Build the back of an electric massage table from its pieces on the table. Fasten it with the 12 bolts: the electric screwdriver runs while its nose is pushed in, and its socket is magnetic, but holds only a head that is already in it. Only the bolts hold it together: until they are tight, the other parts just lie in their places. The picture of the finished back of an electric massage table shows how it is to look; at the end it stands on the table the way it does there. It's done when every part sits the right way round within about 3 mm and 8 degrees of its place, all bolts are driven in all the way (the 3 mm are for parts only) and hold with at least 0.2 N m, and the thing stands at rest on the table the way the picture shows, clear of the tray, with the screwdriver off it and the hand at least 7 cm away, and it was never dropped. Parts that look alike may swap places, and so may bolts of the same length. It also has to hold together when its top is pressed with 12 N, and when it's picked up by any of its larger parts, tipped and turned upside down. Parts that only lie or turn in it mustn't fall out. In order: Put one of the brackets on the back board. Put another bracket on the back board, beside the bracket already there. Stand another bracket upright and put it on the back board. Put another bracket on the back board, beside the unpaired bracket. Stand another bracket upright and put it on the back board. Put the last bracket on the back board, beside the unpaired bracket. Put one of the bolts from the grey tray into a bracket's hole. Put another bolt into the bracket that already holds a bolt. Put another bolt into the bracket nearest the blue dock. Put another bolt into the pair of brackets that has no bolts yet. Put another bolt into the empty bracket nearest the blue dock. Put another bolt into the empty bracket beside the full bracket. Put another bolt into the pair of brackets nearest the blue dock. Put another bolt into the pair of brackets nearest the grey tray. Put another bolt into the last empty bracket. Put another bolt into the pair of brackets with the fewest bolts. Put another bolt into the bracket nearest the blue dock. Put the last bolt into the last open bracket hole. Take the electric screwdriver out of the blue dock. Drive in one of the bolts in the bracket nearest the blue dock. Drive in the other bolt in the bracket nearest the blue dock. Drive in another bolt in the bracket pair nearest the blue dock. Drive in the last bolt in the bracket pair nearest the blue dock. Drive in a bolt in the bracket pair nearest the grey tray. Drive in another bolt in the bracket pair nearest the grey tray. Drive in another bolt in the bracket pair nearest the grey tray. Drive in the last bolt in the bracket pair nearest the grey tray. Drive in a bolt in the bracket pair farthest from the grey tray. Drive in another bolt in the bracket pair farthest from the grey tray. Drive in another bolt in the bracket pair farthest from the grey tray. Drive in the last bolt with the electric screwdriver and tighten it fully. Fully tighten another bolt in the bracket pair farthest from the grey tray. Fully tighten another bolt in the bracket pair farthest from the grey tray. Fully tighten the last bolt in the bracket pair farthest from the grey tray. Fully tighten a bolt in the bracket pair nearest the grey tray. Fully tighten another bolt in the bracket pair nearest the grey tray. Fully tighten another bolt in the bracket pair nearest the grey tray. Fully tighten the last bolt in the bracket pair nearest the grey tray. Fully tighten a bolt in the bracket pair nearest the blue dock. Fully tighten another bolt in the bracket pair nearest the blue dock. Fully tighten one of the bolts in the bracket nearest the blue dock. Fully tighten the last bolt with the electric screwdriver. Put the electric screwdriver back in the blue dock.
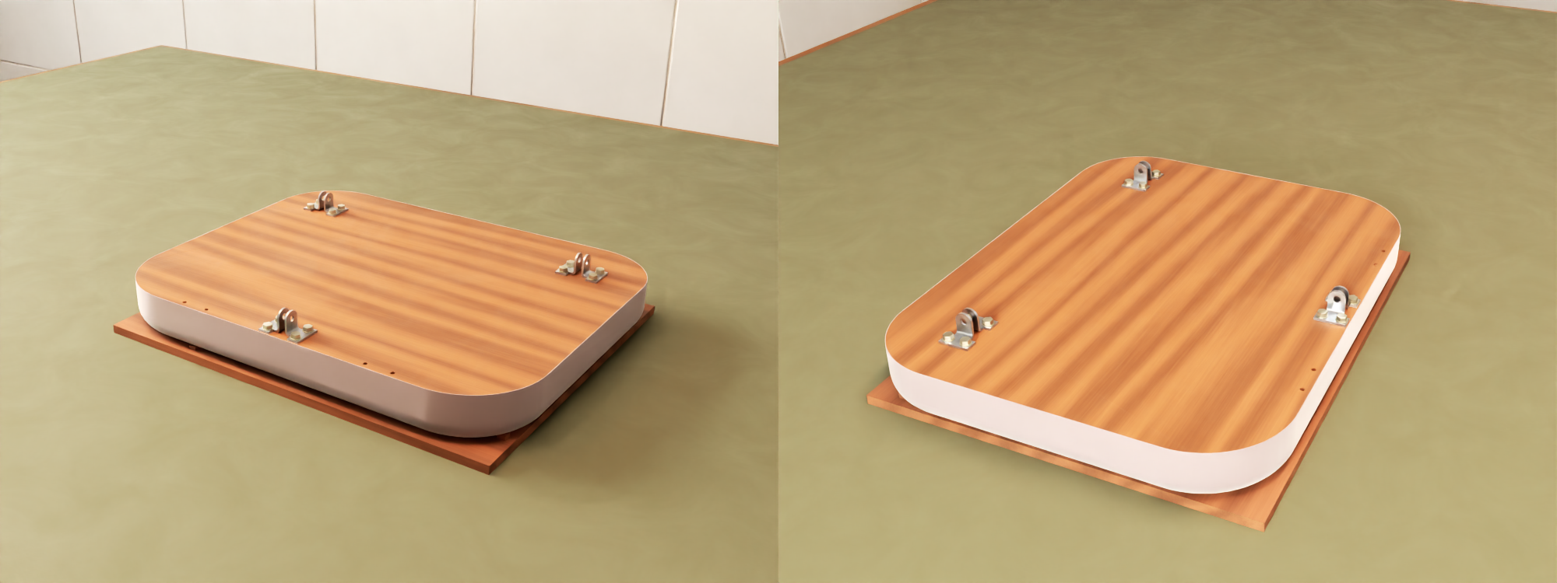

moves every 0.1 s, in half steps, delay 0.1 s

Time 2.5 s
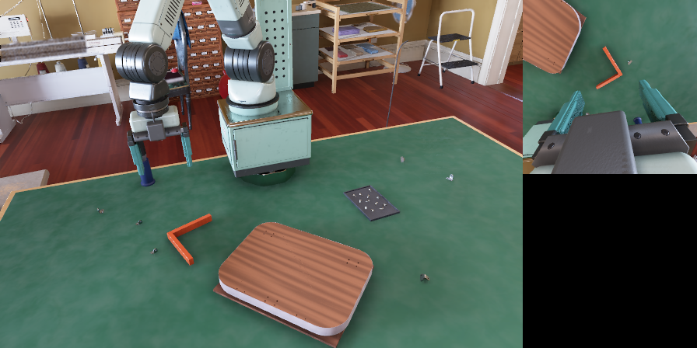C532 R445610433500600500403500476094e472500490

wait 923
R500500500500500500497
R498500500500506500507
R494500501500516500490
R490498501500530500491
R488498503500544500479
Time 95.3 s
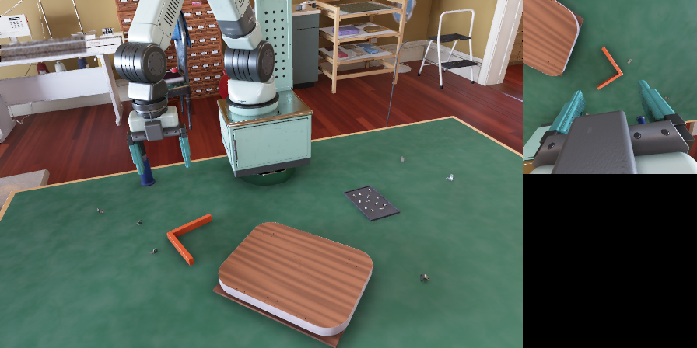C532 R444610433500600500401500484091e472500490

R484500504500558500500
R480506504500568500484
R478514504500572500500
R476522504500572500488
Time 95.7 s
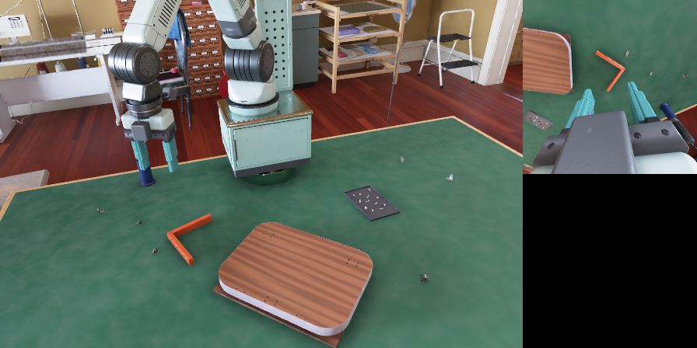C532 R440611434500600500404500527058e473501489

R476532504500572500500
R478542504500572500488
R480550504500572500500
R478552502498572500493
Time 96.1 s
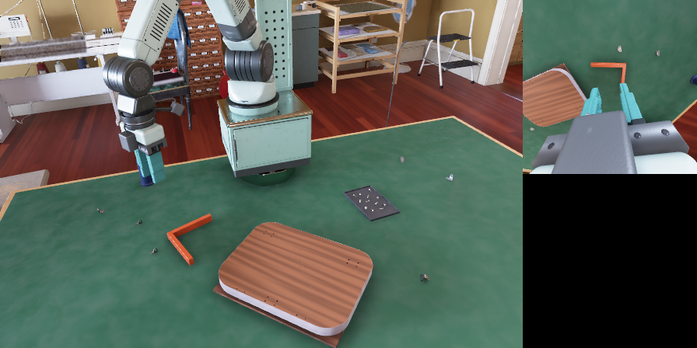C532 R435620435501600500436500577034e472505481

R476554502498572500500
R474558505500572500497
R473564507500572500500
R475570507500572500500
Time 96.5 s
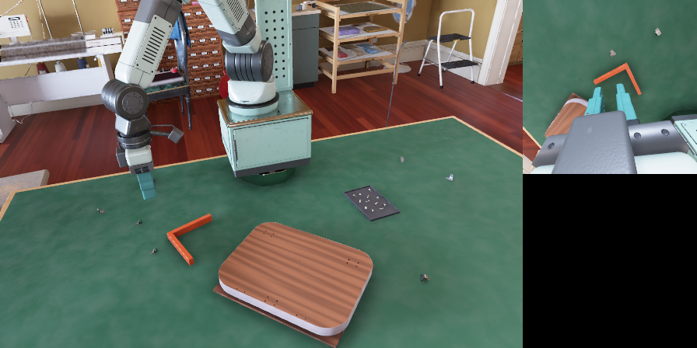C532 R430632436500600500483500599024e469512473

R477582506500574500500
R481592508500574502500
R481600508500570502500
R482600506500562500500
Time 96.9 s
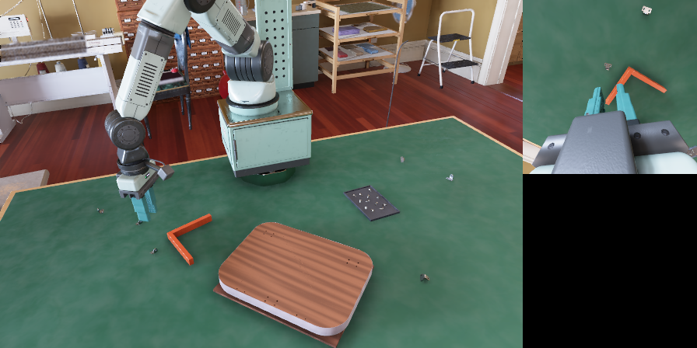C532 R426648437500600500530500595024e466521464

R484592506500552500500
R488572503498538500500
R492548501498522500500
R496526498498510500500
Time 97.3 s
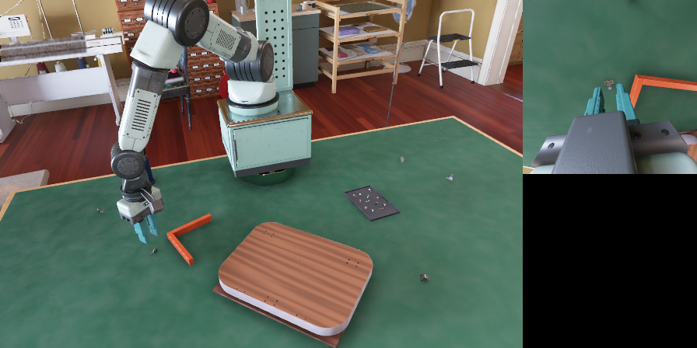C532 R423666438500600500560500580024e460535456

R498510498
hold
R500500500500500500500
hold
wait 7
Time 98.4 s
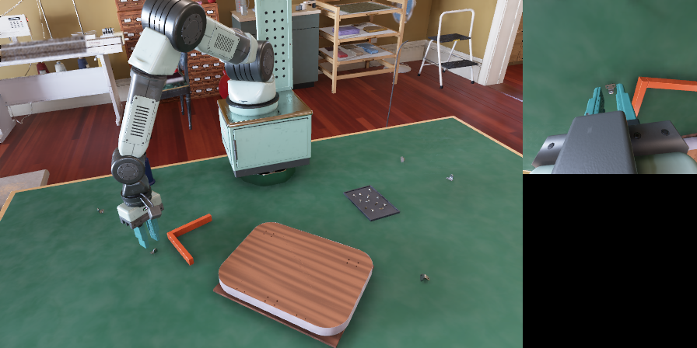C532 R422668438500600500562500578024e458538456

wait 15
R500500500500500500493
R502506498
R504516496500498500500
R506524497500496500504
R502524498
R500520500
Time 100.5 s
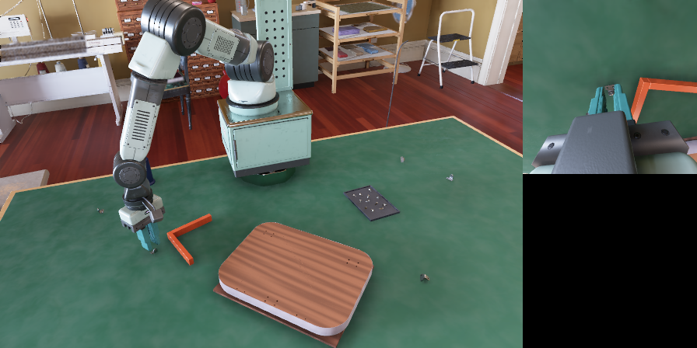C532 R423671437500600500561500579017e457541455

R500516500
R500510500
R500506500
hold
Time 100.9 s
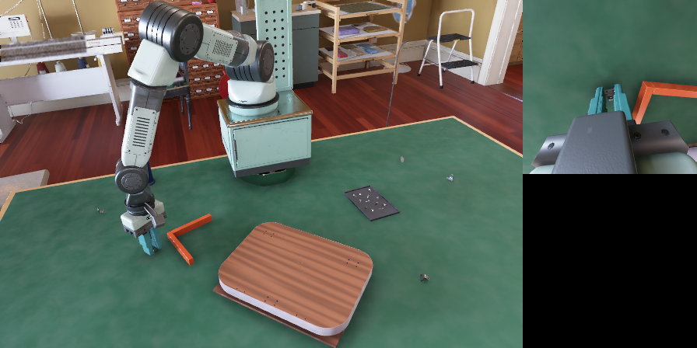C532 R423674437500600500561500579017e456543454

R500502500500500500483
hold
hold
hold
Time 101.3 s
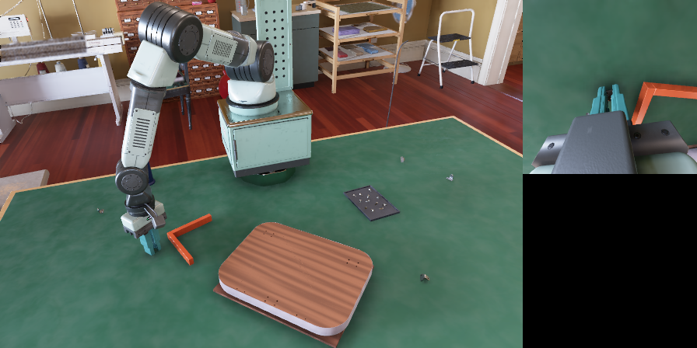C532 R423675437500600500561500579010e456543454

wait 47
R500496500
R500490500
R500482500
R504476498
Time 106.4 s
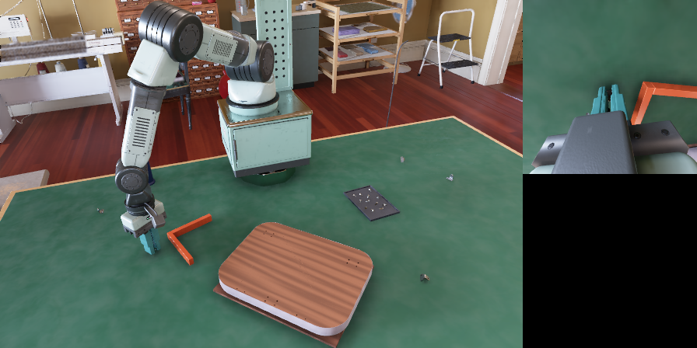C532 R423674437500600500561500579009e456542454

R517470492
R535466487500498500500
R557466484502496500500
R575470483502494500500
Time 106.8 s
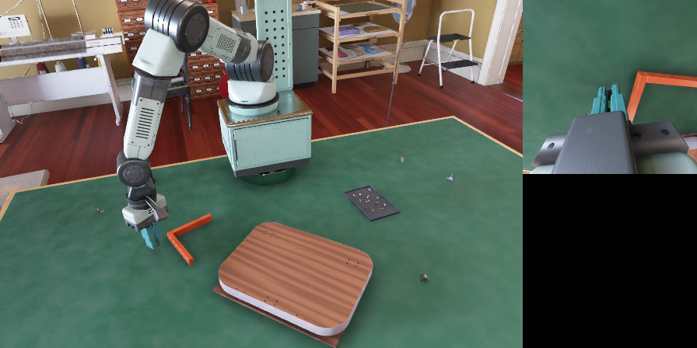C532 R426668436500600499561500580009e461537455

R591470485500492500500
R602472490500492500500
R612474493500494500500
R616476497500494500500
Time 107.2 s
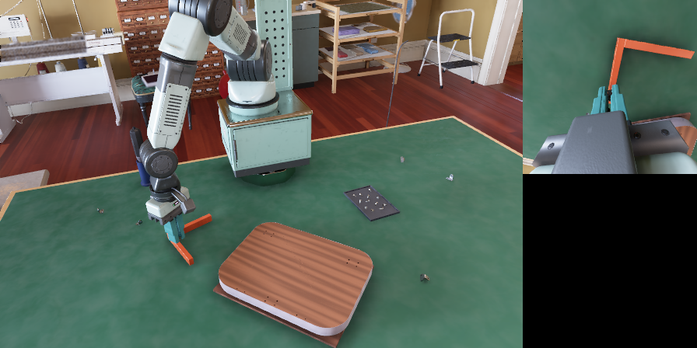C532 R444661433500600500557500582009e475530455

R612478499
R607484502500496500500
R607486507
R604486516502496500500
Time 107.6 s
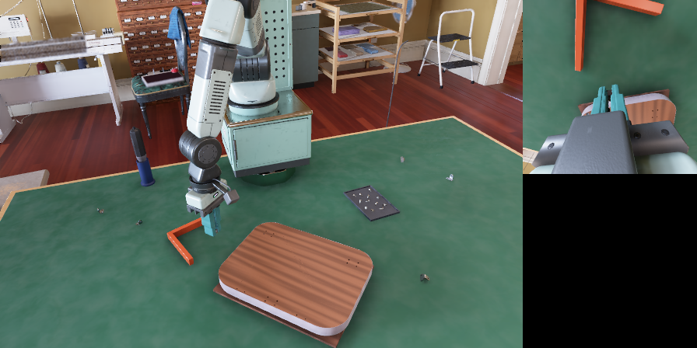C532 R468657432500600500554501584009e492524457

R598490520
R591496523
R575504525
R554510521
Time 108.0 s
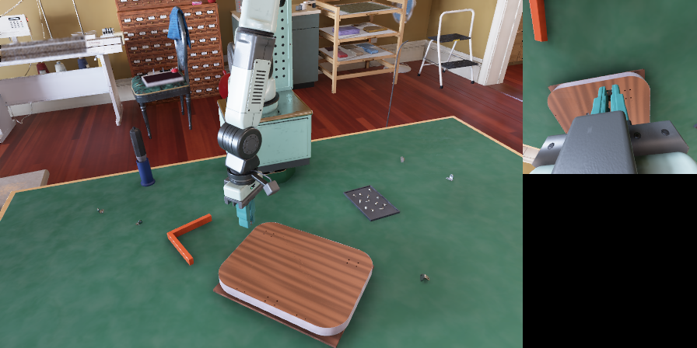C532 R488655436499600500552500585009e506521462

R529512513
R515510507
R504506504
hold
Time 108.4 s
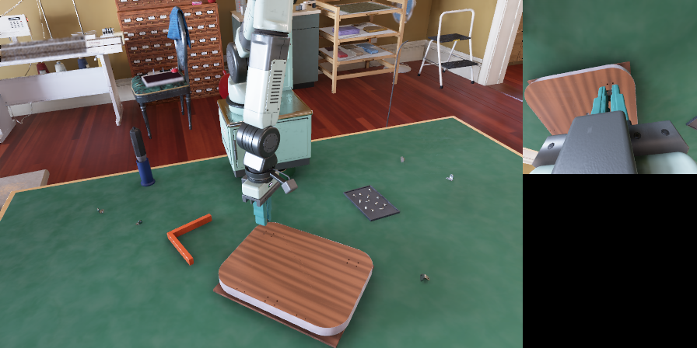C532 R496657440499600501552500585009e510521462

hold
hold
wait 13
R500504500
R500516498
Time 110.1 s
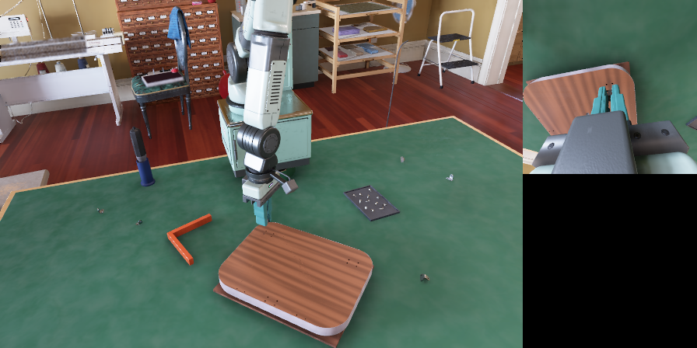C532 R496657440500600501552500585009e510521462

R500526498
R498528498
R500524500
R500516498
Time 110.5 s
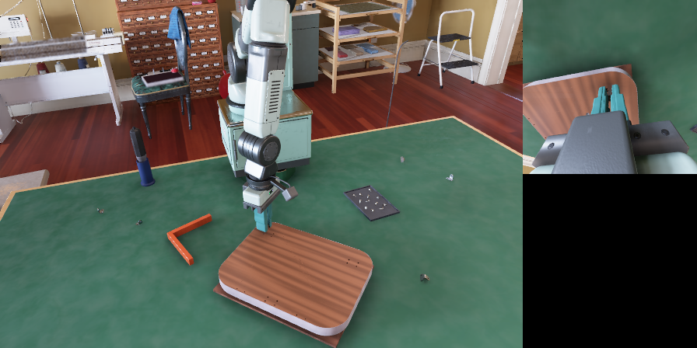C532 R496663440499600501552500585009e507525458

R500512500
R500508500
R500506500
hold
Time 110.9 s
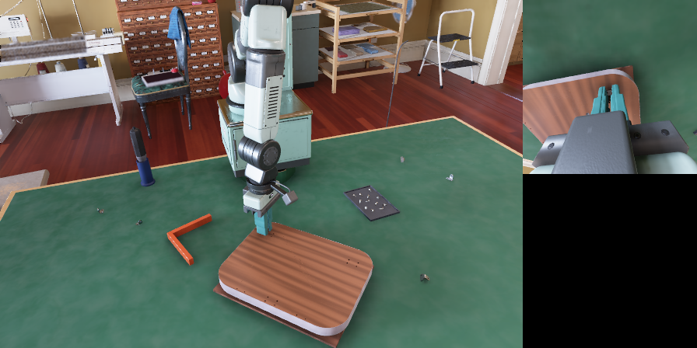C532 R496665439500600501552500585009e506527457

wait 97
R500500500500500500514
R500500500500500500507
hold
hold
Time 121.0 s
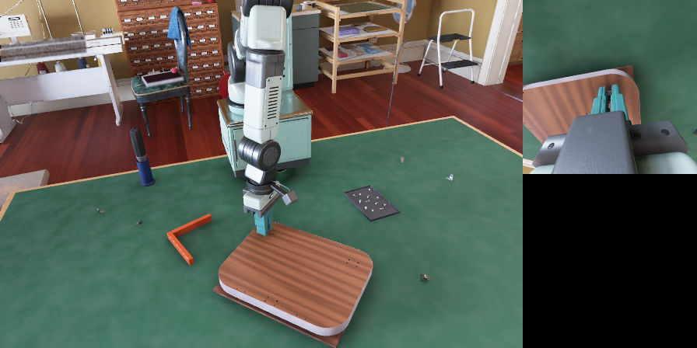C532 R496665439500600501552500585011e505527457

R500498500
R498492500
R498486500
R494478503
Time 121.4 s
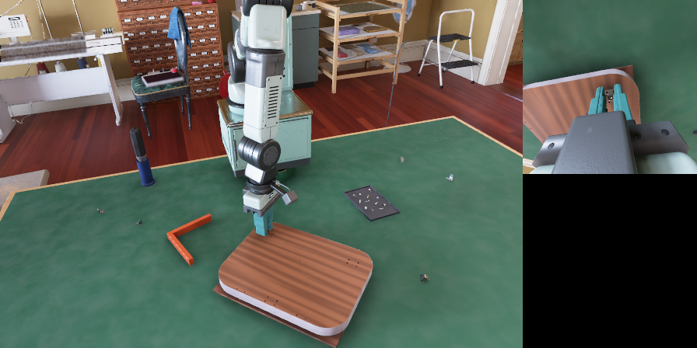C532 R496664440500600501552500585016e506526458

R484474506
R465478513500502500500
R442486522500506500505
R416494528500508500500
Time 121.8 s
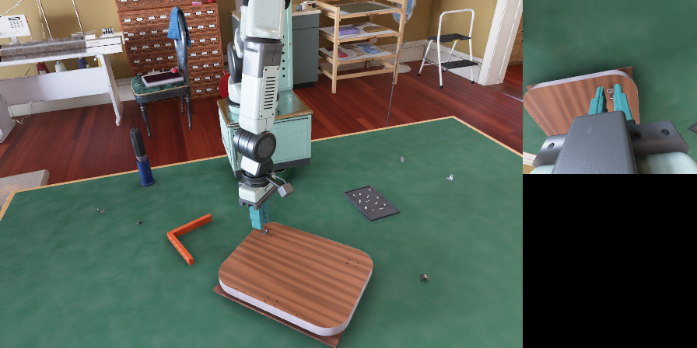C532 R493660441500600500553500585016e504522460

R401500534500508500503
R391504535500508500500
R387504537500508500500
R389504535500508500500
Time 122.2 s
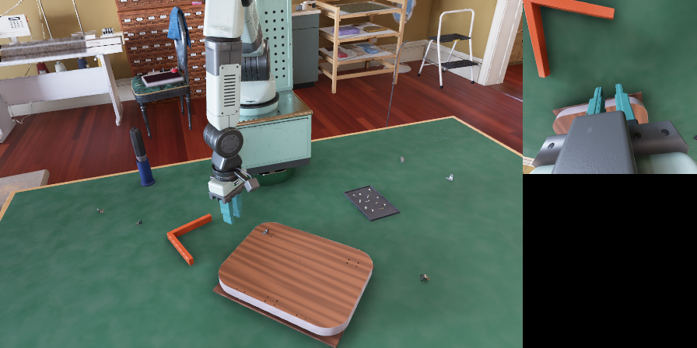C532 R473659447500600500558500582020e484521461

R389504535500508500503
R389508533500506500500
R392510531500504500504
R387508531500504500500
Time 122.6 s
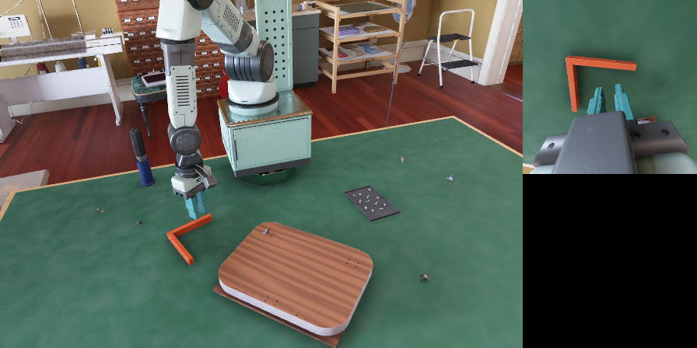C532 R450660455500600500562500579023e463522466

R385506532
R387510535500502500500
R391514535
R396512530500502502500
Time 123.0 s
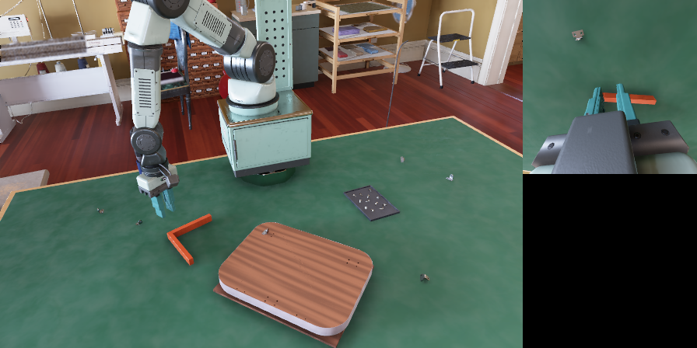C532 R426662462501600500563500577024e448525471

R408510527
R430512521
R453514517498500500500
R477514508
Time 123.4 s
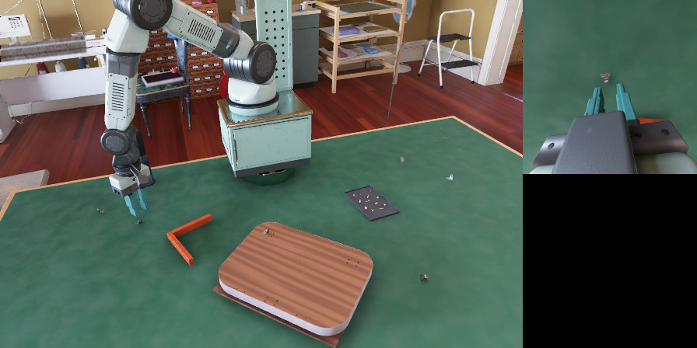C532 R407665467500600500564500577024e438531475

R490510503
hold
hold
hold
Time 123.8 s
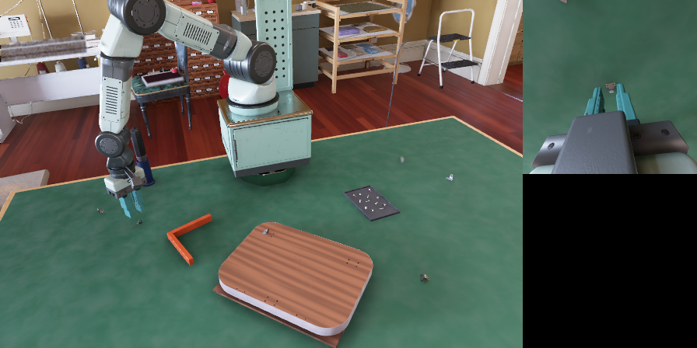C532 R404667469500600499564500577024e434533476

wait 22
R500500500500500500493
R502510500
R504524498
R504532498
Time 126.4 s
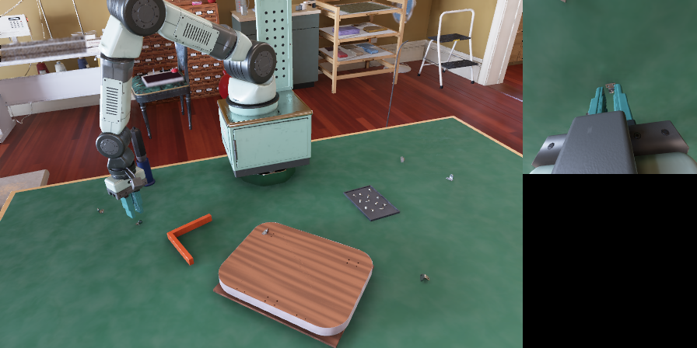C532 R404668469500600499564501577017e434533476

R502528498500498500500
R500520500
R500514500
R500510500
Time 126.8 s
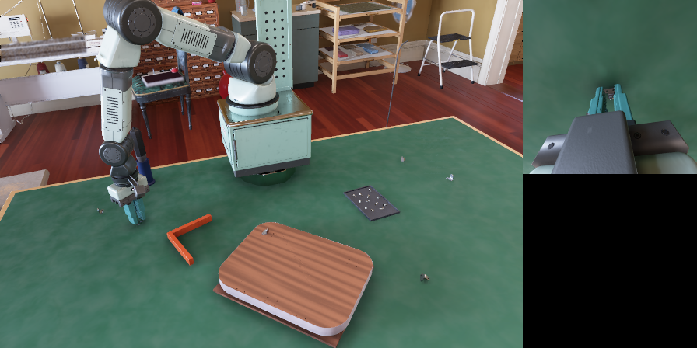C532 R405673468500600499563500577017e431538475

R500506500
hold
R500500500500500500483
hold
hold
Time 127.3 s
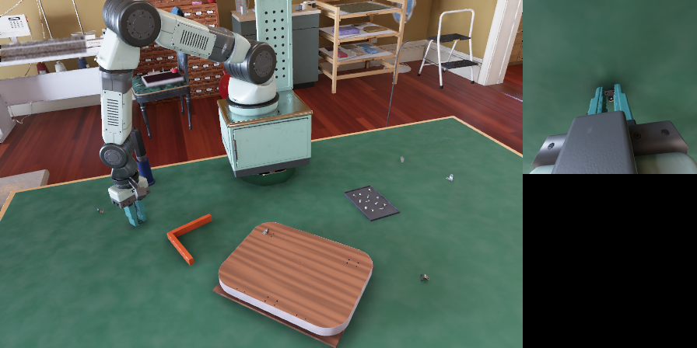C532 R405675468500600499563500577017e431539475

hold
hold
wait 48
R498496502
R498490502
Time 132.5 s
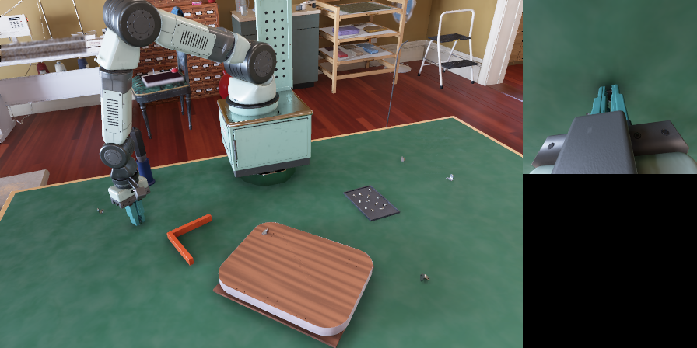C532 R405674468500600499563500577009e431539475

R502480500
R508474495500496500500
R515470486500484500500
R524470476502472500500
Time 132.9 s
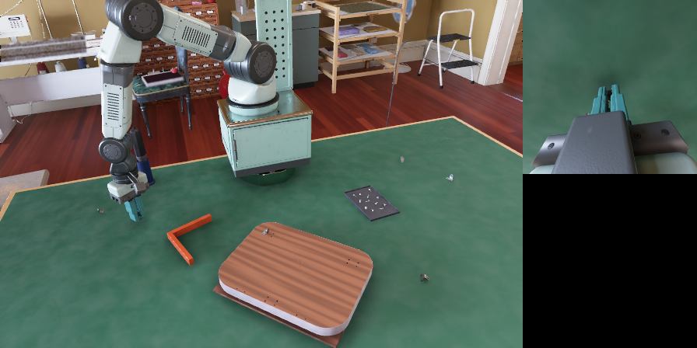C532 R405670468500600499561501579009e433536475

R538474462502456500500
R550480453500444500500
R559482446500434500500
R561484448500432500500
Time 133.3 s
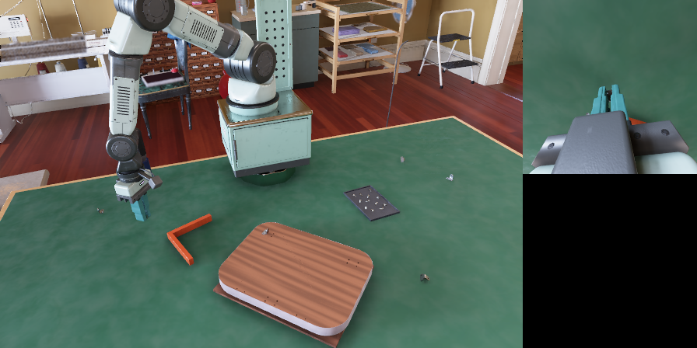C532 R414665460500600500532500595009e440531472

R567484447500430500500
R572486451500430498500
R572486455500430498500
R570486459500430500500
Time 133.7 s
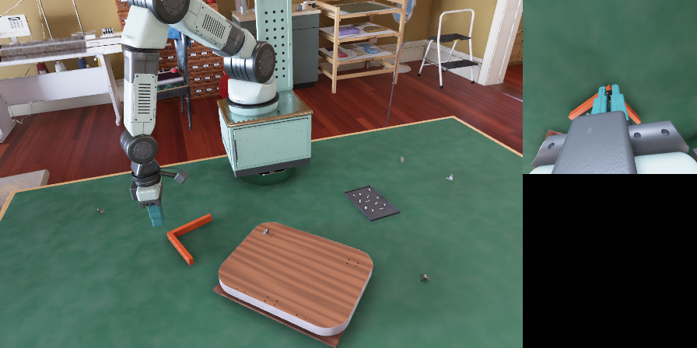C532 R428662449501600500481500598009e449527468

R570488461500430500500
R573490463500430500500
R571492467500432500500
R570494473500432500500
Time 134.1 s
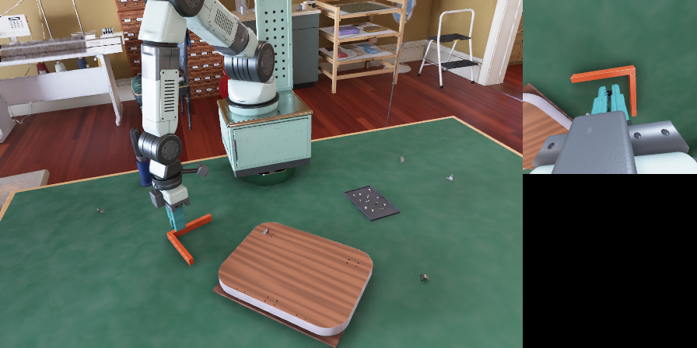C532 R443659441500600500435500576009e458524465

R572494479500430500500
R575492483500430500500
R579490482500430500500
R577490484500430500500
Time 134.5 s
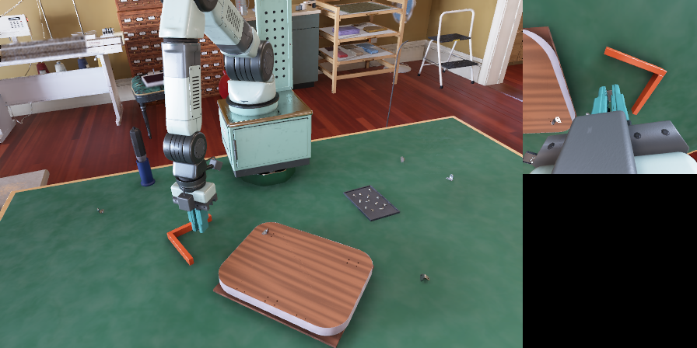C532 R458658436500600500406500535009e467523463

R577490488500428500500
R576492495500430500500
R578492498500430500500
R580494500500430500500
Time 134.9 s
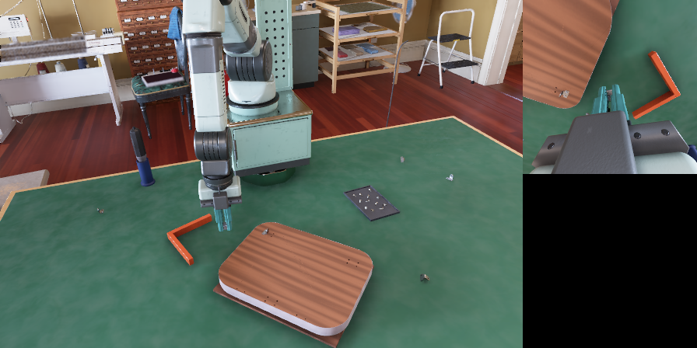C532 R475656434500600500401500483009e475521462

R579496502500430500500
R577496504500432500500
R573500505500434500500
R567506503500440500500
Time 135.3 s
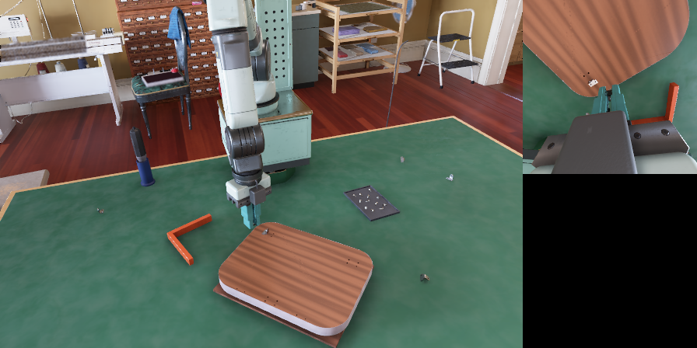C532 R491655435500600500422500437009e485519462

R553510505500452500500
R539510504500464500500
R520510504500480500500
R508510501
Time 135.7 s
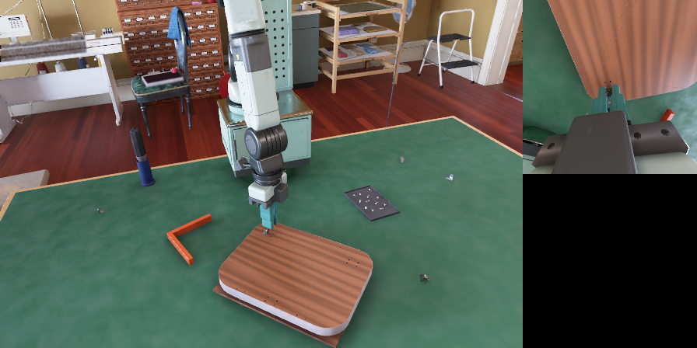C532 R501657436500600500446500416009e492520460

R502506500500498500500
hold
hold
hold
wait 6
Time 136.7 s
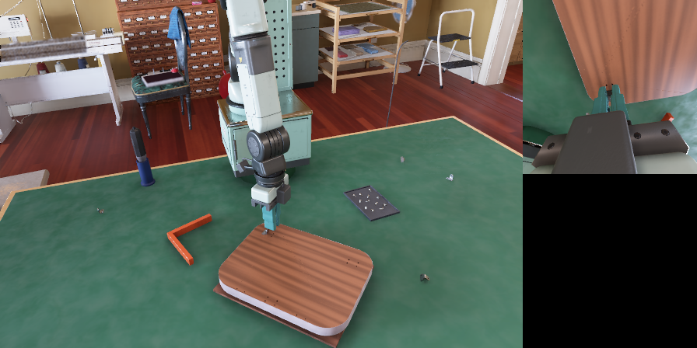C532 R502658436499600500448500415009e493521460

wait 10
R500510502
R500520502
R500526502
R500522500
R500520500
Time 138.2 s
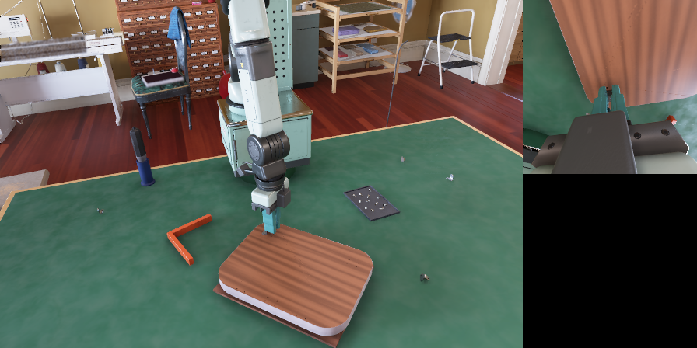C532 R502661436499600500447500415009e494524457

R500514500
R500510500
R500506500
hold
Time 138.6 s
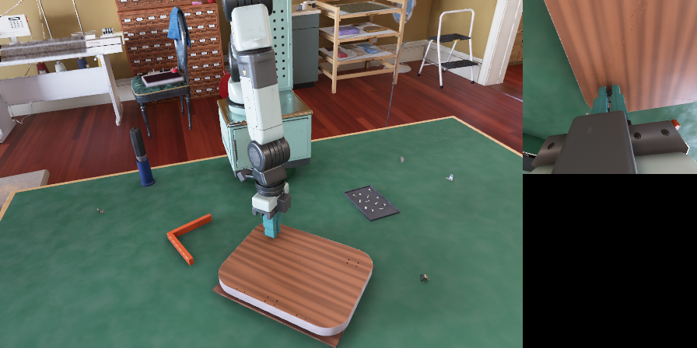C532 R502665436499600500448500415009e495527455

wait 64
R500500500500500500514
R500500500500500500507
hold
hold
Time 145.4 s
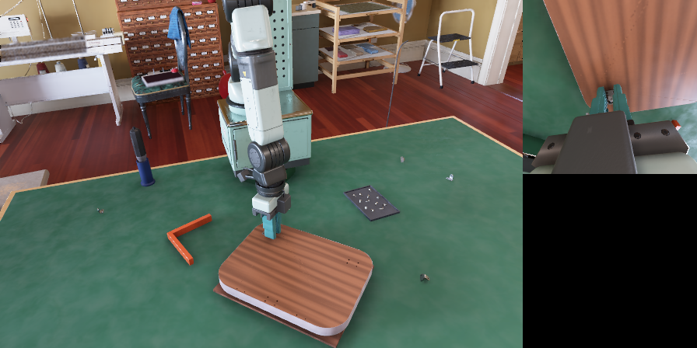C532 R502665436499600500448500415022e495527455

hold
hold
hold
R500496500
R500490500
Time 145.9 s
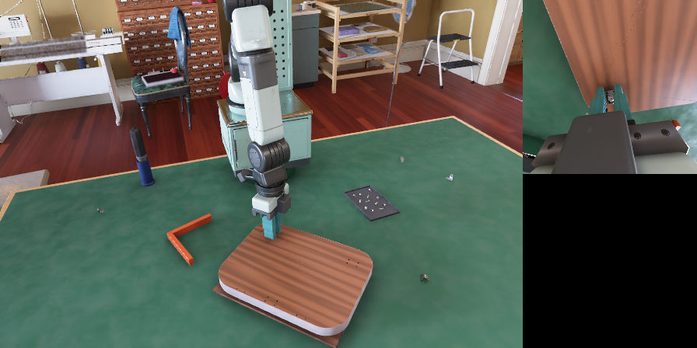C532 R502665436499600500448500415016e495527455

R502480496500502500500
R505474489500506500504
R514468479498516502500
R523466466498528502503
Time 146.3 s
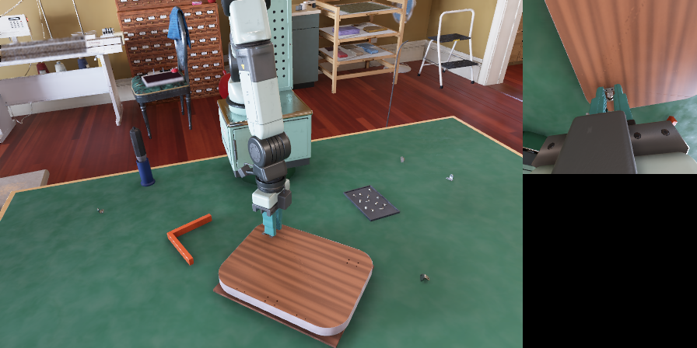C532 R502660435499600500445499417018e494524457

R537466450498546504500
R552468437498560504500
R562478434496566504500
R564486435494570505503
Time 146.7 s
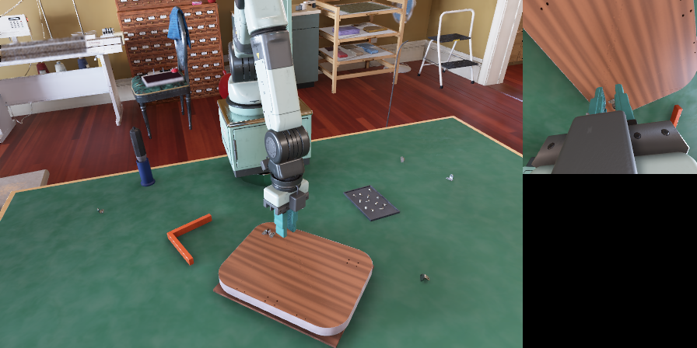C532 R511653424496600499419496441019e501522460

R570492437494572505500
R574496438494572505505
R577500446494572505500
R582504452492572503500
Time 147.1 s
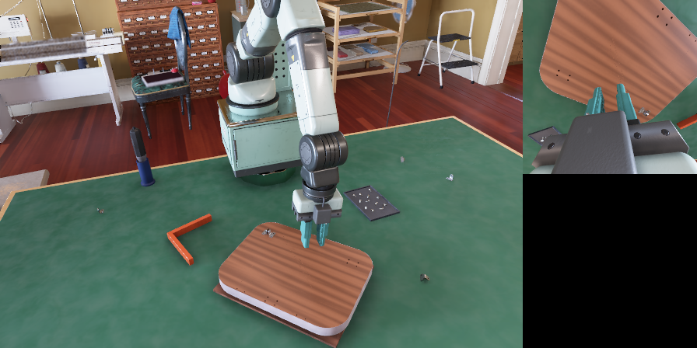C532 R528652409491600499400491496024e520529459

R582508460492572503500
R581508466492574503500
R582508472492572501500
R584506476492572501504
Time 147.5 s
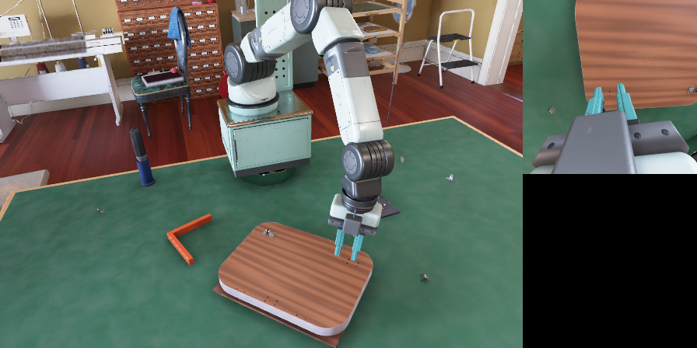C532 R543653402489599499410490542024e532537460

R584506480492572501500
R583508486492572501500
R582512494492570501500
R581516502492570501500
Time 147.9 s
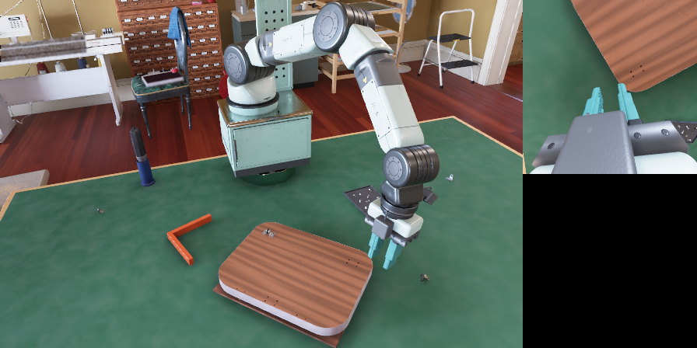C532 R563655399487599500448493585028e547552463

R581522508494572501500
R577526510494572501500
R576532513494570503500
R569534511494564503503
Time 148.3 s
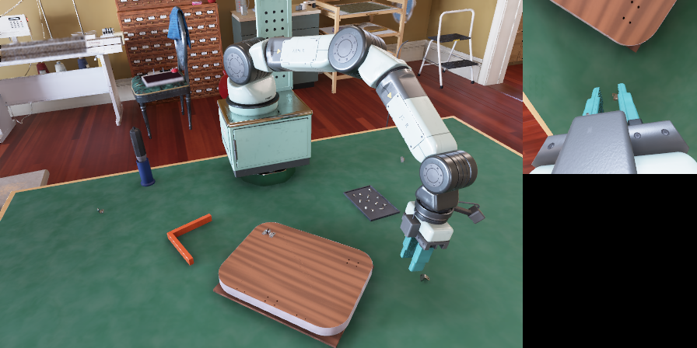C532 R578659400487599502491496600028e554562465

R556534513494552501500
R542530514496540500500
R523524508498524500494
R508518501
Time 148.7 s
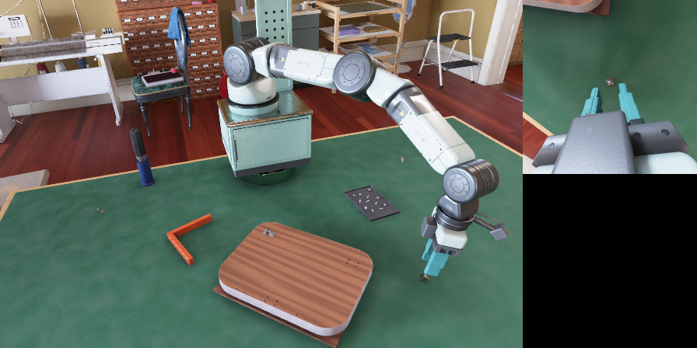C532 R588666403486599504526499597031e557576466

R500508500500504500500
R500504500
hold
R500500500
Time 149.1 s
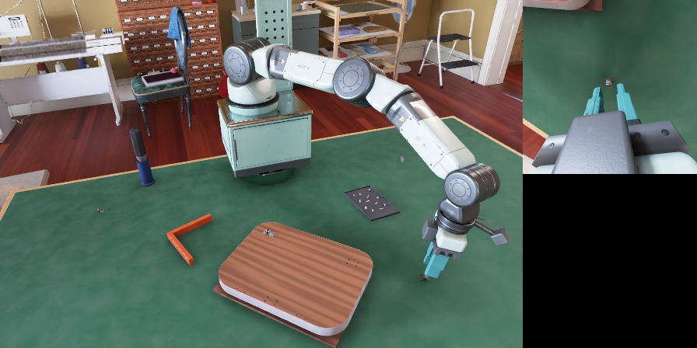C532 R589668403486599505529500596025e557580465

hold
hold
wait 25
R500512498
R498524498
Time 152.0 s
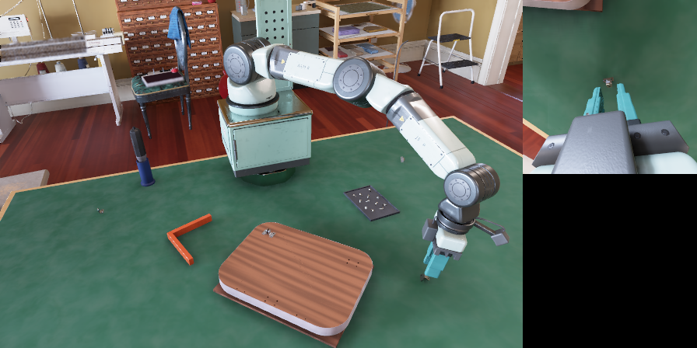C532 R589668403486599504529500596025e557579465

R498530498
R500526500
R500520500
R500514500
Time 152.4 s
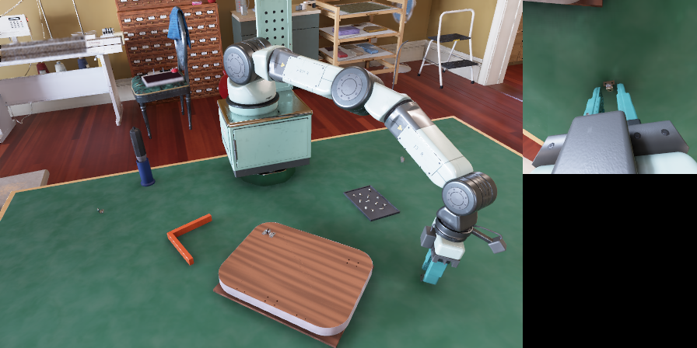C532 R588673403486599505528500596025e556584464

R500510500
hold
R500502500
R500502500500500500495
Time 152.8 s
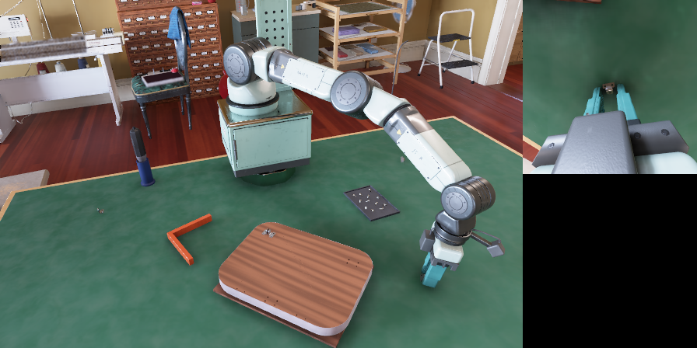C532 R588675403486599504529500596025e555586464

hold
hold
R500502500500500498495
hold
R500502500500500500495
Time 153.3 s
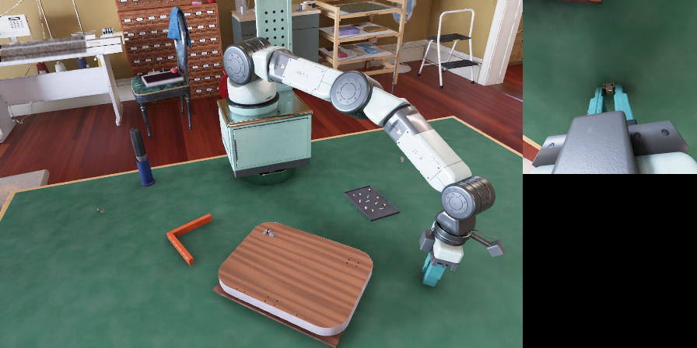C532 R588675403487599504529500596019e555586464

hold
hold
hold
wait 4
Re495494494
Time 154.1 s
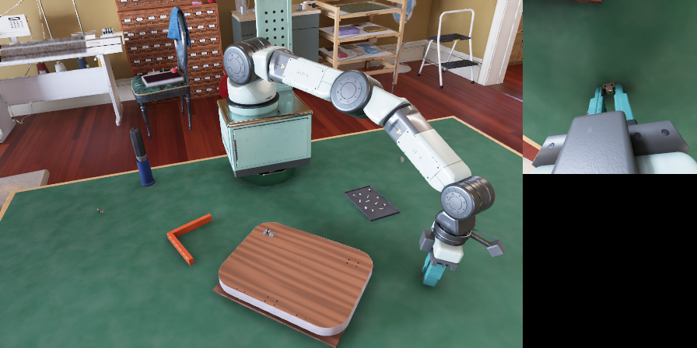C532 R588675403487599504529500596019e555586464

hold
hold
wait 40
R498500500
R498494500
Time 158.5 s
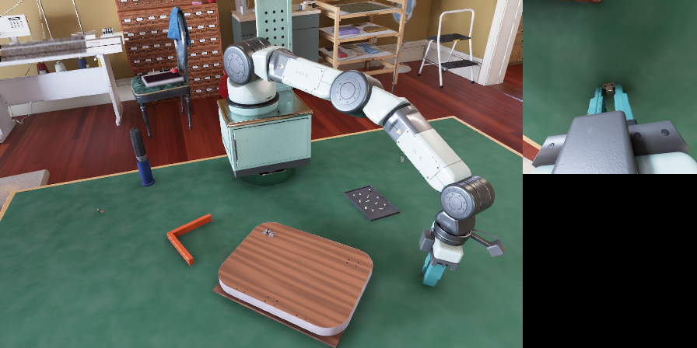C532 R588675403487599504529500596019e555586464

R500486500500502498500
R502478502497508494500
R504472502495516486500
R506464501492526479500e503408510
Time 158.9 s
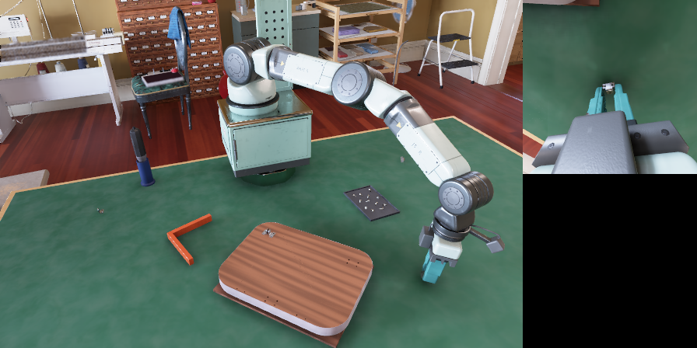C532 R588672403490599504532500595019e556581464

R506460503487538471500
R506464503481546468500
R506470503477552466500
R506478501473554467500
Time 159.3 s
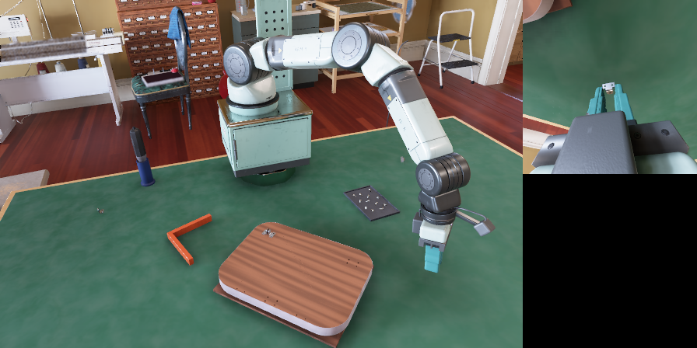C532 R590665404510599492558500582019e556561468

R504482498469556467500
R502488496465554473500
R499490494462554478500
R500492496460554480500
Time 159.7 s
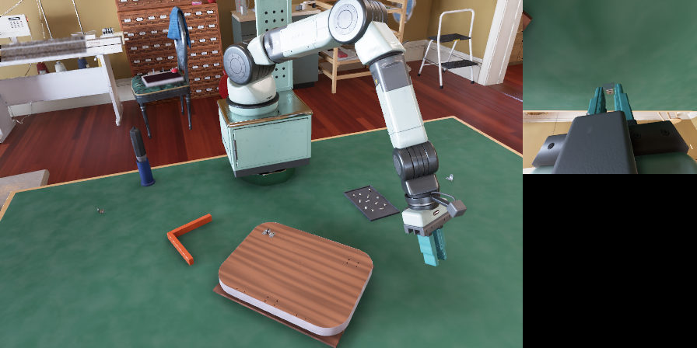C532 R591661403523590463585500552019e554547472

R496496496458554484500e505502506
R492498497457554488500
R490504497455554492500
R492510499453554497500
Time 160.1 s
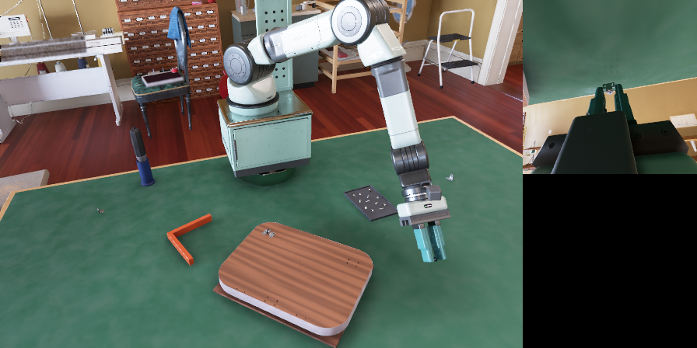C532 R589661403511572432599501516019e556546474

R492514499456552500500
R492520501462544504500
R492526503470536505500
R492528503480524504500
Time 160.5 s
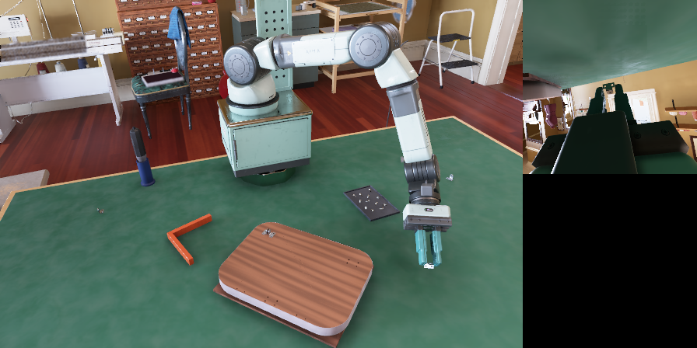C532 R587664403483549415598501481019e568562482

R496524502488514503500
R498518500494506503500
R500512500498502500500
R500506500
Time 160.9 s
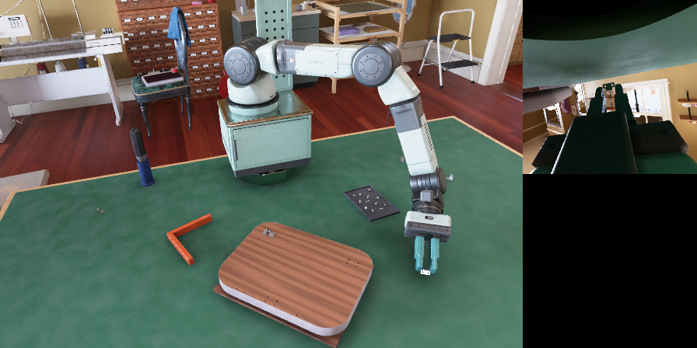C532 R586669403474542413596501471019e570574483

hold
hold
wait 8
R500502500
R500510500
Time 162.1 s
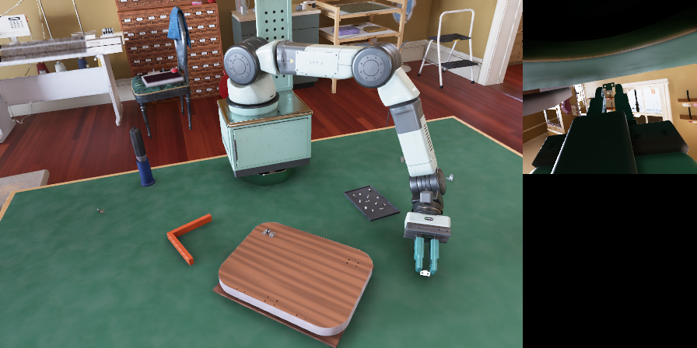C532 R586669403474542413596501471019e570575483

R500514500
R500512500
R500508500
R500506502
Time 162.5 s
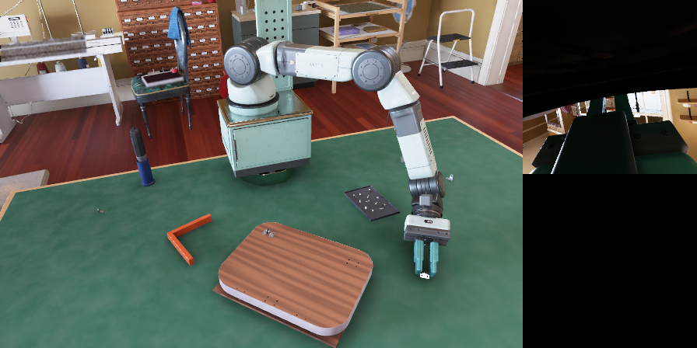C532 R586671403474542413596501471019e570577483

R500506502
R500506504
R500508504
hold
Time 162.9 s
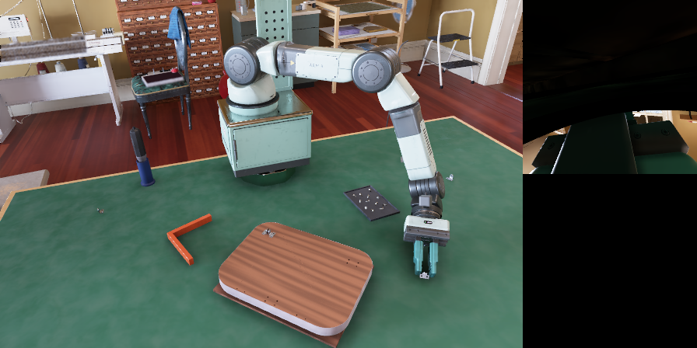C532 R587672404474542413596500471019e570578483

hold
hold
R498502500500500500514
R498502500500500500507
hold
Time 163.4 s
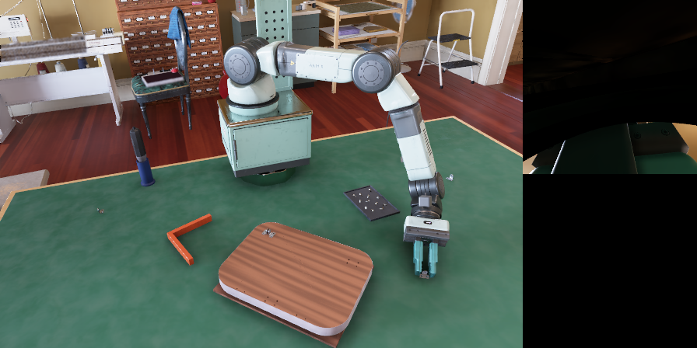C532 R587672404474542413596500471019e571578483

hold
hold
hold
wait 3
Re481498470
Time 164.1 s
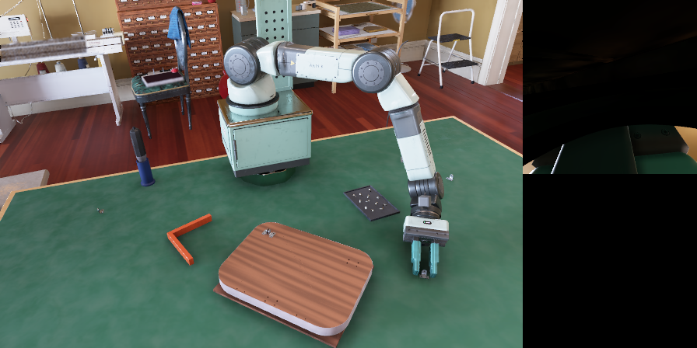C532 R586672404474542413596500471026e571578483

hold
R500502498
hold
hold
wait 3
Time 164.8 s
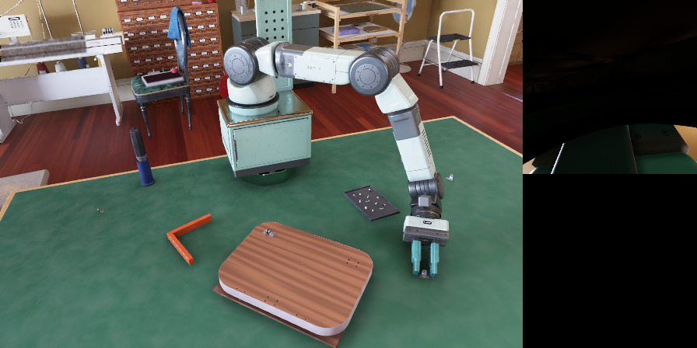C532 R586672404474542413596500471026e568578480

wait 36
R500498498
R500492498
R502482498
R504474498502498502500
R509472493504492504500
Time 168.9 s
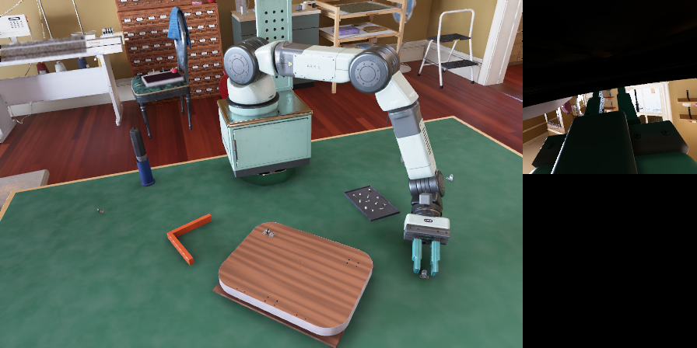C532 R587670404474542413596501472026e568576479

R519472488506486503500
R529482485511480507500
R536490482513474511500
R542496482514468515500
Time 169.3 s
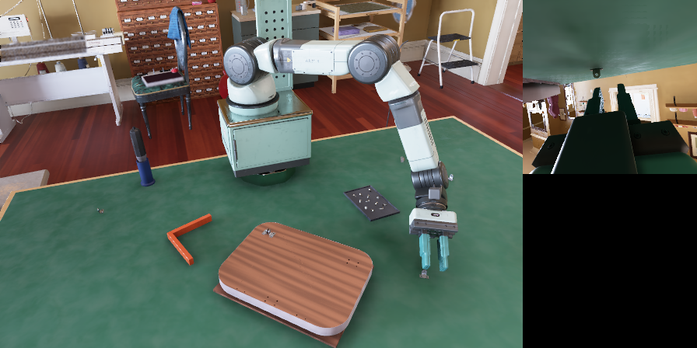C532 R591666401482546413598506483026e567570479

R544498482514462517500
R545500484514460517500
R545502486514458519500
R547502487514456521500
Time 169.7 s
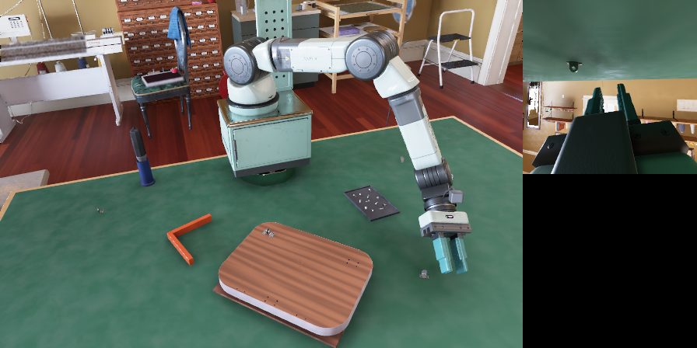C532 R602665397501555416597520515026e565566476

R545500488513452525500
R543500492513450525500
R540502494511448527503
R536500496511444529500
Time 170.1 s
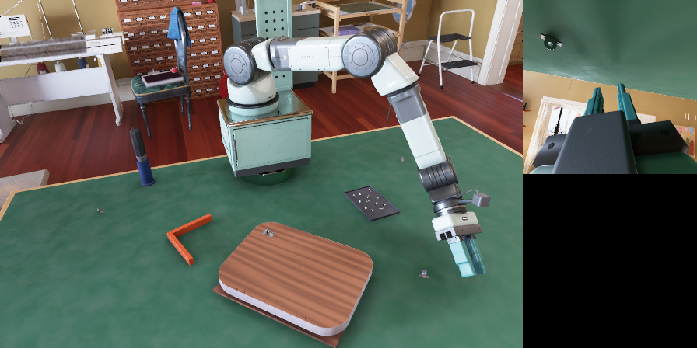C532 R610666395517563424583532545026e563565474

R534500501509442529500e498490500
R528496503507440529500
R523500508507440531503
R511500507507438533503
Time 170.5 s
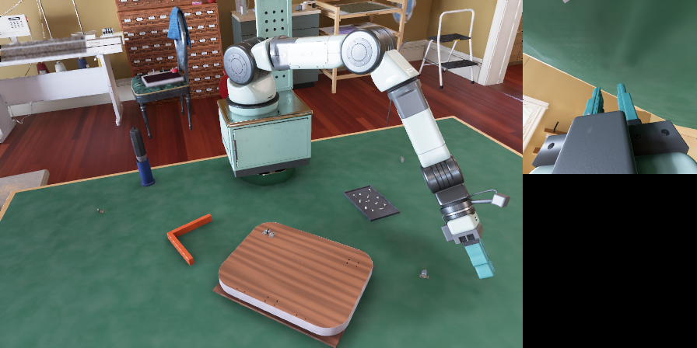C532 R616665396531573439548544576029e562563474

R507502513505436534495
R493500515505436534500
R485500516505436534500
R475500514506434536500
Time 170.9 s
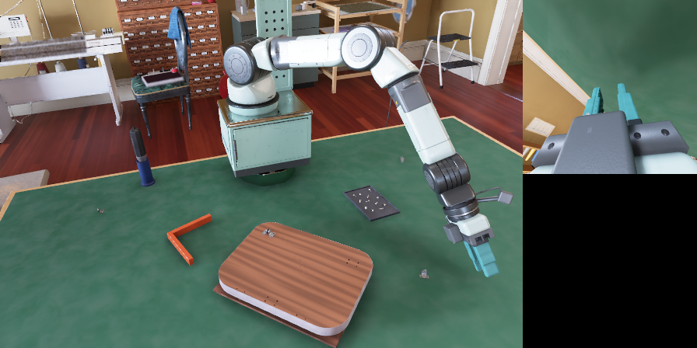C532 R617666398536583458498546589024e562562474

R469502513505436534500
R457500512508436535500
R451500515507436533500
R441500514510436535500
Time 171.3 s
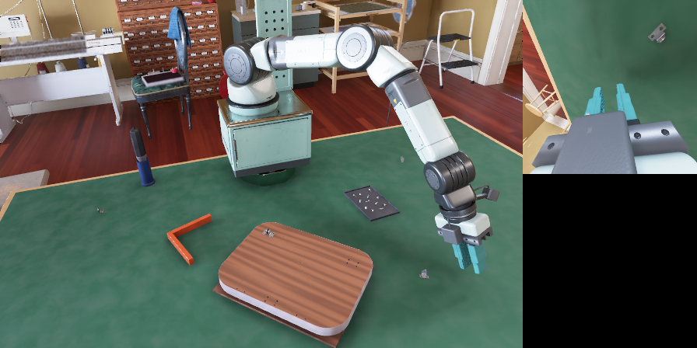C532 R609666401529593477447535577024e559561470

R435502512511438535500
R429502509511442533500
R428502507511446531500e493510489
R438504504511456527500
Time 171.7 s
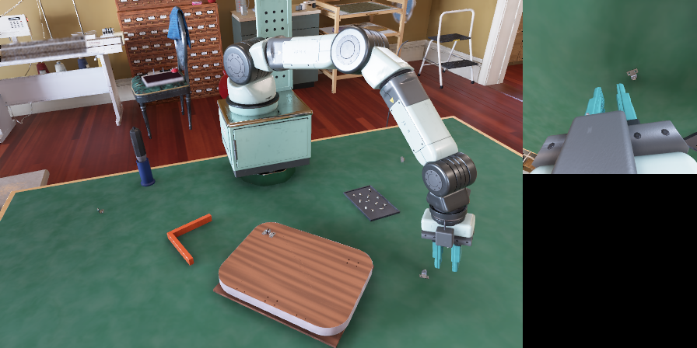C532 R596666404512599494413514547024e555562467

R456508502508468519500
R472512501503482512500
R486512501501492506500
hold
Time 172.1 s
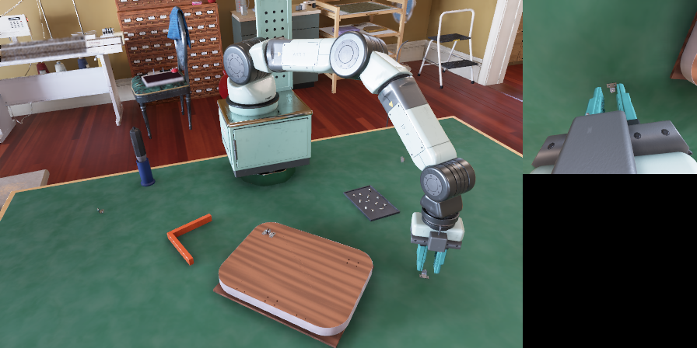C532 R587668404500600499404501529024e555564465

hold
R500500500500500500500
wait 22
R500504500500500500493
R500514502
R500522502
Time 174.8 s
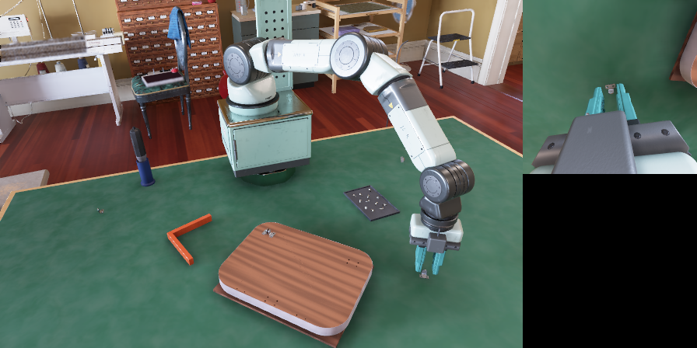C532 R587668404500600499404500528020e555565465

R500526502
R500522500
R502516500
R502512500
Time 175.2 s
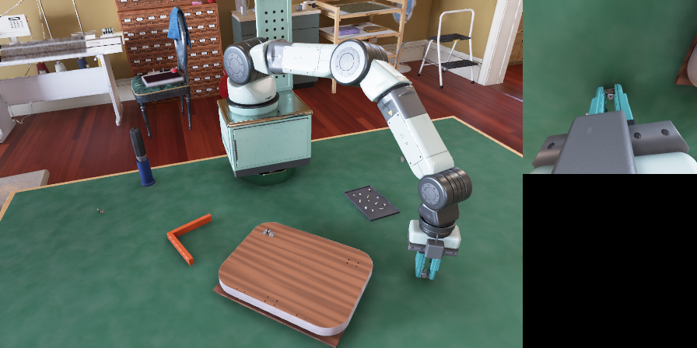C532 R587673405500600500404500528017e555568465

hold
R500504500
hold
R500500500500500500483
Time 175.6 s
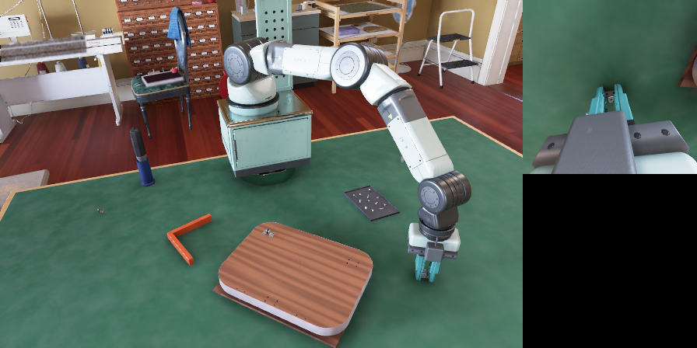C532 R587675405500600499404500528017e555570464

hold
hold
hold
hold
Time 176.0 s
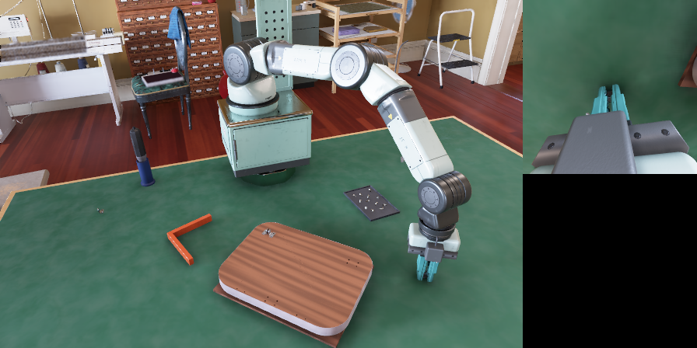C532 R587675405500600500404500528010e555570464

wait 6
Re487496487
hold
hold
R500500500
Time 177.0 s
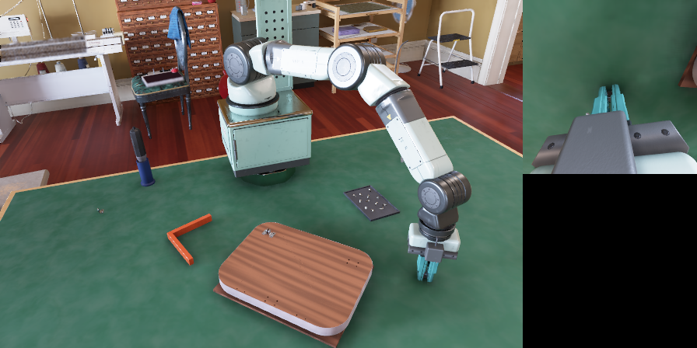C532 R587675405500600500404500528009e553569463

hold
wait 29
R500494500
R500488500
R498476500500496500500
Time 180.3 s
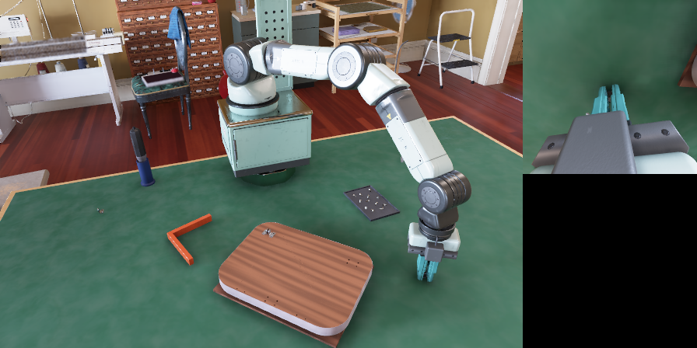C532 R587674404500600499404500528009e553568463

R492464503500492500500
R480450504502480500500
R466442503502468502500
R450442501502452502500
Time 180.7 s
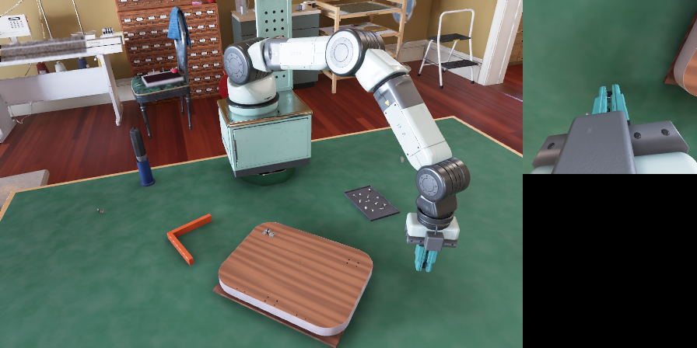C532 R584666405500600500402500518009e552562463

R436448500500438500500
R432460503502432500500
R430466505502428502500
R426476505500426502500
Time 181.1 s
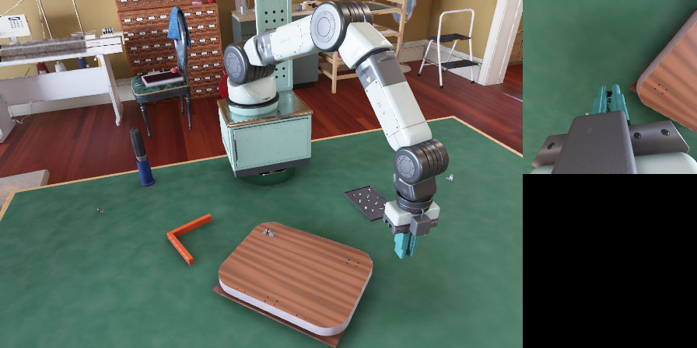C532 R571656406500600500403500474009e543547462

R424486505500428500500
R428498507502430500500
R437510508502434502500
R450520505500448502500
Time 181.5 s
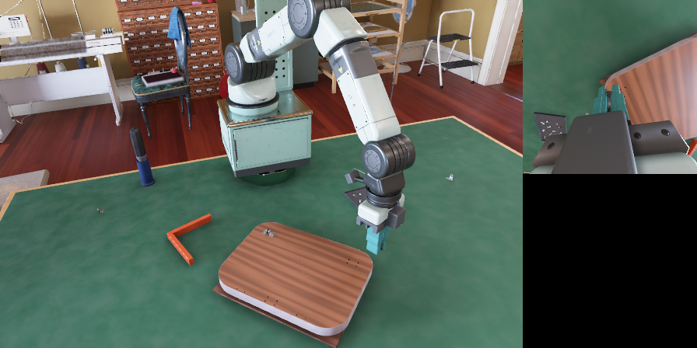C532 R556654407500600501429500429009e531538459

R466522501500464500500
R478520500500480500500
R490512499500492500500
R498506502
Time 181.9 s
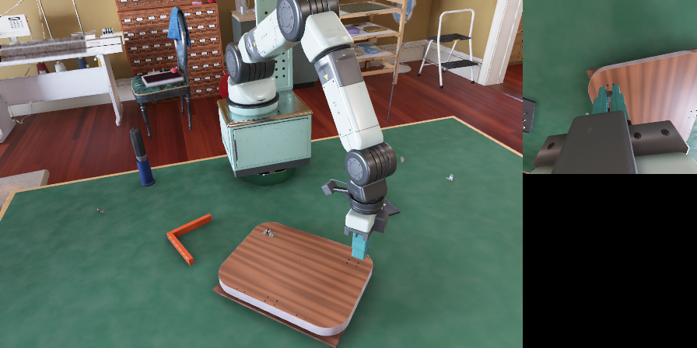C532 R549658407499600500447500415009e525538456

hold
hold
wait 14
R500504500
R500512498
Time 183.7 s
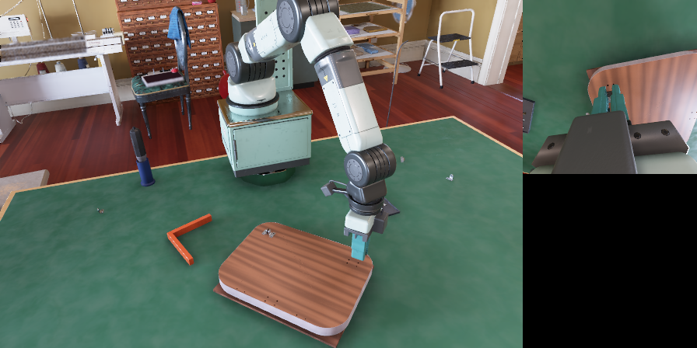C532 R549658408499600501448500415009e525538455

R500522498
R500524498
R500522498
R500518500
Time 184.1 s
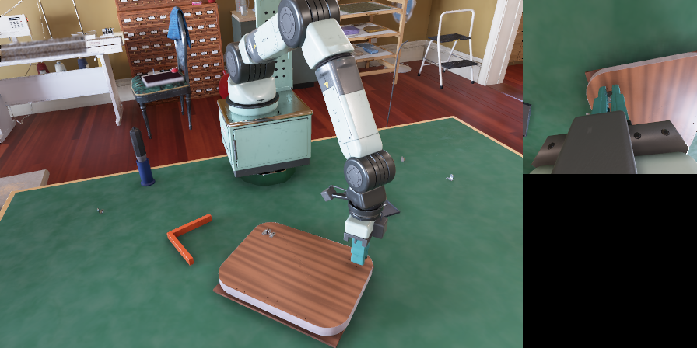C532 R549662407499600501448500415009e525541454

R500514500
R500508500
R500506500
hold
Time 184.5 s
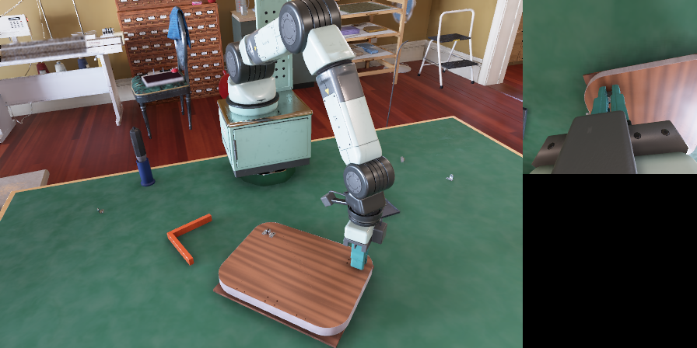C532 R549665407499600501448500415009e526543453

hold
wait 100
R500502500500498500514
R500502500500498500507
hold
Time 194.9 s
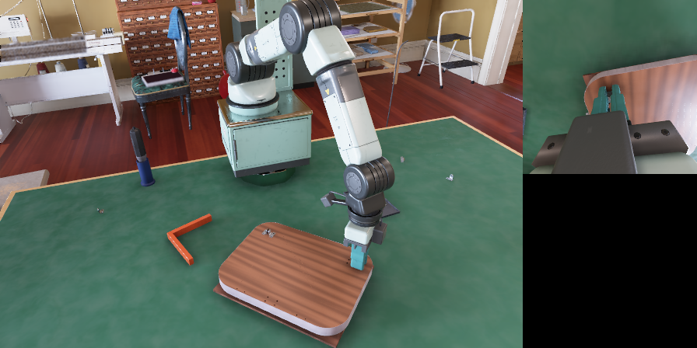C532 R549665407499600501448500414010e526543453

hold
hold
hold
R500498500
R500494500
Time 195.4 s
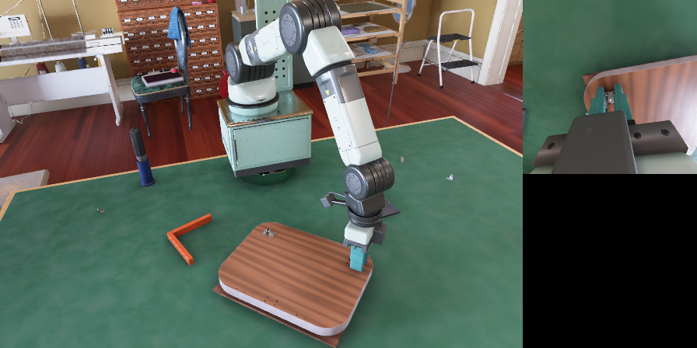C532 R549665407499600501448500414016e526544453

R500486500
R502478502
R509470505500502500500
R527466513500502502500
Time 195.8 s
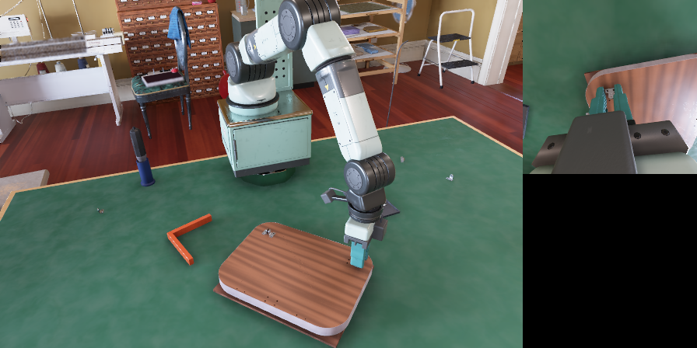C532 R550662407499600501448500414016e525542454

R549466523500502504505
R572470535500504504500
R585476546502508504504
R594480555503512506500
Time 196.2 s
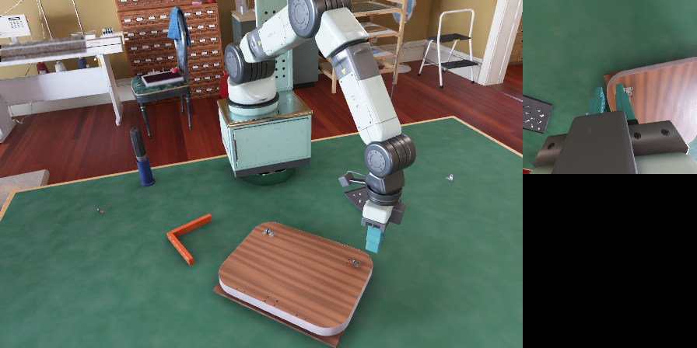C532 R563655415497600501445499416021e534537461

R596482559501514506500
R599486563498518504500
R593492565498522504500
R585498566498528504500
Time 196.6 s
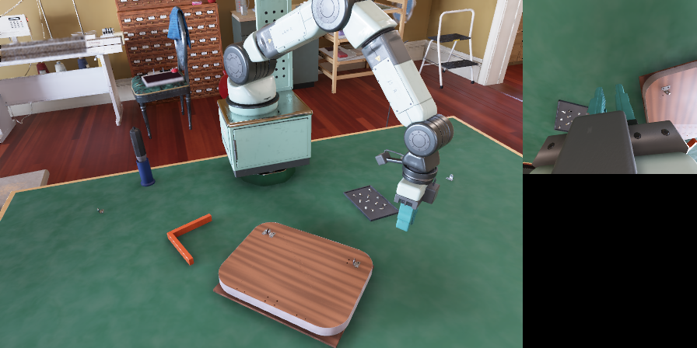C532 R581652426494600502437497423020e545537469

R583502572496532502503
R582506576496538502500
R580506575496544500500
R578504575494548501500
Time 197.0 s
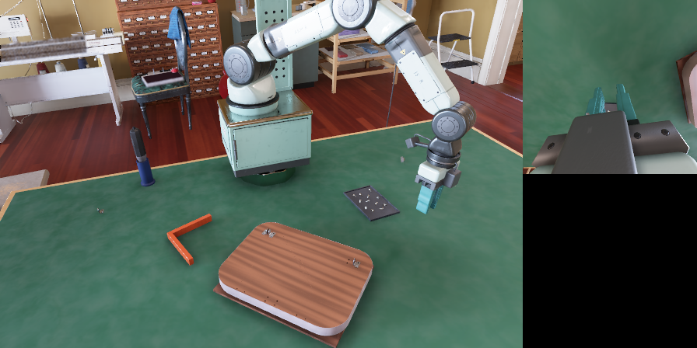C532 R598653441491600501419494441023e557540480

R574504579494554499500
R573506583494558499500
R571508583494562497500
R574512593496566496500
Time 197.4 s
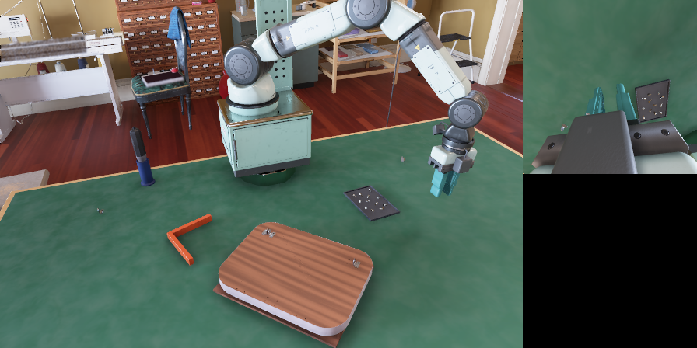C532 R614654457492600500403492477023e567543493

R568514596496570496500
R564518594496572496500
R557524589495570494500
R555528591497570494500
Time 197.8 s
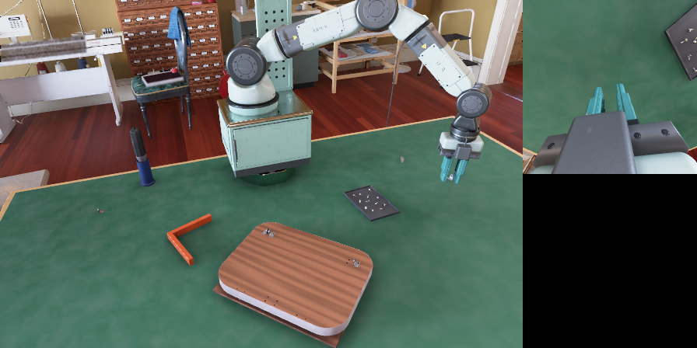C532 R628657477494600500404495527023e575548509

R551530591497572494500
R547532588497568494500
R540530578499562494500
R528526562500548496500
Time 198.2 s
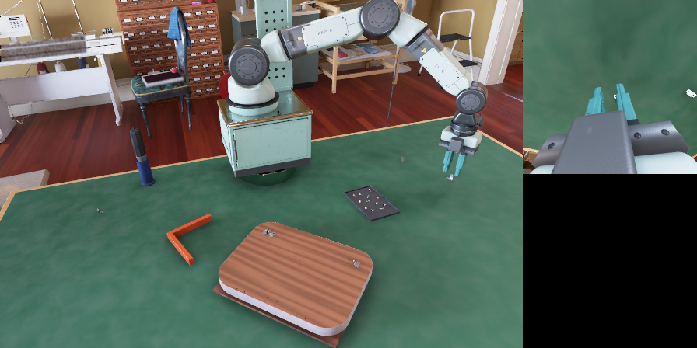C532 R638663495498600500429499570023e580556523

R518524544500534498500
R511520525500520498500
R503512510
R500506502
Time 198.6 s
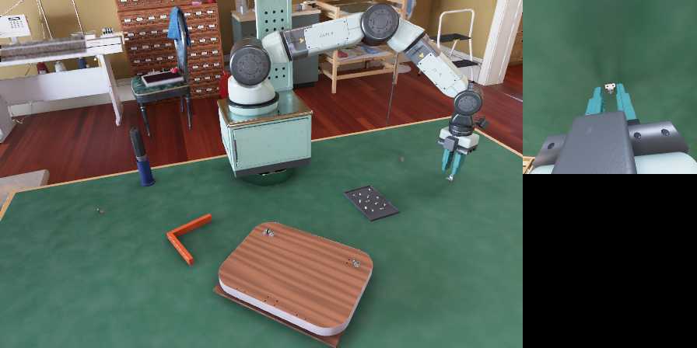C532 R642668503500600500446500584023e581561530

R500502502500500500500
hold
hold
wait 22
R500504500500500500494
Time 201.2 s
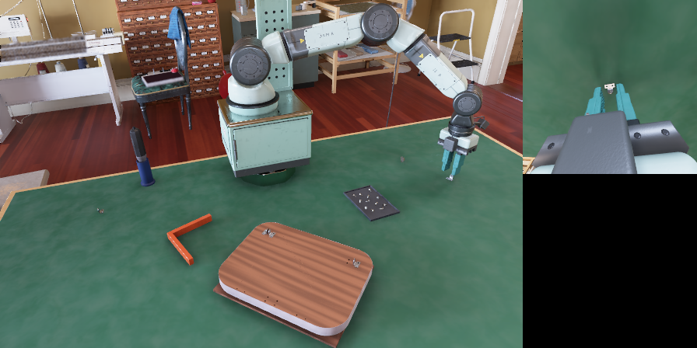C532 R642668504500600500446500584023e581562530

R500514498
R502524498
R502526498
R502522500
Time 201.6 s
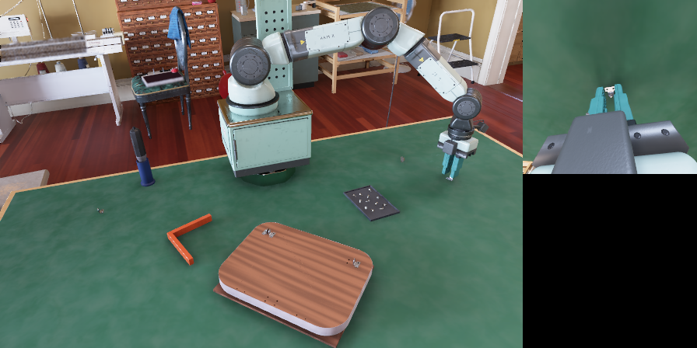C532 R642672503500600500446500584017e582564529

R500518500
R500512500
hold
R500502500
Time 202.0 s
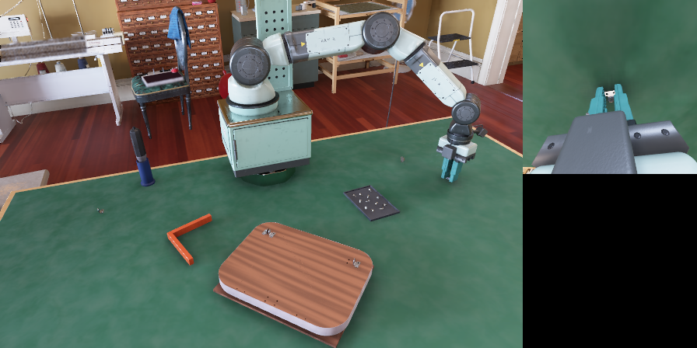C532 R642675503500600500446500584017e582567529

hold
R500502500500500500483
hold
hold
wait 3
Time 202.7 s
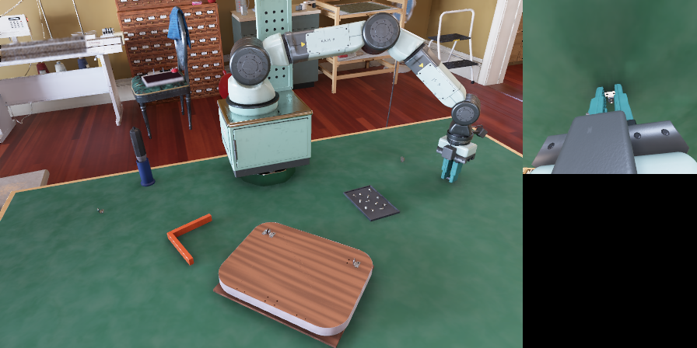C532 R642675503500600500446500584017e582567529

hold
hold
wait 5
Re499496486
hold
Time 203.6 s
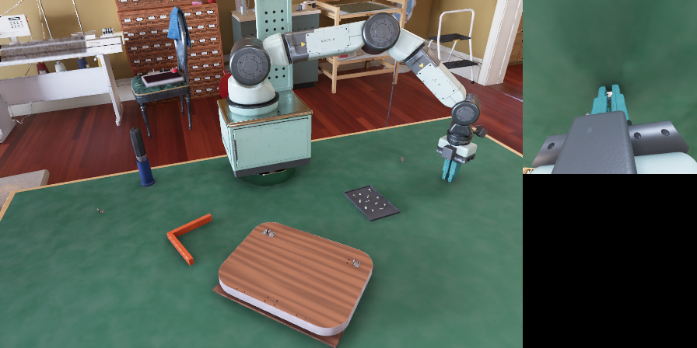C532 R642675503500600500446500584009e582567529

hold
hold
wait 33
R500498500
R500492500
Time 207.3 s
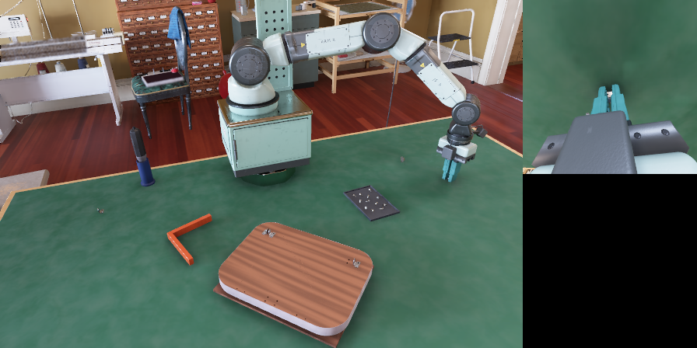C532 R642675503500600500446500584009e582567527

R500484498
R500476496
R495470486500504500500
R485468467500508500500
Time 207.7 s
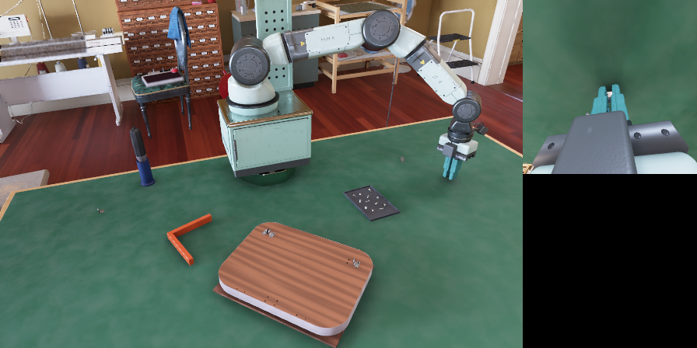C532 R642671503500600500446500584009e582563527

R476468444500512500500
R464474423500518502500
R457478410500522502500
R450482400500524500500
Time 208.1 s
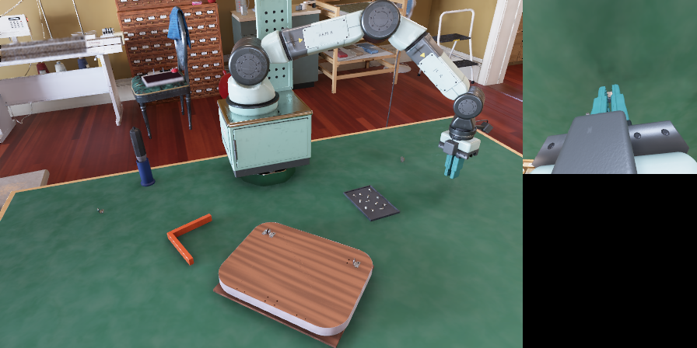C532 R637666493500600500453500588009e580557522

R446484399500524500500
R442486401500524500500
R438486404500524500500
R437486412500524500500
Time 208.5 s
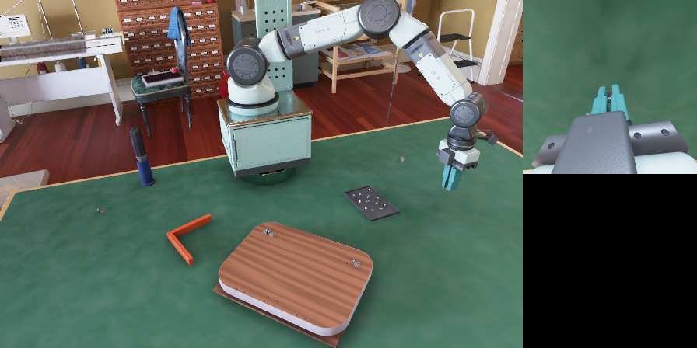C532 R626662472500600500470500595009e577552511

R435486412500526500500
R431492410500526500500
R429496415500526500500
R426492421500524500500
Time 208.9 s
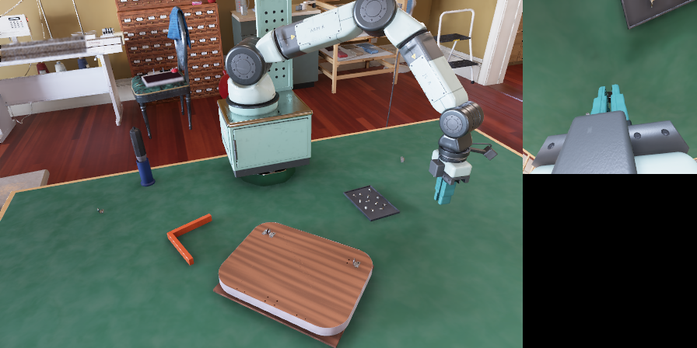C532 R612660453500600501487499599009e572548500

R422486425500524500500
R419486432500526500500
R411490434500528502500
R408492439500526502500
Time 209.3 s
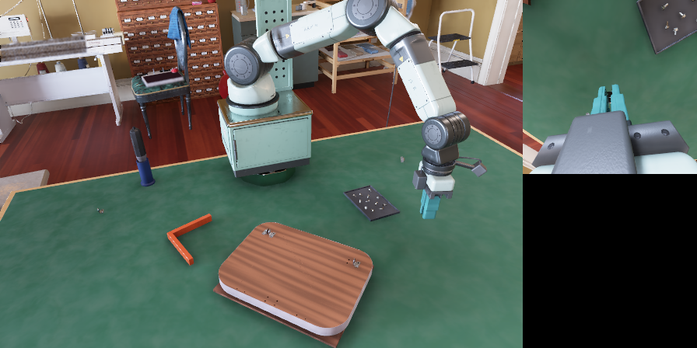C532 R594658435500600501509499600009e564544488

R404492439500526500500
R400494440498526500500
R394494440498526500500
R394494446500528500500
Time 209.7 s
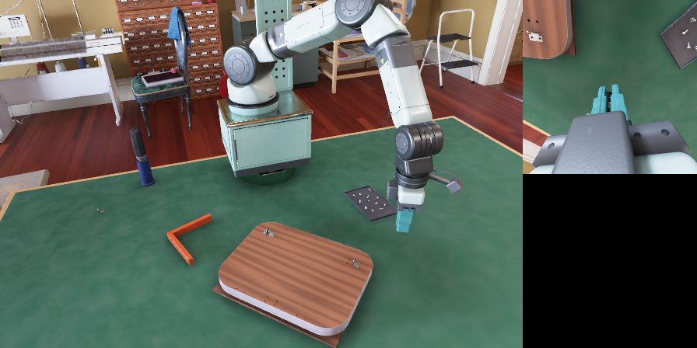C532 R576656424500600500525500597009e558541481

R399494454500528500500
R402498461500526500500
R410500469500522500500
R427506477500518500500
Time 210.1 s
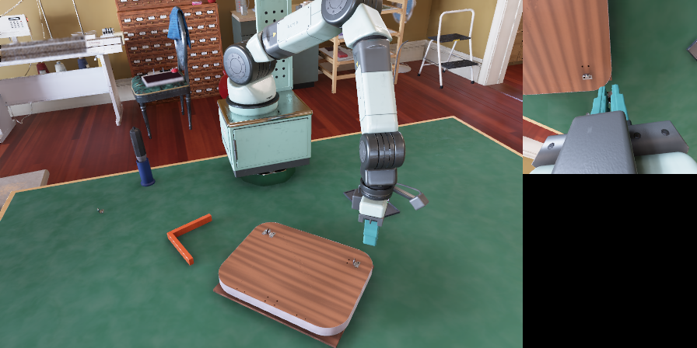C532 R555655414500600500543500590009e549539472

R454510486500512502500
R477512494
R492510499500502500500
R498506500
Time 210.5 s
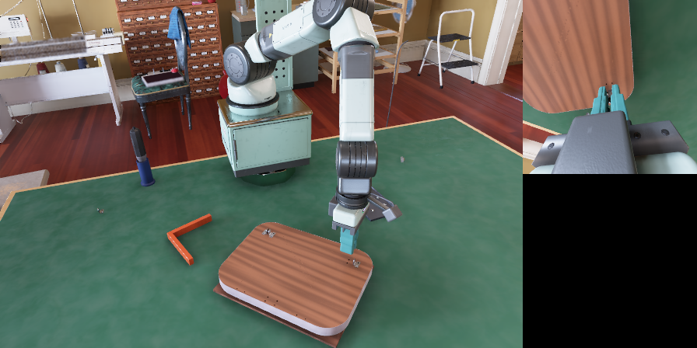C532 R544657411500600500552500585009e545539468

hold
hold
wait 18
R500504500
R500514498
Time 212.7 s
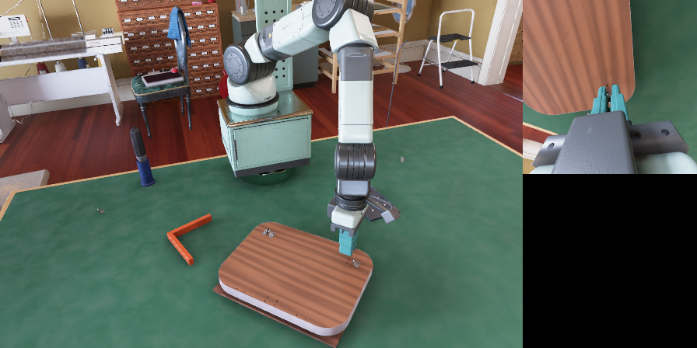C532 R543658411500600500552500585009e545540467

R500526498
R500528500
R500526500
R502518500
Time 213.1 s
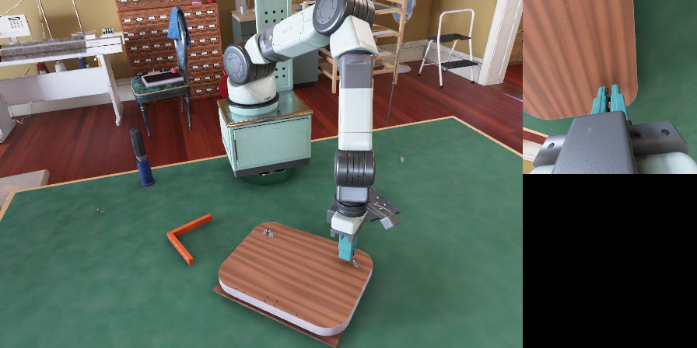C532 R543662411500600500552500585009e545543465

R502514500
R500508500
R500506500
hold
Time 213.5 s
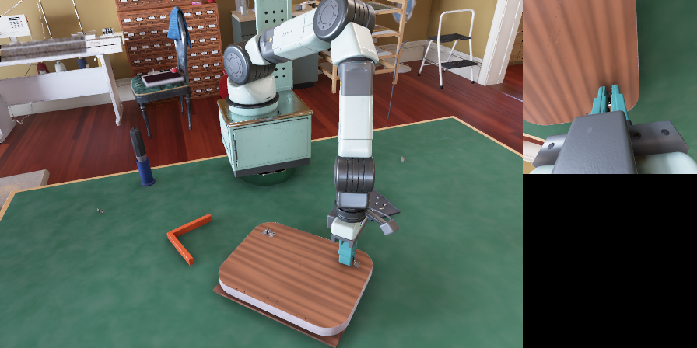C532 R543665411500600500552500585009e545545464

R500502500
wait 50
R500502500500500500514
R500502500500500500507
hold
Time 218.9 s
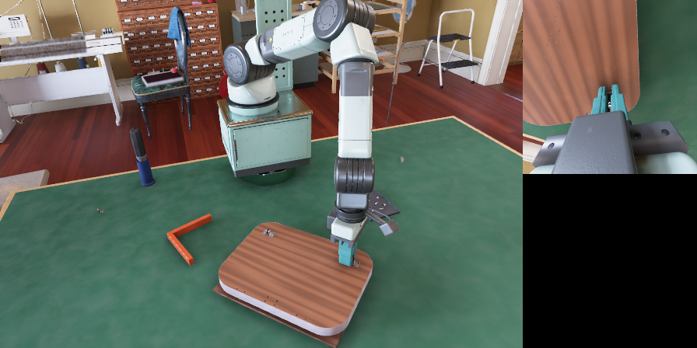C532 R543665411500600500552500585009e545545464

hold
R500500500
R500496500
R500490500
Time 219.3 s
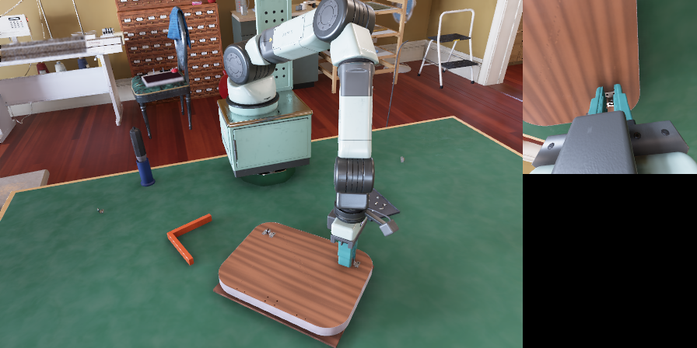C532 R543665411500600500552500585016e545545464

R502480504500498500500
R509476507500496502500
R521476514502490502500
R537480527502482504500
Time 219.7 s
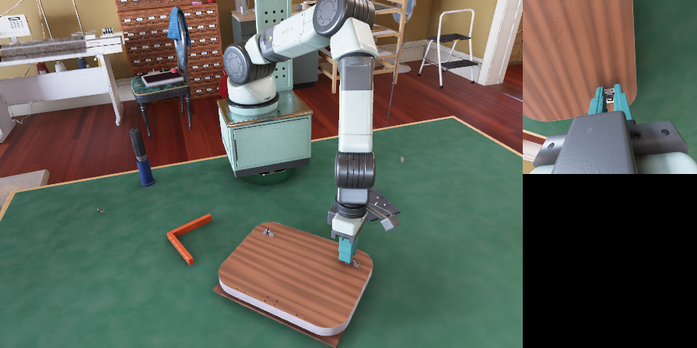C532 R544662411500600500551500586016e545543466

R554488543503472508500
R572496555503464510505
R579502567503458510500
R584506576503456510500
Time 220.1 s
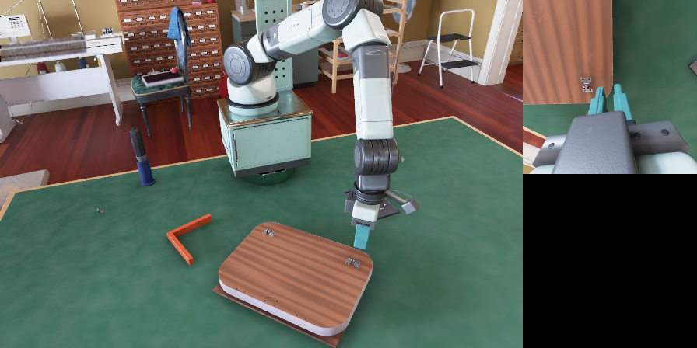C532 R555659419495600502534500594018e552541474

R578506579501454510497
R578504581501452510500
R570502579501454510500
R569504584501454510500
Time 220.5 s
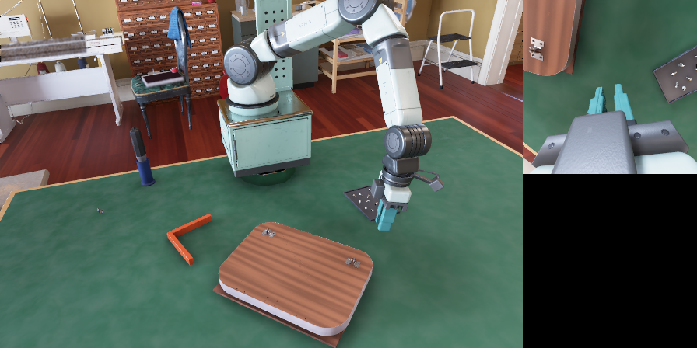C532 R571660436487599500501500600018e563541487

R565508586499454508500
R565508590499452508500
R561508592497450508505
R557506591497452508500
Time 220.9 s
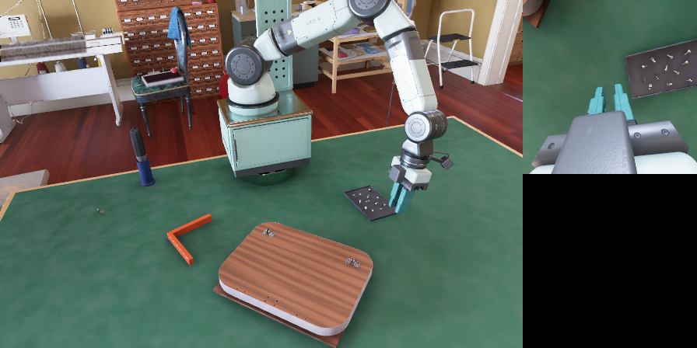C532 R587662456481598493463500593018e572542507

R554504595497452506500
R554502599497450506497
R552502601496450504500
R550502602496452504500
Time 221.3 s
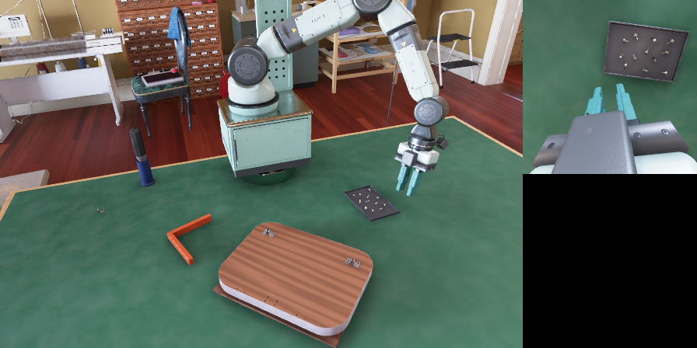C532 R597662474481597485436499577022e574542521

R546502604496452504500
R540502605496452502500
R532504603496454502500
R529506606494452503500
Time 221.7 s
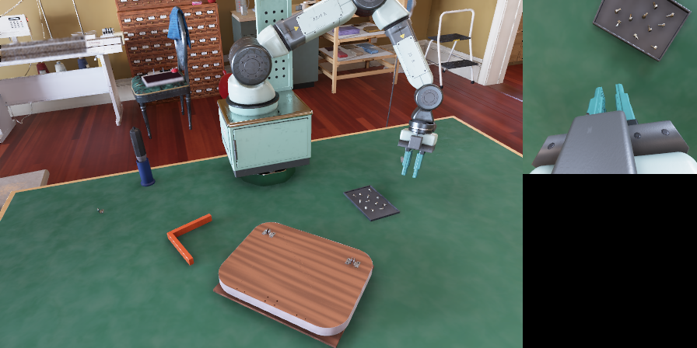C532 R607663495485596476413499550021e575542538

R527508608494452501500
R523506608496452500500
R518506605496456500500
R514508597496460500500
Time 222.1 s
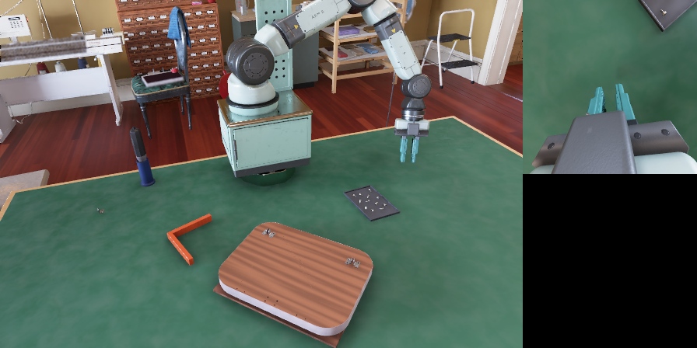C532 R612664518494595468401500517021e571543556

R510512577498468500500
R507514556500476500500
R505512532500486498500
R504510516
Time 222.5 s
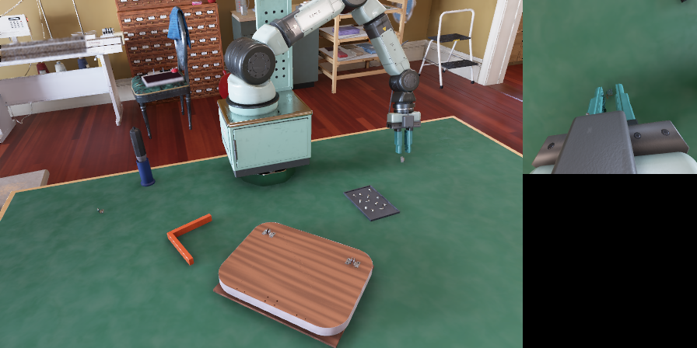C532 R615666534502594466400499493021e568545567

R502508504
hold
hold
hold
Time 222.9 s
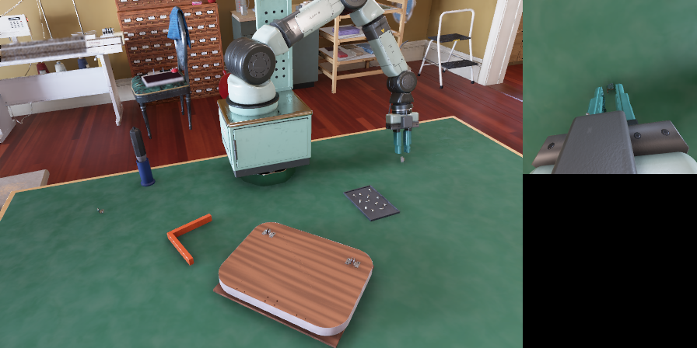C532 R615668536503594466400500491021e568546568

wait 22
R500502500
R500512502500498500500
R500520502
R500524502
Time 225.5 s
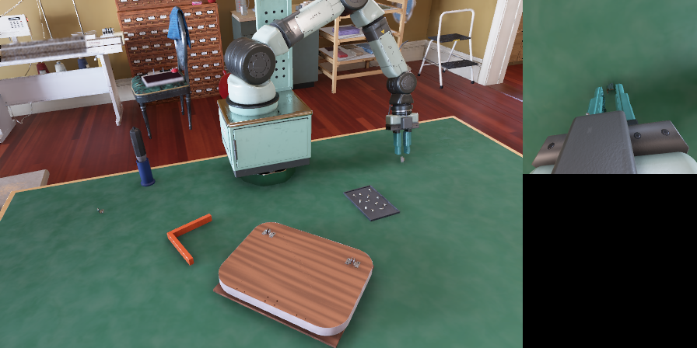C532 R615669536504594466401500490021e568547568

R500524500
R498520500
R500512500
R500506500
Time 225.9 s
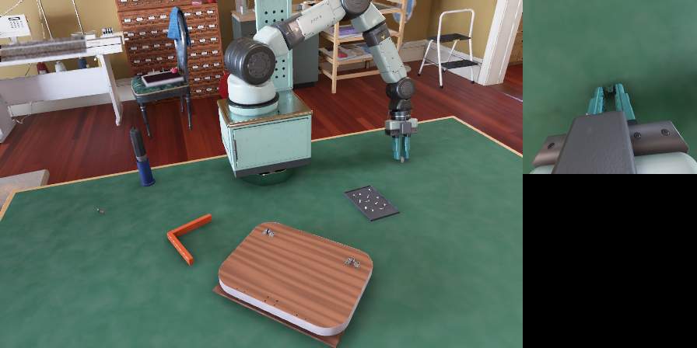C532 R615674537504594466401500490021e569551569

R500504500
hold
R500500500500500500495
hold
hold
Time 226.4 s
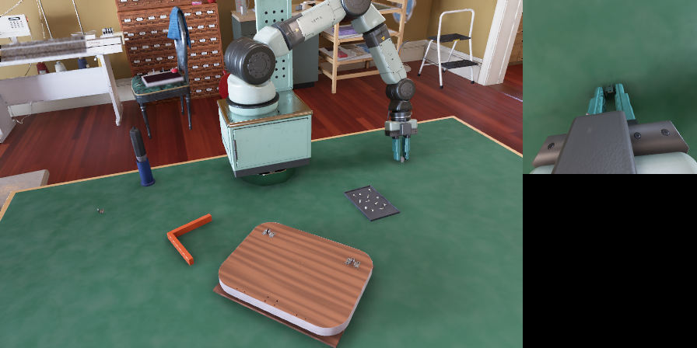C532 R615674537504594466401500490021e569551569

hold
R500500500500500500495
hold
R500502500500500500496
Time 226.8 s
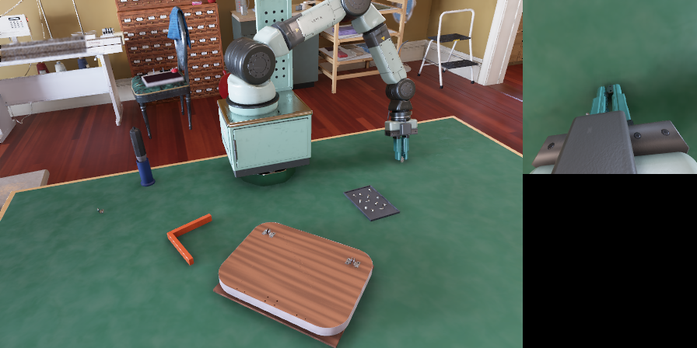C532 R615674537504594466401500490013e569551569

hold
hold
hold
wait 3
Re495508515
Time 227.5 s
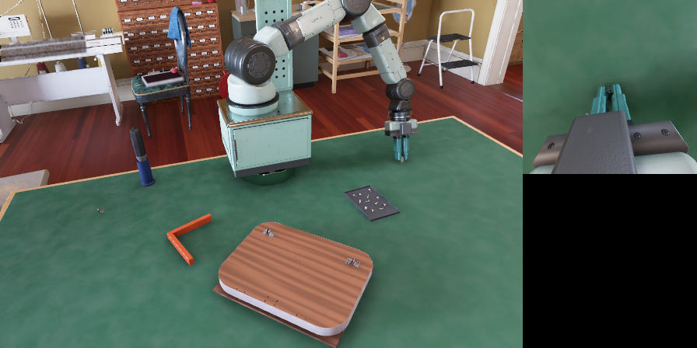C532 R615674537504594466401500490012e569551569

hold
hold
hold
hold
hold
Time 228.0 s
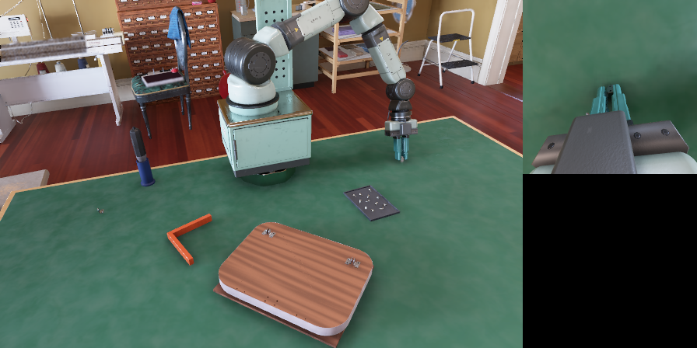C532 R615674537504594466401500490012e569552571

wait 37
R500500500
R500494500
R498486500502500502500e502484484
R498476500507502507500
R496470498516504515500
R494464499529504525500
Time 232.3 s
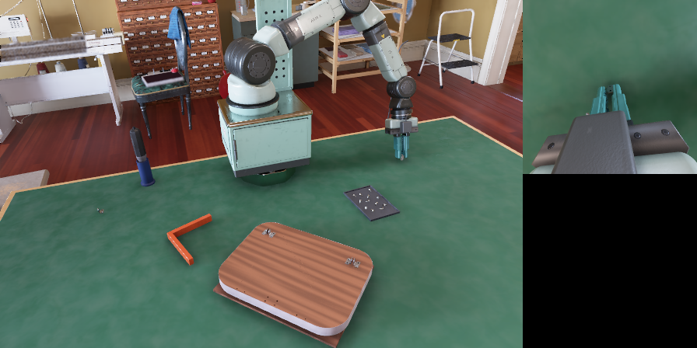C532 R615672537502595468400498490012e569549568

R492462499539506532500
R492466501552504537500
R492472501560500538500
R494480501567498532500
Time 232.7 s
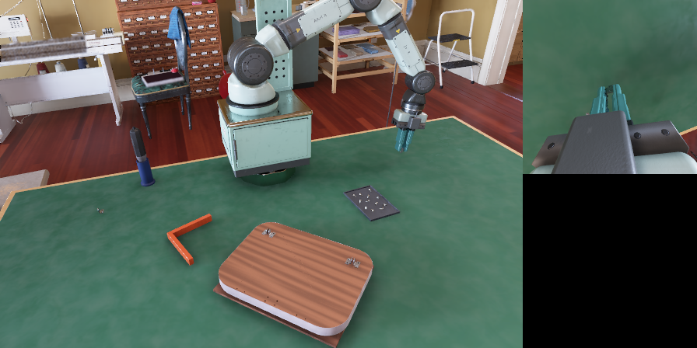C532 R613665537481598493402480490012e574543545

R498488500570498521500
R502494500571500509500
R504500500572506499500
R504506500571514491500
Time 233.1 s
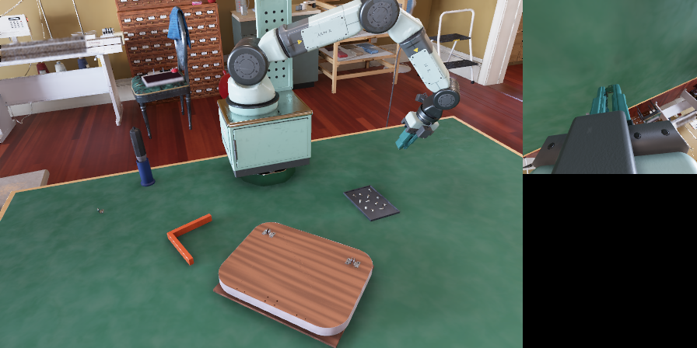C532 R613661537465586538407473477012e578551517

R506514499567520485500
R508520497559524484500
R506526495549524485500
R506528499533518491500
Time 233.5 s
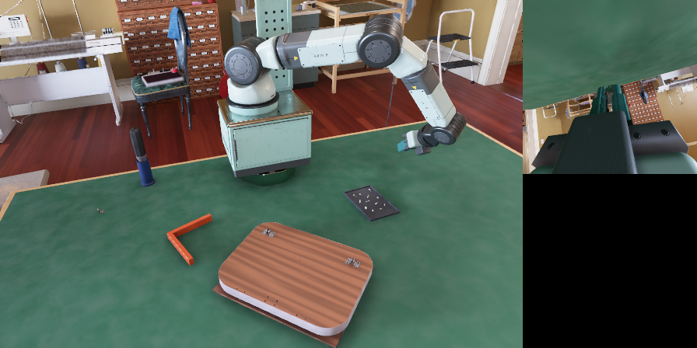C532 R615664536482557580402494482012e572570487

R506528501522512494500
R502520502
R500514500
hold
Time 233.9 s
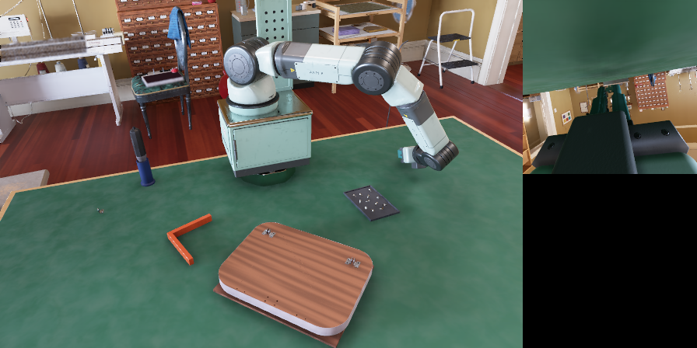C532 R615669536490547588401500489012e570577483

hold
hold
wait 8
R500502500
R500508500
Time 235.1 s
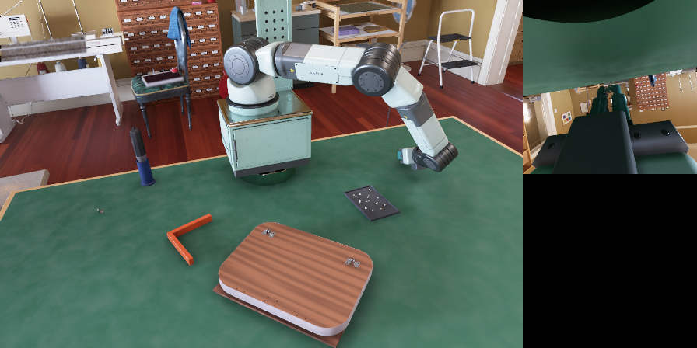C532 R615670537490547588401500489012e571578483

R500516500
R500514500
R500510500500502500515
R500504500500502500514
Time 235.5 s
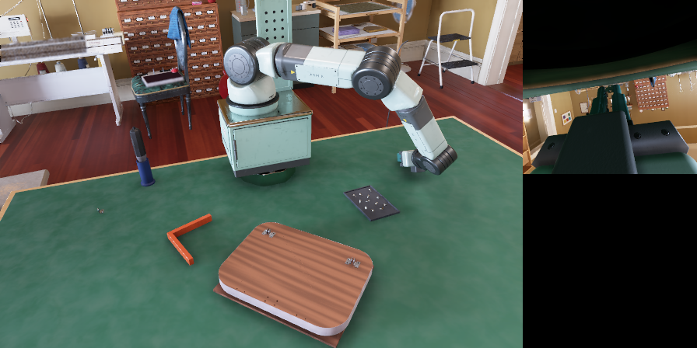C532 R615672537490547588401500489012e571580484

hold
hold
hold
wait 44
R500496500
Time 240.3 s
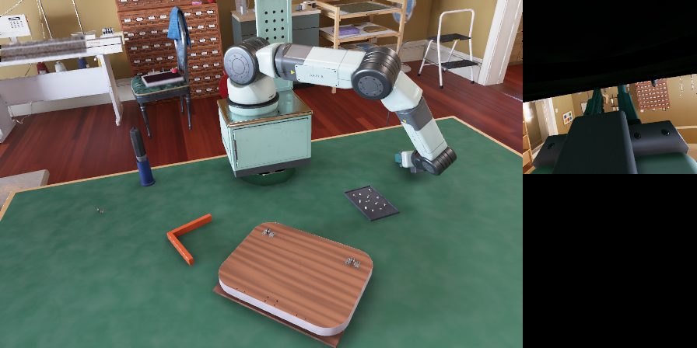C532 R615672537491547588401500490026e571580483

R500490500
R500480500498500500500
R498474500496500500500
R500474502488500503500
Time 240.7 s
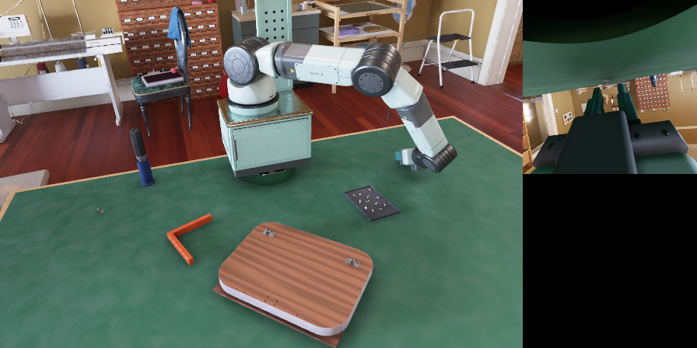C532 R615670537491548587401500490026e571578483

R502476504478502504503
R505484506465506508500
R506494503451510511500
R508500497443516514500
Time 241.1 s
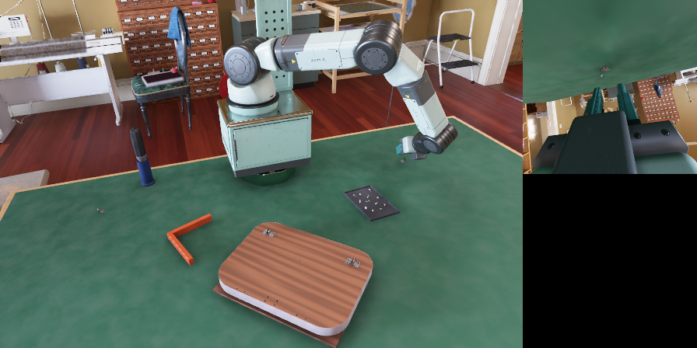C532 R616666537491563577400494493030e572566488

R509502491441522514495
R509502489443530514500
R507500489447538513500
R505498489451548515500
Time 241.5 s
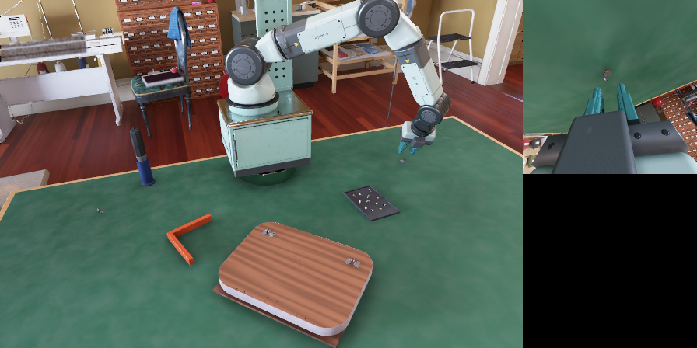C532 R617666536494588546402485516024e575549507

R501498492457556514500
R499498494465560511500
R496498496471564511500
R494498499475568511500
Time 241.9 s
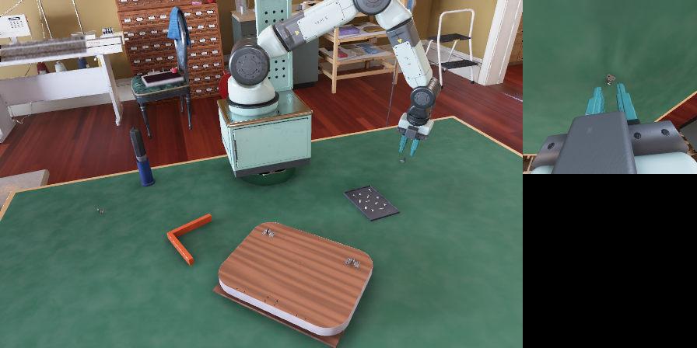C532 R617666534498598519423487563024e574540533

R492498503478568506500
R490500503480566504500
R488502503484560504500
R490506503488550503500
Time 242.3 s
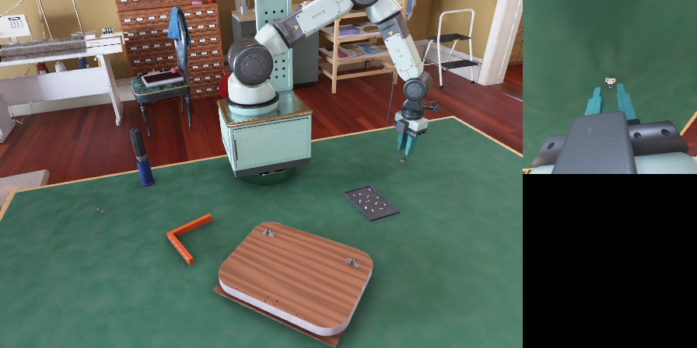C532 R616665534500600506456495590024e572540545

R492510503492538501500
R494512501494522501500
R496510500496510500500
R500506500
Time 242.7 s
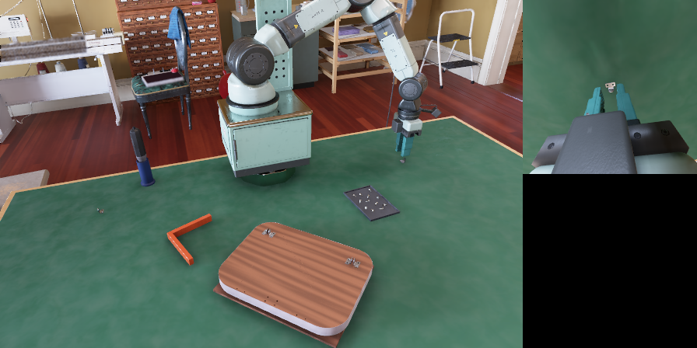C532 R614667534500600501479499598024e571542554

R500504500
hold
hold
hold
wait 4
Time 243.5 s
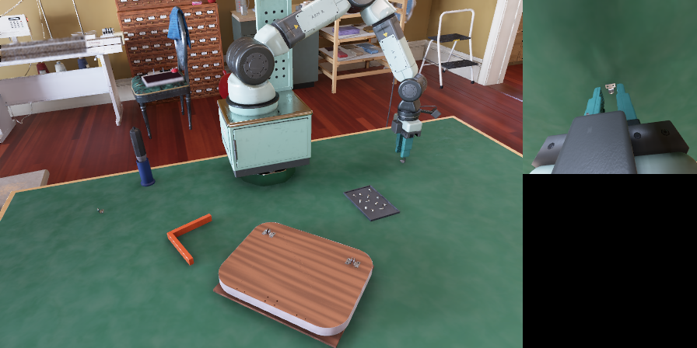C532 R614668534500600500480500598024e572543554

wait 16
R500500500500500500493
R500510500500502500500
R502522502
R502526502
R502524500
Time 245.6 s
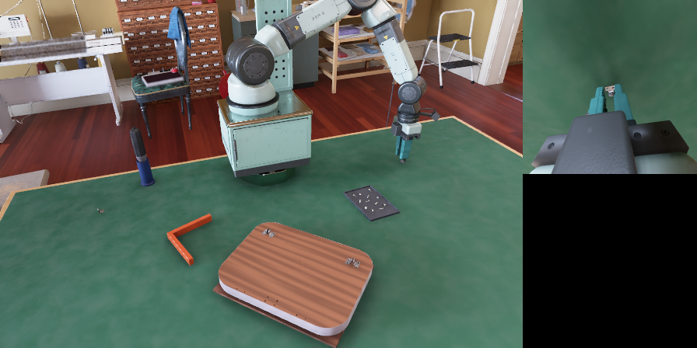C532 R614671535500600500480500598017e572544554

R500520500
R500516500
hold
R500504500
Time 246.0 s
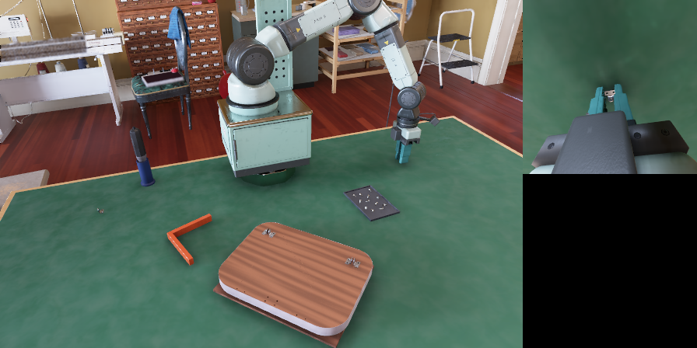C532 R615675534500600500480500598017e574548554

hold
R500502500500500500483
R500500500
hold
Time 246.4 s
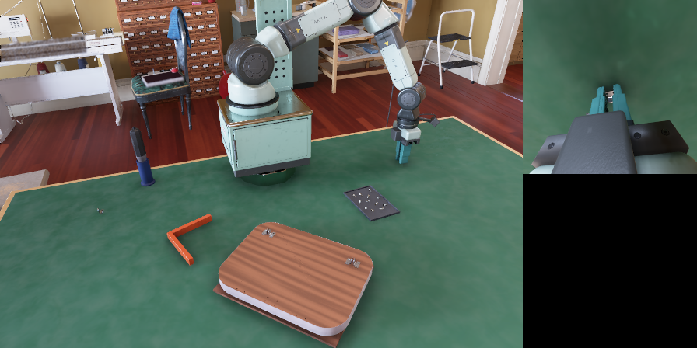C532 R615675535500600500480500598010e574548554

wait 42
R500498500
R498492500
R498484498
R497476494
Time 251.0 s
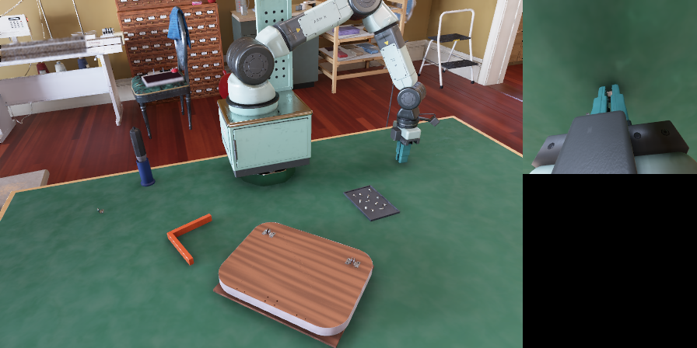C532 R614674535500600500480500598009e574547554

R490470485498502500500
R477466470494504499500
R463466451490508499500
R449468433488510499500
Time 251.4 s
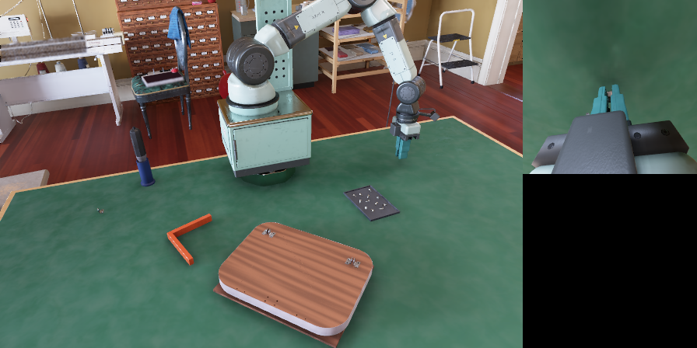C532 R612668531500600498482502598009e571542553

R438472420486512497500
R431474412484512498500
R426474407482512500500
R428476407482512500500
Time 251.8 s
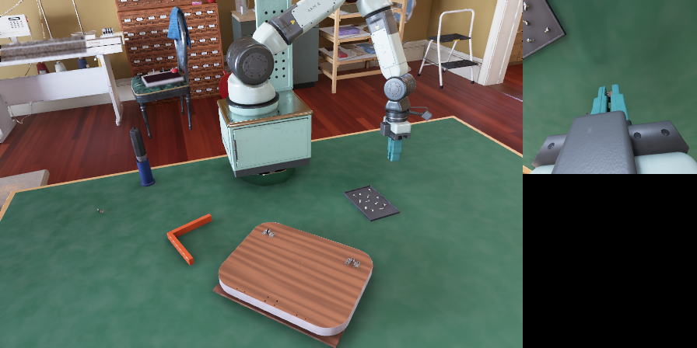C532 R600662515502599488490512599009e568533549

R428478403484514500500
R428484405486514499500
R430488406486512501500
R431488410488512501500
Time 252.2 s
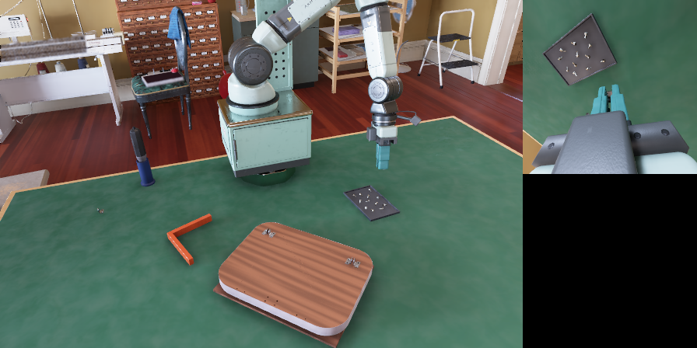C532 R585658495501597477499523597009e566527540

R429488409490514501500
R431488410492514501500
R433488410492512501500
R429488413494512501500
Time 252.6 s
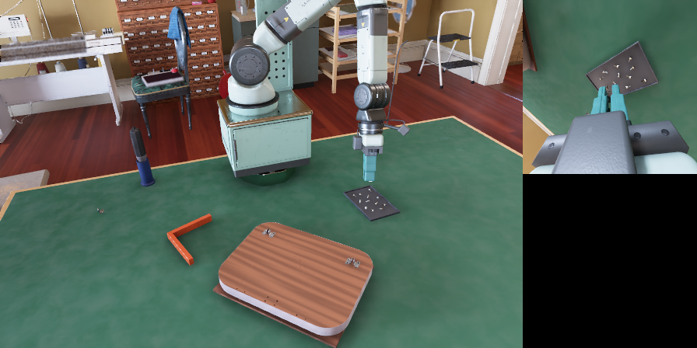C532 R570655477497595470508530595009e563524524

R427490415496514500500
R427490411498514500500
R429490411500512500500
R428492407502512500500
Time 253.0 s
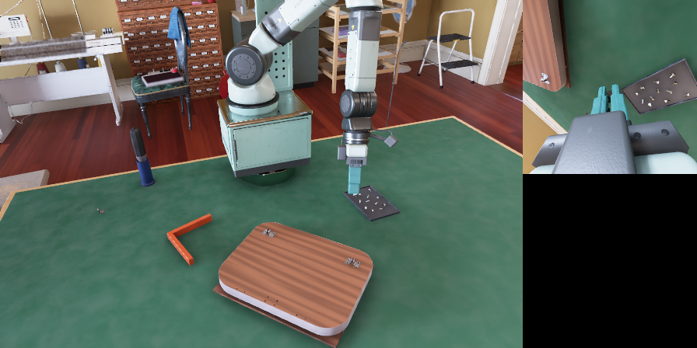C532 R555653458494594468517533593009e557521505

R429494409504514500500
R425494409506514499500
R425496411506514497500
R429496413508512497500
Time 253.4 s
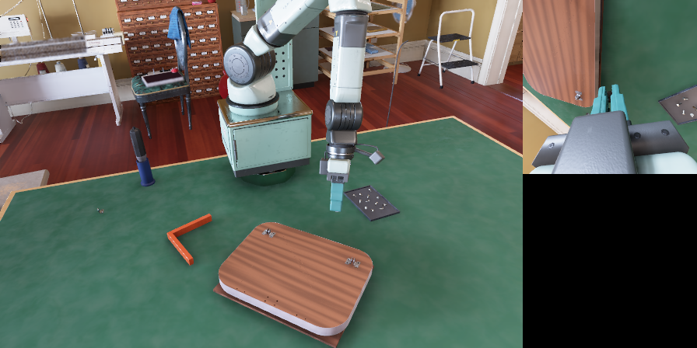C532 R538651437492596472527529592009e542520483

R427498411510512497500
R429498411512512497500e437516432
R429502415512514495500
R425506415514514495500
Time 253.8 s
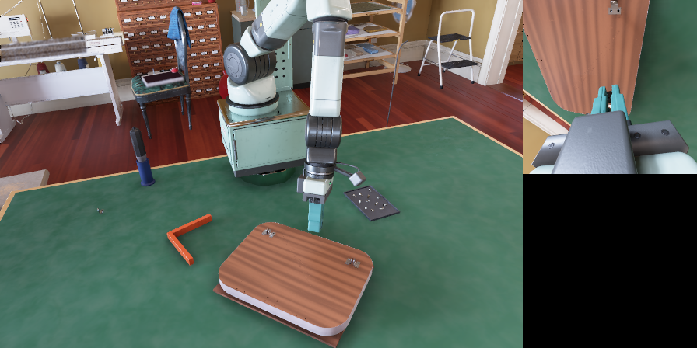C532 R525651421492597479535523591009e533522472

R425510417513512493500
R427510417513512493500
R429510415513514493500
R436514422513512493500
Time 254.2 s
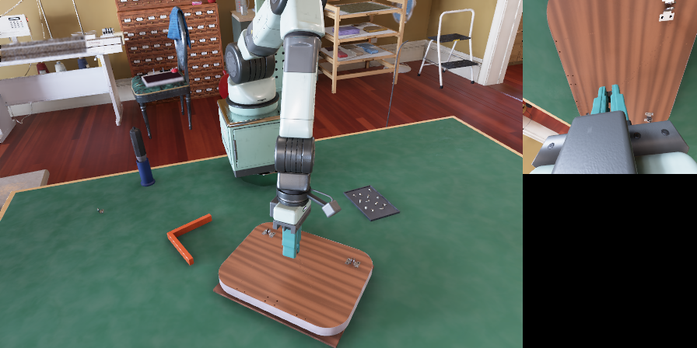C532 R507653401495599491545510589009e517533456

R443516433513510493500
R457518448509508493500
R470516465506506495500
R486514483
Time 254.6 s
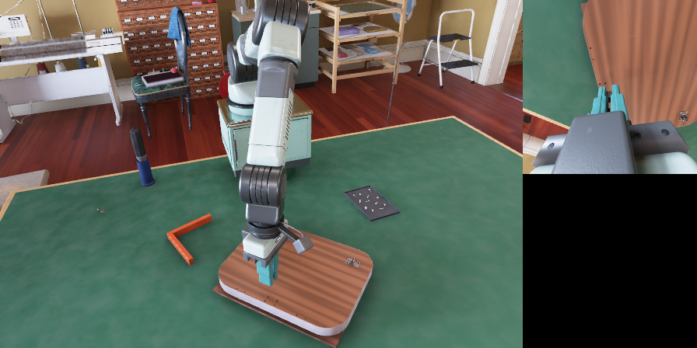C532 R497656389500600499551501586009e510542448

R495510492
R500504498500500500500
hold
hold
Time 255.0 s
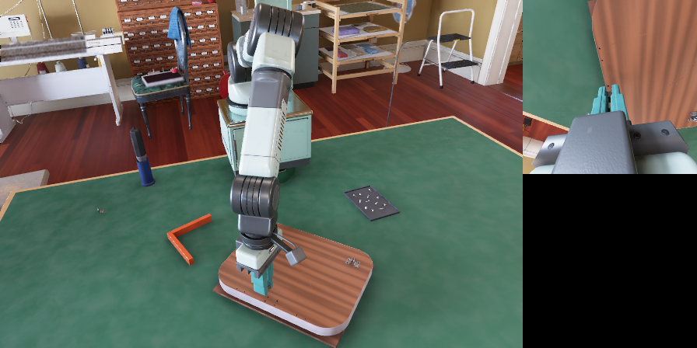C532 R496658386500600500552500585009e508546447

hold
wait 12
R502506500
R504516500
R506522499
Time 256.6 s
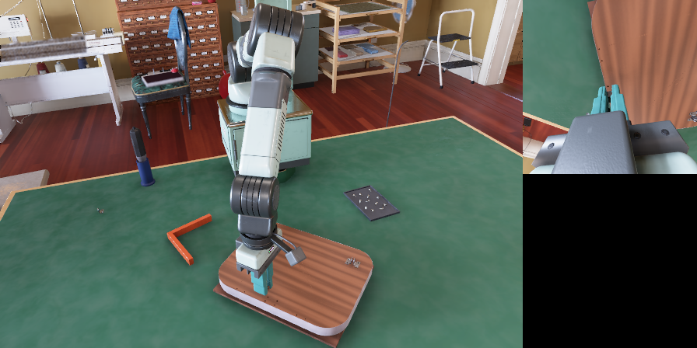C532 R496659386500600500552500585009e508547446

R504524500
R502522498
R500518500
R500512500
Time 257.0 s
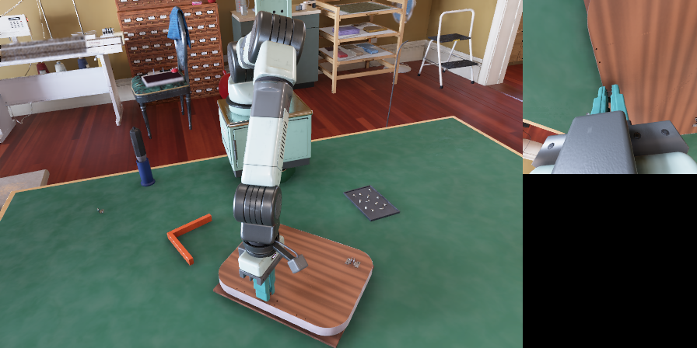C532 R496663386500600500552499585009e508549445

R500506500
R500504500
hold
hold
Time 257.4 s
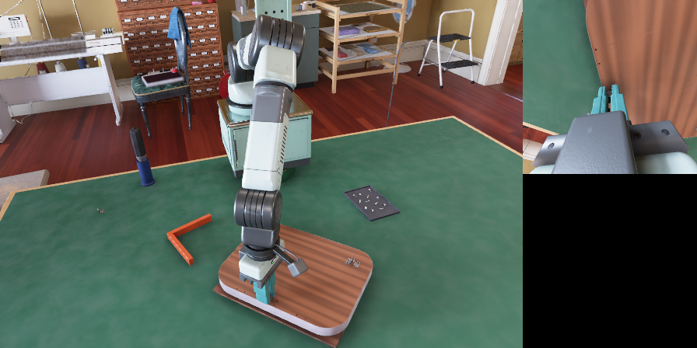C532 R496665386500600500552500585009e508550445

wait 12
R498500500
hold
hold
hold
hold
hold
Re508504501
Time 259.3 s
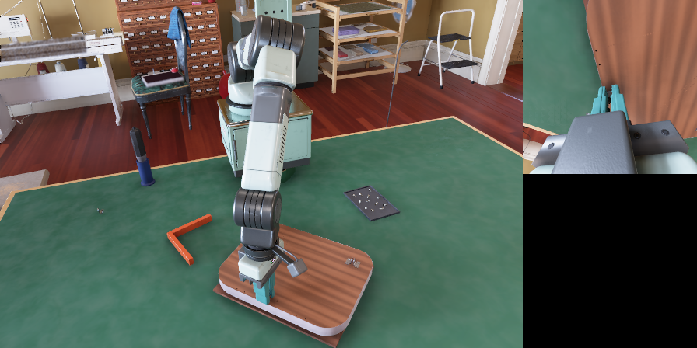C532 R496665386500600500552500585009e508550445

hold
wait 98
R500500500500500500514
R500500500500500500507
hold
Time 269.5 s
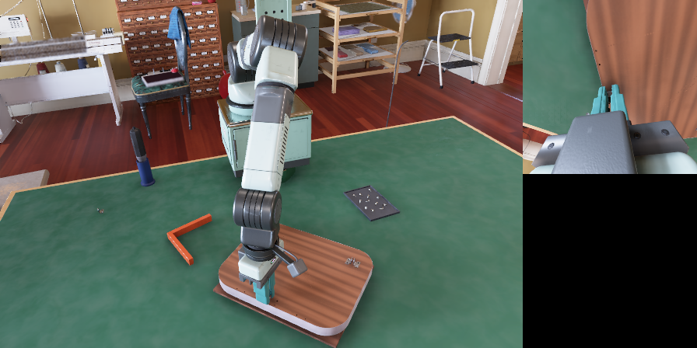C532 R496665386500600500552500585009e509551445

hold
R500498500
R500492500
R496484500
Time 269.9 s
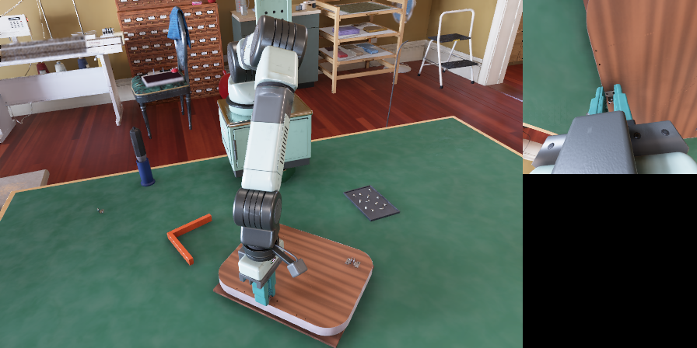C532 R496665386500600500552500585016e509551445

R492476501
R480472502500498500500
R462472504500496500500
R437480510502492500504
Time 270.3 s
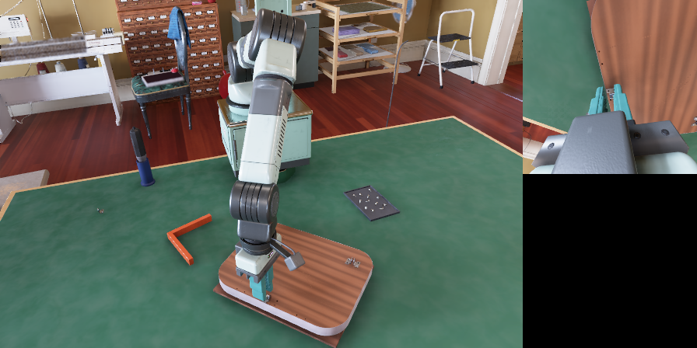C532 R494661387500600500552500586016e508547446

R413490515502490500500
R395500518500488502500
R388506525500486502500
R385506532502484500500
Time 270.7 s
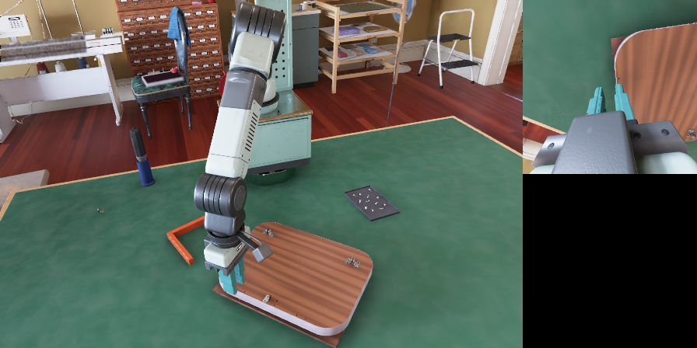C532 R477658389500600501546499589020e498544446

R387504531502486500500
R393502533500486500500
R391504541500484500500
R396506544500484500505
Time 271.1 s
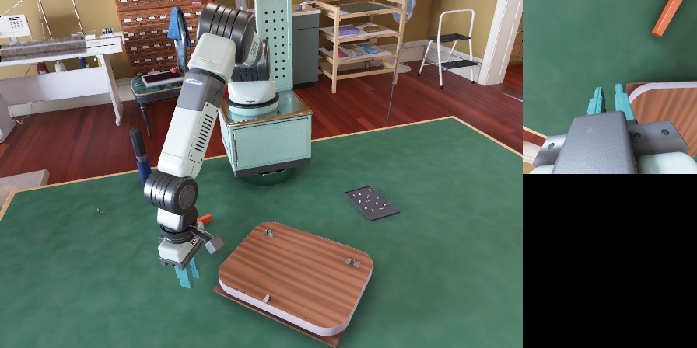C532 R454659396500600501536499593020e482543446

R400506548502486500500
R399504556502486500503
R400506566500484500500
R405508572500484500500
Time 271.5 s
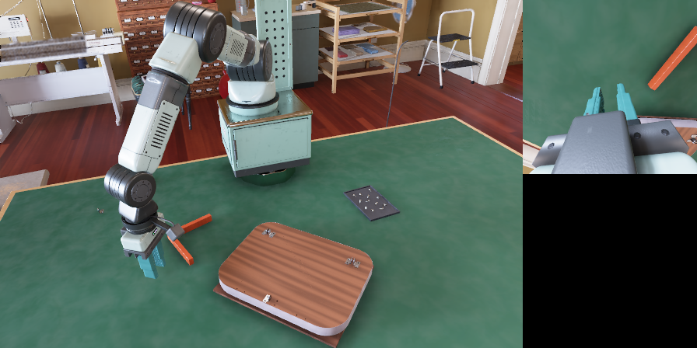C532 R432660406500600502525498597025e467542450

R413508573500484500500
R411508577500484500500
R419506572500484500500
R415504577500482500500
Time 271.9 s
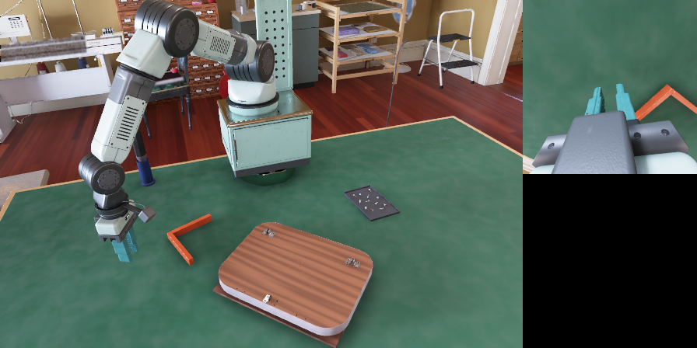C532 R413662422500600502514498599023e452541457

R421502578500482500500
R422502588500482500500
R431504593500484498500
R437504597500484498500
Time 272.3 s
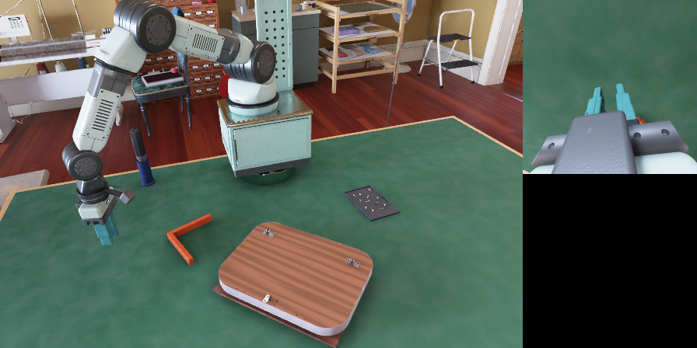C532 R396663438500600501501499600023e439540467

R441502594500482500500
R441502596500482500500
R444506600500482500500
R452510599500482500500
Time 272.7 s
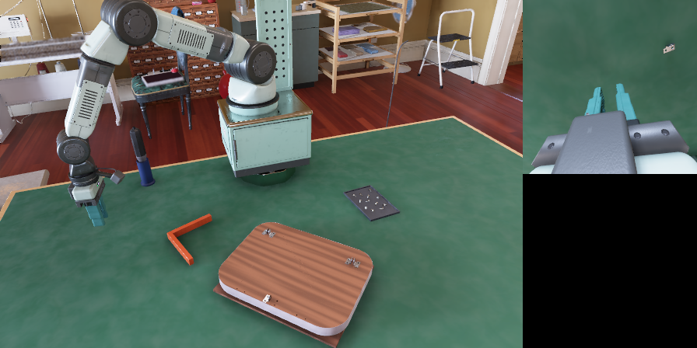C532 R383663459501600501488499599023e427539480

R456510599498482500500
R466510584498484500500e463502568
R477512569500488500500
R488514545500492500500
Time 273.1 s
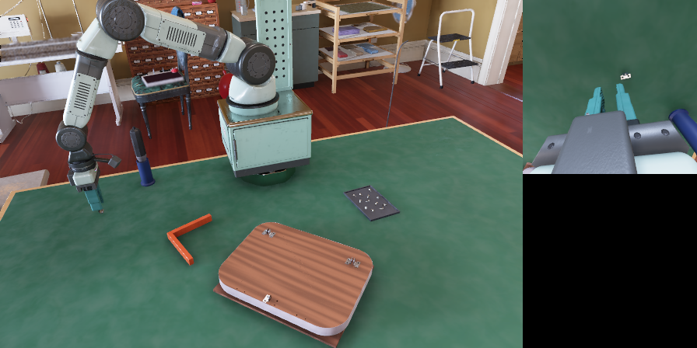C532 R374665479501600500475500597023e418539494

R494514523500496502500
R499512508
hold
R500502500
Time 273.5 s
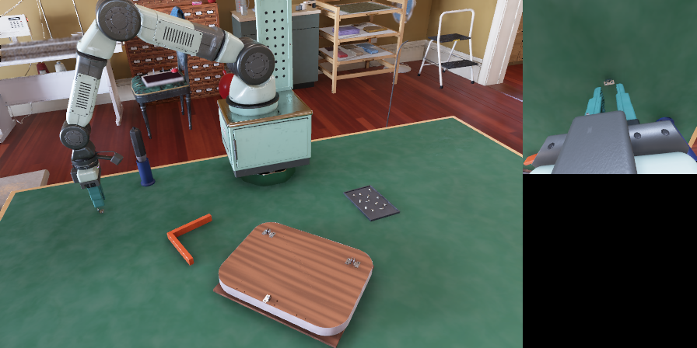C532 R373668485500600500471500596023e415541498

hold
hold
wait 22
R500502500500500500494
R500512500500498500500
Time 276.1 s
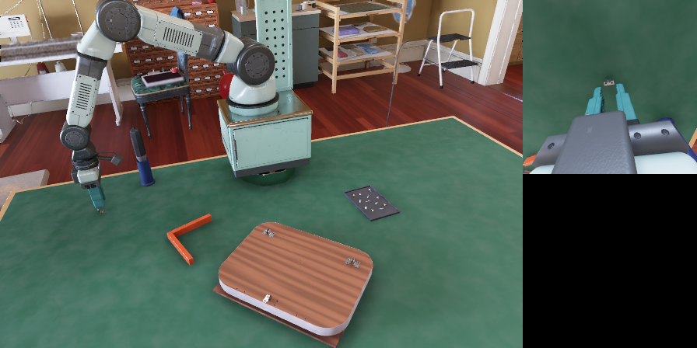C532 R373668485500600500472500596023e415541498

R500520498
R500524498
R500522498
R500520500
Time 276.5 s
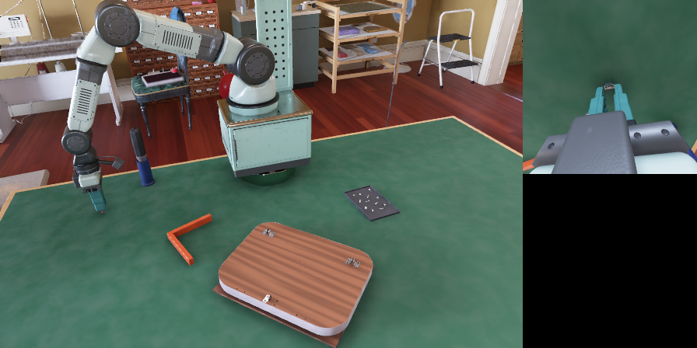C532 R373672485500600500471500596017e414544498

R500514500
hold
R500504500
hold
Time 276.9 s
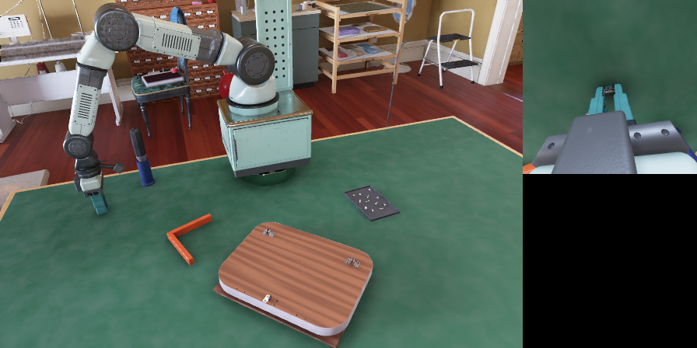C532 R373675485500600500471500596017e413546497

R500500500500500500483
hold
hold
hold
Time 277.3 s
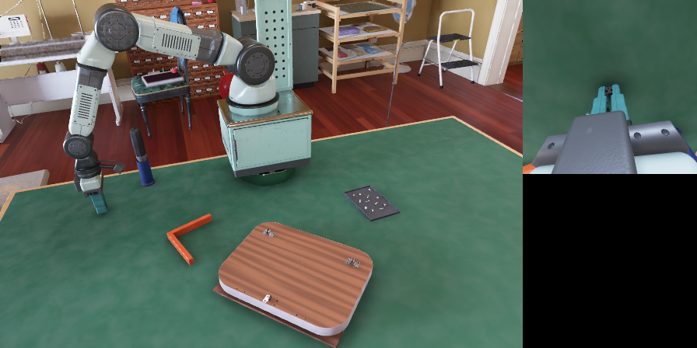C532 R373675485500600500471500596010e413546497

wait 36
R500498500
R500494500
R502488500
R504478498
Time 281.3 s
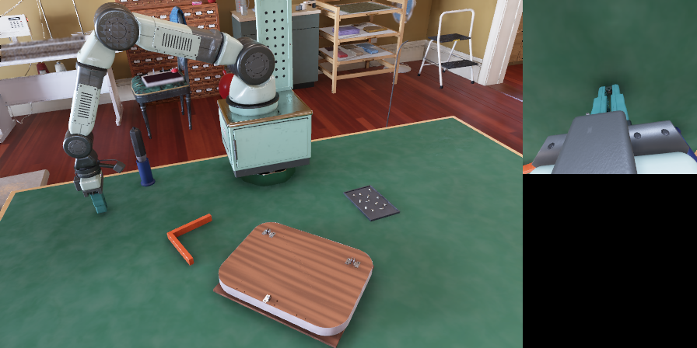C532 R373674485500600500471500596009e413545497

R505472487500498498500
R509470471502496498500
R519472452502496496500
R531476431502494496500
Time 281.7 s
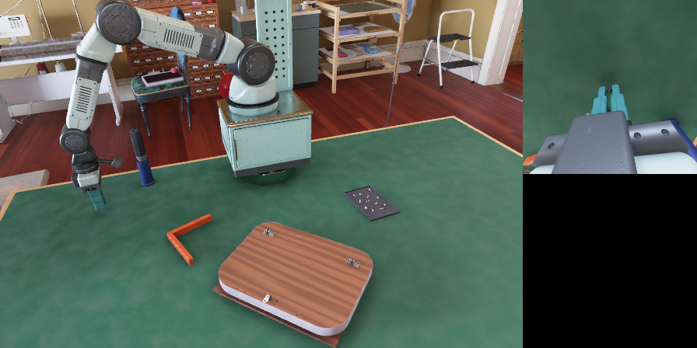C532 R374668481501600501469499595009e415542496

R542482417502492496500
R551488407504492496500
R556490400504494496500
R560490400504496496500
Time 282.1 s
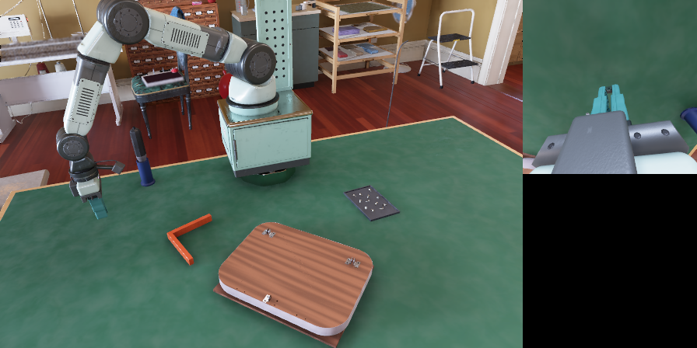C532 R385665460504600503464499593009e424540482

R565486403504496496500
R569486409504498496500
R570488413504500498500
R574490414504502498500
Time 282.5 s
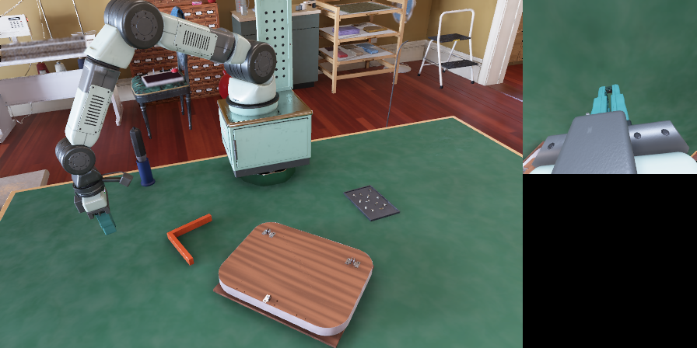C532 R397662443507600506463497593009e432540473

R575492420502506500500
R576492418502508500500
R577492422502510502500
R581492426502512502500
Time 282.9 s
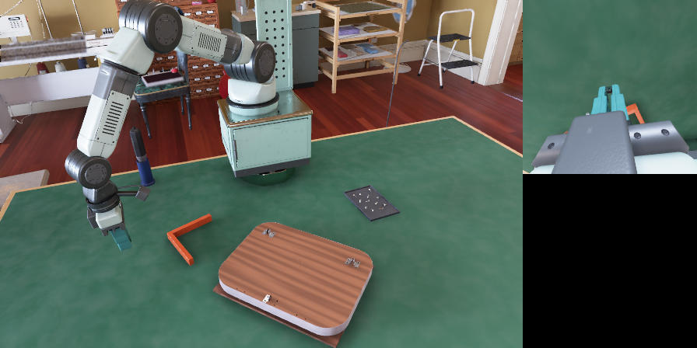C532 R413660425507599508467495594009e444541462

R586492431502514502500
R586490433502518504500
R586488435500520504500
R586488439500522504500
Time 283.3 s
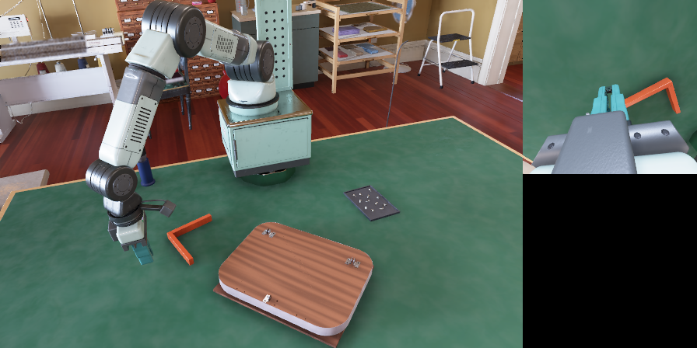C532 R431658411506599509478493597009e458541454

R593490441501524506500
R595492446499526506500
R599490448496528504500
R600488452496530504500
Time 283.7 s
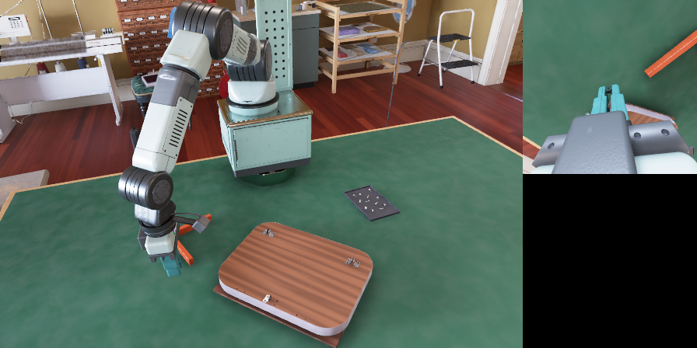C532 R450656399503600508496493600009e473542449

R602490456498532504500
R605490460496534504500
R605490462496534504500
R609490467494534503500
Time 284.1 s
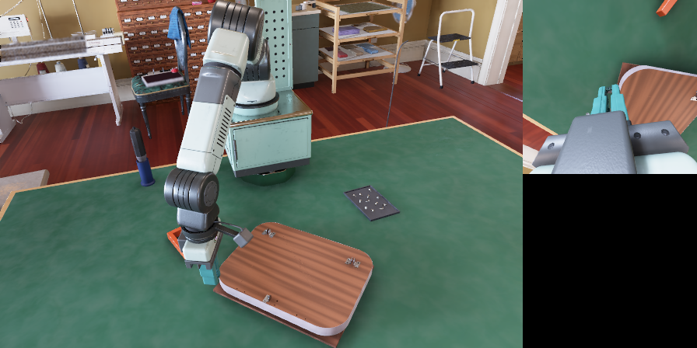C532 R472654390502600505520495598009e489543446

R610492471494534503500
R600496478494534503500
R585502484496530500500
R569504487496522500500
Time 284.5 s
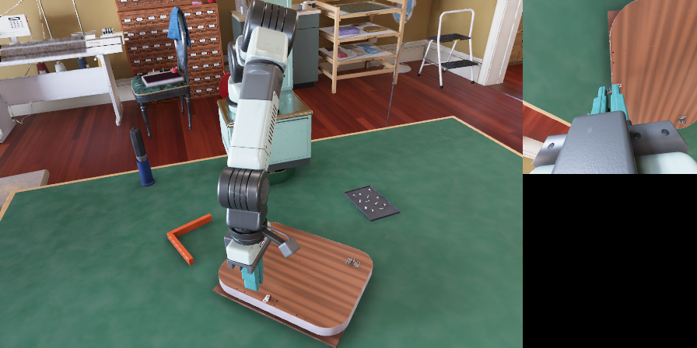C532 R494653384500600501543499590009e505544447

R545506491498514500500
R526508495500508500500
R510508499
hold
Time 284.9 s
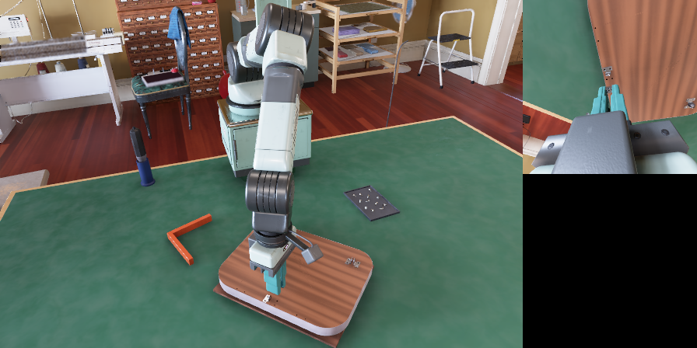C532 R502654383500600500552500585009e512546447

hold
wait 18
R500510500
R498534500
R498548500
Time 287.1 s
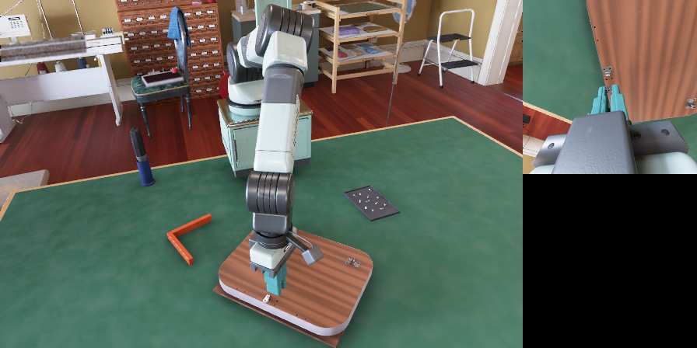C532 R502655383500600500552500586009e513547447

R498542500
R500526500
R500518500
R502512500
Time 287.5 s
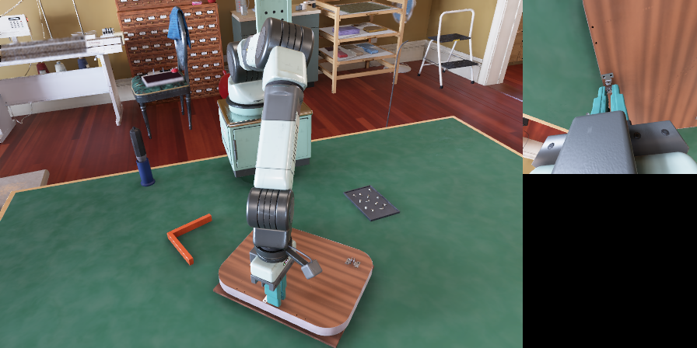C532 R502663383500600500552500586009e512552445

R500508500
hold
R500502500
hold
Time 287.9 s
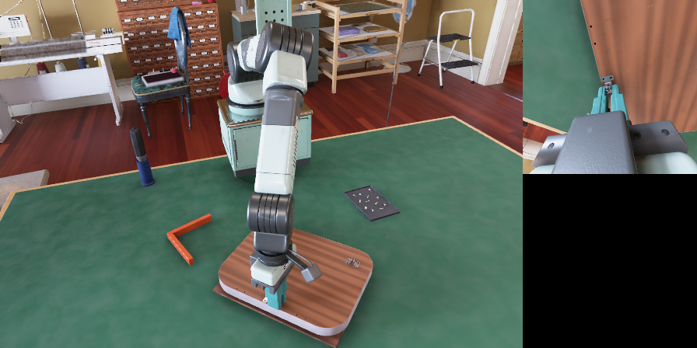C532 R502665383500600500552500586009e512554444

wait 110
R500500500500500500515
R500500500500500500507
hold
hold
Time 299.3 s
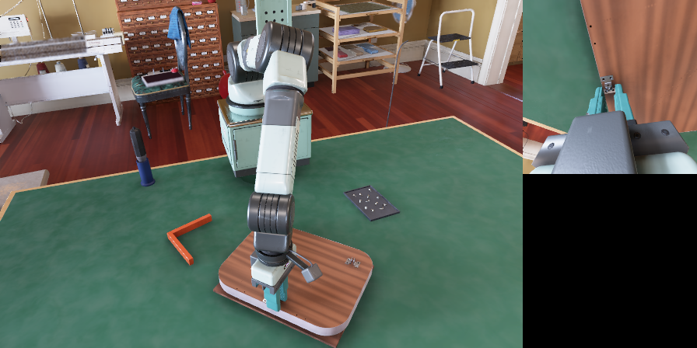C532 R502665383500600500552500586021e512554444

hold
R500496500
R500490502
R502478504500500502500
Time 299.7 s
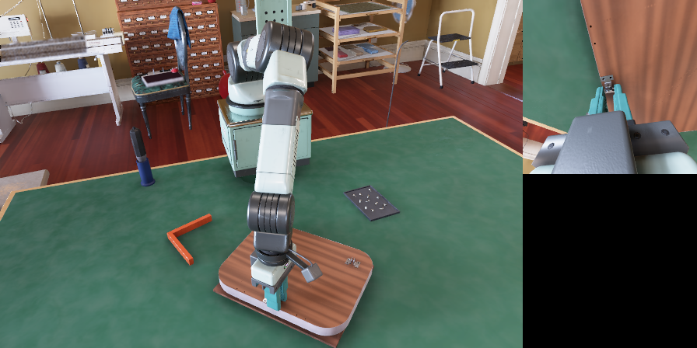C532 R502664383500600500552500586016e512553445

R505470510502500504500
R513466525505500510500
R520466544510498517503
R537470567515496527500
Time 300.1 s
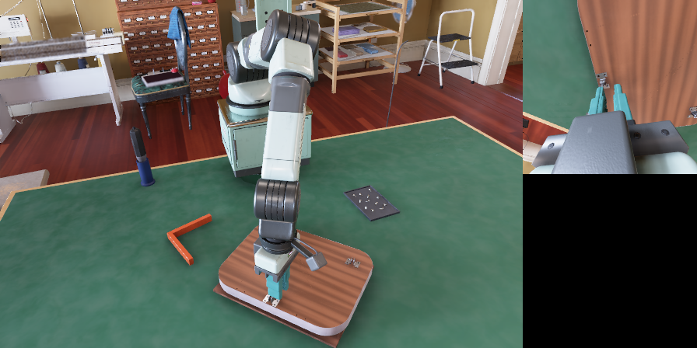C532 R504659387496600502552500586016e515549447

R546476584519496534500
R558480595522494540495
R556484597522492540494
R556488599520486538500
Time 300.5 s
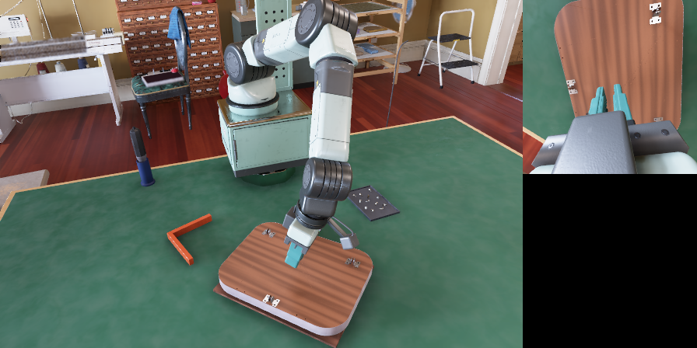C532 R514653404471595515548501588013e534546456

R554488595518484536500
R556492595518480536500
R559494593515474535500
R559496589511468531500
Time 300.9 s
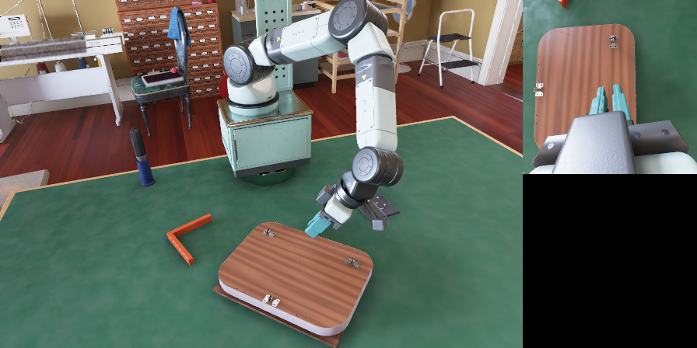C532 R527651426443580520533500594013e558549475

R561498592507462529503
R561504590505458526500
R561506584502452522494
R562508582500446518500
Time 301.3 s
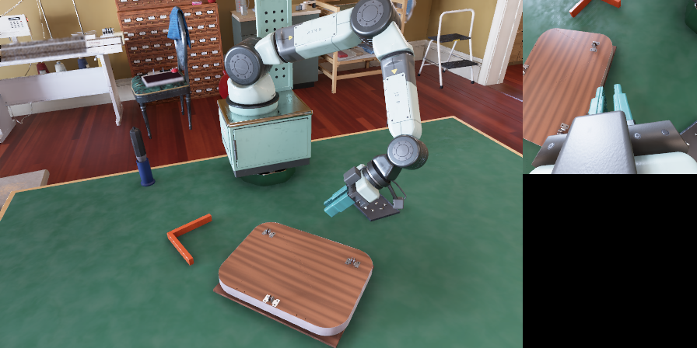C532 R538651443427568505508501600016e570552492

R564508580500444516500
R568512582499438514500
R564516578497434510500
R568522580497430506500
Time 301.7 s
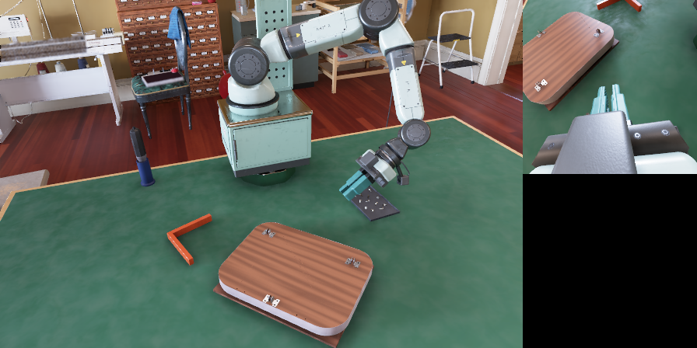C532 R552653460425559472465500594011e579554520

R574526579498430504500
R574530575498432502500
R567530568498436502500
R551528553498448500500
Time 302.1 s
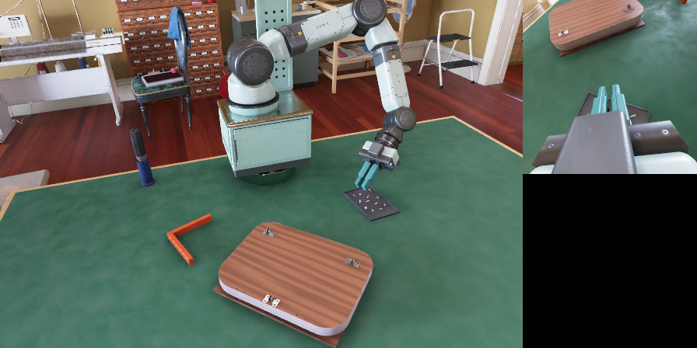C532 R566659476446557437424500565011e578558550

R538526538500462500500
R522522522500478500500
R511516511500490500500
R502510504
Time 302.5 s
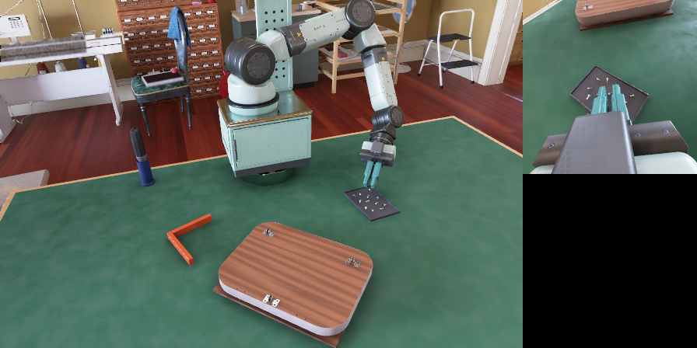C532 R574664483463556426411500545011e574563567

hold
R500500500
hold
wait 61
R500510500
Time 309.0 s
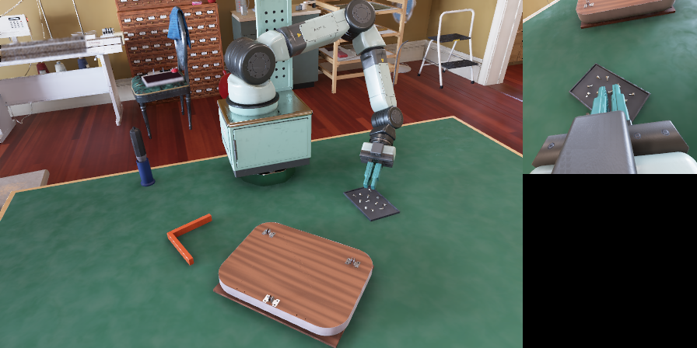C532 R574665483463556426410500544011e574564567

R498520502
R498526502
R500524500
R500520500
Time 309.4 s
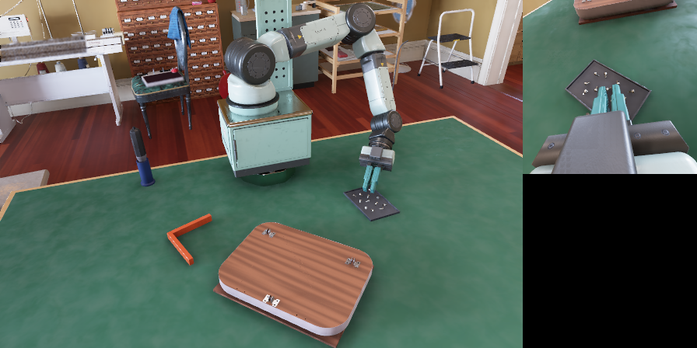C532 R573669483463556426410500544011e574567567

R500516500
R500510500
hold
R500502500
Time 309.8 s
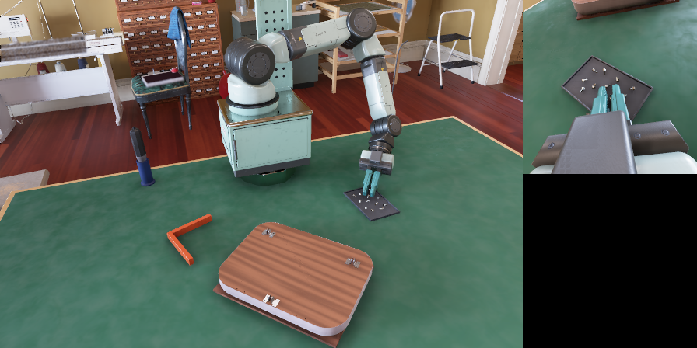C532 R574672483463556426410500545011e575571567

hold
hold
hold
Re493510515
hold
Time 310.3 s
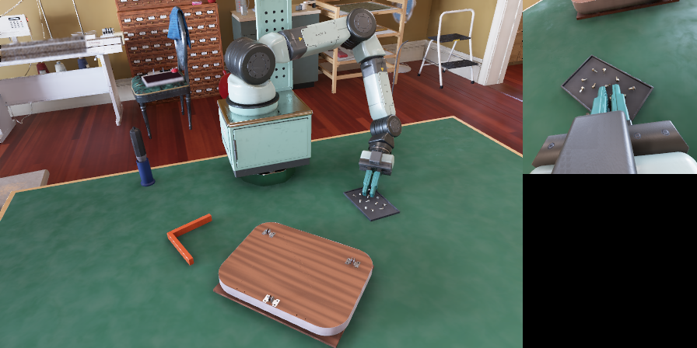C532 R573672483463556426410500545011e575572568

hold
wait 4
R500500500500500500497
hold
hold
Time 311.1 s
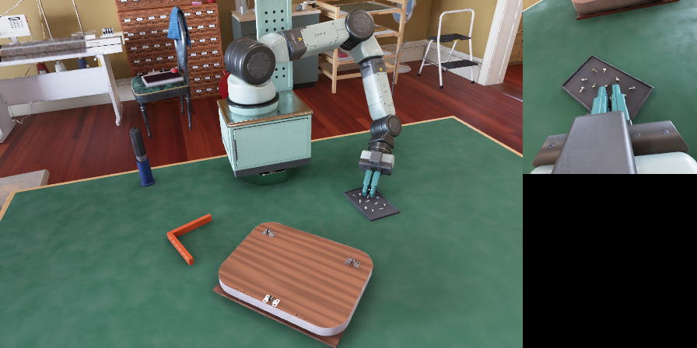C532 R573672483463556426410500544011e574572569

R500500500500500500497
hold
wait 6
Re493510515
hold
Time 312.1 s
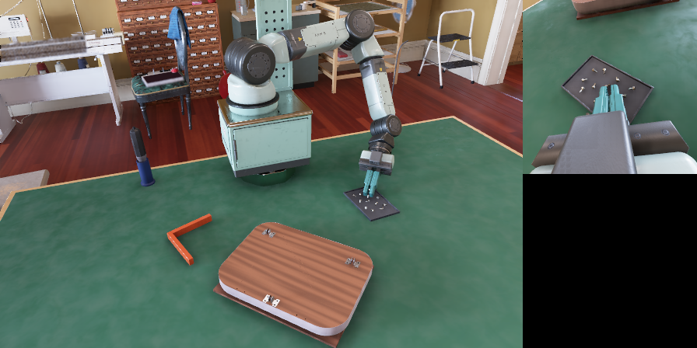C532 R573672483463556426410500544006e574572569

hold
hold
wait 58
R500498500
R500494500
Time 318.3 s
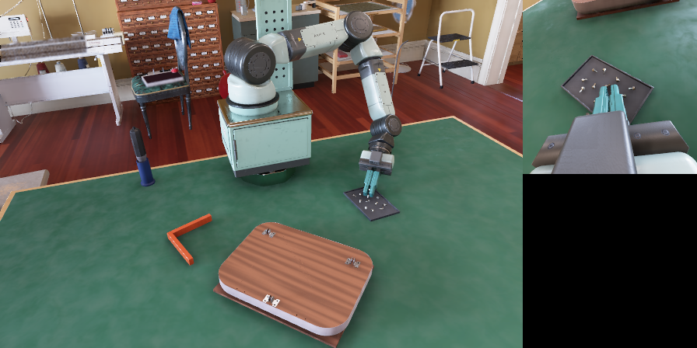C532 R573672483463556426410500544006e574573571

R500488500
R495478492504506500500
R486470483510514501500
R476462464520526500500
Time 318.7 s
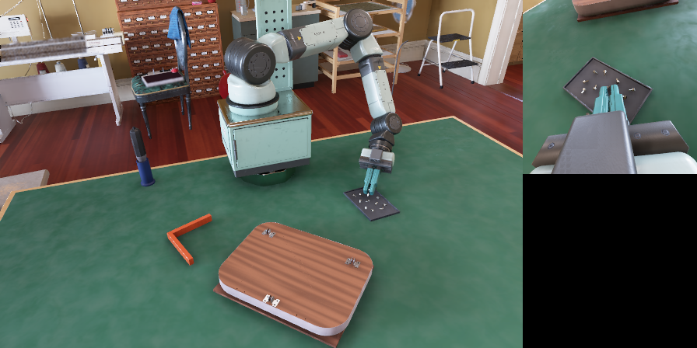C532 R573668482461557428412500547006e575568567

R467458449530538499500
R457458432538548496500
R450464423544552494500
R451472414547554487500
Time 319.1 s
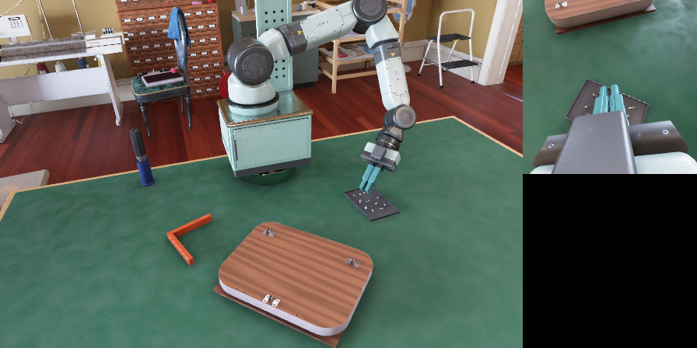C532 R567661473448569451425490565006e578553544

R456480416544550482500
R453486412540546476500
R453492410535540470500
R454494404527538463500
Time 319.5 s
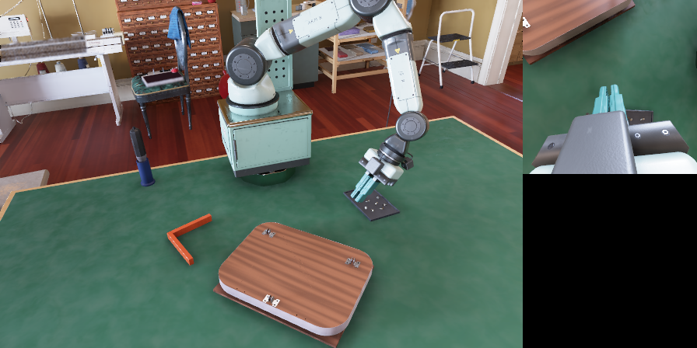C532 R557657456447585495450473582006e569540502

R456494402518536456500
R460500399507534451500
R466506401499534450500
R468514397491536449500
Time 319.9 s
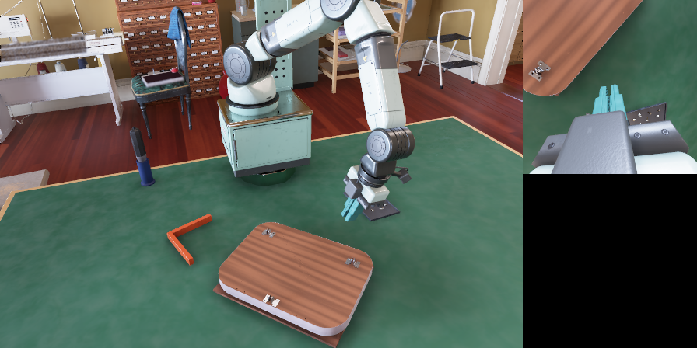C532 R548656435477596518464474589006e547535473

R470518398483536449500
R476520416480530460500
R480520436483524470500
R490516461488516481500
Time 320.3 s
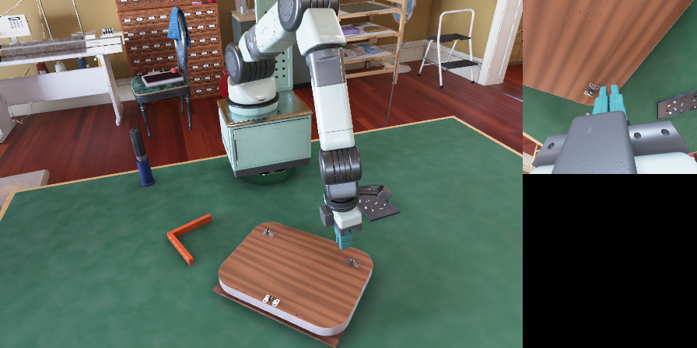C532 R542659415514598510481493598006e523535457

R496512478493510489500
R501508492
hold
hold
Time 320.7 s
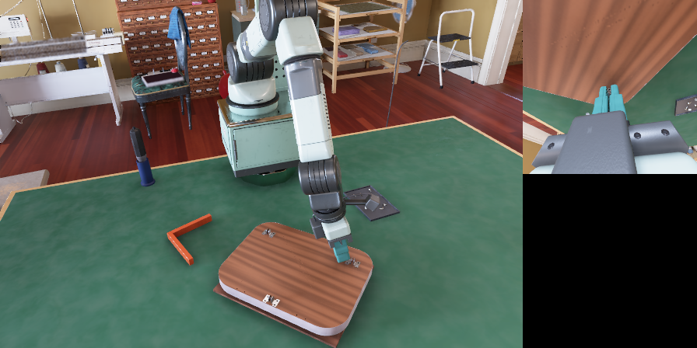C532 R540661409524597503489500599006e515537452

hold
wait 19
R502504498
R502508498
R502512498
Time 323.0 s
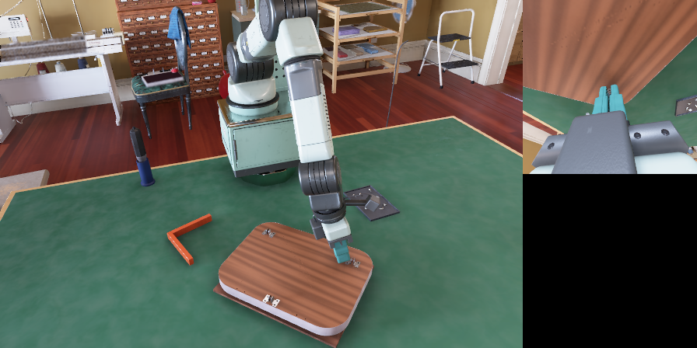C532 R541662409524597502489500599006e515537452

R500510500
R500508500
hold
hold
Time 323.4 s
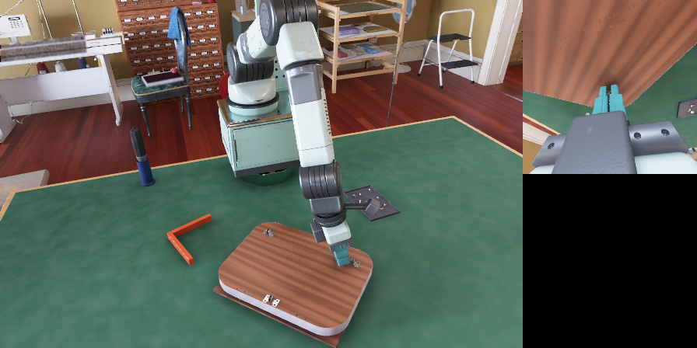C532 R541664409524597503489500599006e515539451

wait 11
R500502500
R500504500
R500504500
R500504500
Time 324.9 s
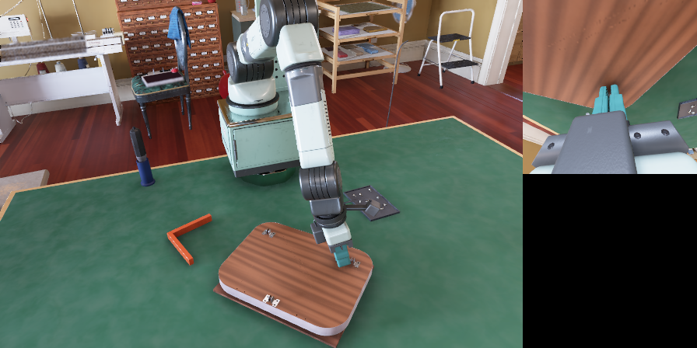C532 R541664409524597503489500599006e515539451

R500504500
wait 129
R500500500500500500504
hold
hold
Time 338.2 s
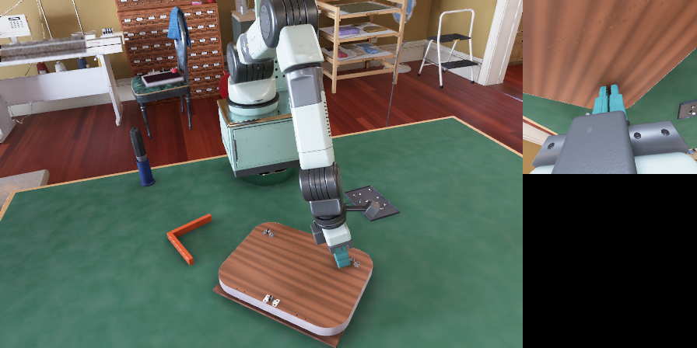C532 R541665409524597503489500599006e515540451

R500496500
R498492500
R500482504502500502500
R503472508502500504500
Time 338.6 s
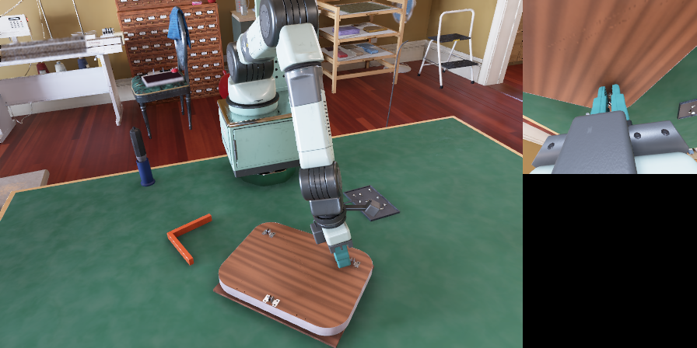C532 R541664409524597503489500599010e515539451

R508466521507498511500
R514466539512498521500
R525470566519500530500
R531474589526500542500
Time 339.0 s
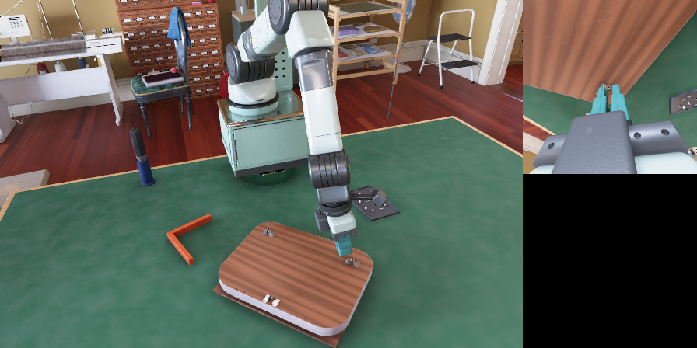C532 R542658413517598508488494599010e522535457

R536480601527502550500
R536486601523506552500
R540494603517508553500
R542500600509506553500
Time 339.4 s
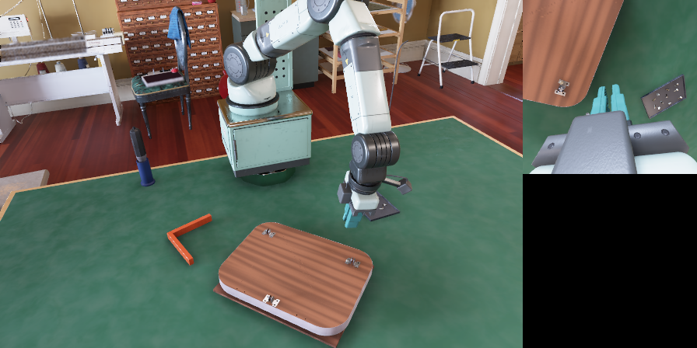C532 R549653433486596525495474597010e545535470

R544504598499504552500
R548508598491500551500
R546514596485496550500
R543520592479490548500
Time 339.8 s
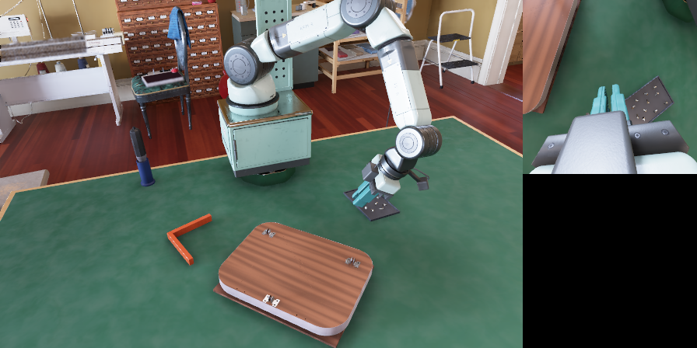C532 R558654454452584527509474596010e565544489

R541528586476486545500
R542534580478482542500
R535536565481484534500
R525534548486486525500
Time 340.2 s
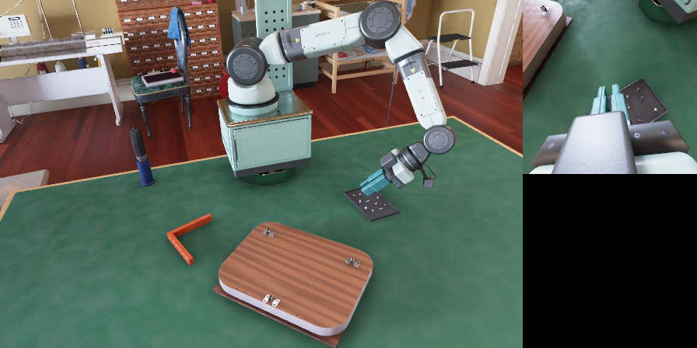C532 R567659472426566509505492600010e579560511

R513524527491490515500
R507518513497494508500
hold
hold
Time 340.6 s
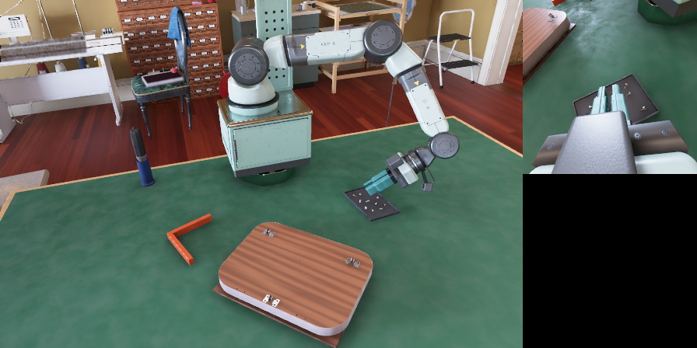C532 R571665479417556498498500600010e582571520

R500500500
hold
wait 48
R500502500
R500510500
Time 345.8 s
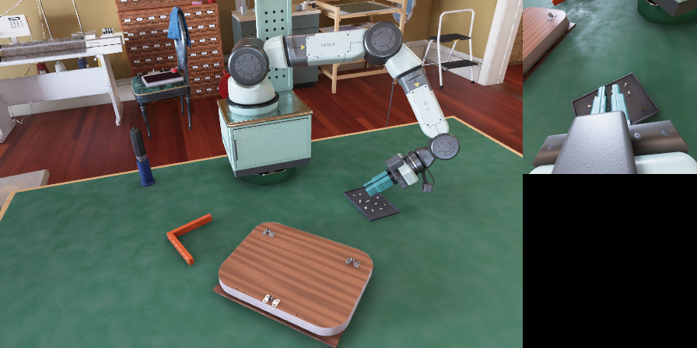C532 R571665479417556498498500600010e582572520

R500520500
R500524500
R500524500
R500520500
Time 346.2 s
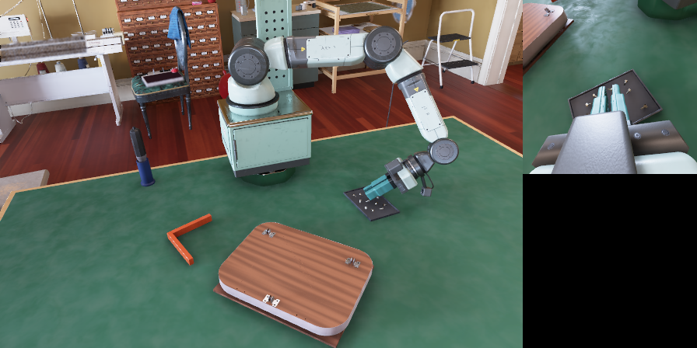C532 R571669479417556498498500600010e583575519

R500514500
R500510500
hold
hold
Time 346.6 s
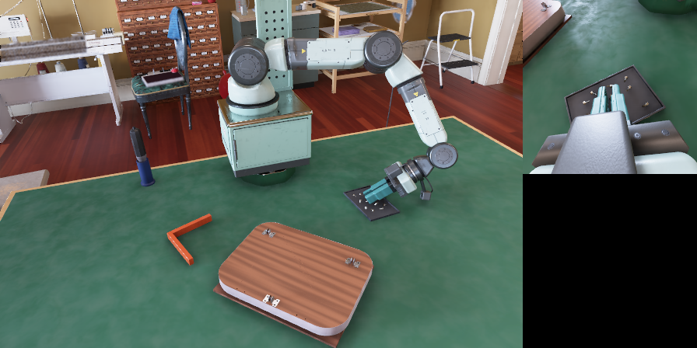C532 R571672479417556498498500600010e583578519

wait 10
R500500500500500500497
hold
hold
R500500500500500500497
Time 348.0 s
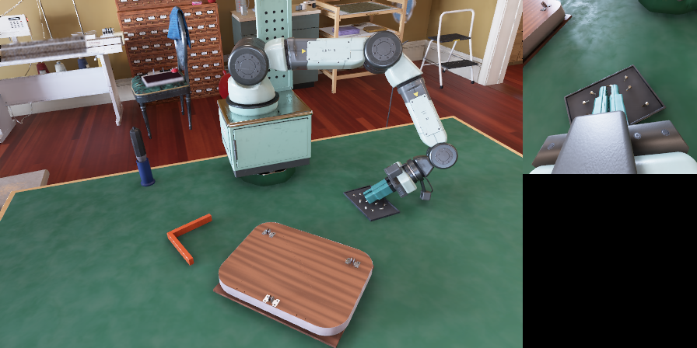C532 R571672479417556498498500600007e583578519

hold
hold
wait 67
R500496500
R500490502
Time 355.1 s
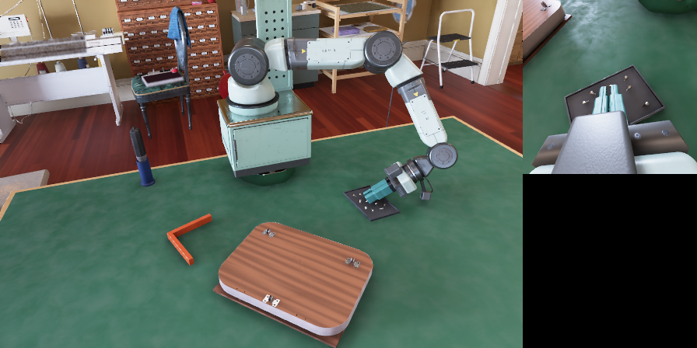C532 R571672479417556498498500600006e583578519

R498482498500504496500
R495474490499508492500
R487466475498518484500
R480460460498528476500
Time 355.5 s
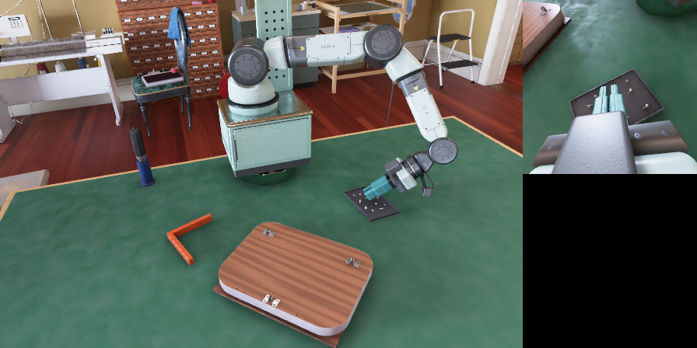C532 R570667478419559501502500600006e582573518

R472460442497538468500
R469466435494546460500
R469472427488550457500
R471478427484550457500
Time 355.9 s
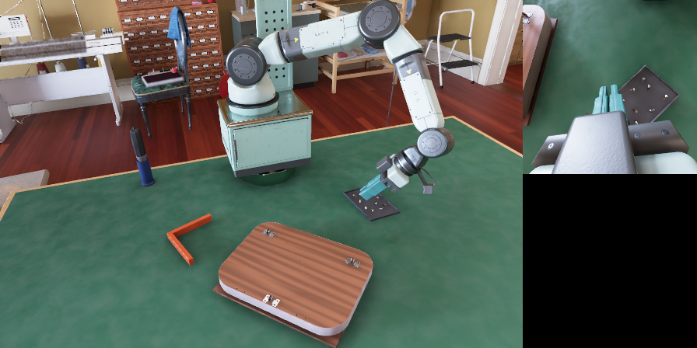C532 R565660465440577520531500595006e577556505

R470482423478552460500
R470486421476552462500
R467490413472552463500
R465490409468552465500
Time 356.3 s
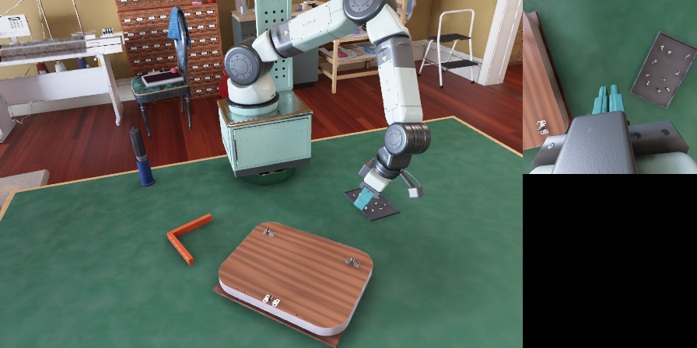C532 R558656449473594522564500577006e565542491

R465498409465550471500
R465506407463552473500
R467512411462550478500
R463514413460548480500
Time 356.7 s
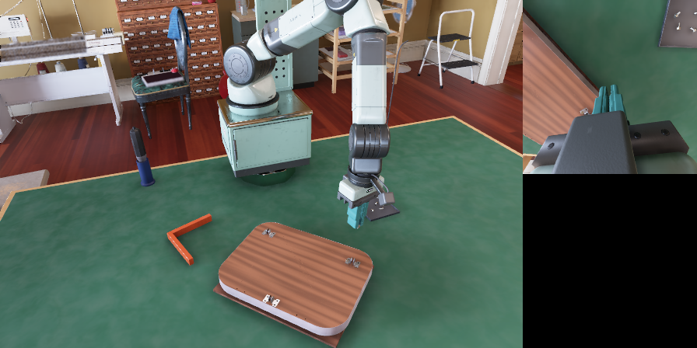C532 R551657429499600502588500548006e553534480

R471516431466538485500
R474518444473532491500
R487516465481520496500
R492512483490510499500
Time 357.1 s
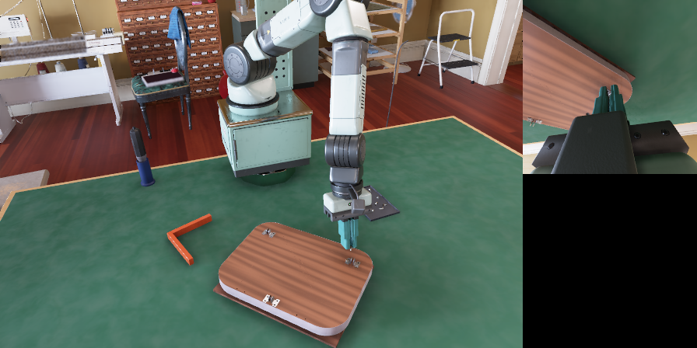C532 R545660416505598479597500523006e544533471

R499506494496504500500
hold
hold
R500500500
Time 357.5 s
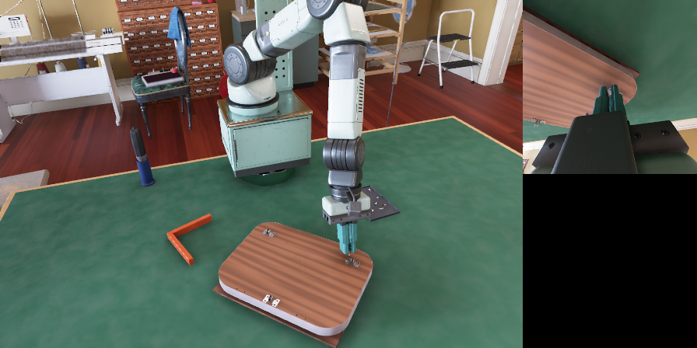C532 R544661414504597476598500520006e542534469

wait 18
R500504500
R500508498
R500512498
R500512500
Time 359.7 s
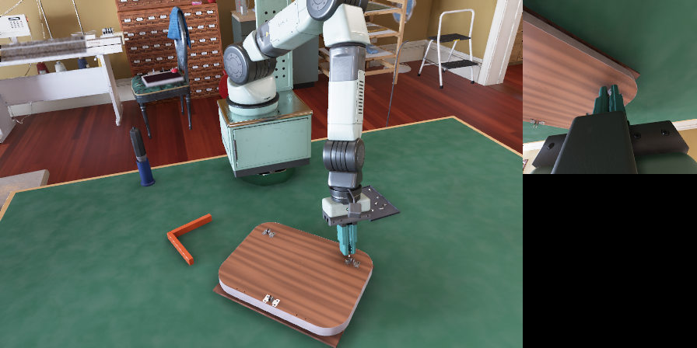C532 R544662414504597476598500520006e542534469

R500508500
R500504500
R500502500
hold
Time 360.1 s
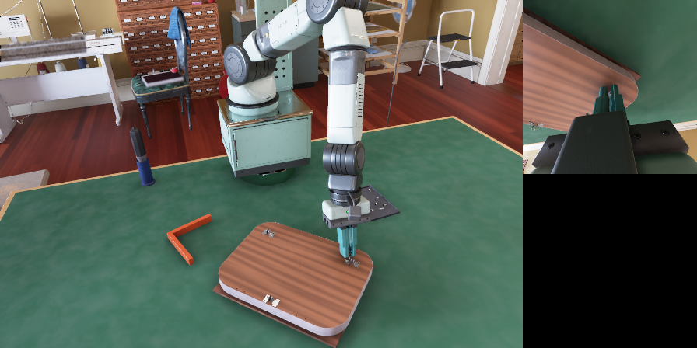C532 R544664414504597476598500520006e541535468

hold
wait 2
Re502502502
hold
hold
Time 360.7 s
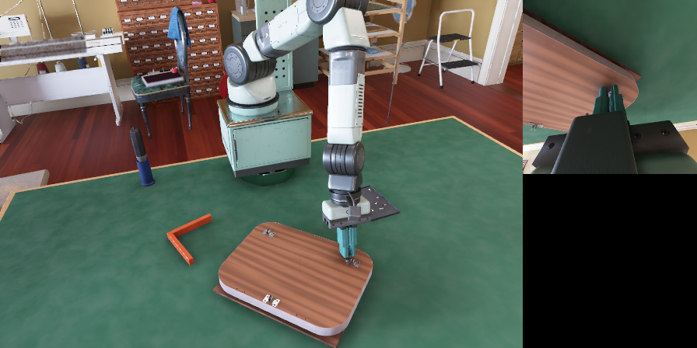C532 R544664414504597476598500520006e542535468

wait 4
R500502500
hold
R500504500
R500504500
R500504500
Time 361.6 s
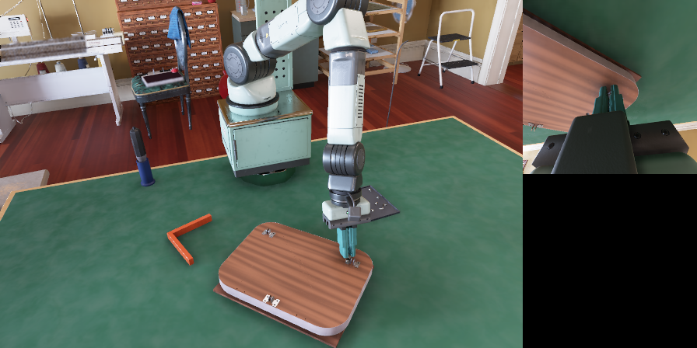C532 R544664414504597476598500520006e542536467

R498502500
hold
hold
hold
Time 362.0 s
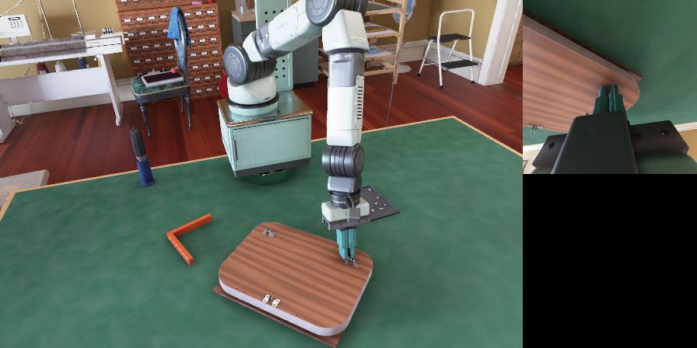C532 R544665414504597476598500520006e541536467

hold
hold
Re504502502
hold
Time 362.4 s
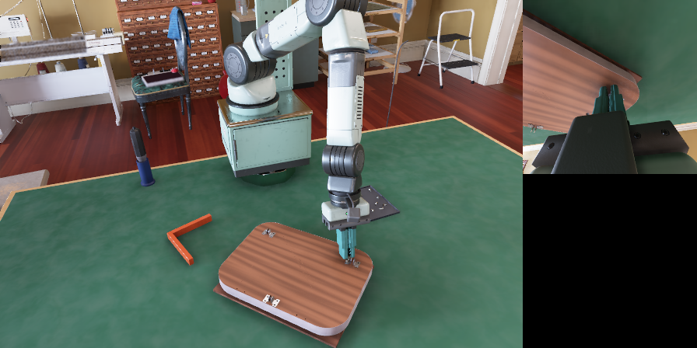C532 R544665414504597476598500520006e541536467

hold
hold
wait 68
R500500500500500500504
hold
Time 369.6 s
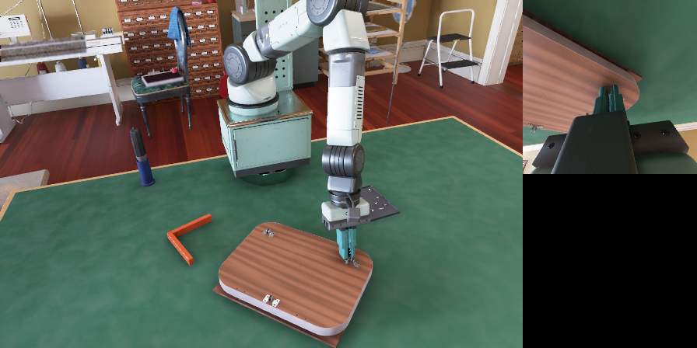C532 R544665414504597476598500520006e542536467

R500498500
R500492500
R502484500
R502476502502498498500
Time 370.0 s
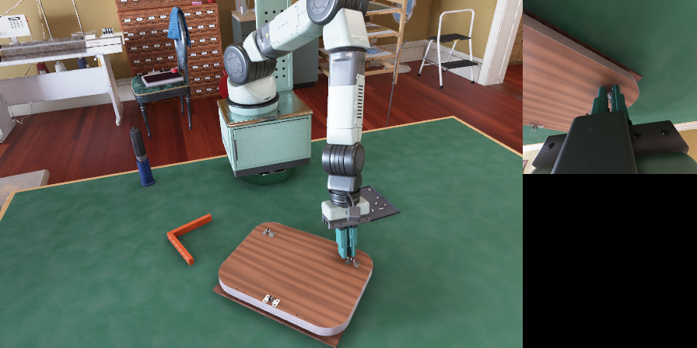C532 R544664414504597476598500520010e542536468

R503466510504492498500
R506450518510482495500
R515438531515470492500
R516426545523458492500
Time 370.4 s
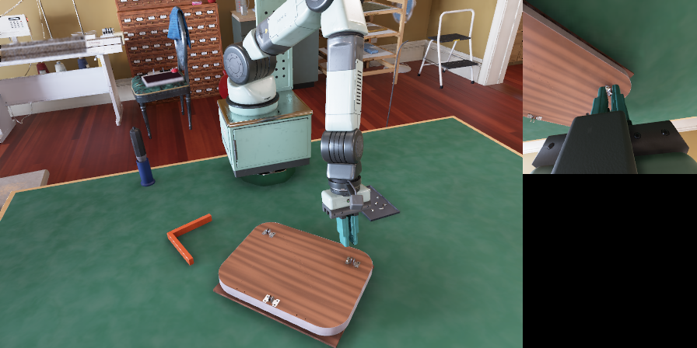C532 R545655417509598481596496528010e541530471

R518424557529448493500
R518424561534444497500
R518428565536440500500
R515440567537440504500
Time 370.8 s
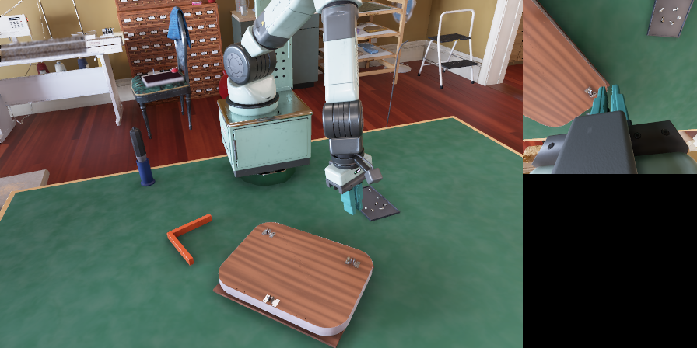C532 R549639429516599507579483559010e537521477

R513452569535440511500
R512470565532442515500
R512484561526440520500
R512494557520440524500
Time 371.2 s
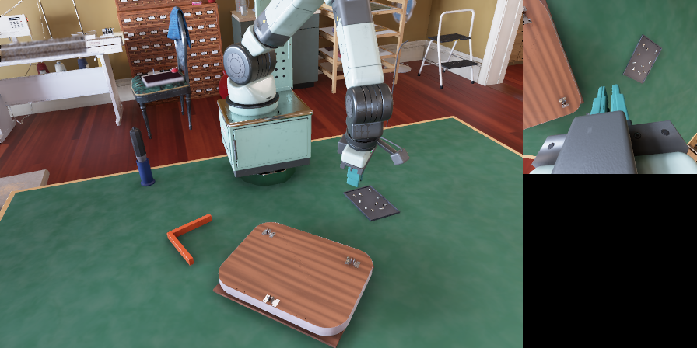C532 R552630444495594535545471584010e541520482

R511500555515440527500
R511504555509438529500
R509508551503438530500
R511510547495436531500
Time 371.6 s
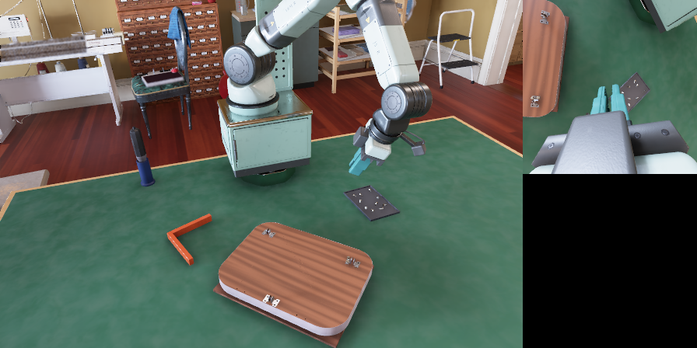C532 R554630454465588533516470594010e549523488

R512514545489434529500
R514518545483432528500
R516526541478432524500
R520540540476430518500
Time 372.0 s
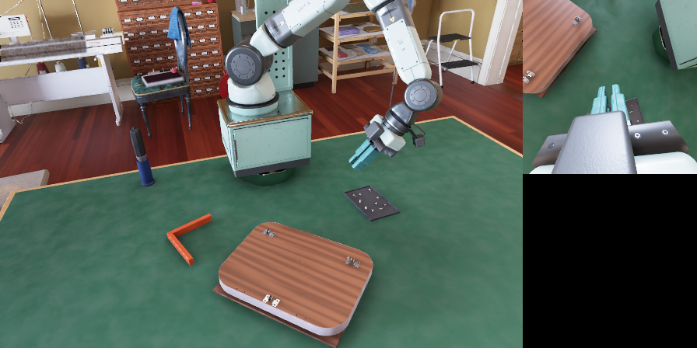C532 R557634463439579502475478594010e561526504

R524558542471428515500
R524574544469428511500
R524584542471430507500
R524586536472432505500
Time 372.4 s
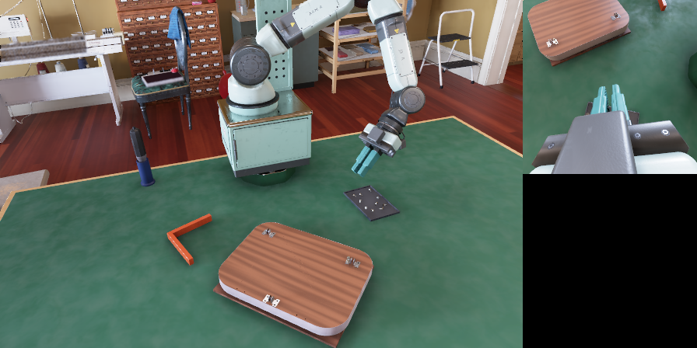C532 R561647472442568455432491573010e571535531

R521578528476440502500
R516564524482454500500
R512546515488470499500
R509530507494484499500
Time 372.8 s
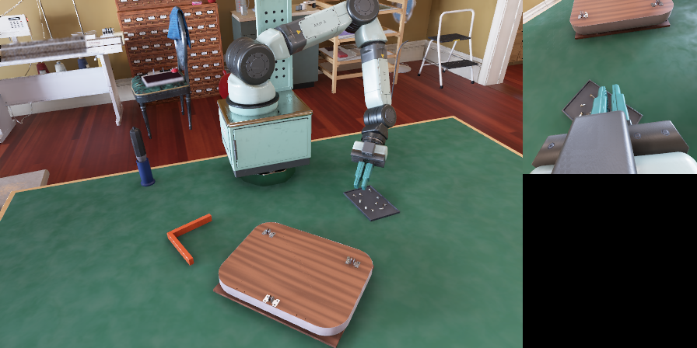C532 R565662477464558426410499543010e575557561

R506518501
R502508500500498498500
hold
hold
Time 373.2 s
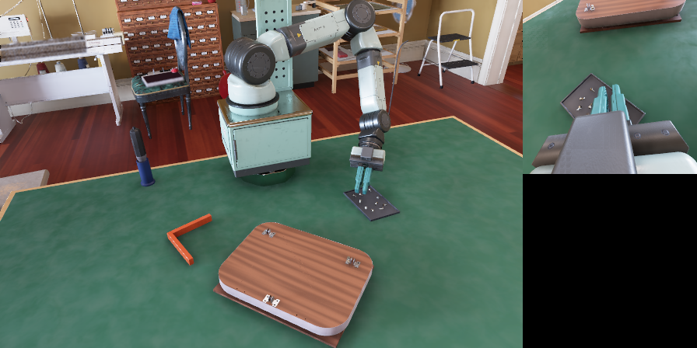C532 R566665478469556423407500538010e574564567

hold
hold
hold
hold
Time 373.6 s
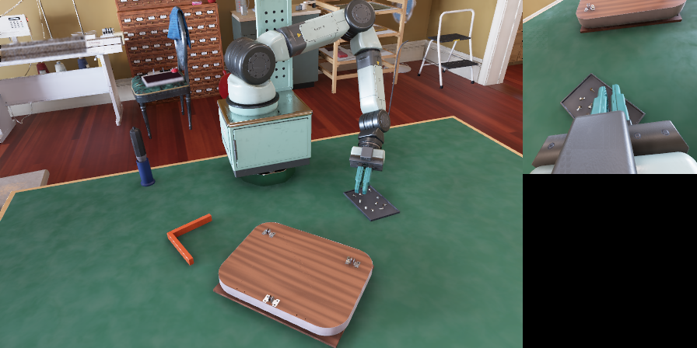C532 R566665478469556423407500538010e574564567

hold
hold
hold
hold
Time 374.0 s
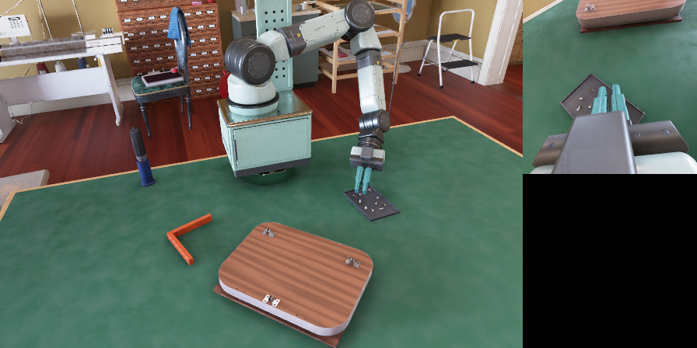C532 R566665478469556423407500538010e574564567

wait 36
R502506500
R502516498
R502524498
R500526498
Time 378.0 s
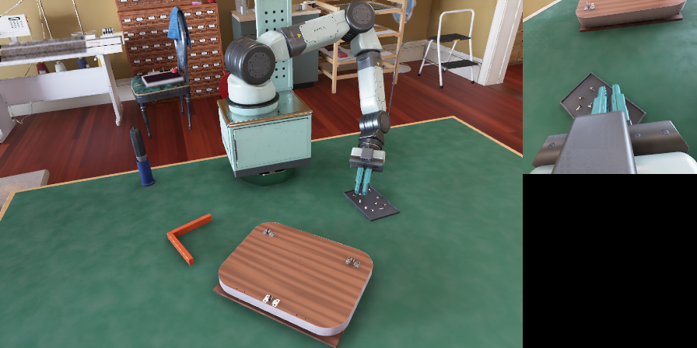C532 R566666478469556423407500538010e574566567

R500520500
R500516500
R500510500
hold
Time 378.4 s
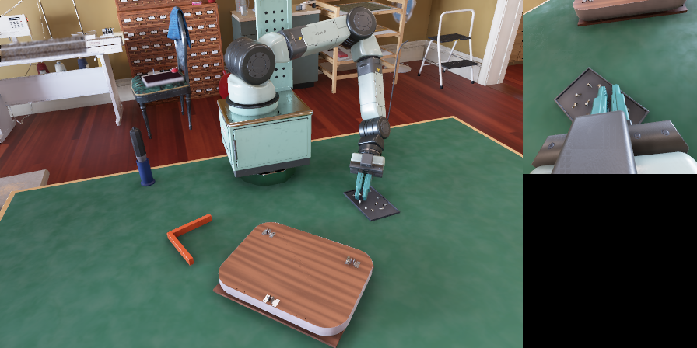C532 R567671477469556423407500538010e575570567

R500502500
hold
hold
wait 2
Re490518523
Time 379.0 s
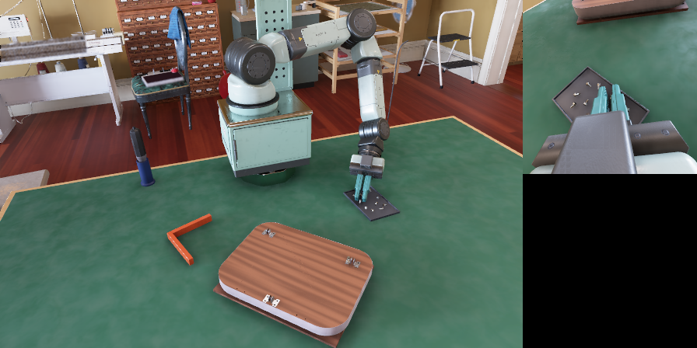C532 R566672477469556423407500538010e575571567

hold
hold
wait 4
R500500500500500500497
hold
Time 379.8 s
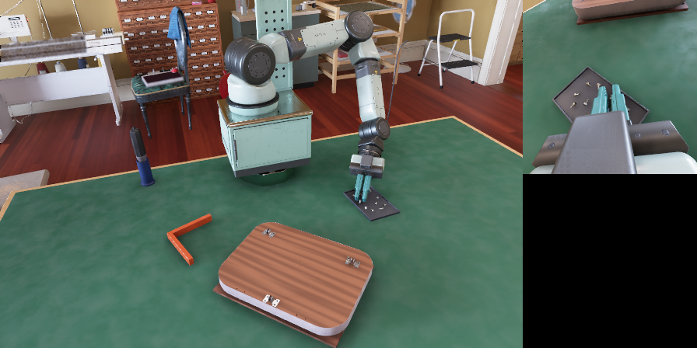C532 R566672477469556423407500538010e574573570

hold
hold
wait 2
R500500500500500500497
hold
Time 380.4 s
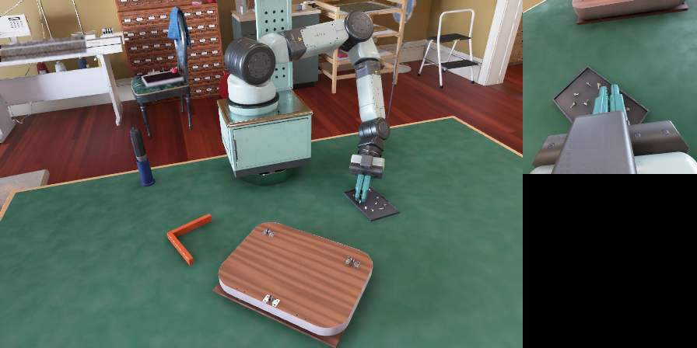C532 R566672477469556423407500538006e574573570

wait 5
Re495510513
hold
hold
hold
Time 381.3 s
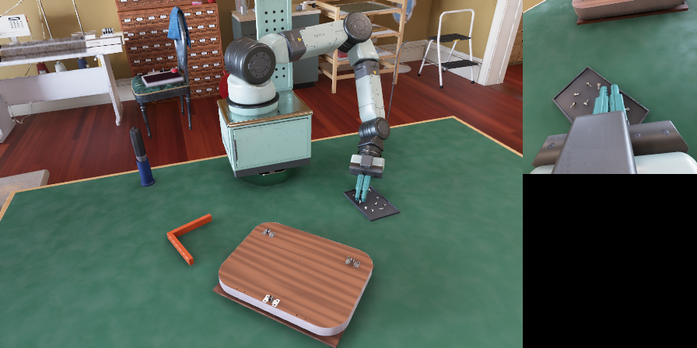C532 R566672477469556423407500538006e573574571

hold
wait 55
R500496500
R500490500
R494482499502504502500
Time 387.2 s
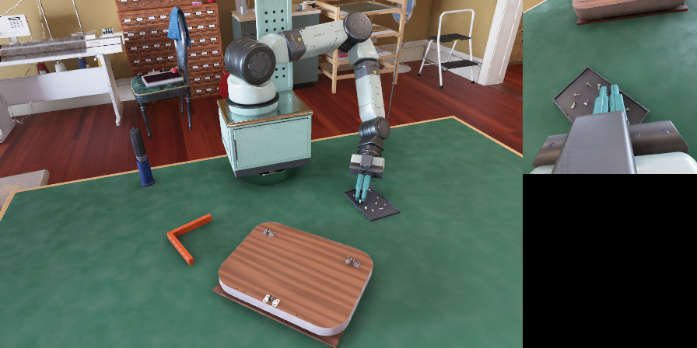C532 R566671477469556423407500538006e573574571

R487476493506510501500
R473468487514520501500
R456462482522528500500
R435462474530540499500
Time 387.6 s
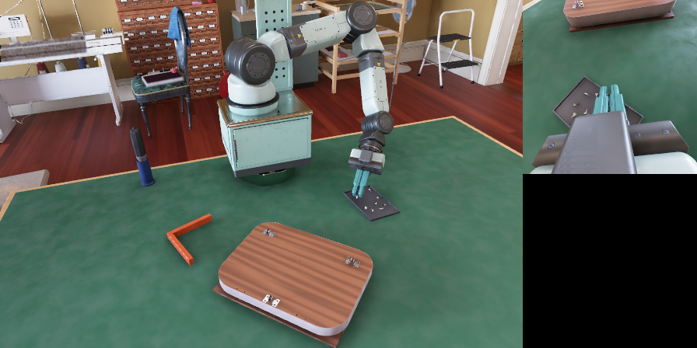C532 R562665476461561431412497547006e575566565

R418466466538548498500
R410472461544552496500
R410478463543550492500
R410482463541548488500
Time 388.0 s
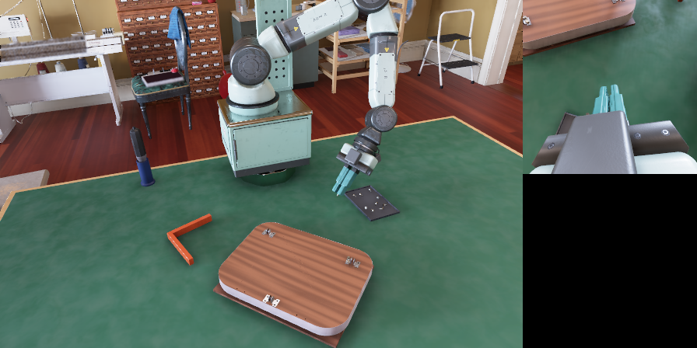C532 R545659469445577467432482571006e576544531

R414484462538544482500
R413488458534540475500
R413492454529538469500
R413494450520536462500
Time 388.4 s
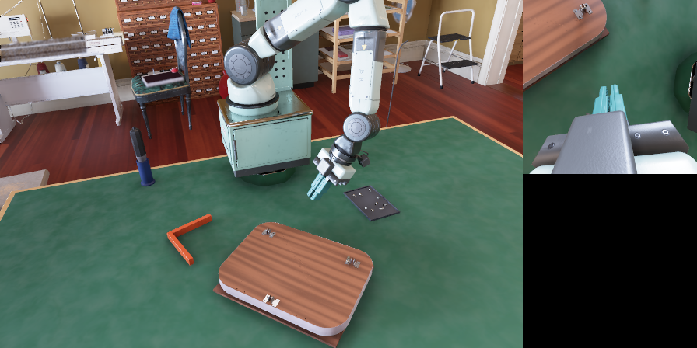C532 R527656461454588505452470582006e558530493

R417494452512534459500
R419498452504534457500e341472413
R421506450498534456500e340486431
R424514445490534455500e332496442
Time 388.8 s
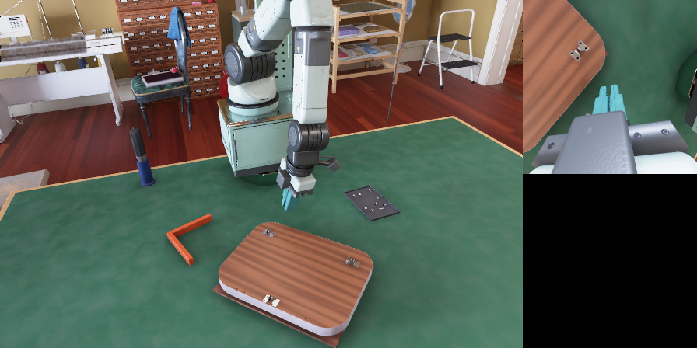C532 R510655451485597519465477591006e526522468

R432522444484532455500e327508455
R435522452482530462500
R446518465485524471500
R461514476488518481500
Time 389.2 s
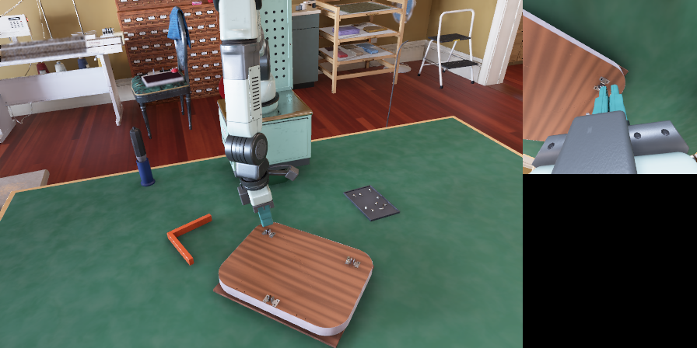C532 R497659440517598509482494598006e491523458

R481510488493510491500
R493504495498504496500
R498502498
hold
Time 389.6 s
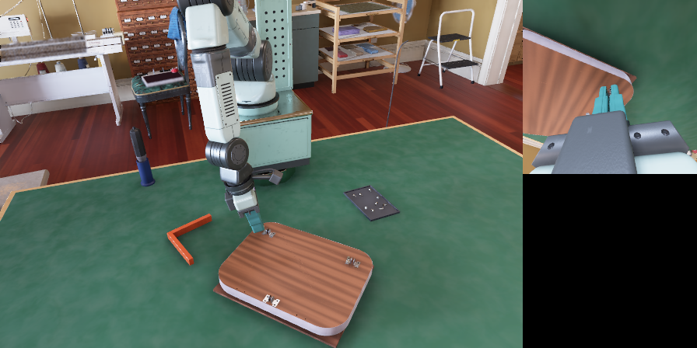C532 R493661438524597503488499599006e475526458

hold
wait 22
R502504500
R502510500
R502512500
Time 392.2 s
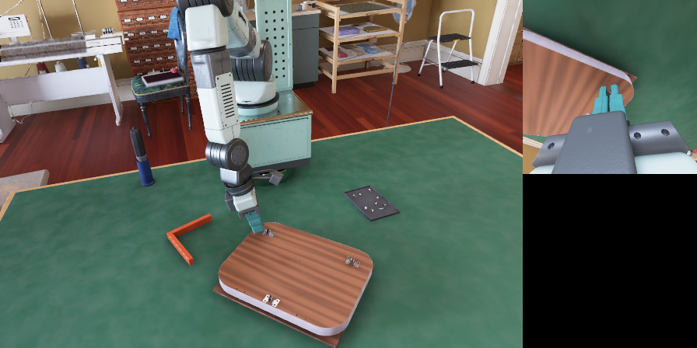C532 R493662438524597504488499599006e475527458

R500512500
hold
R500504500
hold
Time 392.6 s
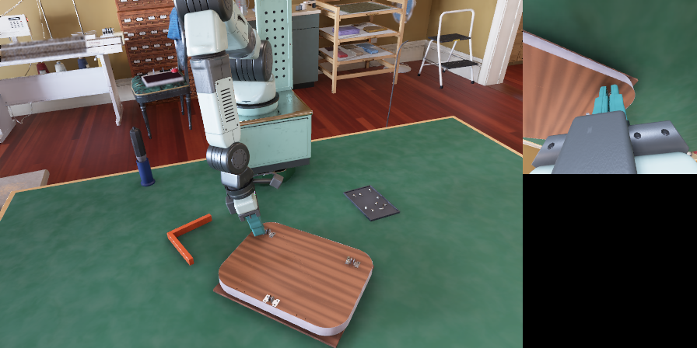C532 R493664438524597504488499599006e474528457

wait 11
R500502500
R500504500
R500504500
R500504500
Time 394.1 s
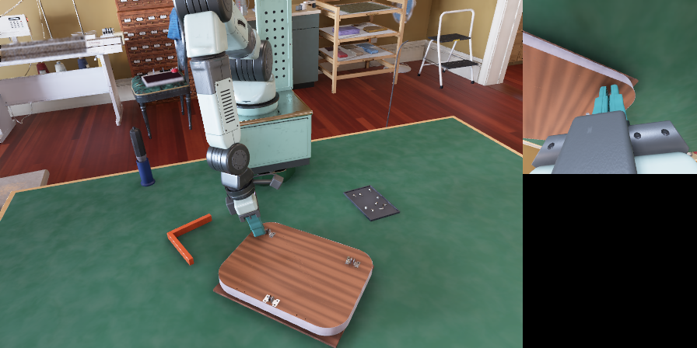C532 R493664438524597504488499599006e474528456

hold
R500502500
hold
hold
hold
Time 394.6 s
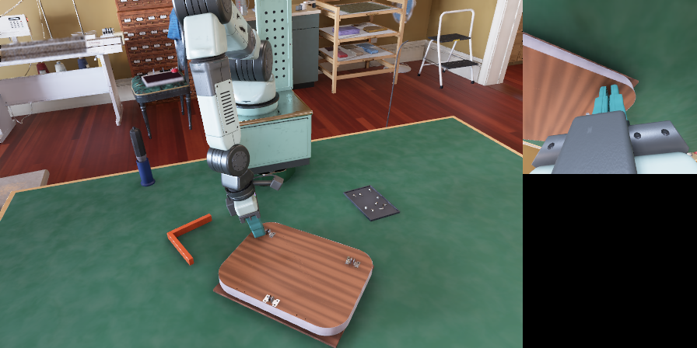C532 R493665438524597504488499599006e474529456

hold
hold
hold
hold
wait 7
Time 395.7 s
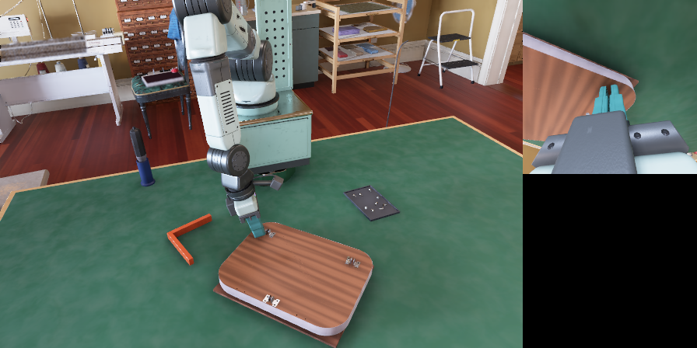C532 R493665438524597504488499599006e474529456

hold
hold
hold
hold
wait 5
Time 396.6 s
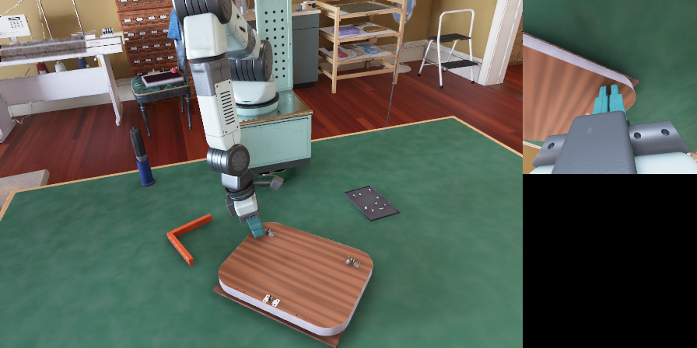C532 R493665438524597504488499599006e474529456

hold
hold
hold
hold
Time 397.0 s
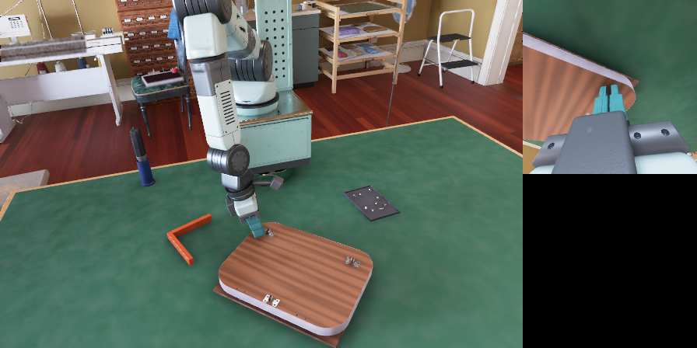C532 R493665438524597504488499599006e474529456

hold
hold
hold
hold
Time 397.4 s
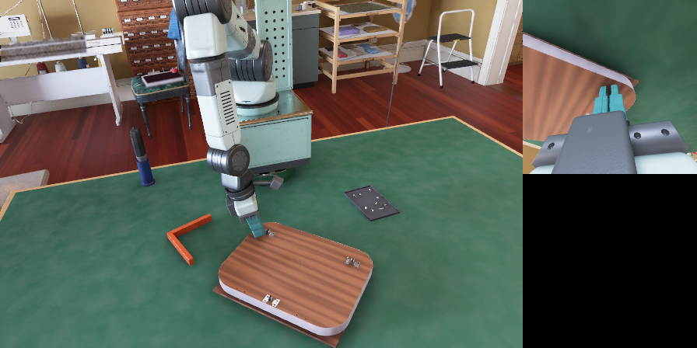C532 R493665438524597504488499599006e474529456

hold
hold
hold
hold
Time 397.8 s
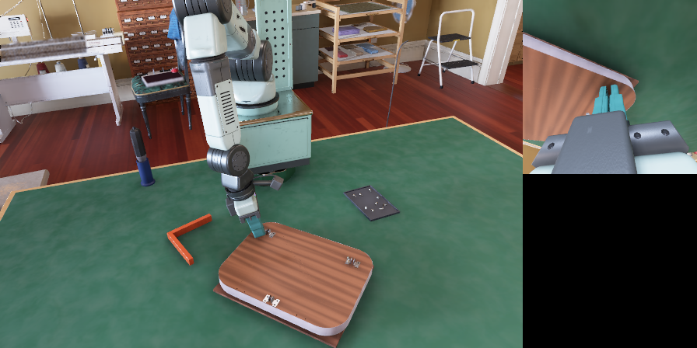C532 R493665438524597504488499599006e474529456

hold
hold
hold
hold
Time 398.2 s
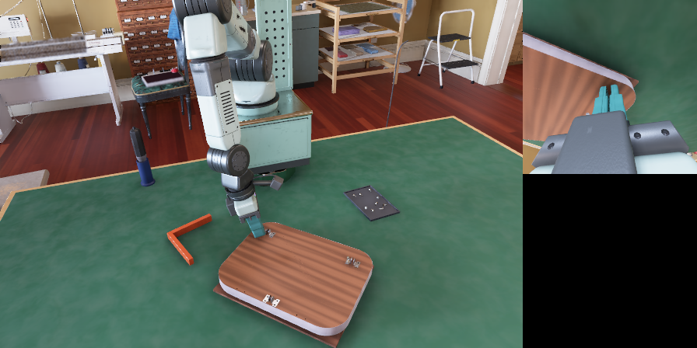C532 R493665438524597504488499599006e474529456

hold
hold
hold
hold
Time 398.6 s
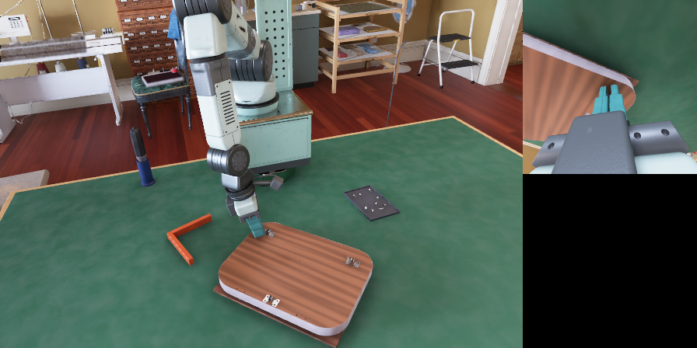C532 R493665438524597504488499599006e474529456

hold
hold
hold
hold
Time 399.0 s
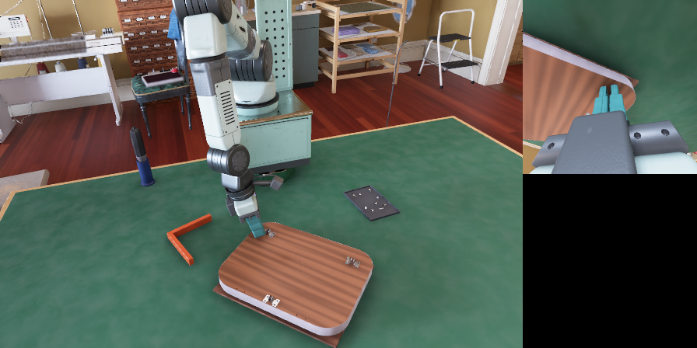C532 R493665438524597504488499599006e474529456

hold
hold
hold
hold
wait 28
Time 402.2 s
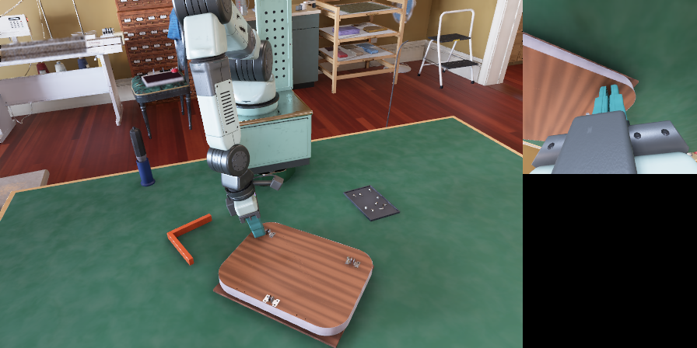C532 R493665438524597504488499599006e474529456

hold
hold
hold
hold
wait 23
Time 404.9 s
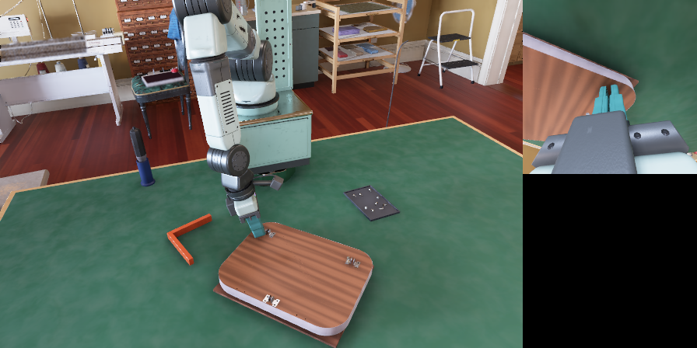C532 R493665438524597504488499599006e474529456

hold
hold
hold
hold
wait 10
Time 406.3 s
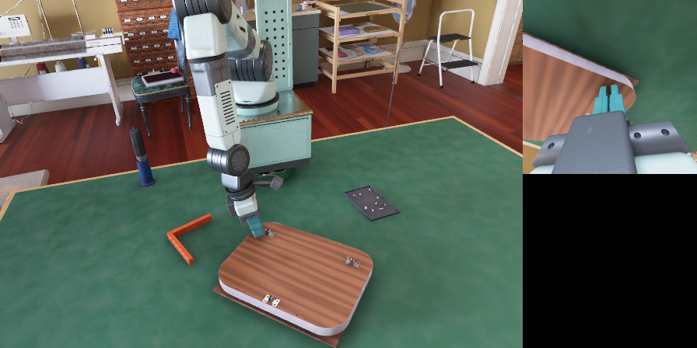C532 R493665438524597504488499599006e474529456

hold
hold
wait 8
R500500500500500500504
hold
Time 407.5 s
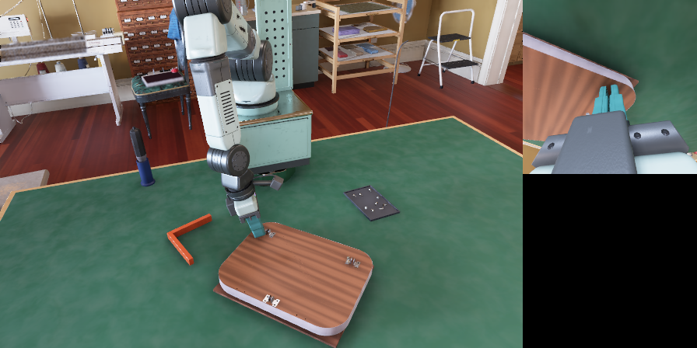C532 R493665438524597504488499599006e474529456

R500498500
R500492500
R502484498
R504476496500498500500
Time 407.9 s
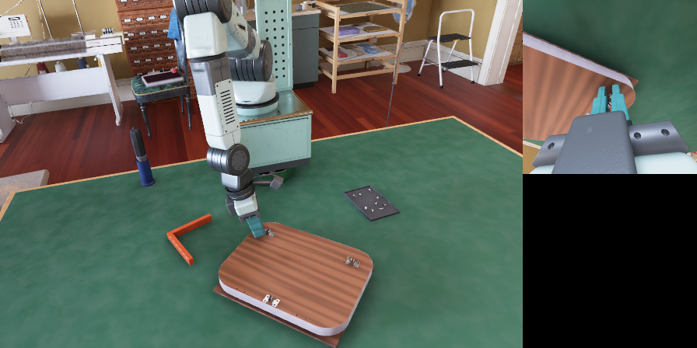C532 R493664438524597503488499599010e474528456

R505472493500490502500
R511472491503478506500
R519474484505464512500
R528480477508450515500
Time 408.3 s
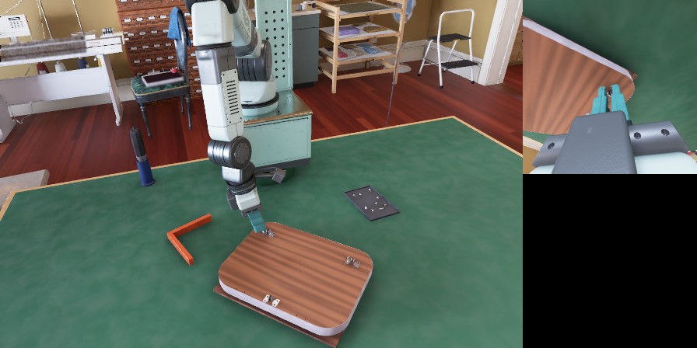C532 R494659436522597506481499598010e480524458

R533486473506440518500
R537490470504432522500
R539490468502430522500
R541492468498430522500
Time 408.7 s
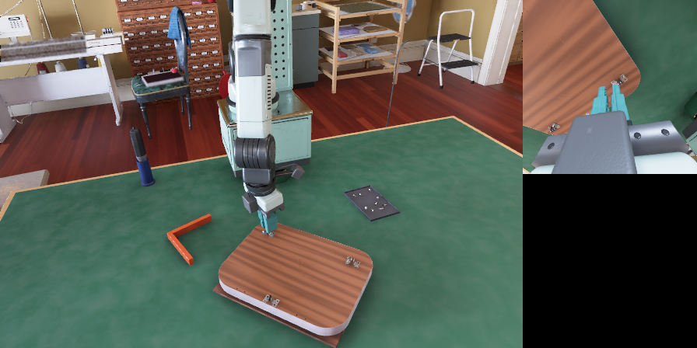C532 R501655431505599515444490582010e501524458

R541492468496432522500
R543490468492432521500
R543490470490432519500
R544494474487434515500
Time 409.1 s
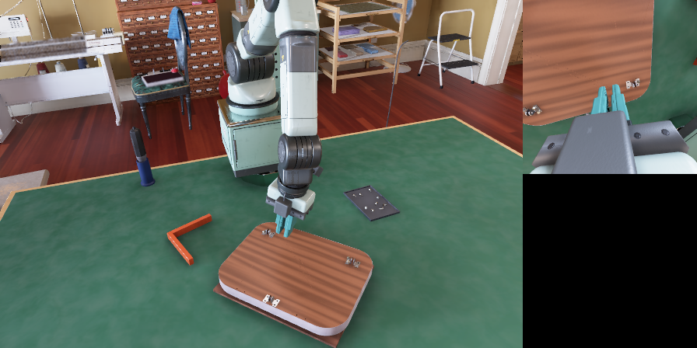C532 R510654424483598510413480545010e519526461

R548496479485432514500
R551496487483432512500
R554496493483434508500
R554500495482434504500
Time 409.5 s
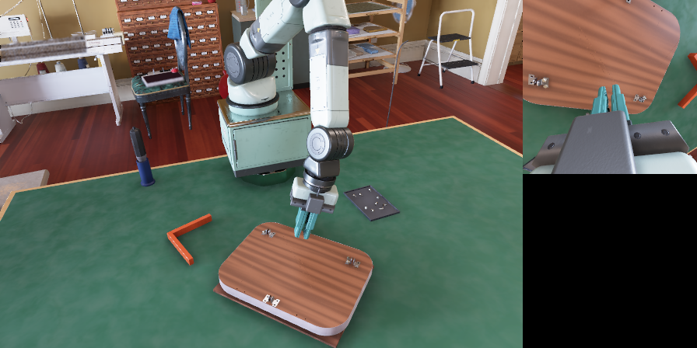C532 R519652420473596488404473501010e533526469

R554502497482432502500
R556502500482432498500
R557502504483432494500
R559502506483432492500
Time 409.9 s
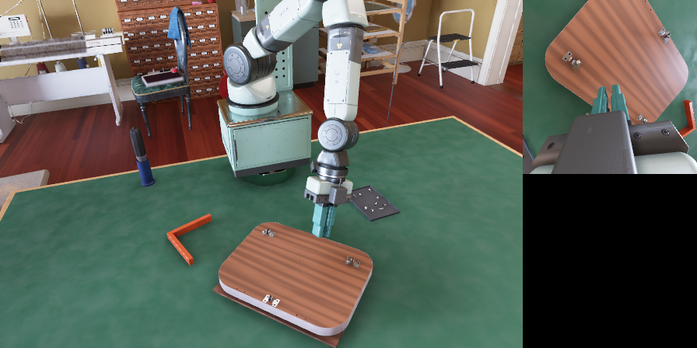C532 R531652419484592465414469459010e544526478

R559502508485432489500
R562502514489430487500
R562502516492430485500
R560502518496432482500
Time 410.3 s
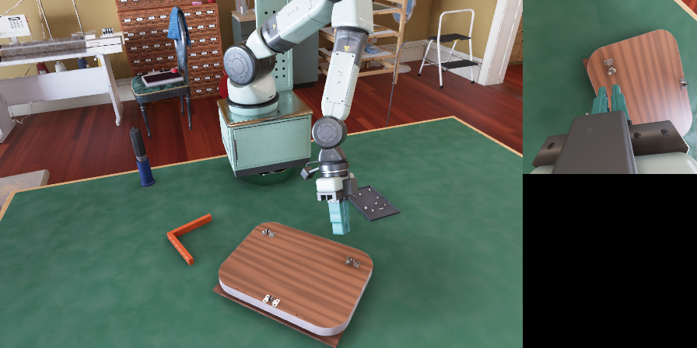C532 R543653421511588454442469425010e551529483

R559502524498430482500
R557502529500430482500
R553504531504430481500e474516456
R552506533508428481500
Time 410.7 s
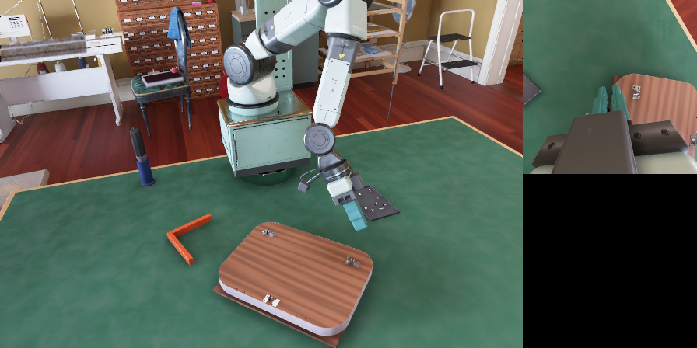C532 R557653427546583469487472405010e546531475

R550506537512426483500
R546506542513428487500e489532465
R541504546515426488500
R533506549517426490500
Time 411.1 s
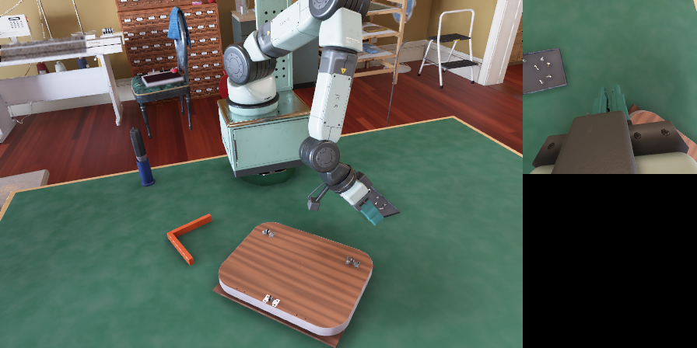C532 R566654434562579501529478407010e543536469

R525508552518426494500e516550482
R522512558520424496500
R516512563520422498500
R508512562520422500500
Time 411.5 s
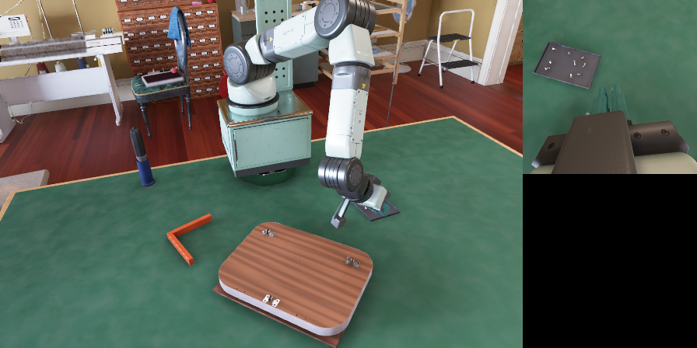C532 R572656445553573543573486433010e547545465

R504512560519422504500
R500514558519424506500
R498516557517426508500
R495518555517426508500
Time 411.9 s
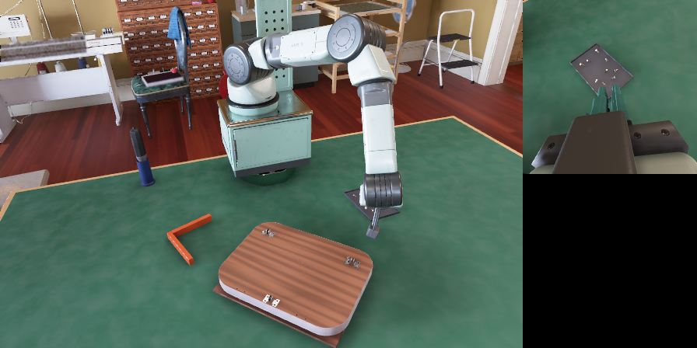C532 R573659458518565574598494481010e554558467

R496516545513436509500
R497518532509450507500
R500516522507466505500
R499514512504482504500
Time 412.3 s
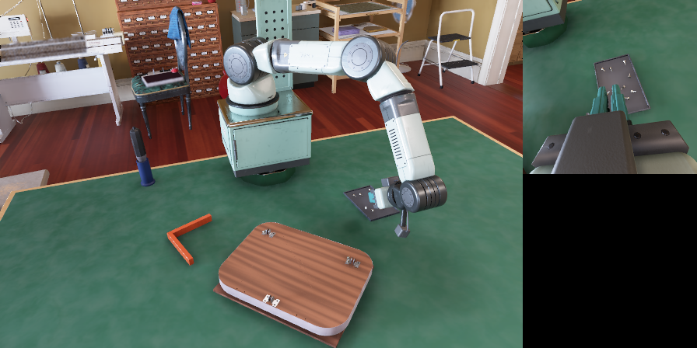C532 R573662468478558579596500528010e563570473

R498510504
R498506500
R500502500
hold
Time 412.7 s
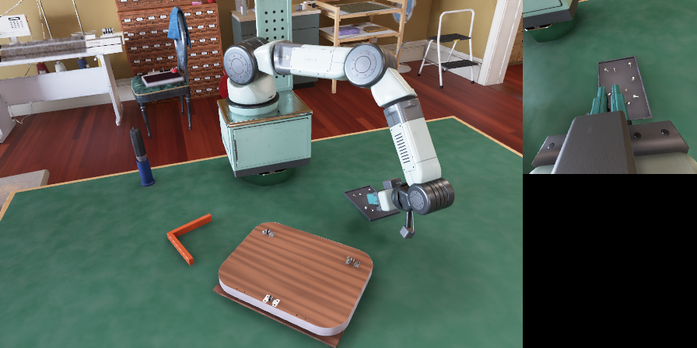C532 R572664469470556578594501535010e564573474

hold
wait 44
R500504500
R500514498
R502524496
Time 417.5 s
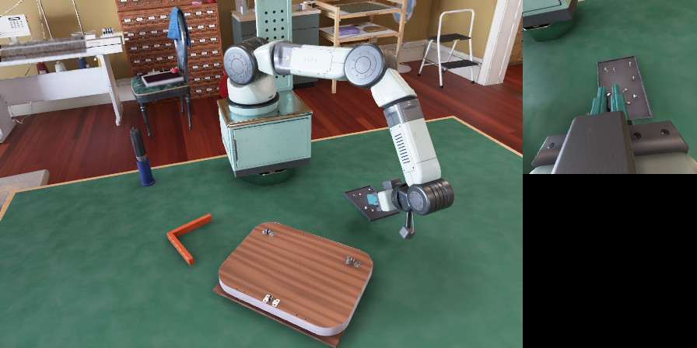C532 R572665469471556578594500535010e564573474

R502528498
R500524500
R498518500
R500512498
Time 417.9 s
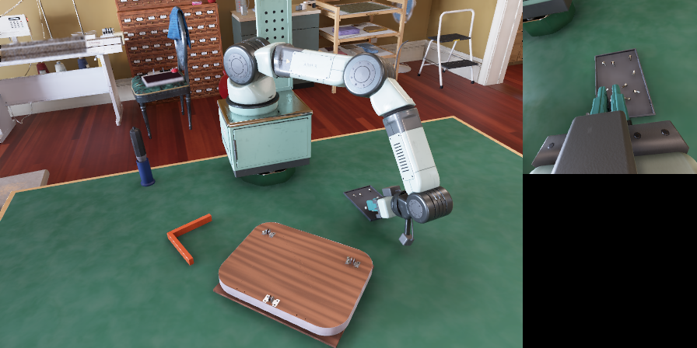C532 R572671469471556578594500535010e564579473

R500508500
R500504500
hold
hold
R500500500
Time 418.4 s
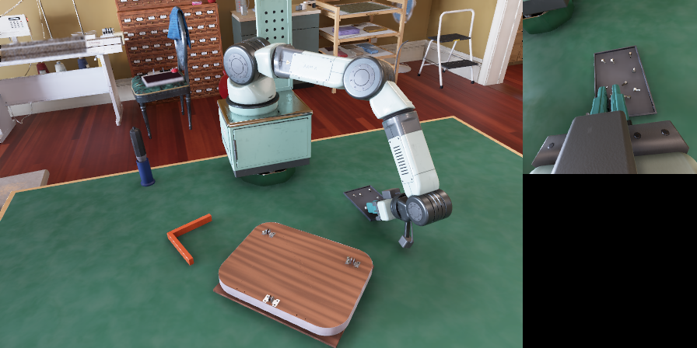C532 R573672469471556578594500535010e564580473

hold
Re507504509
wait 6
R500500500500500500497
hold
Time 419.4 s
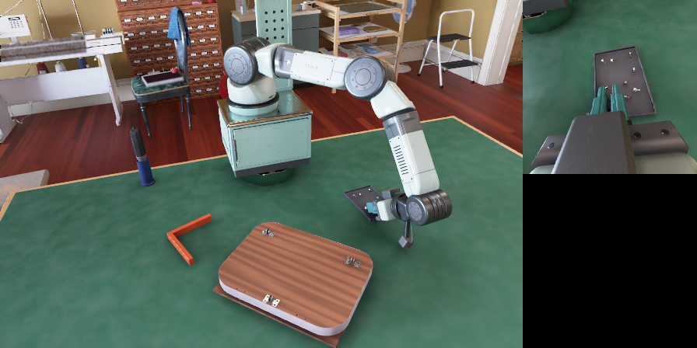C532 R573672469471556578594500535010e565581474

hold
R500500500500500500497
hold
hold
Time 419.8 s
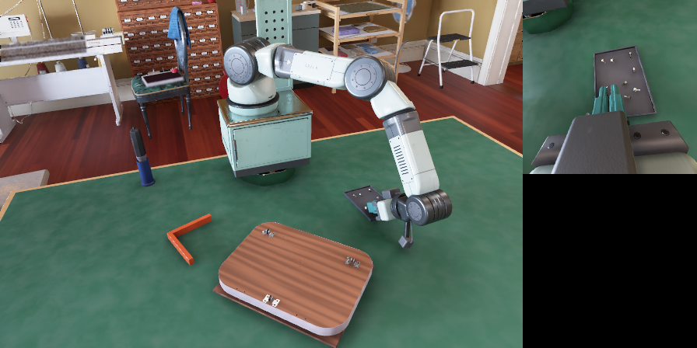C532 R573672469471556578594500535006e565581474

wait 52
R500494500
R498488498
R493480493498502496500
R486472483493504493500
R471464471489510489500
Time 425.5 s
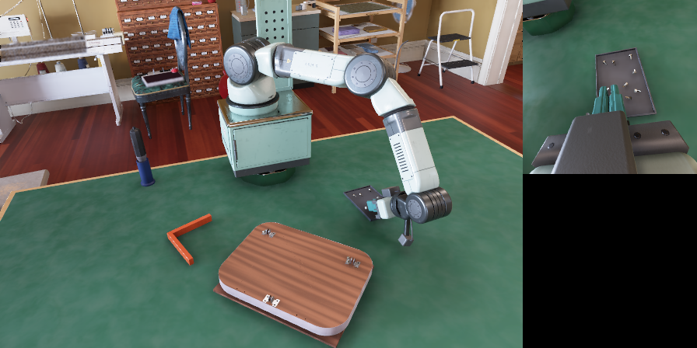C532 R572669468472557577594500535006e565578474

R458462458484514483500
R444464441480516478500
R439468430477516474500
R432472424475516470500
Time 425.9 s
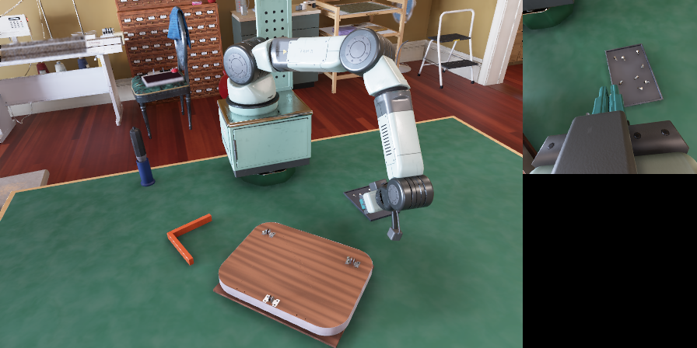C532 R564662460485567573596492527006e560563471

R434480424473514473500
R430486421471512475500
R430492419469508475500
R426494419470504479500
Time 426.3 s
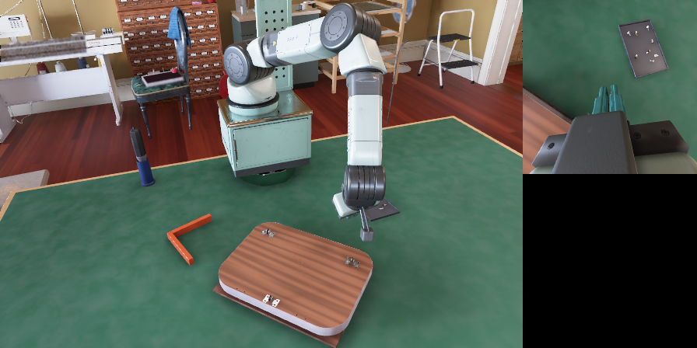C532 R550657443508581559595477519006e547550464

R421494417468502483500
R424492419465500489500
R421492415463498492500
R424494419461496496500
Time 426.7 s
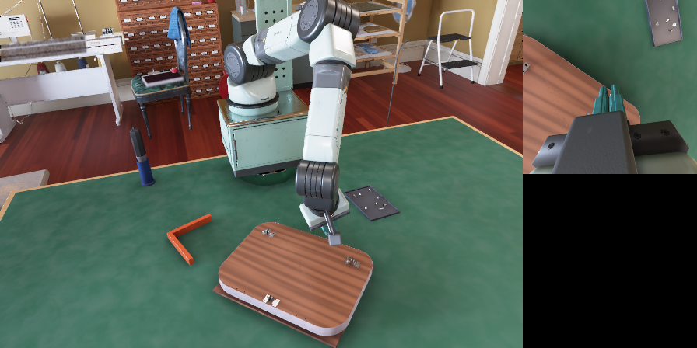C532 R534656426520590538592470524006e535543458

R418498420460498502500e463484490
R414502418458498506500
R414508418459500508500
R416512420459502512500
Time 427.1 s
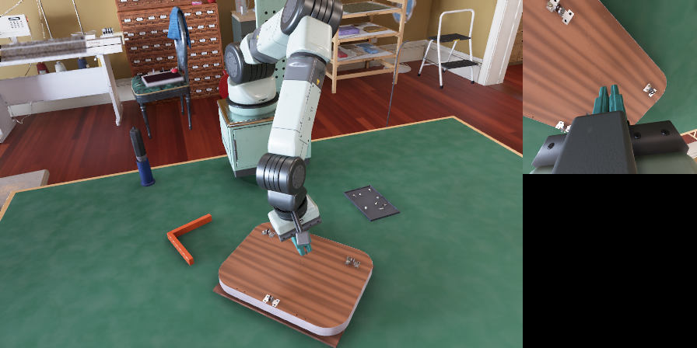C532 R517656409519597512592478533006e526540455

R422516425459502512500
R440518440467502511500
R453516454475502509500
R471514473484502506500
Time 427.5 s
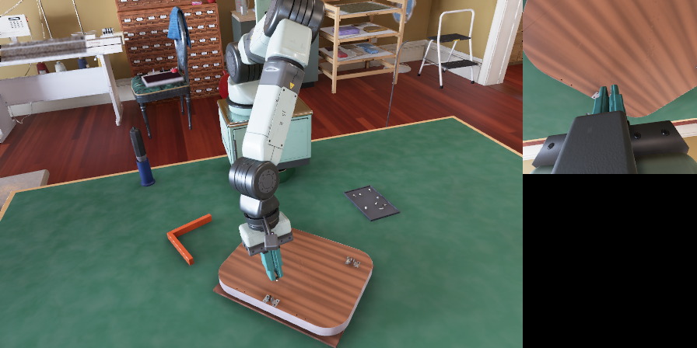C532 R500659394511598485593495536006e517540452

R487510487492502503500
R497506494
R500502498498500500500
hold
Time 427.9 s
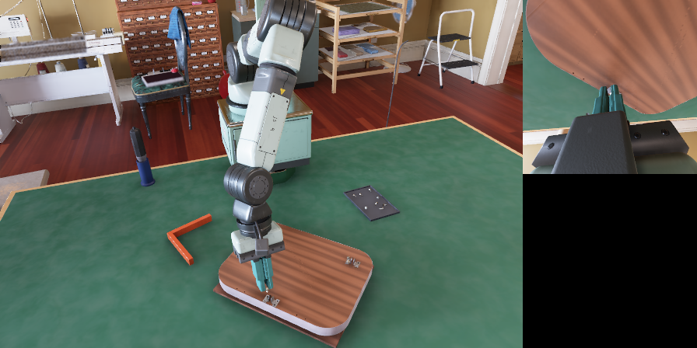C532 R496661390508597478594500535006e514541450

hold
hold
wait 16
R502506500
R502512500
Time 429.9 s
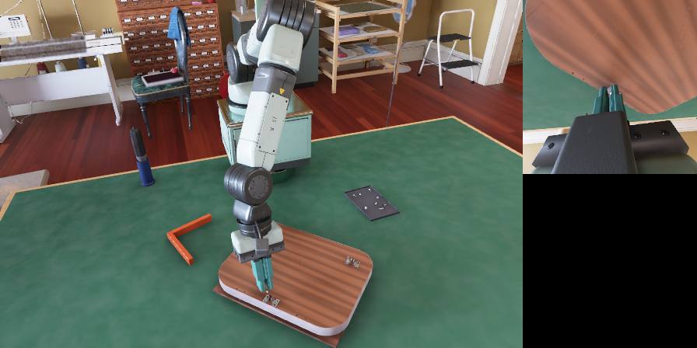C532 R496661390509597477594500535006e514541450

R502514500
R500510498
R500508500
hold
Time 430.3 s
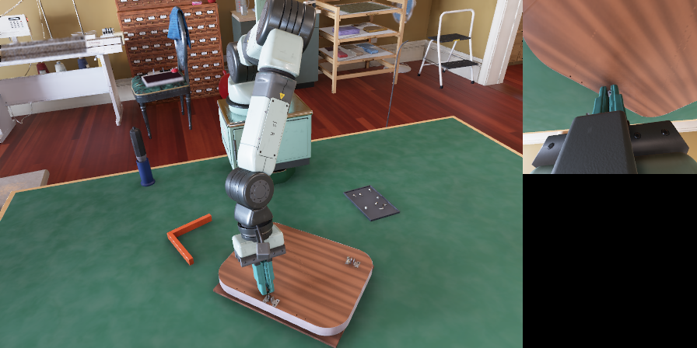C532 R497663390509597477594500535006e513542449

R500502500
R500502500
hold
hold
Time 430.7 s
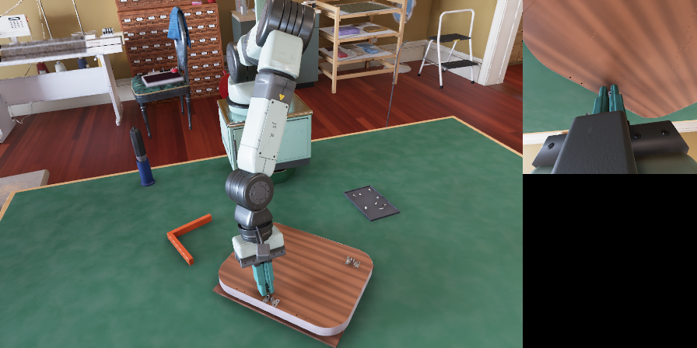C532 R497664390509597477594500535006e513543449

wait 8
R500500500500498500500
R498500500498496498500
hold
hold
hold
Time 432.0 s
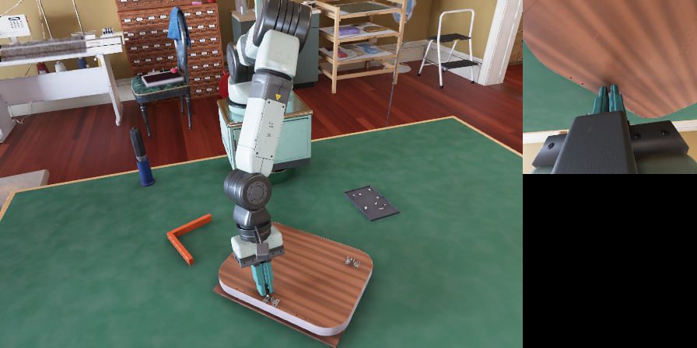C532 R496664390510597476593500537006e511542449

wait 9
R500502500
hold
R500504500
R500504500
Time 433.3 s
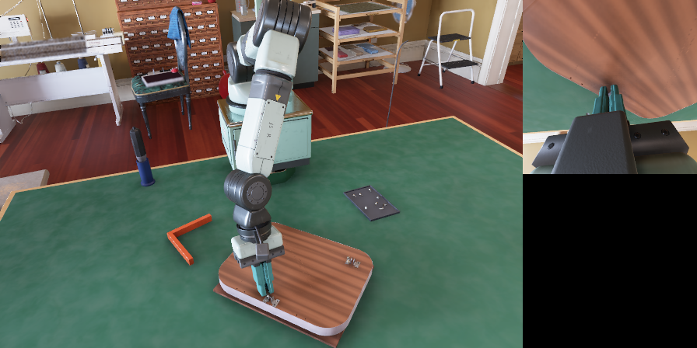C532 R496664390510597476593500537006e511542449

R500504500
hold
hold
hold
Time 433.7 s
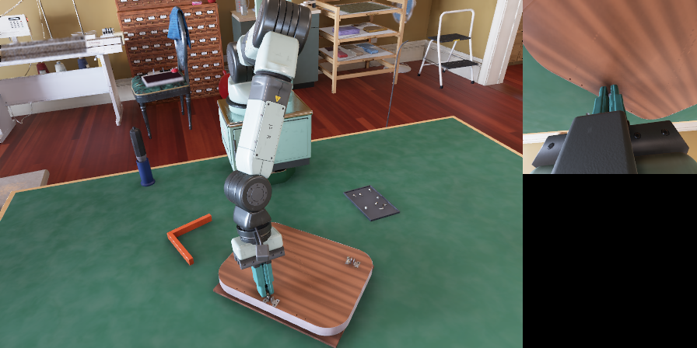C532 R496665390510597476593500537006e511543449

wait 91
R500500500500500500504
hold
hold
R500496498
R498490498
R502480500
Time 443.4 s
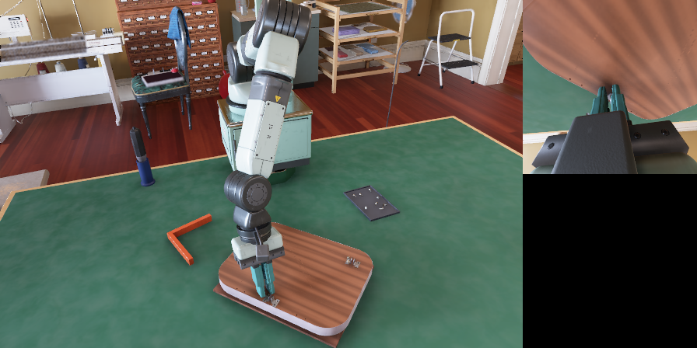C532 R496665390510597476593500537010e511543449

R508474503502502498500
R525470512508504495500
R540470522513504491500
R564474534521508486500
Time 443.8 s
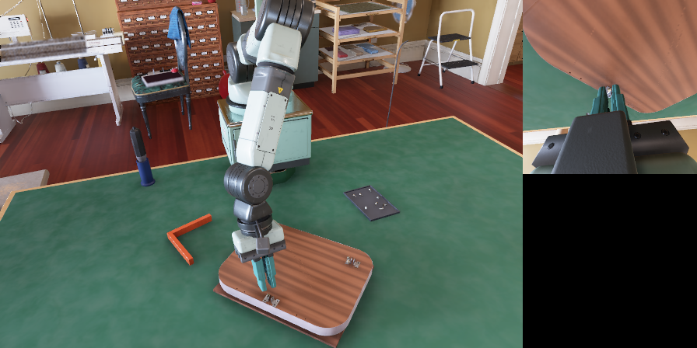C532 R499660391511597478593497536010e514540451

R581480542526512481500
R593486551530514479500
R596486559534516479500
R595488567538516482500
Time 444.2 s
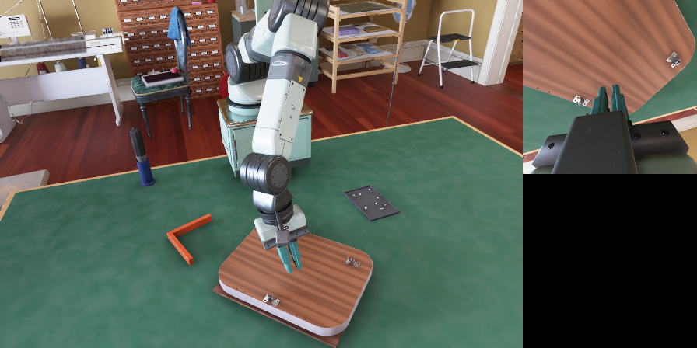C532 R514655399522597494594480526010e521538454

R592488573543516488500
R588488582545516491500
R583486590548514495500
R577488593548512499500
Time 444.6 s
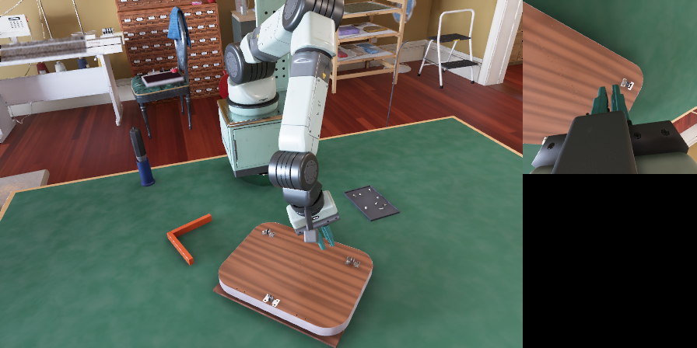C532 R534652414532593519594466507010e529538457

R573494591547510505500
R570500596547508509500
R566504600548506513500
R562504598544502518500
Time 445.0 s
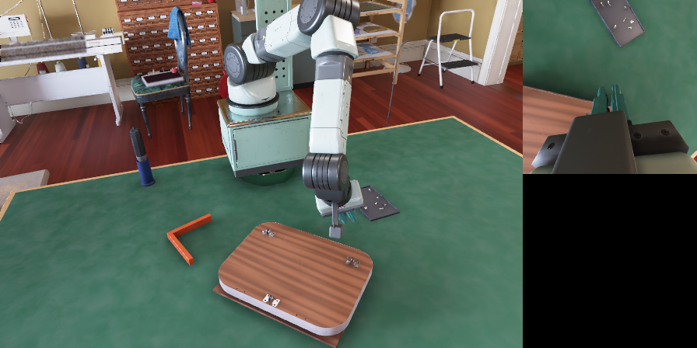C532 R550651434532583546595470488010e537541461

R562502598540496518500
R562504596536492519500
R562508596532488519500
R561518592526484516500
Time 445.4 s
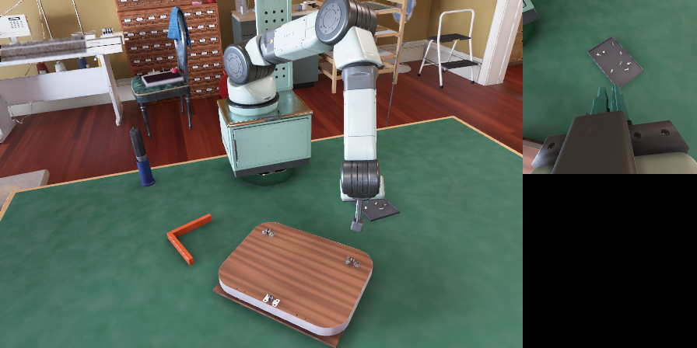C532 R563652455521569569598487483010e548547465

R563526590519480512500
R559534589515478509500
R550536577511480505500
R534536561506484501500
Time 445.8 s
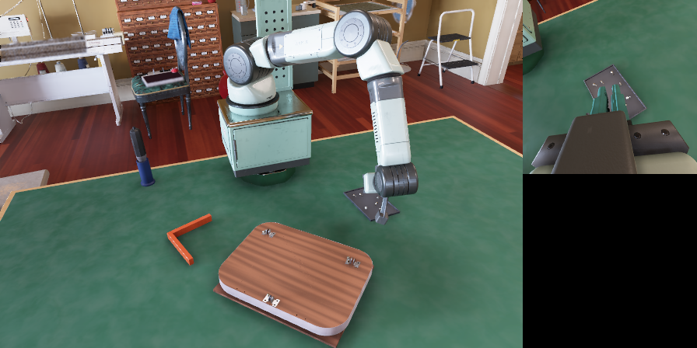C532 R575656474505559581600499495010e559556472

R522534542504488500500
R513528525502492500500
R507518511
R502508502
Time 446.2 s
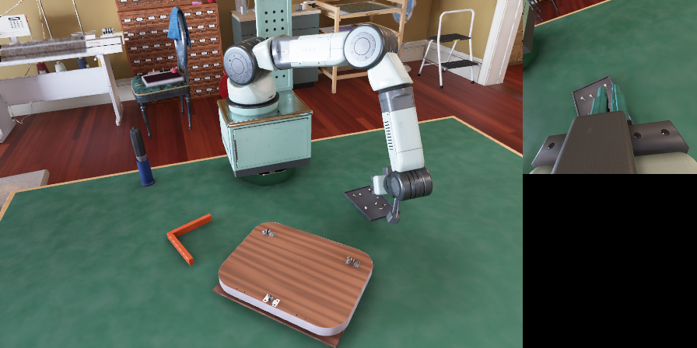C532 R581663484496556583600500505010e564563477

hold
hold
R500500500
hold
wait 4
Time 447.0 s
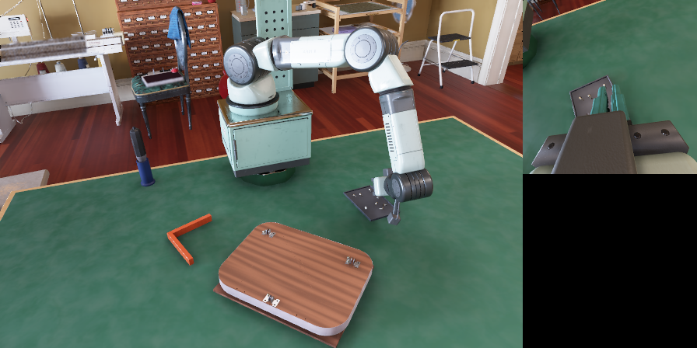C532 R581665484496556583600500505010e564564477

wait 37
R500504500
R498516500
R496524500
R496526500
R500522500
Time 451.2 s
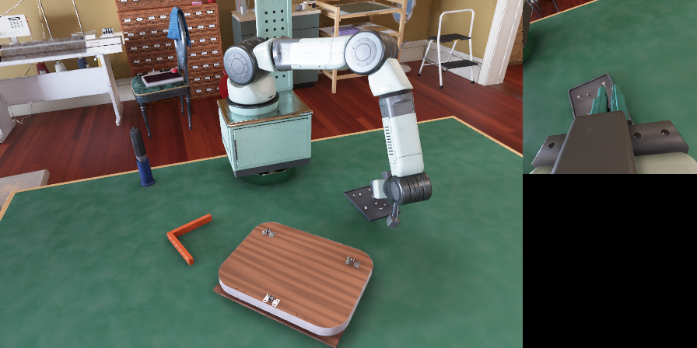C532 R581667484496556583600500505010e565566476

R500518500
R500514500
hold
R500502500
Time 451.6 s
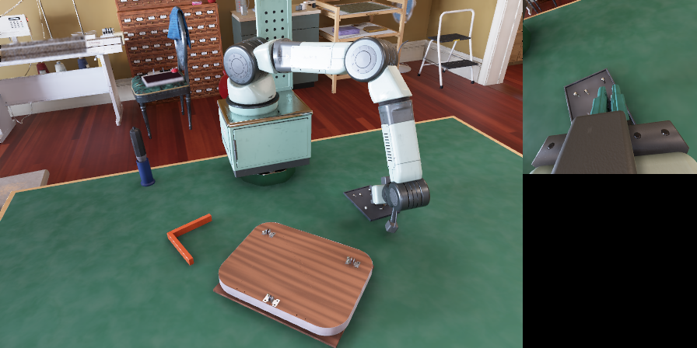C532 R581671484496556583600500505010e565570475

hold
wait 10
R500500500500500500497
hold
hold
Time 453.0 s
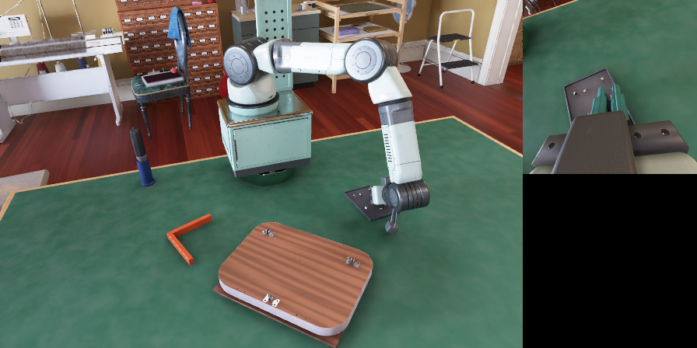C532 R581672484496556583600500505009e565570475

R500500500500500500497
hold
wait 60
R500498500
R500494500
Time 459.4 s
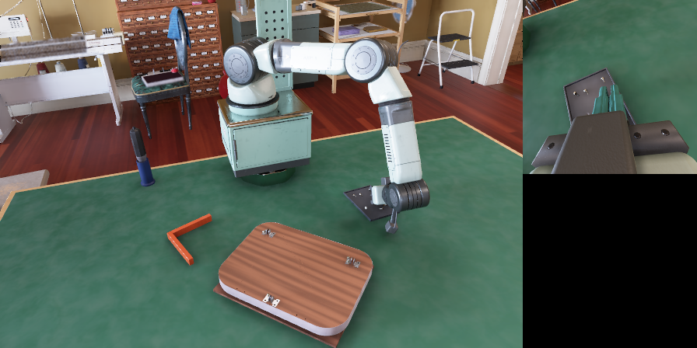C532 R581672484496556583600500505006e565570475

R500486500500504500500
R496480496498510498500
R489474491492522497500
R480472482487536495500
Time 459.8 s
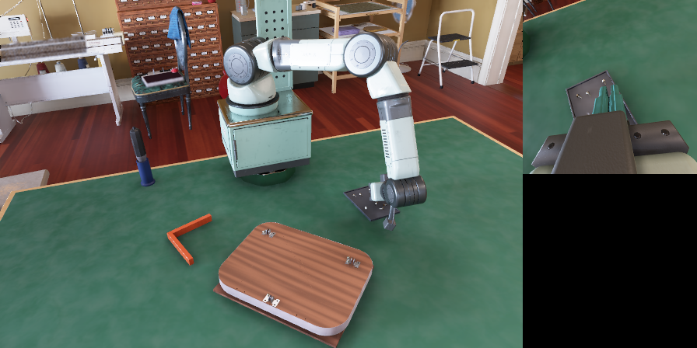C532 R580668484501557582600499500006e564567475

R471470471481552494500
R462470462475566492500
R458474458473572493500e440412482
R453478454472574497500
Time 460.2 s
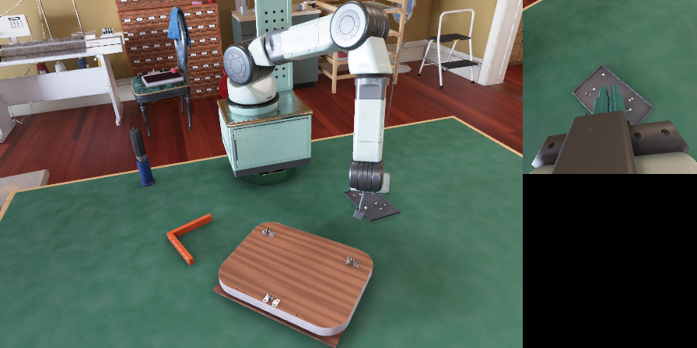C532 R574662477534568565591491461006e555550471

R451482451470572501500
R444482445470572505500
R442484443471572509500e467452507
R444488445473570513500
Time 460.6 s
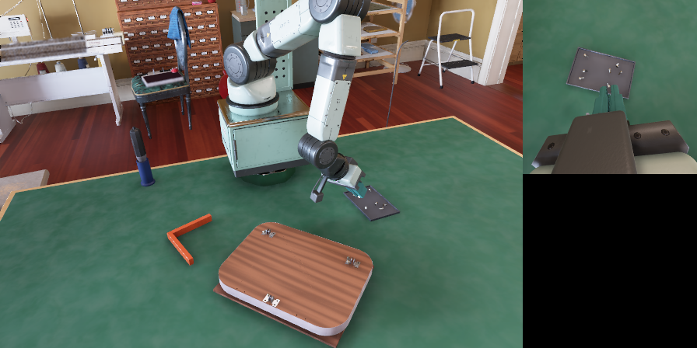C532 R562658466558578524560479422006e543535469

R441490448478568518500
R437488448480568522500e514472539
R435490452484566524500
R433494452490566525500
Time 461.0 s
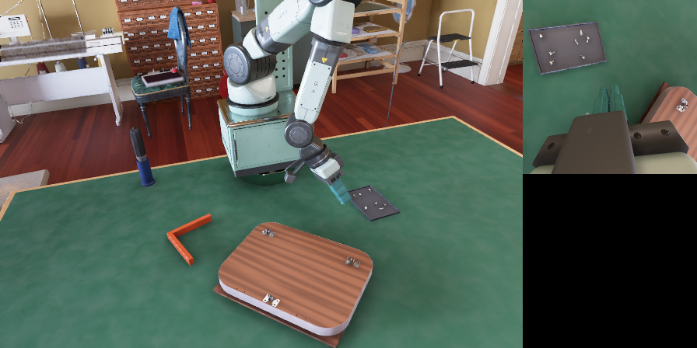C532 R549656456548586483520471406006e542528474

R429496455497564526500
R425498457503564528500
R423498457509564529500
R425498457515562527500
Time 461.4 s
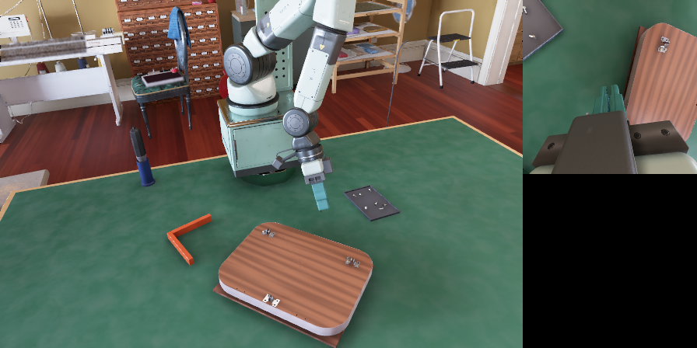C532 R534655447518593467482471406006e544524480

R428502459520562522500
R432504463524562520500
R434506466528562515500
R435508470531562511500
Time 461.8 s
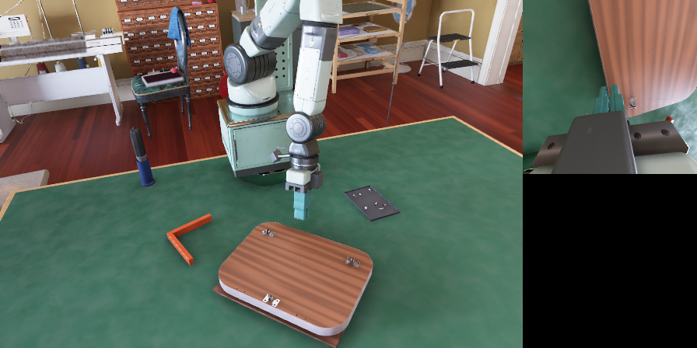C532 R518656440491598481446479419006e533520474

R439512476533562505500
R448516479532560501500
R456518482530554497500
R464516485524544496500
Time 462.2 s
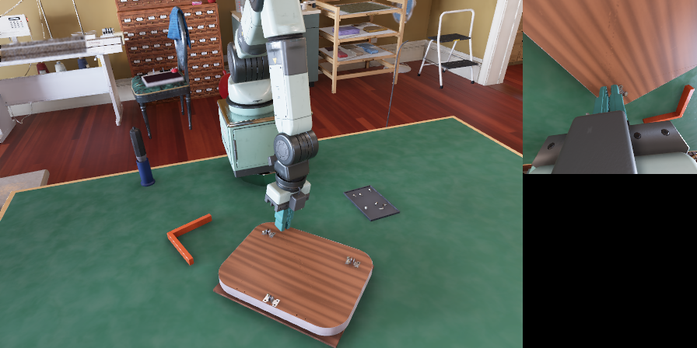C532 R506659434486598513413495450006e505526457

R471514489516532496500
R483510494510518497500
R494506499504508498500
hold
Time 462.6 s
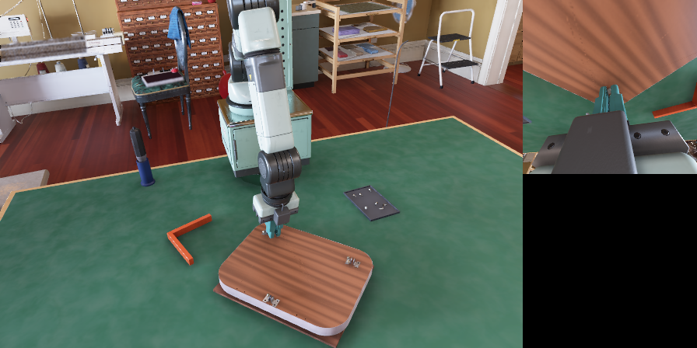C532 R502661433492597523406500465006e498530453

R498502500
hold
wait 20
R500502500
R500506500
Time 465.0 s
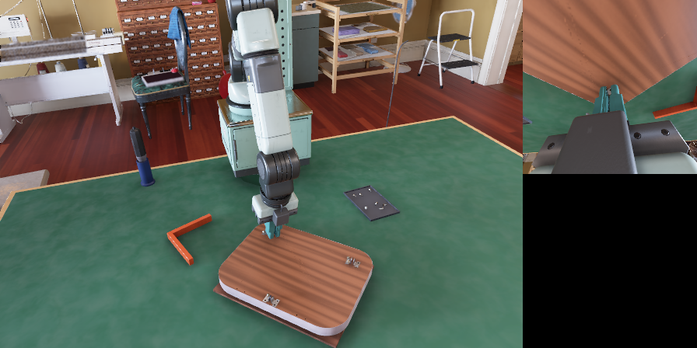C532 R502661433492597523406500465006e497530453

R500510500
R500510500
R500508500
R500506500
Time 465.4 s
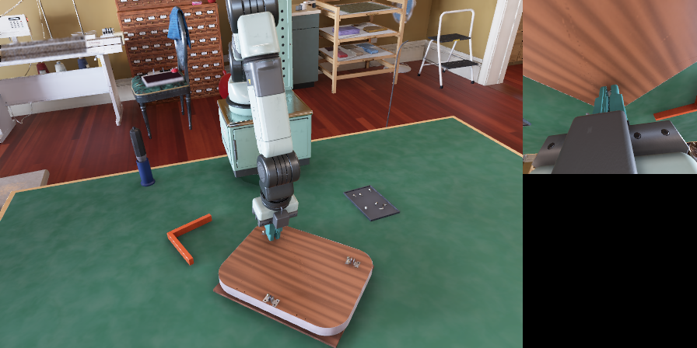C532 R502663433492597523406500465006e497532452

hold
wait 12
R500502500
R500504500
R500506500
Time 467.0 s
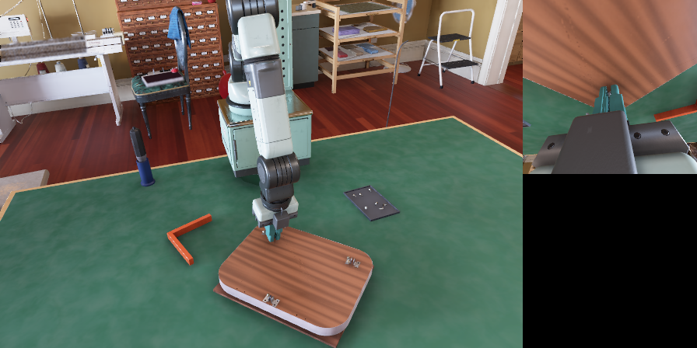C532 R502664433492597523406500465006e498532452

hold
R500504500
hold
R500502500
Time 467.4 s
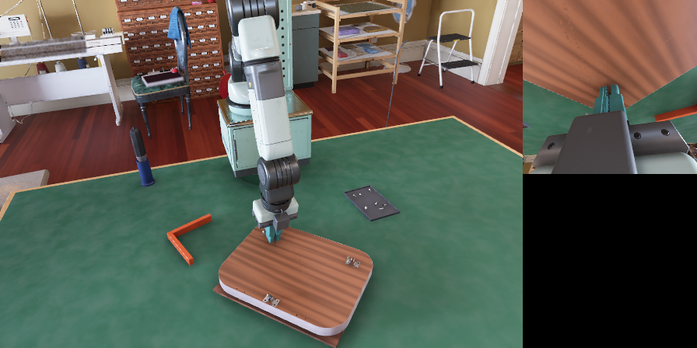C532 R502665433492597523406500465006e498533451

hold
hold
hold
Re510500501
hold
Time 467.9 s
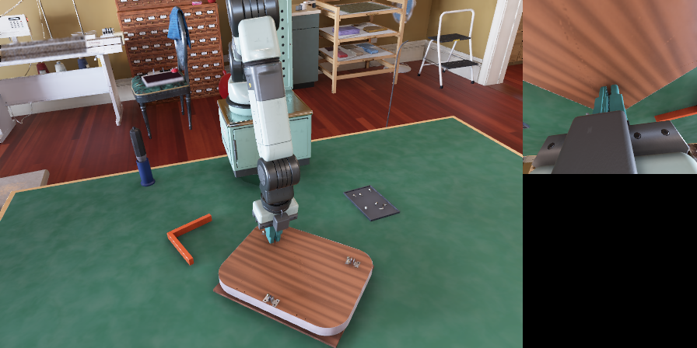C532 R501665433492597523406500465006e498533451

hold
hold
hold
hold
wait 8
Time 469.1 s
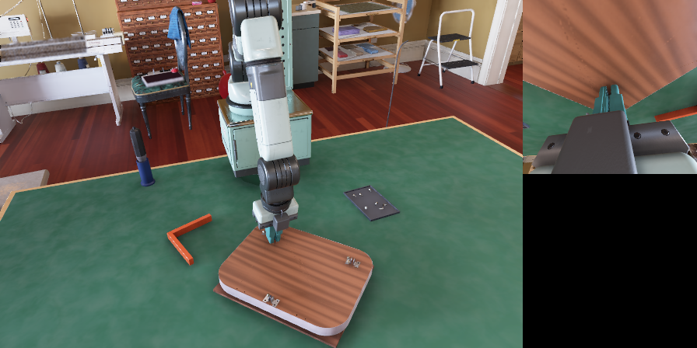C532 R502665433492597523406500465006e499533452

hold
hold
hold
hold
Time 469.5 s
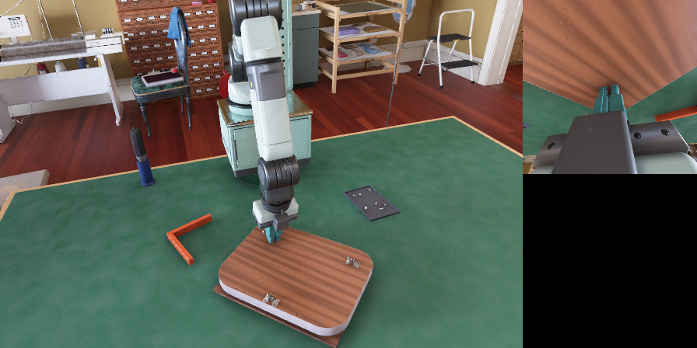C532 R502665433492597523406500465006e499533452

hold
hold
hold
hold
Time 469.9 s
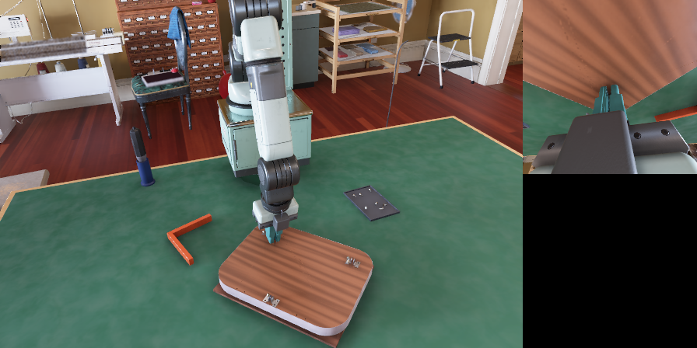C532 R502665433492597523406500465006e499533452

hold
hold
hold
hold
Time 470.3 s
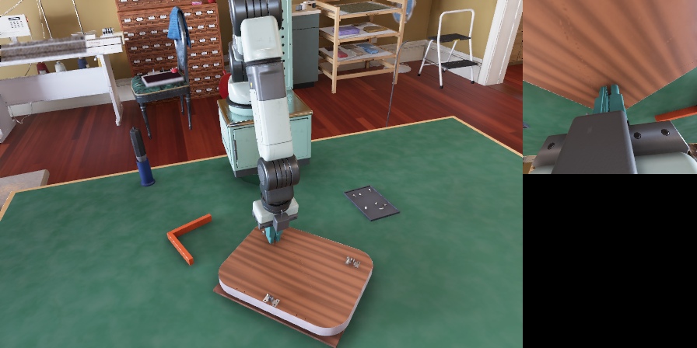C532 R502665433492597523406500465006e499533452

hold
hold
hold
hold
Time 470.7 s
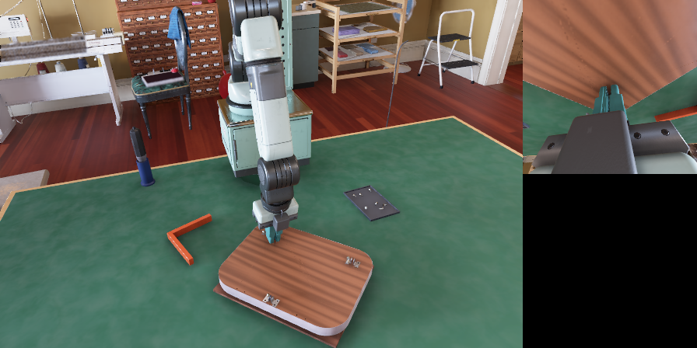C532 R502665433492597523406500465006e499533452

hold
hold
hold
hold
hold
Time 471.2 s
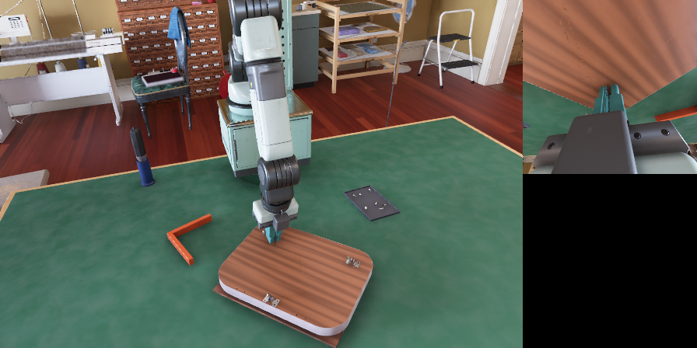C532 R502665433492597523406500465006e499533452

hold
hold
hold
hold
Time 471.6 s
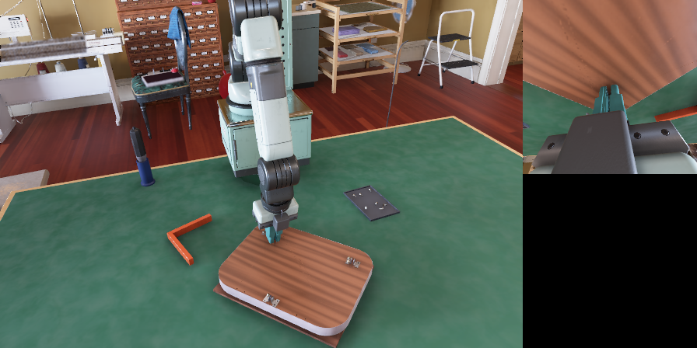C532 R502665433492597523406500465006e499533452

hold
hold
hold
hold
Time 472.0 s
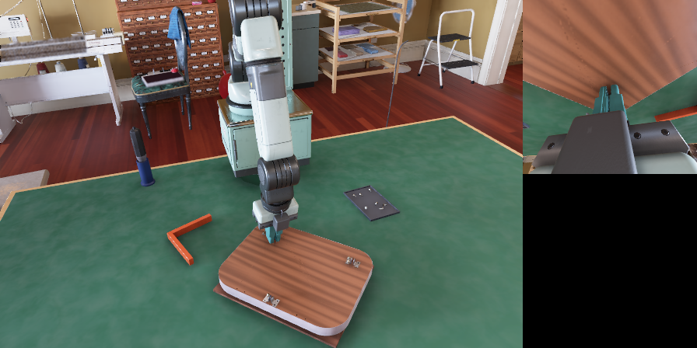C532 R502665433492597523406500465006e499533452

hold
hold
hold
hold
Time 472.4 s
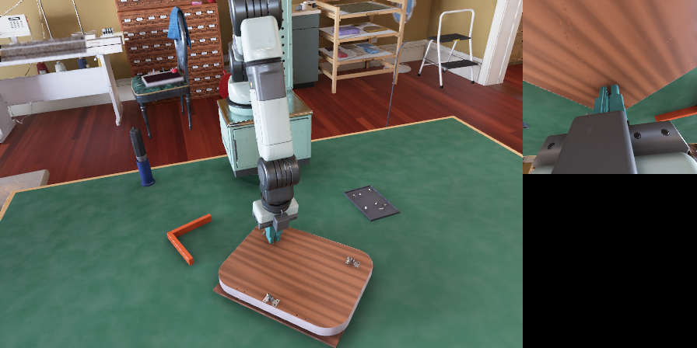C532 R502665433492597523406500465006e499533452

hold
hold
hold
hold
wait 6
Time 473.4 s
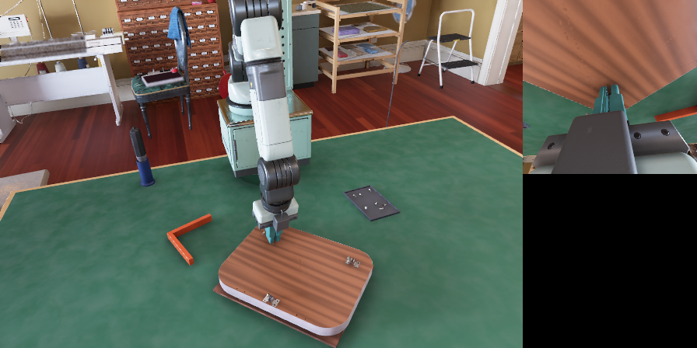C532 R502665433492597523406500465006e499533452

hold
hold
hold
hold
hold
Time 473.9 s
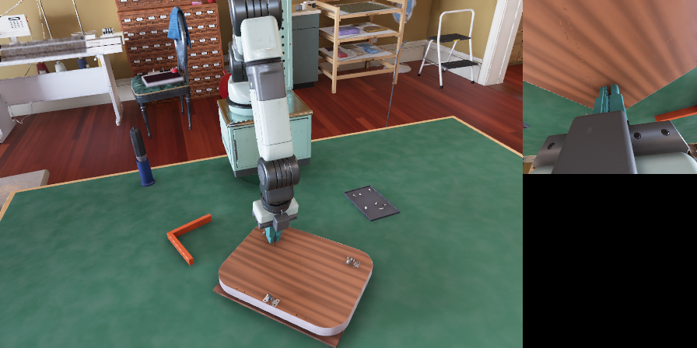C532 R502665433492597523406500465006e499533452

hold
hold
hold
hold
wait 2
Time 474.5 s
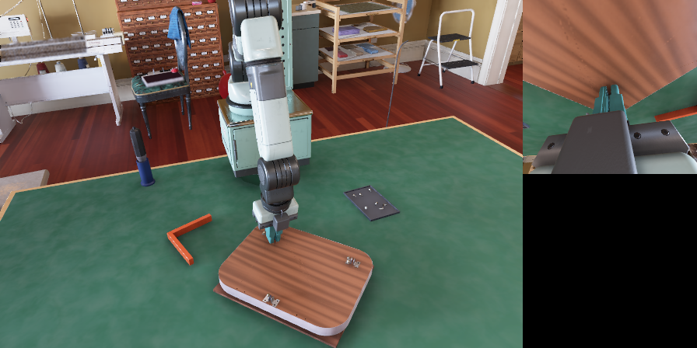C532 R502665433492597523406500465006e499533452

hold
hold
hold
hold
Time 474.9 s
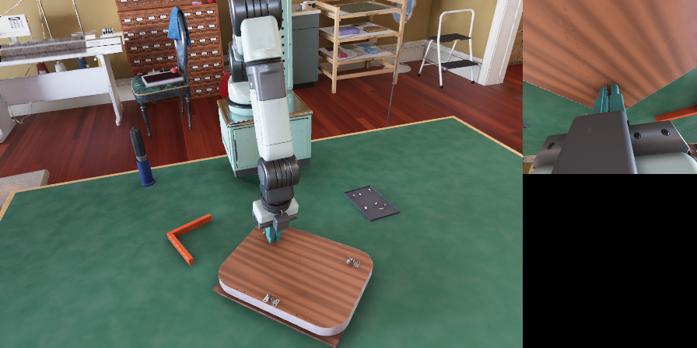C532 R502665433492597523406500465006e499533452

hold
hold
hold
hold
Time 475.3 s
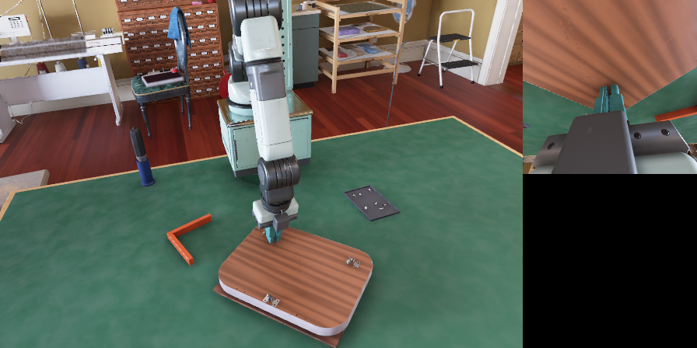C532 R502665433492597523406500465006e499533452

hold
hold
hold
hold
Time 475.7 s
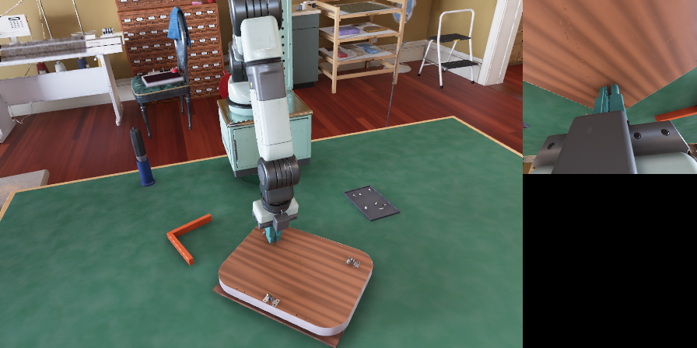C532 R502665433492597523406500465006e499533452

hold
hold
hold
hold
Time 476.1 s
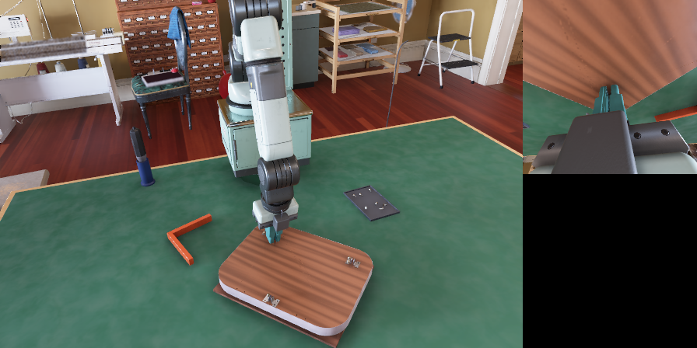C532 R502665433492597523406500465006e499533452

hold
hold
hold
hold
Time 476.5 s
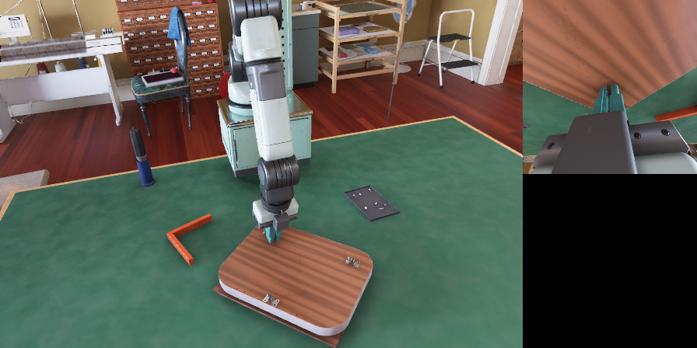C532 R502665433492597523406500465006e499533452

hold
hold
hold
hold
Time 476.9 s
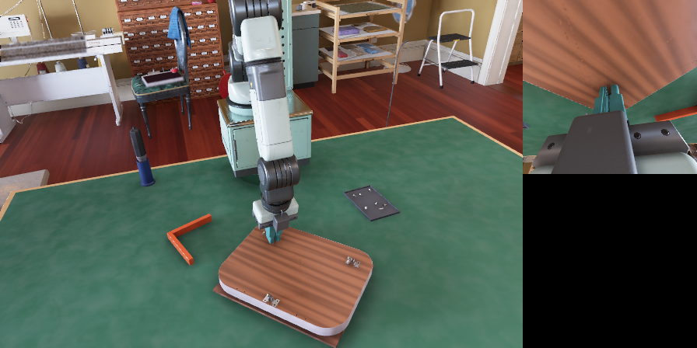C532 R502665433492597523406500465006e499533452

hold
hold
hold
hold
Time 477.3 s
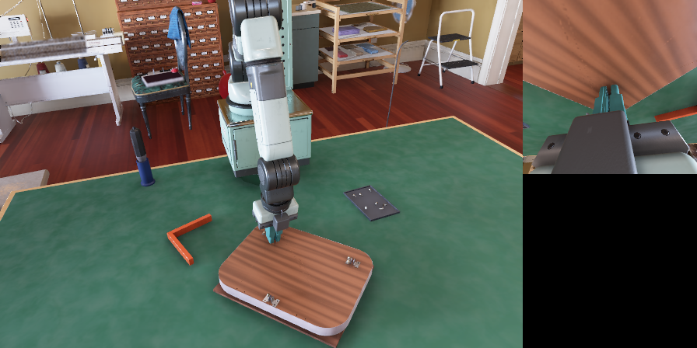C532 R502665433492597523406500465006e499533452

hold
hold
hold
hold
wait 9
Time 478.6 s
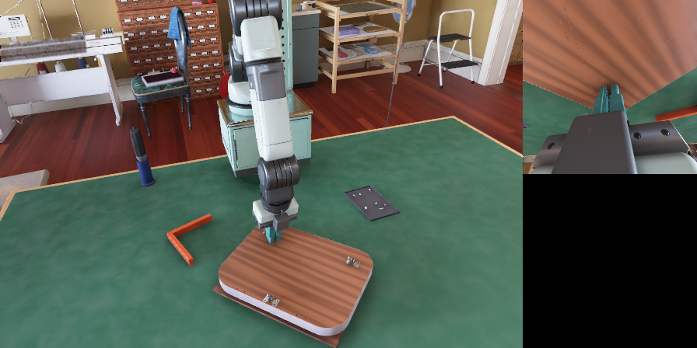C532 R502665433492597523406500465006e499533452

hold
hold
hold
hold
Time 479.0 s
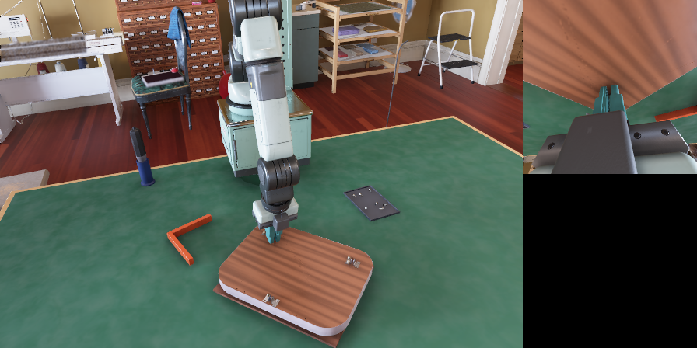C532 R502665433492597523406500465006e499533452

hold
hold
hold
hold
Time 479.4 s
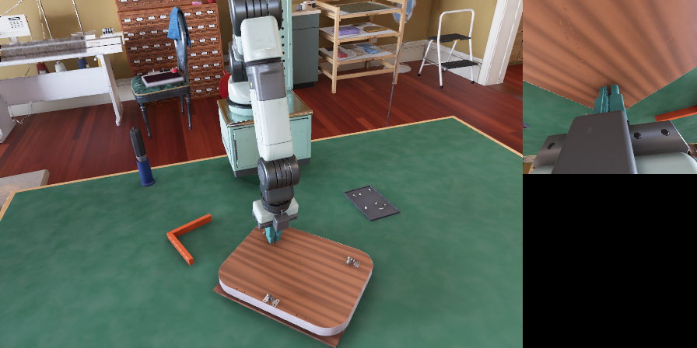C532 R502665433492597523406500465006e499533452

hold
hold
hold
R500500500500500500504
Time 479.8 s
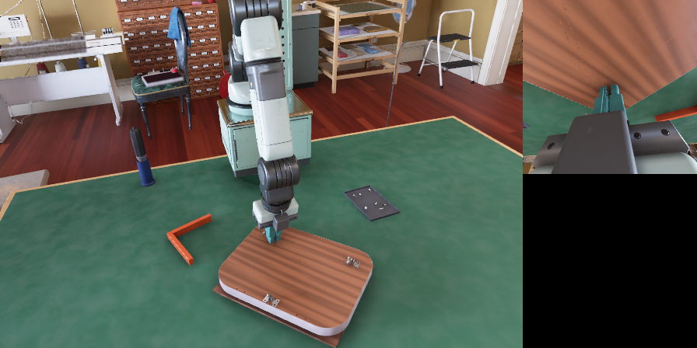C532 R502665433492597523406500465006e499533452

hold
R500496500
R500492500
R500484502
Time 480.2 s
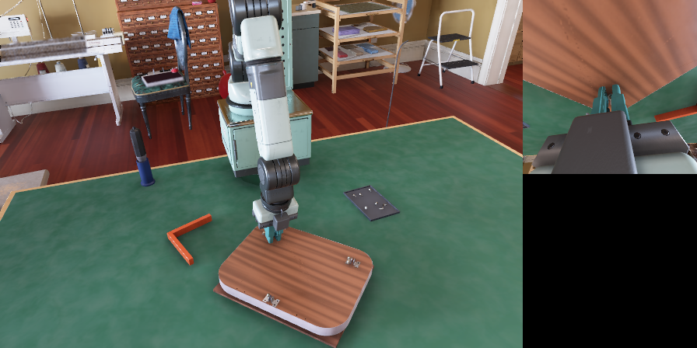C532 R502664433492597523406500465010e499533452

R502476504500498500500
R513470509500490500500
R526468520500478500500
R542470536500464500504
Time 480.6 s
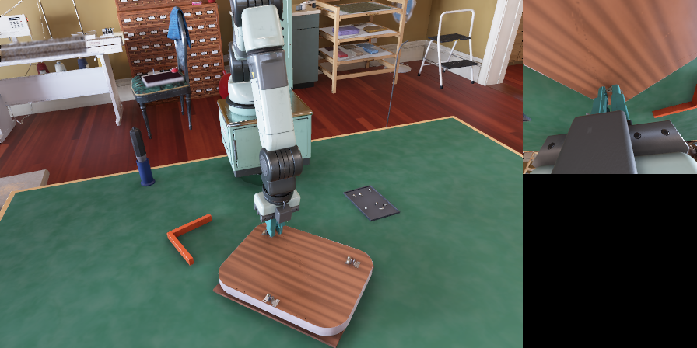C532 R503659434491597522408500460010e499529454

R559474550500450500500
R574478561500440500503
R583484564498436498500
R589492570498432496500
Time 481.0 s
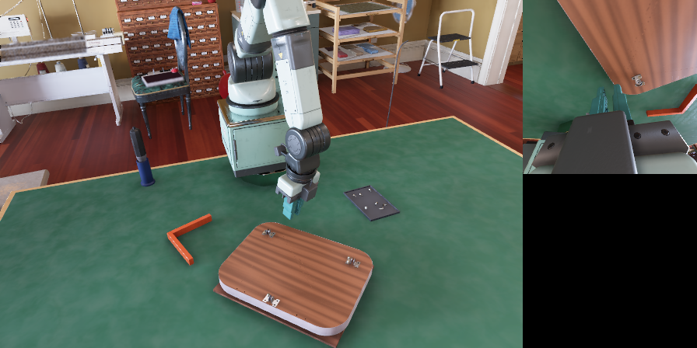C532 R516654445484597517429500429014e509522461

R581502568498434496500
R583506568497432494500
R585508570497432492500
R587508570499432490500
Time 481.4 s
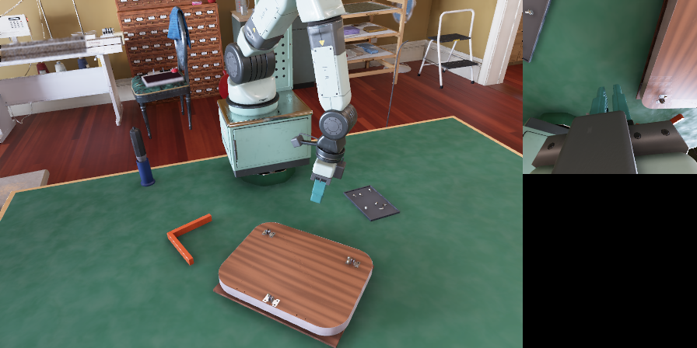C532 R534654459482598506471500404013e525519471

R589510572499432490505
R589514572501432488500
R587522570503436488500
R585532566505438487497
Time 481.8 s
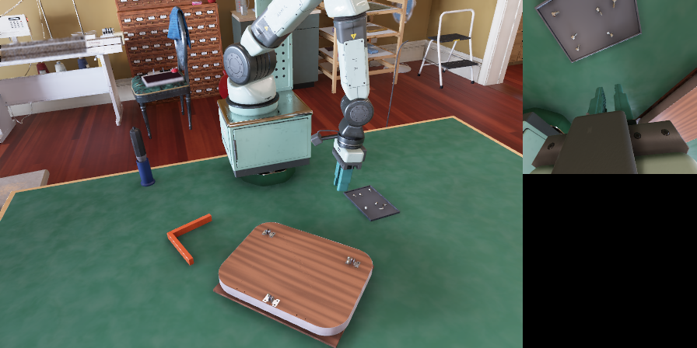C532 R552657474489599498520500402018e540519482

R579538563505442487500
R565538552505450487500
R548534539505462491500
R530528523503476494500
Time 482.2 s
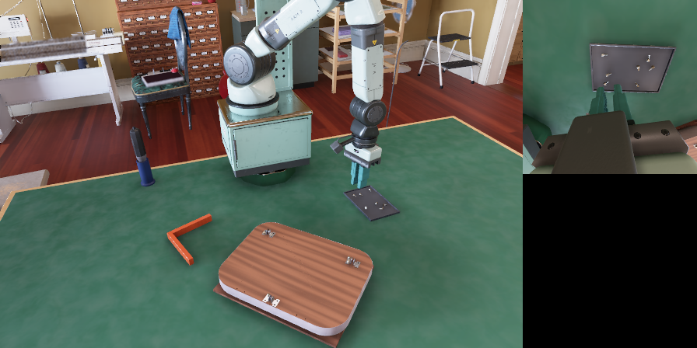C532 R568665486498600498556500417015e552525490

R515518513
R506508503502496498500
R502502500
R502502500500500500500
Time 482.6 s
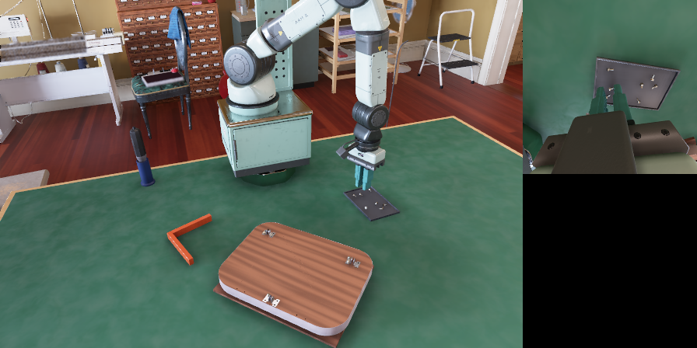C532 R571668488500600500563500422015e556529490

hold
hold
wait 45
R500504498
R500516498
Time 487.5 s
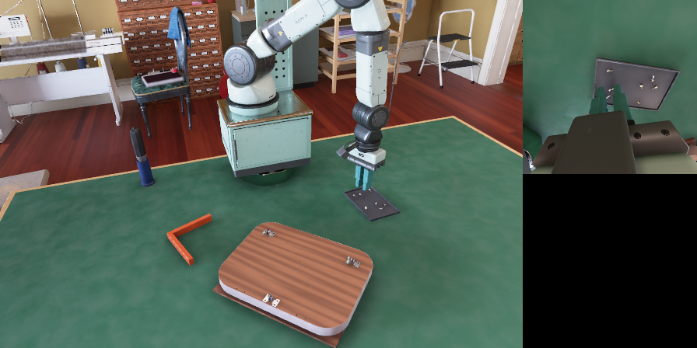C532 R571668488500600500563500422015e557529491

R500524498
R500526500
R498520500
R500516502
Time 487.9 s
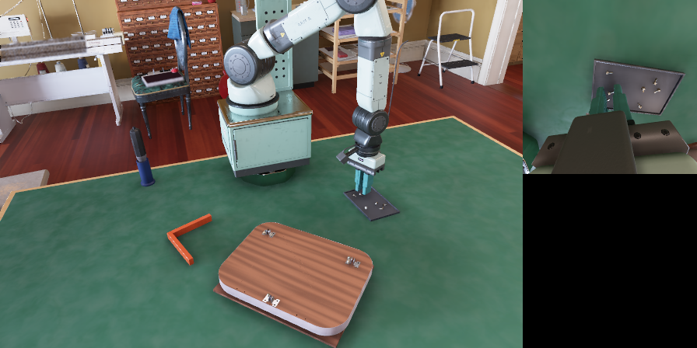C532 R571672488500600500563500422015e560533492

R500510500
R500506498
hold
hold
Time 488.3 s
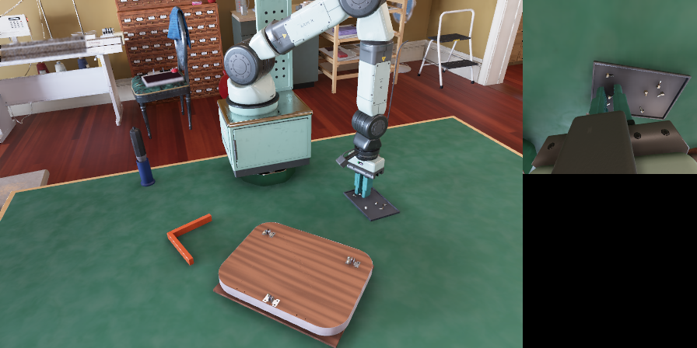C532 R571675488500600500563500422015e562535493

R500500502500500500496
hold
R500500500
R500500500500500500496
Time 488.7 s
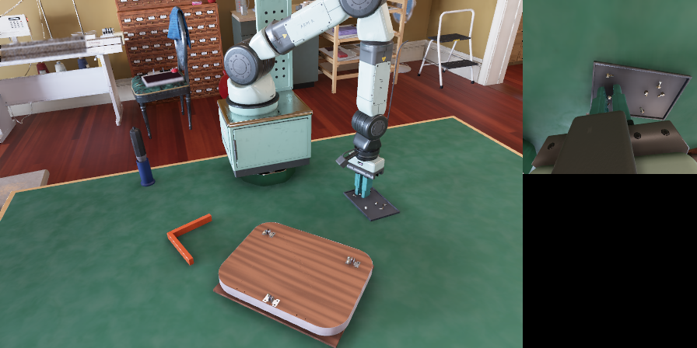C532 R571675488500600500563500422011e562535493

hold
R500500500500500500497
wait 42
R502496500
R504490500500504500500
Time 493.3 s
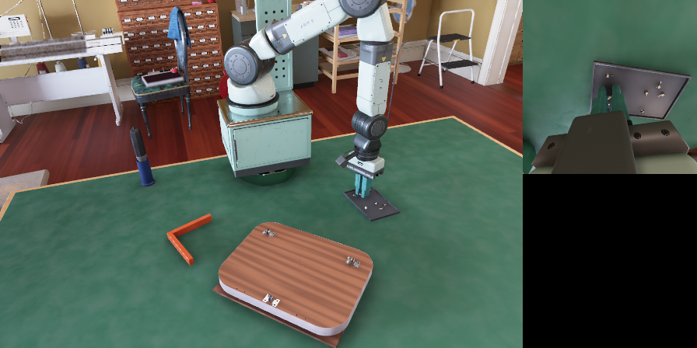C532 R571675488500600500563500422011e562535493

R506486499500512498500
R508486499500524498500
R510488497500538498500
R510490497500550500500
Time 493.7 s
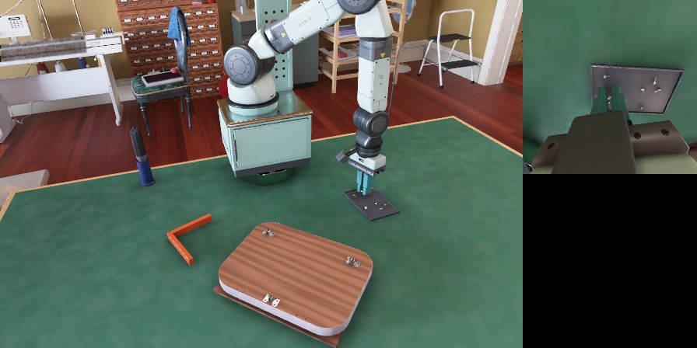C532 R572672488501600500553499415011e560533492

R506494499500552500500
R502500500502544502500
R498502500502530502500
R498504500500520500500
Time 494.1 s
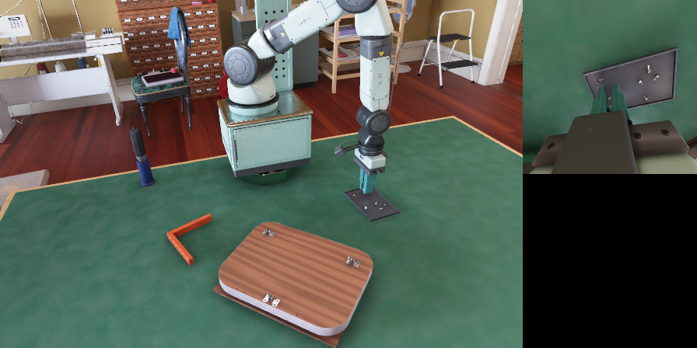C532 R573671488500600500521500402011e559532492

hold
R500500500500502500500
hold
R500500500
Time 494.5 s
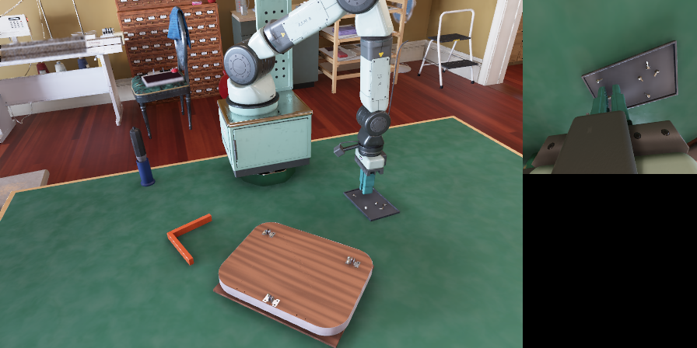C532 R573671488500600500515500401011e560532492

hold
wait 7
R500506500
R500514500
R500518500
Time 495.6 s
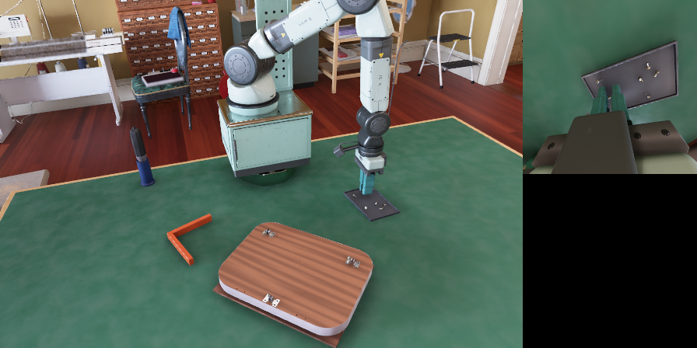C532 R573672488500600500516500401011e560533492

R500512500
R500504498500500500505
hold
R500500500
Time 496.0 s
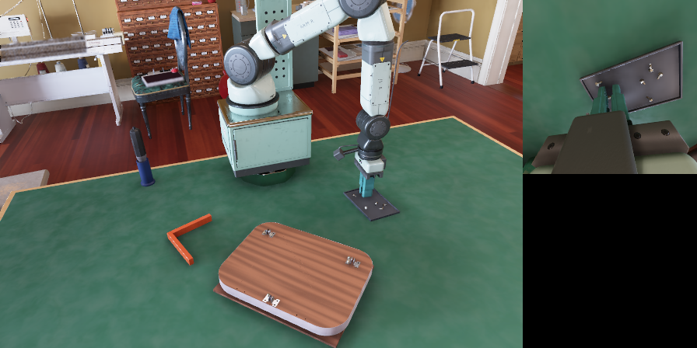C532 R573674488500600500516500401013e562535492

hold
R500498500
R500494500
R500486500
R500476500
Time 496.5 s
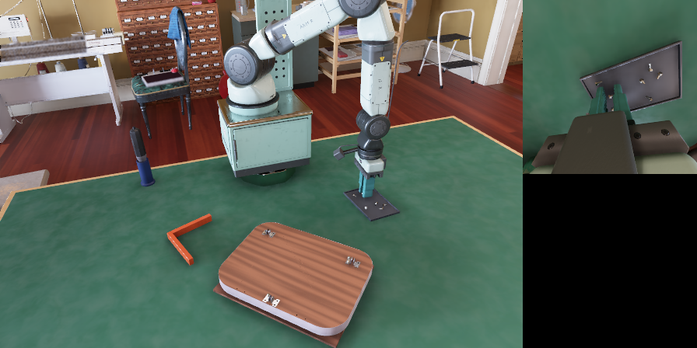C532 R573674488500600500516500401016e561534492

R500470500
R500468500
R500474500
hold
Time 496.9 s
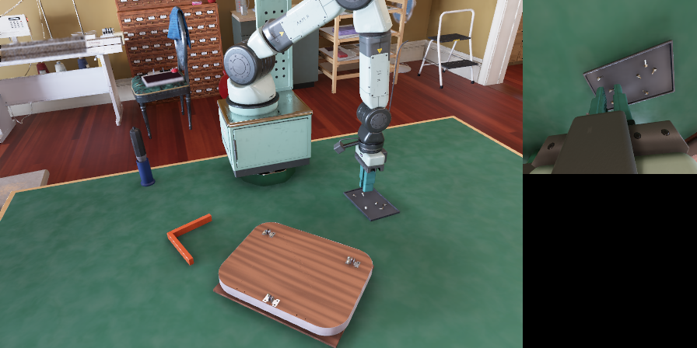C532 R573668488500600500516500401016e557529492

hold
hold
hold
Re503500506
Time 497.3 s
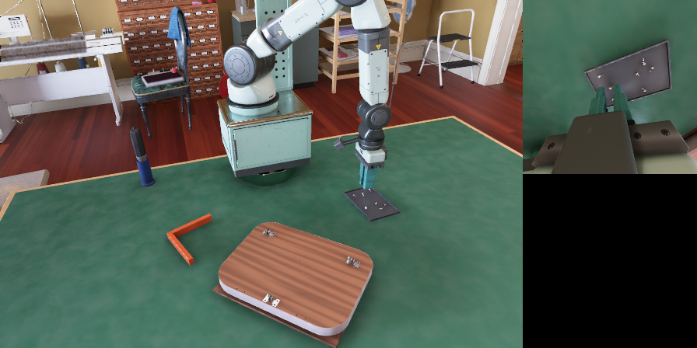C532 R573667488500600500516500401016e556528491

hold
hold
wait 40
R500498500
R500492500
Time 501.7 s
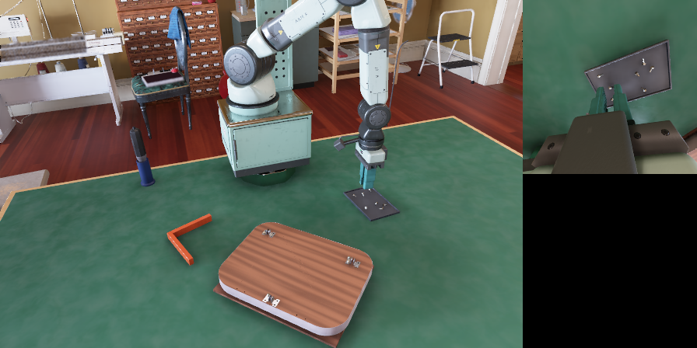C532 R573667488500600500516500401016e557528492

R500486500
R502480500500502498500
R506474499502504496500
R518468494503510488500
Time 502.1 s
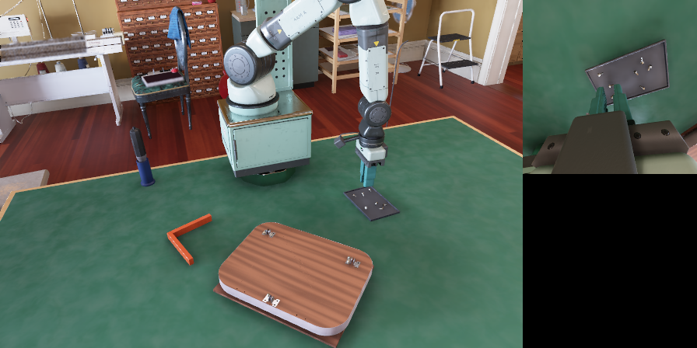C532 R573664488500600500515500401016e555526492

R531466487502520478503
R544470482501530466500
R554474477500536456500
R556478478497540452496
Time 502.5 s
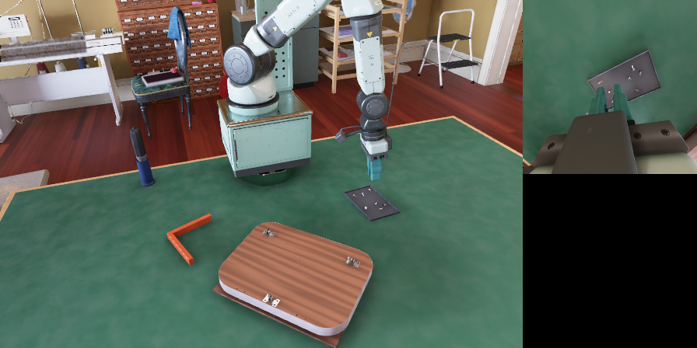C532 R579657485516599500502500400018e549521491

R554478481495546450500
R542482482489548451500e533514533
R528488483486550455500
R515494488482552460500
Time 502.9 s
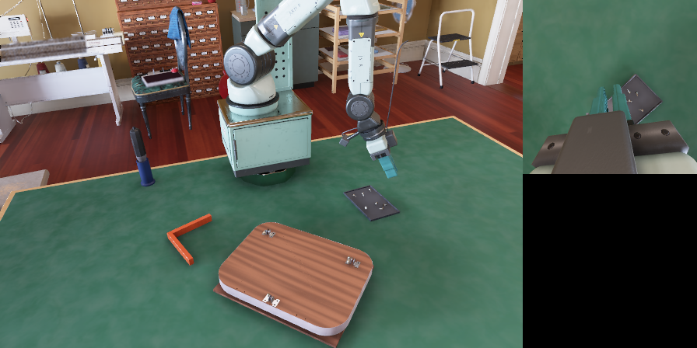C532 R590653481547587486470501405014e552521495

R503500494478556464497
R492506497477560470507
R480510500480562478500
R466516505482564484500
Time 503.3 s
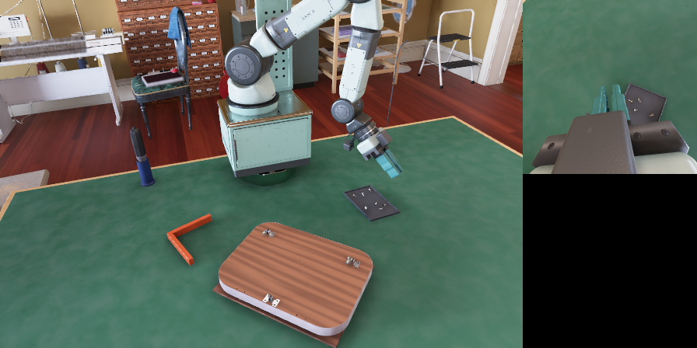C532 R591653479555569454435500424011e565530505

R451526515485564489500
R438534524487562493500
R434536529492554497500
R442536526496542500500
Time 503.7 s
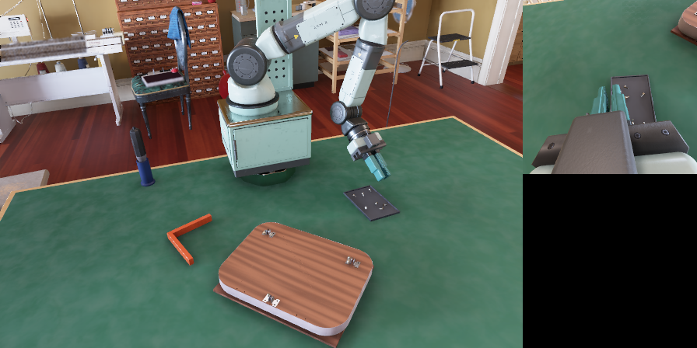C532 R582657481533558426408501460011e574542518

R456534520498530500500
R473524511498518500500
R488514505
hold
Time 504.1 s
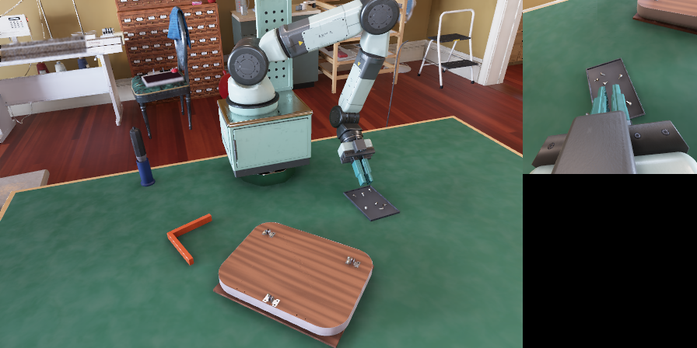C532 R572663485515556418402500482011e578551523

hold
hold
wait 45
R500502500
R498510502500502500500
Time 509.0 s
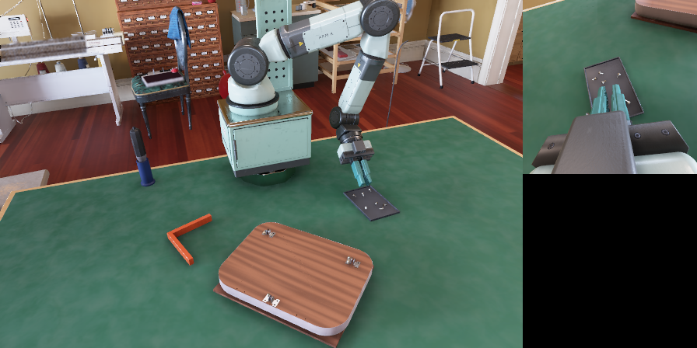C532 R572664485515556418402500482011e578552523

R496524502500504500500
R496530504500504500500
R500528502
R500520500
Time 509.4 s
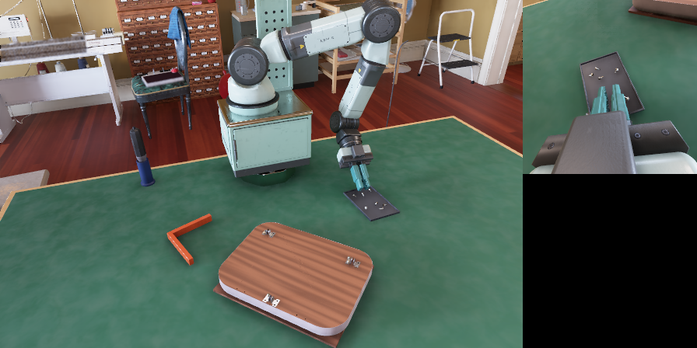C532 R571669486513556418401500485011e580556523

R500516500
R500510500
R500506500
hold
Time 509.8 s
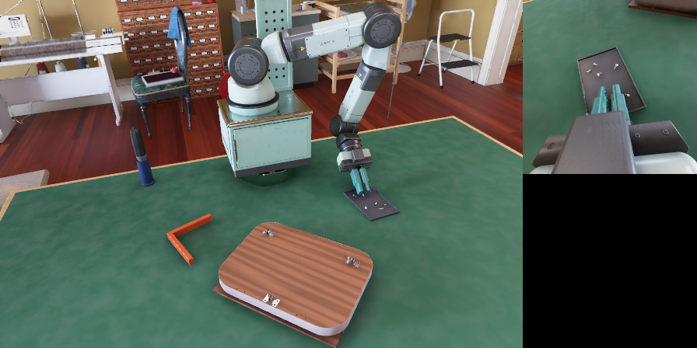C532 R571672486513556418401500485011e581560523

hold
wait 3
Re501498510
hold
hold
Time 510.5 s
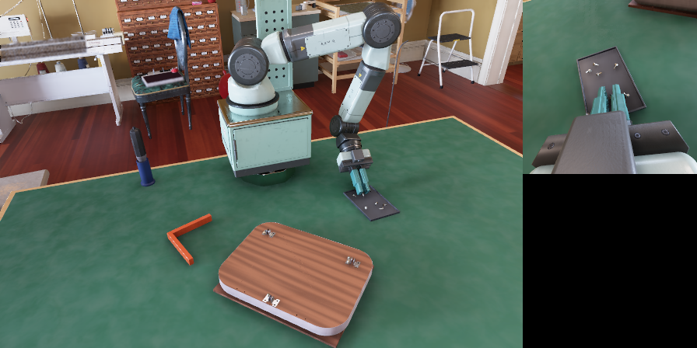C532 R571672486513556418401500484011e581560524

R500500500
hold
hold
R500500500500502500497
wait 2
R500500500500500500497
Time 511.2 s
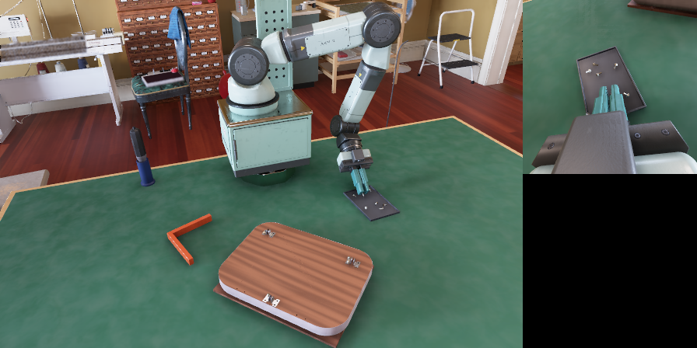C532 R571672486512556418401500485007e581560524

hold
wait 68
R500496500
R500488498
R499480494504498502500
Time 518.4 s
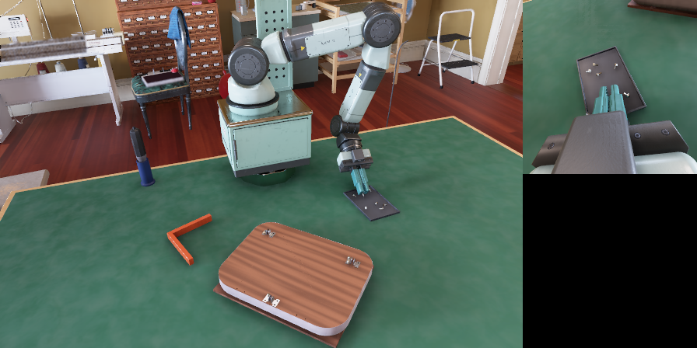C532 R571672486512556418401500485006e581560524

R498472484507496505500
R493466469513490511500
R487464451518486516500
R483462433522482524500
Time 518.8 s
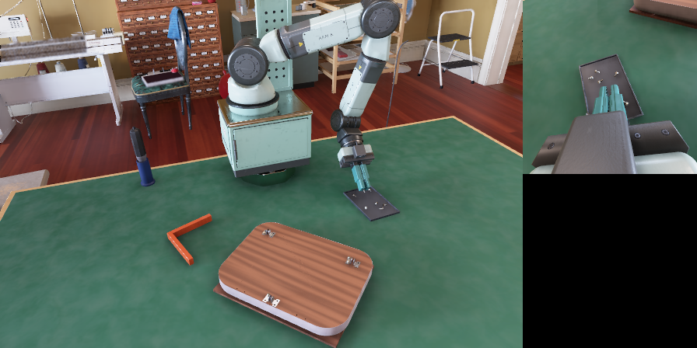C532 R570665481513562423402496480006e576547516

R480464422525476530500
R479466414528470535500
R479470414526464538500
R479478410524458536500
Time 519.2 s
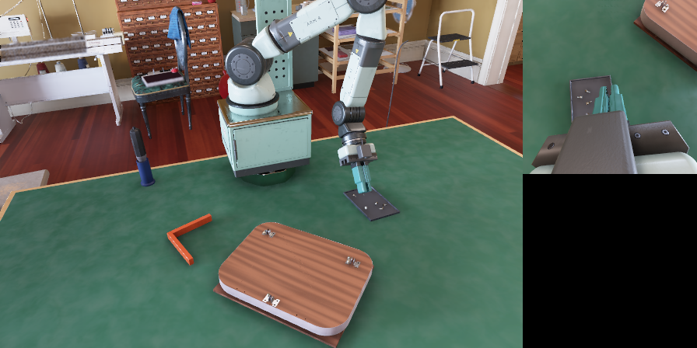C532 R567659467511576436409482464006e566533504

R479486408524454536500
R480490403526452536500
R483492405525448534500
R479496410527446531500
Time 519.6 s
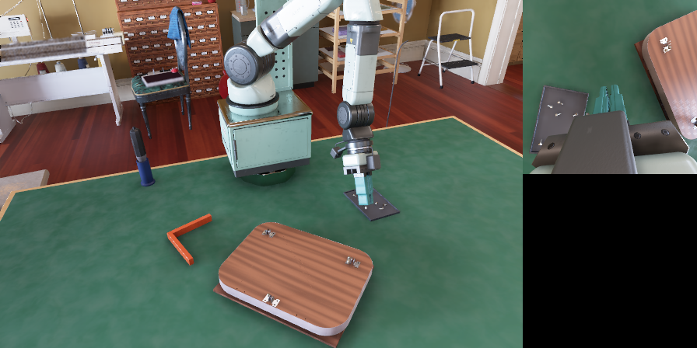C532 R563655448507588454433470432006e554524493

R477500412529446531500
R475506412531448533500
R475510412533448533500
R476516422533454533500
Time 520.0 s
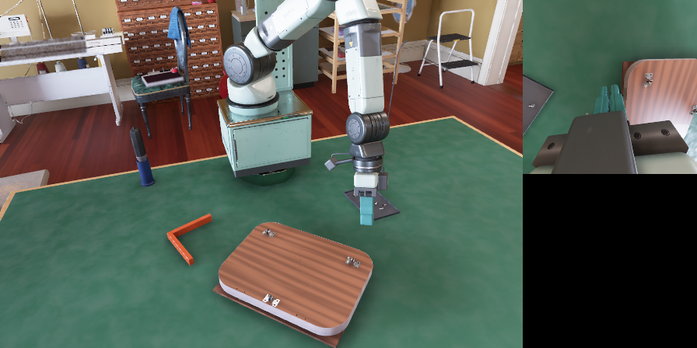C532 R558656426497598478476478405006e546529477

R477518426531458533500
R480518444523468528500
R484518455516478521500
R491516473509486513500
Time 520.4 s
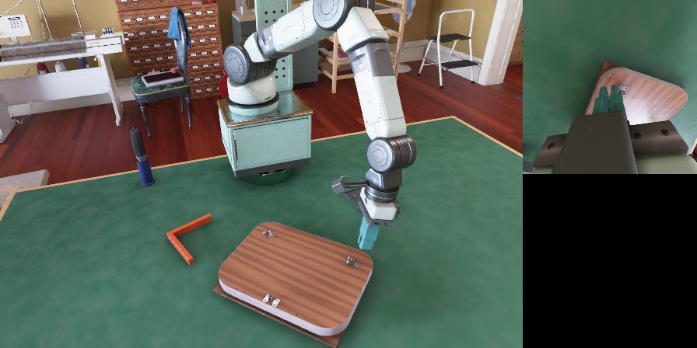C532 R553659413482598494504495400006e545540468

R497512486505492508500
hold
hold
R500500500
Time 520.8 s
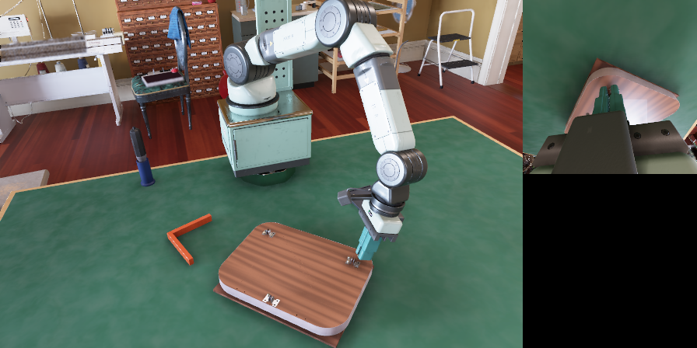C532 R552661409475597498512501401006e546546465

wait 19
R500502500
R500506498
R500512496
R500512498
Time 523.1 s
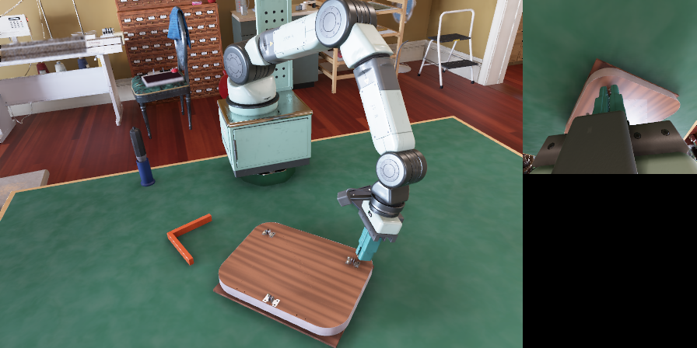C532 R552662409475597497512500401006e546547464

R500510500
R500506500
hold
hold
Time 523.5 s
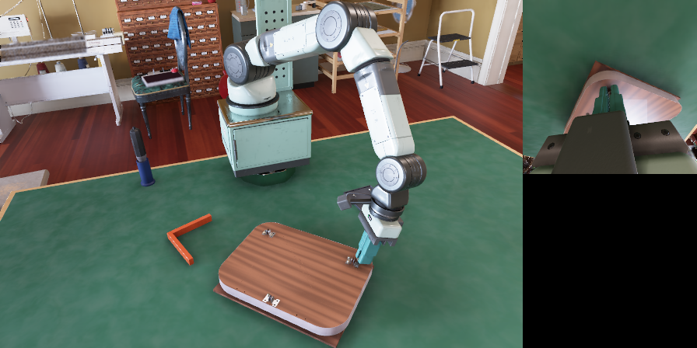C532 R552664409475597497512500401006e546548464

hold
hold
hold
Re487498491
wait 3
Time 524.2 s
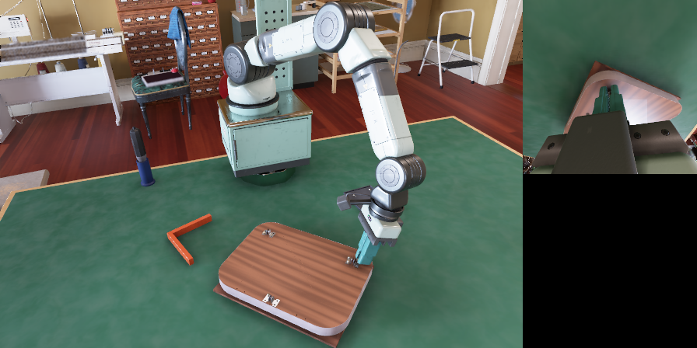C532 R552664409475597497512500401006e545548463

hold
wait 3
R500500500502502500500
R500500500502504502500
hold
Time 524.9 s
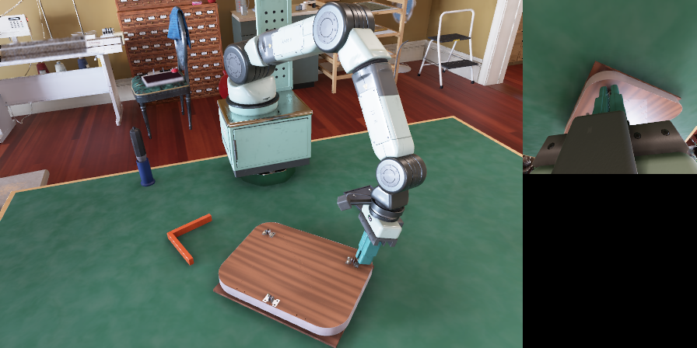C532 R552664409475597498511501401006e545548462

hold
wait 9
R500502500
hold
R500504500
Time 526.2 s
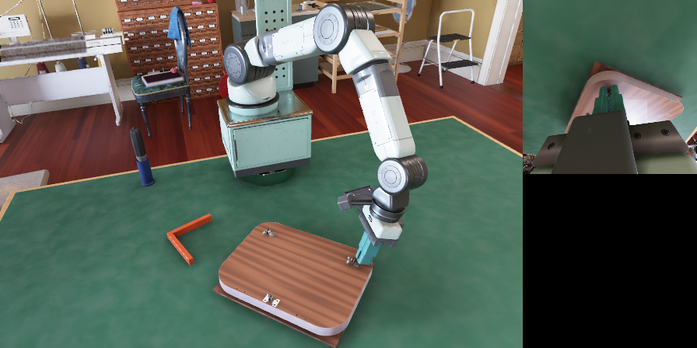C532 R552664409475597499510501401006e545549462

R500504500
R500506500
hold
hold
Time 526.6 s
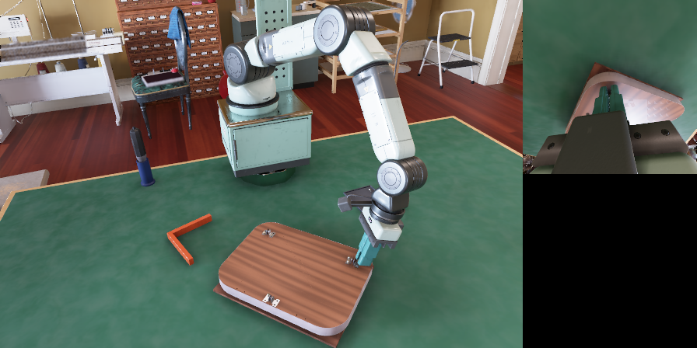C532 R552665409475597499510501401006e545549462

hold
hold
Re487498491
hold
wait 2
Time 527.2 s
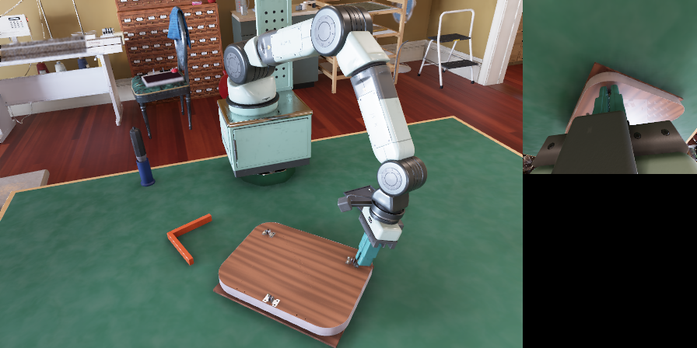C532 R552665409475597499510501401006e543549461

hold
hold
hold
hold
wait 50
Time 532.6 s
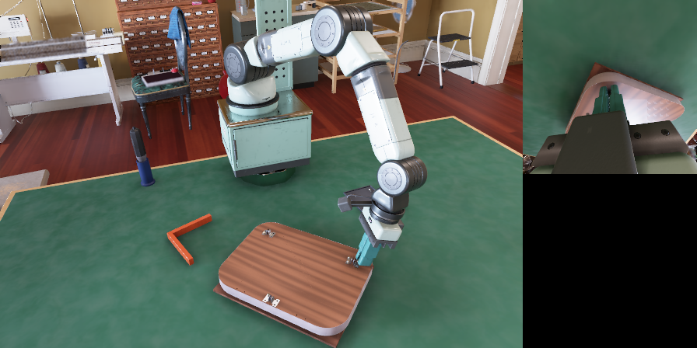C532 R552665409475597499510501401006e543549461

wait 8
R500500500500500500504
hold
hold
R500494500
R500488502
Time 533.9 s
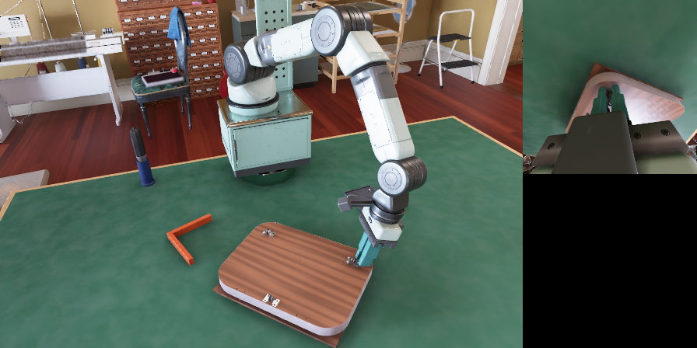C532 R552665409475597499510501401010e543549461

R500478504500498500500
R503476510500496498500
R509476527500488496500
R513484549502480496500
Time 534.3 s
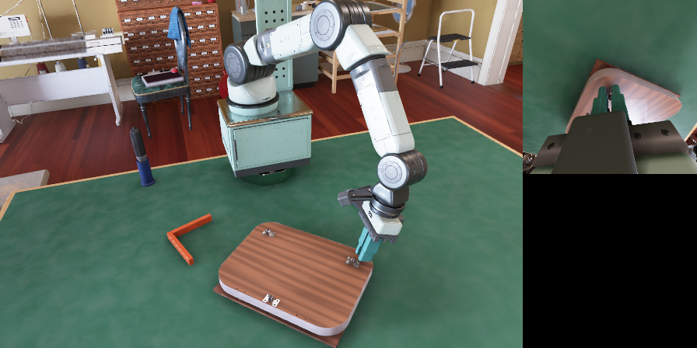C532 R552661410475597498511501401010e543545462

R523492570503470494500
R529500588503462490500
R530506600503456488500
R530510604505456489500
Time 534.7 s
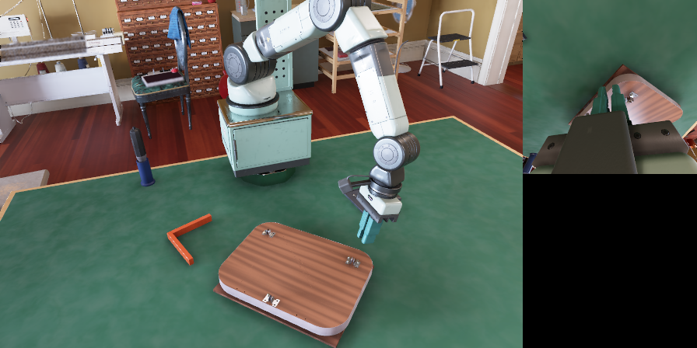C532 R556659423481598495531501405010e543536468

R531514606507456489500
R533514609507454489500
R533514611507454489500
R531512606507456491500
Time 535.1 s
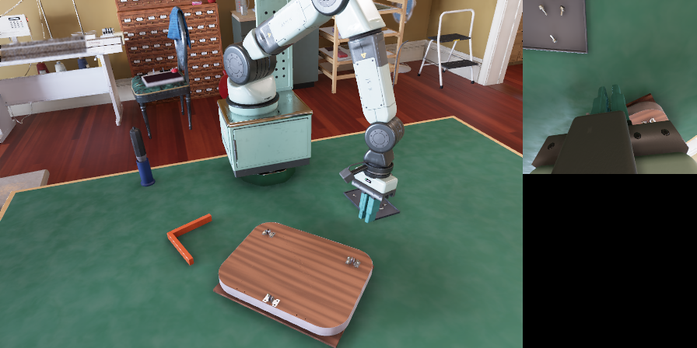C532 R563662446491599494560501420010e545530475

R528512600509460493500
R525514588509466493500
R519518568508472495500
R512518543504480498500
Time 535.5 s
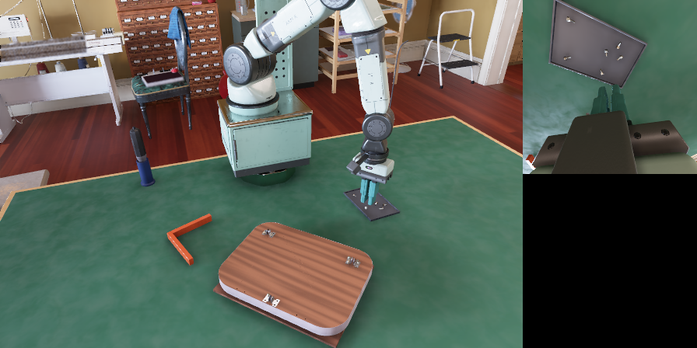C532 R569664467498600498581500441010e549528481

R506514523502490498500
R503510510
hold
hold
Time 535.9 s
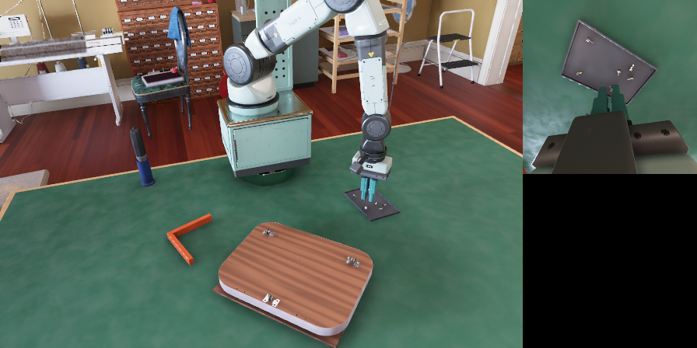C532 R571667473500600500586500449010e552530482

hold
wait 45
R498506500
R498516500
R498524500
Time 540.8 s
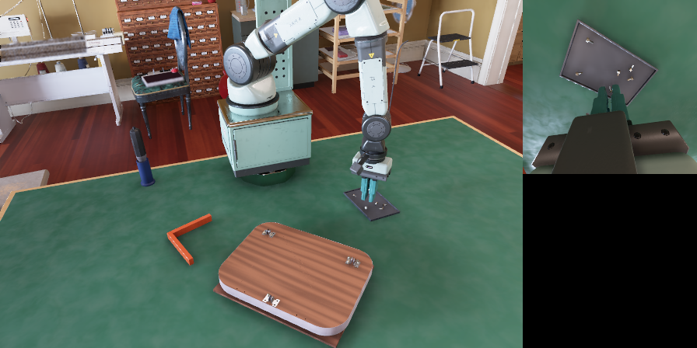C532 R571668473500600500586500449010e552530482

R500526500
R500522500
R500518500
R500512500
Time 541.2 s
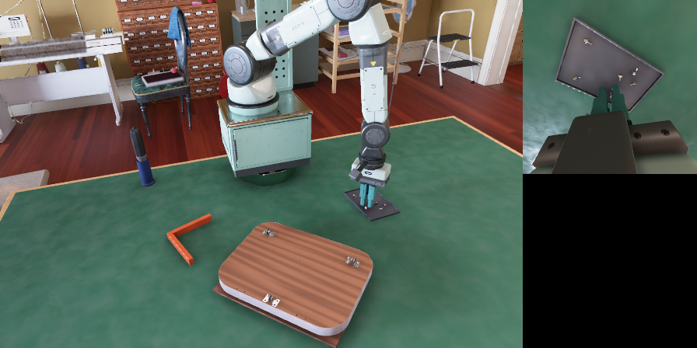C532 R570673473500600500586500449010e554535481

R500506500
R500502500
hold
R500500500500498500497
hold
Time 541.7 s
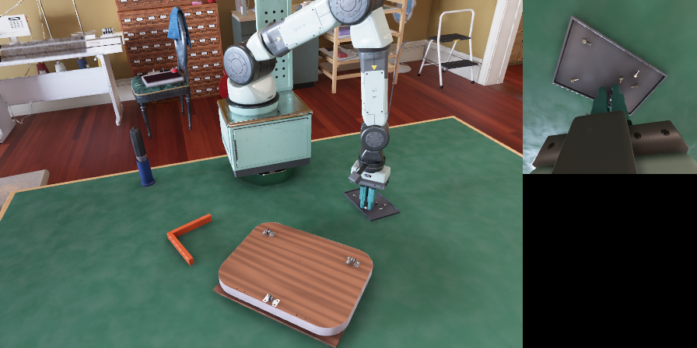C532 R570675473500600500586500449010e555536481

R500500500500500500505
R500500500500500500505
hold
hold
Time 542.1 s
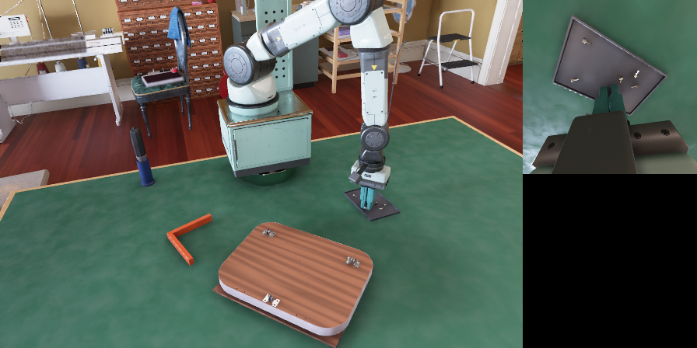C532 R570675473500600500586500449007e555536481

hold
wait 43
R500496502
R501492506500502500500
R500488518
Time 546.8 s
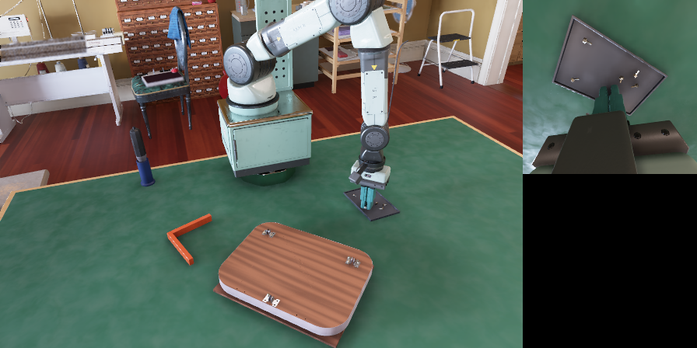C532 R570674473500600500586500450006e555536481

R499486530
R500488540
R500492544
R500498536502500500500
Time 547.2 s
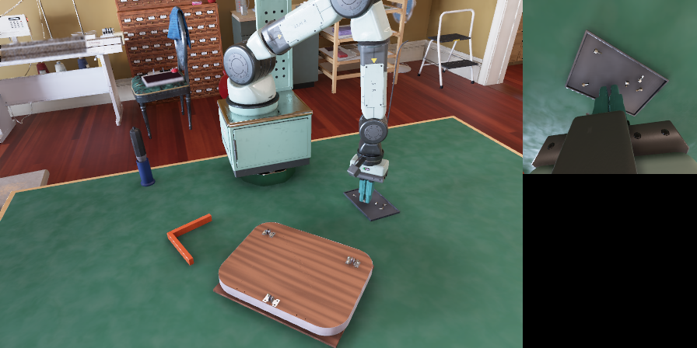C532 R570672480500600500586500449006e557532488

R500500522
R499500512
hold
hold
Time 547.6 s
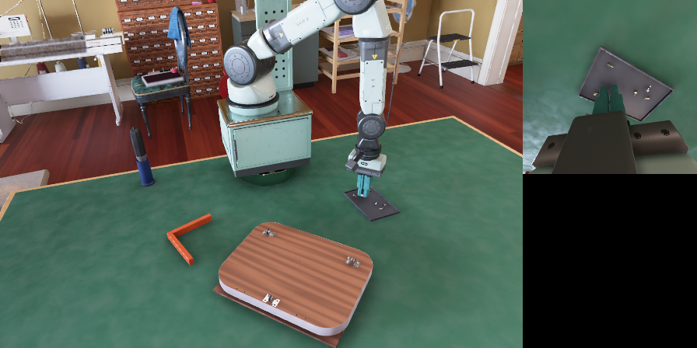C532 R570671484500600500586500449006e558532489

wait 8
R500502500
R500510500
R500518500
R500516500
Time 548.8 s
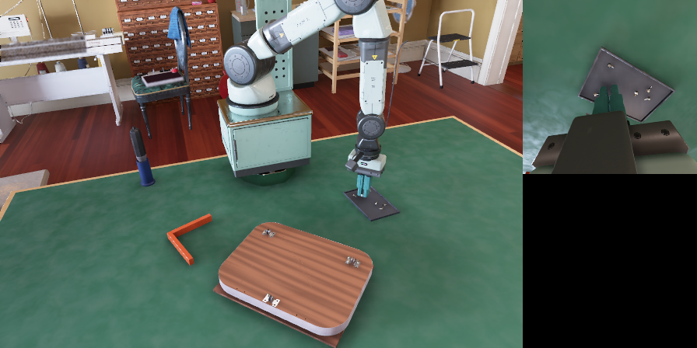C532 R570672484500600500586500449006e559533489

R500508500500500500514
R500502500500500500505
R500502500
hold
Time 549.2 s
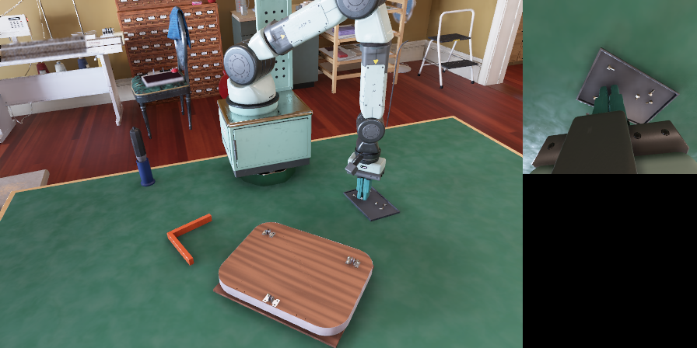C532 R570674484500600500586500449012e560535489

R500500500
R500494500
R500488500
R500480500
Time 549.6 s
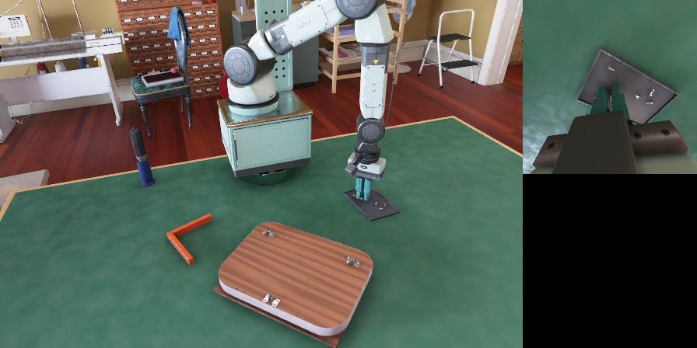C532 R570674484500600500586500449011e560535489

R500474500
R500470500
R500468500
R500480500
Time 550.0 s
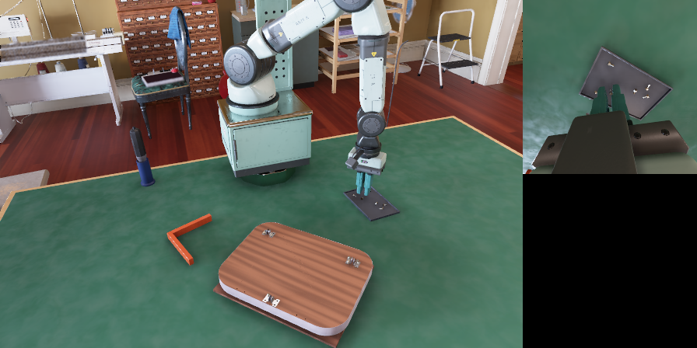C532 R570668484500600500586500449011e556529490

hold
hold
R500500500
Re495500490
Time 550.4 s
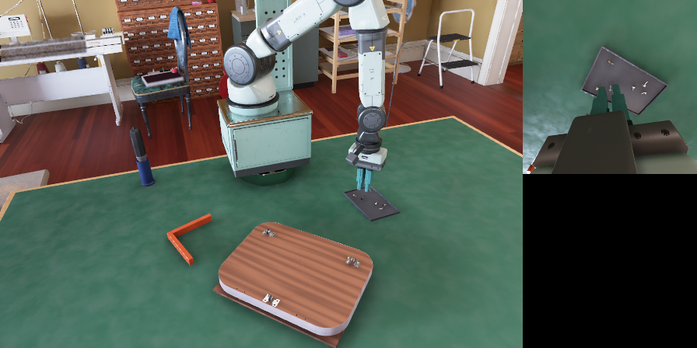C532 R570667484500600500586500449011e555528490

hold
hold
hold
hold
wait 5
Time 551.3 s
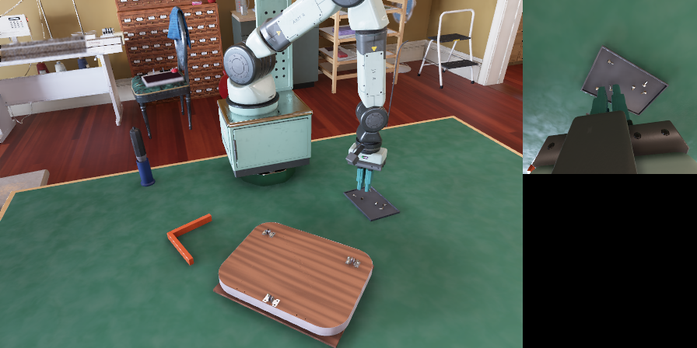C532 R570667484500600500586500449011e554528489

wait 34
R500498500
R500492500
R502484498
R505476493498500496500
R515472486497500490500
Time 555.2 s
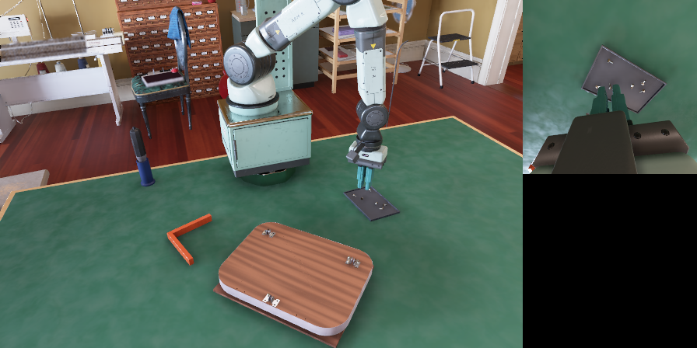C532 R571664484500600500586500449011e553527489

R530468475494500480500
R550468461489500469500
R570470451486502455500
R585474443483500445500
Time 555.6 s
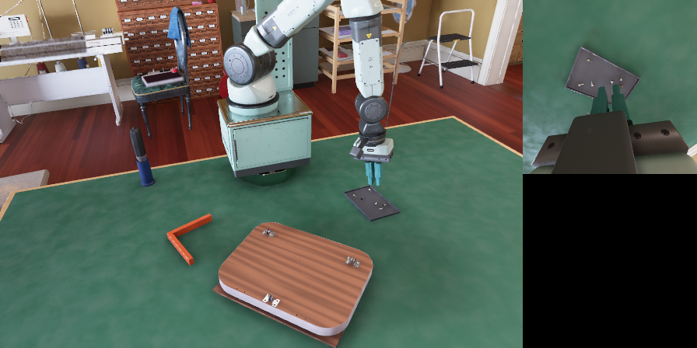C532 R578658478517598494584482449011e550522490

R592476437482498437500
R593478441484496435500
R583476448486494435500
R571476463490490435500
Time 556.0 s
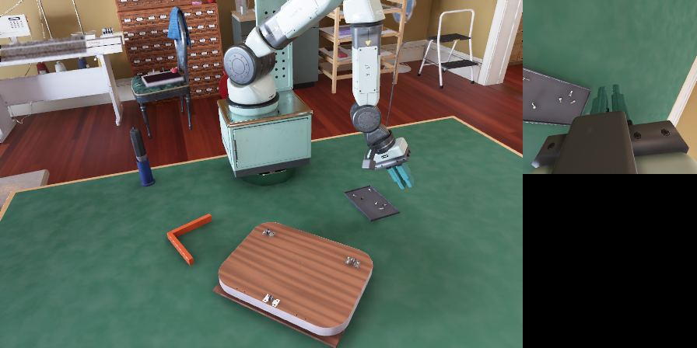C532 R597653465558580484568442455011e553525490

R554476481494484438500
R538478496502478443500
R521482512513472448500
R499490528524468459500
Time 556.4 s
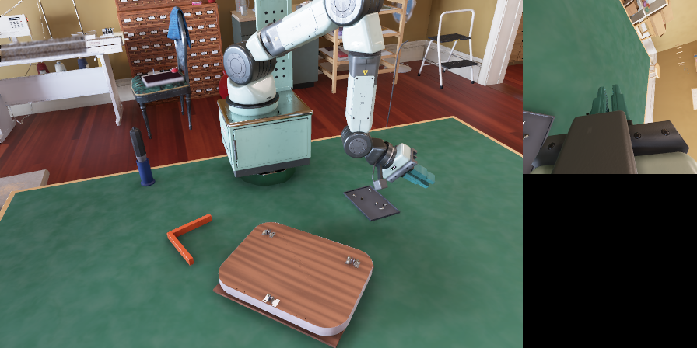C532 R608648462587549493543418463011e553537478

R476498543534464477500e472546444
R459510550542464494500
R445522552547464511500
R434530549547466526500
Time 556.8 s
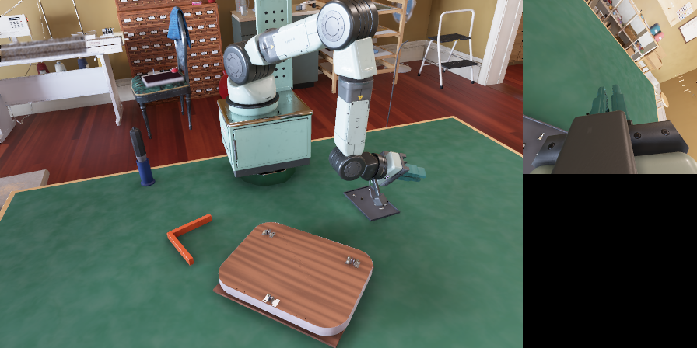C532 R601649472589535529545426450011e546547464

R432532541540472534500
R435530535534478539500
R438528528528482539500e513502511
R444524522524484538500
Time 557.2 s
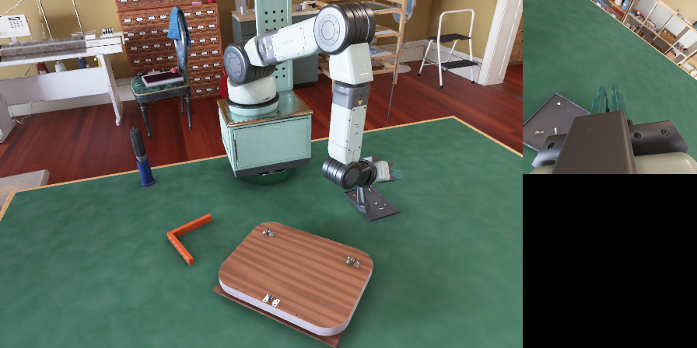C532 R589654479574544551567451444011e545548463

R449520517519488534500
R453520511515490533500
R455518509513492531500
R460516506511492529500
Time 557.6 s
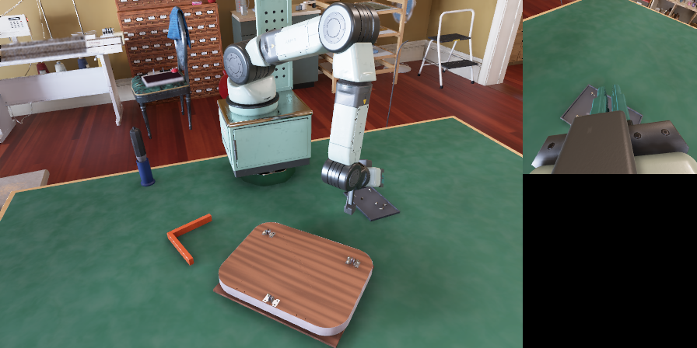C532 R578658482558552563580477445011e548549465

R462518506511494527500
R468520505510496523500
R476518504510496515500
R484516502505496510500
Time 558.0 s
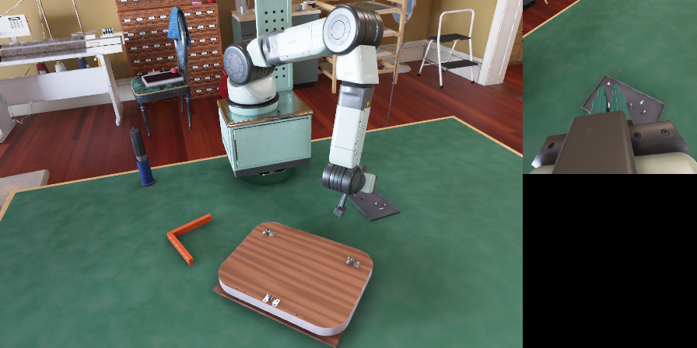C532 R571662483546556569585496447011e551551466

R492514499503498506500
R498508500
R500504500
hold
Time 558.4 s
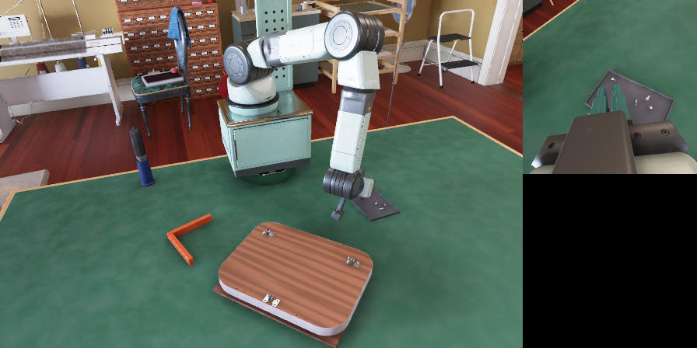C532 R569664483543556571586500448011e551554466

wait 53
R500506500
R500516500
R500526500
R500526500
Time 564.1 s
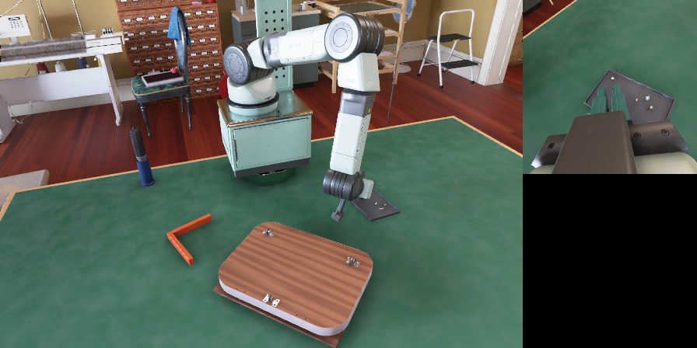C532 R569667483543556571586500448011e552557465

R500522500
R500518500
R500512500
R500506500
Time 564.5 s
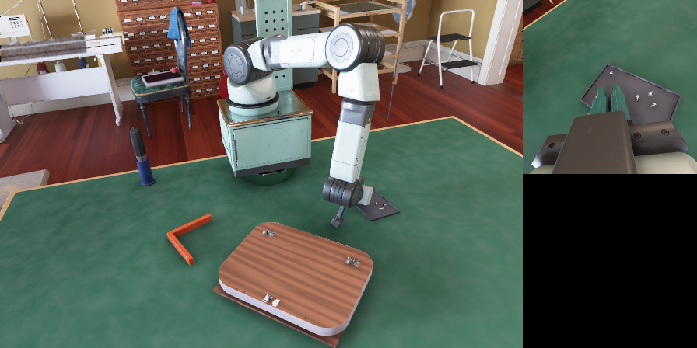C532 R570671483543556571586500448011e552560464

hold
R500502500
hold
hold
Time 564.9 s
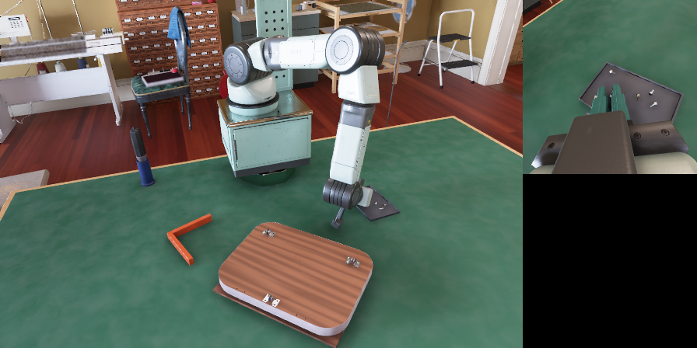C532 R569672483543556571586500448011e552560464

hold
Re481494486
hold
hold
hold
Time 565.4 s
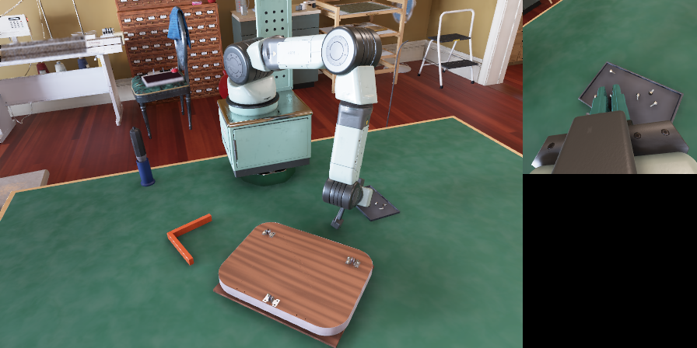C532 R570672483543556571586500448011e549560462

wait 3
R500500500500500500497
R500500500500500500497
R500500500500500500497
R500500500500500500497
hold
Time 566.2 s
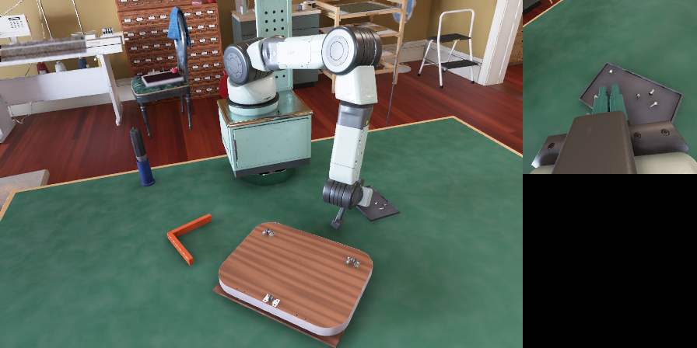C532 R570672483543556571586500448007e550560462

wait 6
Re487498489
hold
hold
hold
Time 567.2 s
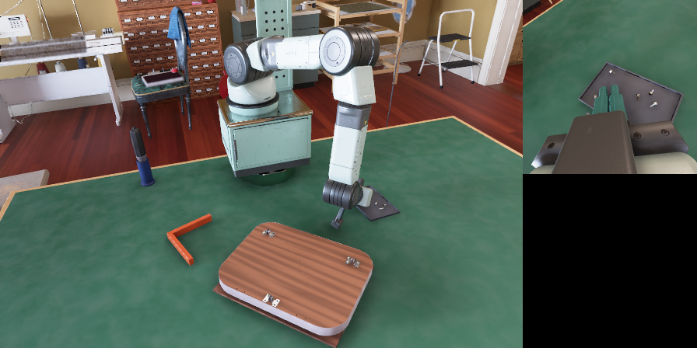C532 R569672483543556571586500448006e548559460

hold
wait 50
R500496500
R500490500
R498480496498502502500
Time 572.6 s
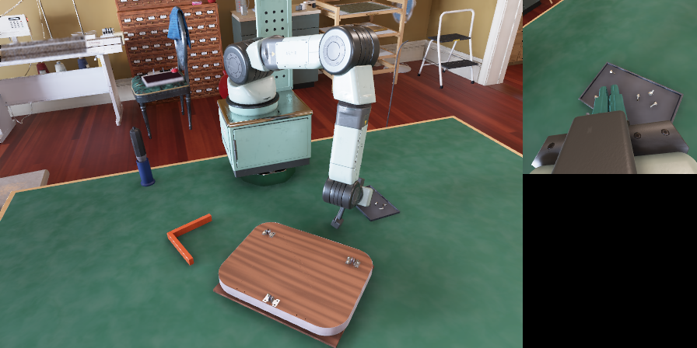C532 R569671483543556571586500448006e548559461

R493470491497502506500
R478462480489504515500
R459456468484508524500
R439456452477514534500
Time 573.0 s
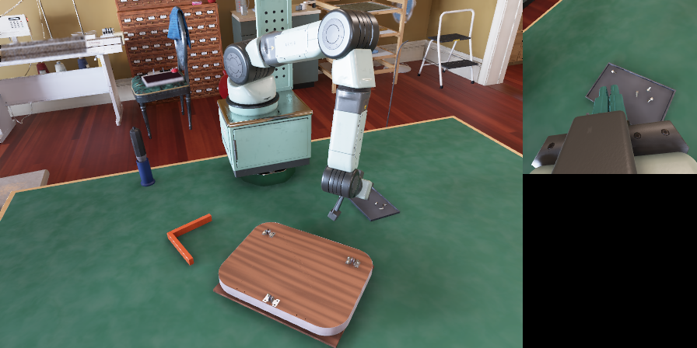C532 R566665480540563567584503446006e548552463

R420460440474518543500
R411466430470520545500
R406472425468522545500
R404482425466524546500
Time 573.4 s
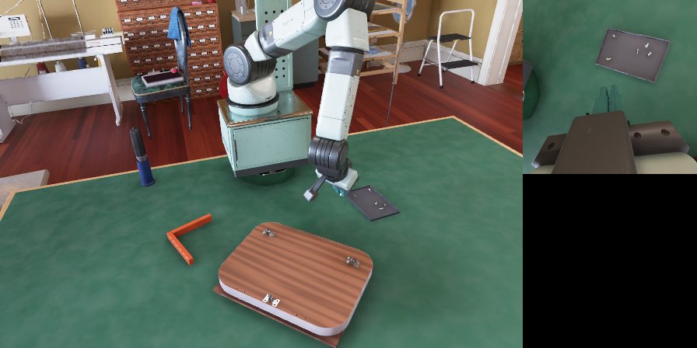C532 R550657467526584548573515433006e546535472

R400490425466528546500
R401496429464528544500
R399500430462530542500e524504524
R397508432462530540500
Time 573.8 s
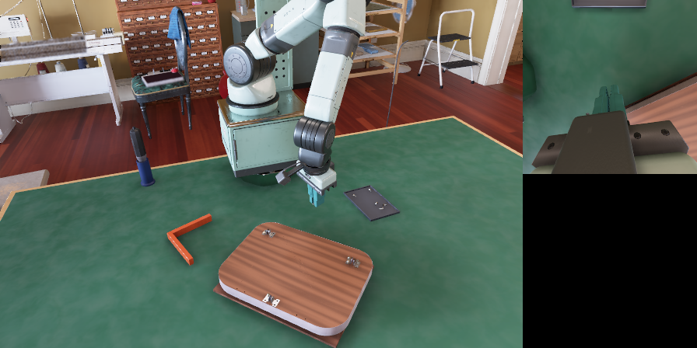C532 R529654452504598521552516416006e548529479

R399520436463530536500
R412526446467526529500
R430526463474520525500
R454520480484514518500
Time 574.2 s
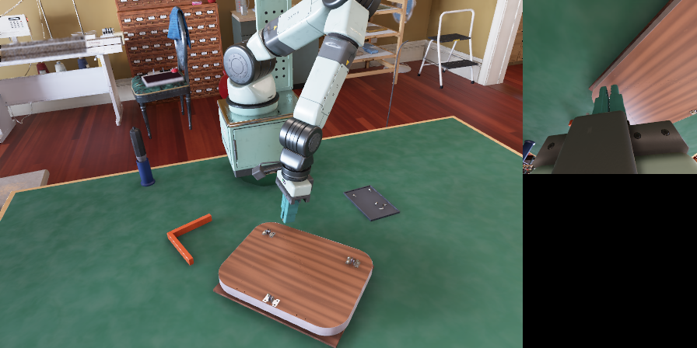C532 R510658440483599499532504405006e551534478

R475516490489508509500
R490510497494502505500
hold
hold
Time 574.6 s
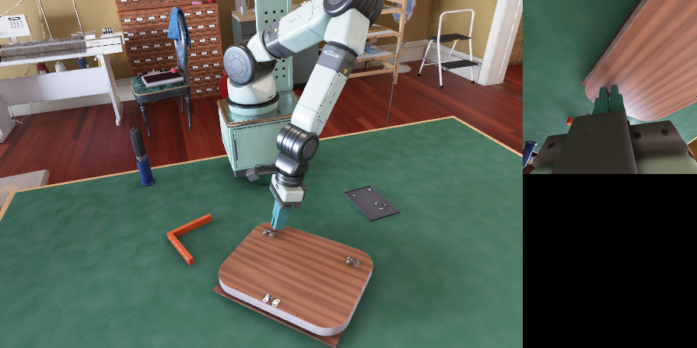C532 R505661438476597493527500404006e552537476

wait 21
R500502500
R500508500
R498512500
R498512500
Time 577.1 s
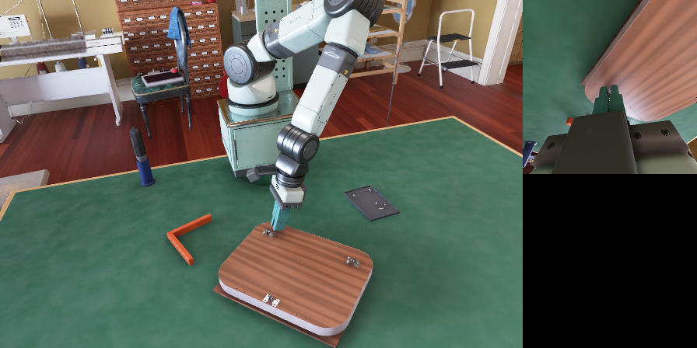C532 R505661438476597493527500404006e552538476

R500510500
R500508500
hold
hold
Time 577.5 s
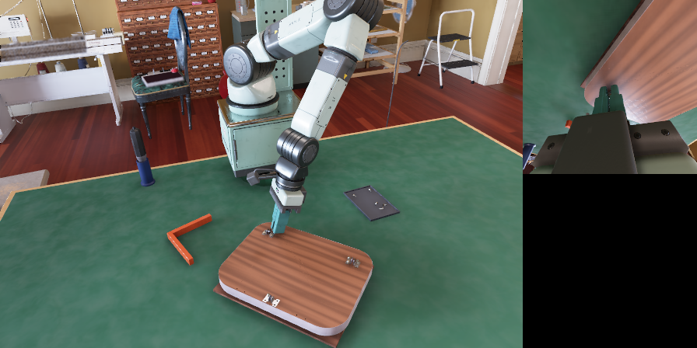C532 R504664438476597493527500404006e552539474

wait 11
R500502500
R500504500
R500504500
R500504500
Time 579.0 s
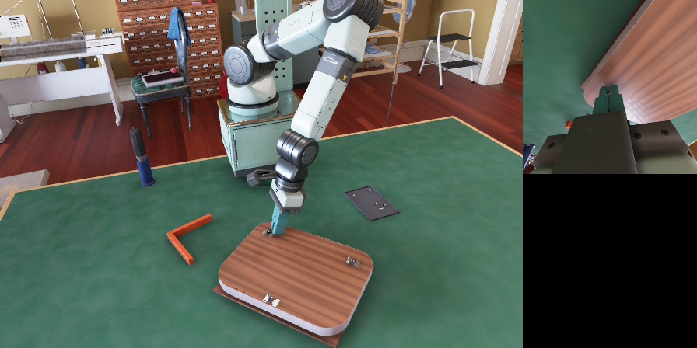C532 R504664438476597493527500404006e551540474

hold
hold
hold
hold
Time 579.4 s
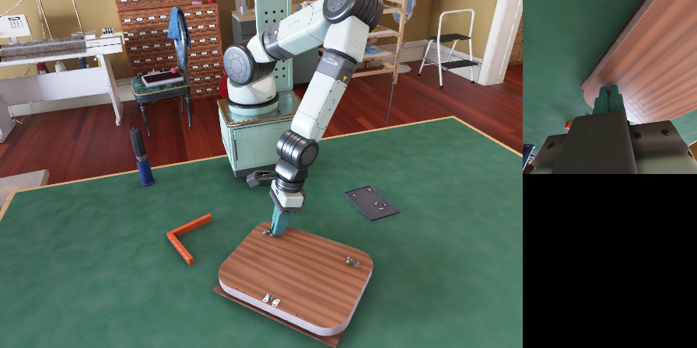C532 R504665438476597493527500404006e551540473

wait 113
R500500500500500500504
hold
R500498500
R500494498
R500486500
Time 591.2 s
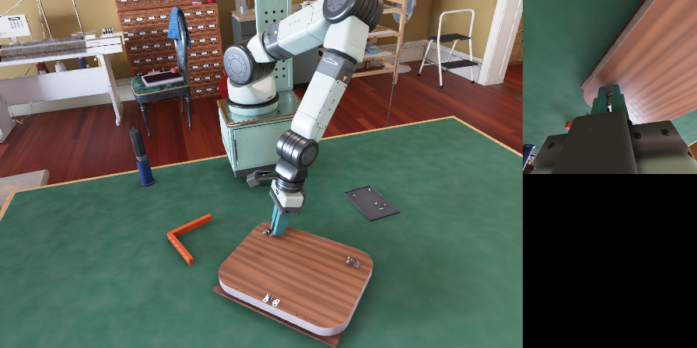C532 R504664438476597493527500404010e551540474

R502478504500500498500
R513474511502502496500
R526476520501502494500
R545486532503502492500
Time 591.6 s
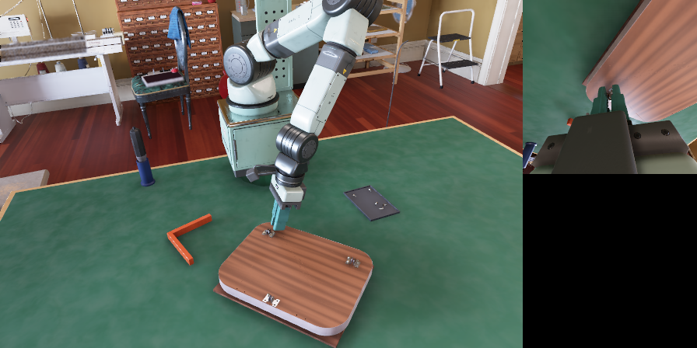C532 R505660439478597494527500404010e552536476

R567498548503504488500
R580508558505508485500
R589512568505514485500
R589514568503518486500
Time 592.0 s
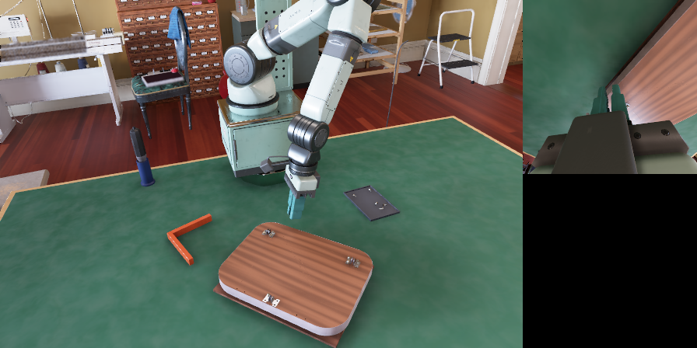C532 R518659448485599496523500403010e554532483

R587512566503524486500
R585510564503532488500
R585510566501538490500
R585510570499546492500
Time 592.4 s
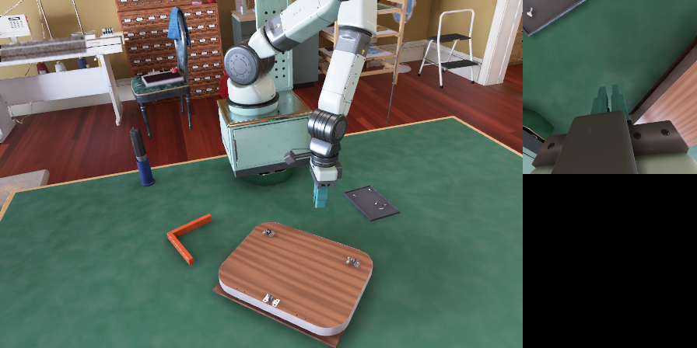C532 R536662462495600500506500400010e558529492

R587508570499552494500e526498562
R585510564500554496500
R580514558500554496500
R567516552500548498500
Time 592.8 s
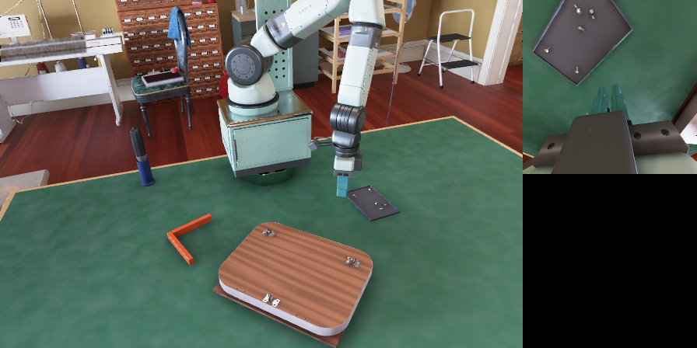C532 R554664476499600500471499404010e563529504

R550516539500538498500
R530514523500526498500e514514523
R517510510
R506504501500504500500
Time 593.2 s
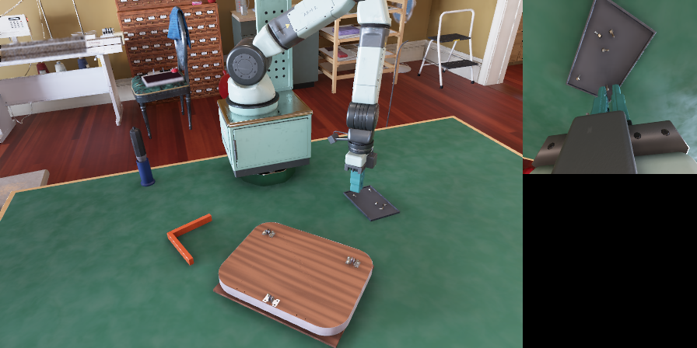C532 R565667485500600500445500416010e567532512

R502502500
hold
hold
hold
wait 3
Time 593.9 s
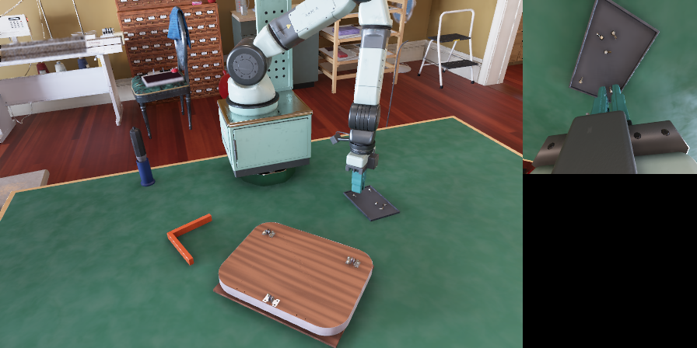C532 R566668485500600500444500417010e568532512

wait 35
R500504500
R500514500
R500524502
R500526502
R500522500
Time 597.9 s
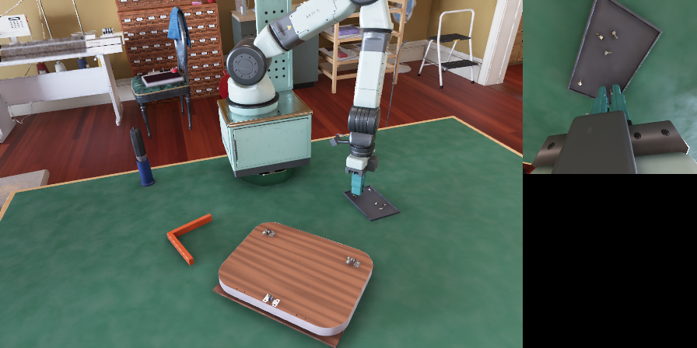C532 R566671485500600500444500417010e569535511

R500516500
R500510500
R500506500
hold
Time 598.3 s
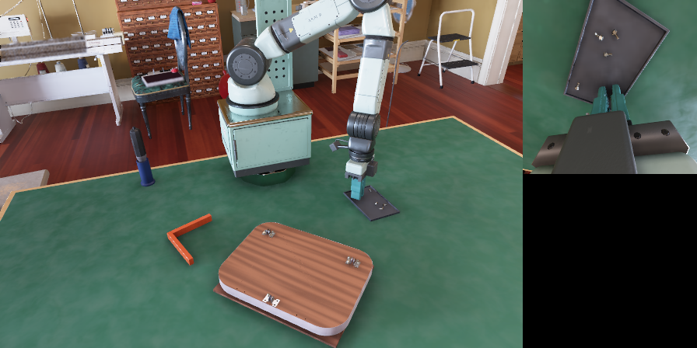C532 R566674485500600500443499418010e571538511

hold
R500500500500500500497
hold
hold
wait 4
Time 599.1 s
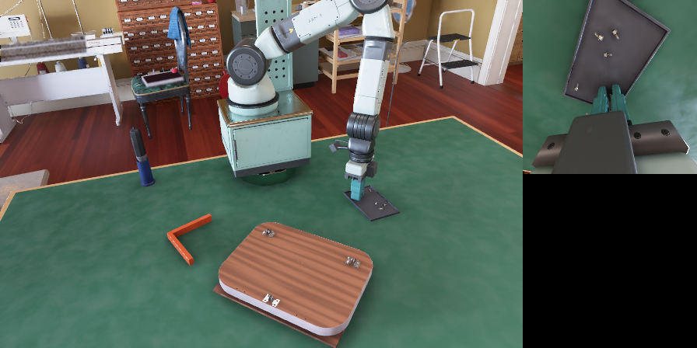C532 R566675485500600500444499417007e571539511

R500500500500500500497
hold
hold
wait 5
Re432472362
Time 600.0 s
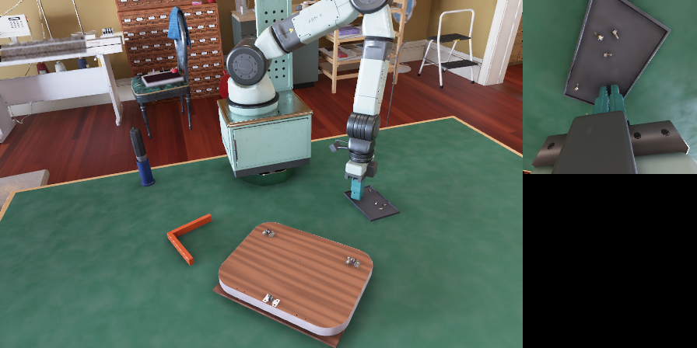C532 R566675485500600500444499417006e571539511

hold
hold
hold
hold
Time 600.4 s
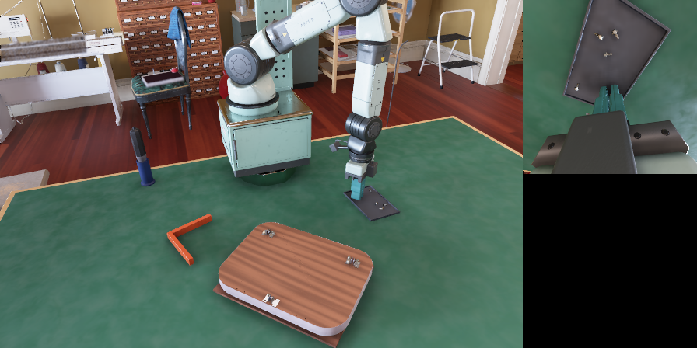C532 R566675485500600500444499417006e562535494

hold
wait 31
R500496500
R500492498500498500500
R500488498500488502500
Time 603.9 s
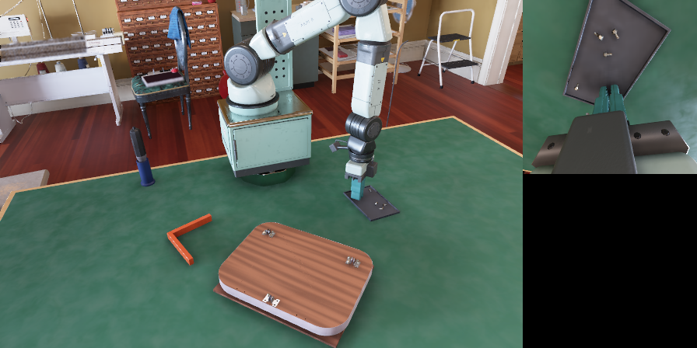C532 R566675485500600500444500417006e562535493

R498486498500476502500
R494488499500460504500
R492492499501444508500e465496451
R492494497501436508500e464500445
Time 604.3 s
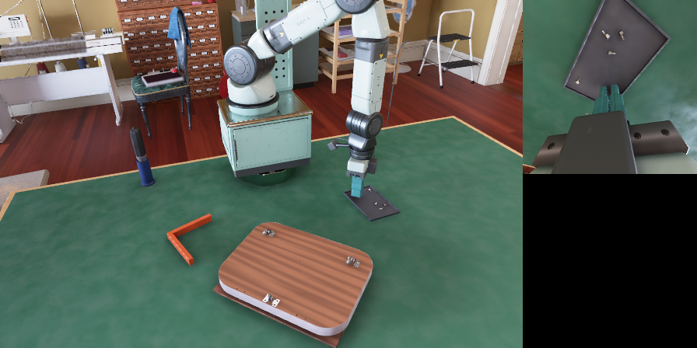C532 R565672485498600500458499409006e558532489

R494496497501430506500e474504460
R500500500500428504500e486504477
R510502503500432500500
R519502508504442498500
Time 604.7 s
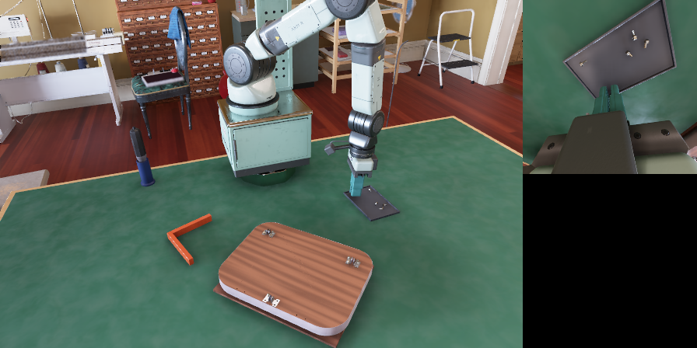C532 R564671485494600498507498400006e553533481

R523502514506454495500
R521502514505470493500
R517502512503484494500
R509500505502494496500
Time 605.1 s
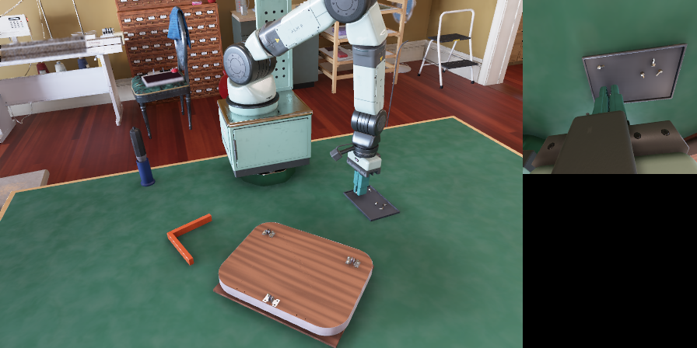C532 R569672487498600499541500409006e552534480

hold
R500500502502500500500
hold
hold
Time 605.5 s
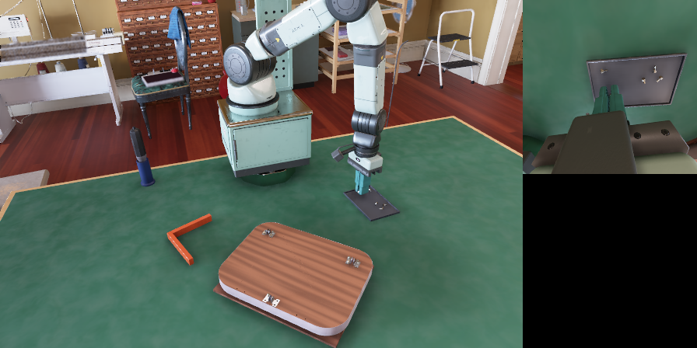C532 R570672488500600501543501410006e553534480

hold
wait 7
R500504500
R500514500
R500518500
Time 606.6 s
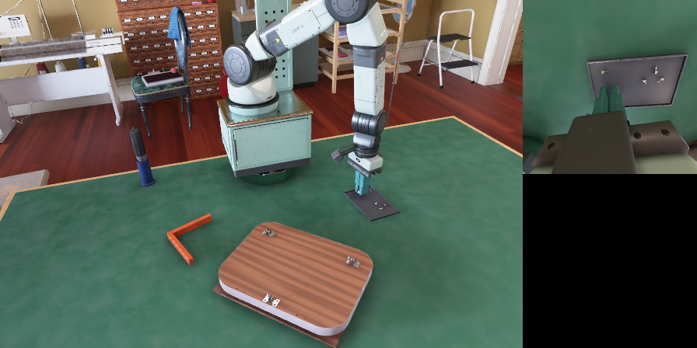C532 R570672488500600501543501410006e553534480

R502512500
R500506498500500500505
R500502500
hold
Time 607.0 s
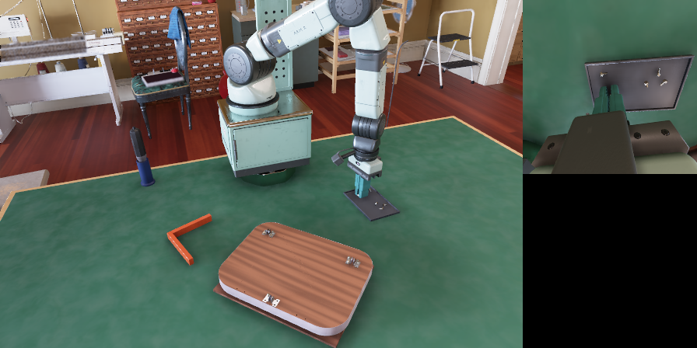C532 R570675488499600501543501410007e555536481

hold
R500498500
R500494500
R500486500
R500476500
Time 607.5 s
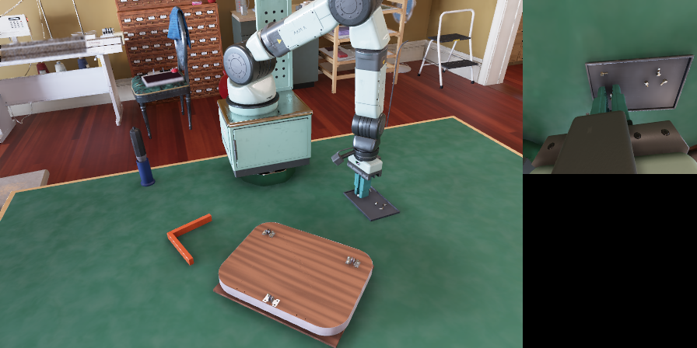C532 R570674488500600501543501410011e555536481

R500470500
R500468500
R500474500
hold
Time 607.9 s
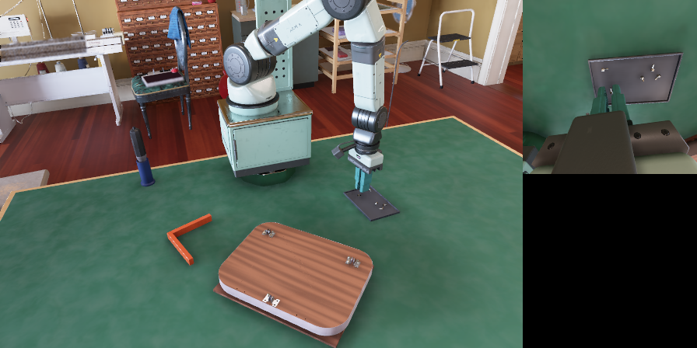C532 R570669488500600501543501410011e550531479

hold
hold
hold
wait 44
R500496500
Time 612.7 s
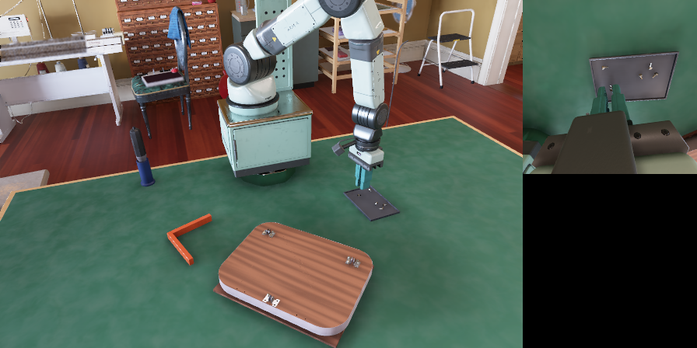C532 R570667488500600501543501410011e548530478

R500490500
R498480500
R498474502504498498500
R497472508513498491500
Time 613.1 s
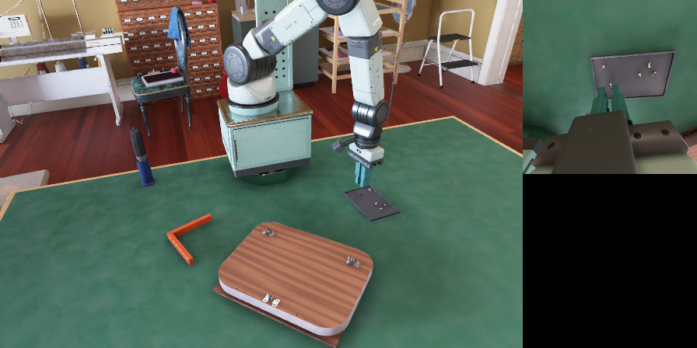C532 R570664488500600501543501410011e546529478

R495478515522498482500
R498490516531496469500
R498500518538496456500
R499506514539498446500e430542426
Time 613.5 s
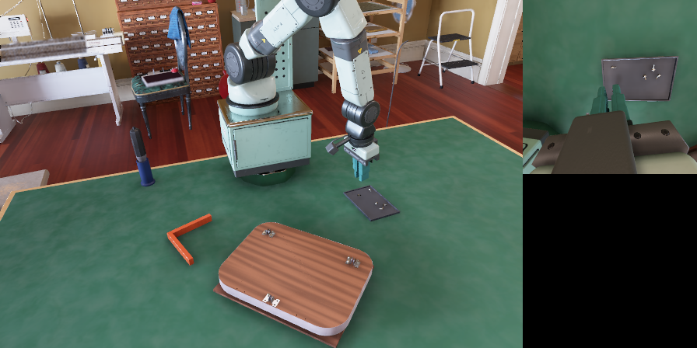C532 R569661491521595522547510412011e530529465

R501506506534500440500
R501506494528504435500
R498506484520510438500
R498508478511512449500
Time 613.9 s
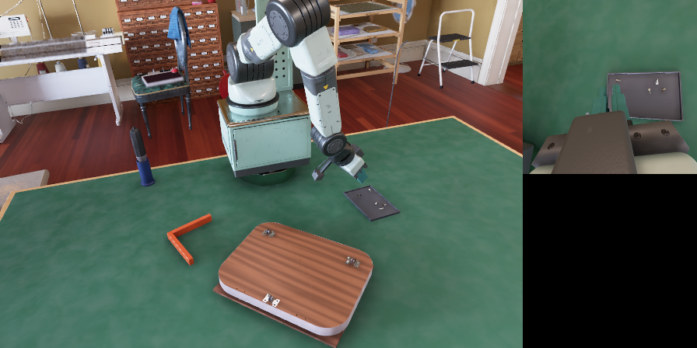C532 R570661491555575538549508413011e520538454

R496512478506512461500
R497512488504506476500
R497512494503504488500
R500506498
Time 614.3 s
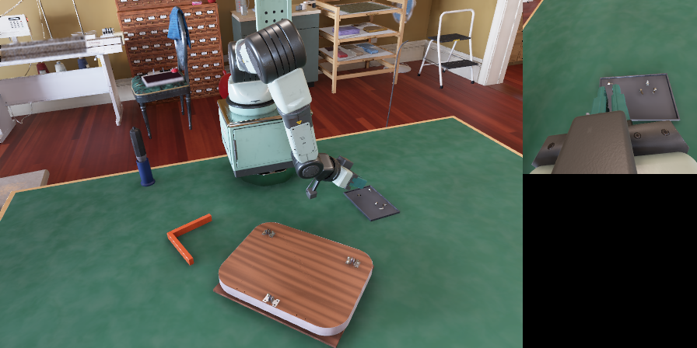C532 R569664487574557537545500410011e508553444

hold
hold
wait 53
R500504500
R500516500500498500500
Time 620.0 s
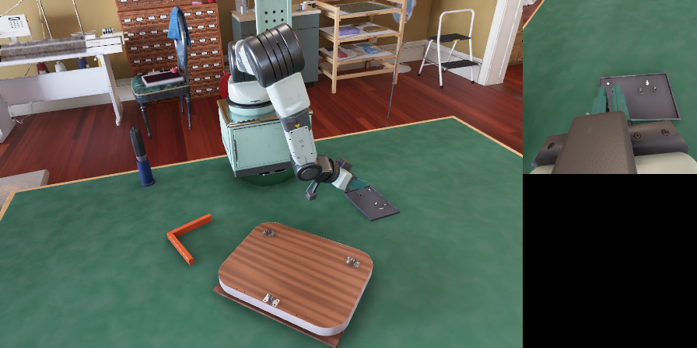C532 R569664487574556536544500410011e507555443

R500528500500496500500
R500530500
R500524500
R500518498
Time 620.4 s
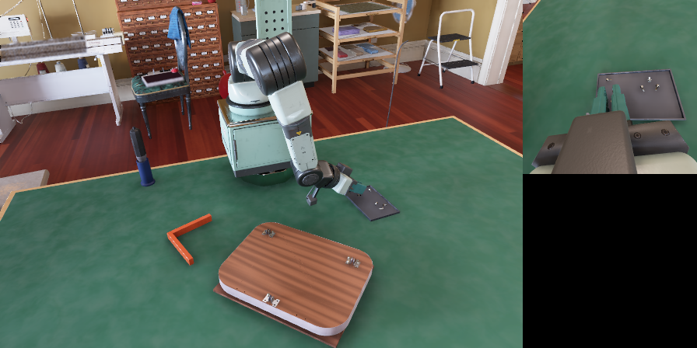C532 R569669487573556538546500411011e508561442

R500512498
R500506500
R500504500
hold
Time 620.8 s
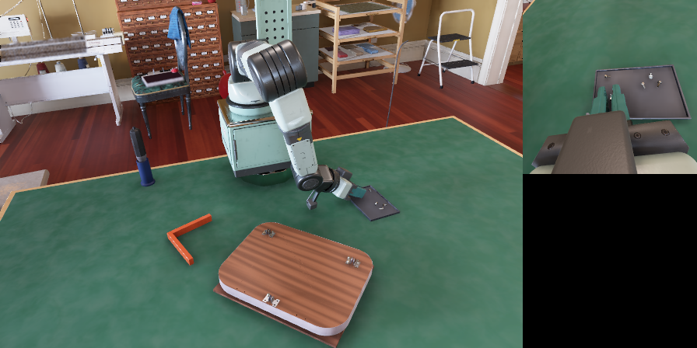C532 R569672487573556538546500411011e508563441

hold
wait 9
R500500500500500500497
R500500500500500500504
R500500500500500500504
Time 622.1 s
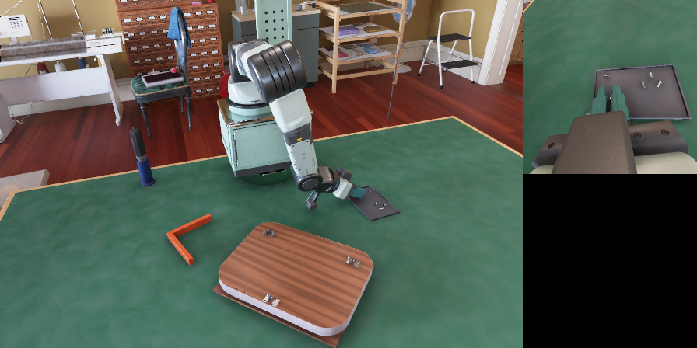C532 R569672487573557538546500411009e508563441

R500500500500500500504
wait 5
Re486506497
hold
hold
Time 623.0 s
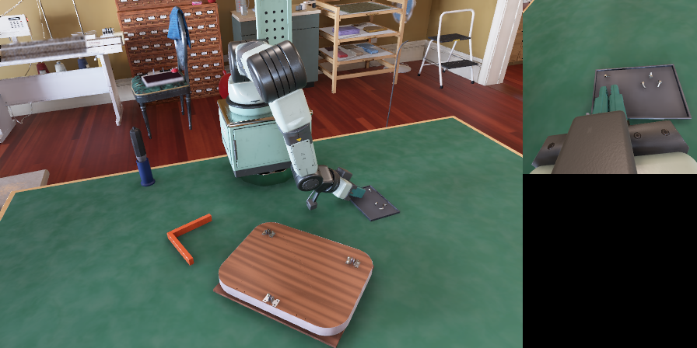C532 R569672487573557538546500411006e507563441

hold
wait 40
R500498500
R500492500
R500486496500502500500
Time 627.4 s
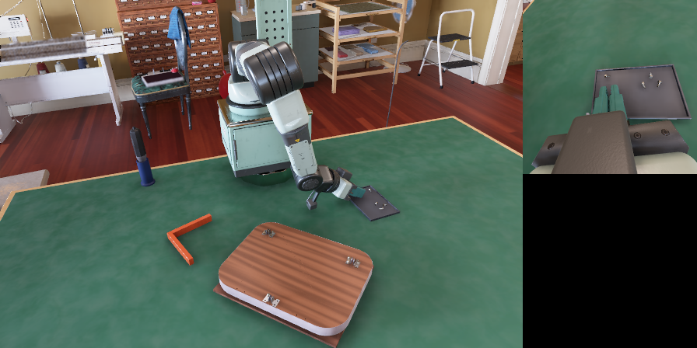C532 R569672487573556538546500411006e507563441

R497478486498506504500
R493470473495516509500
R491462453494528517500
R487460433492540525500
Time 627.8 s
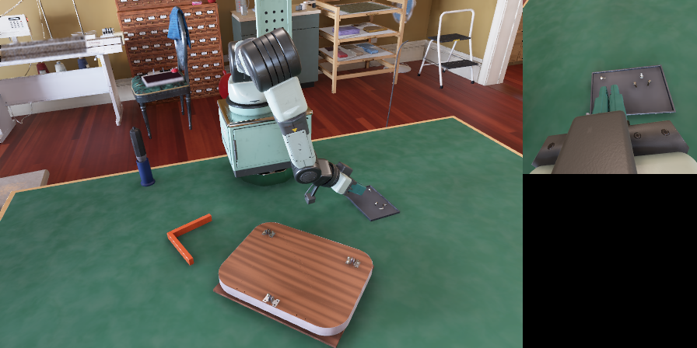C532 R568666483574561530538500408006e505557442

R482464415491548531500
R476472402494556537500
R474480396498560540500
R474484396502560542500
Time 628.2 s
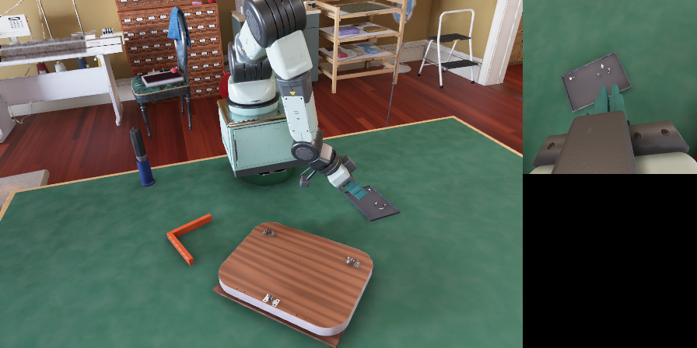C532 R564660465563578502503501400006e509537451

R476486396506560542500
R478488396510562539500
R476490398514560537500
R476494402518560536500
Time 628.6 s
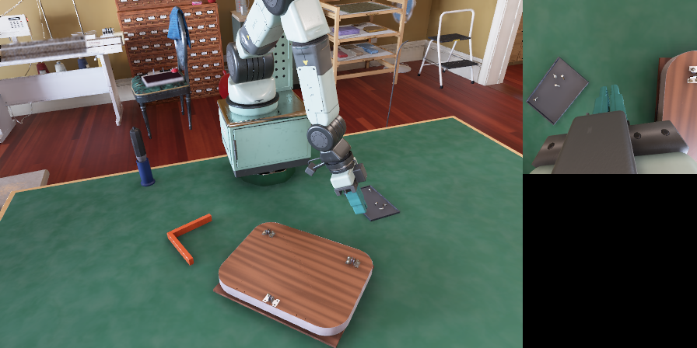C532 R559657443535593486460501408006e516525461

R477496408521560534500
R477500412523560532500
R473502412527560529500
R474508418531558525500
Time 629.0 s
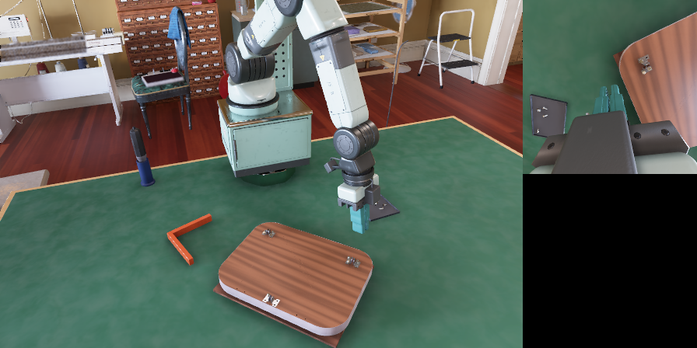C532 R554656424507600493425500434006e523527463

R478514422532556519500
R483518429532552515500
R487520445527542511500
R490518461519530506500
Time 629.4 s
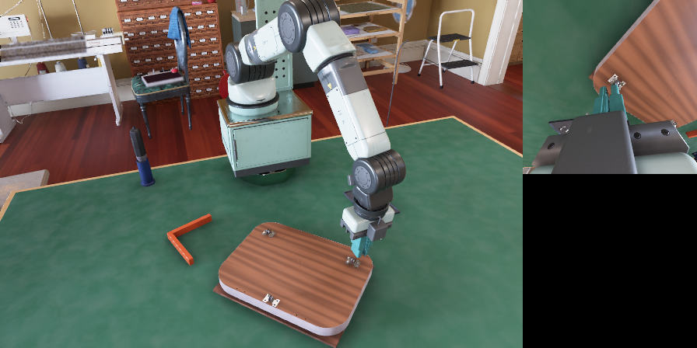C532 R550659409495599516405500468006e525543453

R493514475510518503500
R497508486504508502500
R500504496
hold
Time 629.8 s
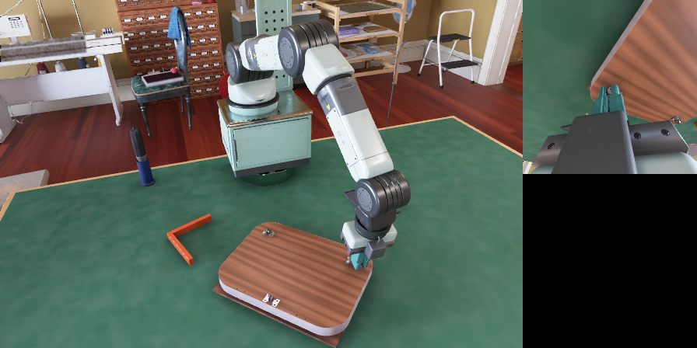C532 R548661404495597524402500479006e524554448

R500500500500500500500
R500500500
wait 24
R500504500
R500508498
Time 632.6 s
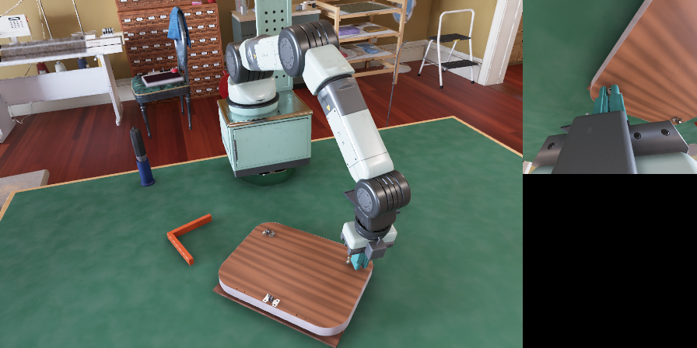C532 R548662404495597524402500479006e525554448

R500510498
R500510498
R500508500
hold
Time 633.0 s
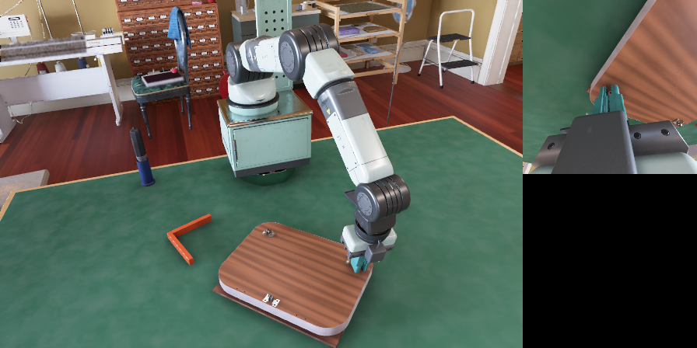C532 R548664404495597524402500479006e525556448

R500502500
hold
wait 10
R500500500500502498500
R500500500502504498500
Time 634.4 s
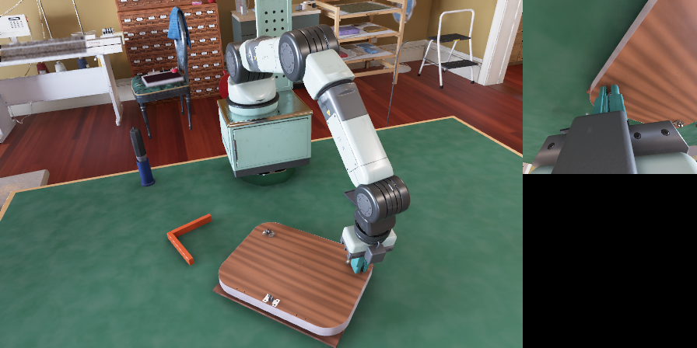C532 R548664404495597524402500479006e525556448

hold
hold
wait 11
R500502500
R500504500
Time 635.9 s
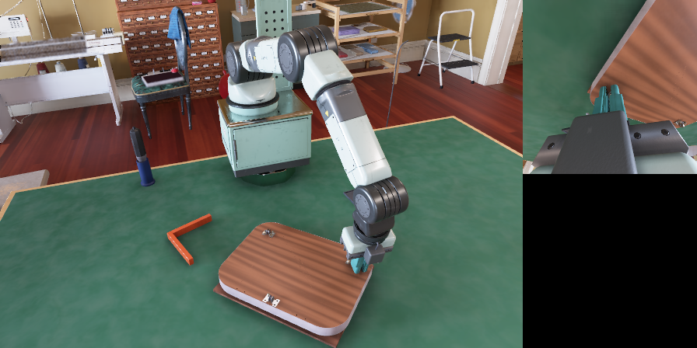C532 R548664404496597525402501481006e524556448

R500504500
hold
hold
hold
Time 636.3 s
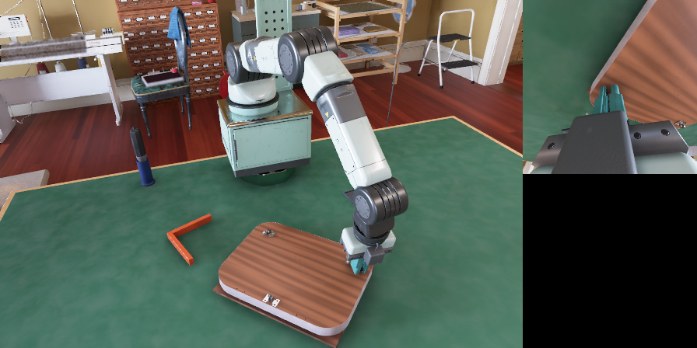C532 R548665404496597525402501481006e524557447

hold
hold
hold
hold
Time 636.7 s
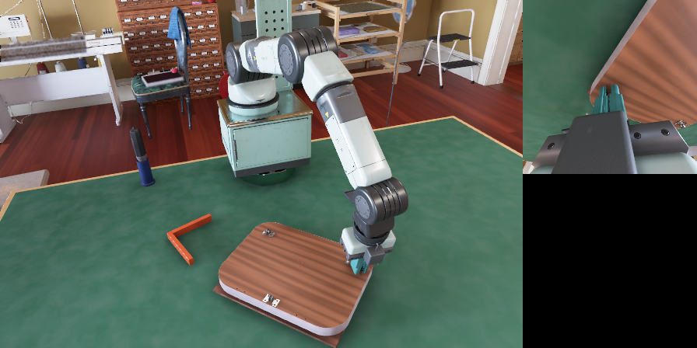C532 R548665404496597525402501481006e524557447

hold
hold
hold
hold
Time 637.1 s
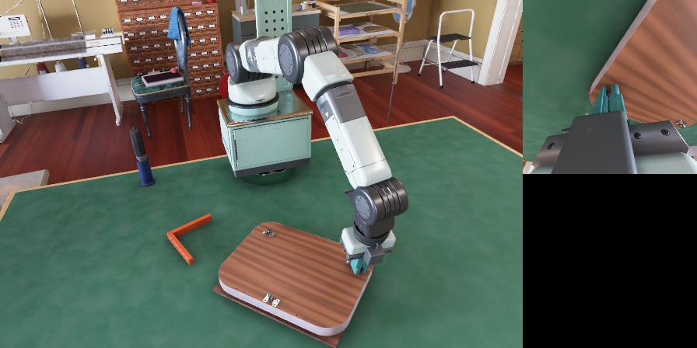C532 R548665404496597525402501481006e524557447

hold
hold
hold
hold
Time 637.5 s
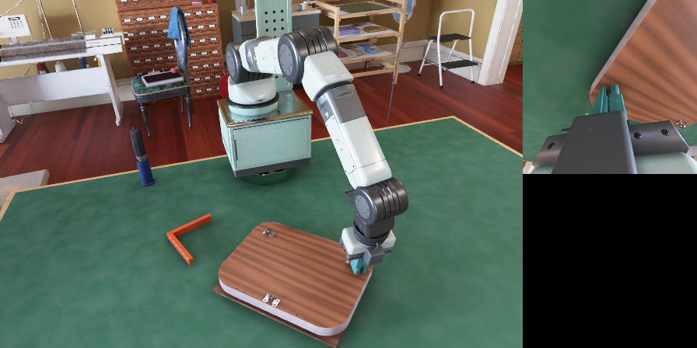C532 R548665404496597525402501481006e524557447

hold
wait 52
R500500500500500500514
R500500500500500500504
R500498500
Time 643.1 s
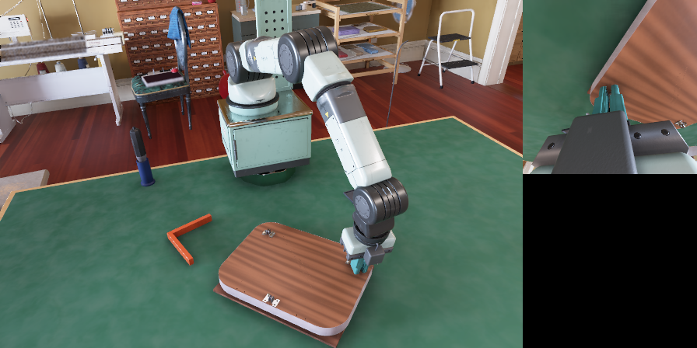C532 R548665404496597525402501481014e524557447

R500494500500500500495
R500486502500502500495
R502478504500502500496
R509472513500504500500
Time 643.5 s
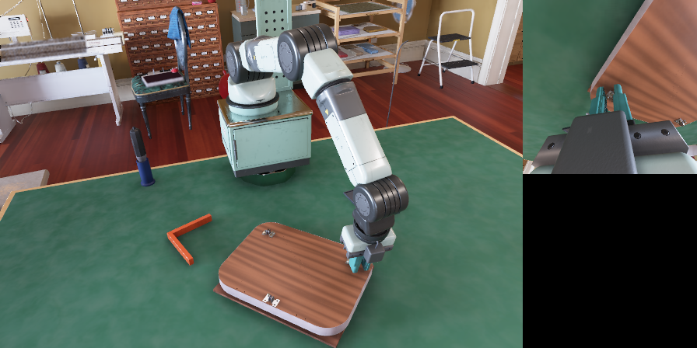C532 R549663404496597525402501482012e524556448

R519472528500506500500
R532476543500512500500
R546484560498516500500
R558494575498520500503
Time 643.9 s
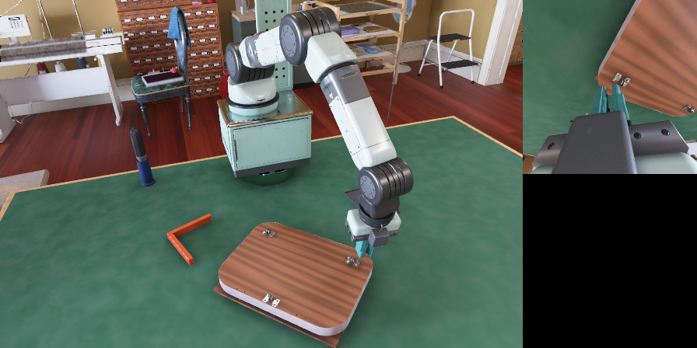C532 R554657411498597524401501488010e526548451

R561498584498520500500
R559502587496520500504
R557504593494518501500
R549508592492516501500
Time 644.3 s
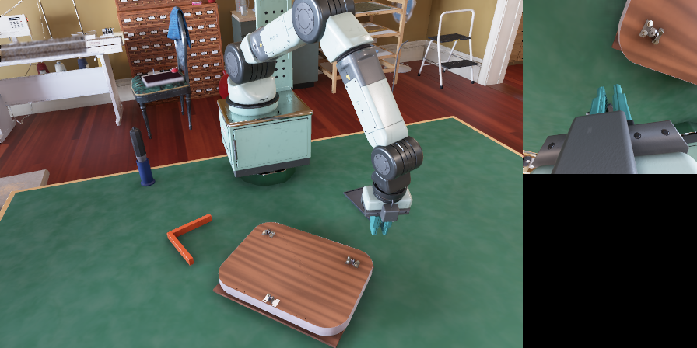C532 R566657428501598522400500502014e533540459

R543512594490514499500
R540514597488510499500
R536514599486508501500
R531516593484506504504
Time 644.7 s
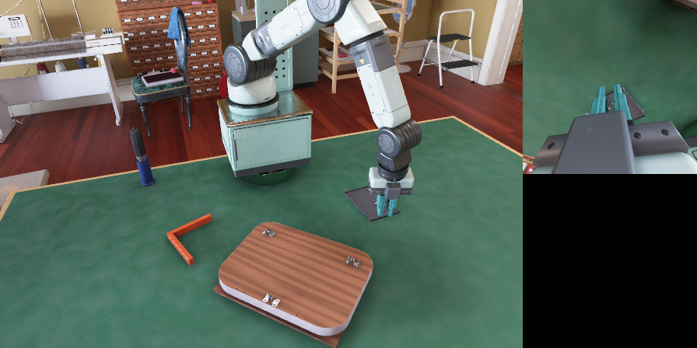C532 R575660449502599513401501512014e542533470

R523522588484504504500
R513524571486502501500
R509526555490502501497
R505520532492502501500
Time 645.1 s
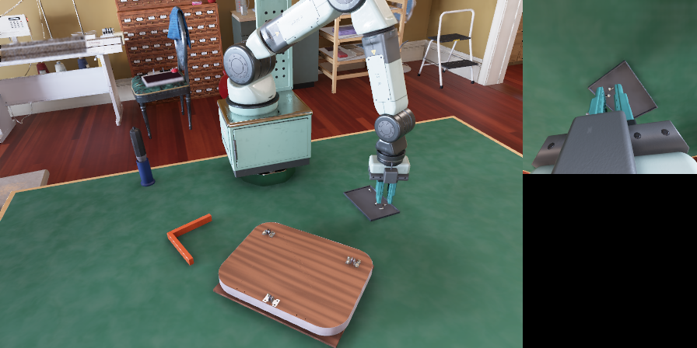C532 R579664465501600503401500514018e554531484

R504516518
R503510506
hold
hold
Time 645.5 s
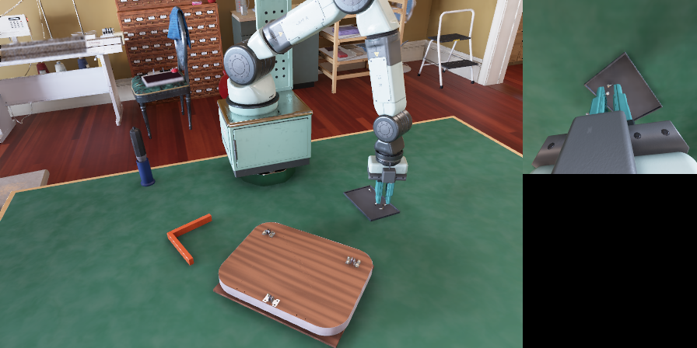C532 R580667469500600500401500515015e558532488

hold
hold
hold
hold
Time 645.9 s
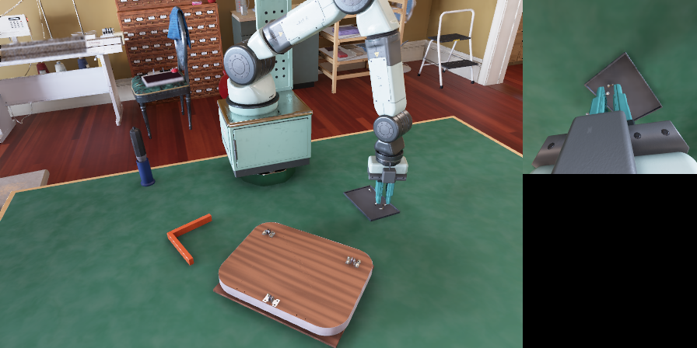C532 R580667469500600500401500515015e558533488

hold
hold
hold
hold
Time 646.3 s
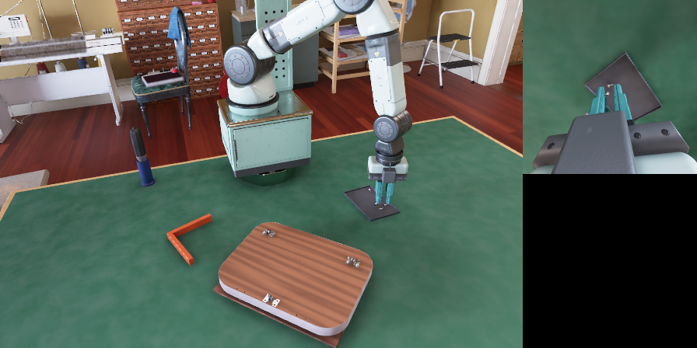C532 R580667469500600500401500515015e558533488

hold
hold
hold
hold
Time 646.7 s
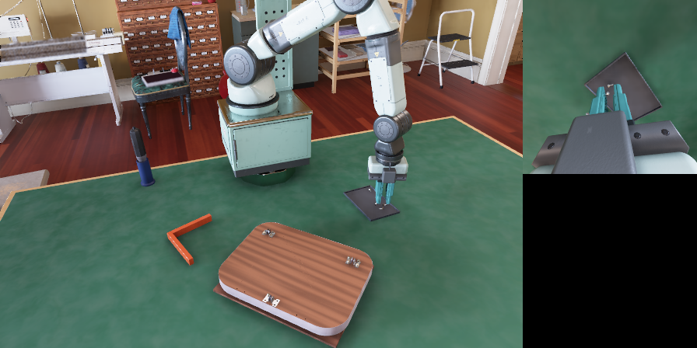C532 R580667469500600500401500515015e558533488

hold
hold
hold
hold
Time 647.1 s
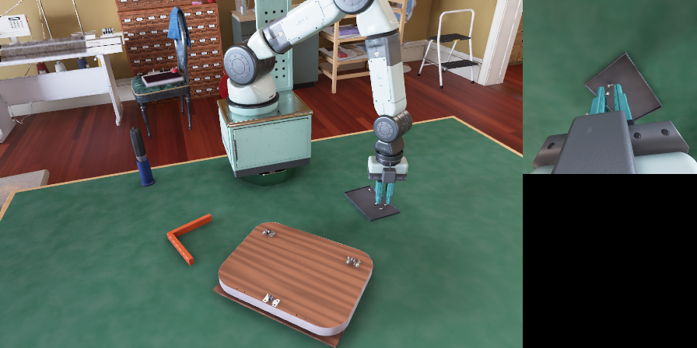C532 R580667469500600500401500515015e558533488

hold
hold
hold
hold
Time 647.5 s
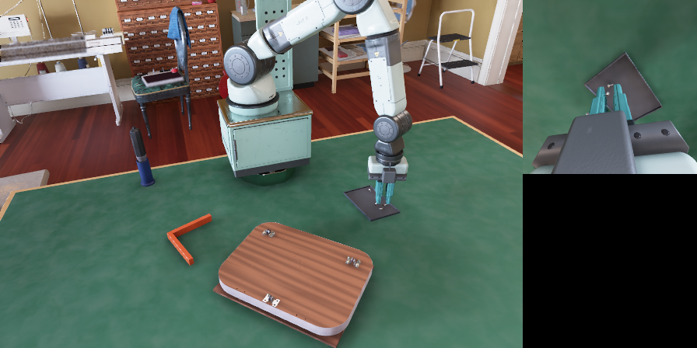C532 R580667469500600500401500515015e558533488

hold
hold
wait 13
R500508498
R498520496
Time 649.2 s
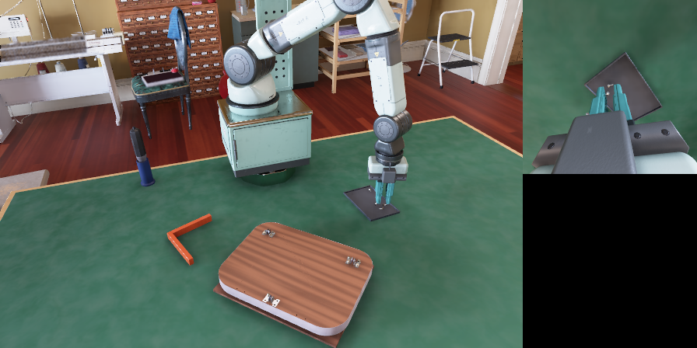C532 R580667469500600500401500515015e558533488

R498526496
R500526498
R500522500
R500516500
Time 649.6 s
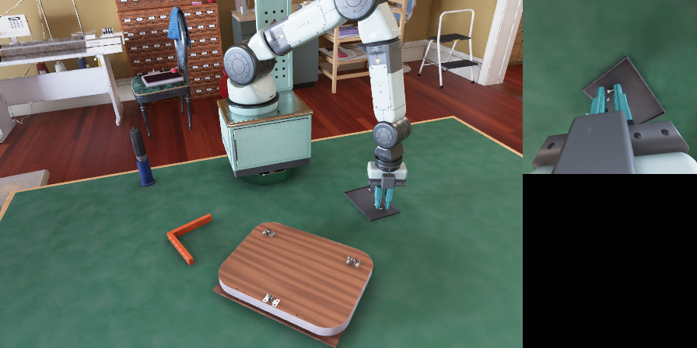C532 R580672468500600500401500515015e559536486

R500510500
hold
hold
R500500500500500500496
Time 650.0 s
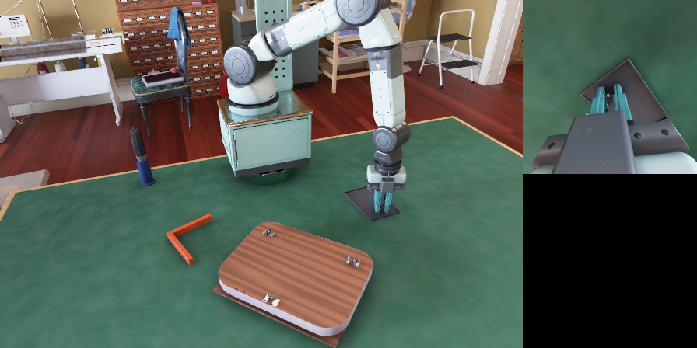C532 R580675468500600500401500515015e560538486

hold
R500502500500500500496
R500500500500500500497
R500500500
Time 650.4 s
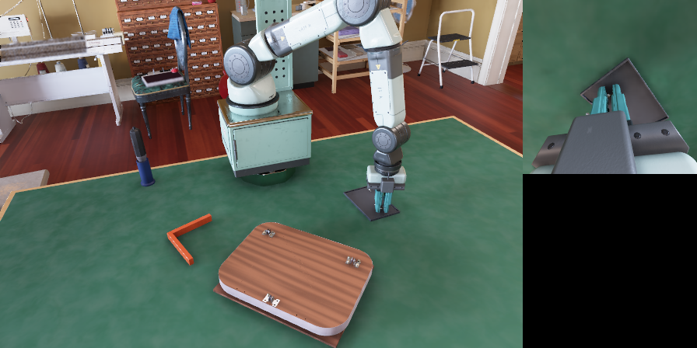C532 R580675468500600500401500515011e560539486

hold
hold
R500500500500500500497
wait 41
R500494502500498500500
R500490500500494500500
R500488498500486500500
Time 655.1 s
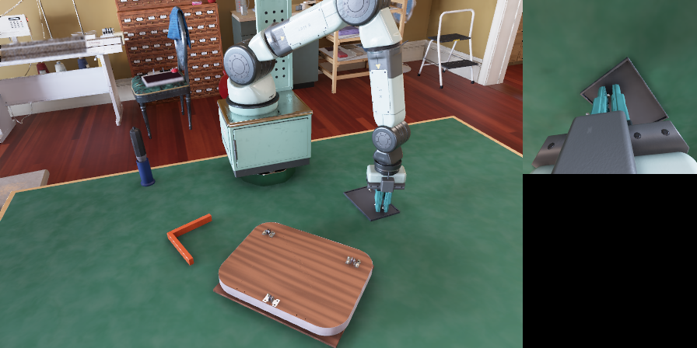C532 R580674468500600500401500514011e560538486

R498488496500478500500
R494488497500472500500
R490492497500470500500
R490498497500476500500
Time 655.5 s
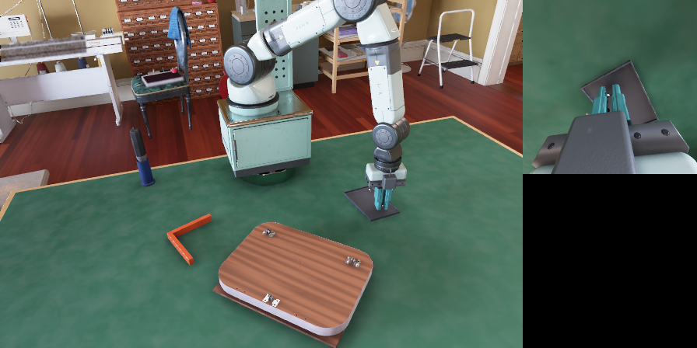C532 R579671468500600500400500497011e558536485

R494502497500486502500
R498502498500494502500
R500500500
hold
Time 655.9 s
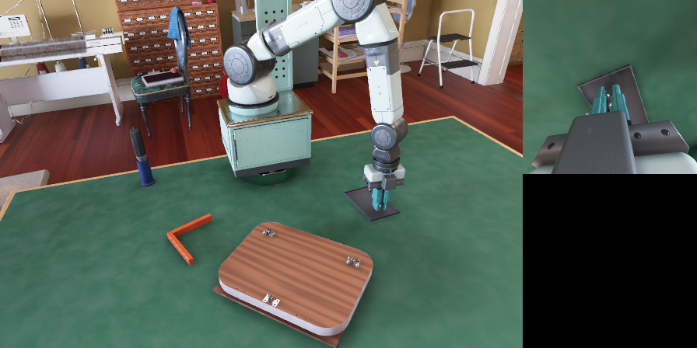C532 R578672467500600500401500488011e557536484

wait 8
R500502500
R500510500
R500518500
R498516500
R500508500500500500505
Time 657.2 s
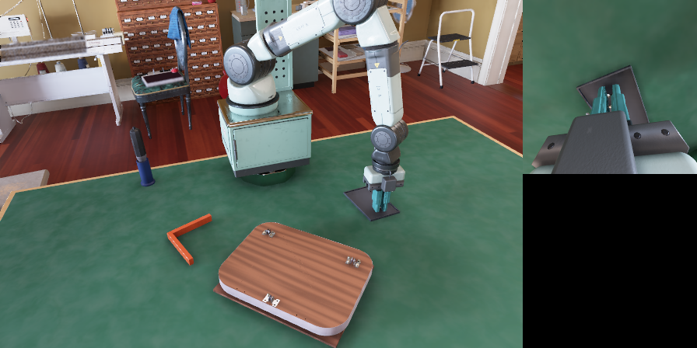C532 R578674467500600500401500488011e558537483

hold
hold
hold
R500498500
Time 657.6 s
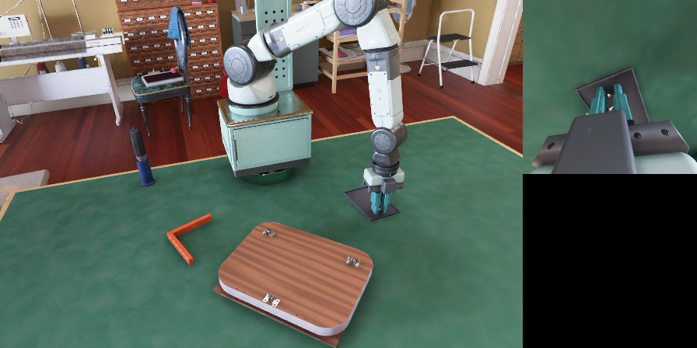C532 R578675467499600500401500488016e558538483

R500494500
R500488500
R500480500
R500472500
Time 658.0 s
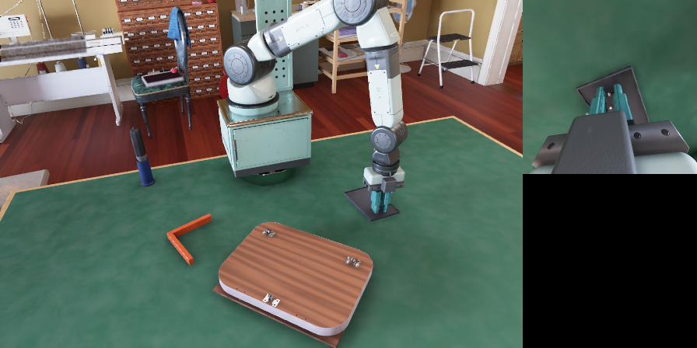C532 R578673467500600500401500488016e558537484

R500468500
R500470500
R500482500
hold
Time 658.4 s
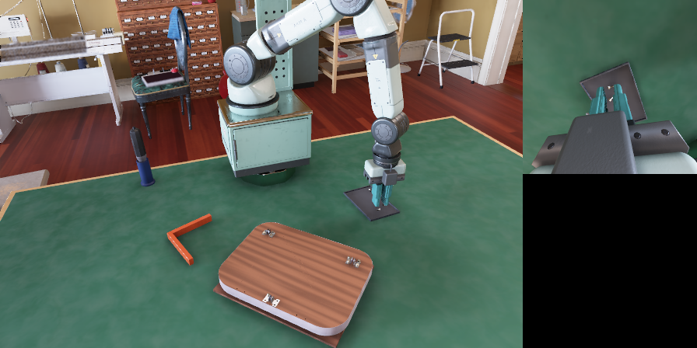C532 R578667467500600500401500488016e555532486

hold
hold
Re507500509
hold
hold
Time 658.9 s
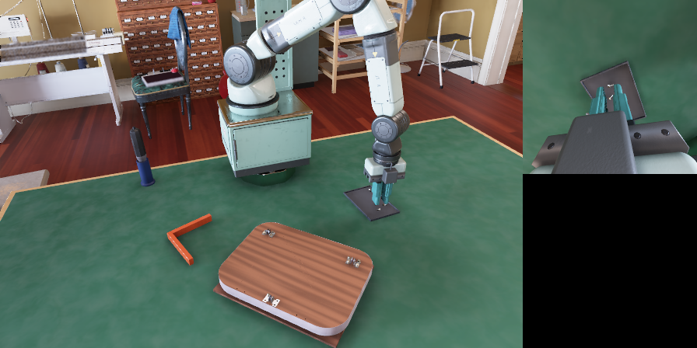C532 R578667467500600500401500488016e556532486

hold
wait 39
R500498500
R500494500
R500490500
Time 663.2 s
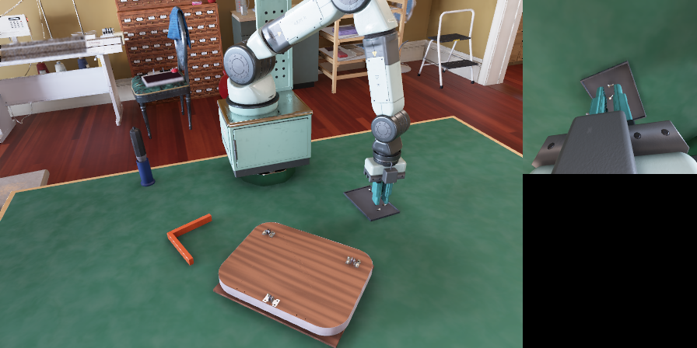C532 R578666467500600500401500488016e556532487

R500480502
R500470502500504502500
R498450500501512508500
R496434496501522514503
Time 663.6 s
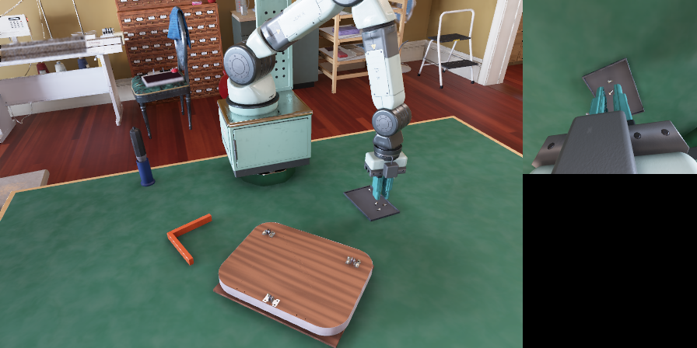C532 R578661467498600500401499490016e555529489

R493420495500534522500
R489418495497544528497
R489428495493552533496
R489444495490556537500
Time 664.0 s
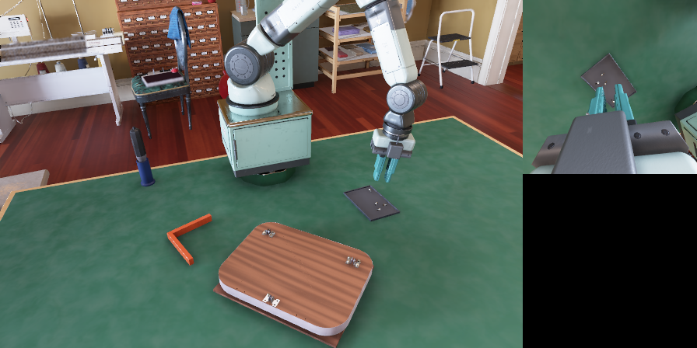C532 R576645466483598502403483516015e555521500

R489466495486556540500
R490484497480554538496
R492496499474552539500
R494504499468552537500
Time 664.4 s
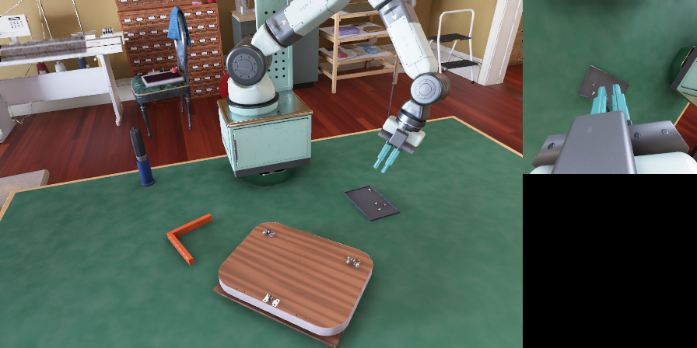C532 R574639466458591503425463555011e563526510

R498512498463548536500
R500522500463542534500
R502536504461538532500
R502548504461534528500
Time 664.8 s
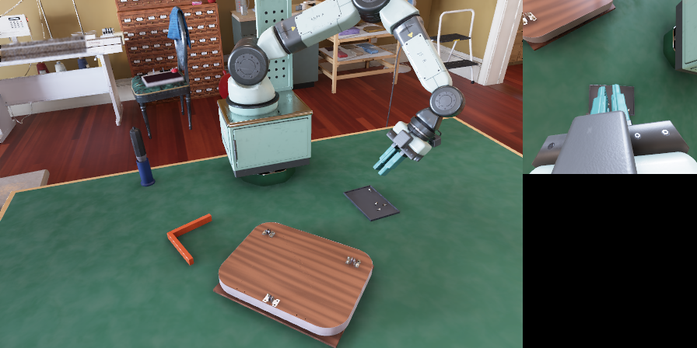C532 R574642466436577499458466584011e574542517

R505556506460528524500
R504560504464524520500
R507560505468518517500
R507558505473514515500
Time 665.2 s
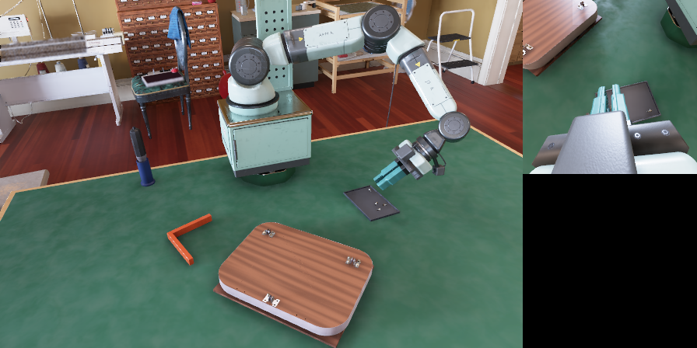C532 R574653466423564494481486597011e581563522

R509550507479510512500
R507538505485508508500
R504528504492504505500
R500518500496502502500
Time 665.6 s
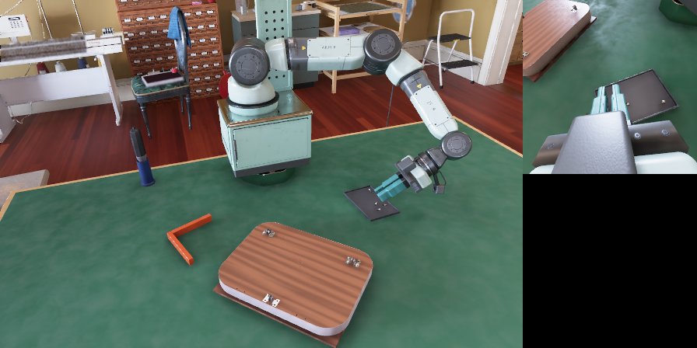C532 R576663468418556491488499599011e583578523

R500508498
hold
hold
hold
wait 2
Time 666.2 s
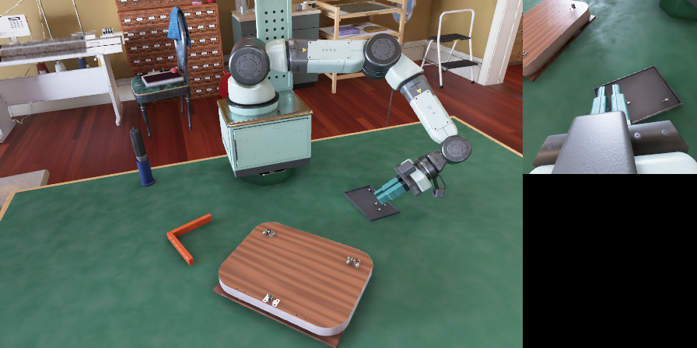C532 R576664468418556491489500599011e583581522

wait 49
R500508502
R502520502
R502528502
R500528500
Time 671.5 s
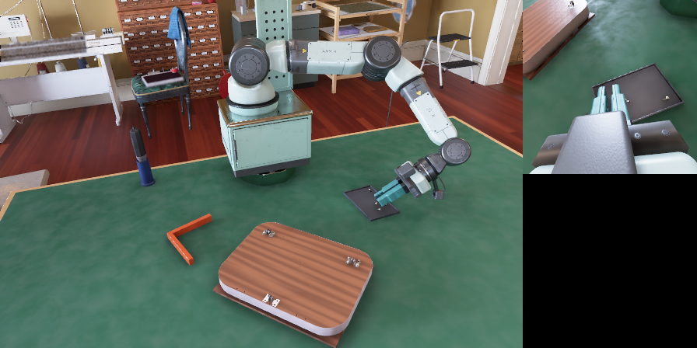C532 R576667468418556491489500599011e583583522

R498522500
R500516500
R500510500
R500506500
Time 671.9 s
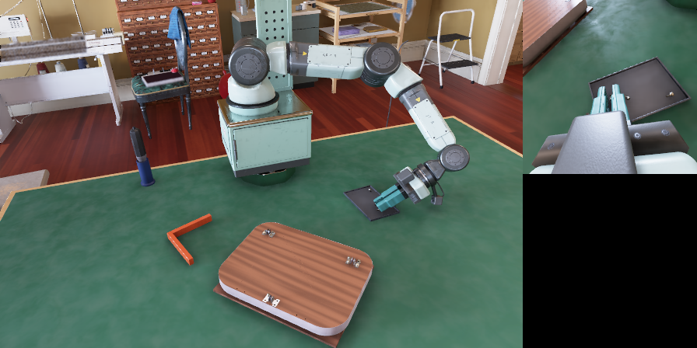C532 R576671468418556491489500599011e583586521

hold
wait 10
R500500500500500500497
hold
hold
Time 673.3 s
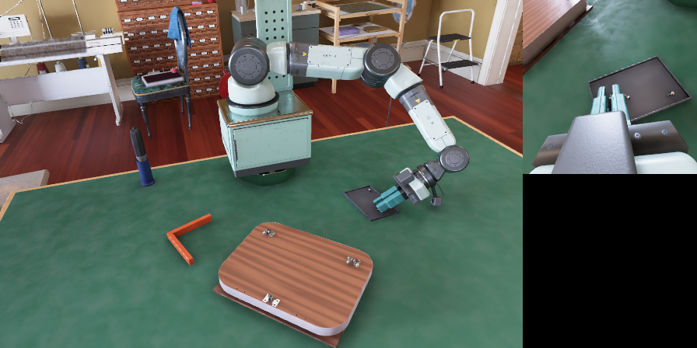C532 R576672468418556491489500599011e583587520

R500500500500500500497
hold
hold
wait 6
Re499490488
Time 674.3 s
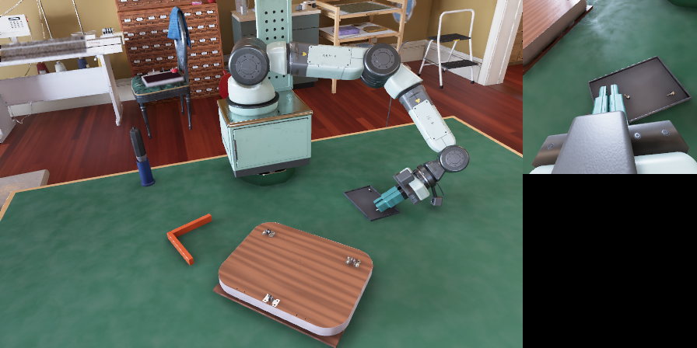C532 R576672468418556491489500599006e583587520

hold
hold
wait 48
R500494500
R500488498
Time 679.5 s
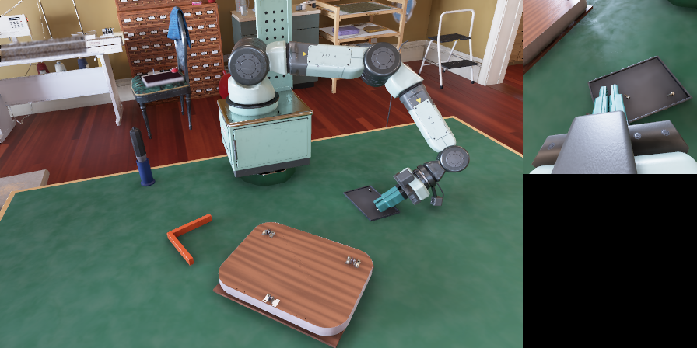C532 R576672468418556491489500599006e583586519

R499480492504500498500
R496472484508502495500
R491466469513504491500
R485460453521504486500
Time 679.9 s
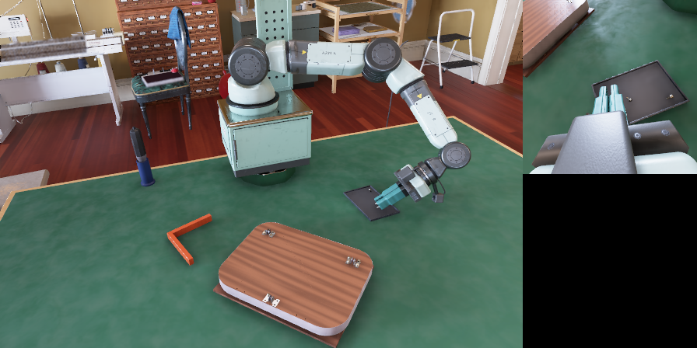C532 R576668466418557493489498599006e583582518

R478458436528504479500
R472458420534504475500
R471468414535500470500
R469474411535496468500
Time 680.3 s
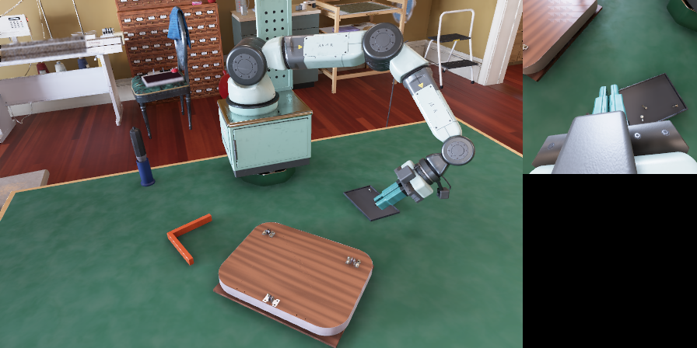C532 R571659451429570509490477597006e576566498

R465482407535490464500
R461488405535484464500
R456492404532478463500
R451494408530472463500
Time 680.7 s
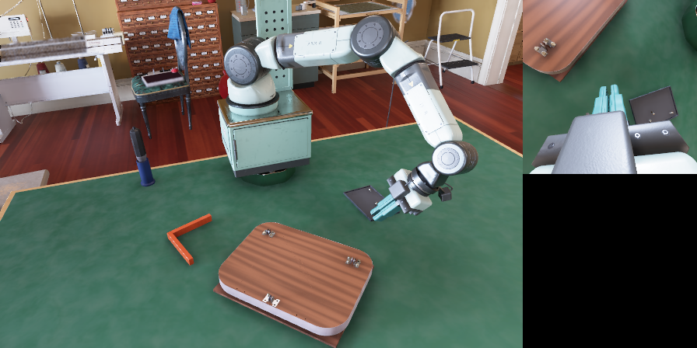C532 R565655435445580522477460589006e567561482

R445492415526466461500
R438492420524462461500
R430494421523456464500
R424498421519452464500
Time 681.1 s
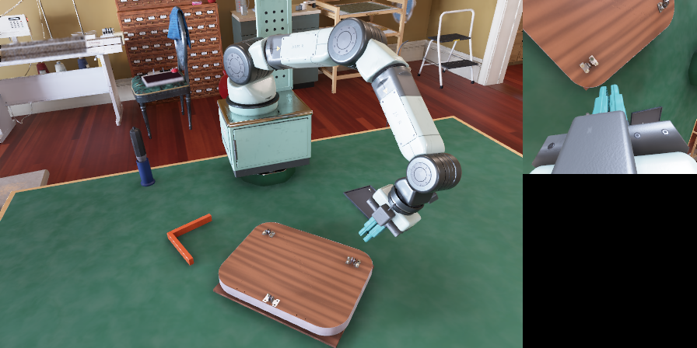C532 R553654416462588528446454570006e551558464

R422502423517450464500
R423504429515448464500
R421508435513446467500
R419510438509444469500
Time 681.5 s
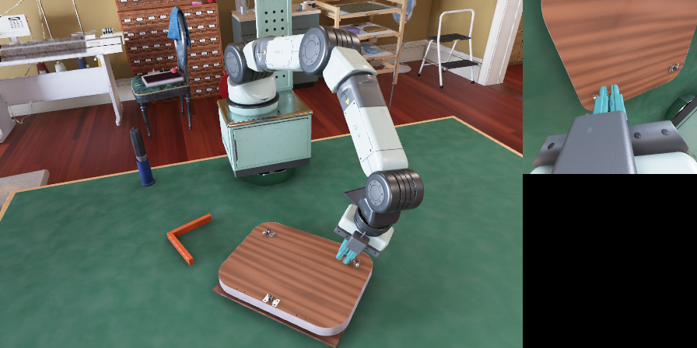C532 R537654400476593529415465540006e534558452

R416512444505444471500
R411512451503444472500
R409512455504444476500
R411512458502448478500
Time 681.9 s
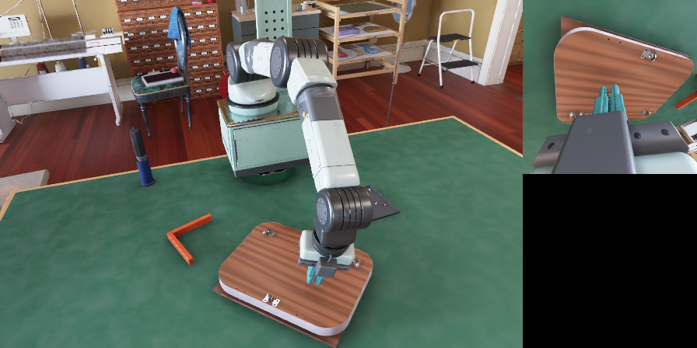C532 R519656389485595526401485501006e517560444

R422514465502456482500
R441516474501466486500
R466516483501480492500
R481510490500490496500
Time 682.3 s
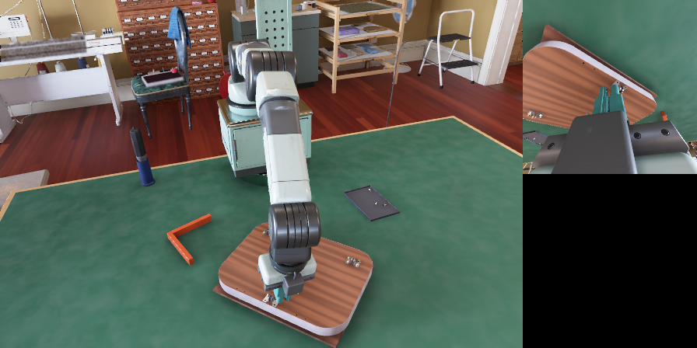C532 R504659381491597523405498469006e504565440

hold
hold
R500500500
hold
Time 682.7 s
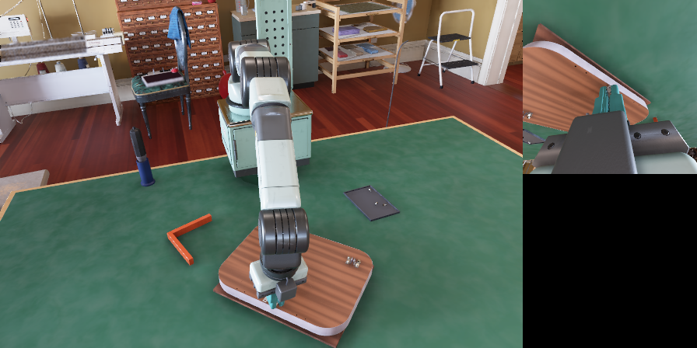C532 R501660380492597523406500465006e502567440

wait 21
R500502500
R502508500
R504516498
R504516498
R502514500
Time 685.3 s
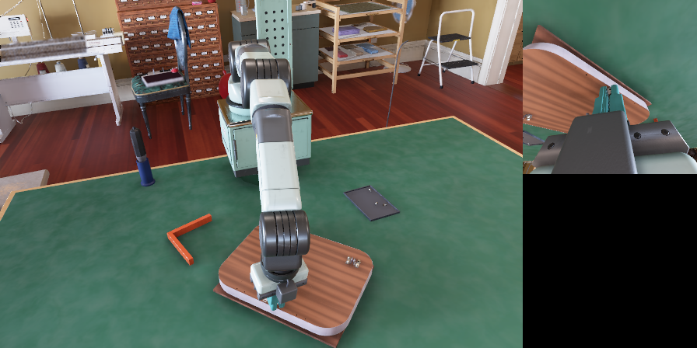C532 R502662380492597523406500465006e502568439

R500508500
hold
hold
hold
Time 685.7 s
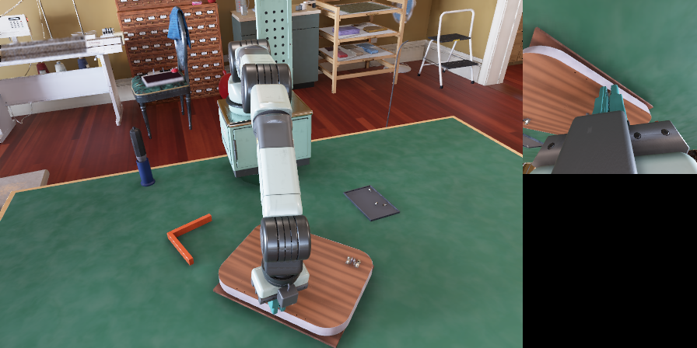C532 R502664380492597523406500465006e502570439

R500500500
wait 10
R500502500
R500504500
R500506500
hold
R498502500
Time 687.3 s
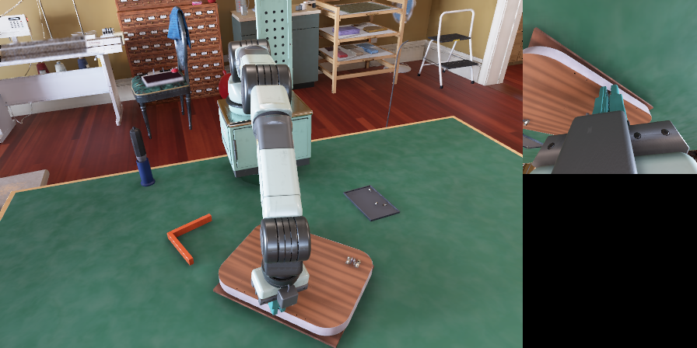C532 R502665380492597523406500465006e502571439

hold
hold
hold
hold
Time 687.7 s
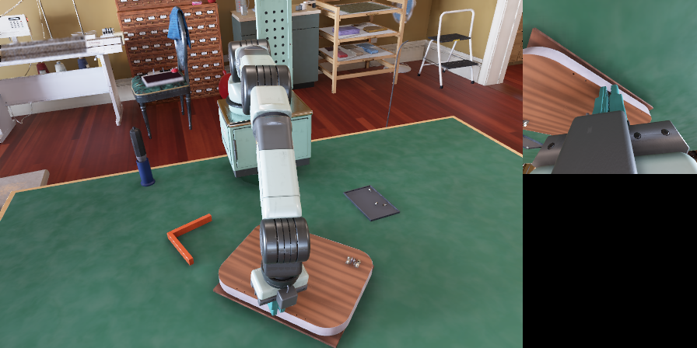C532 R501665380492597523406500465006e502571439

hold
hold
hold
hold
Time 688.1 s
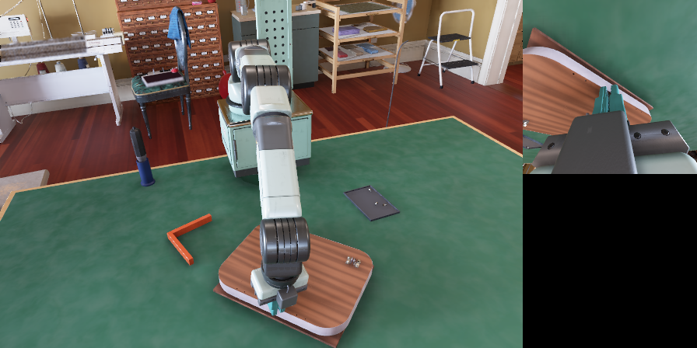C532 R501665380492597523406500465006e502571439

hold
hold
hold
hold
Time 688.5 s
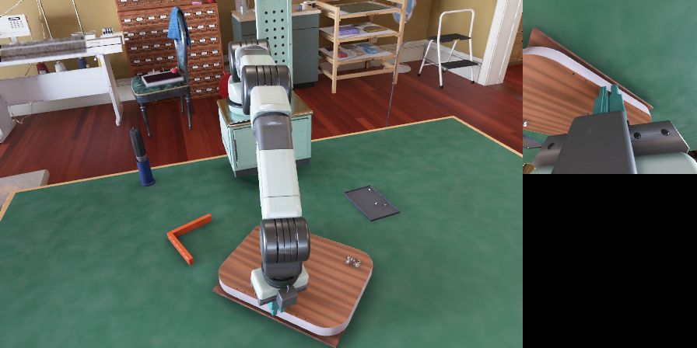C532 R501665380492597523406500465006e502571439

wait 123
R500500500500500500504
hold
R500498500
R500494502
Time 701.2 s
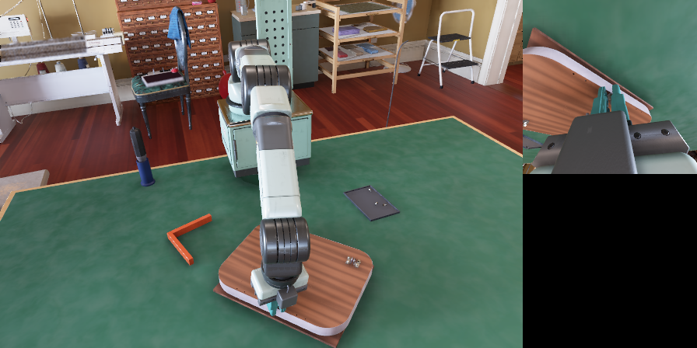C532 R501665380492597523406500465010e502571439

R500486502500498500500
R502478502498498500500
R509470507494494503500
R520468520488488503500
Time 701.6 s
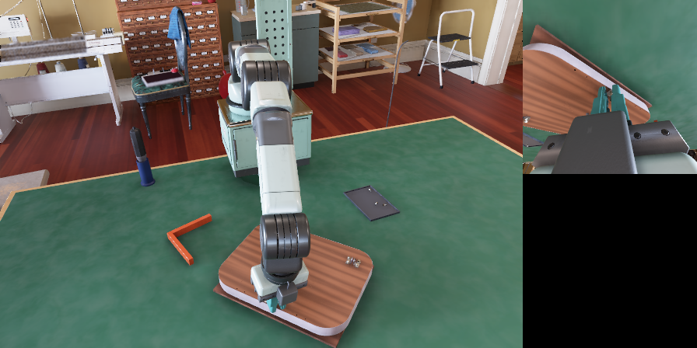C532 R502662380491597522407500464010e502568440

R536468535480480506500
R547472550473472507500
R556476561468466505500
R563482568464464504500
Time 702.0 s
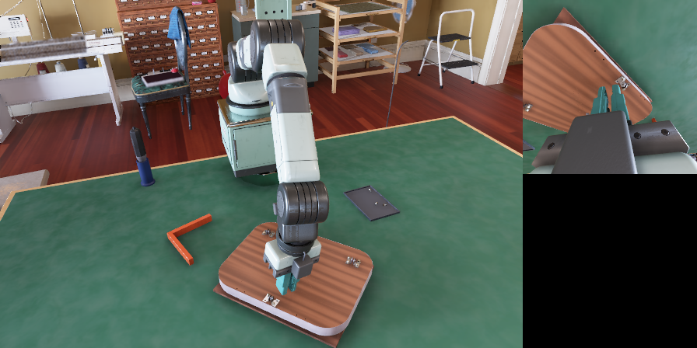C532 R510655388485599504414489450010e513541450

R570488574464464500500
R572490579463466496500
R575492583465466491500
R579494583469466487500
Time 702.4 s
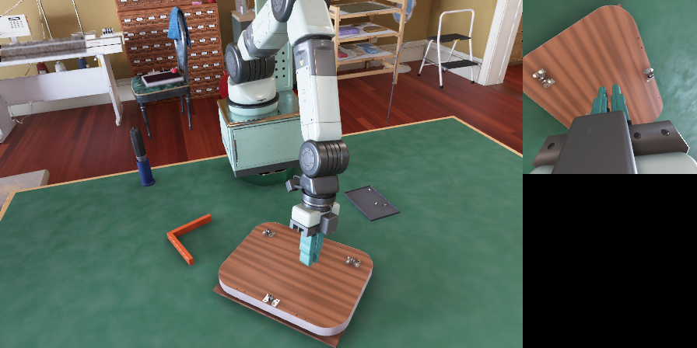C532 R522653402487597477427476436010e524529461

R579498583472466483500
R577500583478464478500
R575502585481464474500
R577506585487462469500
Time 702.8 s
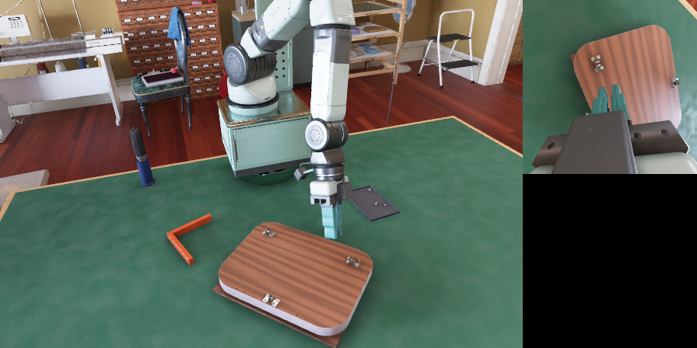C532 R538652419507590457441469425010e537523474

R577506583493460469500
R579506585497458466500
R579508591503456466500
R579512593507456465500
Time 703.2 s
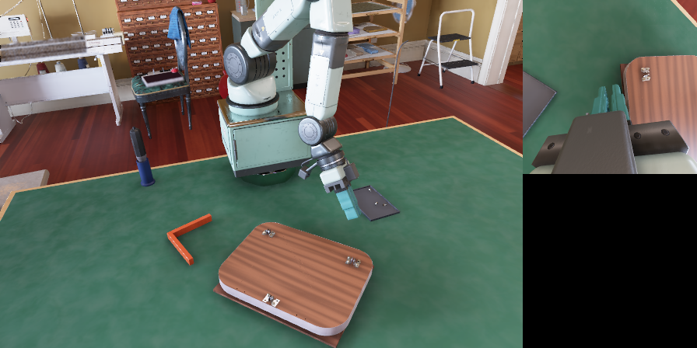C532 R554653437539582458458474413010e537524473

R579518593511452465500
R579524593515448466500
R575526587517448468500
R568528578517452472500e504568459
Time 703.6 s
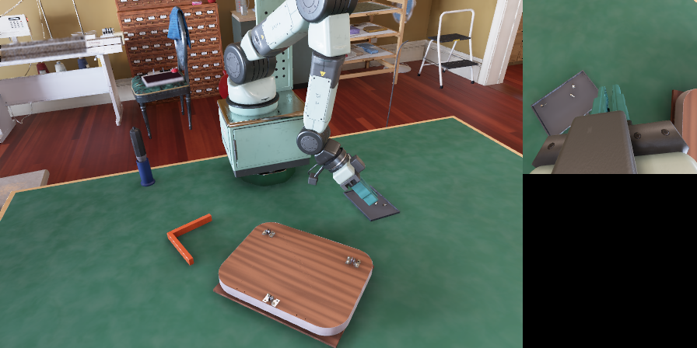C532 R571656457568571481485488402010e536533465

R559528565516456476500
R545526548510466483500
R527522531507478489500
R514518517505488493500
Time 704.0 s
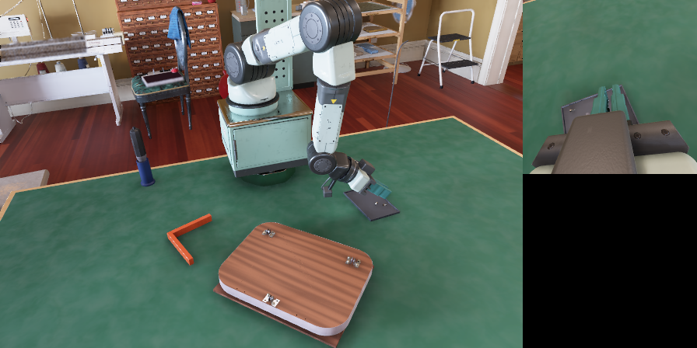C532 R583662471580559511514498401010e537546458

R504512504
hold
hold
hold
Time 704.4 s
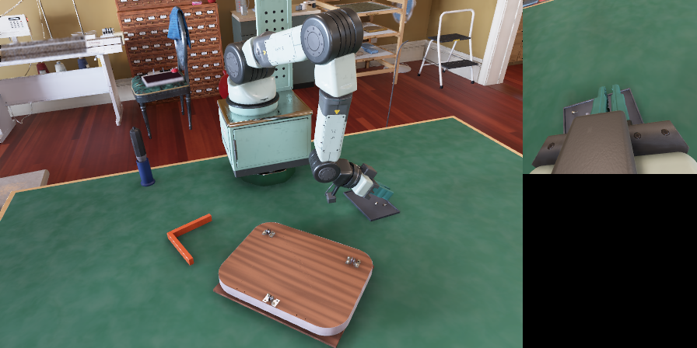C532 R585664473581556516520500402010e538550456

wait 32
R500502500
R498512502
R496522502
R498528502
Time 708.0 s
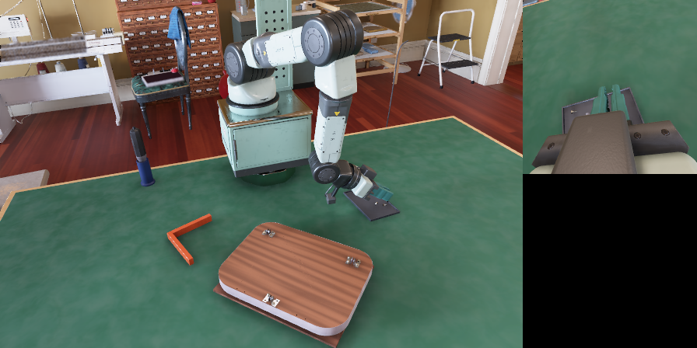C532 R585666473581556516520500402010e538551456

R500526500
R500520500
R500512500
R500508500
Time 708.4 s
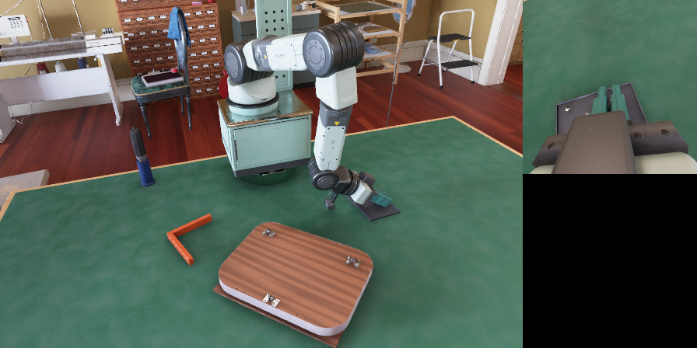C532 R584671473581556516520500402010e538557455

hold
R500502500
hold
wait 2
Re468502479
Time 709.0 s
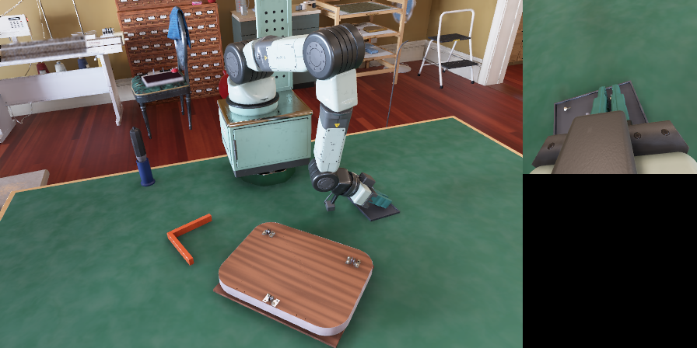C532 R584672473581556516520500402010e539558454

hold
hold
hold
hold
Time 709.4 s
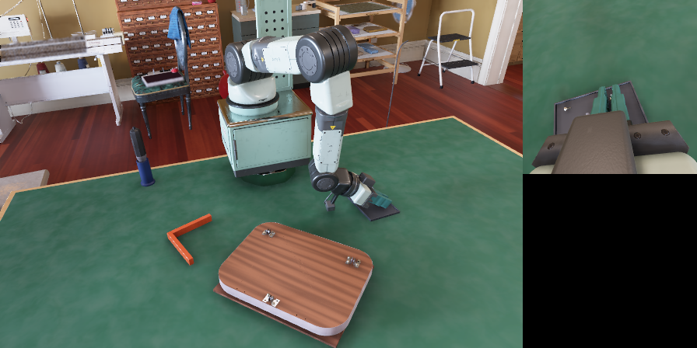C532 R584672473581556516520500402010e534558452

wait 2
R500500500500500500497
hold
R500500500500500500497
hold
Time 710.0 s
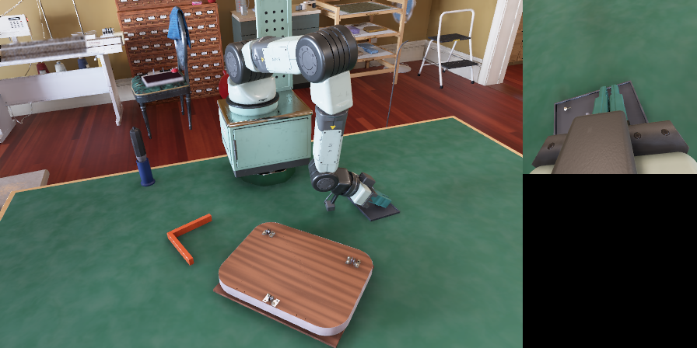C532 R584672473581556516520500402006e534558452

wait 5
Re483502490
hold
hold
hold
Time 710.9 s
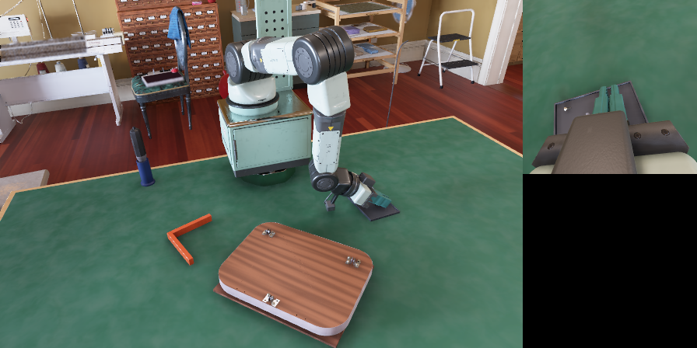C532 R584672473581556516519500402006e532558451

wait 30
R500494500
R500488496
R497480488496500502500
R494474478492502505500
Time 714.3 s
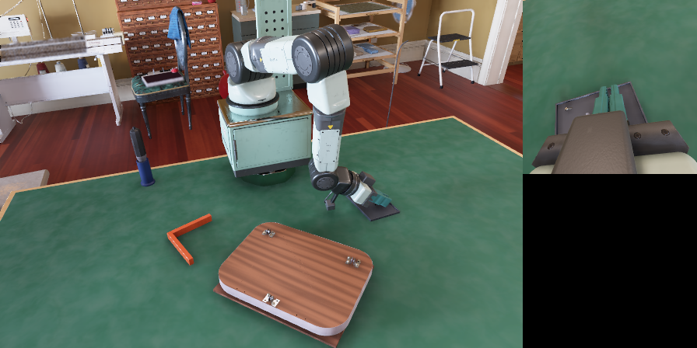C532 R584670473581556516520500402006e532557451

R490466457485506508500
R484462435477510512500
R475462414469510515500
R470462398462512518500
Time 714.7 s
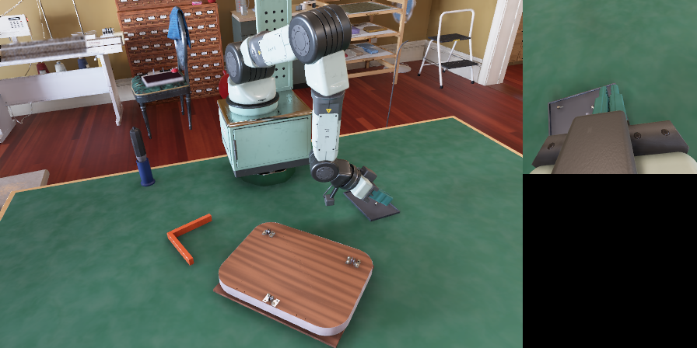C532 R582663462577563505515488402006e531543456

R465464391458512518500
R464466395458512520500
R459468393460510522500e518458538
R455468390462510526500
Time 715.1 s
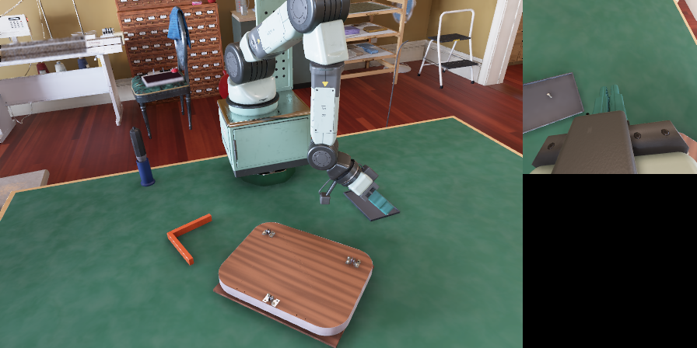C532 R575656443569570482511465407006e531534461

R447470393465512528500
R442472401467512527500
R432470404469512529500
R426466407471512533500
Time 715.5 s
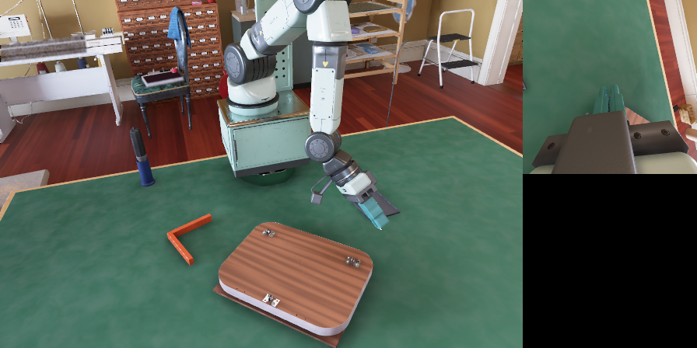C532 R564650421553574459514445418006e534528468

R421466409473512535500
R419470416477512534500
R414478418482512538500
R410486424486512540500
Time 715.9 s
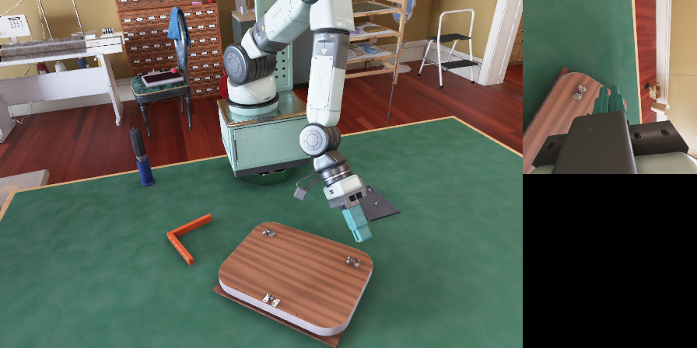C532 R548643402531575441522434428006e538526472

R405490431492514539500
R401492437498516538500
R402494439508516537500
R402500447521516534500
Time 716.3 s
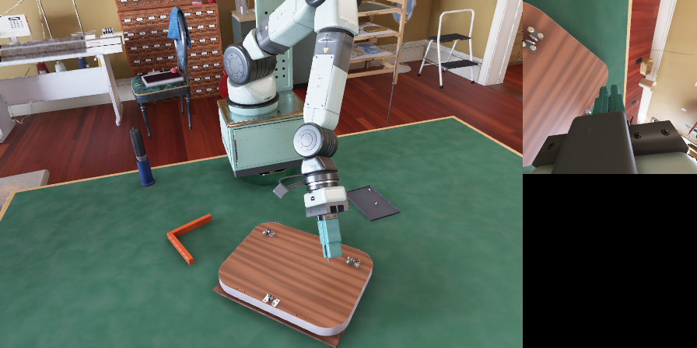C532 R528640387504576435533438429006e541530471

R410516463535518529500
R424534481544518522500
R444558502552516513500
R466570519555512505500
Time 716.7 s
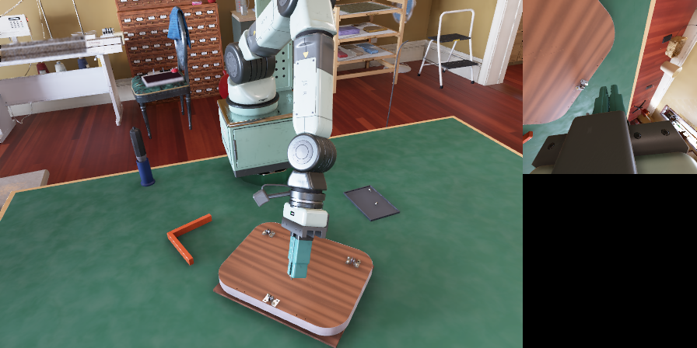C532 R510644379480587455535463414006e521531459

R479574528550510501500
R489566529538508498500
R498546522522504498500
R499526512512502499500
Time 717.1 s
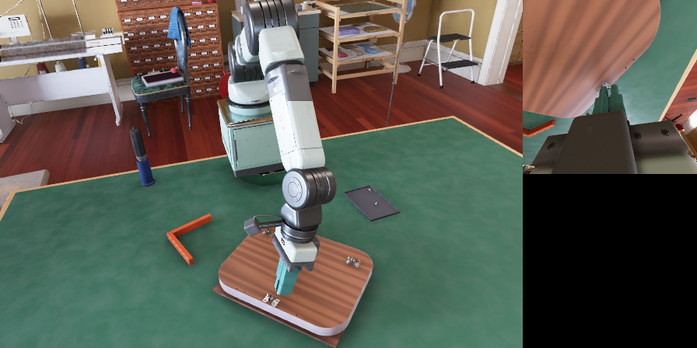C532 R505658384476596488528495404006e506543447

R500510504
hold
hold
hold
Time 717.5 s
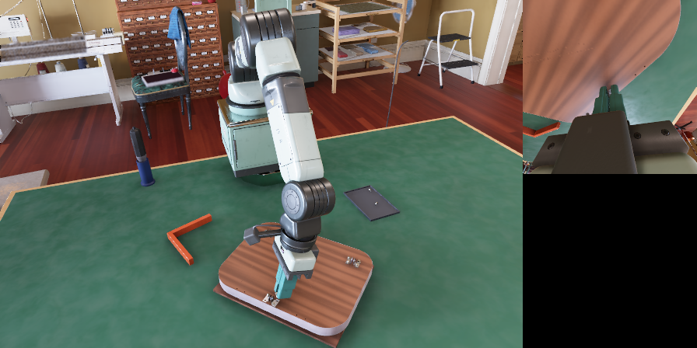C532 R505661386477597494527500404006e505547445

R500500500
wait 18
R500502500
R498506498
R498510498
R498510498
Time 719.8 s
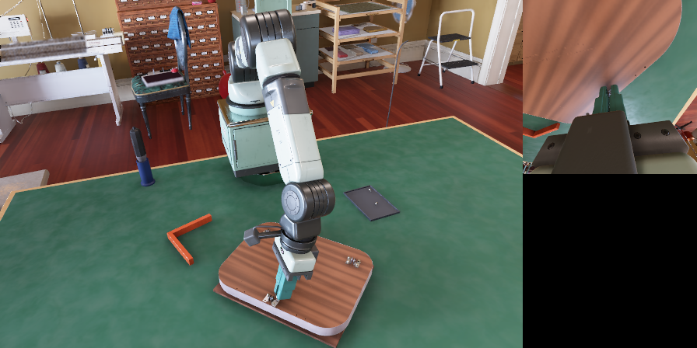C532 R505662385477597494527500404006e505547445

R500508500
R500506500
hold
hold
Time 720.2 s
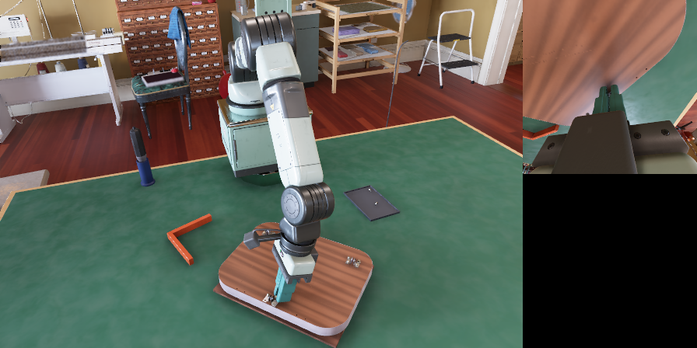C532 R505664385477597493527500404006e505549445

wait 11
R500502500
R500504500
R500506500
R500504500
hold
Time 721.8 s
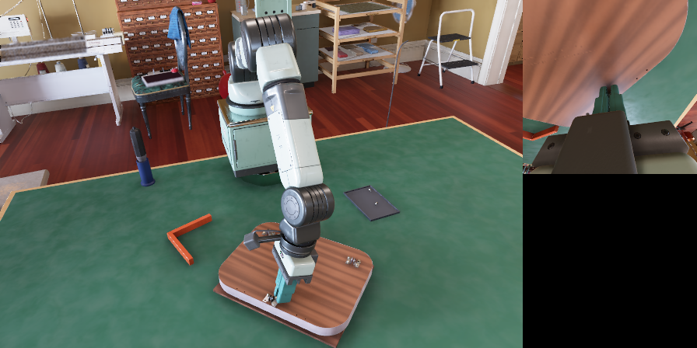C532 R505664385477597493527500404006e505549445

hold
hold
hold
hold
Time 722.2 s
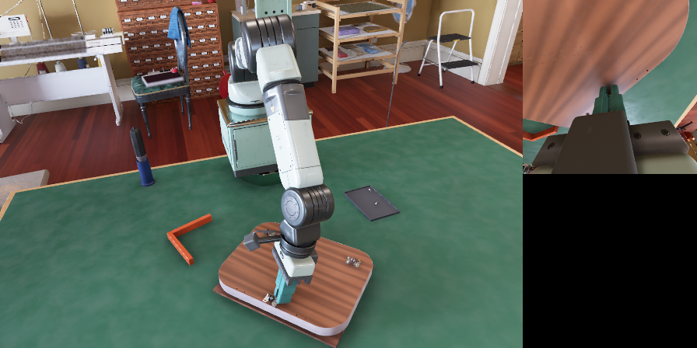C532 R505665385477597493527500404006e505549445

hold
hold
hold
hold
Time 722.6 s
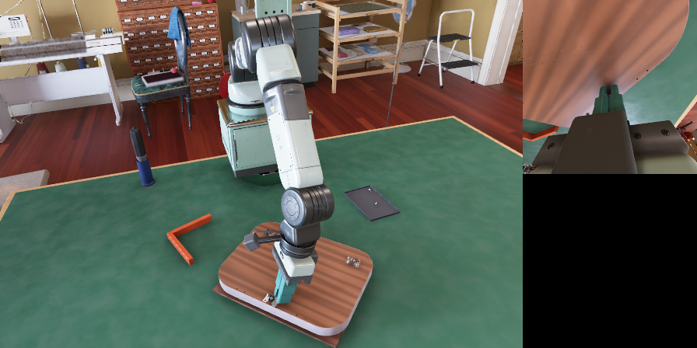C532 R505665385477597493527500404006e505549445

hold
hold
hold
hold
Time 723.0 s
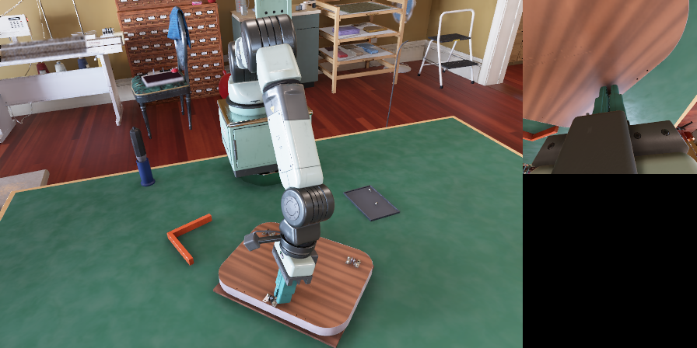C532 R505665385477597493527500404006e505549445

hold
hold
hold
hold
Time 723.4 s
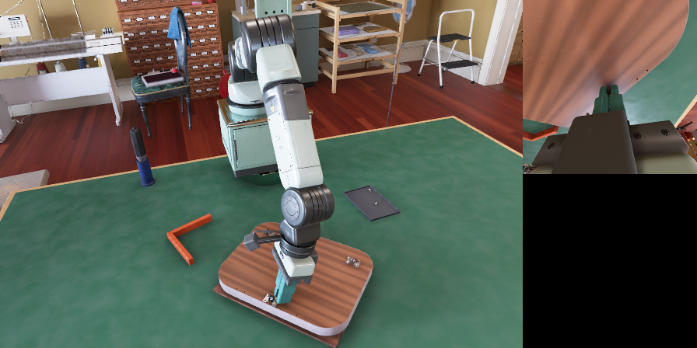C532 R505665385477597493527500404006e505549445

hold
hold
hold
hold
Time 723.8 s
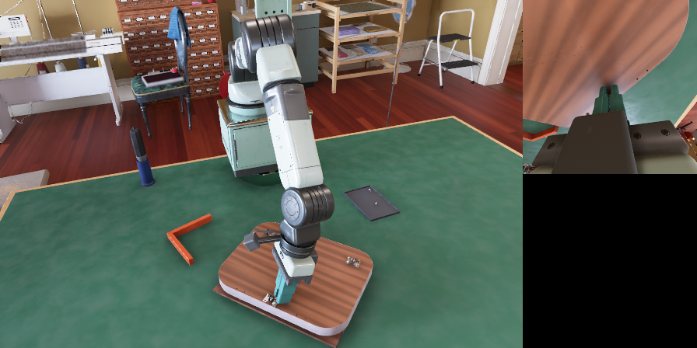C532 R505665385477597493527500404006e505549445

hold
hold
hold
hold
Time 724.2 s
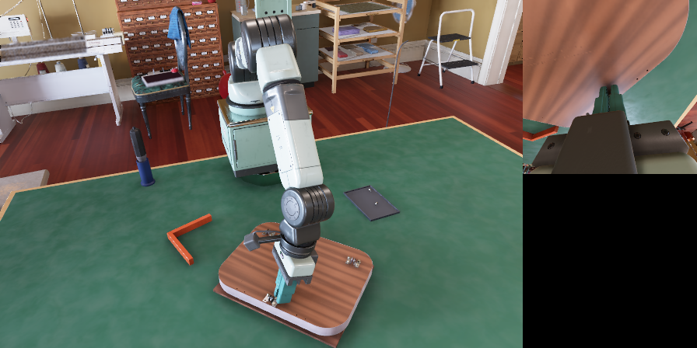C532 R505665385477597493527500404006e505549445

hold
hold
hold
hold
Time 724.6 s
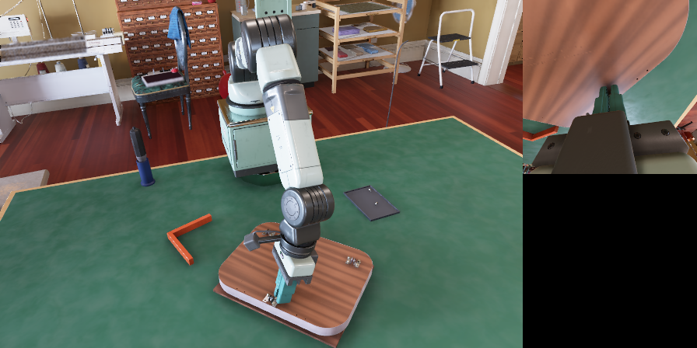C532 R505665385477597493527500404006e505549445

hold
hold
hold
hold
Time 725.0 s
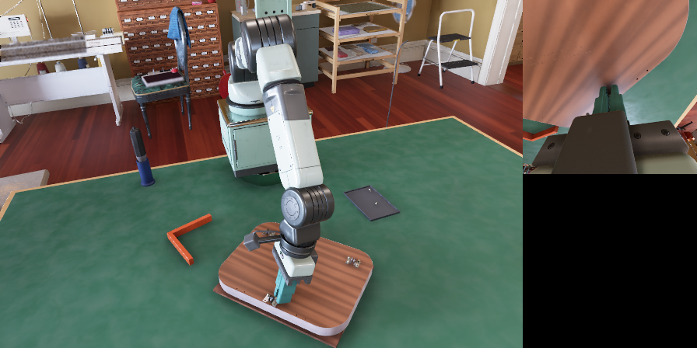C532 R505665385477597493527500404006e505549445

hold
hold
hold
hold
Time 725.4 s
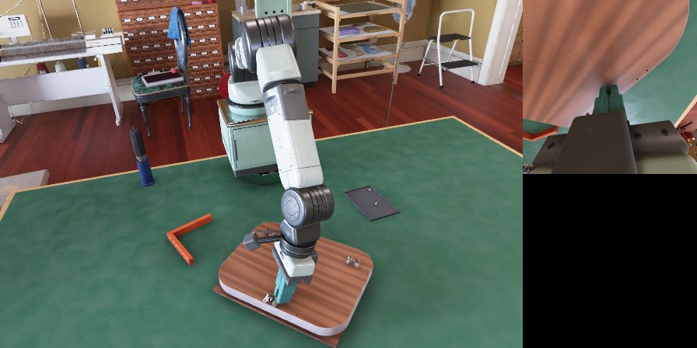C532 R505665385477597493527500404006e505549445

hold
hold
hold
hold
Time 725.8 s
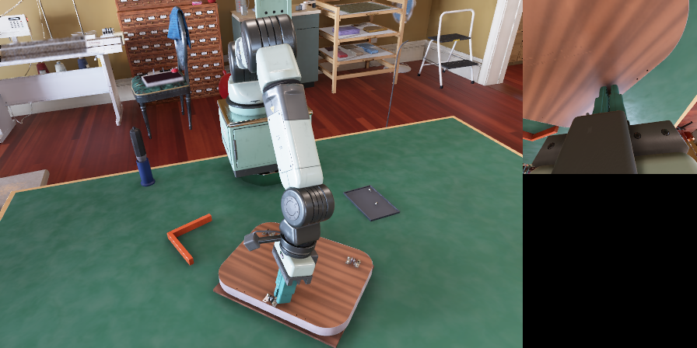C532 R505665385477597493527500404006e505549445

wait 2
R500502500500500500504
hold
R500498500
R500494502
R500486502
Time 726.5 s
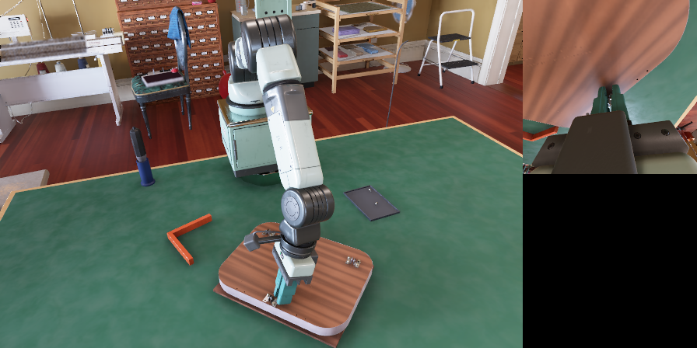C532 R505665385477597493527500404010e505549445

R502478502500502500500
R509472507502508498500
R520466522503518492500
R532468539503530486500
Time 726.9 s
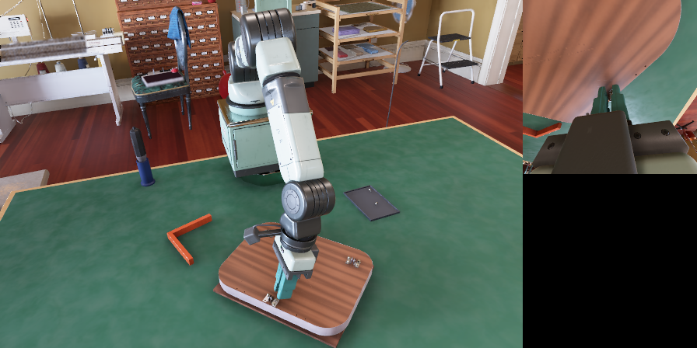C532 R505661386477597494525500403010e505546446

R546474554502544482500
R557482565502552478500
R563486570499558472500
R563486570495560472500
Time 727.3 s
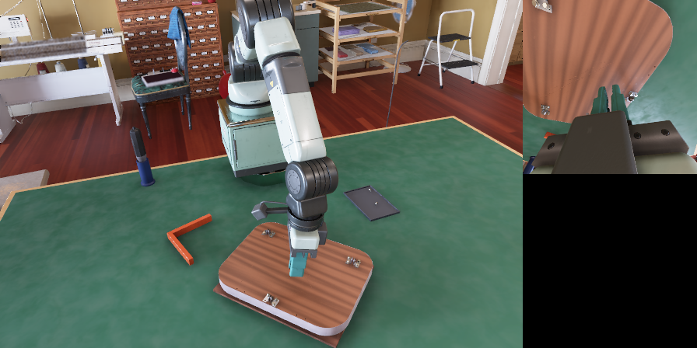C532 R515655397489599500496500400010e504537450

R565488572493564473500
R572492573489564473500
R572494573485564473500
R570498574484562476500
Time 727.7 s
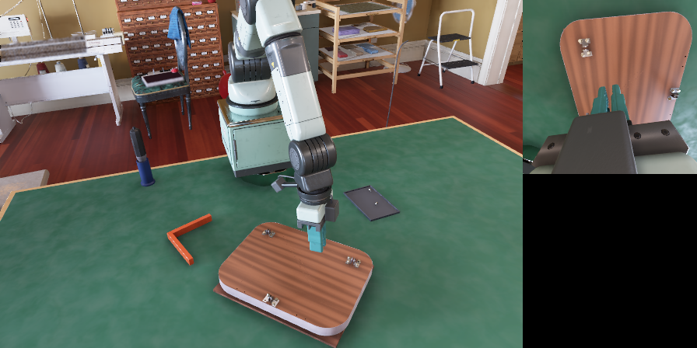C532 R529653412508600495453500412010e505527457

R563502572482562478500
R561508570480562480500
R557508567476562482500
R557506565475562486500
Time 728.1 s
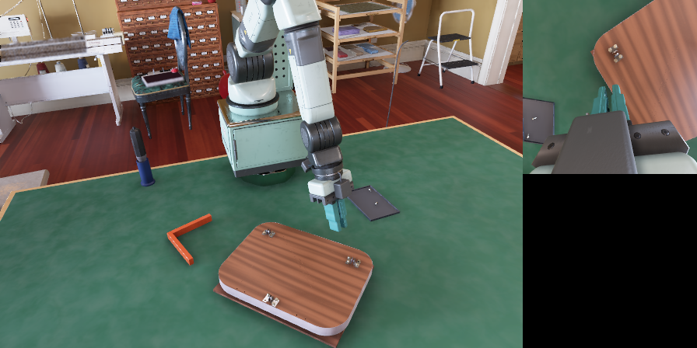C532 R544653428518595472415500447010e520521466

R555502567473562491500e610510555
R553502565473562493500
R553502569472562497500
R551504567472562501500
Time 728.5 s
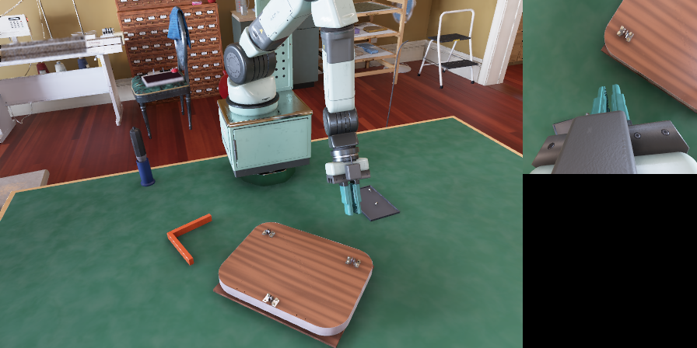C532 R554654441508587451401500485010e537522476

R551510571470564503500
R549516570470562505500e594562573
R551522573473562509500
R547526574475564513500
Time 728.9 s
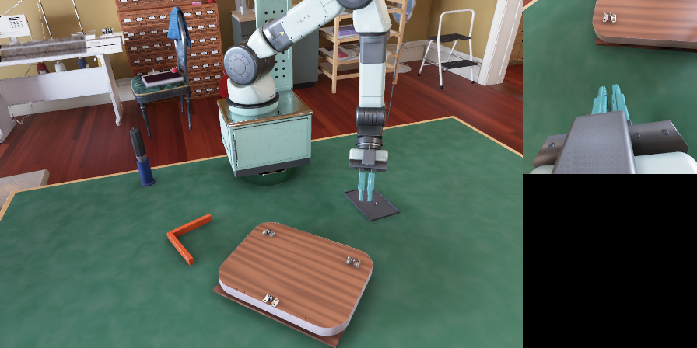C532 R564656455481574436404501529010e560532494

R542530574479560514500
R533530565483550514500
R529528549487538511500
R521522532491526507500
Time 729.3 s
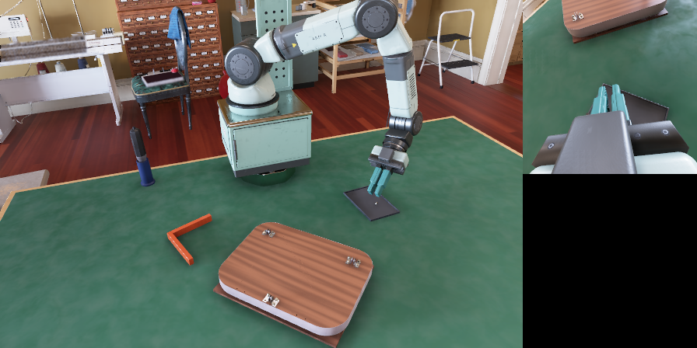C532 R574662471445560441427500568010e575554502

R512516517496514504500
R505510508
hold
hold
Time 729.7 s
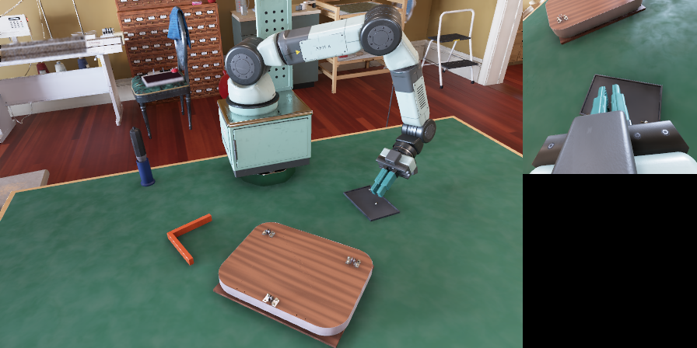C532 R576665474438556445433500575010e577559503

hold
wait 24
R502508500
R502518498
R502524498
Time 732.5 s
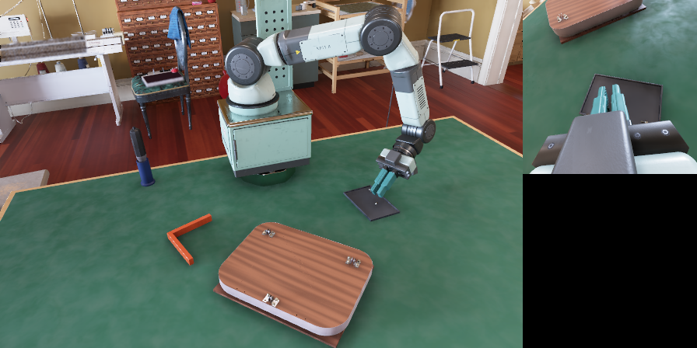C532 R577665474439557445433500574010e577559503

R500524498
R500520500
R500516500
R500512500
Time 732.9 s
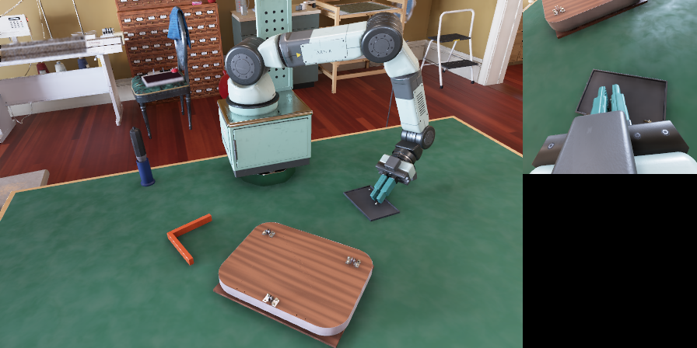C532 R577670474438556445433500574010e578564502

R500506500
hold
hold
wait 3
Re494506478
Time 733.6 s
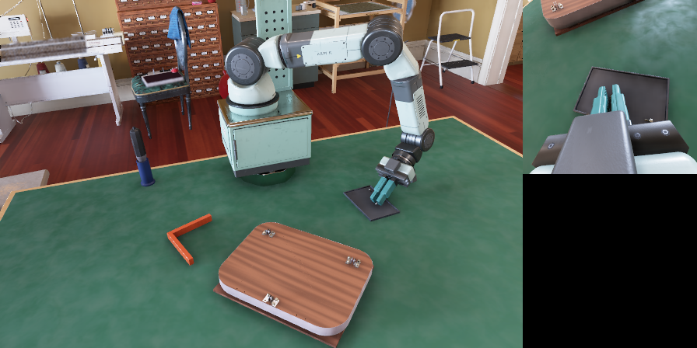C532 R577672474439557445433500574010e578565502

hold
hold
hold
hold
hold
R500500500500500500497
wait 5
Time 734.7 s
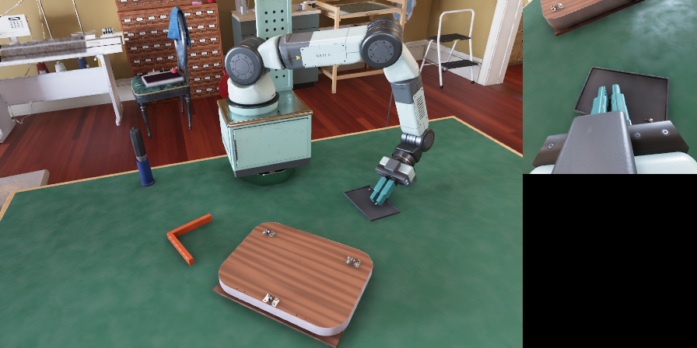C532 R577672474438556445433500574010e577566500

hold
R500500500500500500497
hold
hold
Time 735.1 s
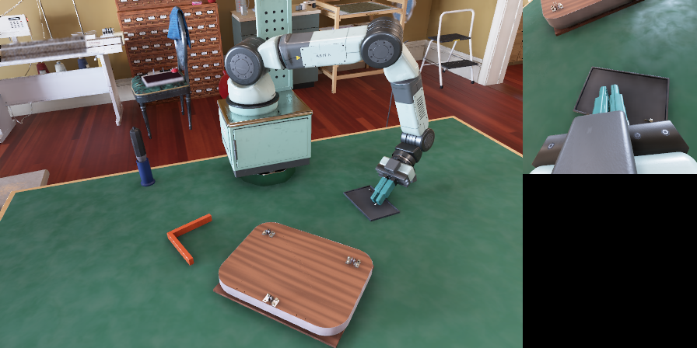C532 R577672474439556445433500574006e577566500

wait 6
Re494506478
hold
hold
hold
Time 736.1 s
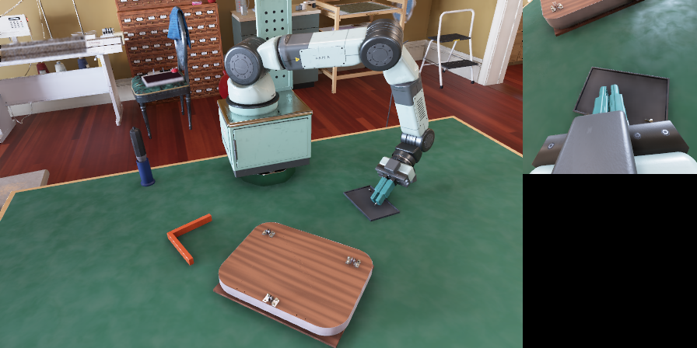C532 R577672474438556445433500574006e576566497

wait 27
R500496500
R500490498
R495484494500504498500
R489476491499506494500
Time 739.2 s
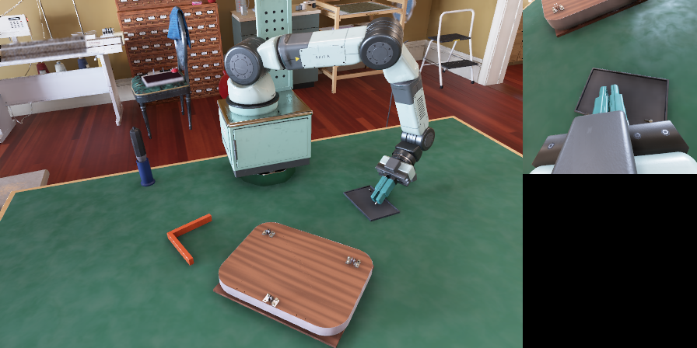C532 R577670474438557445433500574006e576566497

R478470480501510490500
R466466465500516484500
R451466451502526478500
R438466440501532472500
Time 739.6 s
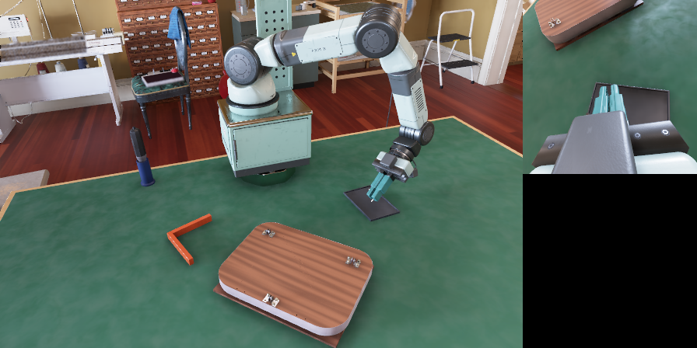C532 R571664468439562451441506580006e572557492

R430468441499536470500
R424470443497540468500
R416476448497546466500
R415484454497548466500
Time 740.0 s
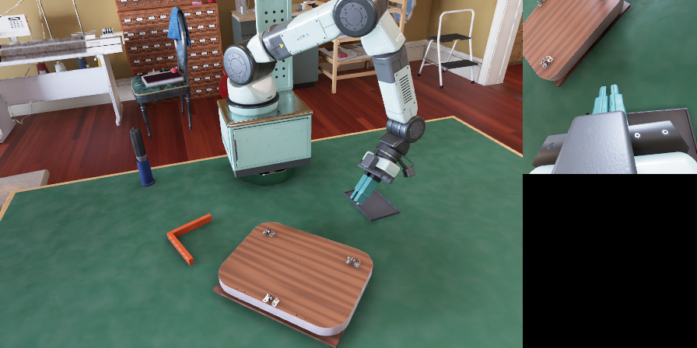C532 R556658456444575466468517593006e557541479

R411488458496550464500
R408490463494554464500
R408492469492556465500
R411496477492556465500
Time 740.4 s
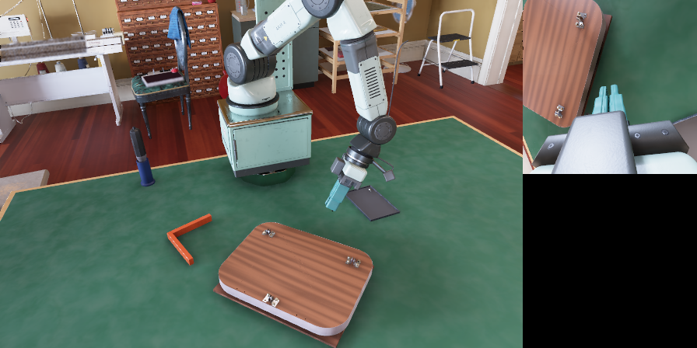C532 R537655448455588483509524597006e539529470

R414494480490558463500
R422494486489558465500
R425496489489558465500e444468504
R427500493489558467500
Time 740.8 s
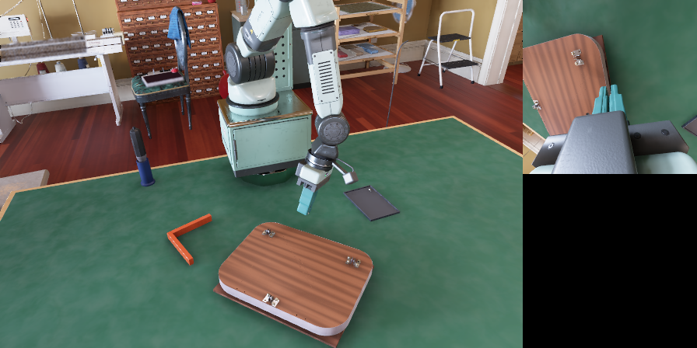C532 R520654444474596491554522581006e522520467

R435508494487558467500
R441514496485556467500
R448518499485552469500
R450518499483550472500
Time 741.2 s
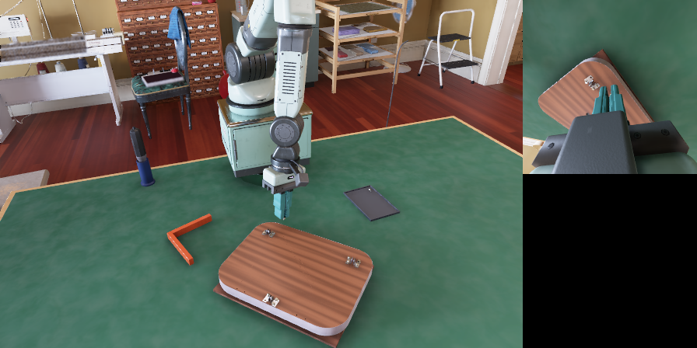C532 R506656443493599488586512550006e519518468

R456518498484544476500
R468516499486532481500
R480514500491520489500
R490510499495510494500
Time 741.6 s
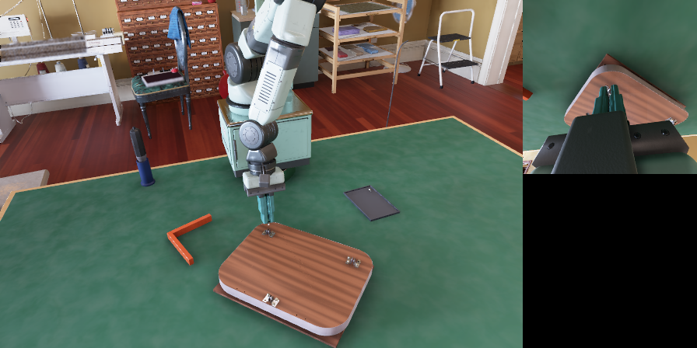C532 R498660443504597478597501523006e523525464

R496506498
hold
hold
hold
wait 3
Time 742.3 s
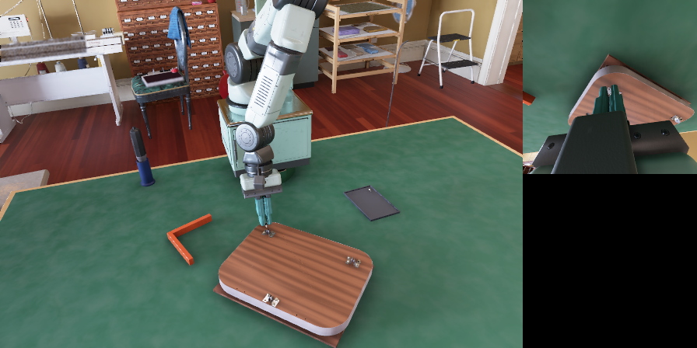C532 R497661443505597476598500520006e523528462

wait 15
R498504502
R496510502
R496512500
R500510498
R500508500
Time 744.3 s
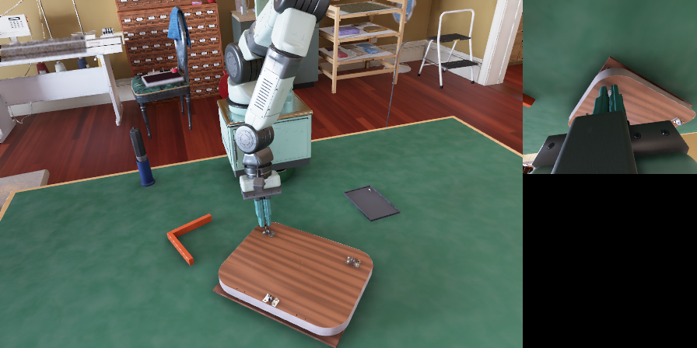C532 R497663443505597476598500520006e523530460

hold
R500502500
hold
hold
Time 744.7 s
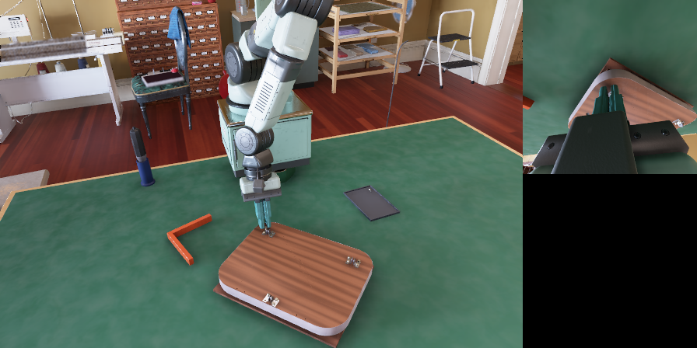C532 R497664443505597476598500520006e524531460

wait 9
R500500498
R500500498498498498500
hold
hold
hold
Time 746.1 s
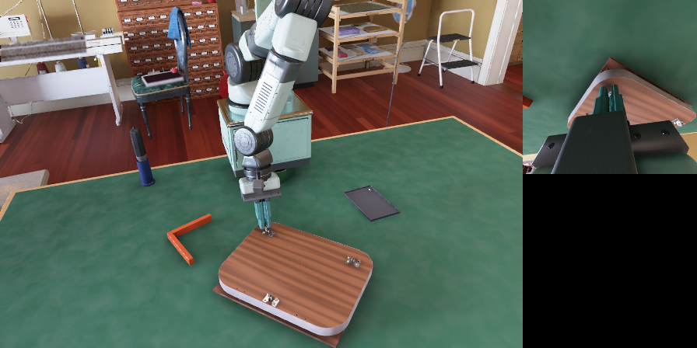C532 R497664443506597475598499521006e524531459

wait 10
R500502500
R500504500
R500506500
hold
R500502500
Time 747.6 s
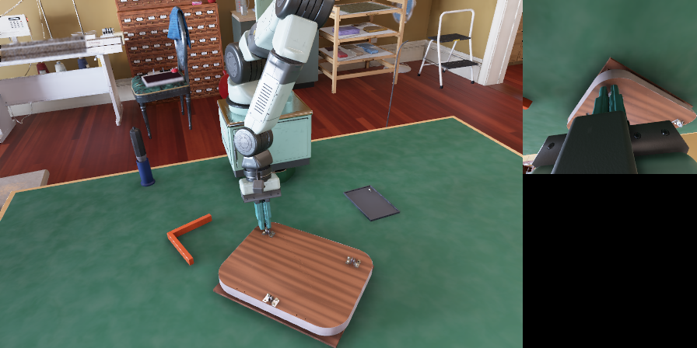C532 R497664443506597475598499521006e524532459

hold
hold
hold
hold
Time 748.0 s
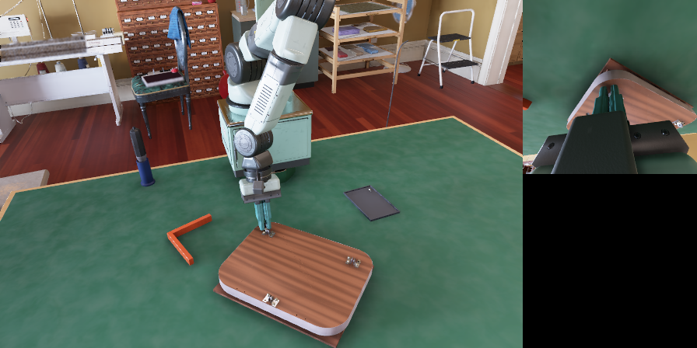C532 R497665443506597475598499521006e524532459

hold
hold
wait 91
R500500500500498500504
hold
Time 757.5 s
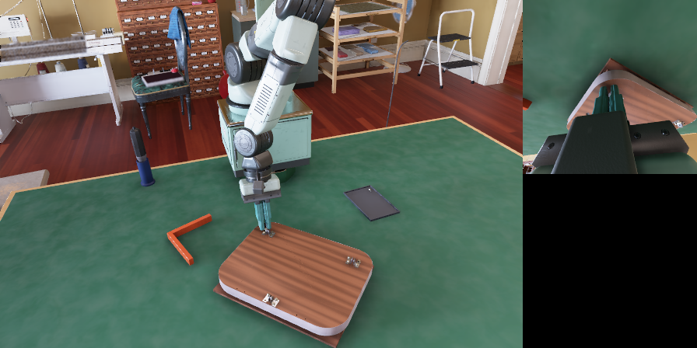C532 R497665443506597475598499521006e524532459

R500500500500500500500
R500496500
R500490500
R500482502500498500500
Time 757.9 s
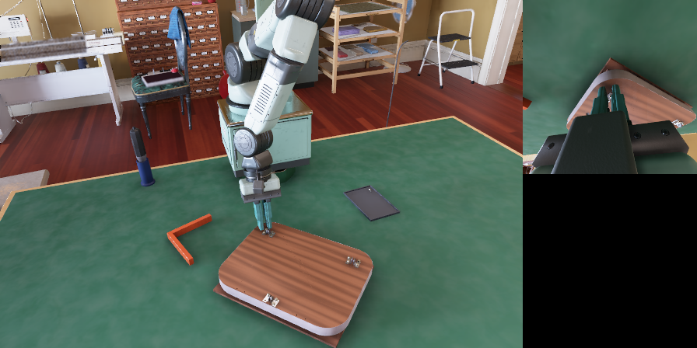C532 R497664443506597475598499522010e524532459

R506478503500496500500
R521474512504488502500
R539476524506478503504
R558486540510464503500
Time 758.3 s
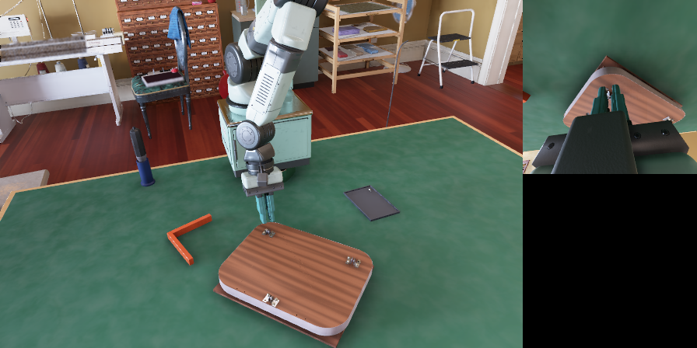C532 R500659445507597478596499527010e523527462

R575498551513452505503
R586504556513444507500
R592508559511440509500
R594510559511442509500
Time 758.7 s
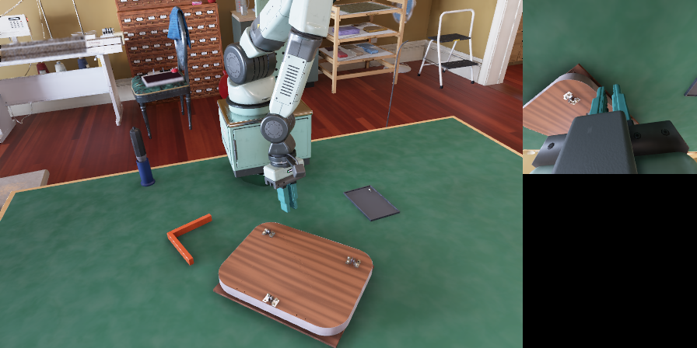C532 R516659455509599488581500559013e531523470

R600510560509440509500
R600510560507440509505
R596512559505438508500
R596510559505440506500
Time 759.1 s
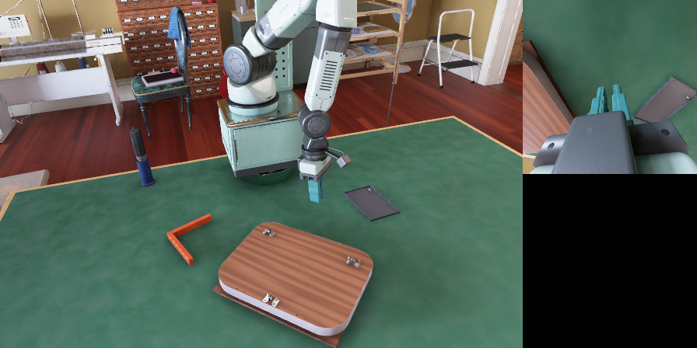C532 R536661468505600497548500588013e543522481

R598508557503440506500
R596506557500440504497
R592508557500440502500
R594510555500442502500
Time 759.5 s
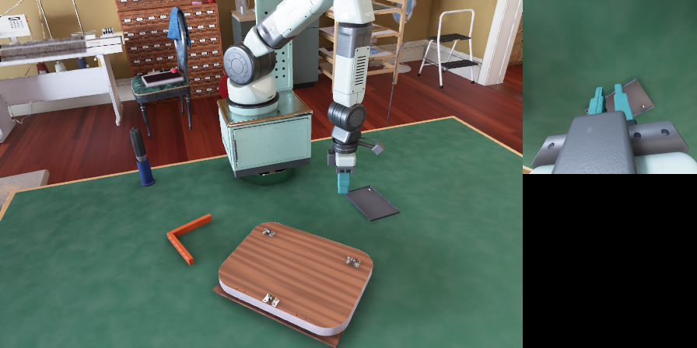C532 R558663481501600500500500600018e549523486

R591510549500446502500e498528462
R572510539500458500500
R556514535500468500500
R534516521500482500500
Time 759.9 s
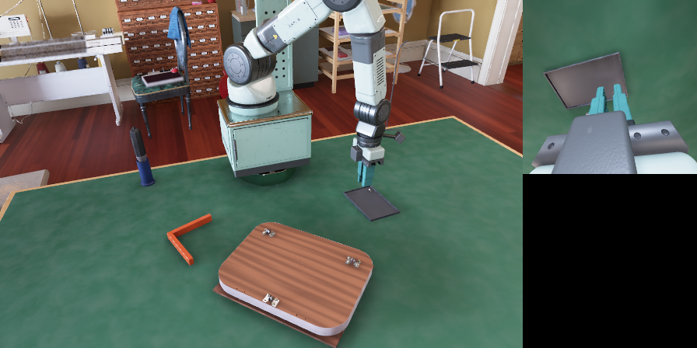C532 R573665489500600500471500596015e549528482

R515512509500492500500
R504508504
hold
R498500500
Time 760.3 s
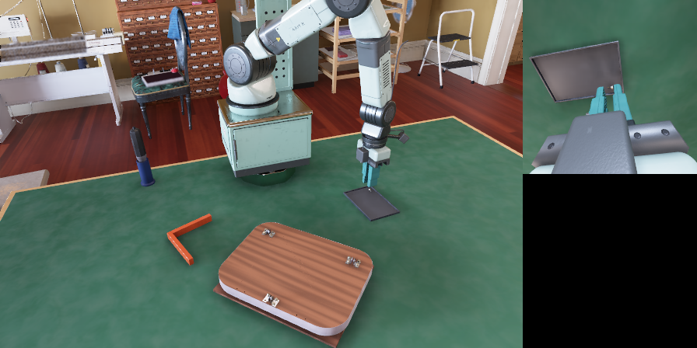C532 R576667492500600500465500594015e553531482

hold
hold
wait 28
R500508498
R500522498
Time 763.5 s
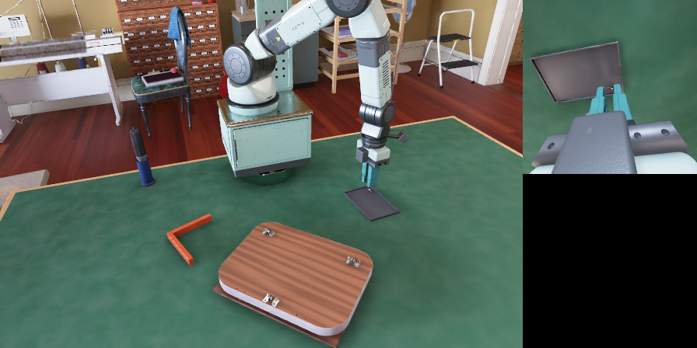C532 R576667491500600500465500594015e553531482

R498528498
R498526500
R500520500
R502514500
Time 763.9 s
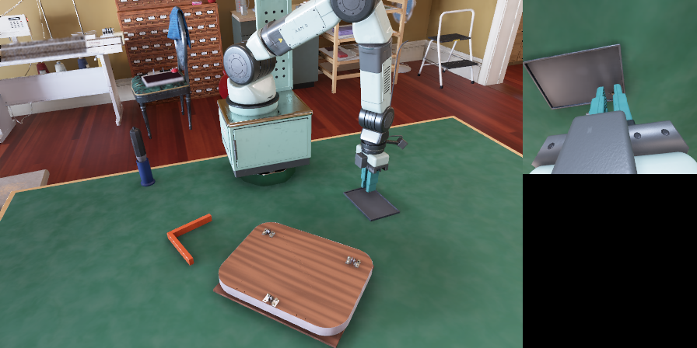C532 R576672491500600500465500594015e556535484

R500510500
R500506500
hold
R500500500500500500496
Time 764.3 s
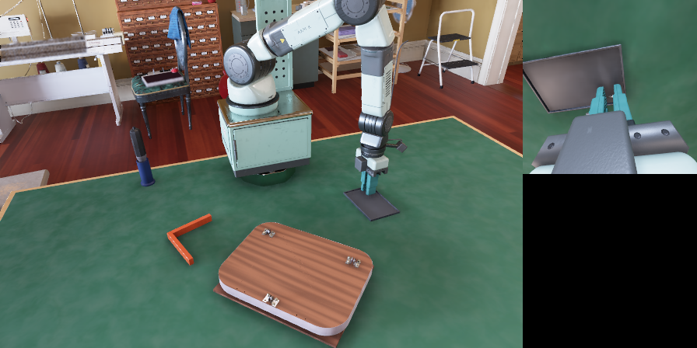C532 R576675491500600500465500594015e559536485

hold
R500500500500500500497
hold
R500500500500500500497
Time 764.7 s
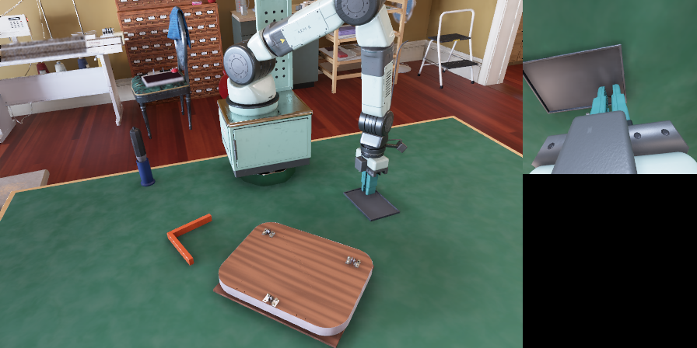C532 R576675491500600500465500594011e559536485

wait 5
Re480508464
hold
hold
hold
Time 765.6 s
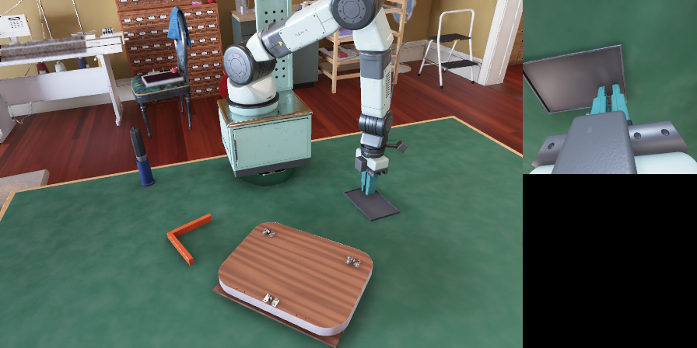C532 R576675491500600500465500594011e556537481

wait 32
R500498500
R502494498500500498500
R502490496
R499488494500500498500
R497488490
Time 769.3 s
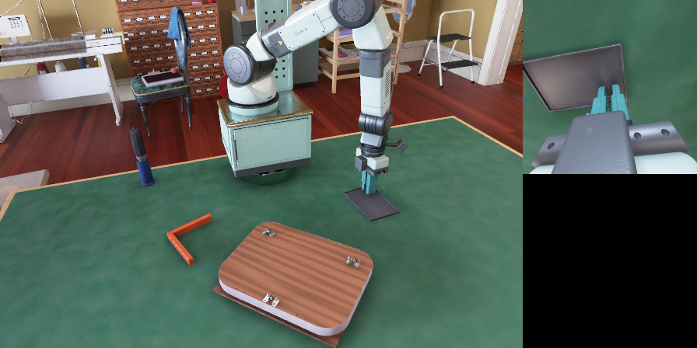C532 R576674491501600500465500594011e555536481

R493490487
R489494487
R489500493
R492502497500500502500
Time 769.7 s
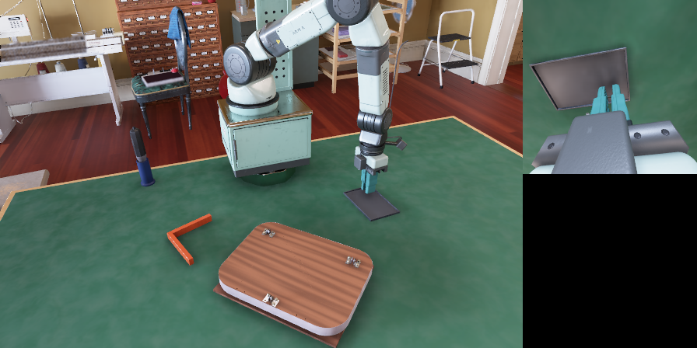C532 R574671488501600500465501594011e553534479

hold
R498500498
hold
hold
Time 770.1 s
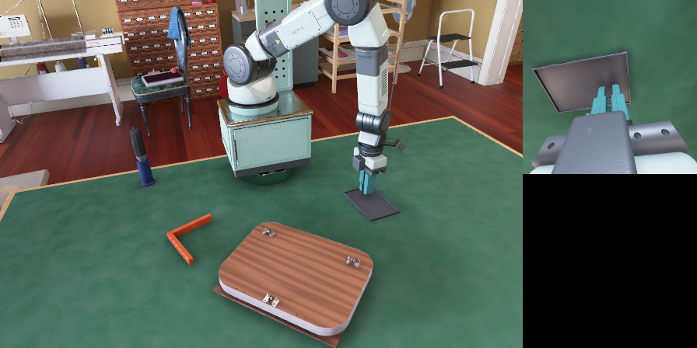C532 R573672488500600500465500594011e553535479

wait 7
R500504500
R500512500
R500516500
R500512500
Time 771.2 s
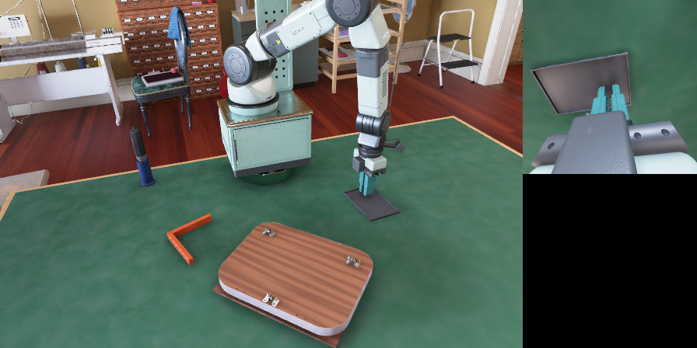C532 R573673488500600500465500594011e553535479

R500506500500500500505
hold
hold
hold
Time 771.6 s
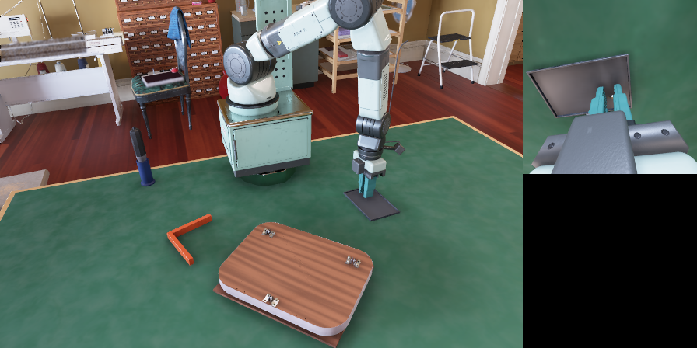C532 R573675488500600500465500594016e555537479

R500498500
R500494500
R500488500
R500478500
R500472500
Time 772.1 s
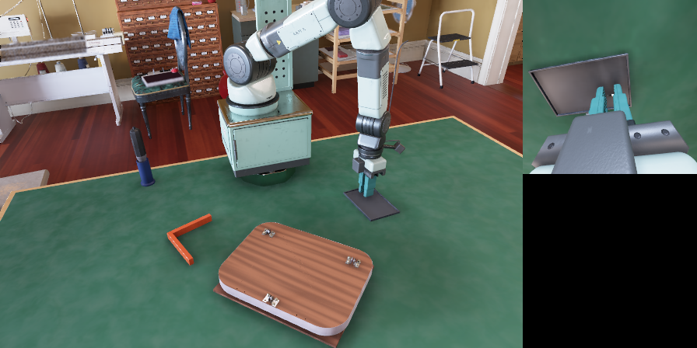C532 R573673488500600500465500594016e554536479

R500468500
R500472500
R500484500
hold
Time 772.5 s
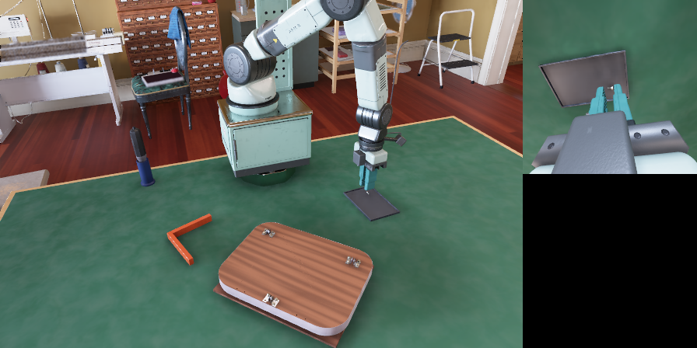C532 R573667488500600500465500594016e549531478

hold
hold
Re491504487
hold
hold
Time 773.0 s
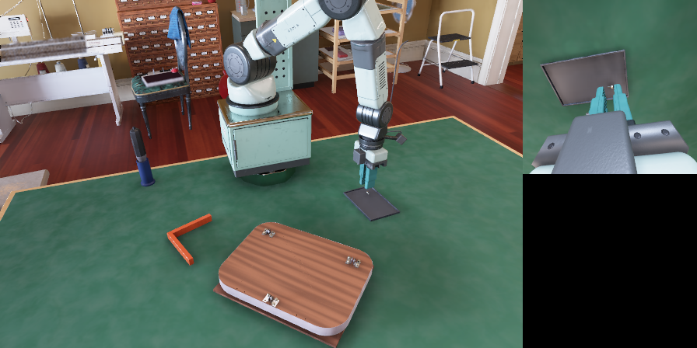C532 R573666488500600500465500594016e548531477

R500500500
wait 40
R500496502
R502490502
R502482500
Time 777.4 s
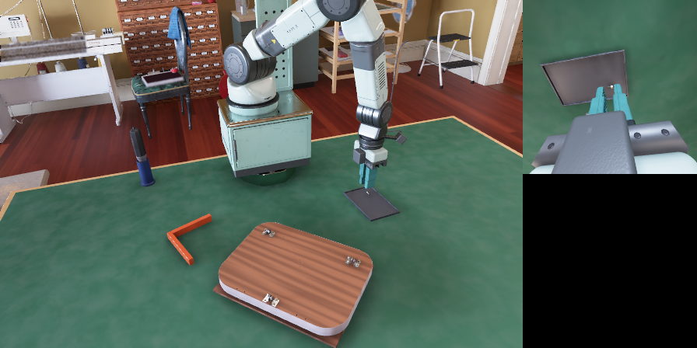C532 R573666488500600500465500594016e547531476

R500474500498496502500
R498474500490488503500
R498478498482478506503
R500486496473466509500
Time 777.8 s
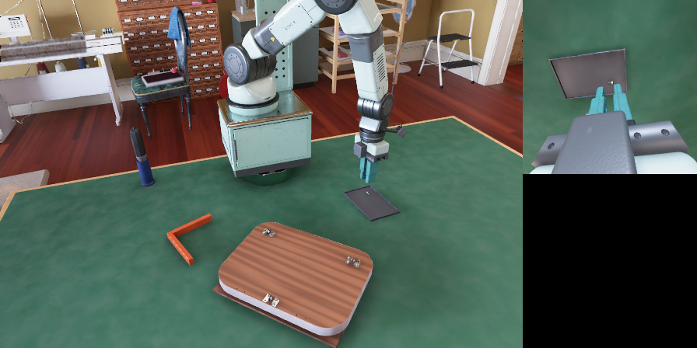C532 R573661488499600495460504591016e545528477

R499494494463456510497
R500500496459446510500
R502502496457440508500
R504504498459438508495
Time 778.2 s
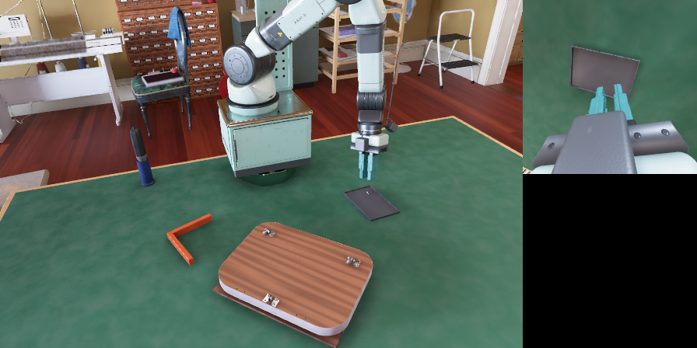C532 R573660487498595469431521569013e554525491

R506504499461438510500
R506504499463438512500
R504502500465442515500
R504502502468446517500
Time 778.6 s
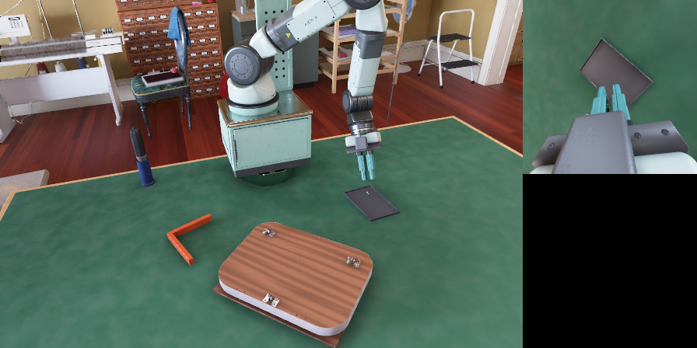C532 R574661487512582444406527520012e565532504

R502504504468450519500
R502506504466456519503
R502504504466462519500
R502504502468470517500
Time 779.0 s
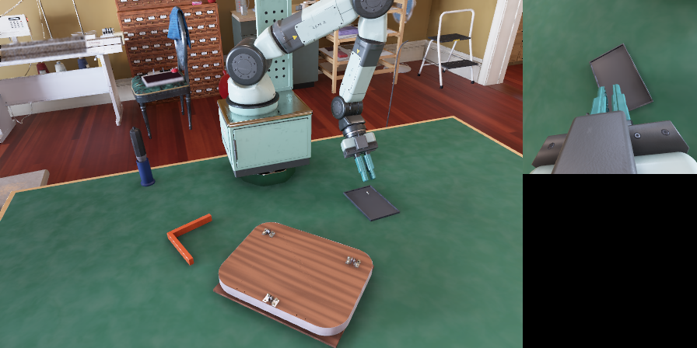C532 R575661487521571433402516486012e571538513

R502506502469476515500
R502508502475482509503
R500510502480486506497
R500510502488494503500
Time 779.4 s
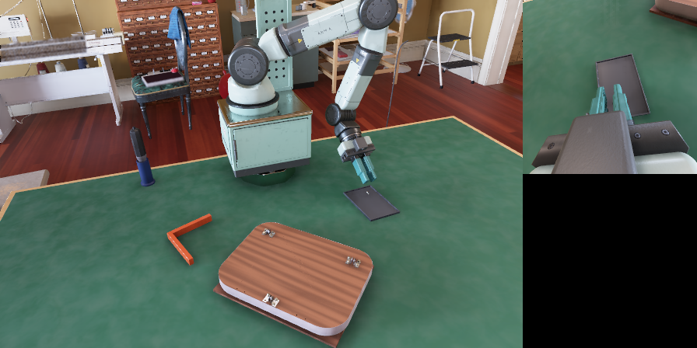C532 R575663487527559424405502468015e577548524

R500510502494498501500
R500506500
hold
hold
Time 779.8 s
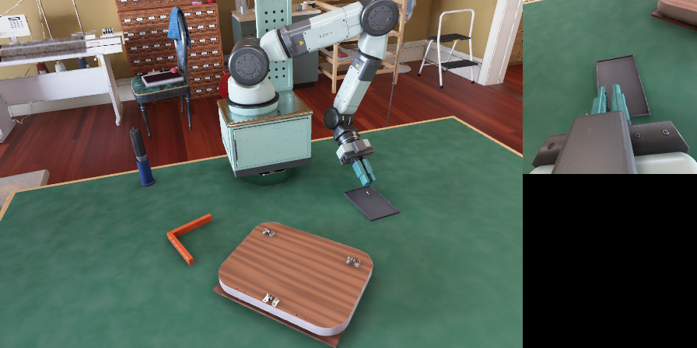C532 R575664488528556422406500466011e579553527

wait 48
R500504500
R500514500500502500500
R502524500500504500500
R502528500
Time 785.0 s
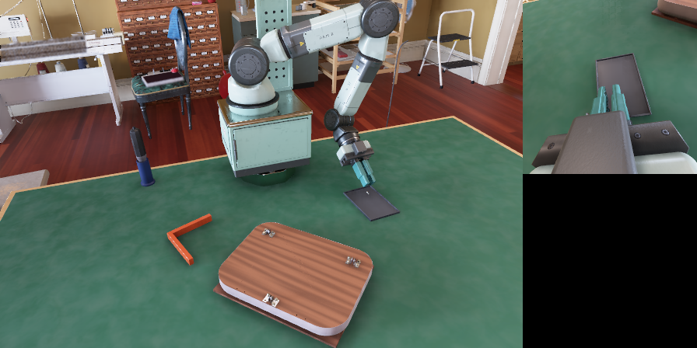C532 R575666488527556422406500467011e579554527

R500526500
R500520500
R500512502
R500506500
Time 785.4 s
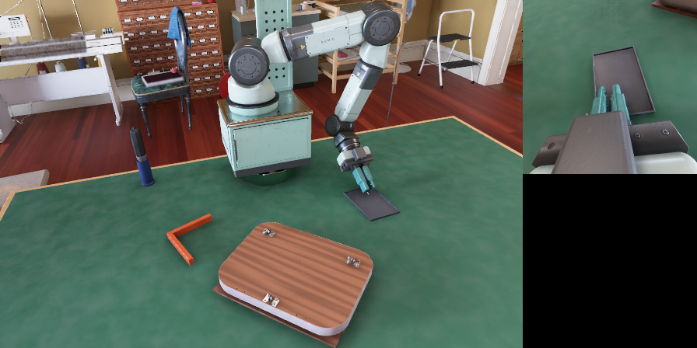C532 R576671488527556422405500468011e581560527

R500504500
hold
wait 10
R500500500500500500497
hold
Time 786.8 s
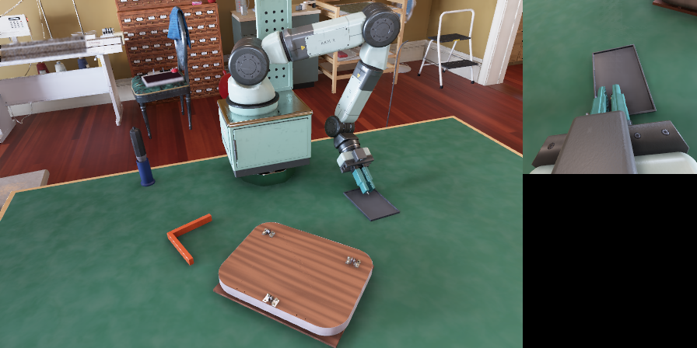C532 R576672488527556422405500468011e581560527

hold
R500500500500500500497
hold
hold
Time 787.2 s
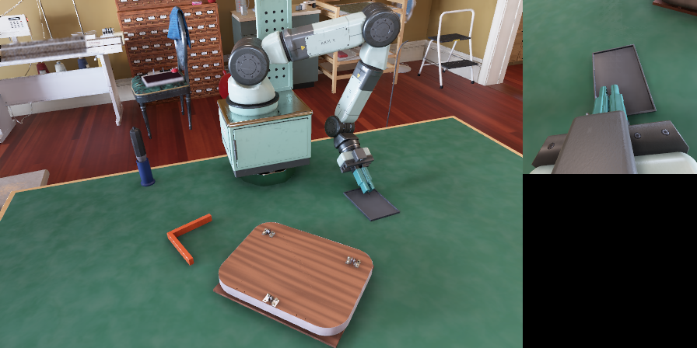C532 R576672488527556422405500468006e581560527

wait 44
R500498500
R500494500
R500488498
R501480492502502500500
R500470480506504499500
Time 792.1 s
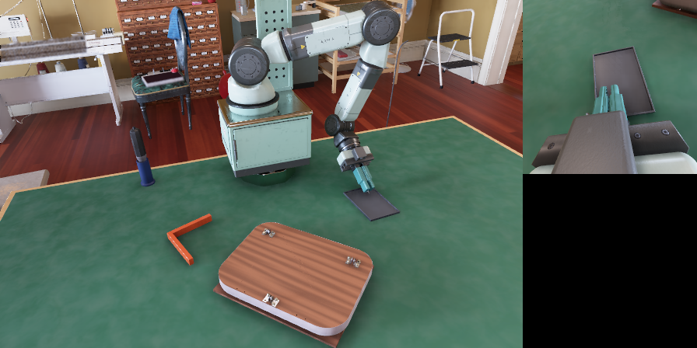C532 R576670487527556422405500468006e581559527

R498460462512506499500
R496452444518510496500
R495452428523514492500
R492452414527518489500
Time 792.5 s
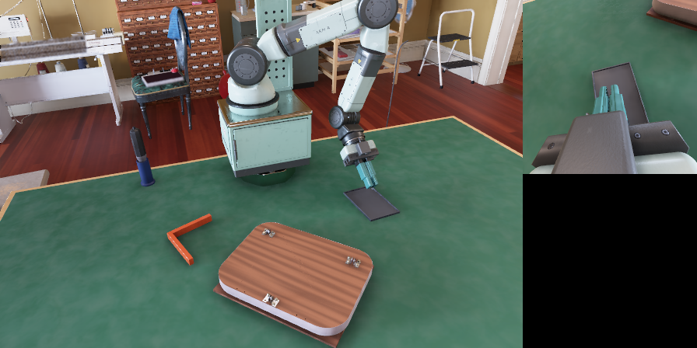C532 R575661479524563426404505473006e576546518

R487454405529522489500
R483462409527522487500
R477468406527524485500
R468474401527526485500
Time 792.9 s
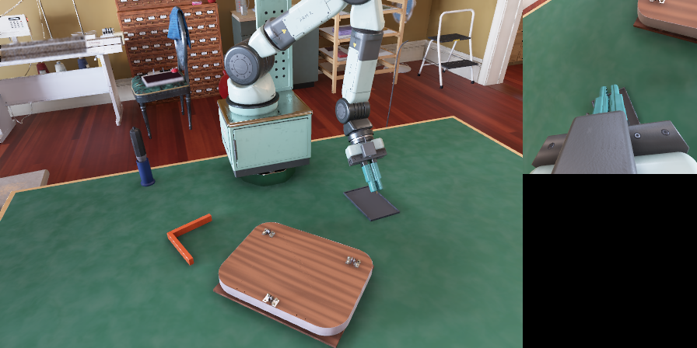C532 R572653460519575437402518491006e561529499

R460484401525528486500
R453492406525530486500
R451494408525532486500
R447494409523534486500
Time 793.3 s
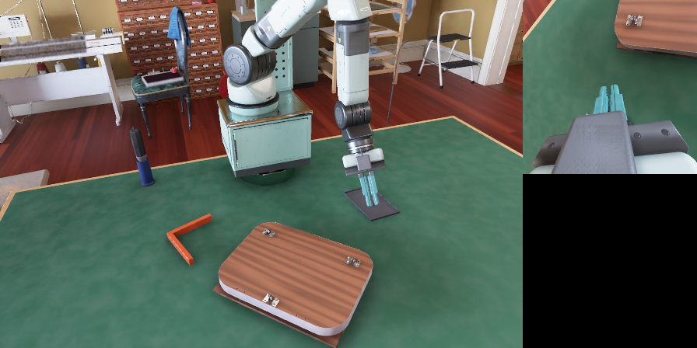C532 R563650439516584448405528516006e543521483

R443494413523534486500
R433494412523536488500
R430496419523534490500
R428498425523534490500
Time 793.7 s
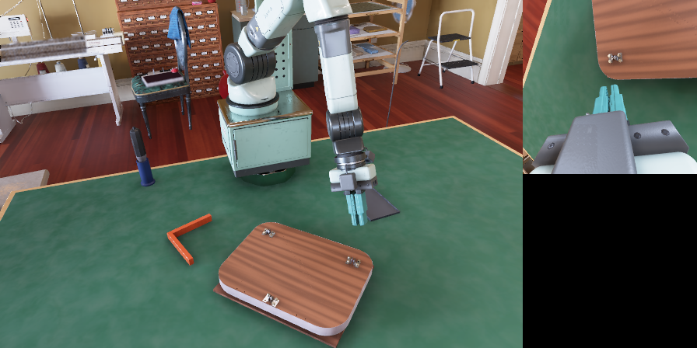C532 R551649421512591459416531544006e529520472

R424498427523534490500
R425500433523534492500
R421506437525534491500
R420512444525532491500
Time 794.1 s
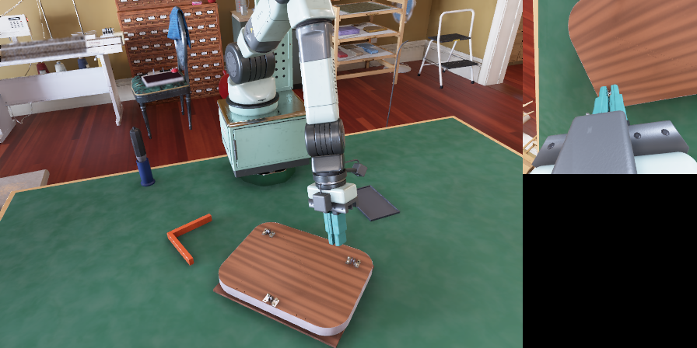C532 R535649406510596473432526568006e522522466

R414518446525530491500
R411520449525530489500
R407524451525530489500
R409526457525528489500
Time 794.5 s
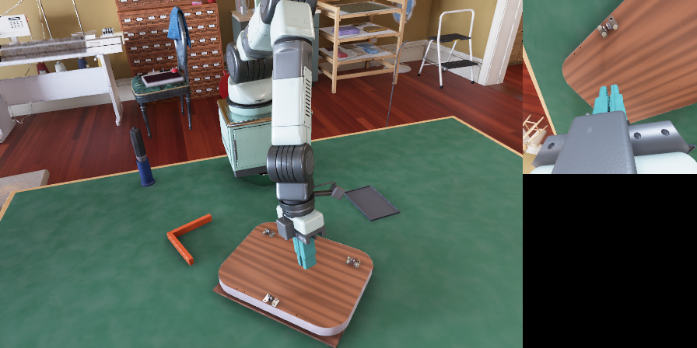C532 R517652395513599489451516586006e515531456

R412526460525524489500
R418524464521522488500
R435524470517518490500
R456524478511512493500
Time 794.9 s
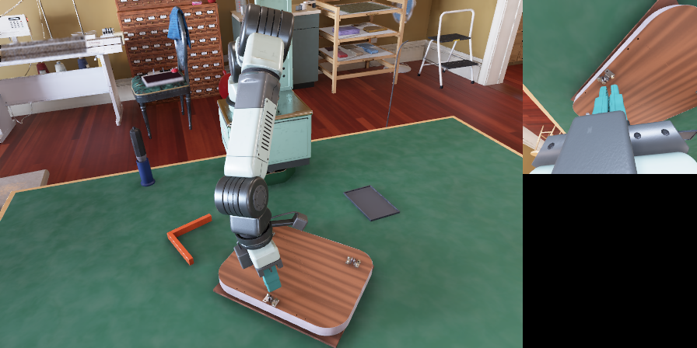C532 R499657386520598503468504595006e503545446

R473520489508508495500
R485512495
hold
R498502498
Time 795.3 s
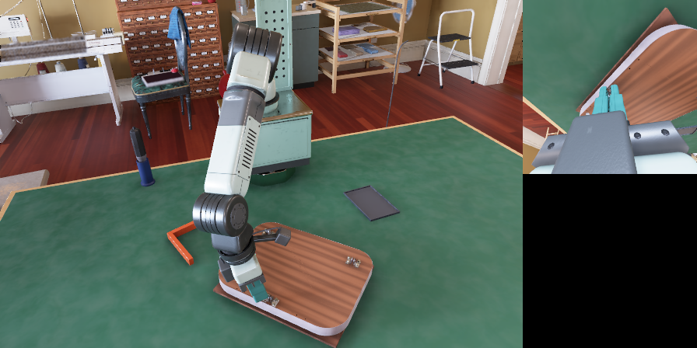C532 R494661384523597507472500596006e497553442

hold
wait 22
R500504502
R500510502
R498512502
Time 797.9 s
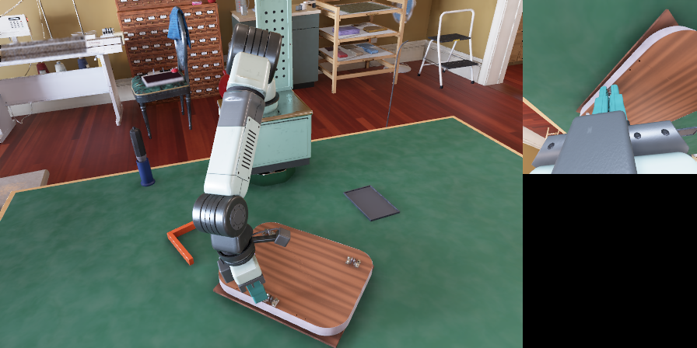C532 R494662384523597506472500596006e497553442

R498510500
R500508500
hold
R500502500
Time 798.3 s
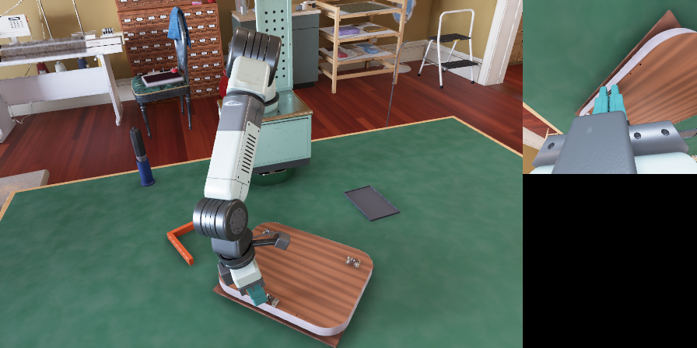C532 R494664384523597506472500596006e497555442

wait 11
R500500500500502500500
R500500500500504498500
hold
hold
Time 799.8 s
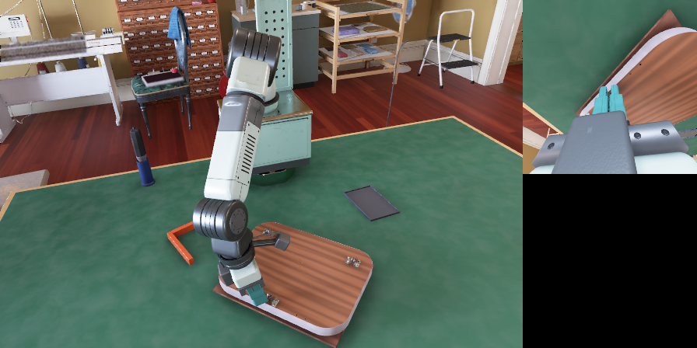C532 R494664384524597506474500596006e497555442

hold
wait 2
Re490496501
hold
hold
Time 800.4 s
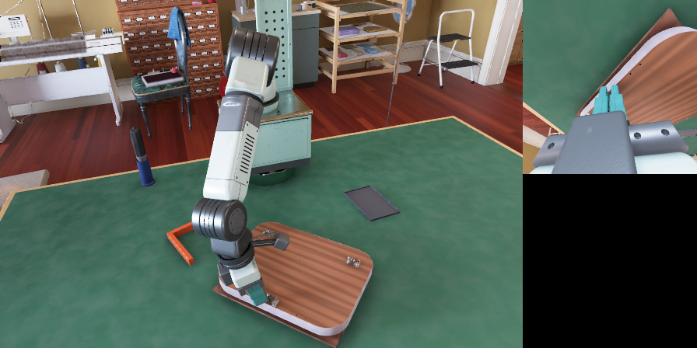C532 R493664384524597506474501597006e495554442

hold
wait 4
R500502500
R500504500
R500506500
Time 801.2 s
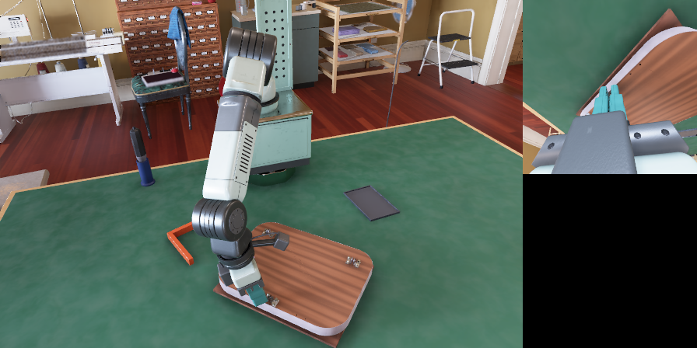C532 R493664384524597506474501597006e495555442

hold
R500502498
hold
hold
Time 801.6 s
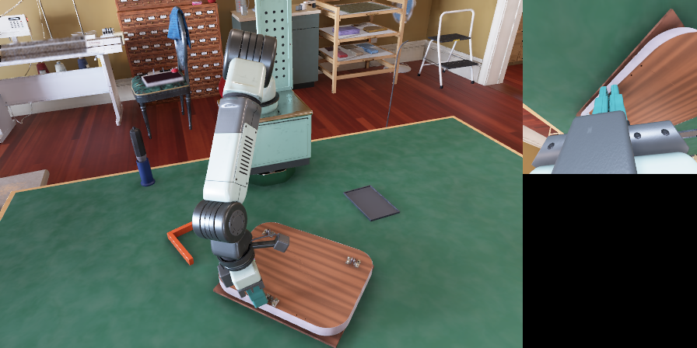C532 R494665384524597506474501597006e495555442

hold
hold
hold
hold
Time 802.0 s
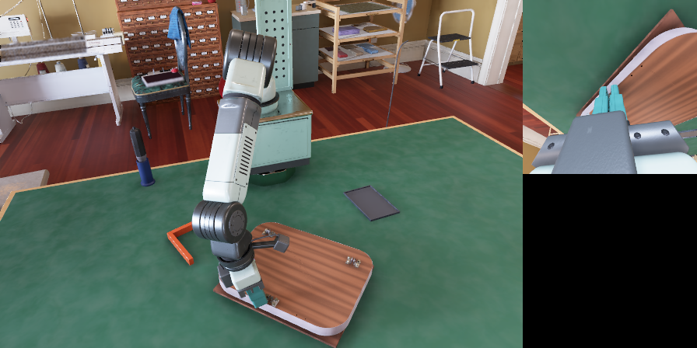C532 R493665384524597506474501597006e495555442

hold
hold
hold
hold
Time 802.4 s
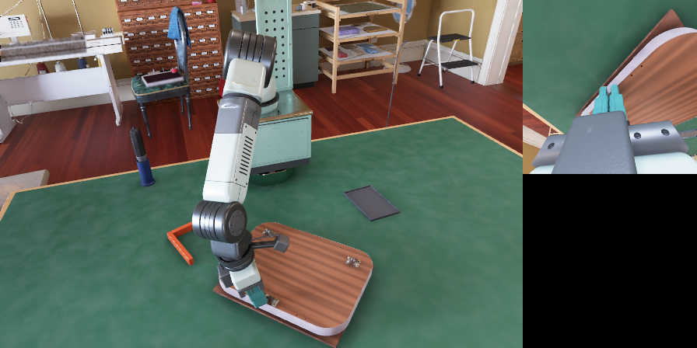C532 R493665384524597506474501597006e495555442

hold
hold
hold
hold
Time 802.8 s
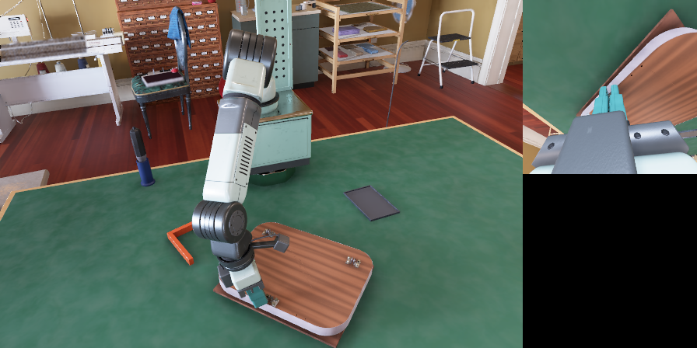C532 R493665384524597506474501597006e495555442

hold
hold
hold
hold
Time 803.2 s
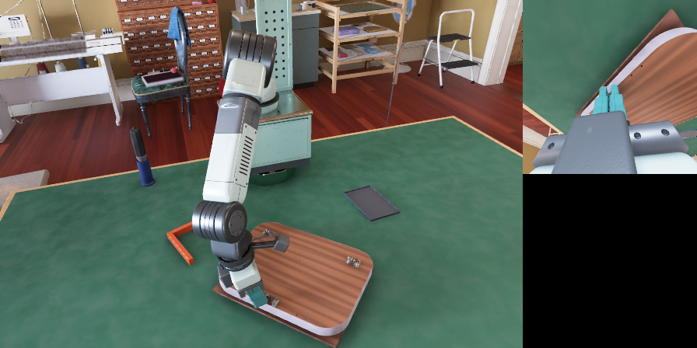C532 R493665384524597506474501597006e495555442

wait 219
R500500500500502500504
hold
R500498500
R500494500
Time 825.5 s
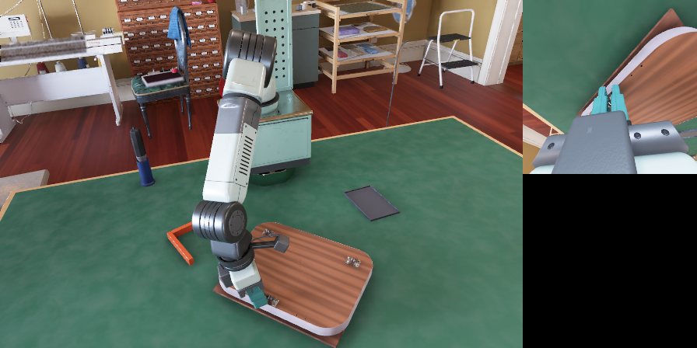C532 R493665384524597506475501597010e495555442

R498488500
R496478502
R493470509500498500500
R484466524500496500505
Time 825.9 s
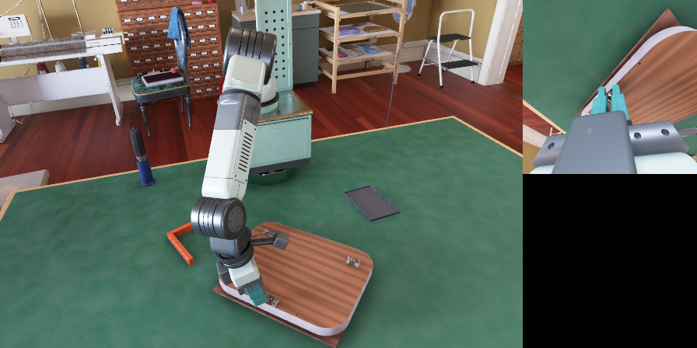C532 R493662384524597506475501597010e495553442

R474464541500496500506
R460466560500496500500
R449468575500494500505
R442474582500492500500
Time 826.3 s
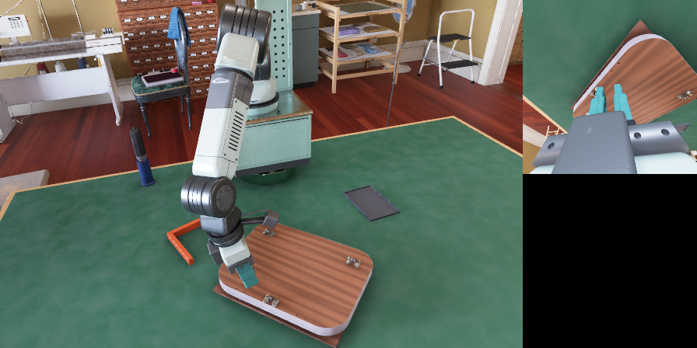C532 R488655393524597506472501596016e492543446

R436474587500492500505
R435472591500492502500
R439468590502492502504
R440470588502492502500
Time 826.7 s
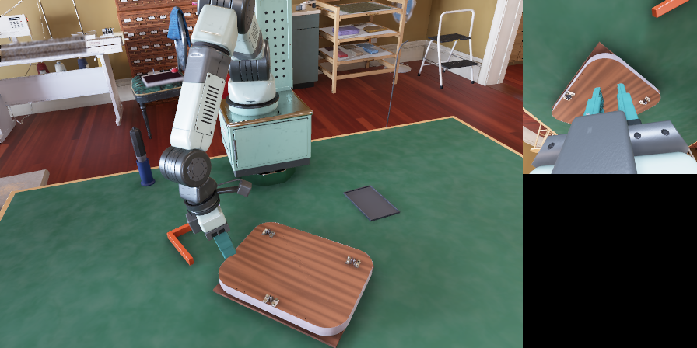C532 R475649410523597506467502594026e485530454

R440472586500492502505
R440472586500492502500
R440472586500492502504
R439472590500492504500
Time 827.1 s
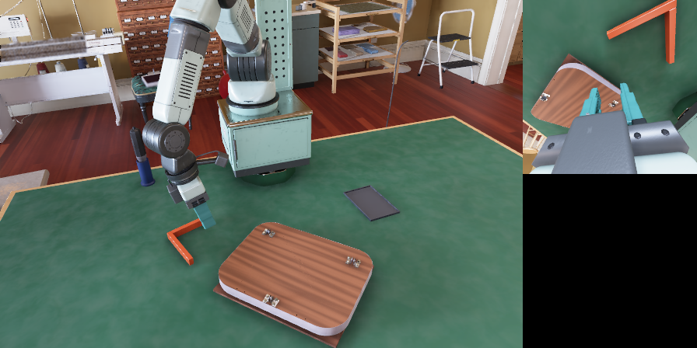C532 R463643429522597507462502592035e478519463

R439474592500492504505
R441474592500492504500
R439474592500492504504
R439474590498492504500
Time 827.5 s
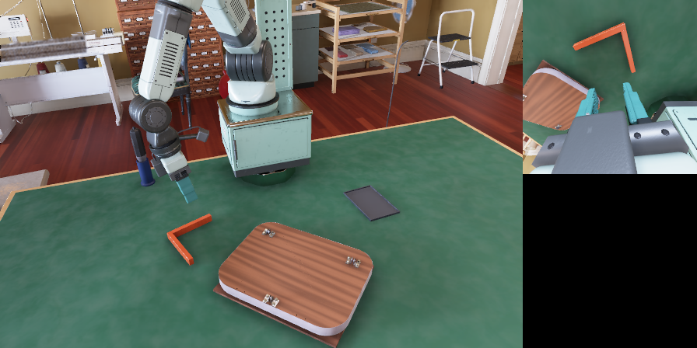C532 R450637448519598508456501590044e471511473

R438474588498492504503
R438472588498492504500
R435470591499492506500
R436472589499492506500
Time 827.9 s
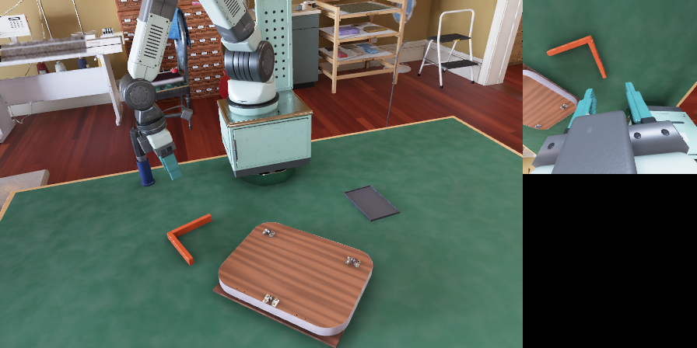C532 R437632467516599507451501587051e466505485

R438474586499492506500
R440474584497494506500
R436472587497494506500
R436470585497492506500
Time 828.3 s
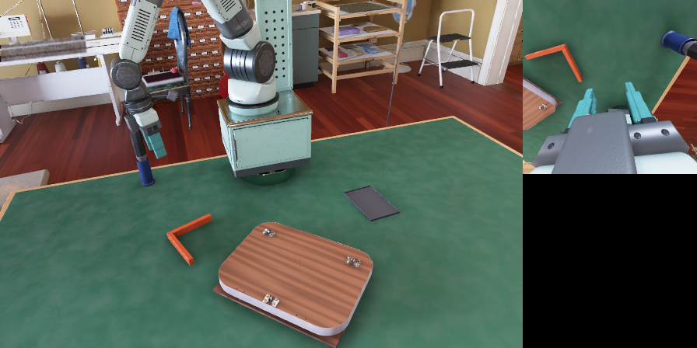C532 R422625488510599505446501584051e461500499

R434470587497492506500
R434472589497492508500
R438476585497492508500
R441478578497492506500
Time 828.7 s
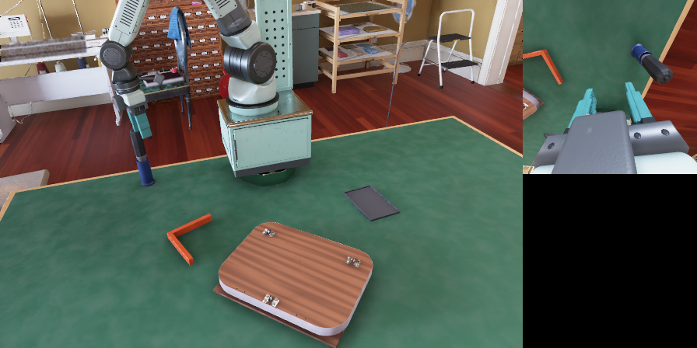C532 R409619506505600503441501581051e458498508

R447480572497494506500
R460488558496496504500
R472496543498496504500
R484502524
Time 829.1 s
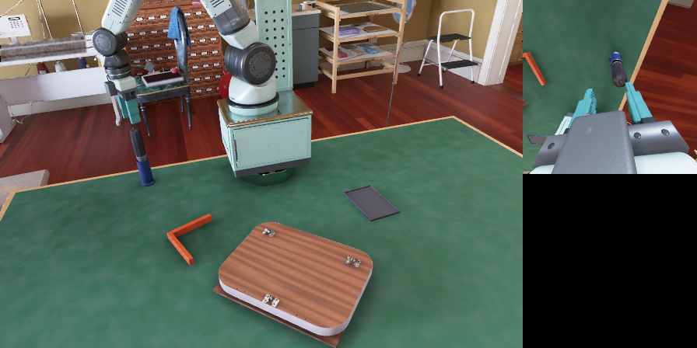C532 R399616519502600500438501578051e455498513

R495506509
R498504502
hold
R500500500
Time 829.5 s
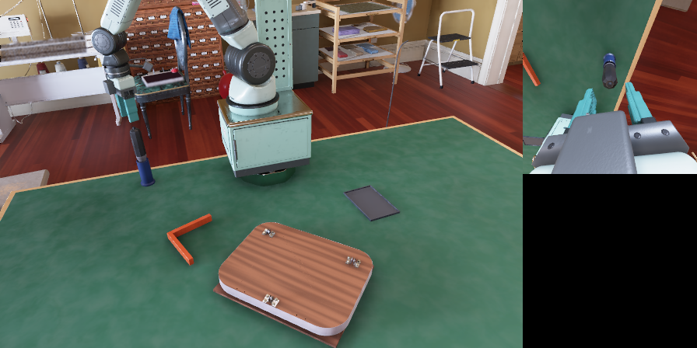C532 R397616522500600500437500578051e453499514

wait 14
R500502500
R502516502
R506534503
R504550502
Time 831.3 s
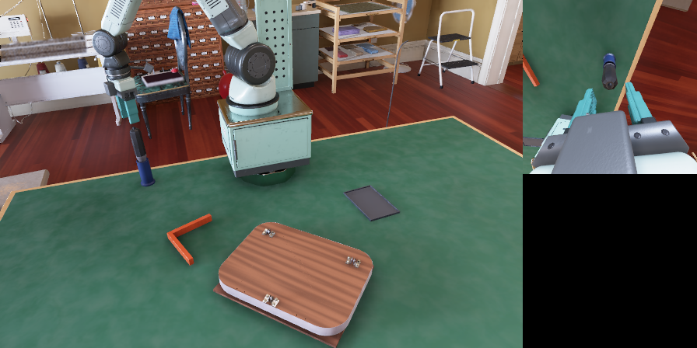C532 R397618522500600500437500578051e452499514

R502560500
R500566500
R500564502
R500554500
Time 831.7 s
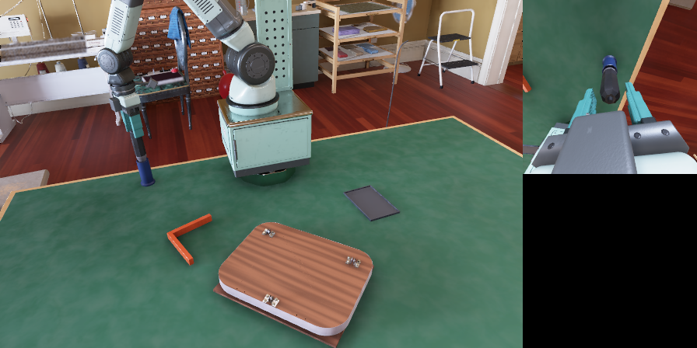C532 R398631522501600500437500578051e444504513

R500542500
R500526500
R500514500500500500460
R500506500500500500460
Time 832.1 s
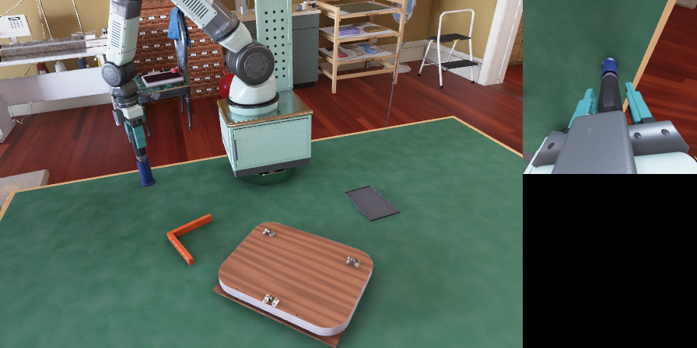C532 R398639522500600500437500578051e437509513

R500502500500500500460
R500500500500500500460
R500500500500500500466
hold
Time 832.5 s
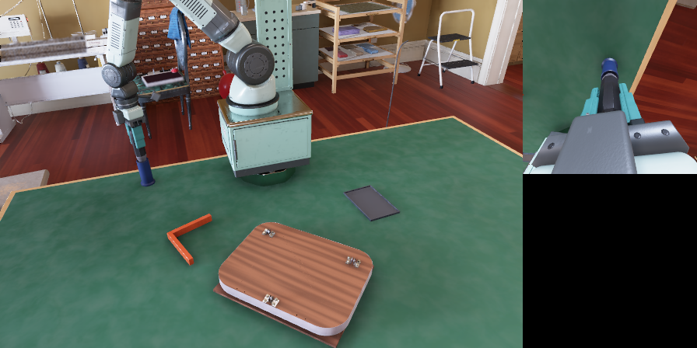C532 R398640522501600500437500578032e436509513

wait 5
Re498498516
hold
hold
hold
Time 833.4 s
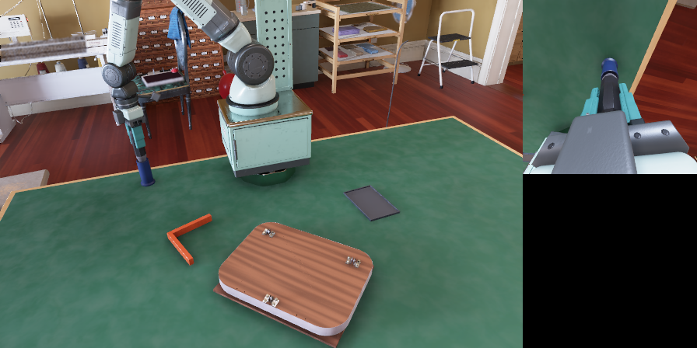C532 R398640522501600500437500578032e436509515

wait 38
R500494500
R500486500
R500468502
R500450504
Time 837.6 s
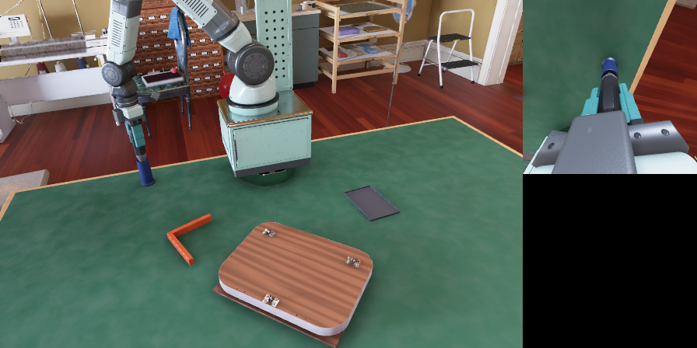C532 R398638522501600500437500578032e437508515

R500434504
R502426500
R506424495500498500500
R511428491500494500500
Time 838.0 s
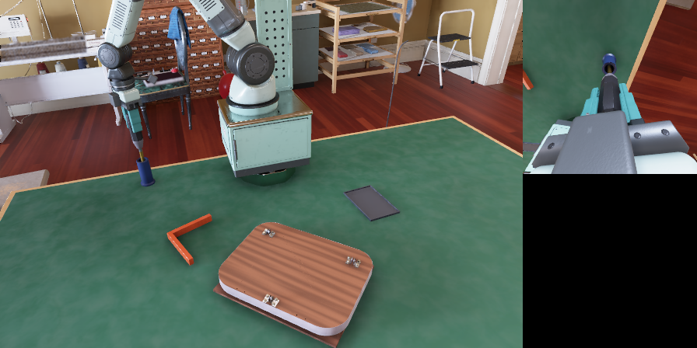C532 R399624523501600500437500578032e446502515

R526440475500488500500
R542452460500480500500
R561464444500472500500
R572476437500468500500
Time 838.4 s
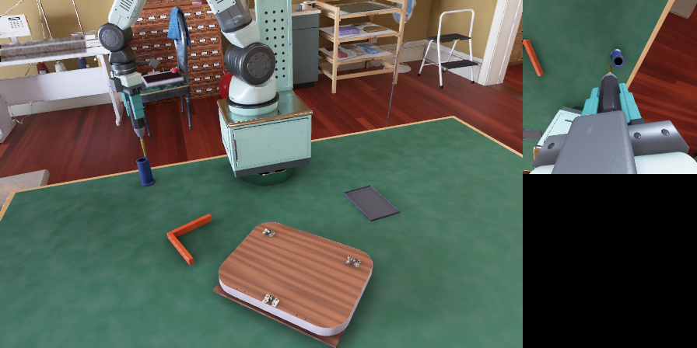C532 R407612515500600500427500568032e463494517

R580482432500464500500
R582486432500462498500
R585492427498460498500
R587498425498460500500
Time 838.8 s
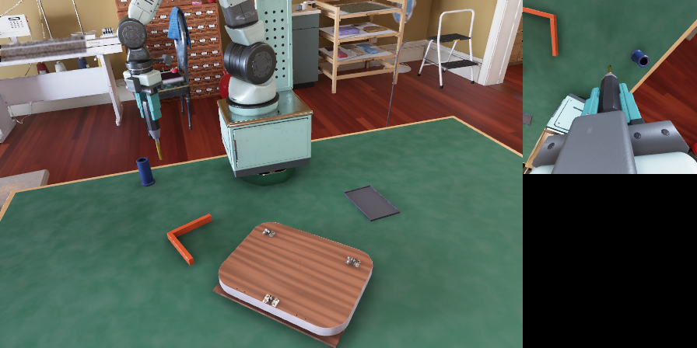C532 R422609502500600501413500549032e473491520

R585502427500462500500
R585502427500462498500
R583504425500462498500
R583504423500462500500
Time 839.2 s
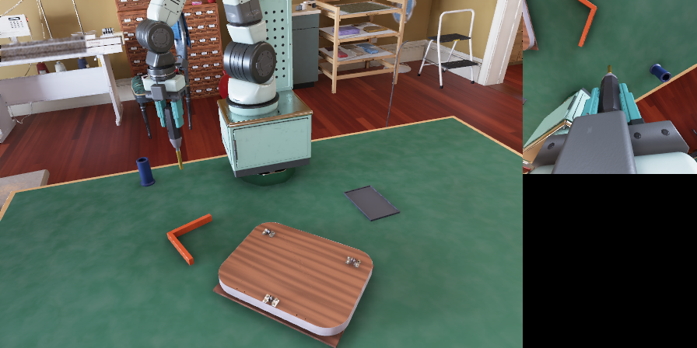C532 R440610487500600500403500522032e481490521

R585506425500462500500
R587508425498460498500
R587508427498460498500
R585508427500462498500
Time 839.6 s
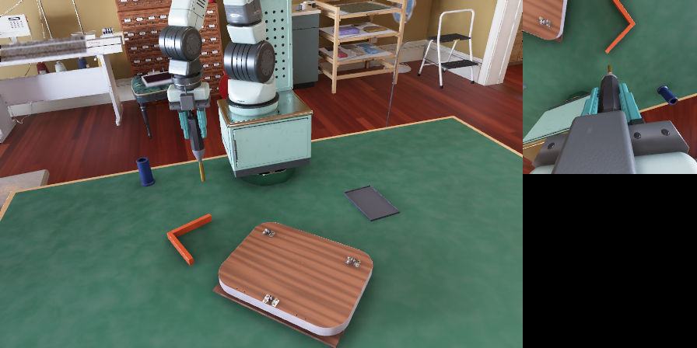C532 R458612472500600501400500494032e484490517

R585512425500464500500
R587520425500462500500
R587524425498462498500
R585526427498462498500
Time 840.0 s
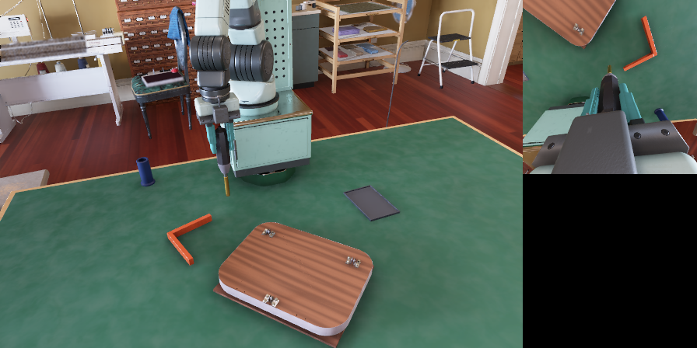C532 R476615457500600501406500467032e485492508

R579528430500464498500
R574530436500468500500
R559530450500476500500
R541528466498482500500
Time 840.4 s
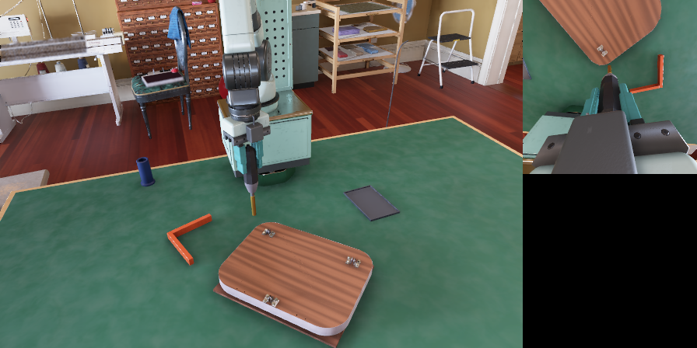C532 R492621443500600501417500445032e487496493

R522522480500490498500
R507514491500496498500
R500506496
R498502500
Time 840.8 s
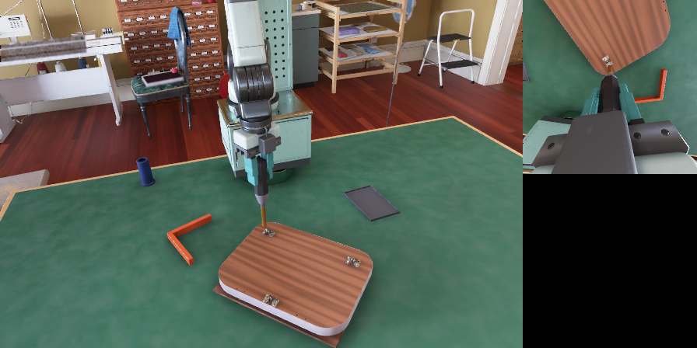C532 R496626439501600500420501439032e488500486

hold
hold
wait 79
R502500496504500502500
R507502491512500501500
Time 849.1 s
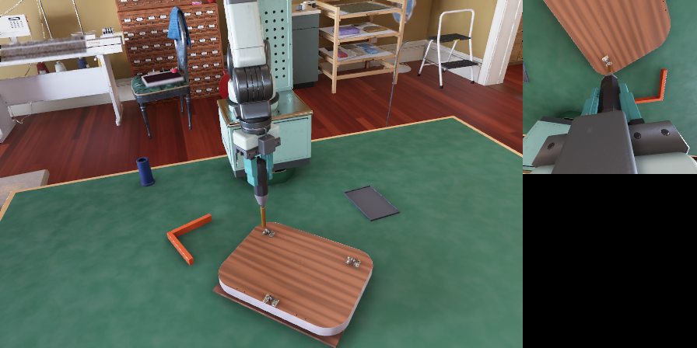C532 R496626439501600500420501440032e488500486

R509506485520500500500
R506508477522500500500
R499510474520500500500
R497510474520500498500
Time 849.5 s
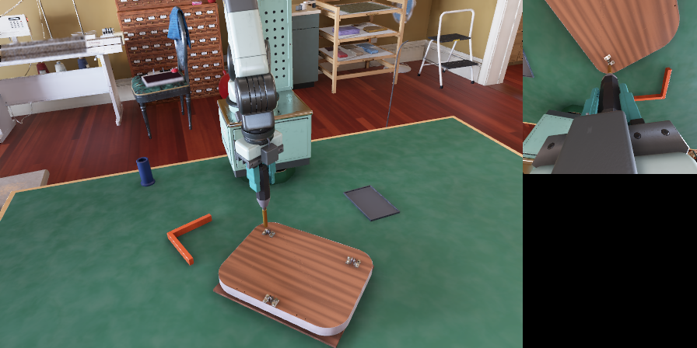C532 R497627436500599514420509440032e488504479

R498510480516500498500
R501506488
R500502496
hold
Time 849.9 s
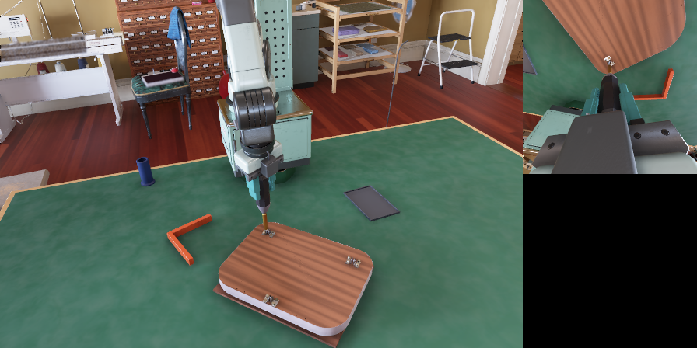C532 R497629432501597523420515441032e487510471

hold
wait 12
R500498502500496498500
R500498504498496498500
hold
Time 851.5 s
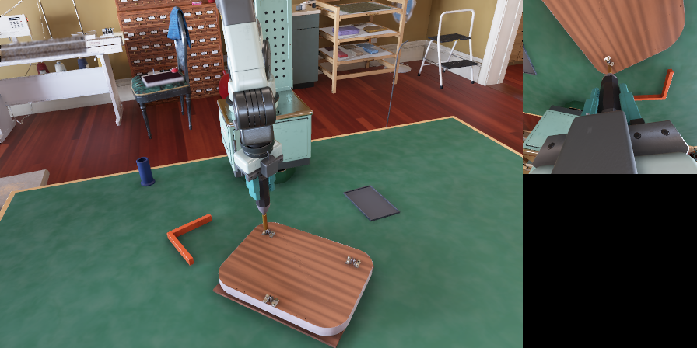C532 R497629432501597523421515440032e486510471

hold
hold
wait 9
R500502500
R500504500
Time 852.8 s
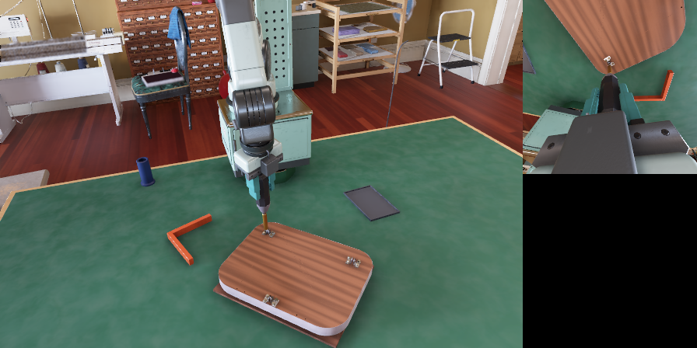C532 R497630433501598522422514440032e486510472

R500504500
R500502500
R500502500
R500504502
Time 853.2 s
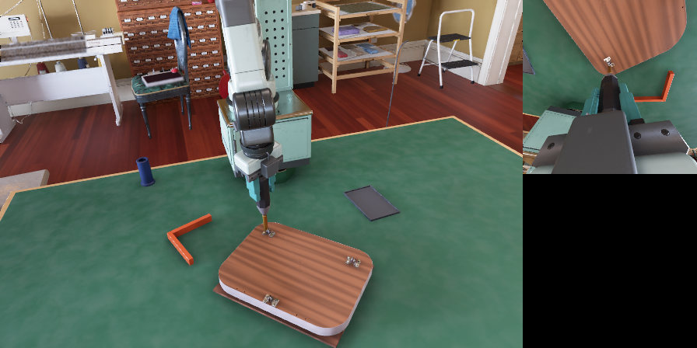C532 R497631433501598522422514440032e486510471

hold
R500504502
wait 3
R500502500
R500500498502500500500
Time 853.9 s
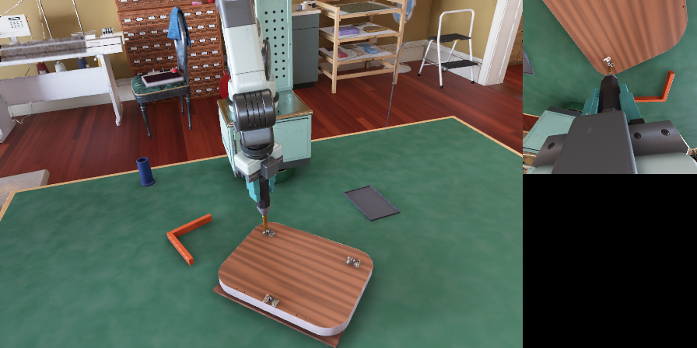C532 R497631433501598522422514440032e486510471

R500498500500500500500
R501498512492500501500
R502496522484500502500
R503496526480500502500
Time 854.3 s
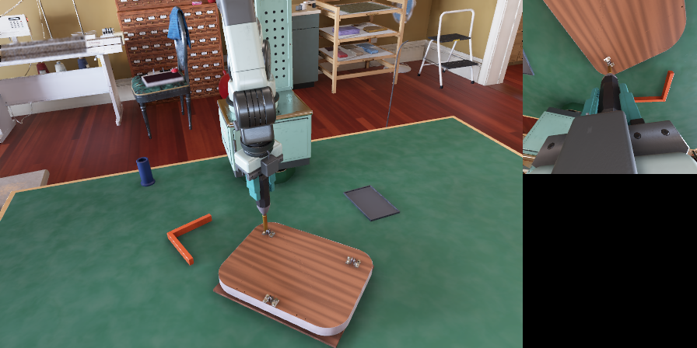C532 R497631434501598518421512439032e487509472

R503496528480500502500
R503498528480500500500
R500498522482500500500
R501498512
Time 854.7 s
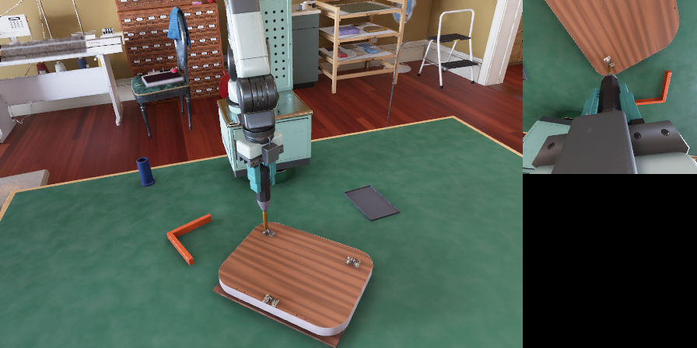C532 R497630440500600503421501438032e489503481

R500500504
hold
hold
hold
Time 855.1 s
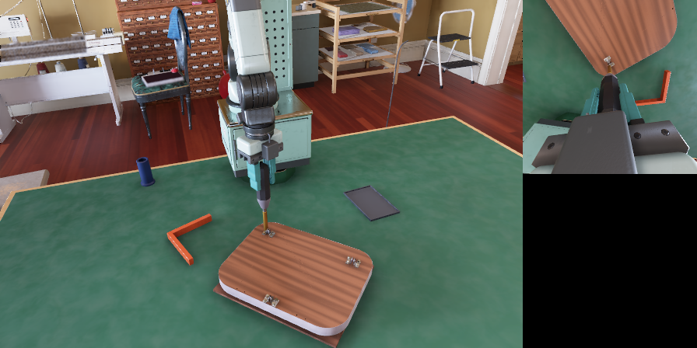C532 R497630441500600500421500438032e489502483

hold
hold
hold
hold
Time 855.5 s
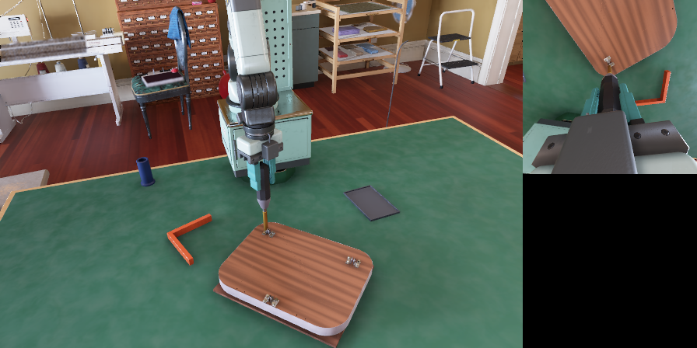C532 R497630441500600500421500438032e489502483

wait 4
R500502500
R500506500
R500508500
hold
R500506500
hold
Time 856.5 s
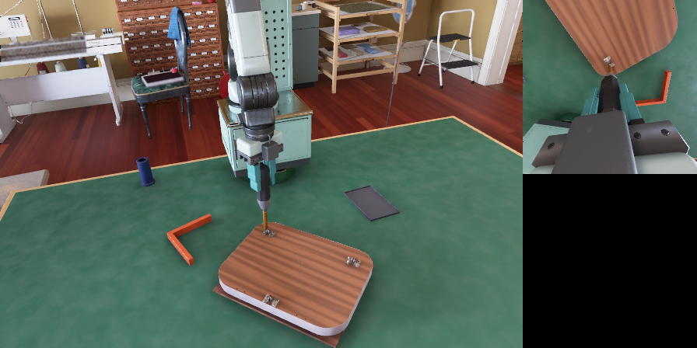C532 R497630441500600500421500438032e489502482

hold
hold
hold
hold
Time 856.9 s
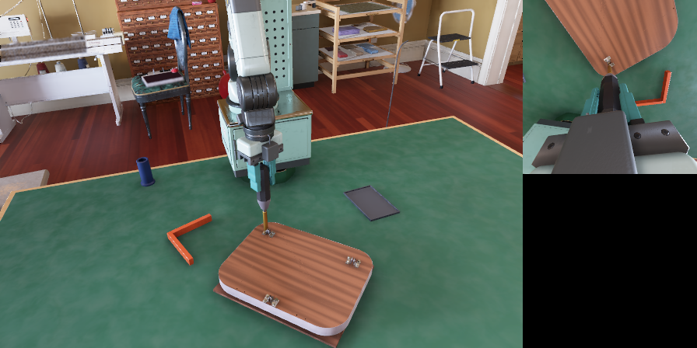C532 R497631441500600500421500438032e489502482

hold
hold
hold
hold
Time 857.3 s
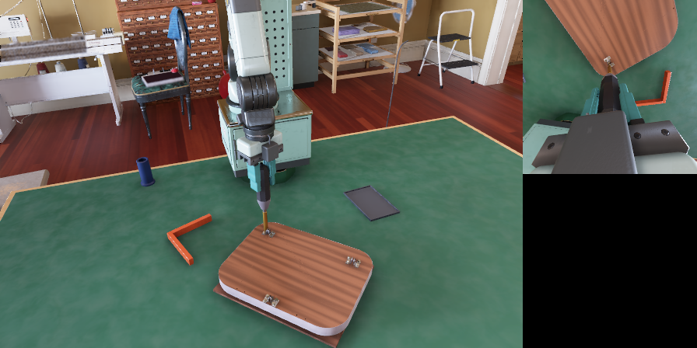C532 R497631441500600500421500438032e489502482

hold
hold
hold
Re510502497
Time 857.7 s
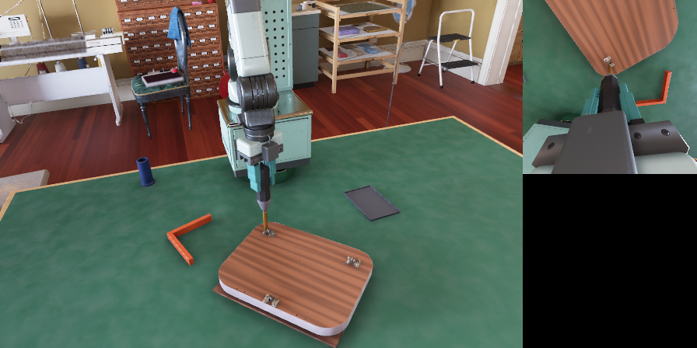C532 R497631441500600500421500438032e489502482

hold
hold
hold
hold
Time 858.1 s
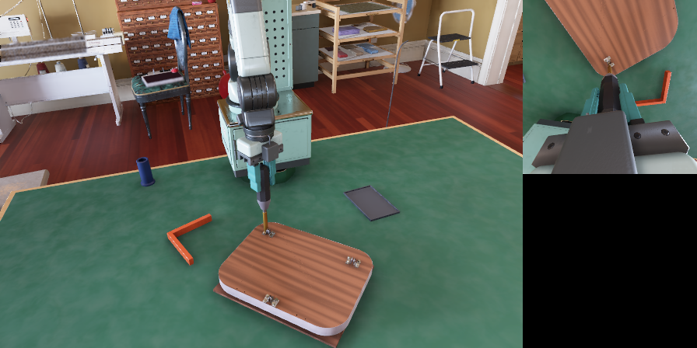C532 R497631441500600500421500438032e490502482

R500500502
R500494502
R500486500
R500476500
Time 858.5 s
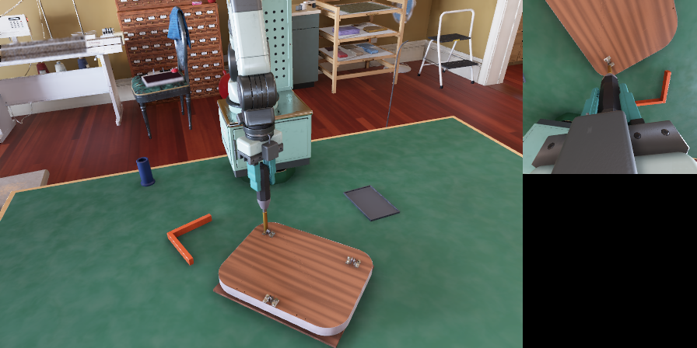C532 R497630441500600500421500438032e490502483

R500470496
R499478490
R496488484
R496498480
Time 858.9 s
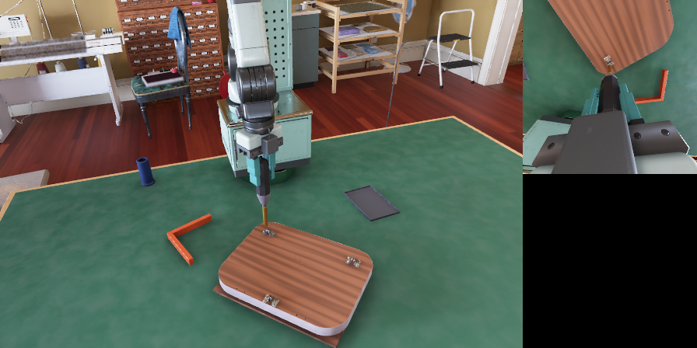C532 R497626440500600501421500438032e490500486

R496504480
R499504488
hold
hold
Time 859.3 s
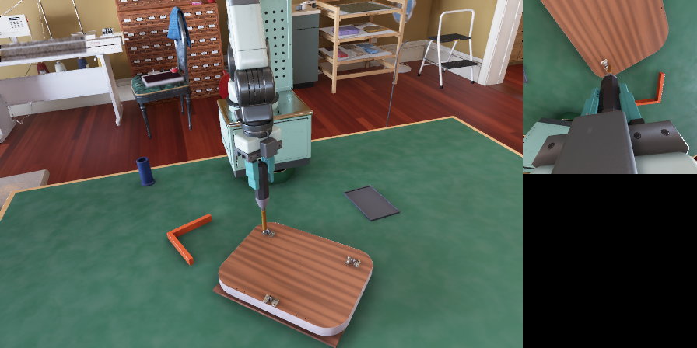C532 R497626436500600501421500438032e490501483

hold
hold
hold
hold
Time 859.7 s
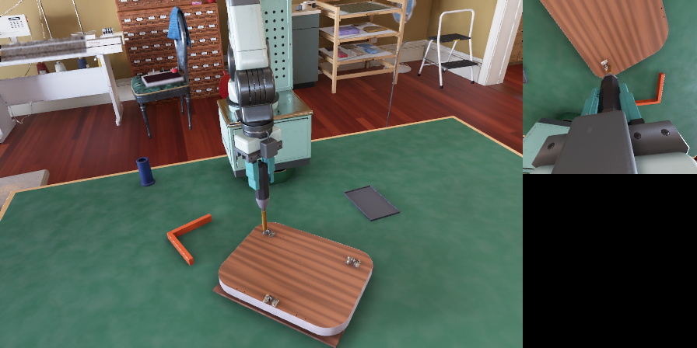C532 R497626436500600500421500438032e490501483

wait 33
R501498506500500504500
R503500512501500508500
R509502511501500512500
R512506503501500510500
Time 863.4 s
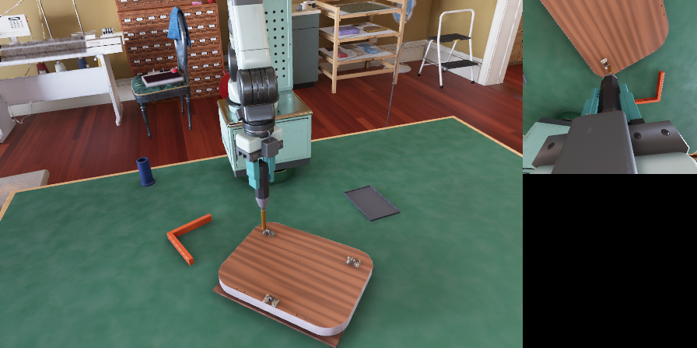C532 R497627438496600501421498438032e493501484

R514508499501500510500
R512506497501500510500
R508504497
hold
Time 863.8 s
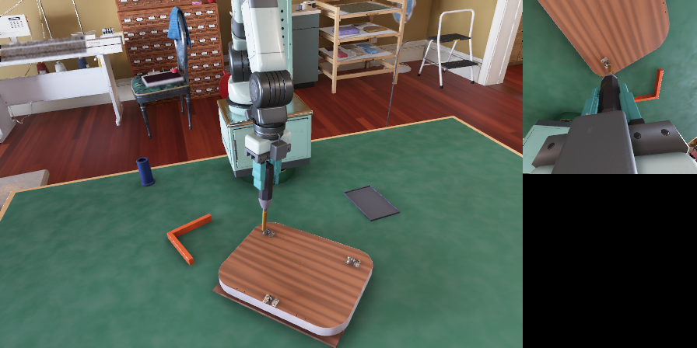C532 R500628438490599502422493438032e497502482

R500502500
hold
hold
hold
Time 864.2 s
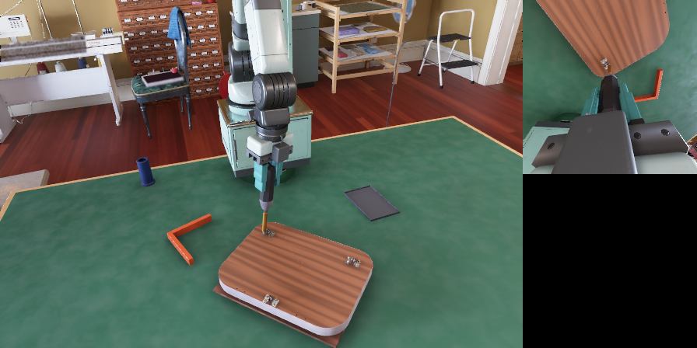C532 R500629438489599502422492438032e498503482

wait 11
R498498502498500500500
hold
hold
hold
hold
hold
hold
hold
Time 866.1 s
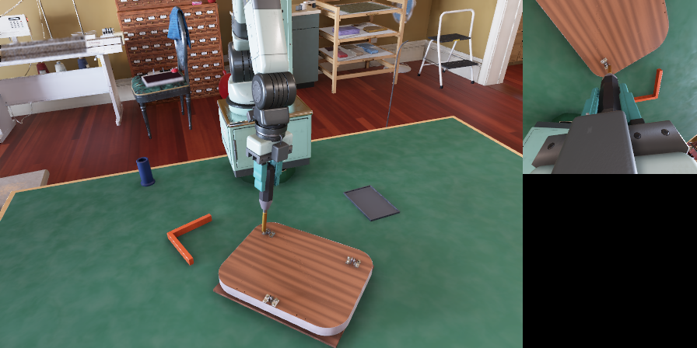C532 R500629438489599501422492438032e498502482

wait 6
R500498500500500498500
hold
hold
hold
hold
hold
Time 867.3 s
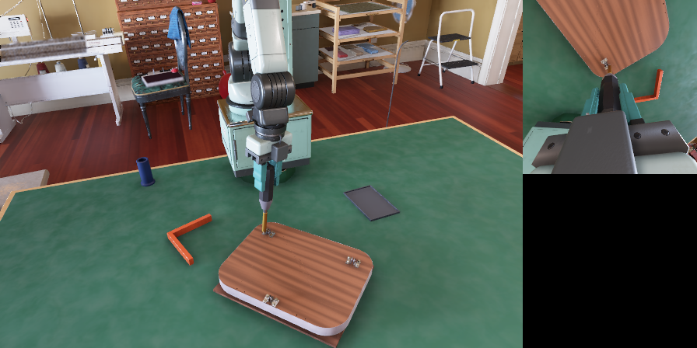C532 R500629438490599501422492438032e497502482

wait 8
R500500500
R500502500
R500502500
R500502500
R500502500
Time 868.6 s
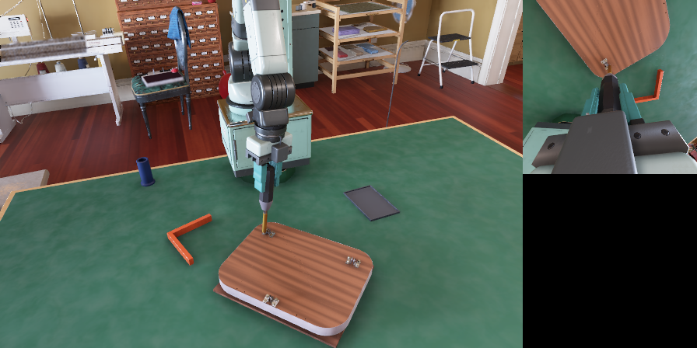C532 R500630438490599501422492438032e498503482

R500504500
R498506500
R496506502500500500500
hold
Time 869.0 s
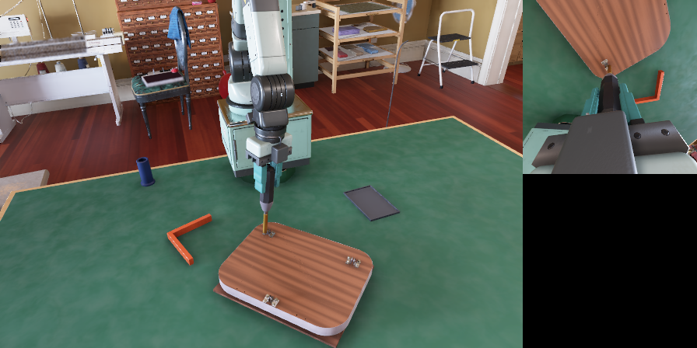C532 R500630438491600500422493438032e497503481

hold
R498504500
hold
R500502500502500504500
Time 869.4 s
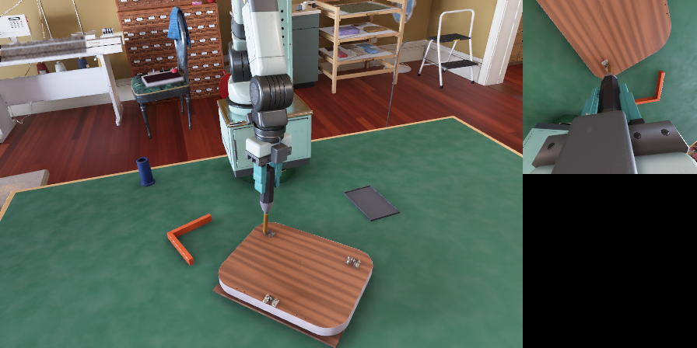C532 R500630438491600500422493438032e497503481

R502500500503500506500
R498500500502500502500
R490500501500500496500
R484500502499500492500
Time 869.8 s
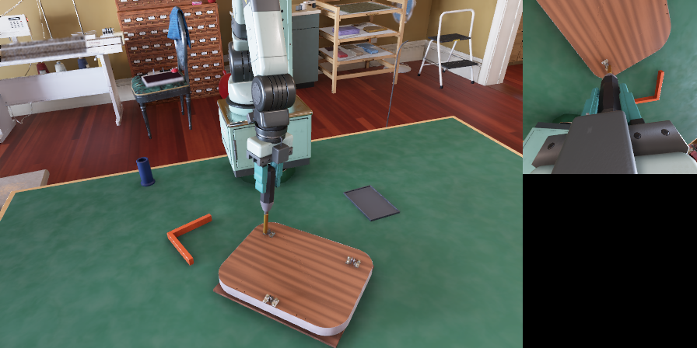C532 R500630438491600501422494438032e498503481

R484500502499500490500
R482500502499500490500
R482500502499500492500
R488500501500500496500
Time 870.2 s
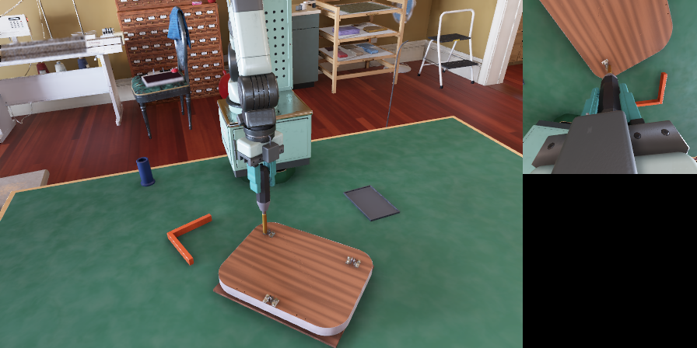C532 R496630438501600500421501438032e489502482

R494502501500500500500
hold
hold
hold
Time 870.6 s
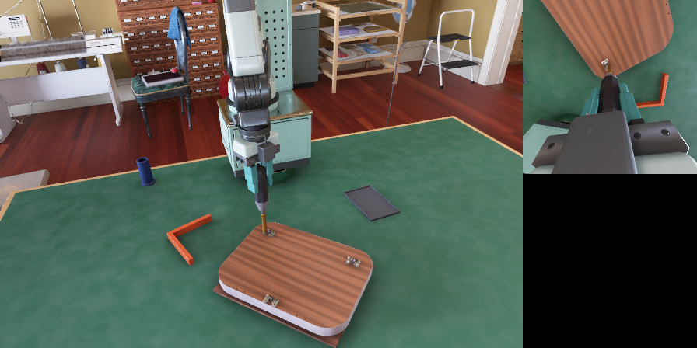C532 R496630438502600500422502438032e488502482

hold
hold
hold
hold
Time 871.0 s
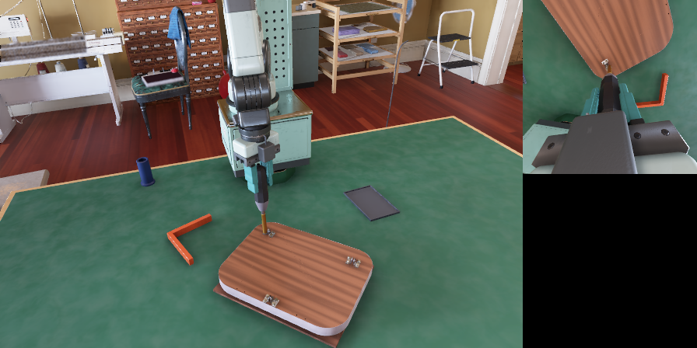C532 R496630438502600500422502438032e488502482

hold
hold
hold
R502498500
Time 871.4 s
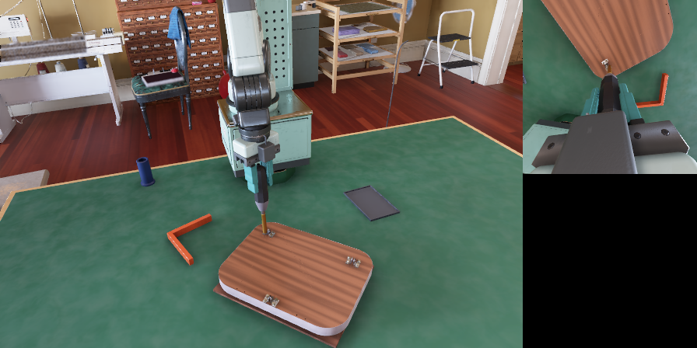C532 R496630438502600500422502438032e488502482

R506496497
R506494497
R504490498
R502484500
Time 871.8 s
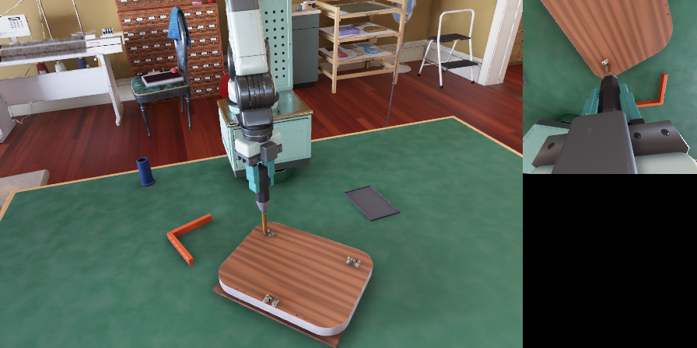C532 R497629438501600500422500438032e489502482

R500478500
R500480496
R499486490
hold
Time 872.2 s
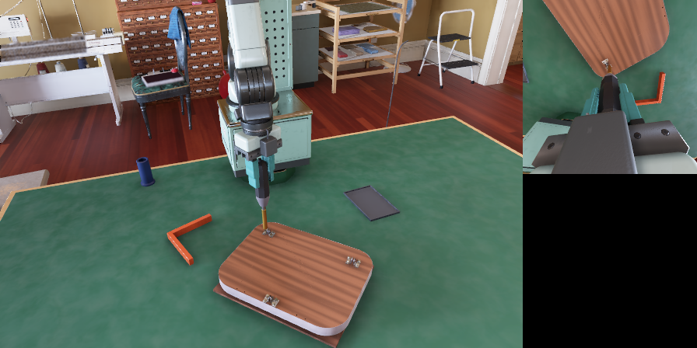C532 R497626437501600500422501438032e489501484

hold
hold
hold
hold
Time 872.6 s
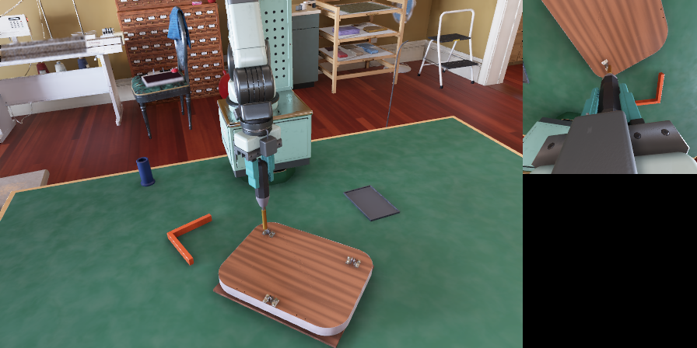C532 R497625437501600500421501438032e489501484

hold
hold
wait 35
R500502504502500504500
R501506510503500508500
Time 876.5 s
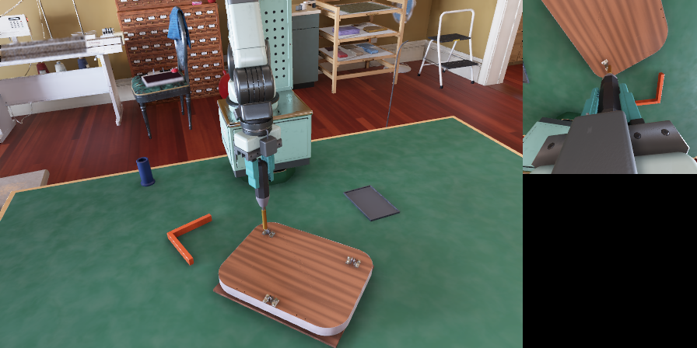C532 R497625437501600500421501438032e489501484

R507508507503500512500
R512508501501500512500
R514508497501500512500
R514506499501500510500
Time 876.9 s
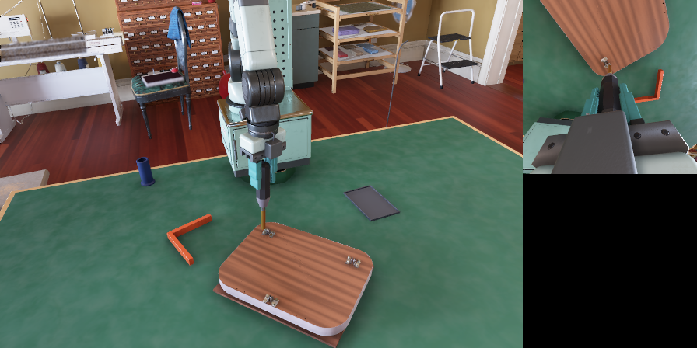C532 R498627438494600502422496438032e494502483

R508504499501500506500
R504504500
hold
hold
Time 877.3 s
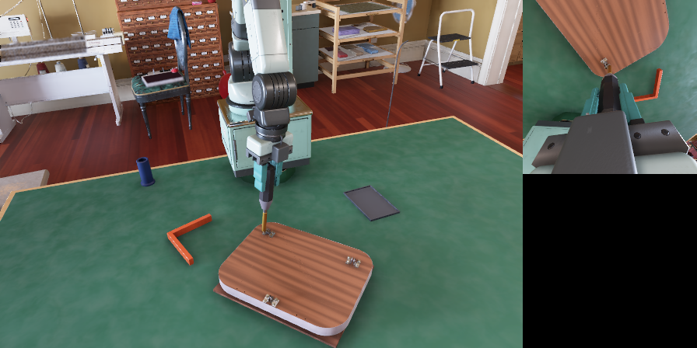C532 R500629437489599502422493438032e497503481

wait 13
R502498500502500502500
R504498498
hold
hold
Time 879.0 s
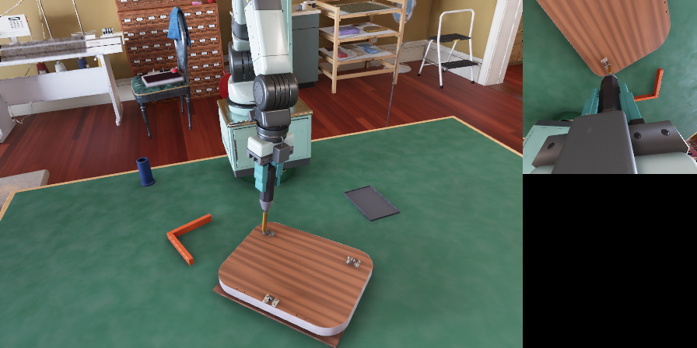C532 R500629437488599503422493438032e498503481

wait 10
R500500500
R500502500
R500502500
R500502500
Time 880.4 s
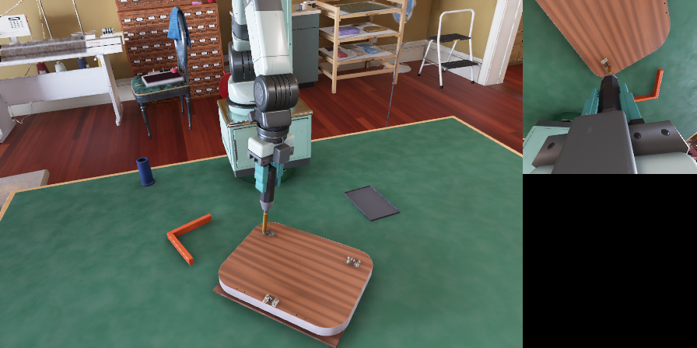C532 R500629437488599503422493438032e498503480

R500504500
R500506502
R498506502
hold
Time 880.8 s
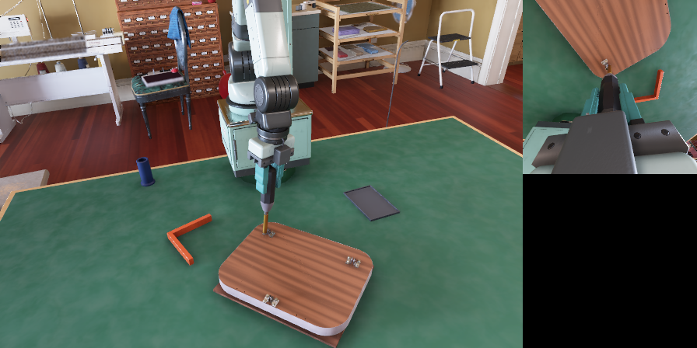C532 R501630437489599503422493438032e498504480

hold
hold
hold
hold
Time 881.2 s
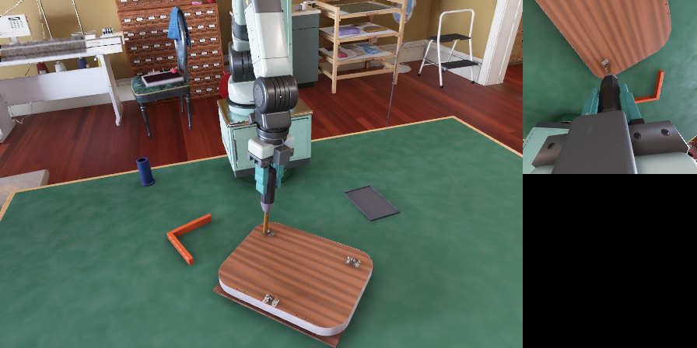C532 R500630437489599503422493438032e498504480

R496502502500500502500
R494500503500500500500
R490500503500500498500
R486500505499500494500
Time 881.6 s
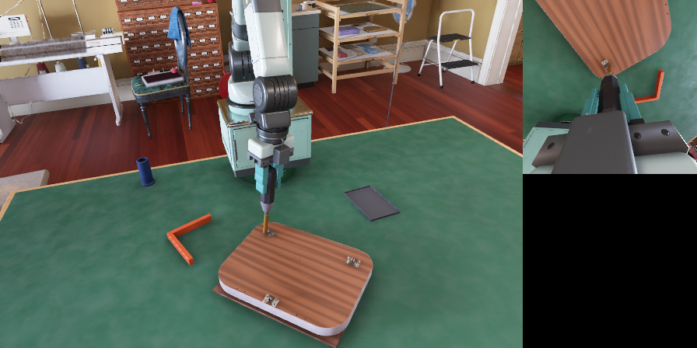C532 R500630437490599502422493438032e497504480

R484500506497500494500
R485500508497500494500
R484502506499500492500
R484502504499500492500
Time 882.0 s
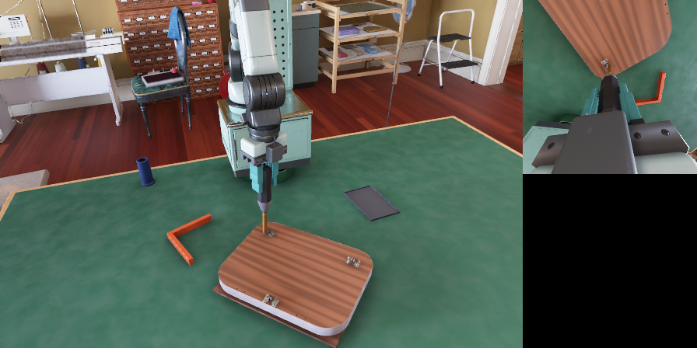C532 R498630438496600500422497438032e492502482

R488502503
hold
hold
hold
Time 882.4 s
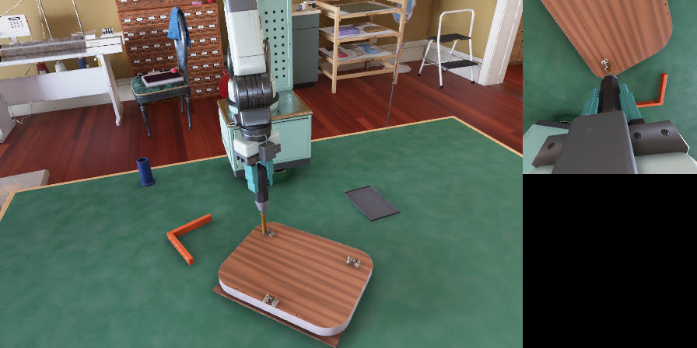C532 R496630438501600499422500438032e488502482

R498502500502500502500
R498502500
hold
hold
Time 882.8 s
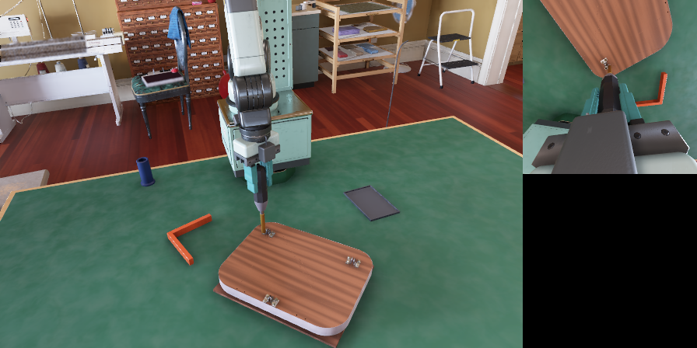C532 R496630438500600500422500438032e488502482

hold
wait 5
R500502500
R500504500
R500506500
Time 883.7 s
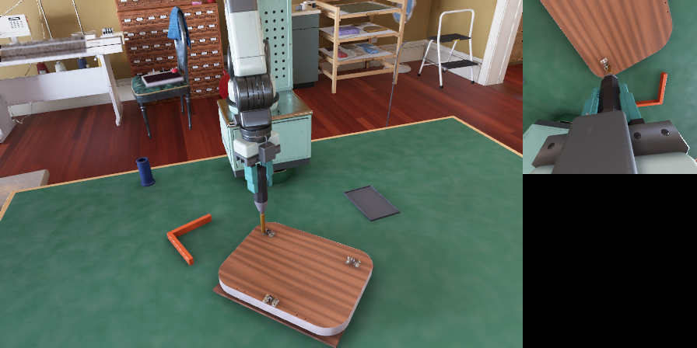C532 R496630438500600500422500438032e489502482

hold
R500506502
hold
R500506502
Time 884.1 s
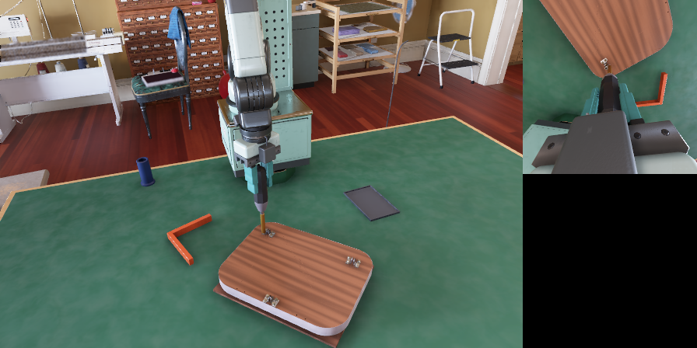C532 R496630438500600500422500438032e489503481

hold
hold
hold
hold
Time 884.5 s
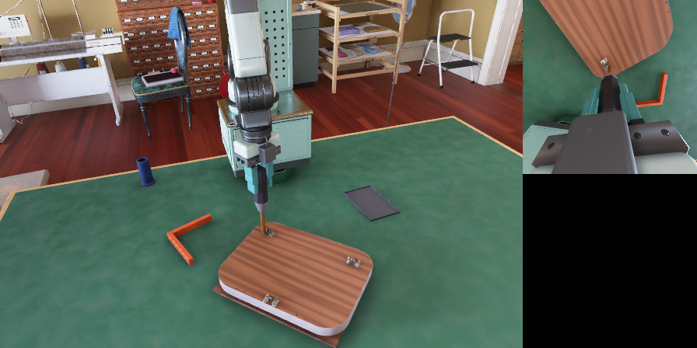C532 R496631438500600500422500438032e489503481

hold
hold
hold
R498504500
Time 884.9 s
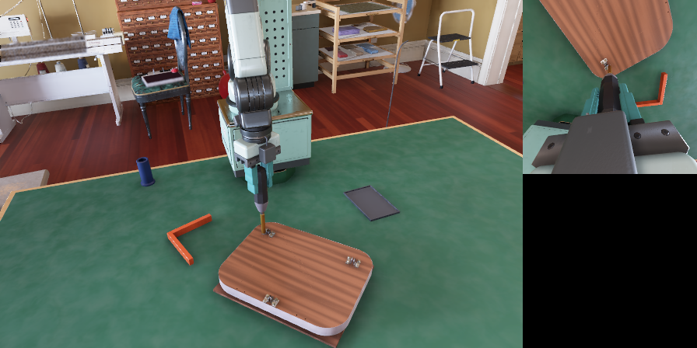C532 R496631438500600500422500438032e489503481

hold
hold
hold
hold
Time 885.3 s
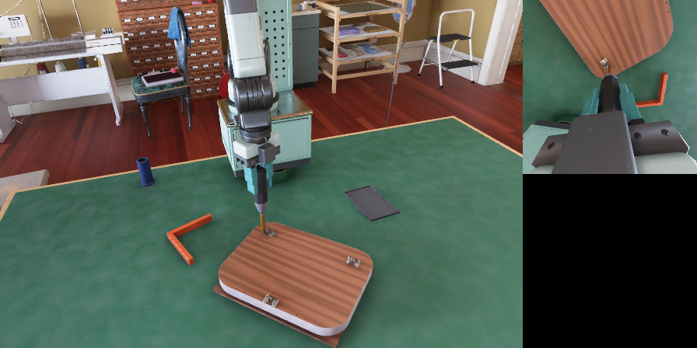C532 R496631438500600500422500438032e488503481

hold
hold
hold
hold
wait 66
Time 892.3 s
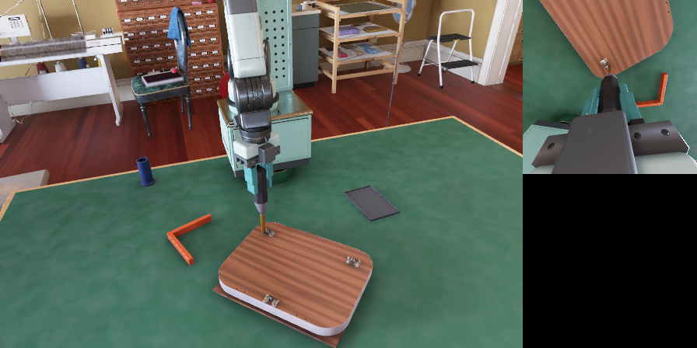C532 R496631438500600500422500438032e488503481

R500500502
R500494502
R500486500
R500476500
R504470498
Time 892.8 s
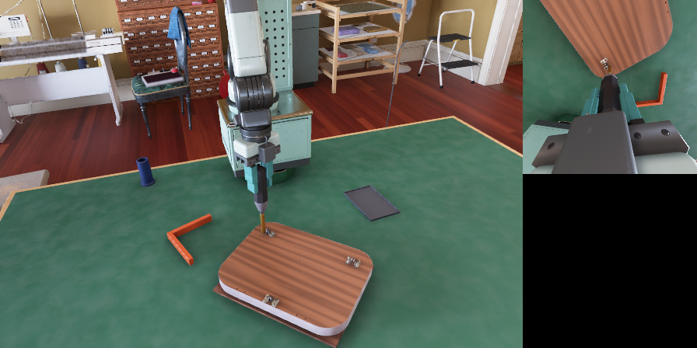C532 R496630438500600500422500438032e489502482

R513476489
R522488480
R528500477
R526506481
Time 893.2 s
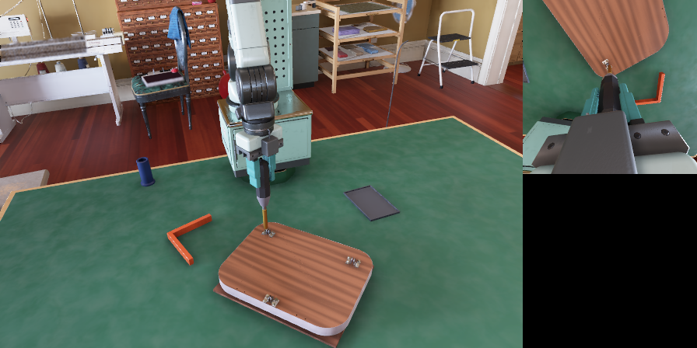C532 R499625436500600500422500438032e490502483

hold
R504500498
R500498500
hold
Re510500501
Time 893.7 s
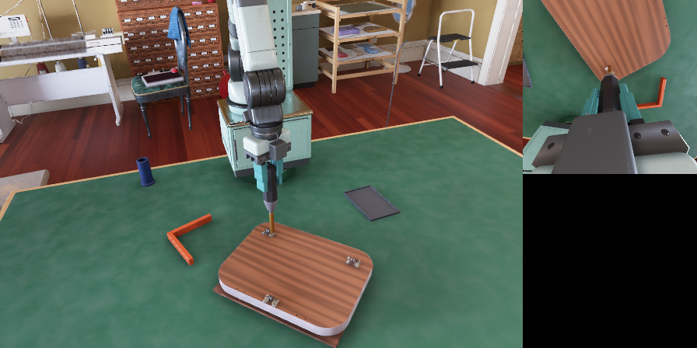C532 R501626434500600500422500438032e491502482

hold
hold
R500498500
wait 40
R496500504
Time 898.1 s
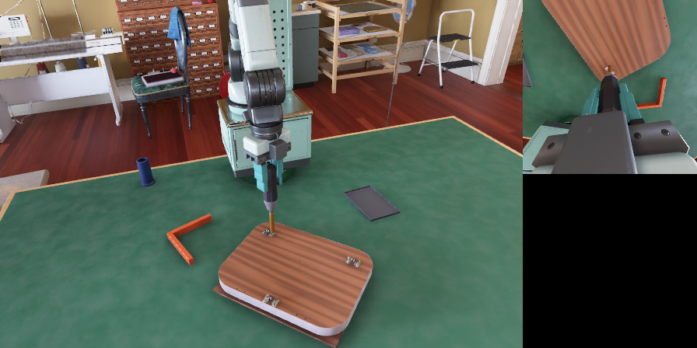C532 R501626434500600500422500438032e492502482

R495500509
R495502509
R496504504
R498506502
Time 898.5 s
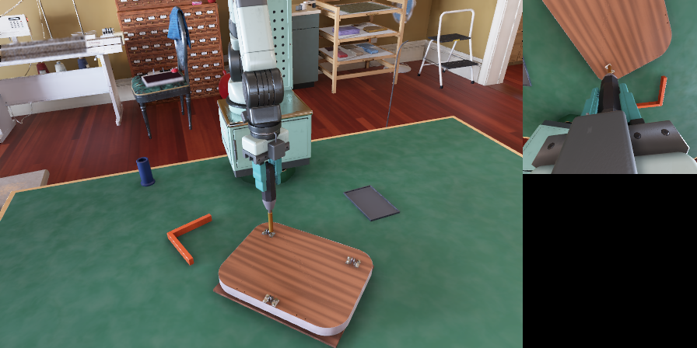C532 R500627435500600500422500438032e492502482

R498506500
R500504500
R500502500
hold
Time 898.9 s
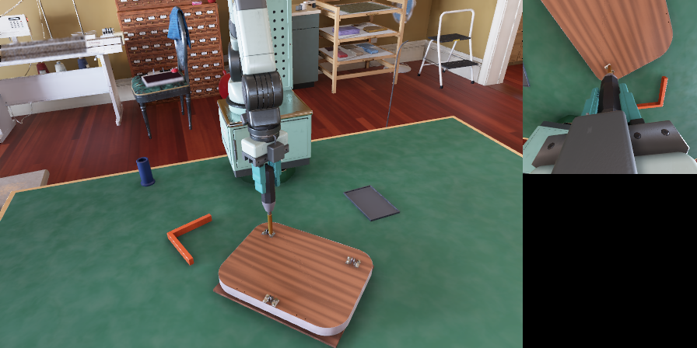C532 R500628435500600500422500438032e492503481

hold
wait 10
R502498502498500502500
R504498502
hold
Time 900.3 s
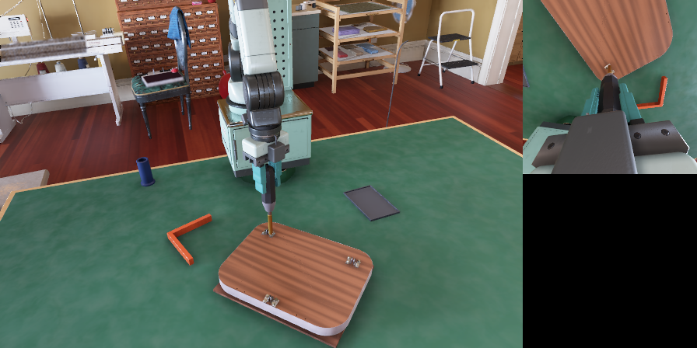C532 R501629436499600500422499438032e493503481

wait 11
R500500500
R500502500
R500504500
R500504500
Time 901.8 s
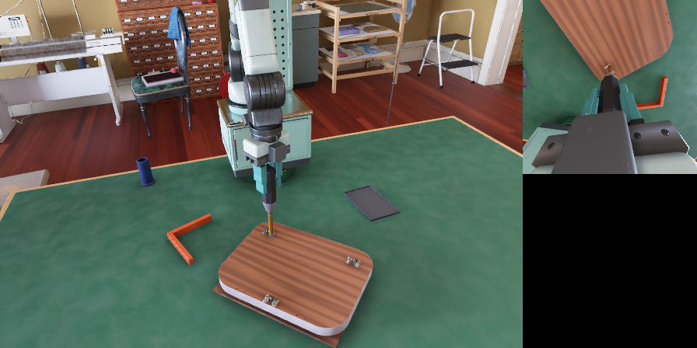C532 R501629436499600500422499438032e493503481

R500504500
R500504500
R500504500
R500506500
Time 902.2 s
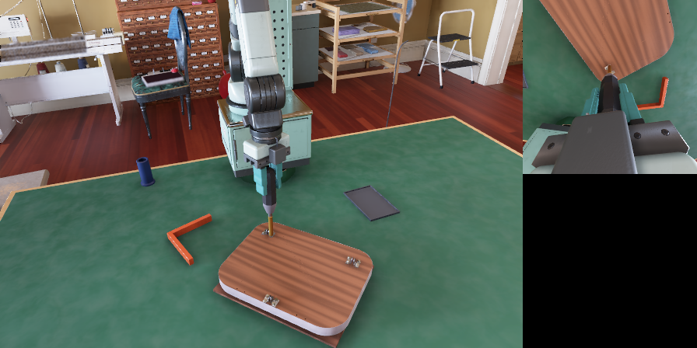C532 R501630436499600500422499438032e493503480

R500508500
hold
hold
hold
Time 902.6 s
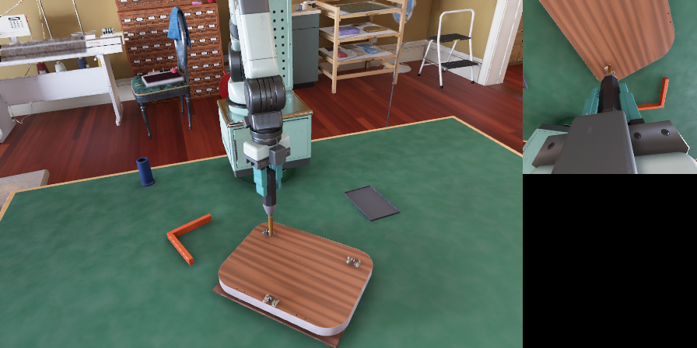C532 R501631435499600500422499438032e493504480

hold
hold
hold
hold
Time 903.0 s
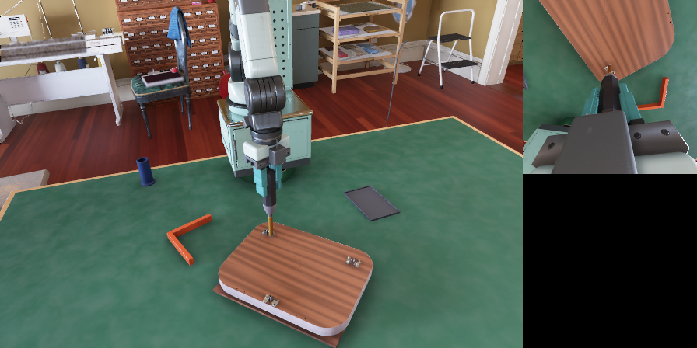C532 R501631435499600500422499438032e493504480

hold
hold
hold
hold
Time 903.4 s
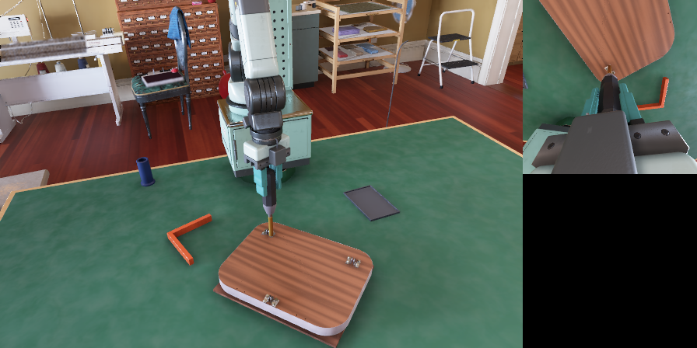C532 R501631435499600500422499438032e493504480

hold
hold
hold
hold
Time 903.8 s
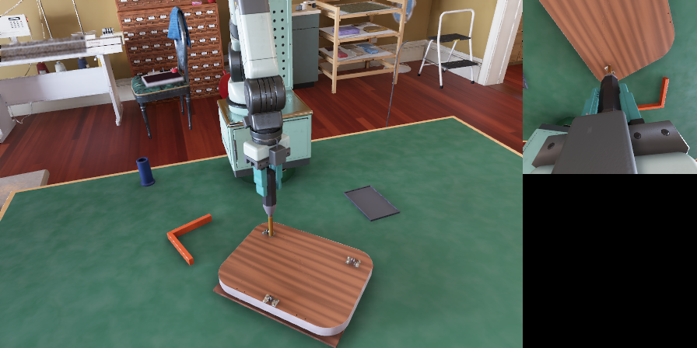C532 R501631435499600500422499438032e493504480

hold
hold
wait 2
R500496502
R500488500
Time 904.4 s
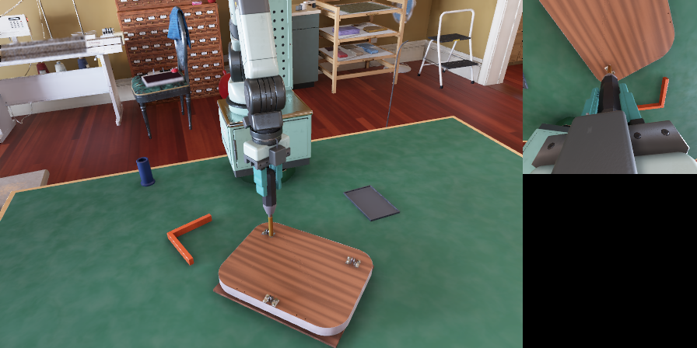C532 R501631435499600500422499438032e493504480

R500480500
R502472500
R506476501
R508484503
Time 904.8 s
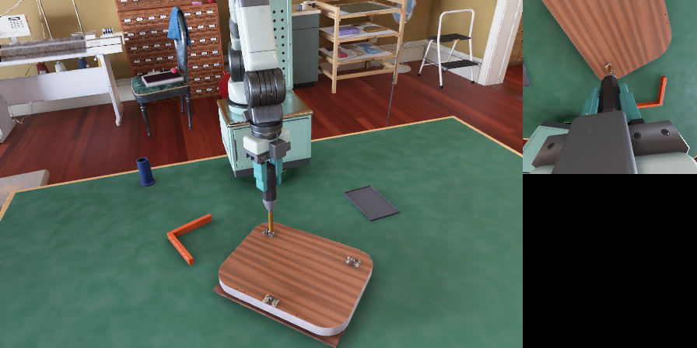C532 R501627436499600500422499438032e493502483

R510496503
R510504503
R506506503
hold
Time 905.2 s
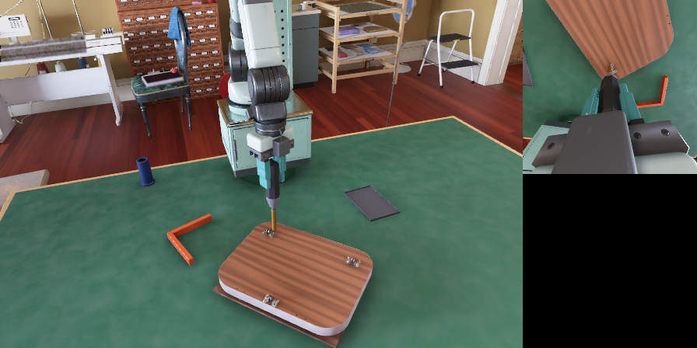C532 R503626436499600500422499438032e494501484

hold
hold
hold
hold
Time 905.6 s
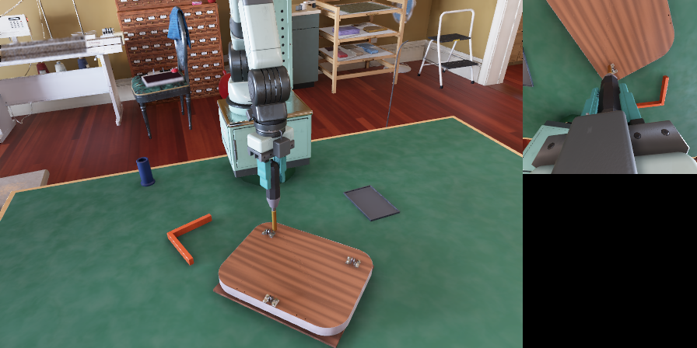C532 R503626436499600500422499438032e494501483

hold
hold
hold
hold
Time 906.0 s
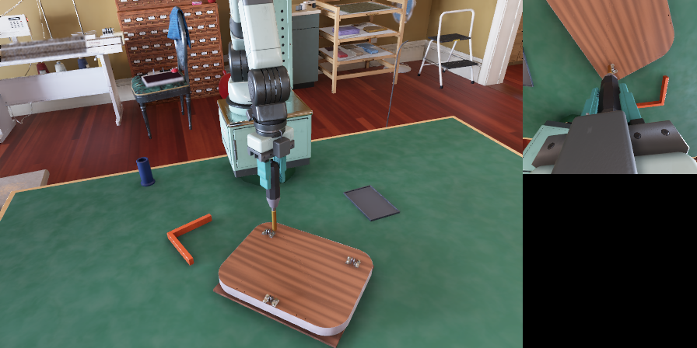C532 R503626436499600500422499438032e494501483

hold
hold
hold
hold
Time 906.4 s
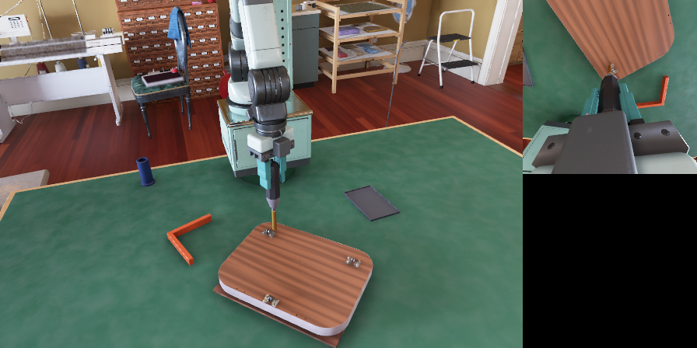C532 R503626436499600500422499438032e494501483

hold
hold
hold
hold
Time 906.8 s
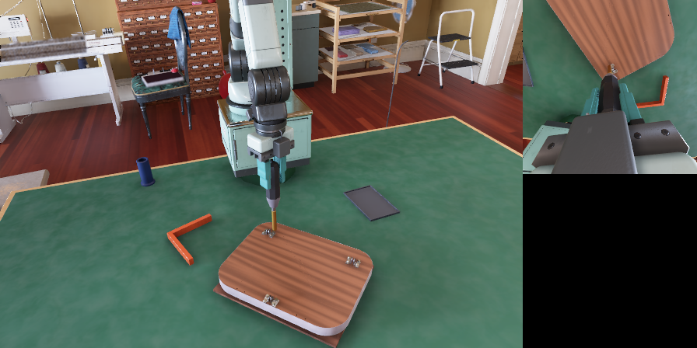C532 R503626436499600500422499438032e494501483

hold
hold
hold
hold
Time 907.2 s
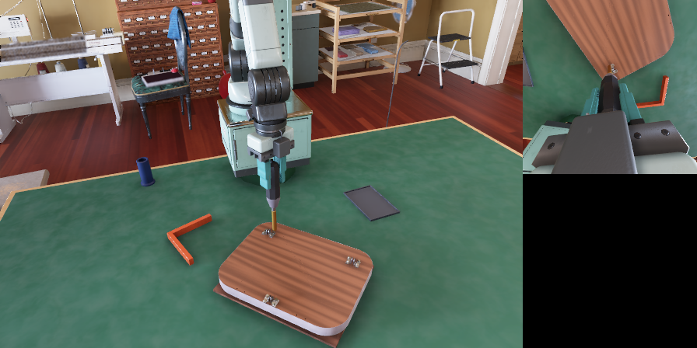C532 R503626436499600500422499438032e494501483

hold
hold
hold
hold
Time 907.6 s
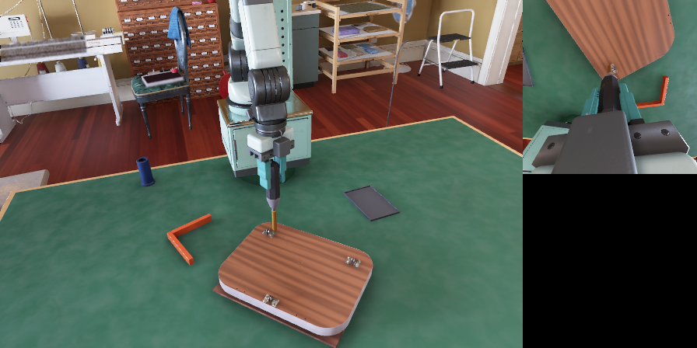C532 R503626436499600500422499438032e494501483

hold
hold
hold
hold
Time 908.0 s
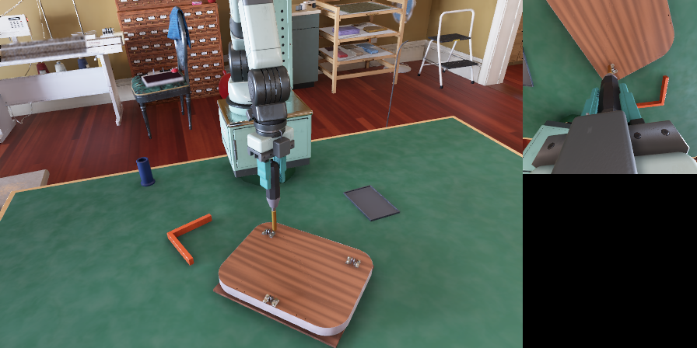C532 R503626436499600500422499438032e494501483

hold
hold
hold
hold
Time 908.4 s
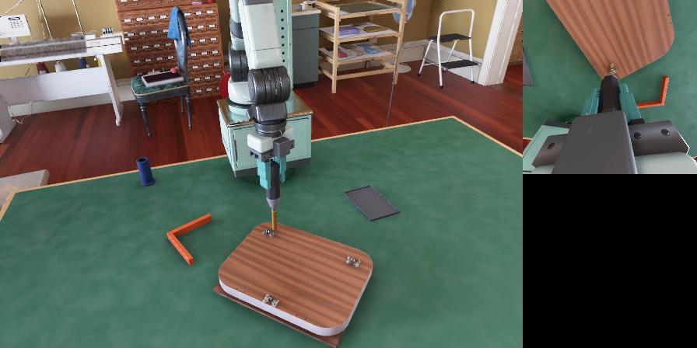C532 R503626436499600500422499438032e494501483

hold
hold
hold
hold
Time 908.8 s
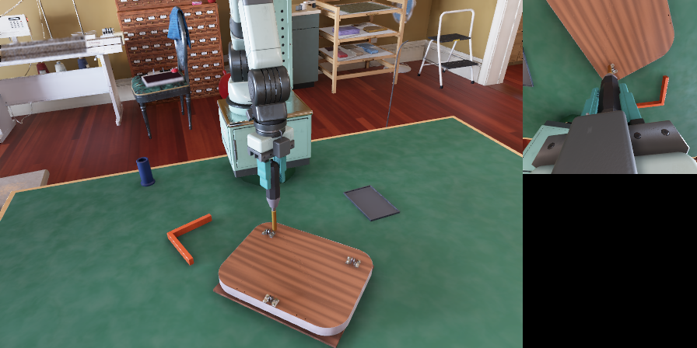C532 R503626436499600500422499438032e494501483

hold
hold
hold
hold
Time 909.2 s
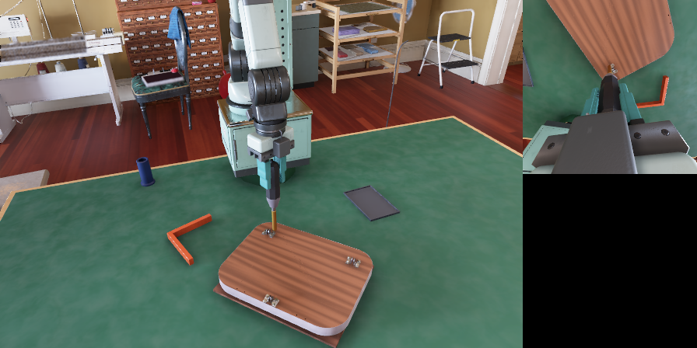C532 R503626436499600500422499438032e494501483

hold
hold
hold
hold
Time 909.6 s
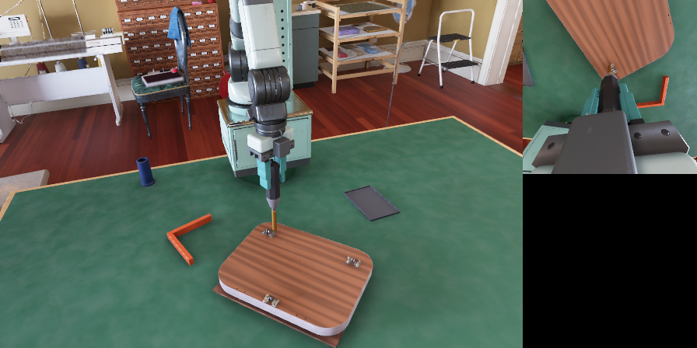C532 R503626436499600500422499438032e494501483

hold
R498498504
R495498507
R495502507
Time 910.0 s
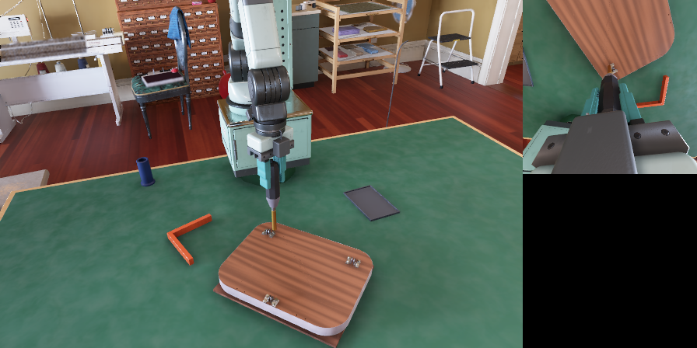C532 R503626437499600500422499438032e494501484

R497504506
R498508504
R500508500
hold
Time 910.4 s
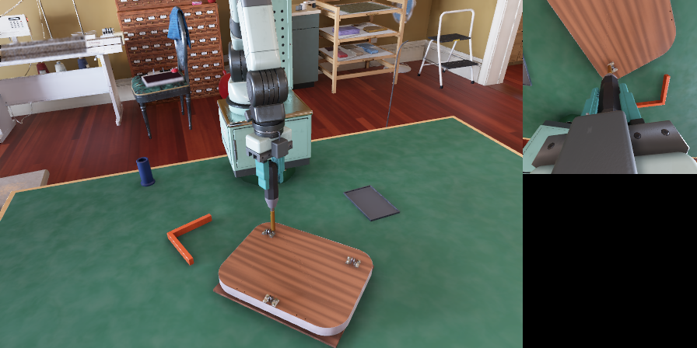C532 R502628438499600500422499438032e494502483

R500500500
hold
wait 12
R500498498502500498500
hold
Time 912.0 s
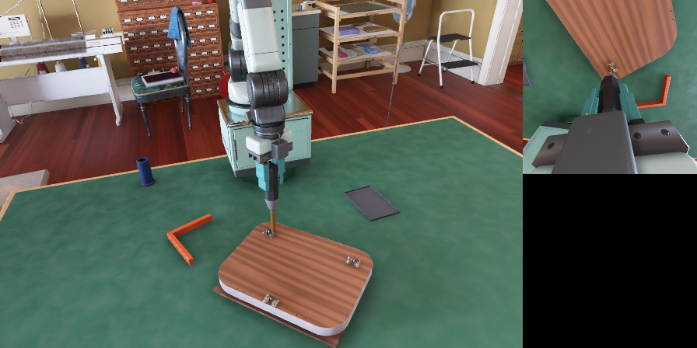C532 R502628438499600500422499438032e494502483

hold
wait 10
R498498500
R498498498502500500500
R498498498
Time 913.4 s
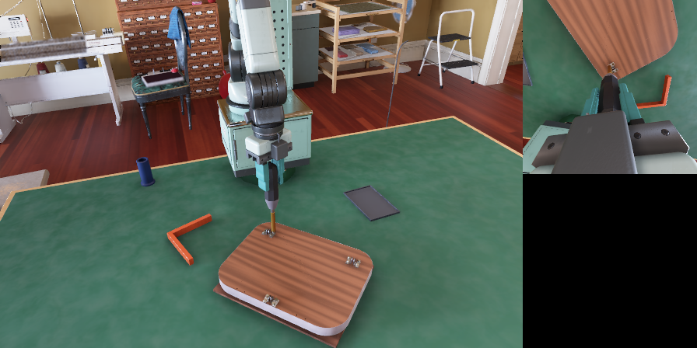C532 R502628438500600500422500438032e493502482

hold
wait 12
R500500500
R500504500
R500504500
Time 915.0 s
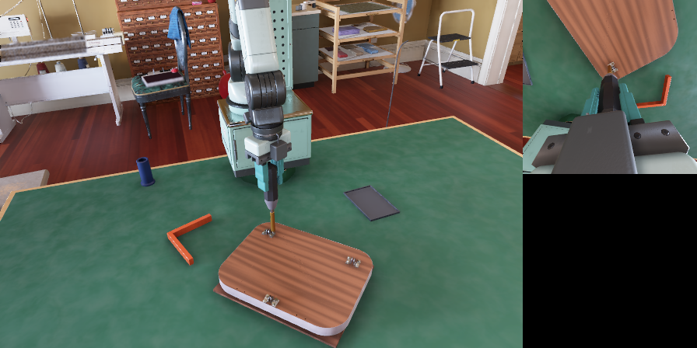C532 R502629437500600501422501438032e493502482

R500504500
R500504500
R500506500
R500508500
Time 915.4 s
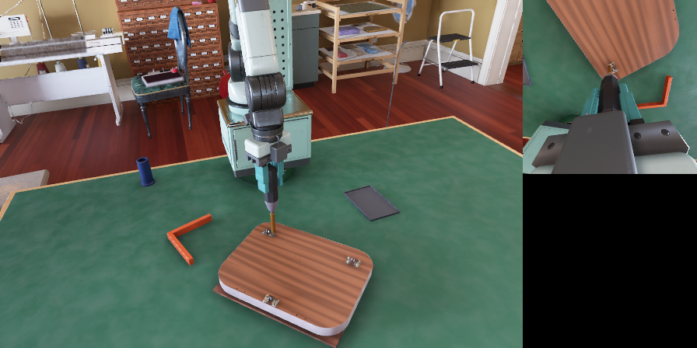C532 R502630437500600501422501438032e493503481

R500508500
R500508500
R500508500
R500506500
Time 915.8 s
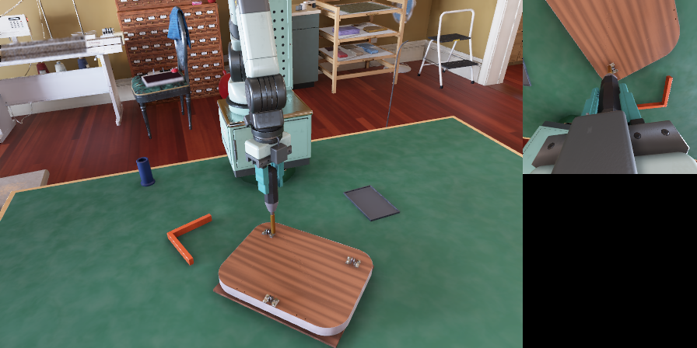C532 R502631437500600501422501438032e493503480

hold
hold
hold
hold
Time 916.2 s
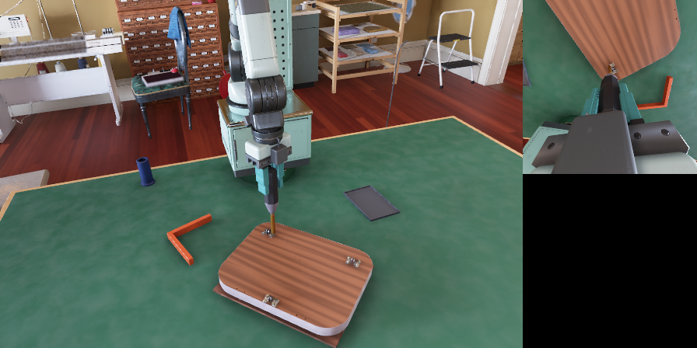C532 R502631437500600502422501438032e493503480

hold
hold
hold
hold
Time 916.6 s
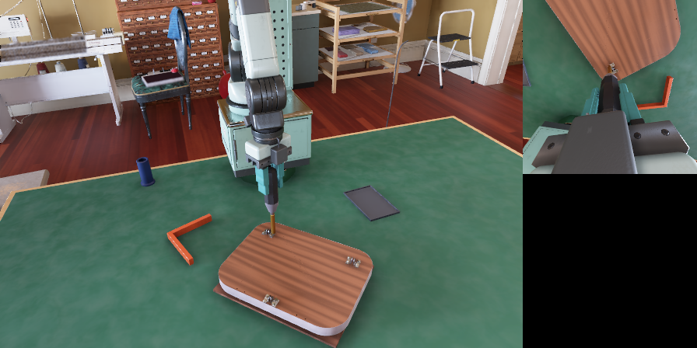C532 R502631437500600502422501438032e493503480

hold
hold
hold
hold
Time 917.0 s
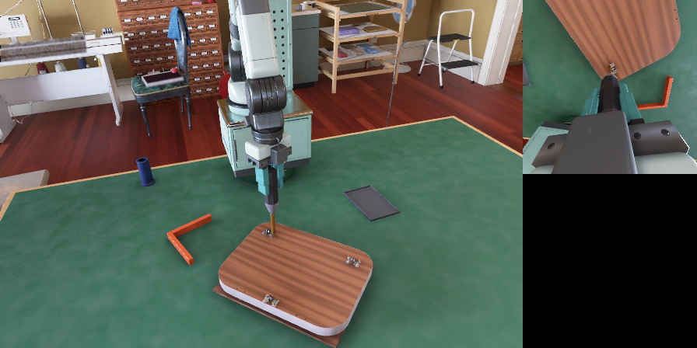C532 R502631437500600501422501438032e493503480

hold
hold
hold
hold
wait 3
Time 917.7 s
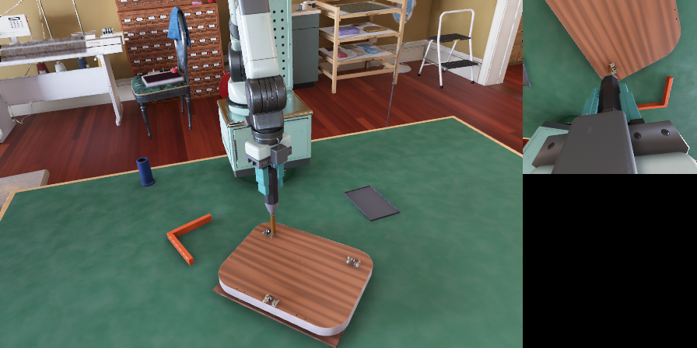C532 R502631437500600501422501438032e493503480

hold
hold
hold
hold
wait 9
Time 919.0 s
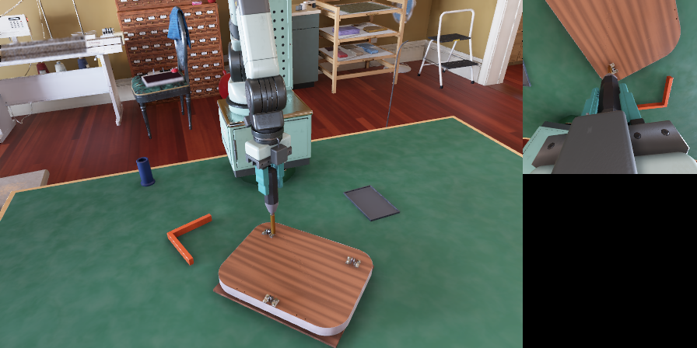C532 R502631437500600501422501438032e493503480

hold
hold
hold
hold
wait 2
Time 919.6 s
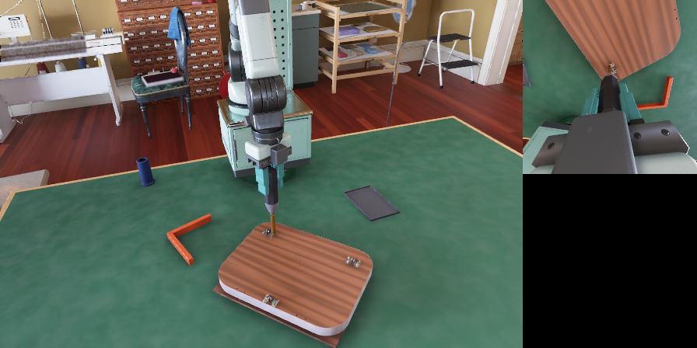C532 R502631437500600501422501438032e493503480

hold
hold
hold
hold
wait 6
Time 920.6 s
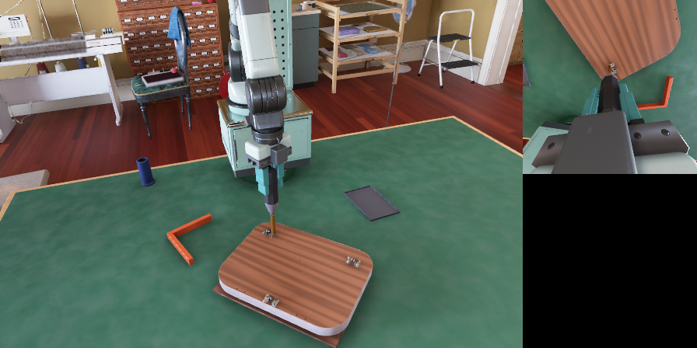C532 R502631437500600501422501438032e493503480

hold
hold
hold
hold
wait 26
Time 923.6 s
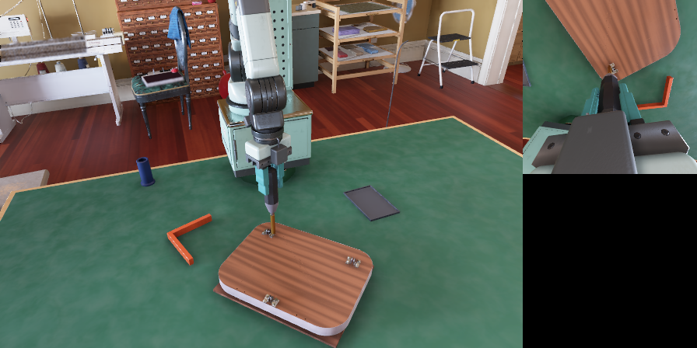C532 R502631437500600501422501438032e493503480

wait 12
R500502502
R502496502
R502490500
R504482500
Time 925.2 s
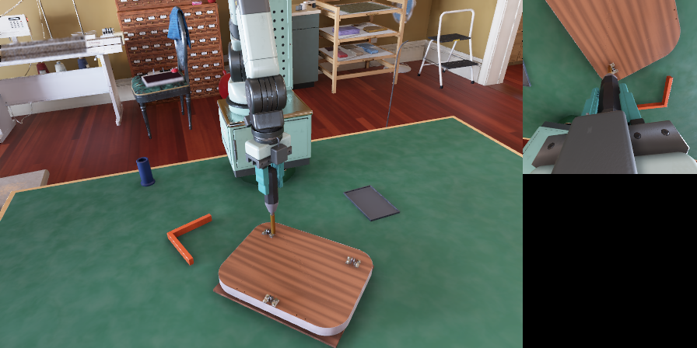C532 R502630437500600501422501438032e493503480

R512472495
R526472483
R546476473
R563486462
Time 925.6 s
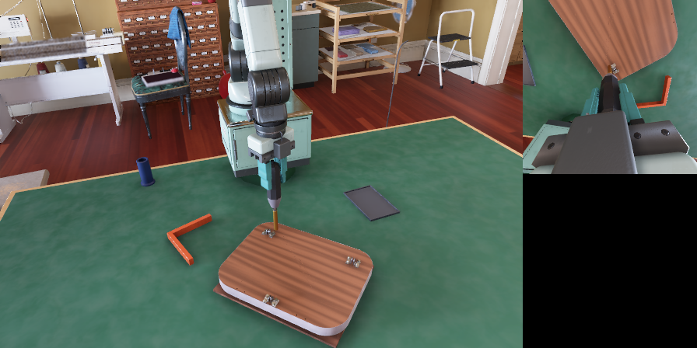C532 R505626436500600501422501438032e494502483

R576492452
R587496445498500500500
R593494443
R595494442
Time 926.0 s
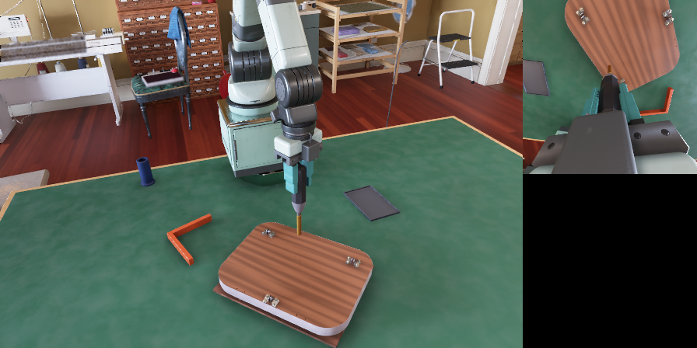C532 R520624426500600501422500438032e501505478

R593494445
R582498452
R568502457
R547508467498500500500
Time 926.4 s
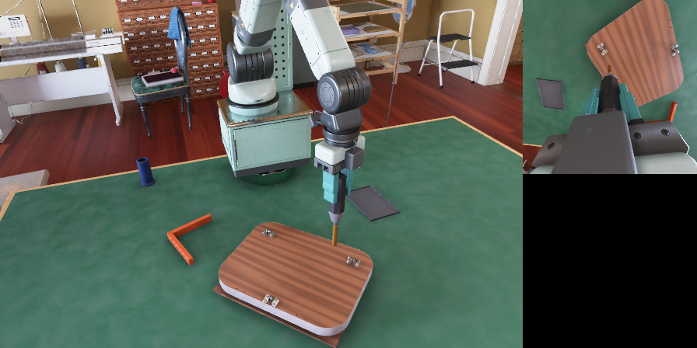C532 R539624415499600501422500438032e511513471

R528510477
R513510489
R504508496
hold
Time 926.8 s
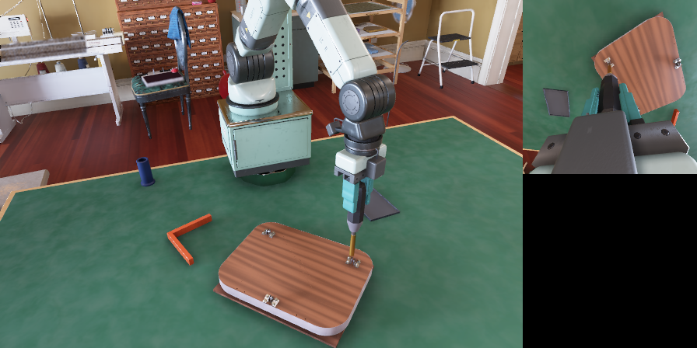C532 R546626410499600500422500438032e515518467

hold
hold
hold
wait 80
R499498510494500501500
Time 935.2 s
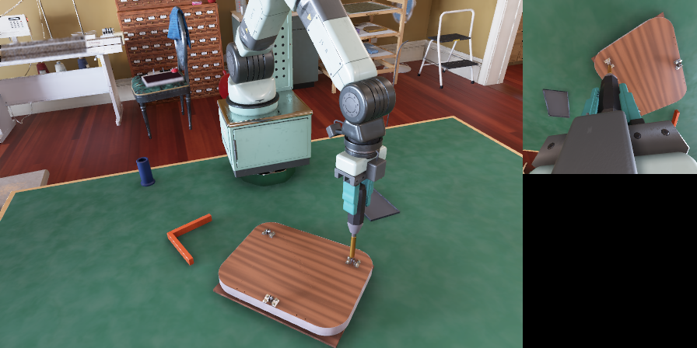C532 R546627410499600500422500438032e515518467

R499500526486500503500
R500502536480500506500
R505504534481500508500
R509506527481500508500
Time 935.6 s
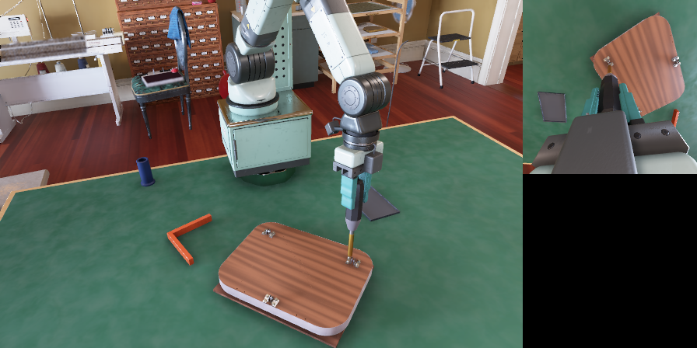C532 R546627415497599490422491438032e518514472

R509508525480500506500
R506508520484500506500
R505506512
hold
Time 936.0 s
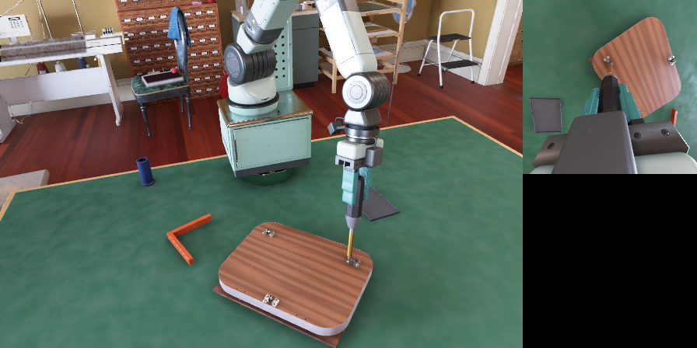C532 R547629420492597478422480440032e525511480

hold
hold
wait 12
R500502500
R500504500
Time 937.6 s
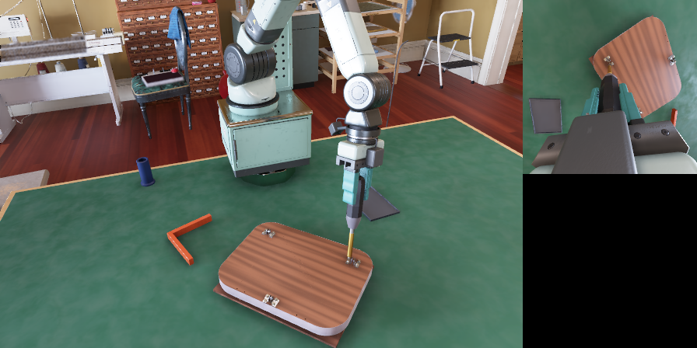C532 R548630420492597478422480440032e526511480

R500504502
R500502502
R500504500
R500506498
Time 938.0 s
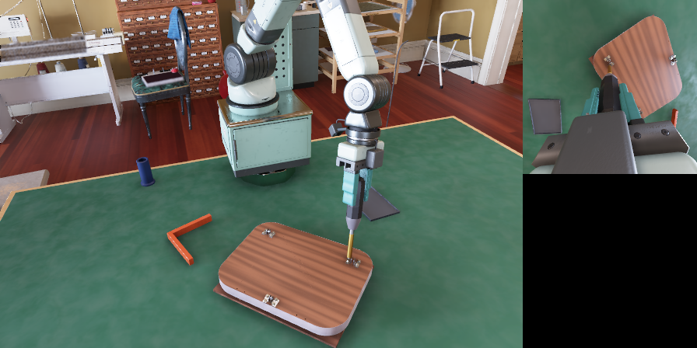C532 R548630420492597478422480440032e527512480

R500506498
R500508498
hold
hold
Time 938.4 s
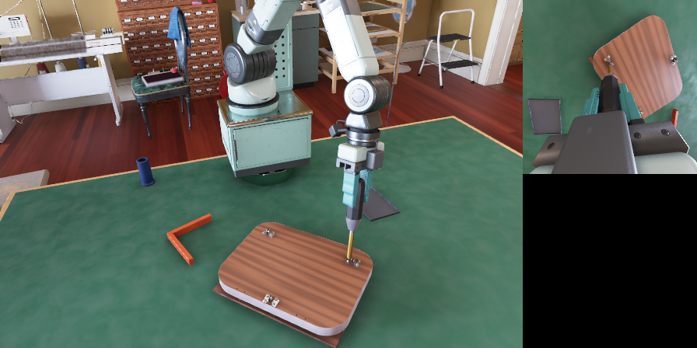C532 R548631420491597478422480440032e527512480

hold
hold
R500500498
R498498496502500498500
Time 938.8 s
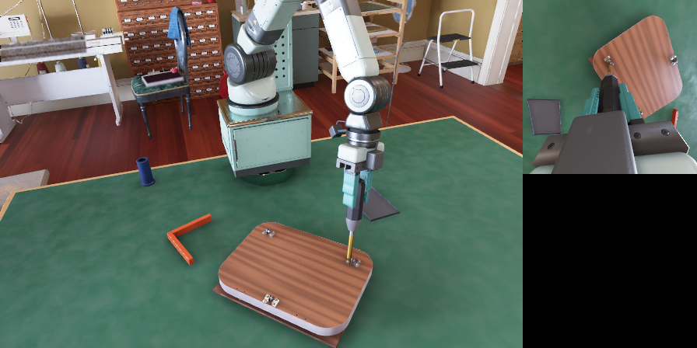C532 R548631420491597478422480440032e527512480

R495496488510500495500
R492496481516500494500
R492496477518500494500
R491498475520500494500
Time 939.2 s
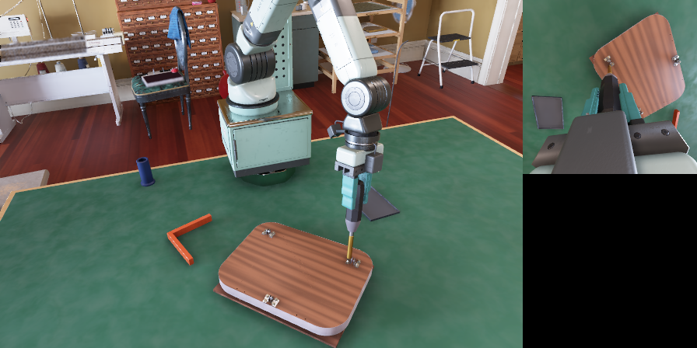C532 R547630416495599488422489439032e520514474

R491498473519500492500
R491498475518500494500
R494500484512500497500
hold
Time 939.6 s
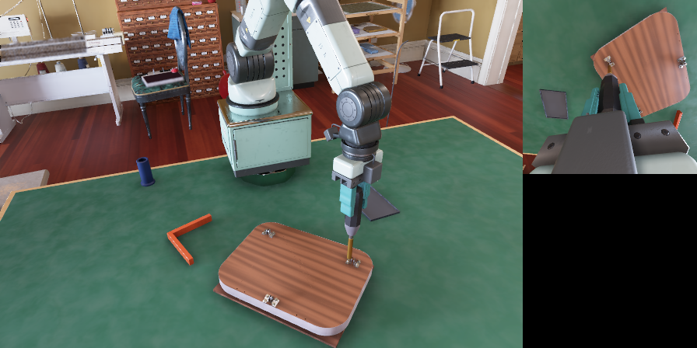C532 R545630412499600500422500438032e515518467

hold
hold
hold
hold
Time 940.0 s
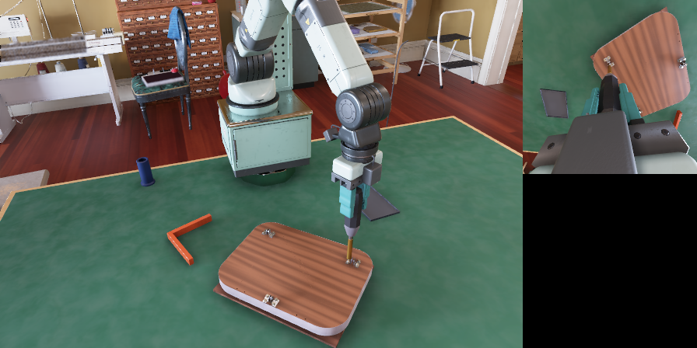C532 R545630412499600501422500438032e515519466

hold
hold
hold
hold
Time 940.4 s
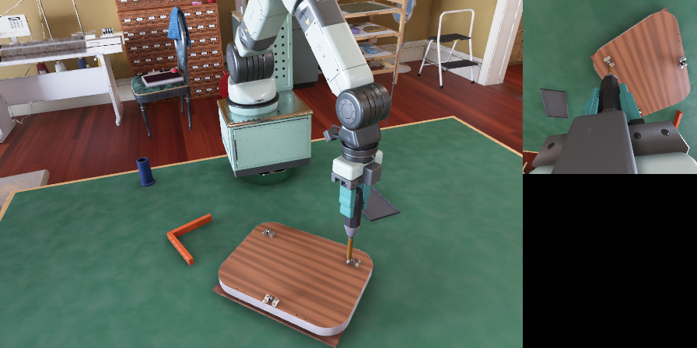C532 R545630412499600501422500438032e515519466

hold
hold
hold
R500504500
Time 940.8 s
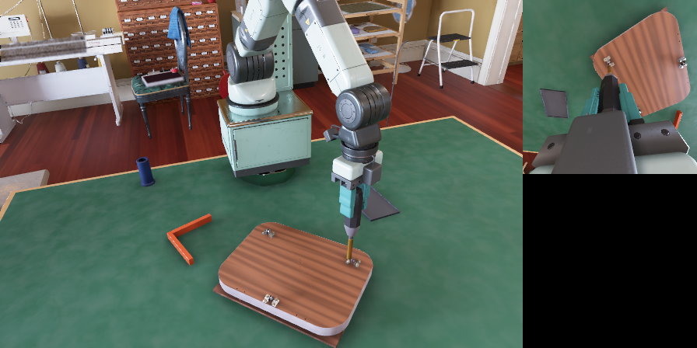C532 R545630412499600501422500438032e515519466

hold
R500506500
R500508500
R500508500
R500508500
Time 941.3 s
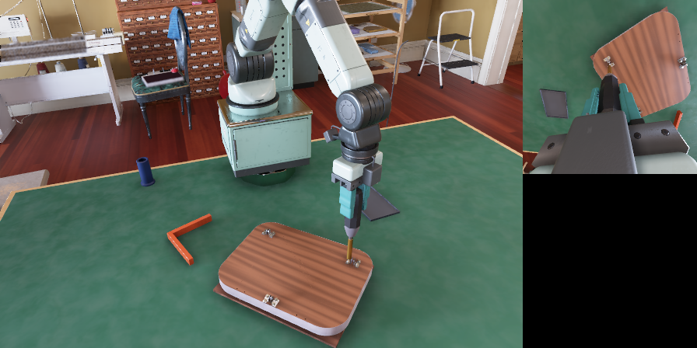C532 R545630412499600501422500438032e515519466

hold
hold
hold
hold
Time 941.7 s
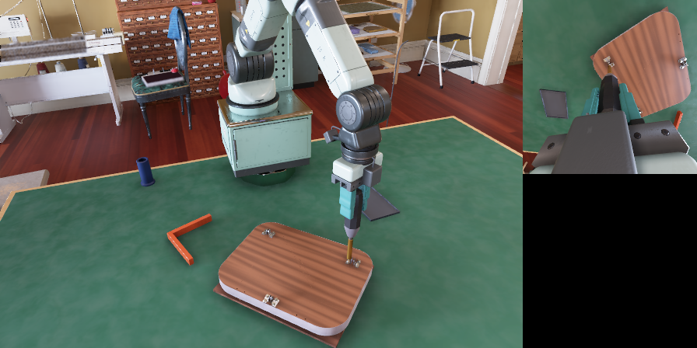C532 R545631412499600501422500438032e515519466

hold
hold
hold
hold
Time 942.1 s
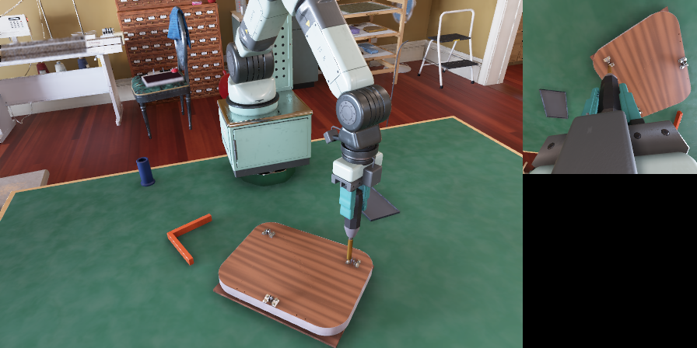C532 R545631412499600501422500438032e515519466

hold
hold
hold
Re506500501
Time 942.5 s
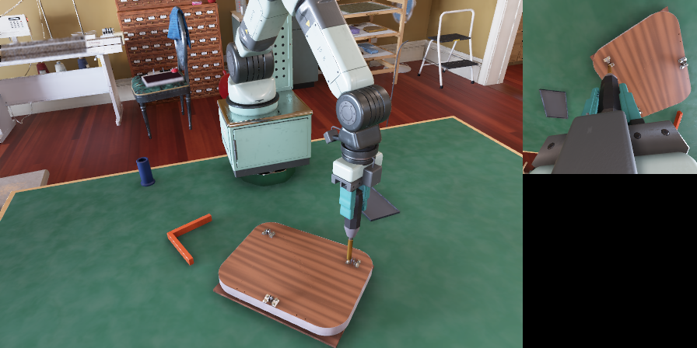C532 R545631412499600501422500438032e515519466

hold
hold
hold
hold
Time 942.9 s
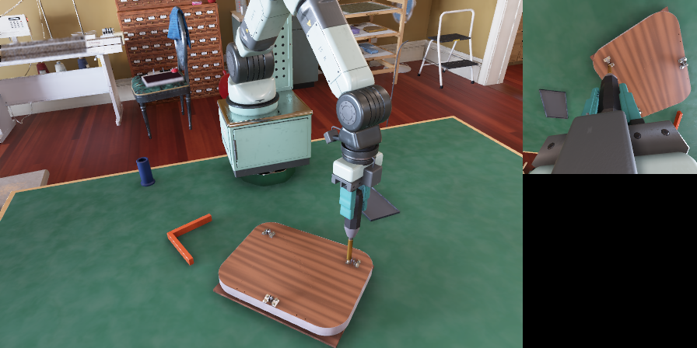C532 R545631412499600501422500438032e516519466

R500502500
R500496500
R500488500
R500480500
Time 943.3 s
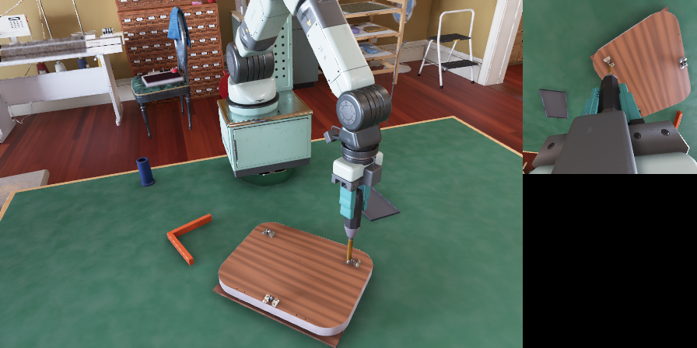C532 R545630412499600501422500438032e516519466

R500470498
R499474492
R496484484
R496496480
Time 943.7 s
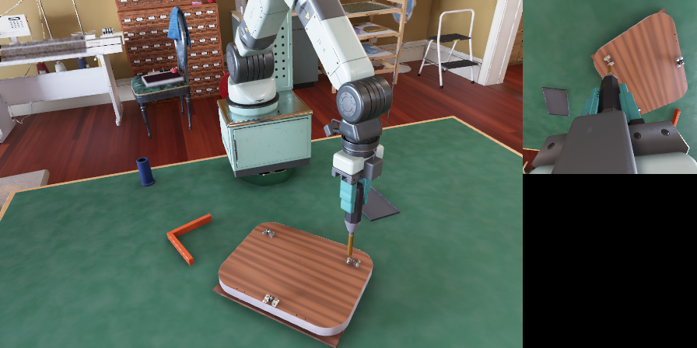C532 R545626411499600501422500438032e515517467

R496504480
R499504488
hold
hold
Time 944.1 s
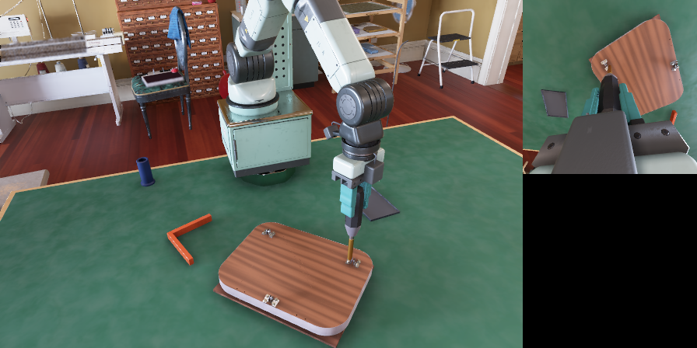C532 R544627407499600501422500438032e515519466

hold
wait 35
R498500504
R495500509
R497502508
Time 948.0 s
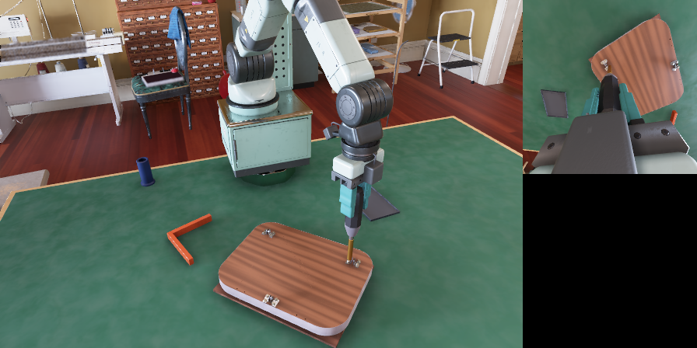C532 R544627408499600501422500438032e514519466

R499506506
R502508502
R500508500
R500506500
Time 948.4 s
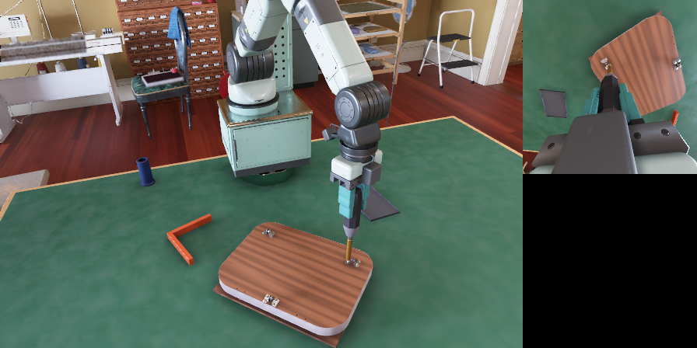C532 R544628409499600501422500438032e515519466

R500506500
hold
R500500500
hold
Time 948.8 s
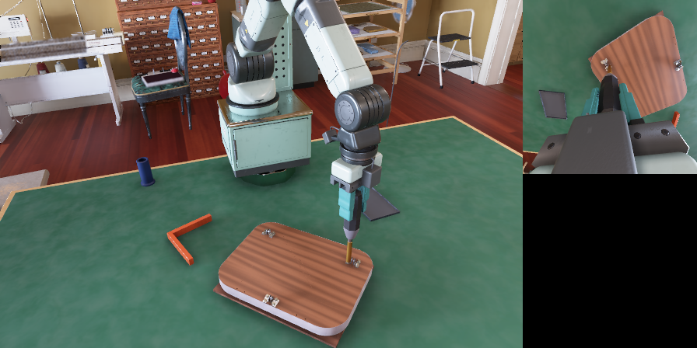C532 R544630409499600501422500438032e515520465

R498500502
hold
R498500504
R498498504
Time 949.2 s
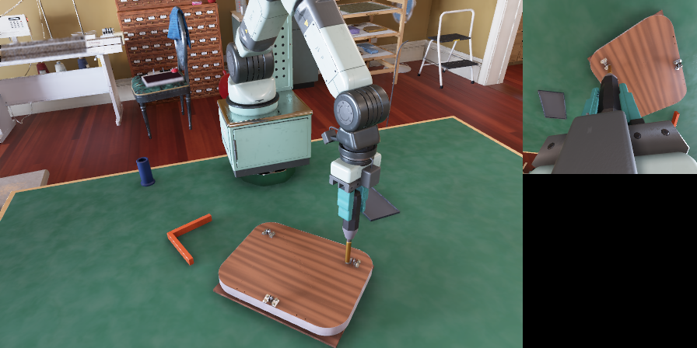C532 R544630409499600501422500438032e515519465

R496498502
hold
R500498496
R502500496
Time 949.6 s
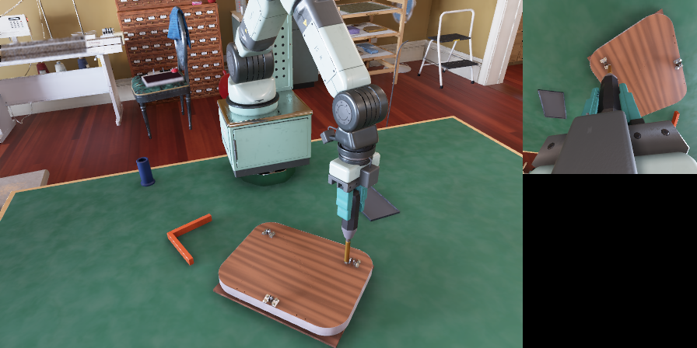C532 R543630409499600501422500438032e514519465

hold
R502500500
hold
hold
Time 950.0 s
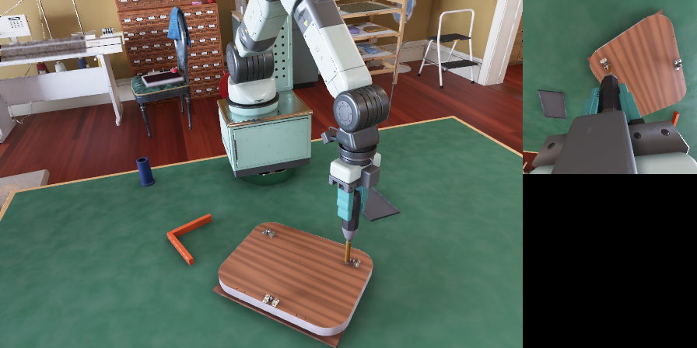C532 R543630409499600501422500438032e515520465

hold
hold
hold
hold
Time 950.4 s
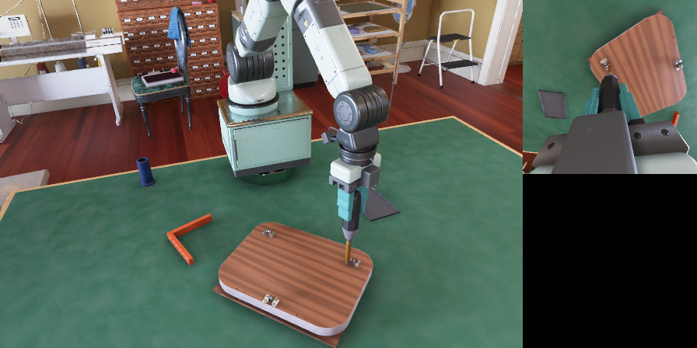C532 R543630409499600501422500438032e515520465

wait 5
R500502500
hold
R500504500
R500506500
R500508500
R500508500
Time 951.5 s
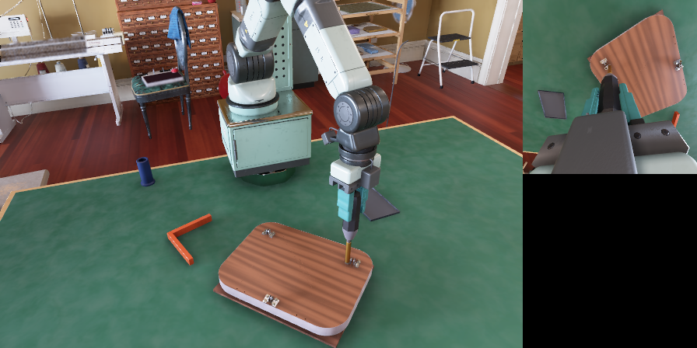C532 R543630409499600501422500438032e515520465

R500508500
hold
hold
hold
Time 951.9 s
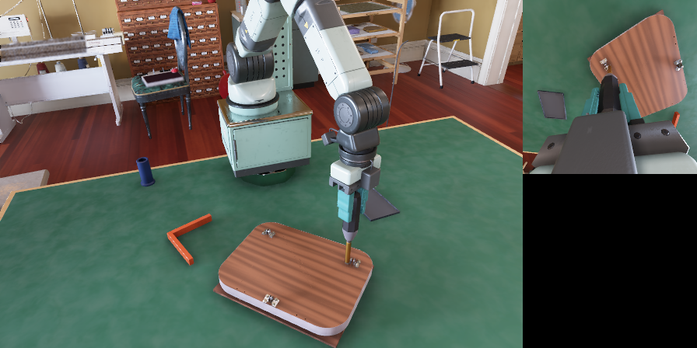C532 R543631409499600501422500438032e515520465

hold
hold
hold
hold
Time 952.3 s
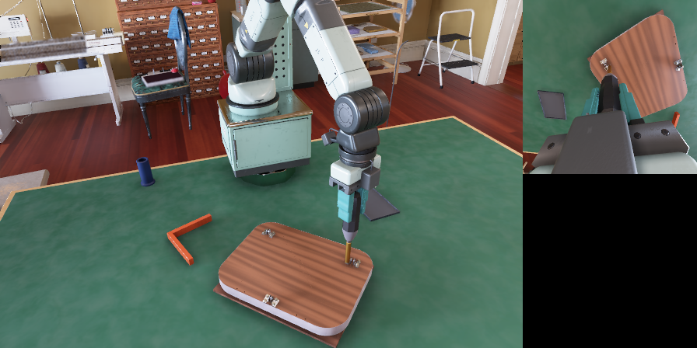C532 R543631409499600501422500438032e515520465

hold
hold
hold
hold
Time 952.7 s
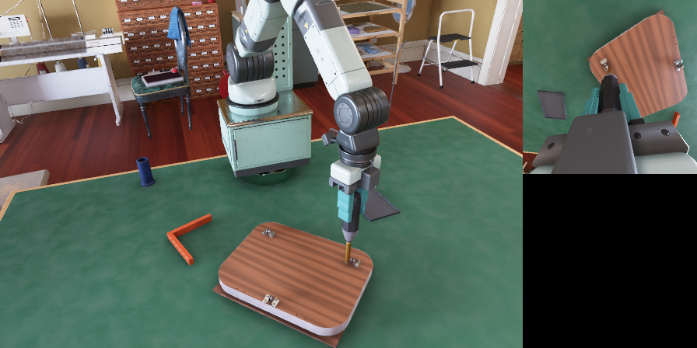C532 R543631409499600501422500438032e515520465

hold
hold
hold
hold
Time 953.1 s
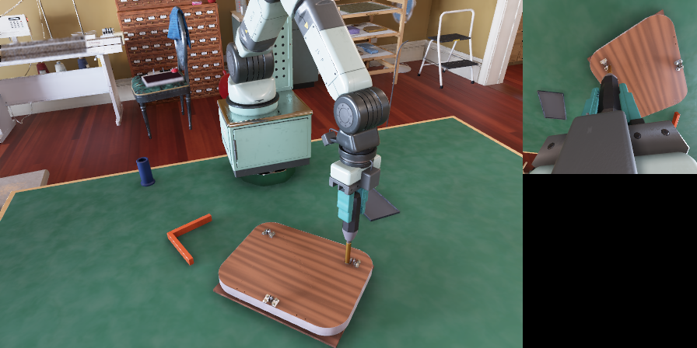C532 R543631409499600501422500438032e515520465

hold
hold
hold
hold
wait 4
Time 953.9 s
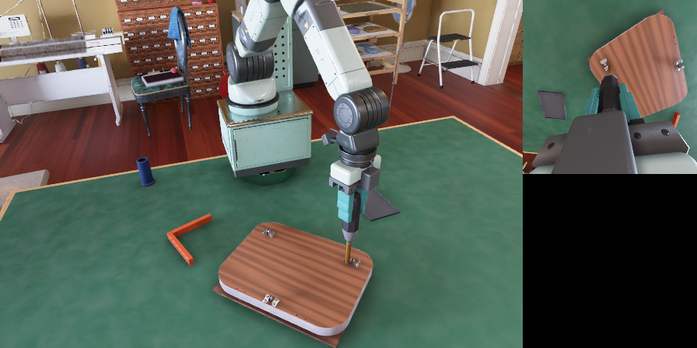C532 R543631409499600501422500438032e515520465

hold
hold
hold
hold
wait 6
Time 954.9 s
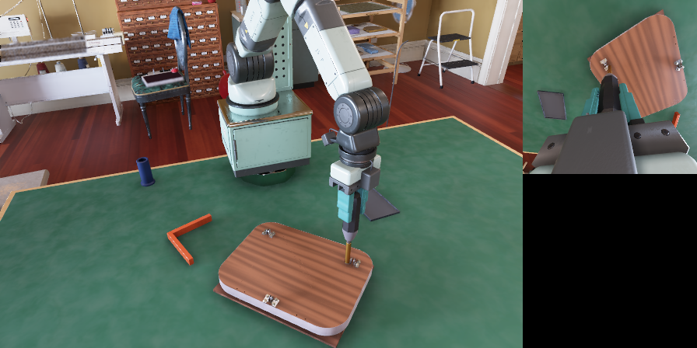C532 R543631409499600501422500438032e515520465

hold
hold
hold
hold
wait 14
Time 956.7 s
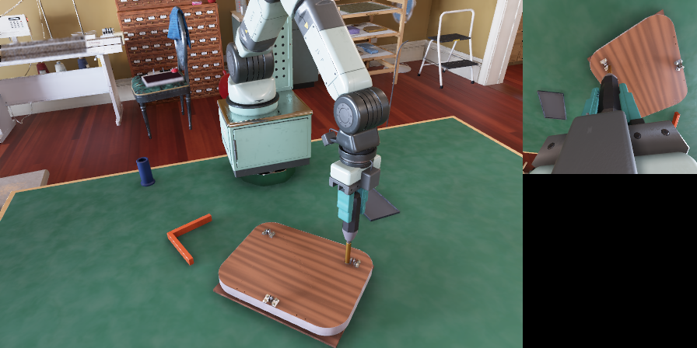C532 R543631409499600501422500438032e515520465

hold
hold
hold
hold
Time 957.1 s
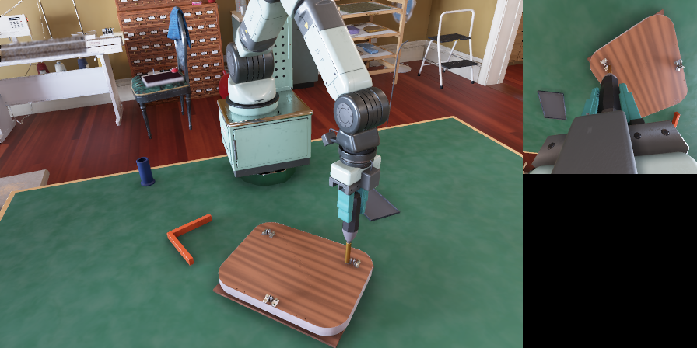C532 R543631409499600501422500438032e515520465

hold
hold
hold
hold
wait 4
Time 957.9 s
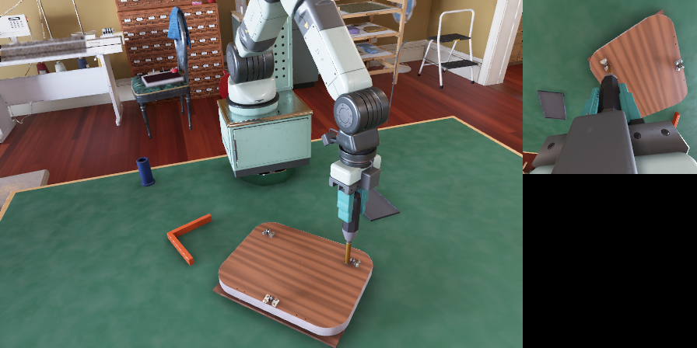C532 R543631409499600501422500438032e515520465

hold
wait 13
R500502500
R500494500
R500486500
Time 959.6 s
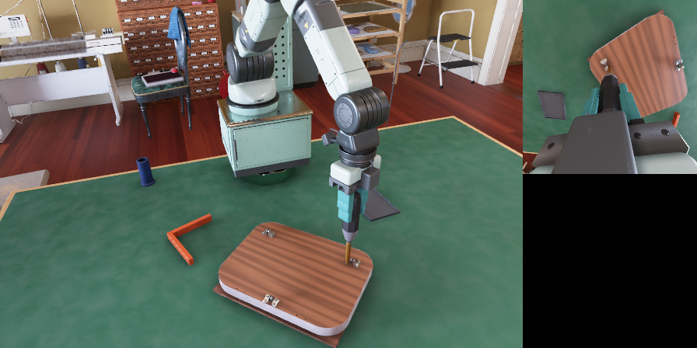C532 R543631409499600501422500438032e515520465

R500478500
R504470496
R515476488
R524486480
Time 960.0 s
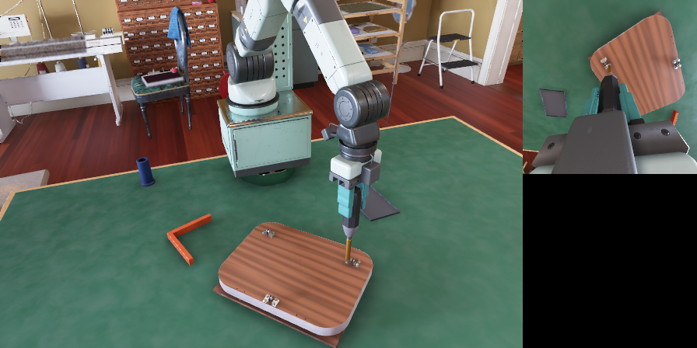C532 R544627409499600501422500438032e514518466

R526500479
R520506482
R511504489
R504500498
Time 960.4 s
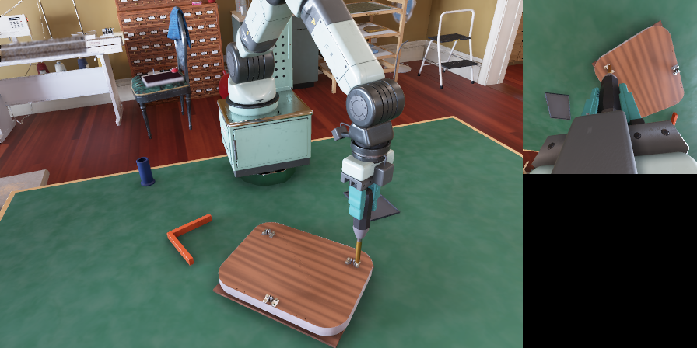C532 R549627405499600501422500438032e517522464

hold
hold
hold
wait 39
R509500505501500508500
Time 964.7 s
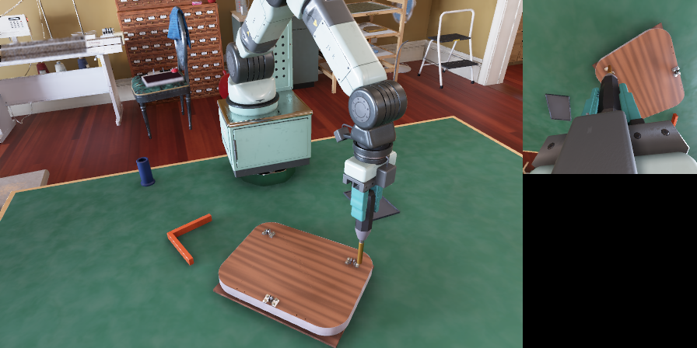C532 R549627405499600501422500438032e517522464

R517500512500500518500
R529504509500500524500
R530508503501500526500
R530512499503500526500
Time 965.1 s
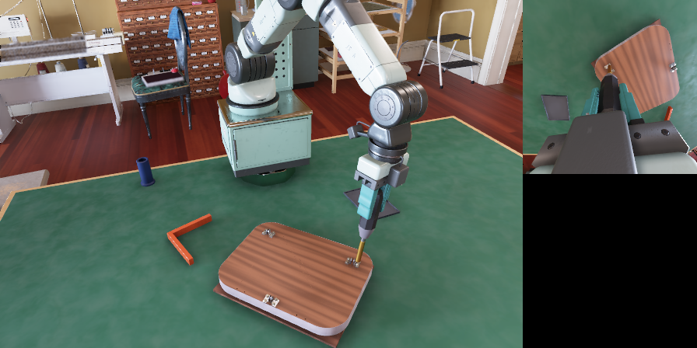C532 R553627406487599501422490438032e524524465

R528512499500500522500
R516508498499500512500
R508504499
hold
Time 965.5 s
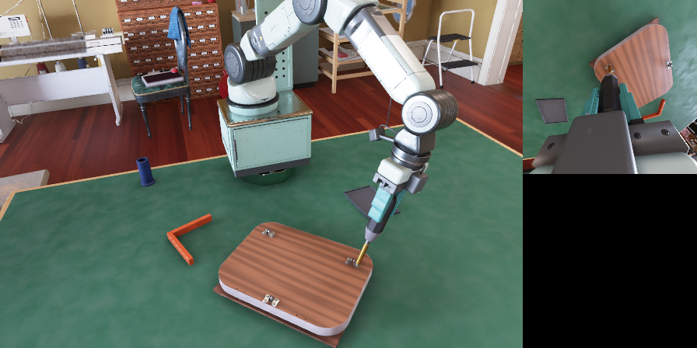C532 R557630406474597502424481438032e534532464

hold
hold
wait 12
R498498498502500502500
hold
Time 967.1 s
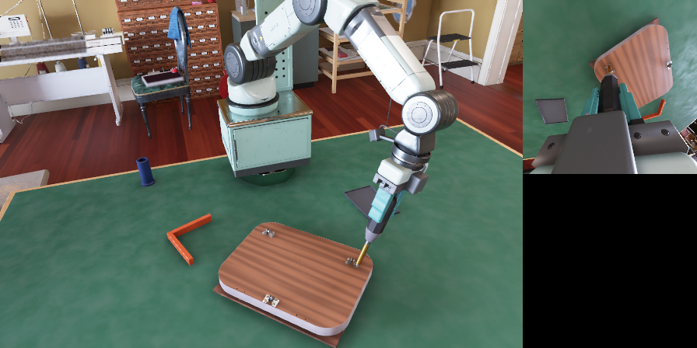C532 R557630406474597502424481438032e534533464

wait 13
R502498500
R502498498502500500500
hold
hold
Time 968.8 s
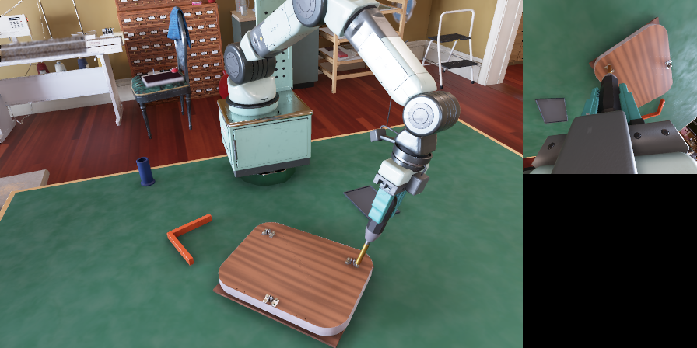C532 R558630405474596503424481437032e534533464

hold
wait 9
R500502500
R500504500
R500504500
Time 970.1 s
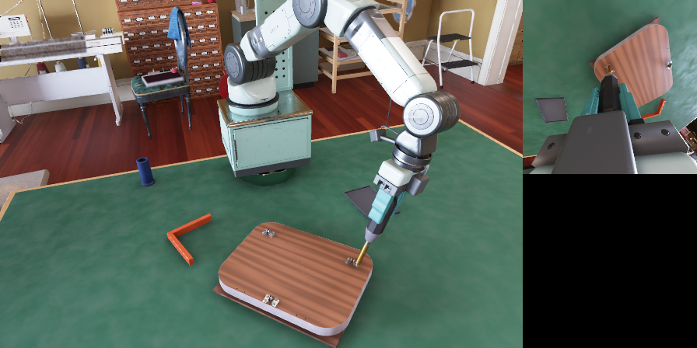C532 R558630405474596503424482437032e534534463

R500502500
R500504500
R498506500
R498508500
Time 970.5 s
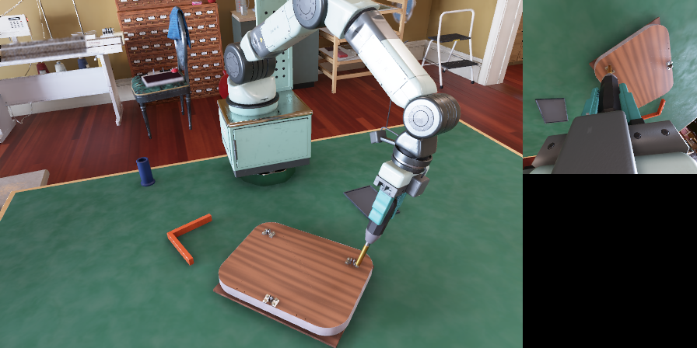C532 R558631405474596503424482437032e534534463

R498508500
hold
hold
hold
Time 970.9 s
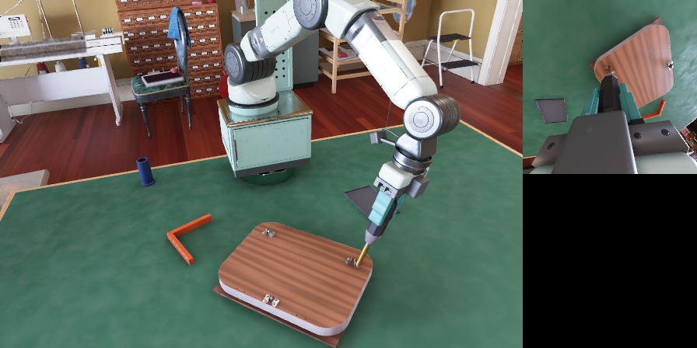C532 R558631405474596503424482437032e534534463

R500504502
R500500504498500500500
R498498504496500498500
R488498503497500490500
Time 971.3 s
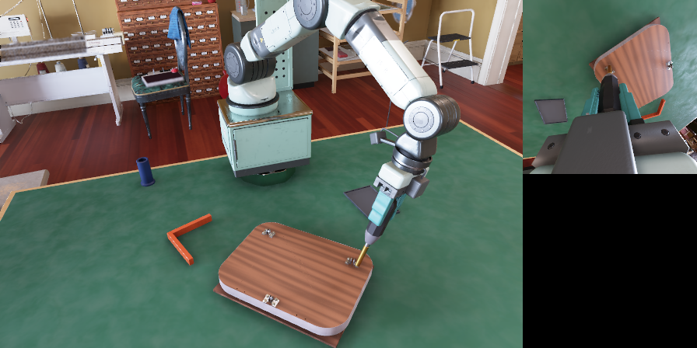C532 R558631406473596502424480437032e534533464

R476496500500500482500
R470496501500500476500
R468496503497500474500
R468498503497500474500
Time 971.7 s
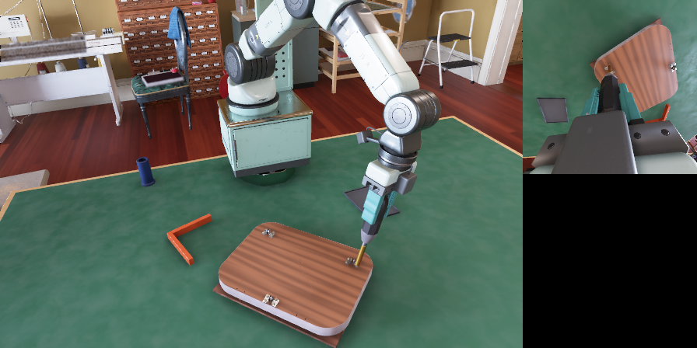C532 R554630406485599502423489438032e527528464

R472498503498500478500
R484500502499500488500
hold
hold
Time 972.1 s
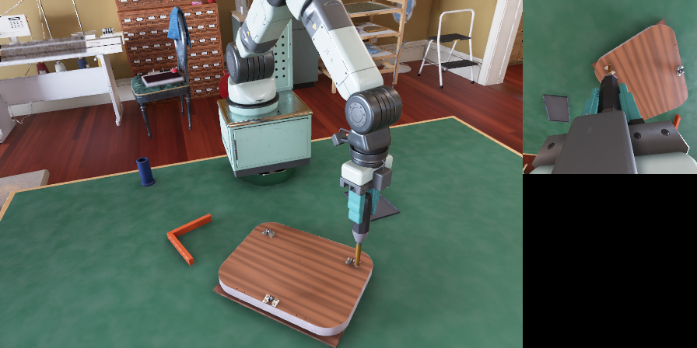C532 R548630407500600500422500438032e517522464

R500500500
hold
hold
hold
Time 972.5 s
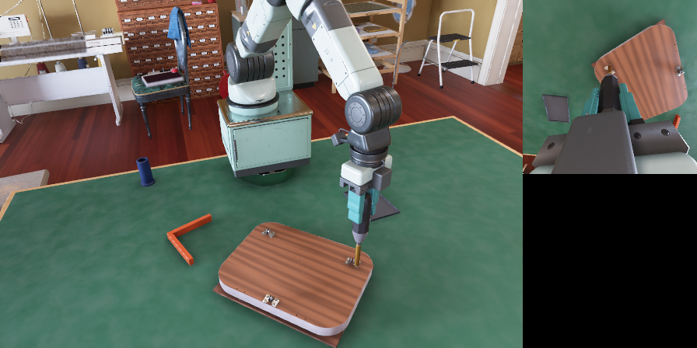C532 R548630407499600500422499438032e517522464

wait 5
R500502500
R500504500
R500506500
R500508500
R500508500
R500508500
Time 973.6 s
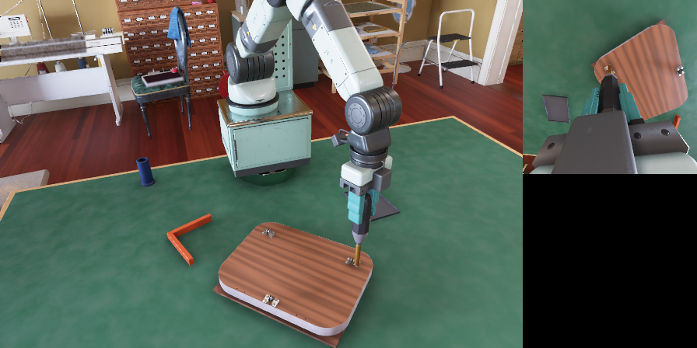C532 R548630407499600500422499438032e517522464

hold
hold
hold
hold
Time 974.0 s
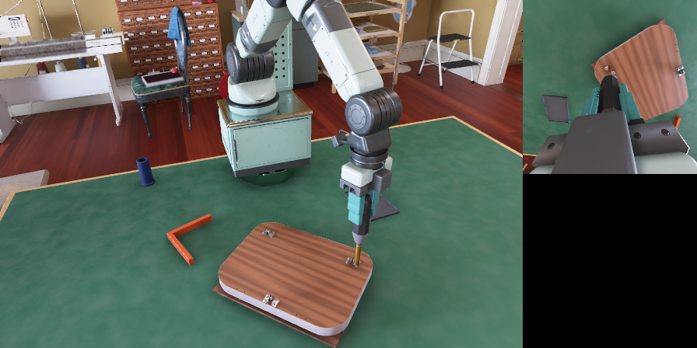C532 R548631406499600500422500438032e517522464

hold
hold
hold
hold
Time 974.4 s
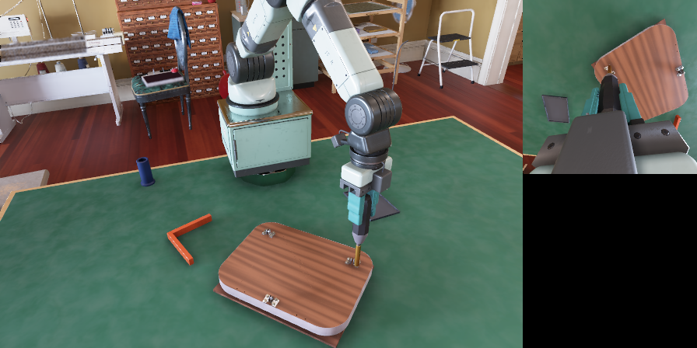C532 R548631406499600500422499438032e517522464

hold
hold
hold
hold
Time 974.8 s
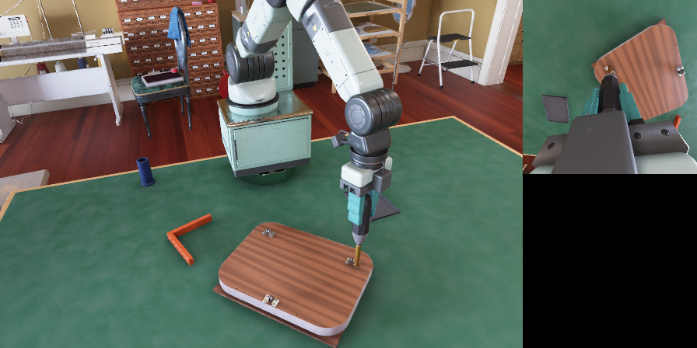C532 R548631406499600500422499438032e517522464

hold
hold
hold
hold
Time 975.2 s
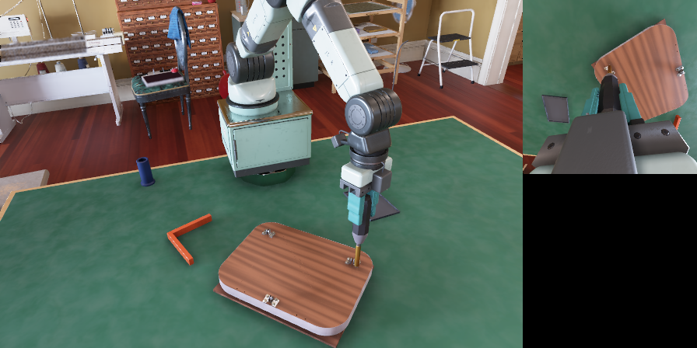C532 R548631406499600500422499438032e517522464

hold
R500500500
R500494500
R500486500
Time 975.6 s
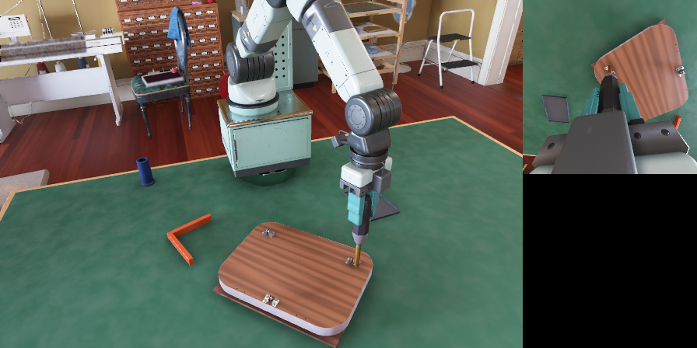C532 R548631406499600500422499438032e517522464

R500476500
R502470500
R506476501
R510488503
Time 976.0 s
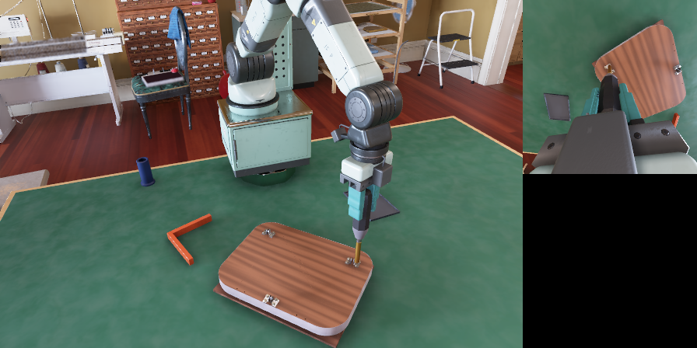C532 R548627407499600500422500438032e517521465

R513500505
R510506503
R504502502
hold
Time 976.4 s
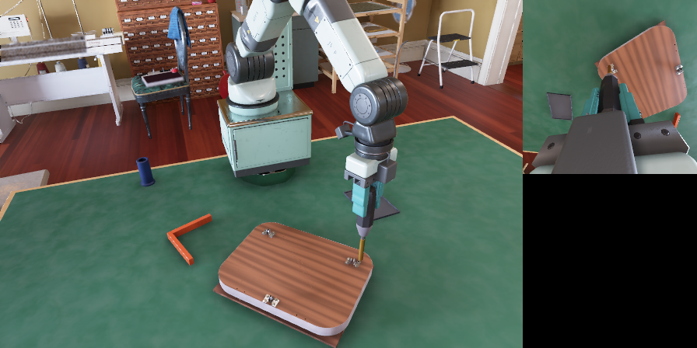C532 R551627407499600500422499438032e518521465

hold
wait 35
R502500504498500502500
R507500513497500508500
R514502519495500515500
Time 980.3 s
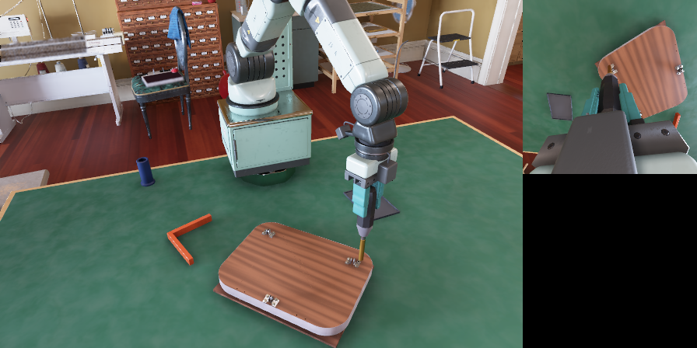C532 R551627408499600500422499438032e518520466

R521504514494500519500
R525506510494500521500
R525508506496500519500
R519510506495500515500
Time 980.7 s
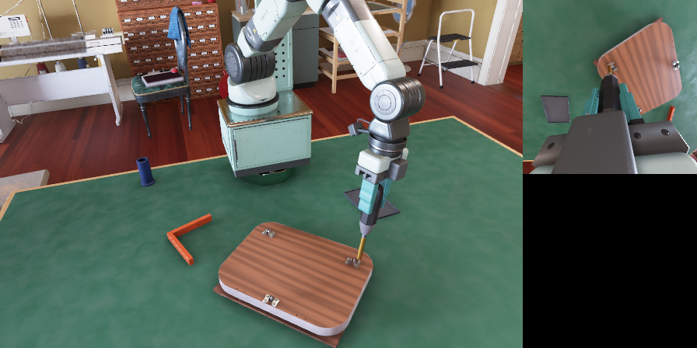C532 R554628411486599496423487438032e527522469

R510506503
R502502502
hold
hold
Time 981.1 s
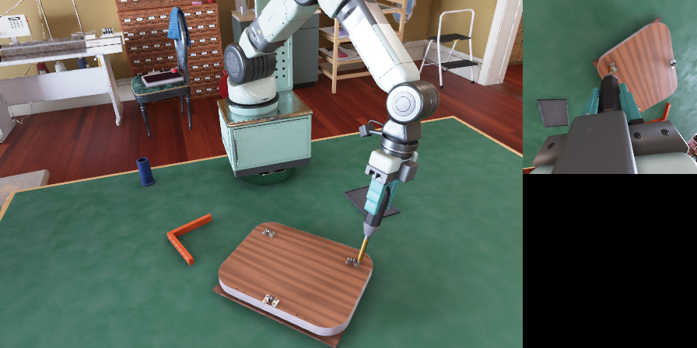C532 R557629411480598494424480438032e532524470

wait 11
R502498498
R502498496502502502500
R502498496502504502500
hold
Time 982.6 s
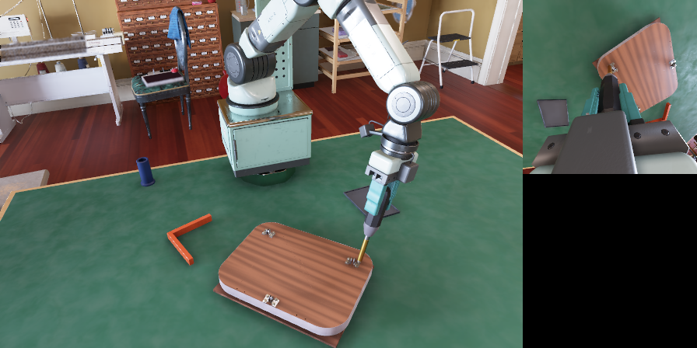C532 R557630411480598494423481439032e532524470

hold
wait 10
R498498502500498500500
R496498502500496500500
hold
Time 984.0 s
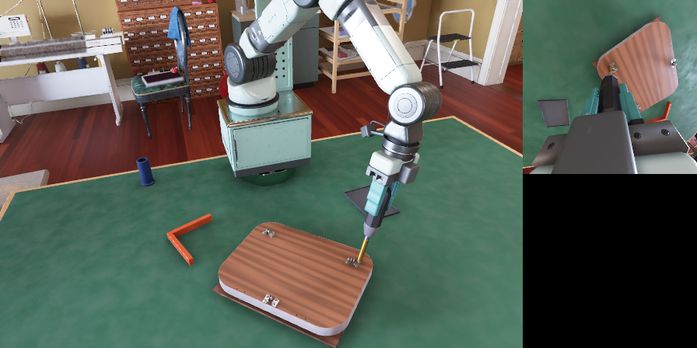C532 R557630411480598495423481439032e532524469

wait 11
R502498500
hold
hold
hold
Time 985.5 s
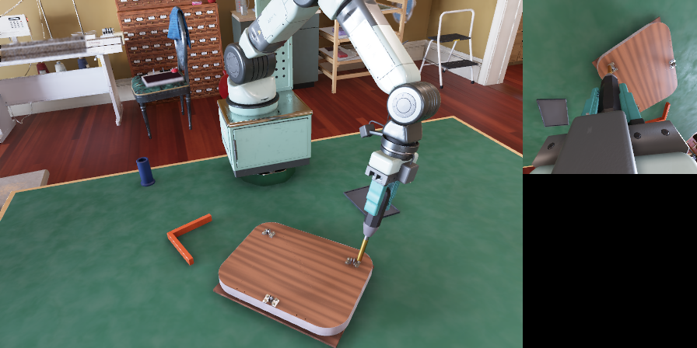C532 R557630411480598495424481438032e532525469

hold
hold
Re504500504
hold
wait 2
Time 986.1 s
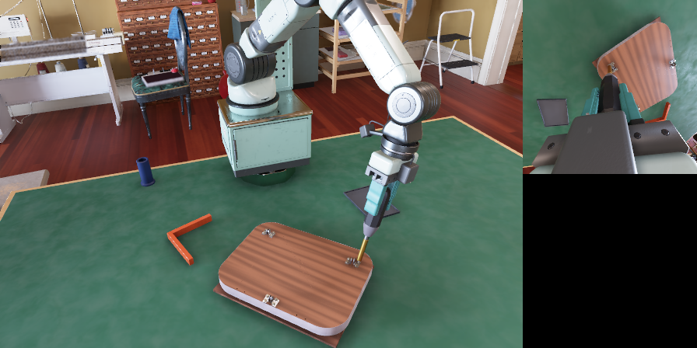C532 R557630411480598495424481438032e533525470

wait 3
R500500500
R500502500
R500502500
R500502500
R500502500
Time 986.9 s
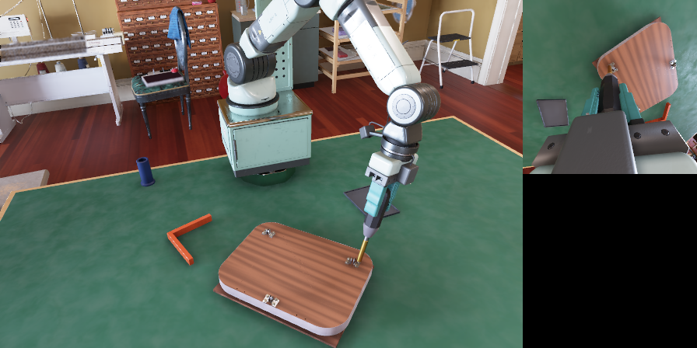C532 R557630411480598495424481438032e533525470

R498504500
hold
R498504500
R498506500
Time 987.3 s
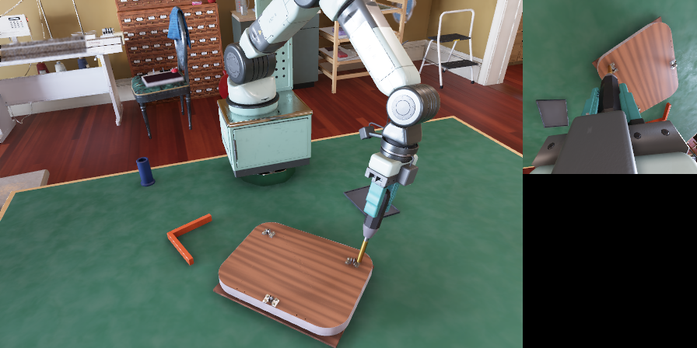C532 R557631411480598495424481438032e533525469

hold
hold
hold
R500502502
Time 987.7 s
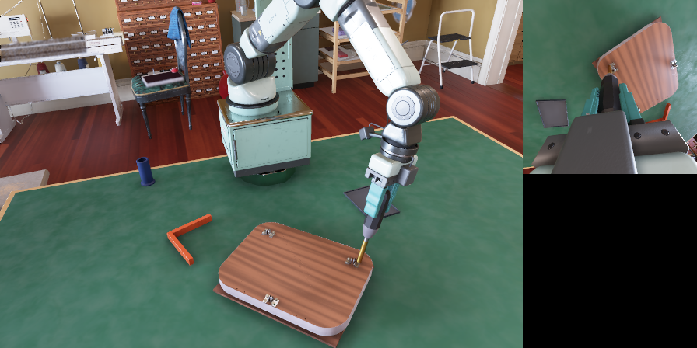C532 R557631411480598495424481438032e533525469

R500498502498500500500
R494498501499500494500
R485498495503500488500
R479498492506500483500
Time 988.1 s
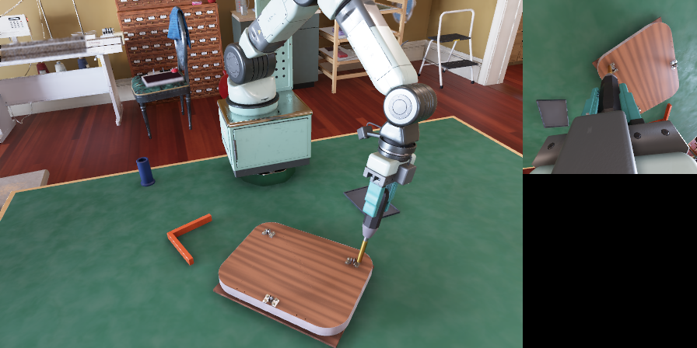C532 R556630411482598495423483438032e532524470

R477498492506500481500
R475498492506500479500
R475500492506500479500
R483500494505500487500
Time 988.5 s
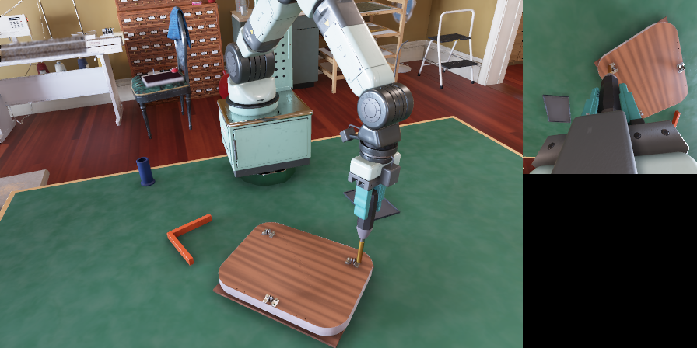C532 R551630409496600499422497438032e522522467

hold
R500500500
R500500500500500498500
hold
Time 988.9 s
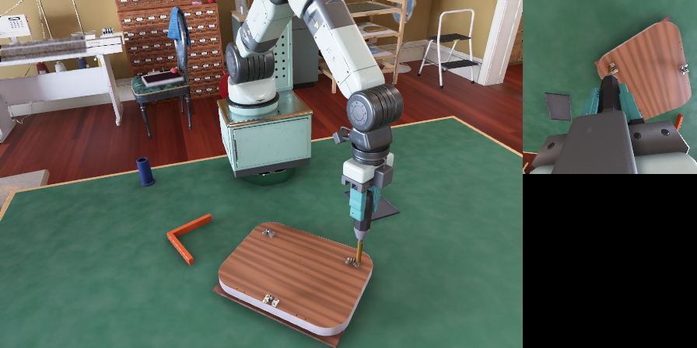C532 R549630409500600501422500438032e518521465

R500500500
hold
hold
hold
hold
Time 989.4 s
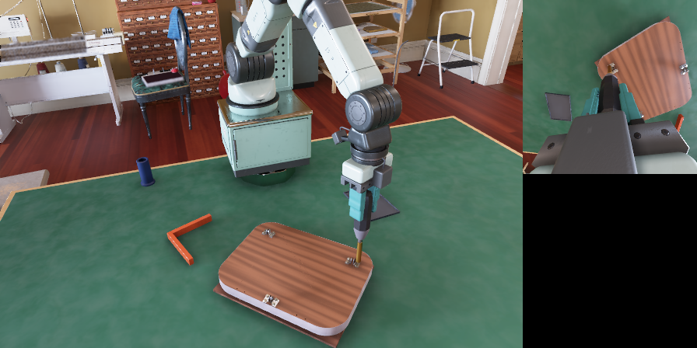C532 R549630409500600501422501438032e518521465

hold
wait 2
R500502500
R500504500
R500506500
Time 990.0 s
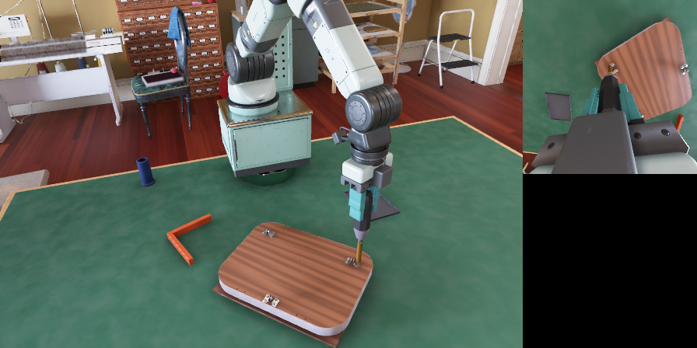C532 R549630409500600501422501438032e518521465

R500508500
R500510500
hold
hold
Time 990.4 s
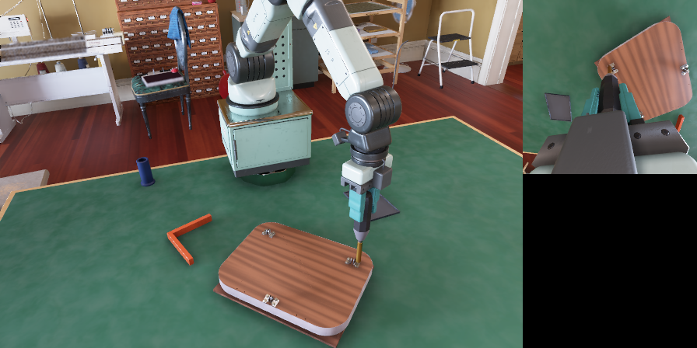C532 R549631409501600501422501438032e518521465

hold
hold
hold
hold
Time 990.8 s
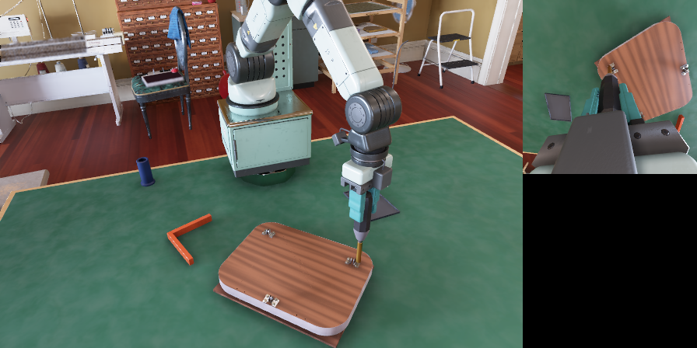C532 R549631409501600501422501438032e518522465

hold
hold
hold
hold
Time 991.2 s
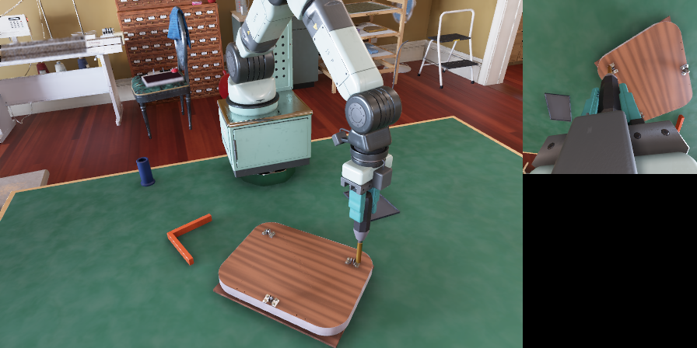C532 R549631409501600501422501438032e518522465

hold
hold
hold
hold
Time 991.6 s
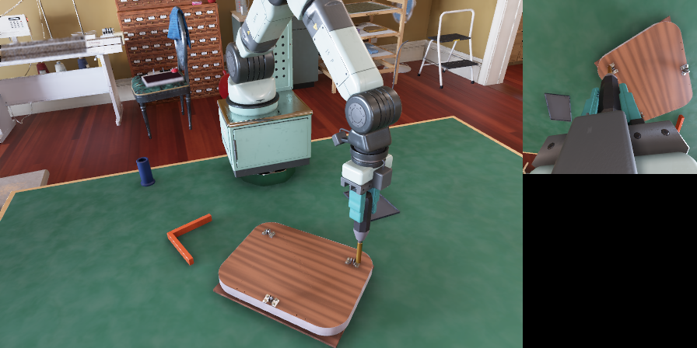C532 R549631409501600501422501438032e518522465

hold
hold
hold
hold
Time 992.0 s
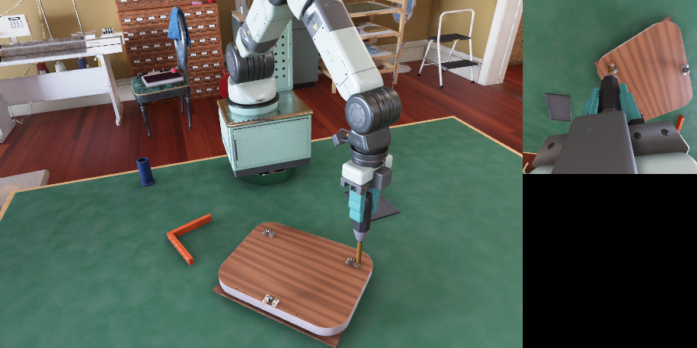C532 R549631409501600501422501438032e518522465

hold
hold
hold
hold
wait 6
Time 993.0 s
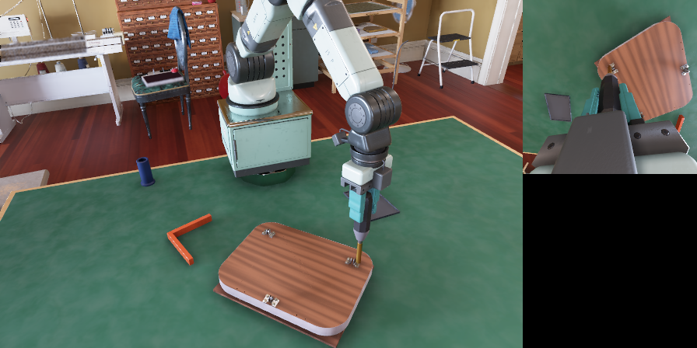C532 R549631409501600501422501438032e518522465

hold
hold
hold
hold
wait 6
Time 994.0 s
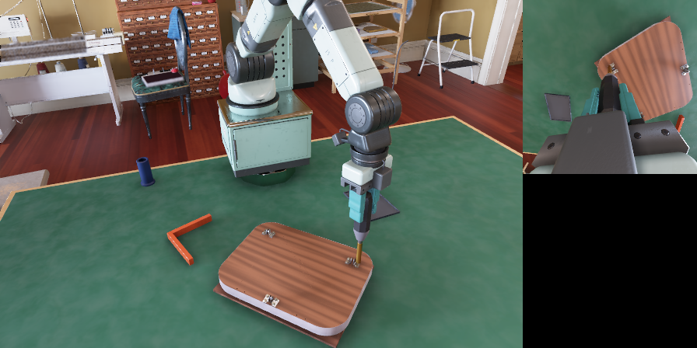C532 R549631409501600501422501438032e518522465

hold
hold
hold
hold
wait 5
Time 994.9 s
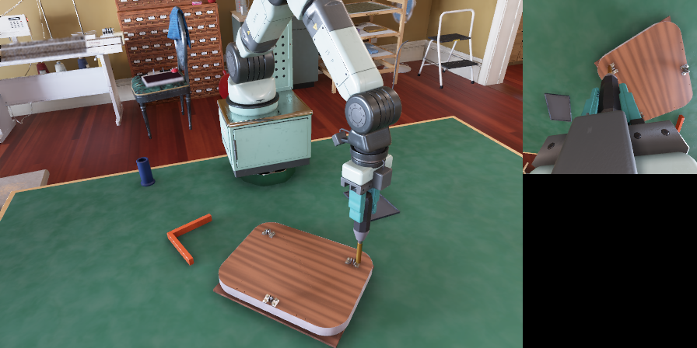C532 R549631409501600501422501438032e518522465

hold
hold
hold
hold
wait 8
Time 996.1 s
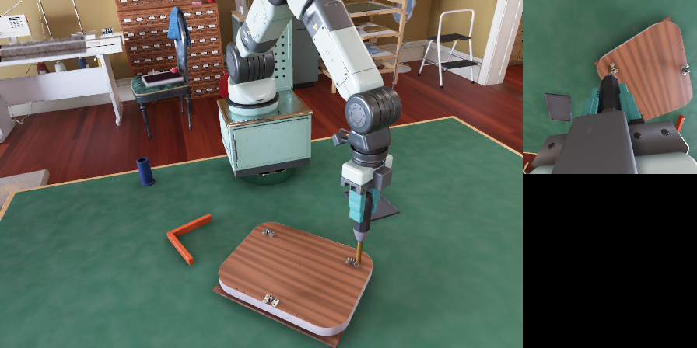C532 R549631409501600501422501438032e518522465

hold
hold
hold
hold
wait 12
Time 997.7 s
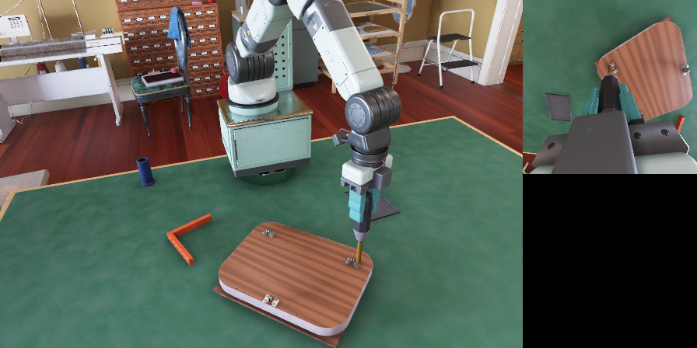C532 R549631409501600501422501438032e518522465

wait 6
R502498500
R502492500
R498482496
R489472493500502500500
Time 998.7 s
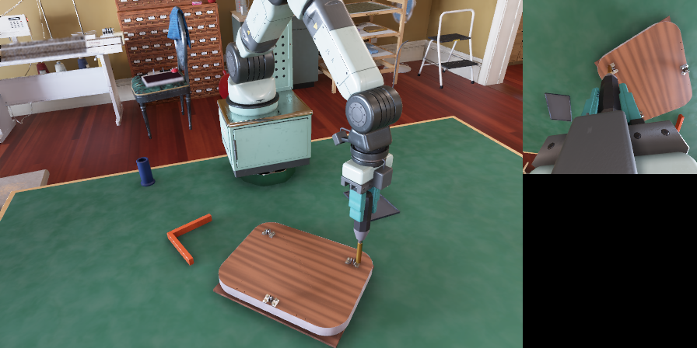C532 R549630409500600501422501438032e518521465

R474468482500506500500
R459472474500510500500
R440480460500516500500
R423486449498520500500
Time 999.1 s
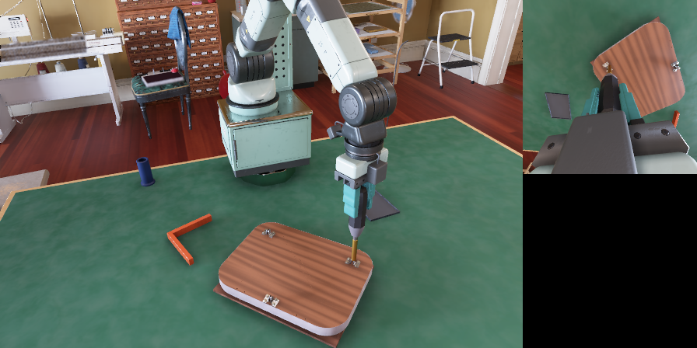C532 R543624404501600501419501442032e513520465

R410494445498520502500
R406494441500520502500
R402494443500522500500
R404494447500522500500
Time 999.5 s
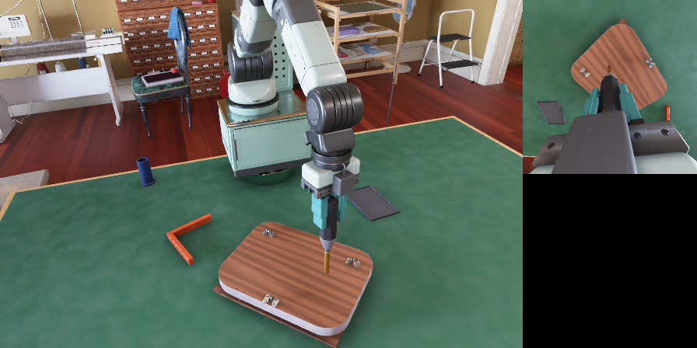C532 R527623394500600500412500453032e507522461

R411500455498520500500
R424510467500516500500
R441512476500512500500
R462512486500508500500
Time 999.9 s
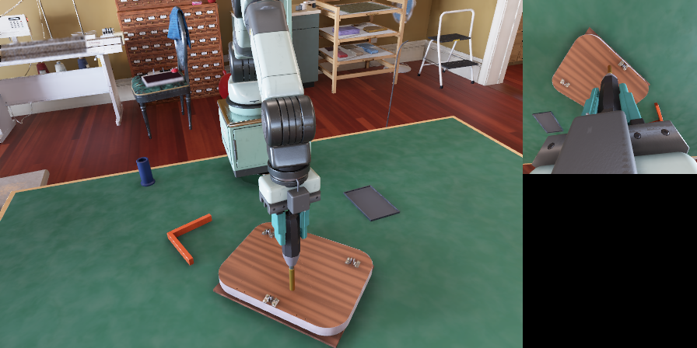C532 R508624385500600500406500466032e499526456

R481508494
R492508499
hold
hold
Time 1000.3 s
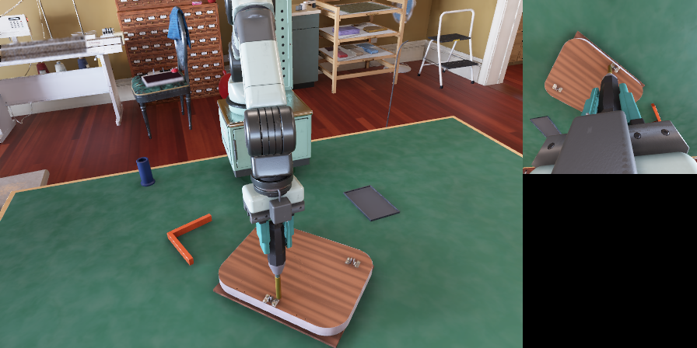C532 R503626383500600500405500470032e497528454

hold
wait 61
R498498502
R495500507
R491500511
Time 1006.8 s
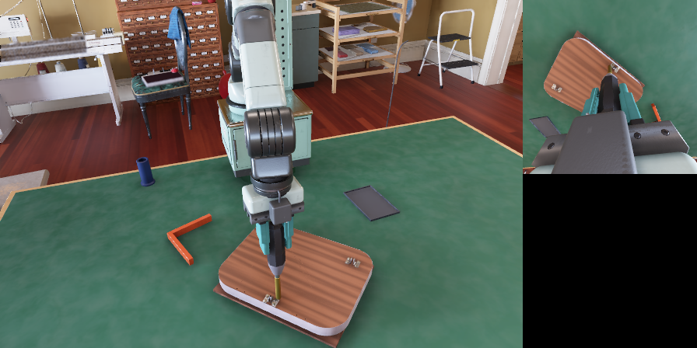C532 R503627383500600500405500470032e497528454

R493504509
R496506504
R498510502
R500508500
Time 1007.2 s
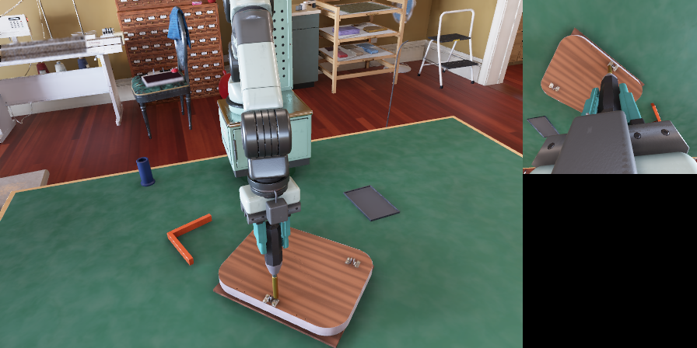C532 R502628385500600500405500470032e496528455

R500506500
hold
R500502500
hold
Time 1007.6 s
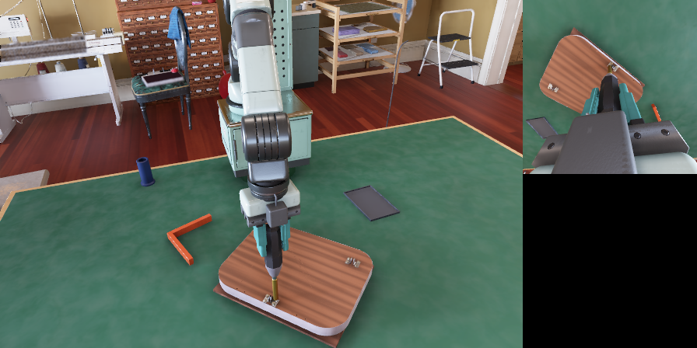C532 R502629385500600500405500470032e496528454

R500500498
hold
R502500498
R502500496
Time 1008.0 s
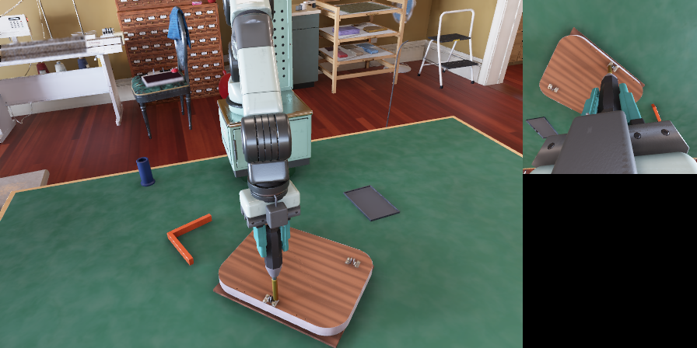C532 R502630384500600501405500470032e496529454

R504500498
R504500498
R504502500
R502502502
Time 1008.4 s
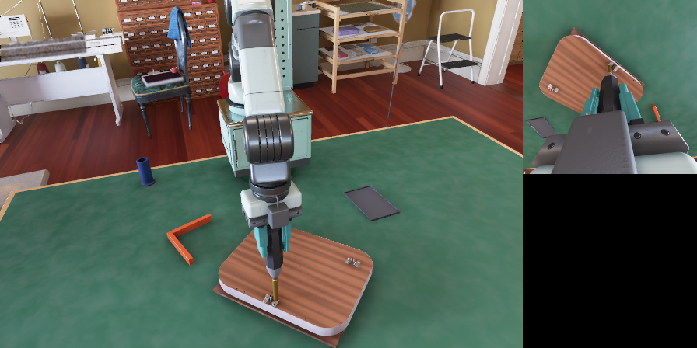C532 R502629384499600501405500470032e496529454

hold
hold
hold
hold
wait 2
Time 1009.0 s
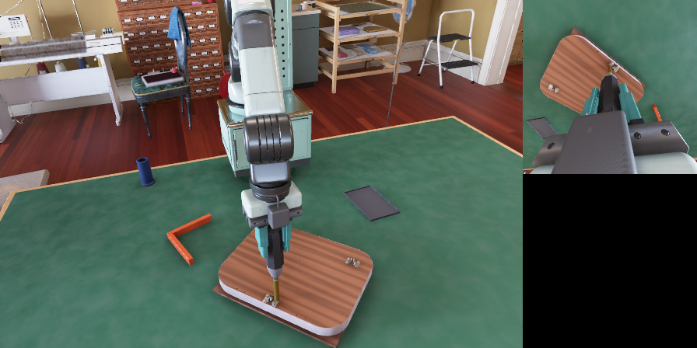C532 R502630384500600500405500470032e496529454

hold
hold
hold
hold
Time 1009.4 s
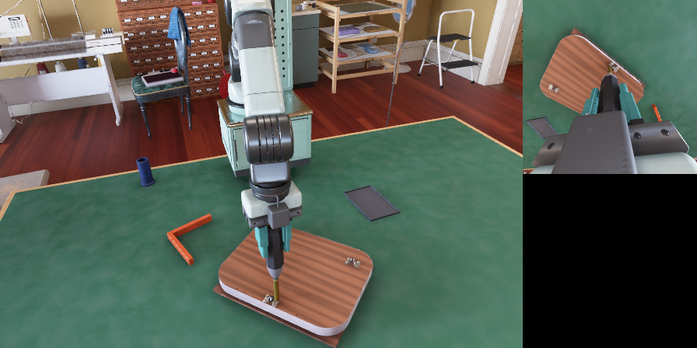C532 R502630384500600500405500470032e496529454

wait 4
R500502500
hold
R500506500
hold
R500508500
R500508500
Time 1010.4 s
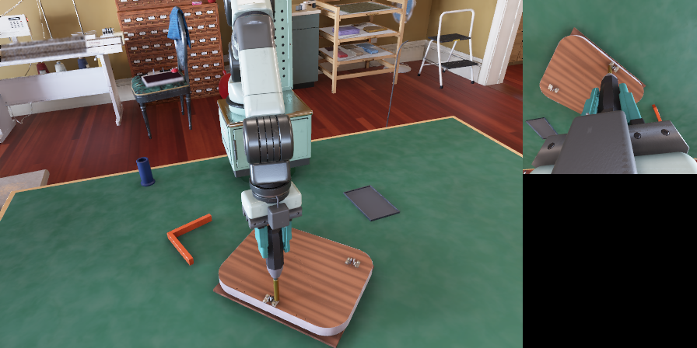C532 R502630384500600500405500470032e496529454

hold
hold
hold
hold
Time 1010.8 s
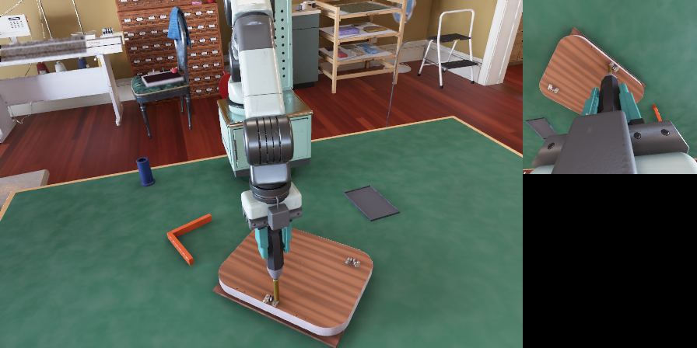C532 R502630384500600500405500470032e496529454

hold
hold
hold
hold
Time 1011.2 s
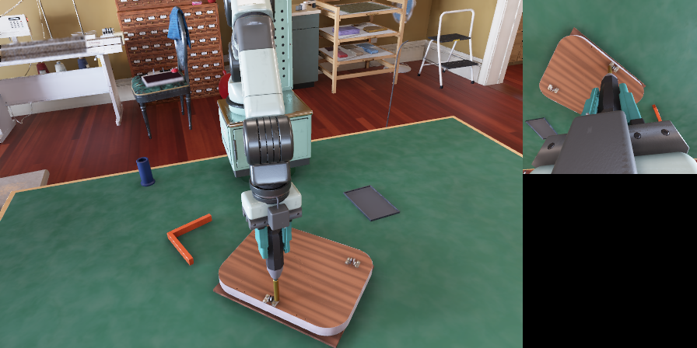C532 R502631384500600500405500470032e496529454

hold
hold
hold
hold
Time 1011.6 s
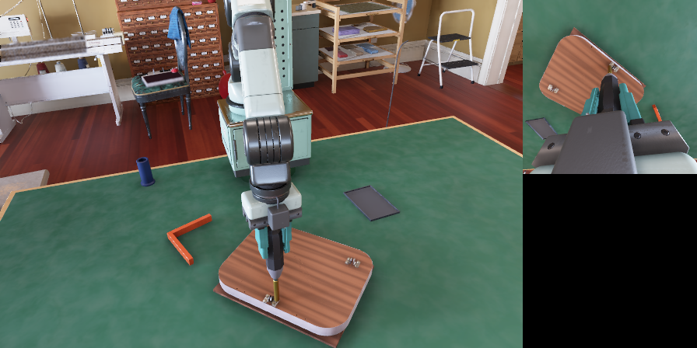C532 R502631384500600500405500470032e496529454

hold
hold
hold
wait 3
R500496500
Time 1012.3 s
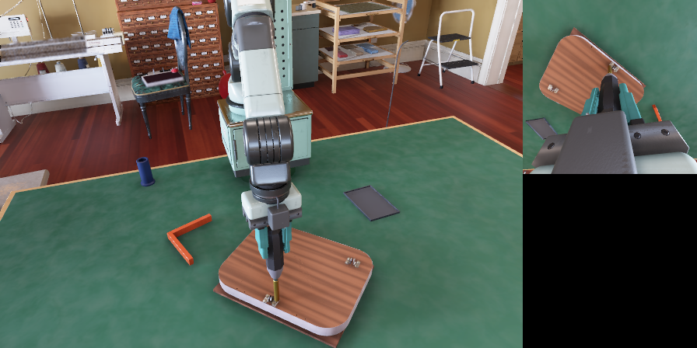C532 R502631384500600500405500470032e496529454

R500488500
R500480500
R498470498
R495476490
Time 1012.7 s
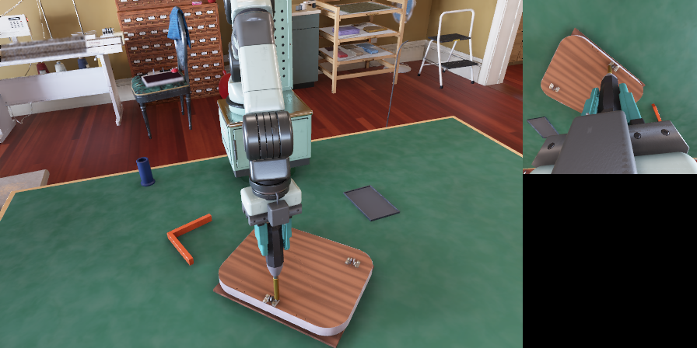C532 R502628384500600500405500470032e496528455

R494484482
R494496480
R494504482
R497506490
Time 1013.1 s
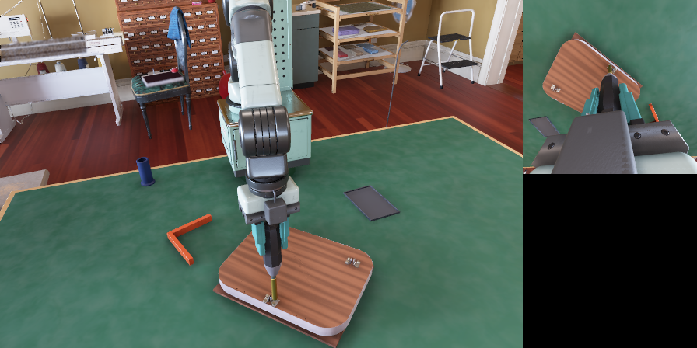C532 R501626381500600500405500470032e496529454

hold
hold
R500498500
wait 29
R496498502502500496500
R491500507503500492500
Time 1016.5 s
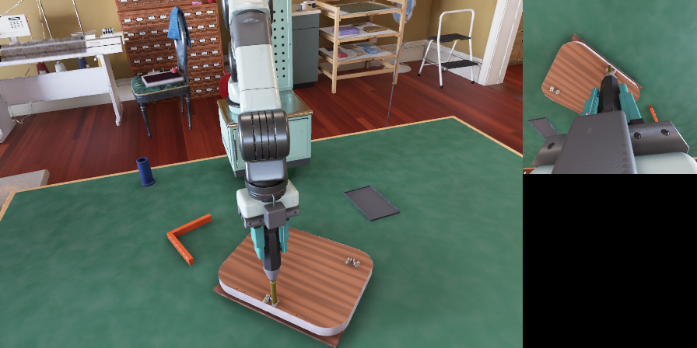C532 R501627380500600500405500470032e495530453

R484502506503500488500
R482506502503500486500
R480508498503500486500
R482508498503500488500
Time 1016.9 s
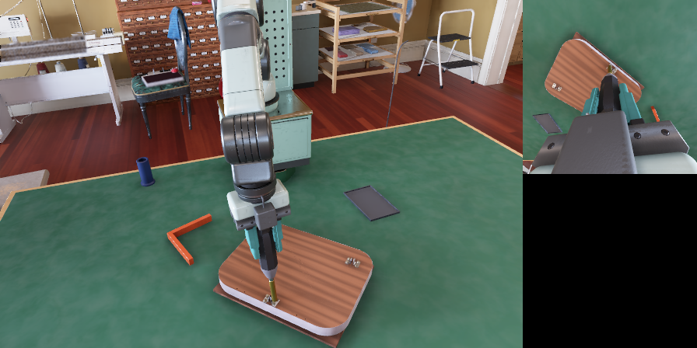C532 R498627381508600502405508470032e490531453

R488504497501500492500
R496502498
hold
hold
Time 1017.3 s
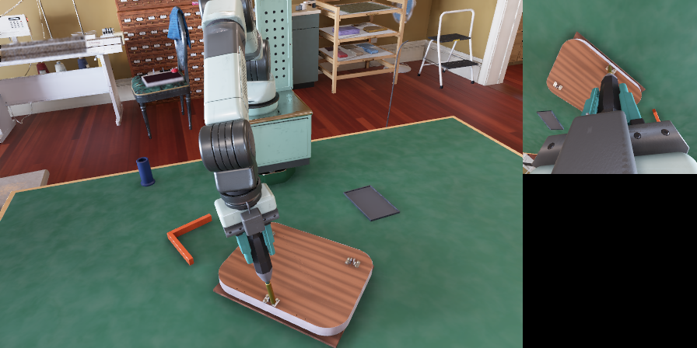C532 R495629381514599503406515470032e486533452

hold
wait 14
R500498498502498500500
R502498498502496502500
hold
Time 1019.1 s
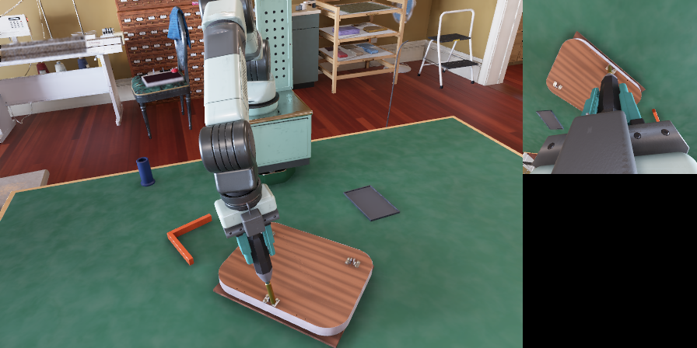C532 R495629381514599504406515469032e486533451

R500498500500500500500
hold
hold
hold
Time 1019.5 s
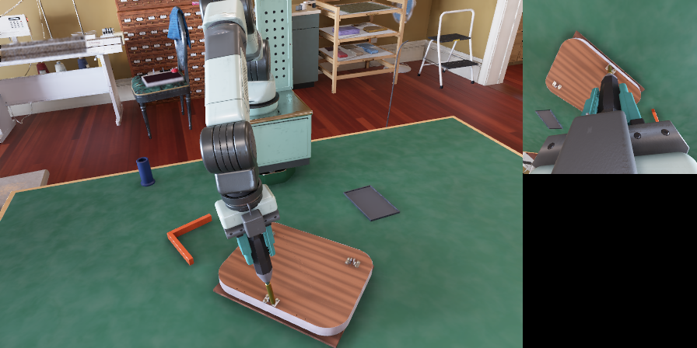C532 R496629381514599504406514469032e486534451

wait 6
R500500500
R500504500
hold
R500502500
R500502500
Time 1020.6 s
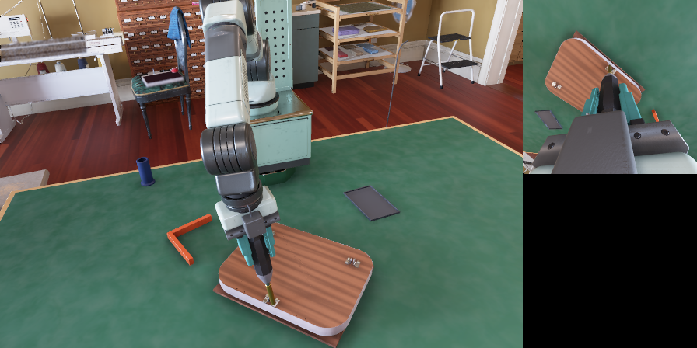C532 R496630381514599504406514469032e486534451

R500506500
R502506500
R502506500
hold
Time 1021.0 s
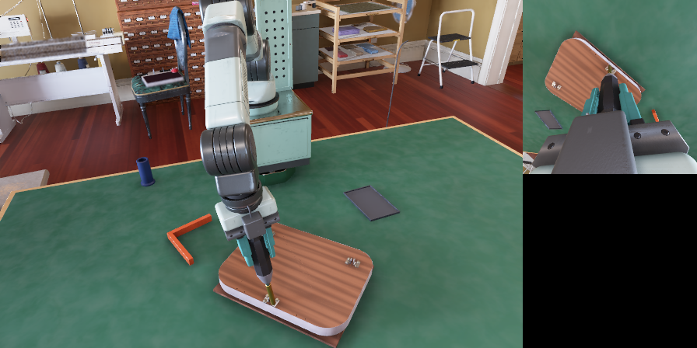C532 R496630380514599504406514469032e486534451

hold
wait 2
R500504502
R500502502498500498500
R505500506496500502500
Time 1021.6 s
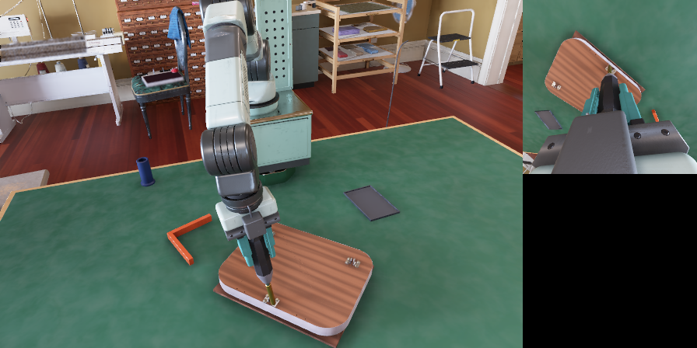C532 R496630381514599504406514469032e486534451

R513500505495500509500
R519502504497500512500
R518502502499500512500
R518502502497500512500
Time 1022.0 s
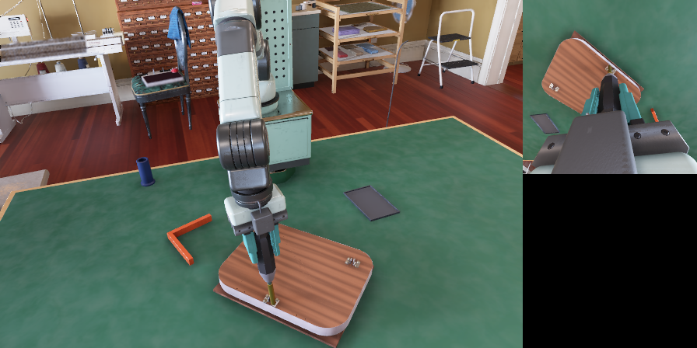C532 R498630381507600502405507468032e490532452

R517504504497500510500
R512504503499500506500
hold
R502504502
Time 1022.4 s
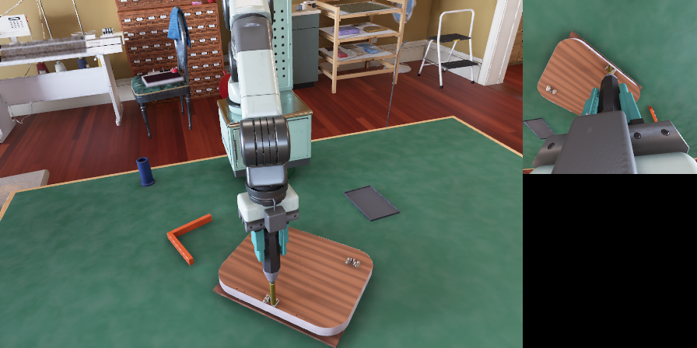C532 R501630382499600501405499468032e496531453

hold
hold
hold
hold
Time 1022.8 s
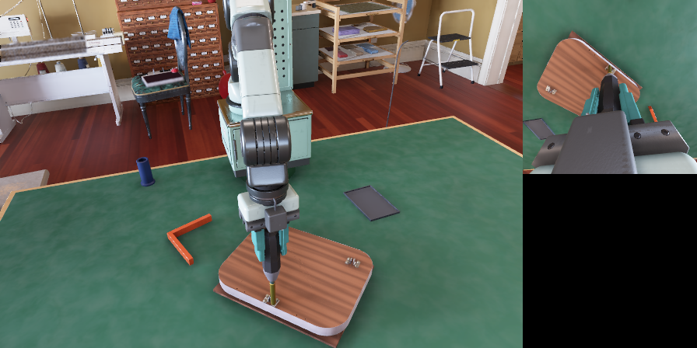C532 R501630382499600500405499468032e496531453

hold
hold
hold
hold
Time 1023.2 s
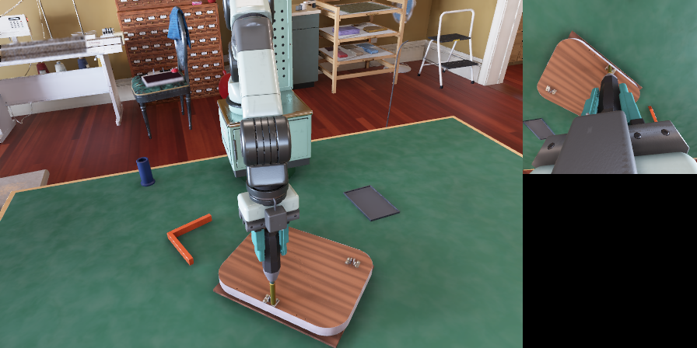C532 R501630382499600500405499468032e496531453

hold
R500502500
R498498500
R498496500
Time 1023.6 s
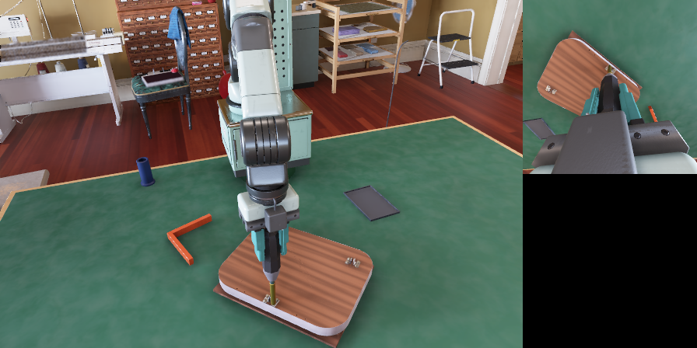C532 R500629382499600500405500468032e496531453

R500492500
R500486498
R500478498
R501480494
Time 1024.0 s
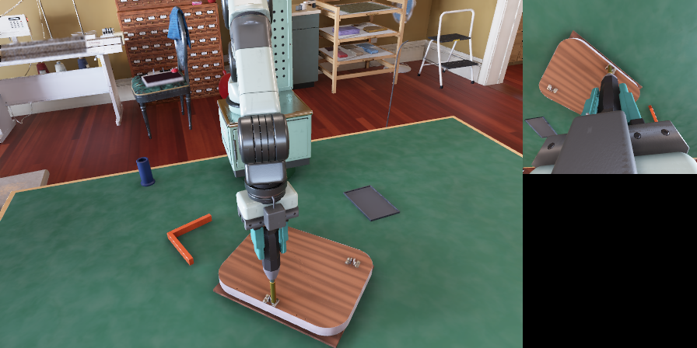C532 R500628382500600501405500468032e495530453

R503486488
R503492490
hold
hold
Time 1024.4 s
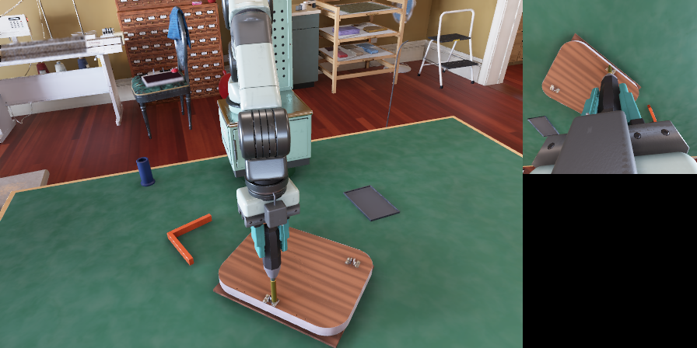C532 R501625380500600501405500468032e495530453

hold
hold
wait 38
R496502502
R491506507
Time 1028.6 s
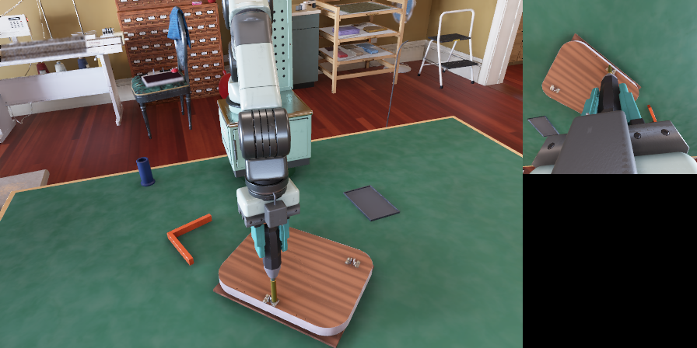C532 R501626380500600501405500468032e495530453

R491510507
R496510502
R500510500
R500510500
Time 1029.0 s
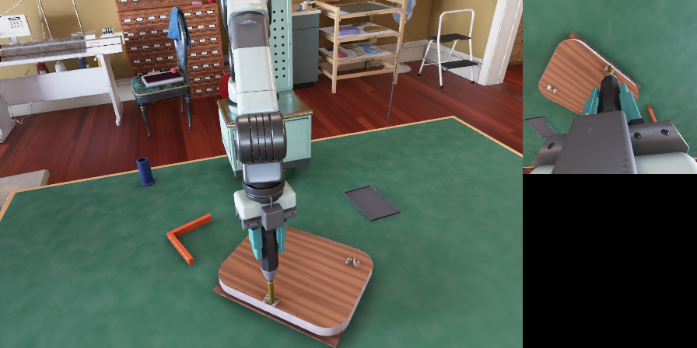C532 R500628381500600501405500468032e495530453

R500508500
R500504500
hold
hold
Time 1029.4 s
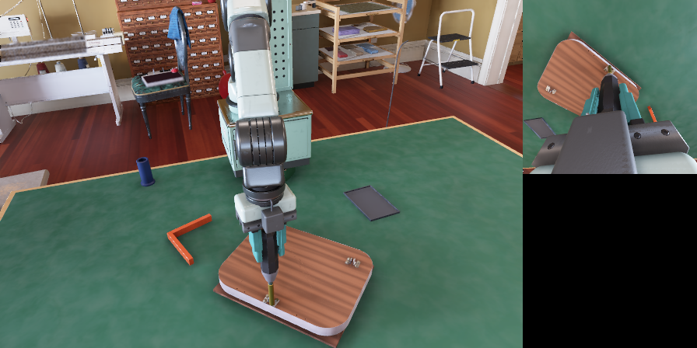C532 R500629381500600501405500468032e495531452

hold
hold
R502502498
R504502498
R506502497
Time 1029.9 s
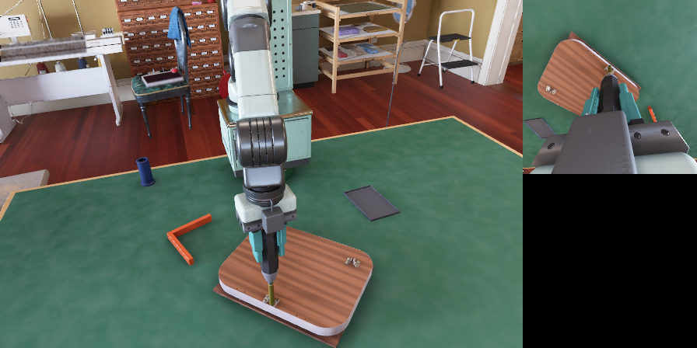C532 R500629381500600501405500468032e495532452

R504502498498500500500
hold
R502502500
R502500500
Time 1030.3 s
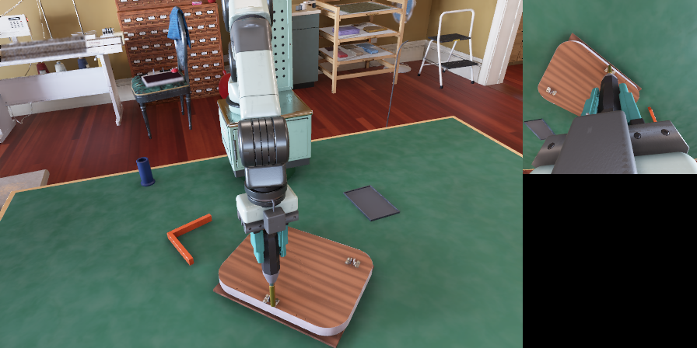C532 R500629381500600500405500468032e495531452

R502498500
R500492500
R500486500
R500484500
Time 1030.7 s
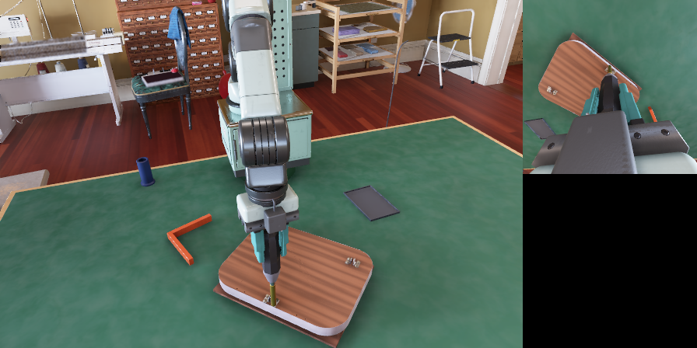C532 R500629381500600500405500468032e495531452

R500486500
R502490498
R503494494
hold
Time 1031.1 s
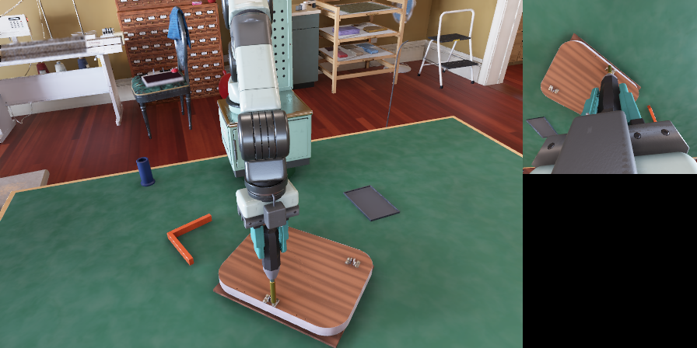C532 R501626380500600500405500468032e495530453

hold
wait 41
R502498502
R503500506
R505502508
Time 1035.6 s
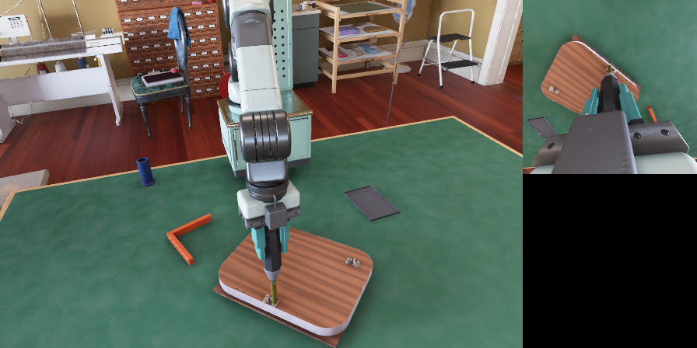C532 R501627380500600500405500468032e496531453

R502508504
R500508502
R498508500
R500504500
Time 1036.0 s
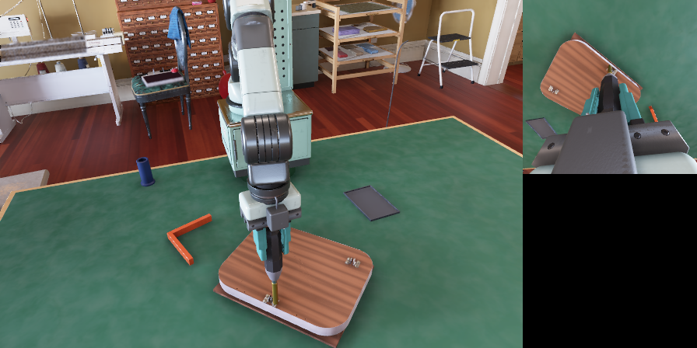C532 R501628381500600500405500468032e496531453

R500504500
R500502500
hold
hold
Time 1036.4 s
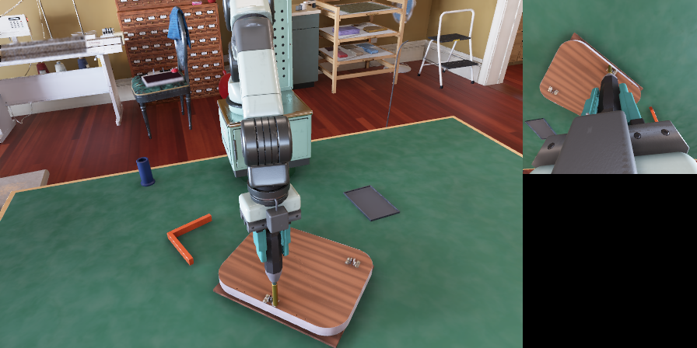C532 R501629381500600500405500468032e496531453

hold
R500500502
hold
R500500502
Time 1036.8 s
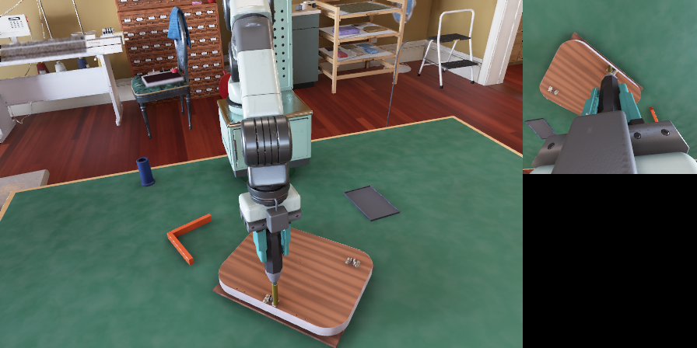C532 R501629381500600500405500468032e496531453

R500500502
hold
hold
hold
R500498500
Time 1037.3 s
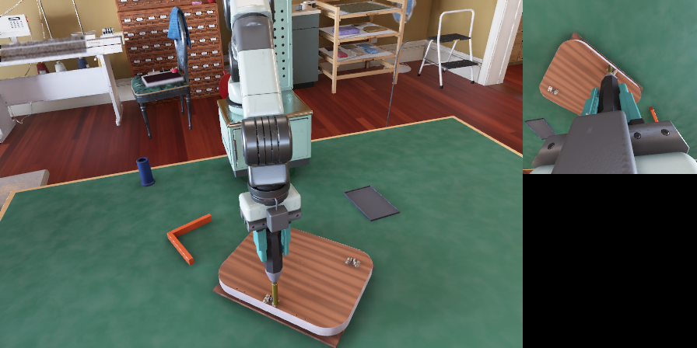C532 R502629381500600500405500468032e496531453

R500494500
R500488500
R500484500
R500486500
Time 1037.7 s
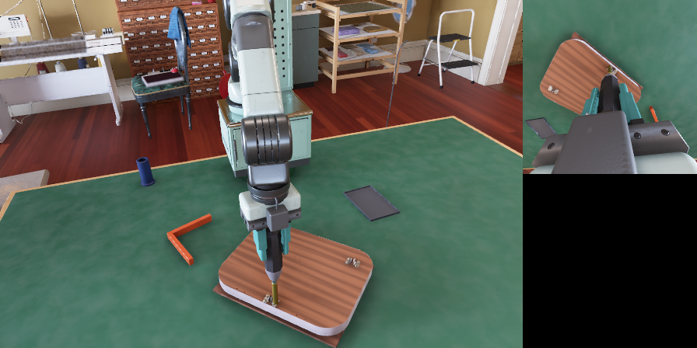C532 R502628382500600500405500468032e496530453

R500490496
R497492490
R495496490
hold
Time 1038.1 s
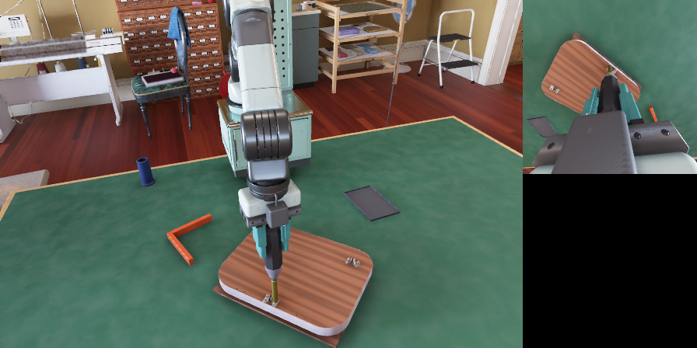C532 R501626381500600500405500468032e496530453

hold
hold
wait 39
R500498502
R499500506
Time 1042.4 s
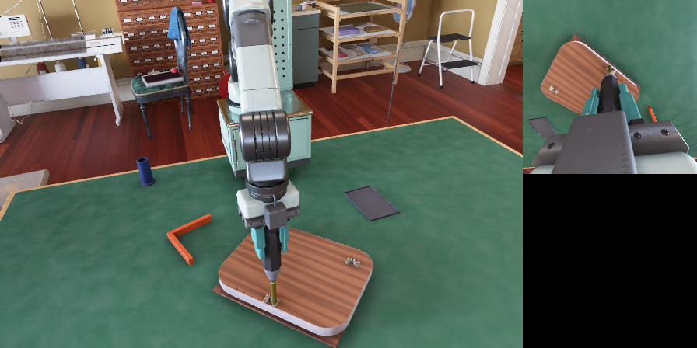C532 R501627380500600500405500468032e496531453

R499502508
R499502508
R501504506
R500506502
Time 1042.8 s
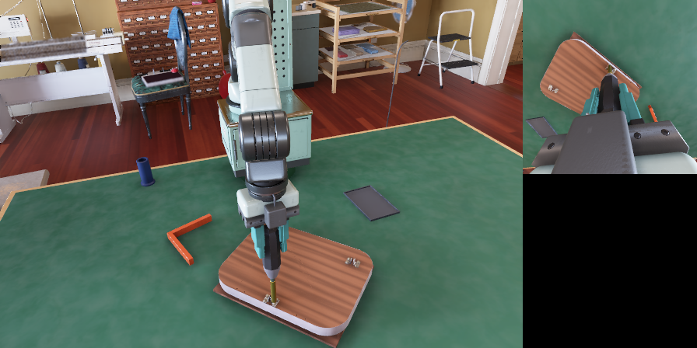C532 R501627382500600500405500468032e495530453

R500506500
hold
R500500500
hold
hold
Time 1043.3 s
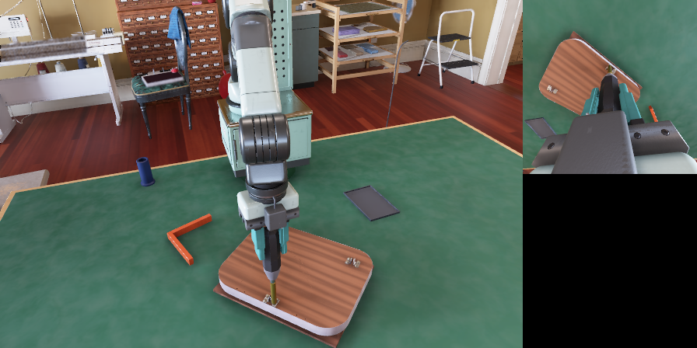C532 R501629382500600500405500468032e496530453

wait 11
R502498500
R502498498502500502500
hold
hold
hold
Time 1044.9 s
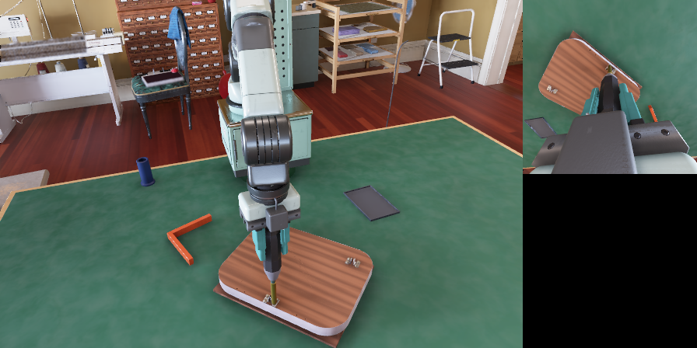C532 R501629382499600501405500468032e496531453

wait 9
R500500500
R500502500
R500502500
R500502500
R500504500
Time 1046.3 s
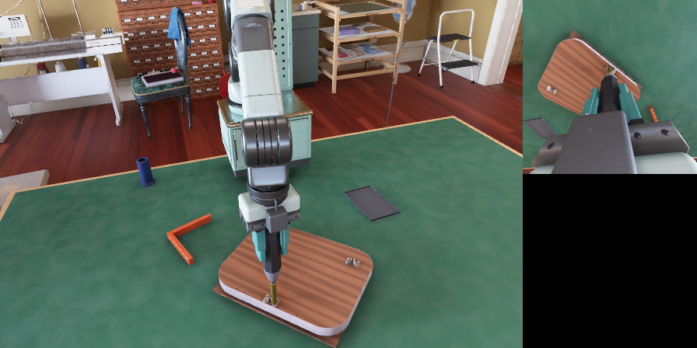C532 R501629382499600501405500468032e496531452

R500506500
R500504500
R500508500
R500510500
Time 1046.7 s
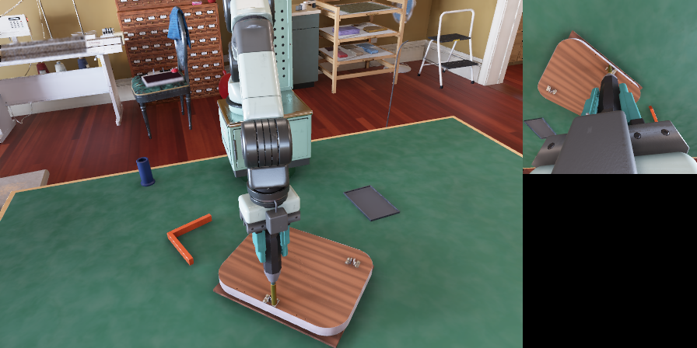C532 R501630382499600501405500468032e496532452

hold
hold
hold
hold
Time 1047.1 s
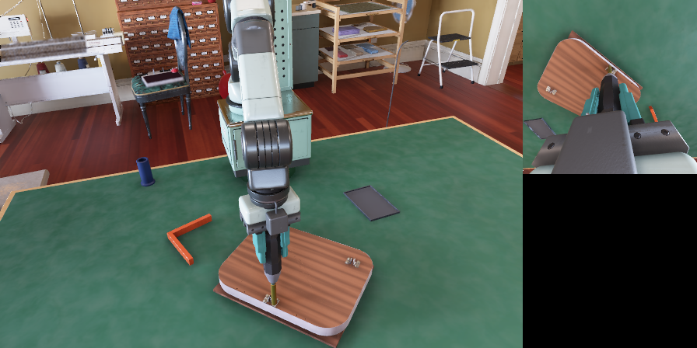C532 R501630382499600502405500468032e496532452

hold
hold
hold
hold
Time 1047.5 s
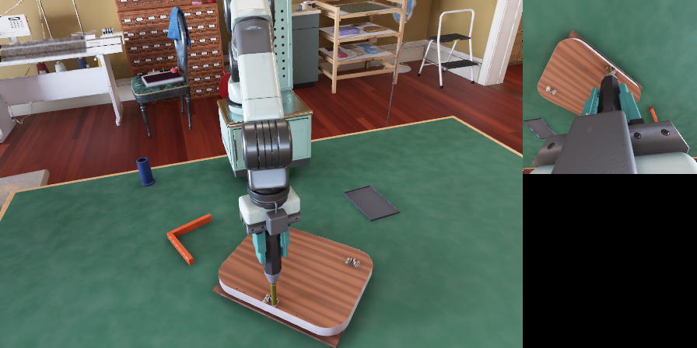C532 R501630382499600502405500468032e496532452

R500506500
hold
hold
hold
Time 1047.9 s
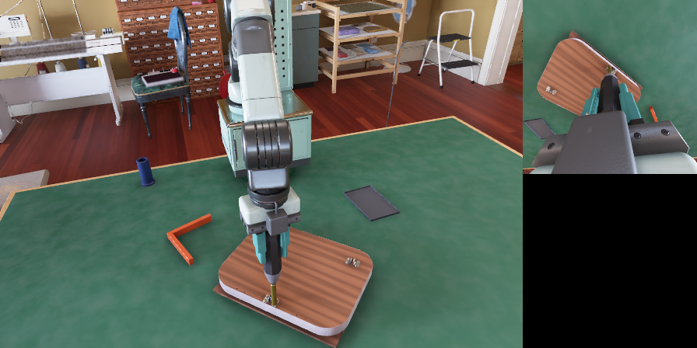C532 R501631382499600502405500468032e496532452

hold
hold
hold
hold
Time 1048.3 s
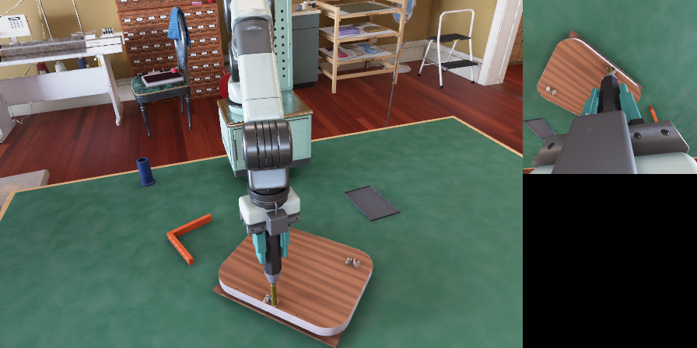C532 R501631382499600502405500468032e496532452

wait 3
R500506500
hold
hold
R500506500
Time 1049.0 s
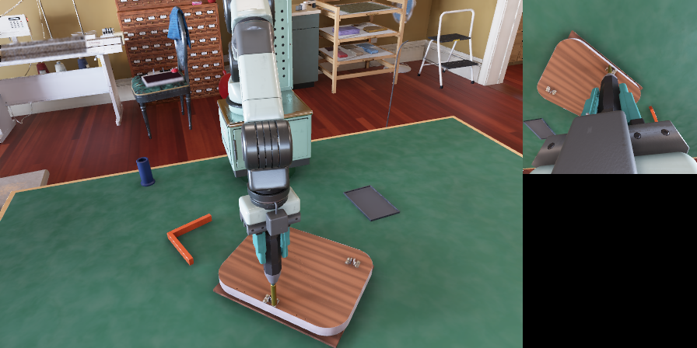C532 R501631382499600502405500468032e496532452

hold
hold
R500506500
hold
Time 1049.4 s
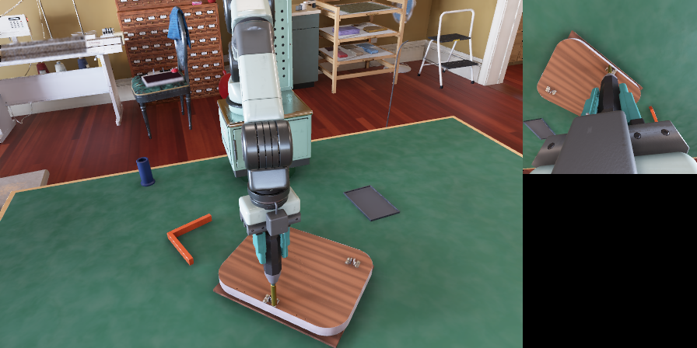C532 R501631382499600502405500468032e496532452

hold
hold
hold
hold
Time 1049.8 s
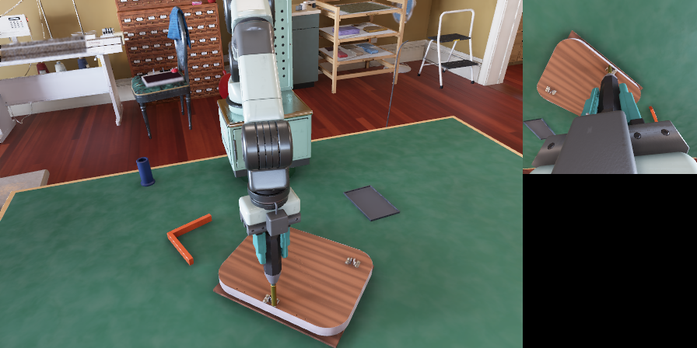C532 R501631382499600502405500468032e496532452

hold
hold
hold
hold
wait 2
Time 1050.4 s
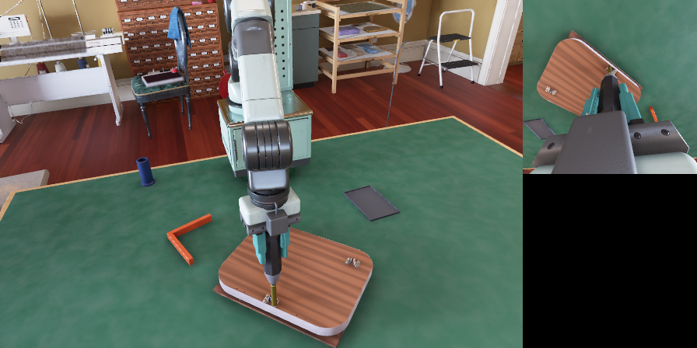C532 R501631382499600502405500468032e496532452

hold
hold
hold
hold
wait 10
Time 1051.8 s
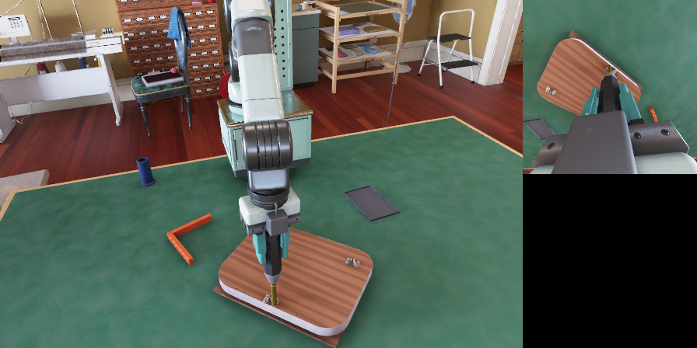C532 R501631382499600502405500468032e496532452

hold
hold
hold
hold
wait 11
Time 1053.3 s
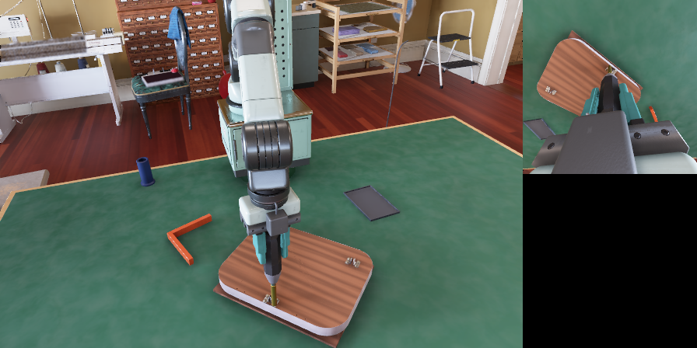C532 R501631382499600502405500468032e496532452

hold
hold
hold
hold
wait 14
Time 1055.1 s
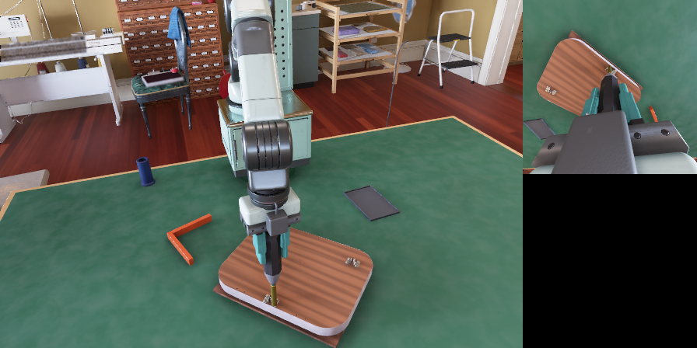C532 R501631382499600502405500468032e496532452

hold
hold
hold
hold
hold
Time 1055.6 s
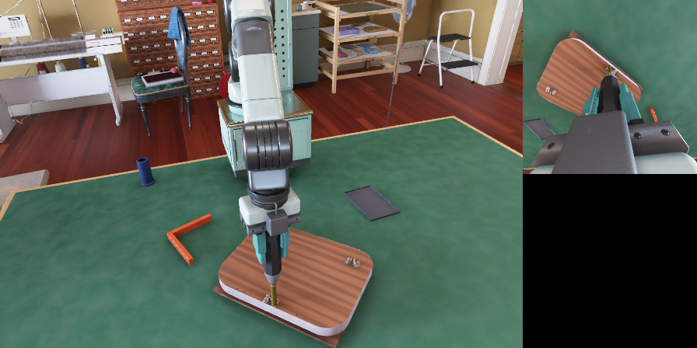C532 R501631382499600502405500468032e496532452

hold
hold
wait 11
R500498500
R500490500
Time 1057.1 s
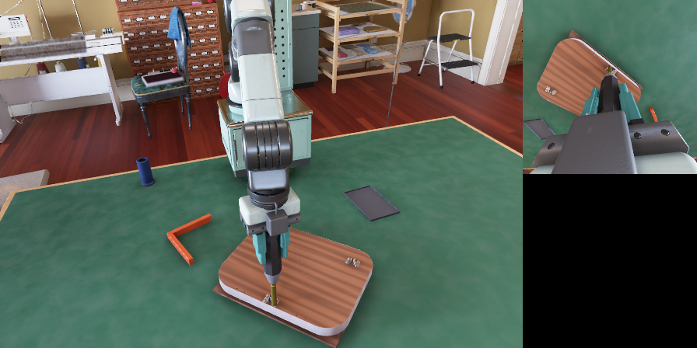C532 R501631382499600502405500468032e496532452

R500482500
R500472498
R494472501
R486480503
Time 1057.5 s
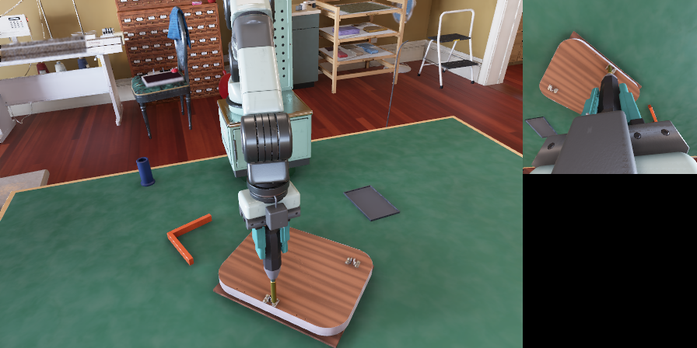C532 R501627382499600501405500468032e496531453

R480492506
R480502506
R484506504
hold
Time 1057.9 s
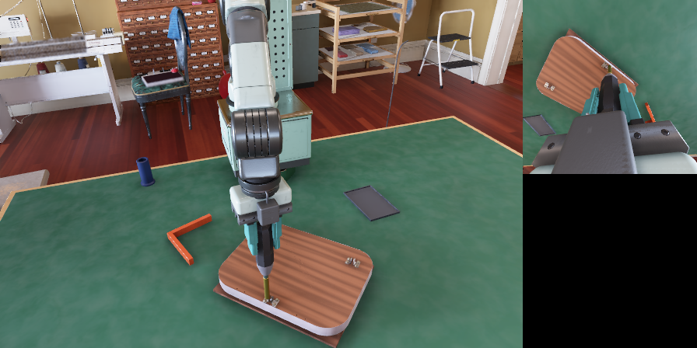C532 R497626383499600501405500468032e494529454

hold
hold
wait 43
R496498500506500499500
R492500497514500497500
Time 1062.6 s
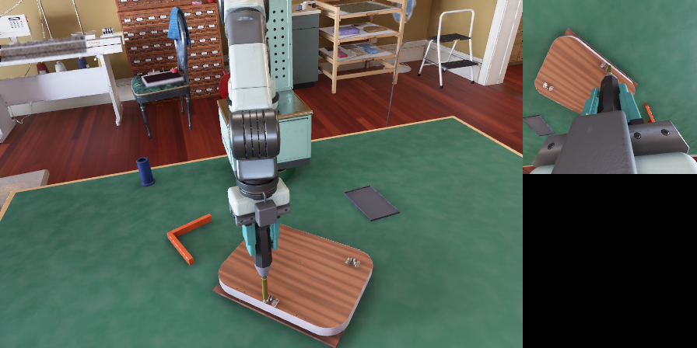C532 R496626383499600503405500468032e494530453

R491504487520500496500
R496508476522500498500
R499512474522500498500
R500512476518500500500
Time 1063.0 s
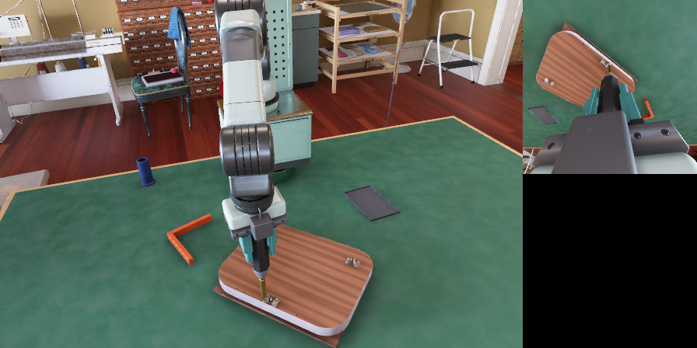C532 R495628379501599516405506469032e492539448

R501508486510500501500
R501504494
hold
hold
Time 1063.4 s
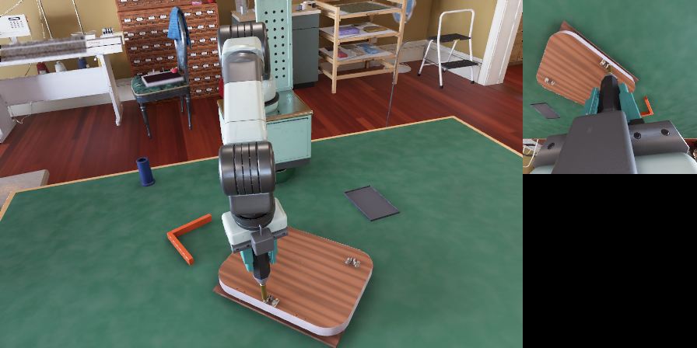C532 R495629377501597522405508469032e492551443

hold
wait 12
R502498498502500500500
R502498496
R502500498502500500500
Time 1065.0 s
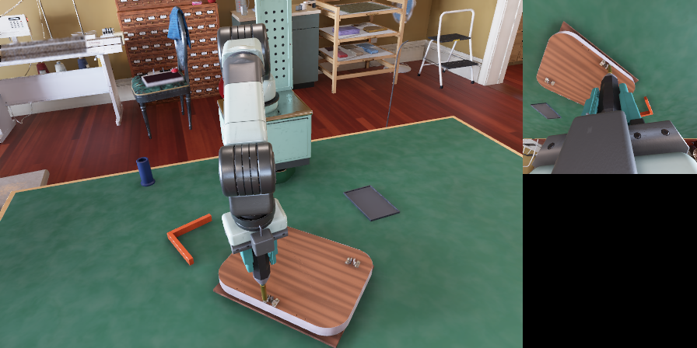C532 R496630377501597523405509469032e493552443

hold
hold
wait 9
R500498498502502500500
R498498496502504500500
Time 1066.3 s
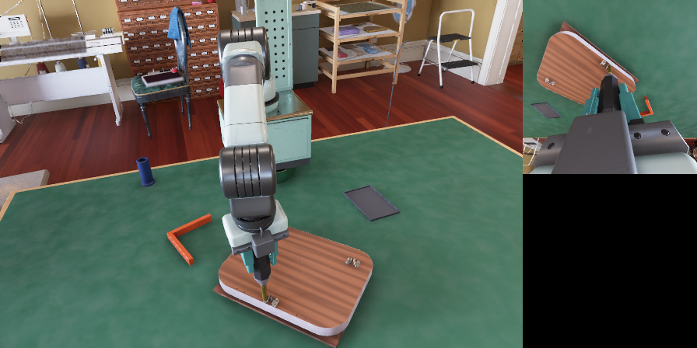C532 R496630376501597524405509469032e493553442

R498498496
hold
hold
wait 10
R500498500502500500500
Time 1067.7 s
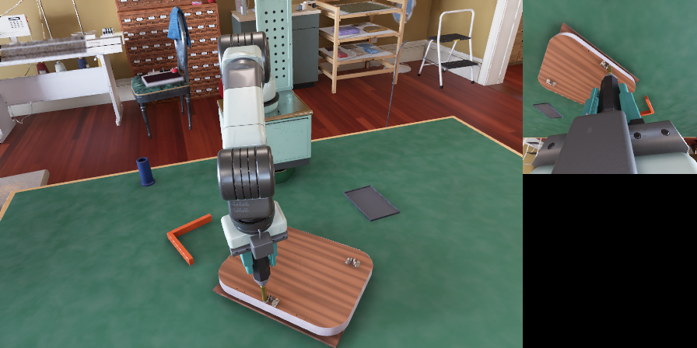C532 R495630376502597524405509471032e492555442

hold
hold
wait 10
R500500500
R500504500
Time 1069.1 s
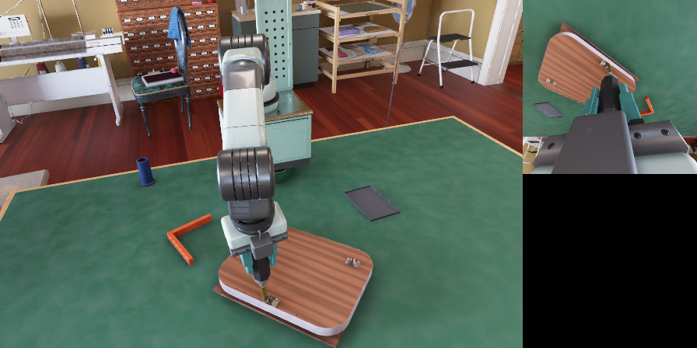C532 R495630376502597525405509471032e492556441

R500506500
R500506500
R500504502
R500506502
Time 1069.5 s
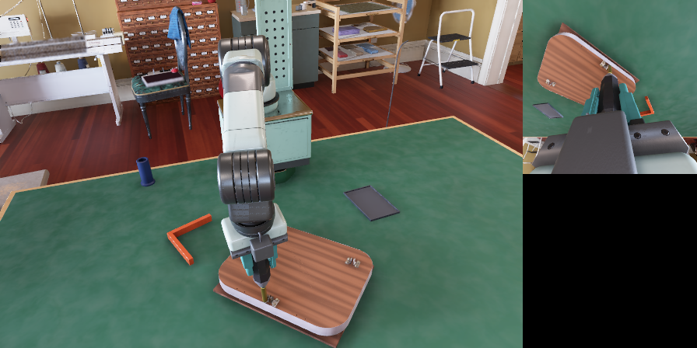C532 R495631376502597525405509471032e492557441

R500506502
R500508502
R500508502
hold
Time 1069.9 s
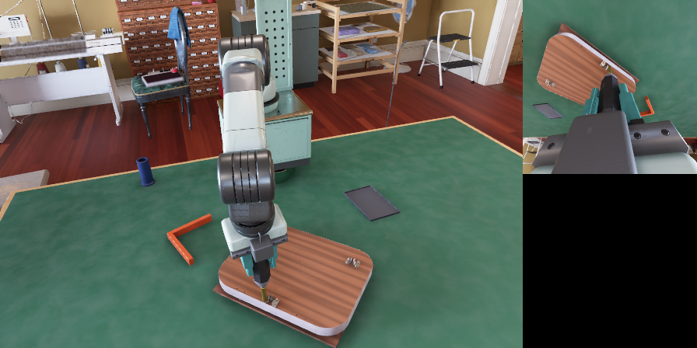C532 R495631376502597525405509471032e492557441

hold
hold
R500502502
R500500504498500500500
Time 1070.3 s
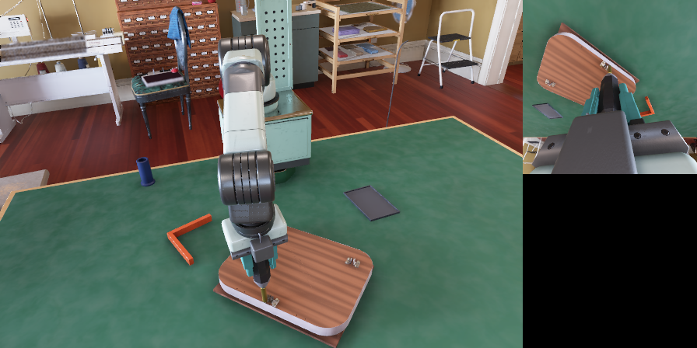C532 R495631376502597525405509471032e492557441

R501498510492500501500
R500496518486500501500
R500496524482500502500
R501496528480500502500
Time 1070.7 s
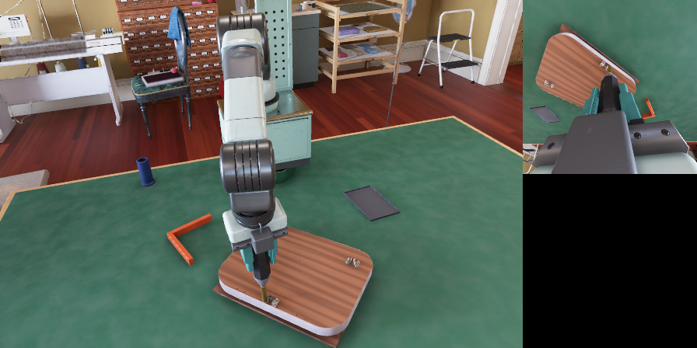C532 R496630378501598518405507470032e493547444

R501498530478500502500
R501500530478500500500
R500500522484500500500
hold
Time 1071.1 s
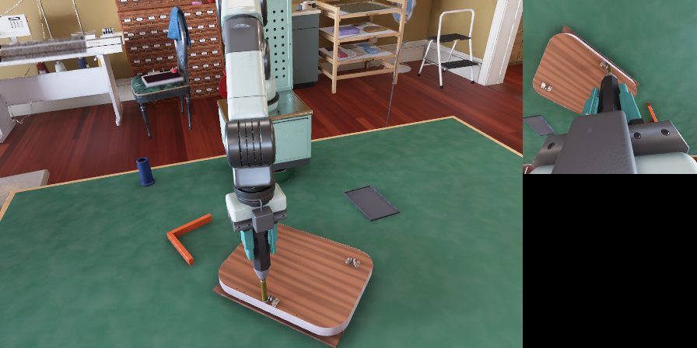C532 R496630384501600501405501470032e493531453

hold
hold
hold
hold
hold
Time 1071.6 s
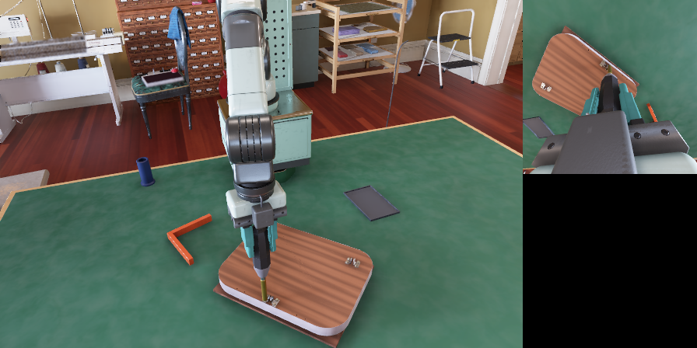C532 R496630385501600500405501470032e493528454

hold
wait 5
R500504502
R500506502
R500506500
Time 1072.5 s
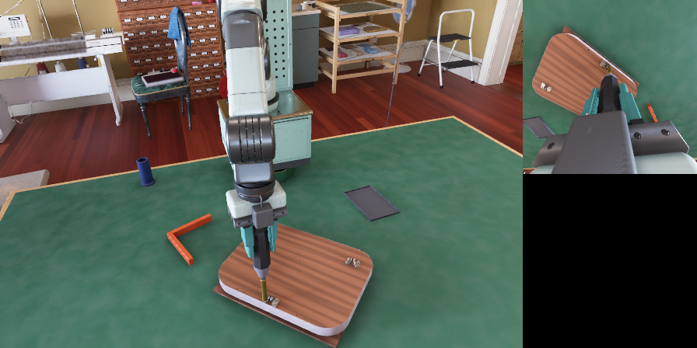C532 R496630385501600500405501470032e493528454

R500508500
hold
R500508502
hold
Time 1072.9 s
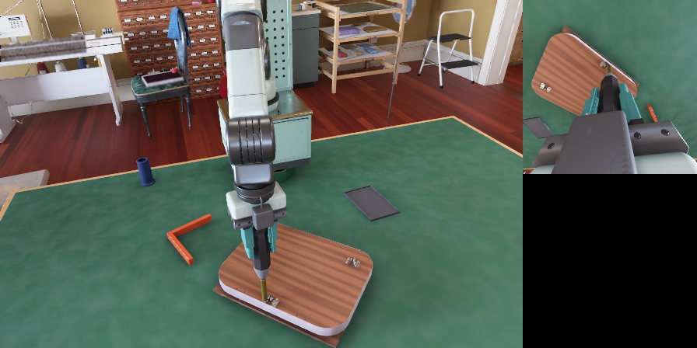C532 R496630385501600500405501470032e493529454

hold
hold
hold
hold
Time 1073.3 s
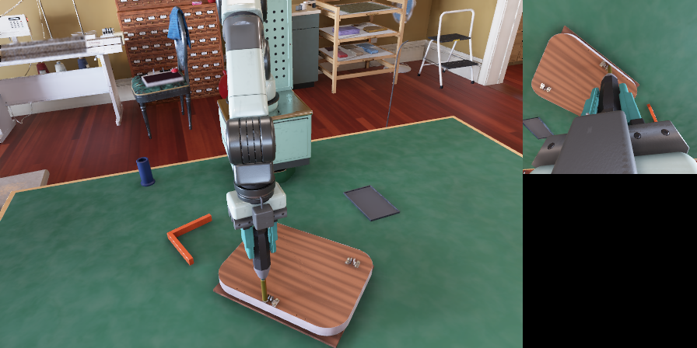C532 R496631385501600500405501470032e493528454

hold
hold
hold
hold
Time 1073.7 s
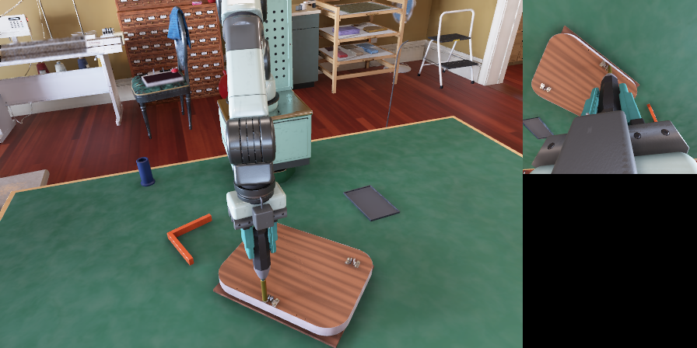C532 R496631385501600500405501470032e493528454

hold
hold
hold
hold
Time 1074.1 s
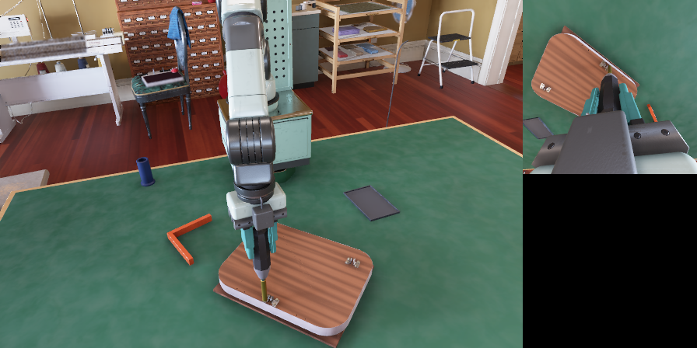C532 R496631385501600500405501470032e493528454

hold
hold
hold
hold
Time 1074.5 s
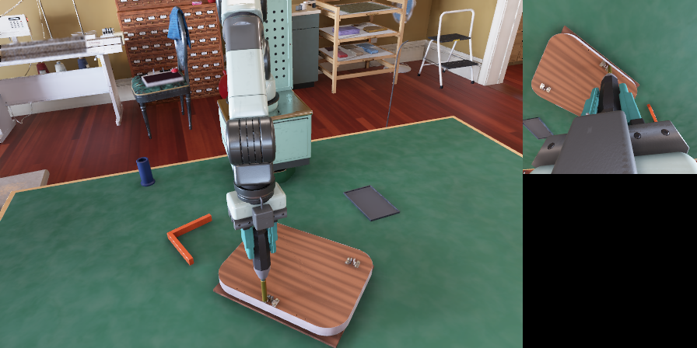C532 R496631385501600500405501470032e493529454

R500498500
R500488500
R500480500
R500470500
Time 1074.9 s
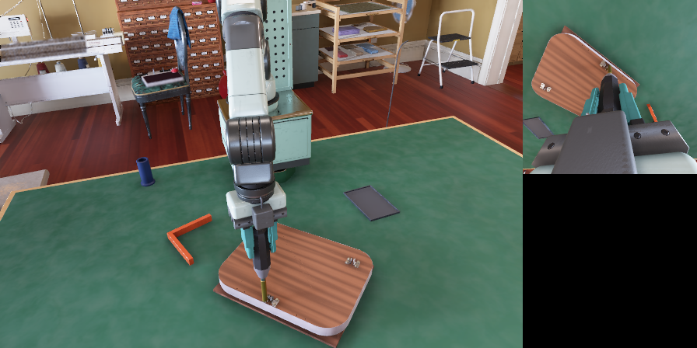C532 R496630385501600500405501470032e493528454

R504474502
R506482501
R508494503
R506502501
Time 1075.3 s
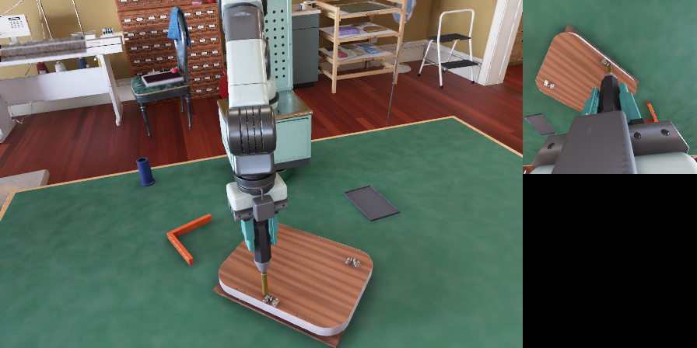C532 R496626385501600501405501470032e493526456

R504504502
hold
hold
hold
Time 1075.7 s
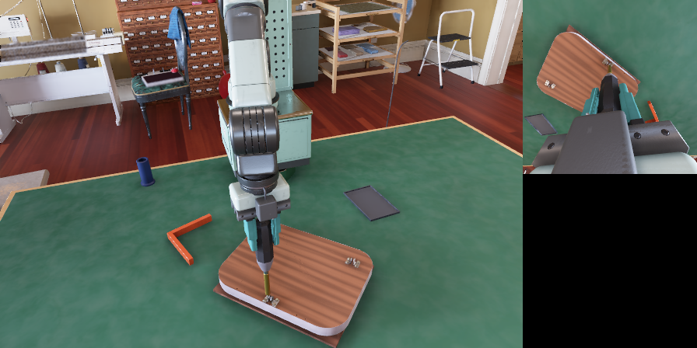C532 R497627386501600501405501470032e494526456

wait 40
R500498502
R501500506
R501502508
R501506506
R500508502
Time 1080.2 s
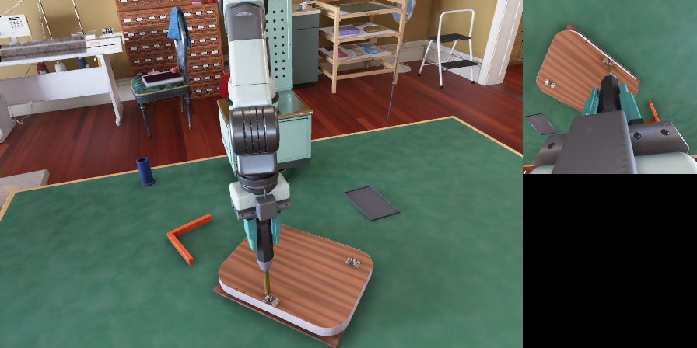C532 R498627387501600501405501470032e494526456

R500510500
R500506500
R500504500
R500502500
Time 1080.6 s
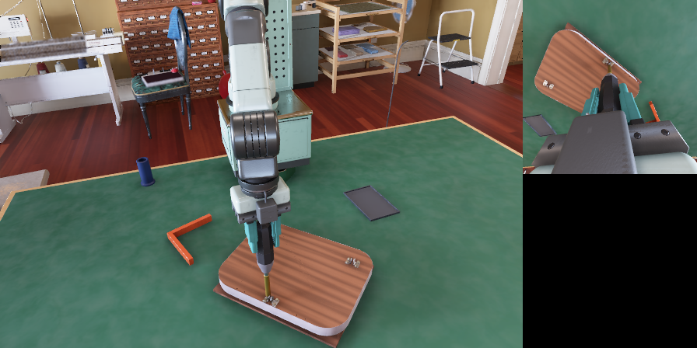C532 R498629387501600501405501470032e494526456

R500502500
hold
R502500502
R502500504
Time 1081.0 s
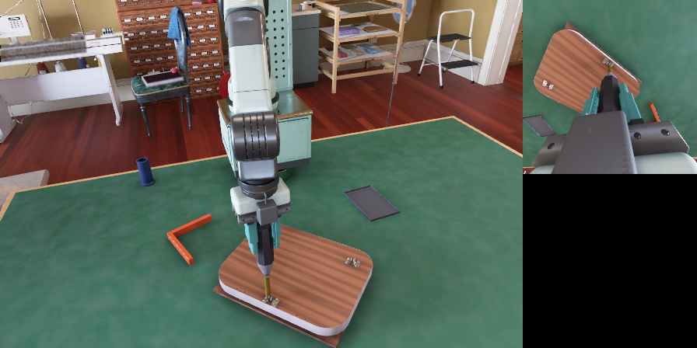C532 R497630387501600501405501470032e494527455

R500498504
R498498504
R496498502
hold
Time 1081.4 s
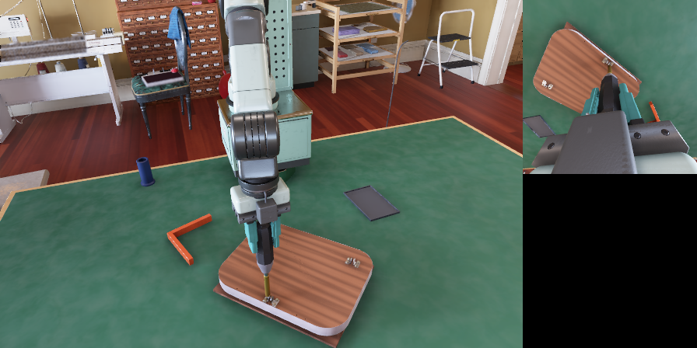C532 R497630388500600500405500470032e494526456

R498500498
hold
R502500498
hold
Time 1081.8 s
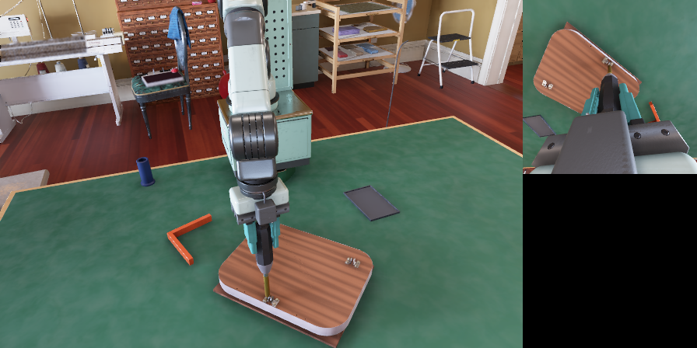C532 R497630387501600501405501470032e493527456

hold
hold
hold
hold
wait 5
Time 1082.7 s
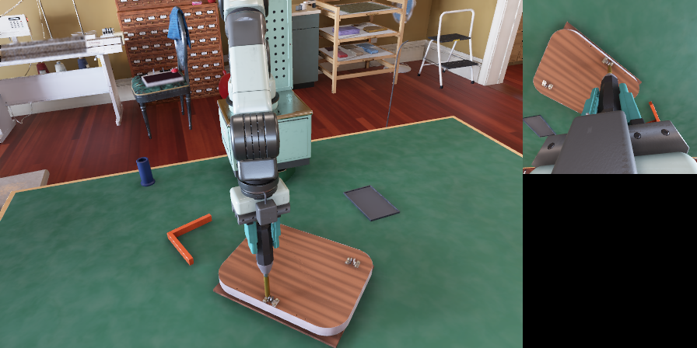C532 R497630387500600501405501470032e494527456

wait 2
R500500500
R500502500
R500504500
R500506500
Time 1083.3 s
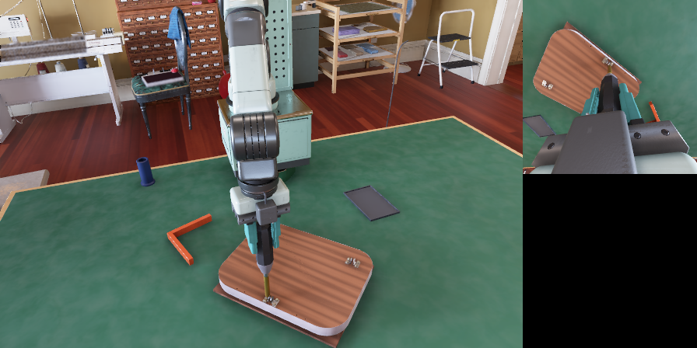C532 R497630387500600501405501470032e494527456

R500508500
R500508500
R500508500
hold
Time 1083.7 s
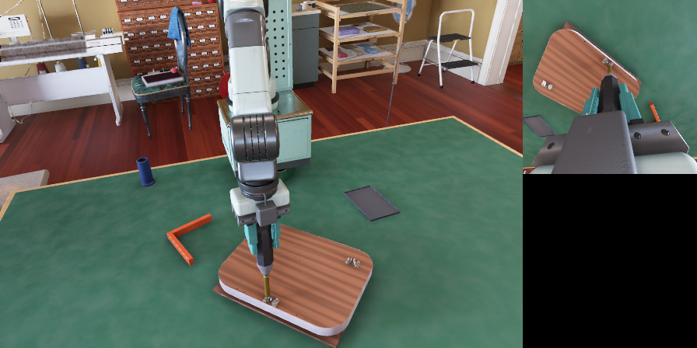C532 R497630387500600501405501470032e494527455

R500508500498500500500
R500506500
hold
hold
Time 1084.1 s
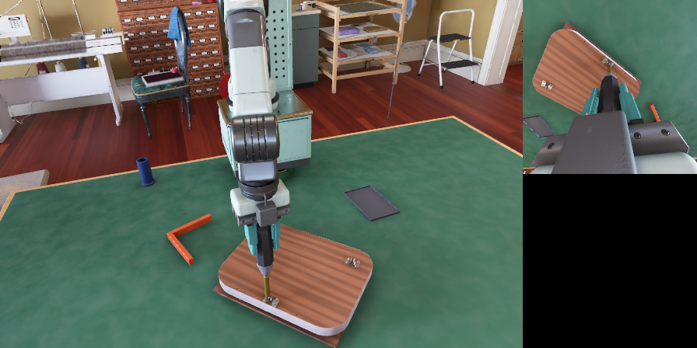C532 R497631387500600501405501470032e494527455

hold
hold
hold
hold
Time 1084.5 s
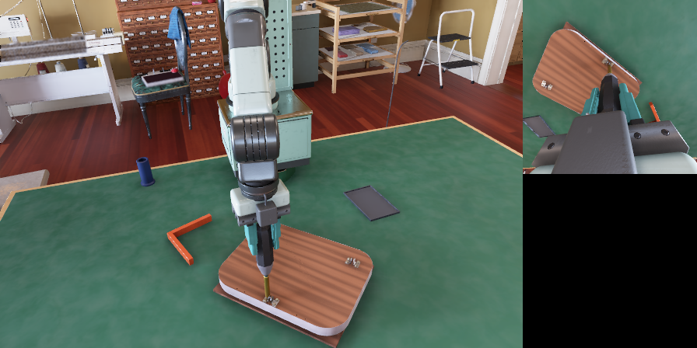C532 R497631387500600501405501470032e494527455

hold
hold
hold
hold
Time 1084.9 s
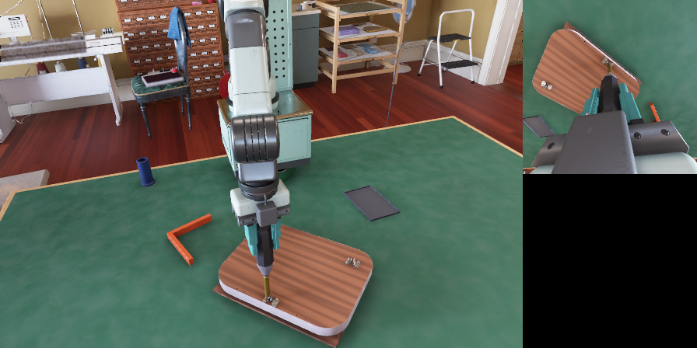C532 R497631387500600501405501470032e494527455

hold
hold
hold
hold
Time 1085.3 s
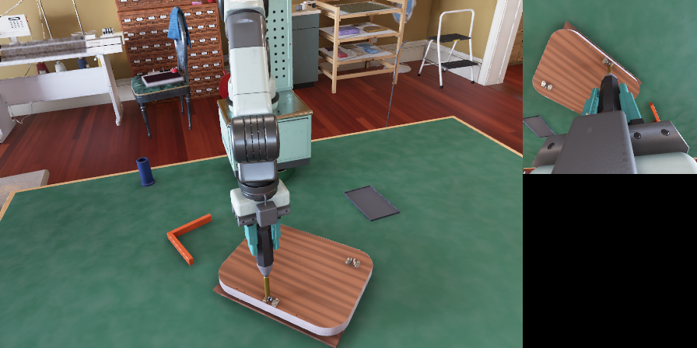C532 R497631387500600501405501470032e494527455

hold
hold
hold
hold
hold
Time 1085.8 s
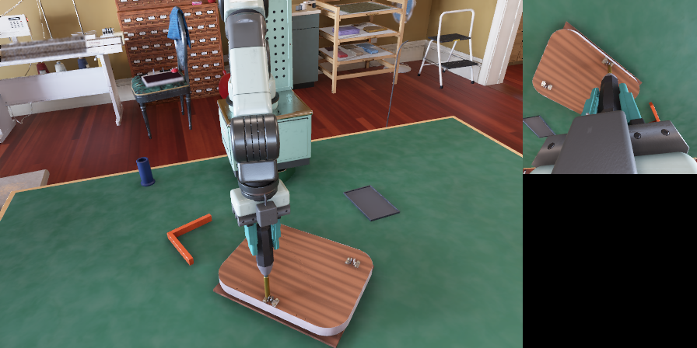C532 R497631387500600501405501470032e494527455

hold
hold
hold
hold
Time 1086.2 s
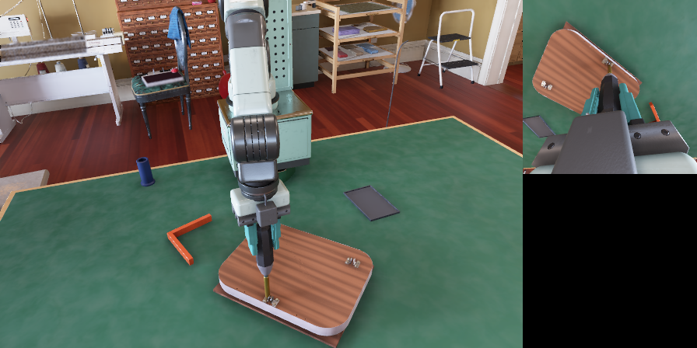C532 R497631387500600501405501470032e494527455

hold
hold
hold
hold
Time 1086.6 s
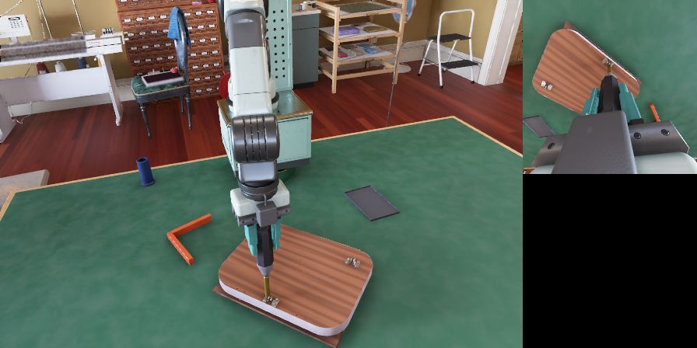C532 R497631387500600501405501470032e494527455

hold
hold
hold
hold
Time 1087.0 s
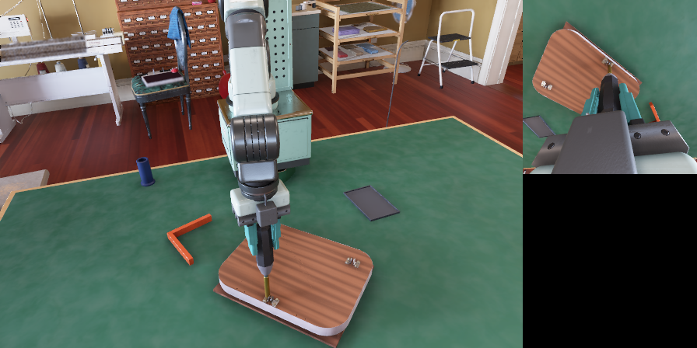C532 R497631387500600501405501470032e494527455

hold
hold
hold
hold
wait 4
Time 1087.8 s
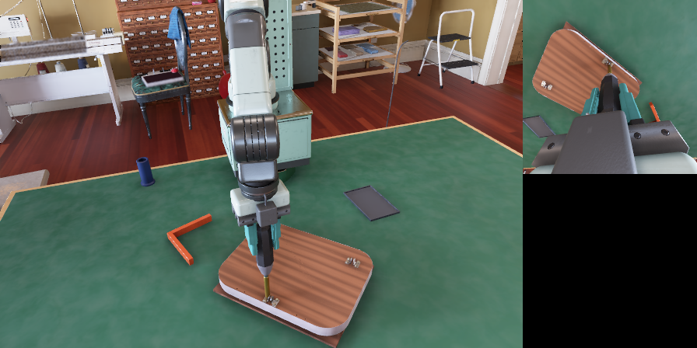C532 R497631387500600501405501470032e494527455

hold
hold
hold
hold
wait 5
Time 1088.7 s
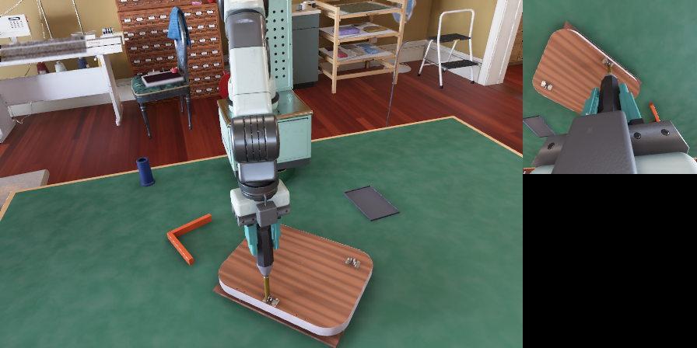C532 R497631387500600501405501470032e494527455

hold
hold
hold
hold
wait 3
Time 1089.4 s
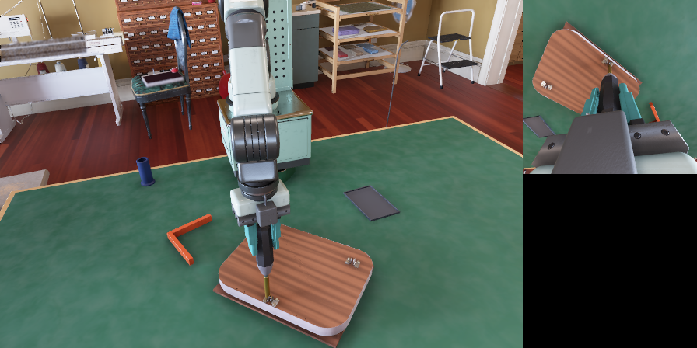C532 R497631387500600501405501470032e494527455

hold
hold
hold
hold
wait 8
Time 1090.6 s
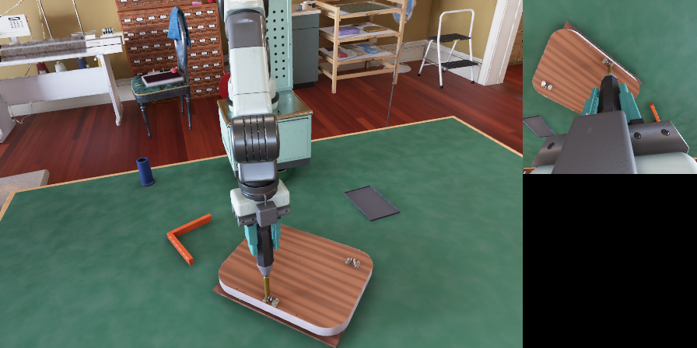C532 R497631387500600501405501470032e494527455

hold
hold
hold
hold
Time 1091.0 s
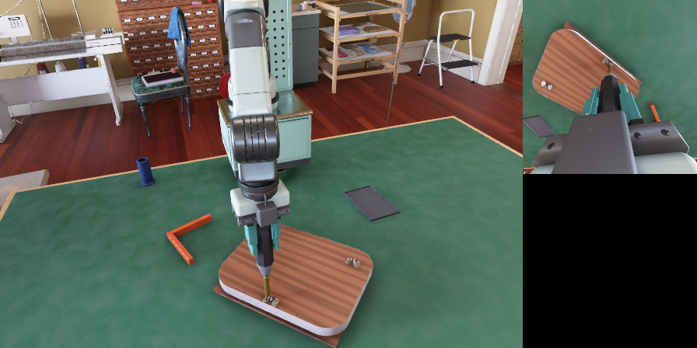C532 R497631387500600501405501470032e494527455

hold
hold
hold
hold
hold
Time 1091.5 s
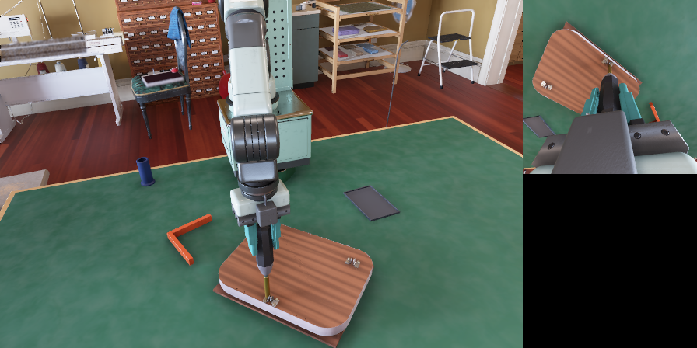C532 R497631387500600501405501470032e494527455

hold
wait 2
R500508500
R500512500
hold
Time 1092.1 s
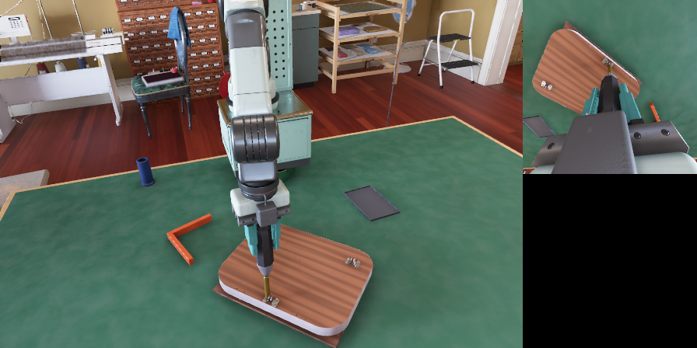C532 R497631387500600501405501470032e494527455

hold
hold
hold
hold
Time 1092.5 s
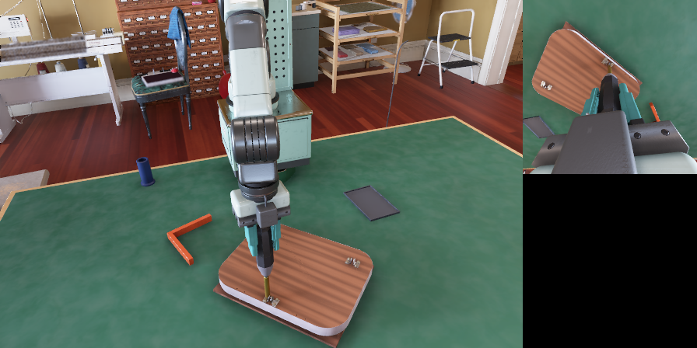C532 R497631387500600501405501470032e494527455

hold
hold
hold
hold
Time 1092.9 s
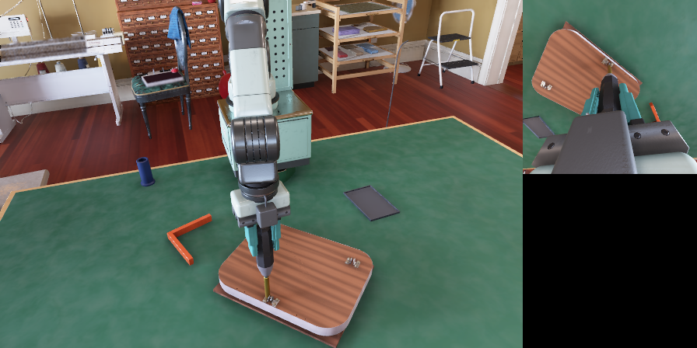C532 R497631387500600501405501470032e494527455

hold
hold
hold
hold
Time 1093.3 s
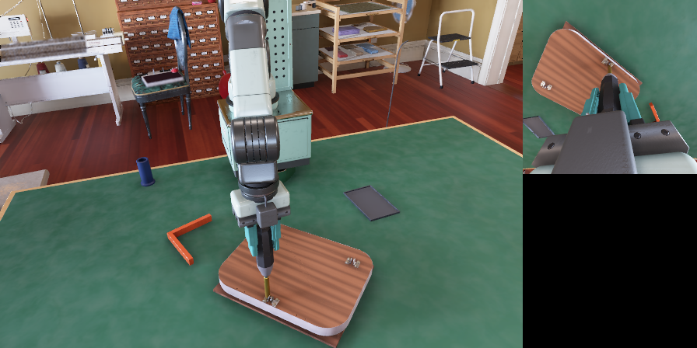C532 R497631387500600501405501470032e494527455

hold
hold
hold
hold
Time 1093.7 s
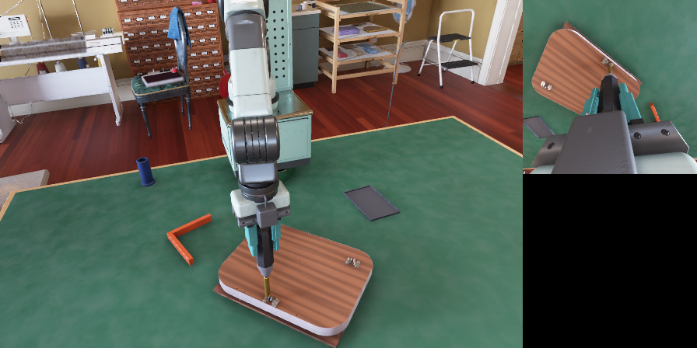C532 R497631387500600501405501470032e494527455

hold
hold
hold
hold
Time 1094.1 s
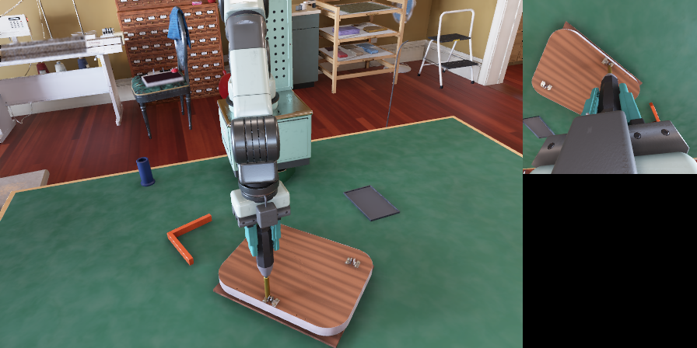C532 R497631387500600501405501470032e494527455

hold
hold
hold
hold
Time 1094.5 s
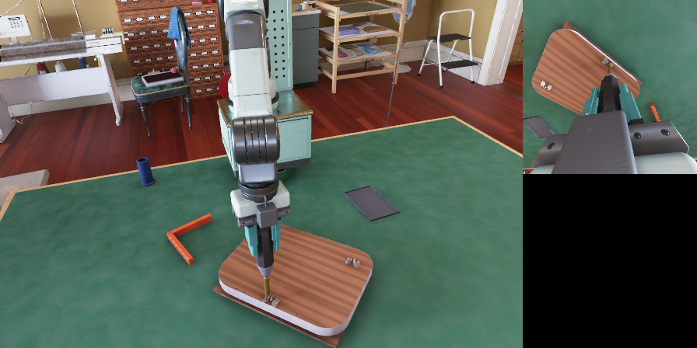C532 R497631387500600501405501470032e494527455

hold
hold
hold
hold
hold
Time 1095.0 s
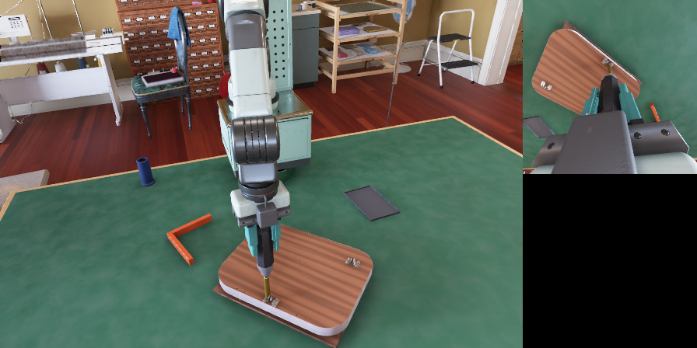C532 R497631387500600501405501470032e494527455

R500498500
R500488500
R500484500
R500482498
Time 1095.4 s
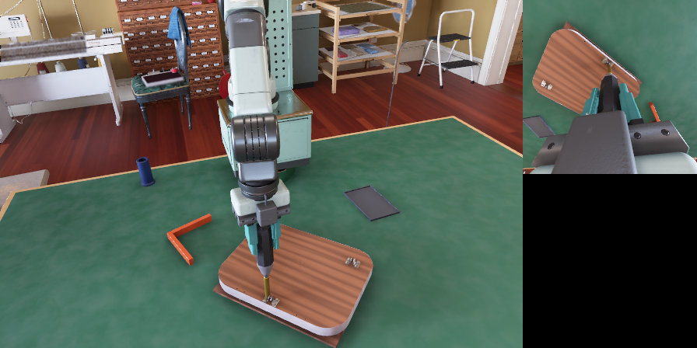C532 R497631387500600500405500470032e494527455

R497484494
R493492491
R491498489
R493502489
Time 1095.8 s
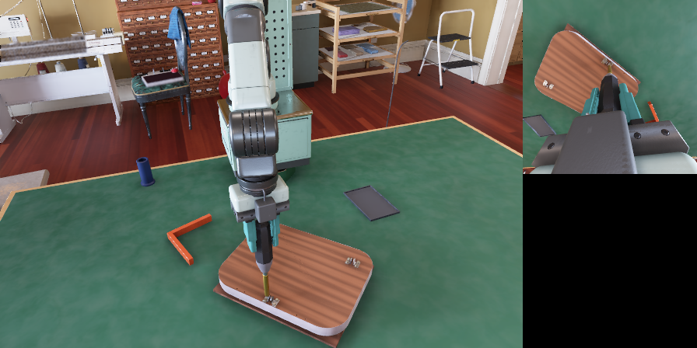C532 R497628386500600500405500470032e493526456

R497506492
R500510498
R500512500
R500512500
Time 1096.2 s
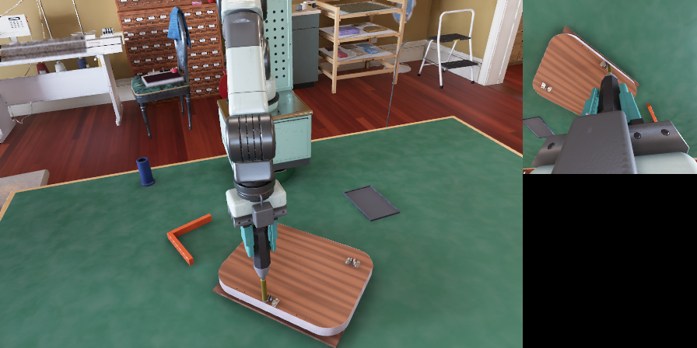C532 R496630385500600500405500470032e493528454

R500514500
R500514500
hold
hold
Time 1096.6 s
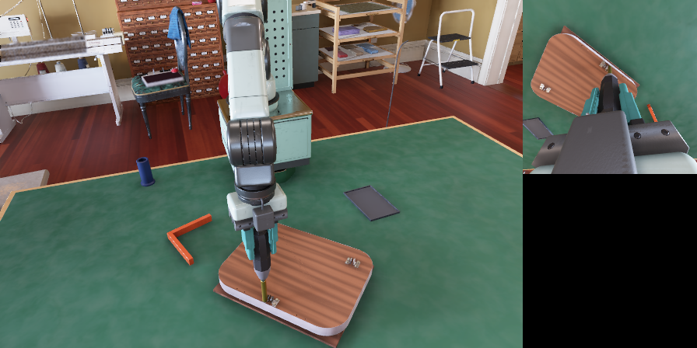C532 R496631385500600500405500470032e493529454

hold
hold
hold
hold
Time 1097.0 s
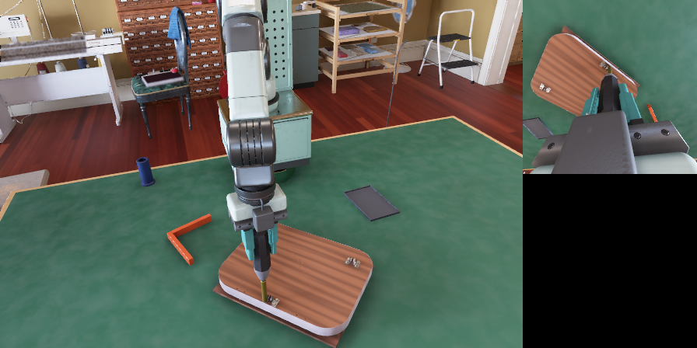C532 R496631385500600500405500470032e493529454

hold
hold
hold
hold
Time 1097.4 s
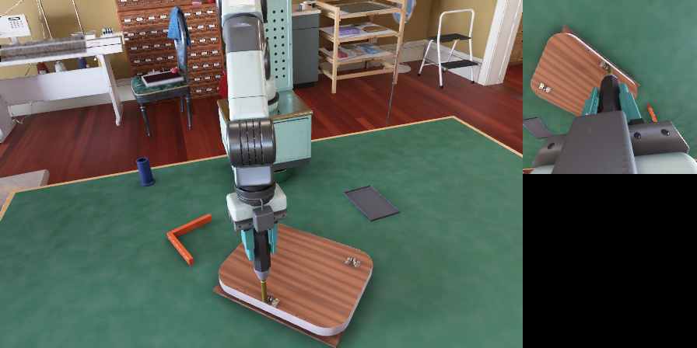C532 R496631385500600500405501470032e493529454

hold
hold
hold
hold
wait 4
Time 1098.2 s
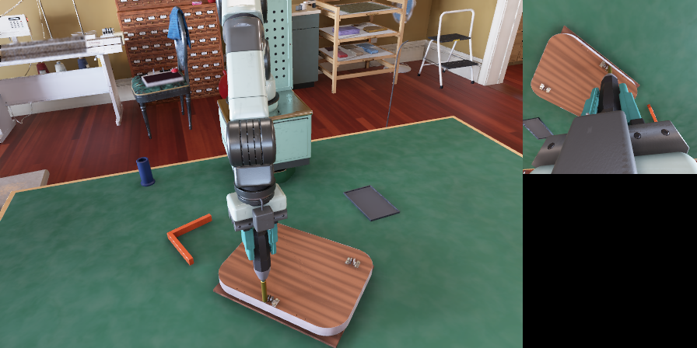C532 R496631385500600500405501470032e493529454

hold
hold
hold
hold
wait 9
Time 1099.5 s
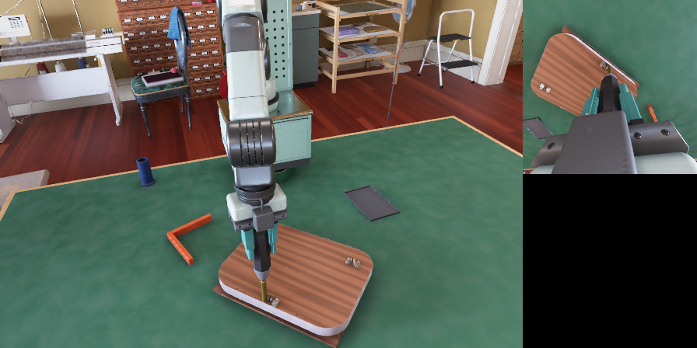C532 R496631385500600500405501470032e493529454

hold
hold
hold
hold
hold
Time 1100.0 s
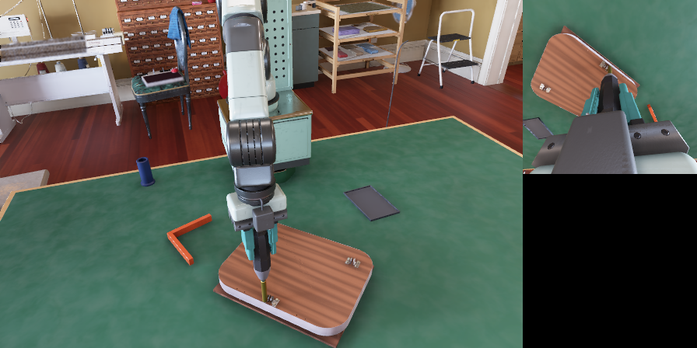C532 R496631385500600500405501470032e493529454

hold
hold
hold
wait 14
R500504500
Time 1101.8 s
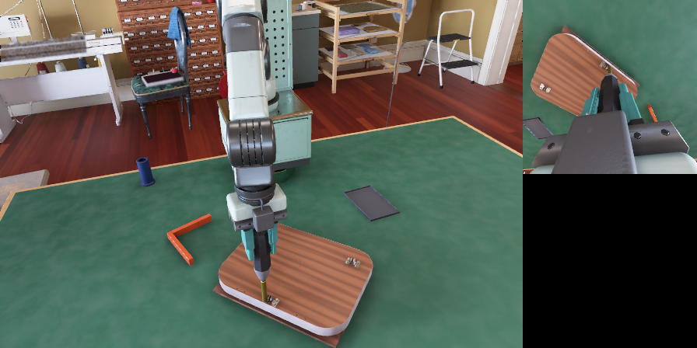C532 R496631385500600500405501470032e493529454

R500496500
R500486500
R500480500
R500474500
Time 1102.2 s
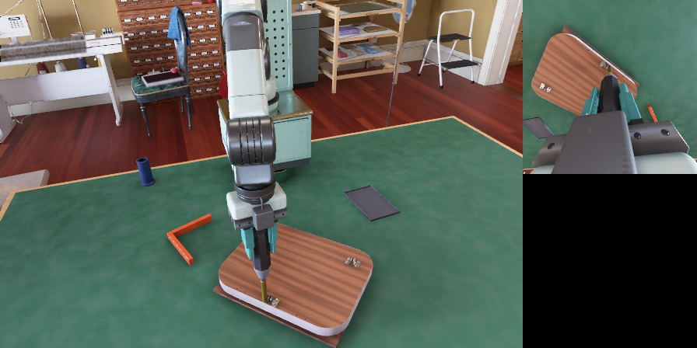C532 R496630385500600500405500470032e493528454

R502478500
R506482497
R511486491
R517492488
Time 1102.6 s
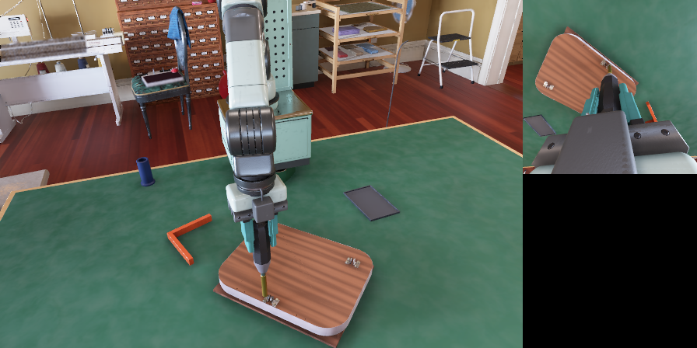C532 R496626385500600500405500470032e493527456

R519498488
R519502488
R511504493
R504506498
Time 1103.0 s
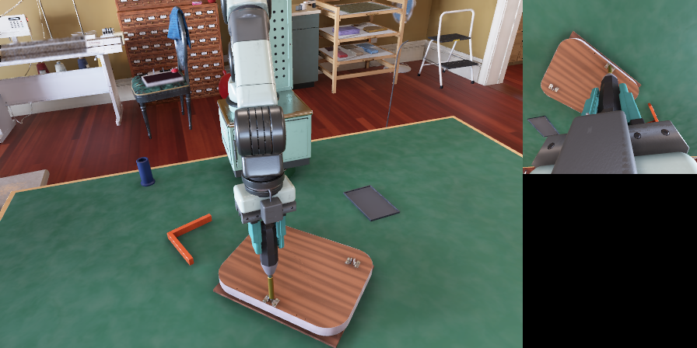C532 R500626382500600500405500470032e495529454

R500510500
R500512500
R500514500
R500512500
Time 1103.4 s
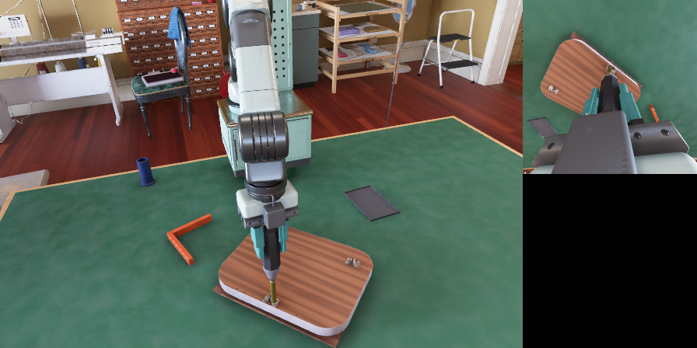C532 R501628382500600500405500470032e495530453

R500512500
R500510500
R500512500
R500512502
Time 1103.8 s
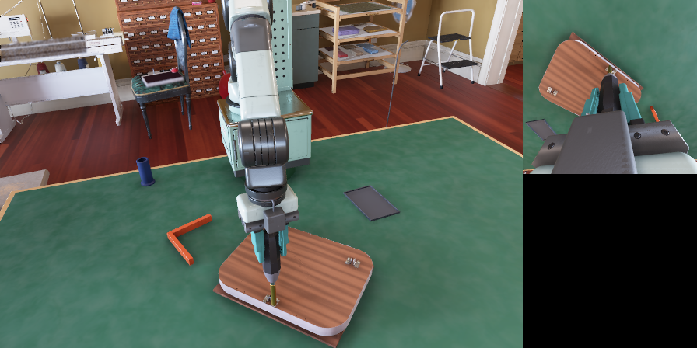C532 R501630382500600500405500470032e495531453

R500512502
hold
R502510500
hold
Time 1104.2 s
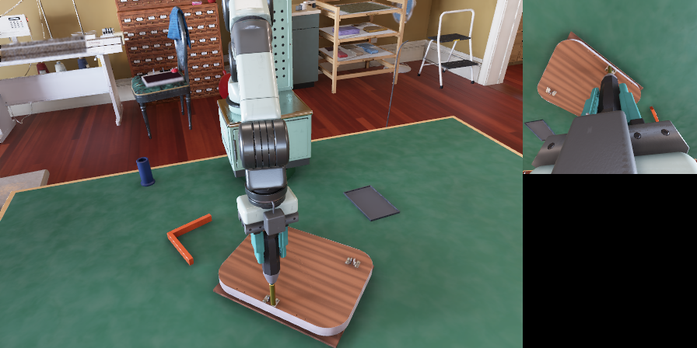C532 R500631382500600501405500470032e495531452

hold
hold
hold
hold
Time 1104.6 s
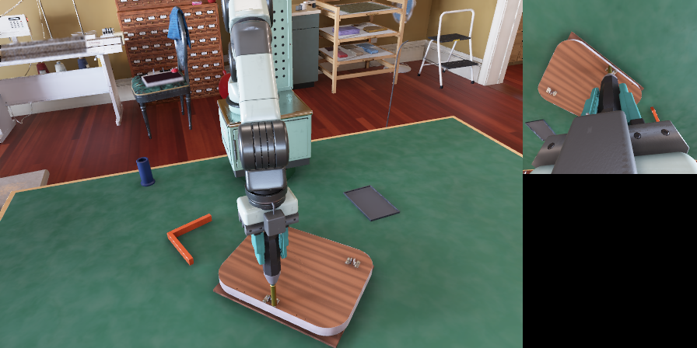C532 R501631382501600501405501470032e495532452

hold
hold
hold
hold
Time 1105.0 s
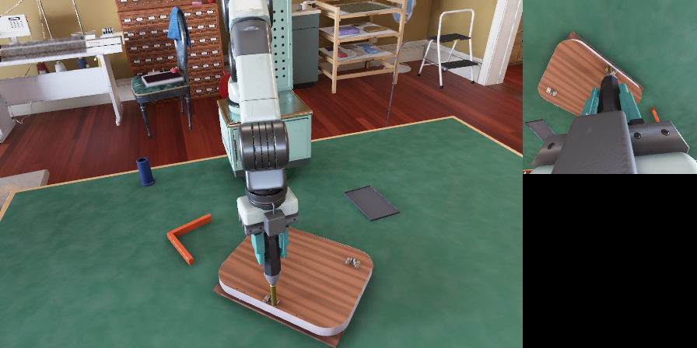C532 R501631382501600501405501470032e495532452

hold
hold
hold
hold
hold
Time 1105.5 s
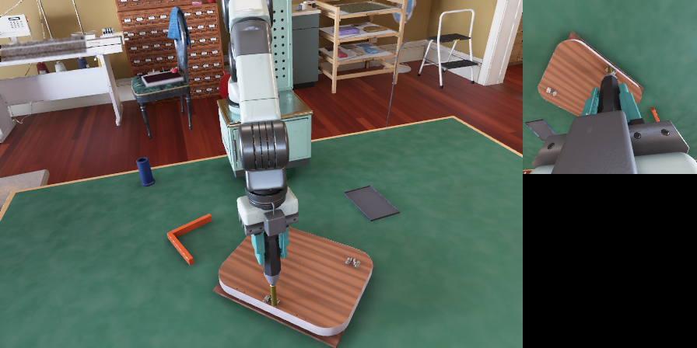C532 R501631382500600501405501470032e495532452

hold
hold
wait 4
R500504500
R500494500
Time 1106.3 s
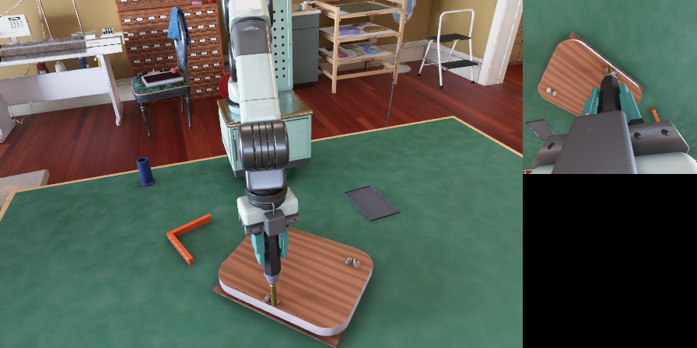C532 R501631382500600501405501470032e495532452

R500484500
R500484500
R500480500
R503488506
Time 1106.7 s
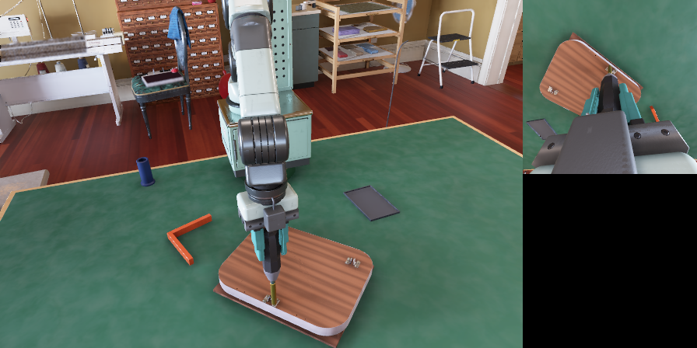C532 R501629382500600500405500470032e495530453

R505494510
R507498513
R507502513
R505508508
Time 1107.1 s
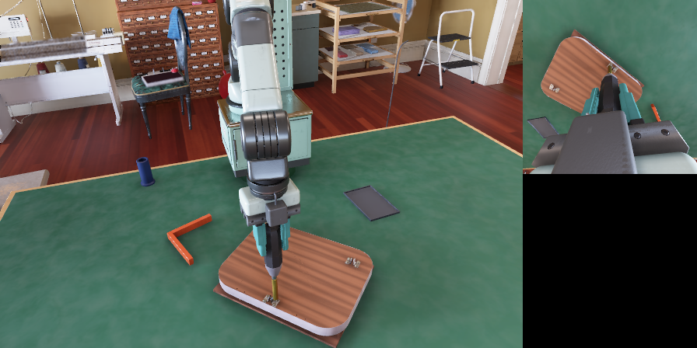C532 R502628384500600500405500470032e496528454

R502514502
R500514500
R500510500
R500512500
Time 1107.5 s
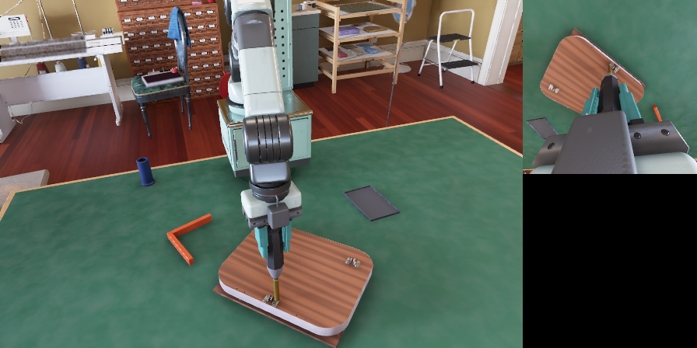C532 R502630384500600500405500470032e496529454

R498512500
R498512502
hold
hold
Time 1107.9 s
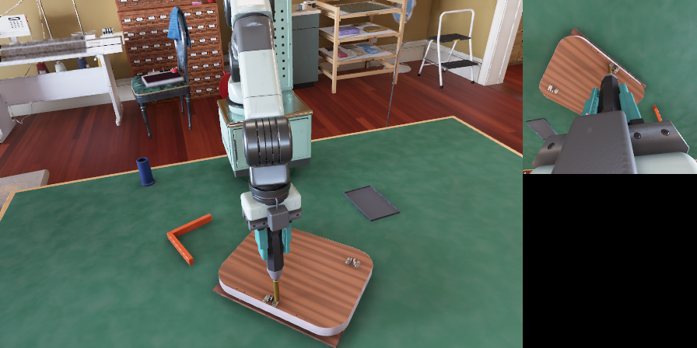C532 R502631384501600500405501470032e496529454

hold
hold
R500508500
hold
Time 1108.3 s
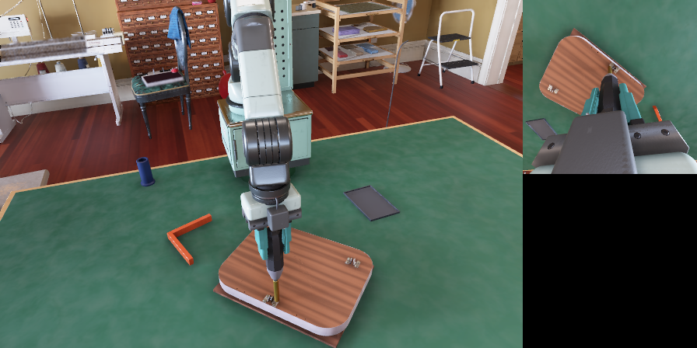C532 R502631384501600500405501470032e496529454

hold
hold
hold
hold
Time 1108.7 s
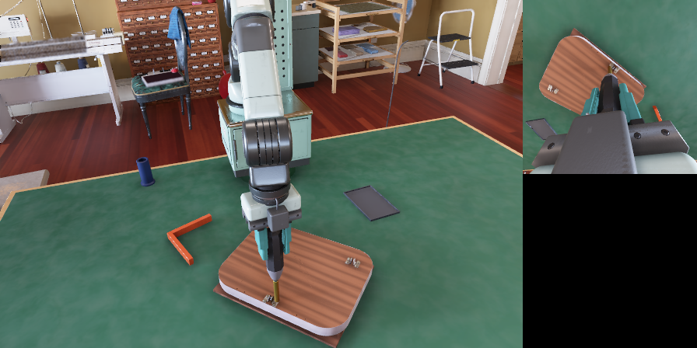C532 R502631384501600500405501470032e496530454

hold
hold
hold
hold
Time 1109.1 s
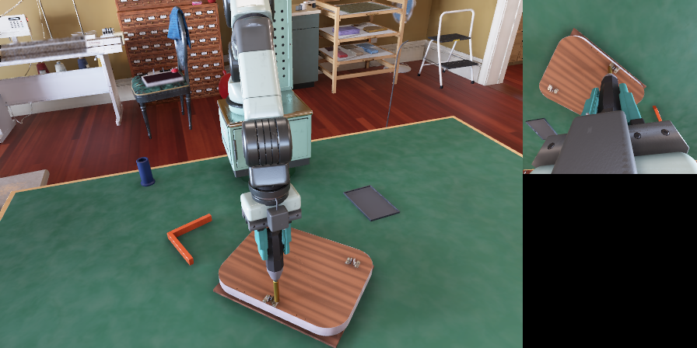C532 R502631384501600500405501469032e496530454

hold
hold
hold
hold
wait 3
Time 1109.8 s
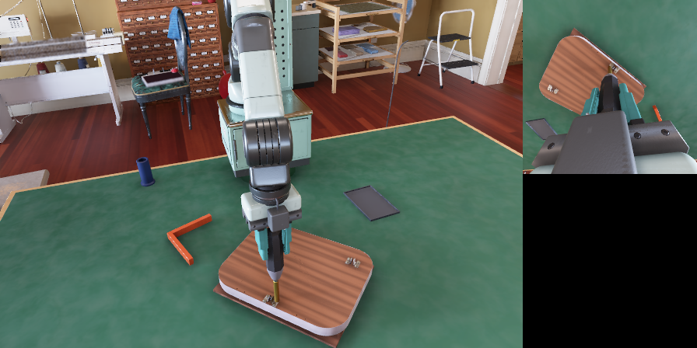C532 R502631384500600500405500470032e496530454

hold
hold
hold
hold
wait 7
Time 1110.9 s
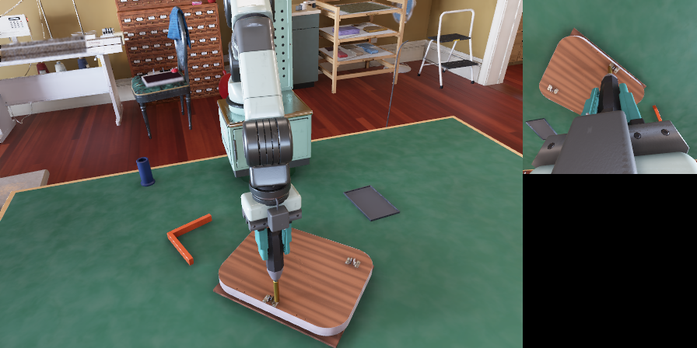C532 R502631384500600500405500470032e496530454

hold
hold
hold
hold
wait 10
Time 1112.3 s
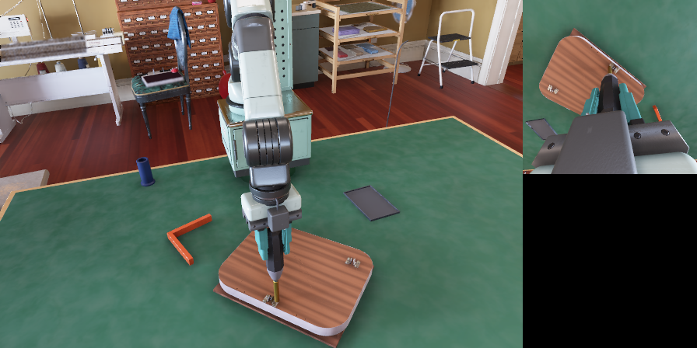C532 R502631384500600500405500470032e496530454

hold
hold
hold
hold
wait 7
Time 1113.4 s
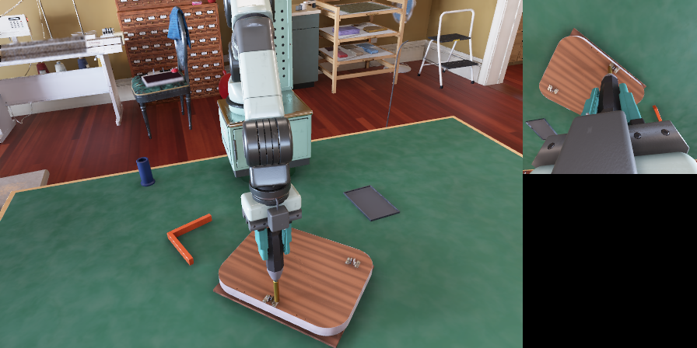C532 R502631384500600500405500470032e496530454

hold
hold
hold
hold
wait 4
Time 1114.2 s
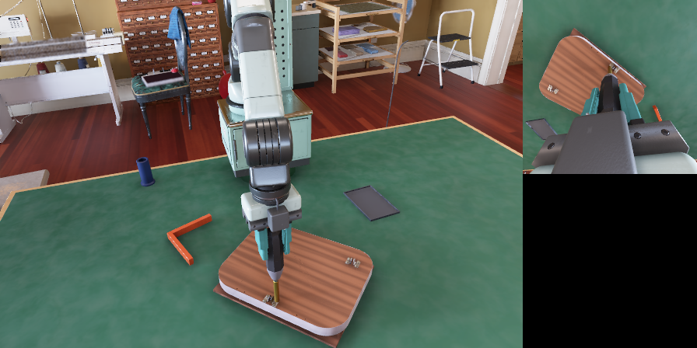C532 R502631384500600500405500470032e496530454

hold
hold
hold
hold
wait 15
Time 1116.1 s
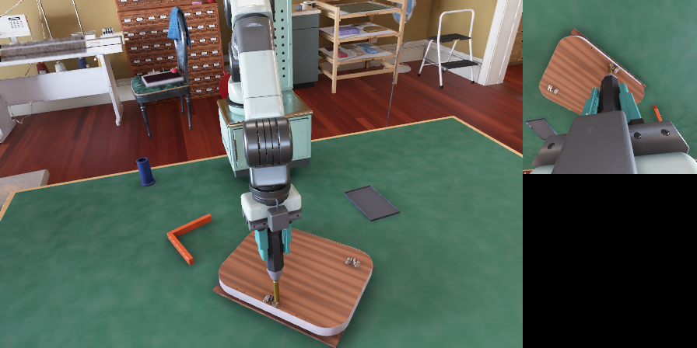C532 R502631384500600500405500470032e496530454

hold
hold
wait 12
R500502502
R500496502
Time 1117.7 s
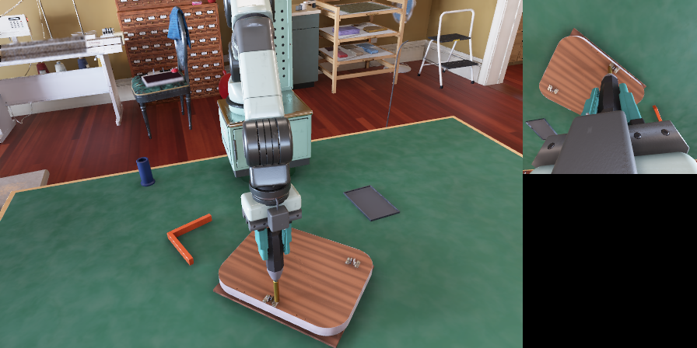C532 R502631384500600500405500470032e496530454

R502488502
R502482504
R513472507502496500500
R525472514502494500500
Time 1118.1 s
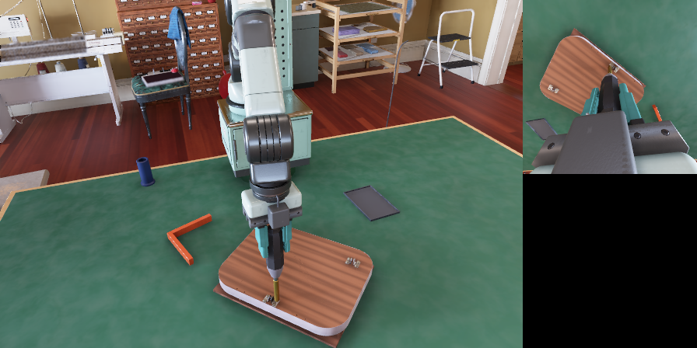C532 R502629385500600500405500470032e496528455

R544476522500490500500
R561482532500486500500
R579488544500482500500
R585492550500480500500
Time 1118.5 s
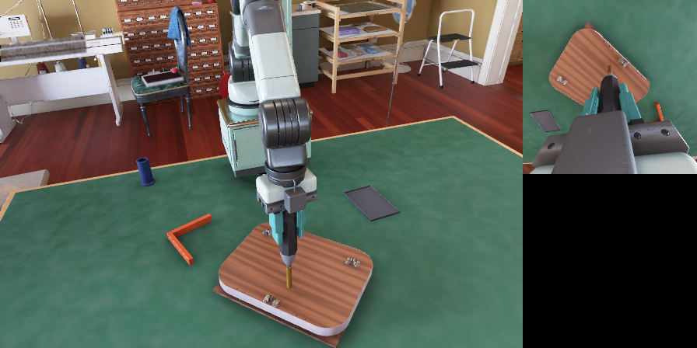C532 R511625389500600500407500463032e500524458

R594494553500478500500
R595494551500478500500
R589498547500482500500
R576506541500484500500
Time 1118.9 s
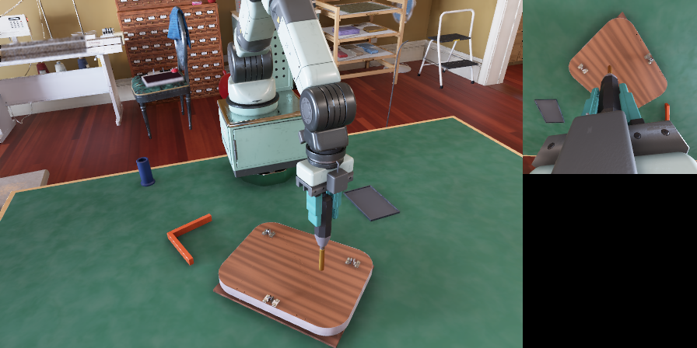C532 R530624400500600500414500450032e508519464

R557510531500488500500
R543510524500490500500
R521510512
R511508505
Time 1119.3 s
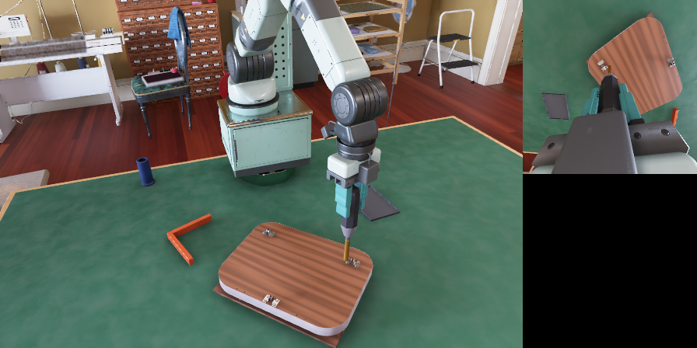C532 R543626407500600500419500441032e515519466

hold
R500500500
hold
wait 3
R500498500500498500500
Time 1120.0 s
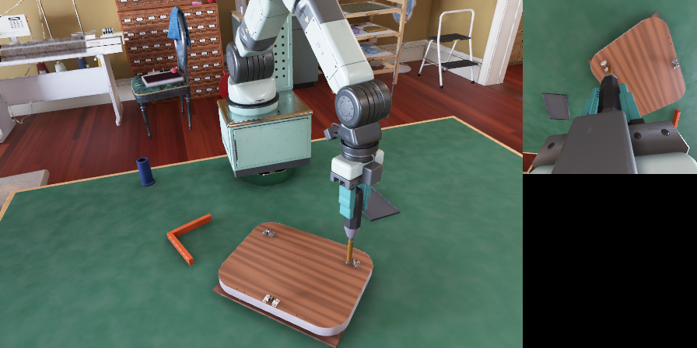C532 R544627407500600500419500441032e515519466

hold
hold
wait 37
R500496504
R499494508
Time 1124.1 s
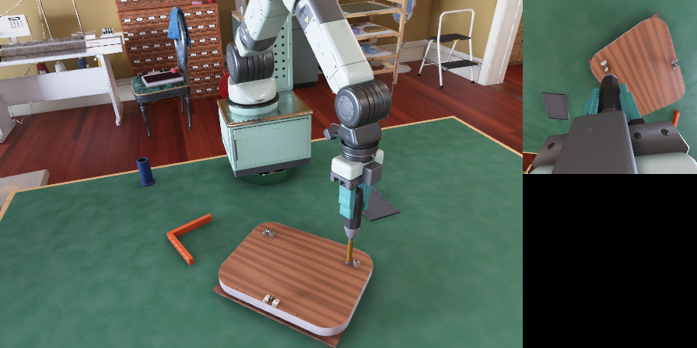C532 R544627407500600500420500440032e515519466

R497498508
R497502506
R498506504
R500508502
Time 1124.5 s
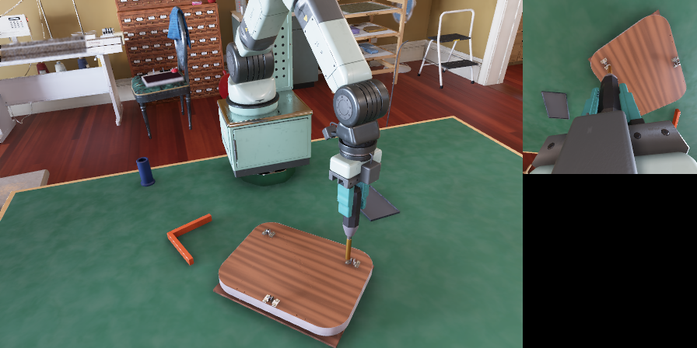C532 R543627409500600500420500440032e515518467

R500510500
R500512500
R500512500
R500512500
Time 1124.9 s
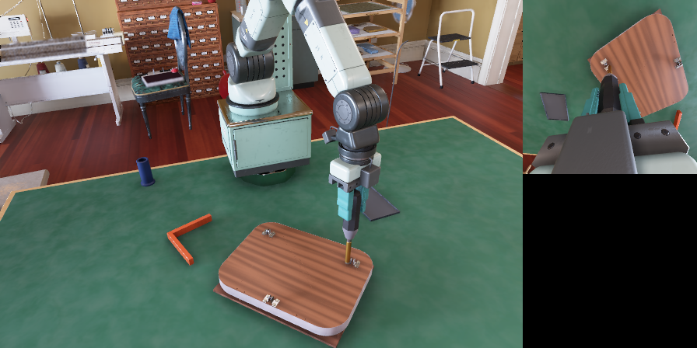C532 R543630409500600500420500440032e515519466

R500512500
R500512500
hold
R500508500
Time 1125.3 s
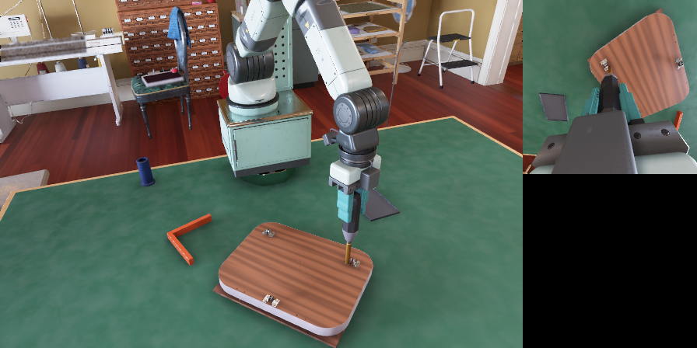C532 R544631409499600500420499440032e516520465

hold
hold
hold
hold
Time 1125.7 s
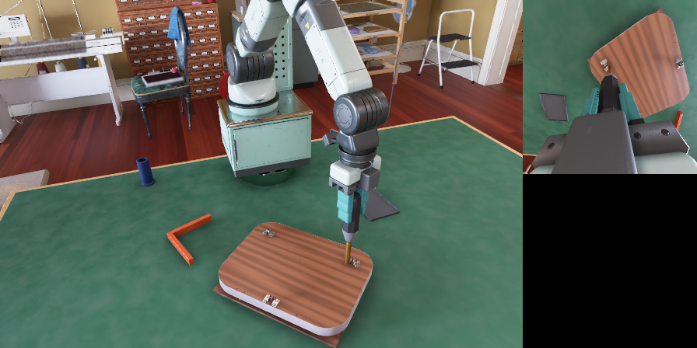C532 R544631409500600500420500440032e516520465

hold
hold
hold
hold
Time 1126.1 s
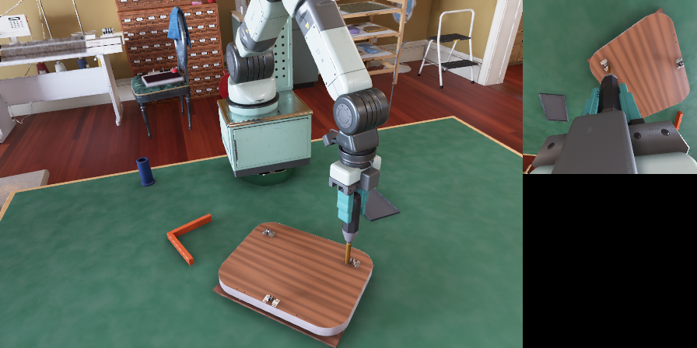C532 R544631409500600500420500440032e516520465

hold
hold
hold
hold
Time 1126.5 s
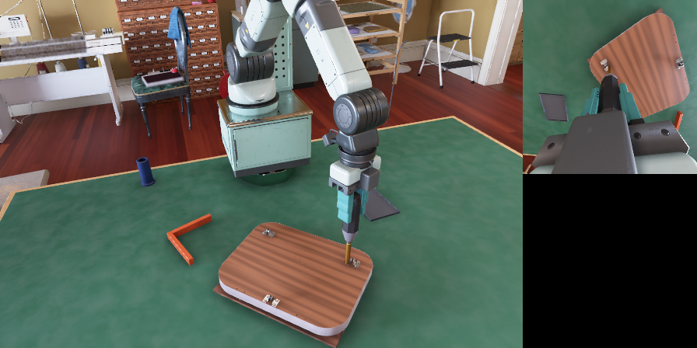C532 R543631409500600500420500440032e516520465

hold
hold
hold
hold
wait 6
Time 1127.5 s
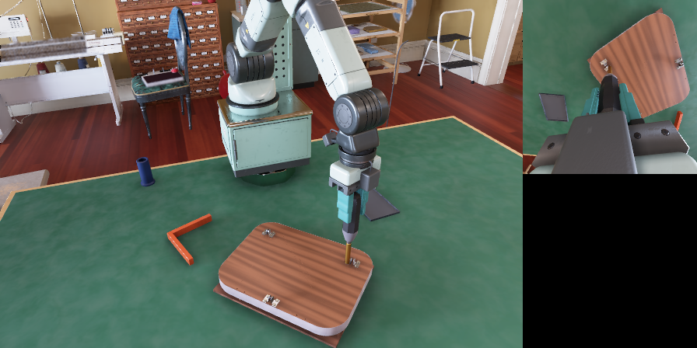C532 R544631409500600500420500440032e516520465

hold
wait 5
R500498500
R500488500
R500484500
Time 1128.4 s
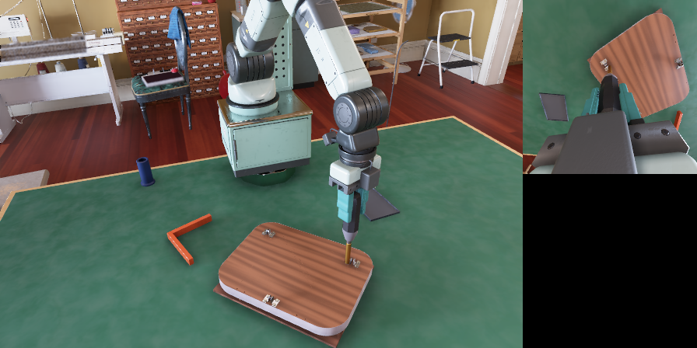C532 R543631409500600500420500440032e515520465

R500480500
R502486504
R505492508
R507498511
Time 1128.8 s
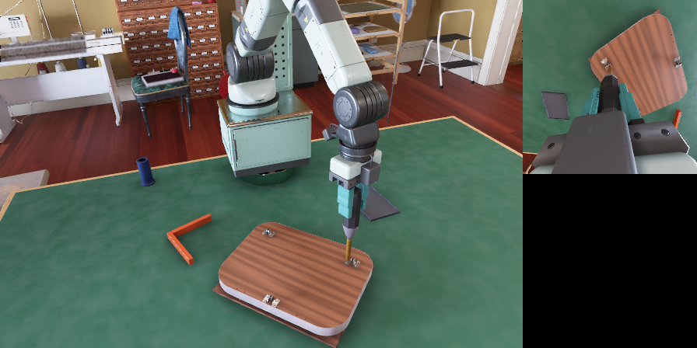C532 R544628410500600500420500440032e515518467

R507500511
R505506508
R502510502
R500514500
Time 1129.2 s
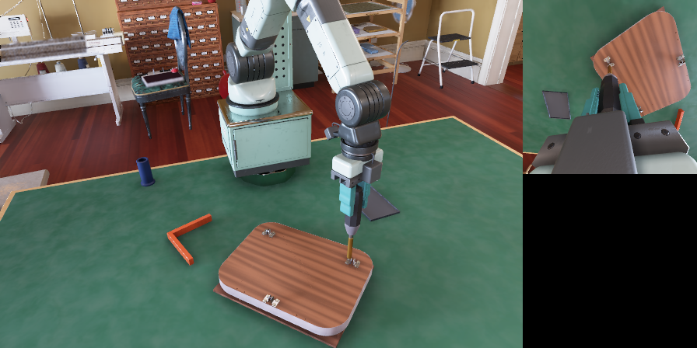C532 R545629411500600500420500440032e516518467

R500512500
R500512500
R500512502
hold
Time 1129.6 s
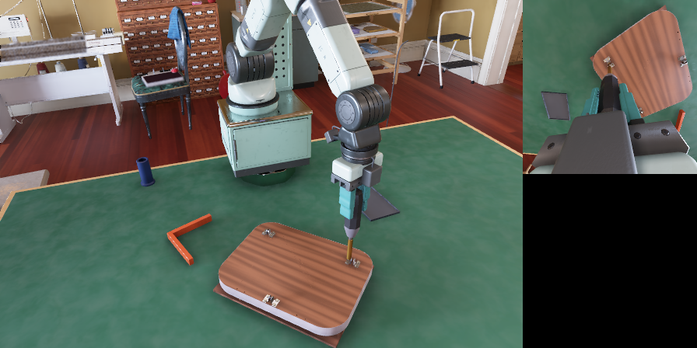C532 R545631411499600500420500440032e516519466

R500510500
hold
hold
hold
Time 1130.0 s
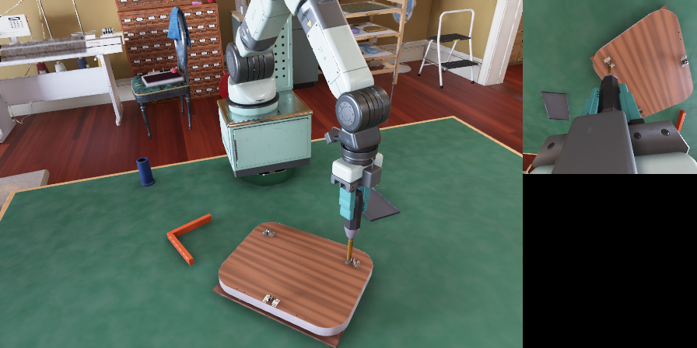C532 R545631411500600500420500440032e516519466

hold
hold
hold
hold
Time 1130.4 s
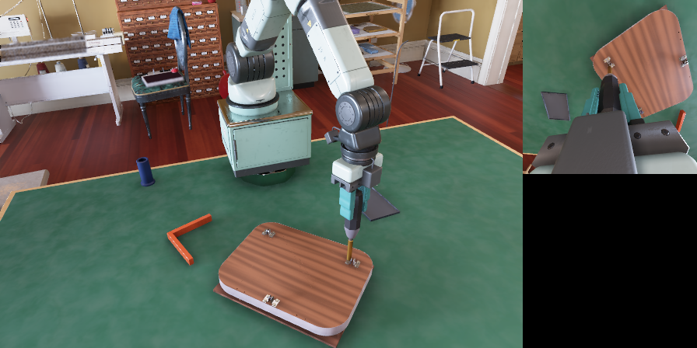C532 R545631411500600500420500440032e516519466

hold
hold
hold
hold
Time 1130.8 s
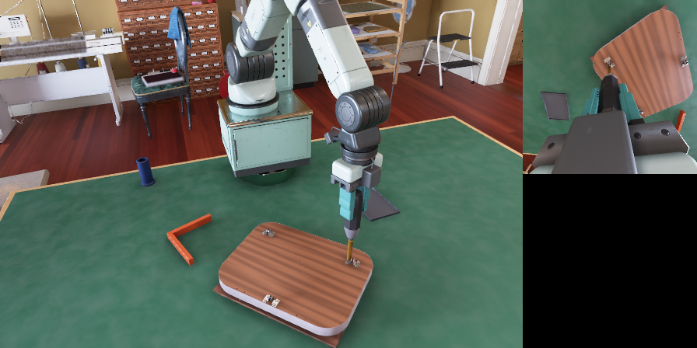C532 R545631411500600500420500440032e516519466

hold
hold
hold
hold
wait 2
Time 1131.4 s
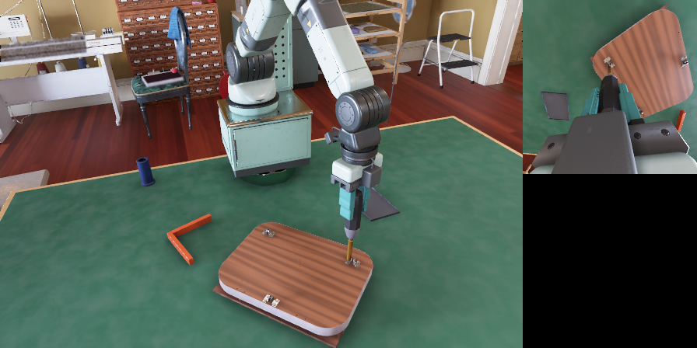C532 R545631411500600500420500440032e516519466

hold
hold
hold
hold
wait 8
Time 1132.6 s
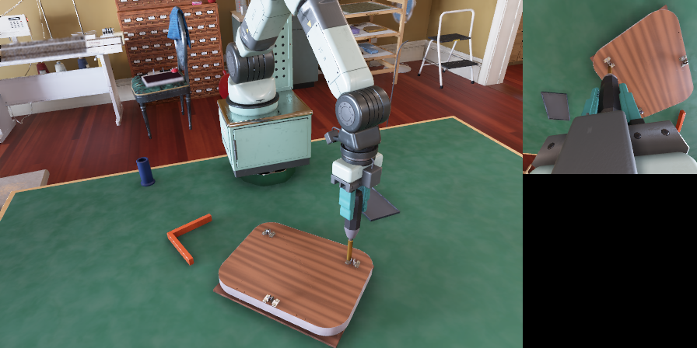C532 R545631411500600500420500440032e516519466

hold
hold
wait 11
R500498500
R500488500
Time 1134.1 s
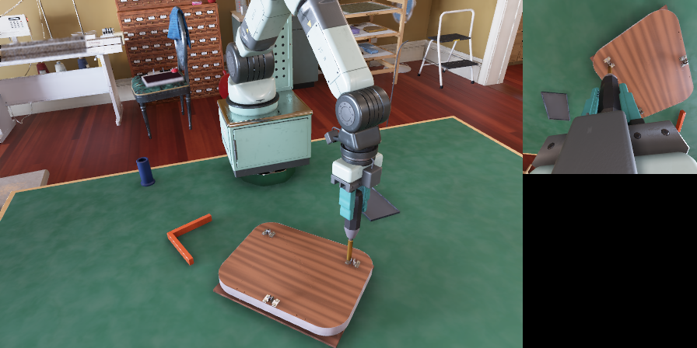C532 R545631411500600500420500440032e516519466

R500482500
R500476500
R502478500
R504482500
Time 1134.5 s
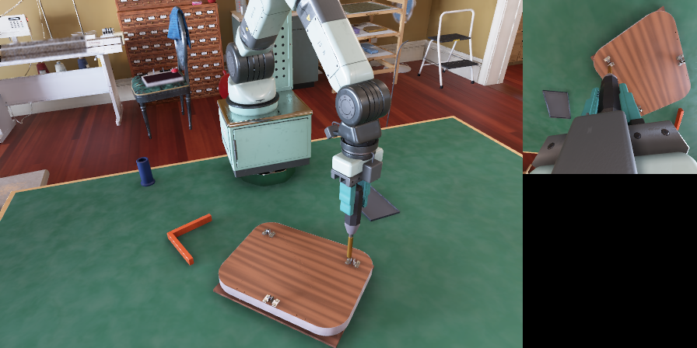C532 R545628412500600500420500440032e516518468

R510486495
R515490490
R521496488
R521502488
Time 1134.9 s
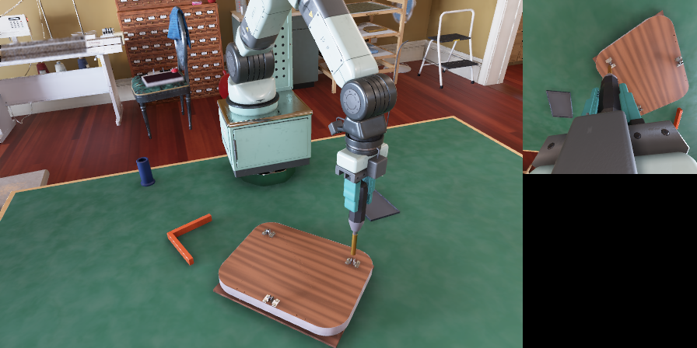C532 R547625410500600500420500440032e516517468

R513504491
R506506495
R500510500
R500512500
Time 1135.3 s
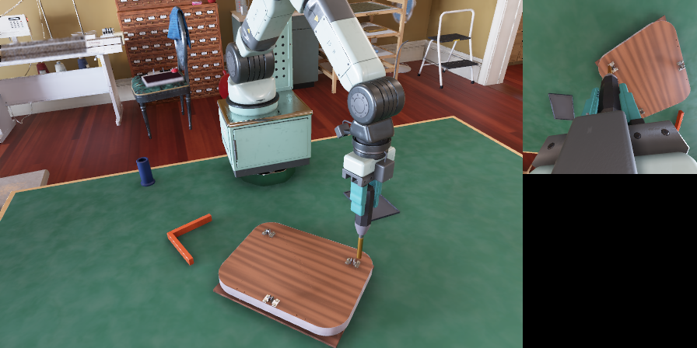C532 R550627409500600500420500440032e518520467

R500512500
R500512500
R500512500
R500512500
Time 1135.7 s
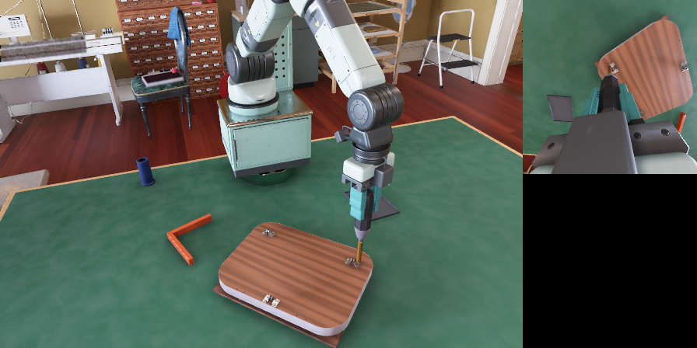C532 R550630409500600500420500440032e519521466

R500512500
R500512500
R500510500
hold
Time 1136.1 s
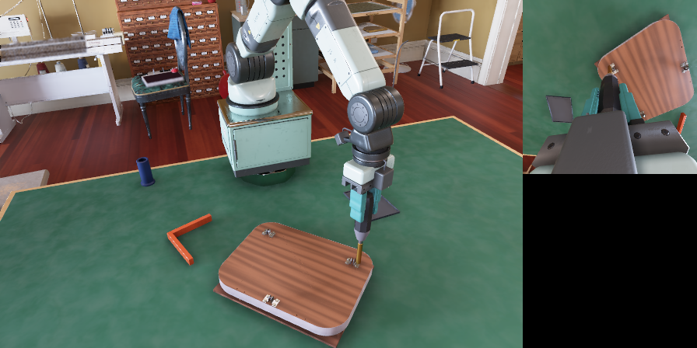C532 R550631409500600500420500440032e519522465

hold
hold
hold
hold
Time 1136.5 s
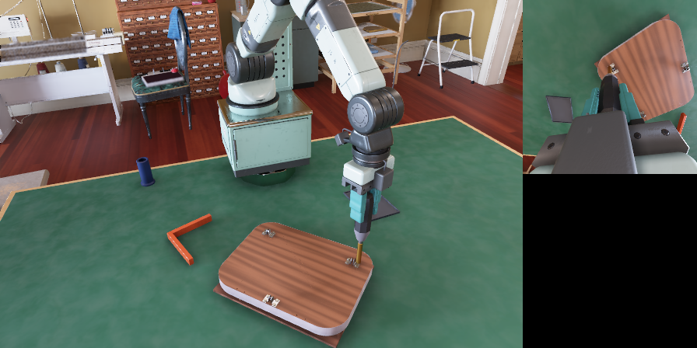C532 R550631409500600500420500440032e519522465

hold
hold
hold
hold
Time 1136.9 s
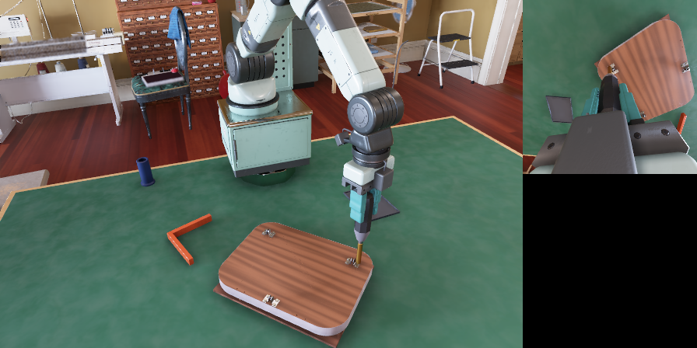C532 R550631409499600500420500440032e519522465

hold
hold
hold
hold
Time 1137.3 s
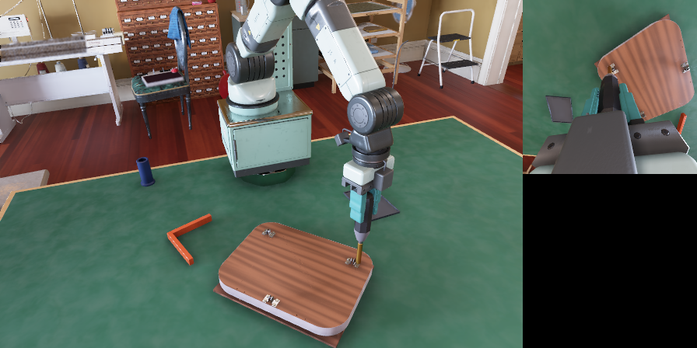C532 R550631409500600500420500440032e519522465

hold
hold
hold
hold
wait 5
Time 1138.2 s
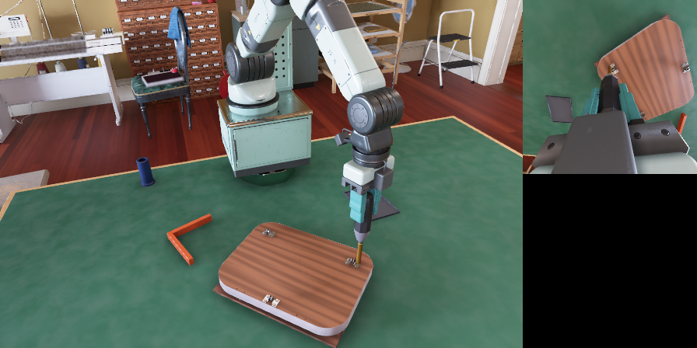C532 R550631409500600500420500440032e519522465

hold
hold
hold
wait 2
R500498500
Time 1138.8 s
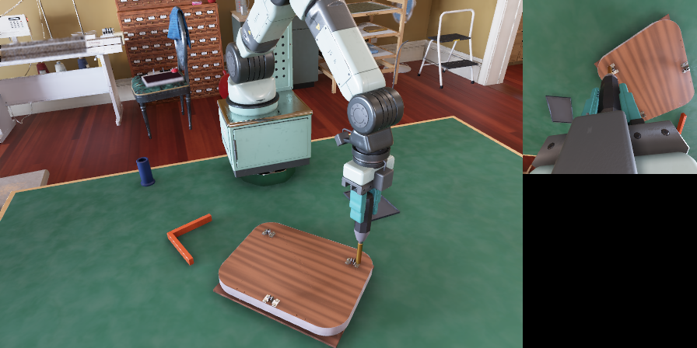C532 R550631409500600500420500440032e519522465

R500490500
R500486500
R500480500
R498484496
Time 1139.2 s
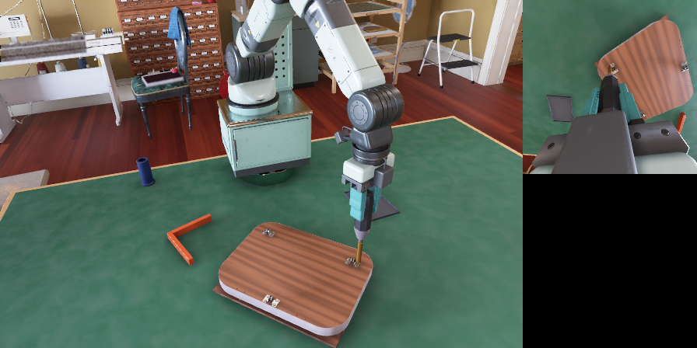C532 R550629409500600500420500440032e519521465

R495492492
R493498489
R493500489
R495506492
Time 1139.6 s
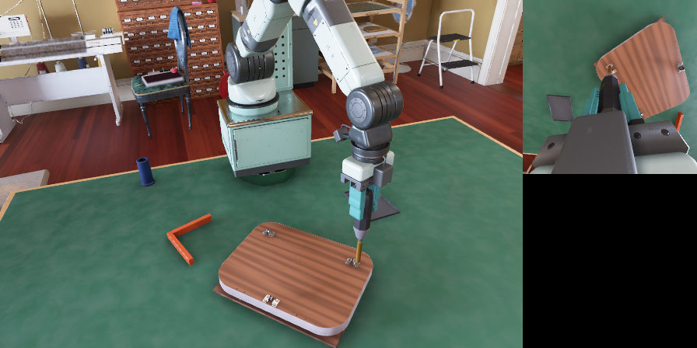C532 R549628407500600500420500440032e518521465

R498512498
R498514500
R500510500
R500508500
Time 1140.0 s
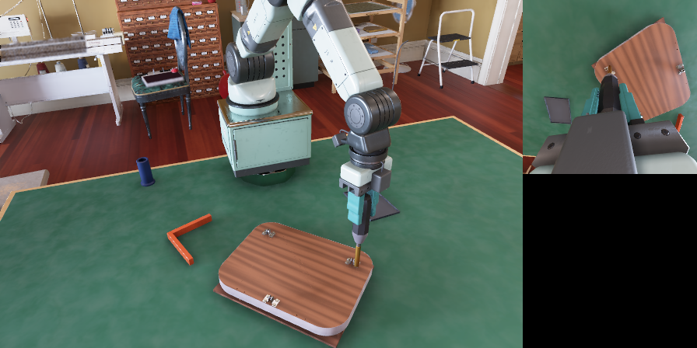C532 R548631406500600500420500440032e518522464

R500510500
R500510500
hold
hold
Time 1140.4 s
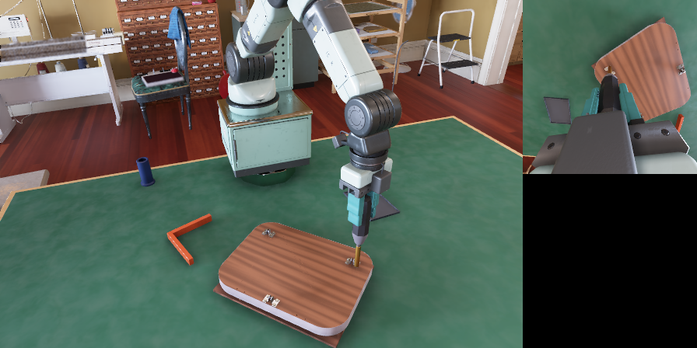C532 R548631406500600500420500440032e518523464

hold
hold
hold
hold
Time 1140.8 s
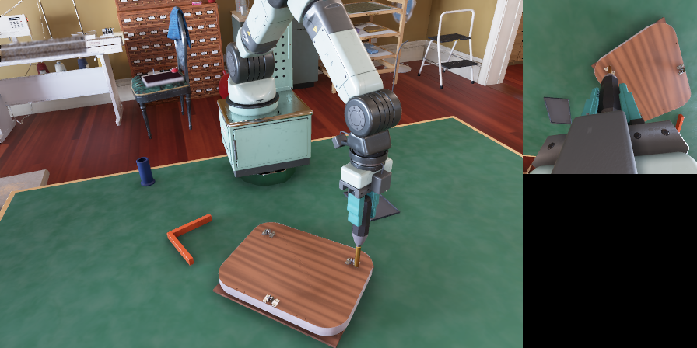C532 R548631406500600500420500440032e518523464

hold
hold
hold
hold
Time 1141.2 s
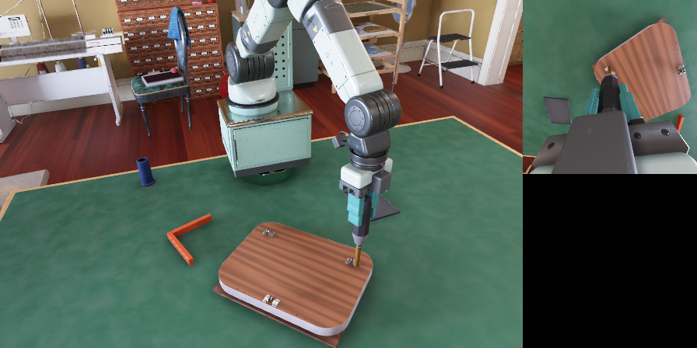C532 R548631406500600500420500440032e518523464

hold
hold
hold
hold
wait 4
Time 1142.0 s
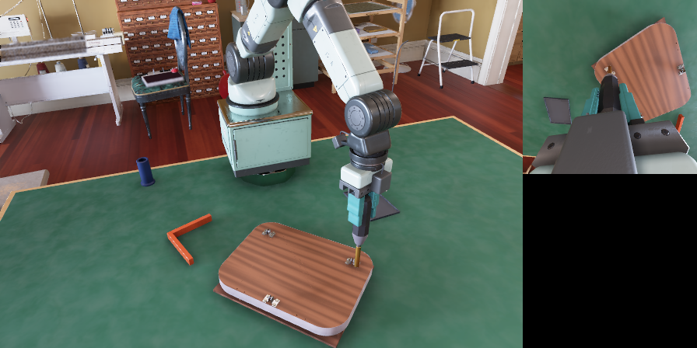C532 R548631406500600500420500440032e518523464

hold
hold
hold
hold
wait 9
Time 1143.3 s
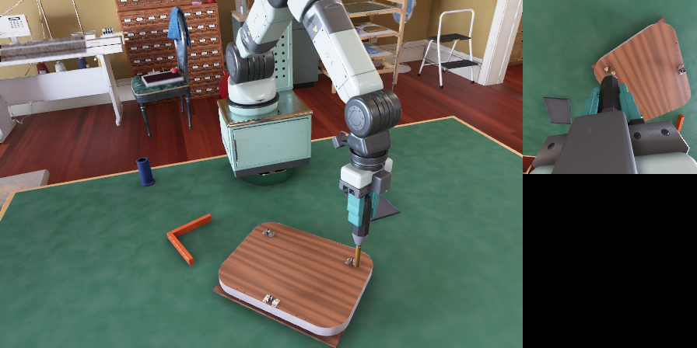C532 R548631406500600500420500440032e518523464

hold
hold
hold
hold
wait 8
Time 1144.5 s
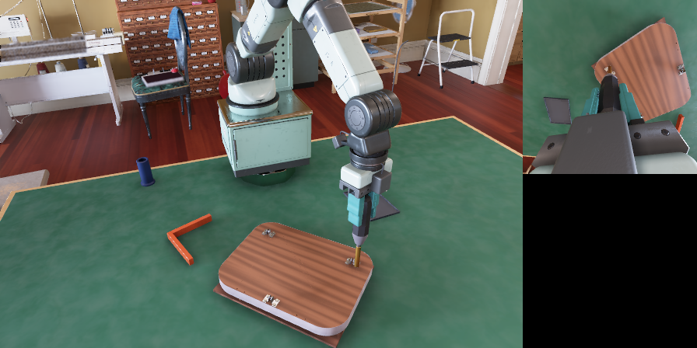C532 R548631406500600500420500440032e518523464

hold
hold
hold
hold
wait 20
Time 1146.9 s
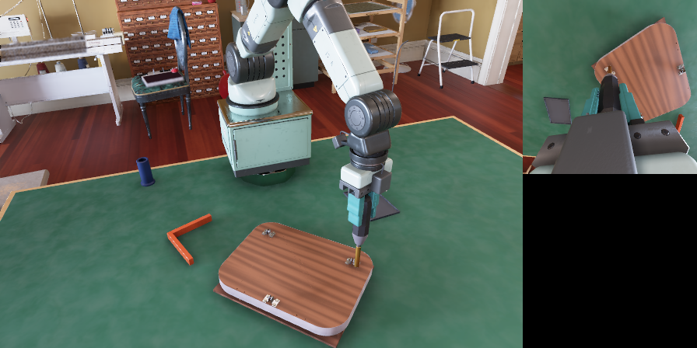C532 R548631406500600500420500440032e518523464

hold
hold
hold
hold
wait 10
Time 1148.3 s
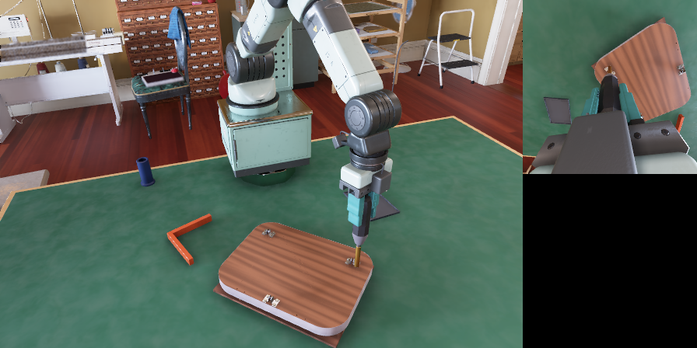C532 R548631406500600500420500440032e518523464

hold
hold
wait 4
R500504502
R500500502
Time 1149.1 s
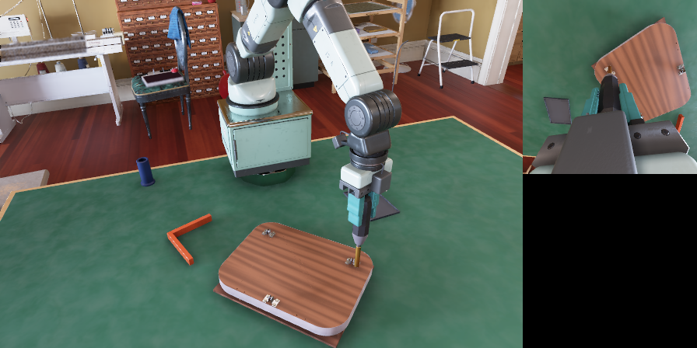C532 R548631406500600500420500440032e518523464

R500494502
R498484502
R493474507502502500500
R477466516502506500500
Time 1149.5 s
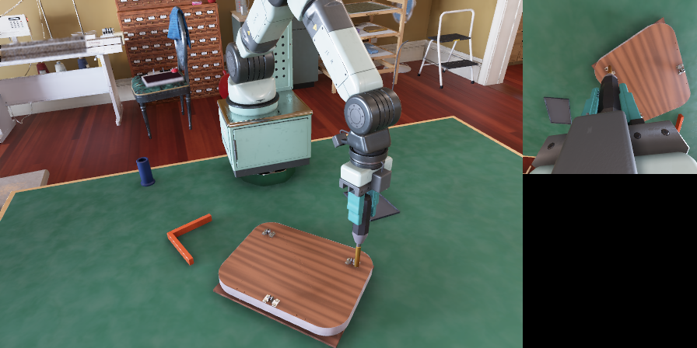C532 R548630406500600499420500440032e518522464

R460472526500510500500
R437482536502512502500
R418490546500516500500
R403494556500518500500
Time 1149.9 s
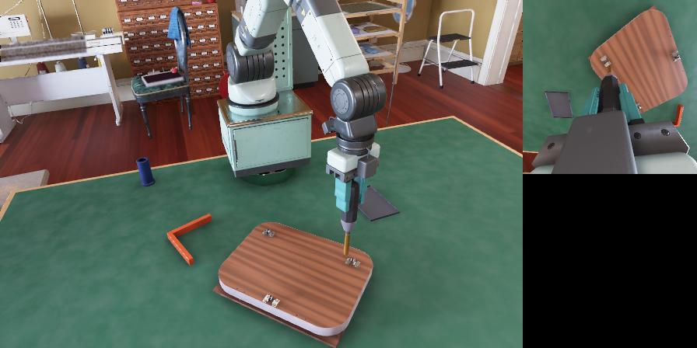C532 R541625411500600500416500445032e513515469

R399496560500520500500
R401496558502520502500
R403496556502518502500
R411496551502516500500
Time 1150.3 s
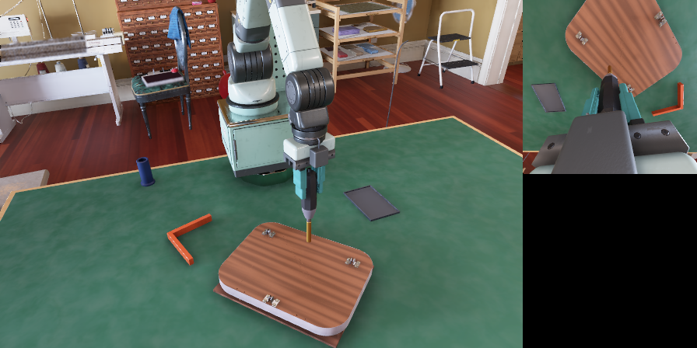C532 R520624423500600500409500458032e504506477

R424500544500516500500
R445504532500512500500
R462508520500508500500
R479510510
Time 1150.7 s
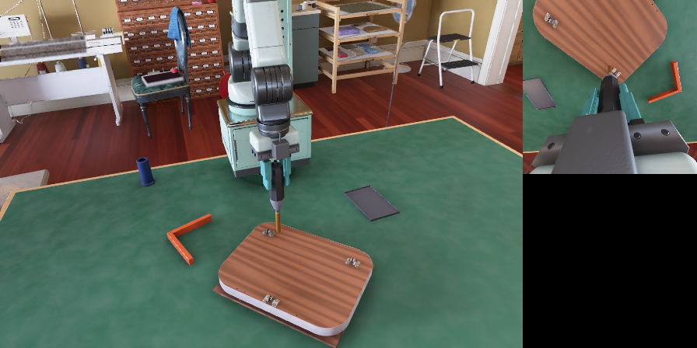C532 R504625432500600500405500468032e497502483

R492508503
R500504502
hold
hold
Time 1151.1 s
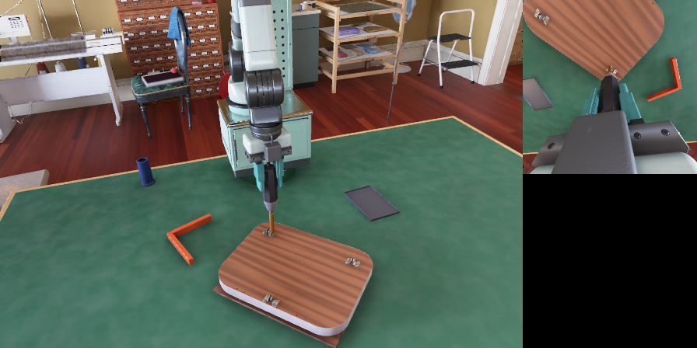C532 R501627434500600500405500469032e496502482

hold
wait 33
R496498502
R494498505
R495500507
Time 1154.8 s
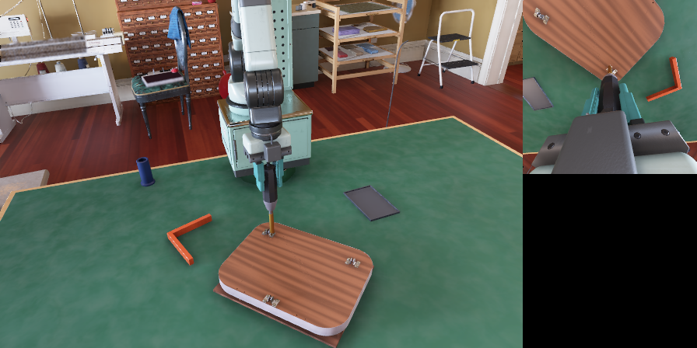C532 R501627434500600500405500469032e496502482

R498504504
R500508502
R500510500
R500510500
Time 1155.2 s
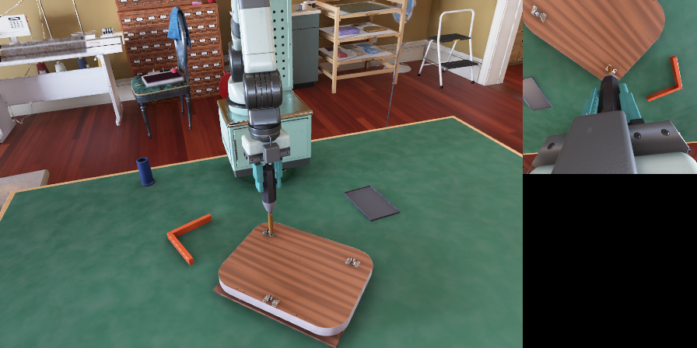C532 R501628435500600500405500469032e496502482

R500512500
R500512500
R500510500
R500512500
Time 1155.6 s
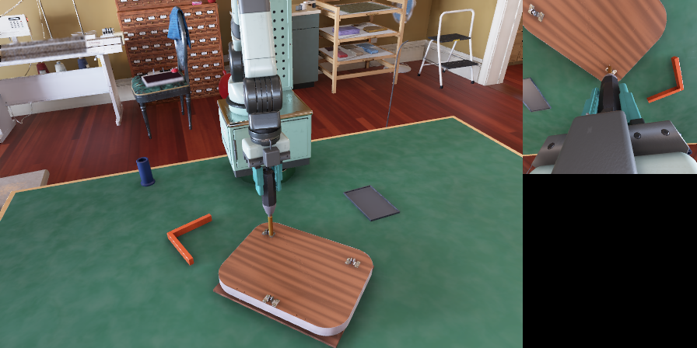C532 R501630435500600500405500469032e496503480

R500512500
hold
hold
hold
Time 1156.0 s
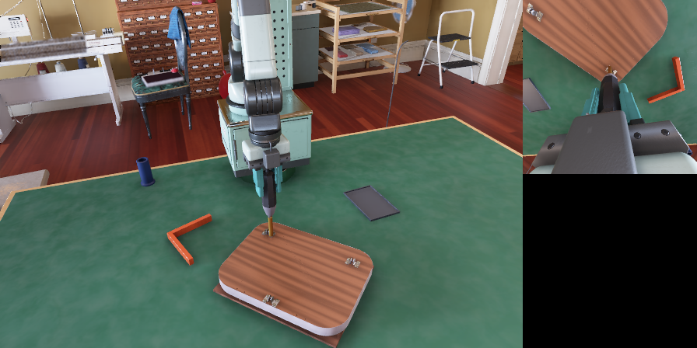C532 R501631435500600500405500469032e496504479

hold
hold
hold
R500506500
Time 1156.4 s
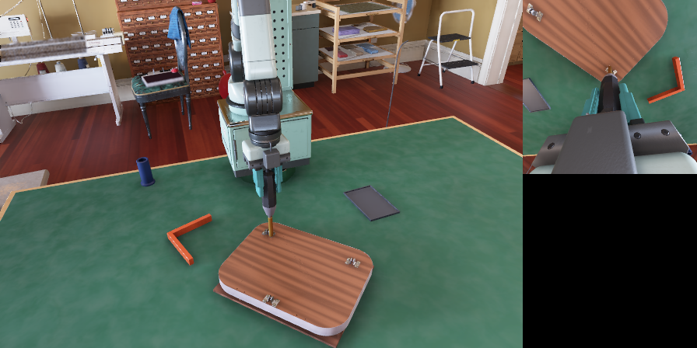C532 R501631435500600500405500469032e496504479

hold
hold
hold
hold
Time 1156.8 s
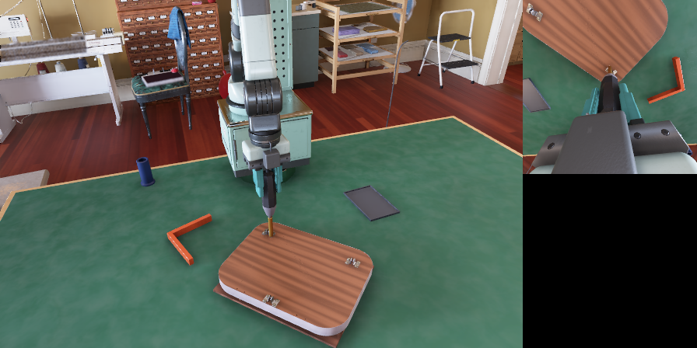C532 R501631435500600501405500469032e496504479

hold
hold
hold
hold
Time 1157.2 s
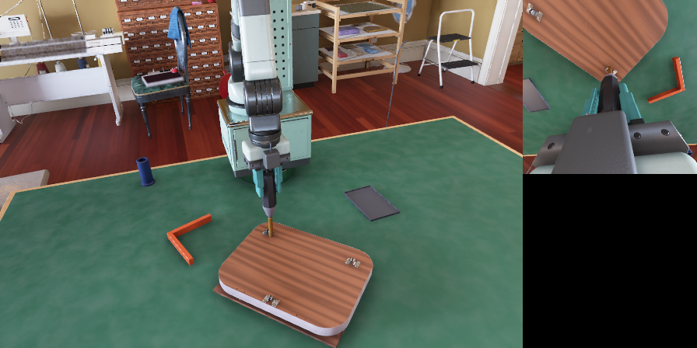C532 R501631435500600501405500469032e496504479

hold
R500504500500502500500
hold
hold
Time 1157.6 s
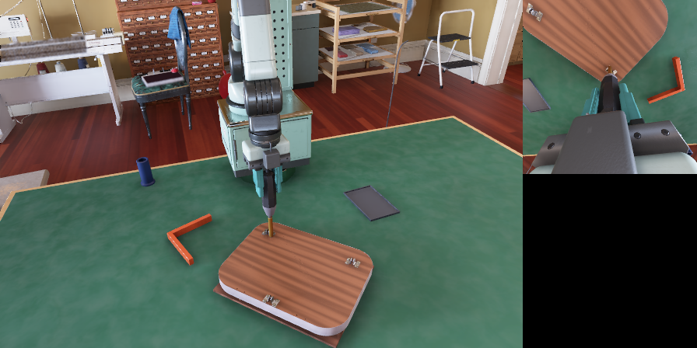C532 R501631435500600501405500469032e496504479

hold
hold
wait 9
R500496500
R500488500
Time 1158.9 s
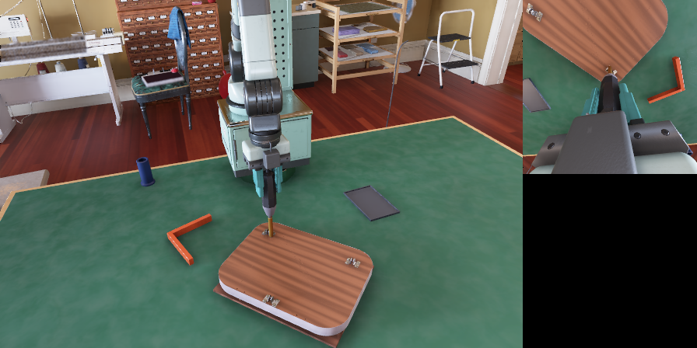C532 R501631435500600501405500469032e496504479

R500484500
R500482500
R502486504
R505492510
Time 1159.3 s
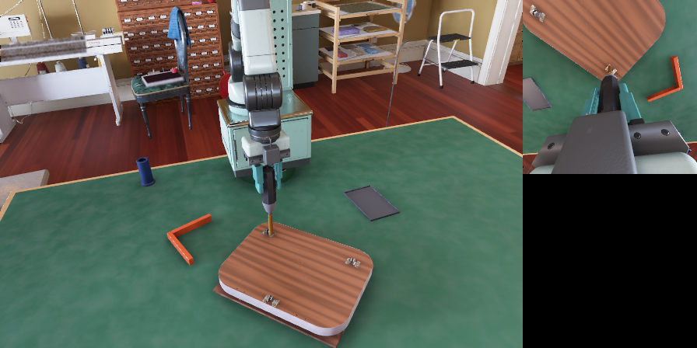C532 R501628435500600500405500470032e496503481

R507498513
R507502511
R505508508
R502512504
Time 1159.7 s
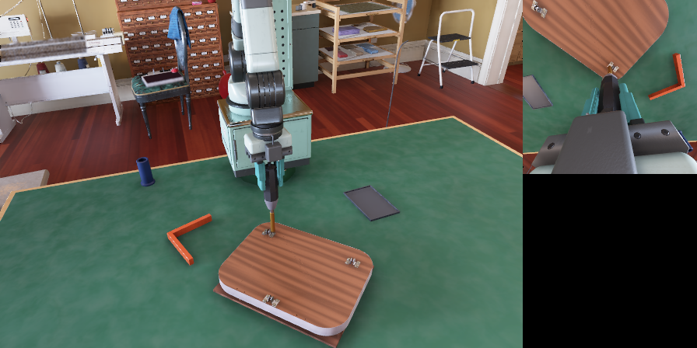C532 R502628437500600500405500470032e496502482

R500512502
R500510500
R500512500
R500512500
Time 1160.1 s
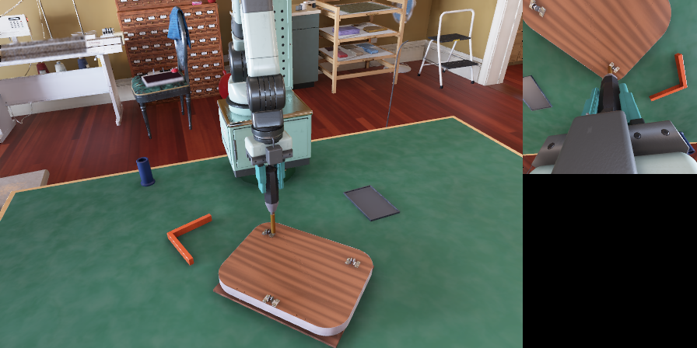C532 R502631437500600500405500470032e497503481

hold
hold
hold
hold
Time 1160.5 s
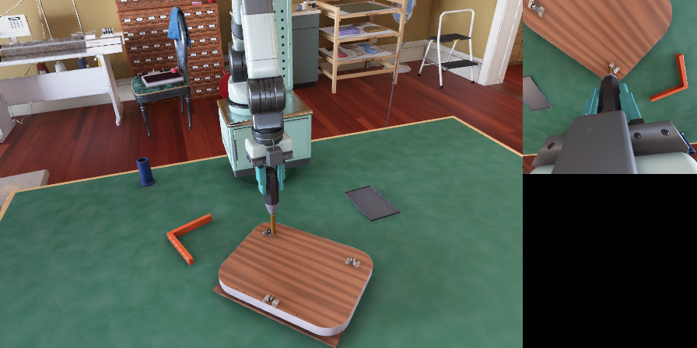C532 R502631437500600500405500469032e497503480

hold
hold
hold
hold
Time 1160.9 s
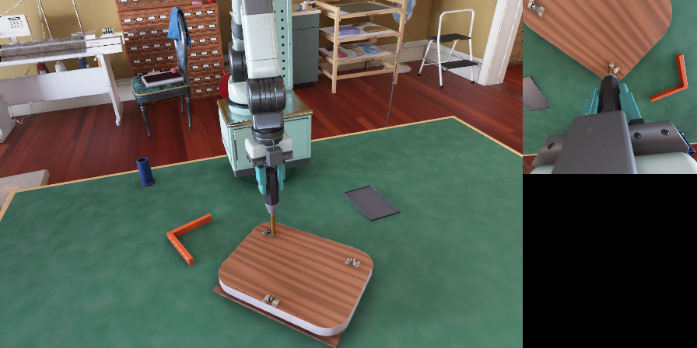C532 R502631437500600500405500469032e497503480

hold
hold
hold
hold
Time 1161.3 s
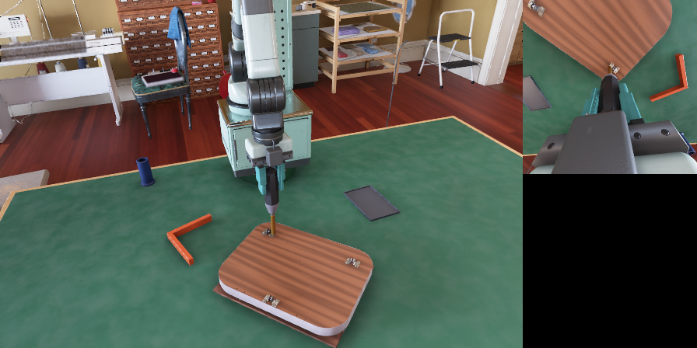C532 R502631437500600500405500469032e497503480

hold
hold
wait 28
R500494502
R500486502
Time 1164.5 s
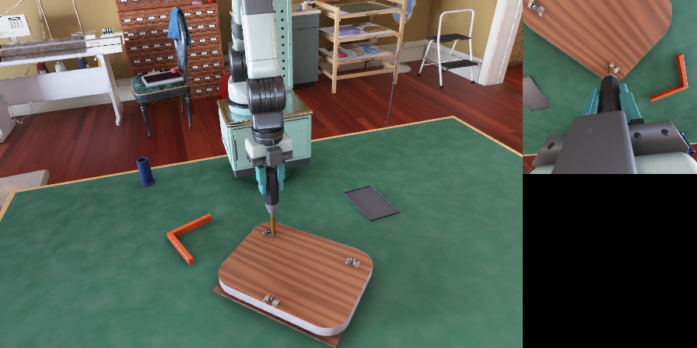C532 R502631437500600500405500469032e497503480

R500482500
R500478500
R498478500
R494482503
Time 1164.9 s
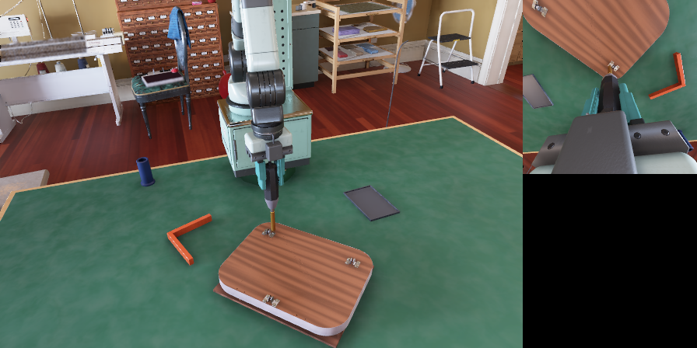C532 R502627438500600501405500469032e496502483

R487488507
R481492510
R481496510
R483502512
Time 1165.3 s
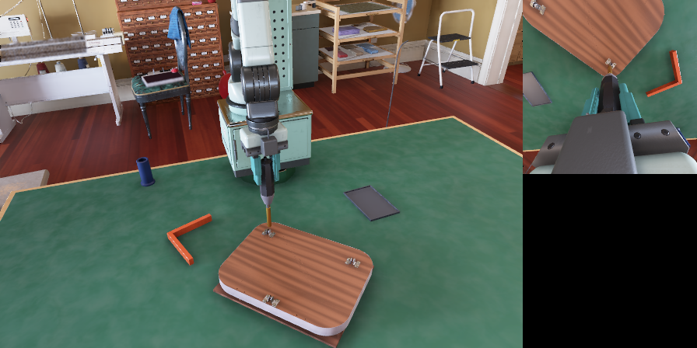C532 R499625439500600500405500470032e495500486

R489506507
R496508502
R500510500
R500510500
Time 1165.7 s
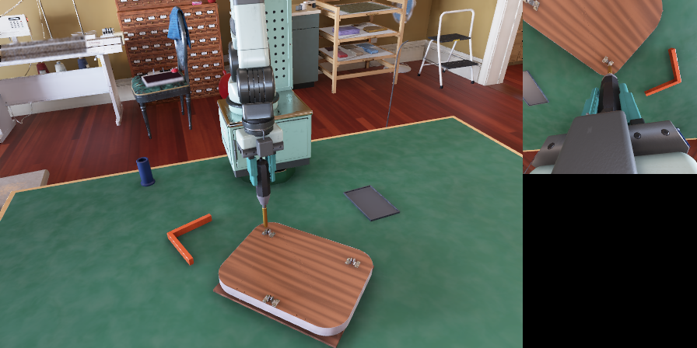C532 R497627440500600500405500470032e494500485

R500512500
R500514500
R500514500
R500510500
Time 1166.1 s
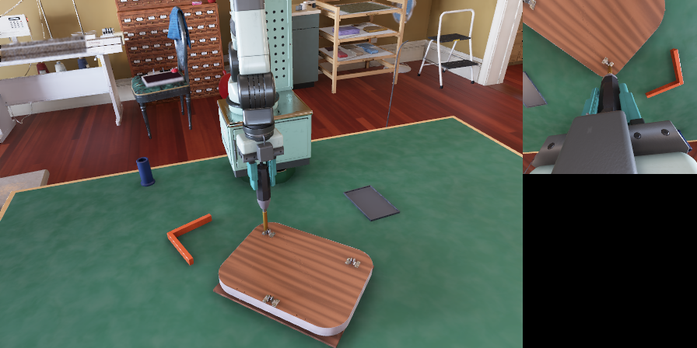C532 R497630440500600500405500469032e494502483

R500508500
R500510500
hold
hold
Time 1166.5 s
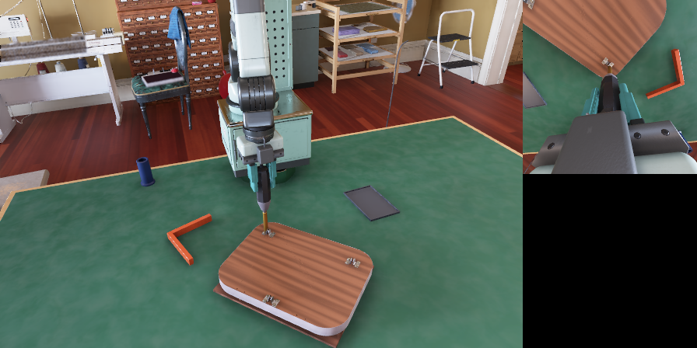C532 R497631440500600501405500469032e494502482

hold
hold
hold
hold
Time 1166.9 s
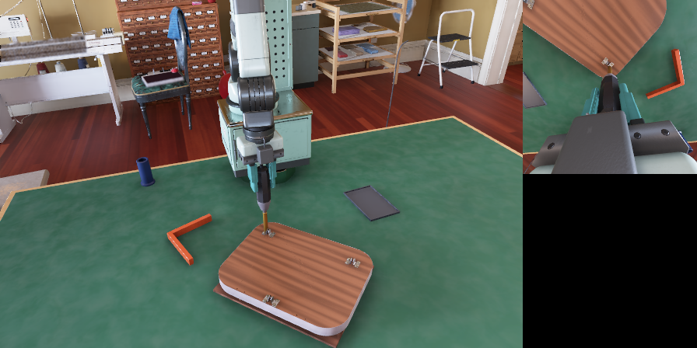C532 R497631440500600501405501469032e494502482

hold
hold
hold
hold
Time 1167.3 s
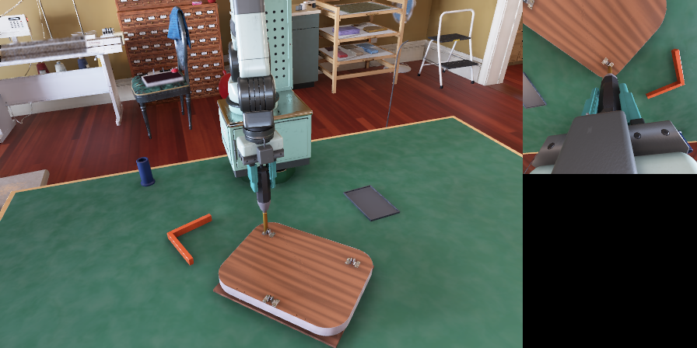C532 R497631440500600501405500469032e494502482

hold
hold
hold
hold
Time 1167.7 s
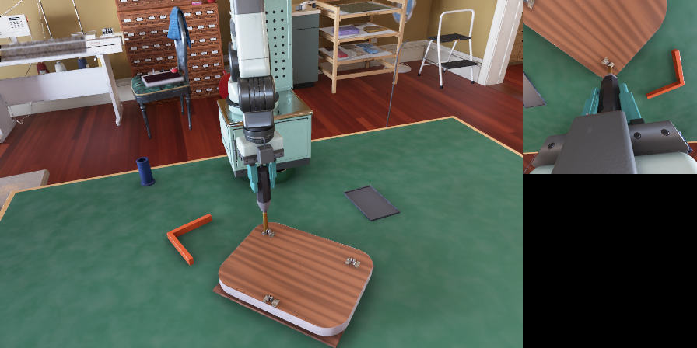C532 R497631440500600501405500469032e494502482

hold
hold
hold
hold
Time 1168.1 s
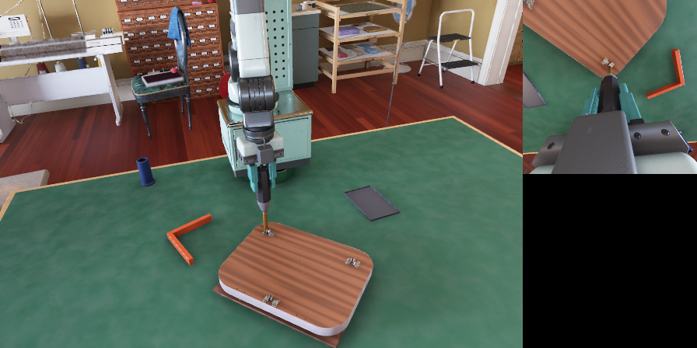C532 R497631440500600501405500469032e494502482

hold
hold
hold
hold
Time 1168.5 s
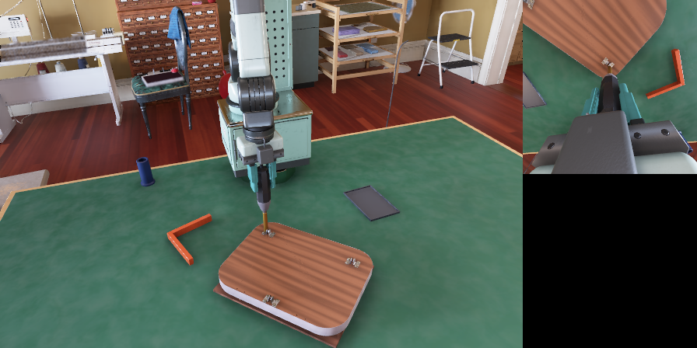C532 R497631440500600501405500469032e494502482

hold
hold
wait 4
R500496500
R500486500
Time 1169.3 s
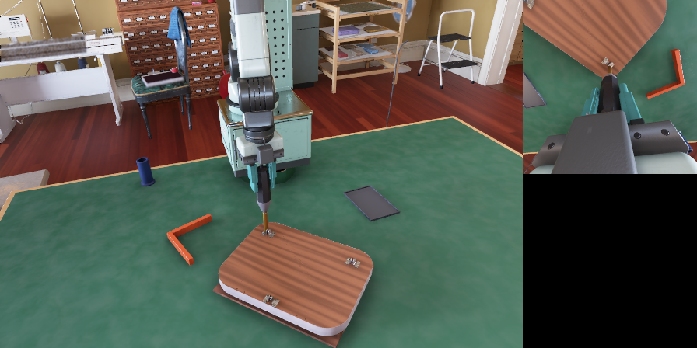C532 R497631440500600501405500469032e494502482

R500484500
R500482500
R496486496
R493492491
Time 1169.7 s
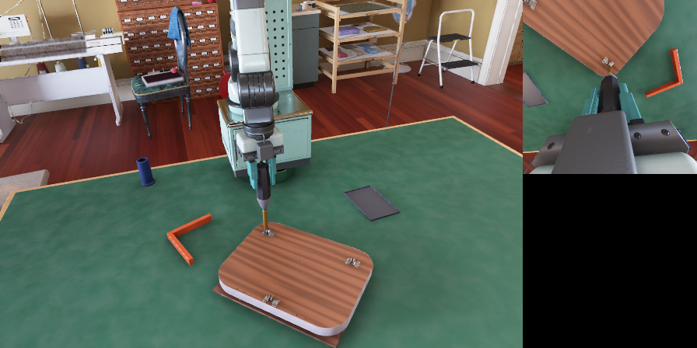C532 R497629440500600501405500469032e494501484

R493500489
R495504488
R495508492
R498510498
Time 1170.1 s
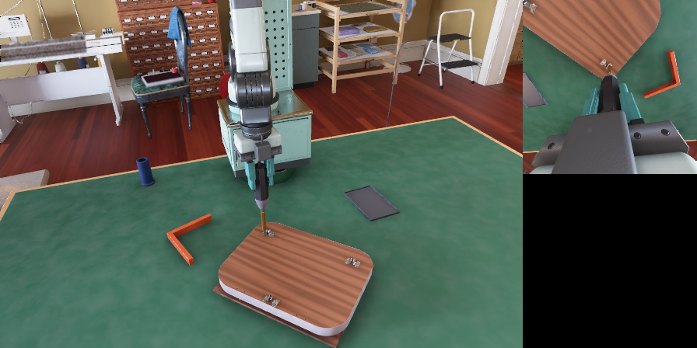C532 R496628438500600501405500469032e493502483

R500512500
R500512500
R500512500
R500512502
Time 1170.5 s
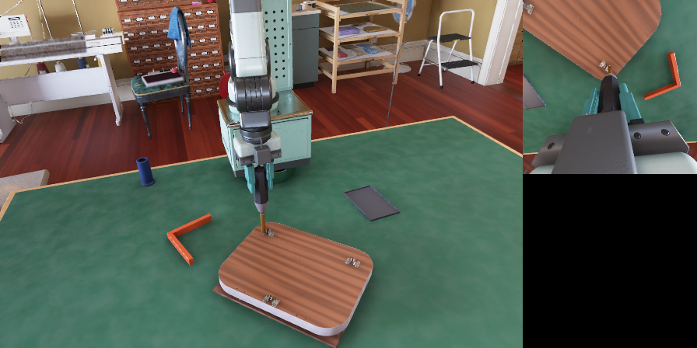C532 R496630438500600501405500469032e493503481

hold
hold
hold
hold
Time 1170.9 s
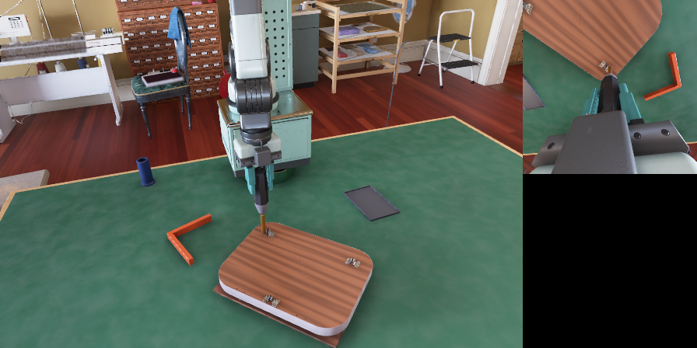C532 R496631438500600500405500469032e493503481

hold
hold
hold
hold
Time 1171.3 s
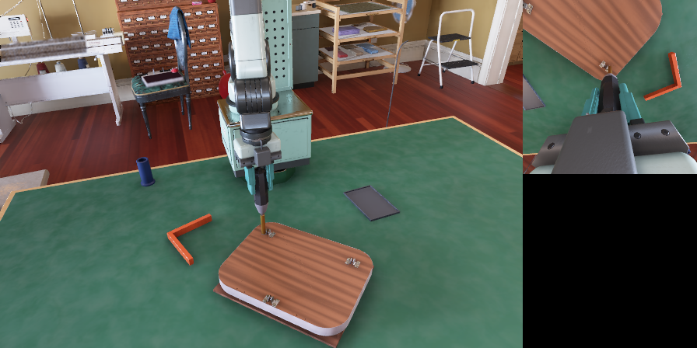C532 R496631438500600500405500469032e493503481

hold
hold
hold
hold
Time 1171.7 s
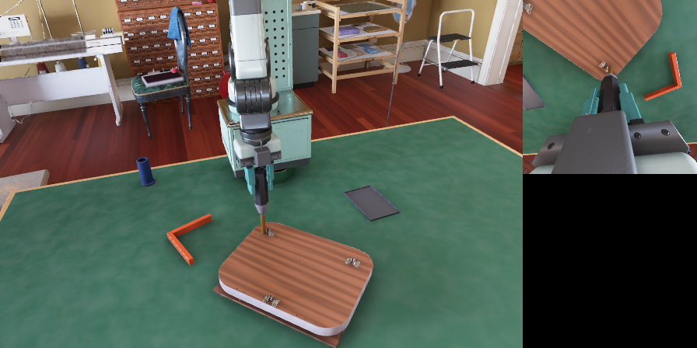C532 R496631438500600500405500469032e493503481

hold
hold
hold
hold
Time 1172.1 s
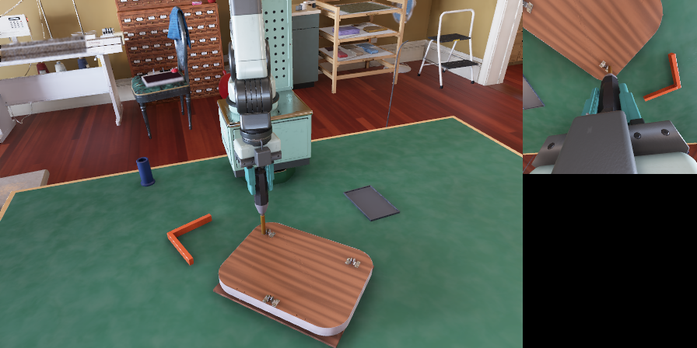C532 R496631438500600500405500469032e493503480

hold
hold
hold
hold
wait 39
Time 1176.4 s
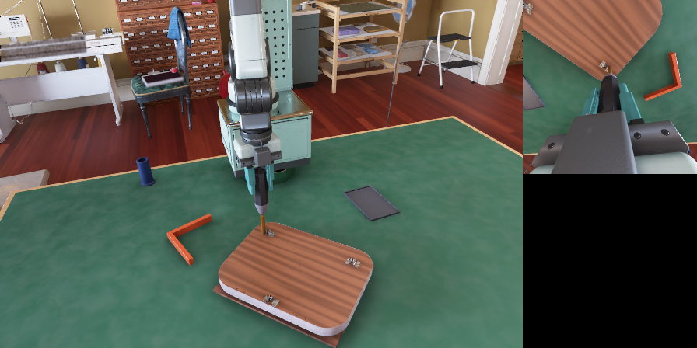C532 R496631438500600500405500469032e493503481

hold
hold
hold
hold
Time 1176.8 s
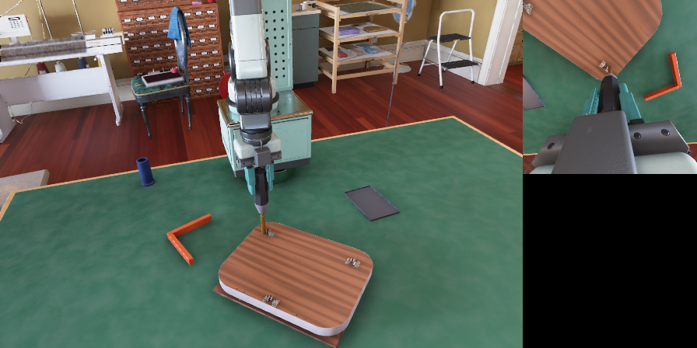C532 R496631438500600500405500469032e493503481

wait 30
R500502500
R500498500
R498490500
R494480501500502500500
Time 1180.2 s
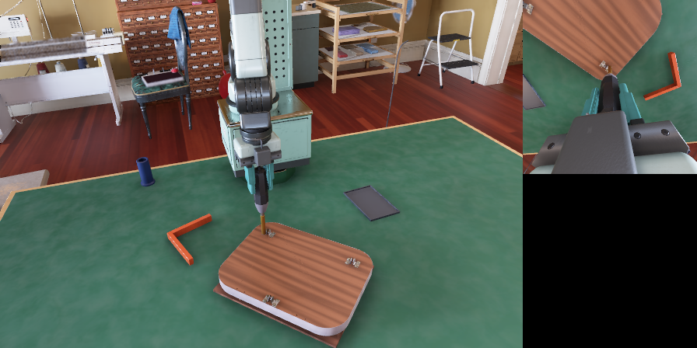C532 R496631438500600501405500469032e493503481

R480472502500506502500
R462468506500512502500
R439472510502520500500
R417480512504526500500
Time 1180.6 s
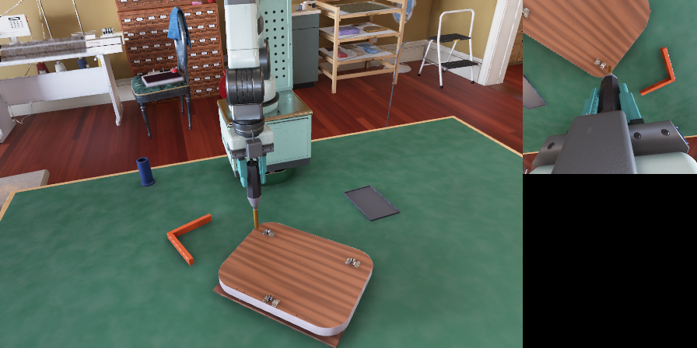C532 R490625438500600501403500475032e492501485

R401486518504532500500
R396490526504534500500
R393488533504536500500
R393488539504534500500
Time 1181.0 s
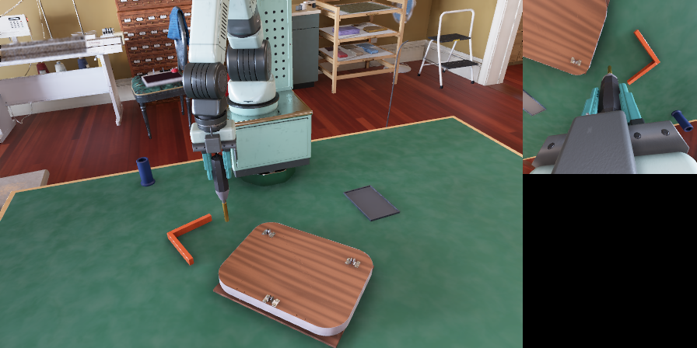C532 R470623443501600504400501499032e484499488

R396486542504534500500
R396484546504536500500
R400482550502536500500
R407482557502538500500
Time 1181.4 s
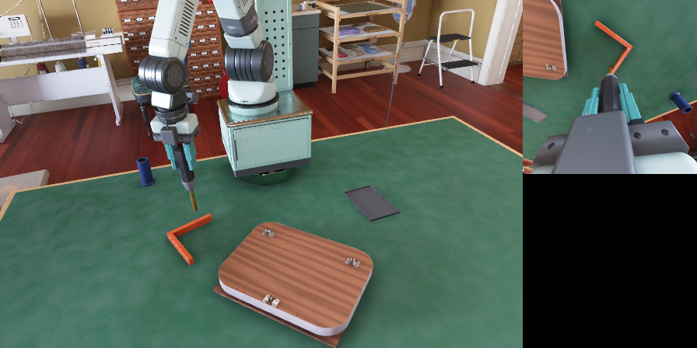C532 R448620452503600506403502524032e476499491

R410482565502536500500
R412486569502536500500
R411490577500536502500
R418494582500536502500
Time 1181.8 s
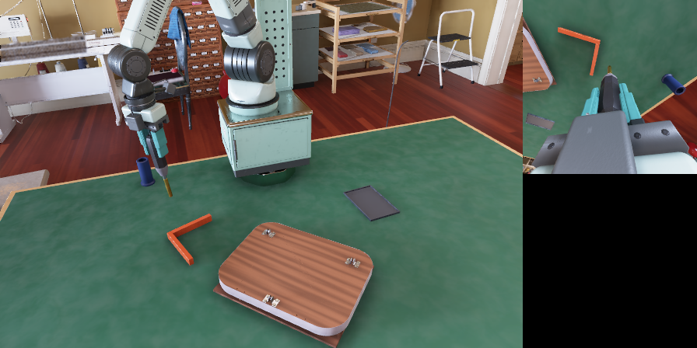C532 R429617466505600505413502549032e470498496

R422494588500536502500
R432490589498536502500
R437486591498536502500
R437486593498536504500
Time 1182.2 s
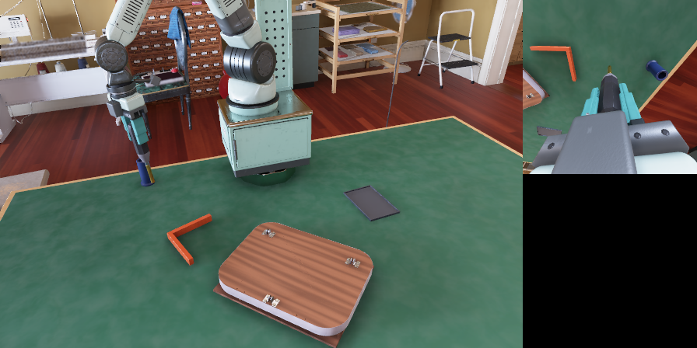C532 R412615487505600503431501572032e462498503

R441488596500536504500
R452490599500536504500
R460492600498534504500
R465494598498532504500
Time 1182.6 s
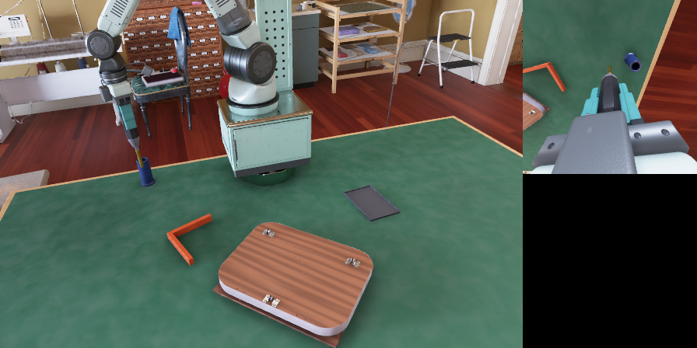C532 R402614505503600501449500586032e459498507

R472498585500526504500
R480502564500520504500
R490506541500514502500
R498508520
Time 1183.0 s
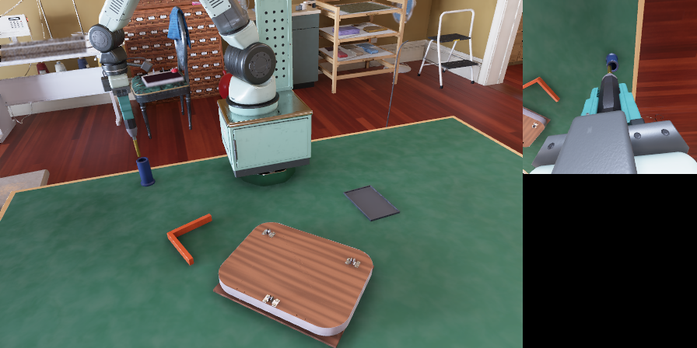C532 R397614521500600500465500594032e455498513

R499506506
R500502502
hold
R500498500
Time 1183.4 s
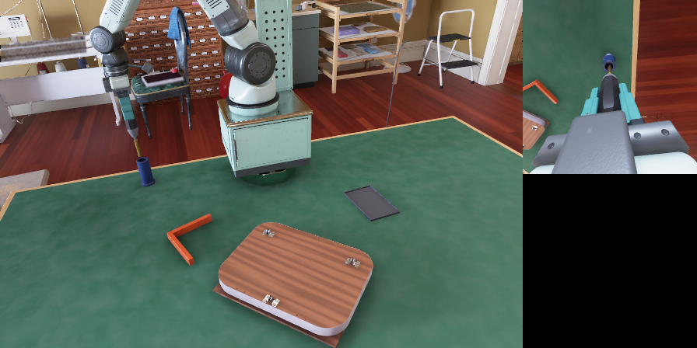C532 R397615522501600500467500594032e453499513

hold
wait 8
R500506500
R502522500
R502540500
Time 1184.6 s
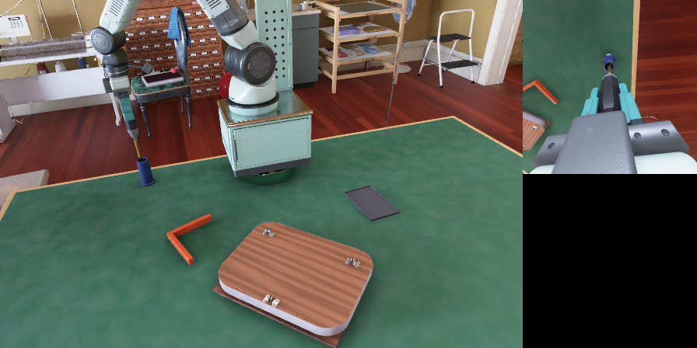C532 R397616522500600500467500594032e453499513

R502556500
R500564500
R500566500
R500558500
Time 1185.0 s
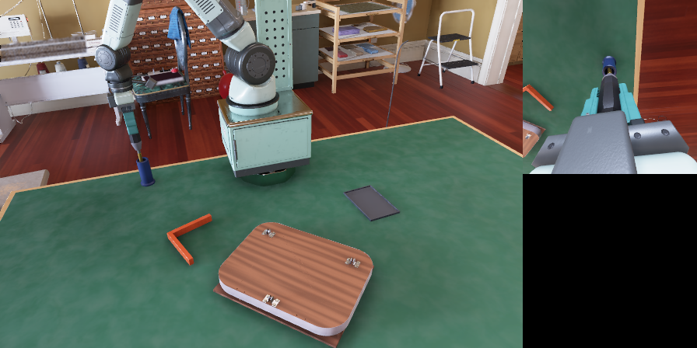C532 R397631522500600500467500594032e442505511

R502546500
R500530500
R500520500
R500514500
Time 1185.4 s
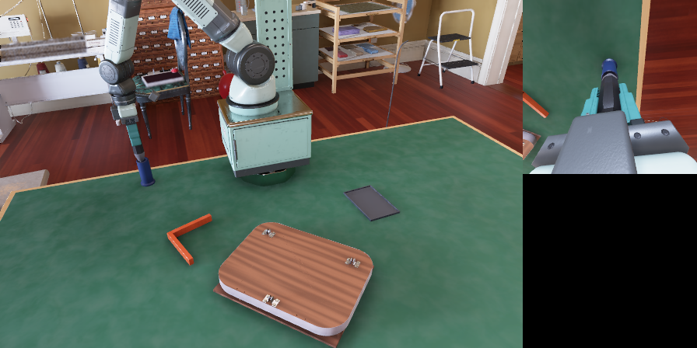C532 R397637522501600500467500594032e438509511

hold
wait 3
R500514500500500502520e489506507
R500516500
hold
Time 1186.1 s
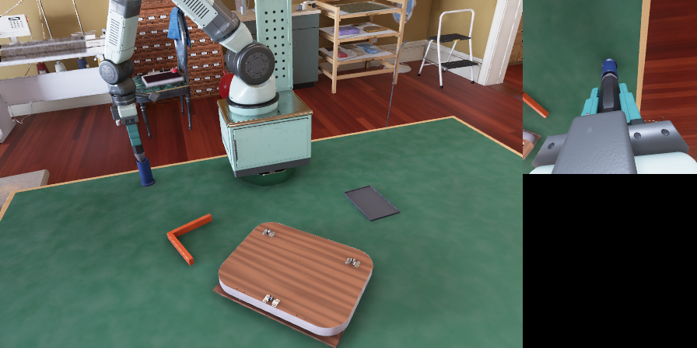C532 R397637522500600500467500594032e438508512

hold
hold
R500492500
R502482500
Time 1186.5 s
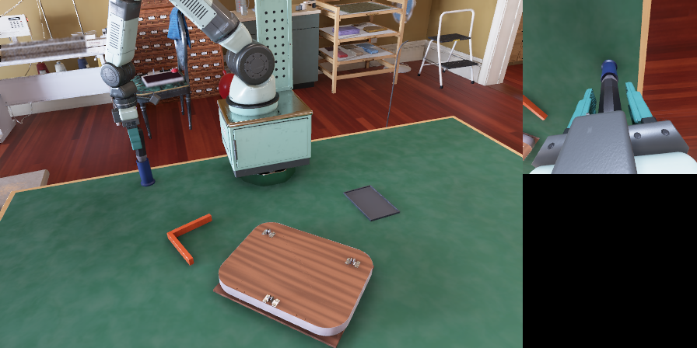C532 R397639522500600500467500594052e436509512

R500466500
R498450500
R496434502
R498422504
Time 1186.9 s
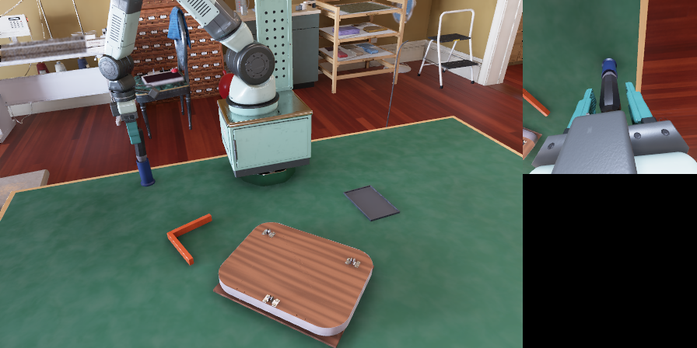C532 R397633522500600500467500594052e441506512

R498422502
R498430500
R500446498
R502464498
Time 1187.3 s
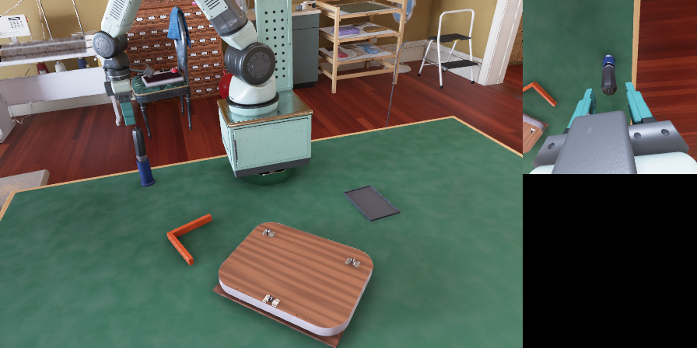C532 R396617523500600500467500594052e452499514

R502480498
R500492500
hold
hold
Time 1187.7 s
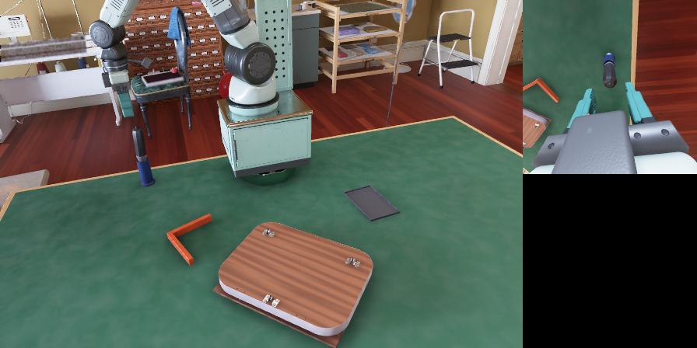C532 R397612522500600500467500594052e456497514

R500500500
hold
hold
hold
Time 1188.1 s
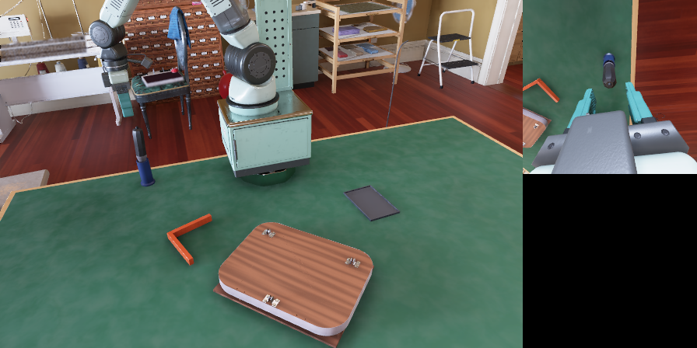C532 R397612522500600500467500594052e456497514

hold
hold
hold
hold
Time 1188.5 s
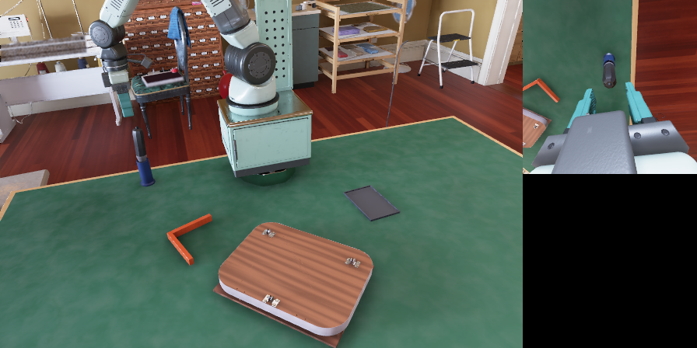C532 R397612522500600500467500594052e456497514

done
